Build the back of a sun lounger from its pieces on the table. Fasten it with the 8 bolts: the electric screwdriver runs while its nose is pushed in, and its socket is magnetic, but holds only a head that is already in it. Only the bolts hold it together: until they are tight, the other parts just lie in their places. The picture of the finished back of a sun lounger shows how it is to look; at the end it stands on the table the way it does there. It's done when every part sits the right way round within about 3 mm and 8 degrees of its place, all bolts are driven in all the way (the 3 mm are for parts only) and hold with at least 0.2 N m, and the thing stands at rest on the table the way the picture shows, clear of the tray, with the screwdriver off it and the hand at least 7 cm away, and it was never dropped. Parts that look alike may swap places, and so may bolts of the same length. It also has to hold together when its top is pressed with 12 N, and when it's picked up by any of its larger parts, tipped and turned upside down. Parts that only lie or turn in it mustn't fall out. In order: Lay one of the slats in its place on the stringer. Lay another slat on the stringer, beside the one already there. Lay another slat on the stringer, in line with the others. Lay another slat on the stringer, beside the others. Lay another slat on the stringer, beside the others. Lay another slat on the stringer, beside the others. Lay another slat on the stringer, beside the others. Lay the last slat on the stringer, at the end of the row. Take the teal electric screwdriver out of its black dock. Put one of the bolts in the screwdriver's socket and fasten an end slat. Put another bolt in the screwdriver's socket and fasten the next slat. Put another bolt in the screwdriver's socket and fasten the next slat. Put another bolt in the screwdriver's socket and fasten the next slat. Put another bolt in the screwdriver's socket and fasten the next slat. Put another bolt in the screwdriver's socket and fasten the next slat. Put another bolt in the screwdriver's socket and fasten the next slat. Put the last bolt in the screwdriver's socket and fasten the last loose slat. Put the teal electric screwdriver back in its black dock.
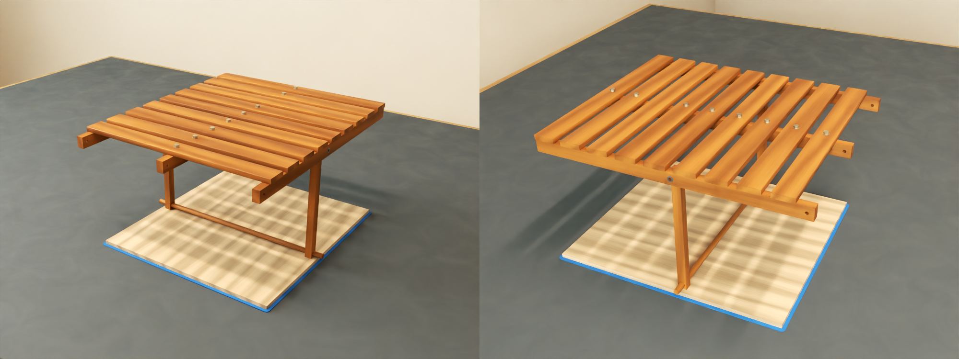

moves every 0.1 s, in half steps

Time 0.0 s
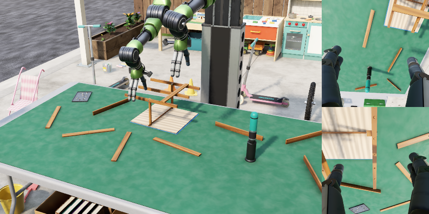C526 R463685686500600500457501410126t500425646i512574647m488574647e490599744 L515636639500600501543499590126t500575645i512426647m488426647e559549685

R503496503 L506496507
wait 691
L505498505
L510504499498496501500
L520520484492484500500
L538544458485464500500
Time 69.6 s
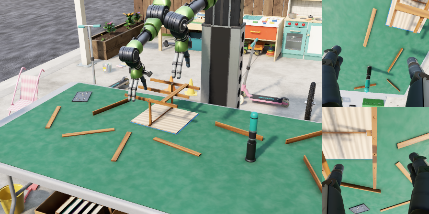C526 R463685686500600500457501410126t500425646i512574647m488574647e490599744 L516638637501600498538501592126t500575645i512426647m488426647e560550685

L559572434478442502500
L583594417473420501500e571608487
L603602414473404501500
L619606421476396503500
L624598437478394504500
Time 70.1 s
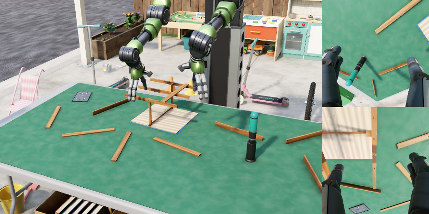C526 R463685686500600500457501410126t500425646i512574647m488574647e490599744 L533657620506599484484517597126t500575645i512426647m488426647e574570682

L619588457483400505500
L603570474487412506500
L577550487493432506500
L546530496495458505500
L523512500
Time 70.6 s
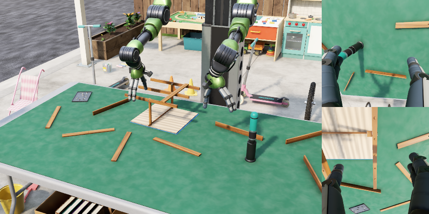C526 R463685686500600500457501410126t500425646i512574647m488574647e490599744 L553672613514598483430522568126t500575645i512426647m488426647e590590688

hold
hold
R501498504
hold
L501496504
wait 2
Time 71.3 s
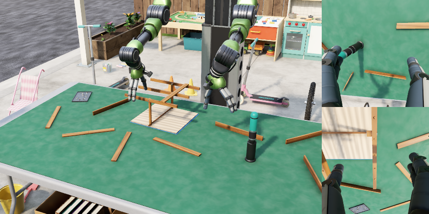C526 R463685686500600500457501410126t500425646i512574647m488574647e490599744 L554673613514597482429522567126t500575645i512426647m488426647e591591689

hold
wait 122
R493494506500494500500
R481488507500484500500
R456480512499470498500
R433474520499458498500
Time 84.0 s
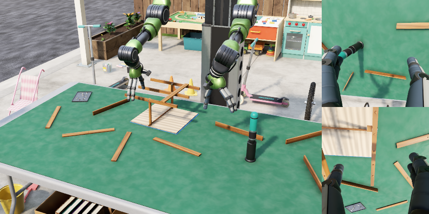C526 R460684687501600500464501407126t500425646i512574647m488574647e489598743 L554673613514597482429522567126t500575645i512426647m488426647e590591689

R438476523501462498500
R462484519
hold
R499496504500498500500
hold
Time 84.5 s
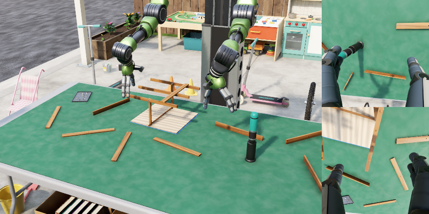C526 R452681689502600501480501402126t500425646i512574647m488574647e486597744 L554673613514597482429522567126t500575645i512426647m488426647e590591689

hold
hold
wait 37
R500496500498500501500
R493494491492496502500
R485490475484490502500
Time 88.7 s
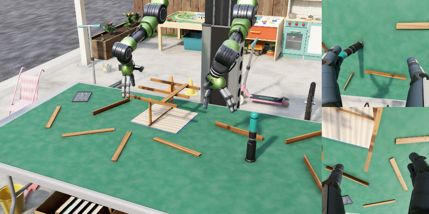C526 R451681688502600500481500402126t500425646i512574647m488574647e486597744 L554673613514597482429522567126t500575645i512426647m488426647e590591689

R473484456474484505500
R461474440466478505500
R453464434463476508500
R453460440465476508500
R464466454473480507500
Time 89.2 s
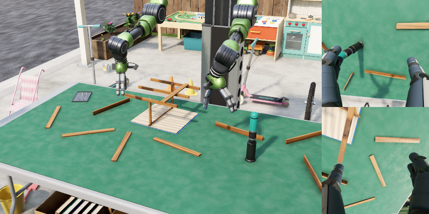C526 R443676676500597477496477403126t500425646i512574647m488574647e484597744 L554673613514597482429522567126t500575645i512426647m488426647e590591689

R476476471483486507500
R488486487491494505500
hold
R501498502498500501500
R503498503
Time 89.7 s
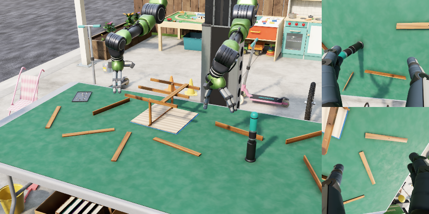C526 R439673671499595469503470405126t500425646i512574647m488574647e484597745 L554673613514597482429522567126t500575645i512426647m488426647e590591689

hold
hold
hold
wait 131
B501499497
B506495488
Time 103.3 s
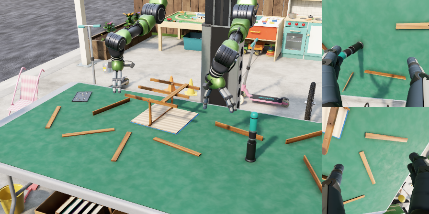C526 R439673672499595469502469405126t500425646i512574647m488574647e484597745 L553673613514597482430522568126t500575645i512426647m488426647e590591689

B514489474
B521482459
B527476447
B532471437
B536468429
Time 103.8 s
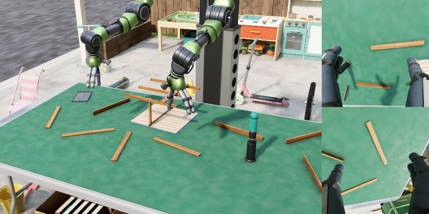C526 R402673691493595470486470406126t500425646i512574647m488574647e462596754 L504673613510597480443522579126t500575645i512426647m488426647e559590682

B537466424
B537466424
B535467426
B533470432
B529474440
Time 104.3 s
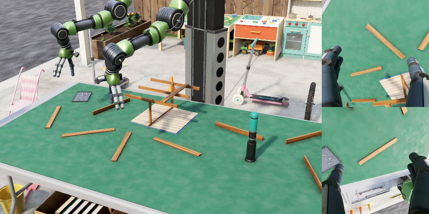C526 R357673733486595473462469413126t500425646i512574647m488574647e432598778 L435673631505597478465522591126t500575645i512426647m488426647e506592683

B524479452
B517485465
B510492480
hold
hold
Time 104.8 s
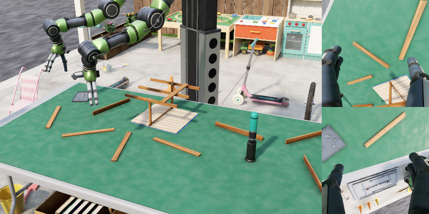C526 R344674749484595474454469417126t500425646i512574647m488574647e421598790 L413673641503597477473523594126t500575645i512426647m488426647e484592688

hold
hold
hold
hold
hold
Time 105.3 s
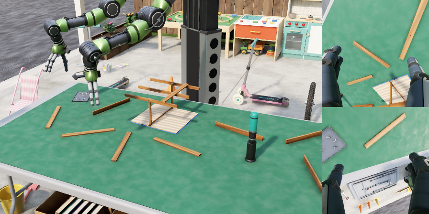C526 R345674749484595474454470417126t500425646i512574647m488574647e421597790 L413673641503597478473522594126t500575645i512426647m488426647e484591687

hold
hold
hold
hold
hold
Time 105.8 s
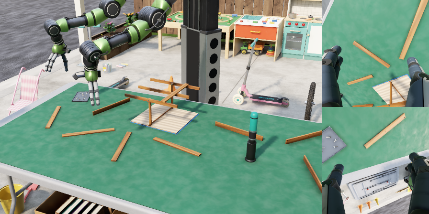C526 R345673749484595474454469417126t500425646i512574647m488574647e421597790 L414672640503597478473522594126t500575645i512426647m488426647e484591687

hold
hold
hold
hold
hold
hold
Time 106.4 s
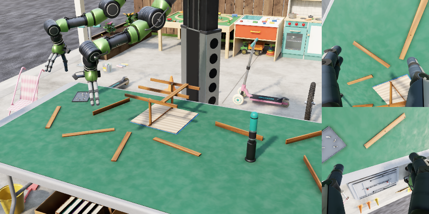C526 R345673749484595474454469417126t500425646i512574647m488574647e421597790 L414673641503597478473522594126t500575645i512426647m488426647e484591687

hold
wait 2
R502500501 L505500503
R504510501e495506497 L505510503e495504495
R504524501e495522497 L505524503e495520495
R505542503e495540497 L503542503e495538495
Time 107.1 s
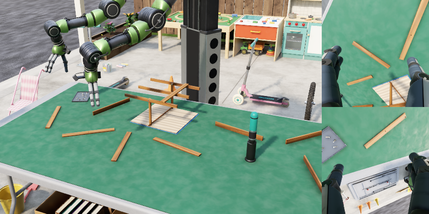C526 R345675749484595474454469417126t500425646i512574647m488574647e421599790 L414675641503597478473522594126t500575645i512426647m488426647e484593687

R502556501e493554498 L502556501e495552495
R501568502e493564498 L502568501e495562495
R501576502e493572496 L502574501e495572495
R502578501e493580496 L502576501e495578495
R502574501e493586496 L502574501e493582496
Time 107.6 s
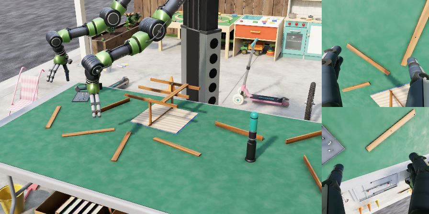C526 R345690749483595474454469417126t500425646i512574647m488574647e421611790 L414690641502597477473523593126t500575645i512426647m488426647e484606688

R502568501e493586496 L502568501e492582494
R502558499e492582494 L500558500e490576492
R500544500e490570494 L500544500e490566492
R500526500e490554494 L498526499e490548492
Re490534494 Le490530492
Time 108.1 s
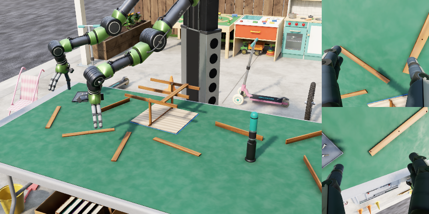C526 R345703749483595474454469417126t500425646i512574647m488574647e421624790 L414702641502597477473523594126t500575645i512426647m488426647e484618688

R500500500
hold
hold
hold
L505498503
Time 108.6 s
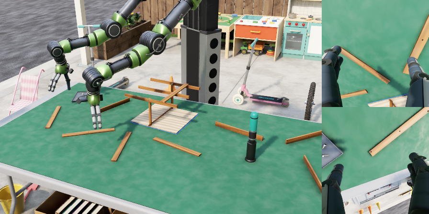C526 R345703749484595474454469417126t500425646i512574647m488574647e421627790 L414702641503597478473522594126t500575645i512426647m488426647e484621687

hold
hold
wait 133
L507498502500498500500t500497501i500502501m500502501
L514500498501494502500t500487504i500510503m500510503
L526504495502486501500t500477506i500518505m500518505
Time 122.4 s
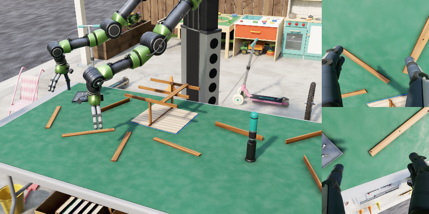C526 R345703749484595474454469417126t500425646i512574647m488574647e421627790 L415702640503598478471522593118t500567648i512432649m488432649e484622687

L540508489505472505500t500466505i500527505m500527505
L552514484508458506500t500475502i500519503m500519503
L563520481508444508500t500476498i500519500m500519500
L567522480511434509500t500491497i500508498m500508498
L569524481513428511500t500488495i500512497m500512497
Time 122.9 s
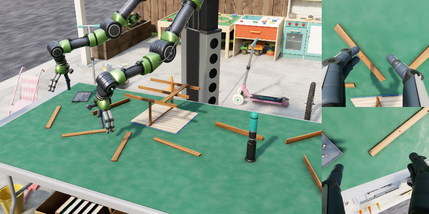C526 R345703749484595474454469417126t500425646i512574647m488574647e421627790 L426706637505599486438514577055t500532649i512460651m488460651e496632689

L567524481513424511500t500488492i500514494m500514494
L567524480513424511500t500478487i500524491m500524491
L565524480511426509500t500489493i500514494m500514494
L564524482511432509500t500492494i500510495m500510495
L556526487508444508500t500518497i500495487m500495487
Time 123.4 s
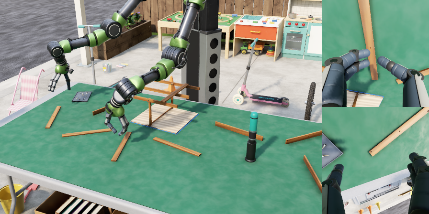C526 R345703749484595474454469417126t500425646i512574647m488574647e420627790 L440712632502600498406503534013t500513637i512483641m488483641e510641693

L543530490506460507500t500515492i500493488m500493488
L529532494503476503500t500510492
L516530498
L506522500500496500500t500500498
hold
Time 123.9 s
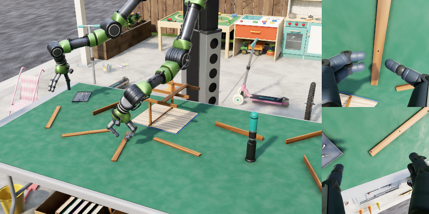C526 R345703749484595474454469417126t500425646i512574647m488574647e420627790 L445718631500600501402500519034t500526629i512475630m488475630e514644695

hold
hold
hold
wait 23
L501508502
L499520504
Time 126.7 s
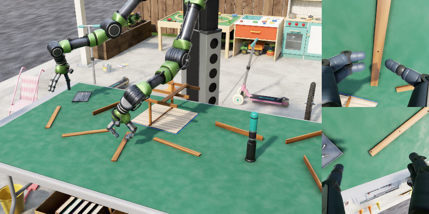C526 R345703749484595474454469417126t500425646i512574647m488574647e420627790 L445719631500600500402500520034t500526629i512475630m488475630e514644695

L497536505
L495548505
L497550503
L499542502
L501528504
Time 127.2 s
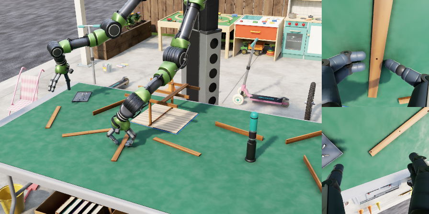C526 R345703749484595474454469417126t500425646i512574647m488574647e420627790 L444729632500600500402500520034t500526629i512475630m488475630e511641692

L502516501
L503508503
hold
hold
Lt500498500i500502500m500502500
Lt500495500i500505500m500505500
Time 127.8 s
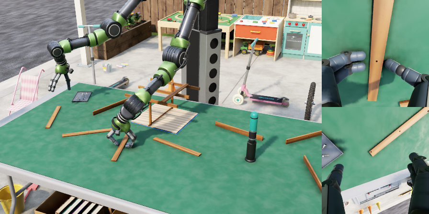C526 R345703749484595474454469417126t500425646i512574647m488574647e420627790 L444731632500600500402500520033t500526629i512475630m488475630e510640691

hold
Lt500496500i500505500m500505500
Lt500496500i500505500m500505500
Lt500496501i500505500m500505500
Lt500496501i500505500m500505500
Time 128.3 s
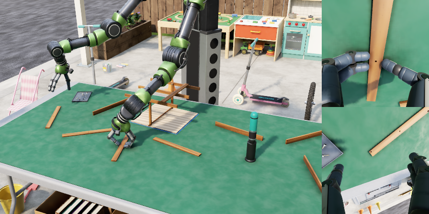C526 R345703749484595474454469417126t500425646i512574647m488574647e420627790 L444731632500600500402500520020t500519629i512482631m488482631e510641691

Lt500501500i500501500m500501500
Lt500498498i500502498m500502498
Lt500497498
Lt500496499i500502499m500502499
L501498502
L501496502
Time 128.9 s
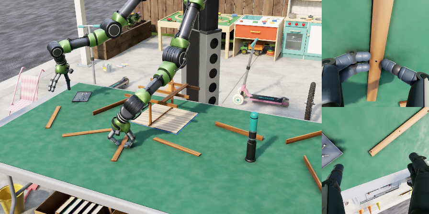C526 R345703749484595474454469417126t500425646i512574647m488574647e420627790 L444731632500600500402500520018t500518629i512483630m488483630e510641691

L501494502
L501492504
Li500503499m500503499
L501494504t500498499
L501494502t500498499i500503499m500503499
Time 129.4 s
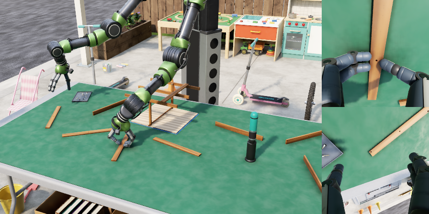C526 R345703749484595474454469417126t500425646i512574647m488574647e420627790 L444730632500600500402500520015t500516628i512485630m488485630e511641692

L501494502t500497499i500503499m500503499
Li500504499
Lt500495498m500504499
L501496502i500504498
Lt500494497i500505498m500505498
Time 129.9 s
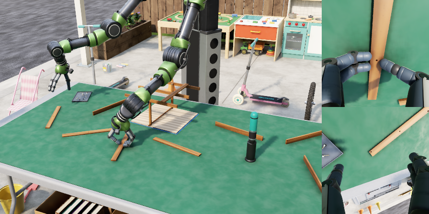C526 R345703749484595474454469417126t500425646i512574647m488574647e420627790 L444729632500600500402500520014t500516629i512485630m488485630e511641692

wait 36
L502496501
L502490501
L502482501
L502470501
L502458501500502500500
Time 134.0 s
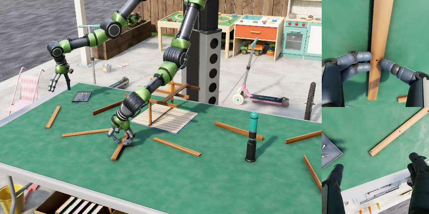C526 R345703749484595474454469417126t500425646i512574647m488574647e420627790 L444727632500600500402500520014t500516629i512485630m488485630e512642693

L494448514500508500500
L482444532500516500500
L462452558500526500500
L449468578500536500500
L441482589500540500500
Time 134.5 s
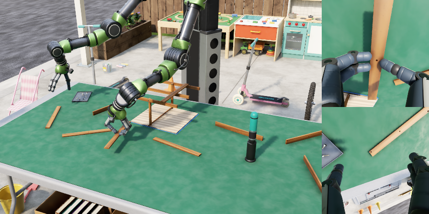C526 R345703749484595474454469417126t500425646i512574647m488574647e420627790 L438717640500600500406500533014t500516629i512485630m488485630e512644698

L441490587500540500500
L453496571500530500500
L467498553502520499500t500493496
L484500531
hold
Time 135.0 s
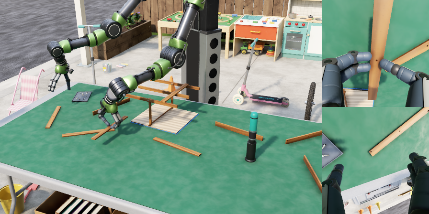C526 R345703749484595474454469417126t500425646i512574647m488574647e420627790 L428716654501600500415500552014t500516629i512485631m488485630e508644701

hold
L502498501501500502500
hold
hold
hold
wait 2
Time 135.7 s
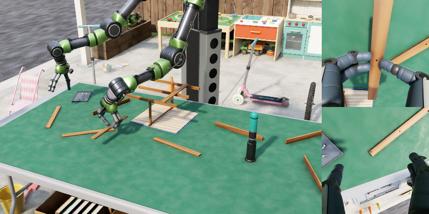C526 R345703749484595474454469417126t500425646i512574647m488574647e420627790 L428716655500600500415500552014t500516629i512485631m488485630e508644702

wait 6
B500501501
B498507504
B495517510
B491530516
B487541522
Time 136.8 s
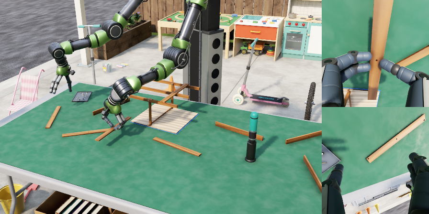C526 R350704741485595473456469416126t500425646i512574647m488574647e426627783 L436716649500600500413500550014t500516629i512485631m488485630e515644697

B483550528
B481557533
B480562535
B479564536
B479563536
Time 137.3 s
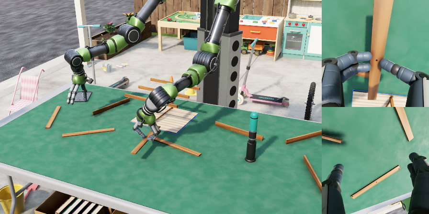C526 R383703702488595472466470411126t500425646i512574647m488574647e452627753 L479716620500600500408500540014t500516629i512485631m488485630e551644678

B480561535
B481556532
B483549528
B487540523
B491530518
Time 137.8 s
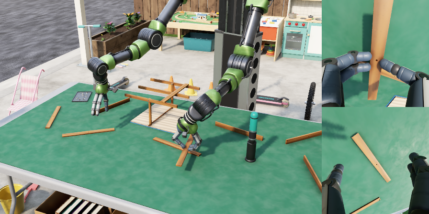C526 R418702669490595471477470408126t500425646i512574647m488574647e480627728 L522716599499600501404499529014t500516629i512485631m488485630e587644664

B495519511
hold
hold
hold
hold
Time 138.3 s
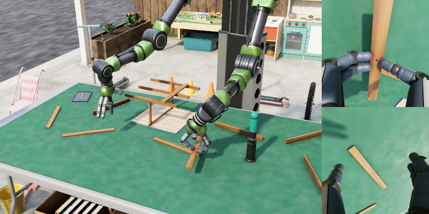C526 R423703664491595471478470407126t500425646i512574647m488574647e485626723 L528716596500600500404500528014t500516629i512485631m488485630e593644662

hold
L506498500500500500500
hold
hold
hold
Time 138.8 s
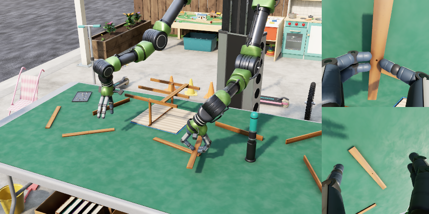C526 R424703664491595471478469407126t500425646i512574647m488574647e485627723 L529716595500600500404500528014t500516629i512485631m488485630e593644662

hold
hold
hold
hold
hold
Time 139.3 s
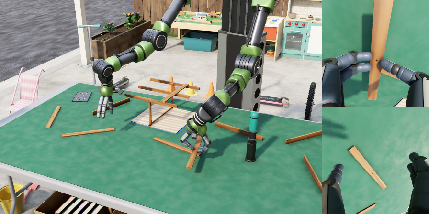C526 R423703664491595471478469407126t500425646i512574647m488574647e485627724 L529716596500600500404500528014t500516629i512485631m488485630e593644662

hold
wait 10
R501498504t500503500i500497500m500497500 L501496502
R500498516500496500500t500507503i500494502m500494502 L500486508
R497500534502492501500t500519505i500485504m500485504 L500472515
R493504566507482502500t500530505i500477505m500477505 L501450525500502500500
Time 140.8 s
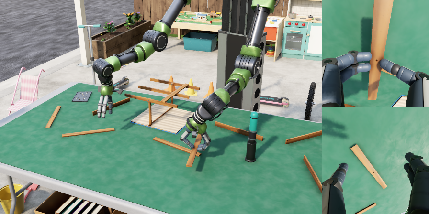C526 R423703667492595471481470406108t500438650i512563650m488563650e485628725 L528714597500600500404500528014t500516629i512485631m488485630e593645663

R491508594511470501500t500533503i500475504m500475504 L501428533500504500500
R488510613513458503500t500524499i500481501m500481501 L502412543501506502500
R484510623516448504500t500516497i500487499m500487499 L499402548501506502500
R484510629520440505500t500514494i500481495m500481495 L498400552501506502500
R484510631522436504500t500503496i500520495m500520495 L497400557502508499500
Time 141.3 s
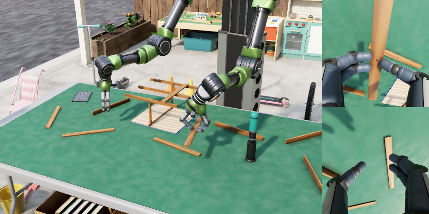C526 R419705692498598480516480403042t500474647i512533649m488533649e491638737 L528694606499600500405499532014t500516629i512485631m488485630e596648670

R486512630522436504500t500499497i500517496m500517496 L496408569502508501500
R484512631522436504500t500500499i500508497m500508497 L494420585502510501500t500494497
R486512630520440505500t500506499i500494498m500494498 L495440597502510501500
R487512626520446505500t500505500i500489500m500489500 L495458601502510501500
R490514613516456504500t500505500i500488500m500488500 L496478605502508501500
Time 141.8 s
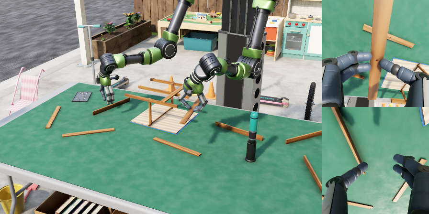C526 R415708721501600495558495418048t500477645i512542647m488542647e499647751 L526680625498600501408498538014t500516629i512485631m488485630e599651678

R491516596511466503500i500488500m500488500 L494490607502508501500
R496522568507478502500i500488500m500488500 L493498610502510501500
R499526542505486503500i500488500m500488500 L493500612502510501500
R501524520i500488500m500488500 L491500612501510502500
R502516506t500507498i500496499m500496499 L491500610501508502500
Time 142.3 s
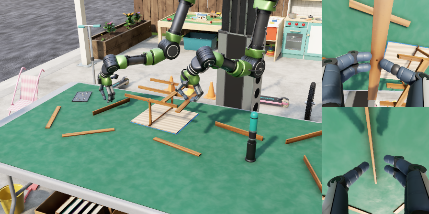C526 R413713733501600499569499427027t500479645i512524647m488524647e503650757 L524679649497600501411497545014t500516629i512485631m488485630e605654690

R502508501t500518493i500489496m500489496 L491498610501508502500
Rt500525488i500482493m500482493 L489498611502508501500
R502500499t500515493i500487496m500487496 L490498613502508501500
Rt500484506i500505503m500505503 L488498613502508501500
Ri500510505m500510505 L493500610
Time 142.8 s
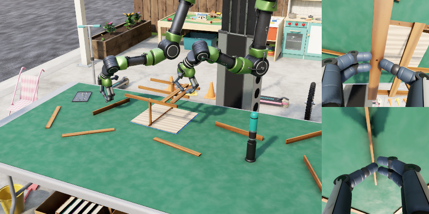C526 R413714732500600499569499427007t500491641i512514644m488514644e503650757 L521679674497600502413496550014t500516629i512485631m488485630e611655697

Rt500482507 L497504601502504501500
L499510581503504503500
L499518558
L499520535501502502500
L500520516
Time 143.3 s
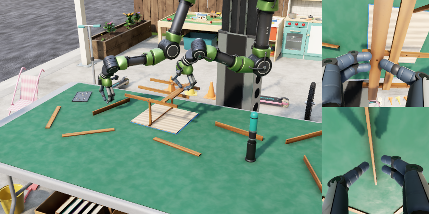C526 R413714732500600499569499427024t500479646i512520646m488520646e503650757 L520682688496600503415495552014t500516629i512485631m488485630e616656700

L502514506
hold
hold
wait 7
Li500505497
hold
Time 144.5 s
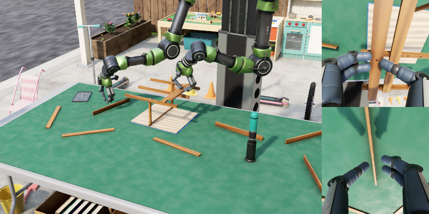C526 R413714732500600499569499427024t500479646i512520646m488520646e503650757 L520684689496600503415495552014t500516629i512485630m488485630e617656700

hold
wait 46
L501502502
L499506504
L494512508
L491516513501498502500
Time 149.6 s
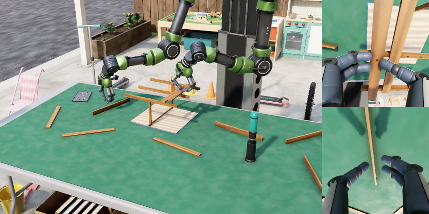C526 R413714732500600499569499427024t500479646i512520646m488520646e503650757 L519685689496600503415495552014t500516629i512485630m488485630e617656700

L491516511
L494516508
L499514502
L501512502
L502508501i500505498
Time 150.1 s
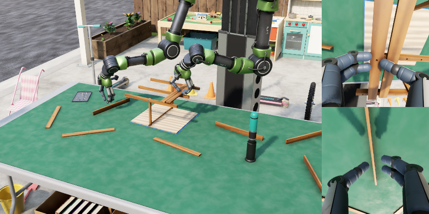C526 R413714732500600499569499427024t500479646i512520646m488520646e503650757 L517688691495600503414494551014t500516629i512485630m488485630e617656700

L502504501
L504502499
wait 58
Li500505497
hold
L504500501
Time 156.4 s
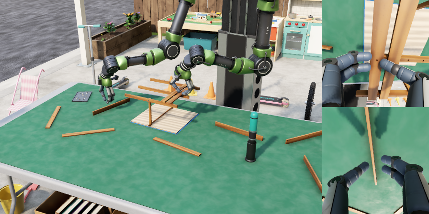C526 R413714732500600499569499427024t500479646i512520646m488520646e503650757 L517689691495600503414494551014t500516629i512485630m488485630e617656700

L506502500m500504498
L504502501
L502502501
L501502502
L501500502
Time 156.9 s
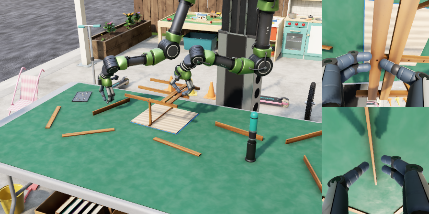C526 R413714732500600499569499427024t500479646i512520646m488520646e503650757 L517690691495600503414494551014t500516629i512485630m488485630e618656700

hold
L500500500
hold
L502500499498500501500
L504498499
L506498498
hold
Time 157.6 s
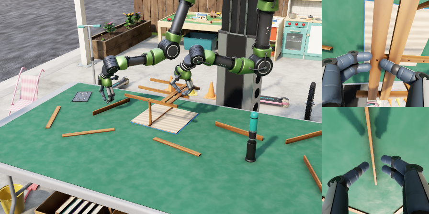C526 R413714732500600499569499427024t500479646i512520646m488520646e503650757 L518689691495600502414494551014t500516629i512485630m488485630e618656700

L504498501
Lt500493496i500505498
hold
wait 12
Lm500504499
hold
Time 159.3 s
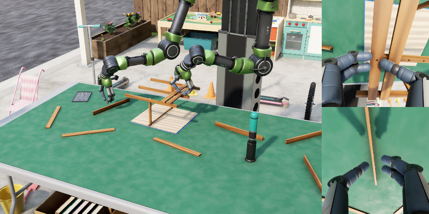C526 R413714732500600499569499427024t500479646i512520646m488520646e503650757 L518689691495600502414494551014t500516629i512485631m488485631e618656700

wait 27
Li500505497
hold
hold
hold
hold
Lm500504498
hold
hold
hold
hold
hold
hold
hold
hold
hold
hold
hold
Lt500494497
Lt500497499i500502499m500502499
Lt500501500i500499500m500499500
Lt500502500i500498500m500498500
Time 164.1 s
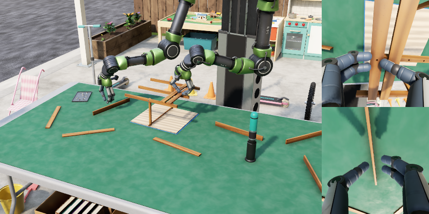C526 R413714732500600499569499427024t500479646i512520646m488520646e503650757 L518689691495600502414495551014t500517629i512485631m488485631e618656700

Lt500503500i500496500m500496500
Lt500503500i500496500m500496500
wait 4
Lt500500501
hold
hold
hold
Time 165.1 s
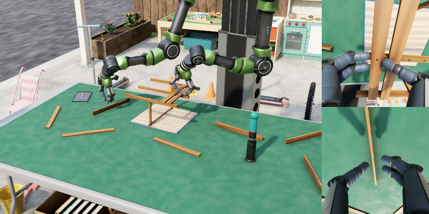C526 R413714732500600499569499427024t500479646i512520646m488520646e503650757 L518689691495600502414495551022t500520630i512481631m488481631e618656700

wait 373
R502496499 L502498501
R502490499 L502492501
R500482500 L502482499
R500478500 L502470499
L502458499
R502500501 L502448499
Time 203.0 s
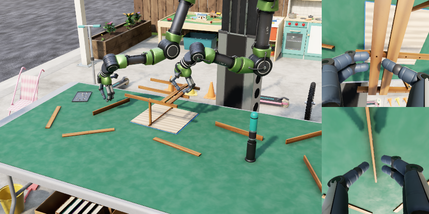C526 R413712732500600499569499427024t500479646i512520646m488520646e503650757 L518685691495600502414494551022t500520630i512481631m488481631e617656700

R505514503 L502442499
R502516501 L502446499
R502510501 L502458499
L502476499
hold
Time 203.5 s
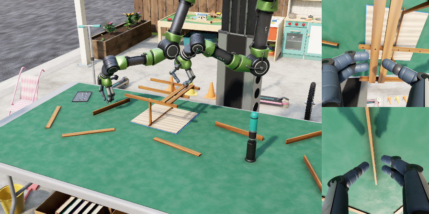C526 R413714733500600499569499427024t500479646i512520646m488520646e503650757 L517675690495600502414494551022t500520630i512481631m488481631e613656699

hold
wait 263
R502496499
R502488499
R502484499
hold
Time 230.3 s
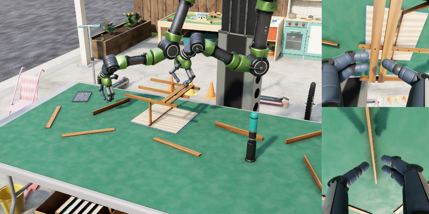C526 R413713732500600499569499427024t500479646i512520646m488520646e503650757 L517675690495600502414495551022t500520630i512481631m488481631e613656699

R502496499
R502506499
R502510499
hold
R502502499
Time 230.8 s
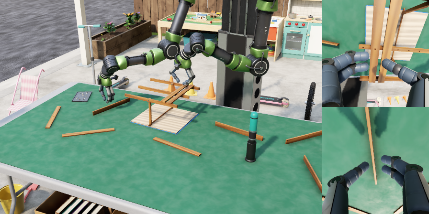C526 R413714732500600499569499427024t500479646i512520646m488520646e503650757 L517675690495600502414495551022t500520630i512481631m488481631e613656699

hold
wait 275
R502496499
R502492499
R502484499
R504470499
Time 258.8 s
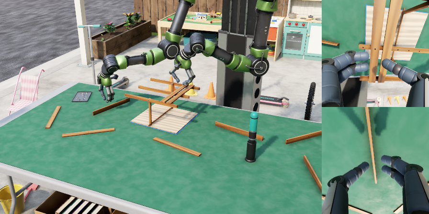C526 R413713732500600499569499427024t500479646i512520646m488520646e503649757 L517675690495600502414495551022t500520630i512481631m488481631e613656699

hold
R504496501
R502518501
R502524501
R502516499
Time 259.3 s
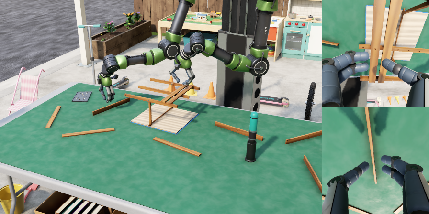C526 R413713732500600499569499427024t500479646i512520646m488520646e503650757 L517675690495600502414495551022t500520630i512481631m488481631e613656699

R502506499
hold
L504498501
hold
hold
hold
hold
R502498501
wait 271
R502492499
R502488501
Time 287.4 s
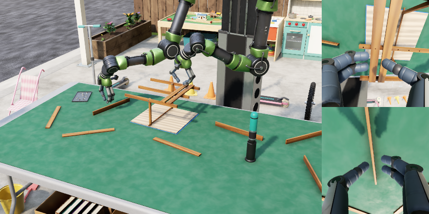C526 R413714732500600499569499427024t500479646i512520646m488520646e503650757 L518675690495600502414495551022t500520630i512481631m488481631e613656699

R502486501
R502492501
R502502501
R502510501
R502510501
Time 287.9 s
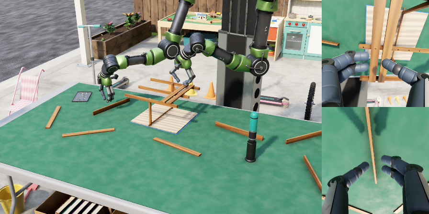C526 R413713732500600499569499427024t500479646i512520646m488520646e503650757 L518675690495600502414495551022t500520630i512481631m488481631e613656699

hold
hold
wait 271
R502492499
R502484499
R502484499
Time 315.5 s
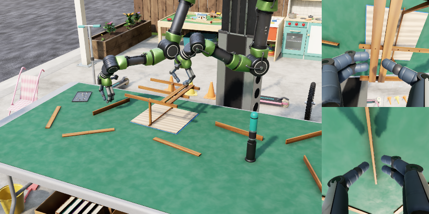C526 R413713732500600499569499427024t500479646i512520646m488520646e503650757 L518675690495600502414495551022t500520630i512481631m488481631e613656699

hold
R504502499
R502510499
R502510499
R502504499501500502500
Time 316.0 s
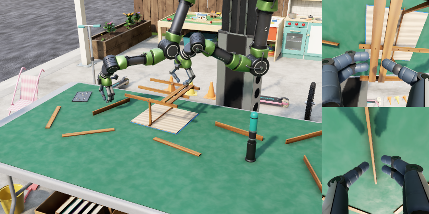C526 R413714732500600499569499427024t500479646i512520646m488520646e503649757 L518675690495600502414495551022t500520630i512481631m488481631e613656699

hold
hold
hold
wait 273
R502496501
R502490501
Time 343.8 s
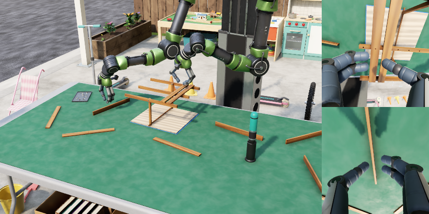C526 R413714732500600500569500427024t500479646i512520646m488520646e503650757 L518675690495600502414495551022t500520630i512481631m488481631e613656699

R502486501
hold
R502498501
R502508501
R502510501
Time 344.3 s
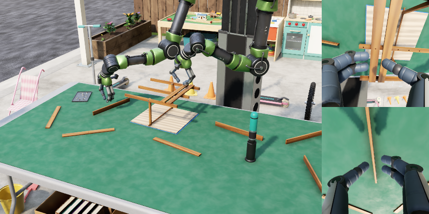C526 R413713732500600500569500427024t500479646i512520646m488520646e504650757 L518675690495600502414495551022t500520630i512481631m488481631e613656699

hold
hold
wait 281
R502492501
R502486501
hold
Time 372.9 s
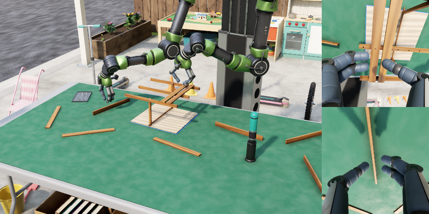C526 R413713733500600500569500427024t500479646i512520646m488520646e504650757 L518675690495600502414495551022t500520630i512481631m488481631e613656699

hold
R502504499
R502510499
hold
hold
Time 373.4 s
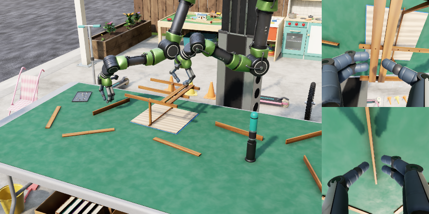C526 R413714732500600500569500427024t500479646i512520646m488520646e504650757 L518675690495600502414495551022t500520630i512481631m488481631e613656699

hold
R502498501
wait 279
R502496499
R502490499
R502486499
R502488499
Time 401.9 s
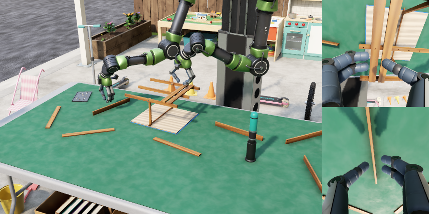C526 R413713732500600500569500427024t500479646i512520646m488520646e504650757 L518675690495600502414495551022t500520630i512481631m488481631e613656699

hold
R504504499
R504510499
hold
hold
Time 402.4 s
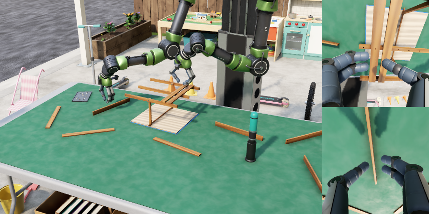C526 R413714732500600500569500427024t500479646i512520646m488520646e504650757 L518675690495600502414495551022t500520630i512481631m488481631e613656699

hold
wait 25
R501504502
R495514504
R493530504499500498500
R491546505
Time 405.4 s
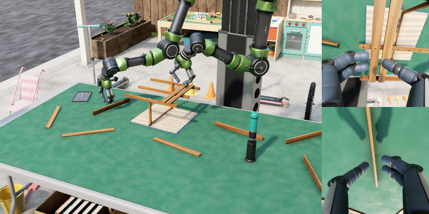C526 R412718733500600500569499427024t500479646i512520646m488520646e502649757 L518675690495600502414495551022t500520630i512481631m488481631e613656699

R493554504
R497548503
R501534502
R502520499
R502510501
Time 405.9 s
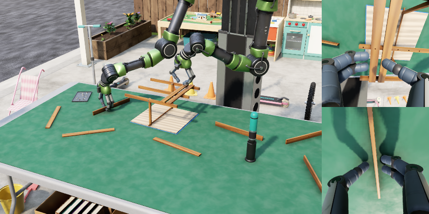C526 R411726733501600500569499427024t500479646i512520646m488520646e499648755 L518675690495600502414495551022t500520630i512481631m488481631e613656699

hold
R502500501
hold
Rt500505500i500496500m500496500
hold
Rt500505500i500495500m500495500
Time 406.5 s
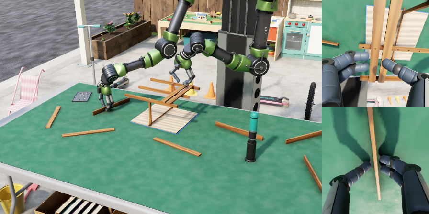C526 R411727733501600499569499427017t500483646i512517646m488517646e499648755 L518675690495600502414495551022t500520630i512481631m488481631e613656699

Rt500505500i500495500m500495500
Rt500505500i500495500m500495500
Rt500505500i500495500m500495500
Rt500505500i500495500m500495500
Rt500505500i500495500m500495500
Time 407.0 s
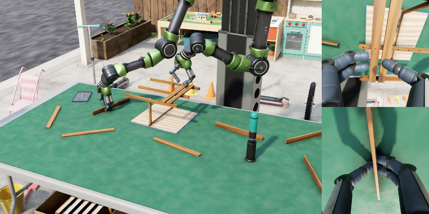C526 R411727733501600499569499427004t500489646i512510647m488510647e499648755 L518675690495600502414495551022t500520630i512481631m488481631e613656699

Rt500501500i500499500m500499500
Rt500507497i500495498m500495498
Rt500513493i500490495m500490495
Rt500517491i500487494m500487494
Rt500515492
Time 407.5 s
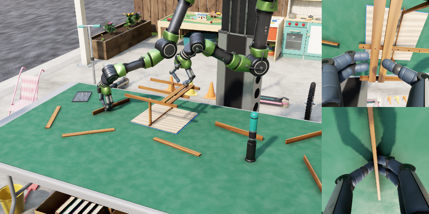C526 R411727733501600499569499427001t500492645i512509647m488509646e499648755 L518675690495600502414495551022t500520630i512481631m488481631e613656699

Rt500515492i500486494m500486494
hold
hold
Rt500515493
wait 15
Rt500514493
hold
hold
hold
hold
Ri500486493
hold
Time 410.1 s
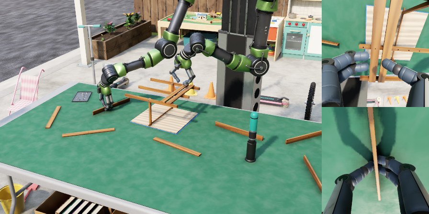C526 R411727733501600499569499427001t500492645i512509646m488509646e499648755 L518675690495600502414495551022t500520630i512481631m488481631e613656699

hold
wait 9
Rt500514494
hold
hold
Rm500486493
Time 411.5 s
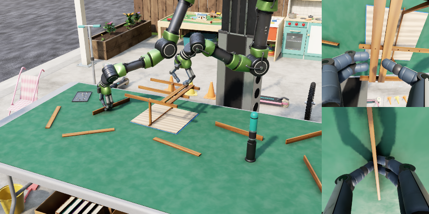C526 R411727733501600499569499427001t500491645i512509646m488509646e499648755 L518675690495600502414495551022t500520630i512481631m488481631e613656699

R502494499 L504496493t500501500i500499500m500499500
R502486499t500515493 L507490481501498504500
R502474499 L511478458502494508500t500503500i500497500m500497500
R504460501m500487494 L518466429504490515500m500498500
R506442490498498499500 L523456404506486521500t500504500i500496500m500496500
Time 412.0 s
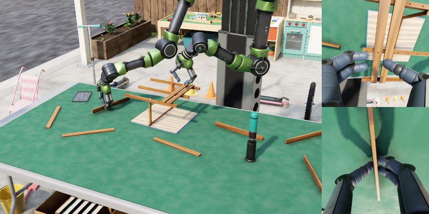C526 R411724733501600499569499427001t500491645i512509646m488509646e500648756 L519672684491600503413490548027t500523630i512479631m488479631e614656699

R507424471493496491500 L528448391507482527500
R511414443489492482500 L530446390506482529500t500503500i500497500m500497500
R517416419482488474500 L529450395505482528500m500498500
R527422401479484468500 L524466406504484522500i500498500m500498500
R534428397476480467500 L516488423502488516500
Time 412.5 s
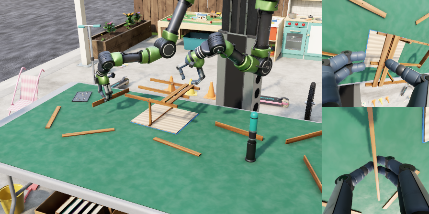C526 R414707720514599491572484433001t500491645i512509646m488509646e497646753 L524661661470595506412470536035t500526630i512475631m488475631e616656699

R540428398476478467500 L504508447501492510500
R543426401476476467500 L496524472
R546418402479474468500 L491528490
R545412409479472470500 L493524498
R548412410482472472500 L496516501
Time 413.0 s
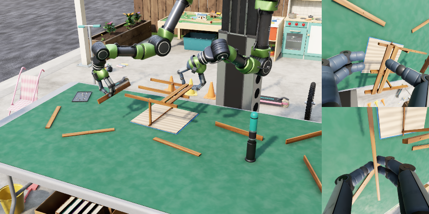C526 R424691698539590481576457451001t500491645i512509646m488509646e490641745 L523665654466594505412466533035t500526630i512474631m488474631e616656698

R550422411483478476500
R558442409483488478500
R570464406483498478500
R580480405480504474500i500487494
R589490407480508472500
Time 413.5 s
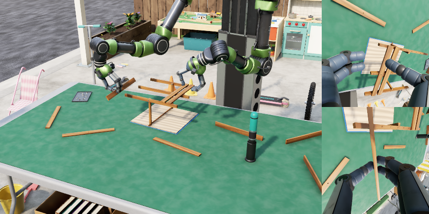C526 R438679678556579474570438464000t500491645i512509646m488509646e488637737 L523666654466594505412466533035t500526630i512474631m488474631e616656699

R593492410479508470500
R598492413481506468500
R603490416482502465500
R604488419482500464500
R606486427482498464500
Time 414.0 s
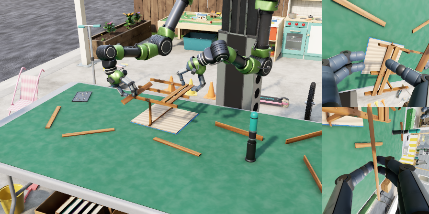C526 R457677660570561463554421471000t500491645i512509646m488509646e492637733 L523666654466594505412466533035t500526630i512474631m488474631e616656699

R611486434481496462500
R615490443481494462500
R621494448479492462500
R624496453479488462500
R625496455477486461500
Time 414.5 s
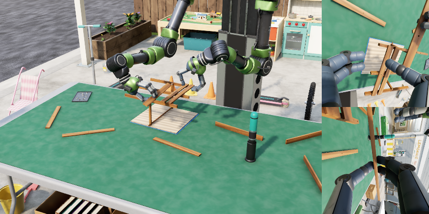C526 R485674646587531461528405486000t500491645i512509646m488509646e498639731 L523666654466594505412466533035t500526630i512474631m488474631e616656699

R623498464475486461500
R619500473475488463500
R605502483477490469500
R582500490483492476500 L501498502
R552500494487496483500
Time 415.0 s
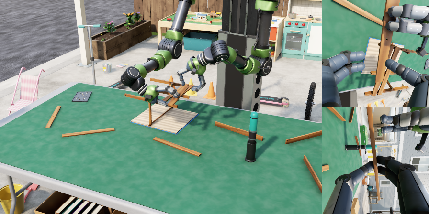C526 R510673640594501467503400504000t500491645i512509646m488509646e506641730 L523666654466594505412466533035t500526630i512474631m488474631e616656699

R524498497493498491500
hold
hold
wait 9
Rm500486493
hold
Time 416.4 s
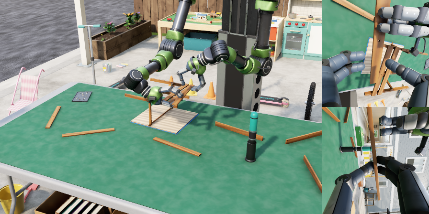C526 R513673639595497468499400507000t500491645i512509646m488509646e506642730 L523666654466594505412466533035t500526630i512474631m488474631e616656699

hold
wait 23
L499504502
L497510503t500499500i500501500m500501500
L493520504502502499500
L487528506502504499500
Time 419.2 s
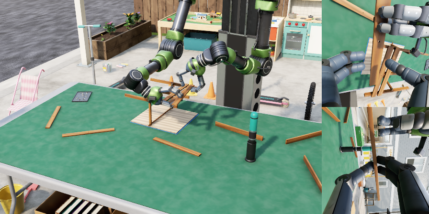C526 R513673639595497468499400507000t500491645i512509646m488508646e506642730 L522668654466594505412466533034t500526630i512474631m488474631e616656699

L485532504
L487530504
L491522505
L495514504500500500500
L499508502
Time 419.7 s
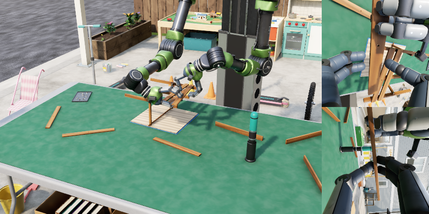C526 R513673639595497468499400507000t500491645i512509646m488508646e506642730 L520674655466594507412466534034t500526630i512475631m488475631e616656699

hold
hold
Lt500498500i500502500m500502500
Lt500494500i500505500m500505500
Li500505500m500505500
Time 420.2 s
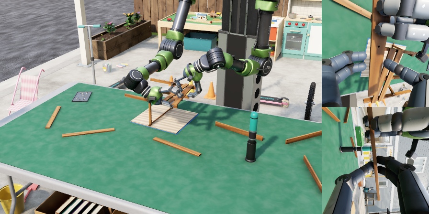C526 R513673639595497468499400507000t500491645i512509646m488508646e506642730 L520674655467594507412466534027t500522630i512478631m488478631e616656699

Lt500494500i500505500m500505500
Lt500494500i500505500m500505500
Rm500487494 Lt500494500i500505500m500505500
Lt500499499i500501499m500501499
Lt500497497i500502498m500502498
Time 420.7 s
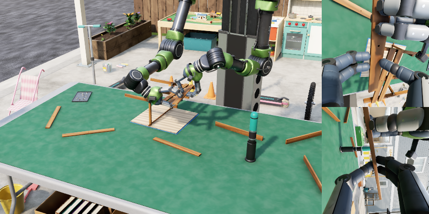C526 R513673639595497468499400507000t500491645i512508646m488509646e506642730 L520674655467594507412466534016t500516630i512483631m488483630e616656699

Rm500486493
Rt500514493 Lt500495498i500504499m500503499
Lm500504499
Lt500495498i500504499
Lm500504499
Rt500515493 Lt500494497i500505499
Lt500493496i500505498
Lm500505498
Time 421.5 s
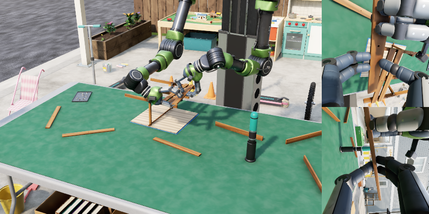C526 R513673639595497468499400507000t500491645i512508646m488509646e506642730 L520674655466594507412466534014t500515629i512484630m488484630e616656699

Lt500492496i500506498
Lt500492495m500506498
Lt500491495
hold
Li500506497
hold
hold
Li500506498
hold
hold
hold
hold
hold
hold
hold
hold
Rm500487494
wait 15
Lm500505498
Rt500513494i500490495m500488495
Rt500505498i500496498m500495498
Rt500499500i500501500m500501500 Lt500491494
Rt500498500i500502500m500502500
Rt500497500i500503500m500503500
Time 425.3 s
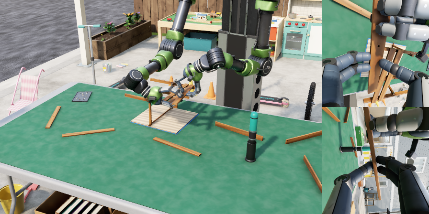C526 R513673639595497468499400507004t500489645i512510646m488510646e506642730 L520674655466594507412466534013t500515629i512484630m488485630e616656699

Rt500497500i500504500m500504500
Rt500491500i500509500m500509500
Rm500507500
Rm500505500
hold
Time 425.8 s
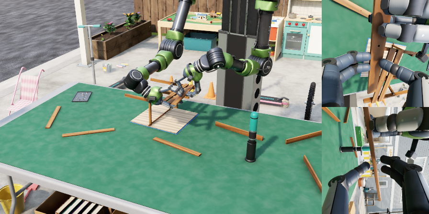C526 R513673639595497468499400507022t500480645i512518646m488519646e506642730 L520674655467594507412466534013t500515629i512484630m488485630e616656699

hold
R497500505 L504498501
R491500507 L510498499
R480500510 L523500500
R468500511 L535502505
R454502506500508500500 L540506531
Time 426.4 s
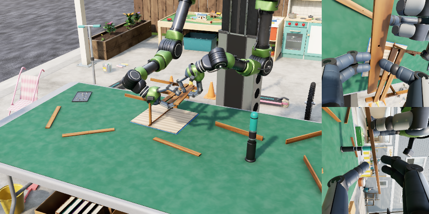C526 R510673640595497468499400507023t500479645i512519646m488519646e505641730 L523674655466594507412466534013t500515629i512484630m488485630e618656700

R441502498500518500500 L538510564
R446502471500534500500 L531514591500502500500
R457500443500548500500 L525516605502504499500
R475500432500548500500 L517516607504512499500
R485498438500538500500 L511518607506520498500
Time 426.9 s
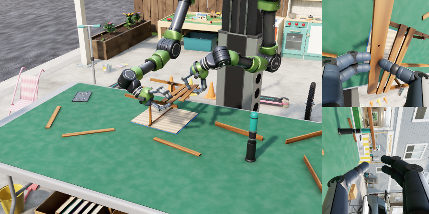C526 R499674632584497446500400507023t500479645i512519646m488519646e503641731 L529678672467594508413467536013t500515629i512484630m488485630e631654709

R493498458500524500500 L507520600508524500500
R498498478 L507522592508524500500
L507524571506520500500
L506526552504514499500
L504526530
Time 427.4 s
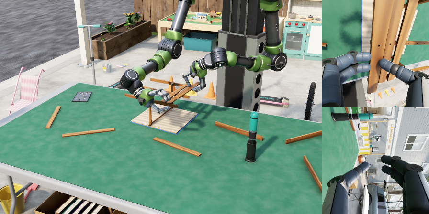C526 R498674626578497438501400506023t500479645i512519646m488519646e504642731 L530682689469594516419465547013t500515629i512484630m488485630e638653709

L504520513
L503512503
L502506499
R502498501
hold
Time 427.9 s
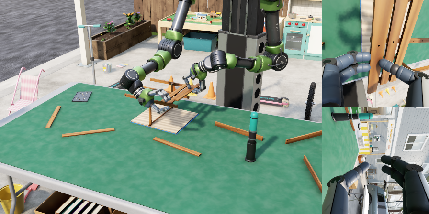C526 R498674626578497438501400506023t500479645i512519646m488519646e505642731 L530686692470594518420465548013t500515629i512484630m488485630e639653710

hold
hold
Lm500505499
Lt500490494
hold
Lm500505498
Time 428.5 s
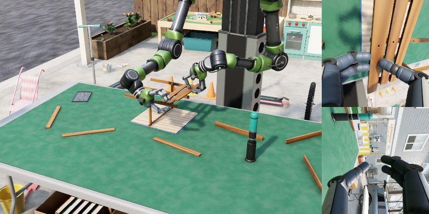C526 R498674626578497438501400506023t500479645i512519646m488519646e505642731 L530686692470594518420465548013t500515629i512484630m488484630e638653710

hold
hold
hold
hold
hold
hold
hold
hold
hold
hold
hold
hold
hold
hold
hold
hold
hold
hold
hold
hold
hold
hold
Li500505498
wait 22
L499502502502500499500
L497504505
L495510505504500501500
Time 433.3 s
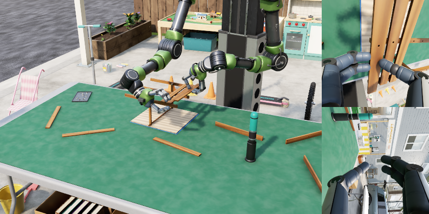C526 R498674626578497438501400506023t500479645i512519646m488519646e505642731 L530686692470594519420465548013t500515629i512484630m488484630e638653709

L494516508506500500500
L495518505
L497516505504500499500
L499512502
L501510502
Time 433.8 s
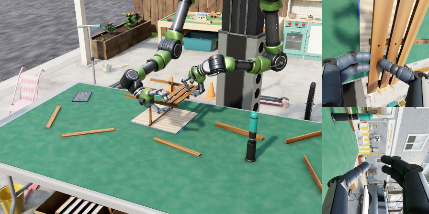C526 R498674626578497438501400506023t500479645i512519646m488519646e505642731 L529690693471593522419464547013t500515629i512484630m488484630e637653709

hold
L500502500
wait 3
L501502502
hold
hold
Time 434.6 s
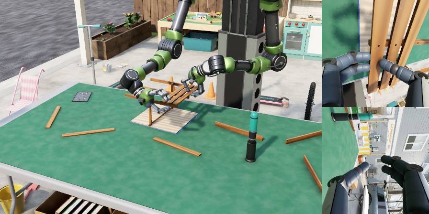C526 R498674626578497438501400506023t500479645i512519646m488519646e505642731 L528690693471593522419464547013t500515629i512484630m488485630e637653709

hold
hold
hold
hold
hold
Lt500490493
hold
hold
hold
hold
hold
hold
hold
Lm500504499
hold
hold
hold
Lm500505499
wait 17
Lm500505498
hold
Li500505499
hold
hold
hold
hold
hold
hold
L502500501
L504500501i500505498
hold
L503498503
L499498504
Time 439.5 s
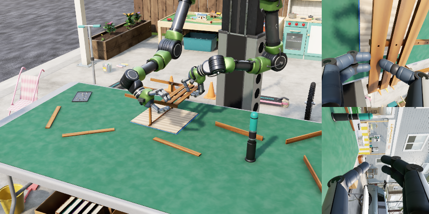C526 R498674626578497438501400506023t500479645i512519646m488519646e505642731 L529690693471593522419464547014t500515629i512484630m488485630e637653709

hold
L499500502
L498500501
hold
L502500499
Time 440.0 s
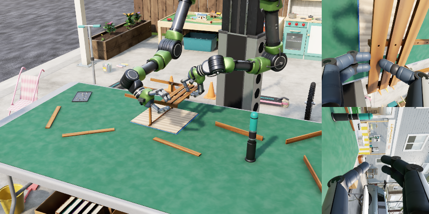C526 R498674626578497438501400506023t500479645i512519646m488519646e505642732 L528690693471593522419464547013t500515629i512484630m488484630e637653709

hold
L506498498
L504498501
L502500501
hold
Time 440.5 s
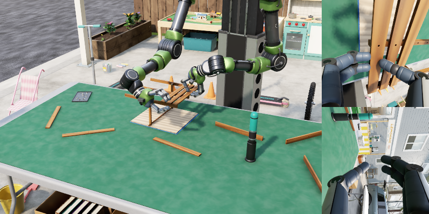C526 R498674627578497438501400506023t500479645i512519646m488519646e505642732 L528690693471593522419464547014t500515629i512484630m488484630e637653709

hold
hold
hold
hold
L502498501
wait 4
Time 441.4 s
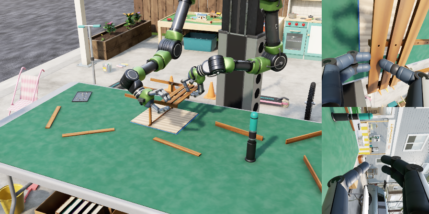C526 R498674626578497438501400506023t500479645i512519646m488519646e505642731 L528690693471593522419464547014t500515629i512484630m488484630e637653709

hold
hold
hold
hold
hold
hold
hold
hold
hold
hold
hold
hold
hold
hold
hold
hold
hold
hold
hold
hold
Lt500490494
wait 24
Lt500493496i500504499m500503499
Lt500498499i500501500m500501500
Lt500501500i500499500m500499500
Lt500503500i500497500m500498500
Lt500504500i500496500m500496500
Lt500504500
Lt500503500
L501500502t500502500
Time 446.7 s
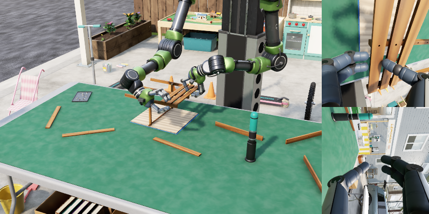C526 R498674626578497438501400506023t500479645i512519646m488519646e505642731 L528690693471593522419464547024t500521629i512480630m488480630e637653709

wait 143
L501498502
L502492499
L504482499
L506468498
L507456496498500501500
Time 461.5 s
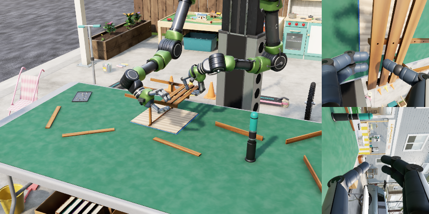C526 R498674626578497438501400506023t500479645i512519646m488519646e505642731 L529687693471593522420464547024t500521629i512480630m488480630e637653709

L509446479492502500500
L513444455482502501500
L520466422469504502500
L530494398459506503500
L539516386452508501500
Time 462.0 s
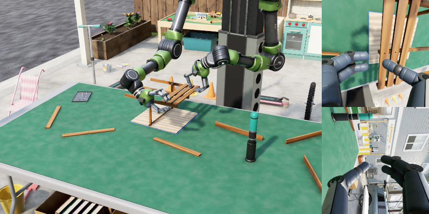C526 R498674626578497438501400506023t500479645i512519646m488519646e505642731 L533680678469595505421472555024t500521629i512480630m488480630e635654710

L545524384448508500500
L552526386448510498500
L557524389446514494500
L563522391447516490500
L570516394447518488500
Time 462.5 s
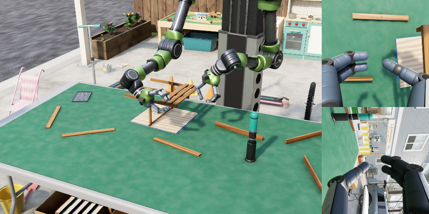C526 R498674626578497438501400506023t500479645i512519646m488519646e505642731 L545685653471591471427498568024t500521629i512480630m488480630e634653715

L579510395446518484500
L586502398447520479500
L589494401447522475500
L592486406450522470500
L593480414454522467500
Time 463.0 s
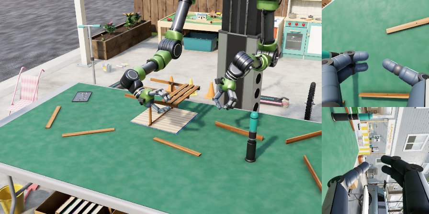C526 R498674626578497438501400506023t500479645i512519646m488519646e505642731 L563684630478579443442536573024t500521629i512480630m488480630e631652721

L595474422454524463500
L600470427458526460500
L606468432461526455500
L608466431466528451500
L606464432469530448500
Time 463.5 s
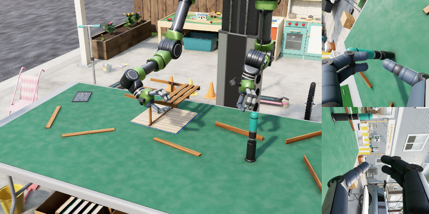C526 R498674626578497438501400506023t500479645i512519646m488519646e505642731 L586678614486565425474570566024t500521629i512480630m488480630e626652723

L603466428474536445500
L600474425478544442500
L593488416485554440500
L587504408492560442500
L577526404501564444500
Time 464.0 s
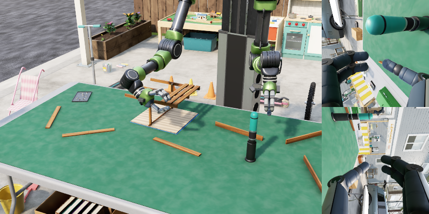C526 R498674626578497438501400506023t500479645i512519646m488519646e505642731 L606674596483561423529578556024t500521629i512480630m488480630e619655713

L569548404507566444500
L565568412516566446500
L565580418523562448500
L568586430528560451500
L570588437532558452500
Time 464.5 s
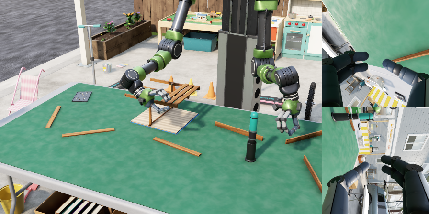C526 R498674626578497438501400506023t500479645i512519646m488519646e505642732 L619689580476577441574554541024t500521629i512480630m488480630e618655690

L576586446539558452500
L582584452545556452500
L589578463549556453500
L590574471552556455500
L583568485548552462500
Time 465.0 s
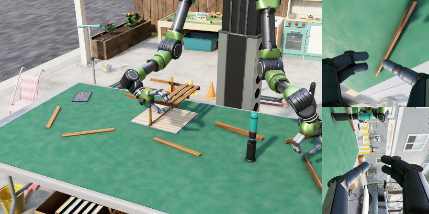C526 R498674626578497438501400506023t500479645i512519646m488519646e505642732 L640709570490598484599512510024t500521629i512480630m488480630e620649666

L569562495541544468500
L542548503528528480500
L520532505
L504516505
hold
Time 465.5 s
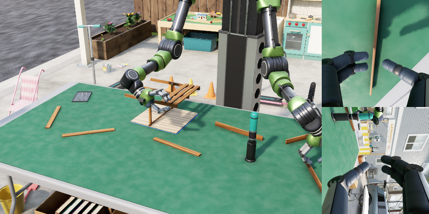C526 R498674626578497438501400506023t500479645i512519646m488519646e505642732 L647718571499600501600501496024t500521629i512480630m488480630e622644655

hold
hold
hold
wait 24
L501504502
L499514504
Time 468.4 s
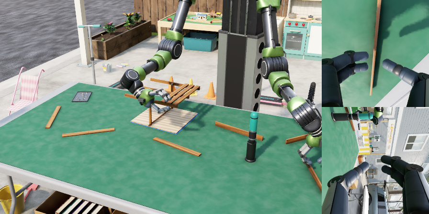C526 R498674626578497438501400506023t500479645i512519646m488519646e505642732 L647718571500600501600500495024t500521629i512480630m488480630e622644655

L500530506
L498546509
L500550506
L499544504
L501530502
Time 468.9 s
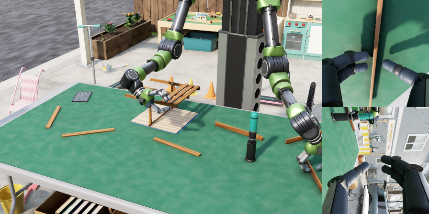C526 R498674626578497438501400506023t500479645i512519646m488519646e505642732 L647727571500600501600500496024t500521629i512480630m488480630e622643653

L501516502
hold
L499500504
Li500501500
Lt500495500i500505500m500505500
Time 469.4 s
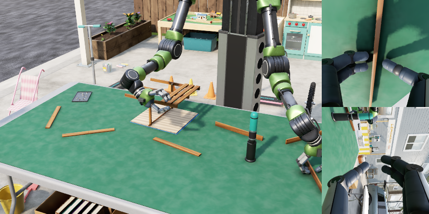C526 R498674626578497438501400506023t500479645i512519646m488519646e505642732 L647729572500600501600500496024t500521629i512480630m488480630e622643652

hold
Li500505500
Lt500495500i500505500m500505500
Li500505500
Lt500495500i500505500m500505500
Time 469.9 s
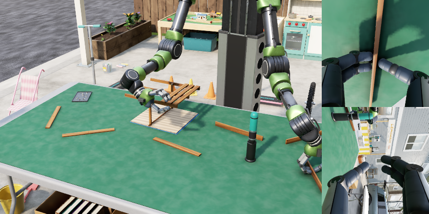C526 R498674626578497438501400506023t500479645i512519646m488519646e505642732 L647729571500600501600500496008t500513629i512488631m488488630e622643652

Lt500495500i500505500m500505500
Lt500495500i500505500m500505500
Lt500501500i500500499m500505500
L501498502t500498498i500502498m500502499
Lt500493495i500505497m500504497
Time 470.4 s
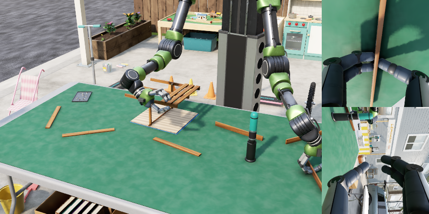C526 R498674626578497438501400506023t500479645i512519646m488519646e505642732 L647729571500600501600500496003t500511629i512491630m488491631e622643652

Lt500489493i500508496m500506495
hold
Lm500507496
hold
hold
hold
hold
hold
hold
hold
hold
hold
hold
hold
hold
Lt500491495
hold
Lm500508495
hold
hold
hold
hold
hold
hold
Lt500492495
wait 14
Lt500492496
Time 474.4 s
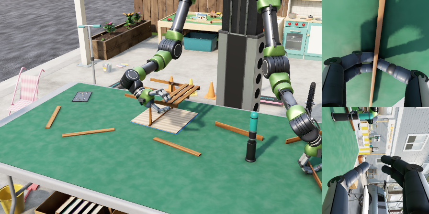C526 R498674626578497438501400506023t500479645i512519646m488519646e505642732 L647730571500600501600500496001t500509628i512491630m488491630e622642652

L501496502
L501490502
L501482504
L501468502
L500456500499494498500
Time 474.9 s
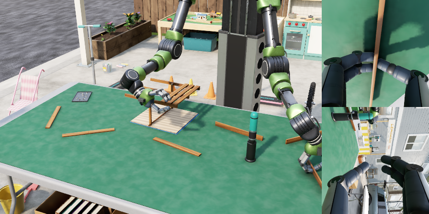C526 R498674626578497438501400506023t500479645i512519646m488519646e505642732 L647727571500600501600500496001t500509628i512491630m488491630e622643653

L500448500500470500500
L501450502500448500500
L501456502500444500500
L501466502500456500500
L499480502500476500500
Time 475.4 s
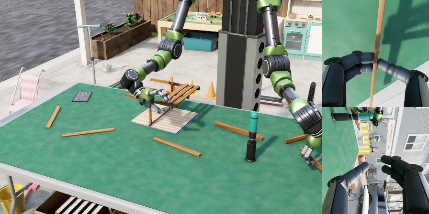C526 R498674626578497438501400506023t500479645i512519646m488519646e505642732 L647718571500600500597500525001t500509628i512491630m488491630e622641650

L501488502500488500500
hold
hold
hold
hold
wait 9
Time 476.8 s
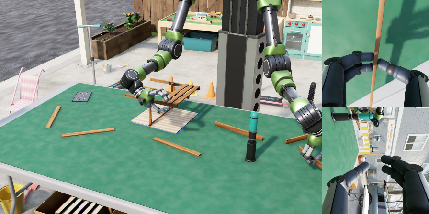C526 R498674626578497438501400506023t500479645i512519646m488519646e505642732 L647717571500600500595500530001t500509628i512491630m488491630e623641649

B500497501
B502489505
B503477511
B505465517
B507455521
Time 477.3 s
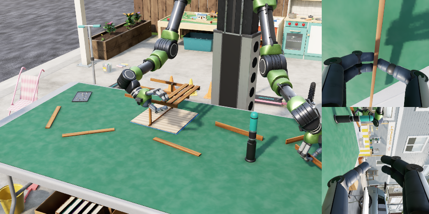C526 R494674628580497441501400506023t500479645i512519646m488519646e498642734 L645717579500600501594500533001t500509628i512491630m488491630e618641655

B509447525
B509440529
B510435532
B511433533
B511432533
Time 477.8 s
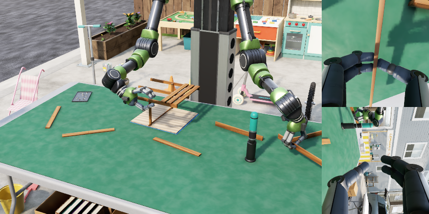C526 R479674636586497450500400507023t500479645i512519646m488519646e473642740 L634717602500600500590500543001t500509628i512491630m488491630e601641674

L499498502 B511434532
B510437530
B509443527
B508450524
B507459520
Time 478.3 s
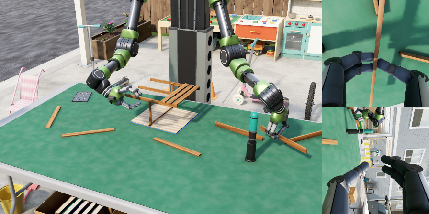C526 R464674640591496459499400507023t500479645i512519646m488519646e447642744 L622716623500600500585500552001t500509628i512491630m488491630e581641692

B505470515
B502481509
hold
hold
hold
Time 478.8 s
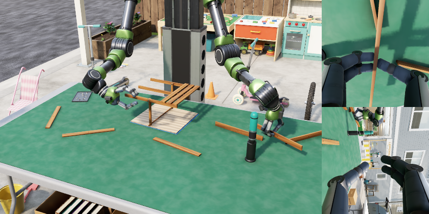C526 R461674641592497461499400506023t500479645i512519646m488519646e440642744 L620716627500600500584500554001t500509628i512491630m488491630e575641696

Lm500508494
hold
Lm500508495
hold
hold
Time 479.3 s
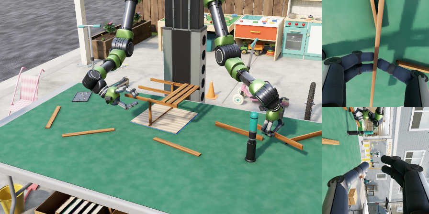C526 R461674641592497460499400506023t500479645i512519646m488519646e440642744 L619717627500600500584500554001t500509628i512491630m488492629e575641696

hold
hold
hold
hold
hold
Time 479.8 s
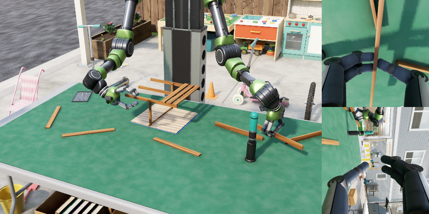C526 R462674641592497461499400506023t500479645i512519646m488519646e440642744 L620717627500600500584500554001t500509628i512491630m488492629e575641696

hold
hold
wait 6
Rt500499501i500502501m500502501
Rt500489504i500511504m500511504
Rt500472505i500530505m500528505
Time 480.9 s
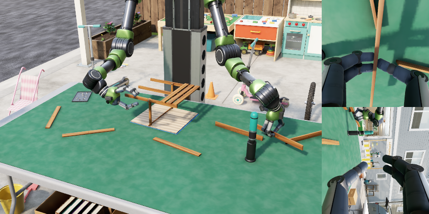C526 R462674641592497461499400506037t500472648i512526649m488526649e440642744 L620717627500600500584500554001t500509628i512491630m488492629e575641696

Rt500460502i500540502m500544501
Rt500462497i500538497m500542496
Rt500472495i500528495m500528495
Rt500485496
Li500508496
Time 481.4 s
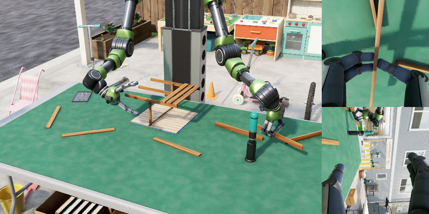C526 R462674641592497461499400506126t500426646i512573647m488573647e440642744 L620717627500600500584500554001t500509628i512491630m488492629e575641696

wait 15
Lm500507496
hold
hold
hold
hold
hold
hold
hold
hold
hold
hold
hold
hold
Rt500501500i500498500m500498500
R503496512506504498500t500503501i500498501m500498501 L495500504495496505500
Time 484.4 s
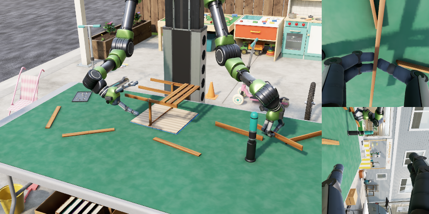C526 R462674641592497461499400506126t500425646i512573647m488573647e440642744 L620717627500600500584500554001t500509628i512492630m488492630e575641696

R511492524513508494500t500509503i500493502m500493502 L487502504487492512500
R520486544528516490500t500514504i500490503m500490503 L472500504474482526500
R529480560543526484500t500516504i500488503m500488503 L457496502461474538500
R536474571557534480500 L444484499451468549500
R541470574566540476500t500508501i500493501m500493501 L434468500445464555500
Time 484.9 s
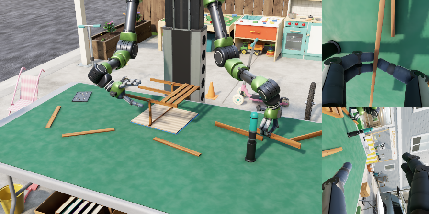C526 R466671650585501447491402483101t500443651i512561650m488561650e446649758 L613717626482596479573528562001t500509628i512492630m488492630e575646705

R540470570570542475500t500503500i500497500m500497500 L427444499444462559500
R536476565572544474500t500504499i500496500m500496500 L422426503444460561500
R533478559572544474500t500501499i500498500m500498500 L422412509446460560500
R530478558571544472500t500503499i500497499m500497499 L421408515452460561500
R528478557571544472500t500502499 L420408524461460563500
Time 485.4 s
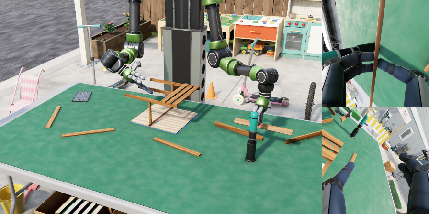C526 R474666663565522428462427443090t500448650i512555650m488555650e453654775 L596701626460565435531576557001t500509629i512492630m488492630e568653726

R527478555573542472500t500504499i500496499m500496499 L415410530471460566500
R528478550574542474500t500503499m500497499 L408414536482458571500
R530478548574542474500t500506498i500495499m500495499 L403416541494458576500
R529478546572544474500i500496499m500496499 L405418541504462582500
R528478548572544474500t500507498i500493499m500493499 L411416537511466586500
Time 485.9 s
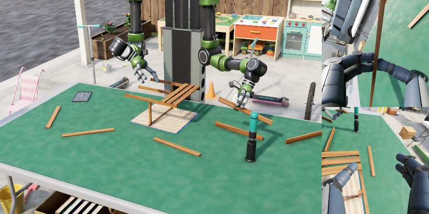C526 R480662674548552430431473433076t500455648i512548649m488548649e455655781 L577682632459534415471583547001t500509629i512492630m488492630e558656743

R528478548572544474500t500508498i500492498m500492498 L418406533514474587500
R526478551574544474500t500512497i500488498m500488498 L426396533512482590500
R529478552574544474500t500511497i500488498m500489498 L430390534514490589500
R530478558574544474500t500510497i500490498m500490498 L430390534516496589500
R533476561574544474500t500504498i500495498m500495498 L427396537522504587500
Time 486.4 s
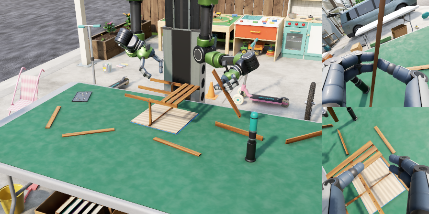C526 R486657685540578452411520458046t500470644i512533646m488534646e456655782 L560660639456516411421541546001t500509629i512492630m488492630e552655752

R536476565574544474500t500504498i500496498m500495498 L426408539526512586500
R542484563568540475500t500503498i500497498m500497498 L422430542534520580500
R546498560560536477500 L419450543543528573500
R543516542541526484500t500501498i500499498m500499498 L410476543553534564500
R534528520523514492500i500499498m500499498 L405498545559538554500
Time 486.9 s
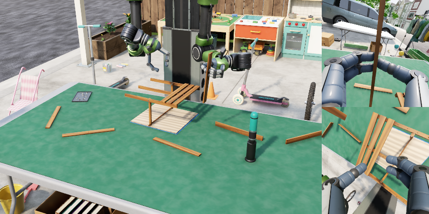C526 R495655698544588480411545501037t500475641i512528643m488529643e457656785 L543645647438509422422478559001t500509629i512492630m488492630e551655756

R524530504t500500498 L399516548564542545500
R514526498t500501498i500500498m500500498 L398528551566544538500
R506516500t500501498i500500498m500500498 L399538557570546528500
Rt500501498 L399548563570546522500
R501502502500500500500t500500498i500499498m500499498 L404550572571546516500
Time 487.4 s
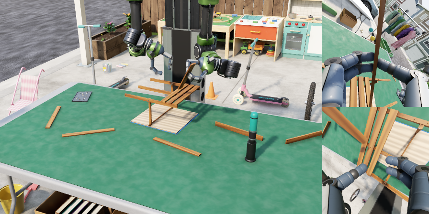C526 R498660698544588483411546505034t500476638i512527640m488528640e457656787 L520652658414520454454430555001t500509629i512492630m488492630e553655758

Rt500500498 L410552579569546510500
Rt500500498i500499498m500499498 L417550583568546506500
Rt500500498i500500498m500500498 L423548583565544501500
Rt500500498i500500498m500500498 L439538573554538500500
Rt500497494i500501494m500501494 L458528557541528497500
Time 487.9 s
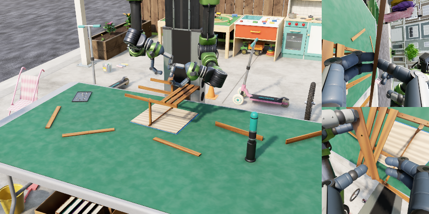C526 R498661698544588483411546505033t500476635i512526637m488526637e457656787 L502663676404528497472407525001t500509629i512492630m488492630e557654759

Ri500500494m500500494 L477516535524518497500
Rm500500495
Ri500500498
hold
Lt500491495
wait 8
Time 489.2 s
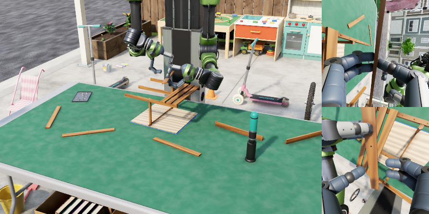C526 R498661698544588483411546505035t500473629i512526631m488526631e457656787 L499665680405529508473405517001t500509628i512492630m488491630e557654759

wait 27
R504502499499502498500
R508508498
R515518494499504498500t500502499i500498499m500498499
R523526492499506498500t500505498i500496499m500496499
R523528492499506498500t500507497i500495498m500495498
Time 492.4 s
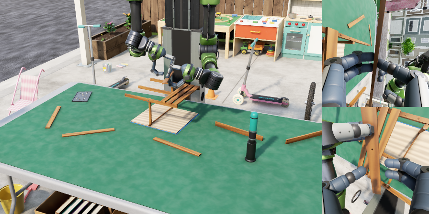C526 R501664696545587482412547507030t500476628i512523630m488523630e457656788 L499665680405529508473405517001t500509628i512492630m488491630e557654759

R517526495t500499501i500501501m500500501
R510520497i500502501m500502501
R506514498
hold
hold
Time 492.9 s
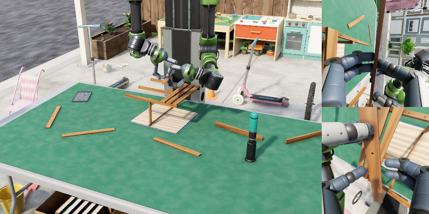C526 R503668695545587481412547508033t500474629i512524630m488524630e457656789 L499665680405529508473405517001t500509628i512492630m488491630e557654759

hold
Rt500505500i500495500m500495500
hold
Rt500505500i500495500m500495500
Rt500505500i500495500m500495500
Rt500505500i500495500m500495500
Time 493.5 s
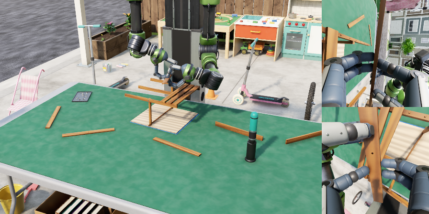C526 R503668695545587481412547508019t500481629i512518631m488518630e457656789 L499665680405529508473405517001t500509628i512492630m488491630e557654759

Rt500505500i500495500m500495500
Rt500499500i500498500m500495500 Lm500507496
Rt500498500i500501500m500495500
Rt500503498i500498499m500499499 Lt500492495
Rt500508497i500495498m500497498 Li500508495
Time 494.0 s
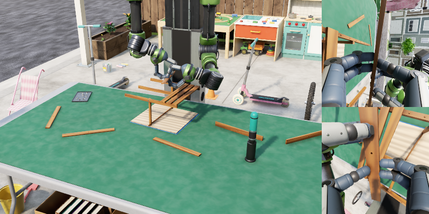C526 R503668695545587481412547508015t500483629i512515630m488514631e457656789 L499665680405529508473405517001t500509628i512492630m488491630e557655759

Rt500511495i500493497m500495497
Rt500509495m500494497
Rt500509495i500493497m500493497
hold
hold
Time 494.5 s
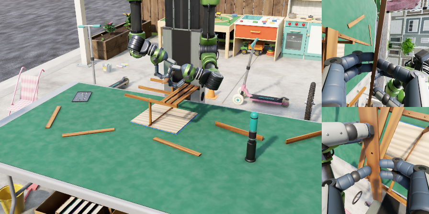C526 R503668695545587481412547508013t500484629i512514630m488514630e457656789 L499665680405529508473405517000t500509628i512492630m488491630e557655759

Rm500494497
hold
R501500502
hold
Ri500494498
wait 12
Rt500510494
hold
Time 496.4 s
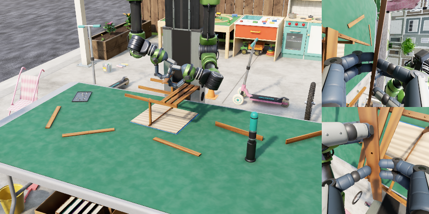C526 R503668695545587481412547508013t500484629i512514630m488514630e457656789 L499665680405529508473405517000t500509628i512492630m488491630e557655759

Rm500494498 Lm500508496
hold
Lt500492496
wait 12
Lt500495497i500505497m500505497
Lt500499500i500501500m500501500
Lt500501500i500499500m500499500
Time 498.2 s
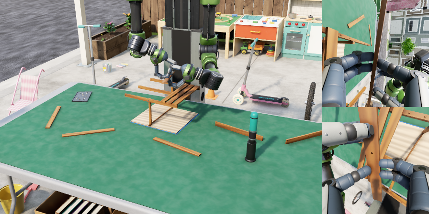C526 R503668695545587481412547508013t500484629i512514630m488514630e457656789 L499665680405529508473405517002t500510629i512491631m488490630e557655759

Rm500495498 Lt500503500i500498500m500498500
Lt500504499i500497499m500497499
Lt500506500i500493500m500494500
Lt500509500i500491500m500491500
Lt500507501m500493501
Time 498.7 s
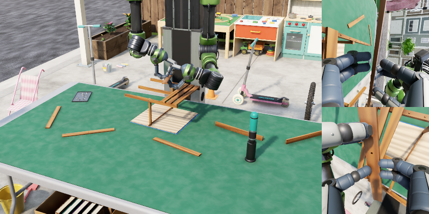C526 R503668695545587481412547508013t500484629i512514630m488514630e457656789 L499665680405529508473405517019t500518629i512483630m488483630e557654759

hold
hold
R499500502
R493500504 L507496502
R486506508500502500500 L515494502
R477514513502506501500 L529492500
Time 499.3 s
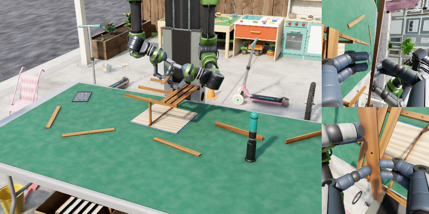C526 R501668696545587481412547509013t500484629i512514630m488514630e457656790 L500665680405529508473405517023t500521629i512480631m488480631e557654759

R479524520505514503500 L545492498501498498500
R497538534512528505500 L565494495504494493500
R517548545519540507500 L580506490508488483500
R533554551522548511500 L594524487512480474500
R534552547519546509500 L599544483518472466500
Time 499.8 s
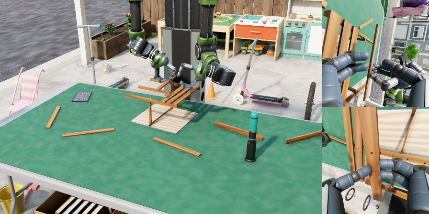C526 R502678703535592482415540535013t500484629i512514630m488514630e456655802 L516667678408538502462408509023t500521629i512480631m488480631e554654759

R526550534515536508500 L597558482522466459500
R517542522509522504500 L594568480524462452500
R507532511 L598570479525460447500
R502520506 L604570478526458445500
R499510504 L604570478528456443500
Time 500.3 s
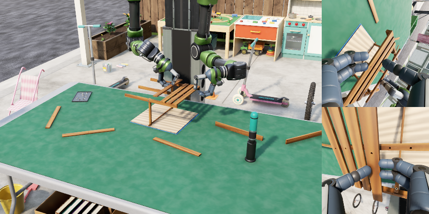C526 R505686707531594483420535549013t500484629i512514630m488514630e452654808 L538682673429569488434428478023t500521629i512480631m488480631e549654760

L599570477529454440500
L601570474529454440500
L601568474527456441500
L601568476526458443500
L597568477524460446500
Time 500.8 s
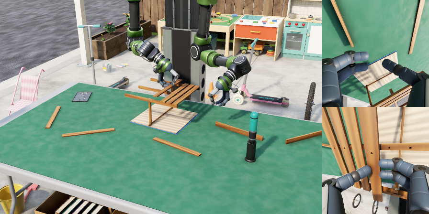C526 R505686707531594482420535548013t500484629i512514630m488514630e452654809 L561698668468594489425468442023t500521629i512480630m488480631e548654759

L596566478522462450500
L587562478519468457500
Rt500510493 L580558480515474465500
Rm500495499 L566552484512480474500
L547546489507486481500
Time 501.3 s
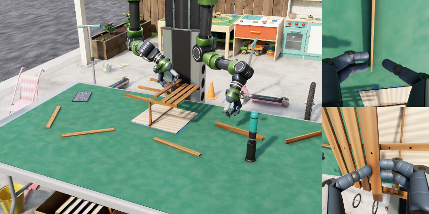C526 R505686707531594482420535548013t500484629i512514630m488514630e452654809 L579711664496600499435496424023t500521629i512480630m488480631e551655755

L528536495505492488500
L512528499
L504518501
L501510502
hold
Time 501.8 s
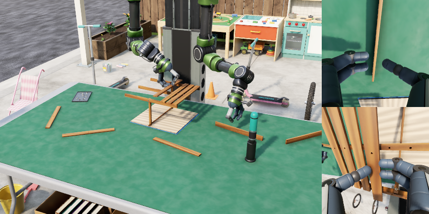C526 R505686707531594482420535548013t500484629i512514630m488514631e452654809 L582716663499600501436500423023t500521629i512480630m488480631e552655753

hold
hold
hold
hold
hold
hold
Rm500494498
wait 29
Rt500510494
hold
hold
hold
hold
hold
hold
hold
hold
hold
hold
hold
hold
hold
hold
hold
hold
hold
R502500499
R503504497
R507510494502500499500
R507516494504500501500
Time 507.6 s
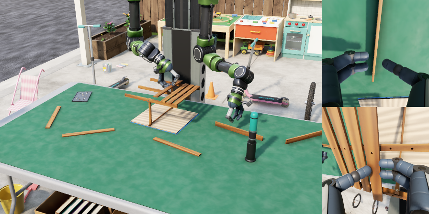C526 R505687707531594483420535548013t500484629i512514630m488514631e452654808 L582716663499600501436500423023t500521629i512480630m488480631e552655753

R507516494
R503516497502498499500
R502512499
R500510500
hold
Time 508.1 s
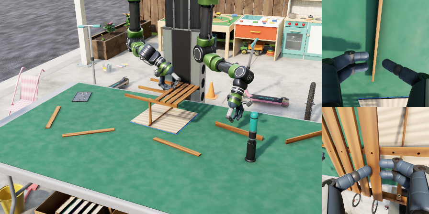C526 R506690706531594485420534548013t500484629i512514630m488514631e453654806 L582716663499600501436500423023t500521629i512480630m488480631e552655753

R501502502
R501502502
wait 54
Ri500495498
hold
hold
hold
hold
hold
hold
Rt500509494m500495498
Rt500504498i500498499m500498499
Rt500499500i500501500m500500501
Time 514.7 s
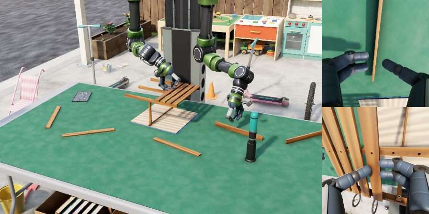C526 R506691706531594485420535548013t500484629i512514630m488514630e453654806 L582716663499600500436500423023t500521629i512480630m488480631e552655753

Rt500498500i500502500m500502500
Rt500497500i500503500m500503500
Rt500496500i500504500m500504500
Rm500504500
Ri500503500m500503500
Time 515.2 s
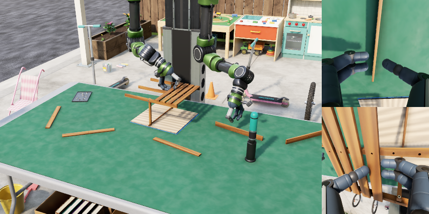C526 R506691705531594485420535548021t500480629i512518630m488518631e453654806 L582716663499600501436500423023t500521629i512480630m488480631e552655753

Rt500499500m500502500
hold
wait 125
L499504502
L495516505
L494534508
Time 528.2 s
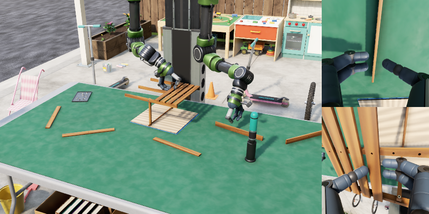C526 R506691706531594485420535548024t500479629i512520630m488520631e453654806 L581718664499600501436500423023t500521629i512480630m488480631e552655753

L494550508
L493556506
L495550504
L497536503498500499500
L499522502
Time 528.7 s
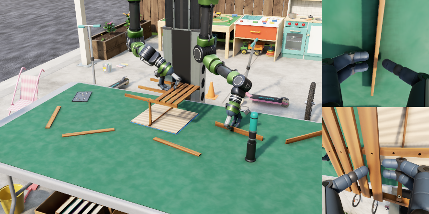C526 R506691705531594485420535548024t500479629i512520630m488520631e453654806 L580728664500600500436500423023t500521629i512480630m488480631e552655753

L499512502
hold
hold
hold
Lt500495500i500505500m500505500
hold
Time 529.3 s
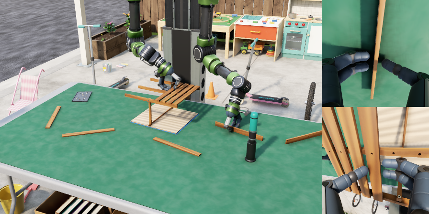C526 R506691706531594485420535548024t500479629i512520630m488520631e453654806 L580729664500600500436500423019t500518629i512482631m488482631e552655753

Lt500495500i500505500m500505500
Lt500495500i500505500m500505500
Lt500495500i500505500m500505500
Lt500495500i500505500m500505500
Lt500495500i500505500m500505500
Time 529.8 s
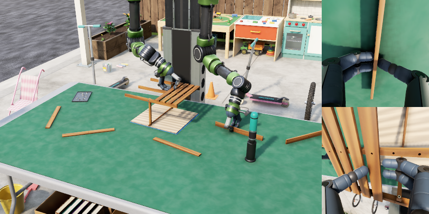C526 R506691706531594485420535548024t500479629i512520630m488520631e453654806 L580729664500600500436500423004t500511629i512490631m488489631e552655753

Lt500495500i500505500m500505500
Lt500499499i500501499m500501499
Lt500495496i500504497m500504497
Lt500491493i500507495m500507495
Lt500490493i500508495m500508495
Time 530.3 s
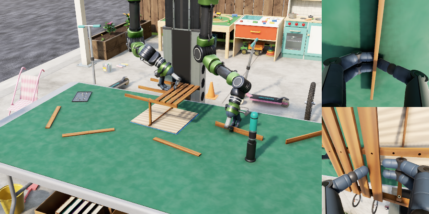C526 R506691706531594485420535548024t500479629i512520630m488520631e453654806 L580729664500600500436500423001t500509628i512491630m488491630e552655753

hold
hold
hold
hold
hold
hold
hold
Li500508496
Lt500492495
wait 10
Lt500492496
Lm500508496
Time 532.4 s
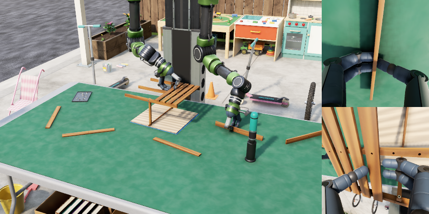C526 R506691706531594485420535548024t500479629i512520630m488520631e453654806 L580729664500600500436500423001t500509628i512491630m488491630e552655753

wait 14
Li500508495
hold
R501496502 L499496502
R501490502 L499490502
R499478502 L499480502
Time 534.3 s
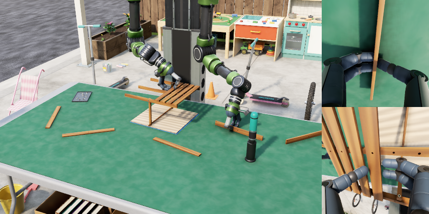C526 R506690706531594485420535548024t500479629i512520630m488520631e453654806 L580729664500600500436500423001t500509628i512491630m488491630e552655753

R499462502 L498468501
R495442505t500499500i500501500m500501500 L499454498495508495500
R487422506 L506438490483522484500
R469410500494494500500t500497500i500502500m500502500 L507432479472538473500
R442412487484482494500t500498500m500502500 L498432469464552466500
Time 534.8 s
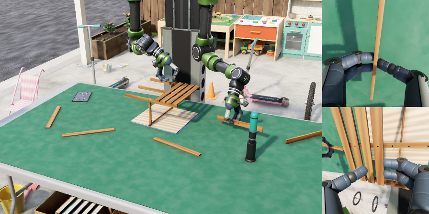C526 R503675706532593483419536546028t500477629i512522630m488522631e454654805 L581717662510599488426499433001t500509628i512491630m488491630e551655757

R423416476469466494500t500497500i500503500m500503500 L488438464463562464500
R418416473456450498500 L480440458463566463500
R430422472450444499500t500497500i500503500m500503500 L476444457465568462500
R452444468456448498500 L471446456465568462500
R474476468469460494500 L467448457465566464500
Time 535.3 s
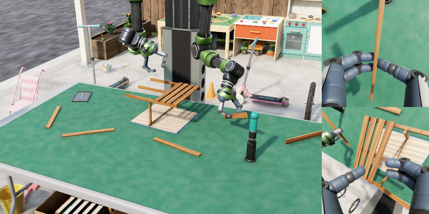C526 R489659699544584469412547503035t500473629i512525630m488525631e458655797 L576705652522586454404512476001t500509628i512491630m488491630e550654762

R496508472 L461448457463566464500
R510522483 L455444458461566465500
R514522492 L451442464461566465500
R512514497 L446440469461566465500
L439438473461566465500
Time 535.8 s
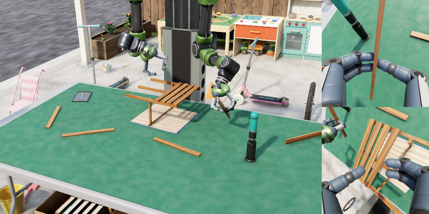C526 R491663695547582468413548495035t500473629i512526630m488526631e457656793 L566692643512564424409537517001t500509628i512491630m488491630e551653764

L432438477459566466500
L426438481460566467500
L422440488460566467500
L420442497458566468500
L417446508458568468500
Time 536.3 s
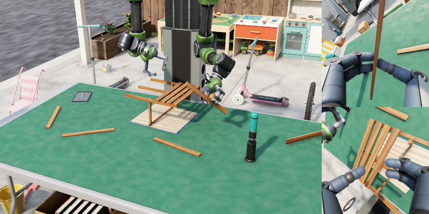C526 R491663695547582468413548495035t500473629i512526630m488526631e457656793 L549679639482538409437567540001t500509628i512491630m488491630e553653766

L416450519459568470500i500508496
L412452526459568470500
L410454533457568472500
L410460541457568472500
L412466551458568474500
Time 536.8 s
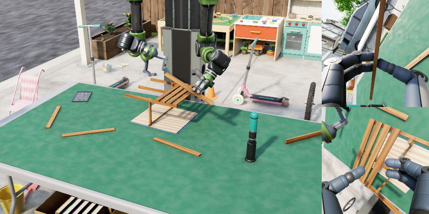C526 R491663695547582468413548495035t500473629i512526630m488526631e457656793 L528669645444519419476590537001t500509628i512492630m488491630e554652768

L417472560458568474500
L419476566458570476500
L420482572457570479500
L421486574457570481500
L423490575457570481500
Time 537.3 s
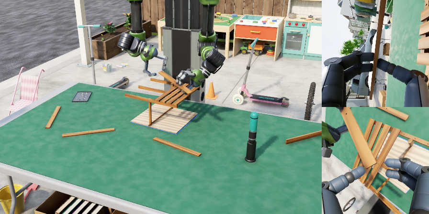C526 R491663695547582468413548495035t500473629i512526630m488526631e457656793 L510664660412510453506599511001t500509628i512492630m488491630e557652769

L426492576456572483500
L429494573456570485500
L434498570459568486500
L442498560464560489500
L454498544473546493500
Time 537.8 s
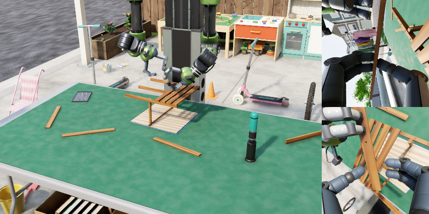C526 R491663695547582468413548495035t500473629i512526630m488526631e457656793 L495664675401513498513596475001t500509628i512492630m488491630e560653766

L468498527482530497500
L483498515491516498500
hold
hold
hold
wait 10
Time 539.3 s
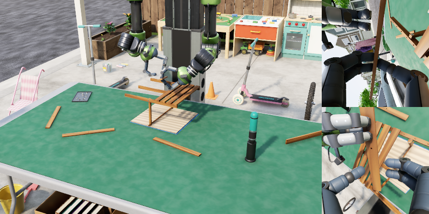C526 R491663695547582468413548495035t500473629i512526630m488526631e457656793 L492664678401515507512594468001t500509628i512492630m488491630e561654763

hold
hold
hold
hold
hold
hold
hold
Lm500508495
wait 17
R504502501
R508508498t500501500i500499500m500499500
R513518494498498501500t500502499m500498499
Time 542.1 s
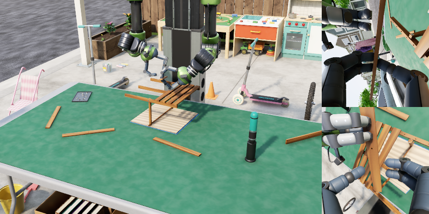C526 R491663695547582468413548495035t500473629i512525630m488526631e457656793 L492664678401515507512594468000t500509628i512492630m488492630e561654763

R518528489t500501500m500499500
R520530488
R520526490 Li500508495
R515518496
R510510499
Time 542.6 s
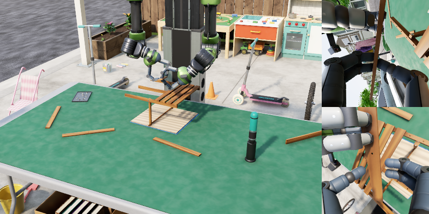C526 R495669692547582468412548494034t500474629i512525630m488525631e457656792 L492664678401515507512594468000t500509628i512492630m488492630e561654763

R506504500 Lm500508496
L501498502
hold
Rt500502500i500498500m500497500
Rt500505500i500495500m500495500
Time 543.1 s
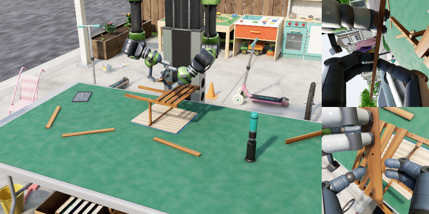C526 R496670692547582468413548494031t500475629i512524630m488523631e457656792 L492664678401515507512594468000t500509628i512492630m488492630e561654763

Rm500495500
Rt500505500i500495500m500495500
Rt500505500i500495500m500495500
Rt500505500i500495500m500495500
Rt500499500i500495500m500499500
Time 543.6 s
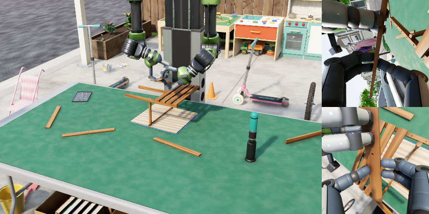C526 R496670692547582468413548494017t500482630i512517631m488516631e457656792 L492664678401515507512594468001t500509629i512492629m488491630e561654763

Rt500502499i500499499m500498499
Rt500503498i500499498m500498498 Li500507496m500508495
Rt500505498i500498499m500497499
Rt500504498i500497499m500497499
Rt500504498m500497499
Rt500505498i500496499m500496499
hold
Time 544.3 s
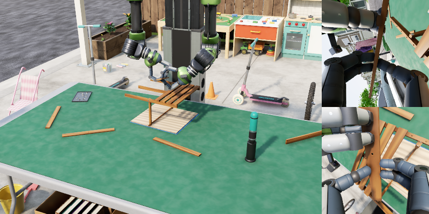C526 R496670692547582468413548494014t500484628i512516630m488515630e457656792 L492664678401514507512594468001t500509629i512492629m488491630e561654763

Rt500506497i500496498m500496498
Rt500507497i500495498m500495498
hold
Rt500508496i500494498m500494498
hold
hold
Rt500509495m500494497
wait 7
Li500506497
Rm500494498
hold
hold
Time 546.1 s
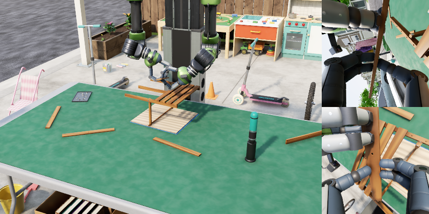C526 R496670692547582468413548494014t500484629i512515630m488514630e457656792 L492664678401514507512594468001t500509629i512492630m488491630e561654763

hold
hold
Lm500509494
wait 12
Lm500508495
Lt500496498i500503499m500504498
Lt500501500i500499500m500499500
Lt500502500i500498500m500498500
Lt500503500i500497500m500497500
Lt500504500i500496500m500496500
Lt500510500i500491500m500491500
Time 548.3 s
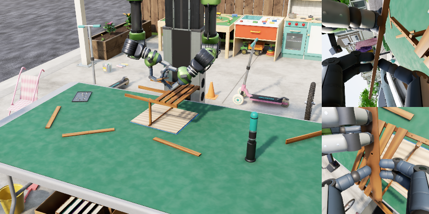C526 R496670692547582468413548494013t500484629i512515630m488514630e457656792 L492664678401515507512594468008t500513629i512489630m488488630e561654763

Lt500508500
hold
Li500497500
hold
R497500503 L505498503
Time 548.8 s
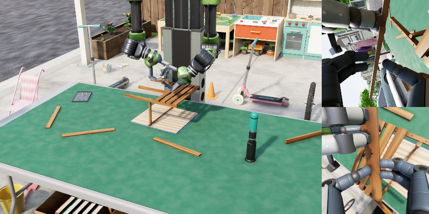C526 R496670692547582468413548494013t500484629i512515630m488514630e457656792 L492664678401515507512594468023t500521629i512481630m488480631e561654763

R491500505 L509498502
R481504507502502499500 L519498501
R472506512502504501500 L530496502
R477516529511514501500 L545494496500496500500
R493524550520526505500 L555492487500488500500
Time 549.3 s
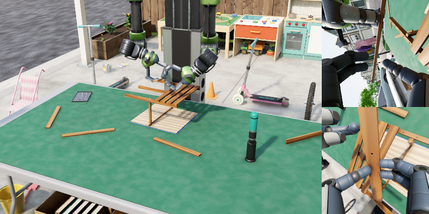C526 R491672695545584469412548500013t500484629i512515630m488514630e457656794 L498663677401515506512594469024t500521629i512480630m488480631e560653764

R511532563530536504500 L551492461498472501500
R523532562533542506500 L540496435498456501500
R528534557535544505500 L523498419500452500500
R531536552533542506500 L513498420500458500500
R527538544528536505500m500495498 L504498439500472500500
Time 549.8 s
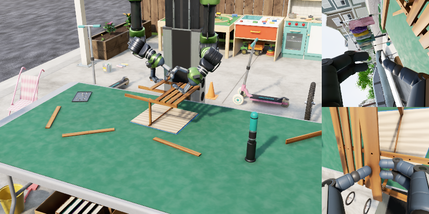C526 R496680707533592479416539538013t500484629i512515630m488514630e456654809 L505663662404514477520594473024t500521629i512480630m488480631e558653765

R521538532519526503500t500509494 L500498463500484500500
R512532520 L500498484
R507526511504506501500
hold
hold
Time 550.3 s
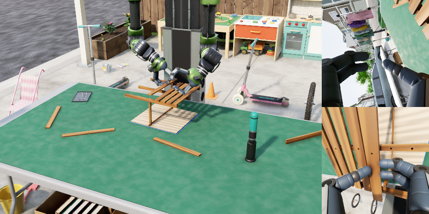C526 R498686711530594483420535549013t500484629i512515630m488514630e453653814 L505662659405514473522594474024t500521629i512480630m488480631e558654763

R501502502
hold
hold
hold
hold
hold
hold
hold
hold
hold
hold
hold
hold
hold
hold
hold
Ri500495498
hold
hold
hold
hold
hold
Rt500510494
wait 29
Rm500495499
hold
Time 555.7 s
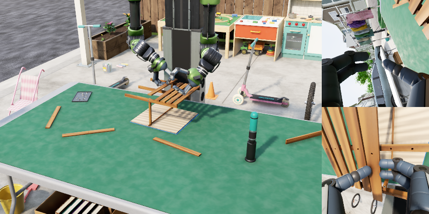C526 R498686711530594483420535548013t500484629i512515630m488514630e453653814 L505662659405514473522594474024t500521629i512480630m488480631e558654763

hold
Rm500495498
hold
hold
Rt500510493
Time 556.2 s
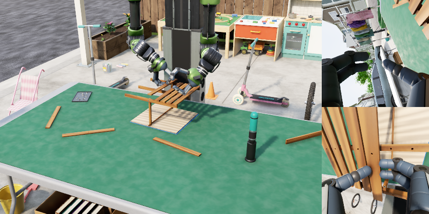C526 R498686711530594483420535548013t500484629i512515630m488514630e453653814 L505662659405514473522594474024t500521629i512480630m488480631e558654763

R501500502
R502504501
R504508499500498500500i500495499
R506514498501498498500
R507516496501498498500i500495498
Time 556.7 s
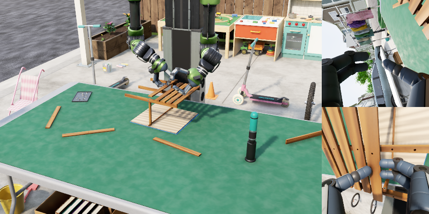C526 R499688710531594484420535548014t500484628i512515631m488515630e453653813 L505662659405514473522594474024t500521629i512480630m488480631e558654763

R504514499m500494498
R502512499
R501508502
R500506500t500509494
R500504500
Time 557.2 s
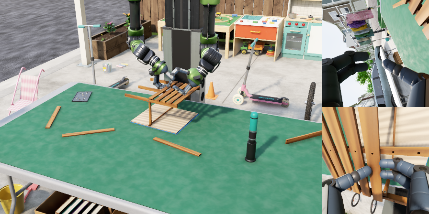C526 R499690710531594484420535548014t500484628i512515630m488515630e453653813 L505662659405514473522594474024t500521629i512480630m488480631e558654763

hold
hold
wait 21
Ri500494497
hold
hold
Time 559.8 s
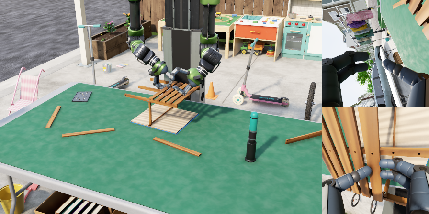C526 R499690710531594484420535548013t500484628i512515630m488515630e453653813 L505662659405514473522594474024t500521629i512480630m488480631e558654763

hold
hold
hold
hold
hold
hold
hold
hold
hold
hold
hold
hold
hold
hold
hold
Rt500509495
hold
hold
Ri500495498
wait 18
Rt500509494
hold
hold
R502500501
R504500499500498500500
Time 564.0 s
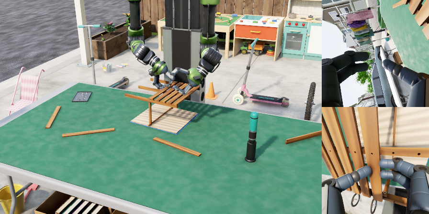C526 R499690710531594484420535548013t500484629i512515630m488514630e453653813 L505662659405514473522594474024t500521629i512480630m488480631e558654763

hold
R502500501
R499500502
hold
R497500503
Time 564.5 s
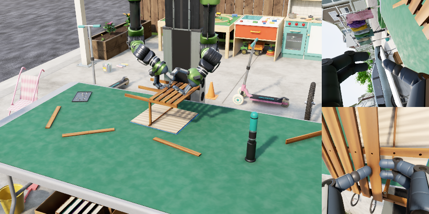C526 R499691710532594484419535547013t500484629i512515630m488514630e454653812 L505662659405514473522594474024t500521629i512480630m488480631e558654763

R498500501
hold
hold
R502498499
R503500497
R504500499
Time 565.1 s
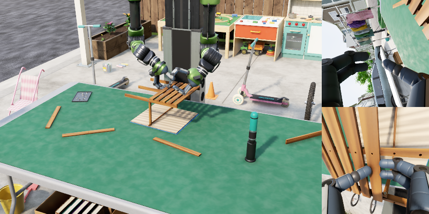C526 R499691710532594484419535547013t500484628i512515630m488514630e454653812 L505662659405514473522594474024t500521629i512480630m488480631e558654763

R502500499
hold
R500500500
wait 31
Rm500494497
hold
hold
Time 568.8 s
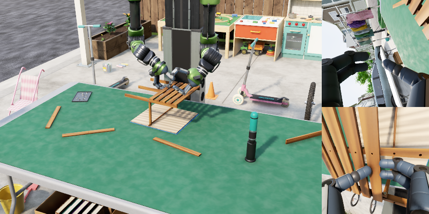C526 R499691710532594484419535547013t500484628i512515630m488514630e454653812 L505662659405514473522594474024t500521629i512480630m488480631e558654763

Rm500494498
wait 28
Rt500507496i500496499m500496499
Rt500502499i500499500m500499500
Rt500499500i500501500m500501500
Rt500497500i500502500m500502500
Rt500496500i500503500m500503500
R502500501i500503500m500503500
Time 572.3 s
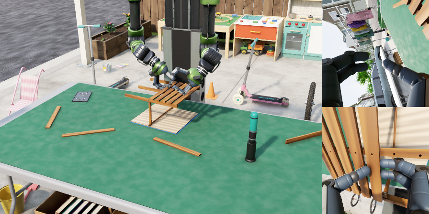C526 R499691709532594484419535547018t500481629i512517630m488517630e454653812 L505662659405514473522594474024t500521629i512480630m488480631e558654763

hold
Ri500502500m500502500
Rt500499500m500502500
hold
hold
hold
Rt500499501
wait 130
R501496502
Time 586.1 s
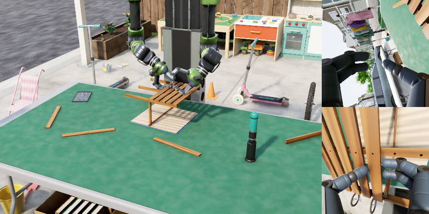C526 R499691709532594484419535547025t500478630i512520630m488520630e454653812 L505662659405514473522594474024t500521629i512480630m488480631e558654763

R501490502
R499480502
R497468503
R488454501502502499500i500501501m500501501
R474440497502504501500
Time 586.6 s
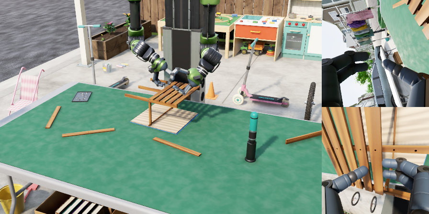C526 R498685710532594484419535548025t500478630i512520631m488520631e454653812 L505662659405514473522594474024t500521629i512480630m488480631e558654763

R448440485503508503500t500499500i500502500m500501500
R417450469503512503500i500501500m500501500
R395470458505516505500i500501500
R384486449508520506500m500501500
R382498449508522508500t500499500i500501500m500501500
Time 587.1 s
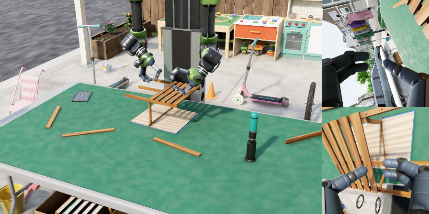C526 R479677701527595485424531557027t500477630i512522631m488522631e458655804 L505662659405514473522594474024t500521629i512480630m488480631e558654763

R380500448508524508500
R379500450508526508500i500501500m500501500
R377498451510528508500
R379496450511528509500t500499500i500501500m500501500
R380496448511528509500
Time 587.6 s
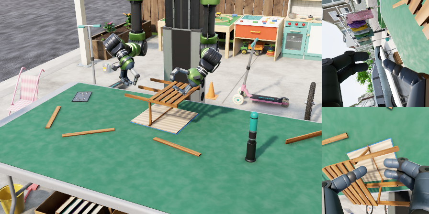C526 R452677690520597487436523573030t500476630i512523631m488523631e457656789 L505662659405514473522594474024t500521629i512480630m488480631e558654763

R382496447509530510500i500501500m500501500
R380498448509530510500
R379502446509530512500t500499500i500501500m500501500
R383512445511530511500
R390530447511530509500i500501500m500501500
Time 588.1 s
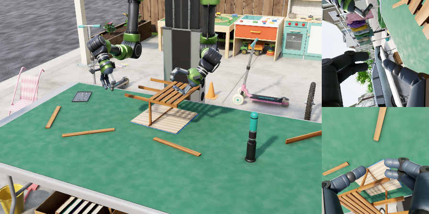C526 R426678677511599492453512587032t500475630i512524631m488524631e449654773 L505662659405515473522594474024t500521629i512480630m488480631e558654763

R399554455509528510500
R411578462507526509500t500499500m500501500
R424598471507526509500
R435610474507524509500
R442612477507522509500
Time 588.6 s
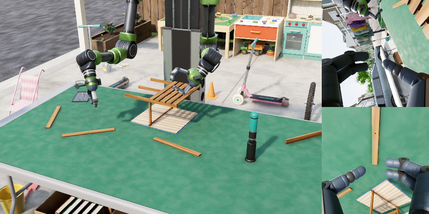C526 R407697669504600497470504595034t500474630i512524631m488525631e442651764 L505662659405515473522594474024t500521629i512480630m488480631e558654763

R450604478506518507500 L501500502
R457592481504514507500
R469576486502510506500
R479564491501508504500
R489550497
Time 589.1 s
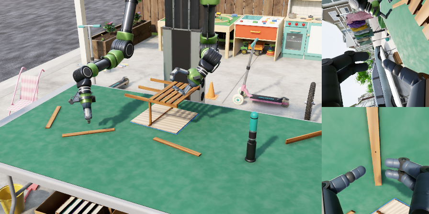C526 R399715665501600500479500598034t500474630i512524631m488525631e438648758 L504663659405515473522594474024t500521629i512480630m488480631e558654763

R498536501
R502522501
hold
hold
hold
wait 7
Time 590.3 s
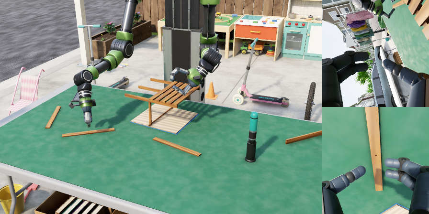C526 R399719665501600500480500598034t500474630i512524631m488525631e438647757 L504663659405514473522594474024t500521629i512480630m488480631e558654763

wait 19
R499502502
R497512503
R495526504
R493542504
R491552505
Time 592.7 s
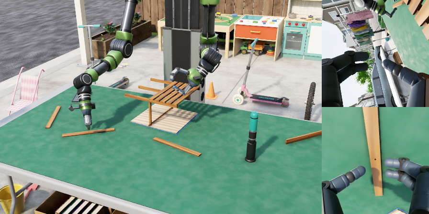C526 R398724665501600500480500598034t500474630i512524631m488525631e437647756 L505663659405514473522594474024t500521629i512480630m488480631e558654763

R493548504
R497538503
R501524502
R501514502
hold
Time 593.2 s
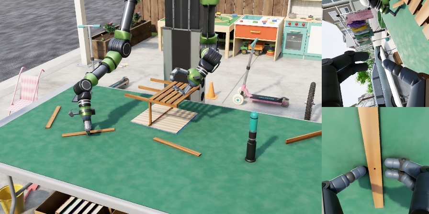C526 R397731666501600500480500598033t500474630i512524631m488525631e435645753 L505663659405514473522594474024t500521629i512480630m488480631e558654763

R501502502
hold
Rt500505500i500495500m500495500
hold
Rt500505500i500495500m500495500
Rt500505500i500495499m500495499
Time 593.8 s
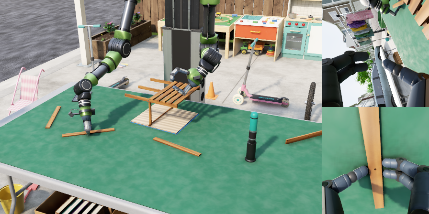C526 R397731665501600500480500598024t500479629i512520631m488520631e435645753 L505663659405514473522594474024t500521629i512480630m488480631e558654763

Rt500505501i500495500m500495500
Rt500505501i500495500m500495500
Rt500501500i500499500m500499500
R501500504t500503498i500498498m500498498
R501500502t500503497
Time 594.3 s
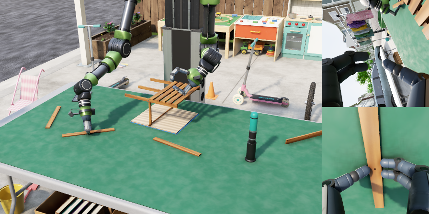C526 R397731666501600500480500598018t500482629i512517631m488517631e435645753 L505663659405514473522594474024t500521629i512480630m488480631e558654763

R502496501t500504497i500496498m500497498
R502494501t500504498m500497499
R501494502
R501494502
Rt500503499m500498499
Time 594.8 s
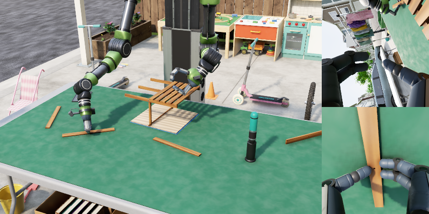C526 R397731666501600500480500598014t500484628i512515630m488516630e435645753 L504663659405514473522594474024t500521629i512480630m488480631e558654763

R501494502i500497499m500497499
Rt500504498
Rt500505498i500496499m500496499
Ri500496498
Rt500506497i500495498m500495498
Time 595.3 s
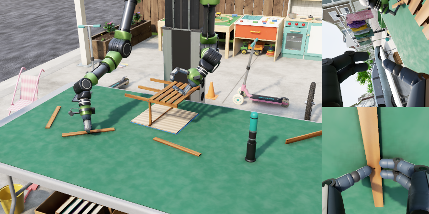C526 R397730666501600500480500598014t500484628i512515630m488515630e435646754 L504663659405514473522594474024t500521629i512480630m488480631e558654763

hold
hold
hold
hold
hold
hold
hold
hold
hold
hold
hold
hold
hold
hold
Rt500507496
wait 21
R501496502 L502500499501498502500
R500490500 L501504487507490504500
R500482500 L500512471515480508500t500501500i500499500m500499500
R502470499 L500518448527466513500
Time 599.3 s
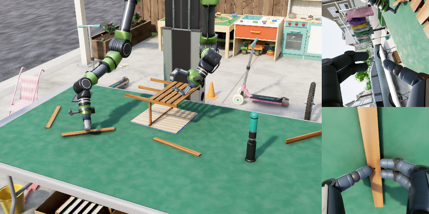C526 R397729666501600500480500598014t500484628i512516631m488516630e435646754 L504663657406513469521595479024t500521629i512480630m488480631e558654762

R502456501 L503524429536454519500
R507434502 L510522416544442523500
R514418506 L517524412547436527500t500501500i500499500m500499500
R526404512 L525528416547434528500
R536400517 L528534422547434528500
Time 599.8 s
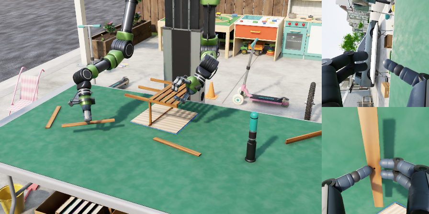C526 R399715666500600500480500598014t500484628i512516631m488516630e439648759 L507669638424513437504599515027t500523629i512479630m488479631e559655756

R546400523 L533534431545432529500
R550402524 L535534439545432529500t500501500i500499500m500499500
R550402524 L537534446543432530500
R553404525 L535534453543432530500
R558412530 L534536459541432530500
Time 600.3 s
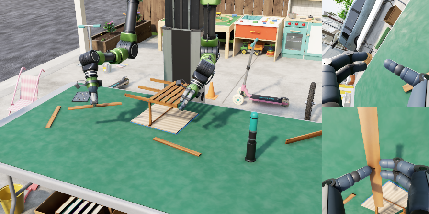C526 R409693671500600500480500598014t500484628i512516631m488516630e444651765 L515677624458526413468586540029t500524629i512478630m488478631e558655750

R569420533 L536538465542432532500i500499500
R582438542500496500500i500495498 L536542472540432533500
R594454547500492500500 L534544480541432534500t500501500m500499500
R599474550500484500500 L530544488539432535500
R598488548499476498500 L524546497539432535500
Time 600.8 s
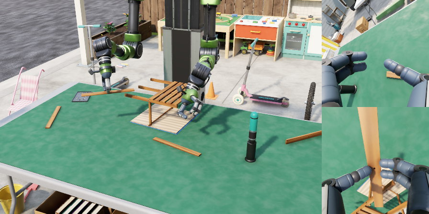C526 R427681680500600499476501597014t500484628i512516631m488516630e451654774 L523687618495548412429560536030t500524629i512477630m488477631e557656744

R600498545499468498500 L518546503539432535500
R600502545499464496500 L511548509539432535500t500501500i500499500m500499500
R601504549499460496500 L504546513537432537500
R602504553499456496500 L500546516535432538500
R599502552499454496500 L493544521535432538500i500499500
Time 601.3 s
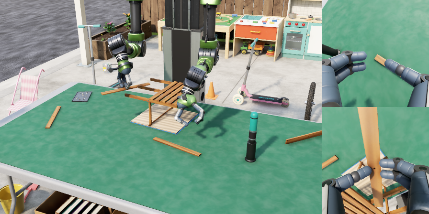C526 R449681690501600499450502587014t500484628i512516631m488516630e456656786 L526698619519572434405530505032t500525629i512476630m488476631e556656738

R599500550497454497500 L487542522535432538500m500499500
R598500548497454497500 L480540524536432540500
R601500549499456496500 L471540523536432540500
R601500551499460498500 L462538521534432542500
R597500552499464498500 L457538518534434540500
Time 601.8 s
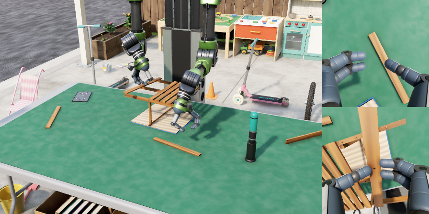C526 R471681701503600498424504565014t500484628i512516631m488516630e457656795 L521707624521592467408506460033t500525629i512476630m488475631e553655731

R588502548499470498500 L452540515536434540500
R574506542499476496500 L450540516535436538500
R554514529 L454538513532442533500
R531520516499492498500 L461534511526454526500
R514518506 L472526505517472516500
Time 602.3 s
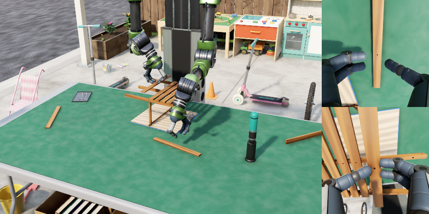C526 R485683709504600498415505552014t500484628i512516631m488516630e455655801 L511716627503600497435500424033t500525629i512476630m488475631e550653723

R505514503 L487520504
R502508501
hold
hold
hold
hold
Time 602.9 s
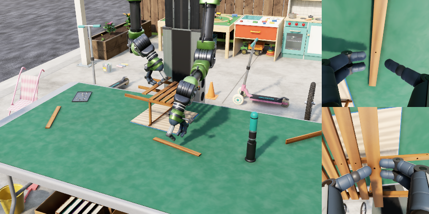C526 R486685709505600498414505552014t500484628i512516631m488516630e455655802 L509719628499600501439500421033t500525629i512476630m488475631e549653722

hold
hold
R501498502
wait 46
Rt500507496
hold
hold
hold
hold
hold
hold
hold
hold
R500500500
R504504499
R507508496
R511516493
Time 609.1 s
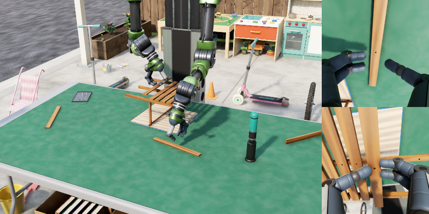C526 R487686708505600498414505552014t500484628i512516631m488516630e455655801 L509719628499600501439500421033t500525629i512476630m488475631e549653722

R511518493
R507518496
R504514499
R502512499
R501510502
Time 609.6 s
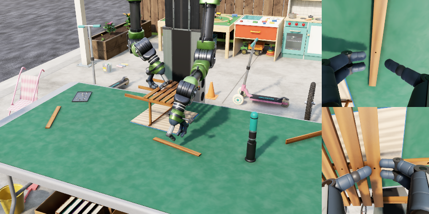C526 R488690707505600498414505552014t500484628i512516631m488516630e455655801 L509719628499600501439500421033t500525629i512476630m488475631e549653722

hold
hold
R501502502
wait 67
R502502501
R505502503
R503502503
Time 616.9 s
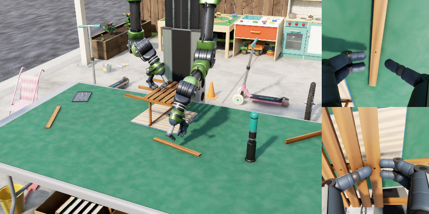C526 R488690707504600498414505552014t500485628i512516631m488516630e455655801 L509719628500600501439500421033t500525629i512476630m488475631e549653722

R501502504i500495499
R499502504
R499500504
R499500502
hold
R501500502
R502500501
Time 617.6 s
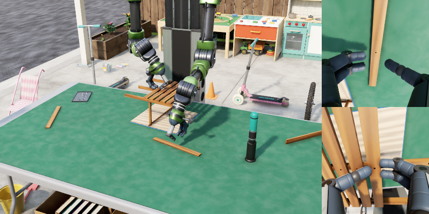C526 R488690707504600498414505552014t500485628i512516631m488516630e455655801 L509719628499600501439500421033t500525629i512476630m488475631e549653722

R504500501
Ri500495498
R502500501
R501500504
hold
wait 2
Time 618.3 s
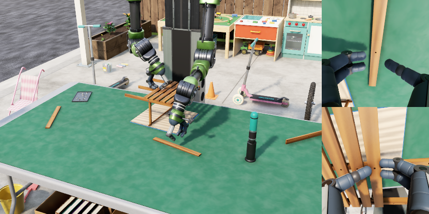C526 R488690707505600498414505552014t500485628i512516631m488516631e455655801 L509719628499600501439500421033t500525629i512476630m488475631e549653722

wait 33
Rt500506497
hold
hold
hold
hold
hold
hold
hold
hold
hold
hold
hold
hold
hold
hold
hold
hold
hold
hold
hold
hold
hold
hold
hold
hold
hold
hold
hold
hold
Rt500504498i500496499m500497499
Rt500501500i500499500m500499500
Rt500499500i500501500m500501500
Rt500497500i500503500m500503500
Rt500497500i500504500m500504500
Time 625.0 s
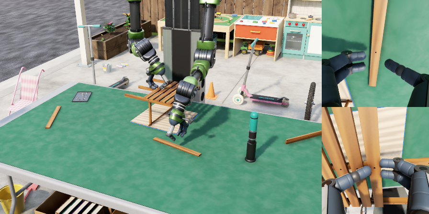C526 R488690708505600498414505552016t500483628i512517631m488517631e455655801 L509719628499600501439500421033t500525629i512476630m488475631e549653722

Rm500503500
Rt500498501
hold
Rt500498501
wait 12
Rt500499501
hold
hold
hold
hold
hold
Rt500498500
hold
hold
Rt500499500
hold
hold
hold
hold
Rt500500501
hold
hold
hold
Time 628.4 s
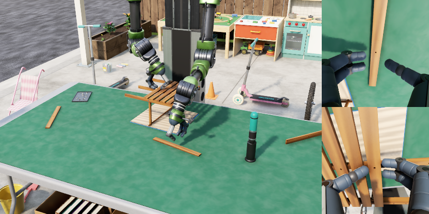C526 R488690708505600498414505552023t500479629i512520631m488519631e455655801 L509719628499600501439500421033t500525629i512476630m488475631e549653722

hold
hold
hold
hold
hold
hold
hold
hold
hold
hold
hold
hold
hold
hold
hold
hold
hold
hold
Rt500500499
hold
hold
Rt500500501
Rt500500501
hold
hold
hold
hold
hold
hold
hold
hold
hold
hold
hold
hold
Rt500499500
hold
hold
hold
hold
hold
hold
hold
hold
Rt500500501
hold
hold
hold
hold
hold
Rt500499500
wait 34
L499500502
L499510502
Rt500499501 L499524504
L497542505
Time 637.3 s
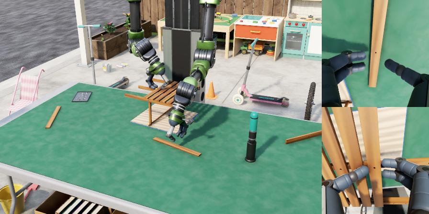C526 R488690708505600498414505552023t500479629i512520631m488519631e455655801 L509721628500600501439501421033t500525629i512476630m488475631e549653722

L495550505
L497548505
L499538504
L499526504
L499516502
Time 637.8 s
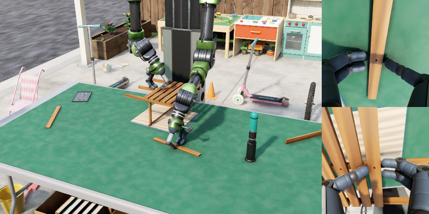C526 R488690708505600498414505552023t500479630i512520631m488519631e455655801 L508730628500600501439501421033t500525629i512476630m488475631e548652720

Rt500499500
Lt500501501
L501502502
Lt500497501i500504500m500505500
Lt500496501i500505500
Lt500496501m500505500
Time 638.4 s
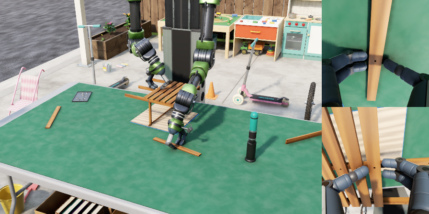C526 R488690708505600498414505552023t500479629i512520631m488519631e455655801 L508731628499600500439500421027t500523629i512478630m488478631e548652720

L503500503t500496500i500505500m500505499
L503498503t500496500i500505500m500505499
Lt500496501m500505500
L501496502t500501500i500500501m500502500
Rt500500501 L500496500t500498499i500501499m500501499
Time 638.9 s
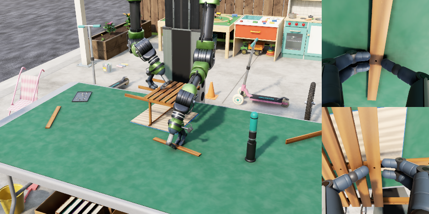C526 R488690708505600498414505552023t500479629i512520631m488519631e455655801 L508730628499600501439500421019t500519630i512483631m488483631e548652720

L500494500t500497497i500502498m500502498
L502494499t500496498i500503499m500502499
L502494501
Lt500498500i500502500m500502500
Rt500499500 Lt500497499i500503499m500502499
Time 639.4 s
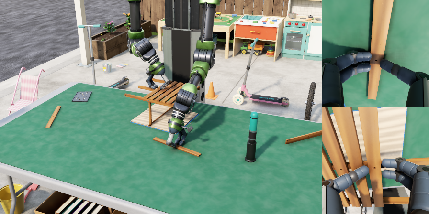C526 R488690708505600498414505552023t500480630i512520631m488519631e455655801 L509730628499600501439500421014t500516628i512485630m488485630e548652720

Lt500497499m500503499
Lt500496498i500504498
Li500505497m500502499
Lt500495498i500506497m500502499
hold
hold
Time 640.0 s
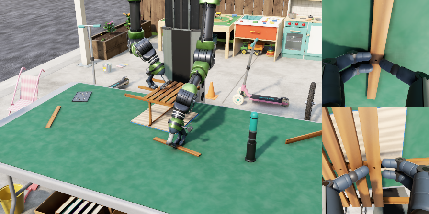C526 R488690708505600498414505552023t500479629i512520631m488519631e455655801 L509730628499600501439500421012t500515628i512484630m488489628e548652720

Lt500495498i500507497m500501500
hold
hold
Lt500494497m500501500
hold
hold
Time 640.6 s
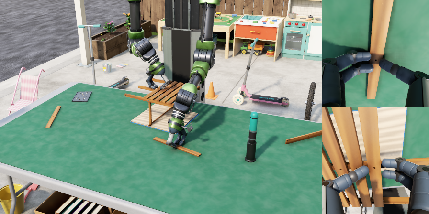C526 R488690708505600498414505552023t500479629i512520631m488519631e455655801 L509730628499600501439500421011t500515628i512484631m488490628e548652720

hold
hold
hold
hold
hold
Li500508496
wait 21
R501496502 L500492500
R501490502 L502484499
R502476501 L502470499t500495498
R500462500m500501500 L501454502
R488450495493498504500 L495432504500502500500
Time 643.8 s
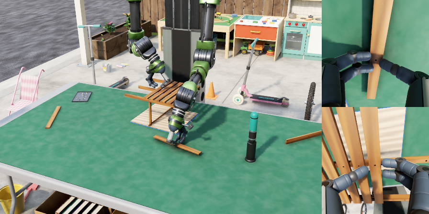C526 R488687708505600498414505552023t500479630i512520631m488520631e455655800 L509725628499600501439500421011t500515629i512484631m488490628e549653721

R469446486482496509500 L489412505500504500500t500494497
R437454476473494516500 L482400509502508499500
R407468465469494523500t500499500i500501500 L478396517502510501500
R385486459469494531500 L474396528504514501500i500509496
R378500457473492537500m500501500 L473400537505518503500
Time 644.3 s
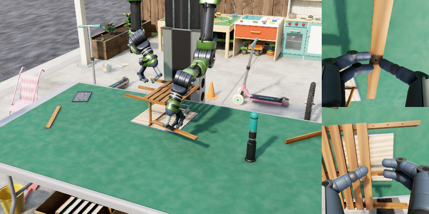C526 R474678701493598480412504547025t500478630i512520631m488520631e456655802 L505705630499600502435500424011t500515629i512484631m488490628e549653723

R380506456474488542500 L472404547505522503500
R383506453475484546500i500501500 L472408555504526501500m500501500
R383504453476480550500 L471412568504530499500
R381504454477476554500 L469418577504534499500
R380500454479472558500 L464432587503540497500t500494497i500507497
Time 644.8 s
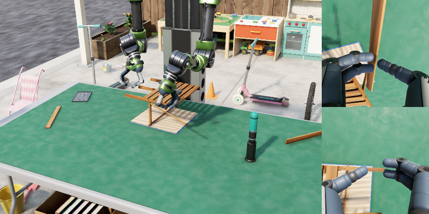C526 R447679690466585460409482537026t500478630i512521631m488521631e458655801 L498685642499600504421502439003t500511627i512490628m488491628e549654726

R381496454482468563500t500499500m500501500 L459450592503548497500t500497499i500503500m500501500
R512498507502504493500 L504506493500496500500t500498500m500502500
R556502524509514473500 Lt500498500m500502500
R565500526 L526522451t500498500i500502500m500502500
Lt500498500i500502500m500502500
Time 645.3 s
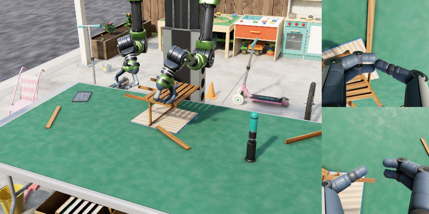C526 R443679688462582457409477535027t500477630i512521631m488522631e458655801 L497683645500600505418502443000t500507626i512493628m488493628e549654727

Lt500498500i500502500m500502500
Lt500498500i500502500m500502500
Lt500498500i500502500m500502500
R501500502 Li500502500m500502500
Lt500498500i500502500m500503500
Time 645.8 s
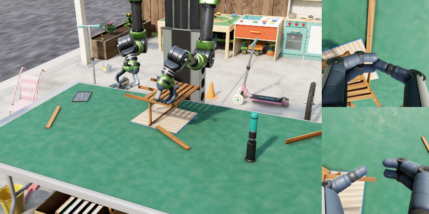C526 R443680688463582457409477535027t500477630i512521631m488522631e458655801 L497683645500600504418502442000t500505626i512495629m488495629e549654727

Lt500497499i500503499
Li500503499m500503499
Lt500497499i500503499
Li500503499m500503499
Lt500497499
Li500503499m500503499
Lt500496498
Lm500504498
Li500504498
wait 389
L502502501
L508512498t500499499i500501499m500501499
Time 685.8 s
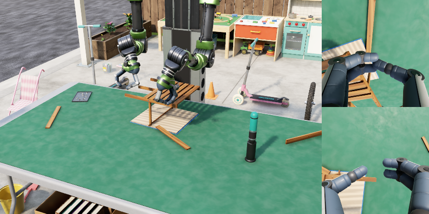C526 R443680688463582457409477535027t500477630i512521631m488522631e458655801 L498683645500600504418502442000t500504627i512497629m488497629e549654727

L514530492t500503501i500497500m500497500
L530554481498500501500t500512502i500488501m500488501
L544576471496502501500t500506502i500494501m500494501
L554592464t500511501i500489501m500489501
L556600462494504500500t500504501i500496501m500496501
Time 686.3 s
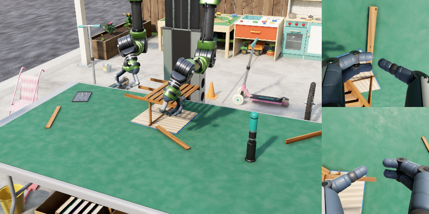C526 R443680688463582457409477535027t500477630i512521631m488522631e458655801 L505698639499600503418501443012t500515629i512486630m488486630e551654728

L551598465t500511500i500489500m500489500
L544590471494502500500t500510500i500490500m500490500
L534574480
L524560489
L513542496
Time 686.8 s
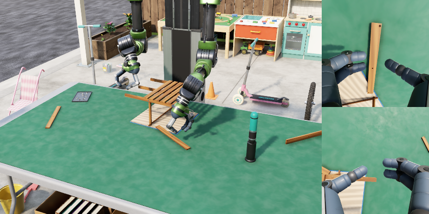C526 R444680688463582457409477535027t500477630i512521631m488522631e458655801 L513715634499600500417500444033t500526629i512476631m488476631e552654727

L506530500
hold
hold
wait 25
L501500502
L501506502
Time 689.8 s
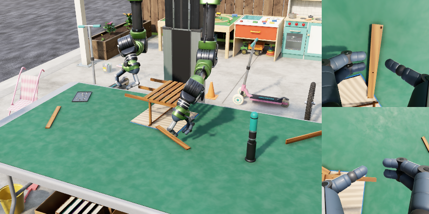C526 R444680688463582457409477535027t500477630i512521631m488522631e458655801 L514718634499600500417500444034t500526629i512475631m488475631e552654727

L501518504
L501532504
L501548504500502500500
L501552504
L501548504
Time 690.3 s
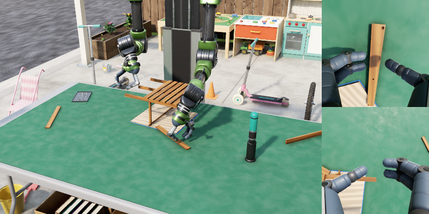C526 R444680688463582457409477535027t500477630i512521631m488522631e458655801 L514726634500600500417500445034t500526629i512475631m488475631e552654726

L501534504
L499520504
L499510502
L499502502
hold
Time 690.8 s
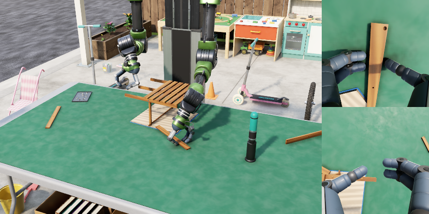C526 R444680688463582457409477535027t500477630i512521631m488522631e458655801 L514731635499600500417500445033t500526629i512475631m488475631e552654725

Li500501500m500501500
Lt500496500i500505500m500505500
hold
Lt500495500i500505500m500505500
L501500502t500496501i500505500m500505500
Lt500496501i500505500m500505500
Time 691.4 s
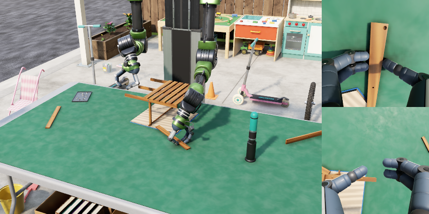C526 R443680688463582457409477535027t500477630i512521631m488522631e458655801 L514731635499600500417500445022t500521629i512481631m488481631e552654725

Lt500498500i500505500m500505500
Li500501499m500501499
L501500502t500496497i500502498m500502498
L501496502t500493496i500504497m500504497
L501494502
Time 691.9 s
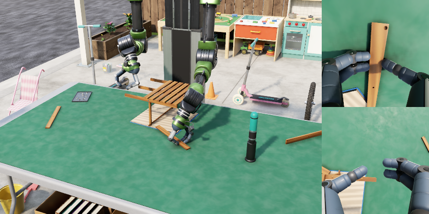C526 R443680688463582457409477535027t500477630i512521631m488522631e458655801 L514731635499600500417500445019t500519628i512483630m488483630e552654725

Li500505498m500505498
hold
L501498502t500496499
Lt500495498
hold
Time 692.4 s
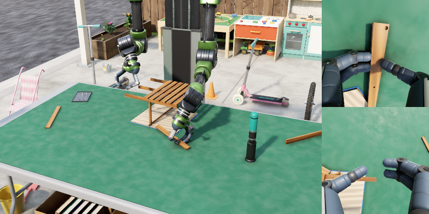C526 R444680688463582457409477535027t500477630i512521631m488522631e458655801 L514730635499600500417500445014t500517628i512485629m488485629e552654725

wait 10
Lt500494497
L503500497
L506500492i500503500
L512500482
L518500474
L522500467i500504499m500504499
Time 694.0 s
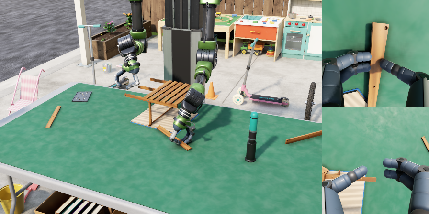C526 R443680688463582457409477535027t500477630i512521631m488522631e458655801 L515730632499600500417500445014t500516628i512485630m488485629e552653723

L525498464
L525498462
L525498462
L525498464
L526496466m500504499
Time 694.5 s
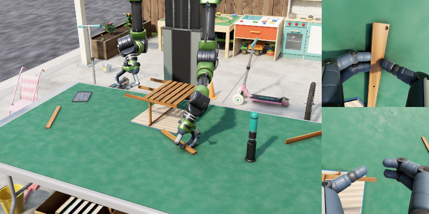C526 R444680688463582457409477535027t500477630i512521631m488522631e458655801 L521730624499600500417500445014t500516628i512485630m488485630e552651715

L526496466
L523498471
L516500475
L512500484
L506498490
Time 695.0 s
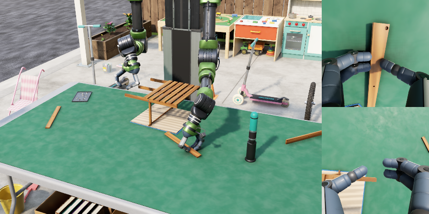C526 R444680688463582457409477535027t500477630i512521631m488522631e458655801 L525730618499600500417500445014t500516628i512485630m488485630e552649709

L503498495t500496498i500502499m500502499
Lt500499500i500501500m500501500
Lt500501500i500499500m500499500
Lt500503500i500497500m500497500
Lt500504500i500496500m500496500
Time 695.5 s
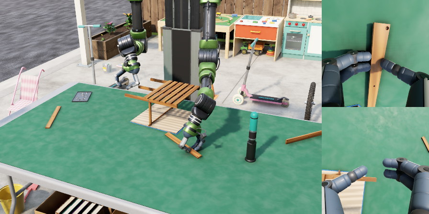C526 R444680688463582457409477535027t500477630i512521631m488522631e458655801 L526730617499600500417500445017t500518628i512484630m488484630e552649708

Lt500508500i500492500m500492500
Lt500506500i500493500m500493500
Lt500504501
Lt500502501i500497500m500497500
hold
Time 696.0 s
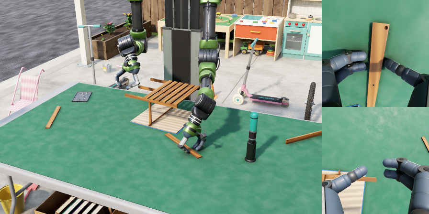C526 R444680688463582457409477535027t500477630i512521631m488522631e458655801 L526730617499600500417500445033t500525629i512476630m488476630e552649708

L501496502
L501492502
L501484504
L501470504
L493458512
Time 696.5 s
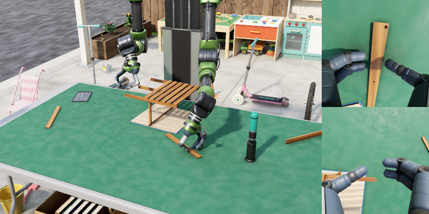C526 R444680688463582457409477535027t500477630i512521631m488522631e458655801 L526727617499600500417500445034t500526629i512475630m488475630e552649709

L480452532
L465456555
L459464569
L460474565
L468484550
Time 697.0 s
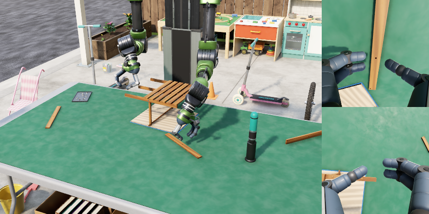C526 R444680688463582457409477535027t500477630i512521631m488522631e458655801 L519719627500600500417500445034t500526629i512475630m488475630e552653721

L478490533
hold
hold
hold
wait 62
L501502502
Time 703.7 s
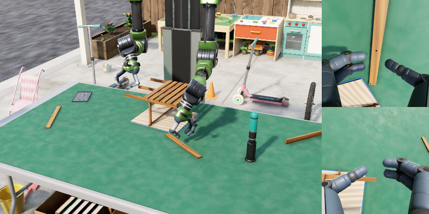C526 R444680688463582457409477535027t500477630i512521631m488522631e458655801 L516718631500600500417500445034t500526629i512475630m488475630e552654724

L501512502
L501524502
L498542501
L499554502500502500500
L499550502
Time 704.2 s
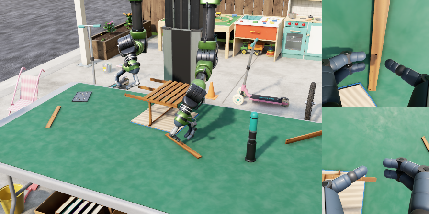C526 R444680688463582457409477535027t500477630i512521631m488522631e458655801 L516725631500600500417500445034t500526629i512475630m488475630e552653723

L499540502
L500524500
L500514500
L500506500
hold
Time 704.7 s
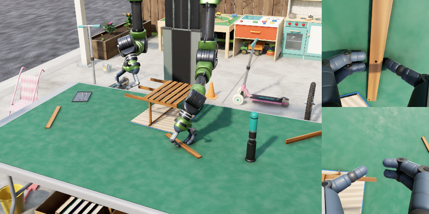C526 R444680688463582457409477535027t500477630i512521631m488522631e458655801 L516731631499600500416500445033t500526629i512475630m488475630e552653721

hold
Lt500497500i500504500m500504500
Lt500496500m500505500
Li500504500m500505500
Lt500496500i500504500m500505500
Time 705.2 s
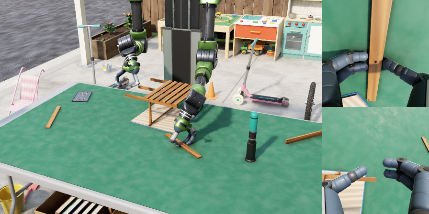C526 R443680688463582457409477535027t500477630i512521631m488522631e458655801 L516731631499600500416500445025t500522629i512479630m488480630e552653721

Lt500496501i500504500m500505500
Lt500496501i500504500m500505500
Lt500496501i500504501m500505500
Lt500501500i500504500m500499500
Lt500498499i500501499m500501499
Lt500496498i500501498m500503498
Li500501499
L501500502
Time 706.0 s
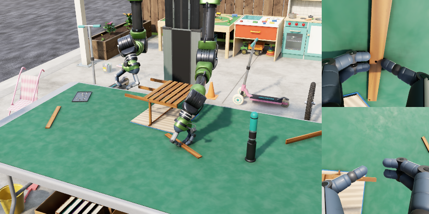C526 R443680688463582457409477535027t500477630i512521631m488522631e458655801 L516731631499600500416500445018t500518629i512483630m488483630e552653721

L501498502t500497499
L501496502
L499494502
L501494502i500502499
Lm500503499
L502494501t500498499i500502499m500503499
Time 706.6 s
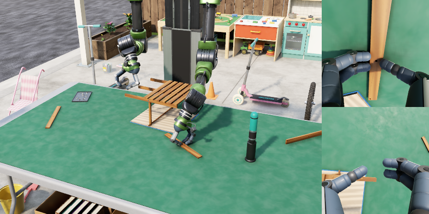C526 R444680688463582457409477535027t500477630i512521631m488522631e458655801 L516730631499600500416500445015t500516628i512484630m488485630e552653722

L503494503t500497499i500502500m500503499
Li500503500m500504499
Lt500496498i500503499
Lt500495497i500504498m500505498
Lt500494497
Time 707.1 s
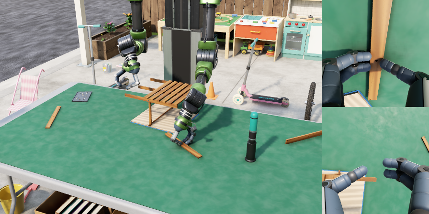C526 R444680688463582457409477535027t500477630i512521631m488522631e458655801 L516729631499600500416500445014t500516628i512485630m488485630e552653722

hold
hold
Lm500506498
hold
hold
hold
hold
hold
hold
hold
hold
Lm500506497
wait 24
R501498502499500498500
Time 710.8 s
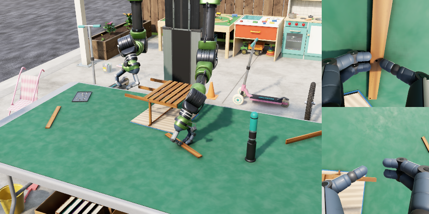C526 R444680688463582457409477535027t500477630i512521631m488522631e458655801 L516729631499600500416500445014t500516629i512485630m488485631e552653722

R503490503497500490500 L499492502
R505480503497498480500 L499482502
R507468502496496462500 L501468502
R511460501495492443500 L499456502
R511456501495490429500 L490436501
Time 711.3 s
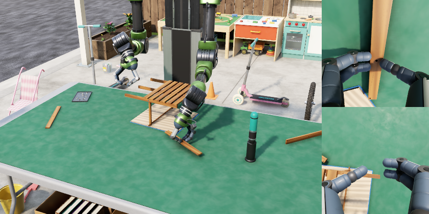C526 R445675688481587455406496533027t500477630i512521631m488522631e459655799 L516725631499600500416500445014t500516629i512485630m488485631e552653723

R511456501493490423500 L475422501499502504500
R509458502494490419500 L455416502501506510500
R509460502492490417500 L438418507500510515500m500506496
R510460499492490417500 L424422511501512518500
R512462499492490419500t500501500m500499500 L421428514501514518500
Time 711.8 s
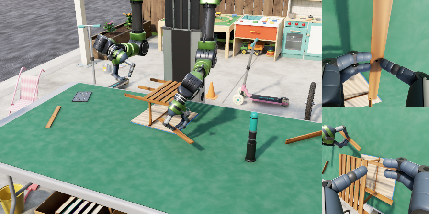C526 R449666688536580452419553525028t500477630i512521631m488522631e457656791 L506708632492600500414493449014t500516629i512485630m488485630e551653723

R518462497492490419500 L418432518501514520500i500504499m500506497
R524464497493490421500 L418434525501518520500
R535476490494492431500 L419432529501520520500
R541490484496494447500 L424430533501524518500
R543504482497496468500 L428426541500528516500
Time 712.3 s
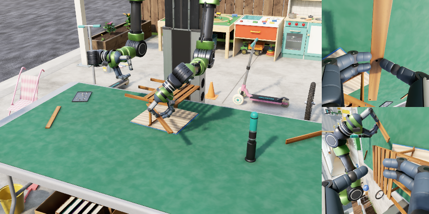C526 R455659686575546453457588518026t500478630i512521631m488521631e455656787 L488693636478598502410481461014t500516629i512485630m488485630e548653722

R537508484 L435424549498536515500
R524508489 L446428560497548511500
R513506494 L455432570493558506500
L459434576493562504500
L455434577494560502500
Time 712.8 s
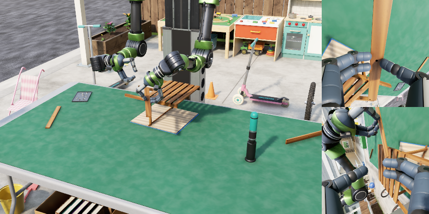C526 R460660684578541453463591517026t500478630i512521631m488521631e455656787 L475678649473596508404474496014t500516629i512485630m488485630e545652720

L447438573493558506500
L442442568492556510500
L438448563492554517500
L441450556491548519500
L454460544492538517500
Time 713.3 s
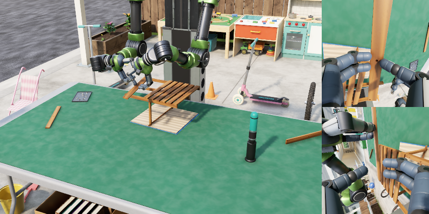C526 R460660684578541453463591517026t500478630i512521631m488521631e455656787 L462666663470595513413467537014t500516629i512485630m488485630e540650717

L469470531495526514500
L486484518498514507500
hold
hold
hold
hold
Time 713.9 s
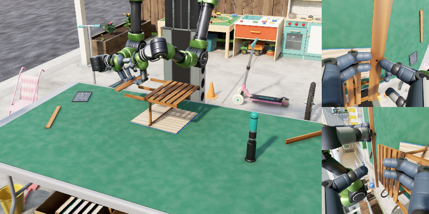C526 R460660684578541453463591517026t500478630i512521631m488521631e455656787 L458662667466593514420464548014t500516629i512485630m488485630e538650717

hold
Li500504498
hold
hold
hold
L501498502
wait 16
Lm500505498
hold
hold
Lm500506498
hold
hold
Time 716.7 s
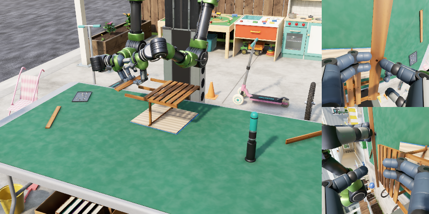C526 R460660684578541453463591517026t500478630i512521631m488521631e455656787 L458662667466593514420464548014t500516629i512485630m488485631e538650716

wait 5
R504498501t500501500i500499500m500499500
R508500498500502500500
R515504494498504499500t500501499i500499499
R520508490498508499500t500504498i500497499m500497499
R524512489498508499500t500507497i500494498m500495498
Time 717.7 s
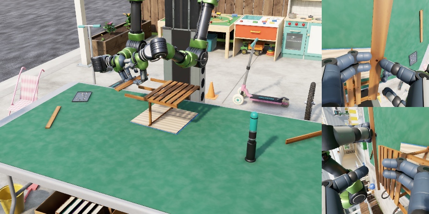C526 R462661683578540451464591518023t500480629i512520630m488520631e456656788 L458662667466593514420464548014t500516629i512485630m488485631e538650716

R524510489t500510495i500492497m500493497
R520506490t500499502i500500501m500500501 Lm500506497
R514504492
R509502495
hold
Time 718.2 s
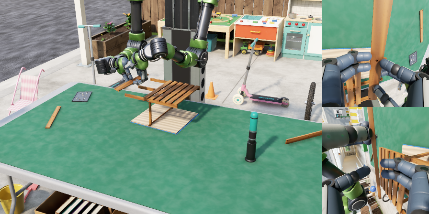C526 R466662680576540449464592518018t500482630i512517631m488518631e456656789 L458662667466593514420464548014t500516629i512485630m488485631e538650716

Rt500499500
R502498501t500502500i500498500m500498500
Rt500505500i500495500m500495500
Rt500505500i500495500m500495500
Rt500505500i500495500m500495500
Rt500505500i500495500m500495500
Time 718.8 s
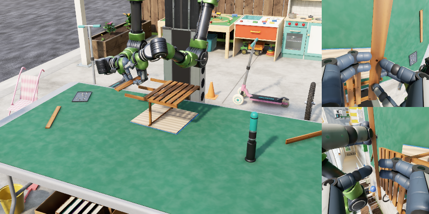C526 R466662680576540449464592518009t500487630i512513631m488513631e456656789 L458662667466593514420464548014t500516629i512485630m488485631e538650716

Rt500505500i500494500m500495500
Rt500505500i500500499m500495500
Rt500501499i500499499m500499499
Rt500505496i500495497m500496497
Rt500508493i500492495m500493495
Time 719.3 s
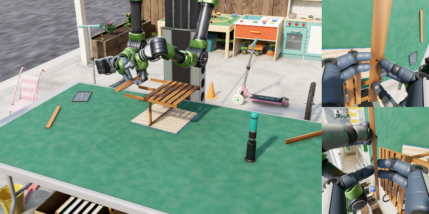C526 R466662680576540449464592518002t500491629i512510631m488510631e456656789 L458662667466593514420464548014t500516629i512485630m488485631e538650716

Rt500510493i500491495m500492495
hold
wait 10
Li500504497
hold
hold
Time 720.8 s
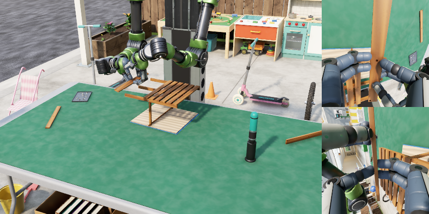C526 R466662680576540449464592518001t500491628i512510630m488509630e456656789 L458662667466593514420464547014t500517629i512485630m488485630e538650716

Li500504498
Lm500505498
hold
hold
hold
hold
hold
Rm500492496
hold
hold
hold
hold
hold
hold
Rt500508495
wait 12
Lt500497498i500502499m500503499
Lt500501500i500501500m500501500
Lt500502500i500498500m500498500
Lt500503500i500497500m500497500
Lt500506500i500493500m500492500
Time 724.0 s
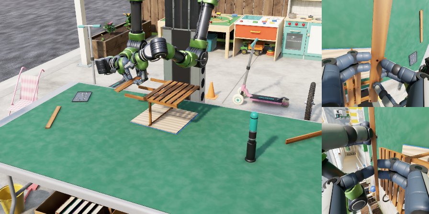C526 R466662680576540449464592518001t500491628i512510630m488509630e456656789 L458662667466593514420464548017t500518629i512484630m488484630e538650716

Lt500506500i500492500m500492500
hold
hold
hold
hold
R499502502 L502496501
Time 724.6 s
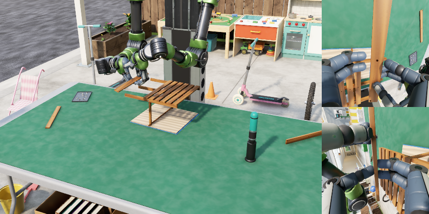C526 R466662680576540449464592518001t500491628i512510630m488509630e456656789 L458662667466593514420464548031t500524629i512476630m488476630e538650716

R497508503m500492495 L506490500
R492516500495502504500 L512476497
R486526495489506513500 L517462493
R479530485476508527500 L517438487496500501500
R474532472464512543500 L511410480486498502500
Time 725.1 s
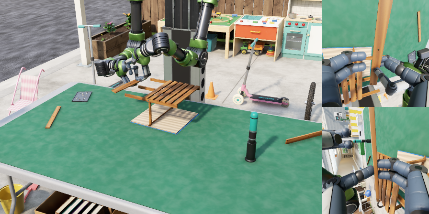C526 R463667678571542443456589511001t500491628i512510630m488509630e456656789 L461654666466593513420464548031t500524629i512476630m488476630e537649715

R467526463453514554500 L501386475476494504500t500501500m500499500
R463520463447514562500 L489374476467492507500
R459510466443512565500 L479370485461490511500
R460502467442508568500 L470370498461490515500i500500501
R465494470442506568500 L460378519465492518500i500499501
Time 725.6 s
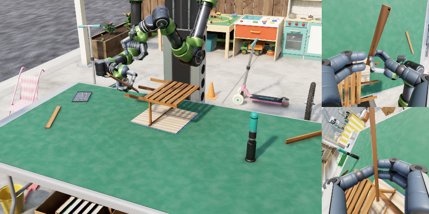C526 R454671670545540420421559485001t500491628i512510630m488509630e456656788 L457627661460591487419471551032t500525629i512476630m488476631e531645708

R468488474441502566500 L452394542472496520500
R473484478441500566500 L446418569483502519500
R478480479443496565500 L444442592495508518500
R486478485443494565500 L447466610504516515500t500501501m500499500
R491476490443490565500 L450488621509520512500
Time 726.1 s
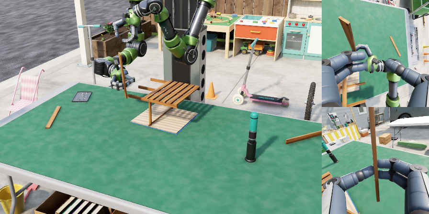C526 R448667664531519407405504469001t500491628i512509630m488509630e455656787 L444613678448583482425466557033t500526629i512475631m488475631e523643711

R496476495443488565500 L454502627510524508500
R502476499444484567500 L455506629509526504500
R509476504446482567500 L470516608499518496500i500499500
R514480506445478565500 L497532573481506484500
R518482512447476564500 L529556538474492472500
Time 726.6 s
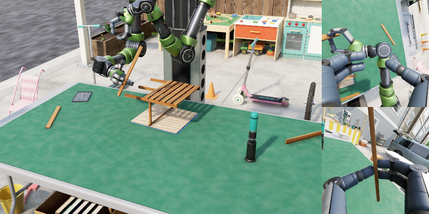C526 R449663665540495408422446469001t500491628i512509630m488509630e455656786 L438617700449585486431470566034t500526630i512475631m488475631e521645721

R521486517447474564500 L556576516480482464500
R524490520449470564500 L571592508491478459500t500501500
R527498524449468564500 L573602509499476459500
R528506526451464563500 L574606511501476460500
R529514531453462565500 L574608513501474460500
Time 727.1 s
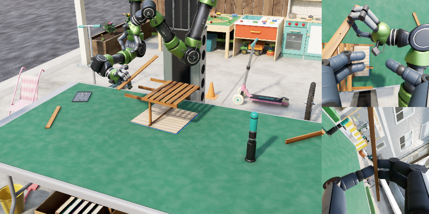C526 R455662670565487425463408485000t500491628i512509630m488509630e454655785 L452638703479595475416496555035t500527630i512474631m488475631e529650730

R526518534455460564500 L577610514502476462500
R523522539455458564500 L577610514503478464500
R517524539460460557500 L563600510503484472500
R512524536468464548500 L541586499502490483500
R505520528477472535500 L523564492
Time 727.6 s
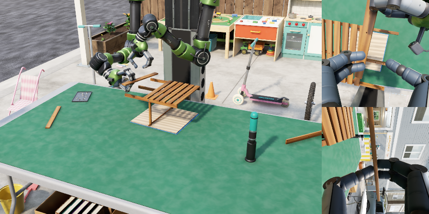C526 R459668678586500450506401510000t500491628i512509630m488509630e453655784 L466660704503597476411513543035t500527630i512474631m488475631e543654738

R502514516487484522500 L511546489499498498500
R502506508494492510500 L506526492
hold
L502502501
hold
hold
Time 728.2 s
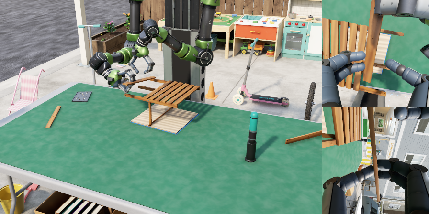C526 R459669679589504454512402515000t500491628i512509630m488509630e453655783 L467665703504597476411514543035t500527630i512474631m488475631e547655739

hold
hold
hold
hold
hold
R502500501498500501500
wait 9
Ri500492496
hold
hold
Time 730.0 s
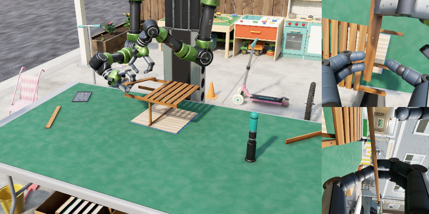C526 R459669679589503454512402516000t500491628i512509630m488509630e453655783 L467665703503597476411514543035t500527630i512474631m488475631e547655739

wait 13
Rt500508496
L504504499500502500500
L507512494499504498500t500499500i500501500
Rt500508495 L513524486499508498500m500501500
L516534483497512497500
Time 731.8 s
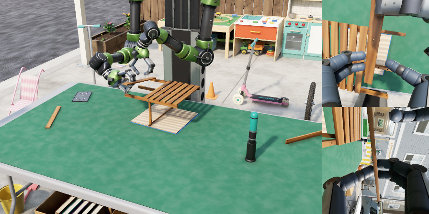C526 R459669679589503454512402516000t500491629i512509630m488509630e453655783 L468667701504597476412515545034t500526630i512475631m488475631e548655739

L514538484498512499500
L509534487
L504524491
R501498502 L501516496
hold
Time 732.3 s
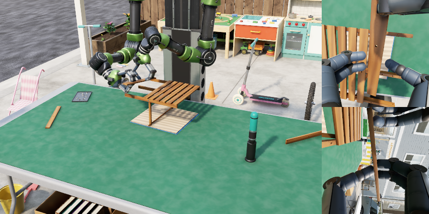C526 R459669679589503454512402516000t500491629i512509630m488509630e453655783 L469673699503597475414516549034t500526630i512475631m488476631e551655740

Rm500493496
hold
Lt500494500i500505500m500505500
hold
Lt500494500i500505500m500505500
Lt500494500i500505500m500505500
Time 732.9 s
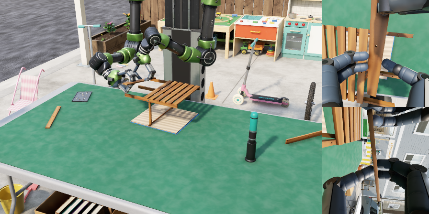C526 R459669679589503454512402516000t500491629i512509630m488509630e453655783 L469674699503597475414516549022t500520630i512480631m488481631e551655741

Lt500494500i500505500m500505500
Lt500500499i500502500m500502500
Lt500497497i500502498m500502498
Lt500495497i500503498
Li500503498m500503498
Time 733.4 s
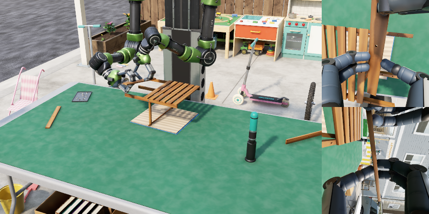C526 R459669679589503454512402516000t500491628i512509630m488509630e453655783 L469674699503597474414516549018t500517629i512482630m488482630e551655741

Lt500495498i500504499
Lt500495497m500505498
Lt500494497i500505498
hold
Lt500494497i500506497m500506497
Lt500493497
Li500507497m500507497
hold
Lt500492496
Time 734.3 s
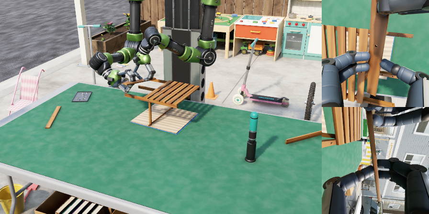C526 R459669679589503454512402516000t500491628i512509630m488509630e453655783 L469674699503597474414516549017t500517629i512482631m488482631e551655741

hold
Lm500508496
Ri500492495m500492496 Lt500493497
hold
hold
hold
Li500508496
Rt500508496
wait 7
Lm500508495
hold
hold
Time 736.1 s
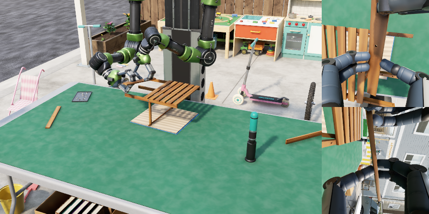C526 R459669679589503454512402516000t500491629i512509630m488509630e453655783 L469674699503597474414516549017t500516629i512482631m488482631e551655741

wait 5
Lt500494498
Rm500492495
Rt500507496i500493496m500493496
Rt500503498i500497498m500497498 Lt500493497
Rt500499500i500501500m500501500
Rt500498500i500502500m500502500
Rt500497500i500503500m500503500
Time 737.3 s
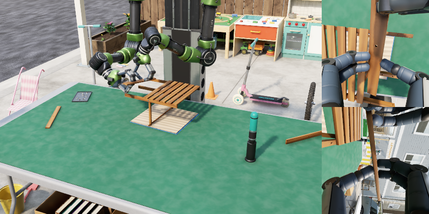C526 R459669679589503454512402516003t500490629i512510631m488510630e453655783 L469674699503597474414516549017t500517629i512482631m488483631e551655741

Rt500496500i500504500m500504500
Rt500490500i500509500m500509500
hold
hold
hold
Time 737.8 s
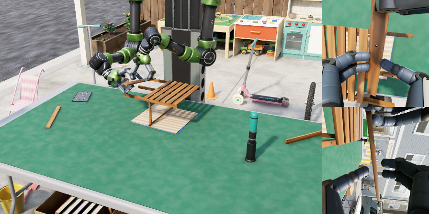C526 R459669679589503454512402516023t500479629i512519631m488519630e453655783 L469674699503597475414516549017t500517629i512483631m488483630e551655741

hold
R499498504t500500501 L506500498
R494498508 L513500494
R479498514 L526500495501500498500
R464498520501500502500t500499500i500501500m500501500 L538502502501500496500
R441502529502500506500 L544510523503498487500
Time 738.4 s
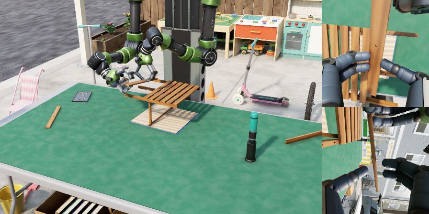C526 R456669681589504454512402516024t500479630i512520631m488520630e453655783 L472674698504597475414516549017t500517629i512483631m488483630e553656741

R422508534506498513500i500501500 L545518552504498478500
R404520535508496523500 L539524574507496471500
R393532534510494530500t500499500i500501500m500501500 L534528586508496469500
R386538531512494536500 L529532583509496471500
R385542534516494541500t500499500i500501500m500501500 L526534574508496475500
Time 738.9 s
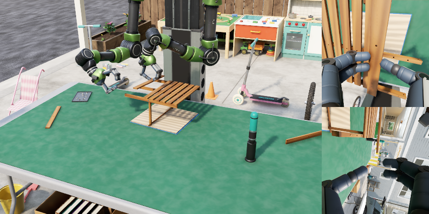C526 R435674688588520457528405511027t500477630i512521631m488521630e447654779 L481679712523595480418530548017t500517629i512483631m488483630e557656743

R387542533517492545500m500501500 L520534550504498484500
R388546531518492549500t500499500i500501500m500501500 L512530528m500508495
R388548531518492551500m500501500 L505522511501500498500
R386548531521492554500t500499500i500501500m500501500 L501512504
R385548534522492556500i500501500 L501506502
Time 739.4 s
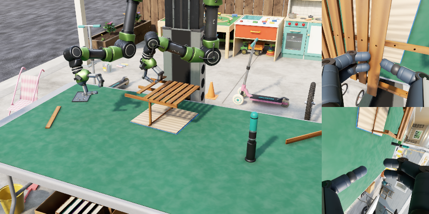C526 R409685695577555466559419502029t500476630i512523631m488523631e439652773 L483685719530594482420535548017t500517629i512483631m488483630e559656744

R383550534522490556500t500499500i500501500m500501500
R385552534520490557500i500501500
R389550535520490557500t500499500i500501500m500501500
R391548534520492557500m500501500 L502498501
R389546535520492557500t500499500i500501500m500501500
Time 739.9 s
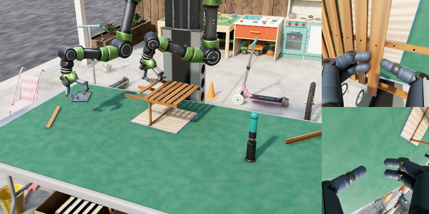C526 R383697702550585481586449498032t500475630i512524631m488524631e435651770 L483686719530594482420535548017t500517629i512483631m488483630e559656744

R385548536519492555500m500501500 Lt500494498
R385548536518492551500
R387548535517492547500
R389548533514494544500 Lt500493497
R398548528513494538500 Lm500508495
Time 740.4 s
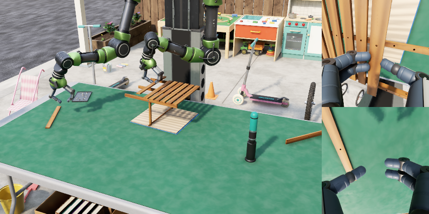C526 R357708710517598495598483498033t500474630i512525631m488525631e431650768 L483685719530594482420535548017t500517630i512483631m488483630e559656744

R409546525508496531500
R430542517506496523500
R451540511505498517500
R472532505
R489524505
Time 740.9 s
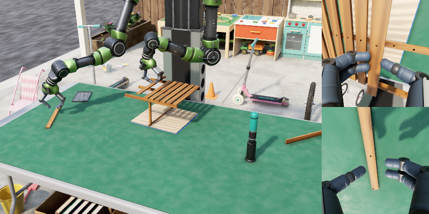C526 R342718713502600500600498500033t500474630i512525631m488525631e426647766 L483685719530594482420535548017t500517630i512483630m488483630e559656744

R499512502
hold
hold
hold
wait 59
L506502500
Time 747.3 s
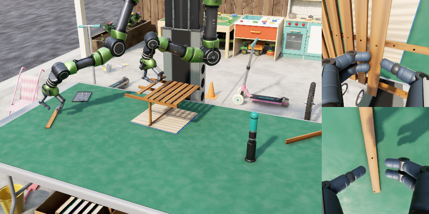C526 R341719714501600500600499500033t500474630i512525631m488525631e426647766 L483685719530594482420535548017t500517630i512483630m488483630e559656744

L508506500
L512514499499500502500
L514518498499500504500
L512518499
L506514500
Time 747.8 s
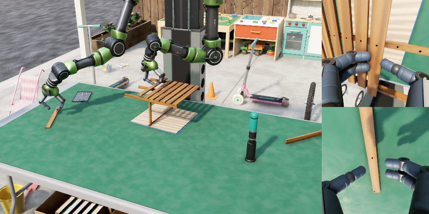C526 R341719714501600500600499500033t500474630i512525631m488525631e426647766 L485688719529594482419534548017t500517630i512483631m488483630e562656745

L502512501
L502510501
L501506502
Lm500508496
L501502502
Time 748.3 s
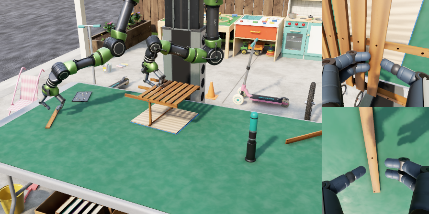C526 R341719714501600500600499500033t500474630i512525631m488525631e426647766 L485690719529594482419534548017t500517629i512483631m488483630e563656745

hold
hold
hold
hold
hold
L502500501
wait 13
Lm500508495
hold
hold
Li500508495
hold
Lt500494498
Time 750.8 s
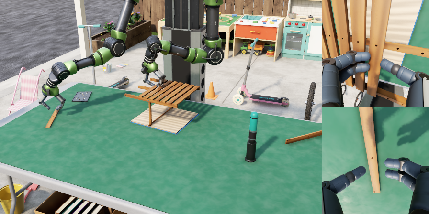C526 R341719714501600500600499500033t500474630i512525631m488525631e426647766 L485690719529594482419534548017t500517629i512483631m488482630e563656745

hold
hold
hold
hold
hold
hold
hold
hold
hold
hold
hold
hold
hold
hold
hold
hold
Lm500509495
hold
hold
hold
hold
hold
hold
hold
hold
hold
hold
hold
hold
hold
hold
Lt500495498m500508495
Lt500498499i500503498m500504498
Lt500501500i500499500m500499500
Lt500502500i500498500m500498500
Lt500503500i500497500m500497500
hold
Lt500502500m500499500
hold
Lt500501500
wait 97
R501502502
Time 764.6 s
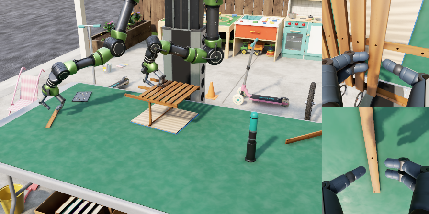C526 R341719714501600500600499500033t500474630i512525631m488525631e426647766 L485691719529594482419534548025t500521629i512479631m488480630e563656745

R501512502
R499526502501498502500
R495542504
R493552504
R494548502
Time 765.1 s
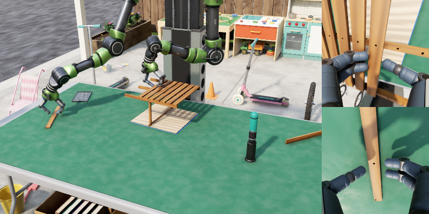C526 R340728714500600500600500501033t500474630i512525631m488525631e424646765 L485691719529594482419534548025t500521629i512479631m488480630e563656745

R496538501
R498522501
R501514502
hold
hold
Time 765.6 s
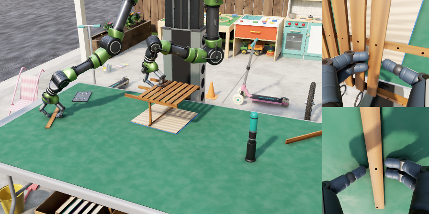C526 R339732714500600500600500501033t500475629i512525631m488525631e422644763 L485691719529594482419534548025t500521629i512479631m488480630e563655745

hold
Rt500504501i500495500m500495500
hold
R504502501499500498500t500504501i500495500m500495500
Rt500505500i500495500m500495500
Rt500505500i500495500m500495500
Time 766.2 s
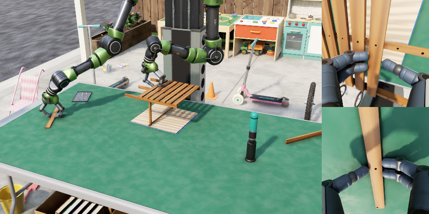C526 R339731714499600500600501501024t500479629i512520631m488520631e422644763 L485691719529594482419534548025t500521629i512479631m488480630e563656745

Rt500505501i500495500m500495500
Rt500501500i500499499m500499499
Rt500502498i500497498m500498498
hold
R504500501t500504499m500497499
R504496501i500497499
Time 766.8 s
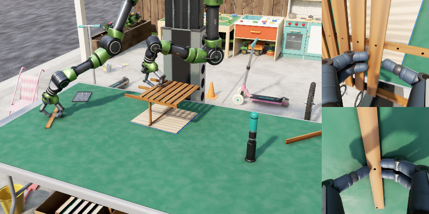C526 R339732714500600500600500501018t500482628i512517630m488517630e422644763 L485691719529594482419534548025t500521629i512479631m488480630e563656745

hold
R504494501
hold
R503494503i500497499
Rt500503499i500497499m500497499
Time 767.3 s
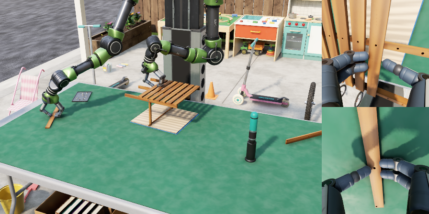C526 R339731714500600500600500501014t500484628i512515630m488516630e422645763 L485691719529594482419534548025t500521629i512479631m488480630e563656745

R502494501i500497499m500497499
Rt500504498i500496499
Rm500496499
Rt500505497i500495498
Rt500506497m500495498
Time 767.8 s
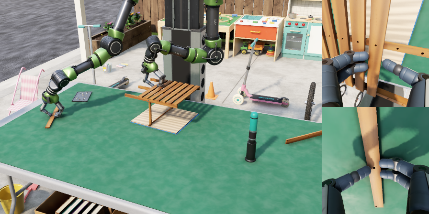C526 R339730714500600500600500501014t500484629i512515631m488515630e422645763 L485691719529594482419534548025t500521629i512479631m488480630e563656745

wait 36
R502494501 L502496501
R502488501 L501492502
R503478503 L501482502
R502468501 L501470502
R507454496500498500500 L500454500498502501500
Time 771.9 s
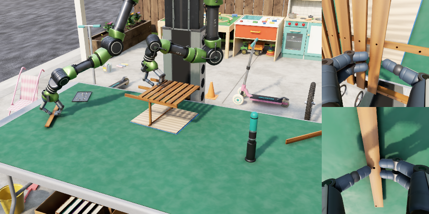C526 R339728714500600500600500501014t500484629i512515631m488515630e423646764 L484688719528594482419534548025t500521629i512479631m488480630e562656745

R519440485500496500500 L494438493494506500500
R533432470500492500500 L481430476485516498500
R551432451500488500500 L464432452474526497500
R560438438500484500500 L449444429465536495500
R568446430500482500500 L441460413457546493500
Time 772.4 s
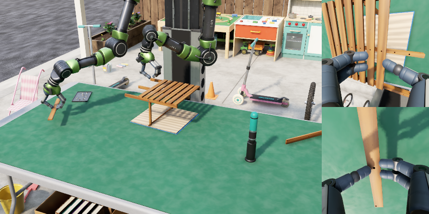C526 R346714706500600500600500508014t500484629i512515631m488515630e429648765 L479675711526590466427541554025t500521629i512479631m488480630e552656742

R572454428500480500500 L439468405450552493500
R575456427500478500500 L440470404445556495500
R577458427502476499500 L442470404443560495500t500501500
R577458427502476499500 L441476406443560495500
R577460427500474500500 L442486408442562493500
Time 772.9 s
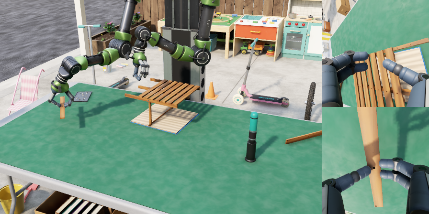C526 R362705691499600501597500524014t500484629i512515631m488515630e435649762 L465668690507568427454567558025t500522629i512479631m488480630e545655740

R575460427499474498500 L442498410442562493500
R576460429499474498500 L446510409440562494500
R575456427499474498500 L448522409441562496500
R575456425500474500500 L447532405441562496500
R572456424500474500500 L444540401443560495500
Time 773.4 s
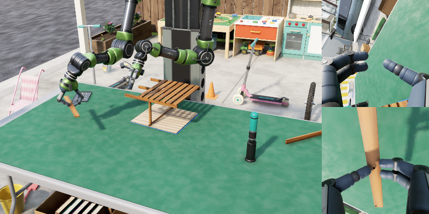C526 R379696675500600501590500543014t500484629i512515631m488515630e438648757 L451670669472532410481590538026t500522629i512479631m488480630e550655741

R571458425500474500500 L441542398445558495500
R568460423500474500500 L442542396446556494500
R569462425500476500500 L445538399453550494500
R569462427500476500500 L450532408462542496500
R570464429499478498500t500507497 L455522421470532498500
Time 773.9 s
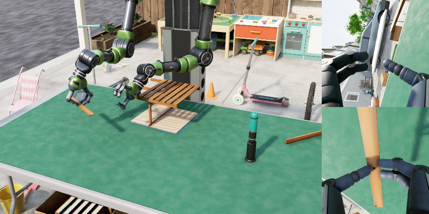C526 R394688658499600501581500559014t500484629i512515631m488515630e441644748 L438678646438502421495600507026t500522629i512479631m488480630e545655736

R572464430499480498500 L460512438479522500500
R575464432499482498500 L466506451487514499500
R573464434500484500500 L469500463
R563466441500486500500 L476498473
R546474456t500507496 L483496484
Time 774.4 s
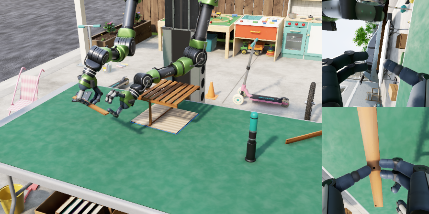C526 R409681643499600501572500570014t500484629i512515631m488515630e444639738 L430679635430495429496600497026t500522629i512479631m488480630e537652728

R530482473 L492498492
R515490488498498501500
hold
hold
R501498502
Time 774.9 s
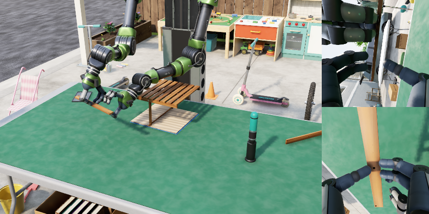C526 R413679639499600501570500571014t500484629i512515631m488515630e445637735 L428679634430495429496600498026t500522629i512479631m488480630e535652727

hold
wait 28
L497498497500498500500t500499500
L493498489500494500500t500497500i500502500m500502500
L482498480500490500500t500498499i500502499
L474498472500488500500t500495497i500505498m500505498
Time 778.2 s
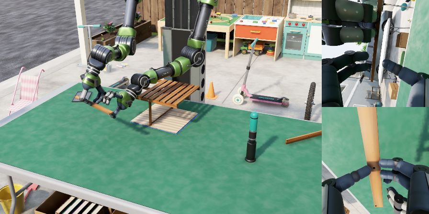C526 R413679639499600501570500571014t500484629i512515631m488515630e445637735 L427679632432495427496600497022t500520629i512480631m488481630e533651725

L473498470500490500500t500492495i500507497m500507497
L476496473t500492496i500507497
L485496483t500503503i500498502m500498502
L492496492
L497496497
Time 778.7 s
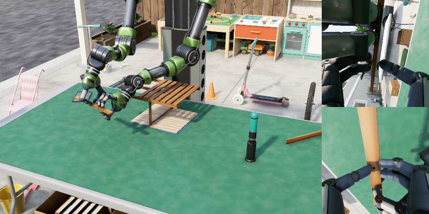C526 R413679639499600501570500571014t500484629i512515631m488515630e445637735 L422679627436495424496600497016t500517628i512484630m488484630e527648721

hold
Lm500499500
Lt500497500i500504500m500503500
Rt500507495 Lt500495500i500505500m500505500
Lt500495500i500505500m500505500
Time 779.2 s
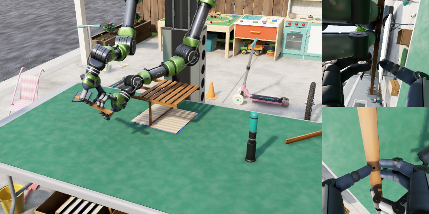C526 R413679639499600501570500571014t500484629i512515631m488515631e445637735 L422679627435495424496600497013t500516629i512486631m488486631e527648721

Lt500495500i500505500m500505500
Rt500507496 Lt500495500i500505500m500505500
Lt500495500i500505500m500505500
Lt500495500i500505500m500505500
Lt500499499i500502499m500501499
Lt500495496i500504497m500504497
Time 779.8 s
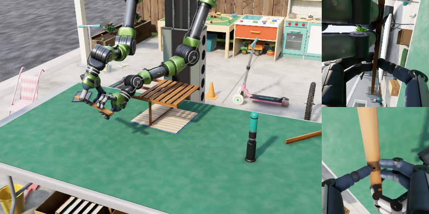C526 R413679639499600501570500571014t500484628i512515631m488515631e445637735 L422679627435495424496600497003t500511630i512491632m488491632e527648721

Lt500491493i500507495m500507495
Lt500490493i500508495m500508495
hold
hold
hold
hold
hold
hold
hold
Li500508495
hold
hold
hold
Li500508496
hold
hold
hold
hold
Rt500506497
hold
hold
hold
hold
hold
hold
hold
Li500508495
Lt500491495
Rm500494497
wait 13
Rt500505498i500496498m500495498
Rt500502499i500498499m500498499
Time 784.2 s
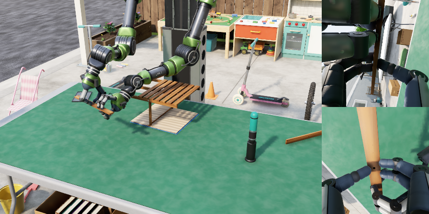C526 R413679639499600501570500571014t500484629i512515631m488515631e445637735 L422679626435495424496600497001t500509628i512491630m488491630e527647720

Rt500499500i500501500m500501500
Rt500498500i500502500m500502500
Rt500496500i500504500m500504500
Rt500495500i500505500m500505500
Rt500494500i500507500m500507500
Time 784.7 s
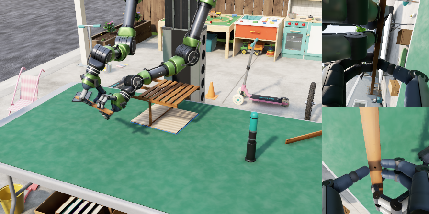C526 R413679639499600501570500571021t500480629i512518631m488519631e445637735 L422679627435495424496600497001t500509628i512492630m488491630e527648721

hold
Rt500497501
hold
hold
R501492502t500499500 L501504504
R501484504 L503514503500498500500
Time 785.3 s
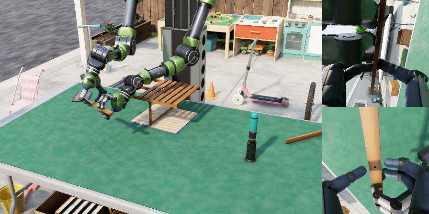C526 R413678639499600501570500571031t500475630i512524631m488524631e445637735 L422680627435495424496600497001t500509628i512492630m488491630e527648721

R501470502494500502500 L514530498506494500500
R502458501487500506500 L532544489515488502500
R511448509466502513500 L563544474533478506500m500508496
R523442525444502522500 L594532466550470509500
R535448551427498528500 L614512477566468515500
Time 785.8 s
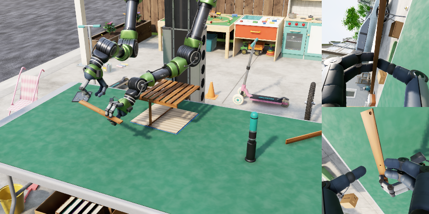C526 R414669640491597478570522568032t500475629i512524631m488524631e448643743 L434688622447510416491598518001t500509628i512492630m488491630e529648720

R545458573421494530500t500499500i500501500m500501500 L617496503577470522500
R550474590422484532500 L601476536579478530500
R552484598422474532500 L583458562579486538500
R549490594432464531500 L566442581574494544500
R546492585445458527500 L555432595569498547500
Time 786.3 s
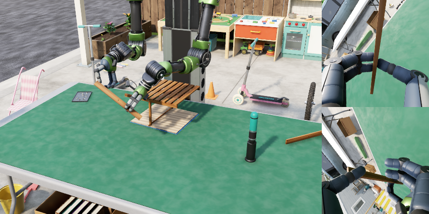C526 R423663656479570432553567552034t500474629i512525631m488525631e457656787 L453683630451542424467572561001t500509628i512492630m488491630e542653727

R540492570458458522500 L545426602563500549500
R537494558468462519500 L537424604561498550500
R533494553473464516500 L535430606563496547500
R533494551475464515500 L534440609564496545500
R534492555477462515500 L542454615571494541500
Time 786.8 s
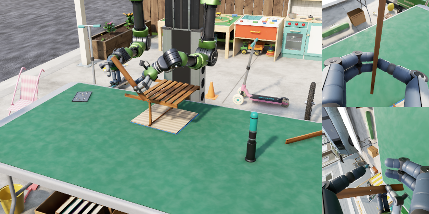C526 R432660670496546411526586544034t500474629i512525631m488525631e462654809 L462667656434554448447515583001t500509628i512492630m488491630e554655738

R536490556479458514500i500501500m500501500 L549468619578492535500
R541486566481450515500 L554484622585490529500
R545486573486440516500 L554500620587490522500i500508496
R549486582498432521500 L546514616590492517500
R550484584509426525500t500499500 L541524613591494512500
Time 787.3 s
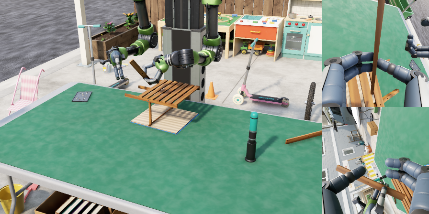C526 R442657685527538412497592539035t500474629i512525631m488526631e471651815 L472666682425563481444454568001t500509628i512491630m488492630e563655754

R549480580521424532500 L531526614592498510500
R547478574528424536500 L524526618589504509500
R549478572534426542500 L519518621581510509500
R550482569537430544500 L516510624571516509500
R552494560538436539500 L510496620555522512500
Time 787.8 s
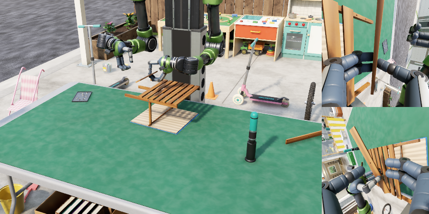C526 R454653702552566446449575543036t500473630i512526631m488526631e469654805 L477670709421556524451418530001t500509628i512491630m488492630e569652766

R553506548536444532500 L505488609542526516500
R549520526527458522500 L501484585527522513500
R539528506516472512500 L500488560515516510500
R526528495508486506500 L501492533508510506500
R517522493
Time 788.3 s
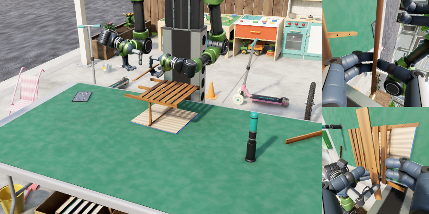C526 R462659706552580470430560538036t500473630i512526631m488526631e463655799 L477667724421545543461410522001t500509628i512491630m488492630e574651769

R509512495 L501500504501502502500
L501500502
hold
hold
hold
hold
hold
hold
hold
hold
hold
hold
hold
hold
hold
hold
hold
hold
Li500509495
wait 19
R502500501
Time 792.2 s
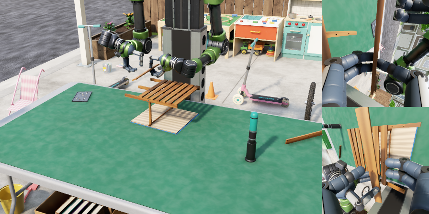C526 R463660706552580471430560538036t500473630i512526631m488526631e463655799 L477667724421544543462410522000t500509628i512492630m488492630e574651769

R508504500500498500500
R515510496t500501500i500499500m500499500
R525518491500494500500
R530524488500492500500
R530528488500492500500
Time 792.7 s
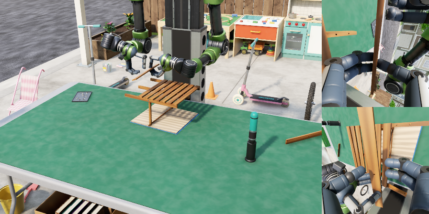C526 R468663704554580473429560536034t500474629i512525631m488525631e462655800 L477667724421544543462410522000t500509628i512492630m488492630e574651769

R523524487
R514518492
R509510495
hold
hold
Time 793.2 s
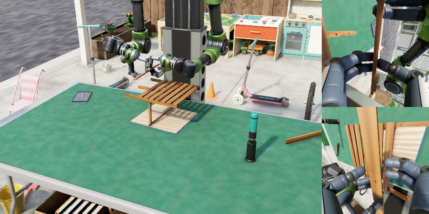C526 R470667702554580473428560535034t500474629i512525631m488525631e461655800 L477667724421544543462410522000t500509628i512492630m488492630e574651769

hold
Rt500505500i500495500m500495500
hold
Rt500505500i500495500m500495500
Rt500505500i500495500m500495500
Rt500505500i500495500m500495500
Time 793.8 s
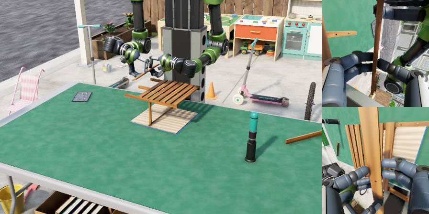C526 R470667702554580473428560535020t500481630i512518631m488518631e461655800 L477667724421544543462410522000t500509628i512492630m488492630e574651769

Rt500505500i500495500m500495500
Rt500499500i500494500m500494500 Lt500492496
Ri500494500m500494500
Rt500502499i500499499m500499499
Rt500507497i500499498m500499498
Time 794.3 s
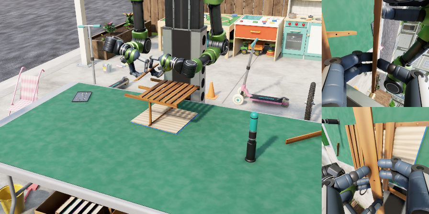C526 R470667702554580473428560535015t500482630i512513631m488514631e461655800 L477667724421544543462410522001t500509629i512491630m488492630e574651769

Rt500511495i500498497m500497497
Rt500511495i500495497m500494497
Rt500509495i500494497m500493497
hold
Lm500508495
hold
hold
hold
hold
hold
hold
hold
Ri500494498
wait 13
Rt500509494
hold
hold
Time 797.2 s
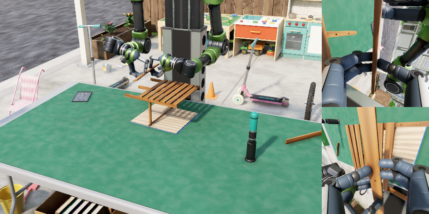C526 R470667702554580473428560535013t500484629i512514630m488514631e461655800 L477667724421544543462410522001t500509629i512491630m488492630e574651769

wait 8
Lt500495497i500506496m500505497
Lt500499499i500502499m500501499
Lt500501500i500499500m500499500
Lt500502500i500498500m500498500
Lt500503500i500497500m500497500
Ri500495498 Lt500505500i500495500m500494500
Lt500510500i500491500m500491500
Lt500508501m500492500
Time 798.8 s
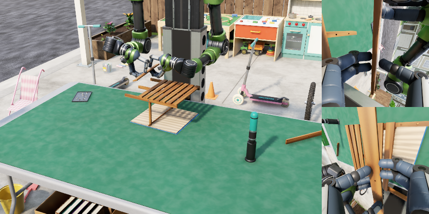C526 R470667702554580473428560535013t500484629i512514630m488514630e461655800 L477667724421544543462410522014t500516629i512485631m488485631e574651769

hold
hold
R499500502 L502498499
R495502504 L507494496
R488508509 L516490491
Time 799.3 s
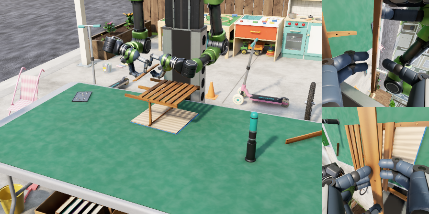C526 R470667703554580473428560535013t500484629i512514630m488514630e462655800 L477667724421544543462410522024t500521630i512480631m488480631e573651769

R481516515501500504500t500510494 L529482486
R479526522505502509500 L543480476501498498500
R487536527511506518500 L566482455506494490500
R500544529515510525500 L586490435511490480500
R512548528518510528500 L596502418519482470500
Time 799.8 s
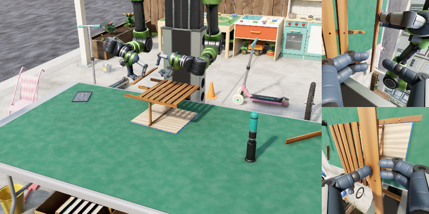C526 R467674707544587477424550541013t500484629i512514630m488514630e463655803 L490664715423548542455412517024t500521630i512480631m488480631e567651772

R516550527516510529500 L597516409527476463500
R512550522513508523500 L597526409533468462500
R508546514509506516500 L600532412537462463500
R504534507 L598540419537454467500
R501522504m500494497 L597548423535450470500
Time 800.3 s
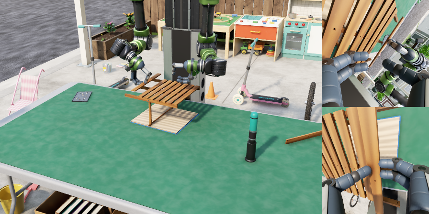C526 R468684711531593482420536548013t500484629i512514630m488514630e464653810 L512670696426557535435427480024t500521630i512480631m488480631e555653766

L595554432531446471500
R501504502 L597554438528444467500
L601548439528444465500
L608540439525444464500
L614536446525446464500
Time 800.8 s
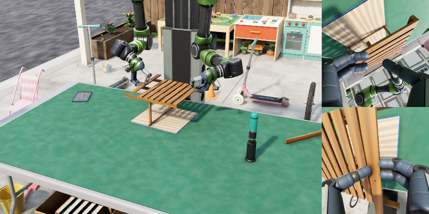C526 R468685711531593482420536548013t500484629i512514630m488514630e464653811 L534681682429568518437451439024t500521630i512480631m488480631e550654762

L618536453525446464500
L621532456525446464500
L623530456524448466500
L623528458521448469500
L624532460519450472500
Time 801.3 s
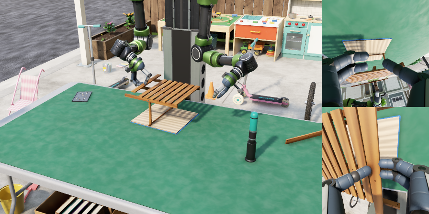C526 R468685711531593482420536548013t500484629i512514630m488514630e464653811 L561688672441581507459478412024t500521630i512480631m488480631e550655755

L624532462517452472500
L624532462518454474500
L622530462516456475500
Ri500495499 L622532462515458477500
L619534459510460476500
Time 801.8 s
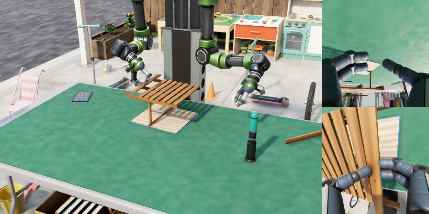C526 R469685711531593482420536548013t500484629i512514630m488514630e464653811 L588695664455589500489495401024t500521630i512480631m488480631e555656746

L621534456508462477500
L623534458508466477500
L625534457509468479500
L625534457507470479500
Rm500494498 L623532456506472478500
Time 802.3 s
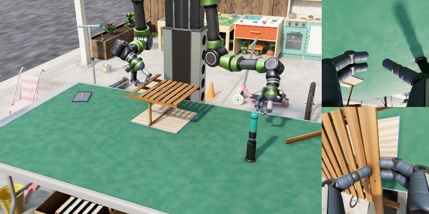C526 R469685711531593482420535548013t500484629i512514631m488514630e464653811 L615703655468595497513501401024t500521630i512480631m488480631e566655735

L620530454506474476500
L618528453506476476500
L617526449506480476500
L617524449505482474500
L620520446505484474500
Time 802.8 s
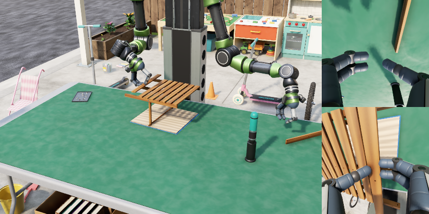C526 R469685711531593482420535548013t500484629i512514631m488514631e464653811 L641710645485599498530503405024t500521630i512480631m488480631e579651723

L618520447503484472500
L607528450503488474500
L584534460502492479500
L550532478
Ri500494498 L523524492500498492500
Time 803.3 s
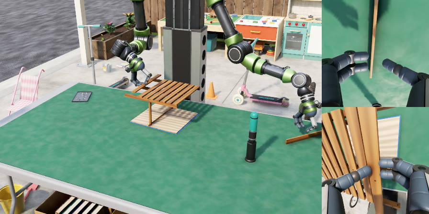C526 R469685711531594482420535548013t500484629i512514631m488514631e464653811 L660717636498600500537501407024t500521630i512480631m488480631e592642711

hold
hold
L499500502
hold
hold
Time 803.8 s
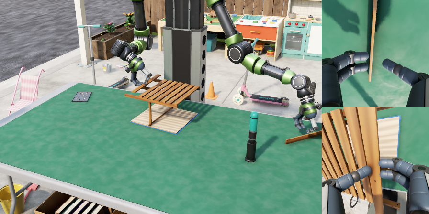C526 R469685711531594482420535548013t500484629i512514631m488514631e464653811 L661718637500600500537500407024t500521630i512480631m488480631e593642710

hold
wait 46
R500502500
R502508499
R503514497499502502500
R506520498497502503500
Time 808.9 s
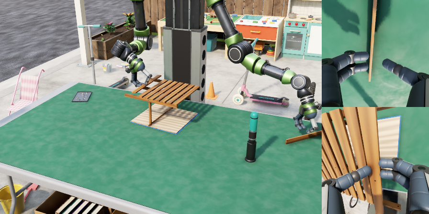C526 R469687710530594482420535548013t500484629i512514631m488514631e464653811 L661718636500600500537500407024t500521630i512480631m488480631e593642710

R506518498
R504514501
R502510501
R501508502
R501506502
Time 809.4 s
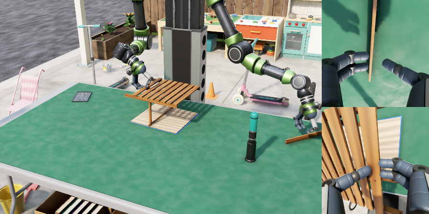C526 R470690710529594481420535549013t500484629i512514631m488514631e464653812 L661718636500600500537500407024t500521630i512480631m488480631e593642710

R499504502
hold
Rm500495498
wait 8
Rt500510493
hold
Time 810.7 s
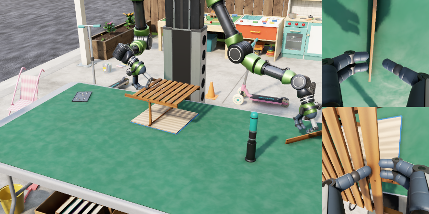C526 R470691710529594481420535549013t500484629i512514631m488514631e464653812 L661718636500600500537500407024t500521630i512480631m488480631e593642710

hold
hold
Rt500510494
hold
hold
hold
hold
hold
hold
hold
hold
Ri500494497
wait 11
Rm500494498
hold
hold
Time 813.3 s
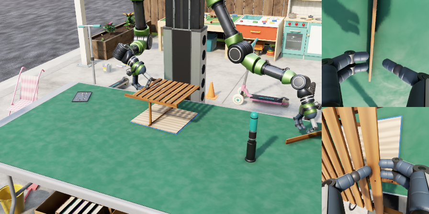C526 R470691710529594481420535549013t500484629i512514630m488515631e464653812 L661718636500600500537500407024t500521630i512480631m488480631e593642710

hold
hold
hold
hold
hold
Ri500495498
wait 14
R501500504
R503500503
R503502503
hold
R499500504
hold
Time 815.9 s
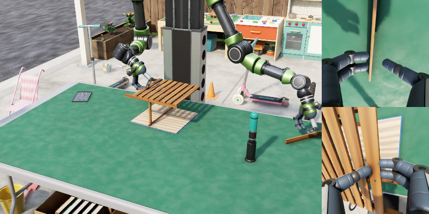C526 R470691710529594481420535549013t500484629i512514630m488515631e464653812 L661718636500600500537500407024t500521630i512480631m488480631e593642710

R497500505
R497500503
R498500501
hold
R500500500
R502500499
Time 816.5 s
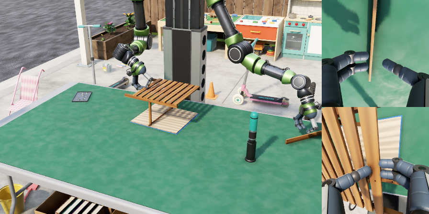C526 R470691710529594481420535549013t500484629i512514630m488515631e464653812 L661718637500600500537500407024t500521630i512480631m488480631e593642710

R504500499
R502500499
hold
R501500502
hold
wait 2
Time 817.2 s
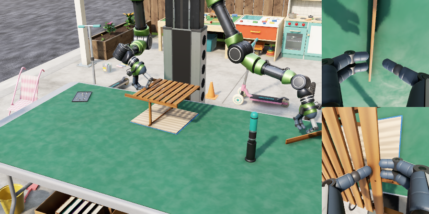C526 R470691710529594481420535549013t500484629i512515630m488515631e464653812 L661718637500600500537500407024t500521630i512480631m488480631e593642710

hold
Ri500494499
hold
hold
Ri500494498m500494497
hold
hold
hold
hold
hold
hold
hold
Rm500494498
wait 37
Rt500510493
hold
Rt500505497i500497499m500497499
Rt500500501i500499500m500499500
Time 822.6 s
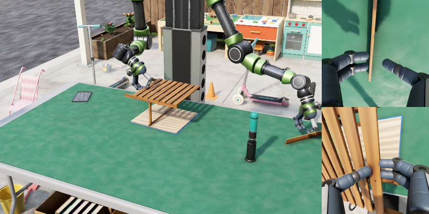C526 R470691710529594481420535549013t500484629i512515630m488515630e464653812 L661718637500600500537500407024t500521630i512480631m488480631e593642710

Rt500498500i500501500m500501500
Rt500497500i500503500m500503500
Rt500495500i500504500m500504500
Rt500497500
Ri500503500m500502500
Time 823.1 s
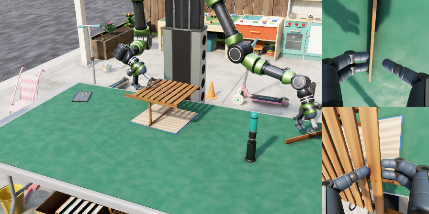C526 R470691709529594481420535549022t500480629i512518630m488519630e463653812 L661718636500600500537500407024t500521630i512480631m488480631e593642710

Ri500501500
Rt500499500i500501500m500501500
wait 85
L498504507
L497512513
L498528517
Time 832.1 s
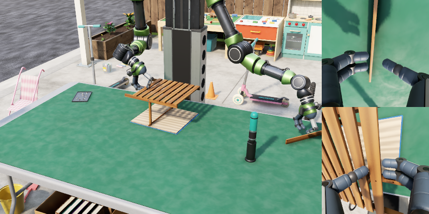C526 R470691710529594481420535549024t500479629i512520631m488520631e464653812 L660719637500600500537500407024t500521630i512480631m488480631e592642711

L500542516
L502546514
L501540510
L500528506
L501514504500502500500
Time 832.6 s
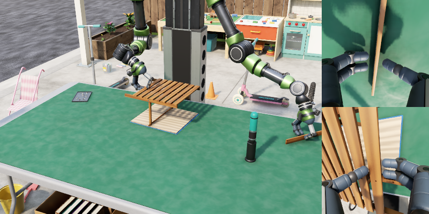C526 R470691710529594481420535549024t500479629i512520631m488520631e464653812 L661728640500600500537500407024t500521630i512480631m488480631e594641710

L501504502
hold
hold
Lt500498500i500502500m500502500
Lt500495500i500505500m500505500
Lt500495500i500505500m500505500
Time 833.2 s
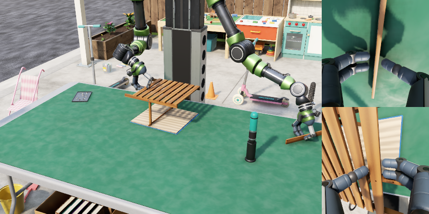C526 R470691710529594481420535549024t500479629i512520631m488520631e464653812 L661729640500600500536501407018t500518630i512483631m488483631e595641710

Lt500495500i500505500m500505500
Lt500495500i500505500m500505500
Lt500495500i500505500m500505500
Lt500495500i500505500m500505500
Lt500495500i500505500m500505500
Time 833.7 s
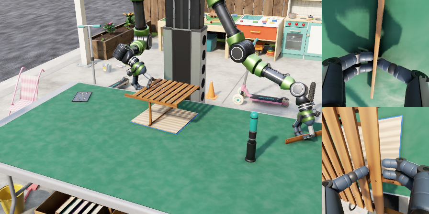C526 R470691710529594481420535549024t500479629i512520631m488520631e464653812 L661729640500600500536501407004t500511630i512490631m488490631e595641710

Lt500497500i500505500m500505500
Lt500497498i500502499m500502499
Lt500493495i500505497m500504497
Lt500489492i500507495m500507495
Lt500489492i500508495
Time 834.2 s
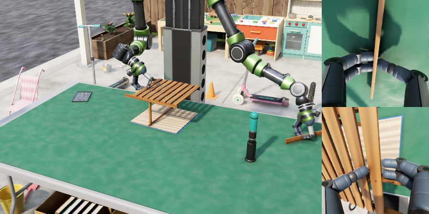C526 R470691710529594481420535549024t500479629i512520631m488520631e463653812 L661729640499600500536501407001t500509629i512491631m488491630e595641710

Li500508495m500508495
Lt500490494m500508496
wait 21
Li500509495
hold
hold
hold
Lt500491495
hold
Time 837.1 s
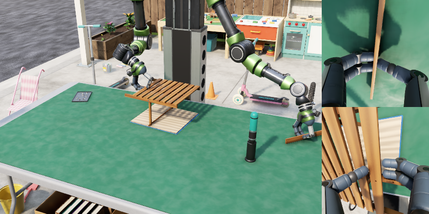C526 R470691710529594481420535549024t500479629i512520631m488520631e464653812 L661729640499600500536501407001t500509629i512491630m488491630e595641710

Lm500508495
hold
hold
hold
Lm500508496
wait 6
R499498502
R499492502 L501492502
R499484502 L501484502
R495470505 L499468502
R493456506t500499500i500501500m500501500 L495456504
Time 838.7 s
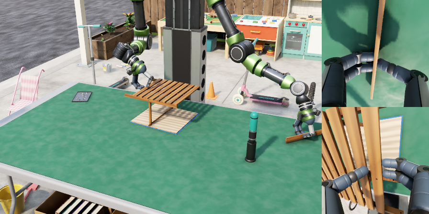C526 R470689710529594481420535549024t500479629i512520631m488520631e464653812 L661727640500600500536501407001t500509629i512492630m488491630e594641710

R487434504501502502500 L472442497498512492500
R479418498t500497500i500503500m500503500 L439438490497530480500
R458418476496506501500m500502500 L403444485495548468500
R436430449491508498500i500503500m500502500 L380454487495562460500
R417436438486506495500t500498500m500502500 L369464492494568456500
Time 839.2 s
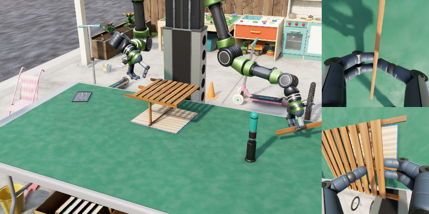C526 R464673706528593478421535550030t500476629i512523631m488523631e463654805 L648715637515599496513494401001t500509629i512492630m488492630e579650720

R408432438482504495500t500497500i500503500m500503500 L367466497494572454500
R416440442481504497500 L369464501492570455500
R430456442479506500500 L374458502492570455500
R460488451 L374454503492570457500
R484516465492502500500 L375454505493570458500
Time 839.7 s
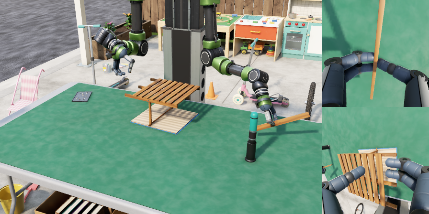C526 R448662692529589465424544548036t500473629i512526631m488526631e456656789 L620707636541588477459495409001t500509629i512492630m488492630e560656739

R502530479 L373454506493570458500
R507526488 L373454506493570460500
R507516496 L375458505493570460500
R504506499 L376464503496572462500
L375470497496574462500
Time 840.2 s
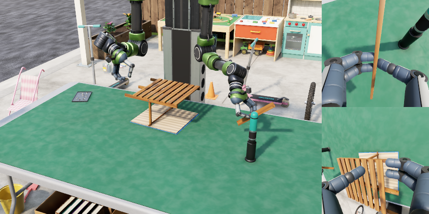C526 R448667689529589464424544547036t500473629i512526631m488526631e456656789 L593697636547572449420511442001t500509629i512492630m488492630e553655756

L373474489496576464500
L369478484494578464500
L371478482492578463500
L373476485486578464500
L378472488482578465500
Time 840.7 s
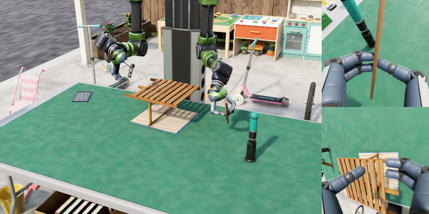C526 R448667688529589464424544547036t500473629i512526631m488526631e456656789 L564691632529558424407536492001t500509629i512492630m488492630e555654761

L379464492479576468500
L380456494475576470500
L379454498469574471500m500508495
L378456502468574474500
L380458508466572474500
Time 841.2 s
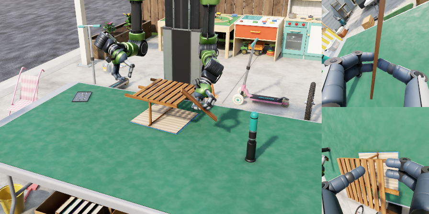C526 R448667688529589464424544547036t500473629i512526631m488526631e456656789 L537682630492538408425559531001t500509629i512492630m488492630e558654762

L381458514465572477500
L382462522463570479500
L381464529461570480500
L383468534462570481500
L386470538460572484500
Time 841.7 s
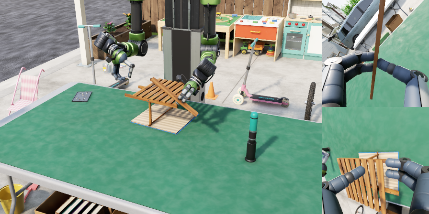C526 R448667688529589464424544547036t500473629i512526631m488526631e456656789 L510674635449518416458580543001t500509629i512492630m488492630e560654759

L386476540460572484500
L383484543461572486500
L382490545463572487500
L381494549464572489500
L386498552464572489500
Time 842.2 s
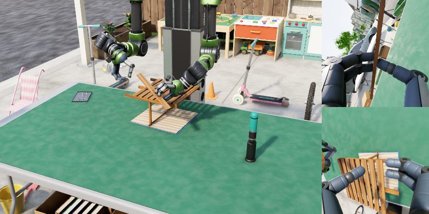C526 R448667688529589464424544547036t500473629i512526631m488526631e456656789 L484670644413506450488594531001t500509629i512492630m488492630e559656748

L393502554464572491500
L424502542474554495500
L461500523487530497500
hold
L499498504
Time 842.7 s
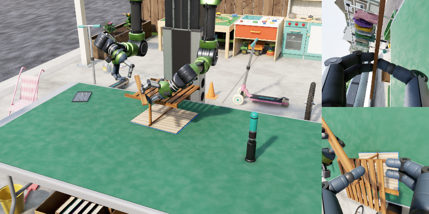C526 R448667688529589464424544547036t500473629i512526631m488526631e456656789 L468671652402504482500599517001t500509629i512492630m488492630e555656739

hold
hold
hold
hold
L484502511494514500500t500491495i500509494
R504498505 L450506530483538498500
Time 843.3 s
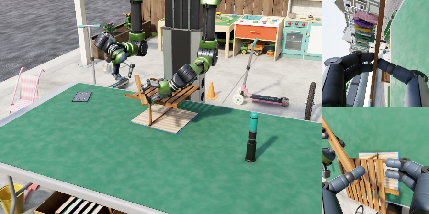C526 R448667688529589464424544547036t500473629i512526631m488526631e456656789 L468671652401504483501599516000t500509629i512492630m488492630e555656738

R504496505 L418510549473562499500
L401510562468576498500i500508495
L401506571469580500500
L407500577469578502500
L421496576474570503500
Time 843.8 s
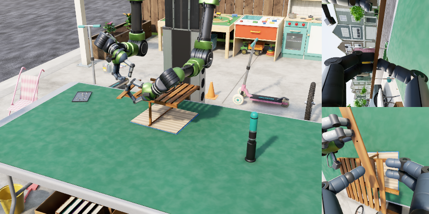C526 R448667689529589464424544547036t500473629i512526631m488526631e457656789 L448673666406505534503600493000t500509629i512492630m488492630e544652722

L440494562480556503500
L464494541488536501500
L483496521494518502500
hold
hold
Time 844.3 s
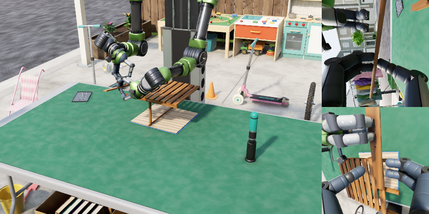C526 R448667689529589464424545547036t500473629i512526631m488526631e457656789 L440672675419508558498599483000t500509629i512492630m488492630e536649715

hold
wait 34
R501500502
R500506500
R501516498499502502500
R502526493t500502499i500498499m500498499
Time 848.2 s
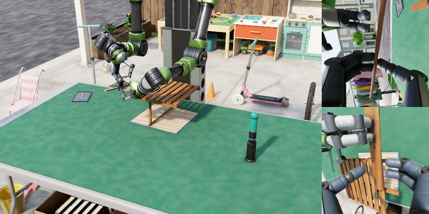C526 R448668689529589464424544547036t500473629i512526631m488526631e457656790 L440672675419508557498599483000t500509629i512492630m488492630e536649715

R504536491t500505498i500496499m500496499
R504534491t500507497i500494498m500494498
R506530492t500499501i500500501m500501500
R507518494i500502501
R507512496m500503501
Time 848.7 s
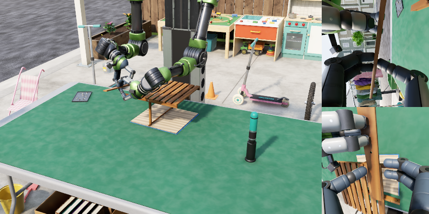C526 R449675686528589463424544548031t500476629i512523630m488523630e457656791 L440672675419508557498599483000t500509629i512492630m488492630e536649715

hold
hold
hold
Rt500505500i500495500m500495500
hold
Rt500505500i500495500
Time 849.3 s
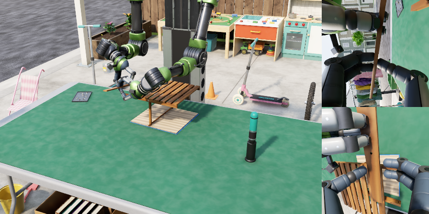C526 R449676686528589463424544548026t500478629i512521631m488521630e457656791 L440672675419508557498599483000t500509629i512492630m488492630e536649715

Rt500505500i500495500m500495500
Rt500505500i500495500m500495500
Rt500505500i500495500
Rt500499500i500495500m500495500
Ri500501500m500495500 Lm500509495
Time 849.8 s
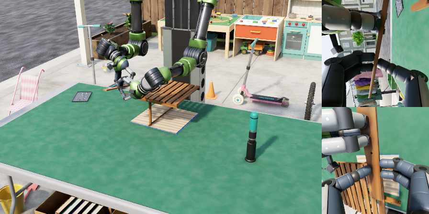C526 R449676686528589463424544548015t500483629i512515631m488515630e457656791 L440672675419508557498599483001t500509629i512492630m488491630e536649715

Rm500495500 Li500507496
Ri500502500m500495500
Rt500503499i500497499m500499499
Rt500507497i500493498m500497498
Rt500510494i500492496m500495496
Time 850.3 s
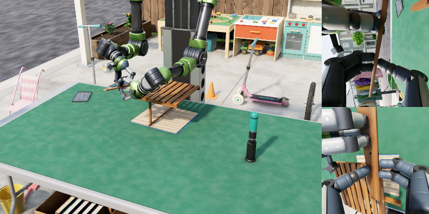C526 R449676686528589463424544548014t500482629i512514630m488512631e457656791 L440672675419508557498599483001t500509629i512492630m488491630e536649715

Rt500509495i500494497
Rt500509495m500494497
hold
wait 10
Lt500493496i500505497m500506496
Lt500498499i500502499m500502499
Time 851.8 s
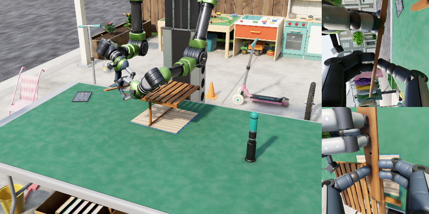C526 R449676686528589463424544548013t500482629i512513629m488512630e457656791 L440672675419508557498599483001t500510629i512492630m488491630e536649715

Lt500501500i500499500m500499500
Lt500502500i500498500m500498500
Ri500495499 Lt500503500i500497500m500497500
Lt500504500i500495500m500496500
Lt500510500i500491500m500491500
Ri500495498 Lt500508500
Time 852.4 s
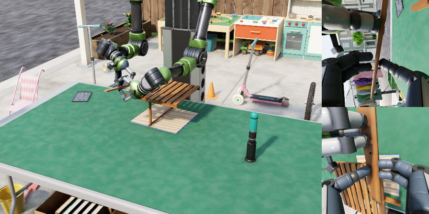C526 R449676686528589463424544548013t500482629i512513630m488512630e457656791 L440672675419508557498599483013t500516630i512486630m488486630e536649715

Lt500505500i500494501
hold
R501498504t500510495 L502498501
R496498507 L507498496
R490500515 L514496492
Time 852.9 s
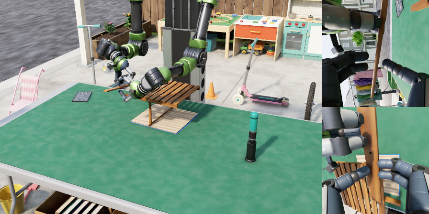C526 R449676686528589463424544548013t500482629i512512630m488512630e457656791 L440672674419508557498599483024t500521630i512480631m488480630e537649715

R483502530 L527496484
R487506545502500501500 L535496478
R510510566506498500500 L543496474
R535512582510496499500m500494498 L542496472
R555512593513494501500 L532494479
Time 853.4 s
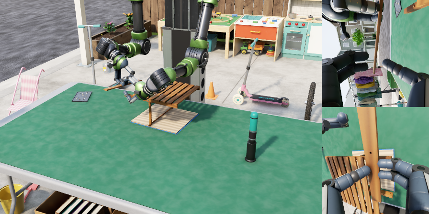C526 R449677697528590466424543548013t500482629i512512630m488512630e462655798 L447671669418508557498599483024t500521630i512480631m488480630e539649714

R561512595515492500500 L520496488
R566512596515492500500t500510494 L510496497
R565512594515492500500
R564512590515492500500
R558514584512494499500
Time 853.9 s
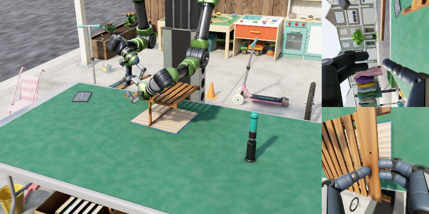C526 R463680718529593477421537548013t500482629i512512630m488512630e470651816 L450671668419508557498599483024t500521630i512480631m488480630e539649713

R546518568510496497500m500495498 L501500502
R530522550506498498500
R517522531
R507520517
hold
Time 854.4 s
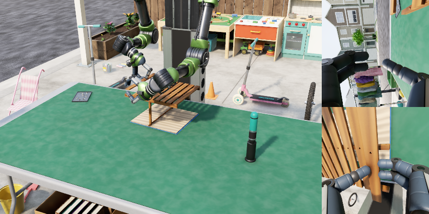C526 R469685728530594482420535548013t500482629i512512630m488512630e473647826 L450671668419508557498599483024t500521630i512480631m488480630e539649713

hold
Rm500495499
hold
hold
hold
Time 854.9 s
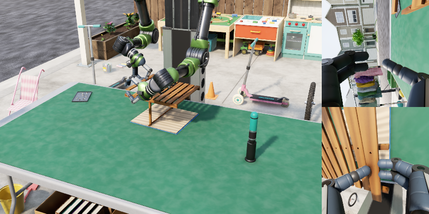C526 R469685728530593482420536548013t500482629i512512630m488512630e473647826 L450671668419508557498599483024t500521630i512480631m488480630e539649713

hold
hold
hold
hold
hold
hold
hold
hold
hold
hold
hold
hold
hold
hold
hold
hold
hold
hold
hold
Rt500510493
hold
hold
Rt500510494
Rm500494498
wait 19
R502500501
R504502501
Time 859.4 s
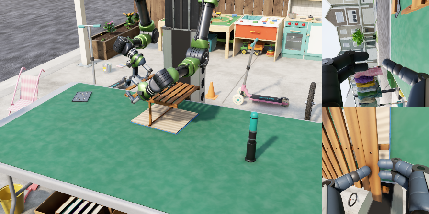C526 R469685728530593482420536548013t500482629i512513630m488512630e473647826 L450671668419508557498599483024t500521630i512480631m488480630e539649713

R504506499502498499500
R506514498
R508522498504498501500
R508524498
R504518501
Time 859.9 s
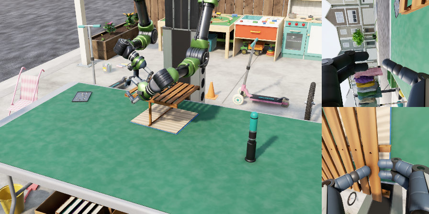C526 R470689728530594484419534548013t500482629i512513630m488512630e472648825 L450671668419508557498599483024t500521630i512480631m488480630e539649713

R502514501
R501510502
R501508502
R501506502i500496499
R502506501
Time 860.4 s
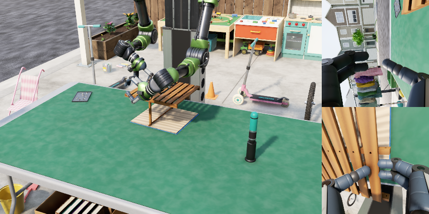C526 R470691727530594484419534548013t500482629i512512630m488512630e472648825 L450671668419508557498599483024t500521630i512480631m488480630e539649713

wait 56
R504502501
R505500503
hold
R501500504i500495498
R502500506
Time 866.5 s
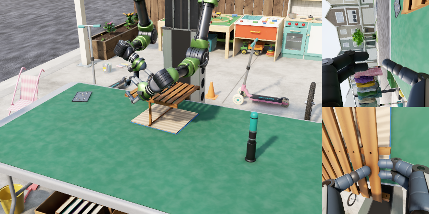C526 R470691727530594484419534548013t500482629i512513630m488512630e471648825 L450671668419508557498599483024t500521630i512480631m488480630e539649713

R499500504
R499500502
hold
R502500499
hold
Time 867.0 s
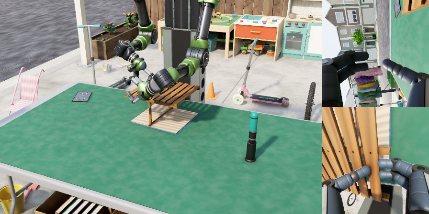C526 R470691727530594484419534548013t500482629i512512630m488512630e472648825 L450671668419508557498599483024t500521630i512480631m488480630e539649713

R504502499
R504502499
hold
R502500499
hold
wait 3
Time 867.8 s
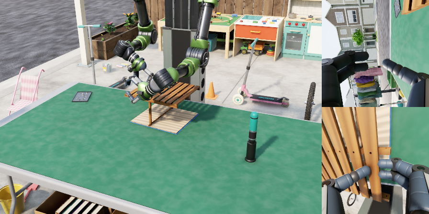C526 R470691727530594484419534548013t500482629i512513630m488512630e471648825 L450671668419508557498599483024t500521630i512480631m488480630e539649713

hold
hold
hold
hold
hold
hold
hold
hold
hold
hold
hold
hold
hold
hold
hold
hold
hold
Ri500496499
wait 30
Rt500509495m500495499
Rt500504498i500498499m500498499
Rt500499500i500501500m500501500
Rt500498500i500502500m500502500
Rt500496500i500503500m500503500
R502500501t500495500i500504500m500504500
Rt500498500
Rt500501500i500503500m500503500
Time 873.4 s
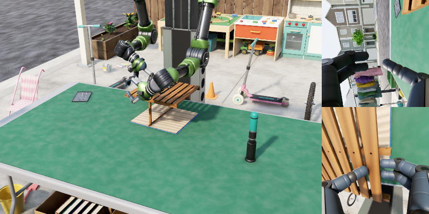C526 R470691727530594484419534548022t500478629i512517630m488517630e471648825 L450671668419508557498599483024t500521630i512480631m488480630e539649713

Rt500501500i500503500m500504500
hold
hold
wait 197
Lt500502502i500498502m500498502
Lt500514511i500487510m500487511
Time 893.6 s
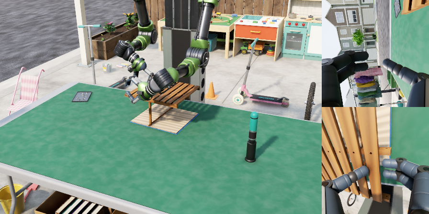C526 R470691727530594484419534548024t500479629i512520630m488521630e471648825 L450671668419508557498599483027t500523631i512479632m488479632e539649713

Lt500533517i500467516m500467517
Lt500545513i500459514m500459514
Lt500537504i500465505m500465505
Lt500521499
Lt500509498i500488498m500488498
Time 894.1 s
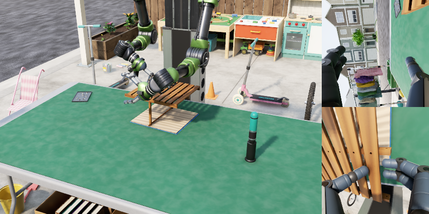C526 R470691727530594484419534548024t500479629i512520630m488521630e471648825 L450671668419508557498599483124t500573646i512432647m488432648e539649713

hold
hold
Lt500501500
Lm500499500
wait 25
L504498499t500497500i500502500m500502500
R501494502 L516498491496498499500t500494503i500505502m500505502
R499484502 L532498481491494498500t500489504i500509503m500509503
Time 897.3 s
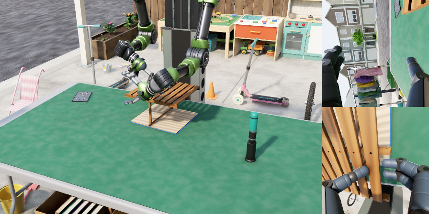C526 R470691727530594484419534548024t500479629i512520630m488521630e471648825 L450671667418508557498598483126t500572646i512428647m488428647e539649713

R497472503 L559498465482488497500t500484504i500513503m500513503
R495460505 L581498449476484494500t500488502i500509502m500509502
R495450505 L598498436468480490500t500490501i500508501m500507501
R496444507 L603500430465480487500t500496500i500504500
R497446505 L605500428464480483500t500494500i500505500m500505500
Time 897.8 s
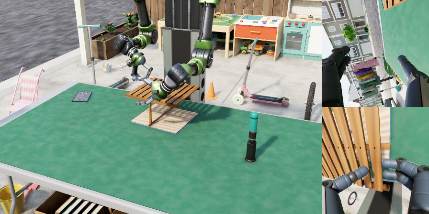C526 R469682728530594484419534548024t500479629i512520630m488521630e472648824 L467671656413523544507593465097t500555650i512442650m488441650e546651717

R497456505 L604500426463482479500t500498499i500502499m500503499
R499474502 L606498427462482475500t500495499i500504500m500505500
L609498429463482473500t500498499i500502499m500502499
L611498430465484470500t500494499i500505500m500505500
R501498502 L611498430468484467500t500497499i500503499m500503499
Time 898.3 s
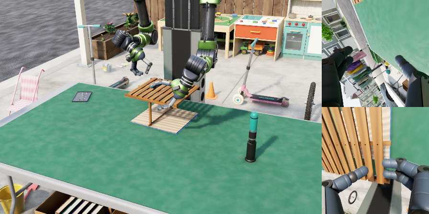C526 R469677728530594484419534548024t500479629i512520630m488521630e472648823 L491672640415548523529578444085t500549649i512447649m488447650e551652719

L611496434470486465500t500494498i500506499m500506499
L609494437471486462500i500505499
L608488439475486461500t500491498i500509499m500509499
L608482439477486461500t500492498i500510498m500509498
L606482440481486462500t500509499i500496499m500497498
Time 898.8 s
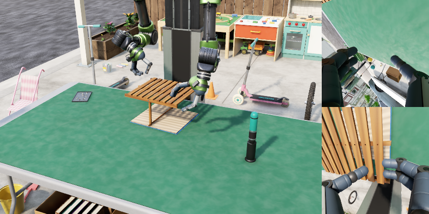C526 R469677728530594484419534548024t500479629i512520630m488521630e472649823 L515671625430572502553554435063t500539646i512458647m488458648e554651716

L604482442483486461500t500509499i500495499m500495499
L605482446485486461500
L608482449489486460500t500499500i500501500m500501500
L612478455491486461500t500498500i500502500
L615478458494484462500t500496500i500504500m500504500
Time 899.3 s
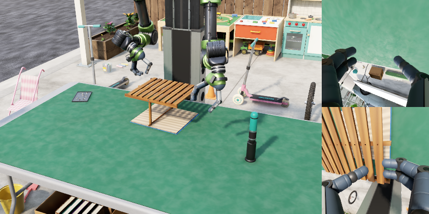C526 R469677728530594484419534548024t500479629i512520630m488521630e472649823 L540668613454588489572529437074t500546645i512455647m488454647e556649709

L618476461496484464500t500496500i500503500m500502500
L620478461501484465500t500491500i500506500m500506500
L622476460503484466500t500485498i500511499m500511499
L621476458506484467500t500483497i500514498m500514498
L619476457508484469500t500506500i500498500m500498500
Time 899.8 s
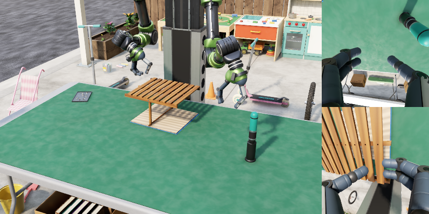C526 R469677728530594484419534548024t500479629i512520630m488521630e472649823 L566663604480597485584509446047t500530644i512466646m488466646e559645700

L613476459511484472500i500493501
L600482464513486478500
L584488475514488482500
L564502484513490486500
L544512494514494490500
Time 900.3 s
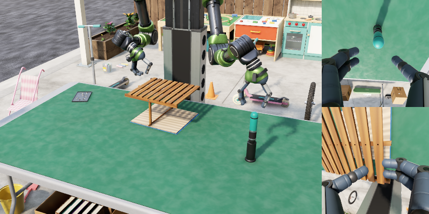C526 R469677728530594484419534548024t500479629i512520630m488521630e472648823 L588660597497600494590500456065t500542645i512460647m488459647e564637688

L525520501512496492500
L511516503509498495500
L501510504
L499504502
hold
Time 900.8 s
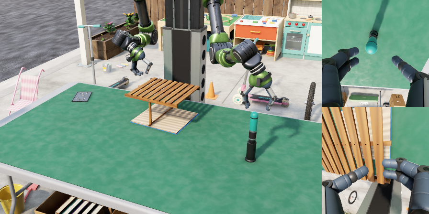C526 R469677728530594484419534548024t500479629i512520630m488521630e472648823 L591664597500600500590500457065t500542645i512460647m488459647e565635685

hold
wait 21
L499500504
L497512505
L496528509
L494554514
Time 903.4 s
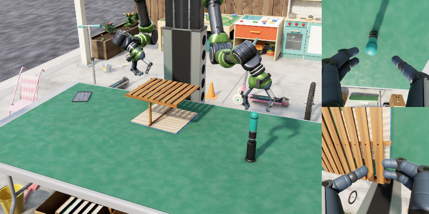C526 R469677728530594484419534548024t500479629i512520630m488521630e472648823 L591666597500600500590500457065t500542645i512460647m488459647e565636686

L494574516499500498500t500499500
L495590512t500491499i500507499m500507499
L498594507t500481497i500514498m500514498
L499586502t500471493i500523496m500523496
L501576502t500472491i500524495m500524495
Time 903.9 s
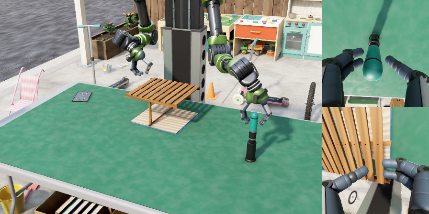C526 R469677728530594484419534548024t500479629i512520630m488521630e472648823 L590684599501600501590500457034t500523642i512473645m488473645e564639691

L501558502t500509503i500496502m500496502
L502550506498500501500t500517506
L502550506t500518506i500489503m500491503
L501524498t500506502i500496501m500497501
L500512500t500499500i500499500
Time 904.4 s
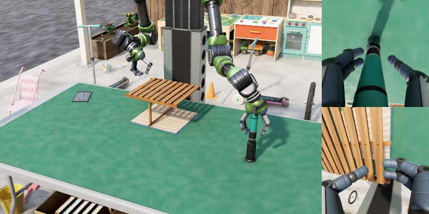C526 R469677728530594484419534548024t500479629i512520630m488521630e472649823 L591695598500600500590499457049t500534646i512468647m488469647e564640692

L499508504i500501500m500501500
hold
L499508504t500494500i500506500m500506500
hold
Lt500494500i500506500m500506500
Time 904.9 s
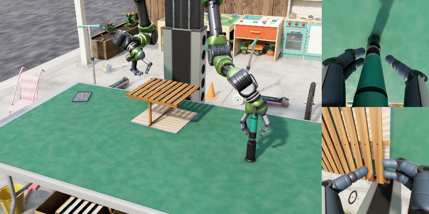C526 R469677728530594484419534548024t500479629i512520630m488521630e472649823 L591695598501600499590499457038t500528646i512473647m488473647e564640692

Lt500494500i500506500m500506500
Lt500494500i500506500m500506500
Lt500494500i500501500m500501500
Lt500494499m500500499
Lt500494500i500500499
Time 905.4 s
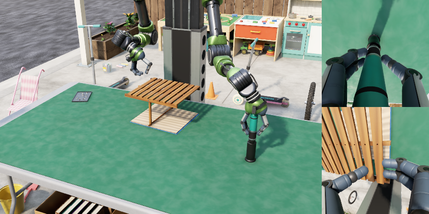C526 R469677728530594484419534548024t500479629i512520630m488521630e472649823 L590695599500600499590499457026t500519646i512476647m488475647e564640692

Lt500499500i500503499m500503499
Lt500487494i500514496m500514496
Lt500475487i500523492m500524492
Lt500469481i500529488m500529488
hold
L501508504
hold
hold
hold
hold
hold
hold
Lt500470483
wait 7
L499506504
L499502504
L499496504
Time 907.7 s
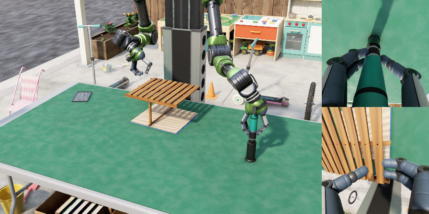C526 R469677728530594484419534548024t500479629i512520630m488521630e472649823 L590695598500600499590499457021t500516644i512479647m488477646e564640692

L499484504
L499466504
L501444504
L499420502
L496406501
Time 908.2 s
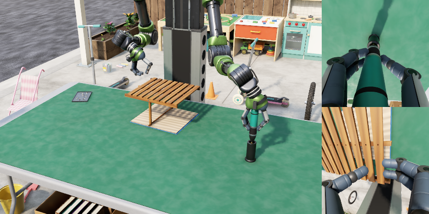C526 R469677728530594484419534548024t500479629i512520630m488521630e472649823 L591688599501600499590499457021t500516644i512479647m488477647e564640692

L494400502
L495406504
L495424505
L497444505m500528488
L499466502
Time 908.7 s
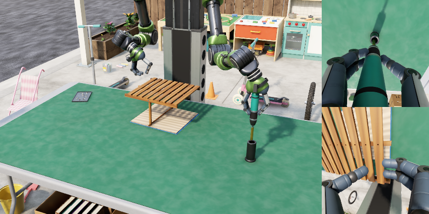C526 R469677728530594484419534548024t500479629i512520630m488521630e472649823 L590670599501600499590499457021t500516644i512479647m488477647e564638690

hold
L499490502
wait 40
Lt500471484i500528488
hold
hold
hold
hold
hold
hold
hold
hold
hold
R498500499498504499500 L501494502
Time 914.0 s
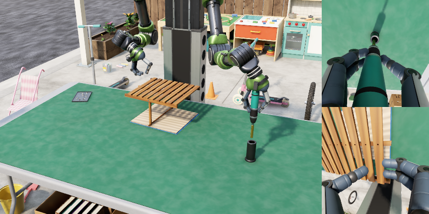C526 R469677728530594484419534548024t500479629i512520630m488521630e472648823 L590668599501600499590499457021t500516645i512479647m488478647e564638689

R495504489489510499500 L501488504
R488510472478522502500 L501480504
R474514451462538504500t500503499i500498500m500498500 L501474504
R453518440452554507500t500505498i500496499m500496499 L501474502
R428520443447568512500t500508496i500494498m500494498
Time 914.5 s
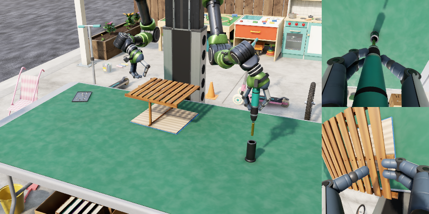C526 R465679719524589462429543556020t500481628i512518630m488519630e476645829 L590665599501600499590499457021t500516645i512479647m488478647e564637688

R407524455452578513500t500505498
R392534476460586507500t500497502i500502501m500501501
R383546491468590496500i500503502m500502502
R382560495479592483500t500496503
R385570496484588473500t500500501i500500501m500500501
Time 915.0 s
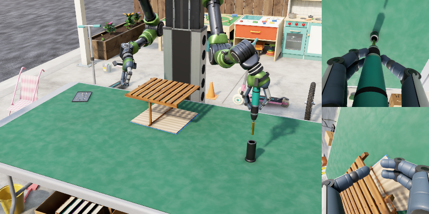C526 R442686712490575435471560574019t500481629i512517630m488517630e482639837 L590665599500600499590499457021t500516645i512479647m488478647e564637688

R392570499490584470500t500503499i500498499m500498499
R395566504494578471500t500506497i500496498m500496498 Li500528487
R395560512496576472500t500507496i500494497m500494497
R394556521499576473500t500499501i500501501m500500501
R393550532500578477500t500497503i500502502
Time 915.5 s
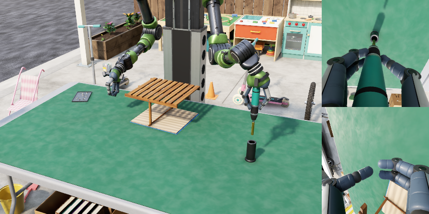C526 R418700712470577443529564571009t500487626i512513628m488513629e478644831 L590665599501600499590499457021t500516645i512479647m488478647e564637688

R393544542500580477500t500497503i500502502m500502502
R390540553500582479500i500500501
R389540564502584477500m500499500
R394538573502584477500t500503498i500498499m500498499
R402534581499584475500t500505497i500496498m500496498
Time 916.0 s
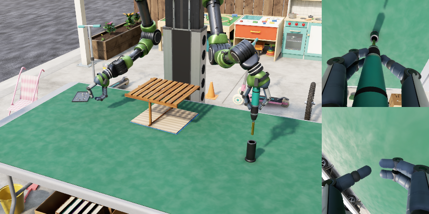C526 R394710724457584466575554539013t500485629i512515630m488514630e476649820 L590665599501600499590499457021t500516645i512479647m488478647e564637688

R410530589497584474500t500508496i500494497m500494497
R416526594496586472500t500505498i500496499m500496499
R425524597494586471500t500497503i500501502m500501502
R431522598492584469500t500496503i500502502
R439520602489582468500t500497503
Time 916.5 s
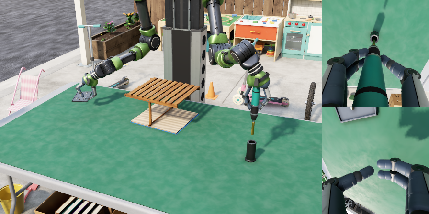C526 R377717745463592489592535484006t500488628i512512630m488511630e474653807 L590665599501600499590499457021t500516645i512479647m488478647e564637688

R444516605487582468500t500499501
R454512606485582467500
R463508606482582465500
R469504606478580465500
R472504603476578465500
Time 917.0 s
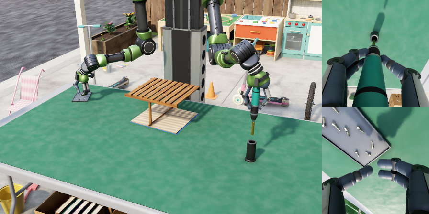C526 R368720767483598494571508430008t500487629i512512630m488512631e467655795 L590665599501600499590499457021t500516645i512479647m488478647e564637688

R475504598474574468500
R480508584476564473500
R486514556485542481500
R493516529
hold
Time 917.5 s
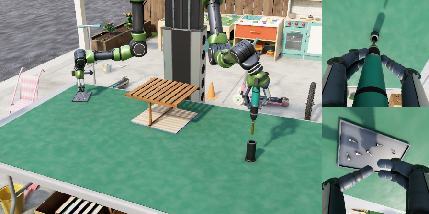C526 R364722782496598483537486408008t500487629i512512630m488512631e458656790 L590664599501600499590499457021t500516645i512479647m488478647e564637688

R501504502500502500500
hold
R501500502
hold
hold
hold
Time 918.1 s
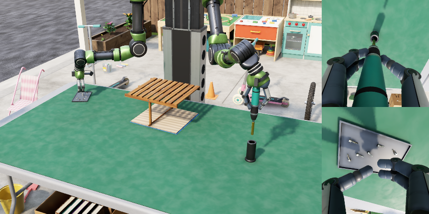C526 R364723782496598483536485408008t500487629i512512630m488512631e457656790 L590665599501600499590499457021t500517645i512479647m488478647e564637688

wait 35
Lt500471485
hold
hold
Lt500471484m500528488
hold
hold
hold
hold
hold
hold
hold
hold
hold
hold
hold
hold
hold
hold
hold
hold
hold
hold
hold
hold
hold
hold
Rm500499500
R501506504i500499500
R504514507500498500500t500501500
R505526509500496500500t500501499m500499499
R505534511t500504498i500498499m500497499
R502536508500496500500t500506496i500496498m500495497
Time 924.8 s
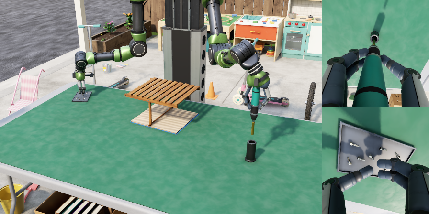C526 R365727783497598483537485408005t500488628i512511630m488511630e458656790 L590665599501600499590499457021t500517645i512479646m488478647e564637688

R501530504t500506497i500496498m500495498
R499522502t500498502i500501501m500502501
R499514502
hold
R501504502t500496502i500501501
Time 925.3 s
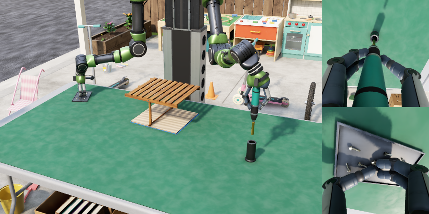C526 R365731784497599483538486409001t500491627i512510630m488510630e457656790 L590665599501600499590499457021t500517645i512479646m488478647e564637688

Rt500496503
Rt500502502i500496500m500496500
Ri500495500
Rt500502502i500495500m500495500
R502502499t500499501i500499500m500499500
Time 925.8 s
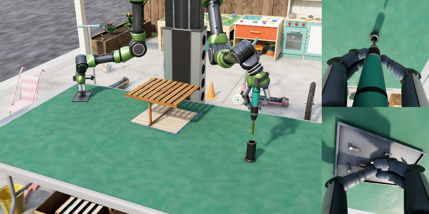C526 R365731784497599483538486409000t500494628i512506630m488506630e457656790 L590665599501600499590499457021t500517645i512479646m488478647e564637688

R502498499t500504498i500496498m500496498
R502494499t500509494i500492495m500492495
R500490500t500512491i500490494m500490494
R498484501t500509493
R499480502t500509494
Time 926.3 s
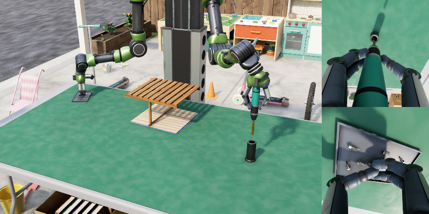C526 R365729783497599483538486409000t500497626i512503628m488502628e458656790 L590664599501600499590499457021t500517645i512479646m488478647e564637688

R501476502i500492496m500493496
R502476501t500510494
R502482501
Rt500509494m500493496
Rt500507496i500493497m500494497
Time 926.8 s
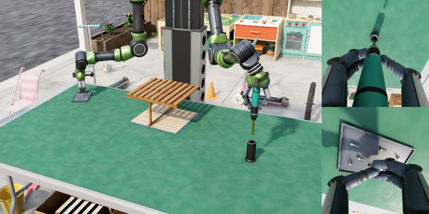C526 R365725783497599483538486409000t500498627i512503629m488503629e458656790 L590665599501600499590499457021t500517645i512479646m488478647e564637688

R499500502t500506496i500494497m500495497
Rt500505497i500495498m500495498
Rt500504498i500496498m500496498
hold
Rt500503499i500497499m500497499
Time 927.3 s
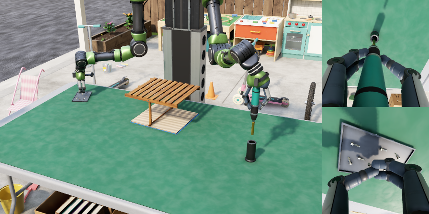C526 R365725783497599483538486409000t500498627i512502630m488503630e458656790 L590665599501600499590499457021t500517645i512479646m488478647e564637688

Rt500502499i500498499
Rt500501500i500499499m500498499
Rt500499501i500500499m500499500
Rm500499499
Rt500501500m500498499
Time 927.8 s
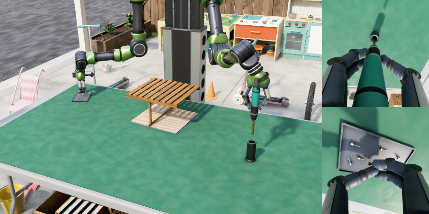C526 R365725783497599483538486409000t500497628i512503631m488504631e458656790 L590665599501600499590499457021t500517645i512479646m488478647e564637688

Rt500512491i500489493m500489493
Rt500510493i500491494m500491494
Rt500498501i500500499m500500499
Rt500497502i500501501m500502501
Rt500498501i500501500m500501500
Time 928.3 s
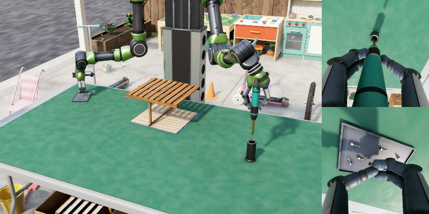C526 R365725783497599483538486409000t500497628i512504631m488504630e458656790 L590665599501600499590499457021t500517645i512479646m488478647e564637688

Rt500503498i500497498m500497498
hold
Rt500510494i500491495m500491495
Rt500502499i500497499m500497499
Rt500501500i500499499m500499500
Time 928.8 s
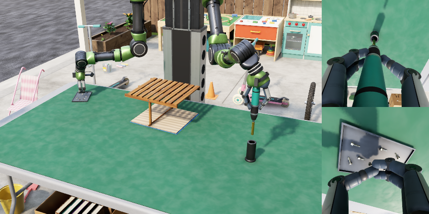C526 R365725783497599483538486409000t500497628i512503630m488503630e458656790 L590665599501600499590499457021t500517645i512479646m488478647e564637688

Rt500498501i500501500m500501500
hold
Rt500500499i500499499m500499499 Lt500471485
Rt500503498i500496498m500497498
Rt500505497i500495497m500496497
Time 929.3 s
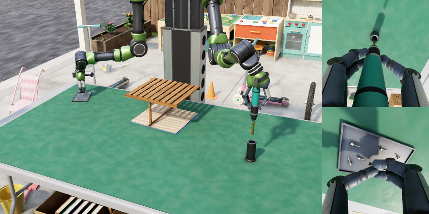C526 R365725783497599483538486409000t500497628i512503630m488503630e458656790 L590665599501600499590499457021t500517645i512479646m488478647e564637688

Rt500504498i500496498
Rt500503498i500497498m500497498
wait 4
Rt500504498
hold
hold
Rt500503498
Rt500502499
hold
hold
R501494502 L489498507
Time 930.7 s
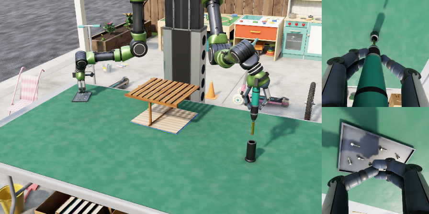C526 R365725783497599483538486409000t500497628i512503630m488503630e458656790 L590665599501600499590499457021t500517645i512479646m488478647e564637688

R501488502 L473500516501502502500
R503472487496508499500 L447504527502504506500
R507454467489518497500 L422506540503506510500
R519452435480536489500 L404508549504508513500
R533462410472552483500 L393510554505510517500
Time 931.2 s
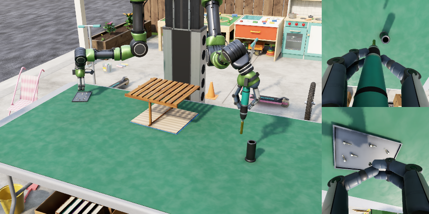C526 R367719778497598478529480406000t500497628i512503630m488503630e458656790 L578666604496600501589504454021t500517645i512479646m488478647e560641693

R544484390467562478500 L387510556505510519500
R551500384466566474500 L382512555504512522500
R556510385465564470500 L381512558504512524500
R557514389464562466500 L382512560507514525500
R558514393461558465500 L386508560507514527500
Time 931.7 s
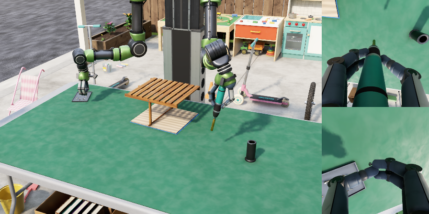C526 R378718753499590456479457412000t500497628i512503630m488503630e456656790 L552669616481598505583519447021t500517645i512479646m488478646e554646702

R560510394459554466500 L387506558507516527500
R562504394455552465500 L387504558508516529500
R563498391451552464500 L387504556506516529500
R555490390451554464500m500498499 L383508559506516529500
R544484388453556463500 L381512558506516529500
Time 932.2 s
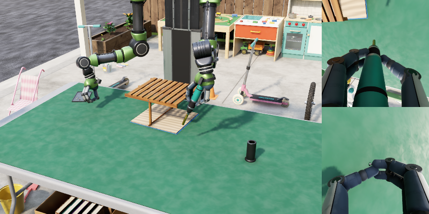C526 R391718728497572431436446446000t500497628i512503630m488503630e459656791 L527671628463592512571537439021t500517645i512479646m488478646e550649709

R531480394458560460500 L381514558508516531500
R519478402465562456500i500498499 L384512555508516531500
R512480409475562453500 L385512557508516531500
R509484412482560451500 L383512557506516529500
R511492418488558447500 L380514562506516529500
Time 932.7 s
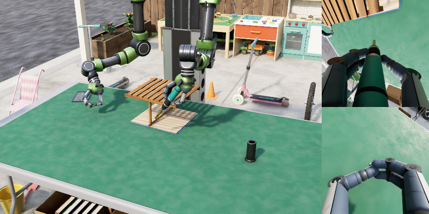C526 R396714705483559421407464493000t500497628i512503630m488503630e461656792 L501675640446581523553554434021t500517645i512480646m488478646e547651715

R512496422493554444500t500501499 L381514566506516529500
R516500429497550443500 L383514563506516529500
R520504436501544444500 L382514560505514528500
R522506450502534454500t500503498i500497498m500497498 L383516557507514527500
R517504464501524466500 L385514557507512525500
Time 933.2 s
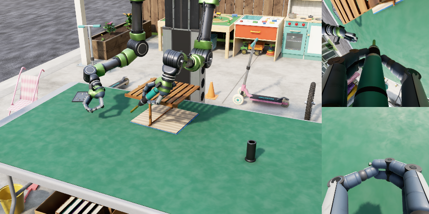C526 R399714690481566427404503528000t500497628i512503630m488503630e457656790 L474678653434568533533565432021t500517645i512480646m488478646e544652720

R511502480501514481500 L388514554506512523500
R506500492 L389512549504510522500
L394510546503510520500
L402504544503508518500
L418502541504506513500
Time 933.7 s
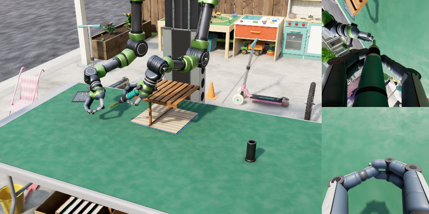C526 R401715687482568429407511534000t500497628i512503630m488503630e456656789 L450681664428556541517572432021t500517645i512480646m488478646e539651720

L435502535503504510500
L456504527
L469504517
L484502509499500502500
L493498504
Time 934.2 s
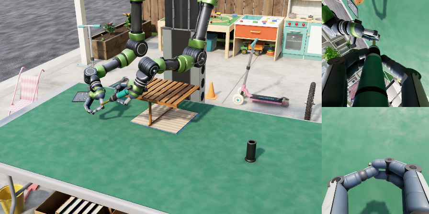C526 R400715687482568429407511534000t500497628i512503630m488503630e456656789 L440683669427553543513573433021t500517645i512480646m488478646e536650720

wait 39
Lt500471484
hold
hold
hold
hold
hold
hold
hold
hold
hold
hold
hold
hold
hold
L498502501499502502500
L490508501497504503500
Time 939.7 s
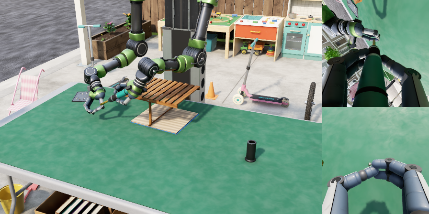C526 R400715687482568429407511534000t500497628i512503630m488503630e456656789 L439683669426552543512573432021t500517645i512480646m488478646e536650720

L475518499489508507500
L458524497480512512500
L453530496478514512500
L458530497480514512500
L471524500486510508500
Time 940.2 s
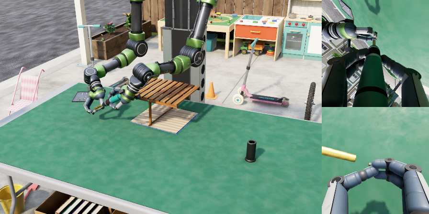C526 R400715687482568429407511534000t500497628i512503630m488503630e456656789 L430689668427552544500564423021t500517645i512480646m488478646e532649719

L484516500
L494506502495502504500
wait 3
L502498501
hold
hold
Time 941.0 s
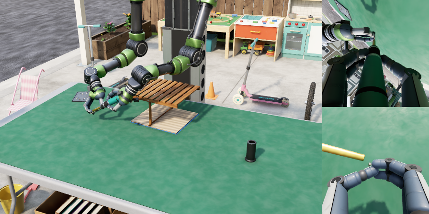C526 R400715687482568429407511534000t500497628i512503630m488503630e456656789 L428691668427552543498561421021t500517645i512480646m488478646e531649719

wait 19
L503500503
L504506507
L505510511
L504512513
L503510512
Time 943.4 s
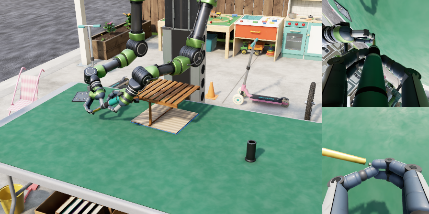C526 R400715687482568429407511534000t500497628i512503630m488503630e456656789 L429693669427552543498562421021t500517645i512480646m488478646e532649719

R502496501 L500506508
L499502504
L499498502
L499498502
L499498502
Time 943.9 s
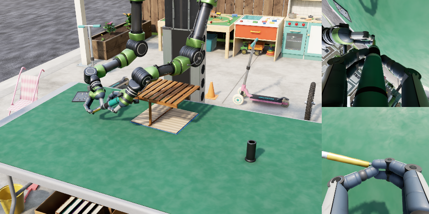C526 R400714687482568429407511534000t500497628i512503630m488503630e456656789 L428694670427552543498562421021t500517645i512480646m488478646e532649720

hold
hold
L501498502
hold
hold
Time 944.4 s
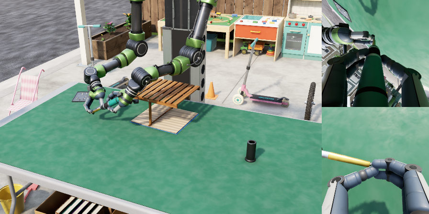C526 R400714688482568429407511534000t500497628i512503630m488503630e456656789 L428694670426552543498562421021t500517645i512480646m488478646e532649720

hold
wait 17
L502498501
L504496499
L507490494
L509482487
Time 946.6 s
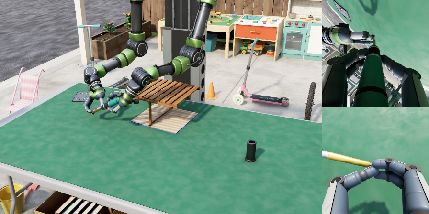C526 R401714687482568429407511534000t500497628i512503630m488503630e456656789 L428694670427552543498562421021t500517645i512480646m488478646e532649720

L506480486
L503482487
L500488492
R501500502 L501492496
hold
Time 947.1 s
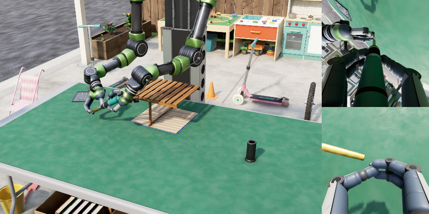C526 R401714687482568429407511534000t500497628i512503630m488503630e456656789 L429691668427552543498562421021t500517645i512480646m488478646e531648718

hold
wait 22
L502502506
L501506510
L500512515
L500512515
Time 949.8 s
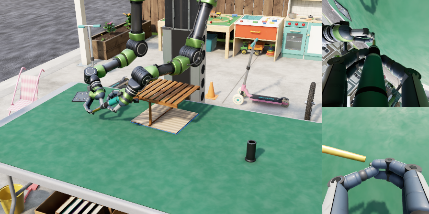C526 R400715687482568429407511534000t500497628i512503630m488503630e456656789 L428692669426552543498561421021t500517645i512480646m488478646e531649719

L499508513
R502496501 L501504510
L500500506
L499500504
L498498501
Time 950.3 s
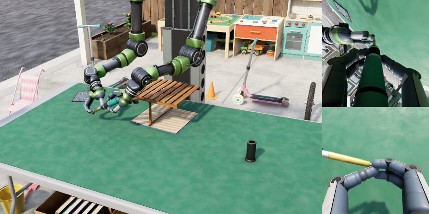C526 R400714688482568429407511534000t500497628i512503630m488503630e456656789 L428694670426552543498562421021t500517645i512480646m488478646e532649720

L498498501
hold
hold
hold
Rt500510493i500491495m500491495
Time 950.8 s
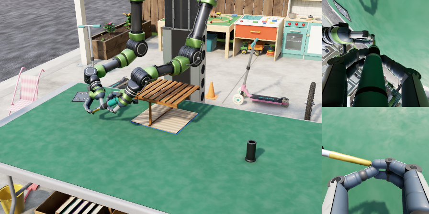C526 R400714688482568429407511534000t500497628i512503630m488503630e456656789 L427694670427552543497562421021t500517645i512480646m488478646e531649719

Rt500508495i500493496m500493496
Rt500500501i500499500m500500499
Rt500498501i500500501m500502500
Rm500501500
Rt500508495i500493496m500493497
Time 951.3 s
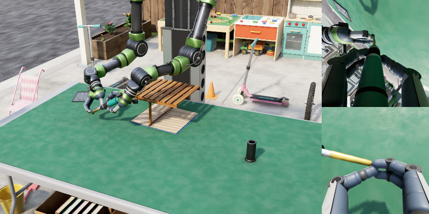C526 R400714688482568429407511534000t500496628i512503631m488504630e456656789 L427694670426552543498562421021t500517645i512480646m488478646e531649719

Rt500506497i500495497m500495498
Rt500499500i500500499m500500501
Rt500497501i500501500m500502500
Rm500501500
Rt500501500i500499499m500499499 Li500526488
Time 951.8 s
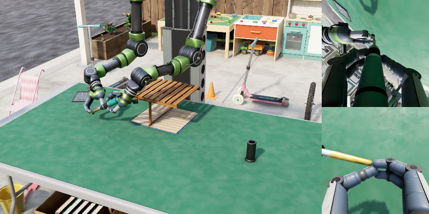C526 R400714688482568429407511534000t500496629i512504631m488504631e456656789 L427694670426552543498562421021t500517645i512480646m488478646e531649719

Rt500503498i500497498m500497498
hold
Rt500502499
hold
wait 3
Rt500503498i500497498
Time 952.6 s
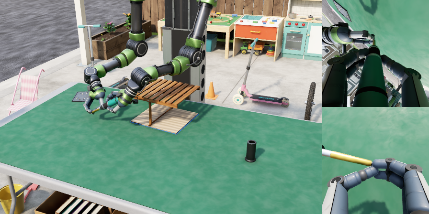C526 R400714688482568429407511534000t500497628i512504631m488503630e456656789 L427694670426552543498562421021t500517645i512480646m488478646e531649719

L504494501
Rm500497498 L506492498
L509486493
Rt500504498i500496498 L510482491
Rm500496498 L508480490
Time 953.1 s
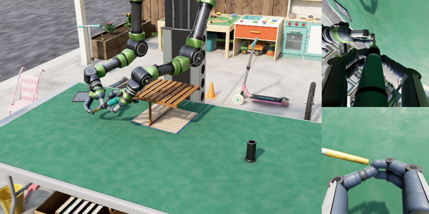C526 R400714688482568429407511534000t500497628i512503630m488503630e456656789 L428693669426552543498561421021t500517645i512480646m488478646e532649719

L504484493m500528487
R502500499t500502499i500498499m500498499
Rt500501499
Rm500499499
Rm500498499
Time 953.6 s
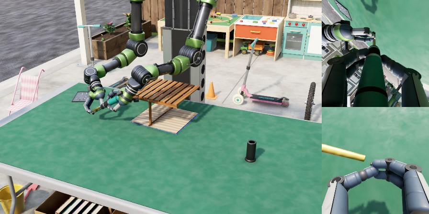C526 R400715687482568429407511534000t500497628i512503630m488503630e456656789 L428691668427552543498562421021t500517645i512480646m488478646e531649719

Rt500503498i500497498m500497498
hold
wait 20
L503502503
L502508508
L503512512
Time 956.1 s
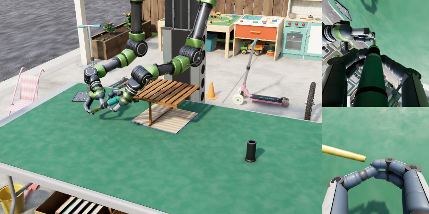C526 R400715687482568429407511534000t500497628i512503630m488503630e456656789 L428692669427552543498562421021t500517645i512480646m488478646e531649719

L503510510
R503496503 L502506508
hold
L501498504
L499498502
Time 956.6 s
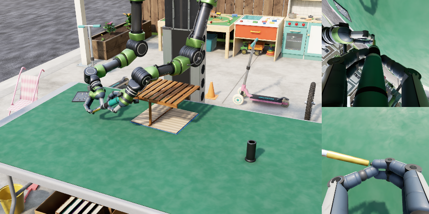C526 R401714688482568429407511534000t500497628i512503630m488503630e456656789 L428694670426552543498562421021t500517645i512480646m488478646e532649720

hold
L498498501
Lm500528488
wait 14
R502498499t500502499i500498499m500498499
hold
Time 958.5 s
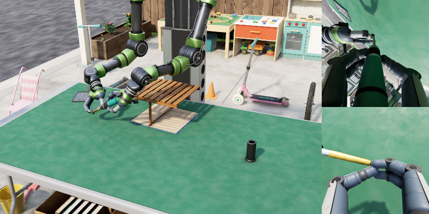C526 R401714687482568429407511534000t500497628i512503630m488503630e456656789 L428694670426552543498562421021t500517645i512480646m488478646e531649719

Rt500501499
Rt500501500i500499499m500499499
R500498500
R499500502
R493502504
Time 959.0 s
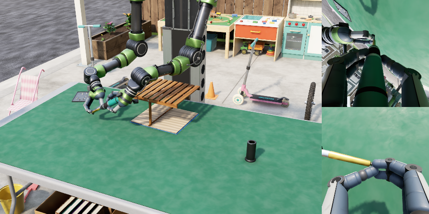C526 R400714687482568429407511534000t500497628i512503630m488504630e456656789 L428694670426552543498562421021t500517645i512480646m488478646e531649719

R491504507
R490506509
R492506508
hold
R499500502
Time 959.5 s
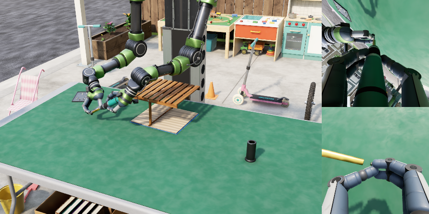C526 R398716689482568429407511534000t500497628i512503630m488504630e455656788 L428694670427552543498562421021t500517645i512480646m488478646e531649719

R501500502
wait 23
R499500504 L504496501
R494502508 L508492498
R487506522501504498500 L515488494
R481508543507508494500 L520484490
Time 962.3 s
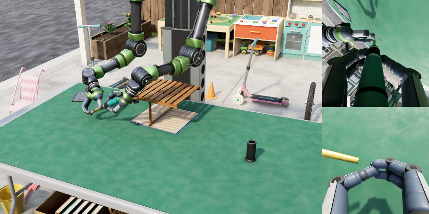C526 R397716689482568429407511534000t500497628i512503630m488504630e455656788 L428693670426552543498561421021t500517645i512480646m488478646e532649719

R474506571512516491500 L522484490
R468500596517524487500 L517484493
R467498613522532483500 L511490495
R468502619527538478500
R468506617530542475500 L504496499
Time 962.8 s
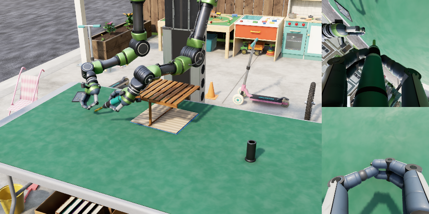C526 R390718710478579442416515552000t500497628i512503630m488504630e460656792 L431691668426552543498562421021t500517645i512480646m488478646e533649719

R469508612534544474500
R469506612536546473500
R467504615536548472500
R464502620536550472500
R464500624538550471500
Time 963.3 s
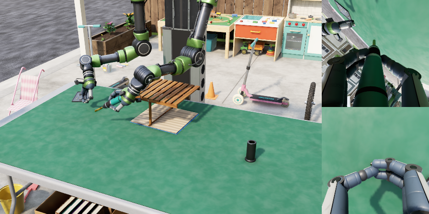C526 R382720735482594472442513581000t500497628i512503630m488504630e463655792 L431691668426552543498562421021t500517645i512480646m488478646e533649719

R462500625538550471500
R462500625536548473500
R461500623534544474500 Lt500470484
R465502622533540476500
R467504615530536479500
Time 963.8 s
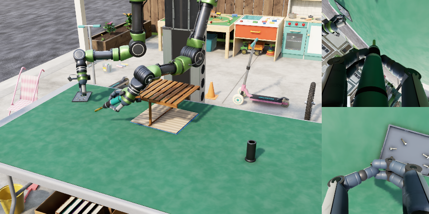C526 R373721762497600501474498597000t500497628i512503630m488504630e456656790 L431691668426552543498562421021t500517645i512480646m488478646e533649719

R470506604524530483500
R472506588519524486500
R478508570514516490500
R486512547509510493500
R493514527
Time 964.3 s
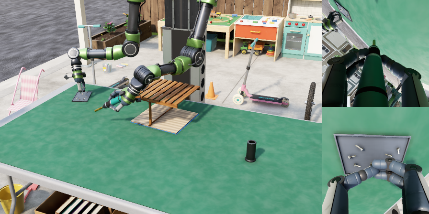C526 R367723781509599514490487599000t500497628i512503630m488504630e447655790 L431691668427552543498561421021t500517645i512480646m488478646e533649719

R499512513
R499506504502502501500
hold
hold
R502498501
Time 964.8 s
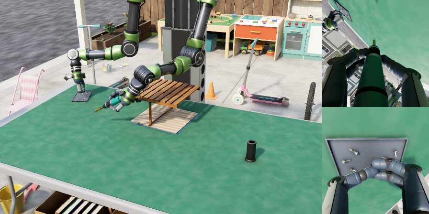C526 R367725782509598515492486599000t500497628i512503630m488504630e446655790 L431691668427552543498562421021t500517645i512480646m488478646e533649719

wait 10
R502500501
R502506499
R502512499
R502520499
R502520501
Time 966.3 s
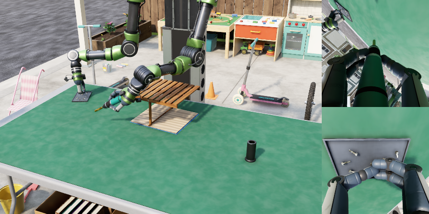C526 R367727782509598515492486599000t500497628i512503630m488504630e446655790 L431691668427552543498562421021t500517645i512480646m488478646e533649719

R502518501498498501500
R503512503
R502508501
Rt500499500i500500499m500500499
R502502501t500495501i500504500m500503500
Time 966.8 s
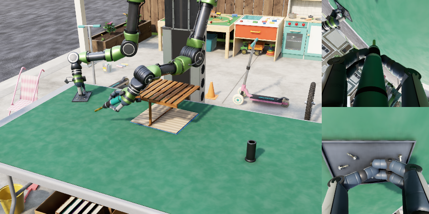C526 R367730782509599514491486599000t500497628i512503630m488504630e445655790 L431691668427552543498562421021t500517645i512480646m488478646e533649719

Rt500491501i500507500m500507500
Rt500491501i500508500m500508500
hold
hold
R502494499t500498501
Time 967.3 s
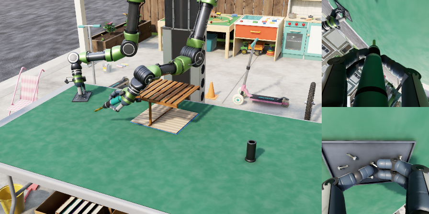C526 R367730782509599514491486599007t500488629i512512630m488512630e445655790 L431691668427552543498562421021t500517645i512480646m488478646e533649719

R502490499t500498501
R502482499
R502474501t500501500
R502466501t500501500
R501464502
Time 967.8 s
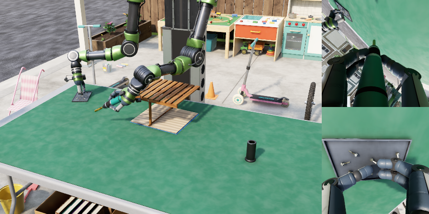C526 R367727782509599514491486599008t500487630i512512630m488512630e446655790 L431691668427552543498562421021t500517645i512480646m488478646e533649719

R501470502
hold
R502492501
hold
hold
R502498501
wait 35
R502494501501500502500
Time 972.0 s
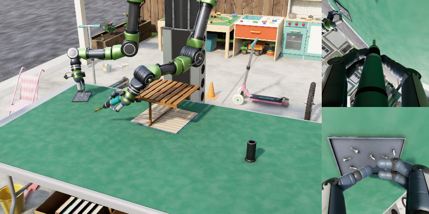C526 R367723782509599514491486599008t500487630i512512630m488512630e446655790 L431691668427552543498562421021t500517645i512480646m488478646e533649719

R501490502501496504500
R495490504504482513500
R488492509509464526500
R483494513513446538500
R481496515516436543500
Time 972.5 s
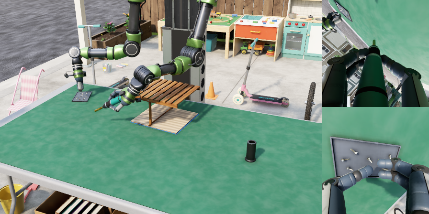C526 R364722784493598519476480595008t500487630i512512630m488512630e450655790 L431691668427552543498562421021t500517645i512480646m488478646e533649719

R481494514516432543500
R480494510519430540500
R481492507520428536500
R483490505522426533500
R485488504521424532500
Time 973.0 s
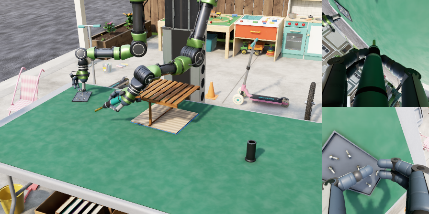C526 R359721786455588517441456568008t500487630i512512630m488512630e460656790 L431691668427552543498562421021t500517645i512480646m488478646e533649719

R488490501523424529500
R489488497524424527500
R493490496525424522500
R496490495526424520500
R498492494528424517500
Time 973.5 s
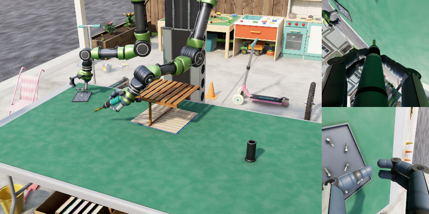C526 R356718785434575497426436518008t500487630i512512630m488512630e465655790 L431691668427552543498562421021t500517645i512480646m488478646e533649719

R502494493529424515500
R504494493530424512500 Li500526489
R509496495529424509500
R512496497531424506500
R514498498532424504500
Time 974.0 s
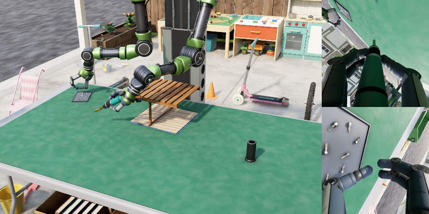C526 R357718783436572475438431462008t500487630i512512630m488512630e467655790 L431691668427552543498562421021t500517645i512480646m488478646e533649719

R516500500534424503500
R519502503533424499500
R520502505534424497500
R521502509536424494500
R522502511536426494500
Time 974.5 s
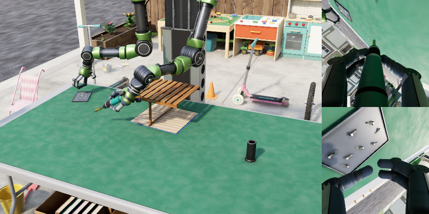C526 R361718784455581462473447420008t500487630i512512630m488512630e467655790 L431691668427552543498562421021t500517645i512480646m488478646e533649719

R522502513537426492500
R523504515537426490500
R521504517538428487500
R522506521539428485500
R520508521539432483500
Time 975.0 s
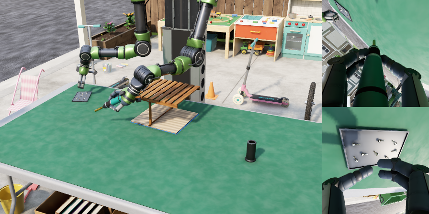C526 R365720788482593469520472406008t500487630i512512630m488512630e465655790 L431691668427552543498562421021t500517645i512480646m488478646e533649719

R518510520535438482500
R512512515525456487500
R507514509514476492500
R503512503
hold
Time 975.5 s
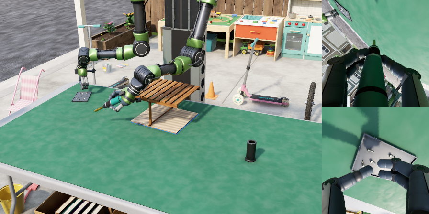C526 R368723791499598483547485413008t500487630i512512630m488512630e463656790 L431691668427552543498562421021t500517645i512480646m488478646e533649719

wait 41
Lt500470483
hold
hold
hold
hold
hold
hold
hold
hold
hold
hold
hold
hold
hold
hold
hold
R505502503i500499501m500499501
R510510506
R514520506t500502499i500499500m500499500
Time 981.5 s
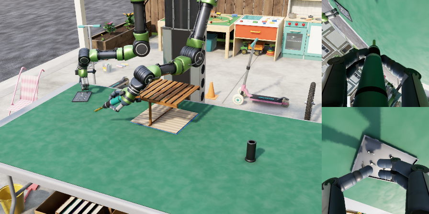C526 R368724791499598483546485413007t500487630i512512631m488512631e463656790 L431691668427552543498562421021t500517645i512480646m488478646e533649719

R516530506t500501500m500499500
R512532505
R509530504
R502520501
R502514501
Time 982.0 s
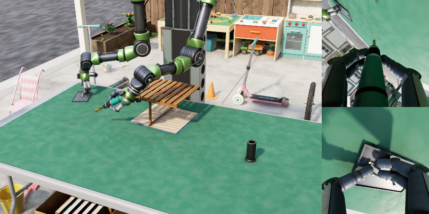C526 R370730792499598483546485413005t500488629i512511631m488511631e464655790 L431691668427552543498562421021t500517645i512480646m488478646e533649719

R500506500499498502500
hold
hold
hold
Rt500503501i500495500m500495500
hold
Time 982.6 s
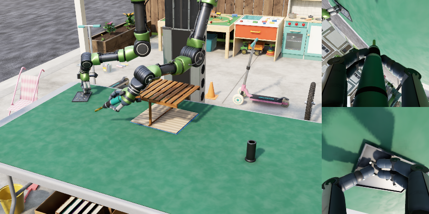C526 R370731792498598482547486413003t500490628i512510631m488510631e464655790 L431691668426552543498562421021t500517645i512480646m488478646e533649719

Rt500504501i500495500m500495500
R504502501t500499501i500499500m500499500
R504500501t500503498i500496498m500496498
R504498501t500508494i500492495m500492495
R502494501t500513491i500489493m500489493
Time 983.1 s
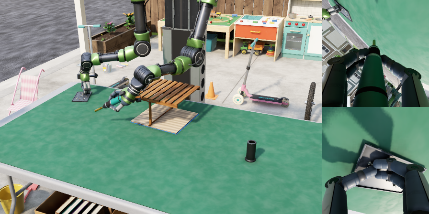C526 R370731792498598482547485413000t500494627i512505630m488505630e464655790 L431691668426552543498562421021t500517645i512480646m488478646e533649719

R502488501t500510493i500491495
R505482503t500509494m500493496
R505478503t500509494m500493496
R504476501t500510494m500492496
R504476499
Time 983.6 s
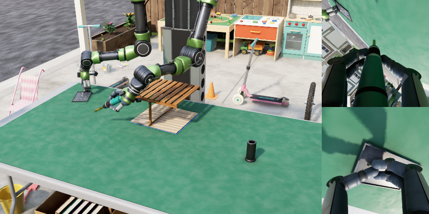C526 R370728792498598482547485413000t500497626i512503629m488501629e465655791 L431691668427552543498562421021t500517645i512480646m488478646e533649719

R502480499t500509494m500493496
Rt500507496i500494497m500495497
R501494502t500506496
Rt500506497i500495498m500496497
Rt500505497
Rm500496497
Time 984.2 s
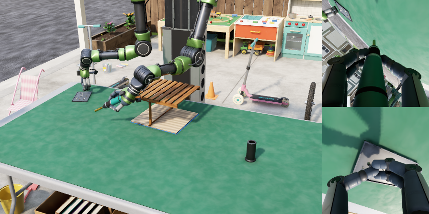C526 R370725792498598482547485413000t500497627i512502629m488502630e466655791 L431691668427552543498562421021t500517645i512480646m488478646e533649719

Rt500504498i500497498m500497498
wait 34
R502494501 L501490504498500501500
R504488501 L498480507494500502500
R499480490499508496500 L490464515485504506500
R488474472496518493500 L481446522474506509500
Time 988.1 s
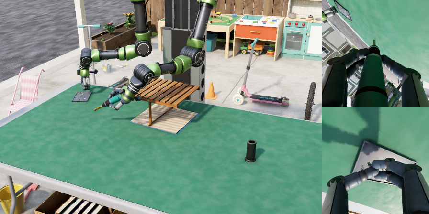C526 R370724791498598482546485413000t500497628i512503630m488503630e466655791 L430689669426553542497559419021t500517645i512480646m488478646e534650720

R472474443491534488500 L478440527470508512500
R464486414485552483500 L478448525474506511500
R461496395482564480500 L482466517483504507500
R460498384482570480500 L486484510
R465498381483570482500 L493494504
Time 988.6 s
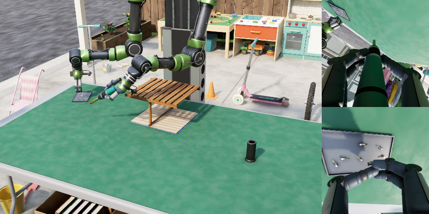C526 R363721773501596473509473404000t500497628i512503630m488503630e449655788 L426680673425556535490544411021t500517645i512480646m488478646e534651724

R473498379481570483500
R485498378477568484500 L502498501501500502500
R496496379470568483500
R508494378466568480500
R516490377460568476500
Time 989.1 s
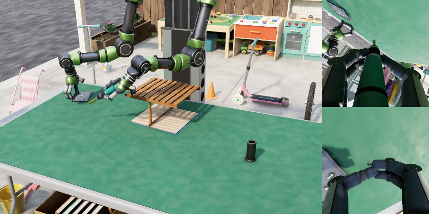C526 R360721746495590457457460419000t500497628i512503630m488503630e437653783 L425680673424555536490544411021t500517645i512480646m488478646e534651724

R524484377458564468500
R534478381453556459500
R539476384455552456500
R541482387459550457500
R543486386466552460500
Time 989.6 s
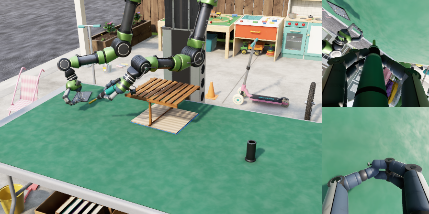C526 R367717719495576435418460460000t500497628i512503630m488503630e434652781 L425680673424555536490544411021t500517645i512480646m488478646e534651724

R544488390472556460500
R550486397480556456500
R555486406484556450500t500503498
R558486418488552447500
R561488429490548447500
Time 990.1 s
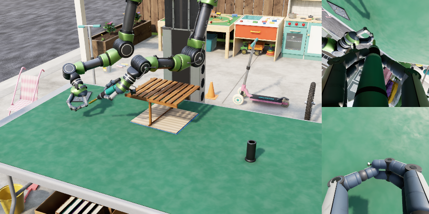C526 R378714696491569428401489502000t500497628i512503629m488503630e438653779 L425680673424555536490544411021t500517645i512480646m488478646e534651724

R557490443493540452500
R547494458496532462500
R532496474497520474500
R517496487498510486500
hold
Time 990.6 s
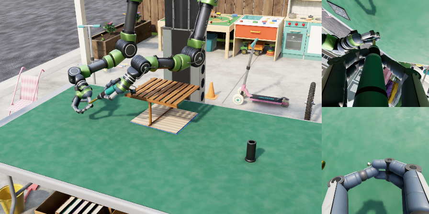C526 R387713687494570429404515523000t500497628i512502629m488503630e441654779 L425680673424555536490544411021t500517645i512480646m488478646e534651724

hold
R501498502498500501500
hold
hold
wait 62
L502498501498500501500
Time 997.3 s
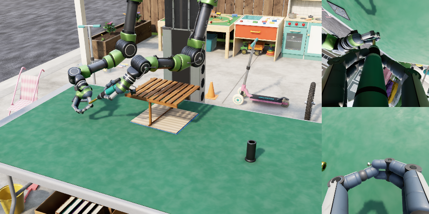C526 R387713687494569428404516523000t500497628i512502629m488503630e441654779 L425680673424555536490544411021t500517645i512480646m488478646e534651724

L496502499495504504500
L487508499487510506500
L476518496477518513500
L467524494467524517500
L465526495462528519500
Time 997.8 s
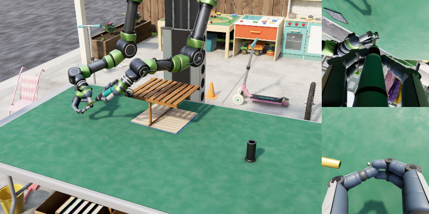C526 R387713687494569428404516523000t500497628i512502629m488503630e441654779 L421683672425555536479532408021t500517645i512480646m488478646e533650724

L468522496465526518500
L479516498475518513500
L487510499486508508500
L496502499493502504500
hold
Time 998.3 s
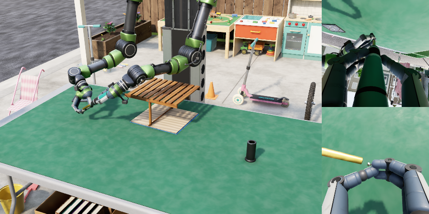C526 R387713687494569428404516523000t500497628i512502629m488503630e441654779 L416687671424555536466513407021t500517645i512480646m488478646e531649722

hold
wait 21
L502498501
L503504503
L503510503
L504514505
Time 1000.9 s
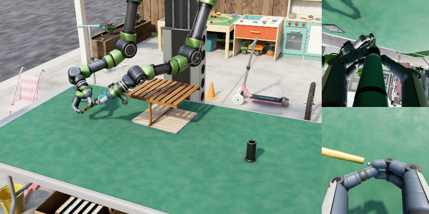C526 R387713687494569428404516523000t500497628i512502629m488503630e441654779 L416688672424555536466513407021t500517645i512480646m488478646e531649722

L502514506
L502510506
R502496501 L501504504
L501498502
hold
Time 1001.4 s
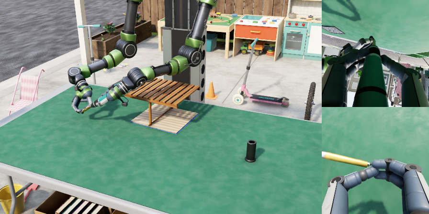C526 R387713687494569428404516523000t500497628i512502629m488503630e441654779 L415691672424555536466513407021t500517645i512480646m488478646e531649723

L500498500
L501498502
L501498502
hold
hold
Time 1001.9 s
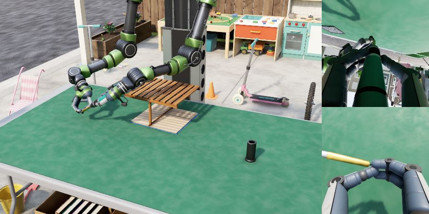C526 R387713687494569428404516523000t500497628i512502629m488503630e441654779 L415691672424555536466513407021t500517645i512480646m488478646e530649723

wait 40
R504500501i500497499
Rt500501499i500499499m500499499
Rt500495501i500505501m500504500
R502498501t500491502i500509501m500508501
Rt500491502i500509501m500508500
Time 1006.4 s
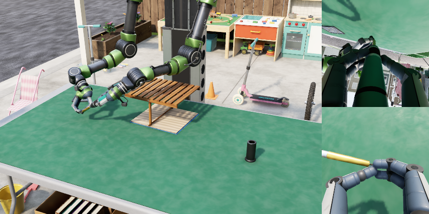C526 R387713687494569428404516523000t500493628i512506630m488506630e441654779 L415691672424555536466513407021t500517645i512480646m488478646e530649723

Rt500493501
Rm500503500 Li500525489
Rt500497500 L502498501500502500500
hold
R499500502t500499501 L506494500
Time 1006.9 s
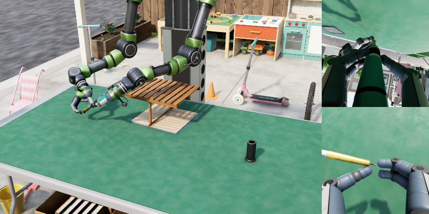C526 R387713687494569428404516523009t500486629i512512631m488512630e441654779 L415691672424555536465513407021t500517645i512480646m488478646e530649722

R491504505 L512490499
R482516517501504498500 L517480502500502500500
R474526534504508493500t500501500 L520468505500506500500
R479528566506516484500 L510450522500516500500
R486520593506526478500 L499434542500526500500
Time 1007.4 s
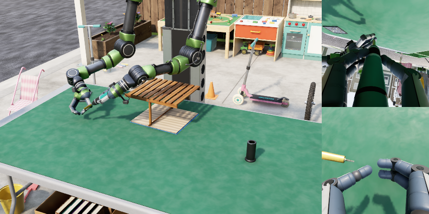C526 R383717692494571430406520527009t500486630i512512631m488512630e439653779 L417686673426555538462513408021t500517645i512480646m488478646e532650723

R478504595503536481500 L486422564500536500500
R456486574497544488500 L481418576501542502500
R430468546494546502500 L478424572501540502500
R415456530493544512500 L481436559501532502500
R412448528500548516500t500501500 L486456539502520499500
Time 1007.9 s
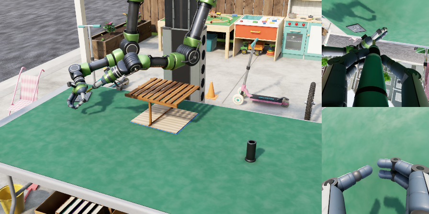C526 R371714707478570432420526553009t500486630i512512631m488512630e446655786 L413671688438555557439512422021t500517645i512480646m488478646e527648721

R422444534506552515500 L492472523
R434454510509550510500 L497486511502504499500
R441468473507540511500
R453484449505526509500
R468492451502516508500
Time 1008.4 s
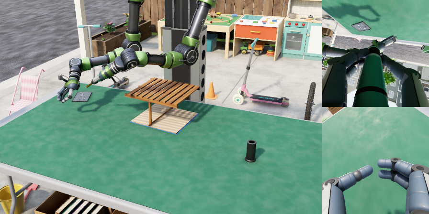C526 R355706706452570447439517577008t500487630i512512631m488512630e448655786 L412668691441555560436513425021t500517645i512480646m488478646e525647721

R485498469 L502498499
hold
hold
hold
hold
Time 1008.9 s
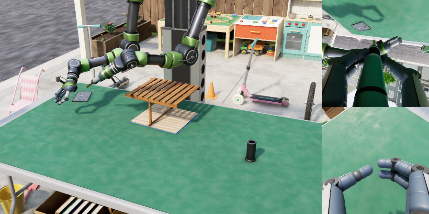C526 R352706702450570449441516580008t500487630i512512631m488512630e446655784 L412668691441555560436513425021t500517645i512480646m488478646e525647721

hold
hold
hold
hold
hold
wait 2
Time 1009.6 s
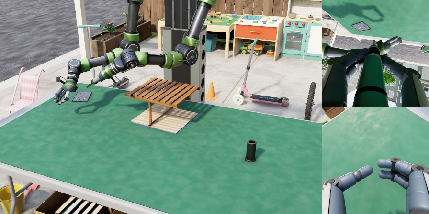C526 R352706702450570449441516579008t500487630i512512631m488512630e446655784 L412668691441555560436513425021t500517645i512480646m488478646e525647721

hold
hold
B499500500
B491503500
B477508500
B462513499
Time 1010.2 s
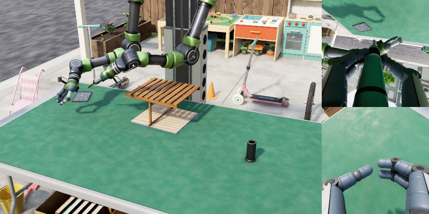C526 R356707705450570449441516580008t500487630i512512631m488512630e449655788 L415669694442555560436514425021t500517645i512480646m488478646e528647724

B452515499
B448517499
B451516499
B461513499
L495504489500500500500 B476507500
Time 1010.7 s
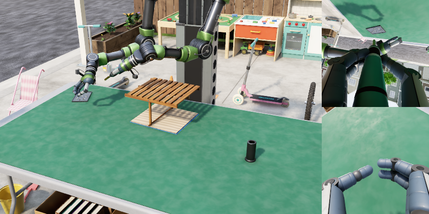C526 R374705726449569449442516580008t500487630i512512631m488512630e466655806 L434667715441555560435513425021t500517645i512480646m488478646e545647742

hold
hold
hold
hold
hold
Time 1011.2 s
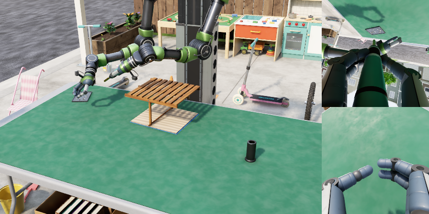C526 R373707725450570449442516580008t500487630i512512631m488512630e467655808 L432668713442555560435513425021t500517645i512480646m488478646e546647744

hold
hold
hold
hold
hold
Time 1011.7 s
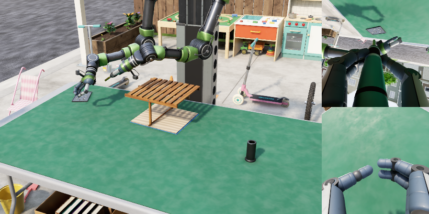C526 R374706726449570449442516580008t500487630i512512631m488512630e468655808 L433668714442555560435513425021t500517645i512480646m488478646e547647744

hold
hold
hold
hold
hold
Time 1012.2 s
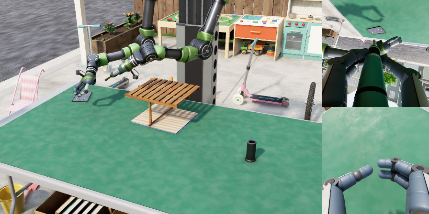C526 R374706726449570449442516580008t500487630i512512631m488512630e468655808 L433668714442555560435513425021t500517645i512480646m488478646e547647744

hold
hold
hold
hold
hold
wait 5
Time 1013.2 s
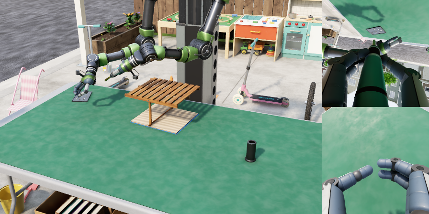C526 R374706726449570449442516580008t500487630i512512631m488512630e468655808 L433668714442555560435513425021t500517645i512480646m488478646e547647744

R501498504501500504500 L506494500498500499500
R495500514505496511500 L518486503495500495500
R490502525513492523500 L533474507486502487500
R484502540521484540500 L554456514473502476500
R480502547529476554500 L569444518461504465500
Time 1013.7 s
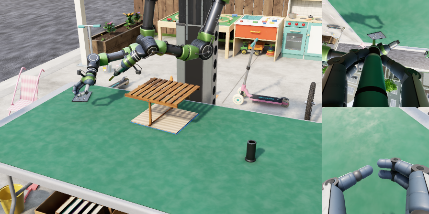C526 R371707730442565451436499577008t500487630i512512631m488512630e469655809 L439664715448566554436511424021t500517645i512480646m488478646e548648746

R476502548534468563500 L574440519453504457500
R477502546539464566500 L573440517447504452500
R478500541540460564500 L569444518445504451500
R479498537544458563500 L567444517445504451500
R480496532543454559500 L571444518447504452500
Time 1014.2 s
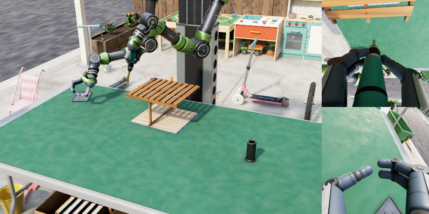C526 R366707739429547448430447548008t500487630i512512631m488512630e471655811 L454652719478595523436503423021t500517645i512480646m488478646e544647750

R486496531545452556500 L573446517452504455500
R490498530546452554500 L566456515463504464500
R495500528547450551500 L551472513475502476500
R497502526549448549500 L531490506
R497502528550446544500 L515502502494500493500
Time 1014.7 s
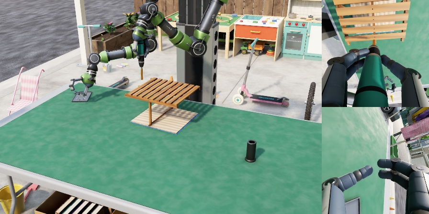C526 R363708746434539435450414499008t500487630i512512631m488512630e471655811 L466646721498600501435500424021t500517645i512480646m488478646e541647754

R497506528550444540500 L504504501
R498510530550444538500
R499512534551444536500 L502498501
R502514537553442533500
R503512541555442528500
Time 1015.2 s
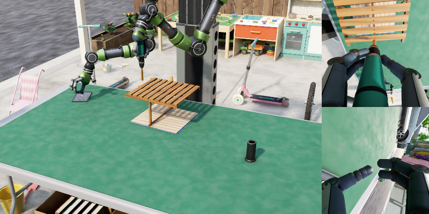C526 R363711753453549427486414451008t500487630i512512631m488512630e469655811 L466647721499600501435500424021t500517645i512480646m488478646e541647755

R503514543556440524500
R503512547558440521500
R502514551559440519500
R501514556560440515500
R502514562561440510500
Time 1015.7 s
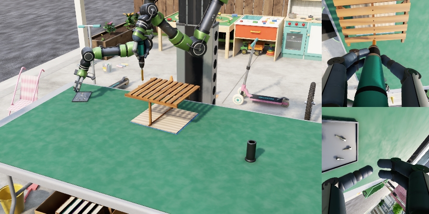C526 R363715764476574437528444422008t500487630i512512631m488512630e465655810 L466647721499600501435500424021t500517645i512480646m488478646e541647755

R502512566562440506500
R501512572563442501500
R499510573560446498500
R499512571556452493500
R500516562547460489500
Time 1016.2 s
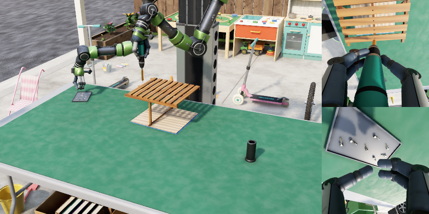C526 R363719780496595470561478424008t500487630i512512631m488512630e459654808 L466647721499600501435500424021t500517645i512480646m488478646e541647755

R499516550537470490500
R502518531523484492500
R502514516512494497500
R504510505
hold
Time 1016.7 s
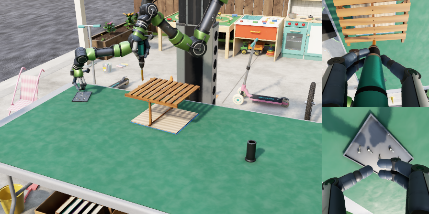C526 R362722786503598483568485428008t500487630i512512631m488512630e456653807 L466647721499600501435500424020t500517645i512480646m488478646e541647755

hold
hold
hold
hold
hold
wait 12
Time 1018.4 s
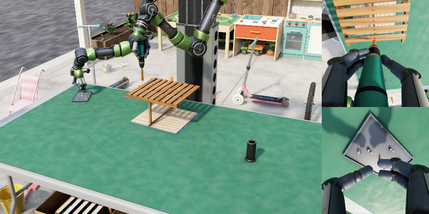C526 R362722786503598483568485428008t500487630i512512631m488512630e456653807 L466647721499600501435500424020t500517645i512480646m488478646e541647755

hold
hold
hold
hold
hold
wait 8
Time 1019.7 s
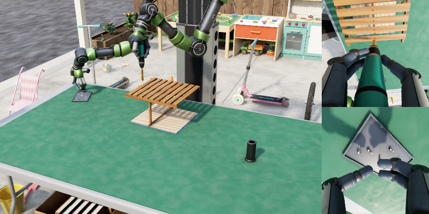C526 R362722786503598483568485428008t500487630i512512631m488512630e456653807 L466647721499600501435500424020t500517645i512480646m488478646e541647755

hold
hold
hold
hold
hold
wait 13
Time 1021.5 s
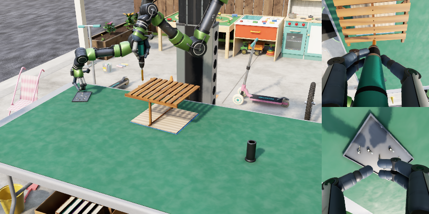C526 R362722786503598483568485428008t500487630i512512631m488512630e456653807 L466647721499600501435500424020t500517645i512480646m488478646e541647755

hold
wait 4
L502498501
L504504499
L503510495
L505514495
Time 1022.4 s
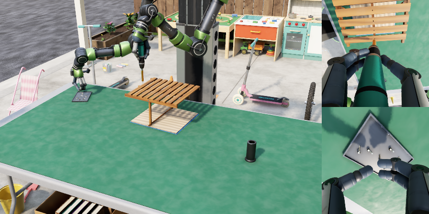C526 R362722786503598483568485428008t500487630i512512631m488512630e456653807 L466648720499600501435500424020t500517645i512480646m488478646e542647755

L505514495
L503510497
L502508499
L502504501
hold
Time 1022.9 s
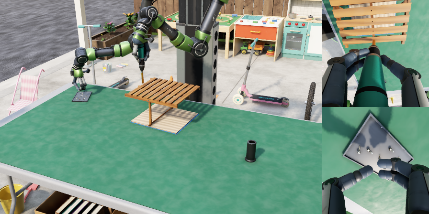C526 R363722786503598483568485428008t500487630i512512631m488512630e456653807 L466651719499600501435500424020t500517645i512480646m488478646e543648755

L504502501
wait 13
L502500501
L503494503
L503492503
L502492501
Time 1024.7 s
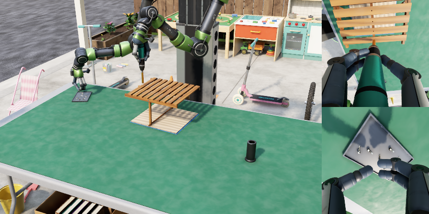C526 R362722786503598483568485428008t500487630i512512631m488512630e456653807 L466650720499600501435500424020t500517645i512480646m488478646e543648755

hold
L502496501
L502500501
L502504501
L504506501
L504504501
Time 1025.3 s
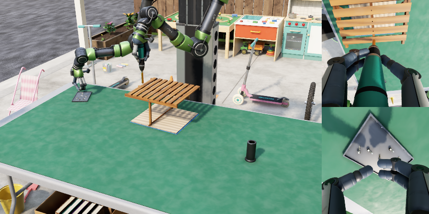C526 R363722786503598483568485428008t500487630i512512631m488512630e456653807 L466651719499600501435500424020t500517645i512480646m488478646e543648755

hold
hold
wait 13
L502500501
L504496501
L504494501
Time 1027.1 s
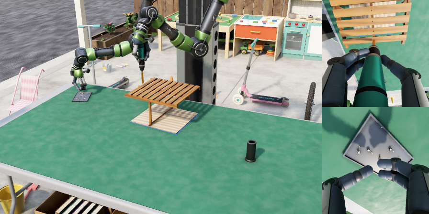C526 R362722786503598483568485428008t500487630i512512631m488512630e456653807 L466651719499600501435500424020t500517645i512480646m488478646e543648755

L504494501
hold
hold
L503498503
L503502503
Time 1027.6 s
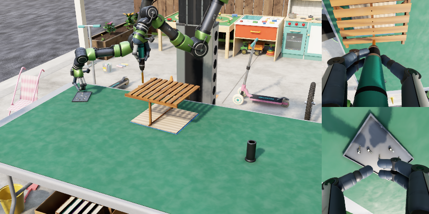C526 R362722786503598483568485428008t500487630i512512631m488512630e456653807 L466650720499600501435500424020t500517645i512480646m488478646e543648755

L503506503
hold
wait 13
L502498501
L502504501
L502510501
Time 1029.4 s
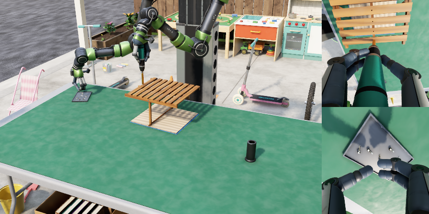C526 R362722786503598483568485428008t500487630i512512631m488512630e456653807 L466652720499600501435500424020t500517645i512480646m488478646e544648755

L502514501
L504514501
L504516501502502499500
hold
L502512501
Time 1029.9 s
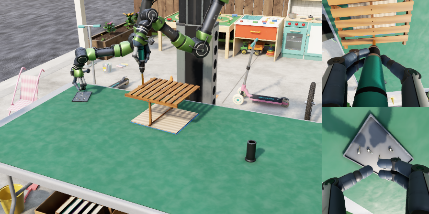C526 R363722786503598483568485428008t500487630i512512631m488512630e456652807 L466653720499600501435500424020t500517644i512480646m488478646e545648755

L502512501
L504514501
L504512501500500500500
L504514501
hold
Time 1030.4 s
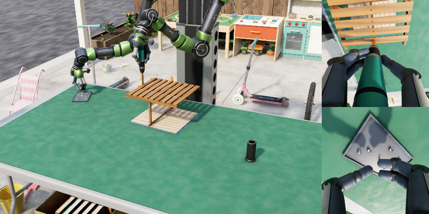C526 R363722786503598483568485428008t500487630i512512631m488512630e456653807 L466654720499600501435500424020t500516644i512480646m488478646e545648755

hold
L504514501
hold
hold
L503514503
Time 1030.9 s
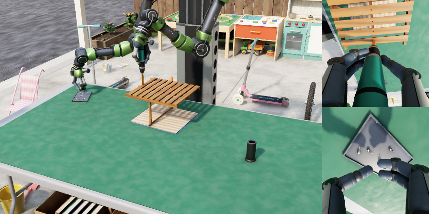C526 R363722786503598483568485428008t500487630i512512631m488512630e455653807 L466654720499600501435500424020t500516644i512480646m488478646e545649755

hold
L504514501
L504514501
hold
L504516501500502500500
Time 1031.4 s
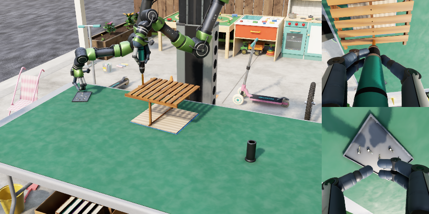C526 R363722786503598483568485428008t500487630i512512631m488512630e455653807 L466654720499600501435500424020t500516644i512480646m488478646e545649755

hold
Lm500529487
L504514501
hold
hold
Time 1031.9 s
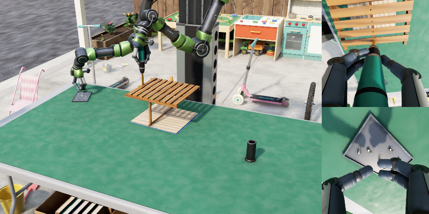C526 R363722786503598483568485428008t500487630i512512631m488512630e455653807 L466654720499600501434500425020t500516644i512480646m488478646e545649755

L504514501
hold
L505514503t500471484
hold
L504516501
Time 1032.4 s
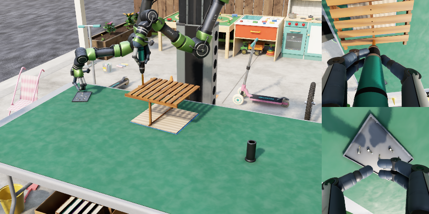C526 R363722786503598483568485428008t500487630i512512631m488512630e455653807 L466655720499600501434500425020t500516644i512480646m488478646e545649755

hold
L504514501
hold
hold
L504516501
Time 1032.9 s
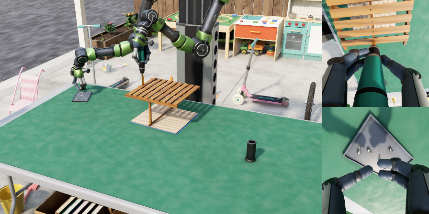C526 R363722786503598483568485428008t500487630i512512631m488512630e455653807 L466655720499600501434500425020t500516644i512480646m488478646e545649755

hold
L505514503500502500500
hold
L504516501
hold
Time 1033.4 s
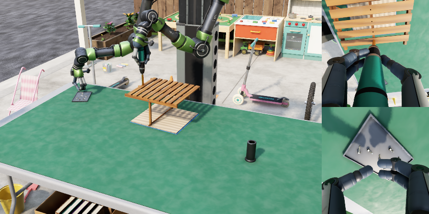C526 R363722786503598483568485428008t500487630i512512631m488512630e455653807 L466655720499600500433500425020t500516644i512480646m488478646e545649755

hold
L502498501
hold
hold
hold
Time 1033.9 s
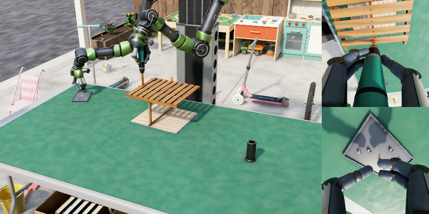C526 R362722786503598483568485428008t500487630i512512631m488512630e455653807 L466654719500600501434500425020t500517644i512480646m488478646e545649755

hold
hold
hold
hold
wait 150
R502500501500502500500m500499500 L502502501
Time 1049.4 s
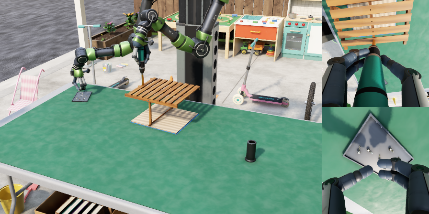C526 R363722786503598483568485428008t500487630i512512631m488512630e456653807 L466654720500600501433500425020t500517644i512480646m488478646e545649755

R504508507500506500500 L502500501
R505516511500510500500t500501499i500499500 L502492499
R508528514500516500500t500504498i500498499m500499499 L504480499
R508532512500518500500t500501500i500499500m500499500 L504468499
R507530509 L504462499
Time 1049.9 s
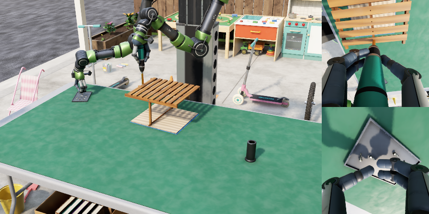C526 R363727788502598483561485422005t500489629i512511630m488511630e455653807 L466651719500600501433500425020t500517644i512480646m488478646e543648755

R504522505 L504470501
R502514501501502502500 L505482503
R502510501
hold
hold
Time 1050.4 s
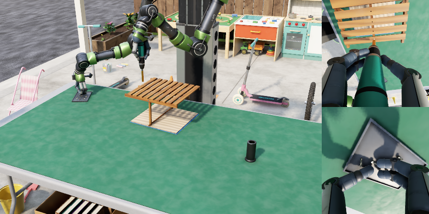C526 R363730788501599483559486421005t500489629i512511631m488510630e455652807 L466648719499600501433500425020t500517644i512480646m488478646e542647754

Rt500501500i500498500m500499500
Rt500505500i500495500m500495500
Ri500495500
Rt500505500i500495500m500495500
Rt500502499i500498499m500499499
Rt500506496i500495497m500495497
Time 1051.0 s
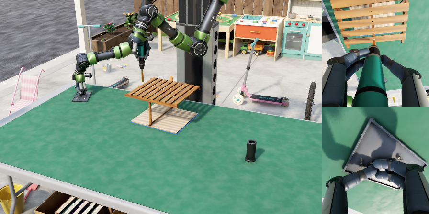C526 R363731788501599483559486421000t500494629i512505630m488505630e455652807 L466648719499600501433500425020t500517644i512480646m488478646e542647754

R504496501t500511492i500491495m500491495
R504492501t500512491i500490494m500490494
R504488501m500491495
R504484501t500510493m500493496
R502480501t500509494
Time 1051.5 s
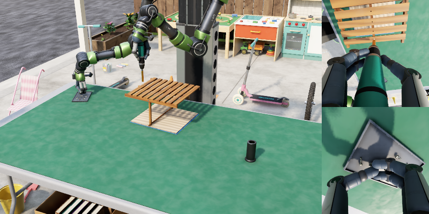C526 R364729788501599483559486421000t500497627i512503629m488502628e456653807 L466648719499600501433500425020t500517644i512480646m488478646e542647754

R502476501i500492496m500494497
R502474499
R502480499t500508495i500493496
R502488499t500507496i500494497m500495498
Rt500506496
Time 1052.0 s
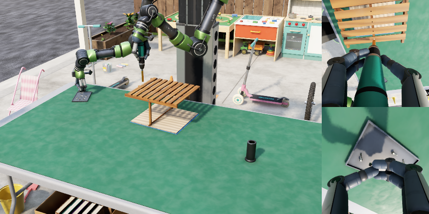C526 R364725788501599483560486421000t500497628i512503630m488503630e456653807 L466648719499600501433500425020t500517644i512480646m488478646e542647754

Rt500505497i500495497m500496498
Rt500504498i500496498m500497498
hold
hold
Rt500503498i500497498
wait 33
R502496501 L502496499
R502488501 L501492498501498504500
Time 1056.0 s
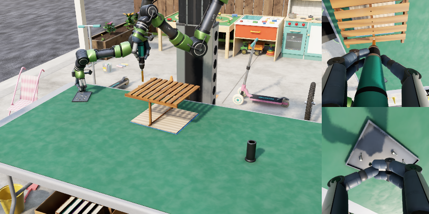C526 R364725788501599483560486421000t500497628i512503630m488503630e456653807 L466648719499600501433500425020t500517644i512480646m488478646e542647754

R503480495498502499500 L499490490503492510500
R505472474496512493500 L492496471511478524500
R512468445494526485500 L488508456519462538500
R522474413492542477500 L485518446528452550500
R532482392490556470500 L487522445534446555500
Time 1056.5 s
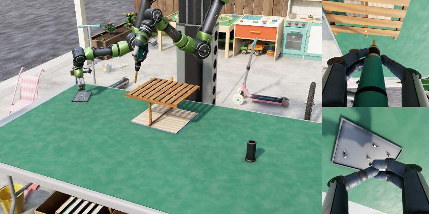C526 R366720778506597478544478413000t500497628i512503630m488503630e453652805 L463650712475596510453496412020t500517644i512480646m488478646e546649752

R539490379489566466500 L488522449539446558500
R543492378486572462500 L489522451541444557500
R543494386479572460500 L487526452545444556500
R542492397472570460500 L484528450546446554500
R541490402466566460500 L483526453541456545500
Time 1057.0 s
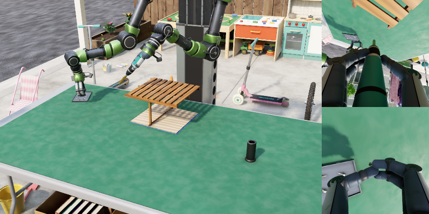C526 R376719752517590459487461409000t500497628i512503630m488503630e442646796 L458656701433572518490515402020t500517644i512480646m488478646e559653753

R544486405462562459500 L485522461532466533500
R550482403461558455500 L489514476519480517500
R557478406462552452500
R559474407463550450500
R562468410465548447500 L502498501
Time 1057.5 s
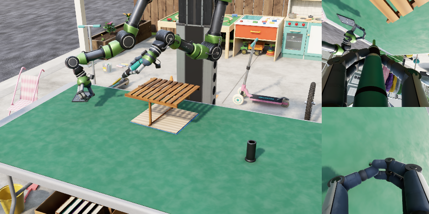C526 R387714730521568430438454436000t500497628i512503630m488503630e440645795 L456658697423562517500526403020t500517644i512480646m488478646e561653753

R561466413466546445500
R562462415466544443500
R560458415468544443500
R560456415468544443500
R557454420468546444500
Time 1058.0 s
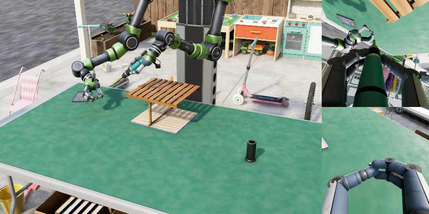C526 R400705710517542411407477471000t500497628i512503630m488503630e444647795 L456659697423562517500526403020t500517644i512480646m488478646e561653753

R556456424469550446500
R555460435470554450500
R555462450471560454500
R552464471472564458500
R547464491475564463500
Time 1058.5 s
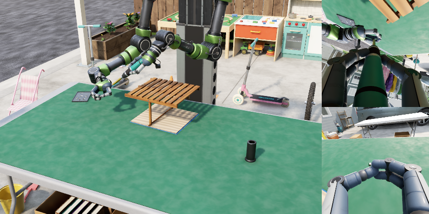C526 R411696698488521403401510514000t500497628i512502630m488503630e462653801 L456659697424562517500526403020t500517644i512480646m488478646e561653753

R537468506482552472500
R527474515489538482500
R514484513493522491500
hold
hold
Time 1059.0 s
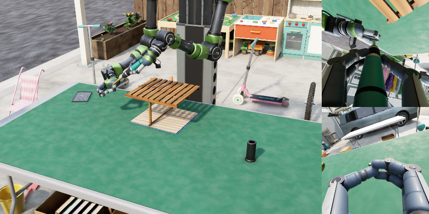C526 R415692699470518406408522534000t500497628i512502630m488503630e476656811 L456659697423562517500526403020t500517644i512480646m488478646e561653753

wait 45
Lt500471485
hold
hold
hold
hold
L498498499
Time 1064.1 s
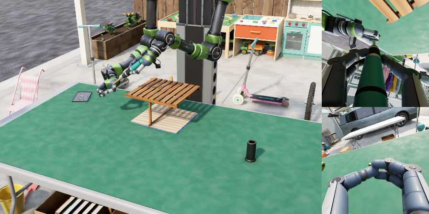C526 R415692699470517406408522534000t500497628i512502630m488503630e476656811 L456659697423562517500526403020t500517644i512480646m488478646e561653753

L491502496504498501500
L478508489510492499500
L464514483517486495500
L457518481519482495500
L457518481517484495500
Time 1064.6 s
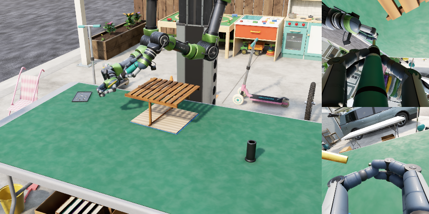C526 R415692699469517406408522534000t500497628i512502630m488503630e476656811 L449662693423562517508535407020t500517644i512480646m488478646e556651749

L468514488513488496500
L481508491
L491502496504496499500
hold
hold
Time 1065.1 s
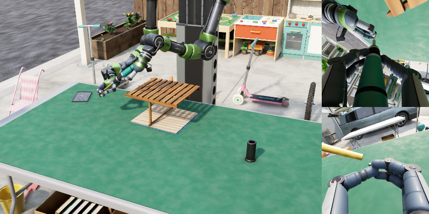C526 R415692699470517406408522534000t500497628i512502630m488503630e476656811 L445664692424562517513540409020t500517644i512480646m488478646e551649747

hold
hold
hold
hold
hold
L504496501
hold
hold
hold
hold
hold
hold
Li500524490
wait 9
L501500502
L499508504
L500514508
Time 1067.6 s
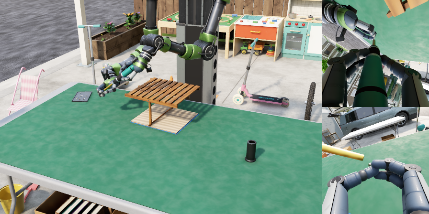C526 R415692699470517406408522534000t500497628i512502630m488503630e476656811 L444665692424562517513540409020t500517644i512480646m488478646e551649747

L501516510
L500512508
L499506504
L499502502
L498500501
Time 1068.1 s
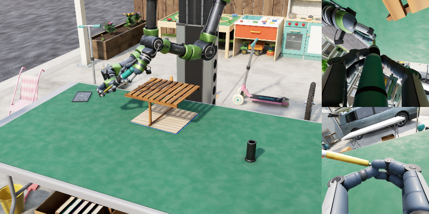C526 R415692699470517406408522534000t500497628i512502630m488503630e476656811 L444667693424562517513540409020t500517644i512480646m488478646e552650748

hold
L499500502
hold
hold
Rm500497499
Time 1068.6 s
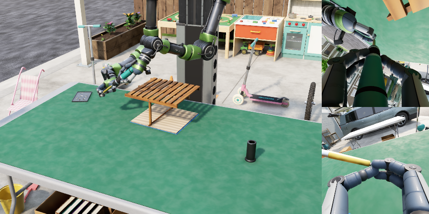C526 R414692699470517406408522534000t500497628i512502630m488503630e476656811 L443668693424562517513540409020t500517644i512480646m488478646e551650748

hold
hold
Rt500502499i500498499 Lt500471484
hold
hold
Ri500499499m500498499
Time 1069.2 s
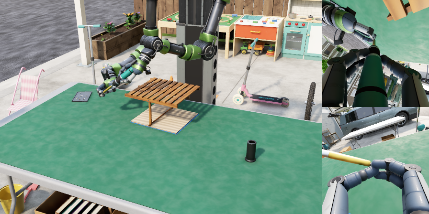C526 R414692699470517406408522534000t500497628i512502630m488503630e476656811 L443668693424562517513540409020t500517644i512480646m488478646e551650748

Rt500501499
hold
Rt500502499
Rt500503498i500498498m500497498
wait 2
Rt500503498i500497498m500496498
Rt500504498
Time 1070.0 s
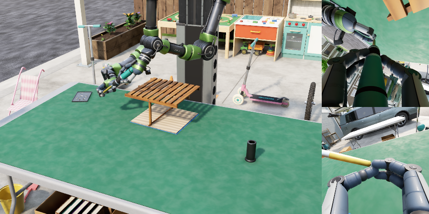C526 R414692699470517406408522534000t500497628i512502630m488503630e476656811 L443668693424562517513540409020t500517644i512480646m488478646e551650748

hold
Rt500503498
Rt500502499i500498499m500497499
L504496501
L506494500
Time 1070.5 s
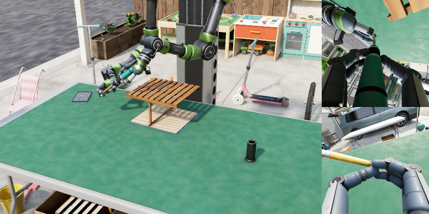C526 R414692699470517406408522534000t500497628i512502630m488503630e476656811 L443668693424562517513540409020t500517644i512480646m488478646e551650748

Rt500501499i500499499m500498499 L510488497
L511480495
L509478493
Rt500502499i500498499 L505482495
Rm500497498 L503488497
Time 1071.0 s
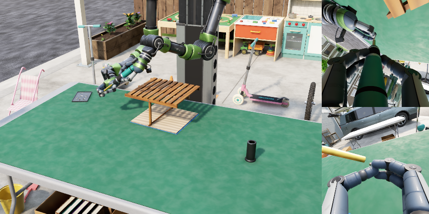C526 R415692699470517406408522534000t500497628i512502630m488503630e476656811 L444665692424562517513540409020t500517644i512480646m488478646e551649747

hold
Ri500499499
Rm500498499
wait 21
L502502501
L502508506
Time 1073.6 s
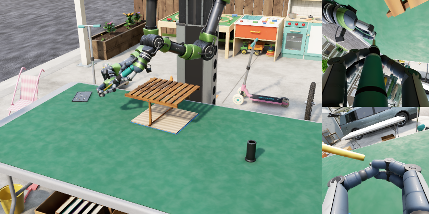C526 R414692699470517406408522534000t500497628i512502630m488503630e476656811 L444665692424562517513540409020t500517644i512480646m488478646e551649747

L502514508
L502514508
L502508506
L501504504
L499500502
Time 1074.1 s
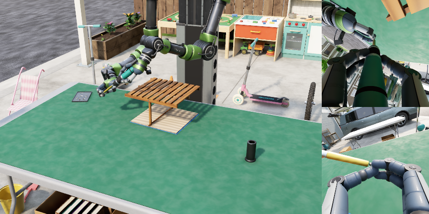C526 R415692699470517406408522534000t500497628i512502630m488503630e476656811 L444668693424562517513540409020t500517644i512480646m488478646e552650748

hold
L499496502
L499498502m500529486
hold
hold
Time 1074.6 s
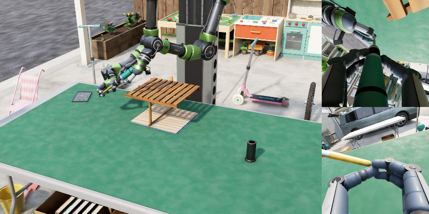C526 R414692699470517406408522534000t500497628i512502630m488503630e476656811 L443668693424562517513540409020t500517644i512480646m488478646e551649747

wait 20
L501498502
hold
hold
hold
hold
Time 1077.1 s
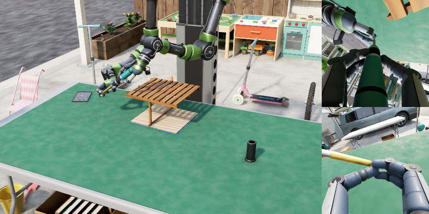C526 R414692699470517406408522534000t500497628i512503630m488503630e476656811 L443668693424562517513540409020t500517644i512480646m488478646e551649747

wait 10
Lm500529487
hold
hold
hold
hold
Rt500501499
R502496501i500499499
hold
R504496501t500501500
hold
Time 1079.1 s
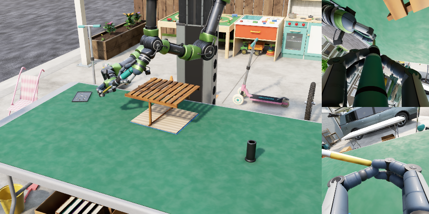C526 R414692699470517406408522534000t500497628i512503630m488503630e476656811 L443668693423562517513540409020t500517644i512480646m488478646e551649747

R502498501m500499499
R499500502t500499500i500500499
R492504502
R488508503t500501500i500499499
R489510505t500503499i500498499m500497499
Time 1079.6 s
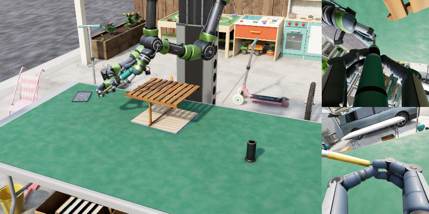C526 R413693700470517406408521534000t500496628i512503630m488504630e475656811 L443668693424562517513540409020t500517644i512480646m488478646e551649747

R491508505
Rt500501500i500499499m500498500
R499500502t500499501i500501500m500499500
hold
Rt500499500m500499499
hold
Rt500501499i500499500
Rt500502499m500498499
Rt500502499
Rt500501499
Rm500499500
hold
Rm500499499
hold
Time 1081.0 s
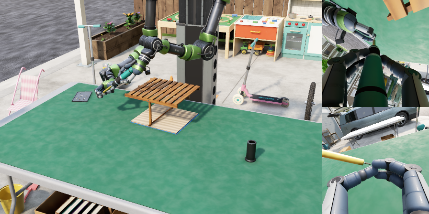C526 R412694700470517406408522534000t500496628i512503630m488504630e474656810 L443668693424562517513540409020t500517644i512480646m488478646e551649747

hold
Rm500498499
Ri500499499
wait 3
Rt500502499
hold
R499502502501502502500t500500499i500501500m500499499 L506494500
R493506504502502508500t500496501i500505501m500503500 L512488499498500501500
R484514517508502523500t500492501i500508501m500507500 L522474506491506496500
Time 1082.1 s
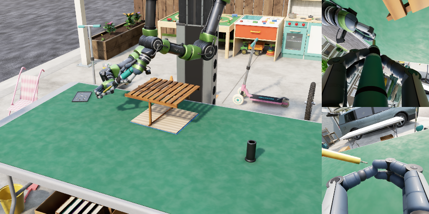C526 R411695700468517407408519535000t500494628i512505630m488505630e474656810 L444667693424563516513539409020t500517644i512480646m488478646e551650748

R473518537514502544500t500491501i500508501m500508500 L532454520480516489500
R465522553519498563500t500494501 L541432534466528476500
R461522561525494576500i500503500 L546414546454540463500
R462522558529490581500 L550408553449548452500
R467520555531486583500 L553412556449552443500
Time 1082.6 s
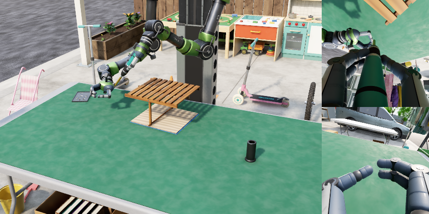C526 R403700711464514408411467530007t500487630i512512630m488512630e475656811 L453652701445583512494511401020t500517644i512480646m488478646e549649749

R470520550532482580500 L560426558454552438500
R472520547534478578500 L569440562462550436500
R472520547535474575500 L575460562471544440500
R474518549537470575500 L576478558479538448500
R475520551541466572500 L562498545489528460500
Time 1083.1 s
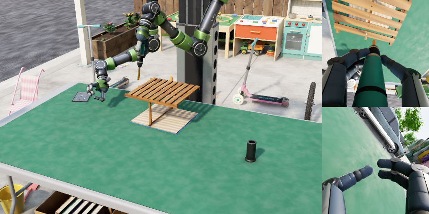C526 R396706722473518405443418501008t500487630i512512630m488512630e476656812 L468643713488599501462496408020t500517644i512480646m488478646e541647752

R476520550542464569500 L543512530496518470500
R475522553545462566500 L525516514499508482500
R473522553546460562500 L512514505
R470522558549458559500
R468522565553456556500
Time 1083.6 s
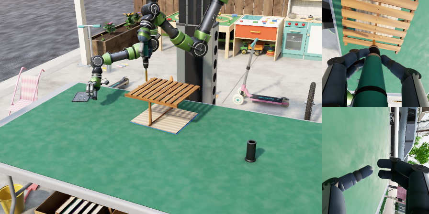C526 R390712734488540409494408461008t500487630i512512630m488512630e474656812 L472646716499600501457500410020t500517644i512480646m488478646e542647754

R468520571556454553500
R467518577559454548500
R465514582562452543500
R461514585563452539500
R458514590565454534500
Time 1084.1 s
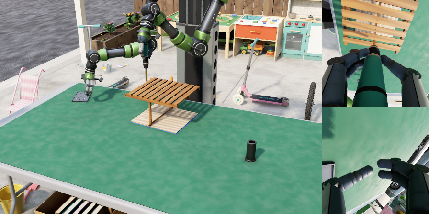C526 R382716750498570429538435434008t500487630i512512630m488512630e471655810 L472646716499600501457500410020t500517644i512480646m488478646e542647754

R456516595568456529500
R458514595566460521500
R460510588560466515500
R469508575550474507500
R477512558540482501500
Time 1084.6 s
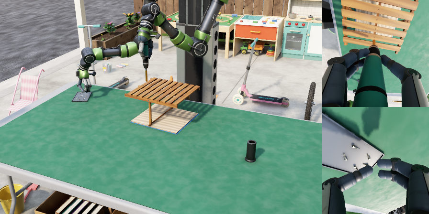C526 R372720772501595470567477430008t500487630i512512630m488512630e465655808 L472646716499600501457500410020t500517644i512480646m488478646e542647754

R484514542531486498500
R494516522522490496500
R499510511514492498500
hold
hold
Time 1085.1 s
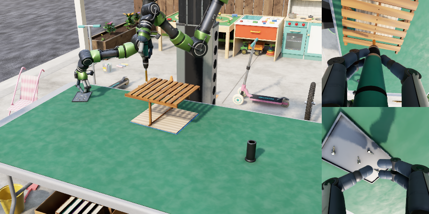C526 R370723777504598483572485432008t500487630i512512630m488512630e461654806 L472646716499600501457500410020t500517644i512480646m488478646e542647754

R502498501500500500500
hold
hold
hold
hold
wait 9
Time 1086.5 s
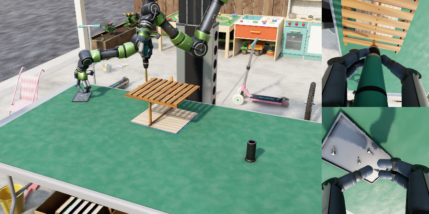C526 R370723777504598483571485432008t500487630i512512630m488512630e461654806 L472646716499600501457500410020t500517644i512480646m488478646e542647754

hold
hold
hold
hold
hold
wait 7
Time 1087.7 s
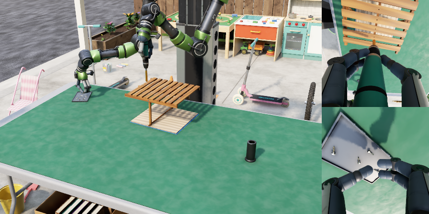C526 R370723777504598483571485432008t500487630i512512630m488512630e461654806 L472646716499600501457500410020t500517644i512480646m488478646e542647754

hold
hold
hold
hold
hold
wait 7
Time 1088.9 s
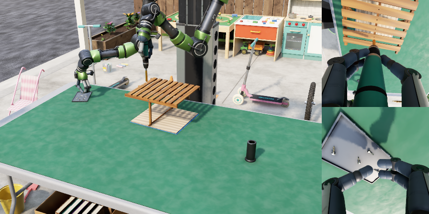C526 R370723777504598483571485432008t500487630i512512630m488512630e461654806 L472646716499600501457500410020t500517644i512480646m488478646e542647754

hold
hold
hold
hold
hold
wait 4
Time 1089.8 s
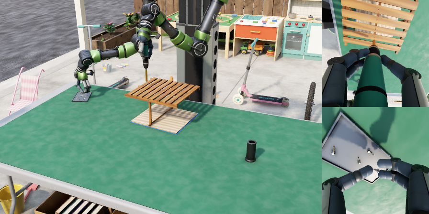C526 R370723777504598483571485432008t500487630i512512630m488512630e461654806 L472646716499600501457500410020t500517644i512480646m488478646e542647754

hold
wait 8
L504498501
L506504500
L510512497
L512516497
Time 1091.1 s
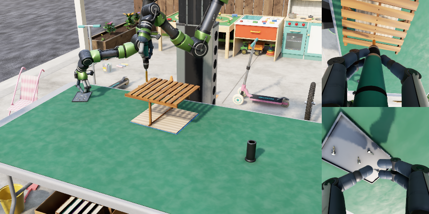C526 R370723777504598483571485432008t500487630i512512630m488512630e461654806 L472647715499600501457500410020t500517644i512480646m488478646e543648754

L514516498
L510512499
L506508500
L504504501
L502504501
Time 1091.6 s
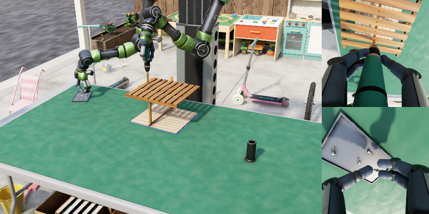C526 R370723777504598483571485432008t500487630i512512630m488512630e461654806 L474650715499600501457500410020t500517644i512480646m488478646e546649754

hold
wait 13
L505500503
L505496503
L505492503
L503490503
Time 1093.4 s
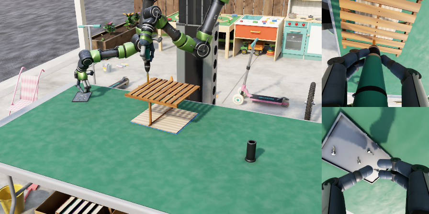C526 R370723777504598483571485432008t500487630i512512630m488512630e461654806 L474650715499600501457500410020t500517644i512480646m488478646e546649754

hold
L502496501
L502502501
L502506499
L501506502
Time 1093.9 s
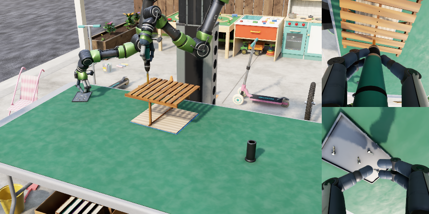C526 R370723777504598483571485432008t500487630i512512630m488512630e461654806 L474650715499600501457500410020t500517644i512480646m488478646e546649755

L502504501
hold
L502498501
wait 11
L502498501
L502502501
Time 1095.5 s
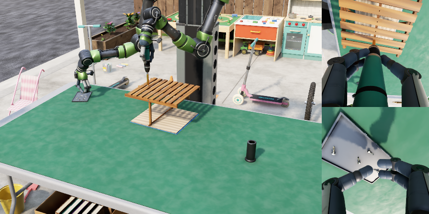C526 R370723777504598483571485432008t500487630i512512630m488512630e461654806 L473651715499600501457500410020t500517644i512480646m488478646e546649755

L502508501
L504512501
L504514501
L502518501
hold
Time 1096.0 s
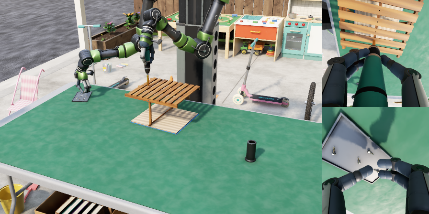C526 R371723777504598483571485432008t500487630i512512630m488512630e461654806 L474653715499600500457500410020t500517644i512480646m488478646e547649755

hold
hold
L504512501
R502498499 L504512501
L504512501
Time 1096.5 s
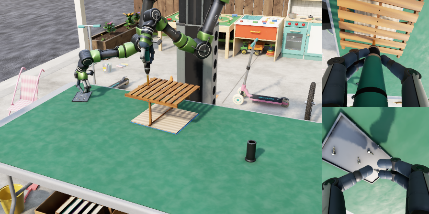C526 R371723777504598483571485432008t500487630i512512630m488512630e461654806 L473654715499600500457500410020t500516644i512480646m488478646e547649755

L502512501500502500500
hold
L502514501
hold
L504512501
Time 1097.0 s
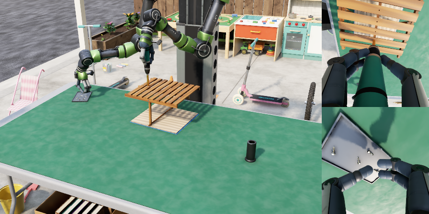C526 R371723777504598483571485432008t500487630i512512630m488512630e461654806 L473654715499600500456500410020t500516644i512480646m488478646e547649755

hold
L504514501
hold
hold
hold
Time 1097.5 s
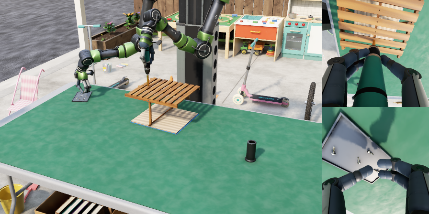C526 R371723777504598483571485432008t500487630i512512630m488512630e461654806 L473654715499600501456500410020t500516644i512480646m488478646e547649755

hold
hold
hold
hold
L504514501
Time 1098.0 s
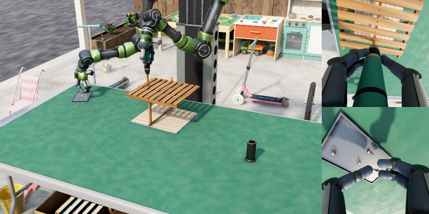C526 R371723777504598483571485432008t500487630i512512630m488512630e461654806 L473654715499600501456500410020t500516644i512480646m488478646e547649755

hold
hold
L502512501500502500500
L502514501
hold
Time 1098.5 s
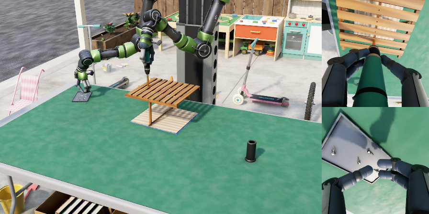C526 R371723777504598483571485432008t500487630i512512630m488512630e461654806 L473654715499600501455500410020t500516644i512480646m488478646e547650755

hold
hold
hold
hold
L504514501
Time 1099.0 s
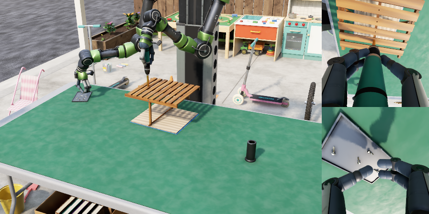C526 R371723777504598483571485432008t500487630i512512630m488512630e461654806 L473655715499600501455500411020t500516644i512480646m488478646e547650755

hold
hold
hold
hold
L504514501
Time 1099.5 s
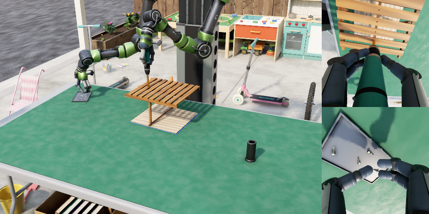C526 R371723777504598483571485432008t500487630i512512630m488512630e461654806 L473655715499600501455500411020t500516644i512480646m488478646e548650755

hold
Lt500471485
L502498499
hold
hold
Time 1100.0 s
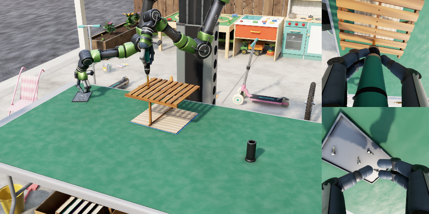C526 R371723777504598483571485432008t500487630i512512630m488512630e461654806 L473654715499600501455500411020t500516644i512480646m488478646e547649755

hold
hold
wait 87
R505504503
R508510506500502500500t500501500i500499500
R509522510500506500500t500502499m500499500
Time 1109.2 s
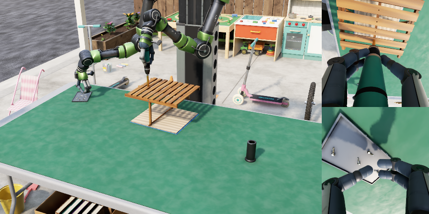C526 R371724777504598483571485432007t500487630i512512630m488512630e461654806 L473654715499600501455500411020t500516644i512480646m488478646e547649755

R509532512500508500500t500504498i500497499m500497499
R509536510t500507496i500495498m500495498
R507530504t500499501i500500501m500500501
R504520501i500502501
R502510499i500502501
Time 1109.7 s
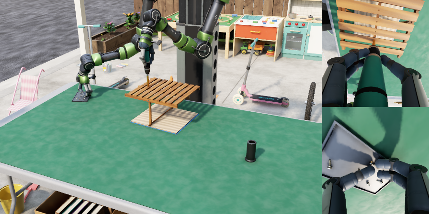C526 R372730778504598483569485429003t500490629i512510630m488510630e461654807 L473654715499600501455500411020t500516644i512480646m488478646e547649755

R500504500
hold
R502502499
R502502499i500499500m500499500
Rt500503502i500495500m500495500
Rt500503501
Rt500503501i500495500m500495500
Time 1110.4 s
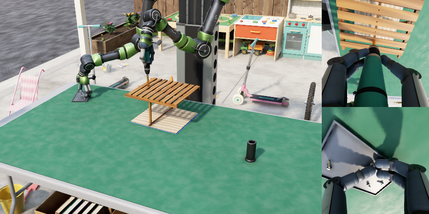C526 R372731779503598483569485429000t500493628i512507631m488507631e461654806 L473654715499600501455500411020t500516644i512480646m488478646e547649755

Rt500501500i500498499m500498499
Rt500505497i500495497m500495497
R502498499t500510493i500491495m500491494
R502494499t500512492i500490494m500490494
R502488499t500508494i500493496m500492496
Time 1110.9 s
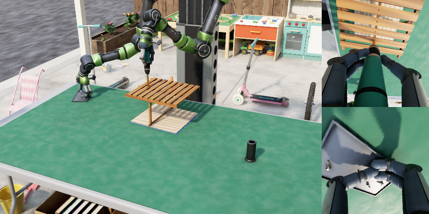C526 R372731778504598483569485429000t500497626i512503629m488502629e461654806 L473654715499600501455500411020t500516644i512480646m488478646e547649755

R502484499t500509494i500492496
R502478501m500493496
R502476501
R502474501t500508495i500493496m500494496
R504480499
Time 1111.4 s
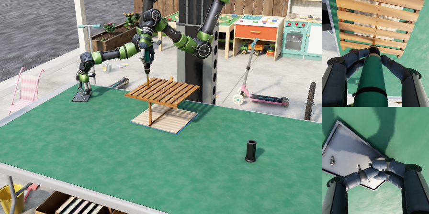C526 R372727778503598483569485429000t500497627i512503629m488502629e462654807 L473654715499600501455500411020t500516644i512480646m488478646e547649755

R504486499m500494497
Rt500507496i500494497m500495497
hold
Rt500506496i500495497m500495497
Rt500505497i500496498m500496498
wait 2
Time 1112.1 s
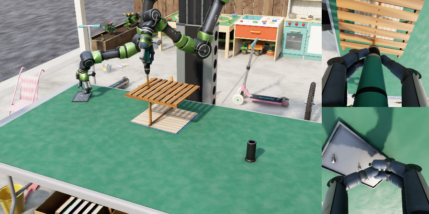C526 R372725778504598483569485429000t500497628i512503630m488502630e462654807 L473654715499600501455500411020t500516644i512480646m488478646e547649755

Rt500504498m500497498
Ri500497498
hold
Rm500497498
Rt500503498
hold
hold
hold
Rt500504498
Lm500530486
hold
Rt500503498
Ri500497498
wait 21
R500494500 L504498501
R500486500 L504492501
R508472490497510497500 L501482496501498504500
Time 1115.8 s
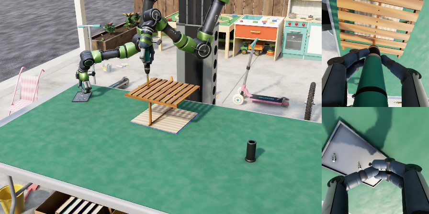C526 R372724778504598483569485429000t500497628i512503630m488503630e462654807 L473654715499600501455501411020t500517644i512480646m488478646e547649755

R524460473491524490500 L493470489503496510500
R544460450484540480500 L479460477510490522500
R560468432480554472500 L464466466519482538500
R571480420480562466500 L453480457524476551500
R576486415482568464500 L446490455527474559500
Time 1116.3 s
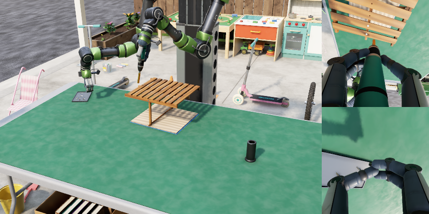C526 R383718765511594469537467413000t500497628i512503630m488503630e461654805 L466648709475596510465501406020t500517644i512480646m488478646e546648751

R578492412482570464500 L446498455529472560500
R576498408482570464500 L449502456530472562500
R567502405480572466500 L453502463525476553500
R558504401480572466500 L457500470520482542500
R546500402479574468500 L466500482511488526500
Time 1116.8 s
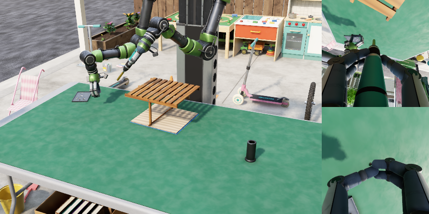C526 R398718744512586450478453415000t500497628i512503630m488503630e461653803 L454649700438576519480509402020t500517644i512480646m488478646e552650749

R536494405476574467500 L479502491
R532482412476572465500 L491502498502498506500
R527470424475570463500
R525456433476566459500
R525444439475564455500
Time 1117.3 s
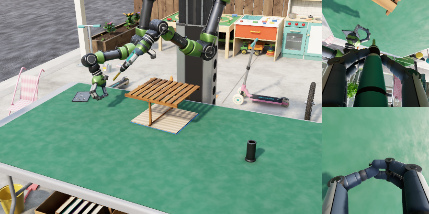C526 R404712726502574433428455448000t500497628i512503630m488503630e462653802 L451649699435574519482510402020t500517644i512480646m488478646e552650749

R528434443474558449500
R531430448473554445500
R536432449470550442500
R540438450467546441500
R542448449465544441500
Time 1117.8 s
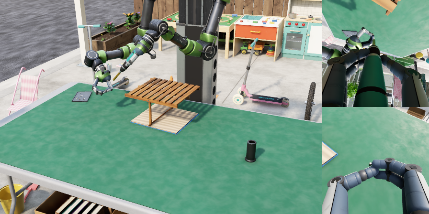C526 R412698713501559419402485488000t500497628i512503630m488503630e465654804 L451649699435574519482510402020t500517644i512480646m488478646e552650749

R539454452465544441500
R534466459468544443500
R528476467470544444500
R523488477476540449500
R517494485482534457500
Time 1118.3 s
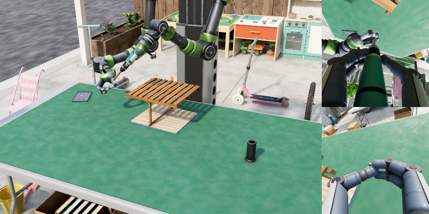C526 R418691705494542409406527519000t500497628i512503630m488503630e472655809 L451649699435574519482510402020t500517644i512480646m488478646e552650749

R511498493488522472500
R506500498494512485500
hold
R502498501
hold
hold
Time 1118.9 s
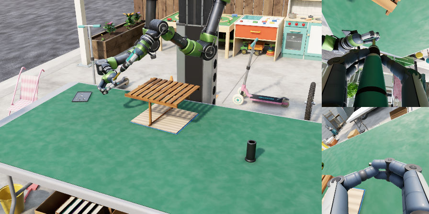C526 R418691704491540409410537525000t500497628i512503630m488503630e474656810 L451649699435574519482510402020t500517644i512480646m488478646e552650749

hold
hold
hold
hold
hold
hold
hold
hold
hold
hold
hold
hold
hold
hold
Lt500470484
hold
hold
hold
hold
hold
hold
hold
hold
hold
Lm500529487
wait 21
L501498502
L496504499
L486512495500498500500
L475522490502496499500
L465532487504496499500
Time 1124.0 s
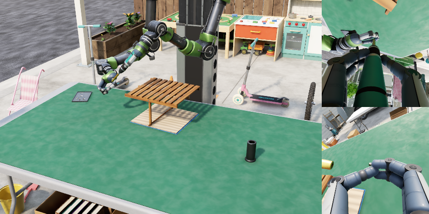C526 R418691704491540409410537525000t500497628i512503630m488503630e474656810 L449652699435574519483510402020t500517644i512480646m488478646e551650748

L463534485504496499500
L470530488
L479520493502496499500
L489510497
hold
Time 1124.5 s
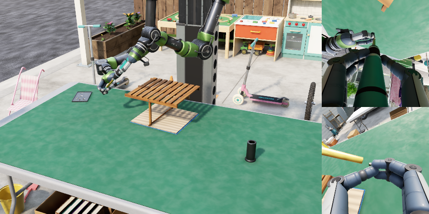C526 R418691704491540409410537525000t500497628i512503630m488503630e475656811 L442658696436574519485512402020t500517644i512480646m488478646e547648746

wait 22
Li500523491
hold
hold
L505502503
L505510503
L505514503
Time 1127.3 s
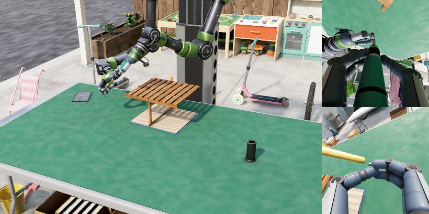C526 R418691704491540409410537525000t500497628i512503630m488503630e475656811 L442659696436574519486512402020t500517644i512480646m488478646e548648747

L503514503
L501508502
L499502502
L498498501
hold
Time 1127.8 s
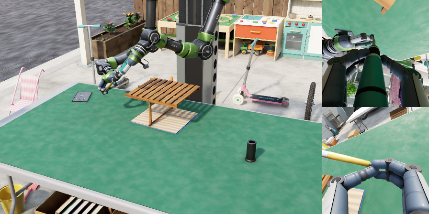C526 R418691704491540409410537525000t500497628i512503630m488503630e475656811 L442661696435574519486512402020t500517644i512480646m488478646e548648747

L500498500
L501498502
L501498502
hold
hold
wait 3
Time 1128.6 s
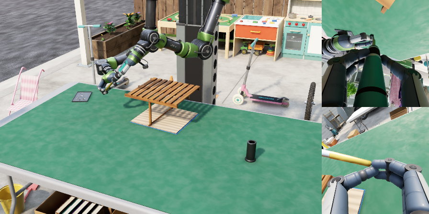C526 R418691704491539409410537525000t500497628i512503630m488503630e474656810 L441662696436574519486512402020t500517644i512480646m488478646e548648747

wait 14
Rt500502499i500498499
R504494501m500498499
Rt500501500
Ri500499499
Ri500499499m500499499
R501498502t500500501
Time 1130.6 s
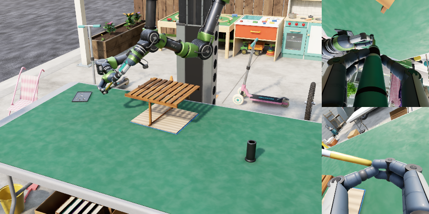C526 R418691704491539409410537525000t500497628i512503630m488504631e475656811 L441661696436574519486512402020t500517644i512480646m488478646e548648747

R499502502t500499500
R493508504i500499499
R491510505t500501500 L502498501
R491510505t500502499i500498499m500497499
R493508504
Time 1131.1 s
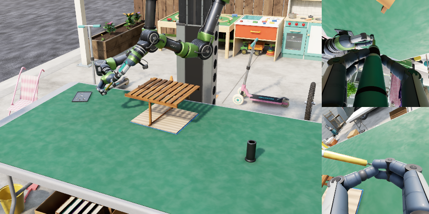C526 R416692705491539409410537525000t500497628i512503630m488504631e473655810 L441662696435574519486512402020t500517644i512480646m488478646e548648747

Rt500501500i500499499m500498499
R501502502t500500501m500499499
hold
Ri500501500
hold
Rm500499499
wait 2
Rt500500499
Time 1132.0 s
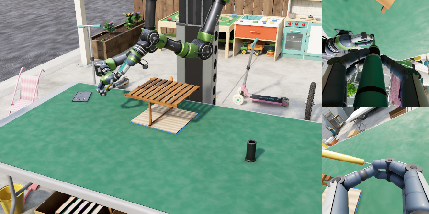C526 R416693705491539409410537525000t500496628i512503630m488504631e473655809 L441662696436574519486512402020t500517644i512480646m488478646e548648747

hold
Ri500499500m500498499
Rt500502499i500498499m500497498
hold
Rm500498499
Rt500501500i500499500
Ri500500501
Rt500501500
Rt500499500i500501500m500499499
Ri500501500
hold
R499502504t500498501i500502501m500501500 L506492500
R494508508t500495501i500505500m500505500 L515488500
R483514528505506496500t500492501i500508500m500507500 L531478506496504493500
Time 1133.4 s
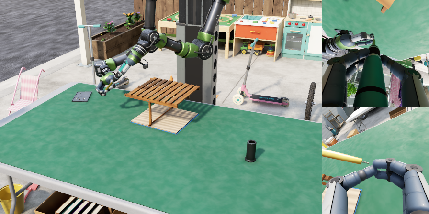C526 R415694705491539409410537525000t500494629i512505631m488505631e472655809 L441661696435574519486512402020t500517644i512480646m488478646e548648747

R471516552514512492500t500493500i500507500m500507500 L549468513491510484500
R457522578525520485500 L571456526483516469500
R450528597535528478500t500498500 L589450538477524454500
R444532607544534473500i500501500 L601448545473528445500
R441532612550540470500 L603448544469530440500
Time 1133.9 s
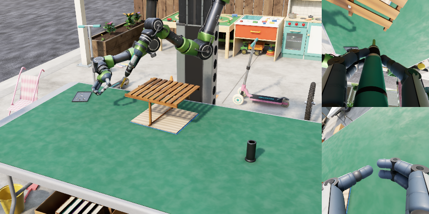C526 R405700721484558420420540545008t500487629i512512631m488512631e476656812 L457653702458589515475505403020t500517644i512480646m488478646e548648748

R444532613555542466500 L601452543471530441500
R444530613557546466500 L597452542473526445500
R441530612561548465500 L585464537480522458500
R437530609561548465500 L571478532485516469500
R435528609560548463500 L548496522493510481500
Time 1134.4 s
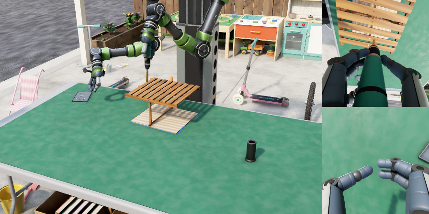C526 R392708746483589458451529582008t500487629i512512630m488512631e475656812 L476645710494600502458499409020t500517644i512480646m488478646e545648752

R433528612558548463500 L526508512
R434526614557544466500
R436528613554540469500
R442526605546534473500
R451526594538530479500
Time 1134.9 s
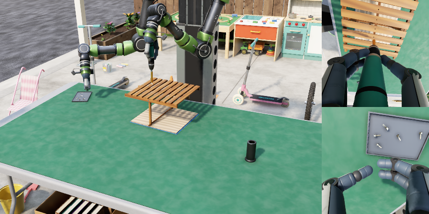C526 R377716771501600500485500599008t500487629i512512630m488512631e459653809 L479646711498600501457500410020t500517644i512480646m488478646e547649753

R463524577529522484500
R474526557520514490500
R484524533513508494500 L504498501
R494522516
R497512505
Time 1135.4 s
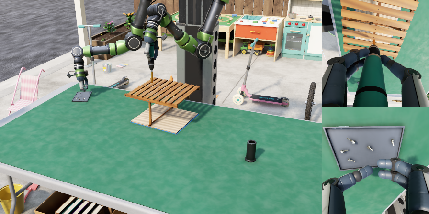C526 R371722783510598514496486599008t500487629i512512630m488512631e450651808 L479646711498600501457500410020t500517644i512480646m488478646e547649753

R501506502
hold
hold
hold
hold
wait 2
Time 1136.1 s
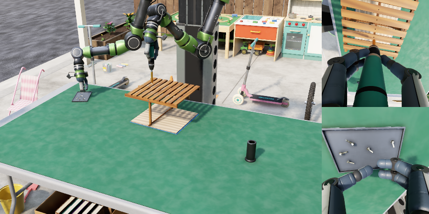C526 R371723783510598515496486599008t500487629i512512630m488512631e449651808 L479647711498600501457500410020t500517644i512480646m488478646e547649753

hold
hold
hold
hold
hold
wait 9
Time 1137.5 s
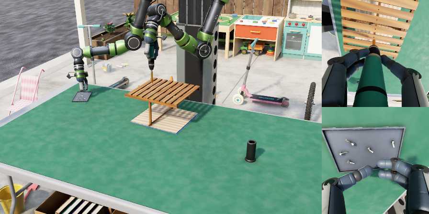C526 R371723783510598515496486599008t500487629i512512630m488512631e449651808 L479647711498600501457500410020t500517644i512480646m488478646e547649753

hold
hold
hold
hold
hold
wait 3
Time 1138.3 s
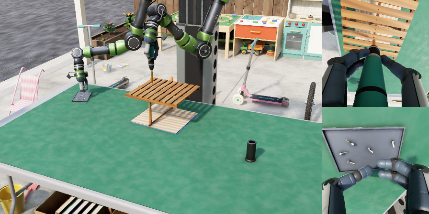C526 R371723783510598515496486599008t500487629i512512630m488512631e449651808 L479647711498600501457500410020t500517644i512480646m488478646e547649753

hold
hold
hold
hold
hold
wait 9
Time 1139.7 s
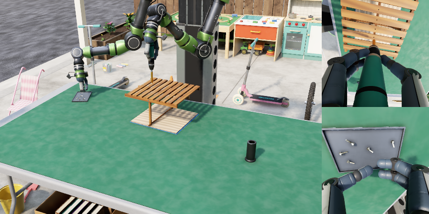C526 R371723783510598515496486599008t500487629i512512630m488512631e449651808 L479647711498600501457500410020t500517644i512480646m488478646e547649753

hold
Lt500470483
hold
hold
hold
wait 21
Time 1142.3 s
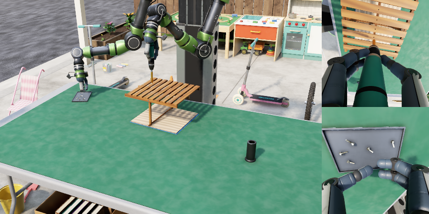C526 R371723783510598515496486599008t500487629i512512630m488512631e449651808 L479647711498600501457500410020t500517644i512480646m488478646e547649753

hold
hold
hold
hold
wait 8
L504500501
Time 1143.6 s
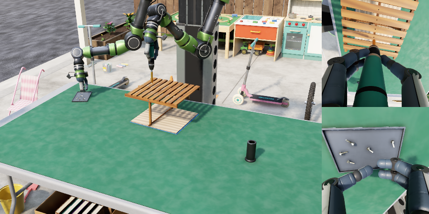C526 R371723783510598515496486599008t500487629i512512630m488512631e449651808 L479647711498600501457500410020t500517644i512480646m488478646e547649753

L508506500
L510512497
L512516497
L510514499
L506512500
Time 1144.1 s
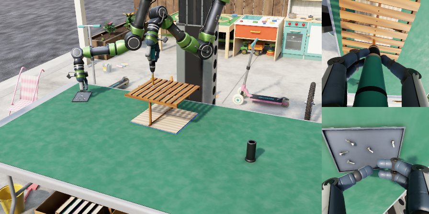C526 R371723783509598515496486599008t500487629i512512630m488512631e449651808 L481650711498600501457500410020t500517644i512480646m488478646e550650754

L505506503
L503504503
hold
hold
hold
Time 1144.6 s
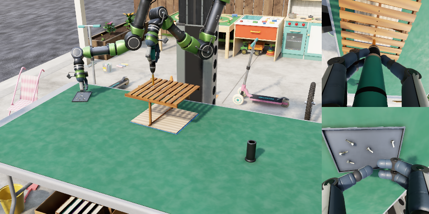C526 R371723783509598514496486599008t500487629i512512630m488512631e449651808 L481650711498600500457499410020t500517644i512480646m488478646e551650754

L504502501
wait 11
L502498501
L503492503
L502490501
hold
L502494499
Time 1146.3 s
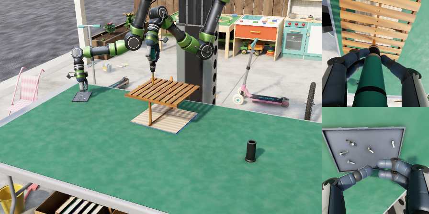C526 R371723783510598515496486599008t500487629i512512630m488512631e449651808 L481650711498600501457500410020t500517644i512480646m488478646e550650754

L502500501
L504504501
L504506501
L504504501
hold
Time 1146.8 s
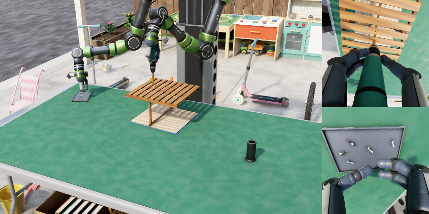C526 R371723783510598514496486599008t500487629i512512630m488512631e449651808 L481650711498600501457500410020t500517644i512480646m488478646e551650754

hold
R502498499
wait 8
Lt500470484
hold
hold
L502496501
L502492501
L502492501
L502492501
L502496501
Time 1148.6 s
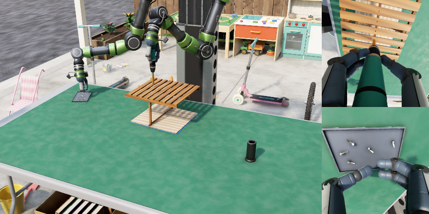C526 R371723783510598515496486599008t500487629i512512630m488512631e449651808 L481650711498600501457500410020t500517644i512480646m488478646e550650754

L502500501
L502504501
L502506501
hold
hold
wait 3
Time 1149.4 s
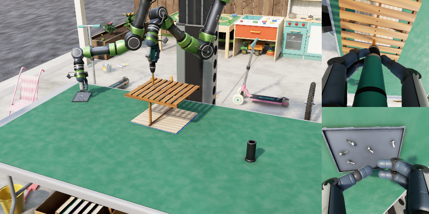C526 R371723783509598514496486599008t500487629i512512630m488512631e449651808 L481651711498600501457500410020t500516644i512480646m488478646e550650754

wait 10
L502496501
L503490503
L501480504
L500472506
L497472505
L495480505
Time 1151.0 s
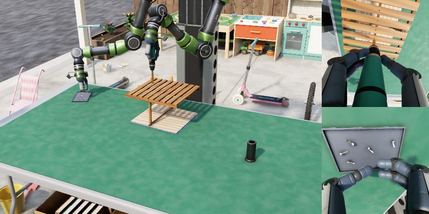C526 R371723783510598515496486599008t500487629i512512630m488512631e449651808 L480647711498600501457500410020t500517644i512480646m488478646e548650753

hold
hold
hold
hold
hold
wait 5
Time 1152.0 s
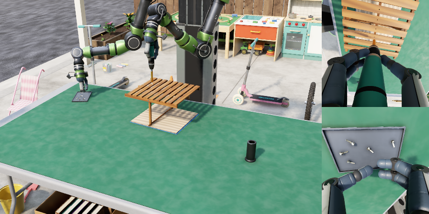C526 R371723783510598515496486599008t500487629i512512630m488512631e449651808 L480646712498600501457500410020t500517644i512480646m488478646e547649753

hold
hold
hold
hold
hold
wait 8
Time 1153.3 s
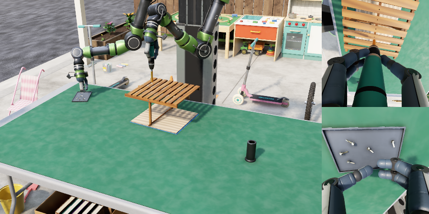C526 R371723783510598515496486599008t500487629i512512630m488512631e449651808 L480646712498600501457500410020t500517644i512480646m488478646e547649753

hold
hold
hold
hold
hold
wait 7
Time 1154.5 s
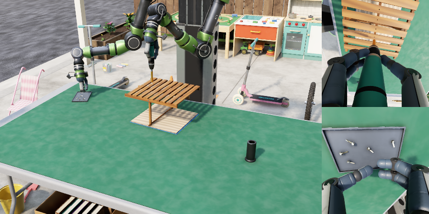C526 R371723783510598515496486599008t500487629i512512630m488512631e449651808 L480646712498600501457500410020t500517644i512480646m488478646e547649753

hold
hold
hold
hold
hold
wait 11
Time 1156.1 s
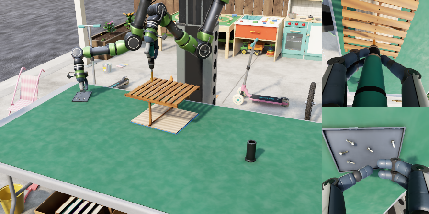C526 R371723783510598515496486599008t500487629i512512630m488512631e449651808 L480646712498600501457500410020t500517644i512480646m488478646e547649753

hold
hold
hold
hold
hold
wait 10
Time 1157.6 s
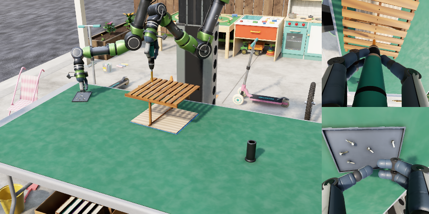C526 R371723783510598515496486599008t500487629i512512630m488512631e449651808 L480646712498600501457500410020t500517644i512480646m488478646e547649753

hold
hold
hold
hold
hold
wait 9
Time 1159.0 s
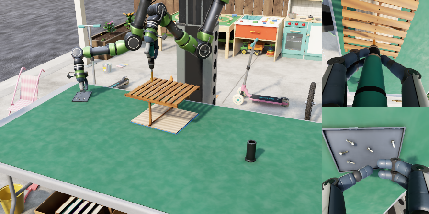C526 R371723783510598515496486599008t500487629i512512630m488512631e449651808 L480646712498600501457500410020t500517644i512480646m488478646e547649753

hold
hold
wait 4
L506504500
L510512497
L512518497
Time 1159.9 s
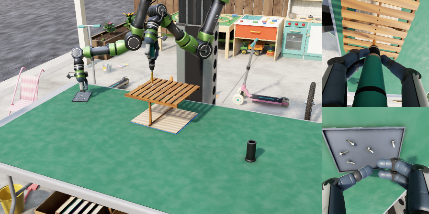C526 R371723783510598515496486599008t500487629i512512630m488512631e449651808 L480648711498600501457500410020t500517644i512480646m488478646e548649753

L512518497
L508516498
L504510499
L502506499
L502504501
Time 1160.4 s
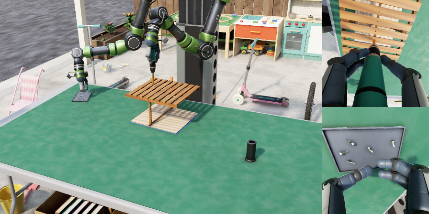C526 R371723783510598514496486599008t500487629i512512630m488512631e449651808 L481650711498600501457500410020t500516644i512480646m488478646e550650754

hold
L502504501
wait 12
L504502501
L504496501
L506492500
L504492501
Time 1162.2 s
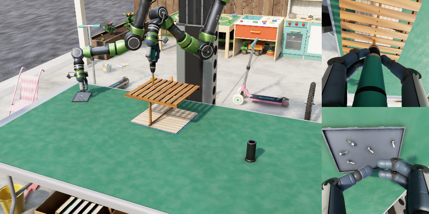C526 R371723783510598515496486599008t500487629i512512630m488512631e449651808 L481650711498600501457500410020t500517644i512480646m488478646e550650754

hold
L503496503
L503500503
L503504503
L502506501
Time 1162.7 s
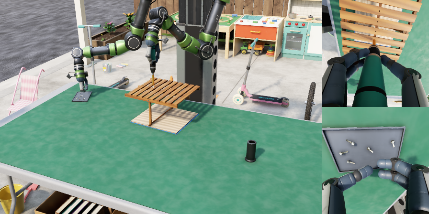C526 R371723783509598514496486599008t500487629i512512630m488512631e449651808 L481651711498600501457500410020t500517644i512480646m488478646e551651754

hold
hold
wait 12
L502500501
L502504501
L502510501
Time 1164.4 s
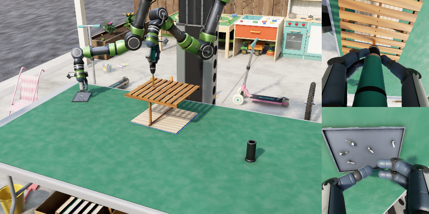C526 R371723783510598515496486599008t500487629i512512630m488512631e449651808 L481652711498600501457500410020t500517644i512480646m488478646e551651754

L504512501
L504514501
L504518501
hold
hold
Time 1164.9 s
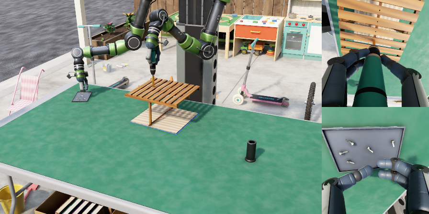C526 R371723783509598514496486599008t500487629i512512630m488512631e449651808 L481653711497600501457499410020t500516644i512480646m488478646e552651755

hold
L502512501
hold
hold
L504514501
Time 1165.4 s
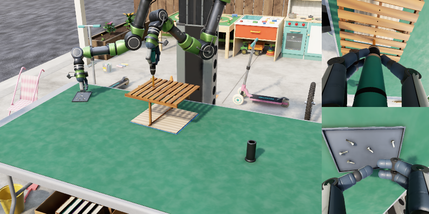C526 R371723783509598514496486599008t500487629i512512630m488512631e449651808 L481654711498600501457499410020t500516644i512480646m488478646e552651755

hold
hold
hold
hold
L502512501500502500500
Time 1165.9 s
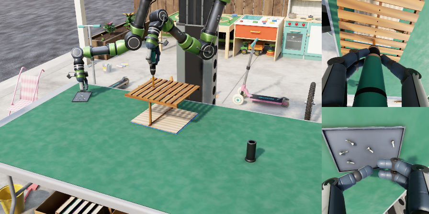C526 R371723783509598514496486599008t500487629i512512630m488512631e449651808 L481654711497600501457499410020t500516644i512480646m488478646e553651755

hold
hold
L504514501
hold
hold
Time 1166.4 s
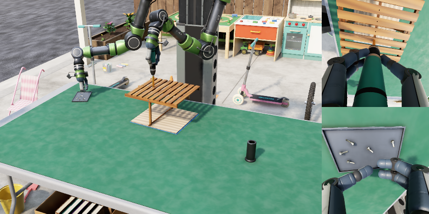C526 R371723783509598514496486599008t500487629i512512630m488512631e449651808 L481654711497600500456499410020t500516644i512480646m488478646e553651755

hold
hold
hold
hold
hold
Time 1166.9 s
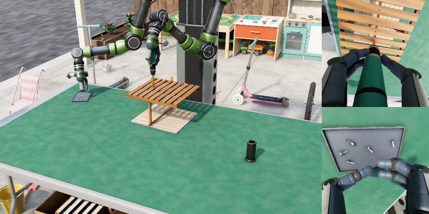C526 R371723783509598514496486599008t500487629i512512630m488512631e449651808 L481654711497600501456499410020t500516644i512480646m488478646e553651755

L502514501
hold
hold
hold
L504512501500502500500
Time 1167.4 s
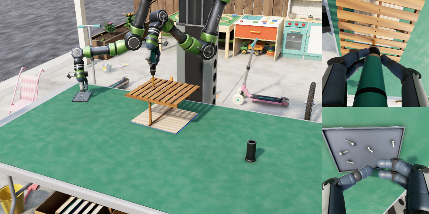C526 R371723783509598514496486599008t500487629i512512630m488512631e449651808 L481654711497600501456499410020t500516644i512480646m488478646e553651755

L504514501
hold
hold
hold
hold
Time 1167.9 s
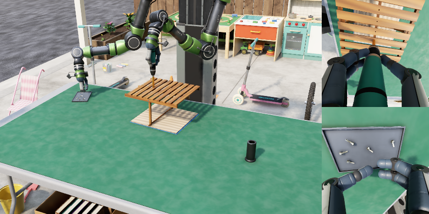C526 R371723783509598514496486599008t500487629i512512630m488512631e449651808 L481655711497600500455499411020t500516644i512480646m488478646e553651755

hold
hold
L504514501
hold
hold
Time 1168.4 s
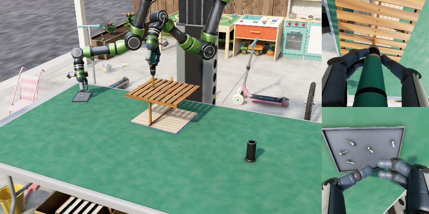C526 R371723783509598514496486599008t500487629i512512630m488512631e449651808 L481655711497600501455499411020t500516644i512480646m488478646e553651755

L502514501
L502498499i500524491
hold
hold
hold
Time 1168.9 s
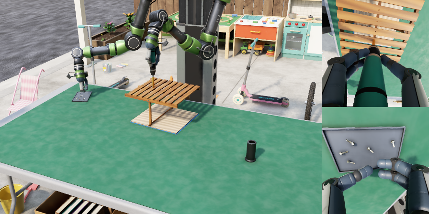C526 R371723783510598515496486599008t500487629i512512630m488512631e449651808 L481654711498600501455500411020t500516644i512480646m488478646e553651755

hold
hold
hold
hold
hold
hold
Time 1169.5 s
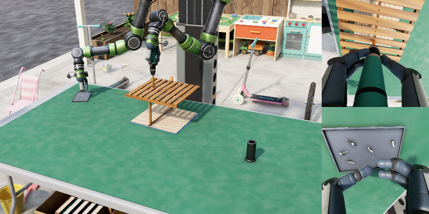C526 R371723783510598514496486599008t500487629i512512630m488512631e449651808 L481654711498600501455500411020t500516644i512480646m488478646e553651755

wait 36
Li500524490
hold
hold
hold
hold
hold
hold
hold
hold
hold
hold
hold
hold
hold
hold
hold
hold
hold
hold
hold
hold
hold
hold
hold
hold
hold
Lt500471484
hold
hold
hold
hold
hold
hold
hold
hold
hold
hold
hold
hold
hold
hold
hold
hold
hold
hold
hold
Rm500499500
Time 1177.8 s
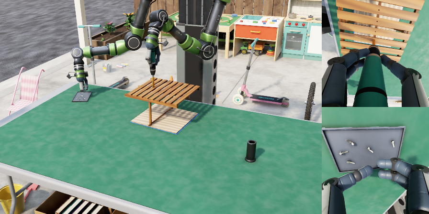C526 R371723783509598514496486599008t500487629i512512630m488512631e449651808 L481654711498600501455500411020t500516644i512480646m488478646e553651755

R498504501
R491512498500502500500t500501500i500499500
R485524498500504500500t500502499m500499499
R484534496500504500500t500504498i500497499m500497499
R489534497500504500500t500501500i500499500m500499500
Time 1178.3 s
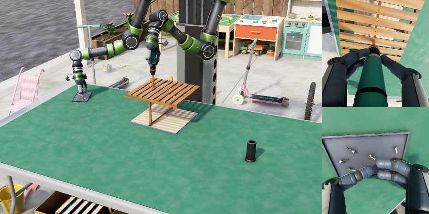C526 R369728783510598514498486599003t500490628i512510630m488510630e446650808 L481654711498600501455500411020t500516644i512480646m488478646e553651755

R495528497
R499518498
R504512501t500499501
R504506501
hold
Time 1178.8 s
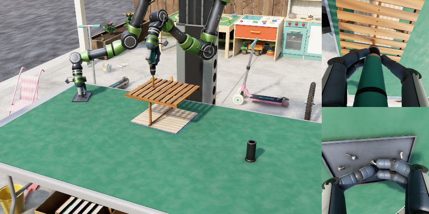C526 R368731782510598514498486599003t500490628i512510630m488510630e444649807 L481654711497600501455500411020t500516644i512480646m488478646e553651755

hold
hold
Rt500503501i500495500m500495500
hold
Rt500503501i500495500m500495500
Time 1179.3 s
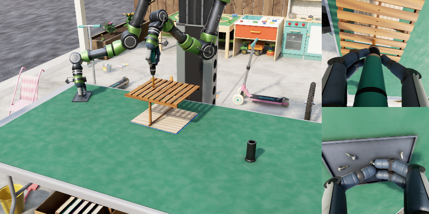C526 R368731782510598514498486599000t500493628i512506630m488506630e444649807 L481654711497600501455500411020t500516644i512480646m488478646e553651755

Rt500500501i500499499m500499499
Rt500505497i500495497m500495497
R505498503t500510493i500491495m500491495
R502494501t500512491i500490494m500490494
R502488501t500509494i500493496m500493496
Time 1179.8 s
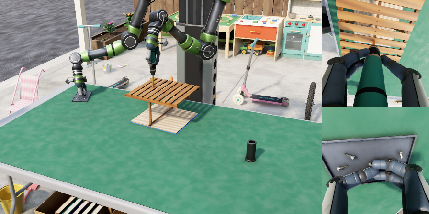C526 R368731782510598514498486599000t500497626i512503629m488502628e444649807 L481654711498600501455500411020t500516644i512480646m488478646e553651755

R500482500t500509494i500492496m500493496
R502478499m500493496
R500474500t500510493i500491495
R501472502
R499476502t500509494i500492496
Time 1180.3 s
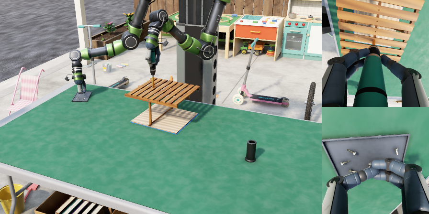C526 R368726782510598514498486599000t500497627i512502629m488502629e445649808 L481654711498600501455500411020t500516644i512480646m488478646e553651755

R501484502
hold
Rt500508495i500493496m500494497
hold
Rt500507496i500494497
Rt500506496i500495497m500495497
Rt500505497m500496498
Ri500496498
hold
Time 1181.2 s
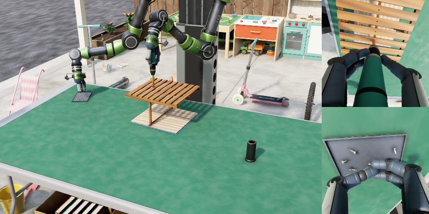C526 R368725782510598514498486599000t500497627i512502630m488502630e445649808 L481654711498600501455500411020t500516644i512480646m488478646e553651755

Rm500496498
Rt500504498m500497498
Ri500497498
hold
Rm500497498
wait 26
R502494499 L502500501
R502488499 L502494501
R504478493499498502500 L499484498501498504500
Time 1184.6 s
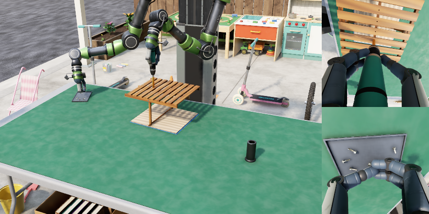C526 R368724782510598514498486599000t500497628i512502630m488503630e445649808 L481654711498600501455500411020t500517644i512480646m488478646e552651755

R511466480495496504500 L494472493502496506500
R524458460488490508500 L475462486507490517500
R540456435480482512500 L452462476513482532500
R554456417471474516500 L435472468520476544500
R559456407466470520500 L430480465524470551500
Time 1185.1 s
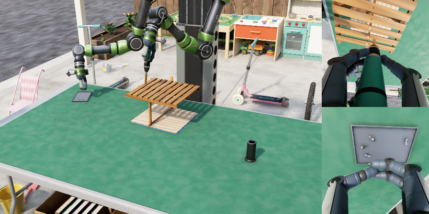C526 R373716772503600505490496599000t500497628i512502630m488503630e454652808 L473648707482598506464499407020t500517644i512480646m488478646e548649751

R559456405459466524500 L430488465526468555500
R558460403456462527500 L432494465526466557500
R557462406454460527500 L430498465524468556500
R557464406452458528500 L431498467523472552500
R556464408452458528500t500503498 L438498471517478541500
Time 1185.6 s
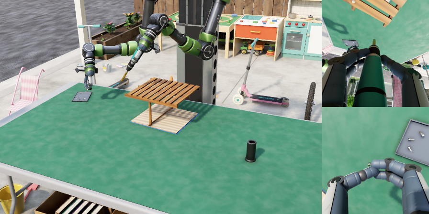C526 R385707750487595471461522589000t500497628i512502630m488503630e468655810 L457647699443581514486507401020t500517644i512480646m488478646e550649748

R557464406450456528500 L452498478512484528500
R557464406450456528500 L469498486506490515500
R559464407450456528500 L486500494
R559466405452458528500 L496500499
R558468401452458528500
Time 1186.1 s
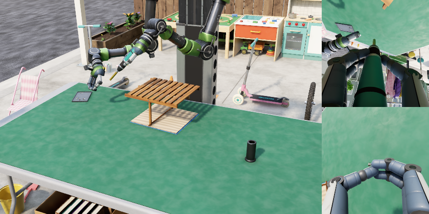C526 R398699729485574435429538560000t500497628i512502630m488503630e473655811 L449647696432572514492511401020t500517644i512480646m488478646e550649747

R557466397453460525500
R555462398455462525500
R553462400461466523500
R553468407466470520500
R545474421475478515500
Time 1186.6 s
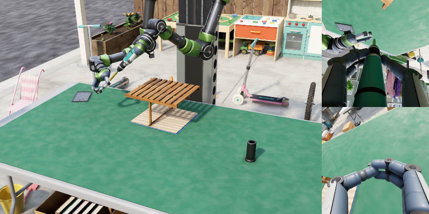C526 R410691706495548412410537525000t500497628i512502630m488503630e468655807 L449648696432572514492511401020t500517644i512480646m488478646e550649748

R534480441484484509500
R520484466491492505500
hold
hold
R502498501
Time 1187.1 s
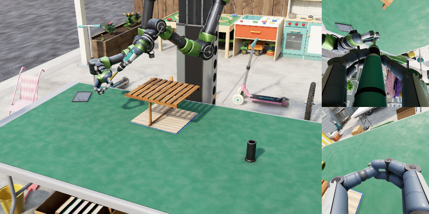C526 R414688698499540409408535516000t500497628i512502630m488503630e466654804 L449647696432572514492511401020t500517644i512480646m488478646e550649748

hold
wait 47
L500498500498502501500
L494504500494506502500
L484514496487516504500
L473524493477528506500
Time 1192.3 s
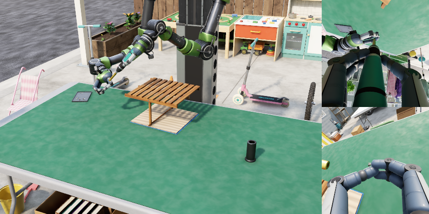C526 R414688698499541409408535516000t500497628i512502630m488503630e466654804 L447649696432572514488508401020t500517644i512480646m488478646e550649748

L466530489469534508500
L464530489469534508500
L471524491475526507500
L480514495483516505500
L491506496490508503500
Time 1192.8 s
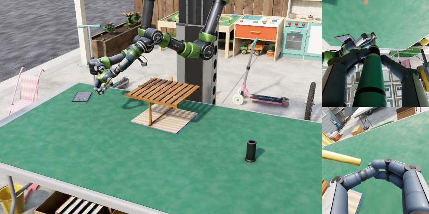C526 R414688698499541409408535516000t500497628i512502630m488503630e466654804 L440655693432572515467488406020t500517644i512480646m488478646e550649747

hold
hold
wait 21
L502498501
L504504501
L506512500
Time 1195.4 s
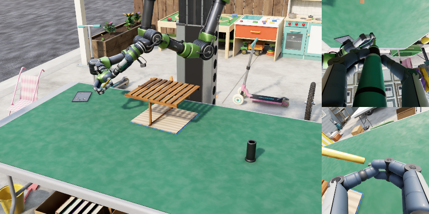C526 R414688698499541409408535516000t500497628i512502630m488503630e466654804 L439656693432572514466486407020t500517644i512480646m488478646e550649747

L506516500
L506514498
R502496501 L504508499
L502502499
L500500500
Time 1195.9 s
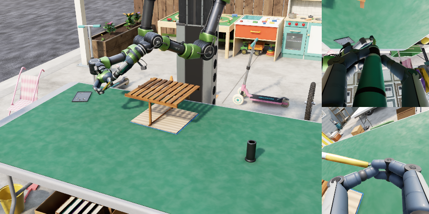C526 R414688698499541409408535516000t500497628i512502630m488503630e466654804 L440659693432572514466486407020t500517644i512480646m488478646e551649748

L498500501
L498500501
L499500502t500471485
Rt500504498
hold
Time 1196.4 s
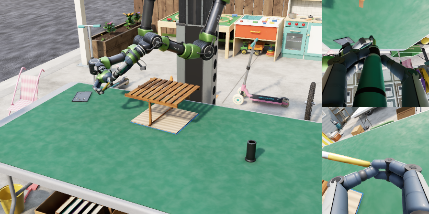C526 R414688698499541409408535516000t500497628i512502630m488503630e466654804 L439659692432572514466486407020t500517644i512480646m488478646e550649747

Rt500503498i500497498
Rt500502499i500498499m500497499
hold
hold
Rt500501499i500498499m500498498
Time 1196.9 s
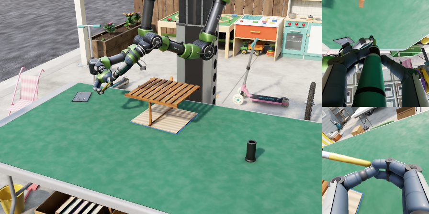C526 R414688698499540409408535516000t500497628i512503630m488503631e466654804 L439659692432572514466486407020t500517644i512480646m488478646e550649747

hold
hold
Rt500504498i500497498m500496498
Ri500496498
L502496501
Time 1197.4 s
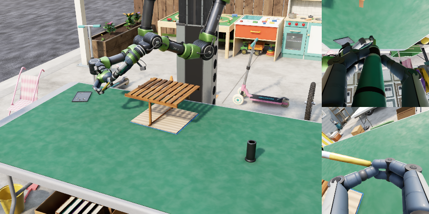C526 R414688698499540409408535516000t500497628i512503630m488503630e466654804 L439660692432572514466486407020t500517644i512480646m488478646e550649748

Rt500502499i500498499m500498499
Rt500501499i500499499
hold
Ri500498499
Rt500503498i500497498m500497498
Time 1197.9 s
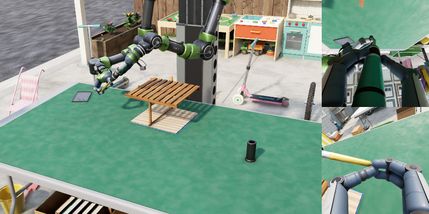C526 R414688698499540409408535516000t500497628i512503630m488503630e466654804 L439659693432572514466486407020t500517644i512480646m488478646e550649747

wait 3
R504498499t500502499i500498499
Rm500498499
Rt500501499
R504496501
R502498501t500501500i500499499
Rt500505497i500495497m500495497
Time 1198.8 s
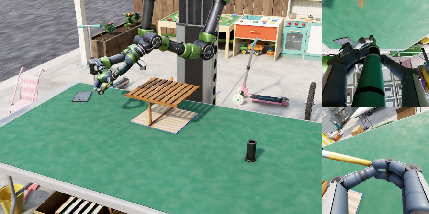C526 R415688698499541409408535516000t500497628i512503630m488503630e466654804 L439659692432572514466486407020t500517644i512480646m488478646e550649747

R499504502t500502499i500497499m500497499
R495508504t500499501i500500499m500500499
R493510504i500501500
R492510502
Rt500502499i500497499m500496499
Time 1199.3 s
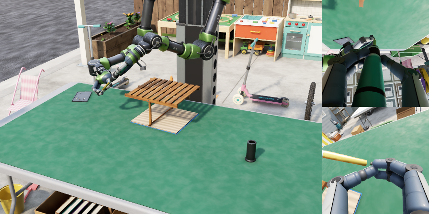C526 R413690698499540409408535516000t500496629i512504631m488504630e465654803 L439660693432572514466486407020t500516644i512480646m488478646e550649747

R498504501
hold
Rt500499501i500501500m500501500
hold
hold
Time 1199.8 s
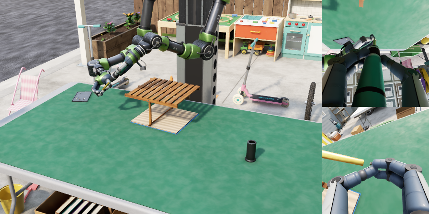C526 R412691698499540409408535516000t500496629i512504631m488504631e464654803 L439659693432572514466486407020t500516644i512480646m488478646e550649747

Ri500499499m500499499
hold
Rt500501499
Rm500498499
Rt500505497i500494497m500494497
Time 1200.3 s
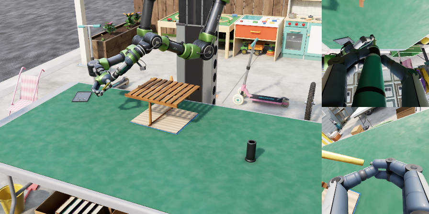C526 R412691698499541409408535516000t500496628i512504631m488504631e464654803 L439659693432572514466486407020t500516644i512480646m488478646e550649747

Rt500505497
Rt500499500i500500499m500500499
Rt500499501i500501500m500501500
hold
Rt500504498i500495498m500495498
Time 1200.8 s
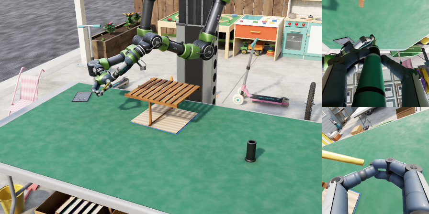C526 R412691698499541409408535516000t500496629i512504631m488504631e464654803 L439659693432572514466486407020t500516644i512480646m488478646e550649747

Rt500503498i500496498m500496498
Rt500502499
Rt500499501i500501500m500501500
hold
hold
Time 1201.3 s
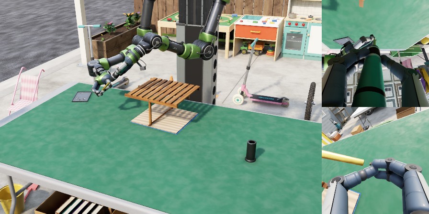C526 R412691698499541409408535516000t500496629i512504631m488504631e464654803 L439659693432572514466486407020t500516644i512480646m488478646e550649747

Rt500503498i500496498m500496498
Rt500500499i500499499m500499499
Rt500503498i500496498m500496498
Rt500499500i500500499m500500499
Rt500500501m500499499
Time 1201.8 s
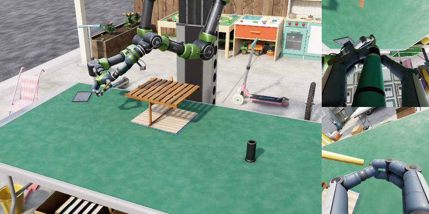C526 R412691698499541409408535516000t500496628i512503631m488503630e464654803 L439659693432572514466486407020t500516644i512480646m488478646e550649747

hold
Rt500503499i500497499m500496499
hold
hold
Rt500498501i500501500m500501500
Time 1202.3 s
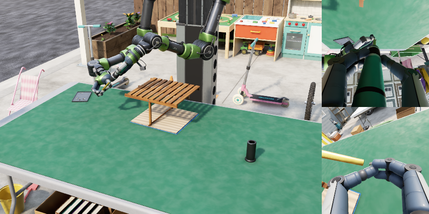C526 R412691698499541409408535516000t500497629i512503631m488503631e464654803 L439659693432572514466486407020t500516644i512480646m488478646e550649747

hold
hold
Rt500501500i500499499m500499499
Rt500502499m500498499
Li500525489
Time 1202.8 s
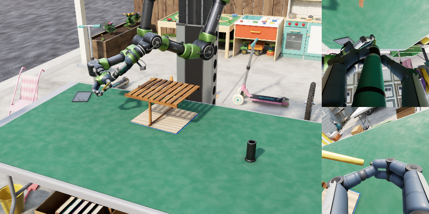C526 R412691698499541409408535516000t500496629i512504631m488504631e464654803 L439659693432572514466486407020t500516644i512480646m488478646e550649747

Rt500505497i500494497m500494497
Rt500504498i500495498m500495498
Rt500499501i500501500m500501500
Rt500498501
hold
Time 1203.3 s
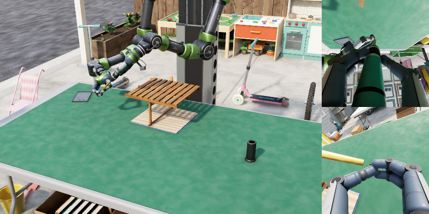C526 R412691698499541409408535516000t500496629i512504631m488504631e464654803 L439659693432572514466486407020t500517644i512480646m488478646e550649747

R499502502t500499500i500500499m500499499 L508492500
R492508508t500501499i500498499m500498499 L512486499
R483514528505504496500t500502499 L518478497
R475520551513510494500t500503499i500498499m500498499 L522474498
R463526577523520487500t500504498i500495498m500495498 L521476500
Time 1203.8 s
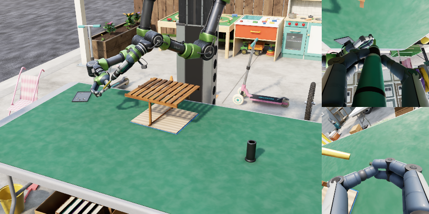C526 R409693702498543410409536519000t500496628i512503631m488504631e464654803 L441657692432572514466486407020t500517644i512480646m488478646e551649747

R456532595533526483500t500503499i500496499m500496499 L516482500
R454532604540534479500t500499501i500501500m500500499 L511490501
R454534606546538477500t500498501m500501500
R456532603549540474500
R456532603550542472500t500500499i500500499m500499499 L504496499
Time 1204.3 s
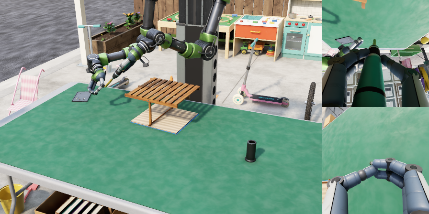C526 R400701722488566425421539547000t500495629i512504631m488504631e469655809 L443655692432572514466486407020t500517644i512480646m488478646e551650747

R452530604552542471500t500502499i500498499
R450530605553544473500m500498499
R450530605553542473500t500502499i500498499
R454530604553544473500t500505497i500495497m500494497
R454530604553542473500t500503498i500496498m500496498
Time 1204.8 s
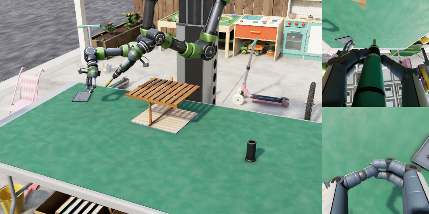C526 R387710747487593465452525584000t500497628i512503631m488503630e467655810 L443655692432572514466486407020t500517644i512480646m488478646e551650747

R453530606553542473500t500499501i500501500m500500499
R451530607549540474500i500501500m500501500
R448530606547538475500
R448530599540532479500i500499499m500499499
R450532590533526483500t500501499
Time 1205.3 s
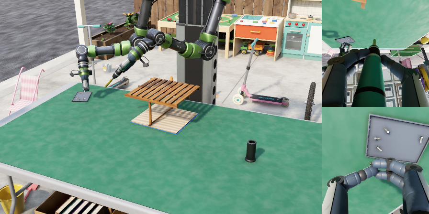C526 R376717771502600502482498598000t500496629i512504631m488504631e455653808 L443655692432572514466486407020t500517644i512480646m488478646e551650747

R460530573524518489500m500498499
R471528554517512493500t500505497i500494497m500494498
R484524531512508497500
R492520515506504498500t500500501i500500499m500499500
R497512505t500499501i500501500m500501500
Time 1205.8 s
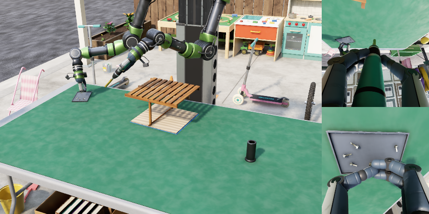C526 R369724782509599514491486599000t500497628i512503630m488503631e446650808 L443655692432572514466486407020t500517644i512480646m488478646e552650747

hold
Rt500504498i500496498m500495498
Rt500499500i500499499m500499499
Rt500503498i500496498m500496498
Rt500499501i500501500m500501500
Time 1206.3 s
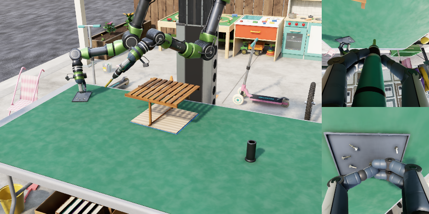C526 R369725782509599515491486599000t500496629i512503631m488503631e446650808 L443655692432572514466486407020t500517644i512480646m488478646e552650747

Rt500503498i500497498m500496498
Rt500499501i500501500m500500499
Rt500503499i500496498m500496498
Rt500499501i500500499m500500499
Rt500503498i500496498m500496498
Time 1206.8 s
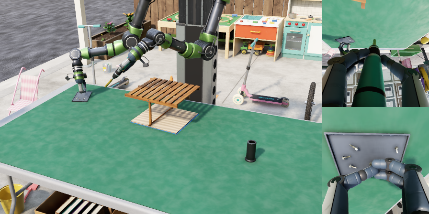C526 R369725782509599515491486599000t500497629i512503631m488503631e446650808 L443655692432572514466486407020t500517644i512480646m488478646e552650747

Rt500499501i500501500m500501500
Rt500503498i500496498m500496498
Rt500499501i500501500m500500499
R502498501
R502504501
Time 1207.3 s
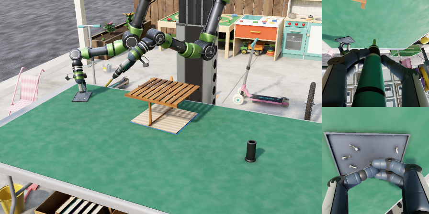C526 R369725782509599515491486599000t500496629i512504631m488504631e446650808 L443655692432572514466486407020t500517644i512480646m488478646e552650747

R502510501t500503498i500496498m500496498
R503518503t500500499i500499499m500499500
R503520503t500504498i500495498m500495499
R503518503t500499501i500500499m500499500
R502514501
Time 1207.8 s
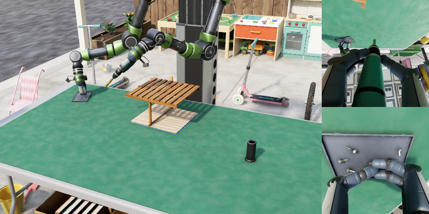C526 R369729782509599515491486599000t500496629i512503631m488503631e445649808 L443655692432572514466486407020t500517644i512480646m488478646e552650747

R502510499i500501500m500501500
Rt500499501
Rt500497501i500503500m500503500
R502498501t500493500i500506499m500506499
Rt500492500i500507499m500507499
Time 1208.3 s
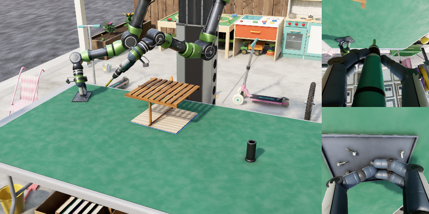C526 R369730782509599515491486599000t500493630i512506631m488506631e445649807 L443655692432572514466486407020t500517644i512480646m488478646e552650747

Ri500506500
hold
Rt500498500
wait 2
R502492501t500498501
R502484501
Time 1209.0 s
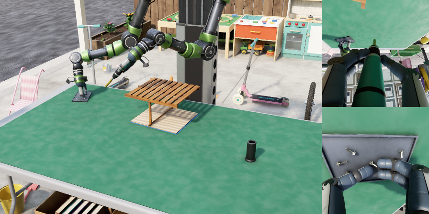C526 R369730782509599514491486599008t500487629i512512631m488512630e445649808 L443655692432572514466486407020t500517644i512480646m488478646e552650747

R504472501t500500501
R504466501t500501500
R502464501
R502470501
R502480501
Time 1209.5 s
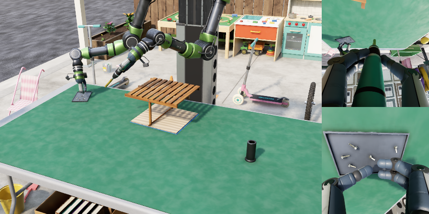C526 R369724782508599514491486599008t500487630i512512631m488512630e447650808 L443655692432572514466486407020t500517644i512480646m488478646e552650747

hold
hold
hold
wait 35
R504494499
R504490499
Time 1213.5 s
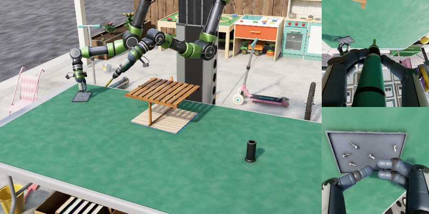C526 R369723782509599515491486599008t500487630i512512631m488512630e447650808 L443655692432572514466486407020t500517644i512480646m488478646e552650747

R512484484500494500500
R525482464500484500500
R536486449500476500500
R538496448500474500500
R531506460500480500500
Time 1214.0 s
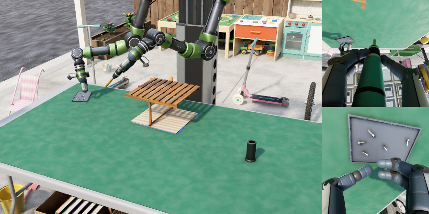C526 R375721774507599516478486597008t500487630i512512631m488512630e450651806 L443655692432572514466486407020t500517644i512480646m488478646e552650747

R519512478
R507512494
hold
hold
hold
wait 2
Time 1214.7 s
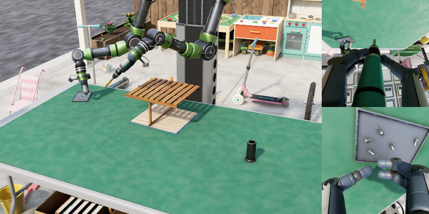C526 R376723772506599516475486596008t500487630i512512631m488512630e450651805 L443655692432572514466486407020t500517644i512480646m488478646e552650747

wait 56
Rt500501500i500499500
R498504501
R493510498500502500500t500501500m500499500
R489522497t500501500i500499500
R487530497500504500500
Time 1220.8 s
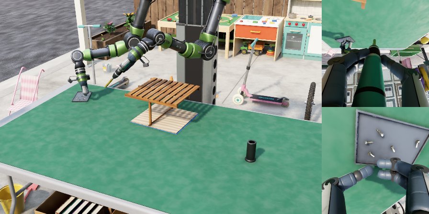C526 R375725772507598516476486596006t500488630i512511631m488511630e448650805 L443655692432572514466486407020t500517644i512480646m488478646e552650747

R491532498
R496526501
R500518500
R502510501
R502506501
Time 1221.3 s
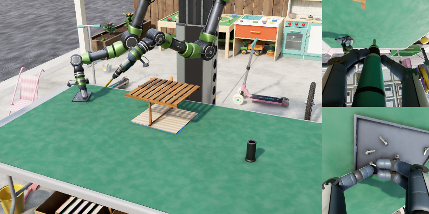C526 R373730772507598516477486596005t500489629i512511631m488511630e445649804 L443655692432572514466486407020t500517644i512480646m488478646e552650747

hold
hold
Rt500501501i500498500m500498500
Rt500504501i500495500m500495500
Ri500495500
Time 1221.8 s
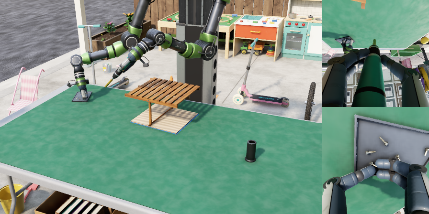C526 R373731771507599516477486596000t500492628i512508631m488508630e445649804 L443655692432572514466486407020t500517644i512480646m488478646e551650747

Rt500504501i500495500m500495500
Rt500502499i500498499m500498499
R505498503t500506496i500494497m500494497
R505496503t500511492i500490494m500490494
R504490501t500512491i500490494m500490494
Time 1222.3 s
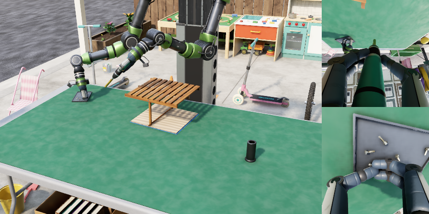C526 R373731772507598516477486596000t500497627i512503629m488503629e446649804 L443655692432572514466486407020t500517644i512480646m488478646e551650747

R504486501t500510493i500492495m500492495
R504482501t500509494i500493496m500494496
R505478503
R504474501
R502474501t500508495m500494497
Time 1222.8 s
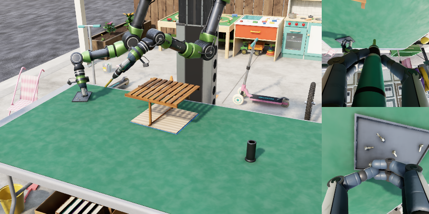C526 R374727772507599516477486596000t500497627i512503629m488502629e447650805 L443655692432572514466486407020t500517644i512480646m488478646e552650747

R502480501
Rt500507495
Rt500506496i500494497m500495497
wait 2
Rt500506497m500496498
hold
Rt500505497i500496498
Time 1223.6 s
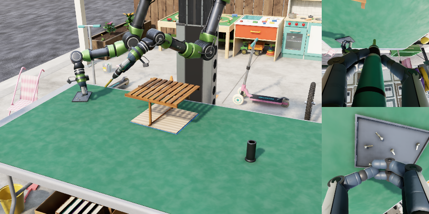C526 R374725772507598516477486596000t500497628i512503630m488503630e447650805 L443655692432572514466486407020t500517644i512480646m488478646e552650747

Rt500503499i500497499m500497499
Rt500502499
Rt500501499i500498499m500498499
Rt500499500i500500499m500500499
Rt500501500m500499499
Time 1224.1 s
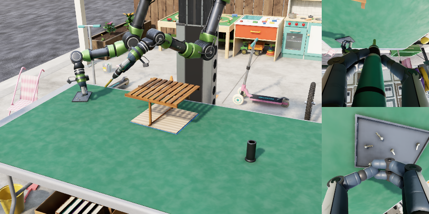C526 R374725772507598516477486596000t500496628i512503630m488504630e447650805 L443655692432572514466486407020t500517644i512480646m488478646e552650747

Rt500504498i500497498m500497498
Rt500512491i500490493m500489493
Rt500503498i500497498m500497498
Rt500501499i500499499m500499499
Rt500501500
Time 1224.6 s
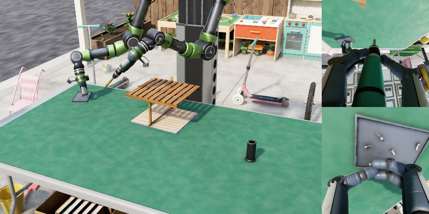C526 R374725772507598516477486596000t500497628i512503630m488503630e447650805 L443655692432572514466486407020t500517644i512480646m488478646e552650747

Rt500503498i500497498m500497498
Rt500504498i500496498m500496498
hold
Rt500503498
Rt500502499i500498499m500498499
hold
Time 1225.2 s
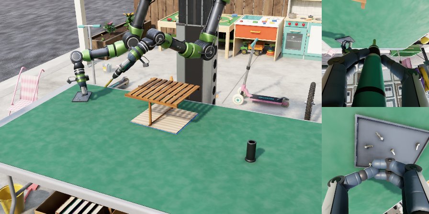C526 R374725772507598516477486596000t500497628i512503630m488503630e447650805 L443655692432572514466486407020t500517644i512480646m488478646e552650747

hold
Rt500501499
hold
hold
Rt500503498i500498498
Ri500497498m500497498
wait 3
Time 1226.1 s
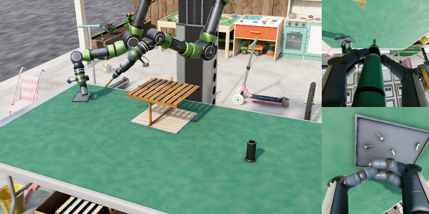C526 R374725772507598516477486596000t500497628i512503630m488503630e447650805 L443655692432572514466486407020t500517644i512480646m488478646e552650747

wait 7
R502496501 L505496503
R502490501 L514488505504496499500
R502482499 L527480507509492495500
R509468489496496501500 L545466513518482489500
R520458474490492503500 L561458517524474483500
R538452448481486505500 L559456519522472483500
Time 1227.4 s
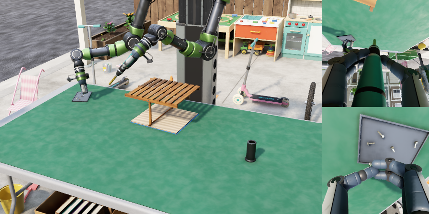C526 R375721770506599514476488596000t500497628i512503630m488503630e449651805 L449651694435574515474496404020t500517644i512480646m488478646e552650748

R551452428473480507500 L550464517519478486500
R563456414463474510500 L531480514
R566458409458468512500 L515494508507494494500
R570462408450464514500 L505500505501498498500
R570466406446460515500
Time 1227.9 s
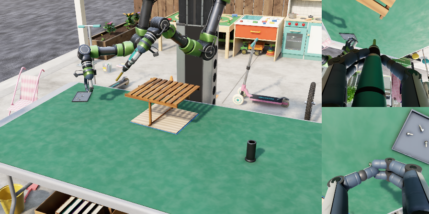C526 R387711752498599488457510590000t500497628i512503630m488503630e461654807 L455647696438577515484506401020t500517644i512480646m488478646e551650748

R570468406444460515500
R568468409444458515500 L502496501
R568466409442458516500
R568464409442458516500
R570462408442458516500
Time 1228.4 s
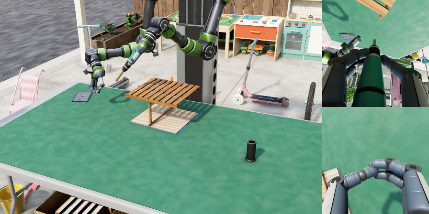C526 R402704730498585447430536561000t500497628i512503630m488503630e469655809 L455647696438577515484506401020t500517644i512480646m488478646e551650748

R570460406444460515500
R569462404446462515500
R567464403450464514500
R563466406458468512500
R559468411465472510500
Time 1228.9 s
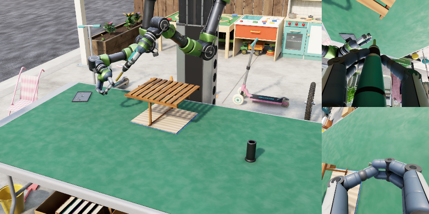C526 R417695709509559420413544523000t500497628i512503630m488503630e467655806 L455647696438577515484506401020t500517644i512480646m488478646e551650748

R547474429475480507500
R536480451482488503500
R522488473
R511494489496498501500
R504496499
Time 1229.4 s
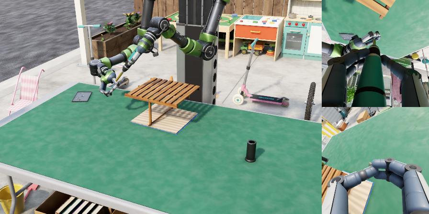C526 R425691698515549414411544509000t500497628i512503630m488503630e465654802 L455647696438577515484506401020t500517644i512480646m488478646e551650748

R502498501
hold
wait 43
L502498501
L498504499498504501500
L490512494492510502500
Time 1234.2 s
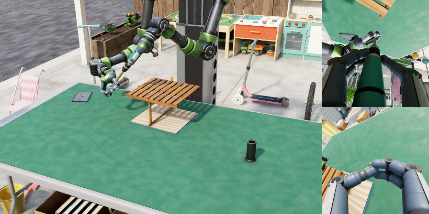C526 R425691698515549414410543509000t500497628i512503630m488503630e465654802 L454648696438577515483505402020t500517644i512480646m488478646e551650748

L478524489485522504500
L470534488477532506500
L469536486475532507500
L474530488477528506500
L483520490485518504500
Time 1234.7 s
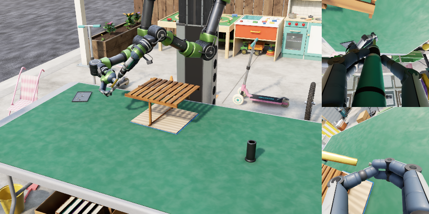C526 R424691698515549414410543509000t500497628i512503630m488503630e465654802 L448655693439578516463489408020t500517644i512480646m488478646e552650747

L490512494490510503500
L498504499497504503500
hold
hold
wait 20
L504498501
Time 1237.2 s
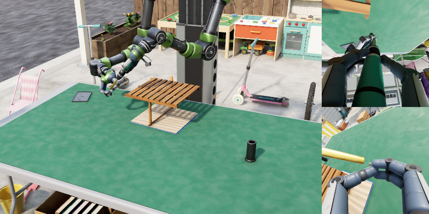C526 R425691698515549414410543509000t500497628i512503630m488503630e465654802 L447656692438577516460487409020t500517644i512480646m488478646e552650747

L504504499
L506510498
L508514498
L508514500
L504510501
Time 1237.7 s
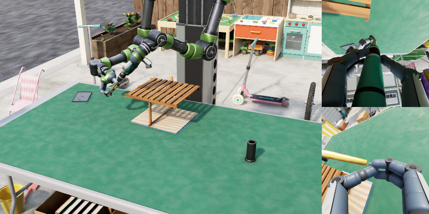C526 R425691698515549414410543509000t500497628i512503630m488503630e465654802 L447659692438577516460487409020t500517644i512480646m488478646e553650748

R502496501 L501506502
L497502503
hold
L499498502
L501500502
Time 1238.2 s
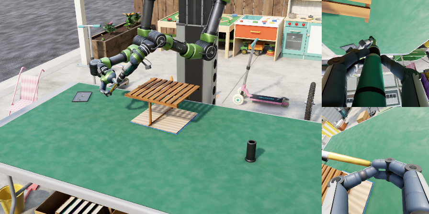C526 R424691698515549414410543509000t500497628i512503630m488503630e465654802 L446660692438577516460487409020t500517644i512480646m488478646e553650748

hold
hold
hold
hold
hold
hold
hold
hold
hold
L502496501
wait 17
R502500501
Rt500499499i500501499m500501499
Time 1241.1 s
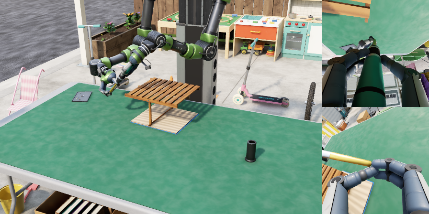C526 R425691698515549414410543509000t500497628i512503630m488503630e465654802 L446661692438577516460487409020t500517644i512480646m488478646e553650748

Rt500494501i500506500m500506500
Rt500490502i500509501m500508501
Ri500508501m500507501
Rt500493502i500506500
Rt500496501i500503500m500502500
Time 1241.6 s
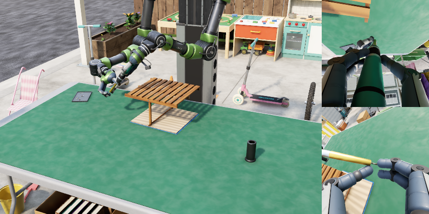C526 R424691698515549414410543509008t500487630i512512631m488511631e465654802 L446660692438577515460486409020t500517644i512481646m488478646e553650748

Rt500497501i500501500
Rt500498500i500499500 L504496501
R501504502t500499500 L509492502
R495510504t500501500 L515486500499500498500
R483520513502502499500t500502500 L528476503499500496500
R472526526507506496500 L543468507497500490500
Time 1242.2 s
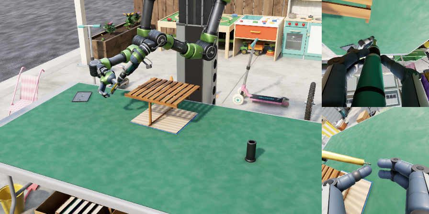C526 R423693699515549414410543509009t500485630i512512631m488512631e464654802 L448659692439578515460487409020t500517644i512480646m488478646e553650748

R462530550515514494500 L563460518496500478500
R453530571525522491500 L581456530492500465500
R447528593532530487500 L596456540489500451500
R444526605538534486500 L604458546488500441500
R444522607543538484500 L605458544487500437500
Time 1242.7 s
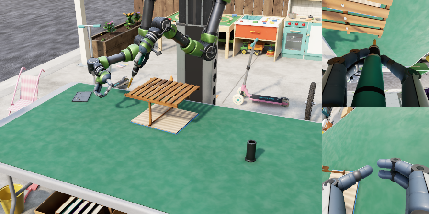C526 R412700714506563423417546531008t500486630i512512631m488512631e467655807 L465651698462592510458492410020t500517644i512481646m488478646e553650749

R446522604547542483500 L600462541488500441500
R448522604550546480500 L591468537491500451500
R448526604550546480500 L578476536493498460500
R446526604552548479500 L559488527495500474500
R441528603552548479500 L541500520498500484500
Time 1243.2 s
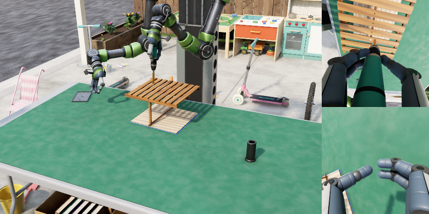C526 R399707737496587451441538571008t500486630i512512631m488512631e470655810 L484645706495600503457500410020t500517644i512481646m488478646e549650751

R441524603553548481500 L524508510
R441524601553546481500 L511508503
R443520601551544482500 L504504501499500498500
R441520603549542482500 L504500499
R441522603545538483500
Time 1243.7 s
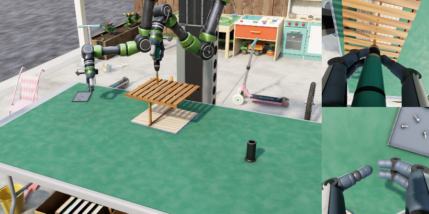C526 R385713760499599488474511596008t500486630i512512631m488512631e464654809 L487647707499600502457502410020t500517644i512481646m488478646e551650752

R442524599539534485500
R447526587532528487500
R457526576526522491500
R468524558519516495500
R479522543513510496500
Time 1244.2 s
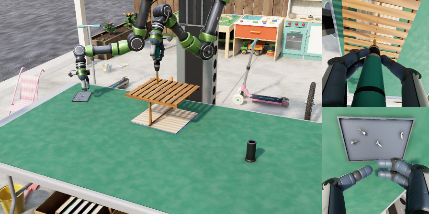C526 R374719779509599511494489599008t500486630i512512631m488512631e453652808 L487647707499600502457502410020t500517644i512481646m488478646e551650752

R488518524
R497514511
R501508502
R502502499501500502500
hold
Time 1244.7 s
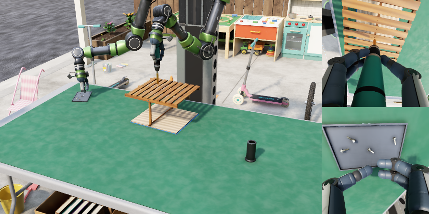C526 R372723782510598514496486599008t500486630i512512631m488512631e450651808 L487647707499600502457502410020t500517644i512481646m488478646e551650752

R502498501
R502498501
hold
hold
hold
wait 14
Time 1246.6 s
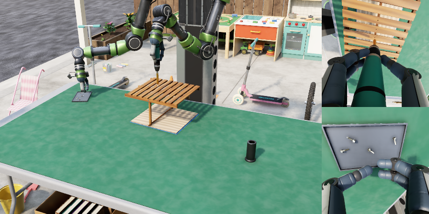C526 R372723782510598514496486599008t500486630i512512631m488512631e451651808 L487647707499600502457502410020t500517644i512481646m488478646e551650752

hold
hold
hold
hold
hold
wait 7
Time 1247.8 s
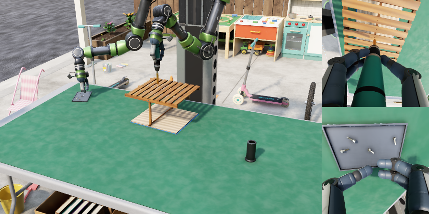C526 R372723782510598514496486599008t500486630i512512631m488512631e451651808 L487647707499600502457502410020t500517644i512481646m488478646e551650752

hold
hold
hold
hold
hold
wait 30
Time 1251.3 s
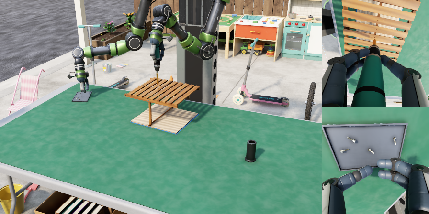C526 R372723782510598514496486599008t500486630i512512631m488512631e451651808 L487647707499600502457502410020t500517644i512481646m488478646e551650752

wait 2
L504500501
L507504502
L511510501
L511512501
L511512501
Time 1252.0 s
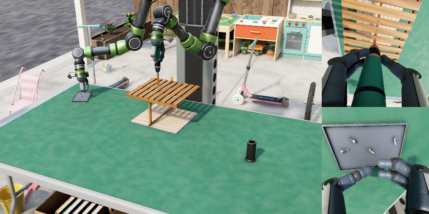C526 R372723782510598514496486599008t500486630i512512631m488512631e451651808 L488649707499600502457502410020t500517644i512481646m488478646e553651753

L507508502
L504506501
L502504501
Lt500472486
hold
hold
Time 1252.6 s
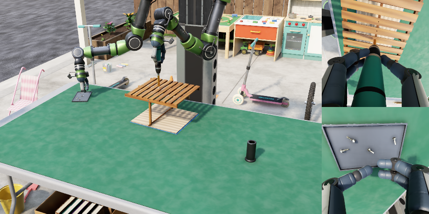C526 R372723782510598514496486599008t500486630i512512631m488512631e451651808 L488650707499600502457501410020t500517644i512481646m488478646e554651753

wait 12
L502500501
L502496499
L502494499
hold
Lt500471485
hold
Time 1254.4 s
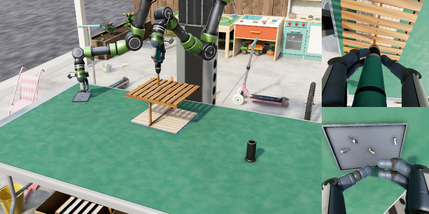C526 R372723782510598514496486599008t500486630i512512631m488512631e451651808 L488650707499600502457502410020t500517644i512481646m488478646e554651753

L502500501
L502504501
L502506501
hold
hold
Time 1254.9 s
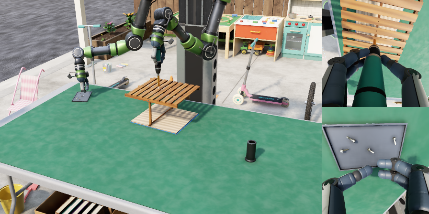C526 R372723782510599514496486599008t500486630i512512631m488512631e451651808 L488650707499600502457501410020t500517644i512481646m488478646e554651753

hold
hold
hold
hold
hold
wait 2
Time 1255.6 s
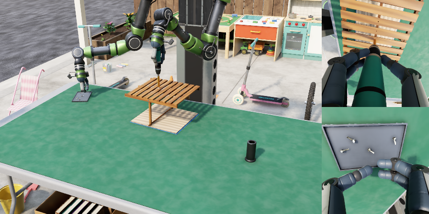C526 R372723782510598514496486599008t500486630i512512631m488512631e451651808 L488651707499600502457502410020t500517644i512481646m488478646e554651753

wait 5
L502500501
L502506501
L504512501
L504514501
L504516501
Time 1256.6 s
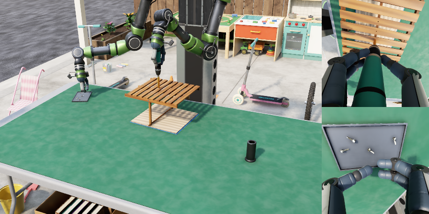C526 R372723782510598514496486599008t500486630i512512631m488512631e451651808 L488653707498600502457501410020t500517644i512481646m488478646e555652754

L502518501
hold
hold
hold
hold
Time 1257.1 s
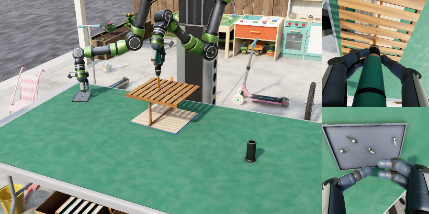C526 R372723782510599514496486599008t500486630i512512631m488512631e450651808 L488653707498600502457501410020t500517644i512481646m488478646e556652754

L504512501
hold
L504514501
L504514501500502500500
hold
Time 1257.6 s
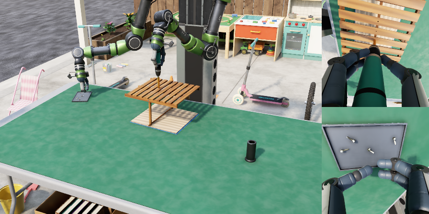C526 R372723782510599514496486599008t500486630i512512631m488512631e450651808 L488654707498600502457501410020t500517644i512481646m488478646e556652754

hold
hold
hold
hold
hold
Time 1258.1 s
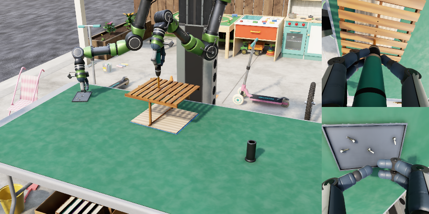C526 R372723782510599514496486599008t500486630i512512631m488512631e450651808 L488654707498600502456501410020t500517644i512481646m488478646e556652754

hold
hold
L504514501
hold
hold
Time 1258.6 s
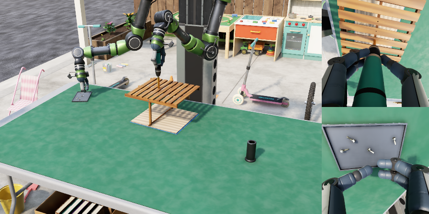C526 R372723782510599514496486599008t500486630i512512631m488512631e450651808 L488654707498600502456501410020t500517644i512481646m488478646e556652754

hold
hold
hold
hold
L503514503500502500500
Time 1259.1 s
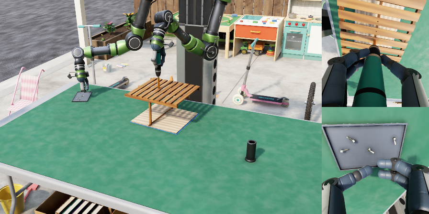C526 R372723782510599514496486599008t500486630i512512631m488512631e450651808 L488654707498600502456501410020t500517644i512481646m488478646e556652754

hold
hold
L504512501
hold
hold
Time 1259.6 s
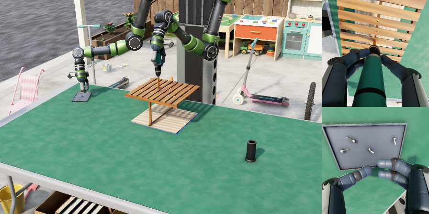C526 R372723782510599514496486599008t500486630i512512631m488512631e450651808 L488654707498600502455501411020t500517644i512481646m488478646e556652754

L502514501
hold
hold
hold
hold
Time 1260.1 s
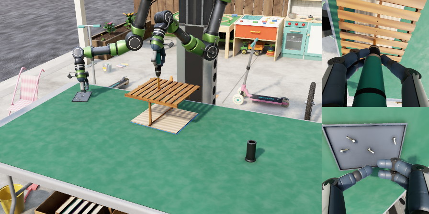C526 R372723782510599514496486599008t500486630i512512631m488512631e450651808 L488655707498600502455501410020t500517644i512481646m488478646e556652754

L504514501
L502498499
hold
hold
hold
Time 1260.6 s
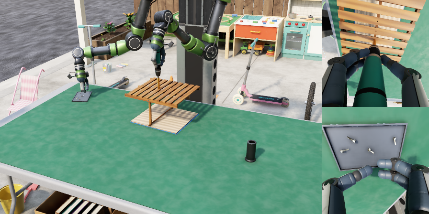C526 R372723782510598514496486599008t500486630i512512631m488512631e450651808 L488654706498600502455502411020t500517644i512481646m488478646e556652754

hold
hold
Li500524490
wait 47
Lt500471484
hold
hold
hold
Li500523490
hold
hold
hold
hold
hold
hold
hold
hold
hold
hold
hold
hold
hold
hold
hold
hold
hold
hold
hold
hold
hold
hold
hold
hold
hold
hold
hold
hold
hold
hold
Li500523491
hold
hold
R500500500t500501500 L502502501
R498506501 L504498501
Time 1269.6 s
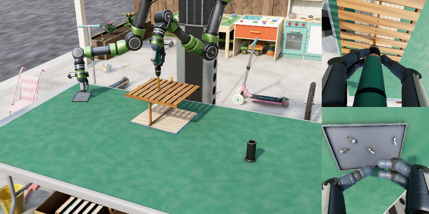C526 R372723782510599514496486599008t500487630i512512631m488512631e450651808 L488654707498600502455501411020t500517644i512481646m488478646e556652754

R492516500500498500500t500501499i500499500m500499500 L505492503
R490528501500496500500t500501500 L502478501
R490534501500496500500t500501500 L501466502t500470484
R494532502 L501460502
R498524501 L503468503
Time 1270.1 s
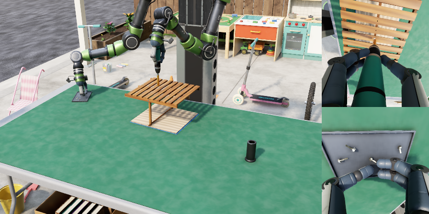C526 R370729782510598515494486599006t500488630i512511631m488511631e446650808 L488649707498600502455501411020t500517644i512481646m488478646e553651753

R501514502 L505480503
R502506501
hold
R502502501
Rt500501500i500498500m500498500
Rt500504500i500495500m500495500
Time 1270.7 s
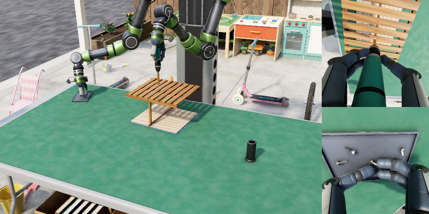C526 R370731782510598514494486599005t500489629i512511631m488511631e446649808 L488648707498600502455501411020t500517644i512481646m488478646e552651752

Rt500504501m500495500
Rt500504501i500495500m500495500
Rt500501500i500498499m500498499
Rt500506496i500494497m500495497
R502498501t500510493i500491495m500491495
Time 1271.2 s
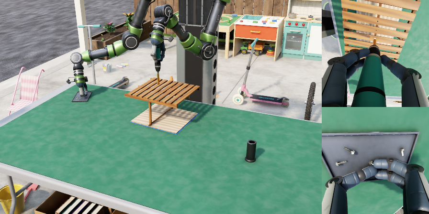C526 R370731782510598515494486599000t500495628i512505630m488505630e446650808 L488648707498600502455501411020t500517644i512481646m488478646e552651752

R501492502t500512491i500490494m500490494
R501486502t500509493i500492495
R501482502t500509494i500492496m500493496
R503480503
R504476501
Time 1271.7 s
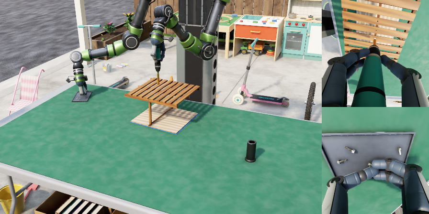C526 R370729782510598514494486599000t500497627i512503629m488502629e446650808 L488648707498600502455501411020t500517644i512481646m488478646e552651752

R504476501t500508495i500494496m500494497
R504480499t500507496i500494497
Rm500495497
Rt500505497i500495498m500496498
Rt500504498i500496498
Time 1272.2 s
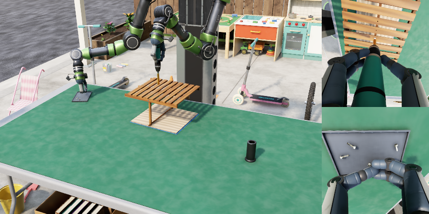C526 R370725782510598515494486599000t500497628i512502630m488502629e447650808 L488648707498600502455501411020t500517644i512481646m488478646e552651752

Ri500497498m500497498
Rt500503499m500498499
Ri500498498
hold
Rt500502499i500498499
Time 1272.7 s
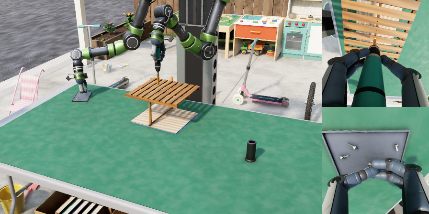C526 R370725782510598515494486599000t500497628i512503630m488503630e447650808 L488648707498600502455501411020t500517644i512481646m488478646e552651752

Rm500498499
hold
Rt500501499i500499499
hold
Rt500502499i500498499
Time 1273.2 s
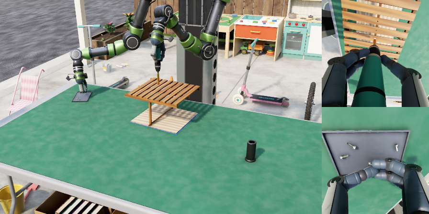C526 R370725782510598515494486599000t500497628i512503630m488503630e447650808 L488648707498600502455501411020t500517644i512481646m488478646e552651752

Rt500503498i500497498m500497498
hold
hold
hold
Rt500504498
hold
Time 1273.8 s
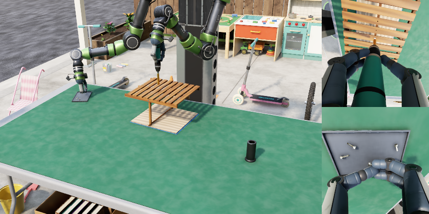C526 R370725782510598515494486599000t500497628i512503630m488503630e447650808 L488648707498600502455501411020t500517644i512481646m488478646e552651752

Rt500503498
Rt500502499
Ri500498498
hold
hold
Rt500503498
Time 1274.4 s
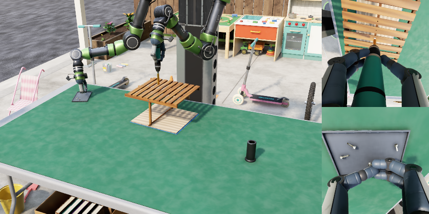C526 R370725782510598515494486599000t500497628i512503630m488503630e447650808 L488648707498600502455501411020t500517644i512481646m488478646e552651752

Ri500497498
hold
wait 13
R502492501 L500494500
R502484501 L498488499501498502500
R508472492497496503500 L478488494503496512500
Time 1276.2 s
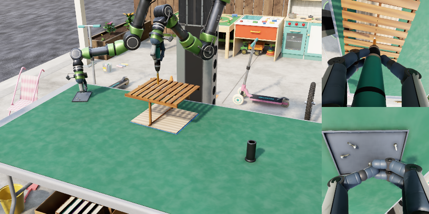C526 R370724782510598514494486599000t500497628i512503630m488503630e447650808 L487647707498600502456501410020t500517644i512481646m488478646e552650752

R518462474493492504500 L455494486508492523500
R533454447484484509500 L428502480513486540500
R549454422474476511500 L411506479519480553500
R563458404465468516500 L404508477522476565500
R566462395458462520500 L404508475525474568500
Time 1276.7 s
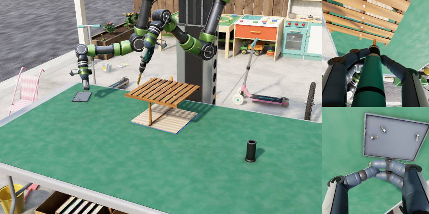C526 R379715768500600499479501598000t500497628i512503630m488503630e457653808 L469648702464593511467499405020t500517644i512481646m488478646e551650750

R568464394452458522500 L408512474524474564500
R568462394448454523500 L410512475520478557500
R564464395446452523500 L424512481514484544500
R556466395447452525500 L442512487508488531500
R555470398447452525500 L467510494505494517500
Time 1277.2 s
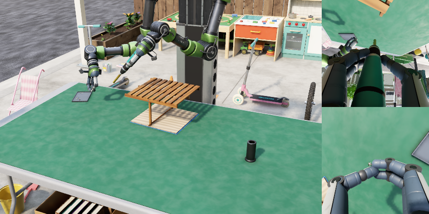C526 R392707744491591460445529578000t500497628i512503630m488503630e468655810 L451651697434573515481502402020t500517644i512481646m488478646e554651750

R556472402447452525500 L485506500
R560472403447450525500
R562472400447450525500
R560472394446452523500 L502498501
R559474390450456522500
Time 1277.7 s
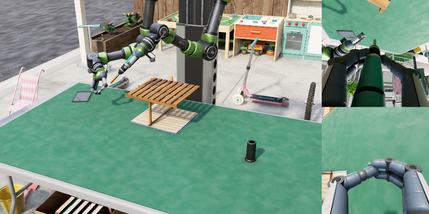C526 R406701721497567426416539538000t500497628i512503630m488503630e469655809 L450652697432572515481502402020t500517644i512481646m488478646e554651750

R557472391455460519500
R557470397461466517500
R547472414470474512500
R536478436480482510500
R522486461489490505500
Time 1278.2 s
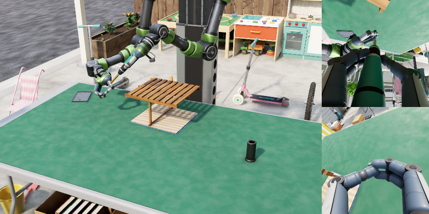C526 R416695701508548412407536511000t500497628i512503630m488503630e463654802 L450652697432572515481502402020t500517644i512481646m488478646e554651750

hold
hold
hold
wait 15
R502496501
hold
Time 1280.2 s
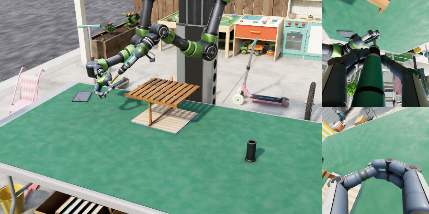C526 R417694700509546412407536509000t500497628i512503630m488503630e462653801 L450652697432572515481502402020t500517644i512481646m488478646e554651750

hold
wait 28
L502500499500498500500
L498508499502498499500
L488518495504496501500
L475530490506492500500
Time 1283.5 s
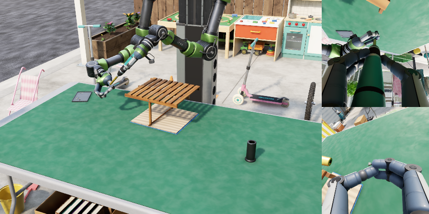C526 R417694700509546412407536509000t500497628i512503630m488503630e462653801 L448654696432572515483503402020t500517644i512481646m488478646e554651750

L468536488508490500500
L468536488508490498500
L476528490506494498500
L486518494
L495508497502498501500
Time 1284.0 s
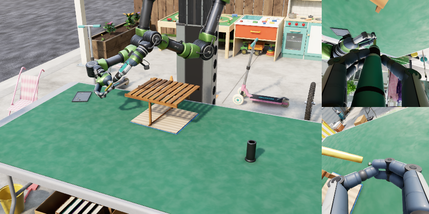C526 R416694700509546412407536509000t500497628i512503630m488503630e462653801 L442662694432572514488508401020t500517644i512481646m488478646e550649748

hold
hold
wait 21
L504498501
L506504500
L507512502
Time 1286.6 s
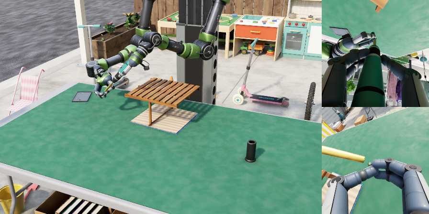C526 R417694700509546412407536509000t500497628i512503630m488503630e462653801 L442662694432571514488509401020t500517644i512481646m488478646e550649748

L507516502
L505516503
hold
L501504502
L501500502
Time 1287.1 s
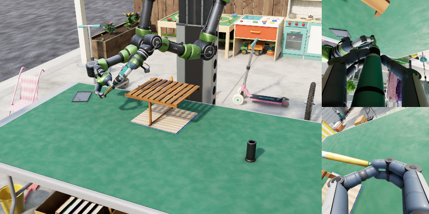C526 R417694700509546412407536509000t500497628i512503630m488503630e462653801 L442665694432571514488509401020t500517644i512481646m488478646e551650749

L501500502
L501500502
hold
L501498502
hold
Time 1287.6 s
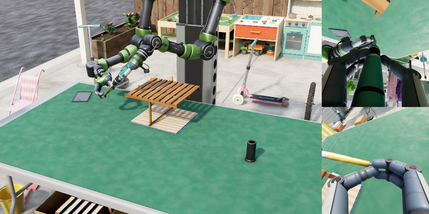C526 R416694700509546412407536509000t500497628i512503630m488503630e462653801 L442666694432571514488509401020t500517644i512481646m488478646e551650749

hold
hold
hold
hold
hold
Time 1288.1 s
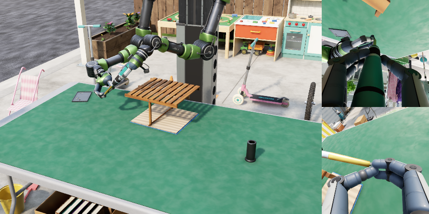C526 R416694700509546412407536509000t500497628i512503630m488503630e462653801 L442666694432571514488509401020t500517644i512481646m488478646e551650749

hold
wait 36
R499500502 L504494501
R491504507502500499500 L510490499
R478512525506506498500 L516482498
R467518546513512494500 L522476496
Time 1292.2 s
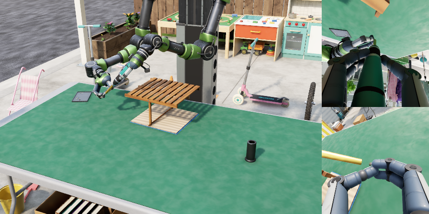C526 R414696702508548413408536511000t500497628i512503630m488503630e461653801 L443664694432571514488509401020t500517644i512481646m488478646e551650749

R456524572522520490500 L522476496
R449526593532526487500 L518482499
R447528602539534483500 L510488499
R447526602545540481500
R447526600548544478500
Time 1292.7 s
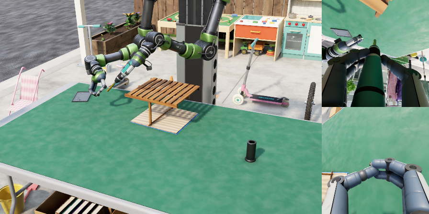C526 R402703722497569428418540541000t500497628i512503630m488503630e465654807 L445662693432571514488509401020t500517644i512481646m488478646e552650749

R445524602550546478500
R445524600552546477500 L504496501
R444522596552546477500
R445522594552546477500
R447524595552546477500
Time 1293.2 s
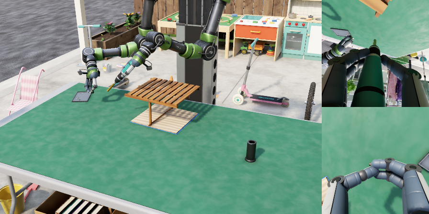C526 R389709743492592462445528579000t500497628i512503630m488503630e465655809 L445662693432571514488509401020t500517644i512481646m488478646e552650749

R451526603552546477500
R453528606552546477500
R449530607550544478500
R444534605547542481500
R444532596541536483500
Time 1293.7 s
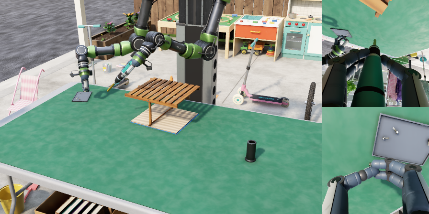C526 R376717767501600499478501597000t500497628i512502630m488503630e457653808 L445662693432571514488509401020t500517644i512481646m488478646e552650749

R450528589534530487500
R461524571524520489500
R472522557519514493500
R483518536512508497500
R491516521
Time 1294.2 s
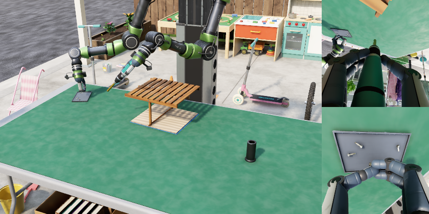C526 R369723780510599514491487599000t500497628i512502630m488503630e446650807 L445662693432571514488509401020t500517644i512481646m488478646e552650749

hold
R501504502
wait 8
R502498501
hold
hold
hold
hold
R504504501
R505510503
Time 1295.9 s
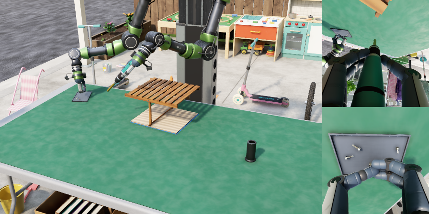C526 R368724781509599515491486599000t500497628i512502630m488503630e445649807 L445662693432571514488509401020t500517644i512481646m488478646e552650749

R505518505
R506524507500502500500
R507524509
R507520509
R504512505
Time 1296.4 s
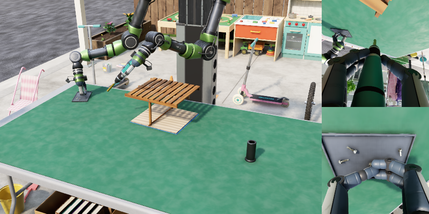C526 R369729782510598515492486599000t500497628i512502630m488503630e445649807 L445662693432571514488509401020t500517644i512481646m488478646e552650749

R503508503t500502499i500498499
Rt500499499i500501499m500500499
Rt500494501i500506500m500505500
Rt500491502i500509501m500508501
Rt500492502i500508501
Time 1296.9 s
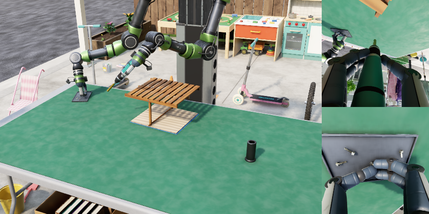C526 R369731782509598515492486599000t500492629i512507630m488507630e445649808 L445662693432571514488509401020t500517644i512481646m488478646e552650749

Rt500495501
Rt500497501m500502500
Rt500497501
hold
R502494501
R502486501
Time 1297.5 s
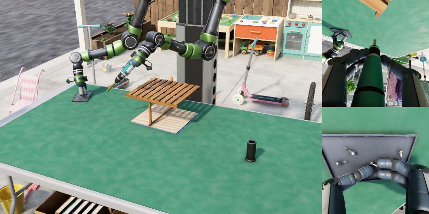C526 R369730783509598515492486599008t500486630i512512631m488512631e445649808 L445662693432571514488509401020t500517644i512481646m488478646e552650749

R502476501
R502468501
R504466499t500501500
R505468496
R503478497
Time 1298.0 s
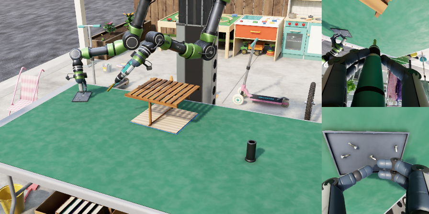C526 R369724782509599515492486599008t500487630i512512631m488512631e447650808 L445662693432571514488509401020t500517644i512481646m488478646e552650749

R504488499
hold
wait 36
R501496502
R500490500501496502500
R498484492501478504500
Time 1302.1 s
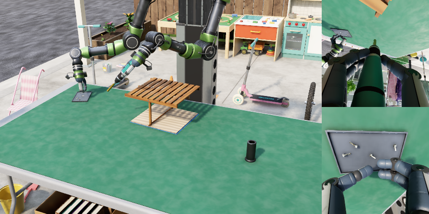C526 R369723782509598515490486599008t500487630i512512631m488512631e447650808 L445662693432571514488509401020t500517644i512481646m488478646e552650749

R495480474502440508500
R493482458502408506500
R495492452502398499500
R498500457500414494500
R501508473500448494500
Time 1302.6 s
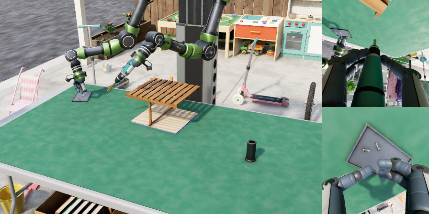C526 R368721774497598517436485575008t500487630i512512631m488512631e441647803 L445662693432571514488509401020t500517644i512481646m488478646e552650749

R501510489499476496500
hold
hold
hold
hold
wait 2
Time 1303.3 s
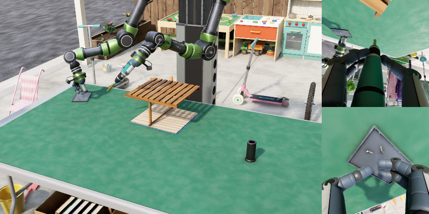C526 R368723773497599517431486571008t500487630i512512631m488512631e438646801 L445662693432571514488509401020t500517644i512481646m488478646e552650749

hold
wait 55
R502504499
R497512497500498500500t500501500i500499500m500499500
R494524493500494500500
R493534491500492500500
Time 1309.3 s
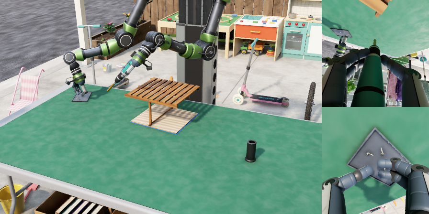C526 R367725772497599517430486570007t500488630i512511631m488511631e436645801 L445662693432571514488509401020t500517644i512481646m488478646e552650749

R495534491500492500500
R498526494
R501516498
R502510501
hold
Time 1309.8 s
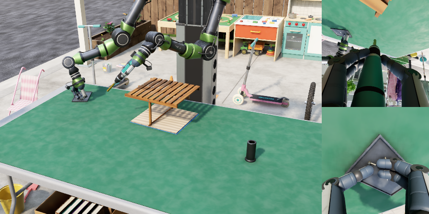C526 R366730771497599517428486568005t500488629i512511631m488511631e433642799 L445662693432571514488509401020t500517644i512481646m488478646e552650749

hold
hold
Rt500501501i500498500m500498500
Rt500504501i500495500m500495500
Rt500504501i500495500m500495500
Rt500504501i500495500m500495500
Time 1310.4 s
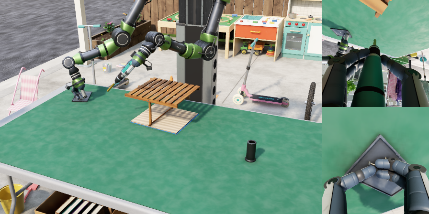C526 R366731771497599517428486568000t500493629i512507631m488507631e432642799 L445662693432571514488509401020t500517644i512481646m488478646e552650749

Rt500502499i500498499m500498499
Rt500506496i500494497m500494497
R504496501t500511492i500491494m500490494
R502490501t500512491i500490493m500489493
R502486499t500508494i500493496m500492495
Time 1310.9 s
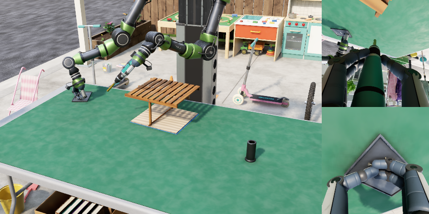C526 R366731771497599517428486568000t500497627i512503629m488502629e433642799 L445662693432571514488509401020t500517644i512481646m488478646e552650749

R502482501t500508495m500494496
R504478501
R504474501m500494496
R502474499t500507496i500493497m500494497
R502478499i500494497
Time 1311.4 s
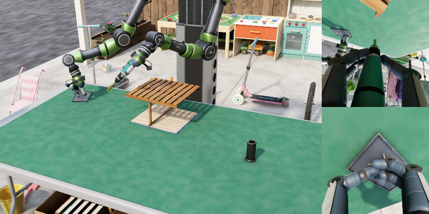C526 R367726771497599517428486568000t500497627i512503629m488502629e435644800 L445662693432571514488509401020t500517644i512481646m488478646e552650749

Rt500506496m500495497
Rt500504498i500496498m500497498
hold
hold
hold
Ri500497498
Rt500503498
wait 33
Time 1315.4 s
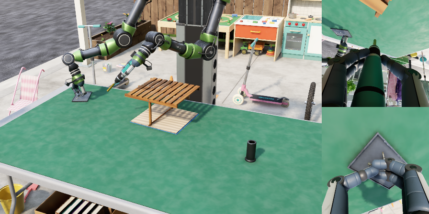C526 R367725771497599517428486568000t500497628i512503630m488503630e435644800 L445662693432571514488509401020t500517644i512481646m488478646e552650749

R502492501 L503484495499498502500
R500484500 L505470488496498507500
R506470490496498501500 L506444478492494517500
R512456476490496503500 L511426472488492524500
R528446451483492505500 L512416468487490528500
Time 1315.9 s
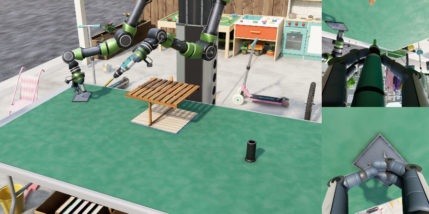C526 R367720768496599514427488567000t500497628i512503630m488503630e437645800 L446652689425565508491503400020t500517644i512481646m488478646e553650749

R540440427473490507500t500504498 L512420470488490526500
R549442408465486510500 L506438478491492519500
R549444399457484510500 L501460487
R546446396451480511500t500503498m500497498 L498480494497498505500
R544446397447480512500
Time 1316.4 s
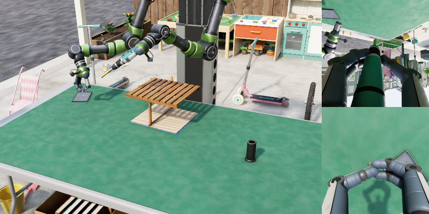C526 R377708747489598484420501560000t500497628i512503630m488503630e448649801 L446642685418557502496497400020t500517644i512481646m488478646e554650748

R545444399445478513500
R545444399442478514500
R544444397440476515500
R542448395440476515500
R541450391440476515500
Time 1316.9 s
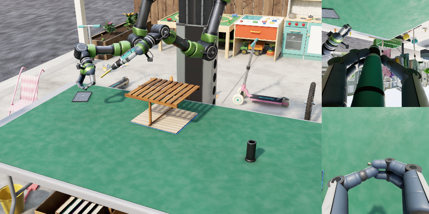C526 R386695723486581443410514542000t500497628i512503630m488503630e455652802 L446642685418557501496497400020t500517644i512481646m488478646e554650748

R542454389440476515500
R544452388442478514500
R546448394444478513500t500504498
R546448396447480512500m500496498
R544448397451480511500
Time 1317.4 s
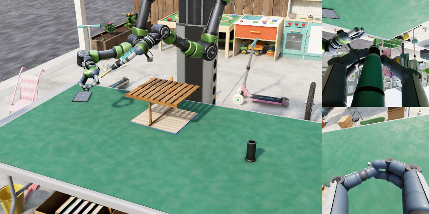C526 R396684699492549413404518519000t500497628i512503630m488503630e455652799 L446642685418557501496497400020t500517644i512481646m488478646e554650748

R542450397457484510500t500502499m500497499
R539450402463486510500i500498499
R535460422473490507500m500498498
R526468443483492505500t500501499m500498498
R516482469490496503500i500499499
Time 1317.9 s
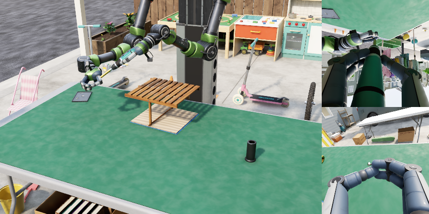C526 R403675681498528404402516507000t500497628i512503630m488504630e452649792 L446642685418557501496497400020t500517644i512481646m488478646e554650748

Rt500502498i500498498m500497498
Rt500504498i500497498m500496498
Rt500505497i500496498m500495497
hold
Rt500503498i500497498m500496498
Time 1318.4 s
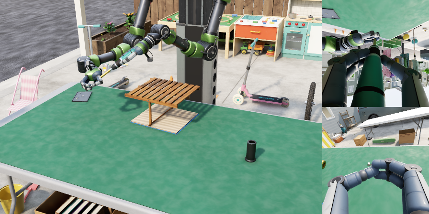C526 R404675680498527404401516506000t500497628i512502630m488503630e452649791 L446642685418557501496497400020t500517644i512481646m488478646e554650748

R504498501i500498499
Rm500497498
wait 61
L498500499502498501500
L488502495506496500500
L475510486513490501500
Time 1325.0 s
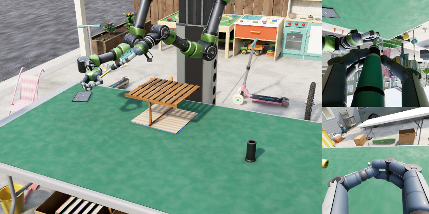C526 R404675680498527404401516506000t500497628i512502630m488503630e452649791 L445643684417556501497498400020t500517644i512481646m488478646e553650748

L466518480518486499500
L465522479521484500500
L468518482518486499500
L480512487513490501500
L490506492508494500500
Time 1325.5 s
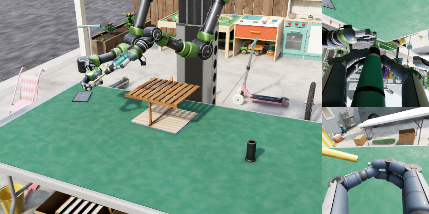C526 R404675680498527404401516506000t500497628i512502630m488503630e452649791 L437647680418557501507511401020t500517644i512481646m488478646e547647744

L497502497
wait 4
L504496501
hold
hold
hold
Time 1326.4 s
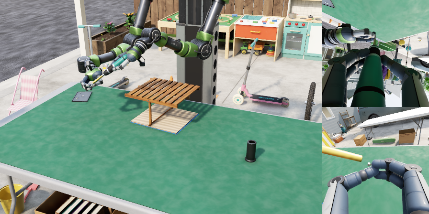C526 R404675680498527404401516506000t500497628i512502630m488503630e452649791 L437648679418557501508513401020t500517644i512481646m488478646e546647743

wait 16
L502500501
L501508502
L499514502
L499514502
L499510502
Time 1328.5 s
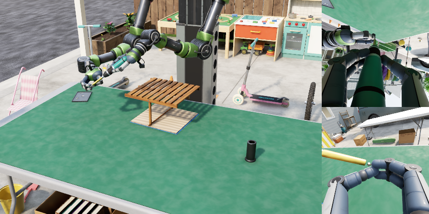C526 R404675680498527404401516506000t500497628i512502630m488503630e452649791 L436650680418557501508513401020t500517644i512481646m488478646e546647744

R502496501 L496502501
hold
L498496501
hold
L501498502
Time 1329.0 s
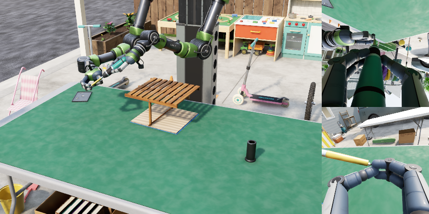C526 R404675680498527404401516506000t500497628i512503630m488503630e452649791 L435651679418557501508513401020t500517644i512481646m488478646e546647744

hold
hold
hold
L502498501
hold
hold
Ri500497498
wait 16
L504496501
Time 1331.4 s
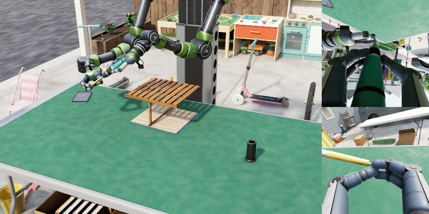C526 R404675680498527404401516506000t500497628i512503630m488503630e452649791 L435651679418557501508513401020t500517644i512481646m488478646e546647743

L509490502
L513484501
L515478500
L510476499
L506480498
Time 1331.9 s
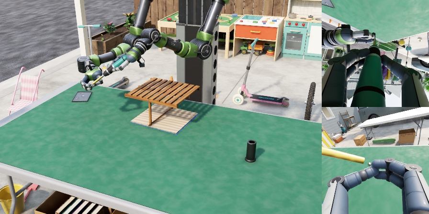C526 R404674680498527404401516506000t500497628i512503630m488503630e452649791 L436648679418557501508513401020t500517644i512481646m488478646e546647743

hold
hold
R502498501
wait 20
L502498501
L501506502
L499512502
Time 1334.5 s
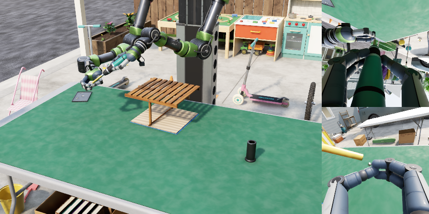C526 R404675680498527404401516506000t500497628i512503630m488503630e452649791 L436648679418557501508513401020t500517644i512481646m488478646e545646743

L497516505
L497514503
L497508503
L499502502
hold
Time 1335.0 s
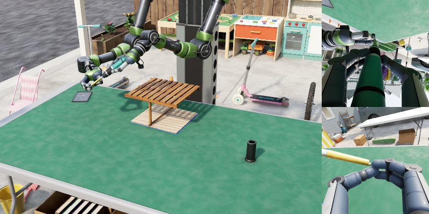C526 R404675680498527404401516506000t500497628i512503630m488503630e452649791 L435651679418557501508513401020t500517644i512481646m488478646e545646743

L501498504
hold
L499498502
L501498502
L501498502
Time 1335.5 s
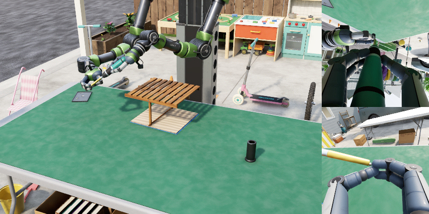C526 R403675680498527404401516506000t500497628i512503630m488503630e452649791 L434651680418557501508513401020t500517644i512481646m488478646e545646743

Rm500496498
hold
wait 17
L504496501
L506494500
L511488501
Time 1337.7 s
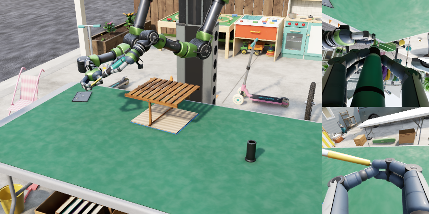C526 R404675680498527404401516506000t500497628i512503630m488503630e452649791 L434651680418557501508513401020t500517644i512481646m488478646e545646743

L515482500
L513478501
L508478500
L504484499
hold
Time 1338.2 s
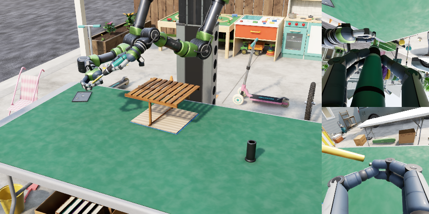C526 R404674680498527404401516506000t500497628i512503630m488503630e452649791 L436648680418557501508513401020t500517644i512481646m488478646e545646743

hold
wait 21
L502498501
L501506502
L499512504
L500516506
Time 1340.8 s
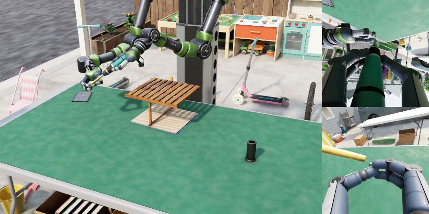C526 R404675680498527404401516506000t500497628i512503630m488503630e452649791 L435649679418557501508513401020t500517644i512481646m488478646e545646743

L500512506
L501506502
L500502500
L500500500
L498500501
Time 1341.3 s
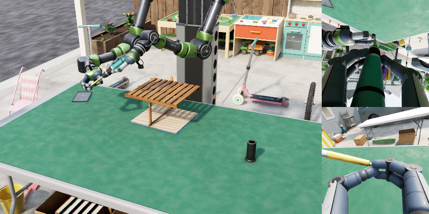C526 R404675680498527404401516506000t500497628i512503630m488503630e452649791 L435651680418557501508513401020t500517644i512481646m488478646e545647744

L499500502
L499500502
hold
hold
hold
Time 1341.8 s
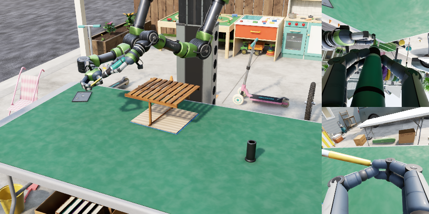C526 R403675680498527404401516506000t500497628i512503630m488503630e452649791 L434651680418557501508513401020t500517644i512481646m488478646e545646744

hold
hold
hold
hold
hold
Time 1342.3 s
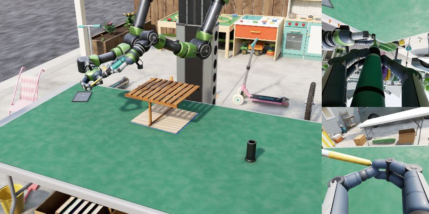C526 R403675680498527404401516506000t500497628i512503630m488503630e452649791 L434651680418557501508513401020t500517644i512481646m488478646e545646744

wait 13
L505496503
L509490502
L513482501
L514478498
L512478499
L506482500
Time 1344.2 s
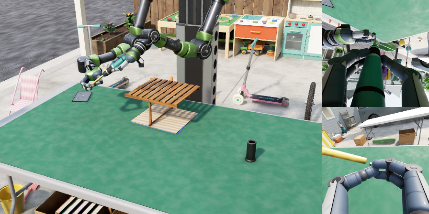C526 R404674680498527404401516506000t500497628i512503630m488503630e452649791 L436649680418557501508513401020t500517644i512481646m488478646e546646743

L504488501
hold
hold
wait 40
R502498501 L504496501
R497504505 L509492502
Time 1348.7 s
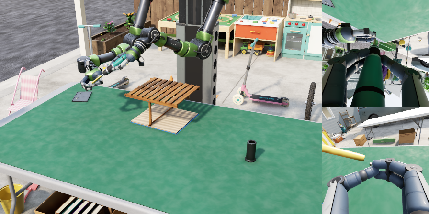C526 R404675680498527404401516506000t500497628i512503630m488503630e452649791 L436648680418557501508513401020t500517644i512481646m488478646e545646743

R491510513502502499500 L513488501
R484518533507506496500 L521484502
R480524557512512491500 L523480502
R480532584519518486500 L523482502
R478536601524524483500 L517484502
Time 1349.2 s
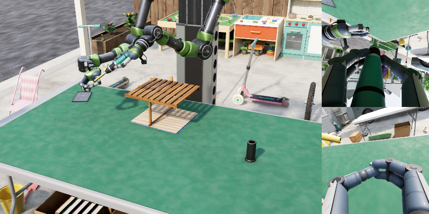C526 R399680690493535407403521515000t500497628i512503630m488503630e454650795 L439645680418557501508513401020t500517644i512481646m488478646e547647743

R477540612532528479500
R477540612535532476500
R477544612538536473500
R481544611540538472500
R481544613543540469500
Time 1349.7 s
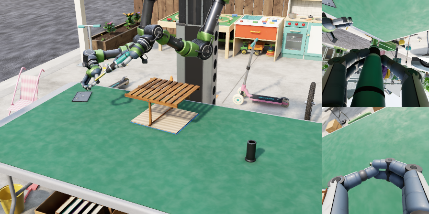C526 R393691715481561424416530545000t500497628i512503630m488503630e464654806 L440644680418557501508513401020t500517644i512481646m488478646e547647743

R479540614545542469500
R475540613547542468500
R474542609547544468500
R474544609547544468500
R474544609547544468500
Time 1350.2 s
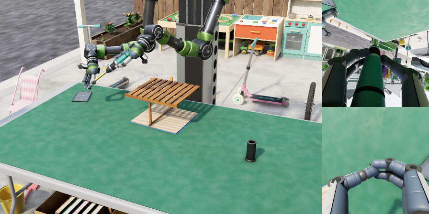C526 R387701740480588457443525578000t500497628i512503630m488503630e469655810 L440644680418557501508513401020t500517644i512481646m488478646e547647743

R474544615545542469500
R472542618545540469500
R472540618544538471500m500497498
R471536614542538472500
R473540613539534475500
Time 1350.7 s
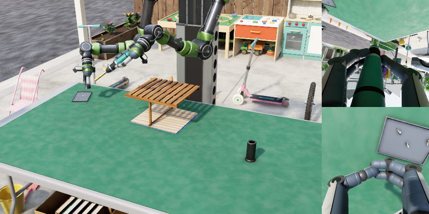C526 R380711765494600492473506596000t500497628i512503630m488503630e463654809 L440644680418557501508513401020t500517644i512481646m488478646e547647743

R474546611535532476500
R477546604530526481500
R480544593525522485500
R487538574520514488500
R490532555514510492500
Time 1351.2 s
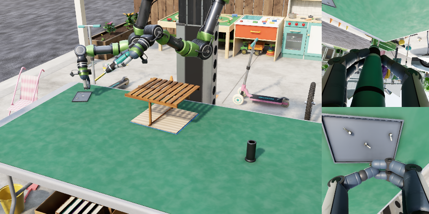C526 R375721786508599512490489599000t500497628i512503630m488503630e455653810 L440644680418557501508513401020t500517644i512481646m488478646e547647743

R496524532 L504496501
R497516518504504499500
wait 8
R502498501
hold
hold
hold
hold
hold
R502500501
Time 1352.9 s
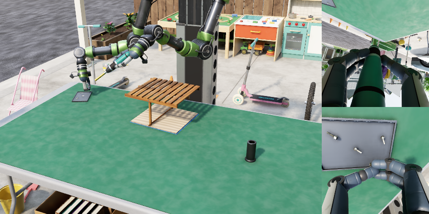C526 R374725789509599515492486599000t500497628i512503630m488503630e452652810 L440644680418557501508513401020t500517644i512481646m488478646e547647743

R502506501
R502512501
R501520502
R501524502
R501522502
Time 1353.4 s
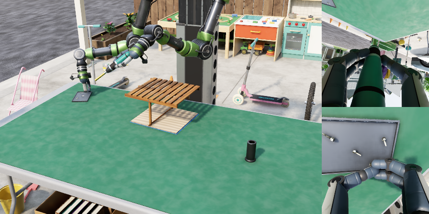C526 R374728790509598515492486599000t500497628i512503630m488503630e451652810 L440644680418557501508513401020t500517644i512481646m488478646e547647743

R502516501
R502508499
Rt500502499i500498499
R502500499t500498500i500501500m500501499
Rt500493501i500506500m500506500
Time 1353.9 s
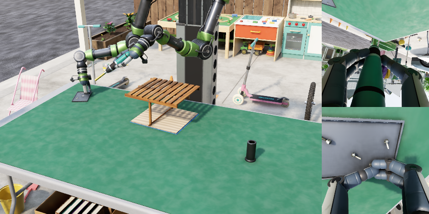C526 R374731789509598515492486599000t500497628i512503630m488504630e451651810 L440644680418557501508513401020t500517644i512481646m488478646e547647743

Rt500490502i500509501m500508501
Ri500508501m500507501
hold
Rt500497501
Rt500497501 Li500522491
R502498501t500497501
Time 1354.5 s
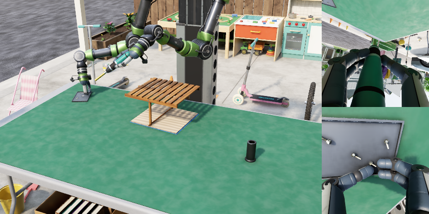C526 R374730789509599515492486599007t500488629i512512631m488512631e451651810 L440644680418557501508513401020t500517644i512481646m488478646e547647743

R502492501
R502486501
R502476499
R502470499t500501500
R502464499
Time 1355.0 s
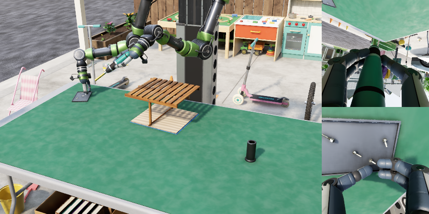C526 R374727789509599515492486599009t500486630i512512631m488512631e452652810 L440644680418557501508513401020t500517644i512481646m488478646e547647743

R504466499
R504476499
hold
R502496501
hold
hold
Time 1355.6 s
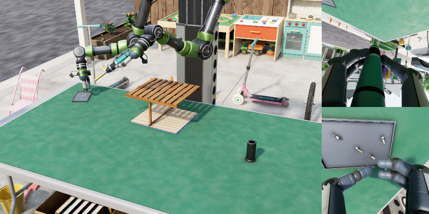C526 R374723789509599515492486599008t500487630i512512631m488512631e452652810 L440644680418557501508513401020t500517644i512481646m488478646e547647743

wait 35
R501496502501498502500
R498492501502494506500
R492488500504482513500
R481488497509464525500
R469490494512446536500
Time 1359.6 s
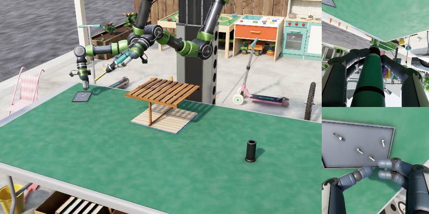C526 R372722789501599517483483597008t500487630i512512631m488512631e454652810 L440644680418557501508513401020t500517644i512481646m488478646e547647743

R462492492515432539500
R462494490517426541500
R464492489519424538500
R468490488520424536500
R471490485522424533500
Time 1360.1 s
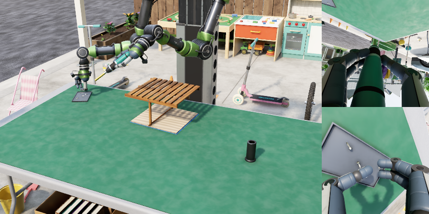C526 R363721787462591519444461573008t500487630i512512631m488512631e458653809 L440644680418557501508513401020t500517644i512481646m488478646e547647743

R473492485523422529500
R477492484522422527500
R479490483523422525500
R480490481525422522500
R482492480526420520500
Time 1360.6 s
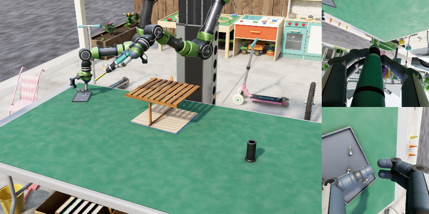C526 R357719783438578502425439525008t500487630i512512631m488512631e461654809 L440644680418557501508513401020t500517644i512481646m488478646e547647743

R486492479527420515500
R490494478528420513500
R494496477530420510500
R496498478529420509500
R500498479531422506500
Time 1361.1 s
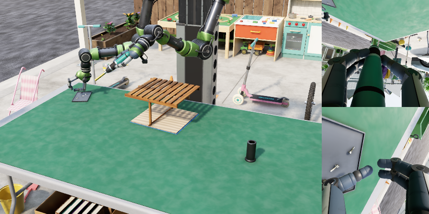C526 R354718778435574481432433471008t500487630i512512631m488512631e460654808 L440644680418557501508513401020t500517644i512481646m488478646e547647743

R501498481532422504500
R503500481534422501500
R502500483535422499500
R504500484536422496500
R505500486538422494500
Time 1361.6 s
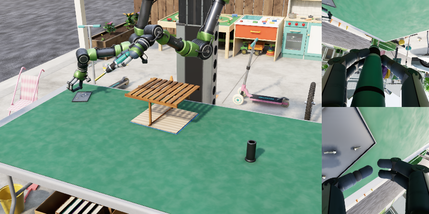C526 R354719774451579465465445424008t500487630i512512631m488512631e457653806 L440644680418557501508513401020t500517644i512481646m488478646e547647743

R505502488539424489500
R506504492540426487500
R505508495539430483500
R507512496533442483500
R506514500522464488500
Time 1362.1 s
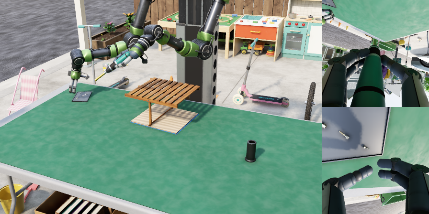C526 R355721772481594471515473405008t500487630i512512631m488512631e449650802 L440644680418557501508513401020t500517644i512481646m488478646e547647743

R505512503
hold
hold
hold
hold
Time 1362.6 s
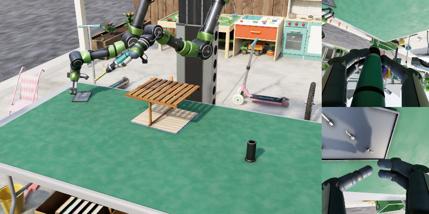C526 R356723772485595474521477405008t500487630i512512631m488512631e447649801 L440644680418557501508513401020t500517644i512481646m488478646e547647743

hold
hold
hold
hold
hold
hold
hold
hold
hold
hold
hold
hold
Lm500530486
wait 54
Ri500499500
R507502502500498500500
R511510503500496500500t500501500m500499500
R517524502500494500500t500502499i500499499m500498499
R517534502500492500500t500501500i500499500m500499500
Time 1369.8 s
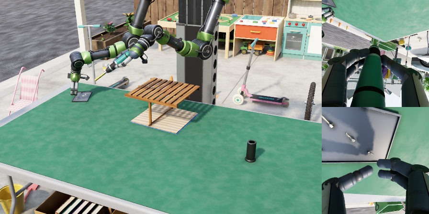C526 R357725772486595473523477405006t500488629i512511631m488511631e448650802 L440644680418557501508513401020t500517644i512481646m488478646e547647743

R515534500500492500500
R509528502
R504516501
R502510501
hold
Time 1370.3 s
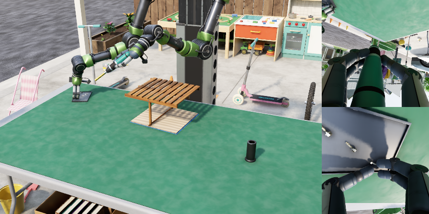C526 R358730772487595473526477406005t500489629i512511631m488511631e448650802 L440644680418557501508513401020t500517644i512481646m488478646e547647743

R504504501
hold
Rt500500502i500497500m500497500
Rt500503502i500495500m500495500
Ri500495500m500495500
Rt500503501i500496500m500495500
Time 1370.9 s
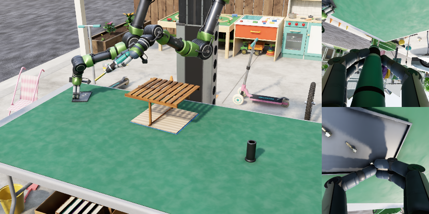C526 R358731773486595473526477406000t500493629i512507630m488507631e448650802 L440644680418557501508513401020t500517644i512481646m488478646e547647743

Rt500503498i500496498m500496498
Rt500508494i500492496m500493495
Rt500512491i500489494m500489493
R502498501
R501496502t500508495i500493496m500493496
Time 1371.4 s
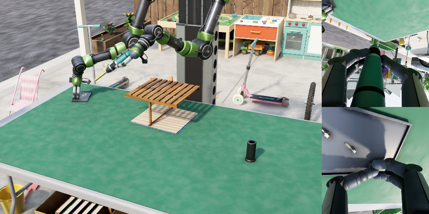C526 R358731772487595473526477406000t500497626i512503628m488501628e448650801 L440644680418557501508513401020t500517644i512481646m488478646e547647743

R501492502t500505497i500495498m500496498
R500486500t500506497
R502480499i500495497
R504476499i500495498
R504474501t500505497
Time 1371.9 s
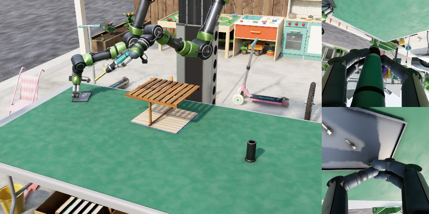C526 R358728772487595473526477406000t500497627i512502629m488502629e449650802 L440644680418557501508513401020t500517644i512481646m488478646e547647743

R504472501
R502478501t500505497i500496498m500496498
hold
hold
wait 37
L505498503
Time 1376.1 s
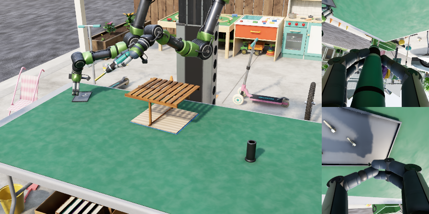C526 R358725772487595473526477406000t500497627i512502630m488502630e450650802 L440644680418557501508513401020t500517644i512481646m488478646e547647743

R502490501 L513504511500502500500
R504482501500504500500 L525512524503504497500
R520470490496518493500 L545526542508510492500
R541464476491536482500 L560538558511516489500
R563470456484552471500 L568548564515518486500
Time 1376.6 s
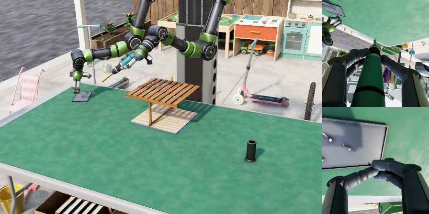C526 R362720770489595471512473405000t500497627i512502630m488502630e450651802 L447650687421560509502517402020t500517644i512481646m488478646e552649747

R577482439480562466500 L565550563515518486500
R583492423475566463500 L552542554511514489500
R584494413470566460500 L536532542507510494500
R577494402465562462500 L518520528503506497500
R571494395461558463500 L506510515
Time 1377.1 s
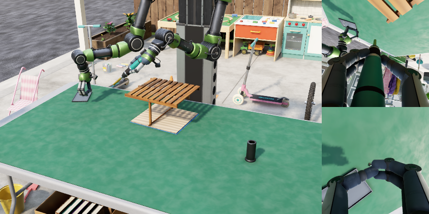C526 R380718751496590456459459419000t500497627i512502630m488502630e451651800 L455658697426564519495524403020t500517644i512481646m488478646e560653752

R565490389458556462500
R563482383458556460500
R560470386457556456500
R562460392460558451500
R567450405465556439500
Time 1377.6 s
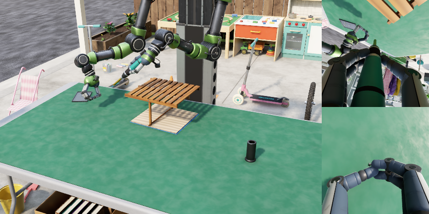C526 R393713726499574433418460458000t500497627i512502630m488502630e453651799 L455658697426565520495524403020t500517644i512481646m488478646e560653752

R578442412470554429500
R585444416470552427500
R591450417471552431500
R587456424472550437500
R578458435475546440500
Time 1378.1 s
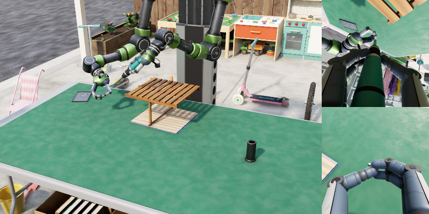C526 R411702708503559419400503498000t500497627i512502629m488502630e460653801 L455658697426565520495524403020t500517644i512481646m488478646e560653752

R561464452479538448500t500505498m500496498
R543472467486528458500i500497498
R524482481491516475500t500503498i500498498m500497498
Rt500501500i500500499m500499499
R506498498497502497500
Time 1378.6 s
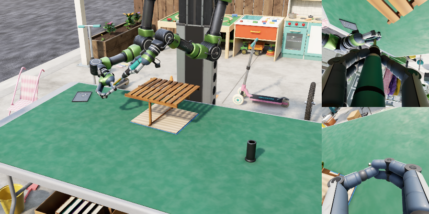C526 R418697702503552415405527513000t500497628i512502630m488503630e466654804 L455658697426564520495524403020t500517644i512481646m488478646e560653752

Rt500503499i500498499m500497498
Rt500503498
hold
Rt500501499i500498499m500498499
Rt500502499
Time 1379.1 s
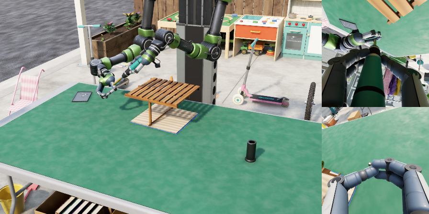C526 R418697702503552414405527513000t500497628i512503630m488504630e466654804 L455658698426564520495524403020t500517644i512481646m488478646e560653752

Rm500497499
Rm500497498
Rt500502499
Rt500501499i500499499m500498498
hold
Rt500502499i500498499m500497499
Rt500504498i500497498m500496498
hold
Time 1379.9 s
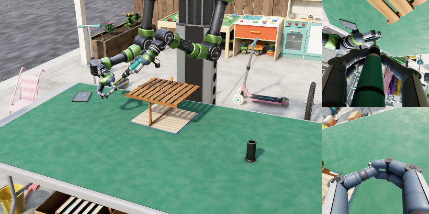C526 R418697702503552414405527513000t500497628i512502630m488503630e466654804 L455658697426564520495524403020t500517644i512481646m488478646e560653752

Rt500502499i500498499m500498499
Rt500501500i500499499
hold
hold
Rt500500499m500498499
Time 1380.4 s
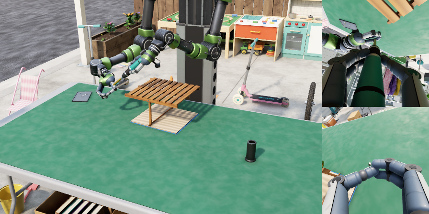C526 R418697702503552414405527513000t500497628i512503630m488504631e466654804 L455658697426564520495524403020t500517644i512481646m488478646e560653752

Rt500500499
Rt500501499
Rt500504498i500497498m500496497
Rt500505497m500495497
Rt500504498m500496498
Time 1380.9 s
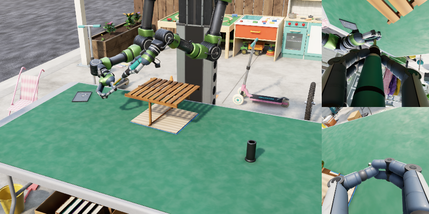C526 R418697702503552414405527513000t500497628i512502630m488503630e466654804 L455658697426564520495524403020t500517644i512481646m488478646e560653752

Rt500503498m500497498
Rt500503499i500498499
hold
Rt500502499
Rt500501500i500499499m500499499
hold
Rm500498499
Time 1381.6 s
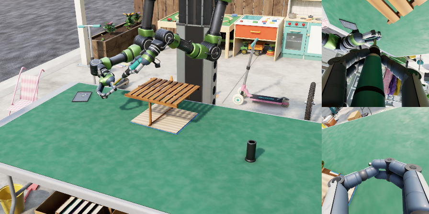C526 R418697702503552414405527513000t500497628i512503630m488504630e466654804 L455658697426564520495524403020t500517644i512481646m488478646e560653752

hold
hold
Rm500498499
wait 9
Lt500470483
hold
hold
hold
hold
L501498502
L496504499502498499500
L488512495506496498500
L479524485512490497500
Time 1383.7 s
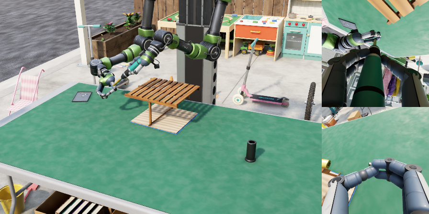C526 R418697702503552414405527513000t500497628i512503630m488504631e466654804 L454660697426565520497526403020t500517644i512481646m488478646e559652752

L472532481516486498500
L469532479516484498500
L473528485513486496500
L481518491508490498500
L489510497
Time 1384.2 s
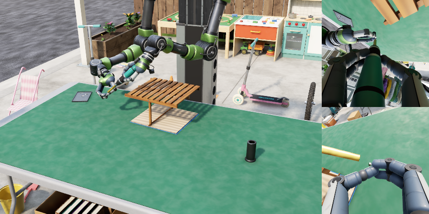C526 R418697702503552414405527513000t500497628i512503630m488504631e466654804 L448667693426564519507535407020t500517644i512481646m488478646e554650748

hold
hold
hold
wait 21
L503502503
L502508508
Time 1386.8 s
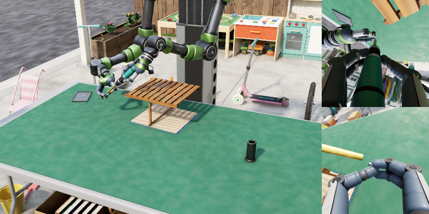C526 R418697702503552414405527513000t500497628i512503630m488504631e466654804 L447667693426564519507535407020t500517644i512481646m488478646e553650748

L503514510
L501514512
L501512510
R502496501 L500506506
L499502502
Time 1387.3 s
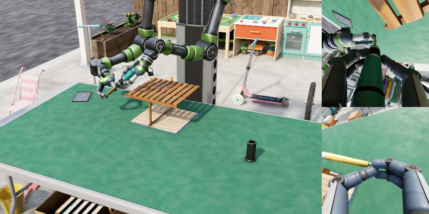C526 R418697702503552414405527513000t500497628i512503630m488504631e466654804 L446670695426564519507535407020t500517644i512481646m488478646e554651750

hold
L499498502
L501498502
L501498502
Rt500500499i500499499
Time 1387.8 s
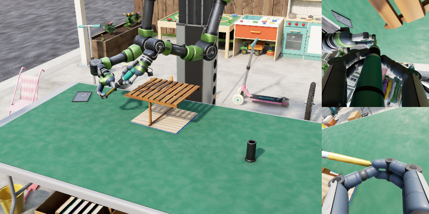C526 R418697702503552414405527513000t500497628i512503630m488504631e466654804 L446671695426564519507535407020t500516644i512481646m488478646e554651749

hold
Rt500501499i500498499m500497498
Rt500504497i500496497m500495497
hold
Ri500496498
Ri500496498
Lt500470484
Rt500504498
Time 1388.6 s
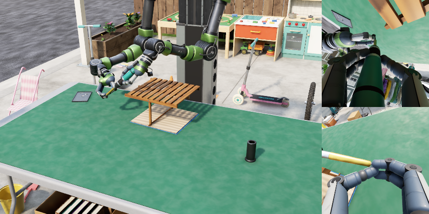C526 R418697702503552414405527513000t500497628i512503630m488503630e466654804 L446671695426564519507535407020t500516644i512481646m488478646e554651749

hold
hold
Rt500503498i500497498m500497498
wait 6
Rt500502499
Ri500498499m500498499
R502496501t500501499
Rt500501500i500499499m500499499
hold
R501500502
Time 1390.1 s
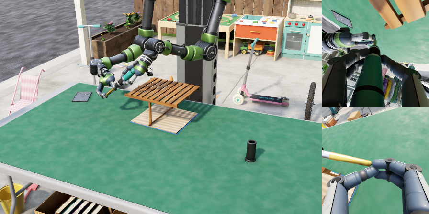C526 R418697702503552414405527513000t500497628i512503630m488504630e466654804 L446671695426564519507535407020t500516644i512481646m488478646e554651749

R499502502
R493504504
R491508505
R488510503i500499499
R488510503t500501500
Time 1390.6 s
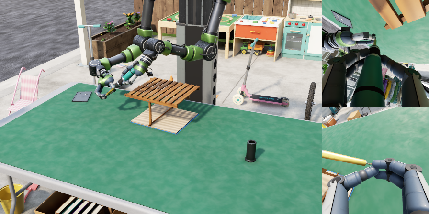C526 R417698702503552414405527513000t500497628i512503630m488504630e465654803 L446671695426564519507535407020t500517644i512481646m488478646e554651749

Rt500499500m500499499
R499502502t500499500
Rt500501500m500498499
Rt500502499i500499500
hold
Rt500501500
Rt500500501i500501500
Rm500499499
Rt500499500
hold
Rt500500499i500499500
Rt500502499m500498499
Ri500498499m500497499
Rm500498499
Rt500501500i500499500
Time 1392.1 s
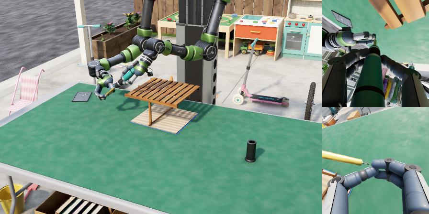C526 R415699702503552414405527513000t500497629i512503630m488504631e464654803 L446671695426564519507535407020t500517644i512481646m488478646e554651749

Rt500500501i500501500m500499499
hold
Rt500499500i500501500
hold
R501498502
R497502505t500498500i500502500m500501499 L508492500
R491506511502502499500t500494501i500506501m500505500 L515486500499502498500
R480512532507508496500t500492501i500508501m500508500 L534468501496506493500
R468516557514516492500t500493501i500507501 L551450503492514486500
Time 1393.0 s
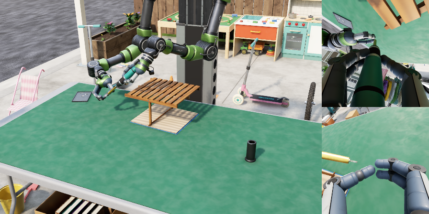C526 R413701705501554416405528516002t500490629i512509631m488509630e464654803 L449668695428566519506534406020t500517644i512481646m488478646e554651749

R456518583525528485500i500504500 L568426506482524474500
R450518599534536480500 L578412512475534463500
R447514608543544476500 L582404513471540454500
R446514612547550475500 L585408514470544450500
R445516617550554472500 L588420517467546449500
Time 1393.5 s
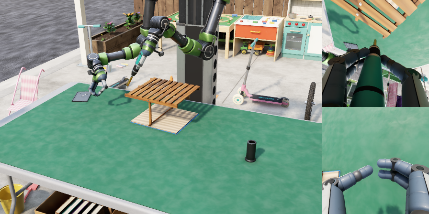C526 R402705725491573432418533547007t500487630i512512631m488512630e469655809 L464652697452585520491518402020t500516644i512481646m488478646e550649746

R447520618554556471500 L593434520467546449500
R447524616556558470500 L600452522470544450500
R448526612558558470500 L604470523473542454500
R445526610556558470500 L600486522477534461500
R446524612554558471500 L588500519481526470500
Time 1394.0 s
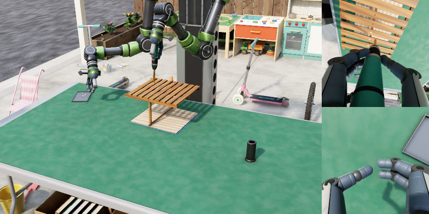C526 R388712753491597477457517589008t500487630i512512631m488512630e468655810 L487643702492599508462504408020t500516644i512481646m488478646e548648747

R443522615552554471500 L564510514489516482500
R443522615549550474500 L542518509495510489500
R447520610542540478500 L520514505
R455522600533532483500 L509508502
R464524578524524489500
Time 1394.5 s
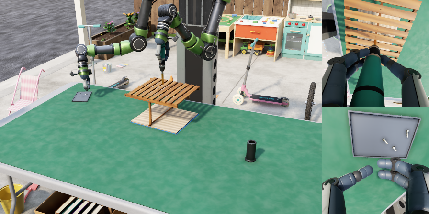C526 R376718777507599509490492599008t500487630i512512631m488512630e456653809 L494646703499600504457504410020t500516644i512481646m488478646e553651750

R470524558517516493500
R482522532512508497500
R491518513
R499512502
R500504500500500500500
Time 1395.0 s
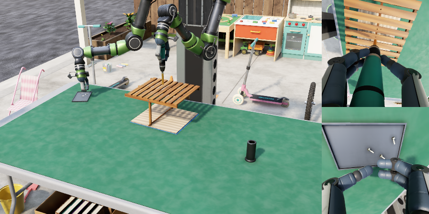C526 R373723783510598515495485599008t500487630i512512631m488512630e451651808 L494646703500600504457504410020t500516644i512481646m488478646e553651750

hold
hold
hold
hold
hold
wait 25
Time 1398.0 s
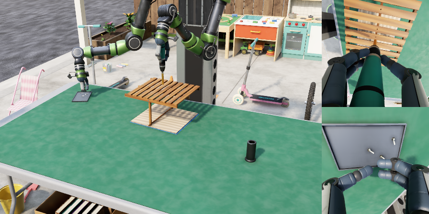C526 R372722783510598515495486599008t500487630i512512631m488512630e450651808 L494646703500600504457504410020t500516644i512481646m488478646e553651750

hold
hold
hold
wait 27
L506504500
L510512497
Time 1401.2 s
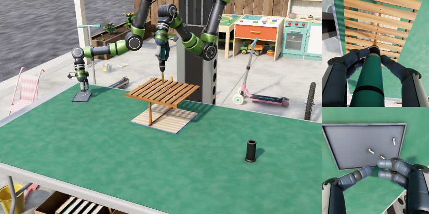C526 R372723783510598515495486599008t500487630i512512631m488512630e450651808 L494647703500600504457504410020t500516644i512481646m488478646e553651750

L512518497
L512518497
L508514498
L506508498
R502498501 L504506501
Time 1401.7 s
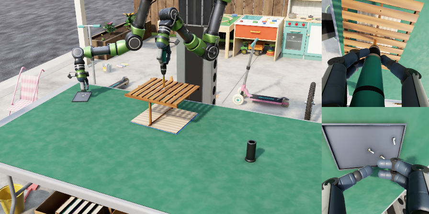C526 R372722783510598515495486599008t500487630i512512631m488512630e450651808 L495650702499600504457504410020t500516644i512481646m488478646e556652752

L504504501t500471484
hold
L504504501
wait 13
L502496501
L502492501
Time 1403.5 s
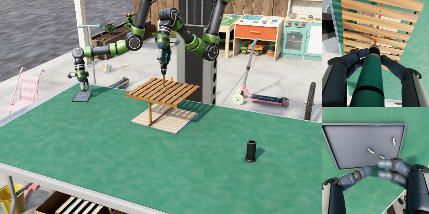C526 R372722783510598515495486599008t500487630i512512631m488512630e450651808 L495650702499600504457504410020t500516644i512481646m488478646e557652752

L502492501
hold
L502496501
L501500504
L503504503
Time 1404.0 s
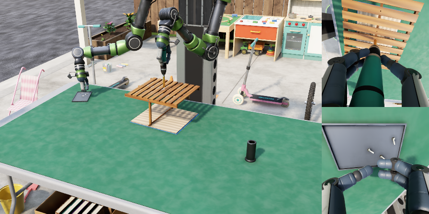C526 R372722783510598515495486599008t500487630i512512631m488512630e450651808 L495650702500600504457504410020t500516644i512481646m488478646e556652752

L503506503
hold
hold
hold
hold
hold
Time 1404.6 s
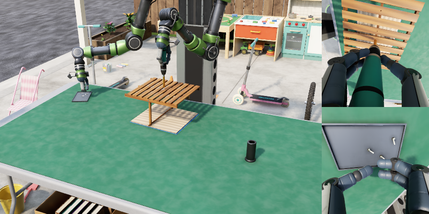C526 R372722783510598515495486599008t500487630i512512631m488512630e450651808 L495650702499600504457504410020t500516644i512481646m488478646e557652752

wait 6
Li500523491
hold
hold
hold
L502496501
L502492501
hold
L504494499
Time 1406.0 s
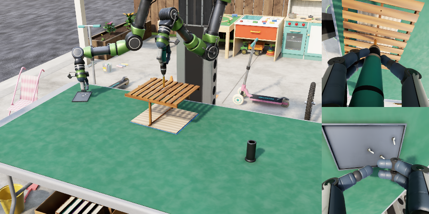C526 R372723783510598515495486599008t500487630i512512631m488512630e450651808 L495650702500600504457504410020t500516644i512481646m488478646e556652752

L504498501
L504500501
L504504501
L502506501
hold
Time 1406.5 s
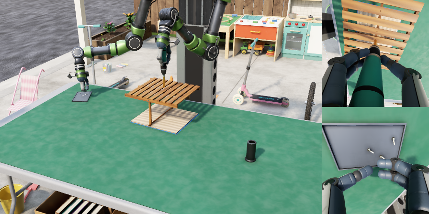C526 R373722783510598515495486599008t500487630i512512631m488512630e450651808 L495650702499600504457504410020t500516644i512481646m488478646e557652752

L502504501
hold
hold
hold
Lt500471485
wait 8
L502500501
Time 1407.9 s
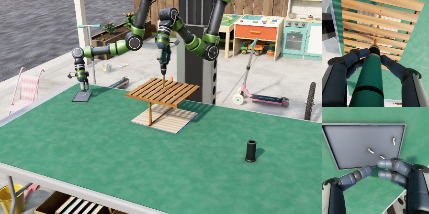C526 R372722783510598515495486599008t500487630i512512631m488512630e450651808 L495650702499600504457504410020t500516644i512481646m488478646e557652752

L502496501
L502488501
L501480502
L497472503
L495474505
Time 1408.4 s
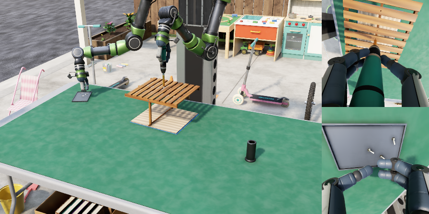C526 R372722783510598515495486599008t500487630i512512631m488512630e450651808 L495648702500600504457504410020t500516644i512481646m488478646e555651751

L495482505
L499490504
hold
hold
hold
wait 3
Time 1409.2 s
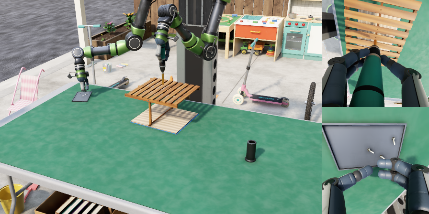C526 R372722783510598515495486599008t500487630i512512631m488512630e450651808 L494646703500600504457504410020t500516644i512481646m488478646e553651750

hold
hold
hold
hold
hold
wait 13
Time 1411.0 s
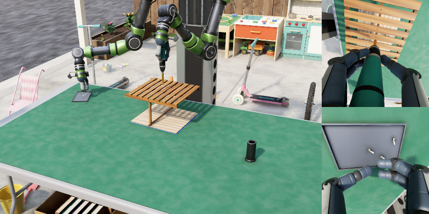C526 R372722783510598515495486599008t500487630i512512631m488512630e450651808 L494646703500600504457504410020t500516644i512481646m488478646e553651750

hold
hold
hold
hold
hold
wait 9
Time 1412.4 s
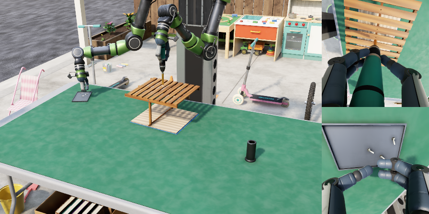C526 R372722783510598515495486599008t500487630i512512631m488512630e450651808 L494646703500600504457504410020t500516644i512481646m488478646e553651750

hold
hold
hold
hold
hold
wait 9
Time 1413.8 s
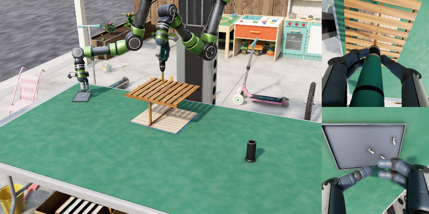C526 R372722783510598515495486599008t500487630i512512631m488512630e450651808 L494646703500600504457504410020t500516644i512481646m488478646e553651750

hold
hold
hold
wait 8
L504500501
L508508500
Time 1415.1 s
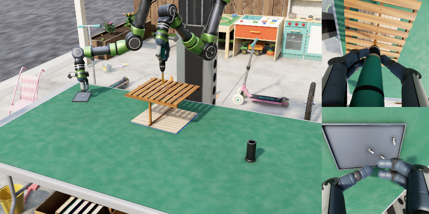C526 R372722783510598515495486599008t500487630i512512631m488512630e450651808 L494646703500600504457504410020t500516644i512481646m488478646e554651750

L510514499
L510516499
L508514500
L506512500
L504508501
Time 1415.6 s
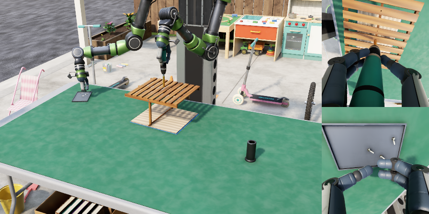C526 R372722783510598515495486599008t500487630i512512631m488512630e450651808 L495650703499600504457504410020t500516644i512481646m488478646e556652752

L504504501
L504504501
hold
hold
hold
hold
hold
Li500523490
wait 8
L502498501
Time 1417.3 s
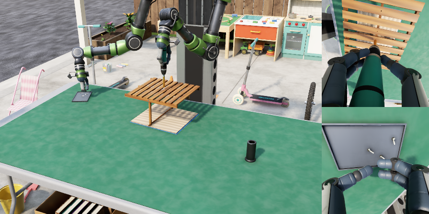C526 R372722783510598515495486599008t500487630i512512631m488512630e450651808 L495650702499600504457504410020t500516644i512481646m488478646e557652752

L504494501
L504492501
L504492501
L502494501
L502498501
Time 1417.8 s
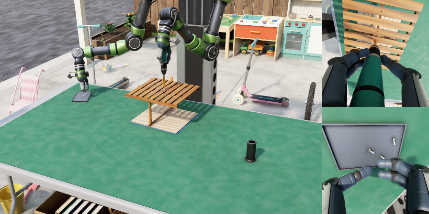C526 R372723783510598515495486599008t500487630i512512631m488512630e450651808 L496650702500600504457504410020t500517644i512481646m488478646e557652752

L502504501
L500506500
hold
hold
hold
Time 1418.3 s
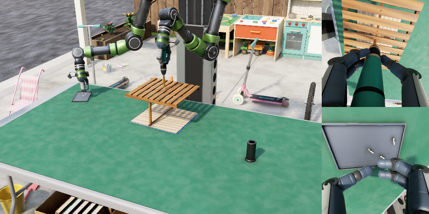C526 R372722783510598515495486599008t500487630i512512631m488512630e450651808 L495650702499600504457504410020t500516644i512481646m488478646e557652752

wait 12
L504498501
L506494500
L506494500
L504494501
hold
L503498503
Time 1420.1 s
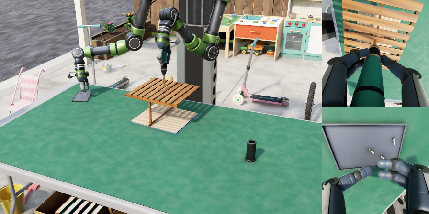C526 R372722783510598515495486599008t500487630i512512631m488512630e450651808 L495650702500600504457504410020t500517644i512481646m488478646e557652752

L503502503
hold
L502502501
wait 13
L504500501
L504496501
L504492501
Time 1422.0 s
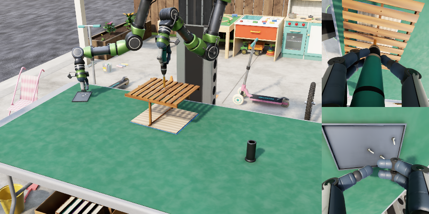C526 R372722783510598515495486599008t500487630i512512631m488512630e450651808 L496650702500600504457504410020t500517644i512481646m488478646e557652752

L502482501
L499474504
L498474507
L497480505
L499486502
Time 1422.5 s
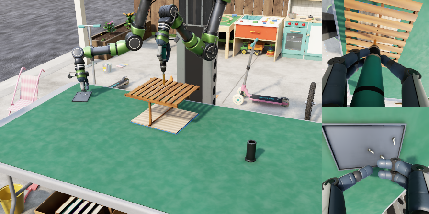C526 R372722783510598515495486599008t500487630i512512631m488512630e450651808 L495647703500600504457504410020t500517644i512481646m488478646e554651751

hold
L502496501
hold
hold
hold
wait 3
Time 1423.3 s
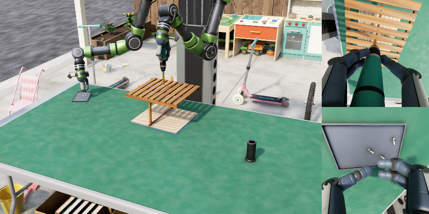C526 R372722783510598515495486599008t500487630i512512631m488512630e450651808 L495646703500600504457504410020t500517644i512481646m488478646e554651750

hold
hold
hold
Li500523491
hold
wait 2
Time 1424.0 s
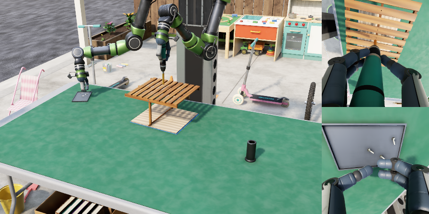C526 R372722783510598515495486599008t500487630i512512631m488512630e450651808 L495646703500600504457504410020t500517644i512481646m488478646e554651750

hold
hold
hold
hold
hold
hold
hold
hold
Li500523490
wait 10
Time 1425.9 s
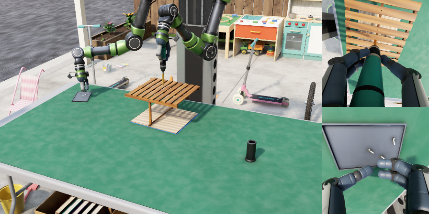C526 R372722783510598515495486599008t500487630i512512631m488512630e450651808 L495646703500600504457504410020t500517644i512481646m488478646e554651750

hold
hold
hold
hold
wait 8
Lt500471485
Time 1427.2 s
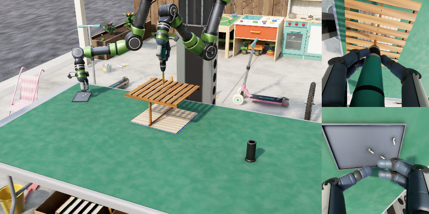C526 R372722783510598515495486599008t500487630i512512631m488512630e450651808 L495646703500600504457504410020t500517644i512481646m488478646e554651750

hold
hold
hold
hold
hold
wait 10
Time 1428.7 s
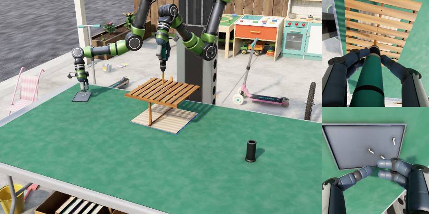C526 R372722783510598515495486599008t500487630i512512631m488512630e450651808 L495646703500600504457504410020t500517644i512481646m488478646e554651750

hold
L504500501
L506508500
L508514498
L508518498
L507514496
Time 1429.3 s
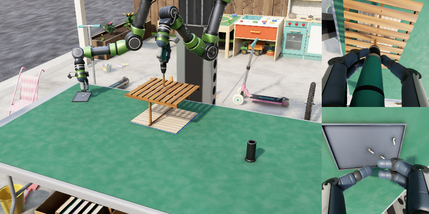C526 R372722783510598515495486599008t500487630i512512631m488512630e450651808 L495649703500600504457504410020t500517644i512481646m488478646e556651751

L506510498
L504506501
L502504501
L502502501
hold
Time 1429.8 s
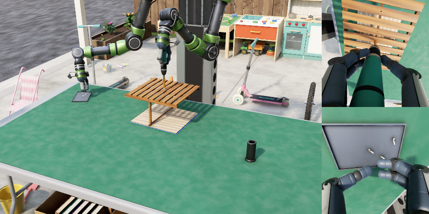C526 R372723783510598515495486599008t500487630i512512631m488512630e450651808 L496651702500600504457504410020t500517644i512481646m488478646e557652752

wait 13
L502502501
L502508501
L504512501
L504514501
L504514501
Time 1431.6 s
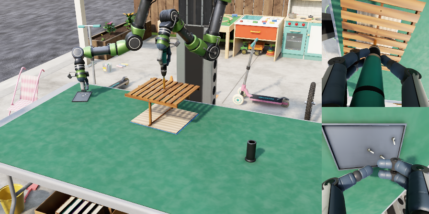C526 R372722783510598515495486599008t500487630i512512631m488512630e450651808 L496652702499600504457503410020t500517644i512481646m488478646e558652753

L502518501
hold
hold
hold
L505512503
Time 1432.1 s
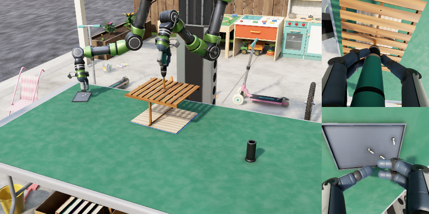C526 R372722783510598515495486599008t500487630i512512631m488512630e450651808 L495653702499600504457503410020t500517644i512481646m488478646e559652753

hold
L505512503500502500500
hold
L504514501
hold
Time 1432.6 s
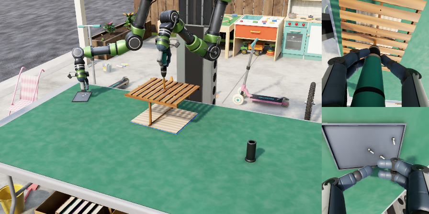C526 R373722783510598515495486599008t500487630i512512631m488512630e450651808 L495653702499600504456503410020t500517644i512481646m488478646e559653753

hold
hold
hold
hold
hold
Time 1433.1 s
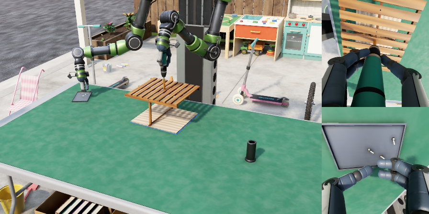C526 R373722783510598515495486599008t500487630i512512631m488512630e450651808 L495654702499600504456503410020t500517644i512481646m488478646e559653753

L505514503
hold
hold
hold
hold
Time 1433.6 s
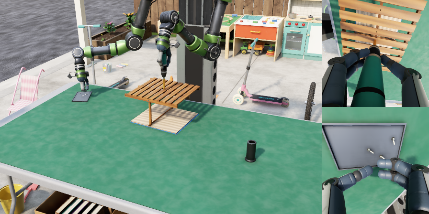C526 R373722783510598515495486599008t500487630i512512631m488512630e450651808 L495654702499600504456503410020t500517644i512481646m488478646e559653754

hold
hold
hold
L505514503
hold
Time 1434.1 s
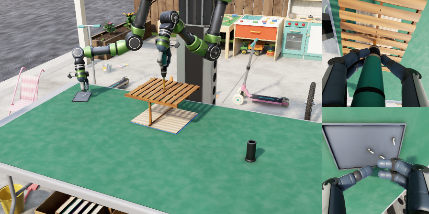C526 R372722783510598515495486599008t500487630i512512631m488512630e450651808 L495654702499600504456503410020t500517644i512481646m488478646e559653754

L505514503502502499500
hold
L504512501
hold
L504514501
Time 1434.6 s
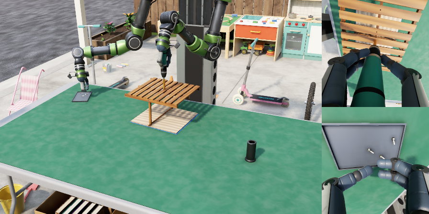C526 R373722783510598515495486599008t500487630i512512631m488512630e450651808 L495654702499600504455503411020t500517644i512481646m488478646e559653754

hold
hold
hold
hold
hold
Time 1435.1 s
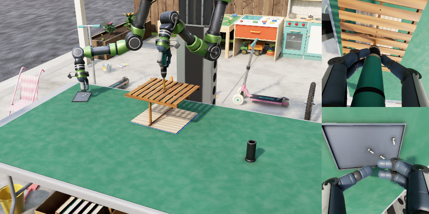C526 R373722783510598515495486599008t500487630i512512631m488512630e450651808 L495654702499600504455503411020t500517644i512481646m488478646e559653754

hold
L503514503499502498500
hold
hold
L502498499500500500500
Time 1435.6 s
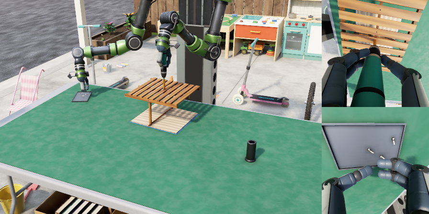C526 R373722783510598515495486599008t500487630i512512631m488512630e450651808 L495655702499600504455503411020t500516644i512481646m488478646e560653754

hold
hold
hold
hold
hold
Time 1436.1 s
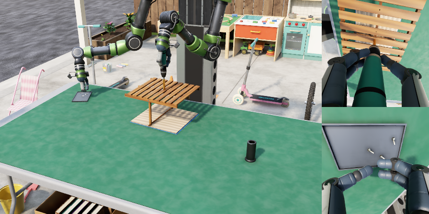C526 R372722783510598515495486599008t500487630i512512631m488512630e450651808 L495654702499600504455503411020t500517644i512481646m488478646e559653753

hold
hold
hold
hold
hold
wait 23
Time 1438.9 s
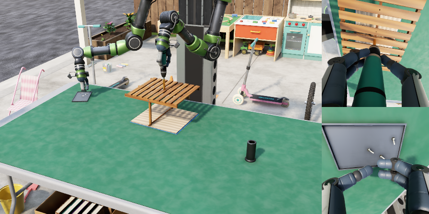C526 R372722783510598515495486599008t500487630i512512631m488512630e450651808 L495654702499600504455503411020t500517644i512481646m488478646e559653753

hold
hold
hold
hold
hold
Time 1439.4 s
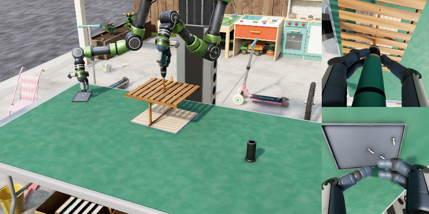C526 R372722783510598515495486599008t500487630i512512631m488512630e450651808 L495654702499600504456503410020t500517644i512481646m488478646e559653753

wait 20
Lt500471484
hold
hold
hold
hold
hold
hold
hold
hold
hold
hold
hold
Li500522491
hold
hold
hold
hold
hold
hold
hold
hold
hold
hold
hold
hold
hold
hold
Lm500530487
hold
hold
hold
hold
hold
R496504501500498500500
R492514500500496500500
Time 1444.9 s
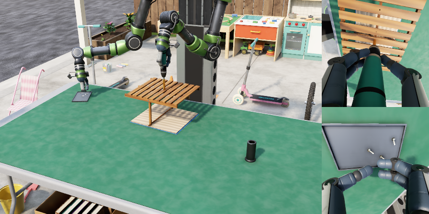C526 R372723783510598515494486599008t500487630i512512631m488512630e450651808 L495654702499600504455503411020t500517644i512481646m488478646e559653753

R488526501500494500500t500503498i500498499m500499499
R490536501500494500500t500505497i500497498m500497498
R492534500t500507496i500495498m500495498
R497528497t500499501i500500501m500500501
R499518498 Li500523491
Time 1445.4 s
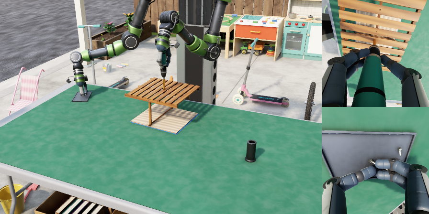C526 R370730783510598515491486599001t500491627i512509630m488509629e445649808 L495654702499600504455503411020t500517644i512481646m488478646e559653753

R501510498t500496503
R502504499
hold
R502502501t500498502
Rt500501502i500497500m500497500
Rt500503501i500495500m500495500
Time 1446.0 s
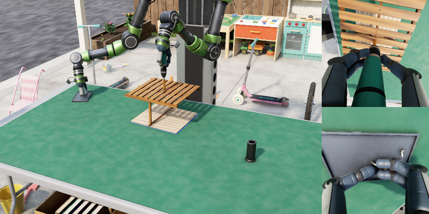C526 R370731782509598515491486599001t500491628i512509631m488509630e445649807 L495654702499600504455503411020t500517644i512481646m488478646e559653753

Rt500503501i500495500
Rt500499501i500499500m500499500
Rt500503499i500497499m500497499
R504500501t500508495i500493496m500493496
R504496501t500512491i500490493m500490493
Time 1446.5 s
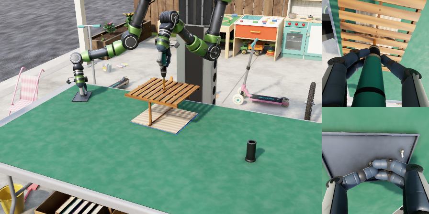C526 R370731783509598515491486599000t500497627i512503629m488504629e445649807 L495654702499600504455503411020t500517644i512481646m488478646e559653753

R502490501t500511492i500490494m500491494
R502484501t500509494i500492496m500493496
R502480501t500510494i500492496
R502478501t500510493i500491495m500493496
R501476502
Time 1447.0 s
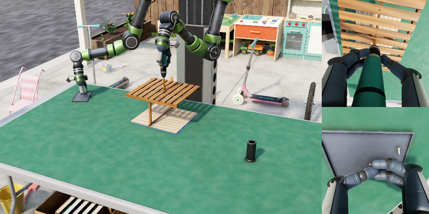C526 R370728783509598515491486599000t500497627i512503629m488502628e446650808 L495654702499600504455503411020t500517644i512481646m488478646e559653753

R501474502t500509494i500492496m500493497
hold
Rt500508495m500494497
R502496501t500506496i500494497m500496497
Rt500505497i500495498m500496498
hold
Rm500496498
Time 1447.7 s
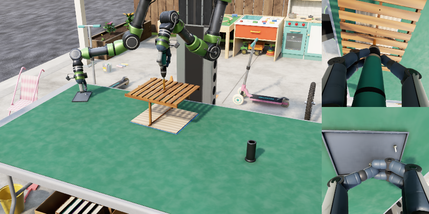C526 R370725783510598515491486599000t500497628i512502630m488503630e446650808 L495654702499600504455503411020t500517644i512481646m488478646e559653753

Rt500504498i500497498m500497498
hold
hold
hold
Rt500503498
Rm500497498
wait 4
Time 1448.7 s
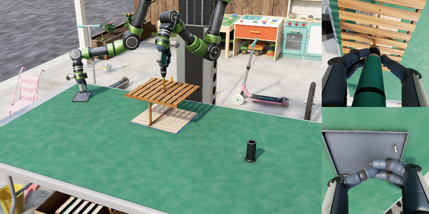C526 R370725783510598515491486599000t500497628i512503630m488503630e446650808 L495654702499600504455503411020t500517644i512481646m488478646e559653753

hold
hold
hold
hold
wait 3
Lt500470484
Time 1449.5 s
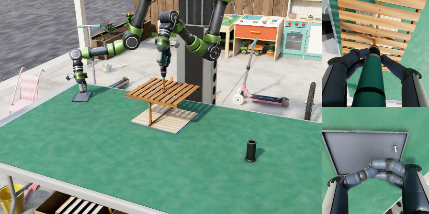C526 R370725783510598515491486599000t500497628i512503630m488503630e446650808 L495654702499600504455503411020t500517644i512481646m488478646e559653753

hold
hold
hold
hold
hold
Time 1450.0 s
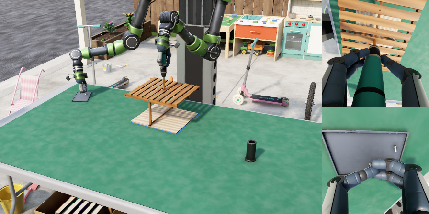C526 R370725783510598515491486599000t500497628i512503630m488503630e446650808 L495654702499600504455503411020t500516644i512481646m488478646e559653753

hold
hold
hold
hold
hold
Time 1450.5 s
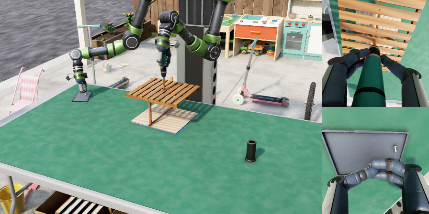C526 R370725783510598515491486599000t500497628i512503630m488503630e446650808 L495654702499600504455503411020t500516644i512481646m488478646e559653753

hold
hold
hold
hold
hold
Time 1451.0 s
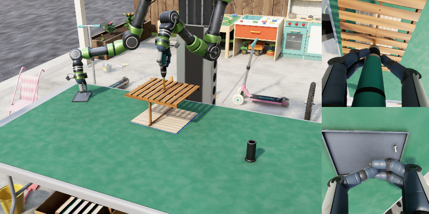C526 R370725783510598515491486599000t500497628i512503630m488503630e446650808 L495654702499600504455503411020t500516644i512481646m488478646e559653753

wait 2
L504502501
R502492499 L504498501
R503484497 L504492501
R508472490497496503500 L498480501501498504500
R515462477493492506500 L489468499504496507500
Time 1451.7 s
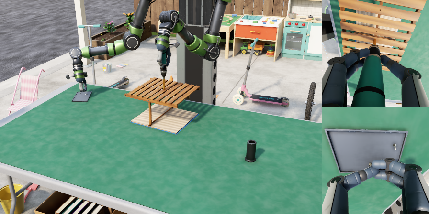C526 R370722782509599514490486599000t500497628i512503630m488503630e447650808 L495652702498600505456503410020t500516644i512481646m488477646e559653753

R526456451486486510500t500504498 L462464492508490521500
R536454426479480514500 L438474486515484533500
R545456407472472518500 L418488481521478546500
R549458399465466522500t500503498i500497498 L411494479523474554500
R551458399459462526500 L413500478526470557500
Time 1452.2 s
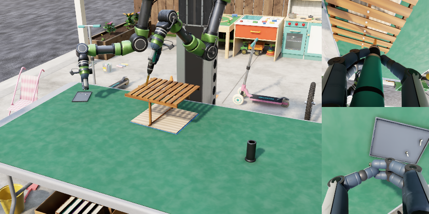C526 R378713764495600496472502596000t500497628i512503630m488503630e458653808 L479649698469594515468504405020t500516644i512481646m488477646e554651748

R549458399456460527500 L414504480527470559500
R547460400456458529500 L412504481527470559500
R545464400454456529500 L407506480525470560500
R545466400454456529500 L412506481523474552500
R544466403452456530500 L419506483517480541500
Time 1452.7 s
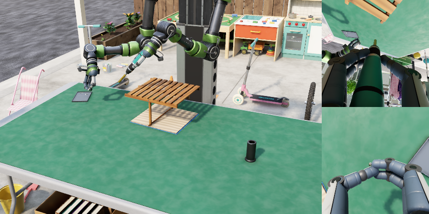C526 R388704741482590460441523577000t500497628i512503630m488503630e468655809 L458650694431570519485513402020t500516644i512481646m488477646e557651749

R546464402452456530500 L439504490512486528500
R548462402452454530500 L460504497505492517500
R549460399452454530500 L482502501
R550460397454456529500 L492500502499498504500
R552460394456460527500
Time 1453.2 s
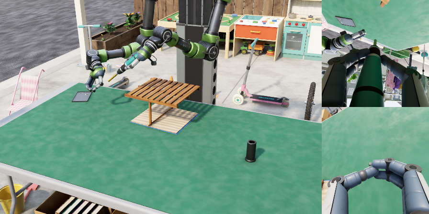C526 R399696718484565426414528543000t500497628i512503630m488503630e469655809 L450651692423562518489515402020t500516644i512481646m488477646e556651749

R551460393459462526500
R549464399465466522500
R545468407470470519500
R538474425478478512500
R528480445486486508500
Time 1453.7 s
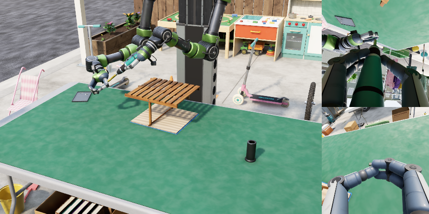C526 R408688698494544411404522517000t500497628i512502630m488503630e463654802 L450651692423562518489515402020t500516644i512481646m488477646e556651749

R516488469
hold
hold
hold
hold
hold
hold
hold
hold
hold
hold
hold
hold
hold
hold
hold
hold
hold
hold
hold
hold
hold
hold
hold
hold
hold
hold
hold
Lt500471484
hold
hold
hold
hold
hold
hold
hold
hold
hold
Lm500530486
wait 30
L496502499496504501500
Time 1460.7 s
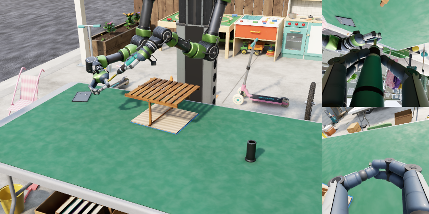C526 R410688695495543410404522515000t500497628i512502630m488503630e462653801 L450651692423562518489515402020t500516644i512481646m488477646e556651749

L486508495492508502500
L470518490481518505500
L459522486469526507500
L456526485465530508500
L461522486467526507500
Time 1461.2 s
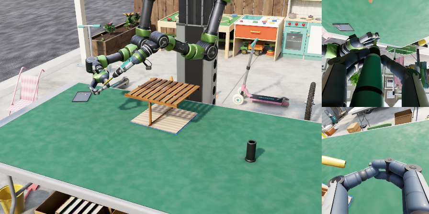C526 R410688695495543410404522515000t500497628i512502630m488503630e462653801 L443656690424563519475499403020t500516644i512481646m488477646e554650747

L474516488477518506500
R504496501 L486508494487510504500
L495502497
hold
hold
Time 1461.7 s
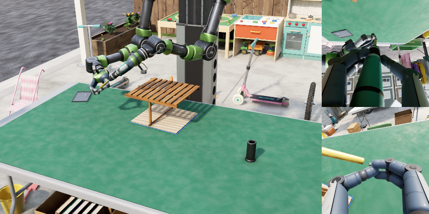C526 R410687695495543410404522515000t500497628i512502630m488503630e462653801 L439658688424563519467488406020t500516644i512481646m488477646e552649746

hold
hold
hold
R502498501
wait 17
L502502501
L502508501
L500512500
L500514500
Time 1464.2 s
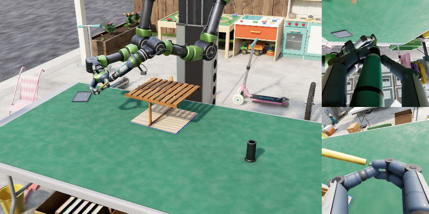C526 R410687695495543410404522515000t500497628i512502630m488503630e462653801 L439660688424563519467488406020t500516644i512481646m488477646e552650746

L500510500
L500504500
L499498502
L499498502
L499498502
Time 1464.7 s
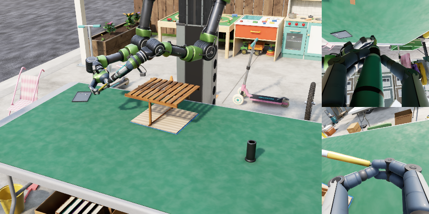C526 R410687695495543410404522515000t500497628i512503630m488503630e462653801 L438662688424563519467488406020t500516644i512481646m488477646e552649746

hold
R502496501 L501496502
hold
hold
hold
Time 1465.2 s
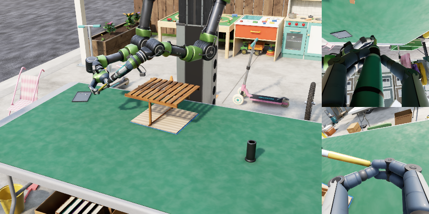C526 R410687695495543410404522515000t500497628i512503630m488503630e462653801 L438662688424563519467488406020t500516644i512481646m488477646e552649746

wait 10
Lt500471485
hold
hold
hold
hold
hold
hold
L506496500
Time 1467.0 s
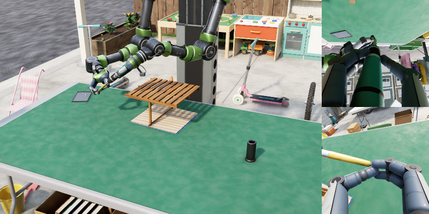C526 R410687695495543410404522515000t500497628i512503630m488503630e462653801 L438662688424563519467488406020t500516644i512481646m488477646e552649746

L508490500
L513482501
L511476501
L509476502
R502500501 L504482501
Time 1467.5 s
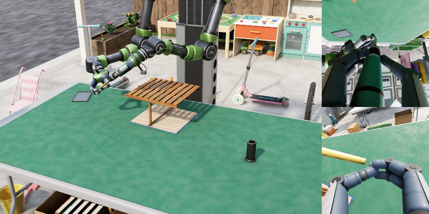C526 R410687695495543410404522515000t500497628i512502630m488503630e462653801 L439659688424563519467488406020t500516644i512481646m488477646e552649746

hold
hold
hold
L502496501
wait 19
L502498501
L504506501
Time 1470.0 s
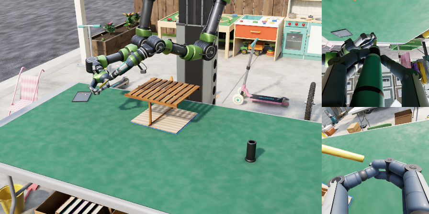C526 R410688695495543410404522515000t500497628i512502630m488503630e462653801 L439658688424563519467488406020t500516644i512481646m488477646e552649746

L504514501
L502518501
L500516500
L500510500
R502496501 L500504500
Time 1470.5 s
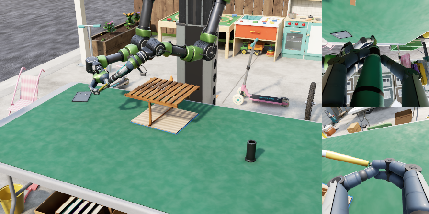C526 R410688695495543410404522515000t500497628i512502630m488503630e462653801 L438662688424563519467488406020t500516644i512481646m488477646e552649746

L501500502
L499498502
L499498502
hold
hold
L502498501
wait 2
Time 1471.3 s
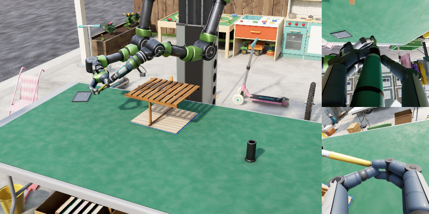C526 R410687695495543410404522515000t500497628i512503630m488503630e462653801 L438662688424563519467488406020t500516644i512481646m488477646e552649746

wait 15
L502496501
L504494501
L508488500
L513480501
L511478503
L507478504
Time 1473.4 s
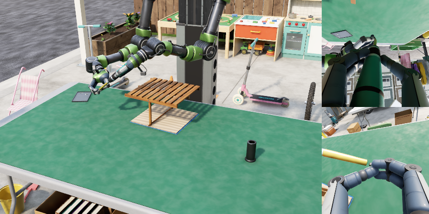C526 R410687695496542410404522515000t500497628i512502630m488503630e462653801 L439660688424563519467488406020t500516644i512481646m488477646e552649746

L504486505
hold
hold
Lm500531486
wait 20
L502498501
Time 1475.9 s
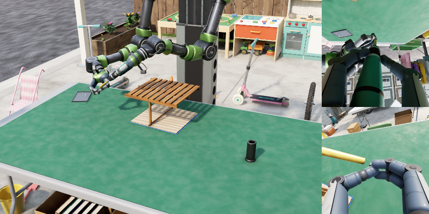C526 R410687695495543410404522515000t500497628i512502630m488503630e462653801 L439659688424563519467488406020t500516644i512481646m488477646e552649746

L502504499
L501510498
L503514497
L501512498
hold
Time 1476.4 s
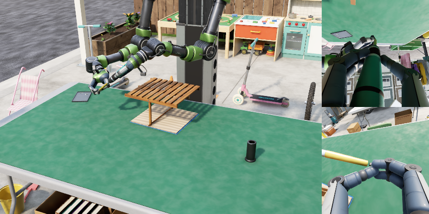C526 R410687695495543410404522515000t500497628i512502630m488503630e462653801 L439661688424563519467488406020t500516644i512481646m488477646e552649746

L500500500
L499498502
L499498502
L499498502
hold
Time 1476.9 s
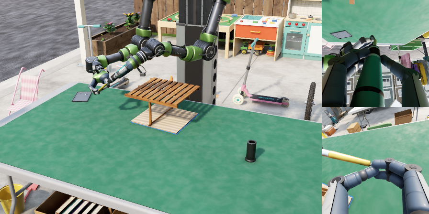C526 R410687695495543410404522515000t500497628i512502630m488503630e462653801 L438662688424563519467488406020t500516644i512481646m488477646e552649746

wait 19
L502496501
L505494503
L507488502
L511480503
L511478503
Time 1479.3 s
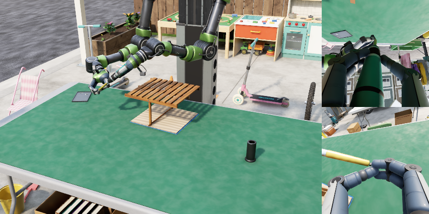C526 R410687695496542410404522515000t500497628i512502630m488503630e462653801 L438660688424563519467488406020t500516644i512481646m488477646e552649746

L507478504
L503486503
hold
hold
L502496501
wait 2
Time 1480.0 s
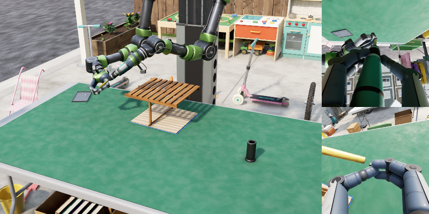C526 R410687695495543410404522515000t500497628i512502630m488503630e462653801 L439658688424563519467488406020t500516644i512481646m488477646e552649746

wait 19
L504502501
L504510499
L503516497
L501516498
L500510500
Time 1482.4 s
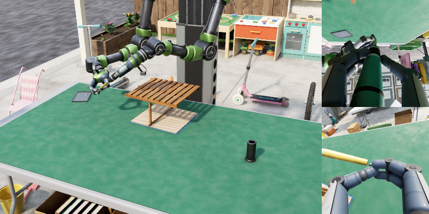C526 R410687695495543410404522515000t500497628i512502630m488503630e462653801 L439661688424563519467488406020t500516644i512481646m488477646e552649746

hold
L499498502
L499498502
hold
L500498500
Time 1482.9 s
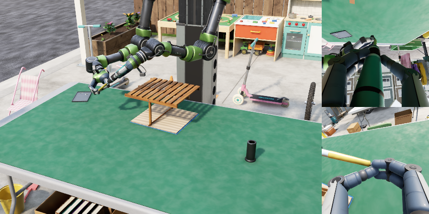C526 R410687695495543410404522515000t500497628i512502630m488503630e462653801 L438662688424563519467488406020t500516644i512481646m488477646e552649746

hold
hold
hold
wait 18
L504496501
L507492502
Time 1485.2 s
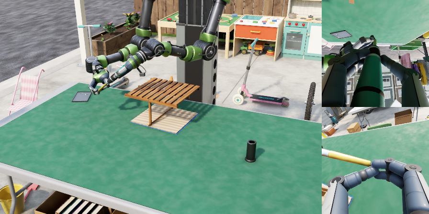C526 R410687695496543410404522515000t500497628i512502630m488503630e462653801 L438662688424563519467488406020t500516644i512481646m488477646e552649746

L511484501m500531485
L511478501
L509476502
L505480503
L503486503
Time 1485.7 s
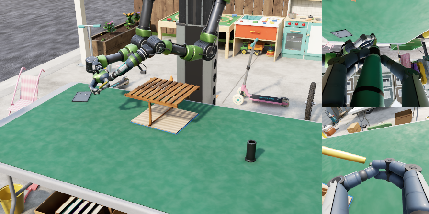C526 R410687695496542410404522515000t500497628i512502630m488503630e462653801 L439659688424563519467488406020t500516644i512481646m488477646e552649746

hold
hold
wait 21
L504498501
L504506501
L502512499
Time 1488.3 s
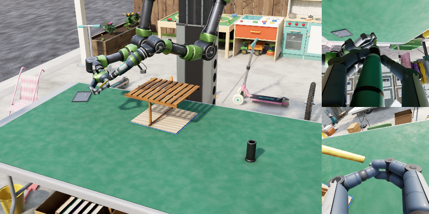C526 R410687695495543410404522515000t500497628i512502630m488503630e462653801 L439658688424563519467488406020t500516644i512481646m488477646e552649746

L502518499
L502516499
L502510499
L501502502
L501500502
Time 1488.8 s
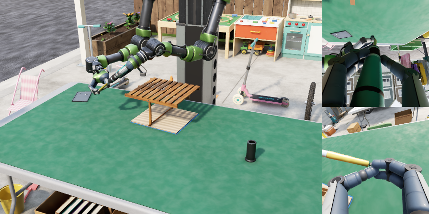C526 R410687695495543410404522515000t500497628i512502630m488503630e462653801 L438662688424563519467488406020t500516644i512481646m488477646e552649746

L499498504
L501498502
L501498502
hold
hold
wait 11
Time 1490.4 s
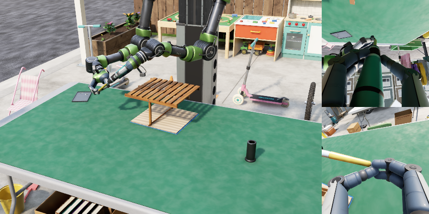C526 R410687695495543410404522515000t500497628i512502630m488503630e462653801 L438662688424563519467488406020t500516644i512481646m488477646e552649746

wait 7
R506496500t500502499i500498499m500498499
R508494500t500501499i500499499
hold
Rt500501500
hold
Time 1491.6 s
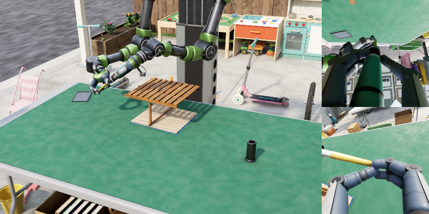C526 R410687695495543410404522515000t500497628i512503630m488504630e463653801 L438662688424563519467488406020t500516644i512481646m488477646e552649746

R500498500
R496500501i500499499m500498499
R492504502t500499500m500499499
R490508503 L502496501
R490508503t500501499m500498499
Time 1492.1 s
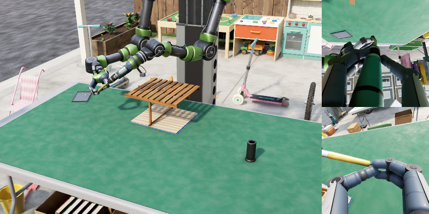C526 R409688695496542410404522515000t500496628i512503630m488504630e462653800 L438662688424563519467488406020t500516644i512481646m488477646e552649746

R493506504t500503499i500498499m500497499
R497502503t500505498i500495498m500495498
R501500502t500501500i500499500m500498499
Rt500498501i500502501m500499500
Ri500503501m500501500
Ri500501500m500499499
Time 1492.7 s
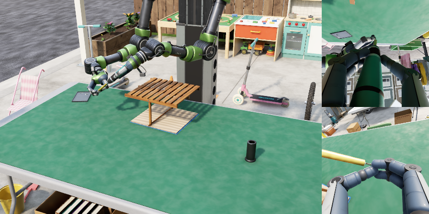C526 R408689695495543410404522515000t500496629i512503630m488504631e461653800 L438662688424563519467488406020t500516644i512481646m488477646e552649746

Rt500501499
Rt500502499i500498499m500497499
Rm500497499
hold
Rt500501500i500501500m500499499
Ri500501500
hold
hold
Ri500499500
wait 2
Rt500500499
Rt500500499i500501500
Ri500500499
Rt500502499i500499499m500498498
Rt500503499i500498499m500497498
hold
Rt500502499i500499500m500498499
R501498502t500501499 L504496501
R495502505t500497501i500503501m500501500 L510490499
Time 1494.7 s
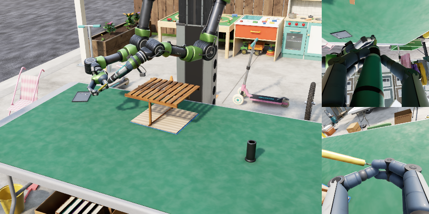C526 R408689695495543410404522515000t500497628i512502630m488504630e461653800 L438662688424563519467488406020t500516644i512481646m488477646e552649746

R488508518502502499500t500493501i500507501m500506500 L521484500499500498500
R483516542509508495500t500491501i500509501m500508500 L543476505498502492500
R479522568518516489500 L567470511495502483500
R474526594526524482500i500504500 L594466516492502471500
R471528612535532478500 L612462517491504459500
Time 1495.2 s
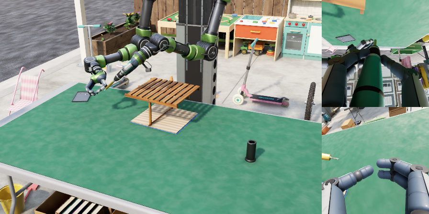C526 R403693705491551414406525524006t500488629i512511631m488511630e463654804 L448658689430570518465489407020t500516644i512481646m488477646e555651748

R468528619543538474500 L623460518488504449500
R468530619548544470500 L624458522487504444500
R468532619551546467500 L622458522485504440500
R469532621555550466500 L622458522487504439500
R467530621556550464500 L622460522488504441500
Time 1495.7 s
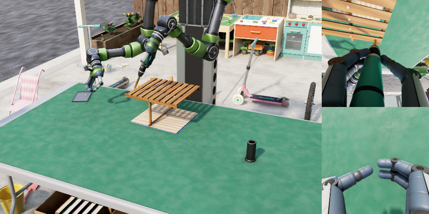C526 R395701731483580442426529561007t500487629i512512630m488512630e470655810 L474650694464593511460495409020t500516644i512481646m488477646e555651748

R466528619558552463500 L620462523489504445500
R464528618558552463500 L610468522489504453500
R464530618559552465500 L596476517492504465500
R462536618557550466500 L577492514495502474500
R461538616555548466500 L557502511498502484500
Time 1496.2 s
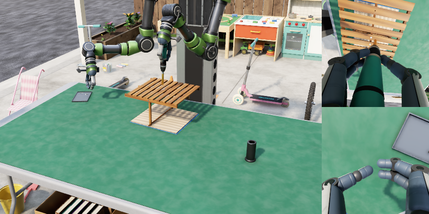C526 R387709758494599487462510592007t500487629i512512630m488512630e466655809 L497644698495600505457502410020t500516644i512481646m488477646e555651748

R461534614550544470500 L536510509
R462530610546540471500 L518510505
R465526605539532477500
R470526595530526481500
R479528576522518488500
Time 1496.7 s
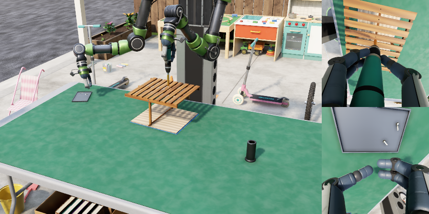C526 R378717782515597518489484598007t500487629i512512630m488512630e453652808 L501646699499600504456503410020t500516644i512481646m488477646e557652750

R488526553514512492500 L504496501499500498500
R495522528
R500518515
L502498501
hold
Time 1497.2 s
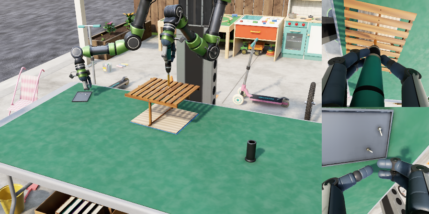C526 R377722789520595523494478597007t500487629i512512630m488512630e449651809 L501646699500600504456504410020t500516644i512481646m488477646e557652750

hold
R502498499
hold
hold
hold
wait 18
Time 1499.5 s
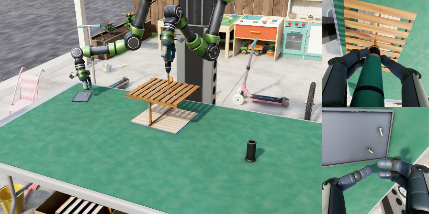C526 R377722789520595523494478597007t500487629i512512630m488512630e449651809 L501646699500600504456504410020t500516644i512481646m488477646e557652750

hold
hold
hold
hold
hold
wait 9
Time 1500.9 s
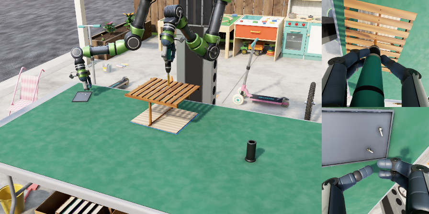C526 R377722789520595523494478597007t500487629i512512630m488512630e449651809 L501646699500600504456504410020t500516644i512481646m488477646e557652750

hold
hold
hold
hold
hold
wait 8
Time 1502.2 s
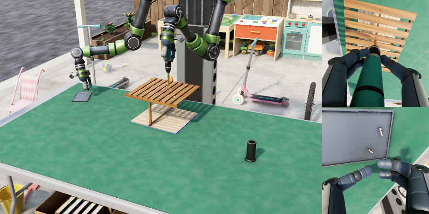C526 R377722789520595523494478597007t500487629i512512630m488512630e449651809 L501646699500600504456504410020t500516644i512481646m488477646e557652750

hold
hold
hold
hold
hold
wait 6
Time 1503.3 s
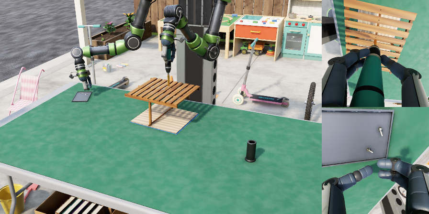C526 R377722789520595523494478597007t500487629i512512630m488512630e449651809 L501646699500600504456504410020t500516644i512481646m488477646e557652750

hold
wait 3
L504500501
L506506500
L508512498
L508514498
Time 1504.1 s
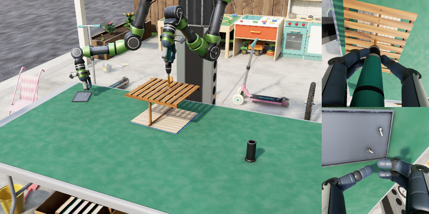C526 R377722789520595523494478597007t500487629i512512630m488512630e449651809 L502648699500600504456504410020t500516644i512481646m488477646e558652751

L508512498
L506508498
L504506501
L504504501
hold
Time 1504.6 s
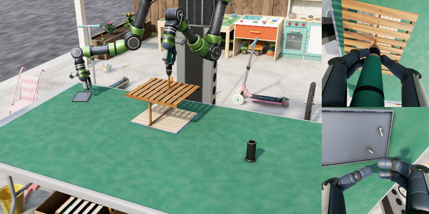C526 R377722789520595523494478597007t500487629i512512630m488512630e449651809 L502650698500600504456504410020t500516644i512481646m488477646e560653752

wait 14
L502498501
L502494501
L502492501
L502490499
hold
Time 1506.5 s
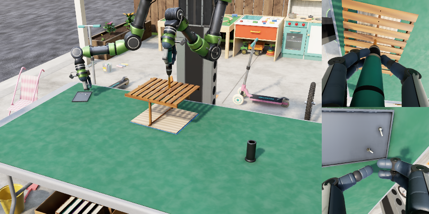C526 R376722789520595523494478597007t500487629i512512630m488512630e449651809 L502649698500600504456504410020t500517644i512481646m488478646e560652751

L504498501
L505502503
L505506503
L502504501
L502502501
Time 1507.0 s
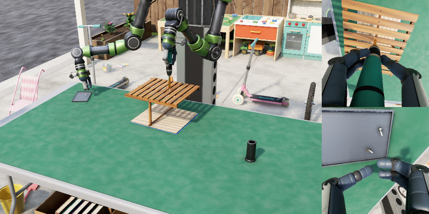C526 R377722789520595523494478597007t500487629i512512630m488512630e449651809 L502650698500600504456503410020t500516644i512481646m488478646e560653752

hold
hold
hold
hold
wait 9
L502502501
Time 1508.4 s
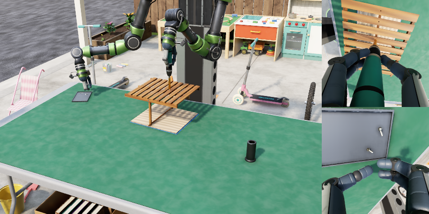C526 R377722789520595523494478597007t500487629i512512630m488512630e449651809 L502651698500600504456504410020t500517644i512481646m488478646e560653752

L502506501
L502512501
L504514501
L504514501
L504516501
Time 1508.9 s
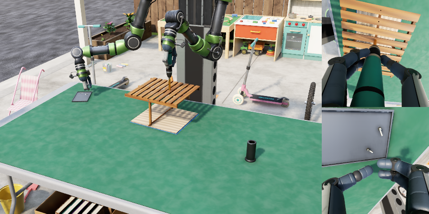C526 R377722789520595523494478597007t500487629i512512630m488512630e449651809 L502653698499600504456503410020t500516644i512481646m488478646e562653753

L502514501
hold
L504512501
L504512501
hold
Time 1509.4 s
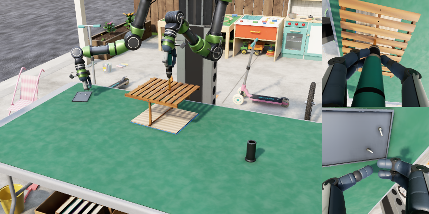C526 R377722789520595523494478597007t500487629i512512630m488512630e449651809 L502653698499600504456503410020t500517644i512481646m488478646e562653753

L505514503
hold
hold
L504514501502502499500
hold
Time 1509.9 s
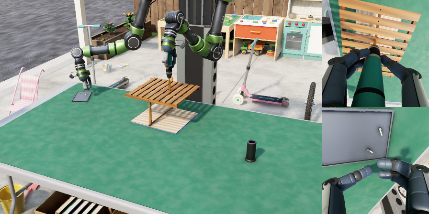C526 R377722789520595523494478597007t500487629i512512630m488512630e449651809 L502654698499600504456503410020t500516644i512481646m488478646e562653753

hold
hold
L505514503
hold
hold
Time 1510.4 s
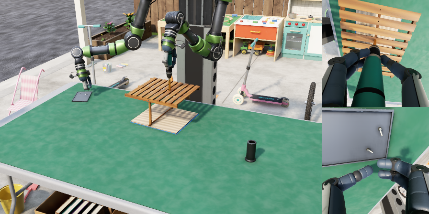C526 R377722789520595523494478597007t500487629i512512630m488512630e449651809 L502654698499600504456503410020t500516644i512481646m488478646e562653753

hold
L505514503
hold
hold
L503514503
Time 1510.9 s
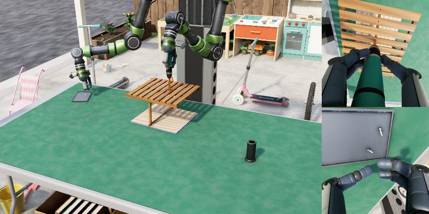C526 R377722789520595523494478597007t500487629i512512630m488512630e449651809 L502654698499600504456503410020t500517644i512481646m488478646e562653754

hold
hold
L504514501
hold
hold
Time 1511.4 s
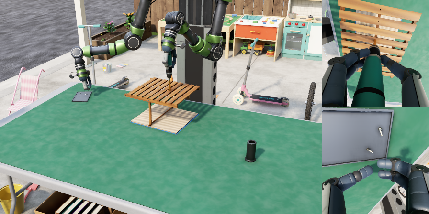C526 R377722789520595523494478597007t500487629i512512630m488512630e449651809 L502654698499600504456503410020t500516644i512481646m488478646e562653754

L505514503
L505514503500502500500
hold
Lm500530486
L502514501
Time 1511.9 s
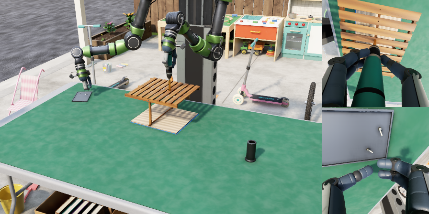C526 R377722789520595523494478597007t500487629i512512630m488512630e449651809 L502654698499600504455503411020t500516644i512481646m488478646e563653754

hold
hold
L504514501
hold
hold
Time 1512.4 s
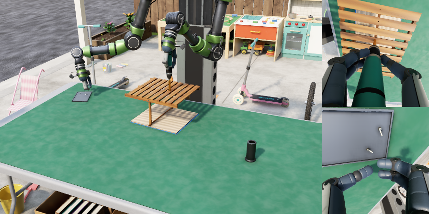C526 R377722789520595523494478597007t500487629i512512630m488512630e449651809 L502655698499600504455503411020t500516644i512481646m488477645e563653754

L502498499500500500500
hold
hold
hold
hold
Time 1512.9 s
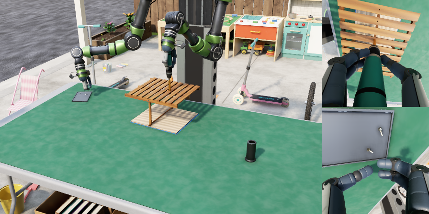C526 R376722789520595523494478597007t500487629i512512630m488512630e449651809 L502654698499600504456503410020t500517644i512481646m488478646e562653753

hold
hold
hold
hold
hold
hold
hold
hold
hold
hold
hold
hold
hold
hold
hold
hold
hold
hold
hold
hold
hold
hold
hold
Lm500530487
hold
hold
hold
hold
hold
hold
hold
hold
hold
hold
hold
hold
hold
hold
hold
hold
hold
hold
hold
hold
hold
hold
Lt500471484
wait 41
R498504501 Lt500470484
R494512502i500499500
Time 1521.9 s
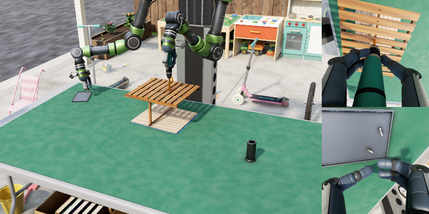C526 R376722789520595523494478597007t500487629i512512630m488512630e449651809 L502654698499600504455503411020t500517644i512481646m488477646e562653753

R490522501t500501500m500499500
R487532499t500504498i500497499m500497499
R491534498t500507496i500495497m500495497
R498528499t500500501i500500501m500500501
R502518499i500502501
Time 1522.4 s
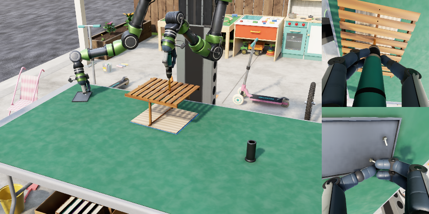C526 R374729789520595523494478597000t500492627i512508629m488509629e445649808 L502654698499600504455503411020t500516644i512481646m488477646e562653753

R504512499m500502502
hold
Rt500499500
hold
R502500501t500505500i500495500m500495500
Rt500504500
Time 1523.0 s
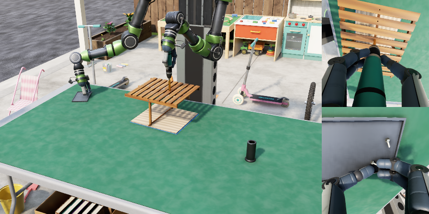C526 R374730789520595523494478597003t500490629i512510630m488509631e444649808 L502654698499600504455503411020t500516644i512481646m488477646e562653753

Rt500505500i500495500m500495499
Rt500501499i500499499m500498499
Rt500506496i500496497m500495497
R502496499t500510493i500492495m500492495
R502492499t500513491i500490494m500490494
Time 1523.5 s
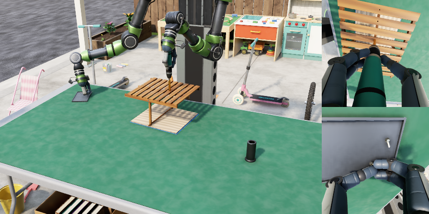C526 R374730789520595523494478597000t500495628i512506629m488503629e444649808 L502654698499600504455503411020t500516644i512481646m488477646e562653753

R502490501t500512491i500490495
R502486501t500510493i500492496
R503482503t500509494m500492496
R503478503i500493497
R503476503t500508495i500494497m500493497
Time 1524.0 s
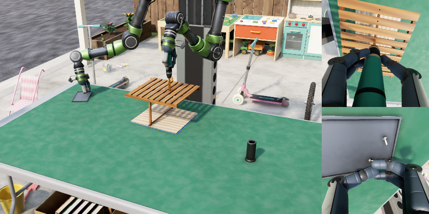C526 R375728789520595523494478597000t500498626i512502628m488502629e446649808 L502654698499600504455503411020t500516644i512481646m488477646e562653753

R502476501t500506496i500495498m500494497
R502484501t500506497m500495498
Rt500505497i500496498
Rt500504497i500496498m500496498 Lm500529488
Rt500504498i500497499m500497498
Rm500496498
hold
Rt500504498m500497499
Rt500503498i500498499m500498499
hold
Rt500502498
Rt500503498
Ri500497499m500497498
Rt500504497i500496498
hold
Ri500497498m500497498
hold
Rt500504497i500497498m500496498
Rt500505497i500496498
hold
hold
Rt500504498i500497498m500497498
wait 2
Ri500497499
Rt500503498
hold
Ri500498498m500498498
hold
Ri500497498m500497498
Rt500505497i500495498m500495498
Rt500506496
Rt500505497i500496498m500496498
Rt500502499i500499499m500498499
Rm500499499
hold
Rt500503498i500497498m500497498
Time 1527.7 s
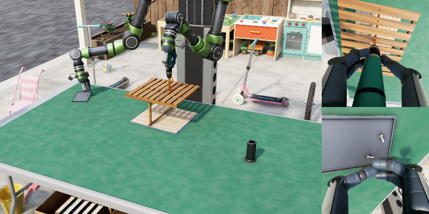C526 R375725789520595523494478597000t500497628i512503630m488503630e446650808 L502654698499600504455503411020t500516644i512481646m488477646e562653753

Rt500504497
hold
Rt500504497i500496498m500496498
R502496499t500503498i500497498m500497498 L502502501
R500490500t500504497i500496498m500496498 L502496501
R501484502500502500500t500504498i500497498m500497498 L502490501t500470483
R499474502500508500500t500500499i500500499m500500499 L502480501
R493470506500520500500t500494501i500505500m500505500 L502470501
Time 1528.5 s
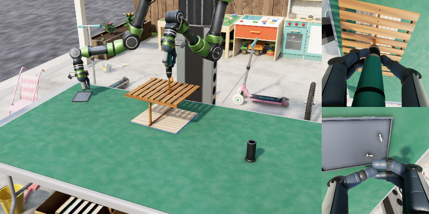C526 R374722789520595522496478597000t500496628i512504629m488503630e446650808 L502652698499600504455503411020t500516644i512481646m488477646e562653753

R481472514500540500500t500491502i500508501m500508501 L502464501
R470484521500552500500 L505468503t500471484m500530487
R468500521500550500500t500495501i500505501m500505501 L504480501
R475510515500538500500
R488514508 L502496499
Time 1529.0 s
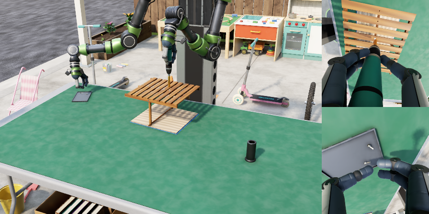C526 R368721793527595515527478594007t500487630i512511631m488511631e443649810 L502648698499600504455503411020t500516644i512481646m488477646e559652751

R497512503
L504496501
hold
hold
hold
hold
hold
hold
R502498501
hold
hold
hold
hold
hold
hold
hold
hold
hold
hold
hold
hold
hold
hold
hold
hold
hold
hold
hold
hold
hold
hold
hold
hold
hold
Li500523490
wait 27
R501500502 Lt500471485
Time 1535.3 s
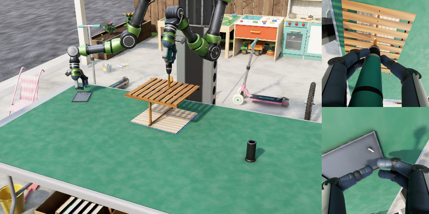C526 R368722793527595514529478593007t500487630i512512631m488512631e443648810 L502648698499600504455503411020t500516644i512481646m488477646e559652751

R497508503
R493518506t500501500i500499500m500499500
R491528507
R493534506500498500500
R497532505
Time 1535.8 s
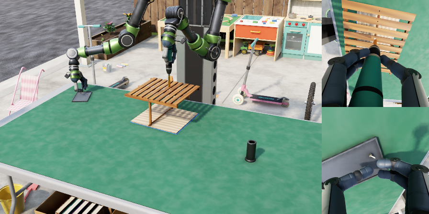C526 R366727794527595515528478593006t500488630i512511631m488511631e440647810 L502648698499600504455503411020t500516644i512481646m488477646e559652751

R501524502
R502514499501500502500
R502508499
hold
hold
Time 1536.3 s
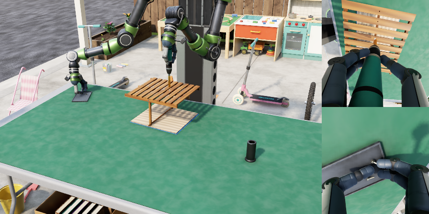C526 R366730793526595515528478593004t500489629i512511631m488511631e438646810 L502647698499600504455503411020t500516644i512481646m488477646e559652751

hold
Rt500504501i500495500m500495500
hold
Rt500504501i500495500m500495500
Rt500501500i500498499m500498499
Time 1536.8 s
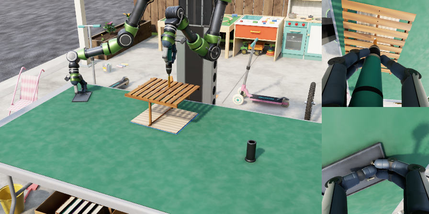C526 R365731794526595515528478593000t500494629i512506630m488506631e438646810 L502648698499600504455503411020t500516644i512481646m488477646e559652751

Rt500506496i500494497m500494497
Rt500511492i500490495m500490494
Rt500512491i500490494m500490494
R502496501t500510493i500492495
R502492501t500508494i500493496m500493496
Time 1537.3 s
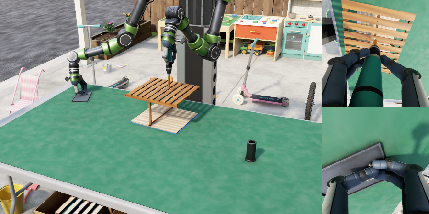C526 R366731794527595515528478593000t500497627i512503629m488502629e438646810 L502648698499600504455503411020t500516644i512481646m488477646e559652751

R504488501
R504484501
R502480499
R500478500
R500476500
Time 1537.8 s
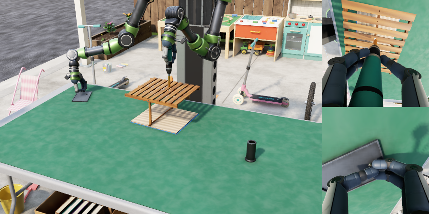C526 R366728794527595515528478593000t500497627i512503629m488502629e439647810 L502648698499600504455503411020t500516644i512481646m488477646e559652751

R500478500
R502484499
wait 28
Li500524490
hold
hold
hold
hold
hold
hold
hold
hold
hold
hold
R502494501 L496498501501498502500
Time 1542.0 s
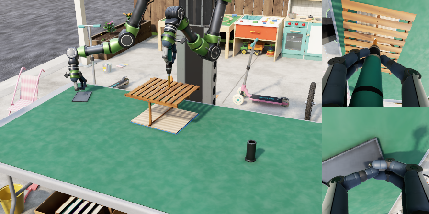C526 R366725793527595515528478593000t500497627i512503629m488502629e440647810 L502648698499600504455503411020t500516644i512481646m488477646e559652751

R502488501 L484502502504496507500
R505478496498498501500 L461506502508488514500
R511466487497494503500 L438512500518478526500
R523460465490488509500 L421516499523468537500
R538464434483480515500 L416518498529462544500t500472485
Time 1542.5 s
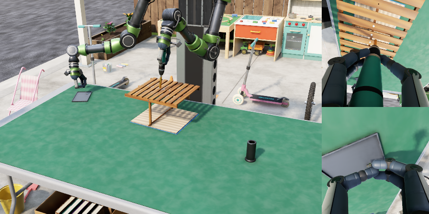C526 R367720791524596514526480595000t500497627i512503629m488502629e443649810 L492650698485598511465505406020t500516644i512481646m488477646e557651749

R550468410475470521500 L418514498530458548500
R556470395470462527500 L420510497530456550500
R560468392465458532500 L422510496531456552500
R560468394461456533500 L420514497531456552500
R560470401460454534500 L420518497530460548500
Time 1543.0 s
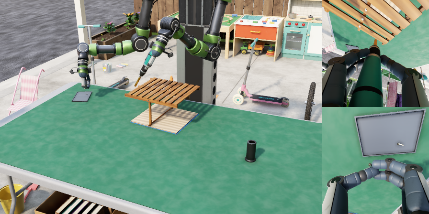C526 R378714769503600496500504600000t500497627i512503629m488502629e461654810 L473653697446582521492520402020t500516644i512481646m488477646e559652750

R558470407458452534500 L419522499526464543500
R556470410458452536500 L426522502520470536500
R554472410458452536500 L441518504513478525500
R554474408458452534500 L462512504508486514500
R554476408458452534500 L482504503504494507500
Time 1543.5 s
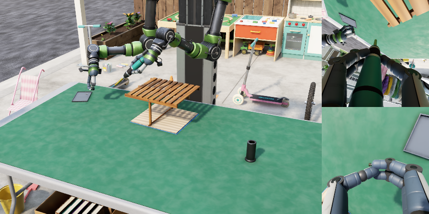C526 R390707748484592463461529587000t500497627i512503629m488502629e474656812 L457658697425564518506533406020t500516644i512481646m488477646e560653752

R554476408458452534500t500508495 L494500502
R556476408460452536500 L501498502
R555476406460452536500
R553474405460452536500t500507496i500494497m500494497
R551472405460452534500t500506496m500495497
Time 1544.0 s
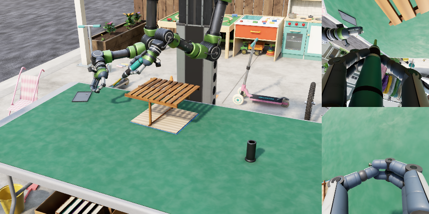C526 R402702727482571431425535556000t500498627i512503629m488502629e476656812 L456658697424563517507534406020t500516644i512481646m488477646e559652752

R552474403461452533500t500505497i500495498m500495498
R556474402463456531500i500496498m500496498
R558474401468462527500t500504498
R553476413475470521500t500503498i500497498m500497498
R540482433483480515500
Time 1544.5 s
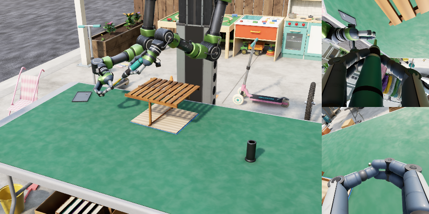C526 R414696705493547412406527521000t500497628i512502630m488503630e470655807 L456658697424563517507534406020t500516644i512481646m488477646e559652752

R524488458490488509500
R511494480495494504500
hold
hold
hold
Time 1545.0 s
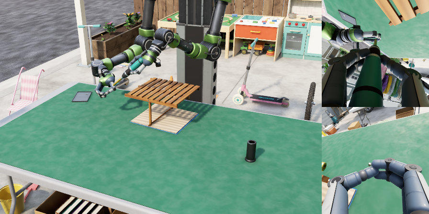C526 R417694699497543410404524515000t500497628i512502630m488503630e468655805 L456658697424563517507534406020t500516644i512481646m488477646e559653752

hold
hold
Lm500531486
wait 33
Li500524489
hold
hold
Lt500472486
hold
hold
Lt500471485i500523490
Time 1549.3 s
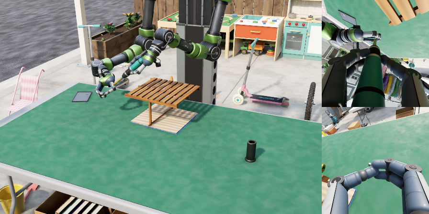C526 R417694699497543410404524515000t500497628i512502630m488503630e468655805 L456658697424563517507534406020t500517644i512481646m488478646e559653752

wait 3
L502498501
L496504499498502501500
L486510495496504501500
L472518489490508503500
L461522486488510503500
L458524484487510504500
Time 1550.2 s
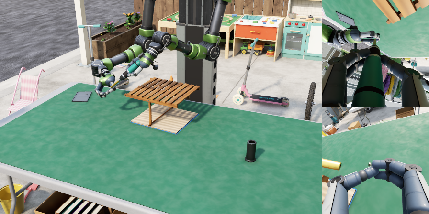C526 R417694699496543410404524515000t500497628i512502630m488503630e468655805 L452662695424563518503530405020t500517644i512481646m488478646e558652751

L463520487490508503500
L476512490492506502500
L486504495
hold
hold
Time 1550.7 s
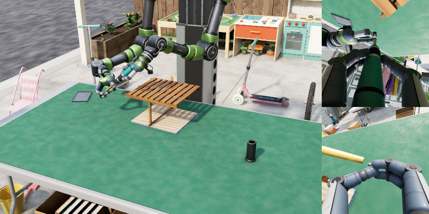C526 R417694699497543410404524515000t500497628i512502630m488503630e468655805 L446665693424563518498525403020t500517644i512481646m488478646e554651749

hold
L504498501
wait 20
L502500501
L502506501
L501512502
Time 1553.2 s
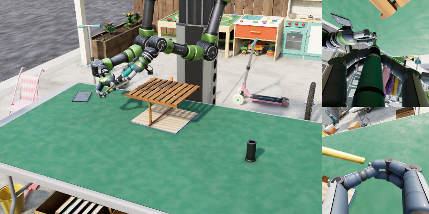C526 R417694699497543410404524515000t500497628i512502630m488503630e468655805 L446666693424563518498525403020t500517644i512481646m488478646e555651749

L502514501
L501512502
L501508502
hold
L499500502
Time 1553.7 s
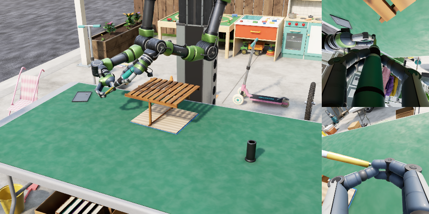C526 R417694699497543410404524515000t500497628i512502630m488503630e468655805 L445668693424563518498525403020t500517644i512481646m488478646e555651750

L499498502
R502496501 L497498503
Rt500504498
hold
hold
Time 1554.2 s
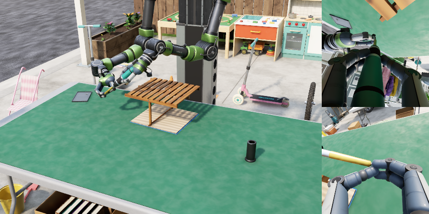C526 R416694700497543410404524515000t500497628i512503630m488503630e468655805 L444669693424563518498525403020t500517644i512481646m488478646e555651749

Rt500503498i500497498
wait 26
Li500522491
hold
hold
Rt500501499i500499499m500499499
Rt500495501i500504500m500504500
Rt500490502i500508501m500508501
R502500501i500508501
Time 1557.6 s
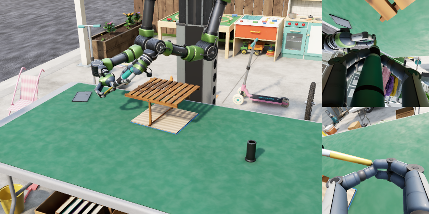C526 R417694699497543410404524515000t500495628i512505630m488505630e468655805 L444669693424563518498525403020t500517644i512481646m488477646e555651749

Rt500493501m500505500
Rt500496500
Rt500499500 Lt500471484
Rm500501500
R498500501 L506494500
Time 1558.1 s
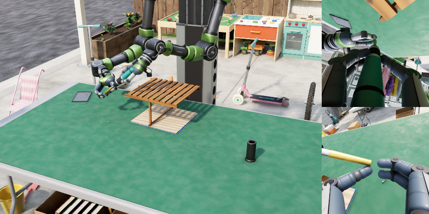C526 R417695700497543410404524515008t500486629i512512631m488511630e468655805 L444669693424563518498525403020t500517644i512481646m488477646e555651749

R494504502 L512490499
R484512511502502499500 L526480495499500498500
R476520525506504498500 L540466495498502494500
R469526552513510494500 L561452494495504489500
R463526577520516490500 L579442493493508481500
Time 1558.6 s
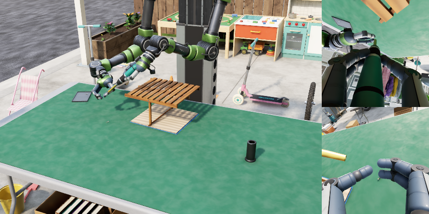C526 R412698703495546411405525518008t500487630i512512631m488512631e466654805 L450664692426565518498524403020t500517644i512481646m488477646e556651750

R462524596529522486500 L595434492488510472500
R460522602537526484500 L602428493486512464500
R458522605543530482500 L606424494484514459500
R457522607546532479500 L607424496484516457500
R457522609548534478500 L608434499483516455500
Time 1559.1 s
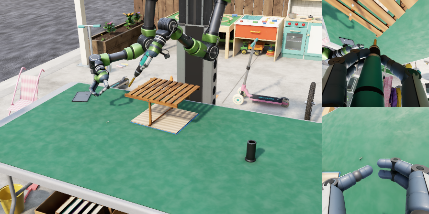C526 R402704725487569428414528543008t500487630i512512631m488512631e471655810 L472650691447583516494515401020t500517644i512481646m488477646e555650746

R459520613550536478500 L610448501483516453500
R459518613552538477500 L615462502483516453500
R459518613554538477500 L622474498485514454500
R460518613554538477500 L621484494486514458500
R462518610552538477500 L618494490487512462500
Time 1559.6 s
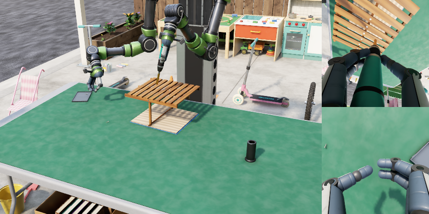C526 R393710750486592464434518573008t500487630i512512631m488512631e471655811 L497642690479597509487506401020t500517644i512481646m488477646e554650744

R460520613550536478500 L604504492490510470500
R458522611550534478500 L590510496491508475500
R456522612546532479500 L568514500493506483500
R457522607542530480500 L546518502
R461522600535524484500 L526516503
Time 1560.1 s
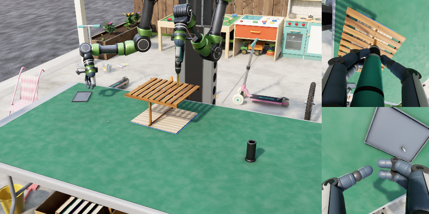C526 R383715775497600501457498590008t500487630i512512631m488512631e461654810 L515645689496600504481503402020t500517644i512481646m488477646e561652748

R464522589528518488500 L513510503499500498500
R472524572521514492500 L507504502
R479526553515510496500
R488524532
R496520516
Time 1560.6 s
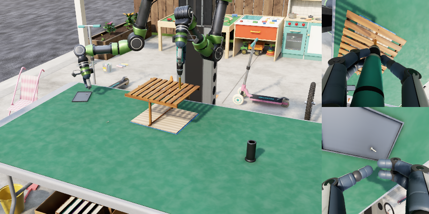C526 R377721790505599516466487593008t500487630i512512631m488512631e453652810 L516647689497600503481503402020t500517644i512481646m488477646e562653749

hold
R502504501500500500500
hold
hold
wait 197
R503498495
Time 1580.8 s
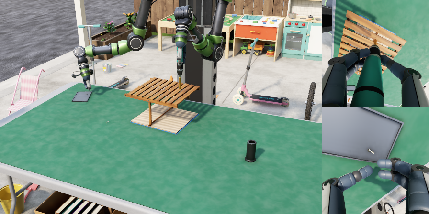C526 R377723790505599516466486593008t500487630i512512631m488512631e453652810 L516647689497600503481503402020t500517644i512481646m488477646e562653749

R508498483500498500500
R519496462499494502500
R532496435499490502500
R546494411497484503500
R552494394497480503500
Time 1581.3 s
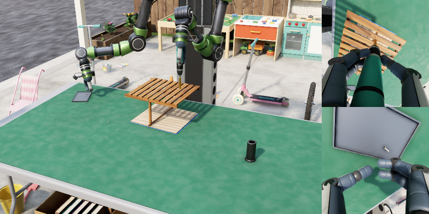C526 R381722780503599516461486591008t500487630i512512631m488512631e456653808 L516647689497600503481503402020t500517644i512481646m488477646e562653749

R554494386495476505500
R551496382493474506500
R553496382493470506500
R553494384493470506500
R553492384493468506500
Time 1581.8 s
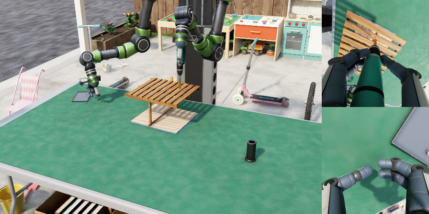C526 R392722755496599513444487582008t500487630i512512631m488512631e460653804 L516647689497600503481503402020t500517644i512481646m488477646e562653749

R551490382493468506500
R553490384491466507500
R557490389491466507500
R560492392491468507500
R558492393493470506500
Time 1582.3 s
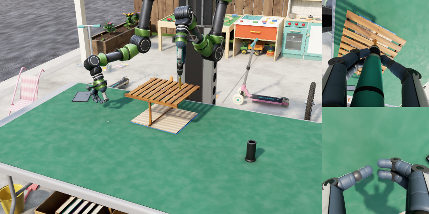C526 R404720730488599506426487566008t500487630i512512631m488512631e461652797 L516647689497600503481503402020t500517644i512481646m488477646e562653749

R555494391493470506500
R552494388495472504500
R551498391495476504500
R547498400495480504500
R541502416495484504500
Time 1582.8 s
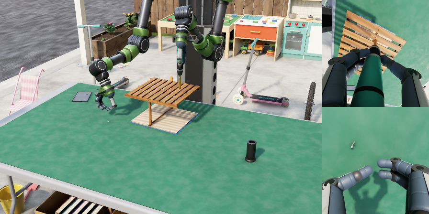C526 R416720706484599500415486551008t500487630i512512631m488512631e459649785 L516647689497600503481503402020t500517644i512481646m488477646e562653749

R532508435496488501500
R521514455
R512516476
R503514489
hold
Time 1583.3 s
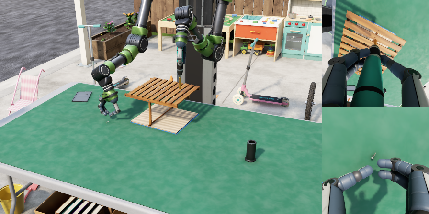C526 R420723696484599498413486546008t500487630i512512631m488512631e457646778 L516647689497600503481503402020t500517644i512481646m488477646e562653749

hold
hold
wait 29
Li500521492
hold
hold
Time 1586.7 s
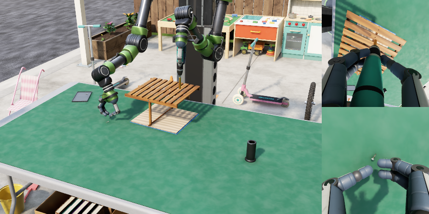C526 R420723696484599498413487547008t500487630i512512631m488512631e457646778 L516647689497600503481503402020t500517644i512481646m488477646e562653749

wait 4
R499502498
R493506491i500499500
R487514483501498502500t500502499i500498499m500498499
R481522476t500505497i500496498m500497498
R484528480t500507496i500495497m500495498
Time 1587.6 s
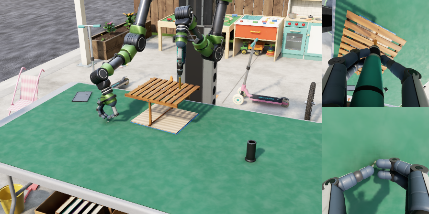C526 R417726693483599498412486546003t500490628i512509630m488510629e455644774 L516647689497600503481503402020t500517644i512481646m488477646e562653749

R488530487t500500501i500500501m500500501
R495526497
R499520502
R501512504498500501500
R501508504i500501500
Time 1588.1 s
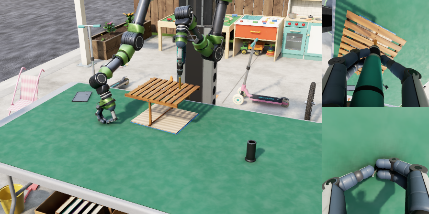C526 R416731691483599498412486546004t500489629i512510631m488510630e452640770 L516646689497600503481503402020t500517644i512481646m488477646e562653749

Li500522491
Rt500499501
Rt500498502
Rt500501502i500496500m500497500
Rt500503501i500495500m500495500
Rt500504501i500495500m500495500
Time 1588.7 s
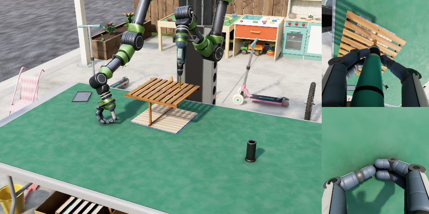C526 R416731691483599497412486546000t500492629i512508631m488508631e452640770 L517647689497600503481503402020t500517644i512481646m488477646e562653749

Rt500500501i500499499m500499499
Rt500504498i500496498m500496498
R501500504t500509494i500492495m500492495
R501496502t500512491i500489493m500490494
R501490502t500510493i500491495m500491495
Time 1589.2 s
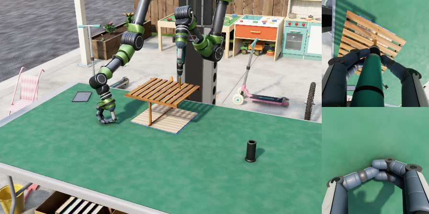C526 R416732692483599498412486546000t500497626i512502628m488503628e452640770 L516647689497600504481503402020t500517644i512481646m488477646e562653749

R502486501t500508494
R503482503t500509494
R503478503i500492496
R501476504t500510493i500492495m500492495
R501474502t500509494i500493496m500492496
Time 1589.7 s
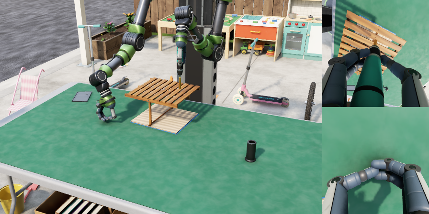C526 R416728692483598497412486546000t500497626i512501629m488503629e453642772 L516647689497600503481503402020t500517644i512481646m488477646e562653749

R501480502t500508495m500493496
hold
Rt500507496i500495497m500494497
hold
Rt500506496
Rt500505498i500496498m500496498
hold
Rt500504498i500497498
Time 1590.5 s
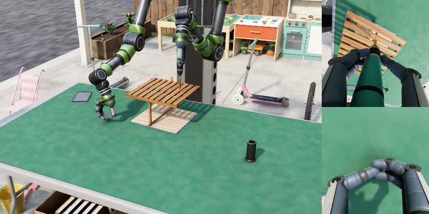C526 R416726692483599498412486546000t500498628i512503630m488503630e453642772 L516647689497600503481503402020t500517644i512481646m488477646e562653749

Rt500501499i500499499m500498499
hold
Rt500502499i500497498
Rt500504498i500496498m500497498
hold
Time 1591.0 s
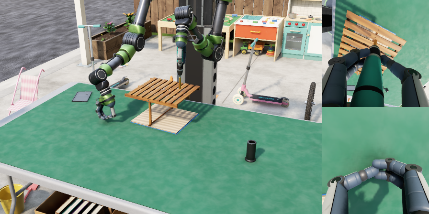C526 R416726692483599498412486546000t500497628i512503630m488503630e453642772 L516647689497600503481503402020t500517644i512481646m488477646e562653749

Rt500503498
Rt500502499i500497499m500498499
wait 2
Rt500501499i500498498
Rm500499499
hold
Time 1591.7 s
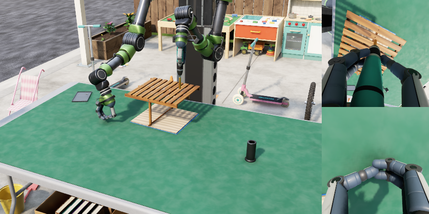C526 R416726692483599498412486546000t500497628i512503630m488503630e453642772 L516647689497600503481503402020t500517644i512481646m488477646e562653749

Rt500504498i500496498m500497498
Rm500496498
hold
Rt500502499i500498499m500498499
Rt500501499
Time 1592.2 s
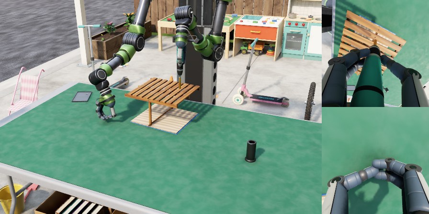C526 R416726692483599498412486546000t500497628i512503630m488503630e453642772 L516647689497600504481503402020t500517644i512481646m488477646e562653749

Rm500499499
Rm500498499
Rt500503498i500497498m500498498
hold
hold
Rt500504498m500497498
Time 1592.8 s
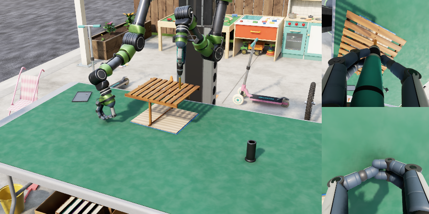C526 R416726692483599498412486546000t500497628i512503630m488503630e453642772 L516647689497600504481503402020t500517644i512481646m488477646e562653749

Ri500496498m500496498
hold
Rt500503498i500497498m500497498
Rt500502499i500498499m500498499
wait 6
R501494502 L490496503501500502500
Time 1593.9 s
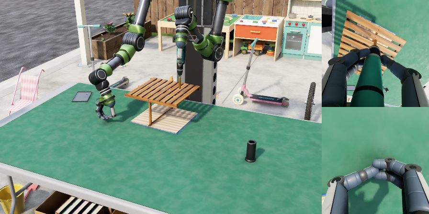C526 R416726692483599498412486546000t500497628i512503631m488503630e453642772 L516647689497600504481503402020t500517644i512481646m488477646e562653749

R502488501 L474494505502498506500
R505472496493502498500 L447492502502498514500
R509456493486506494500 L423492500503496524500
R520438488473514478500 L402488500504496536500
R529424486465520462500 L391486505504494546500
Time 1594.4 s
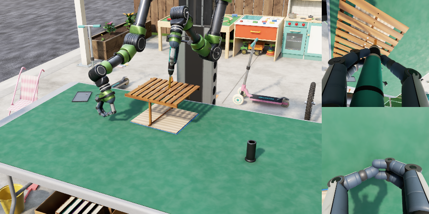C526 R418720690487599491413493549000t500497628i512503631m488503630e455645776 L504646689484599505483502401020t500517644i512481646m488477646e559652747

R540416487461524449500t500501500 L386486507506492552500
R543414490463524440500 L384486507505492557500
R542412493465520435500i500499499m500499499 L384488507507492554500
R537410492465518433500t500501500 L388490506506492550500
R533404493465514435500 L396494508506494544500
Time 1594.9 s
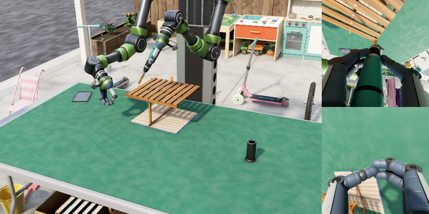C526 R427701687525590464431542558000t500497628i512504631m488503631e455648785 L478644690449586507488501401020t500517644i512481646m488477646e558651748

R530400496465510439500 L407498509503496534500
R526406497470504452500 L427506508503496524500
R522424498476500467500t500499500 L445512505500498516500
R516450498485500481500i500499499m500500499 L468514503
R510472497t500501500i500498499m500499499 L482512503
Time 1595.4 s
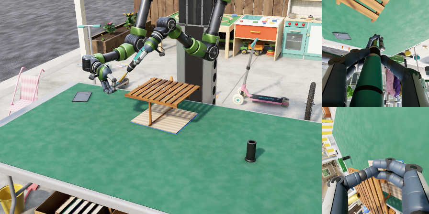C526 R432682686550569447452573549000t500496628i512504631m488503630e455649788 L461646691434575507491501400020t500516644i512481646m488477646e556651749

Rt500512491i500488493m500490493 L493508504
Rt500510493i500490494m500492495 L499502502
Rt500499501i500501500m500500499 L502498501
Rt500498502m500501501
Rt500499501i500501500
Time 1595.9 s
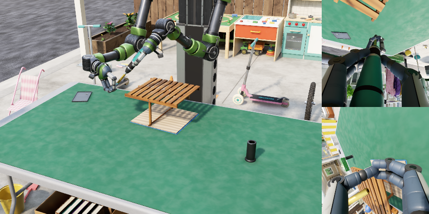C526 R432681686551567446453574548000t500497628i512504631m488504630e455649788 L460647691434575506491500400020t500516644i512481646m488477646e556651750

Rt500501499i500498499m500498499
Rt500510493i500490494m500491494
Rt500508494i500492495m500492495
Rt500499501i500501500m500500499
Rt500498501m500501500
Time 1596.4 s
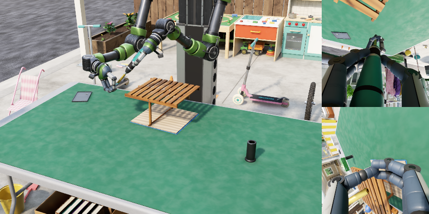C526 R432681686551567446453574548000t500497628i512502630m488503630e455649788 L460647691434575506491500400020t500516644i512481646m488477646e556651750

Rt500499501i500501500m500500499
Rt500502498i500497498m500497498
Rt500508495i500492496m500492496
Rt500505497i500494497m500494497
Rt500500501i500500499m500499500
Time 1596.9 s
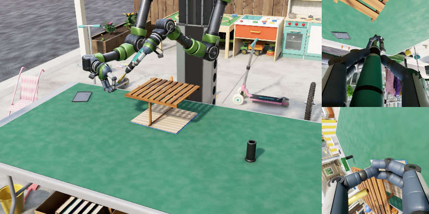C526 R432681686551567446453574548000t500497628i512502630m488503630e455649788 L460647691434575506491500400020t500516644i512481646m488477646e556651750

Rt500498501i500502500m500501500
hold
Rt500500499i500499499m500499499
Rt500502499i500498499m500497499
Rt500503498i500497498m500497498
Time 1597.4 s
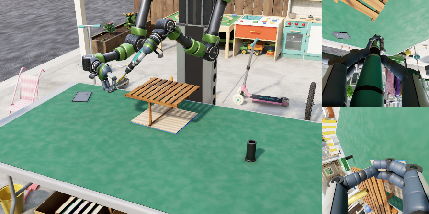C526 R432681686551567446453574548000t500496628i512503630m488504630e455649788 L460647691434575506491500400020t500516644i512481646m488477646e556651750

Rt500502500i500498499m500498499
Rt500501500
hold
Ri500499499m500499499
hold
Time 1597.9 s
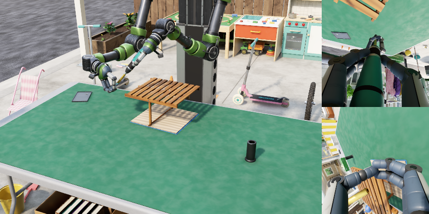C526 R432681686551567446453574548000t500497628i512503630m488503631e455649788 L460647691434575506491500400020t500516644i512481646m488477646e556651750

hold
Ri500498499m500498499
Rt500501499
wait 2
Rt500502499
Ri500497498m500497498
Rt500503498
hold
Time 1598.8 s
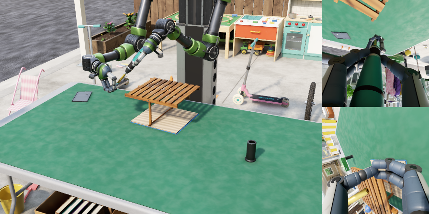C526 R432681686551567446453574548000t500497628i512503630m488503630e455649788 L460647691434575506491500400020t500516644i512481646m488477646e556651750

hold
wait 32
L503496497496502501500
L506494490492508500500
L509494481484518500500
L512492474478528502500
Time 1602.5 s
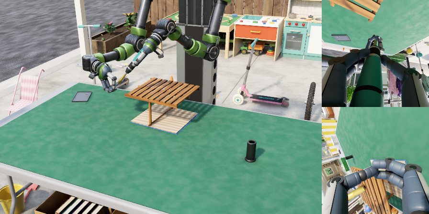C526 R432681686551567446453574548000t500497628i512503630m488503630e455649788 L461646689434575506484494401020t500516644i512481646m488477646e557651749

L510492476478528502500
L509494481482522503500
L506494490
hold
hold
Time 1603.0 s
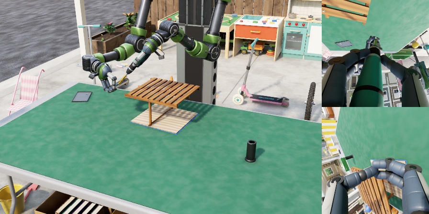C526 R432681686551567446453574548000t500497628i512503630m488503630e455649788 L462646685434575507472485405020t500516644i512481646m488477646e558651748

hold
L502498501500500500500
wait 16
L503500503
L499506504
L495516504
L490522501
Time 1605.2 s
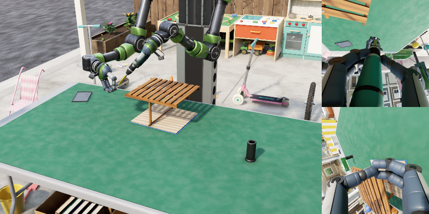C526 R432681686551567446453574548000t500497628i512503630m488503630e455649788 L461647685435575507472485405020t500516644i512481646m488477646e558652748

L490520501
L492516502
R502496501 L495508504
L499504502
L501500502
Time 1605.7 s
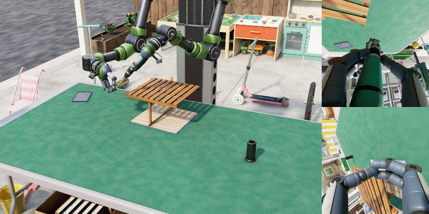C526 R432681686551567446453574548000t500497628i512503630m488503630e455649788 L459651686434575507472485405020t500516644i512481646m488477646e558652749

hold
L501498502
hold
Rt500503498 L501498502
hold
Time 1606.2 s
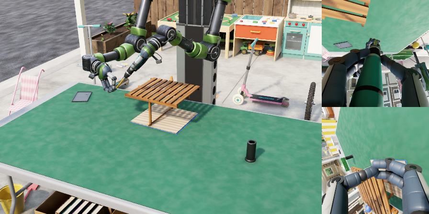C526 R432681686551567446453574548000t500497628i512503630m488503630e455649788 L459651686434575507472485405020t500516644i512481646m488477646e558652749

hold
hold
hold
hold
hold
hold
Lt500471485
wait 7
L504496501
L508490500
L515482500
L519474501
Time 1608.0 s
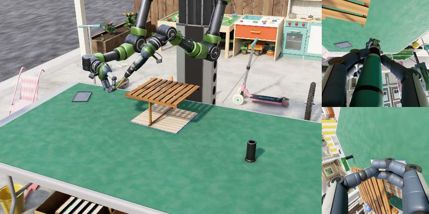C526 R432681686551567446453574548000t500497628i512503630m488503630e455649788 L459650685435575507472485405020t500516644i512481646m488477646e558652749

L519470501
L516474500
R502500501 L512480499
L506486500
hold
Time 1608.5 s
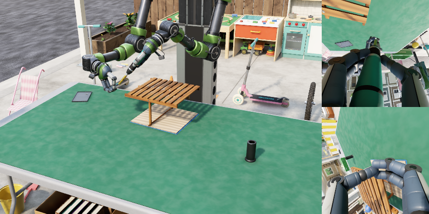C526 R433681686551567446453574548000t500497628i512503630m488503630e455649788 L462646685434575507472485405020t500516644i512481646m488477646e558651748

hold
hold
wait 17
L502502501
L499508502
L494518502
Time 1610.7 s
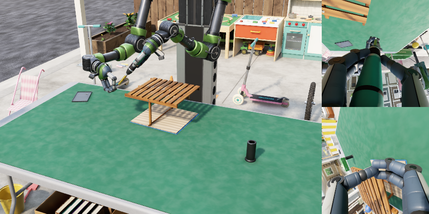C526 R433681686551567446453574548000t500497628i512503630m488503630e455649788 L461647685435575507472485405020t500516644i512481646m488477646e558651748

L490524503
L488522503
L490516503
R502496501 L494506502i500523490
L498502501
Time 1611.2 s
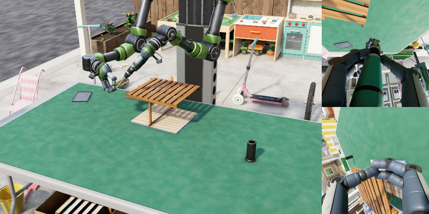C526 R432681686551567446453574548000t500497628i512503630m488503630e455649788 L459651685434575507472485405020t500516644i512481646m488477646e558652749

L499500502
L499498502
hold
L501498502
hold
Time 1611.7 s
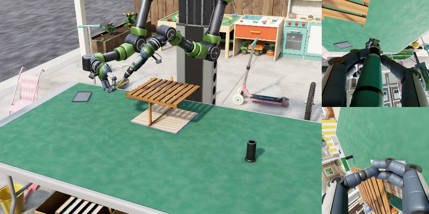C526 R432681686551567446453574548000t500497628i512503630m488503630e455649788 L458651685435575507472485405020t500516644i512481646m488477646e558652749

hold
L501498502
hold
hold
hold
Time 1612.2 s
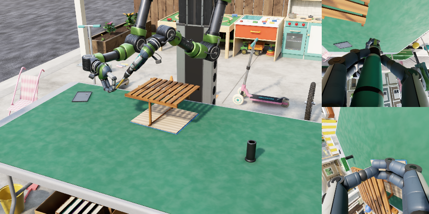C526 R432681686551567446453574548000t500497628i512503630m488503630e455649788 L458651685435575507472485405020t500516644i512481646m488477646e558652749

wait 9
L502498501
L504496501
L509490502
L515482500
L518476499
L521474500
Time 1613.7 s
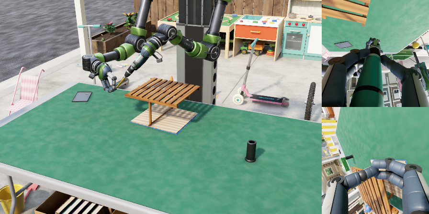C526 R433681685551567446453574548000t500497628i512503630m488503630e455649788 L459650685435575507472485405020t500516644i512481646m488477646e558652749

L519476501
R502500501 L515480502
L509486502
hold
hold
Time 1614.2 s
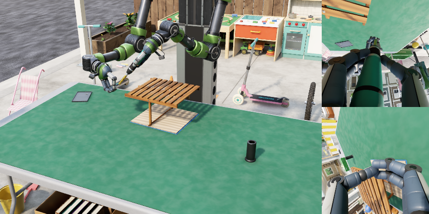C526 R433681685551567446453574548000t500497628i512503630m488503630e455649788 L462646685434575507472485405020t500516644i512481646m488477646e558652748

hold
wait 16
L501502502
L499508502
L494516502
L490520501
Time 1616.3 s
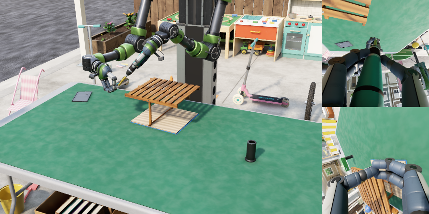C526 R433681685551567446453574548000t500497628i512503630m488503630e455649788 L461648685435575507472485405020t500516644i512481646m488477646e558652749

L488520501
L490516501
R501496502 L494508500
L498502501
L499500502
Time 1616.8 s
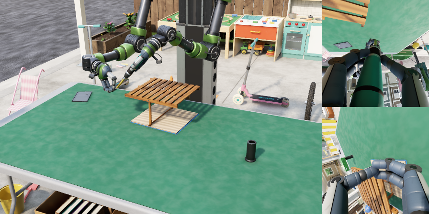C526 R432681686551567446453574548000t500497628i512503630m488503630e455649788 L459651685434575507472485405020t500516644i512481646m488477646e558652749

hold
L501498502
hold
L501498502
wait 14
L502498501
L504496501
L506492500
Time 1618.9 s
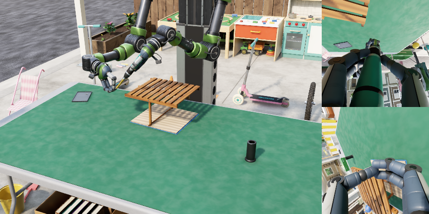C526 R432681686551567446453574548000t500497628i512503630m488503630e455649788 L458652685435575507472485405020t500516644i512481646m488477646e558652749

L511486501
L513480501
L511476501
L509478502
L507480504
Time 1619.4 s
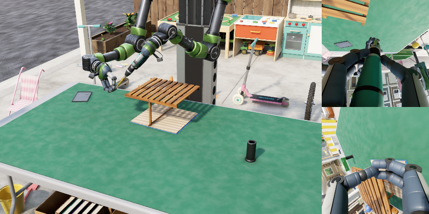C526 R432681686551567446453574548000t500497628i512503630m488503630e455649788 L460648685434575507472485405020t500516644i512481646m488477646e558651748

R502500501
hold
L502494501
hold
hold
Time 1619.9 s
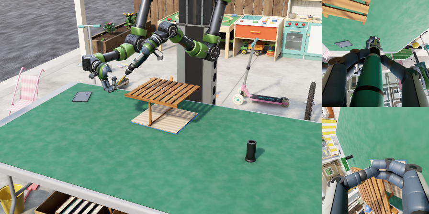C526 R432681686551567446453574548000t500497628i512503630m488503630e455649788 L460647686434575507472485405020t500516644i512481646m488477646e557651748

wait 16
L502500501
L501506502
L498514501
L496520501
L496518501
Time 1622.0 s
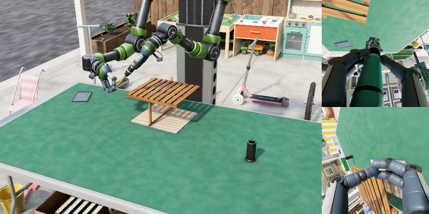C526 R432681686551567446453574548000t500497628i512503630m488503630e455649788 L459649685434575507472485405020t500516644i512481646m488477646e558652749

L499510502
L499502502
L501500502
L501500502
L501500502
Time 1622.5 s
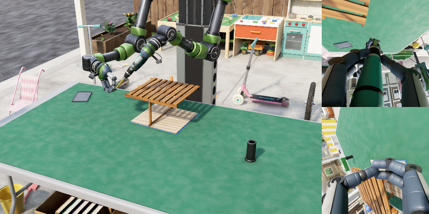C526 R432681686551567446453574548000t500497628i512503630m488503630e455649788 L459651685434575507472485405020t500516644i512481646m488477646e558652749

hold
L501498502
R502496501
hold
hold
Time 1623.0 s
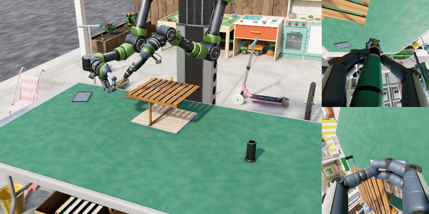C526 R432681686551567446453574548000t500497628i512503630m488503630e455649788 L458651686434575507472485405020t500516644i512481646m488477646e558652749

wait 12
R505496503t500502499i500498499
R505494503m500498499
Rt500501500
Ri500499499m500498499
R502498501t500499500m500499499
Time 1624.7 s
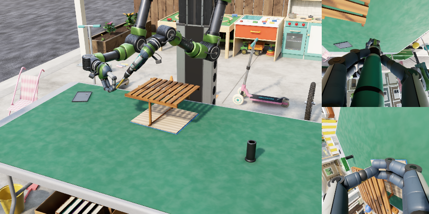C526 R433680686551567446453574548000t500497628i512503630m488504631e455649788 L458651686435575507472485405020t500516644i512481646m488477646e558652749

R501502502
R496506501t500501500m500498499
R492510502t500502499i500498499m500497498
R490510503
R492510502t500501500i500499499m500498499 L502496501
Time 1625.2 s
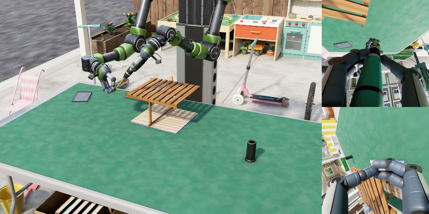C526 R431682686551567446453574548000t500497628i512503630m488504630e454649787 L458652686435575507472485405020t500516644i512481646m488477646e558652749

R494506502
hold
R501500502m500499499
Rt500499500
hold
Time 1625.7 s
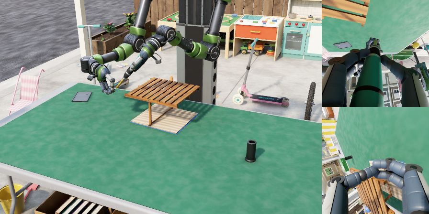C526 R430683686551567446453574548000t500497628i512504630m488504631e453648787 L458652686434575507472485405020t500516644i512481646m488477646e558652749

Rt500501500
Rt500505498i500494498m500495498
Rt500503499i500496499m500497499
Rt500499501i500501500m500500499
Rt500498501m500501500
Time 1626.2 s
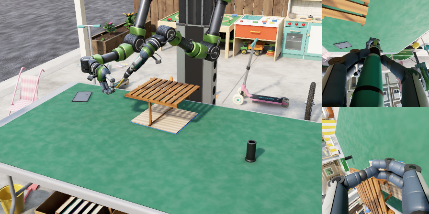C526 R430683686551567446453574548000t500497629i512503631m488503631e453648787 L458652686434575507472485405020t500516644i512481646m488477646e558652749

hold
Rt500503498i500495498m500496498
Rt500501500i500499499m500499499
Rt500504498i500495498m500496498
Rt500499501i500501500m500500499
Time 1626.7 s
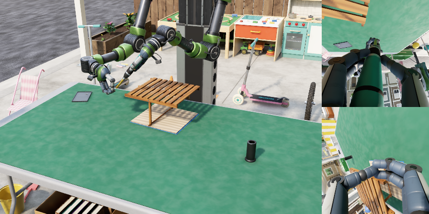C526 R430683686551567446453574548000t500497628i512503631m488503631e453648787 L458652686434575507472485405020t500516644i512481646m488477646e558652749

hold
hold
Rt500503498i500495498m500496498
hold
hold
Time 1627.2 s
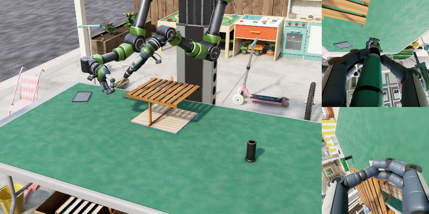C526 R430683686551567446453574548000t500497628i512503631m488503631e453648787 L458652686434575507472485405020t500516644i512481646m488477646e558652749

Rt500498501i500501500m500501500
hold
Rt500499501
Ri500499499m500499499
Rt500501500
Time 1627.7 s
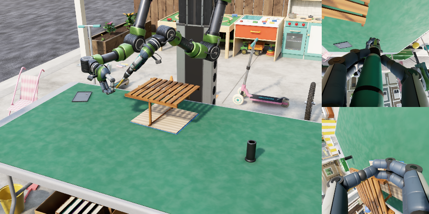C526 R430683686551567446453574548000t500496629i512504631m488504631e453648787 L458652686434575507472485405020t500516644i512481646m488477646e558652749

Rt500501499
Rt500505497i500494497m500495497
Rt500503498i500496498m500496498
hold
Rt500499501i500501500m500501500
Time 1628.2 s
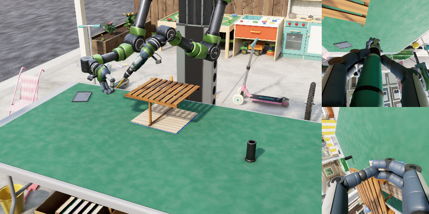C526 R430683686551567446453574548000t500497628i512503630m488503630e453648787 L458652686434575507472485405020t500516644i512481646m488477646e558652749

hold
Rm500500499
Rt500503498i500495498m500496498
Rt500500499i500499499m500499499
Rt500503499i500496499m500496499
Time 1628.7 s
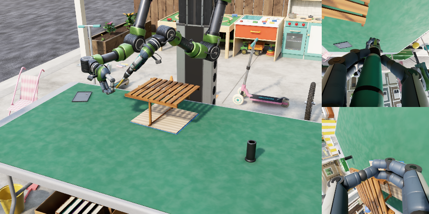C526 R430683686551567446453574548000t500497628i512503631m488503630e453648787 L458652686434575507472485405020t500516644i512481646m488477646e558652749

Ri500496498
hold
Rt500498501i500501500m500501500
hold
hold
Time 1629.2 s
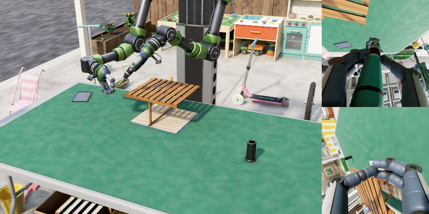C526 R430683686551567446453574548000t500496629i512504631m488504631e453648787 L458652686434575507472485405020t500516644i512481646m488477646e558652749

Ri500500499m500500499
R501500502t500501500i500499499m500499499 L504494501
R495506505t500501499 L509490502
R483514521502504501500t500502499 L515482500
R472522543507510502500t500505497i500494497m500495497 L521476500
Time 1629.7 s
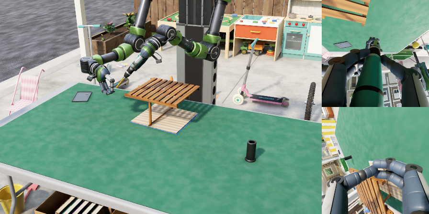C526 R430684686551567446453574548000t500496629i512504631m488504631e453648787 L459651686434575507472485405020t500516644i512481646m488477646e558652749

R459530569513518503500 L521476500
R449534587519524503500t500499501i500500499m500500499 L517480502
R440534599524530504500t500498501i500501500m500501500 L511488503
R437532604528534505500
R438532606532538504500t500503498i500495498m500496498
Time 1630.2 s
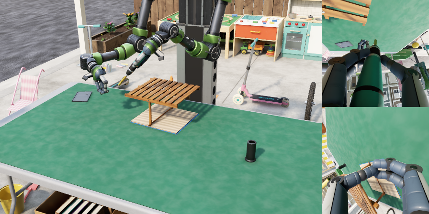C526 R417692704539576448462565566000t500496629i512504631m488504631e457652798 L462647686434575507472485405020t500516644i512482646m488477646e558652749

R439532604535542505500t500501500i500499499m500499499
R439532602537544506500t500504498i500495498m500496498
R441534601537546506500t500503499i500496499
R440536599539548506500
R442538599539548506500t500498501i500501500m500501500
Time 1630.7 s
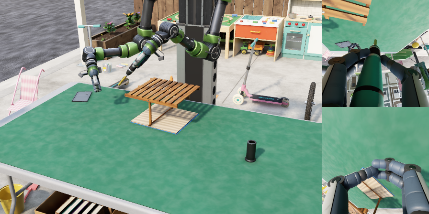C526 R402700727521590461486542590000t500497629i512503631m488503631e465654806 L462647685434575507472485405020t500516644i512482646m488477646e558652749

R440536597539548508500
R440536599539548508500
R436534600539548508500t500501500i500500499m500500499
R438534600539548508500i500499499m500499499
R436534599539546508500t500501499
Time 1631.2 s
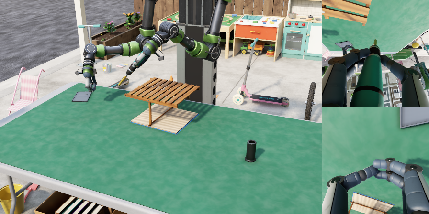C526 R388709749506598484520515597000t500496629i512504631m488504631e468655809 L462647685434575507472485405020t500516644i512482646m488477646e558652749

R436536599537544506500t500505498i500494498m500495498
R434536599535540507500t500503498i500495498m500496498
R436536600531538506500
R442534597526532505500t500498501i500501500m500501500
R446532590522528504500
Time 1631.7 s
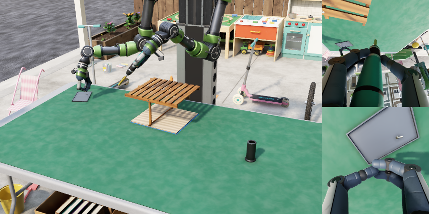C526 R373717771501600507548493587000t500496629i512503631m488503631e464654809 L461647685434575507472485405020t500516644i512482646m488477646e558652749

R456530574518520503500
R465526555513514503500i500500499m500500499
R481524536509508502500t500501500i500499499m500499499
R491520521507504502500t500501499
R499512511m500498499
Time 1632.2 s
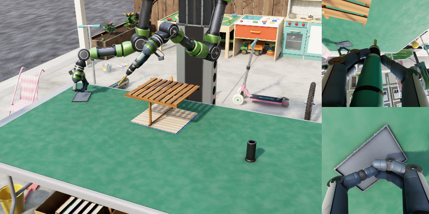C526 R365724783501599516557486581000t500496629i512504631m488504631e459653809 L461647685435575507472485405020t500516644i512482646m488477646e558652749

R501506504t500505498i500494498m500495498
Rt500503499i500495498m500496498
hold
Rt500498501i500501500m500501500
hold
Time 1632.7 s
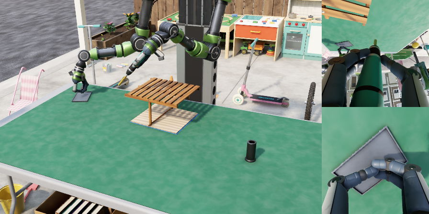C526 R365725783500598517557486581000t500497629i512503631m488503631e459653809 L461647685435575507472485405020t500516644i512482646m488477646e558652749

hold
Ri500500499m500500499
Rm500499499
Rt500501499i500499499
hold
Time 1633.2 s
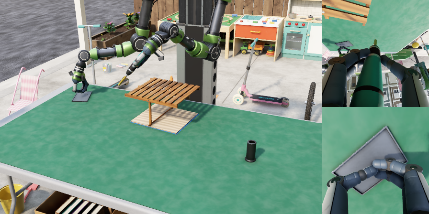C526 R365725783500598517557486581000t500496629i512504631m488504631e459653809 L461647685434575507472485405020t500516644i512482646m488477646e558652749

Rt500502499i500498499m500498499
Ri500498498
Rt500507496i500493496m500494496
Rt500504498i500495498m500496498
R502500501t500499501i500501500m500500499
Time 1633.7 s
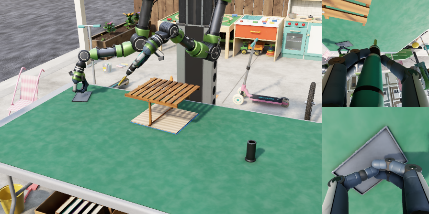C526 R365725783500598517557486581000t500497628i512503630m488503630e459653809 L461647685435575507472485405020t500516644i512482646m488477646e558652749

R501506502t500498501i500501500m500501500
R502514501
R502520501498502501500t500503498i500495498m500496498
R502520501t500501500i500498499m500498499
R503518503t500504498i500495498m500496498
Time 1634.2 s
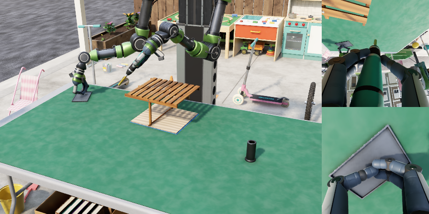C526 R365728783501599517558486580000t500497628i512503631m488503631e458653809 L461647685435575507472485405020t500516644i512482646m488477646e558652749

R503514503t500499501i500500499m500500499
Rt500503499i500496498m500497498
R502504501t500501500i500498499m500499499
Rt500495500i500503499m500504499
Rt500491501i500508500m500508500
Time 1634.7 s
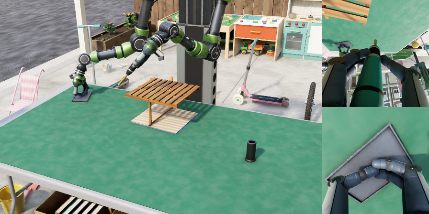C526 R365730784501599516558486580000t500497629i512503631m488504631e458653809 L461647685434575507472485405020t500516644i512482646m488477646e558652749

Rt500491501i500508500m500508500
hold
Rt500496501
hold
hold
R502494501t500498501
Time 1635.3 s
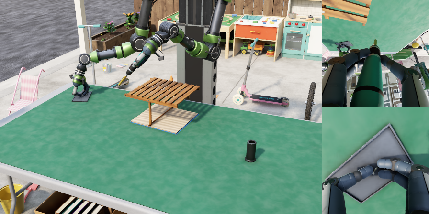C526 R365730784500599516558486580007t500487629i512512631m488512631e458653809 L462647686434575507472485405020t500516644i512482646m488477646e558652749

R502488499
R502478499t500498501
R504470499t500501500
R504464501
R504464501
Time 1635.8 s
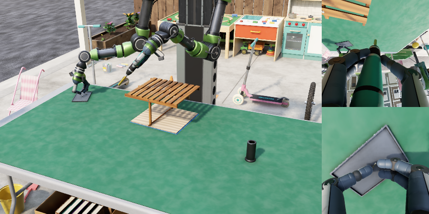C526 R365725783500599517558486580008t500487630i512512631m488512631e459654809 L461647685434575507472485405020t500516644i512482646m488477646e558652749

R502472501
hold
hold
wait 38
R502494501500498500500
R502488501501494498500
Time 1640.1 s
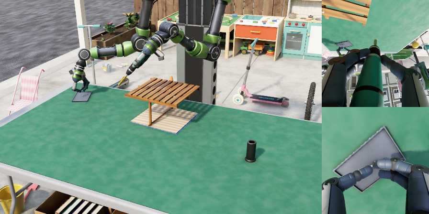C526 R366723783500599517558486580008t500487630i512512631m488512631e460654809 L461647685435575507472485405020t500516644i512482646m488477646e558652749

R504484501502476493500
R506484500503454487500
R509488504503436482500
R512490505505426480500
R512492505506422478500
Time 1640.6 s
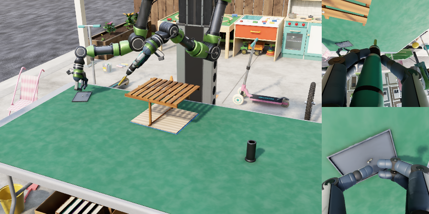C526 R367721784503598520526480594008t500487630i512512631m488512631e454652808 L461647685434575507472485405020t500516644i512482646m488477646e558652749

R511492503506420478500
R511492501506422476500
R511492501506422476500
R511498501504426478500
R513506503505432480500
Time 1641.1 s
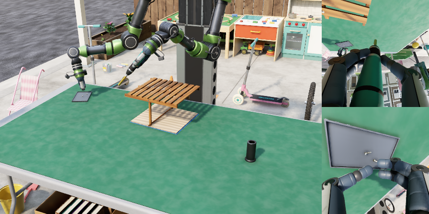C526 R369720784505596527465476591008t500487630i512512631m488512631e444649805 L461647685435575507472485405020t500516644i512482646m488477646e558652749

R511512501502454485500
R507514502502476491500
R504510501
hold
hold
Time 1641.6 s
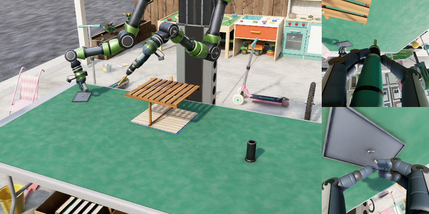C526 R371722784506595530446478581008t500487630i512512631m488512631e440647804 L461647686434575507472485405020t500516644i512482646m488477646e558652749

hold
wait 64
R500502500498496501500
R496506501494488502500t500501500i500499500m500499500
R492514502488474503500
R490520503483460505500
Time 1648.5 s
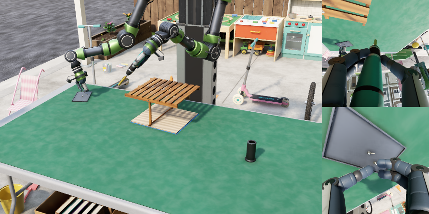C526 R370724784503596527441480578006t500488630i512511631m488511631e439646804 L461647685434575507472485405020t500516644i512482646m488477646e558652749

R492528502481458505500m500499500
R495532504483464505500
R499530504488476503500
R501522504
R502512501
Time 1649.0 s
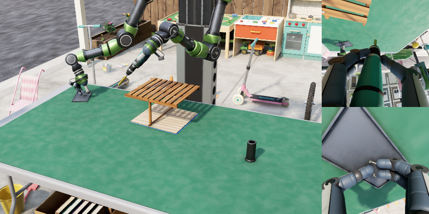C526 R368730785496599516424486564006t500488630i512511631m488511631e438646805 L461647686434575507472485405020t500516644i512482646m488477646e558652749

R502506499t500501500i500499500m500499500
Rt500504501i500495500m500495500
R501504502t500504501
Rt500504501i500495500m500495500
Rt500501500i500498499m500498499
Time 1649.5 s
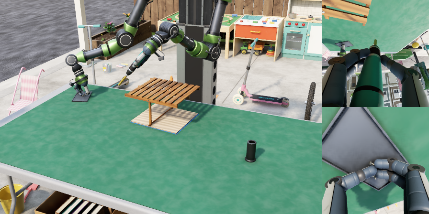C526 R368731784495599516424486564000t500494628i512506630m488506631e437645805 L462647685434575507472485405020t500516644i512482646m488477646e558652749

R502500501t500505497i500494497m500494497 L502496501
R504498501t500510493i500491495m500491494
R504492501t500512492i500490494m500490494
R502486501t500509494i500492496
R502480501
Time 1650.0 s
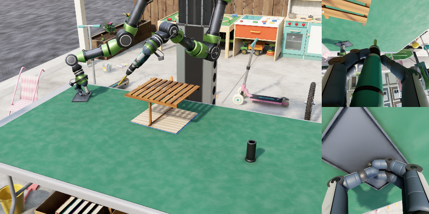C526 R368730785496599516424486564000t500497627i512503629m488502629e438646805 L461647685435575507472485405020t500516644i512482646m488477646e558652748

R501476502m500493496
R501476502t500508495m500494497
R501474502i500493496
R502478501t500507496i500494497
Rt500506496m500495497
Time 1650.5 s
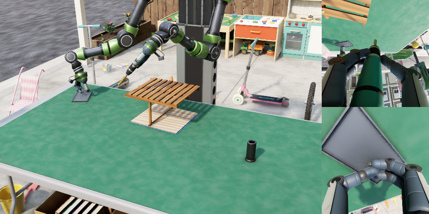C526 R368726785495599516424486564000t500497627i512503629m488502629e439646805 L461647685435575507472485405020t500516644i512482646m488477646e558652749

Rt500505497i500495498
Rm500496498
Ri500496498
Rt500504498i500497498m500497498
Rt500503498m500497498
hold
Rt500504498
hold
hold
Rt500503498
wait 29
R502496499 L502498506502498501500
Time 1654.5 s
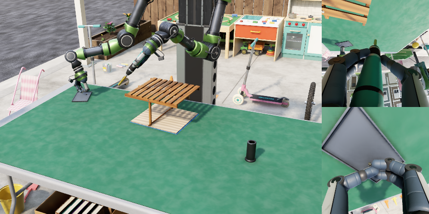C526 R368725785496599516424486564000t500497628i512503630m488503630e439646805 L461647685434575507472485405020t500516644i512482646m488477646e558652749

R502490499 L500502515509494502500
R505480495 L495506528518486505500
R510466485494498502500 L491510544532476510500
R522458467488496501500 L488514555545468513500
R537452440476492504500 L484516562552462515500
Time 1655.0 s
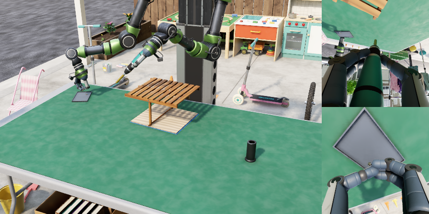C526 R370720781495599512423488563000t500497628i512503630m488503630e441648805 L459650693429569512488504401020t500516644i512482646m488477646e560652751

R551454420469488507500 L483518561552462515500
R559454405459486509500 L486518554542468511500
R562456400451484509500 L488512541529478509500
R563458398444484509500 L492508525516490504500
R564460395442482510500 L495504512
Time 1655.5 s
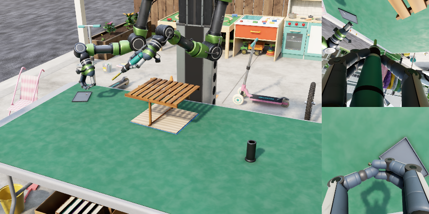C526 R382710759489597478417503556000t500497628i512503630m488503630e455652807 L455653703422561514505528404020t500516644i512482646m488477646e562653755

R568460392439480511500 L499500504502500499500
R568460392437480513500
R568462392437480513500
R564462395437480513500
R563460398439480511500
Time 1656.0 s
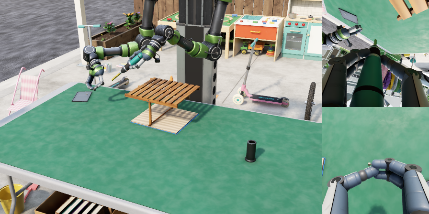C526 R397701735488576436409517538000t500497628i512502630m488503630e467655809 L455653703422561514505528404020t500516644i512482646m488477646e561653755

R559460399441482510500
R561464396442482510500
R560466394449484510500
R558466395455486508500
R553466405465490508500 L504498501501500502500
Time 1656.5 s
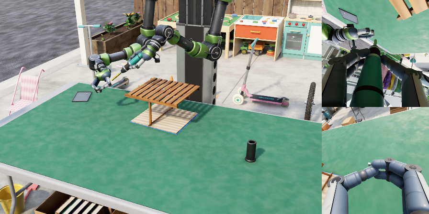C526 R410693712493546412404522519000t500497628i512502630m488503630e470655809 L455653703422561514505528404020t500516644i512482646m488477646e561653755

R539472425474492505500
R525482449485496504500
R513490473490498503500 L502496501
hold
hold
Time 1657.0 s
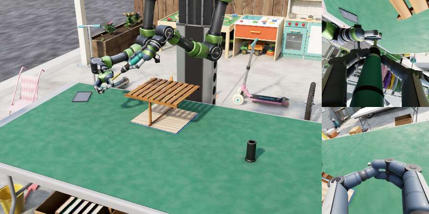C526 R414689703495537407403521514000t500497628i512502630m488503630e469655807 L455653703422560514505529404020t500516644i512482646m488477646e561653755

hold
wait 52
L500498500
L495502495498500501500
L483510490496502501500
L470520481492506502500
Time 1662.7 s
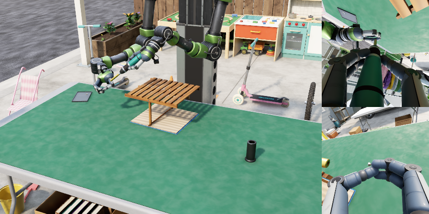C526 R414689703495537407403521514000t500497628i512502630m488503630e469655807 L453654702422560514505528404020t500516644i512482646m488477646e561653755

L461528480490508501500
L461526480490508501500
L469520484
L480512489496504501500
L490506494
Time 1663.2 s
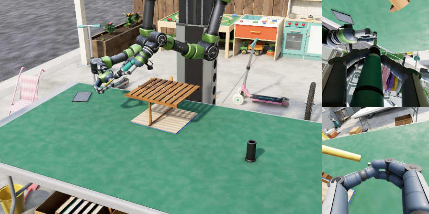C526 R414690703495537407403521514000t500497628i512502630m488503630e469655807 L445660698422561515499522403020t500516644i512482646m488477646e556652752

hold
hold
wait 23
L503504503
L503510503
L502516506
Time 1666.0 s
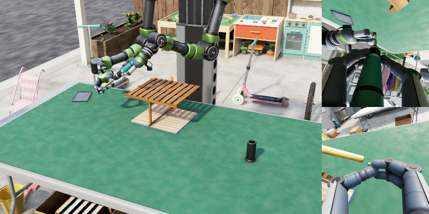C526 R414689703495537407403521514000t500497628i512502630m488503630e469655807 L445662698422561515499522402020t500516644i512482646m488477646e556652752

L501514504
L499510504
hold
L499500502
hold
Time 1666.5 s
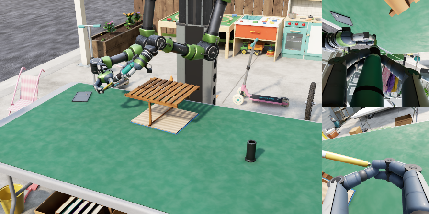C526 R414689703495537407403521514000t500497628i512502630m488503630e469655807 L444664698422561514499522402020t500516644i512482646m488477646e557652752

R502496501 L498498501
L499498502
hold
hold
hold
hold
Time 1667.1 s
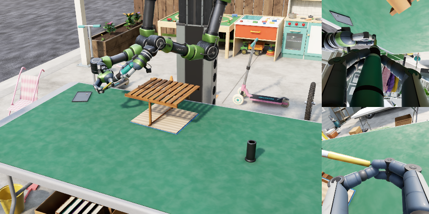C526 R414689703495537407403521514000t500497628i512502630m488503630e469655807 L443664698422561514499522402020t500516644i512482646m488477646e556652752

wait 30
R502500501
Rt500501499i500500499m500499499
Rt500495501i500505500m500504500
Rt500491502i500509501m500508500
Rt500491502i500509501m500508500
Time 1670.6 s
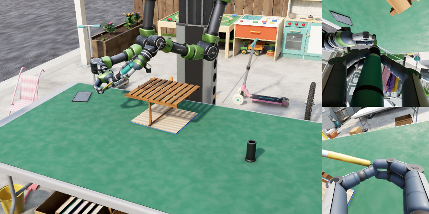C526 R414690703495537407403521514000t500493628i512507630m488507630e469655807 L443664698422561514499522402020t500516644i512482646m488477646e556652752

Rt500493502i500507501
Rt500496501
Ri500501500
Rt500500499i500499500
R498500501t500501500 L508494500
R493504504 L514488498
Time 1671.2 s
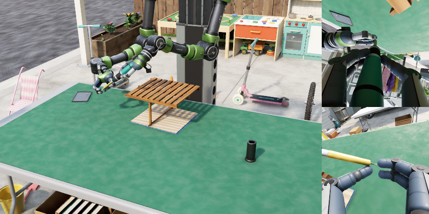C526 R414690703495537407403521514008t500487629i512512631m488512630e469655807 L443664698422561514499522402020t500516644i512482646m488477646e556652752

R481514515503502497500 L531480498499502498500
R473524530509506495500 L549472497498502494500
R464532558518512491500 L575466494496506485500
R459534586526518489500 L598462488491508474500
R456534605535524482500 L614462485488512464500
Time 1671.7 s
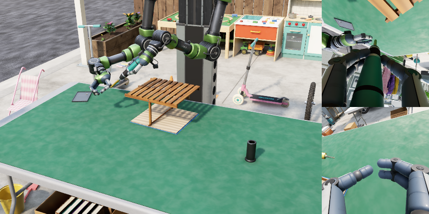C526 R407695711491545411405524522008t500487630i512512631m488512630e468655807 L455659697427567515498520402020t500516644i512482646m488477646e559653753

R458530611542530480500 L622460483486514456500
R459528613549534476500 L624460483486516450500
R459528615555538474500 L624462483485518446500
R457530616557540472500 L626464484485518446500
R458532617559542471500 L627462486483518447500
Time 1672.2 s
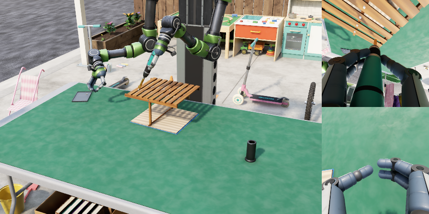C526 R398702734483572433417527549008t500487630i512512631m488512630e472655811 L479652694454588514493512401020t500516644i512482646m488477646e559652749

R458532619560542471500 L627462486484518448500
R457532622560542471500 L623464487486516450500
R457530622559540473500 L615470487488514458500
R457526624557540474500 L602476486491510467500
R457526622555538474500 L580488490494508477500
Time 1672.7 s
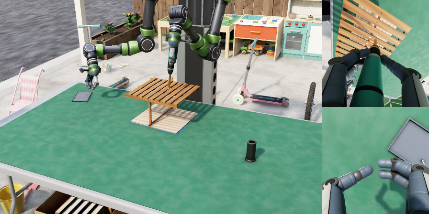C526 R387711763489597480445511583008t500487630i512512631m488512630e467655811 L508645690491599506483505402020t500516644i512482646m488477646e558651747

R454526619551534476500 L561500494496504485500
R457530609544530480500 L539506498497502490500
R464530597535524484500 L521508500
R474530578526516489500
R481528559519512493500 Lt500472485
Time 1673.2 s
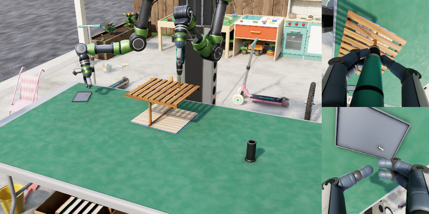C526 R378718787503599511464490593008t500487630i512512631m488512630e455653810 L516646689498600505482504402020t500516644i512482646m488477646e561652748

R489524534
R496520516506504498500 L502498501
R499512504
hold
hold
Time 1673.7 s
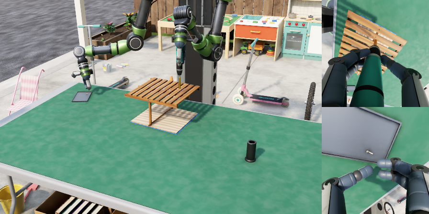C526 R376723791505598516466486593008t500487630i512512631m488512630e452652810 L516646689498600505482504402020t500517644i512482646m488477646e561652748

hold
hold
hold
hold
hold
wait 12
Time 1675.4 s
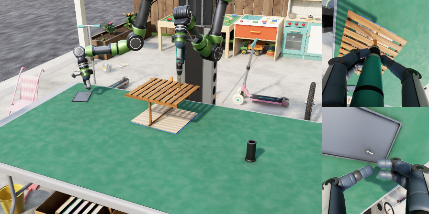C526 R376723791505599516466486593008t500487630i512512631m488512630e452652810 L516646690498600505482504402020t500517644i512482646m488477646e561652748

hold
hold
hold
hold
hold
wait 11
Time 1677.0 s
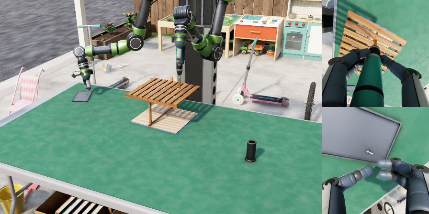C526 R376723791505599516466486593008t500487630i512512631m488512630e452652810 L516646690498600505482504402020t500517644i512482646m488477646e561652748

hold
hold
hold
hold
hold
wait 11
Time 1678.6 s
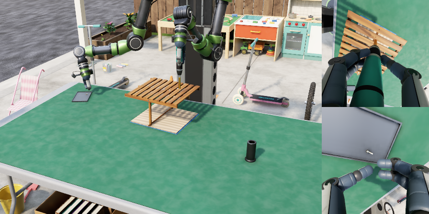C526 R376723791505599516466486593008t500487630i512512631m488512630e452652810 L516646690498600505482504402020t500517644i512482646m488477646e561652748

hold
hold
hold
hold
hold
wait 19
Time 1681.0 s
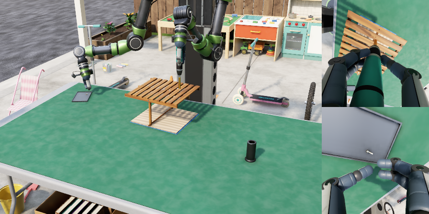C526 R376723791505599516466486593008t500487630i512512631m488512630e452652810 L516646690498600505482504402020t500517644i512482646m488477646e561652748

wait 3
L504500501
L509506502
L513512501
L515514502
L513512501
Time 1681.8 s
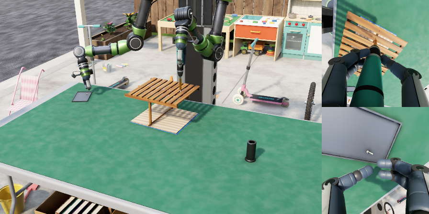C526 R376723791505599516466486593008t500487630i512512631m488512630e452652810 L517648690498600505482504402020t500517644i512482646m488477646e563653750

L509510502
L504506501
L503504503
L502502501
hold
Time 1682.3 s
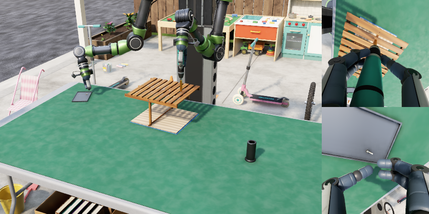C526 R376723791505599516466486593008t500487630i512512631m488512630e452652810 L518650690498600505482504402020t500517644i512482646m488477646e565653751

hold
hold
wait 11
L502500501
L502506501
L502510501
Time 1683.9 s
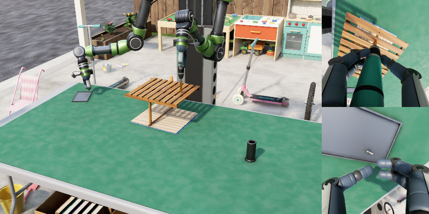C526 R376723791505599516466486593008t500487630i512512631m488512630e452652810 L518651690498600505482504402020t500517644i512482646m488477646e565653752

L502514501
L502514501
L502518501
hold
L504512501
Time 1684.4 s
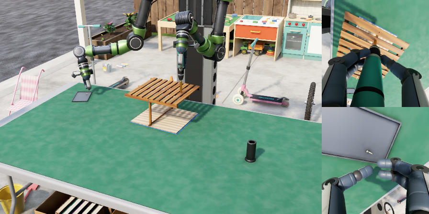C526 R376723791505599516466486593008t500487630i512512631m488512630e452652810 L517653690498600504482504402020t500516644i512482646m488477646e566654753

Lt500472486i500522491
L504512501
hold
L503514503502502499500
hold
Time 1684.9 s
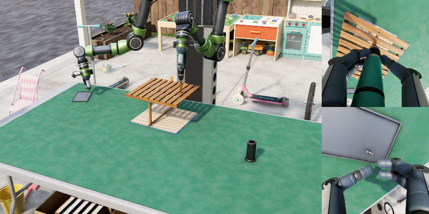C526 R376723791505599516466486593008t500487630i512512631m488512630e452652810 L517653690498600504481504402020t500517644i512482646m488478646e566654753

hold
L504514501
hold
hold
L505514503
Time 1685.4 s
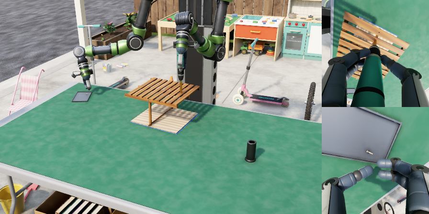C526 R376723791505599516466486593008t500487630i512512631m488512630e452652810 L517653689498600505481504402020t500517644i512482646m488478646e566654753

hold
hold
hold
L505514503
hold
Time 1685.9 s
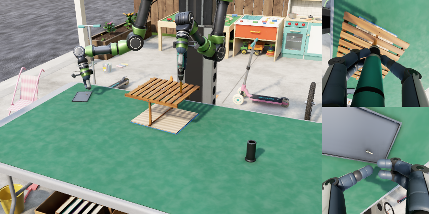C526 R376723791505599516466486593008t500487630i512512631m488512630e452652810 L517654689498600504481504402020t500517644i512482646m488478646e566654753

L505514503
hold
L503514503500502500500
hold
L503516503
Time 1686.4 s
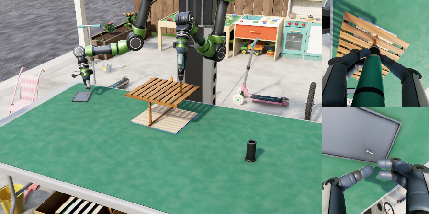C526 R376723791505599516466486593008t500487630i512512631m488512630e452652810 L517654690497600504480503402020t500517644i512482646m488478646e566654753

hold
L504514501
hold
hold
L505514503
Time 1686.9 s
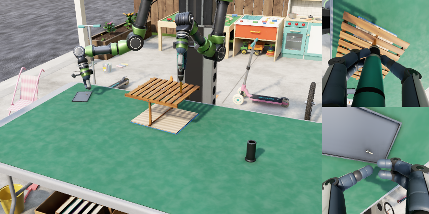C526 R376723791505599516466486593008t500487630i512512631m488512630e452652810 L517654689497600504480503402020t500517644i512482646m488478646e567654753

L505514503
hold
hold
hold
L505514503
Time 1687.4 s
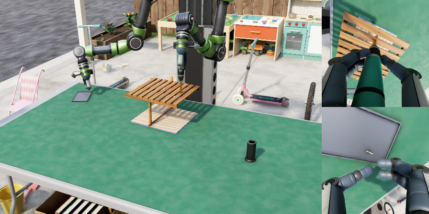C526 R376723791505599516466486593008t500487630i512512631m488512630e452652810 L517654689497600504480503402020t500517644i512482646m488478646e567654753

hold
L505514503
hold
L502514501
L502514501502502499500
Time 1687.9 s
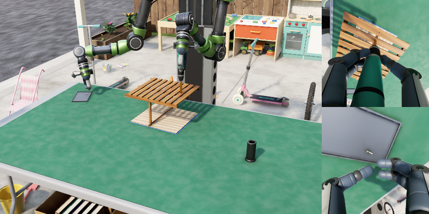C526 R376723791505599516466486593008t500487630i512512631m488512630e452652810 L517654690497600504480503402020t500517644i512482646m488477646e567654754

L502498499500500500500
hold
hold
L505504503t500471485
hold
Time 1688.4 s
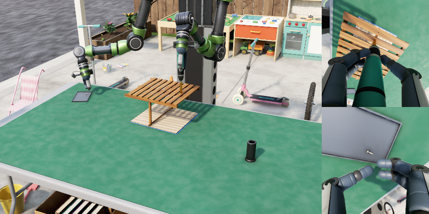C526 R376723791505599516466486593008t500487630i512512631m488512630e452652810 L517654689497600504480503402020t500517644i512482646m488478646e566654753

hold
hold
hold
hold
hold
hold
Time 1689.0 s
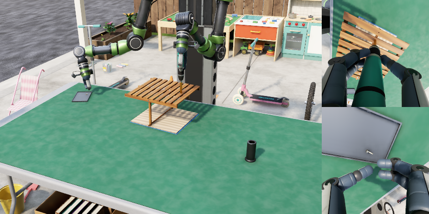C526 R376723791505599516466486593008t500487630i512512631m488512630e452652810 L518654689497600504481503402020t500517644i512482646m488478646e566654753

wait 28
Li500521491
hold
hold
hold
hold
hold
hold
hold
hold
hold
hold
hold
hold
hold
hold
hold
hold
hold
hold
hold
hold
hold
hold
hold
hold
hold
Lt500470484
hold
hold
hold
hold
hold
hold
hold
hold
hold
hold
hold
hold
hold
hold
hold
hold
hold
hold
hold
hold
Li500521492
hold
hold
hold
hold
hold
hold
R500500500500498500500m500499501 L502502501
R498508499500494500500 L504500501
R493516498500488500500t500501500i500499500m500499500 L505492503
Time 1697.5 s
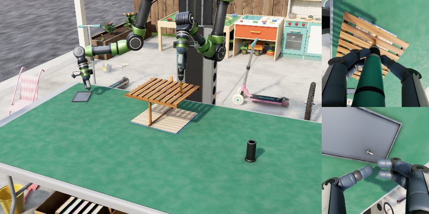C526 R376723791505599516465486593007t500487630i512512631m488512631e452652810 L518653689497600504480503402020t500517644i512482646m488477646e566654753

R493528498500482500500m500499500 L505482503
R493532498500480500500 L502472501
R498530499501484502500 L500462500
R499522498 L500466500
R500514500
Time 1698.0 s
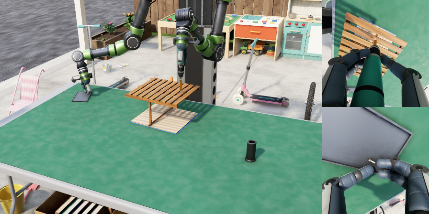C526 R375730790503598517455486588006t500488630i512511631m488511631e448650809 L517648689498600504480503402020t500517644i512482646m488477646e564653750

R500508500
L504496501
hold
hold
Rt500504501i500495500m500495500
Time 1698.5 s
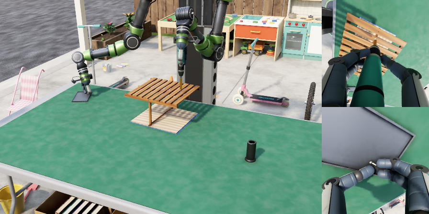C526 R374731790502599517455486588004t500489629i512511631m488511631e447650809 L518648689498600504480503402020t500517644i512482646m488477646e563653750

hold
Rt500504501i500495500m500495500
Rt500501499i500498499m500498499
Rt500506496i500495497m500494497
R503498503t500511492i500491494m500491494
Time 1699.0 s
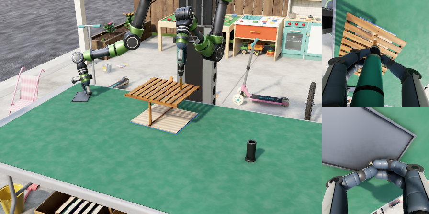C526 R374731790502598517455486588000t500496627i512505630m488504630e447650809 L518648689498600504480503402020t500517644i512482646m488477646e563653750

R501494502t500512491i500490494m500490494
R502488501t500509494i500492496m500492495
R502484501t500509494i500492496
R502480501m500493496
R500476500
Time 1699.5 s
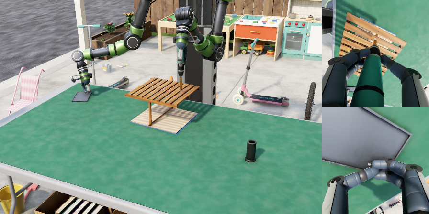C526 R374728790502598517455486588000t500498627i512503629m488502629e448650809 L518648689498600504480503402020t500517644i512482646m488477646e563653750

R500474500t500508495m500494497
R502476499i500493497
Rt500507496i500494497
Rt500506497i500495498m500495498
Rt500504498i500496498m500496498
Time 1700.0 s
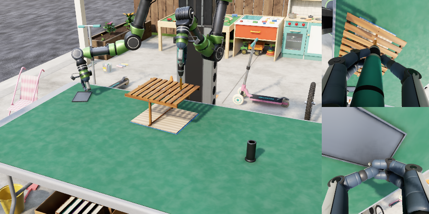C526 R374725790502598517455486588000t500498627i512503630m488503630e449651809 L518648689498600504480503402020t500517644i512482646m488477646e563653750

Rt500503498i500497498m500497498
Rt500501499i500498499m500498499
Rt500502499
Rt500503498i500497498m500497498
Rm500496498
hold
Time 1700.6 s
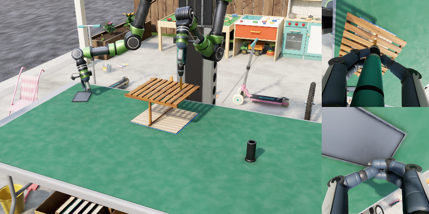C526 R374725790503598517455486588000t500497628i512503630m488503630e449651809 L518648689498600504480503402020t500517644i512482646m488477646e563653750

hold
Rm500497498
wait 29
R502496501 L501496502
R501490502 L499492502501500502500
R504482499498500501500 L489488505501498504500
R507470488496498501500 L467490509503496512500
R516460469490494503500 L441498512508490521500
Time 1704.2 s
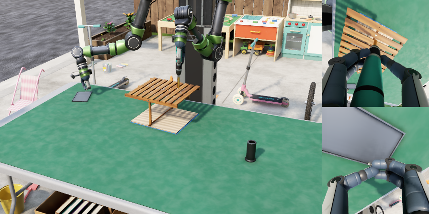C526 R374722789502599516454487588000t500497628i512503630m488503630e449651809 L514646690494600505482504402020t500517644i512482646m488477646e562652749

R527454441483488507500 L413506516513484534500
R540454419474482511500 L397512516517478545500
R547458400466476513500 L389516518519474555500
R551460393461474515500 L387520519520472559500
R551462391455470519500 L387520521521470563500
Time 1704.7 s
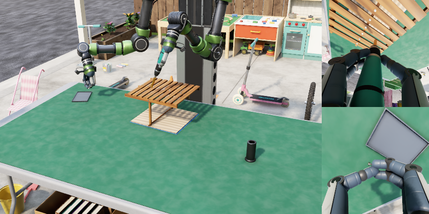C526 R383713769493600494442501581000t500497628i512503630m488503630e459654809 L490650693458590513496513401020t500517644i512482646m488477646e561653750

R551464391451468520500 L386520521521470563500
R547466392450466520500 L386520523521472561500
R547466392448464521500 L390518522520474557500
R544466390446464521500 L398516520515478548500
R546468390446464521500 L413514516513482538500
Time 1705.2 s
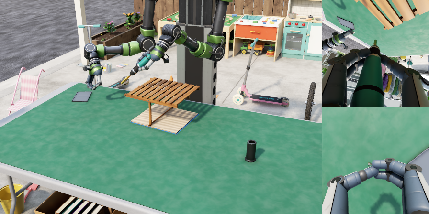C526 R392706747485590458423516562000t500497628i512503630m488503630e469655810 L466654697426566512507526404020t500517644i512482646m488477646e565654755

R544466388446464523500 L433512512509488526500
R546466388446464523500 L453508509505492517500
R546464388448466521500 L474504505
R546462388450466520500 L488500503
R546464388453468519500
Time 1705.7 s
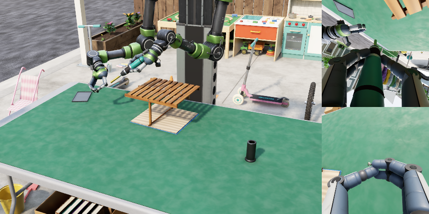C526 R404697719490561422407521529000t500497628i512503630m488503630e469655809 L455656699418556510509531405020t500517644i512482646m488477646e564654756

R543466386457472518500 L502498499501500502500
R545468392462476514500
R540470404470480512500
R534476426479486508500
R522484450487490506500
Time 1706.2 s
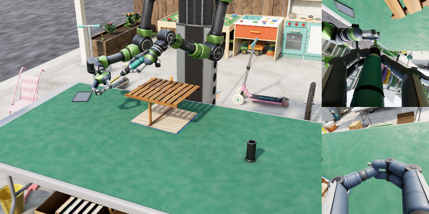C526 R412690698498541409402517510000t500497628i512503630m488503630e464654803 L455657698417555510509531405020t500517644i512482646m488477646e564654756

R514492475 L503496503
R506496490496498501500
hold
hold
hold
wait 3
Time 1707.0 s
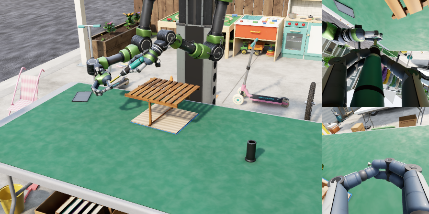C526 R413690696499539408402516508000t500497628i512503630m488503630e463653801 L455656699417555510509531405020t500517644i512482646m488477646e564654756

hold
hold
hold
hold
hold
hold
hold
hold
hold
hold
hold
hold
hold
hold
hold
hold
Lm500530487
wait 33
L499500496504498499500
L492506492508494500500
L481514483520484499500
L470522475532476497500
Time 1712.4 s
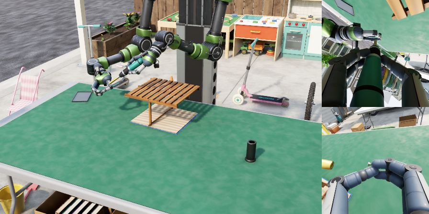C526 R413690696499539408402516508000t500497628i512503630m488503630e463653801 L453658697417555510515538409020t500517644i512482646m488477646e562653755

L465524470536472496500
L465522472534476497500
L476516480524482497500
L486510487514490498500
hold
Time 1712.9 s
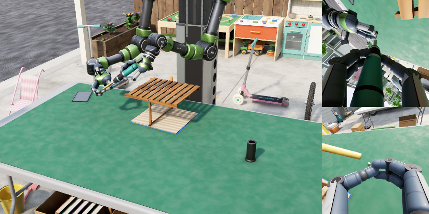C526 R413690696499539408402516508000t500497628i512503630m488503630e463653801 L447663691417555509528555421020t500517644i512482646m488477646e554651749

hold
hold
hold
hold
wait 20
L501500504
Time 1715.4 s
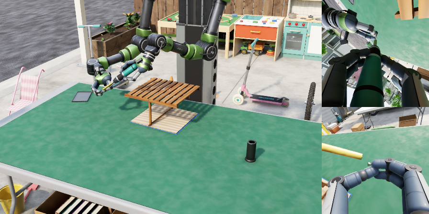C526 R413690696499539408402516508000t500497628i512503630m488503630e463653801 L447663691417555509528555421020t500517644i512482646m488477646e554650749

L500506508
L499512511
L499514511
L498510509
R502496501 L500506506
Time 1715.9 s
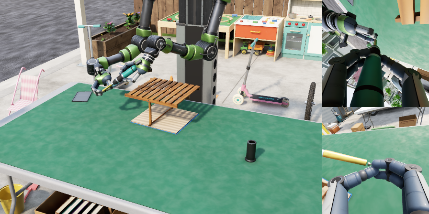C526 R413690696499539408402516508000t500497628i512503630m488503630e463653801 L446666693417555509528555421020t500517644i512482646m488477646e554651750

L501502504
L501500502
L499500502
hold
L501500502
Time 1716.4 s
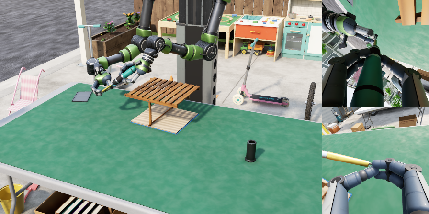C526 R413690696499539408402516508000t500497628i512503630m488503630e463653801 L445667693417555509528555421020t500517644i512482646m488477646e554651750

hold
hold
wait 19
L504496501
L506494500
L510488497
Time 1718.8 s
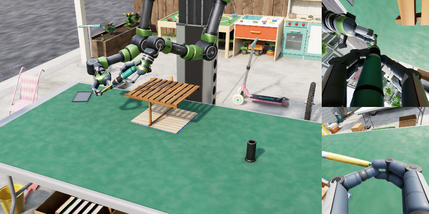C526 R413689696499539408402516508000t500497628i512503630m488503630e463653801 L445667693417555509528555421020t500517644i512482646m488477646e554651750

L513482494
L511480493
L508482492
L504486493
R502500501
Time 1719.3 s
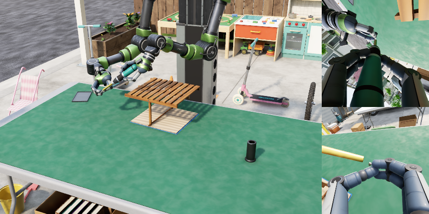C526 R413690696499539408402516508000t500497628i512503630m488503630e463653801 L446664692417555509528555421020t500517644i512482646m488477646e554651749

L502494499
hold
hold
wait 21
L501502504
L500508508
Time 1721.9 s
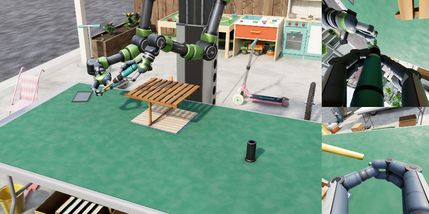C526 R413690696499539408402516508000t500497628i512503630m488503630e463653801 L446664692417555509528555421020t500517644i512482646m488477646e554650749

L499512511
L499512511
L498508509
R502496501 L498504507
hold
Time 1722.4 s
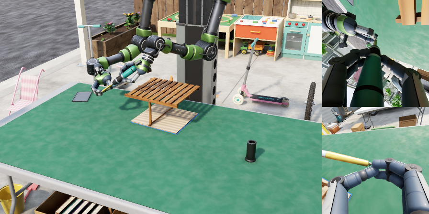C526 R413690696499539408402516508000t500497628i512503630m488503630e463653801 L445666693417555509528555421020t500517644i512482646m488477646e554651750

L499498502
L500498500
hold
hold
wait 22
L504494501
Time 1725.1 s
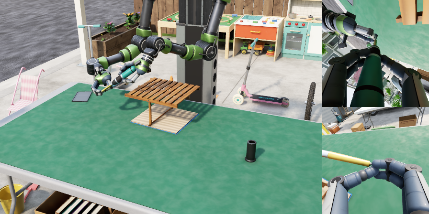C526 R413690696499539408402516508000t500497628i512503630m488503630e463653801 L445666693417555509528555421020t500517644i512482646m488477646e554651749

L508490500
L512484499
L513480496
L511480493
L506484492
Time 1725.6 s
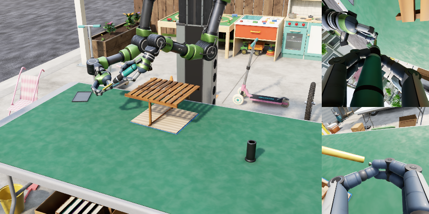C526 R413690696499539408402516508000t500497628i512503630m488503630e463653801 L446664692417555509528555421020t500517644i512482646m488477646e554651749

hold
hold
hold
R502498501
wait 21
L503502503
L502508508
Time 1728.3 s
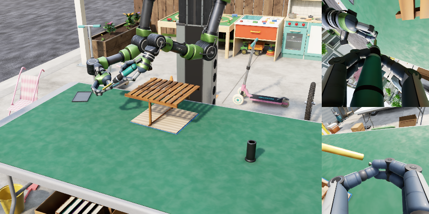C526 R413690696499539408402516508000t500497628i512503630m488503630e463653801 L446664692417555509528555421020t500517644i512482646m488477646e554650749

L501514510
L499514511
L498510509
L497506505
L499500502
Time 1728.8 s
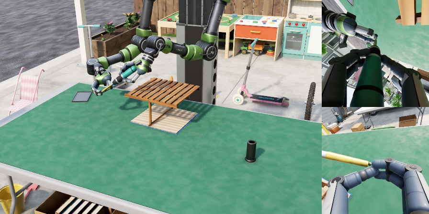C526 R413690696499539408402516508000t500497628i512503630m488503630e463653801 L445666693417555509528555421020t500517644i512482646m488477646e554651750

L498498501
hold
hold
L501496502
hold
hold
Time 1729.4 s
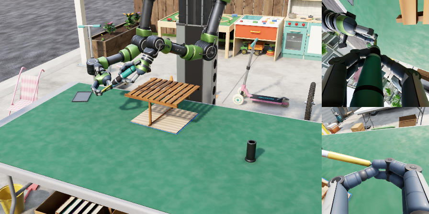C526 R413690696499539408402516508000t500497628i512503630m488503630e463653801 L444666693417555509528555421020t500517644i512482646m488477646e554651749

hold
hold
L504496501
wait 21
Rt500502499i500498499
Rt500498500i500502500m500502499
Rt500492501i500507500m500507500
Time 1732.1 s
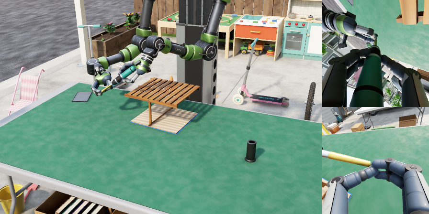C526 R413690696499539408402516508000t500496628i512504630m488504630e463653801 L444666693417555509528555421020t500517644i512482646m488477646e553651749

Rt500490502i500509501m500508501
Ri500508501
Rt500495501i500506500
Ri500502500m500502500
Rt500499500
R501500502i500499500 L504496501
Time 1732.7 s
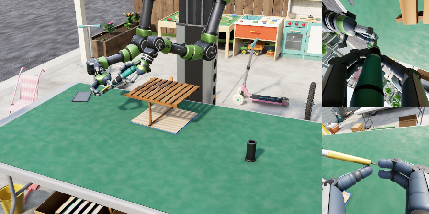C526 R413690696499539408402516508009t500486629i512513631m488512631e463653801 L444666693417555509528555421020t500517644i512482646m488477646e554651749

R496502501t500501500 L511492501
R488502503 L520488499
R478498504 L535480499499504496500
R477486506 L557472495495508491500
R485464504 L582464490491516484500
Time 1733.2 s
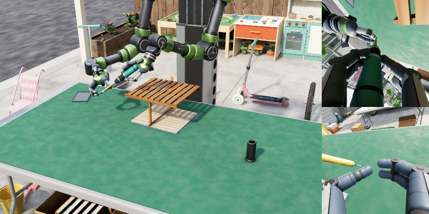C526 R410690696499539408402516508008t500487629i512512630m488512631e460653800 L449664693418557510528554420020t500517644i512482646m488477646e555651750

R493452504 L605460488487522477500
R501458502 L619456488483528467500
R502474501 L625456488479532462500
L625456486476538459500
L620458486475540455500
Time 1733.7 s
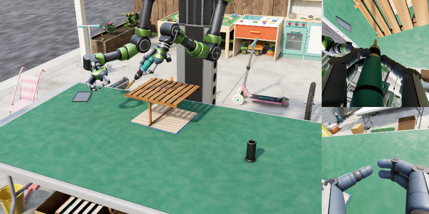C526 R409683697499539408402516508008t500487629i512512630m488512631e460653800 L474656690437576516521537409020t500517644i512482646m488477646e559652748

L619460486475542453500
L617462489474540451500
L615464489475540453500
L613466488477540454500
L613468488478536458500
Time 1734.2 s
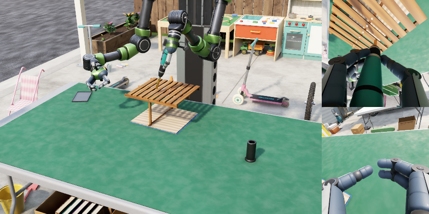C526 R408683696499539408402516508008t500487629i512512630m488512631e460653800 L499648687472595514500515401020t500517644i512482646m488477646e558651745

L609470489481532462500
L601472491483526469500
L587478493487520475500
L571490495491514482500
L549500499495510489500
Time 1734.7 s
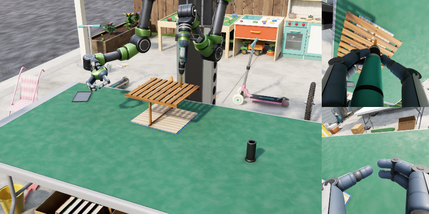C526 R409683696499539408402516508008t500487629i512512630m488512631e460653800 L520644685495600506484505401020t500517644i512482646m488477646e561652745

L527510501
L511510501499502498500
hold
L502500501
hold
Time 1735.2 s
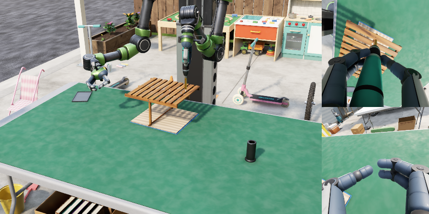C526 R408683696499539408402516508008t500487629i512512630m488512631e460653800 L523646685498600505482505402020t500517644i512482646m488477646e564652747

hold
hold
hold
hold
hold
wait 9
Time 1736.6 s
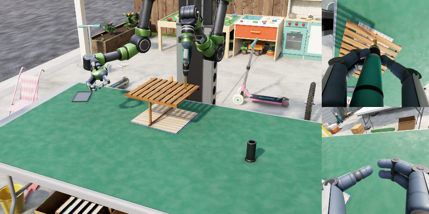C526 R409683696499539408402516508008t500487629i512512630m488512631e460653800 L523646685498600505482505402020t500517644i512482646m488477646e564652747

hold
hold
hold
hold
hold
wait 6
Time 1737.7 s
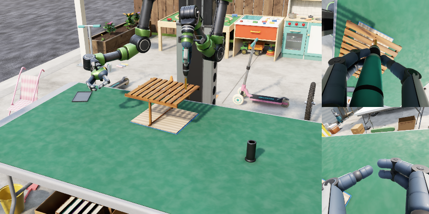C526 R409683696499539408402516508008t500487629i512512630m488512631e460653800 L523646685498600505482505402020t500517644i512482646m488477646e564652747

hold
hold
hold
hold
hold
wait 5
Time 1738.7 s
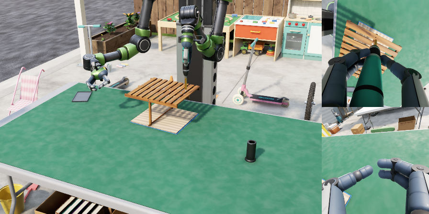C526 R409683696499539408402516508008t500487629i512512630m488512631e460653800 L523646685498600505482505402020t500517644i512482646m488477646e564652747

hold
hold
hold
hold
hold
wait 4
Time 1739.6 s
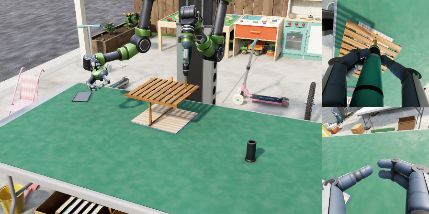C526 R409683696499539408402516508008t500487629i512512630m488512631e460653800 L523646685498600505482505402020t500517644i512482646m488477646e564652747

hold
hold
hold
hold
hold
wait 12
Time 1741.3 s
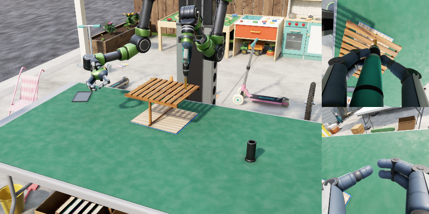C526 R409683696499539408402516508008t500487629i512512630m488512631e460653800 L523646685498600505482505402020t500517644i512482646m488477646e564652747

hold
hold
L503500503
L505508505
L507514504
L509518504
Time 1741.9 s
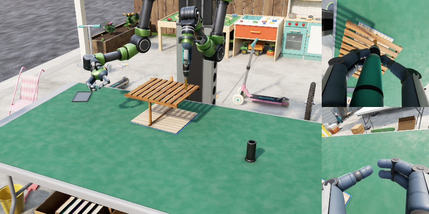C526 R408683696499539408402516508008t500487629i512512630m488512631e460653800 L524647685498600505482505402020t500517644i512482646m488477646e565653748

L509516502
L507512502
L507508502
hold
L502502501
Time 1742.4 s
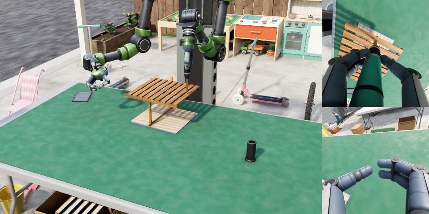C526 R409683697499539408402516508008t500487629i512512630m488512631e460653800 L525650686498600505482505402020t500517644i512482646m488477646e567653750

hold
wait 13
L502500501
L504494501
L504492501
L504492501
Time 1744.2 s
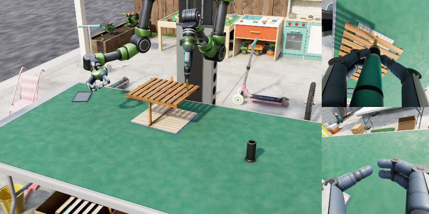C526 R408683696499539408402516508008t500487629i512512630m488512631e460653800 L525650685498600505482505402020t500517644i512482646m488477646e566653750

hold
L502496501
L502500501
L502504501
L503506503
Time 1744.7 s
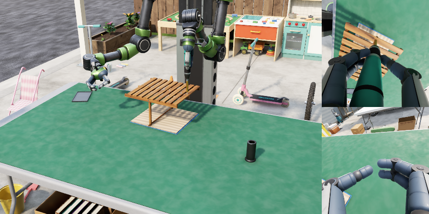C526 R409683696499539408402516508008t500487629i512512630m488512631e460653800 L525650685498600505482505402020t500517644i512482646m488477646e567653750

hold
hold
hold
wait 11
L500498500
L500494500
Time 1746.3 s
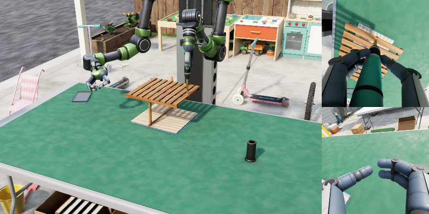C526 R409683697499539408402516508008t500487629i512512630m488512631e460653800 L525650685498600505482505402020t500517644i512482646m488477646e567653751

L500492500
L501490502
L501492502
L501498502
L502502501
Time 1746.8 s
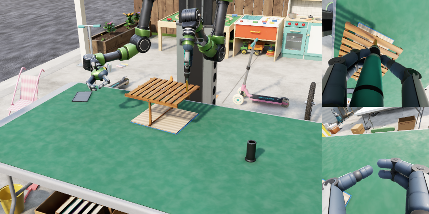C526 R409683696499539408402516508008t500487629i512512630m488512631e460653800 L525649685498600505482505402020t500517644i512482646m488477646e566653750

L502506501
L502504501
hold
hold
hold
hold
hold
L502498501
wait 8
L501500502
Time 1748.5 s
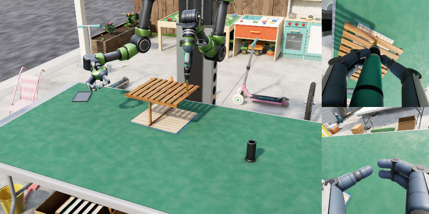C526 R409683696499539408402516508008t500487629i512512630m488512631e460653800 L525650685498600505482505402020t500517644i512482646m488477646e567654751

L501506502
L503510503
L503514503
L503514503
L502518501
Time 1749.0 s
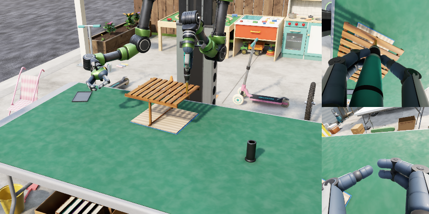C526 R409683697499539408402516508008t500487629i512512630m488512631e460653800 L525652685498600505482504402020t500516644i512482646m488477646e568654752

L502516501
Lm500531486
L502512501
hold
L502514501
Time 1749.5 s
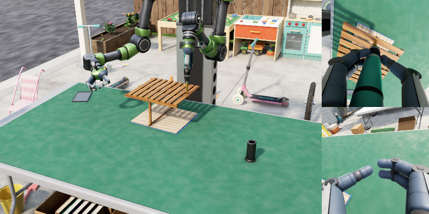C526 R408683697499539408402516508008t500487629i512512630m488512631e460653800 L525653685498600505482504402020t500516644i512482646m488477646e568654752

hold
hold
hold
L503512503500502500500
hold
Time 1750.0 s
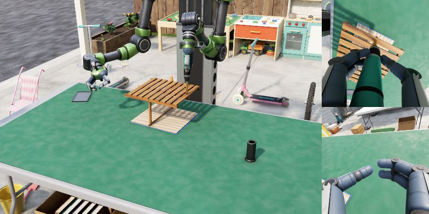C526 R408683697499539408402516508008t500487629i512512630m488512631e460653800 L525653685498600505481504402020t500516644i512482646m488477646e568654752

L503514503
hold
hold
hold
hold
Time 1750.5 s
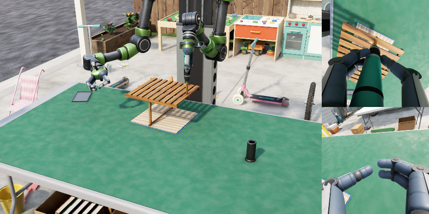C526 R408683697499539408402516508008t500487629i512512630m488512631e460653800 L525653685497600504481504402020t500516644i512482646m488477646e568654753

hold
L502514501
hold
hold
hold
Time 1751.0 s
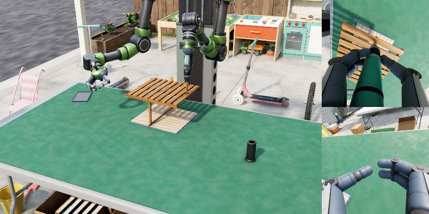C526 R408683697499539408402516508008t500487629i512512630m488512631e460653800 L525654685497600504481504402020t500516644i512482646m488477646e568654753

hold
L502514501
L502514501502502499500
hold
hold
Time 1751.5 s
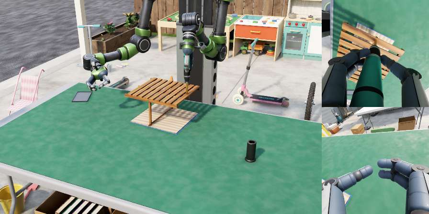C526 R408683697499539408402516508008t500487629i512512630m488512631e460653800 L525654685498600505480504402020t500516644i512482646m488477646e568654753

hold
hold
L503514503
hold
hold
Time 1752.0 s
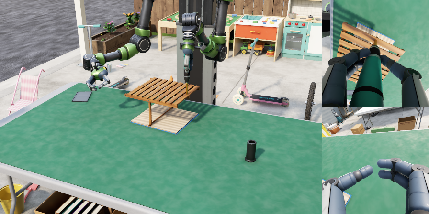C526 R408683697499539408402516508008t500487629i512512630m488512631e460653800 L525654685498600505480504402020t500516644i512482646m488477646e568654753

hold
hold
hold
L502514501
hold
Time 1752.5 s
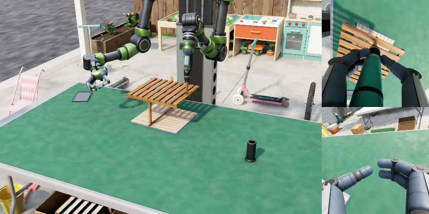C526 R408683697499539408402516508008t500487629i512512630m488512631e460653800 L525654685498600505480504402020t500516644i512482646m488477646e569654753

hold
hold
Li500522491
L502498499
L502498499500500500500
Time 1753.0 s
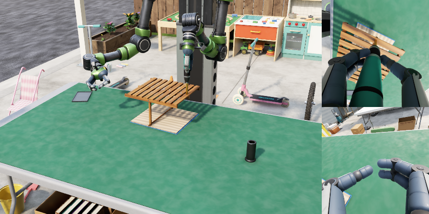C526 R409683697499539408402516508008t500487629i512512630m488512631e460653800 L525654685498600505480505402020t500516644i512482646m488477646e568654753

hold
hold
hold
hold
hold
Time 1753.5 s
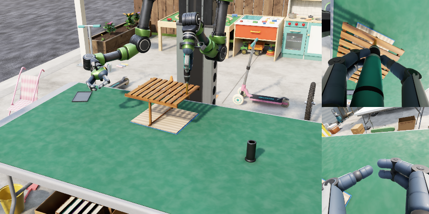C526 R409683697499539408402516508008t500487629i512512630m488512631e460653800 L525654685498600505481504402020t500516644i512482646m488477646e568654752

hold
hold
hold
hold
hold
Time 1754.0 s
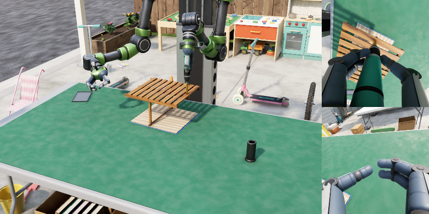C526 R408683697499539408402516508008t500487629i512512630m488512631e460653800 L525654685498600505481504402020t500516644i512482646m488477646e568654752

hold
hold
hold
hold
hold
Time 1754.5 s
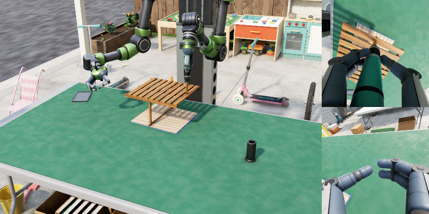C526 R408683697499539408402516508008t500487629i512512630m488512631e460653800 L525654685498600505481504402020t500516644i512482646m488477646e568654752

hold
hold
hold
hold
hold
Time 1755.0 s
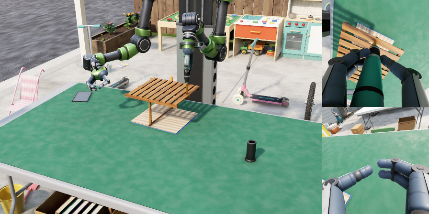C526 R409683697499539408402516508008t500487629i512512630m488512631e460653800 L525654685498600505480504402020t500516644i512482646m488477646e568654752

Lt500471485
hold
hold
hold
hold
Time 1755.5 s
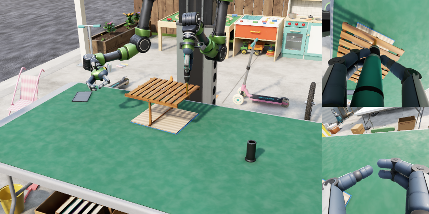C526 R409683697499539408402516508008t500487629i512512630m488512631e460653800 L525654685498600505480504402020t500516644i512482646m488477646e568654752

hold
hold
hold
hold
hold
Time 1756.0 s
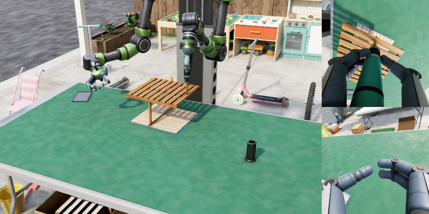C526 R409683697499539408402516508008t500487629i512512630m488512631e460653800 L525654685498600505480504402020t500516644i512482646m488477646e568654752

hold
hold
hold
hold
hold
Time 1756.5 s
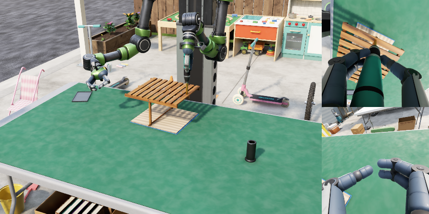C526 R409683697499539408402516508008t500487629i512512630m488512631e460653800 L525654685498600505480504402020t500516644i512482646m488477646e568654752

hold
hold
hold
hold
hold
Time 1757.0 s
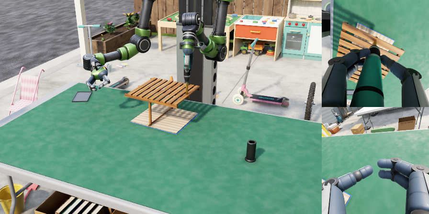C526 R409683697499539408402516508008t500487629i512512630m488512631e460653800 L525654685498600505480504402020t500516644i512482646m488477646e568654752

hold
L502502501
L502496501
L504488499
L511474489500498500500
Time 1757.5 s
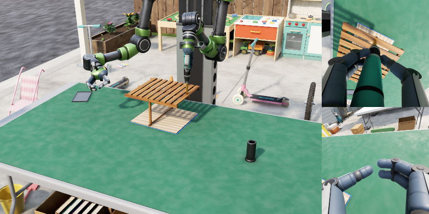C526 R408683696499539408402516508008t500487629i512512630m488512631e460653800 L525653685498600505480505402020t500517644i512482646m488477646e568654752

L524466473500496500500
L543470445500490500500
L561488421500484500500
L575504403500478500500
L581514395500476500500
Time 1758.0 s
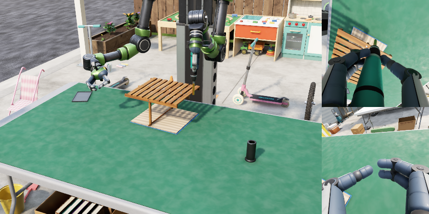C526 R408683697499539408402516508008t500487629i512512630m488512631e460653800 L534649672497600505489505401020t500517644i512482646m488477646e567652744

L581514395498472501500
L582512397498470499500
L582512399498468499500
L584516398499466498500
L582520397500466500500
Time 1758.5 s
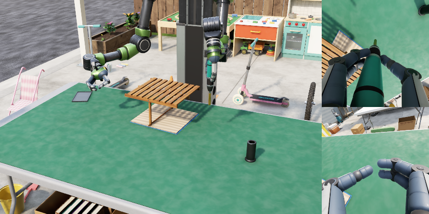C526 R409683696499539408402516508008t500487629i512512630m488512631e460653800 L552653649496600505511505401020t500517644i512482646m488477646e570648732

L581520395498466501500
L580518393498466499500
L582516392498466499500
L582516392498466499500
L582516392498468499500
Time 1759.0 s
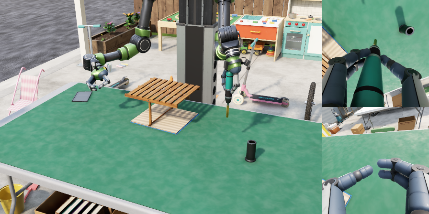C526 R409683696499539408402516508008t500487629i512512630m488512631e461653800 L570658626495600504536506407020t500517644i512482646m488477646e574641717

L583518394498470499500
L582518397498474499500
L574516407498478499500
L563514420498482499500i500521492
L546516440498488499500
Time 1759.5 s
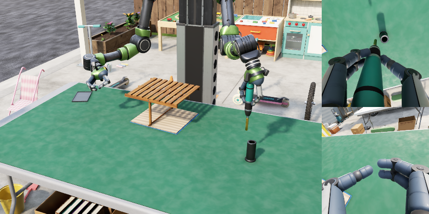C526 R409683696499539408402516508008t500487629i512512630m488512631e461653800 L587663604495600504553506416020t500517644i512482646m488477646e580629701

L530518457498492501500
L515518477
L506512490
L501506502
hold
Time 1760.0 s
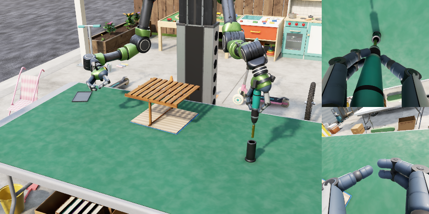C526 R409683696499539408402516508008t500487629i512512630m488512631e461653800 L591667598495600503556505417020t500517644i512482646m488477646e581625697

hold
L499496502
hold
hold
hold
hold
hold
hold
hold
Li500521491
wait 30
L501500502
L501506502
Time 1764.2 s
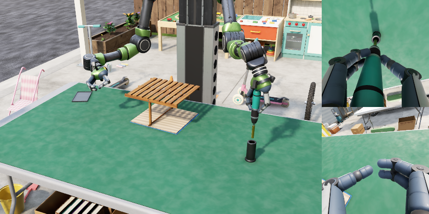C526 R409683696499539408402516508008t500487629i512512630m488512631e461653800 L591668598495600503556505417020t500517644i512482646m488477646e581625697

L500514500498498499500
L498520501
L498522501
L496524501
L498530501
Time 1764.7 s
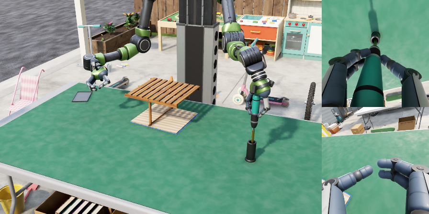C526 R409683696499539408402516508008t500487629i512512630m488512631e461653800 L591673598496600502557504418020t500517644i512482646m488477646e581625698

L498540501
L499552502
L499558502
L499560504
L499558504
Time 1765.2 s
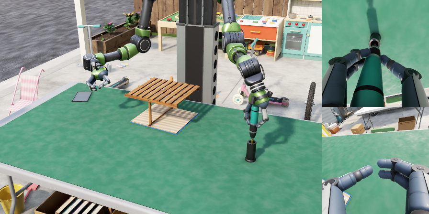C526 R409683696499539408402516508008t500487629i512512630m488512631e461653800 L591686598496600502557504418020t500517644i512482646m488477646e581625698

L501548504
L501536504
L503522503
L501512504
hold
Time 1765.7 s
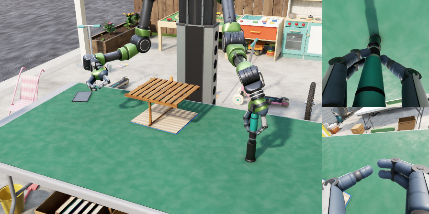C526 R409683696499539408402516508008t500487629i512512630m488512631e461653800 L591693598495600502557504418020t500517644i512482646m488477646e581625697

L501498502
hold
hold
hold
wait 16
L501500502t500483493i500512496m500518494
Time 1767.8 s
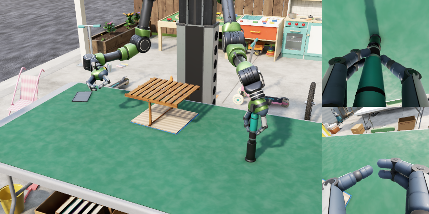C526 R409683696499539408402516508008t500487629i512512630m488512631e461653800 L591693598495600502557504418020t500517644i512482646m488477646e581625697

Lt500498500i500501500m500502500
Lt500501500i500499500m500499500
Lt500502499i500497500m500498500
Lt500503499i500497500m500497500
Lt500508500i500492500m500493500
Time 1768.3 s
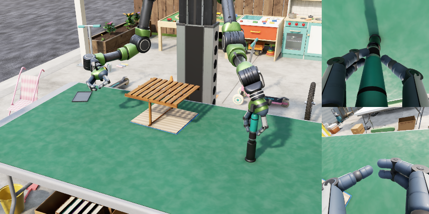C526 R409683696499539408402516508008t500487629i512512630m488512631e461653800 L591693598496600502557504418026t500520644i512479646m488474646e581625697

Lt500516501i500483500m500484500
Lt500514501i500486500m500489500
Lm500496500
Lt500504500i500497500
R500492500 L501496504m500502500
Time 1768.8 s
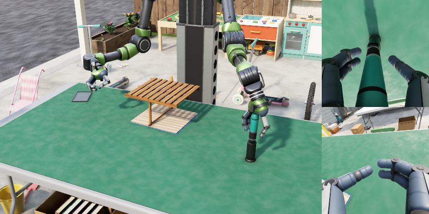C526 R409683696499539408402516508008t500487629i512512630m488512631e461653800 L591694598496600502557504418055t500536646i512464646m488463647e581625697

R496480495 L501492504
R492460488 L501484504
R488434478 L499470504
R484412471 L499452502
R481394468 L499426502
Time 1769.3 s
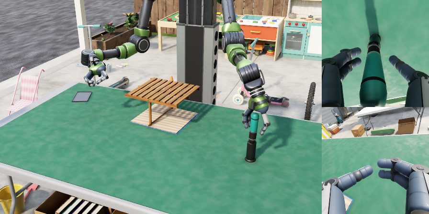C526 R407673693499539408402516508008t500487629i512512630m488512631e458652798 L591689598496600501557504418056t500537645i512464646m488464647e581626698

R476384465 L501408502
R474380466 L500396500
R474380466 L499396498
R476388467 L499400496
R482402472 L498420499
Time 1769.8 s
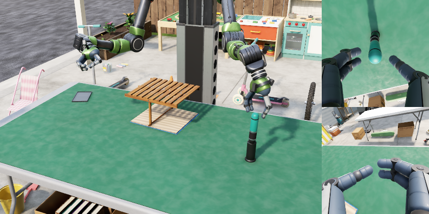C526 R402648685499539408402516508008t500487629i512512630m488512631e450648791 L591669597496600501557503418056t500537645i512464646m488464647e581625697

R487426477 L498446501
R492454486 L501470504
R496476493
hold
hold
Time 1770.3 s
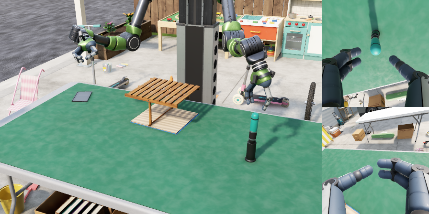C526 R400638681499539408402516508008t500487629i512512630m488512631e446646787 L591662597496600502557504418056t500537645i512464646m488464647e581623696

hold
hold
R501500504
hold
hold
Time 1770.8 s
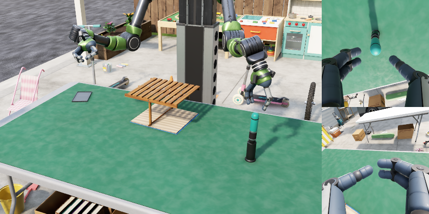C526 R400638681499539408402516508008t500487629i512512630m488512631e446646787 L591662597496600502557504418056t500537645i512464646m488464647e581623696

hold
hold
hold
hold
hold
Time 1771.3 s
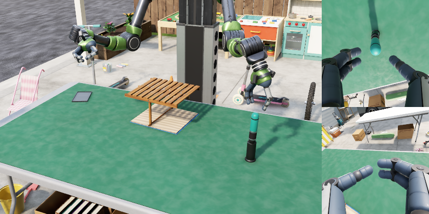C526 R400638681499539408402516508008t500487629i512512630m488512631e446646787 L591662597496600502557504418056t500537645i512464646m488464647e581623696

done
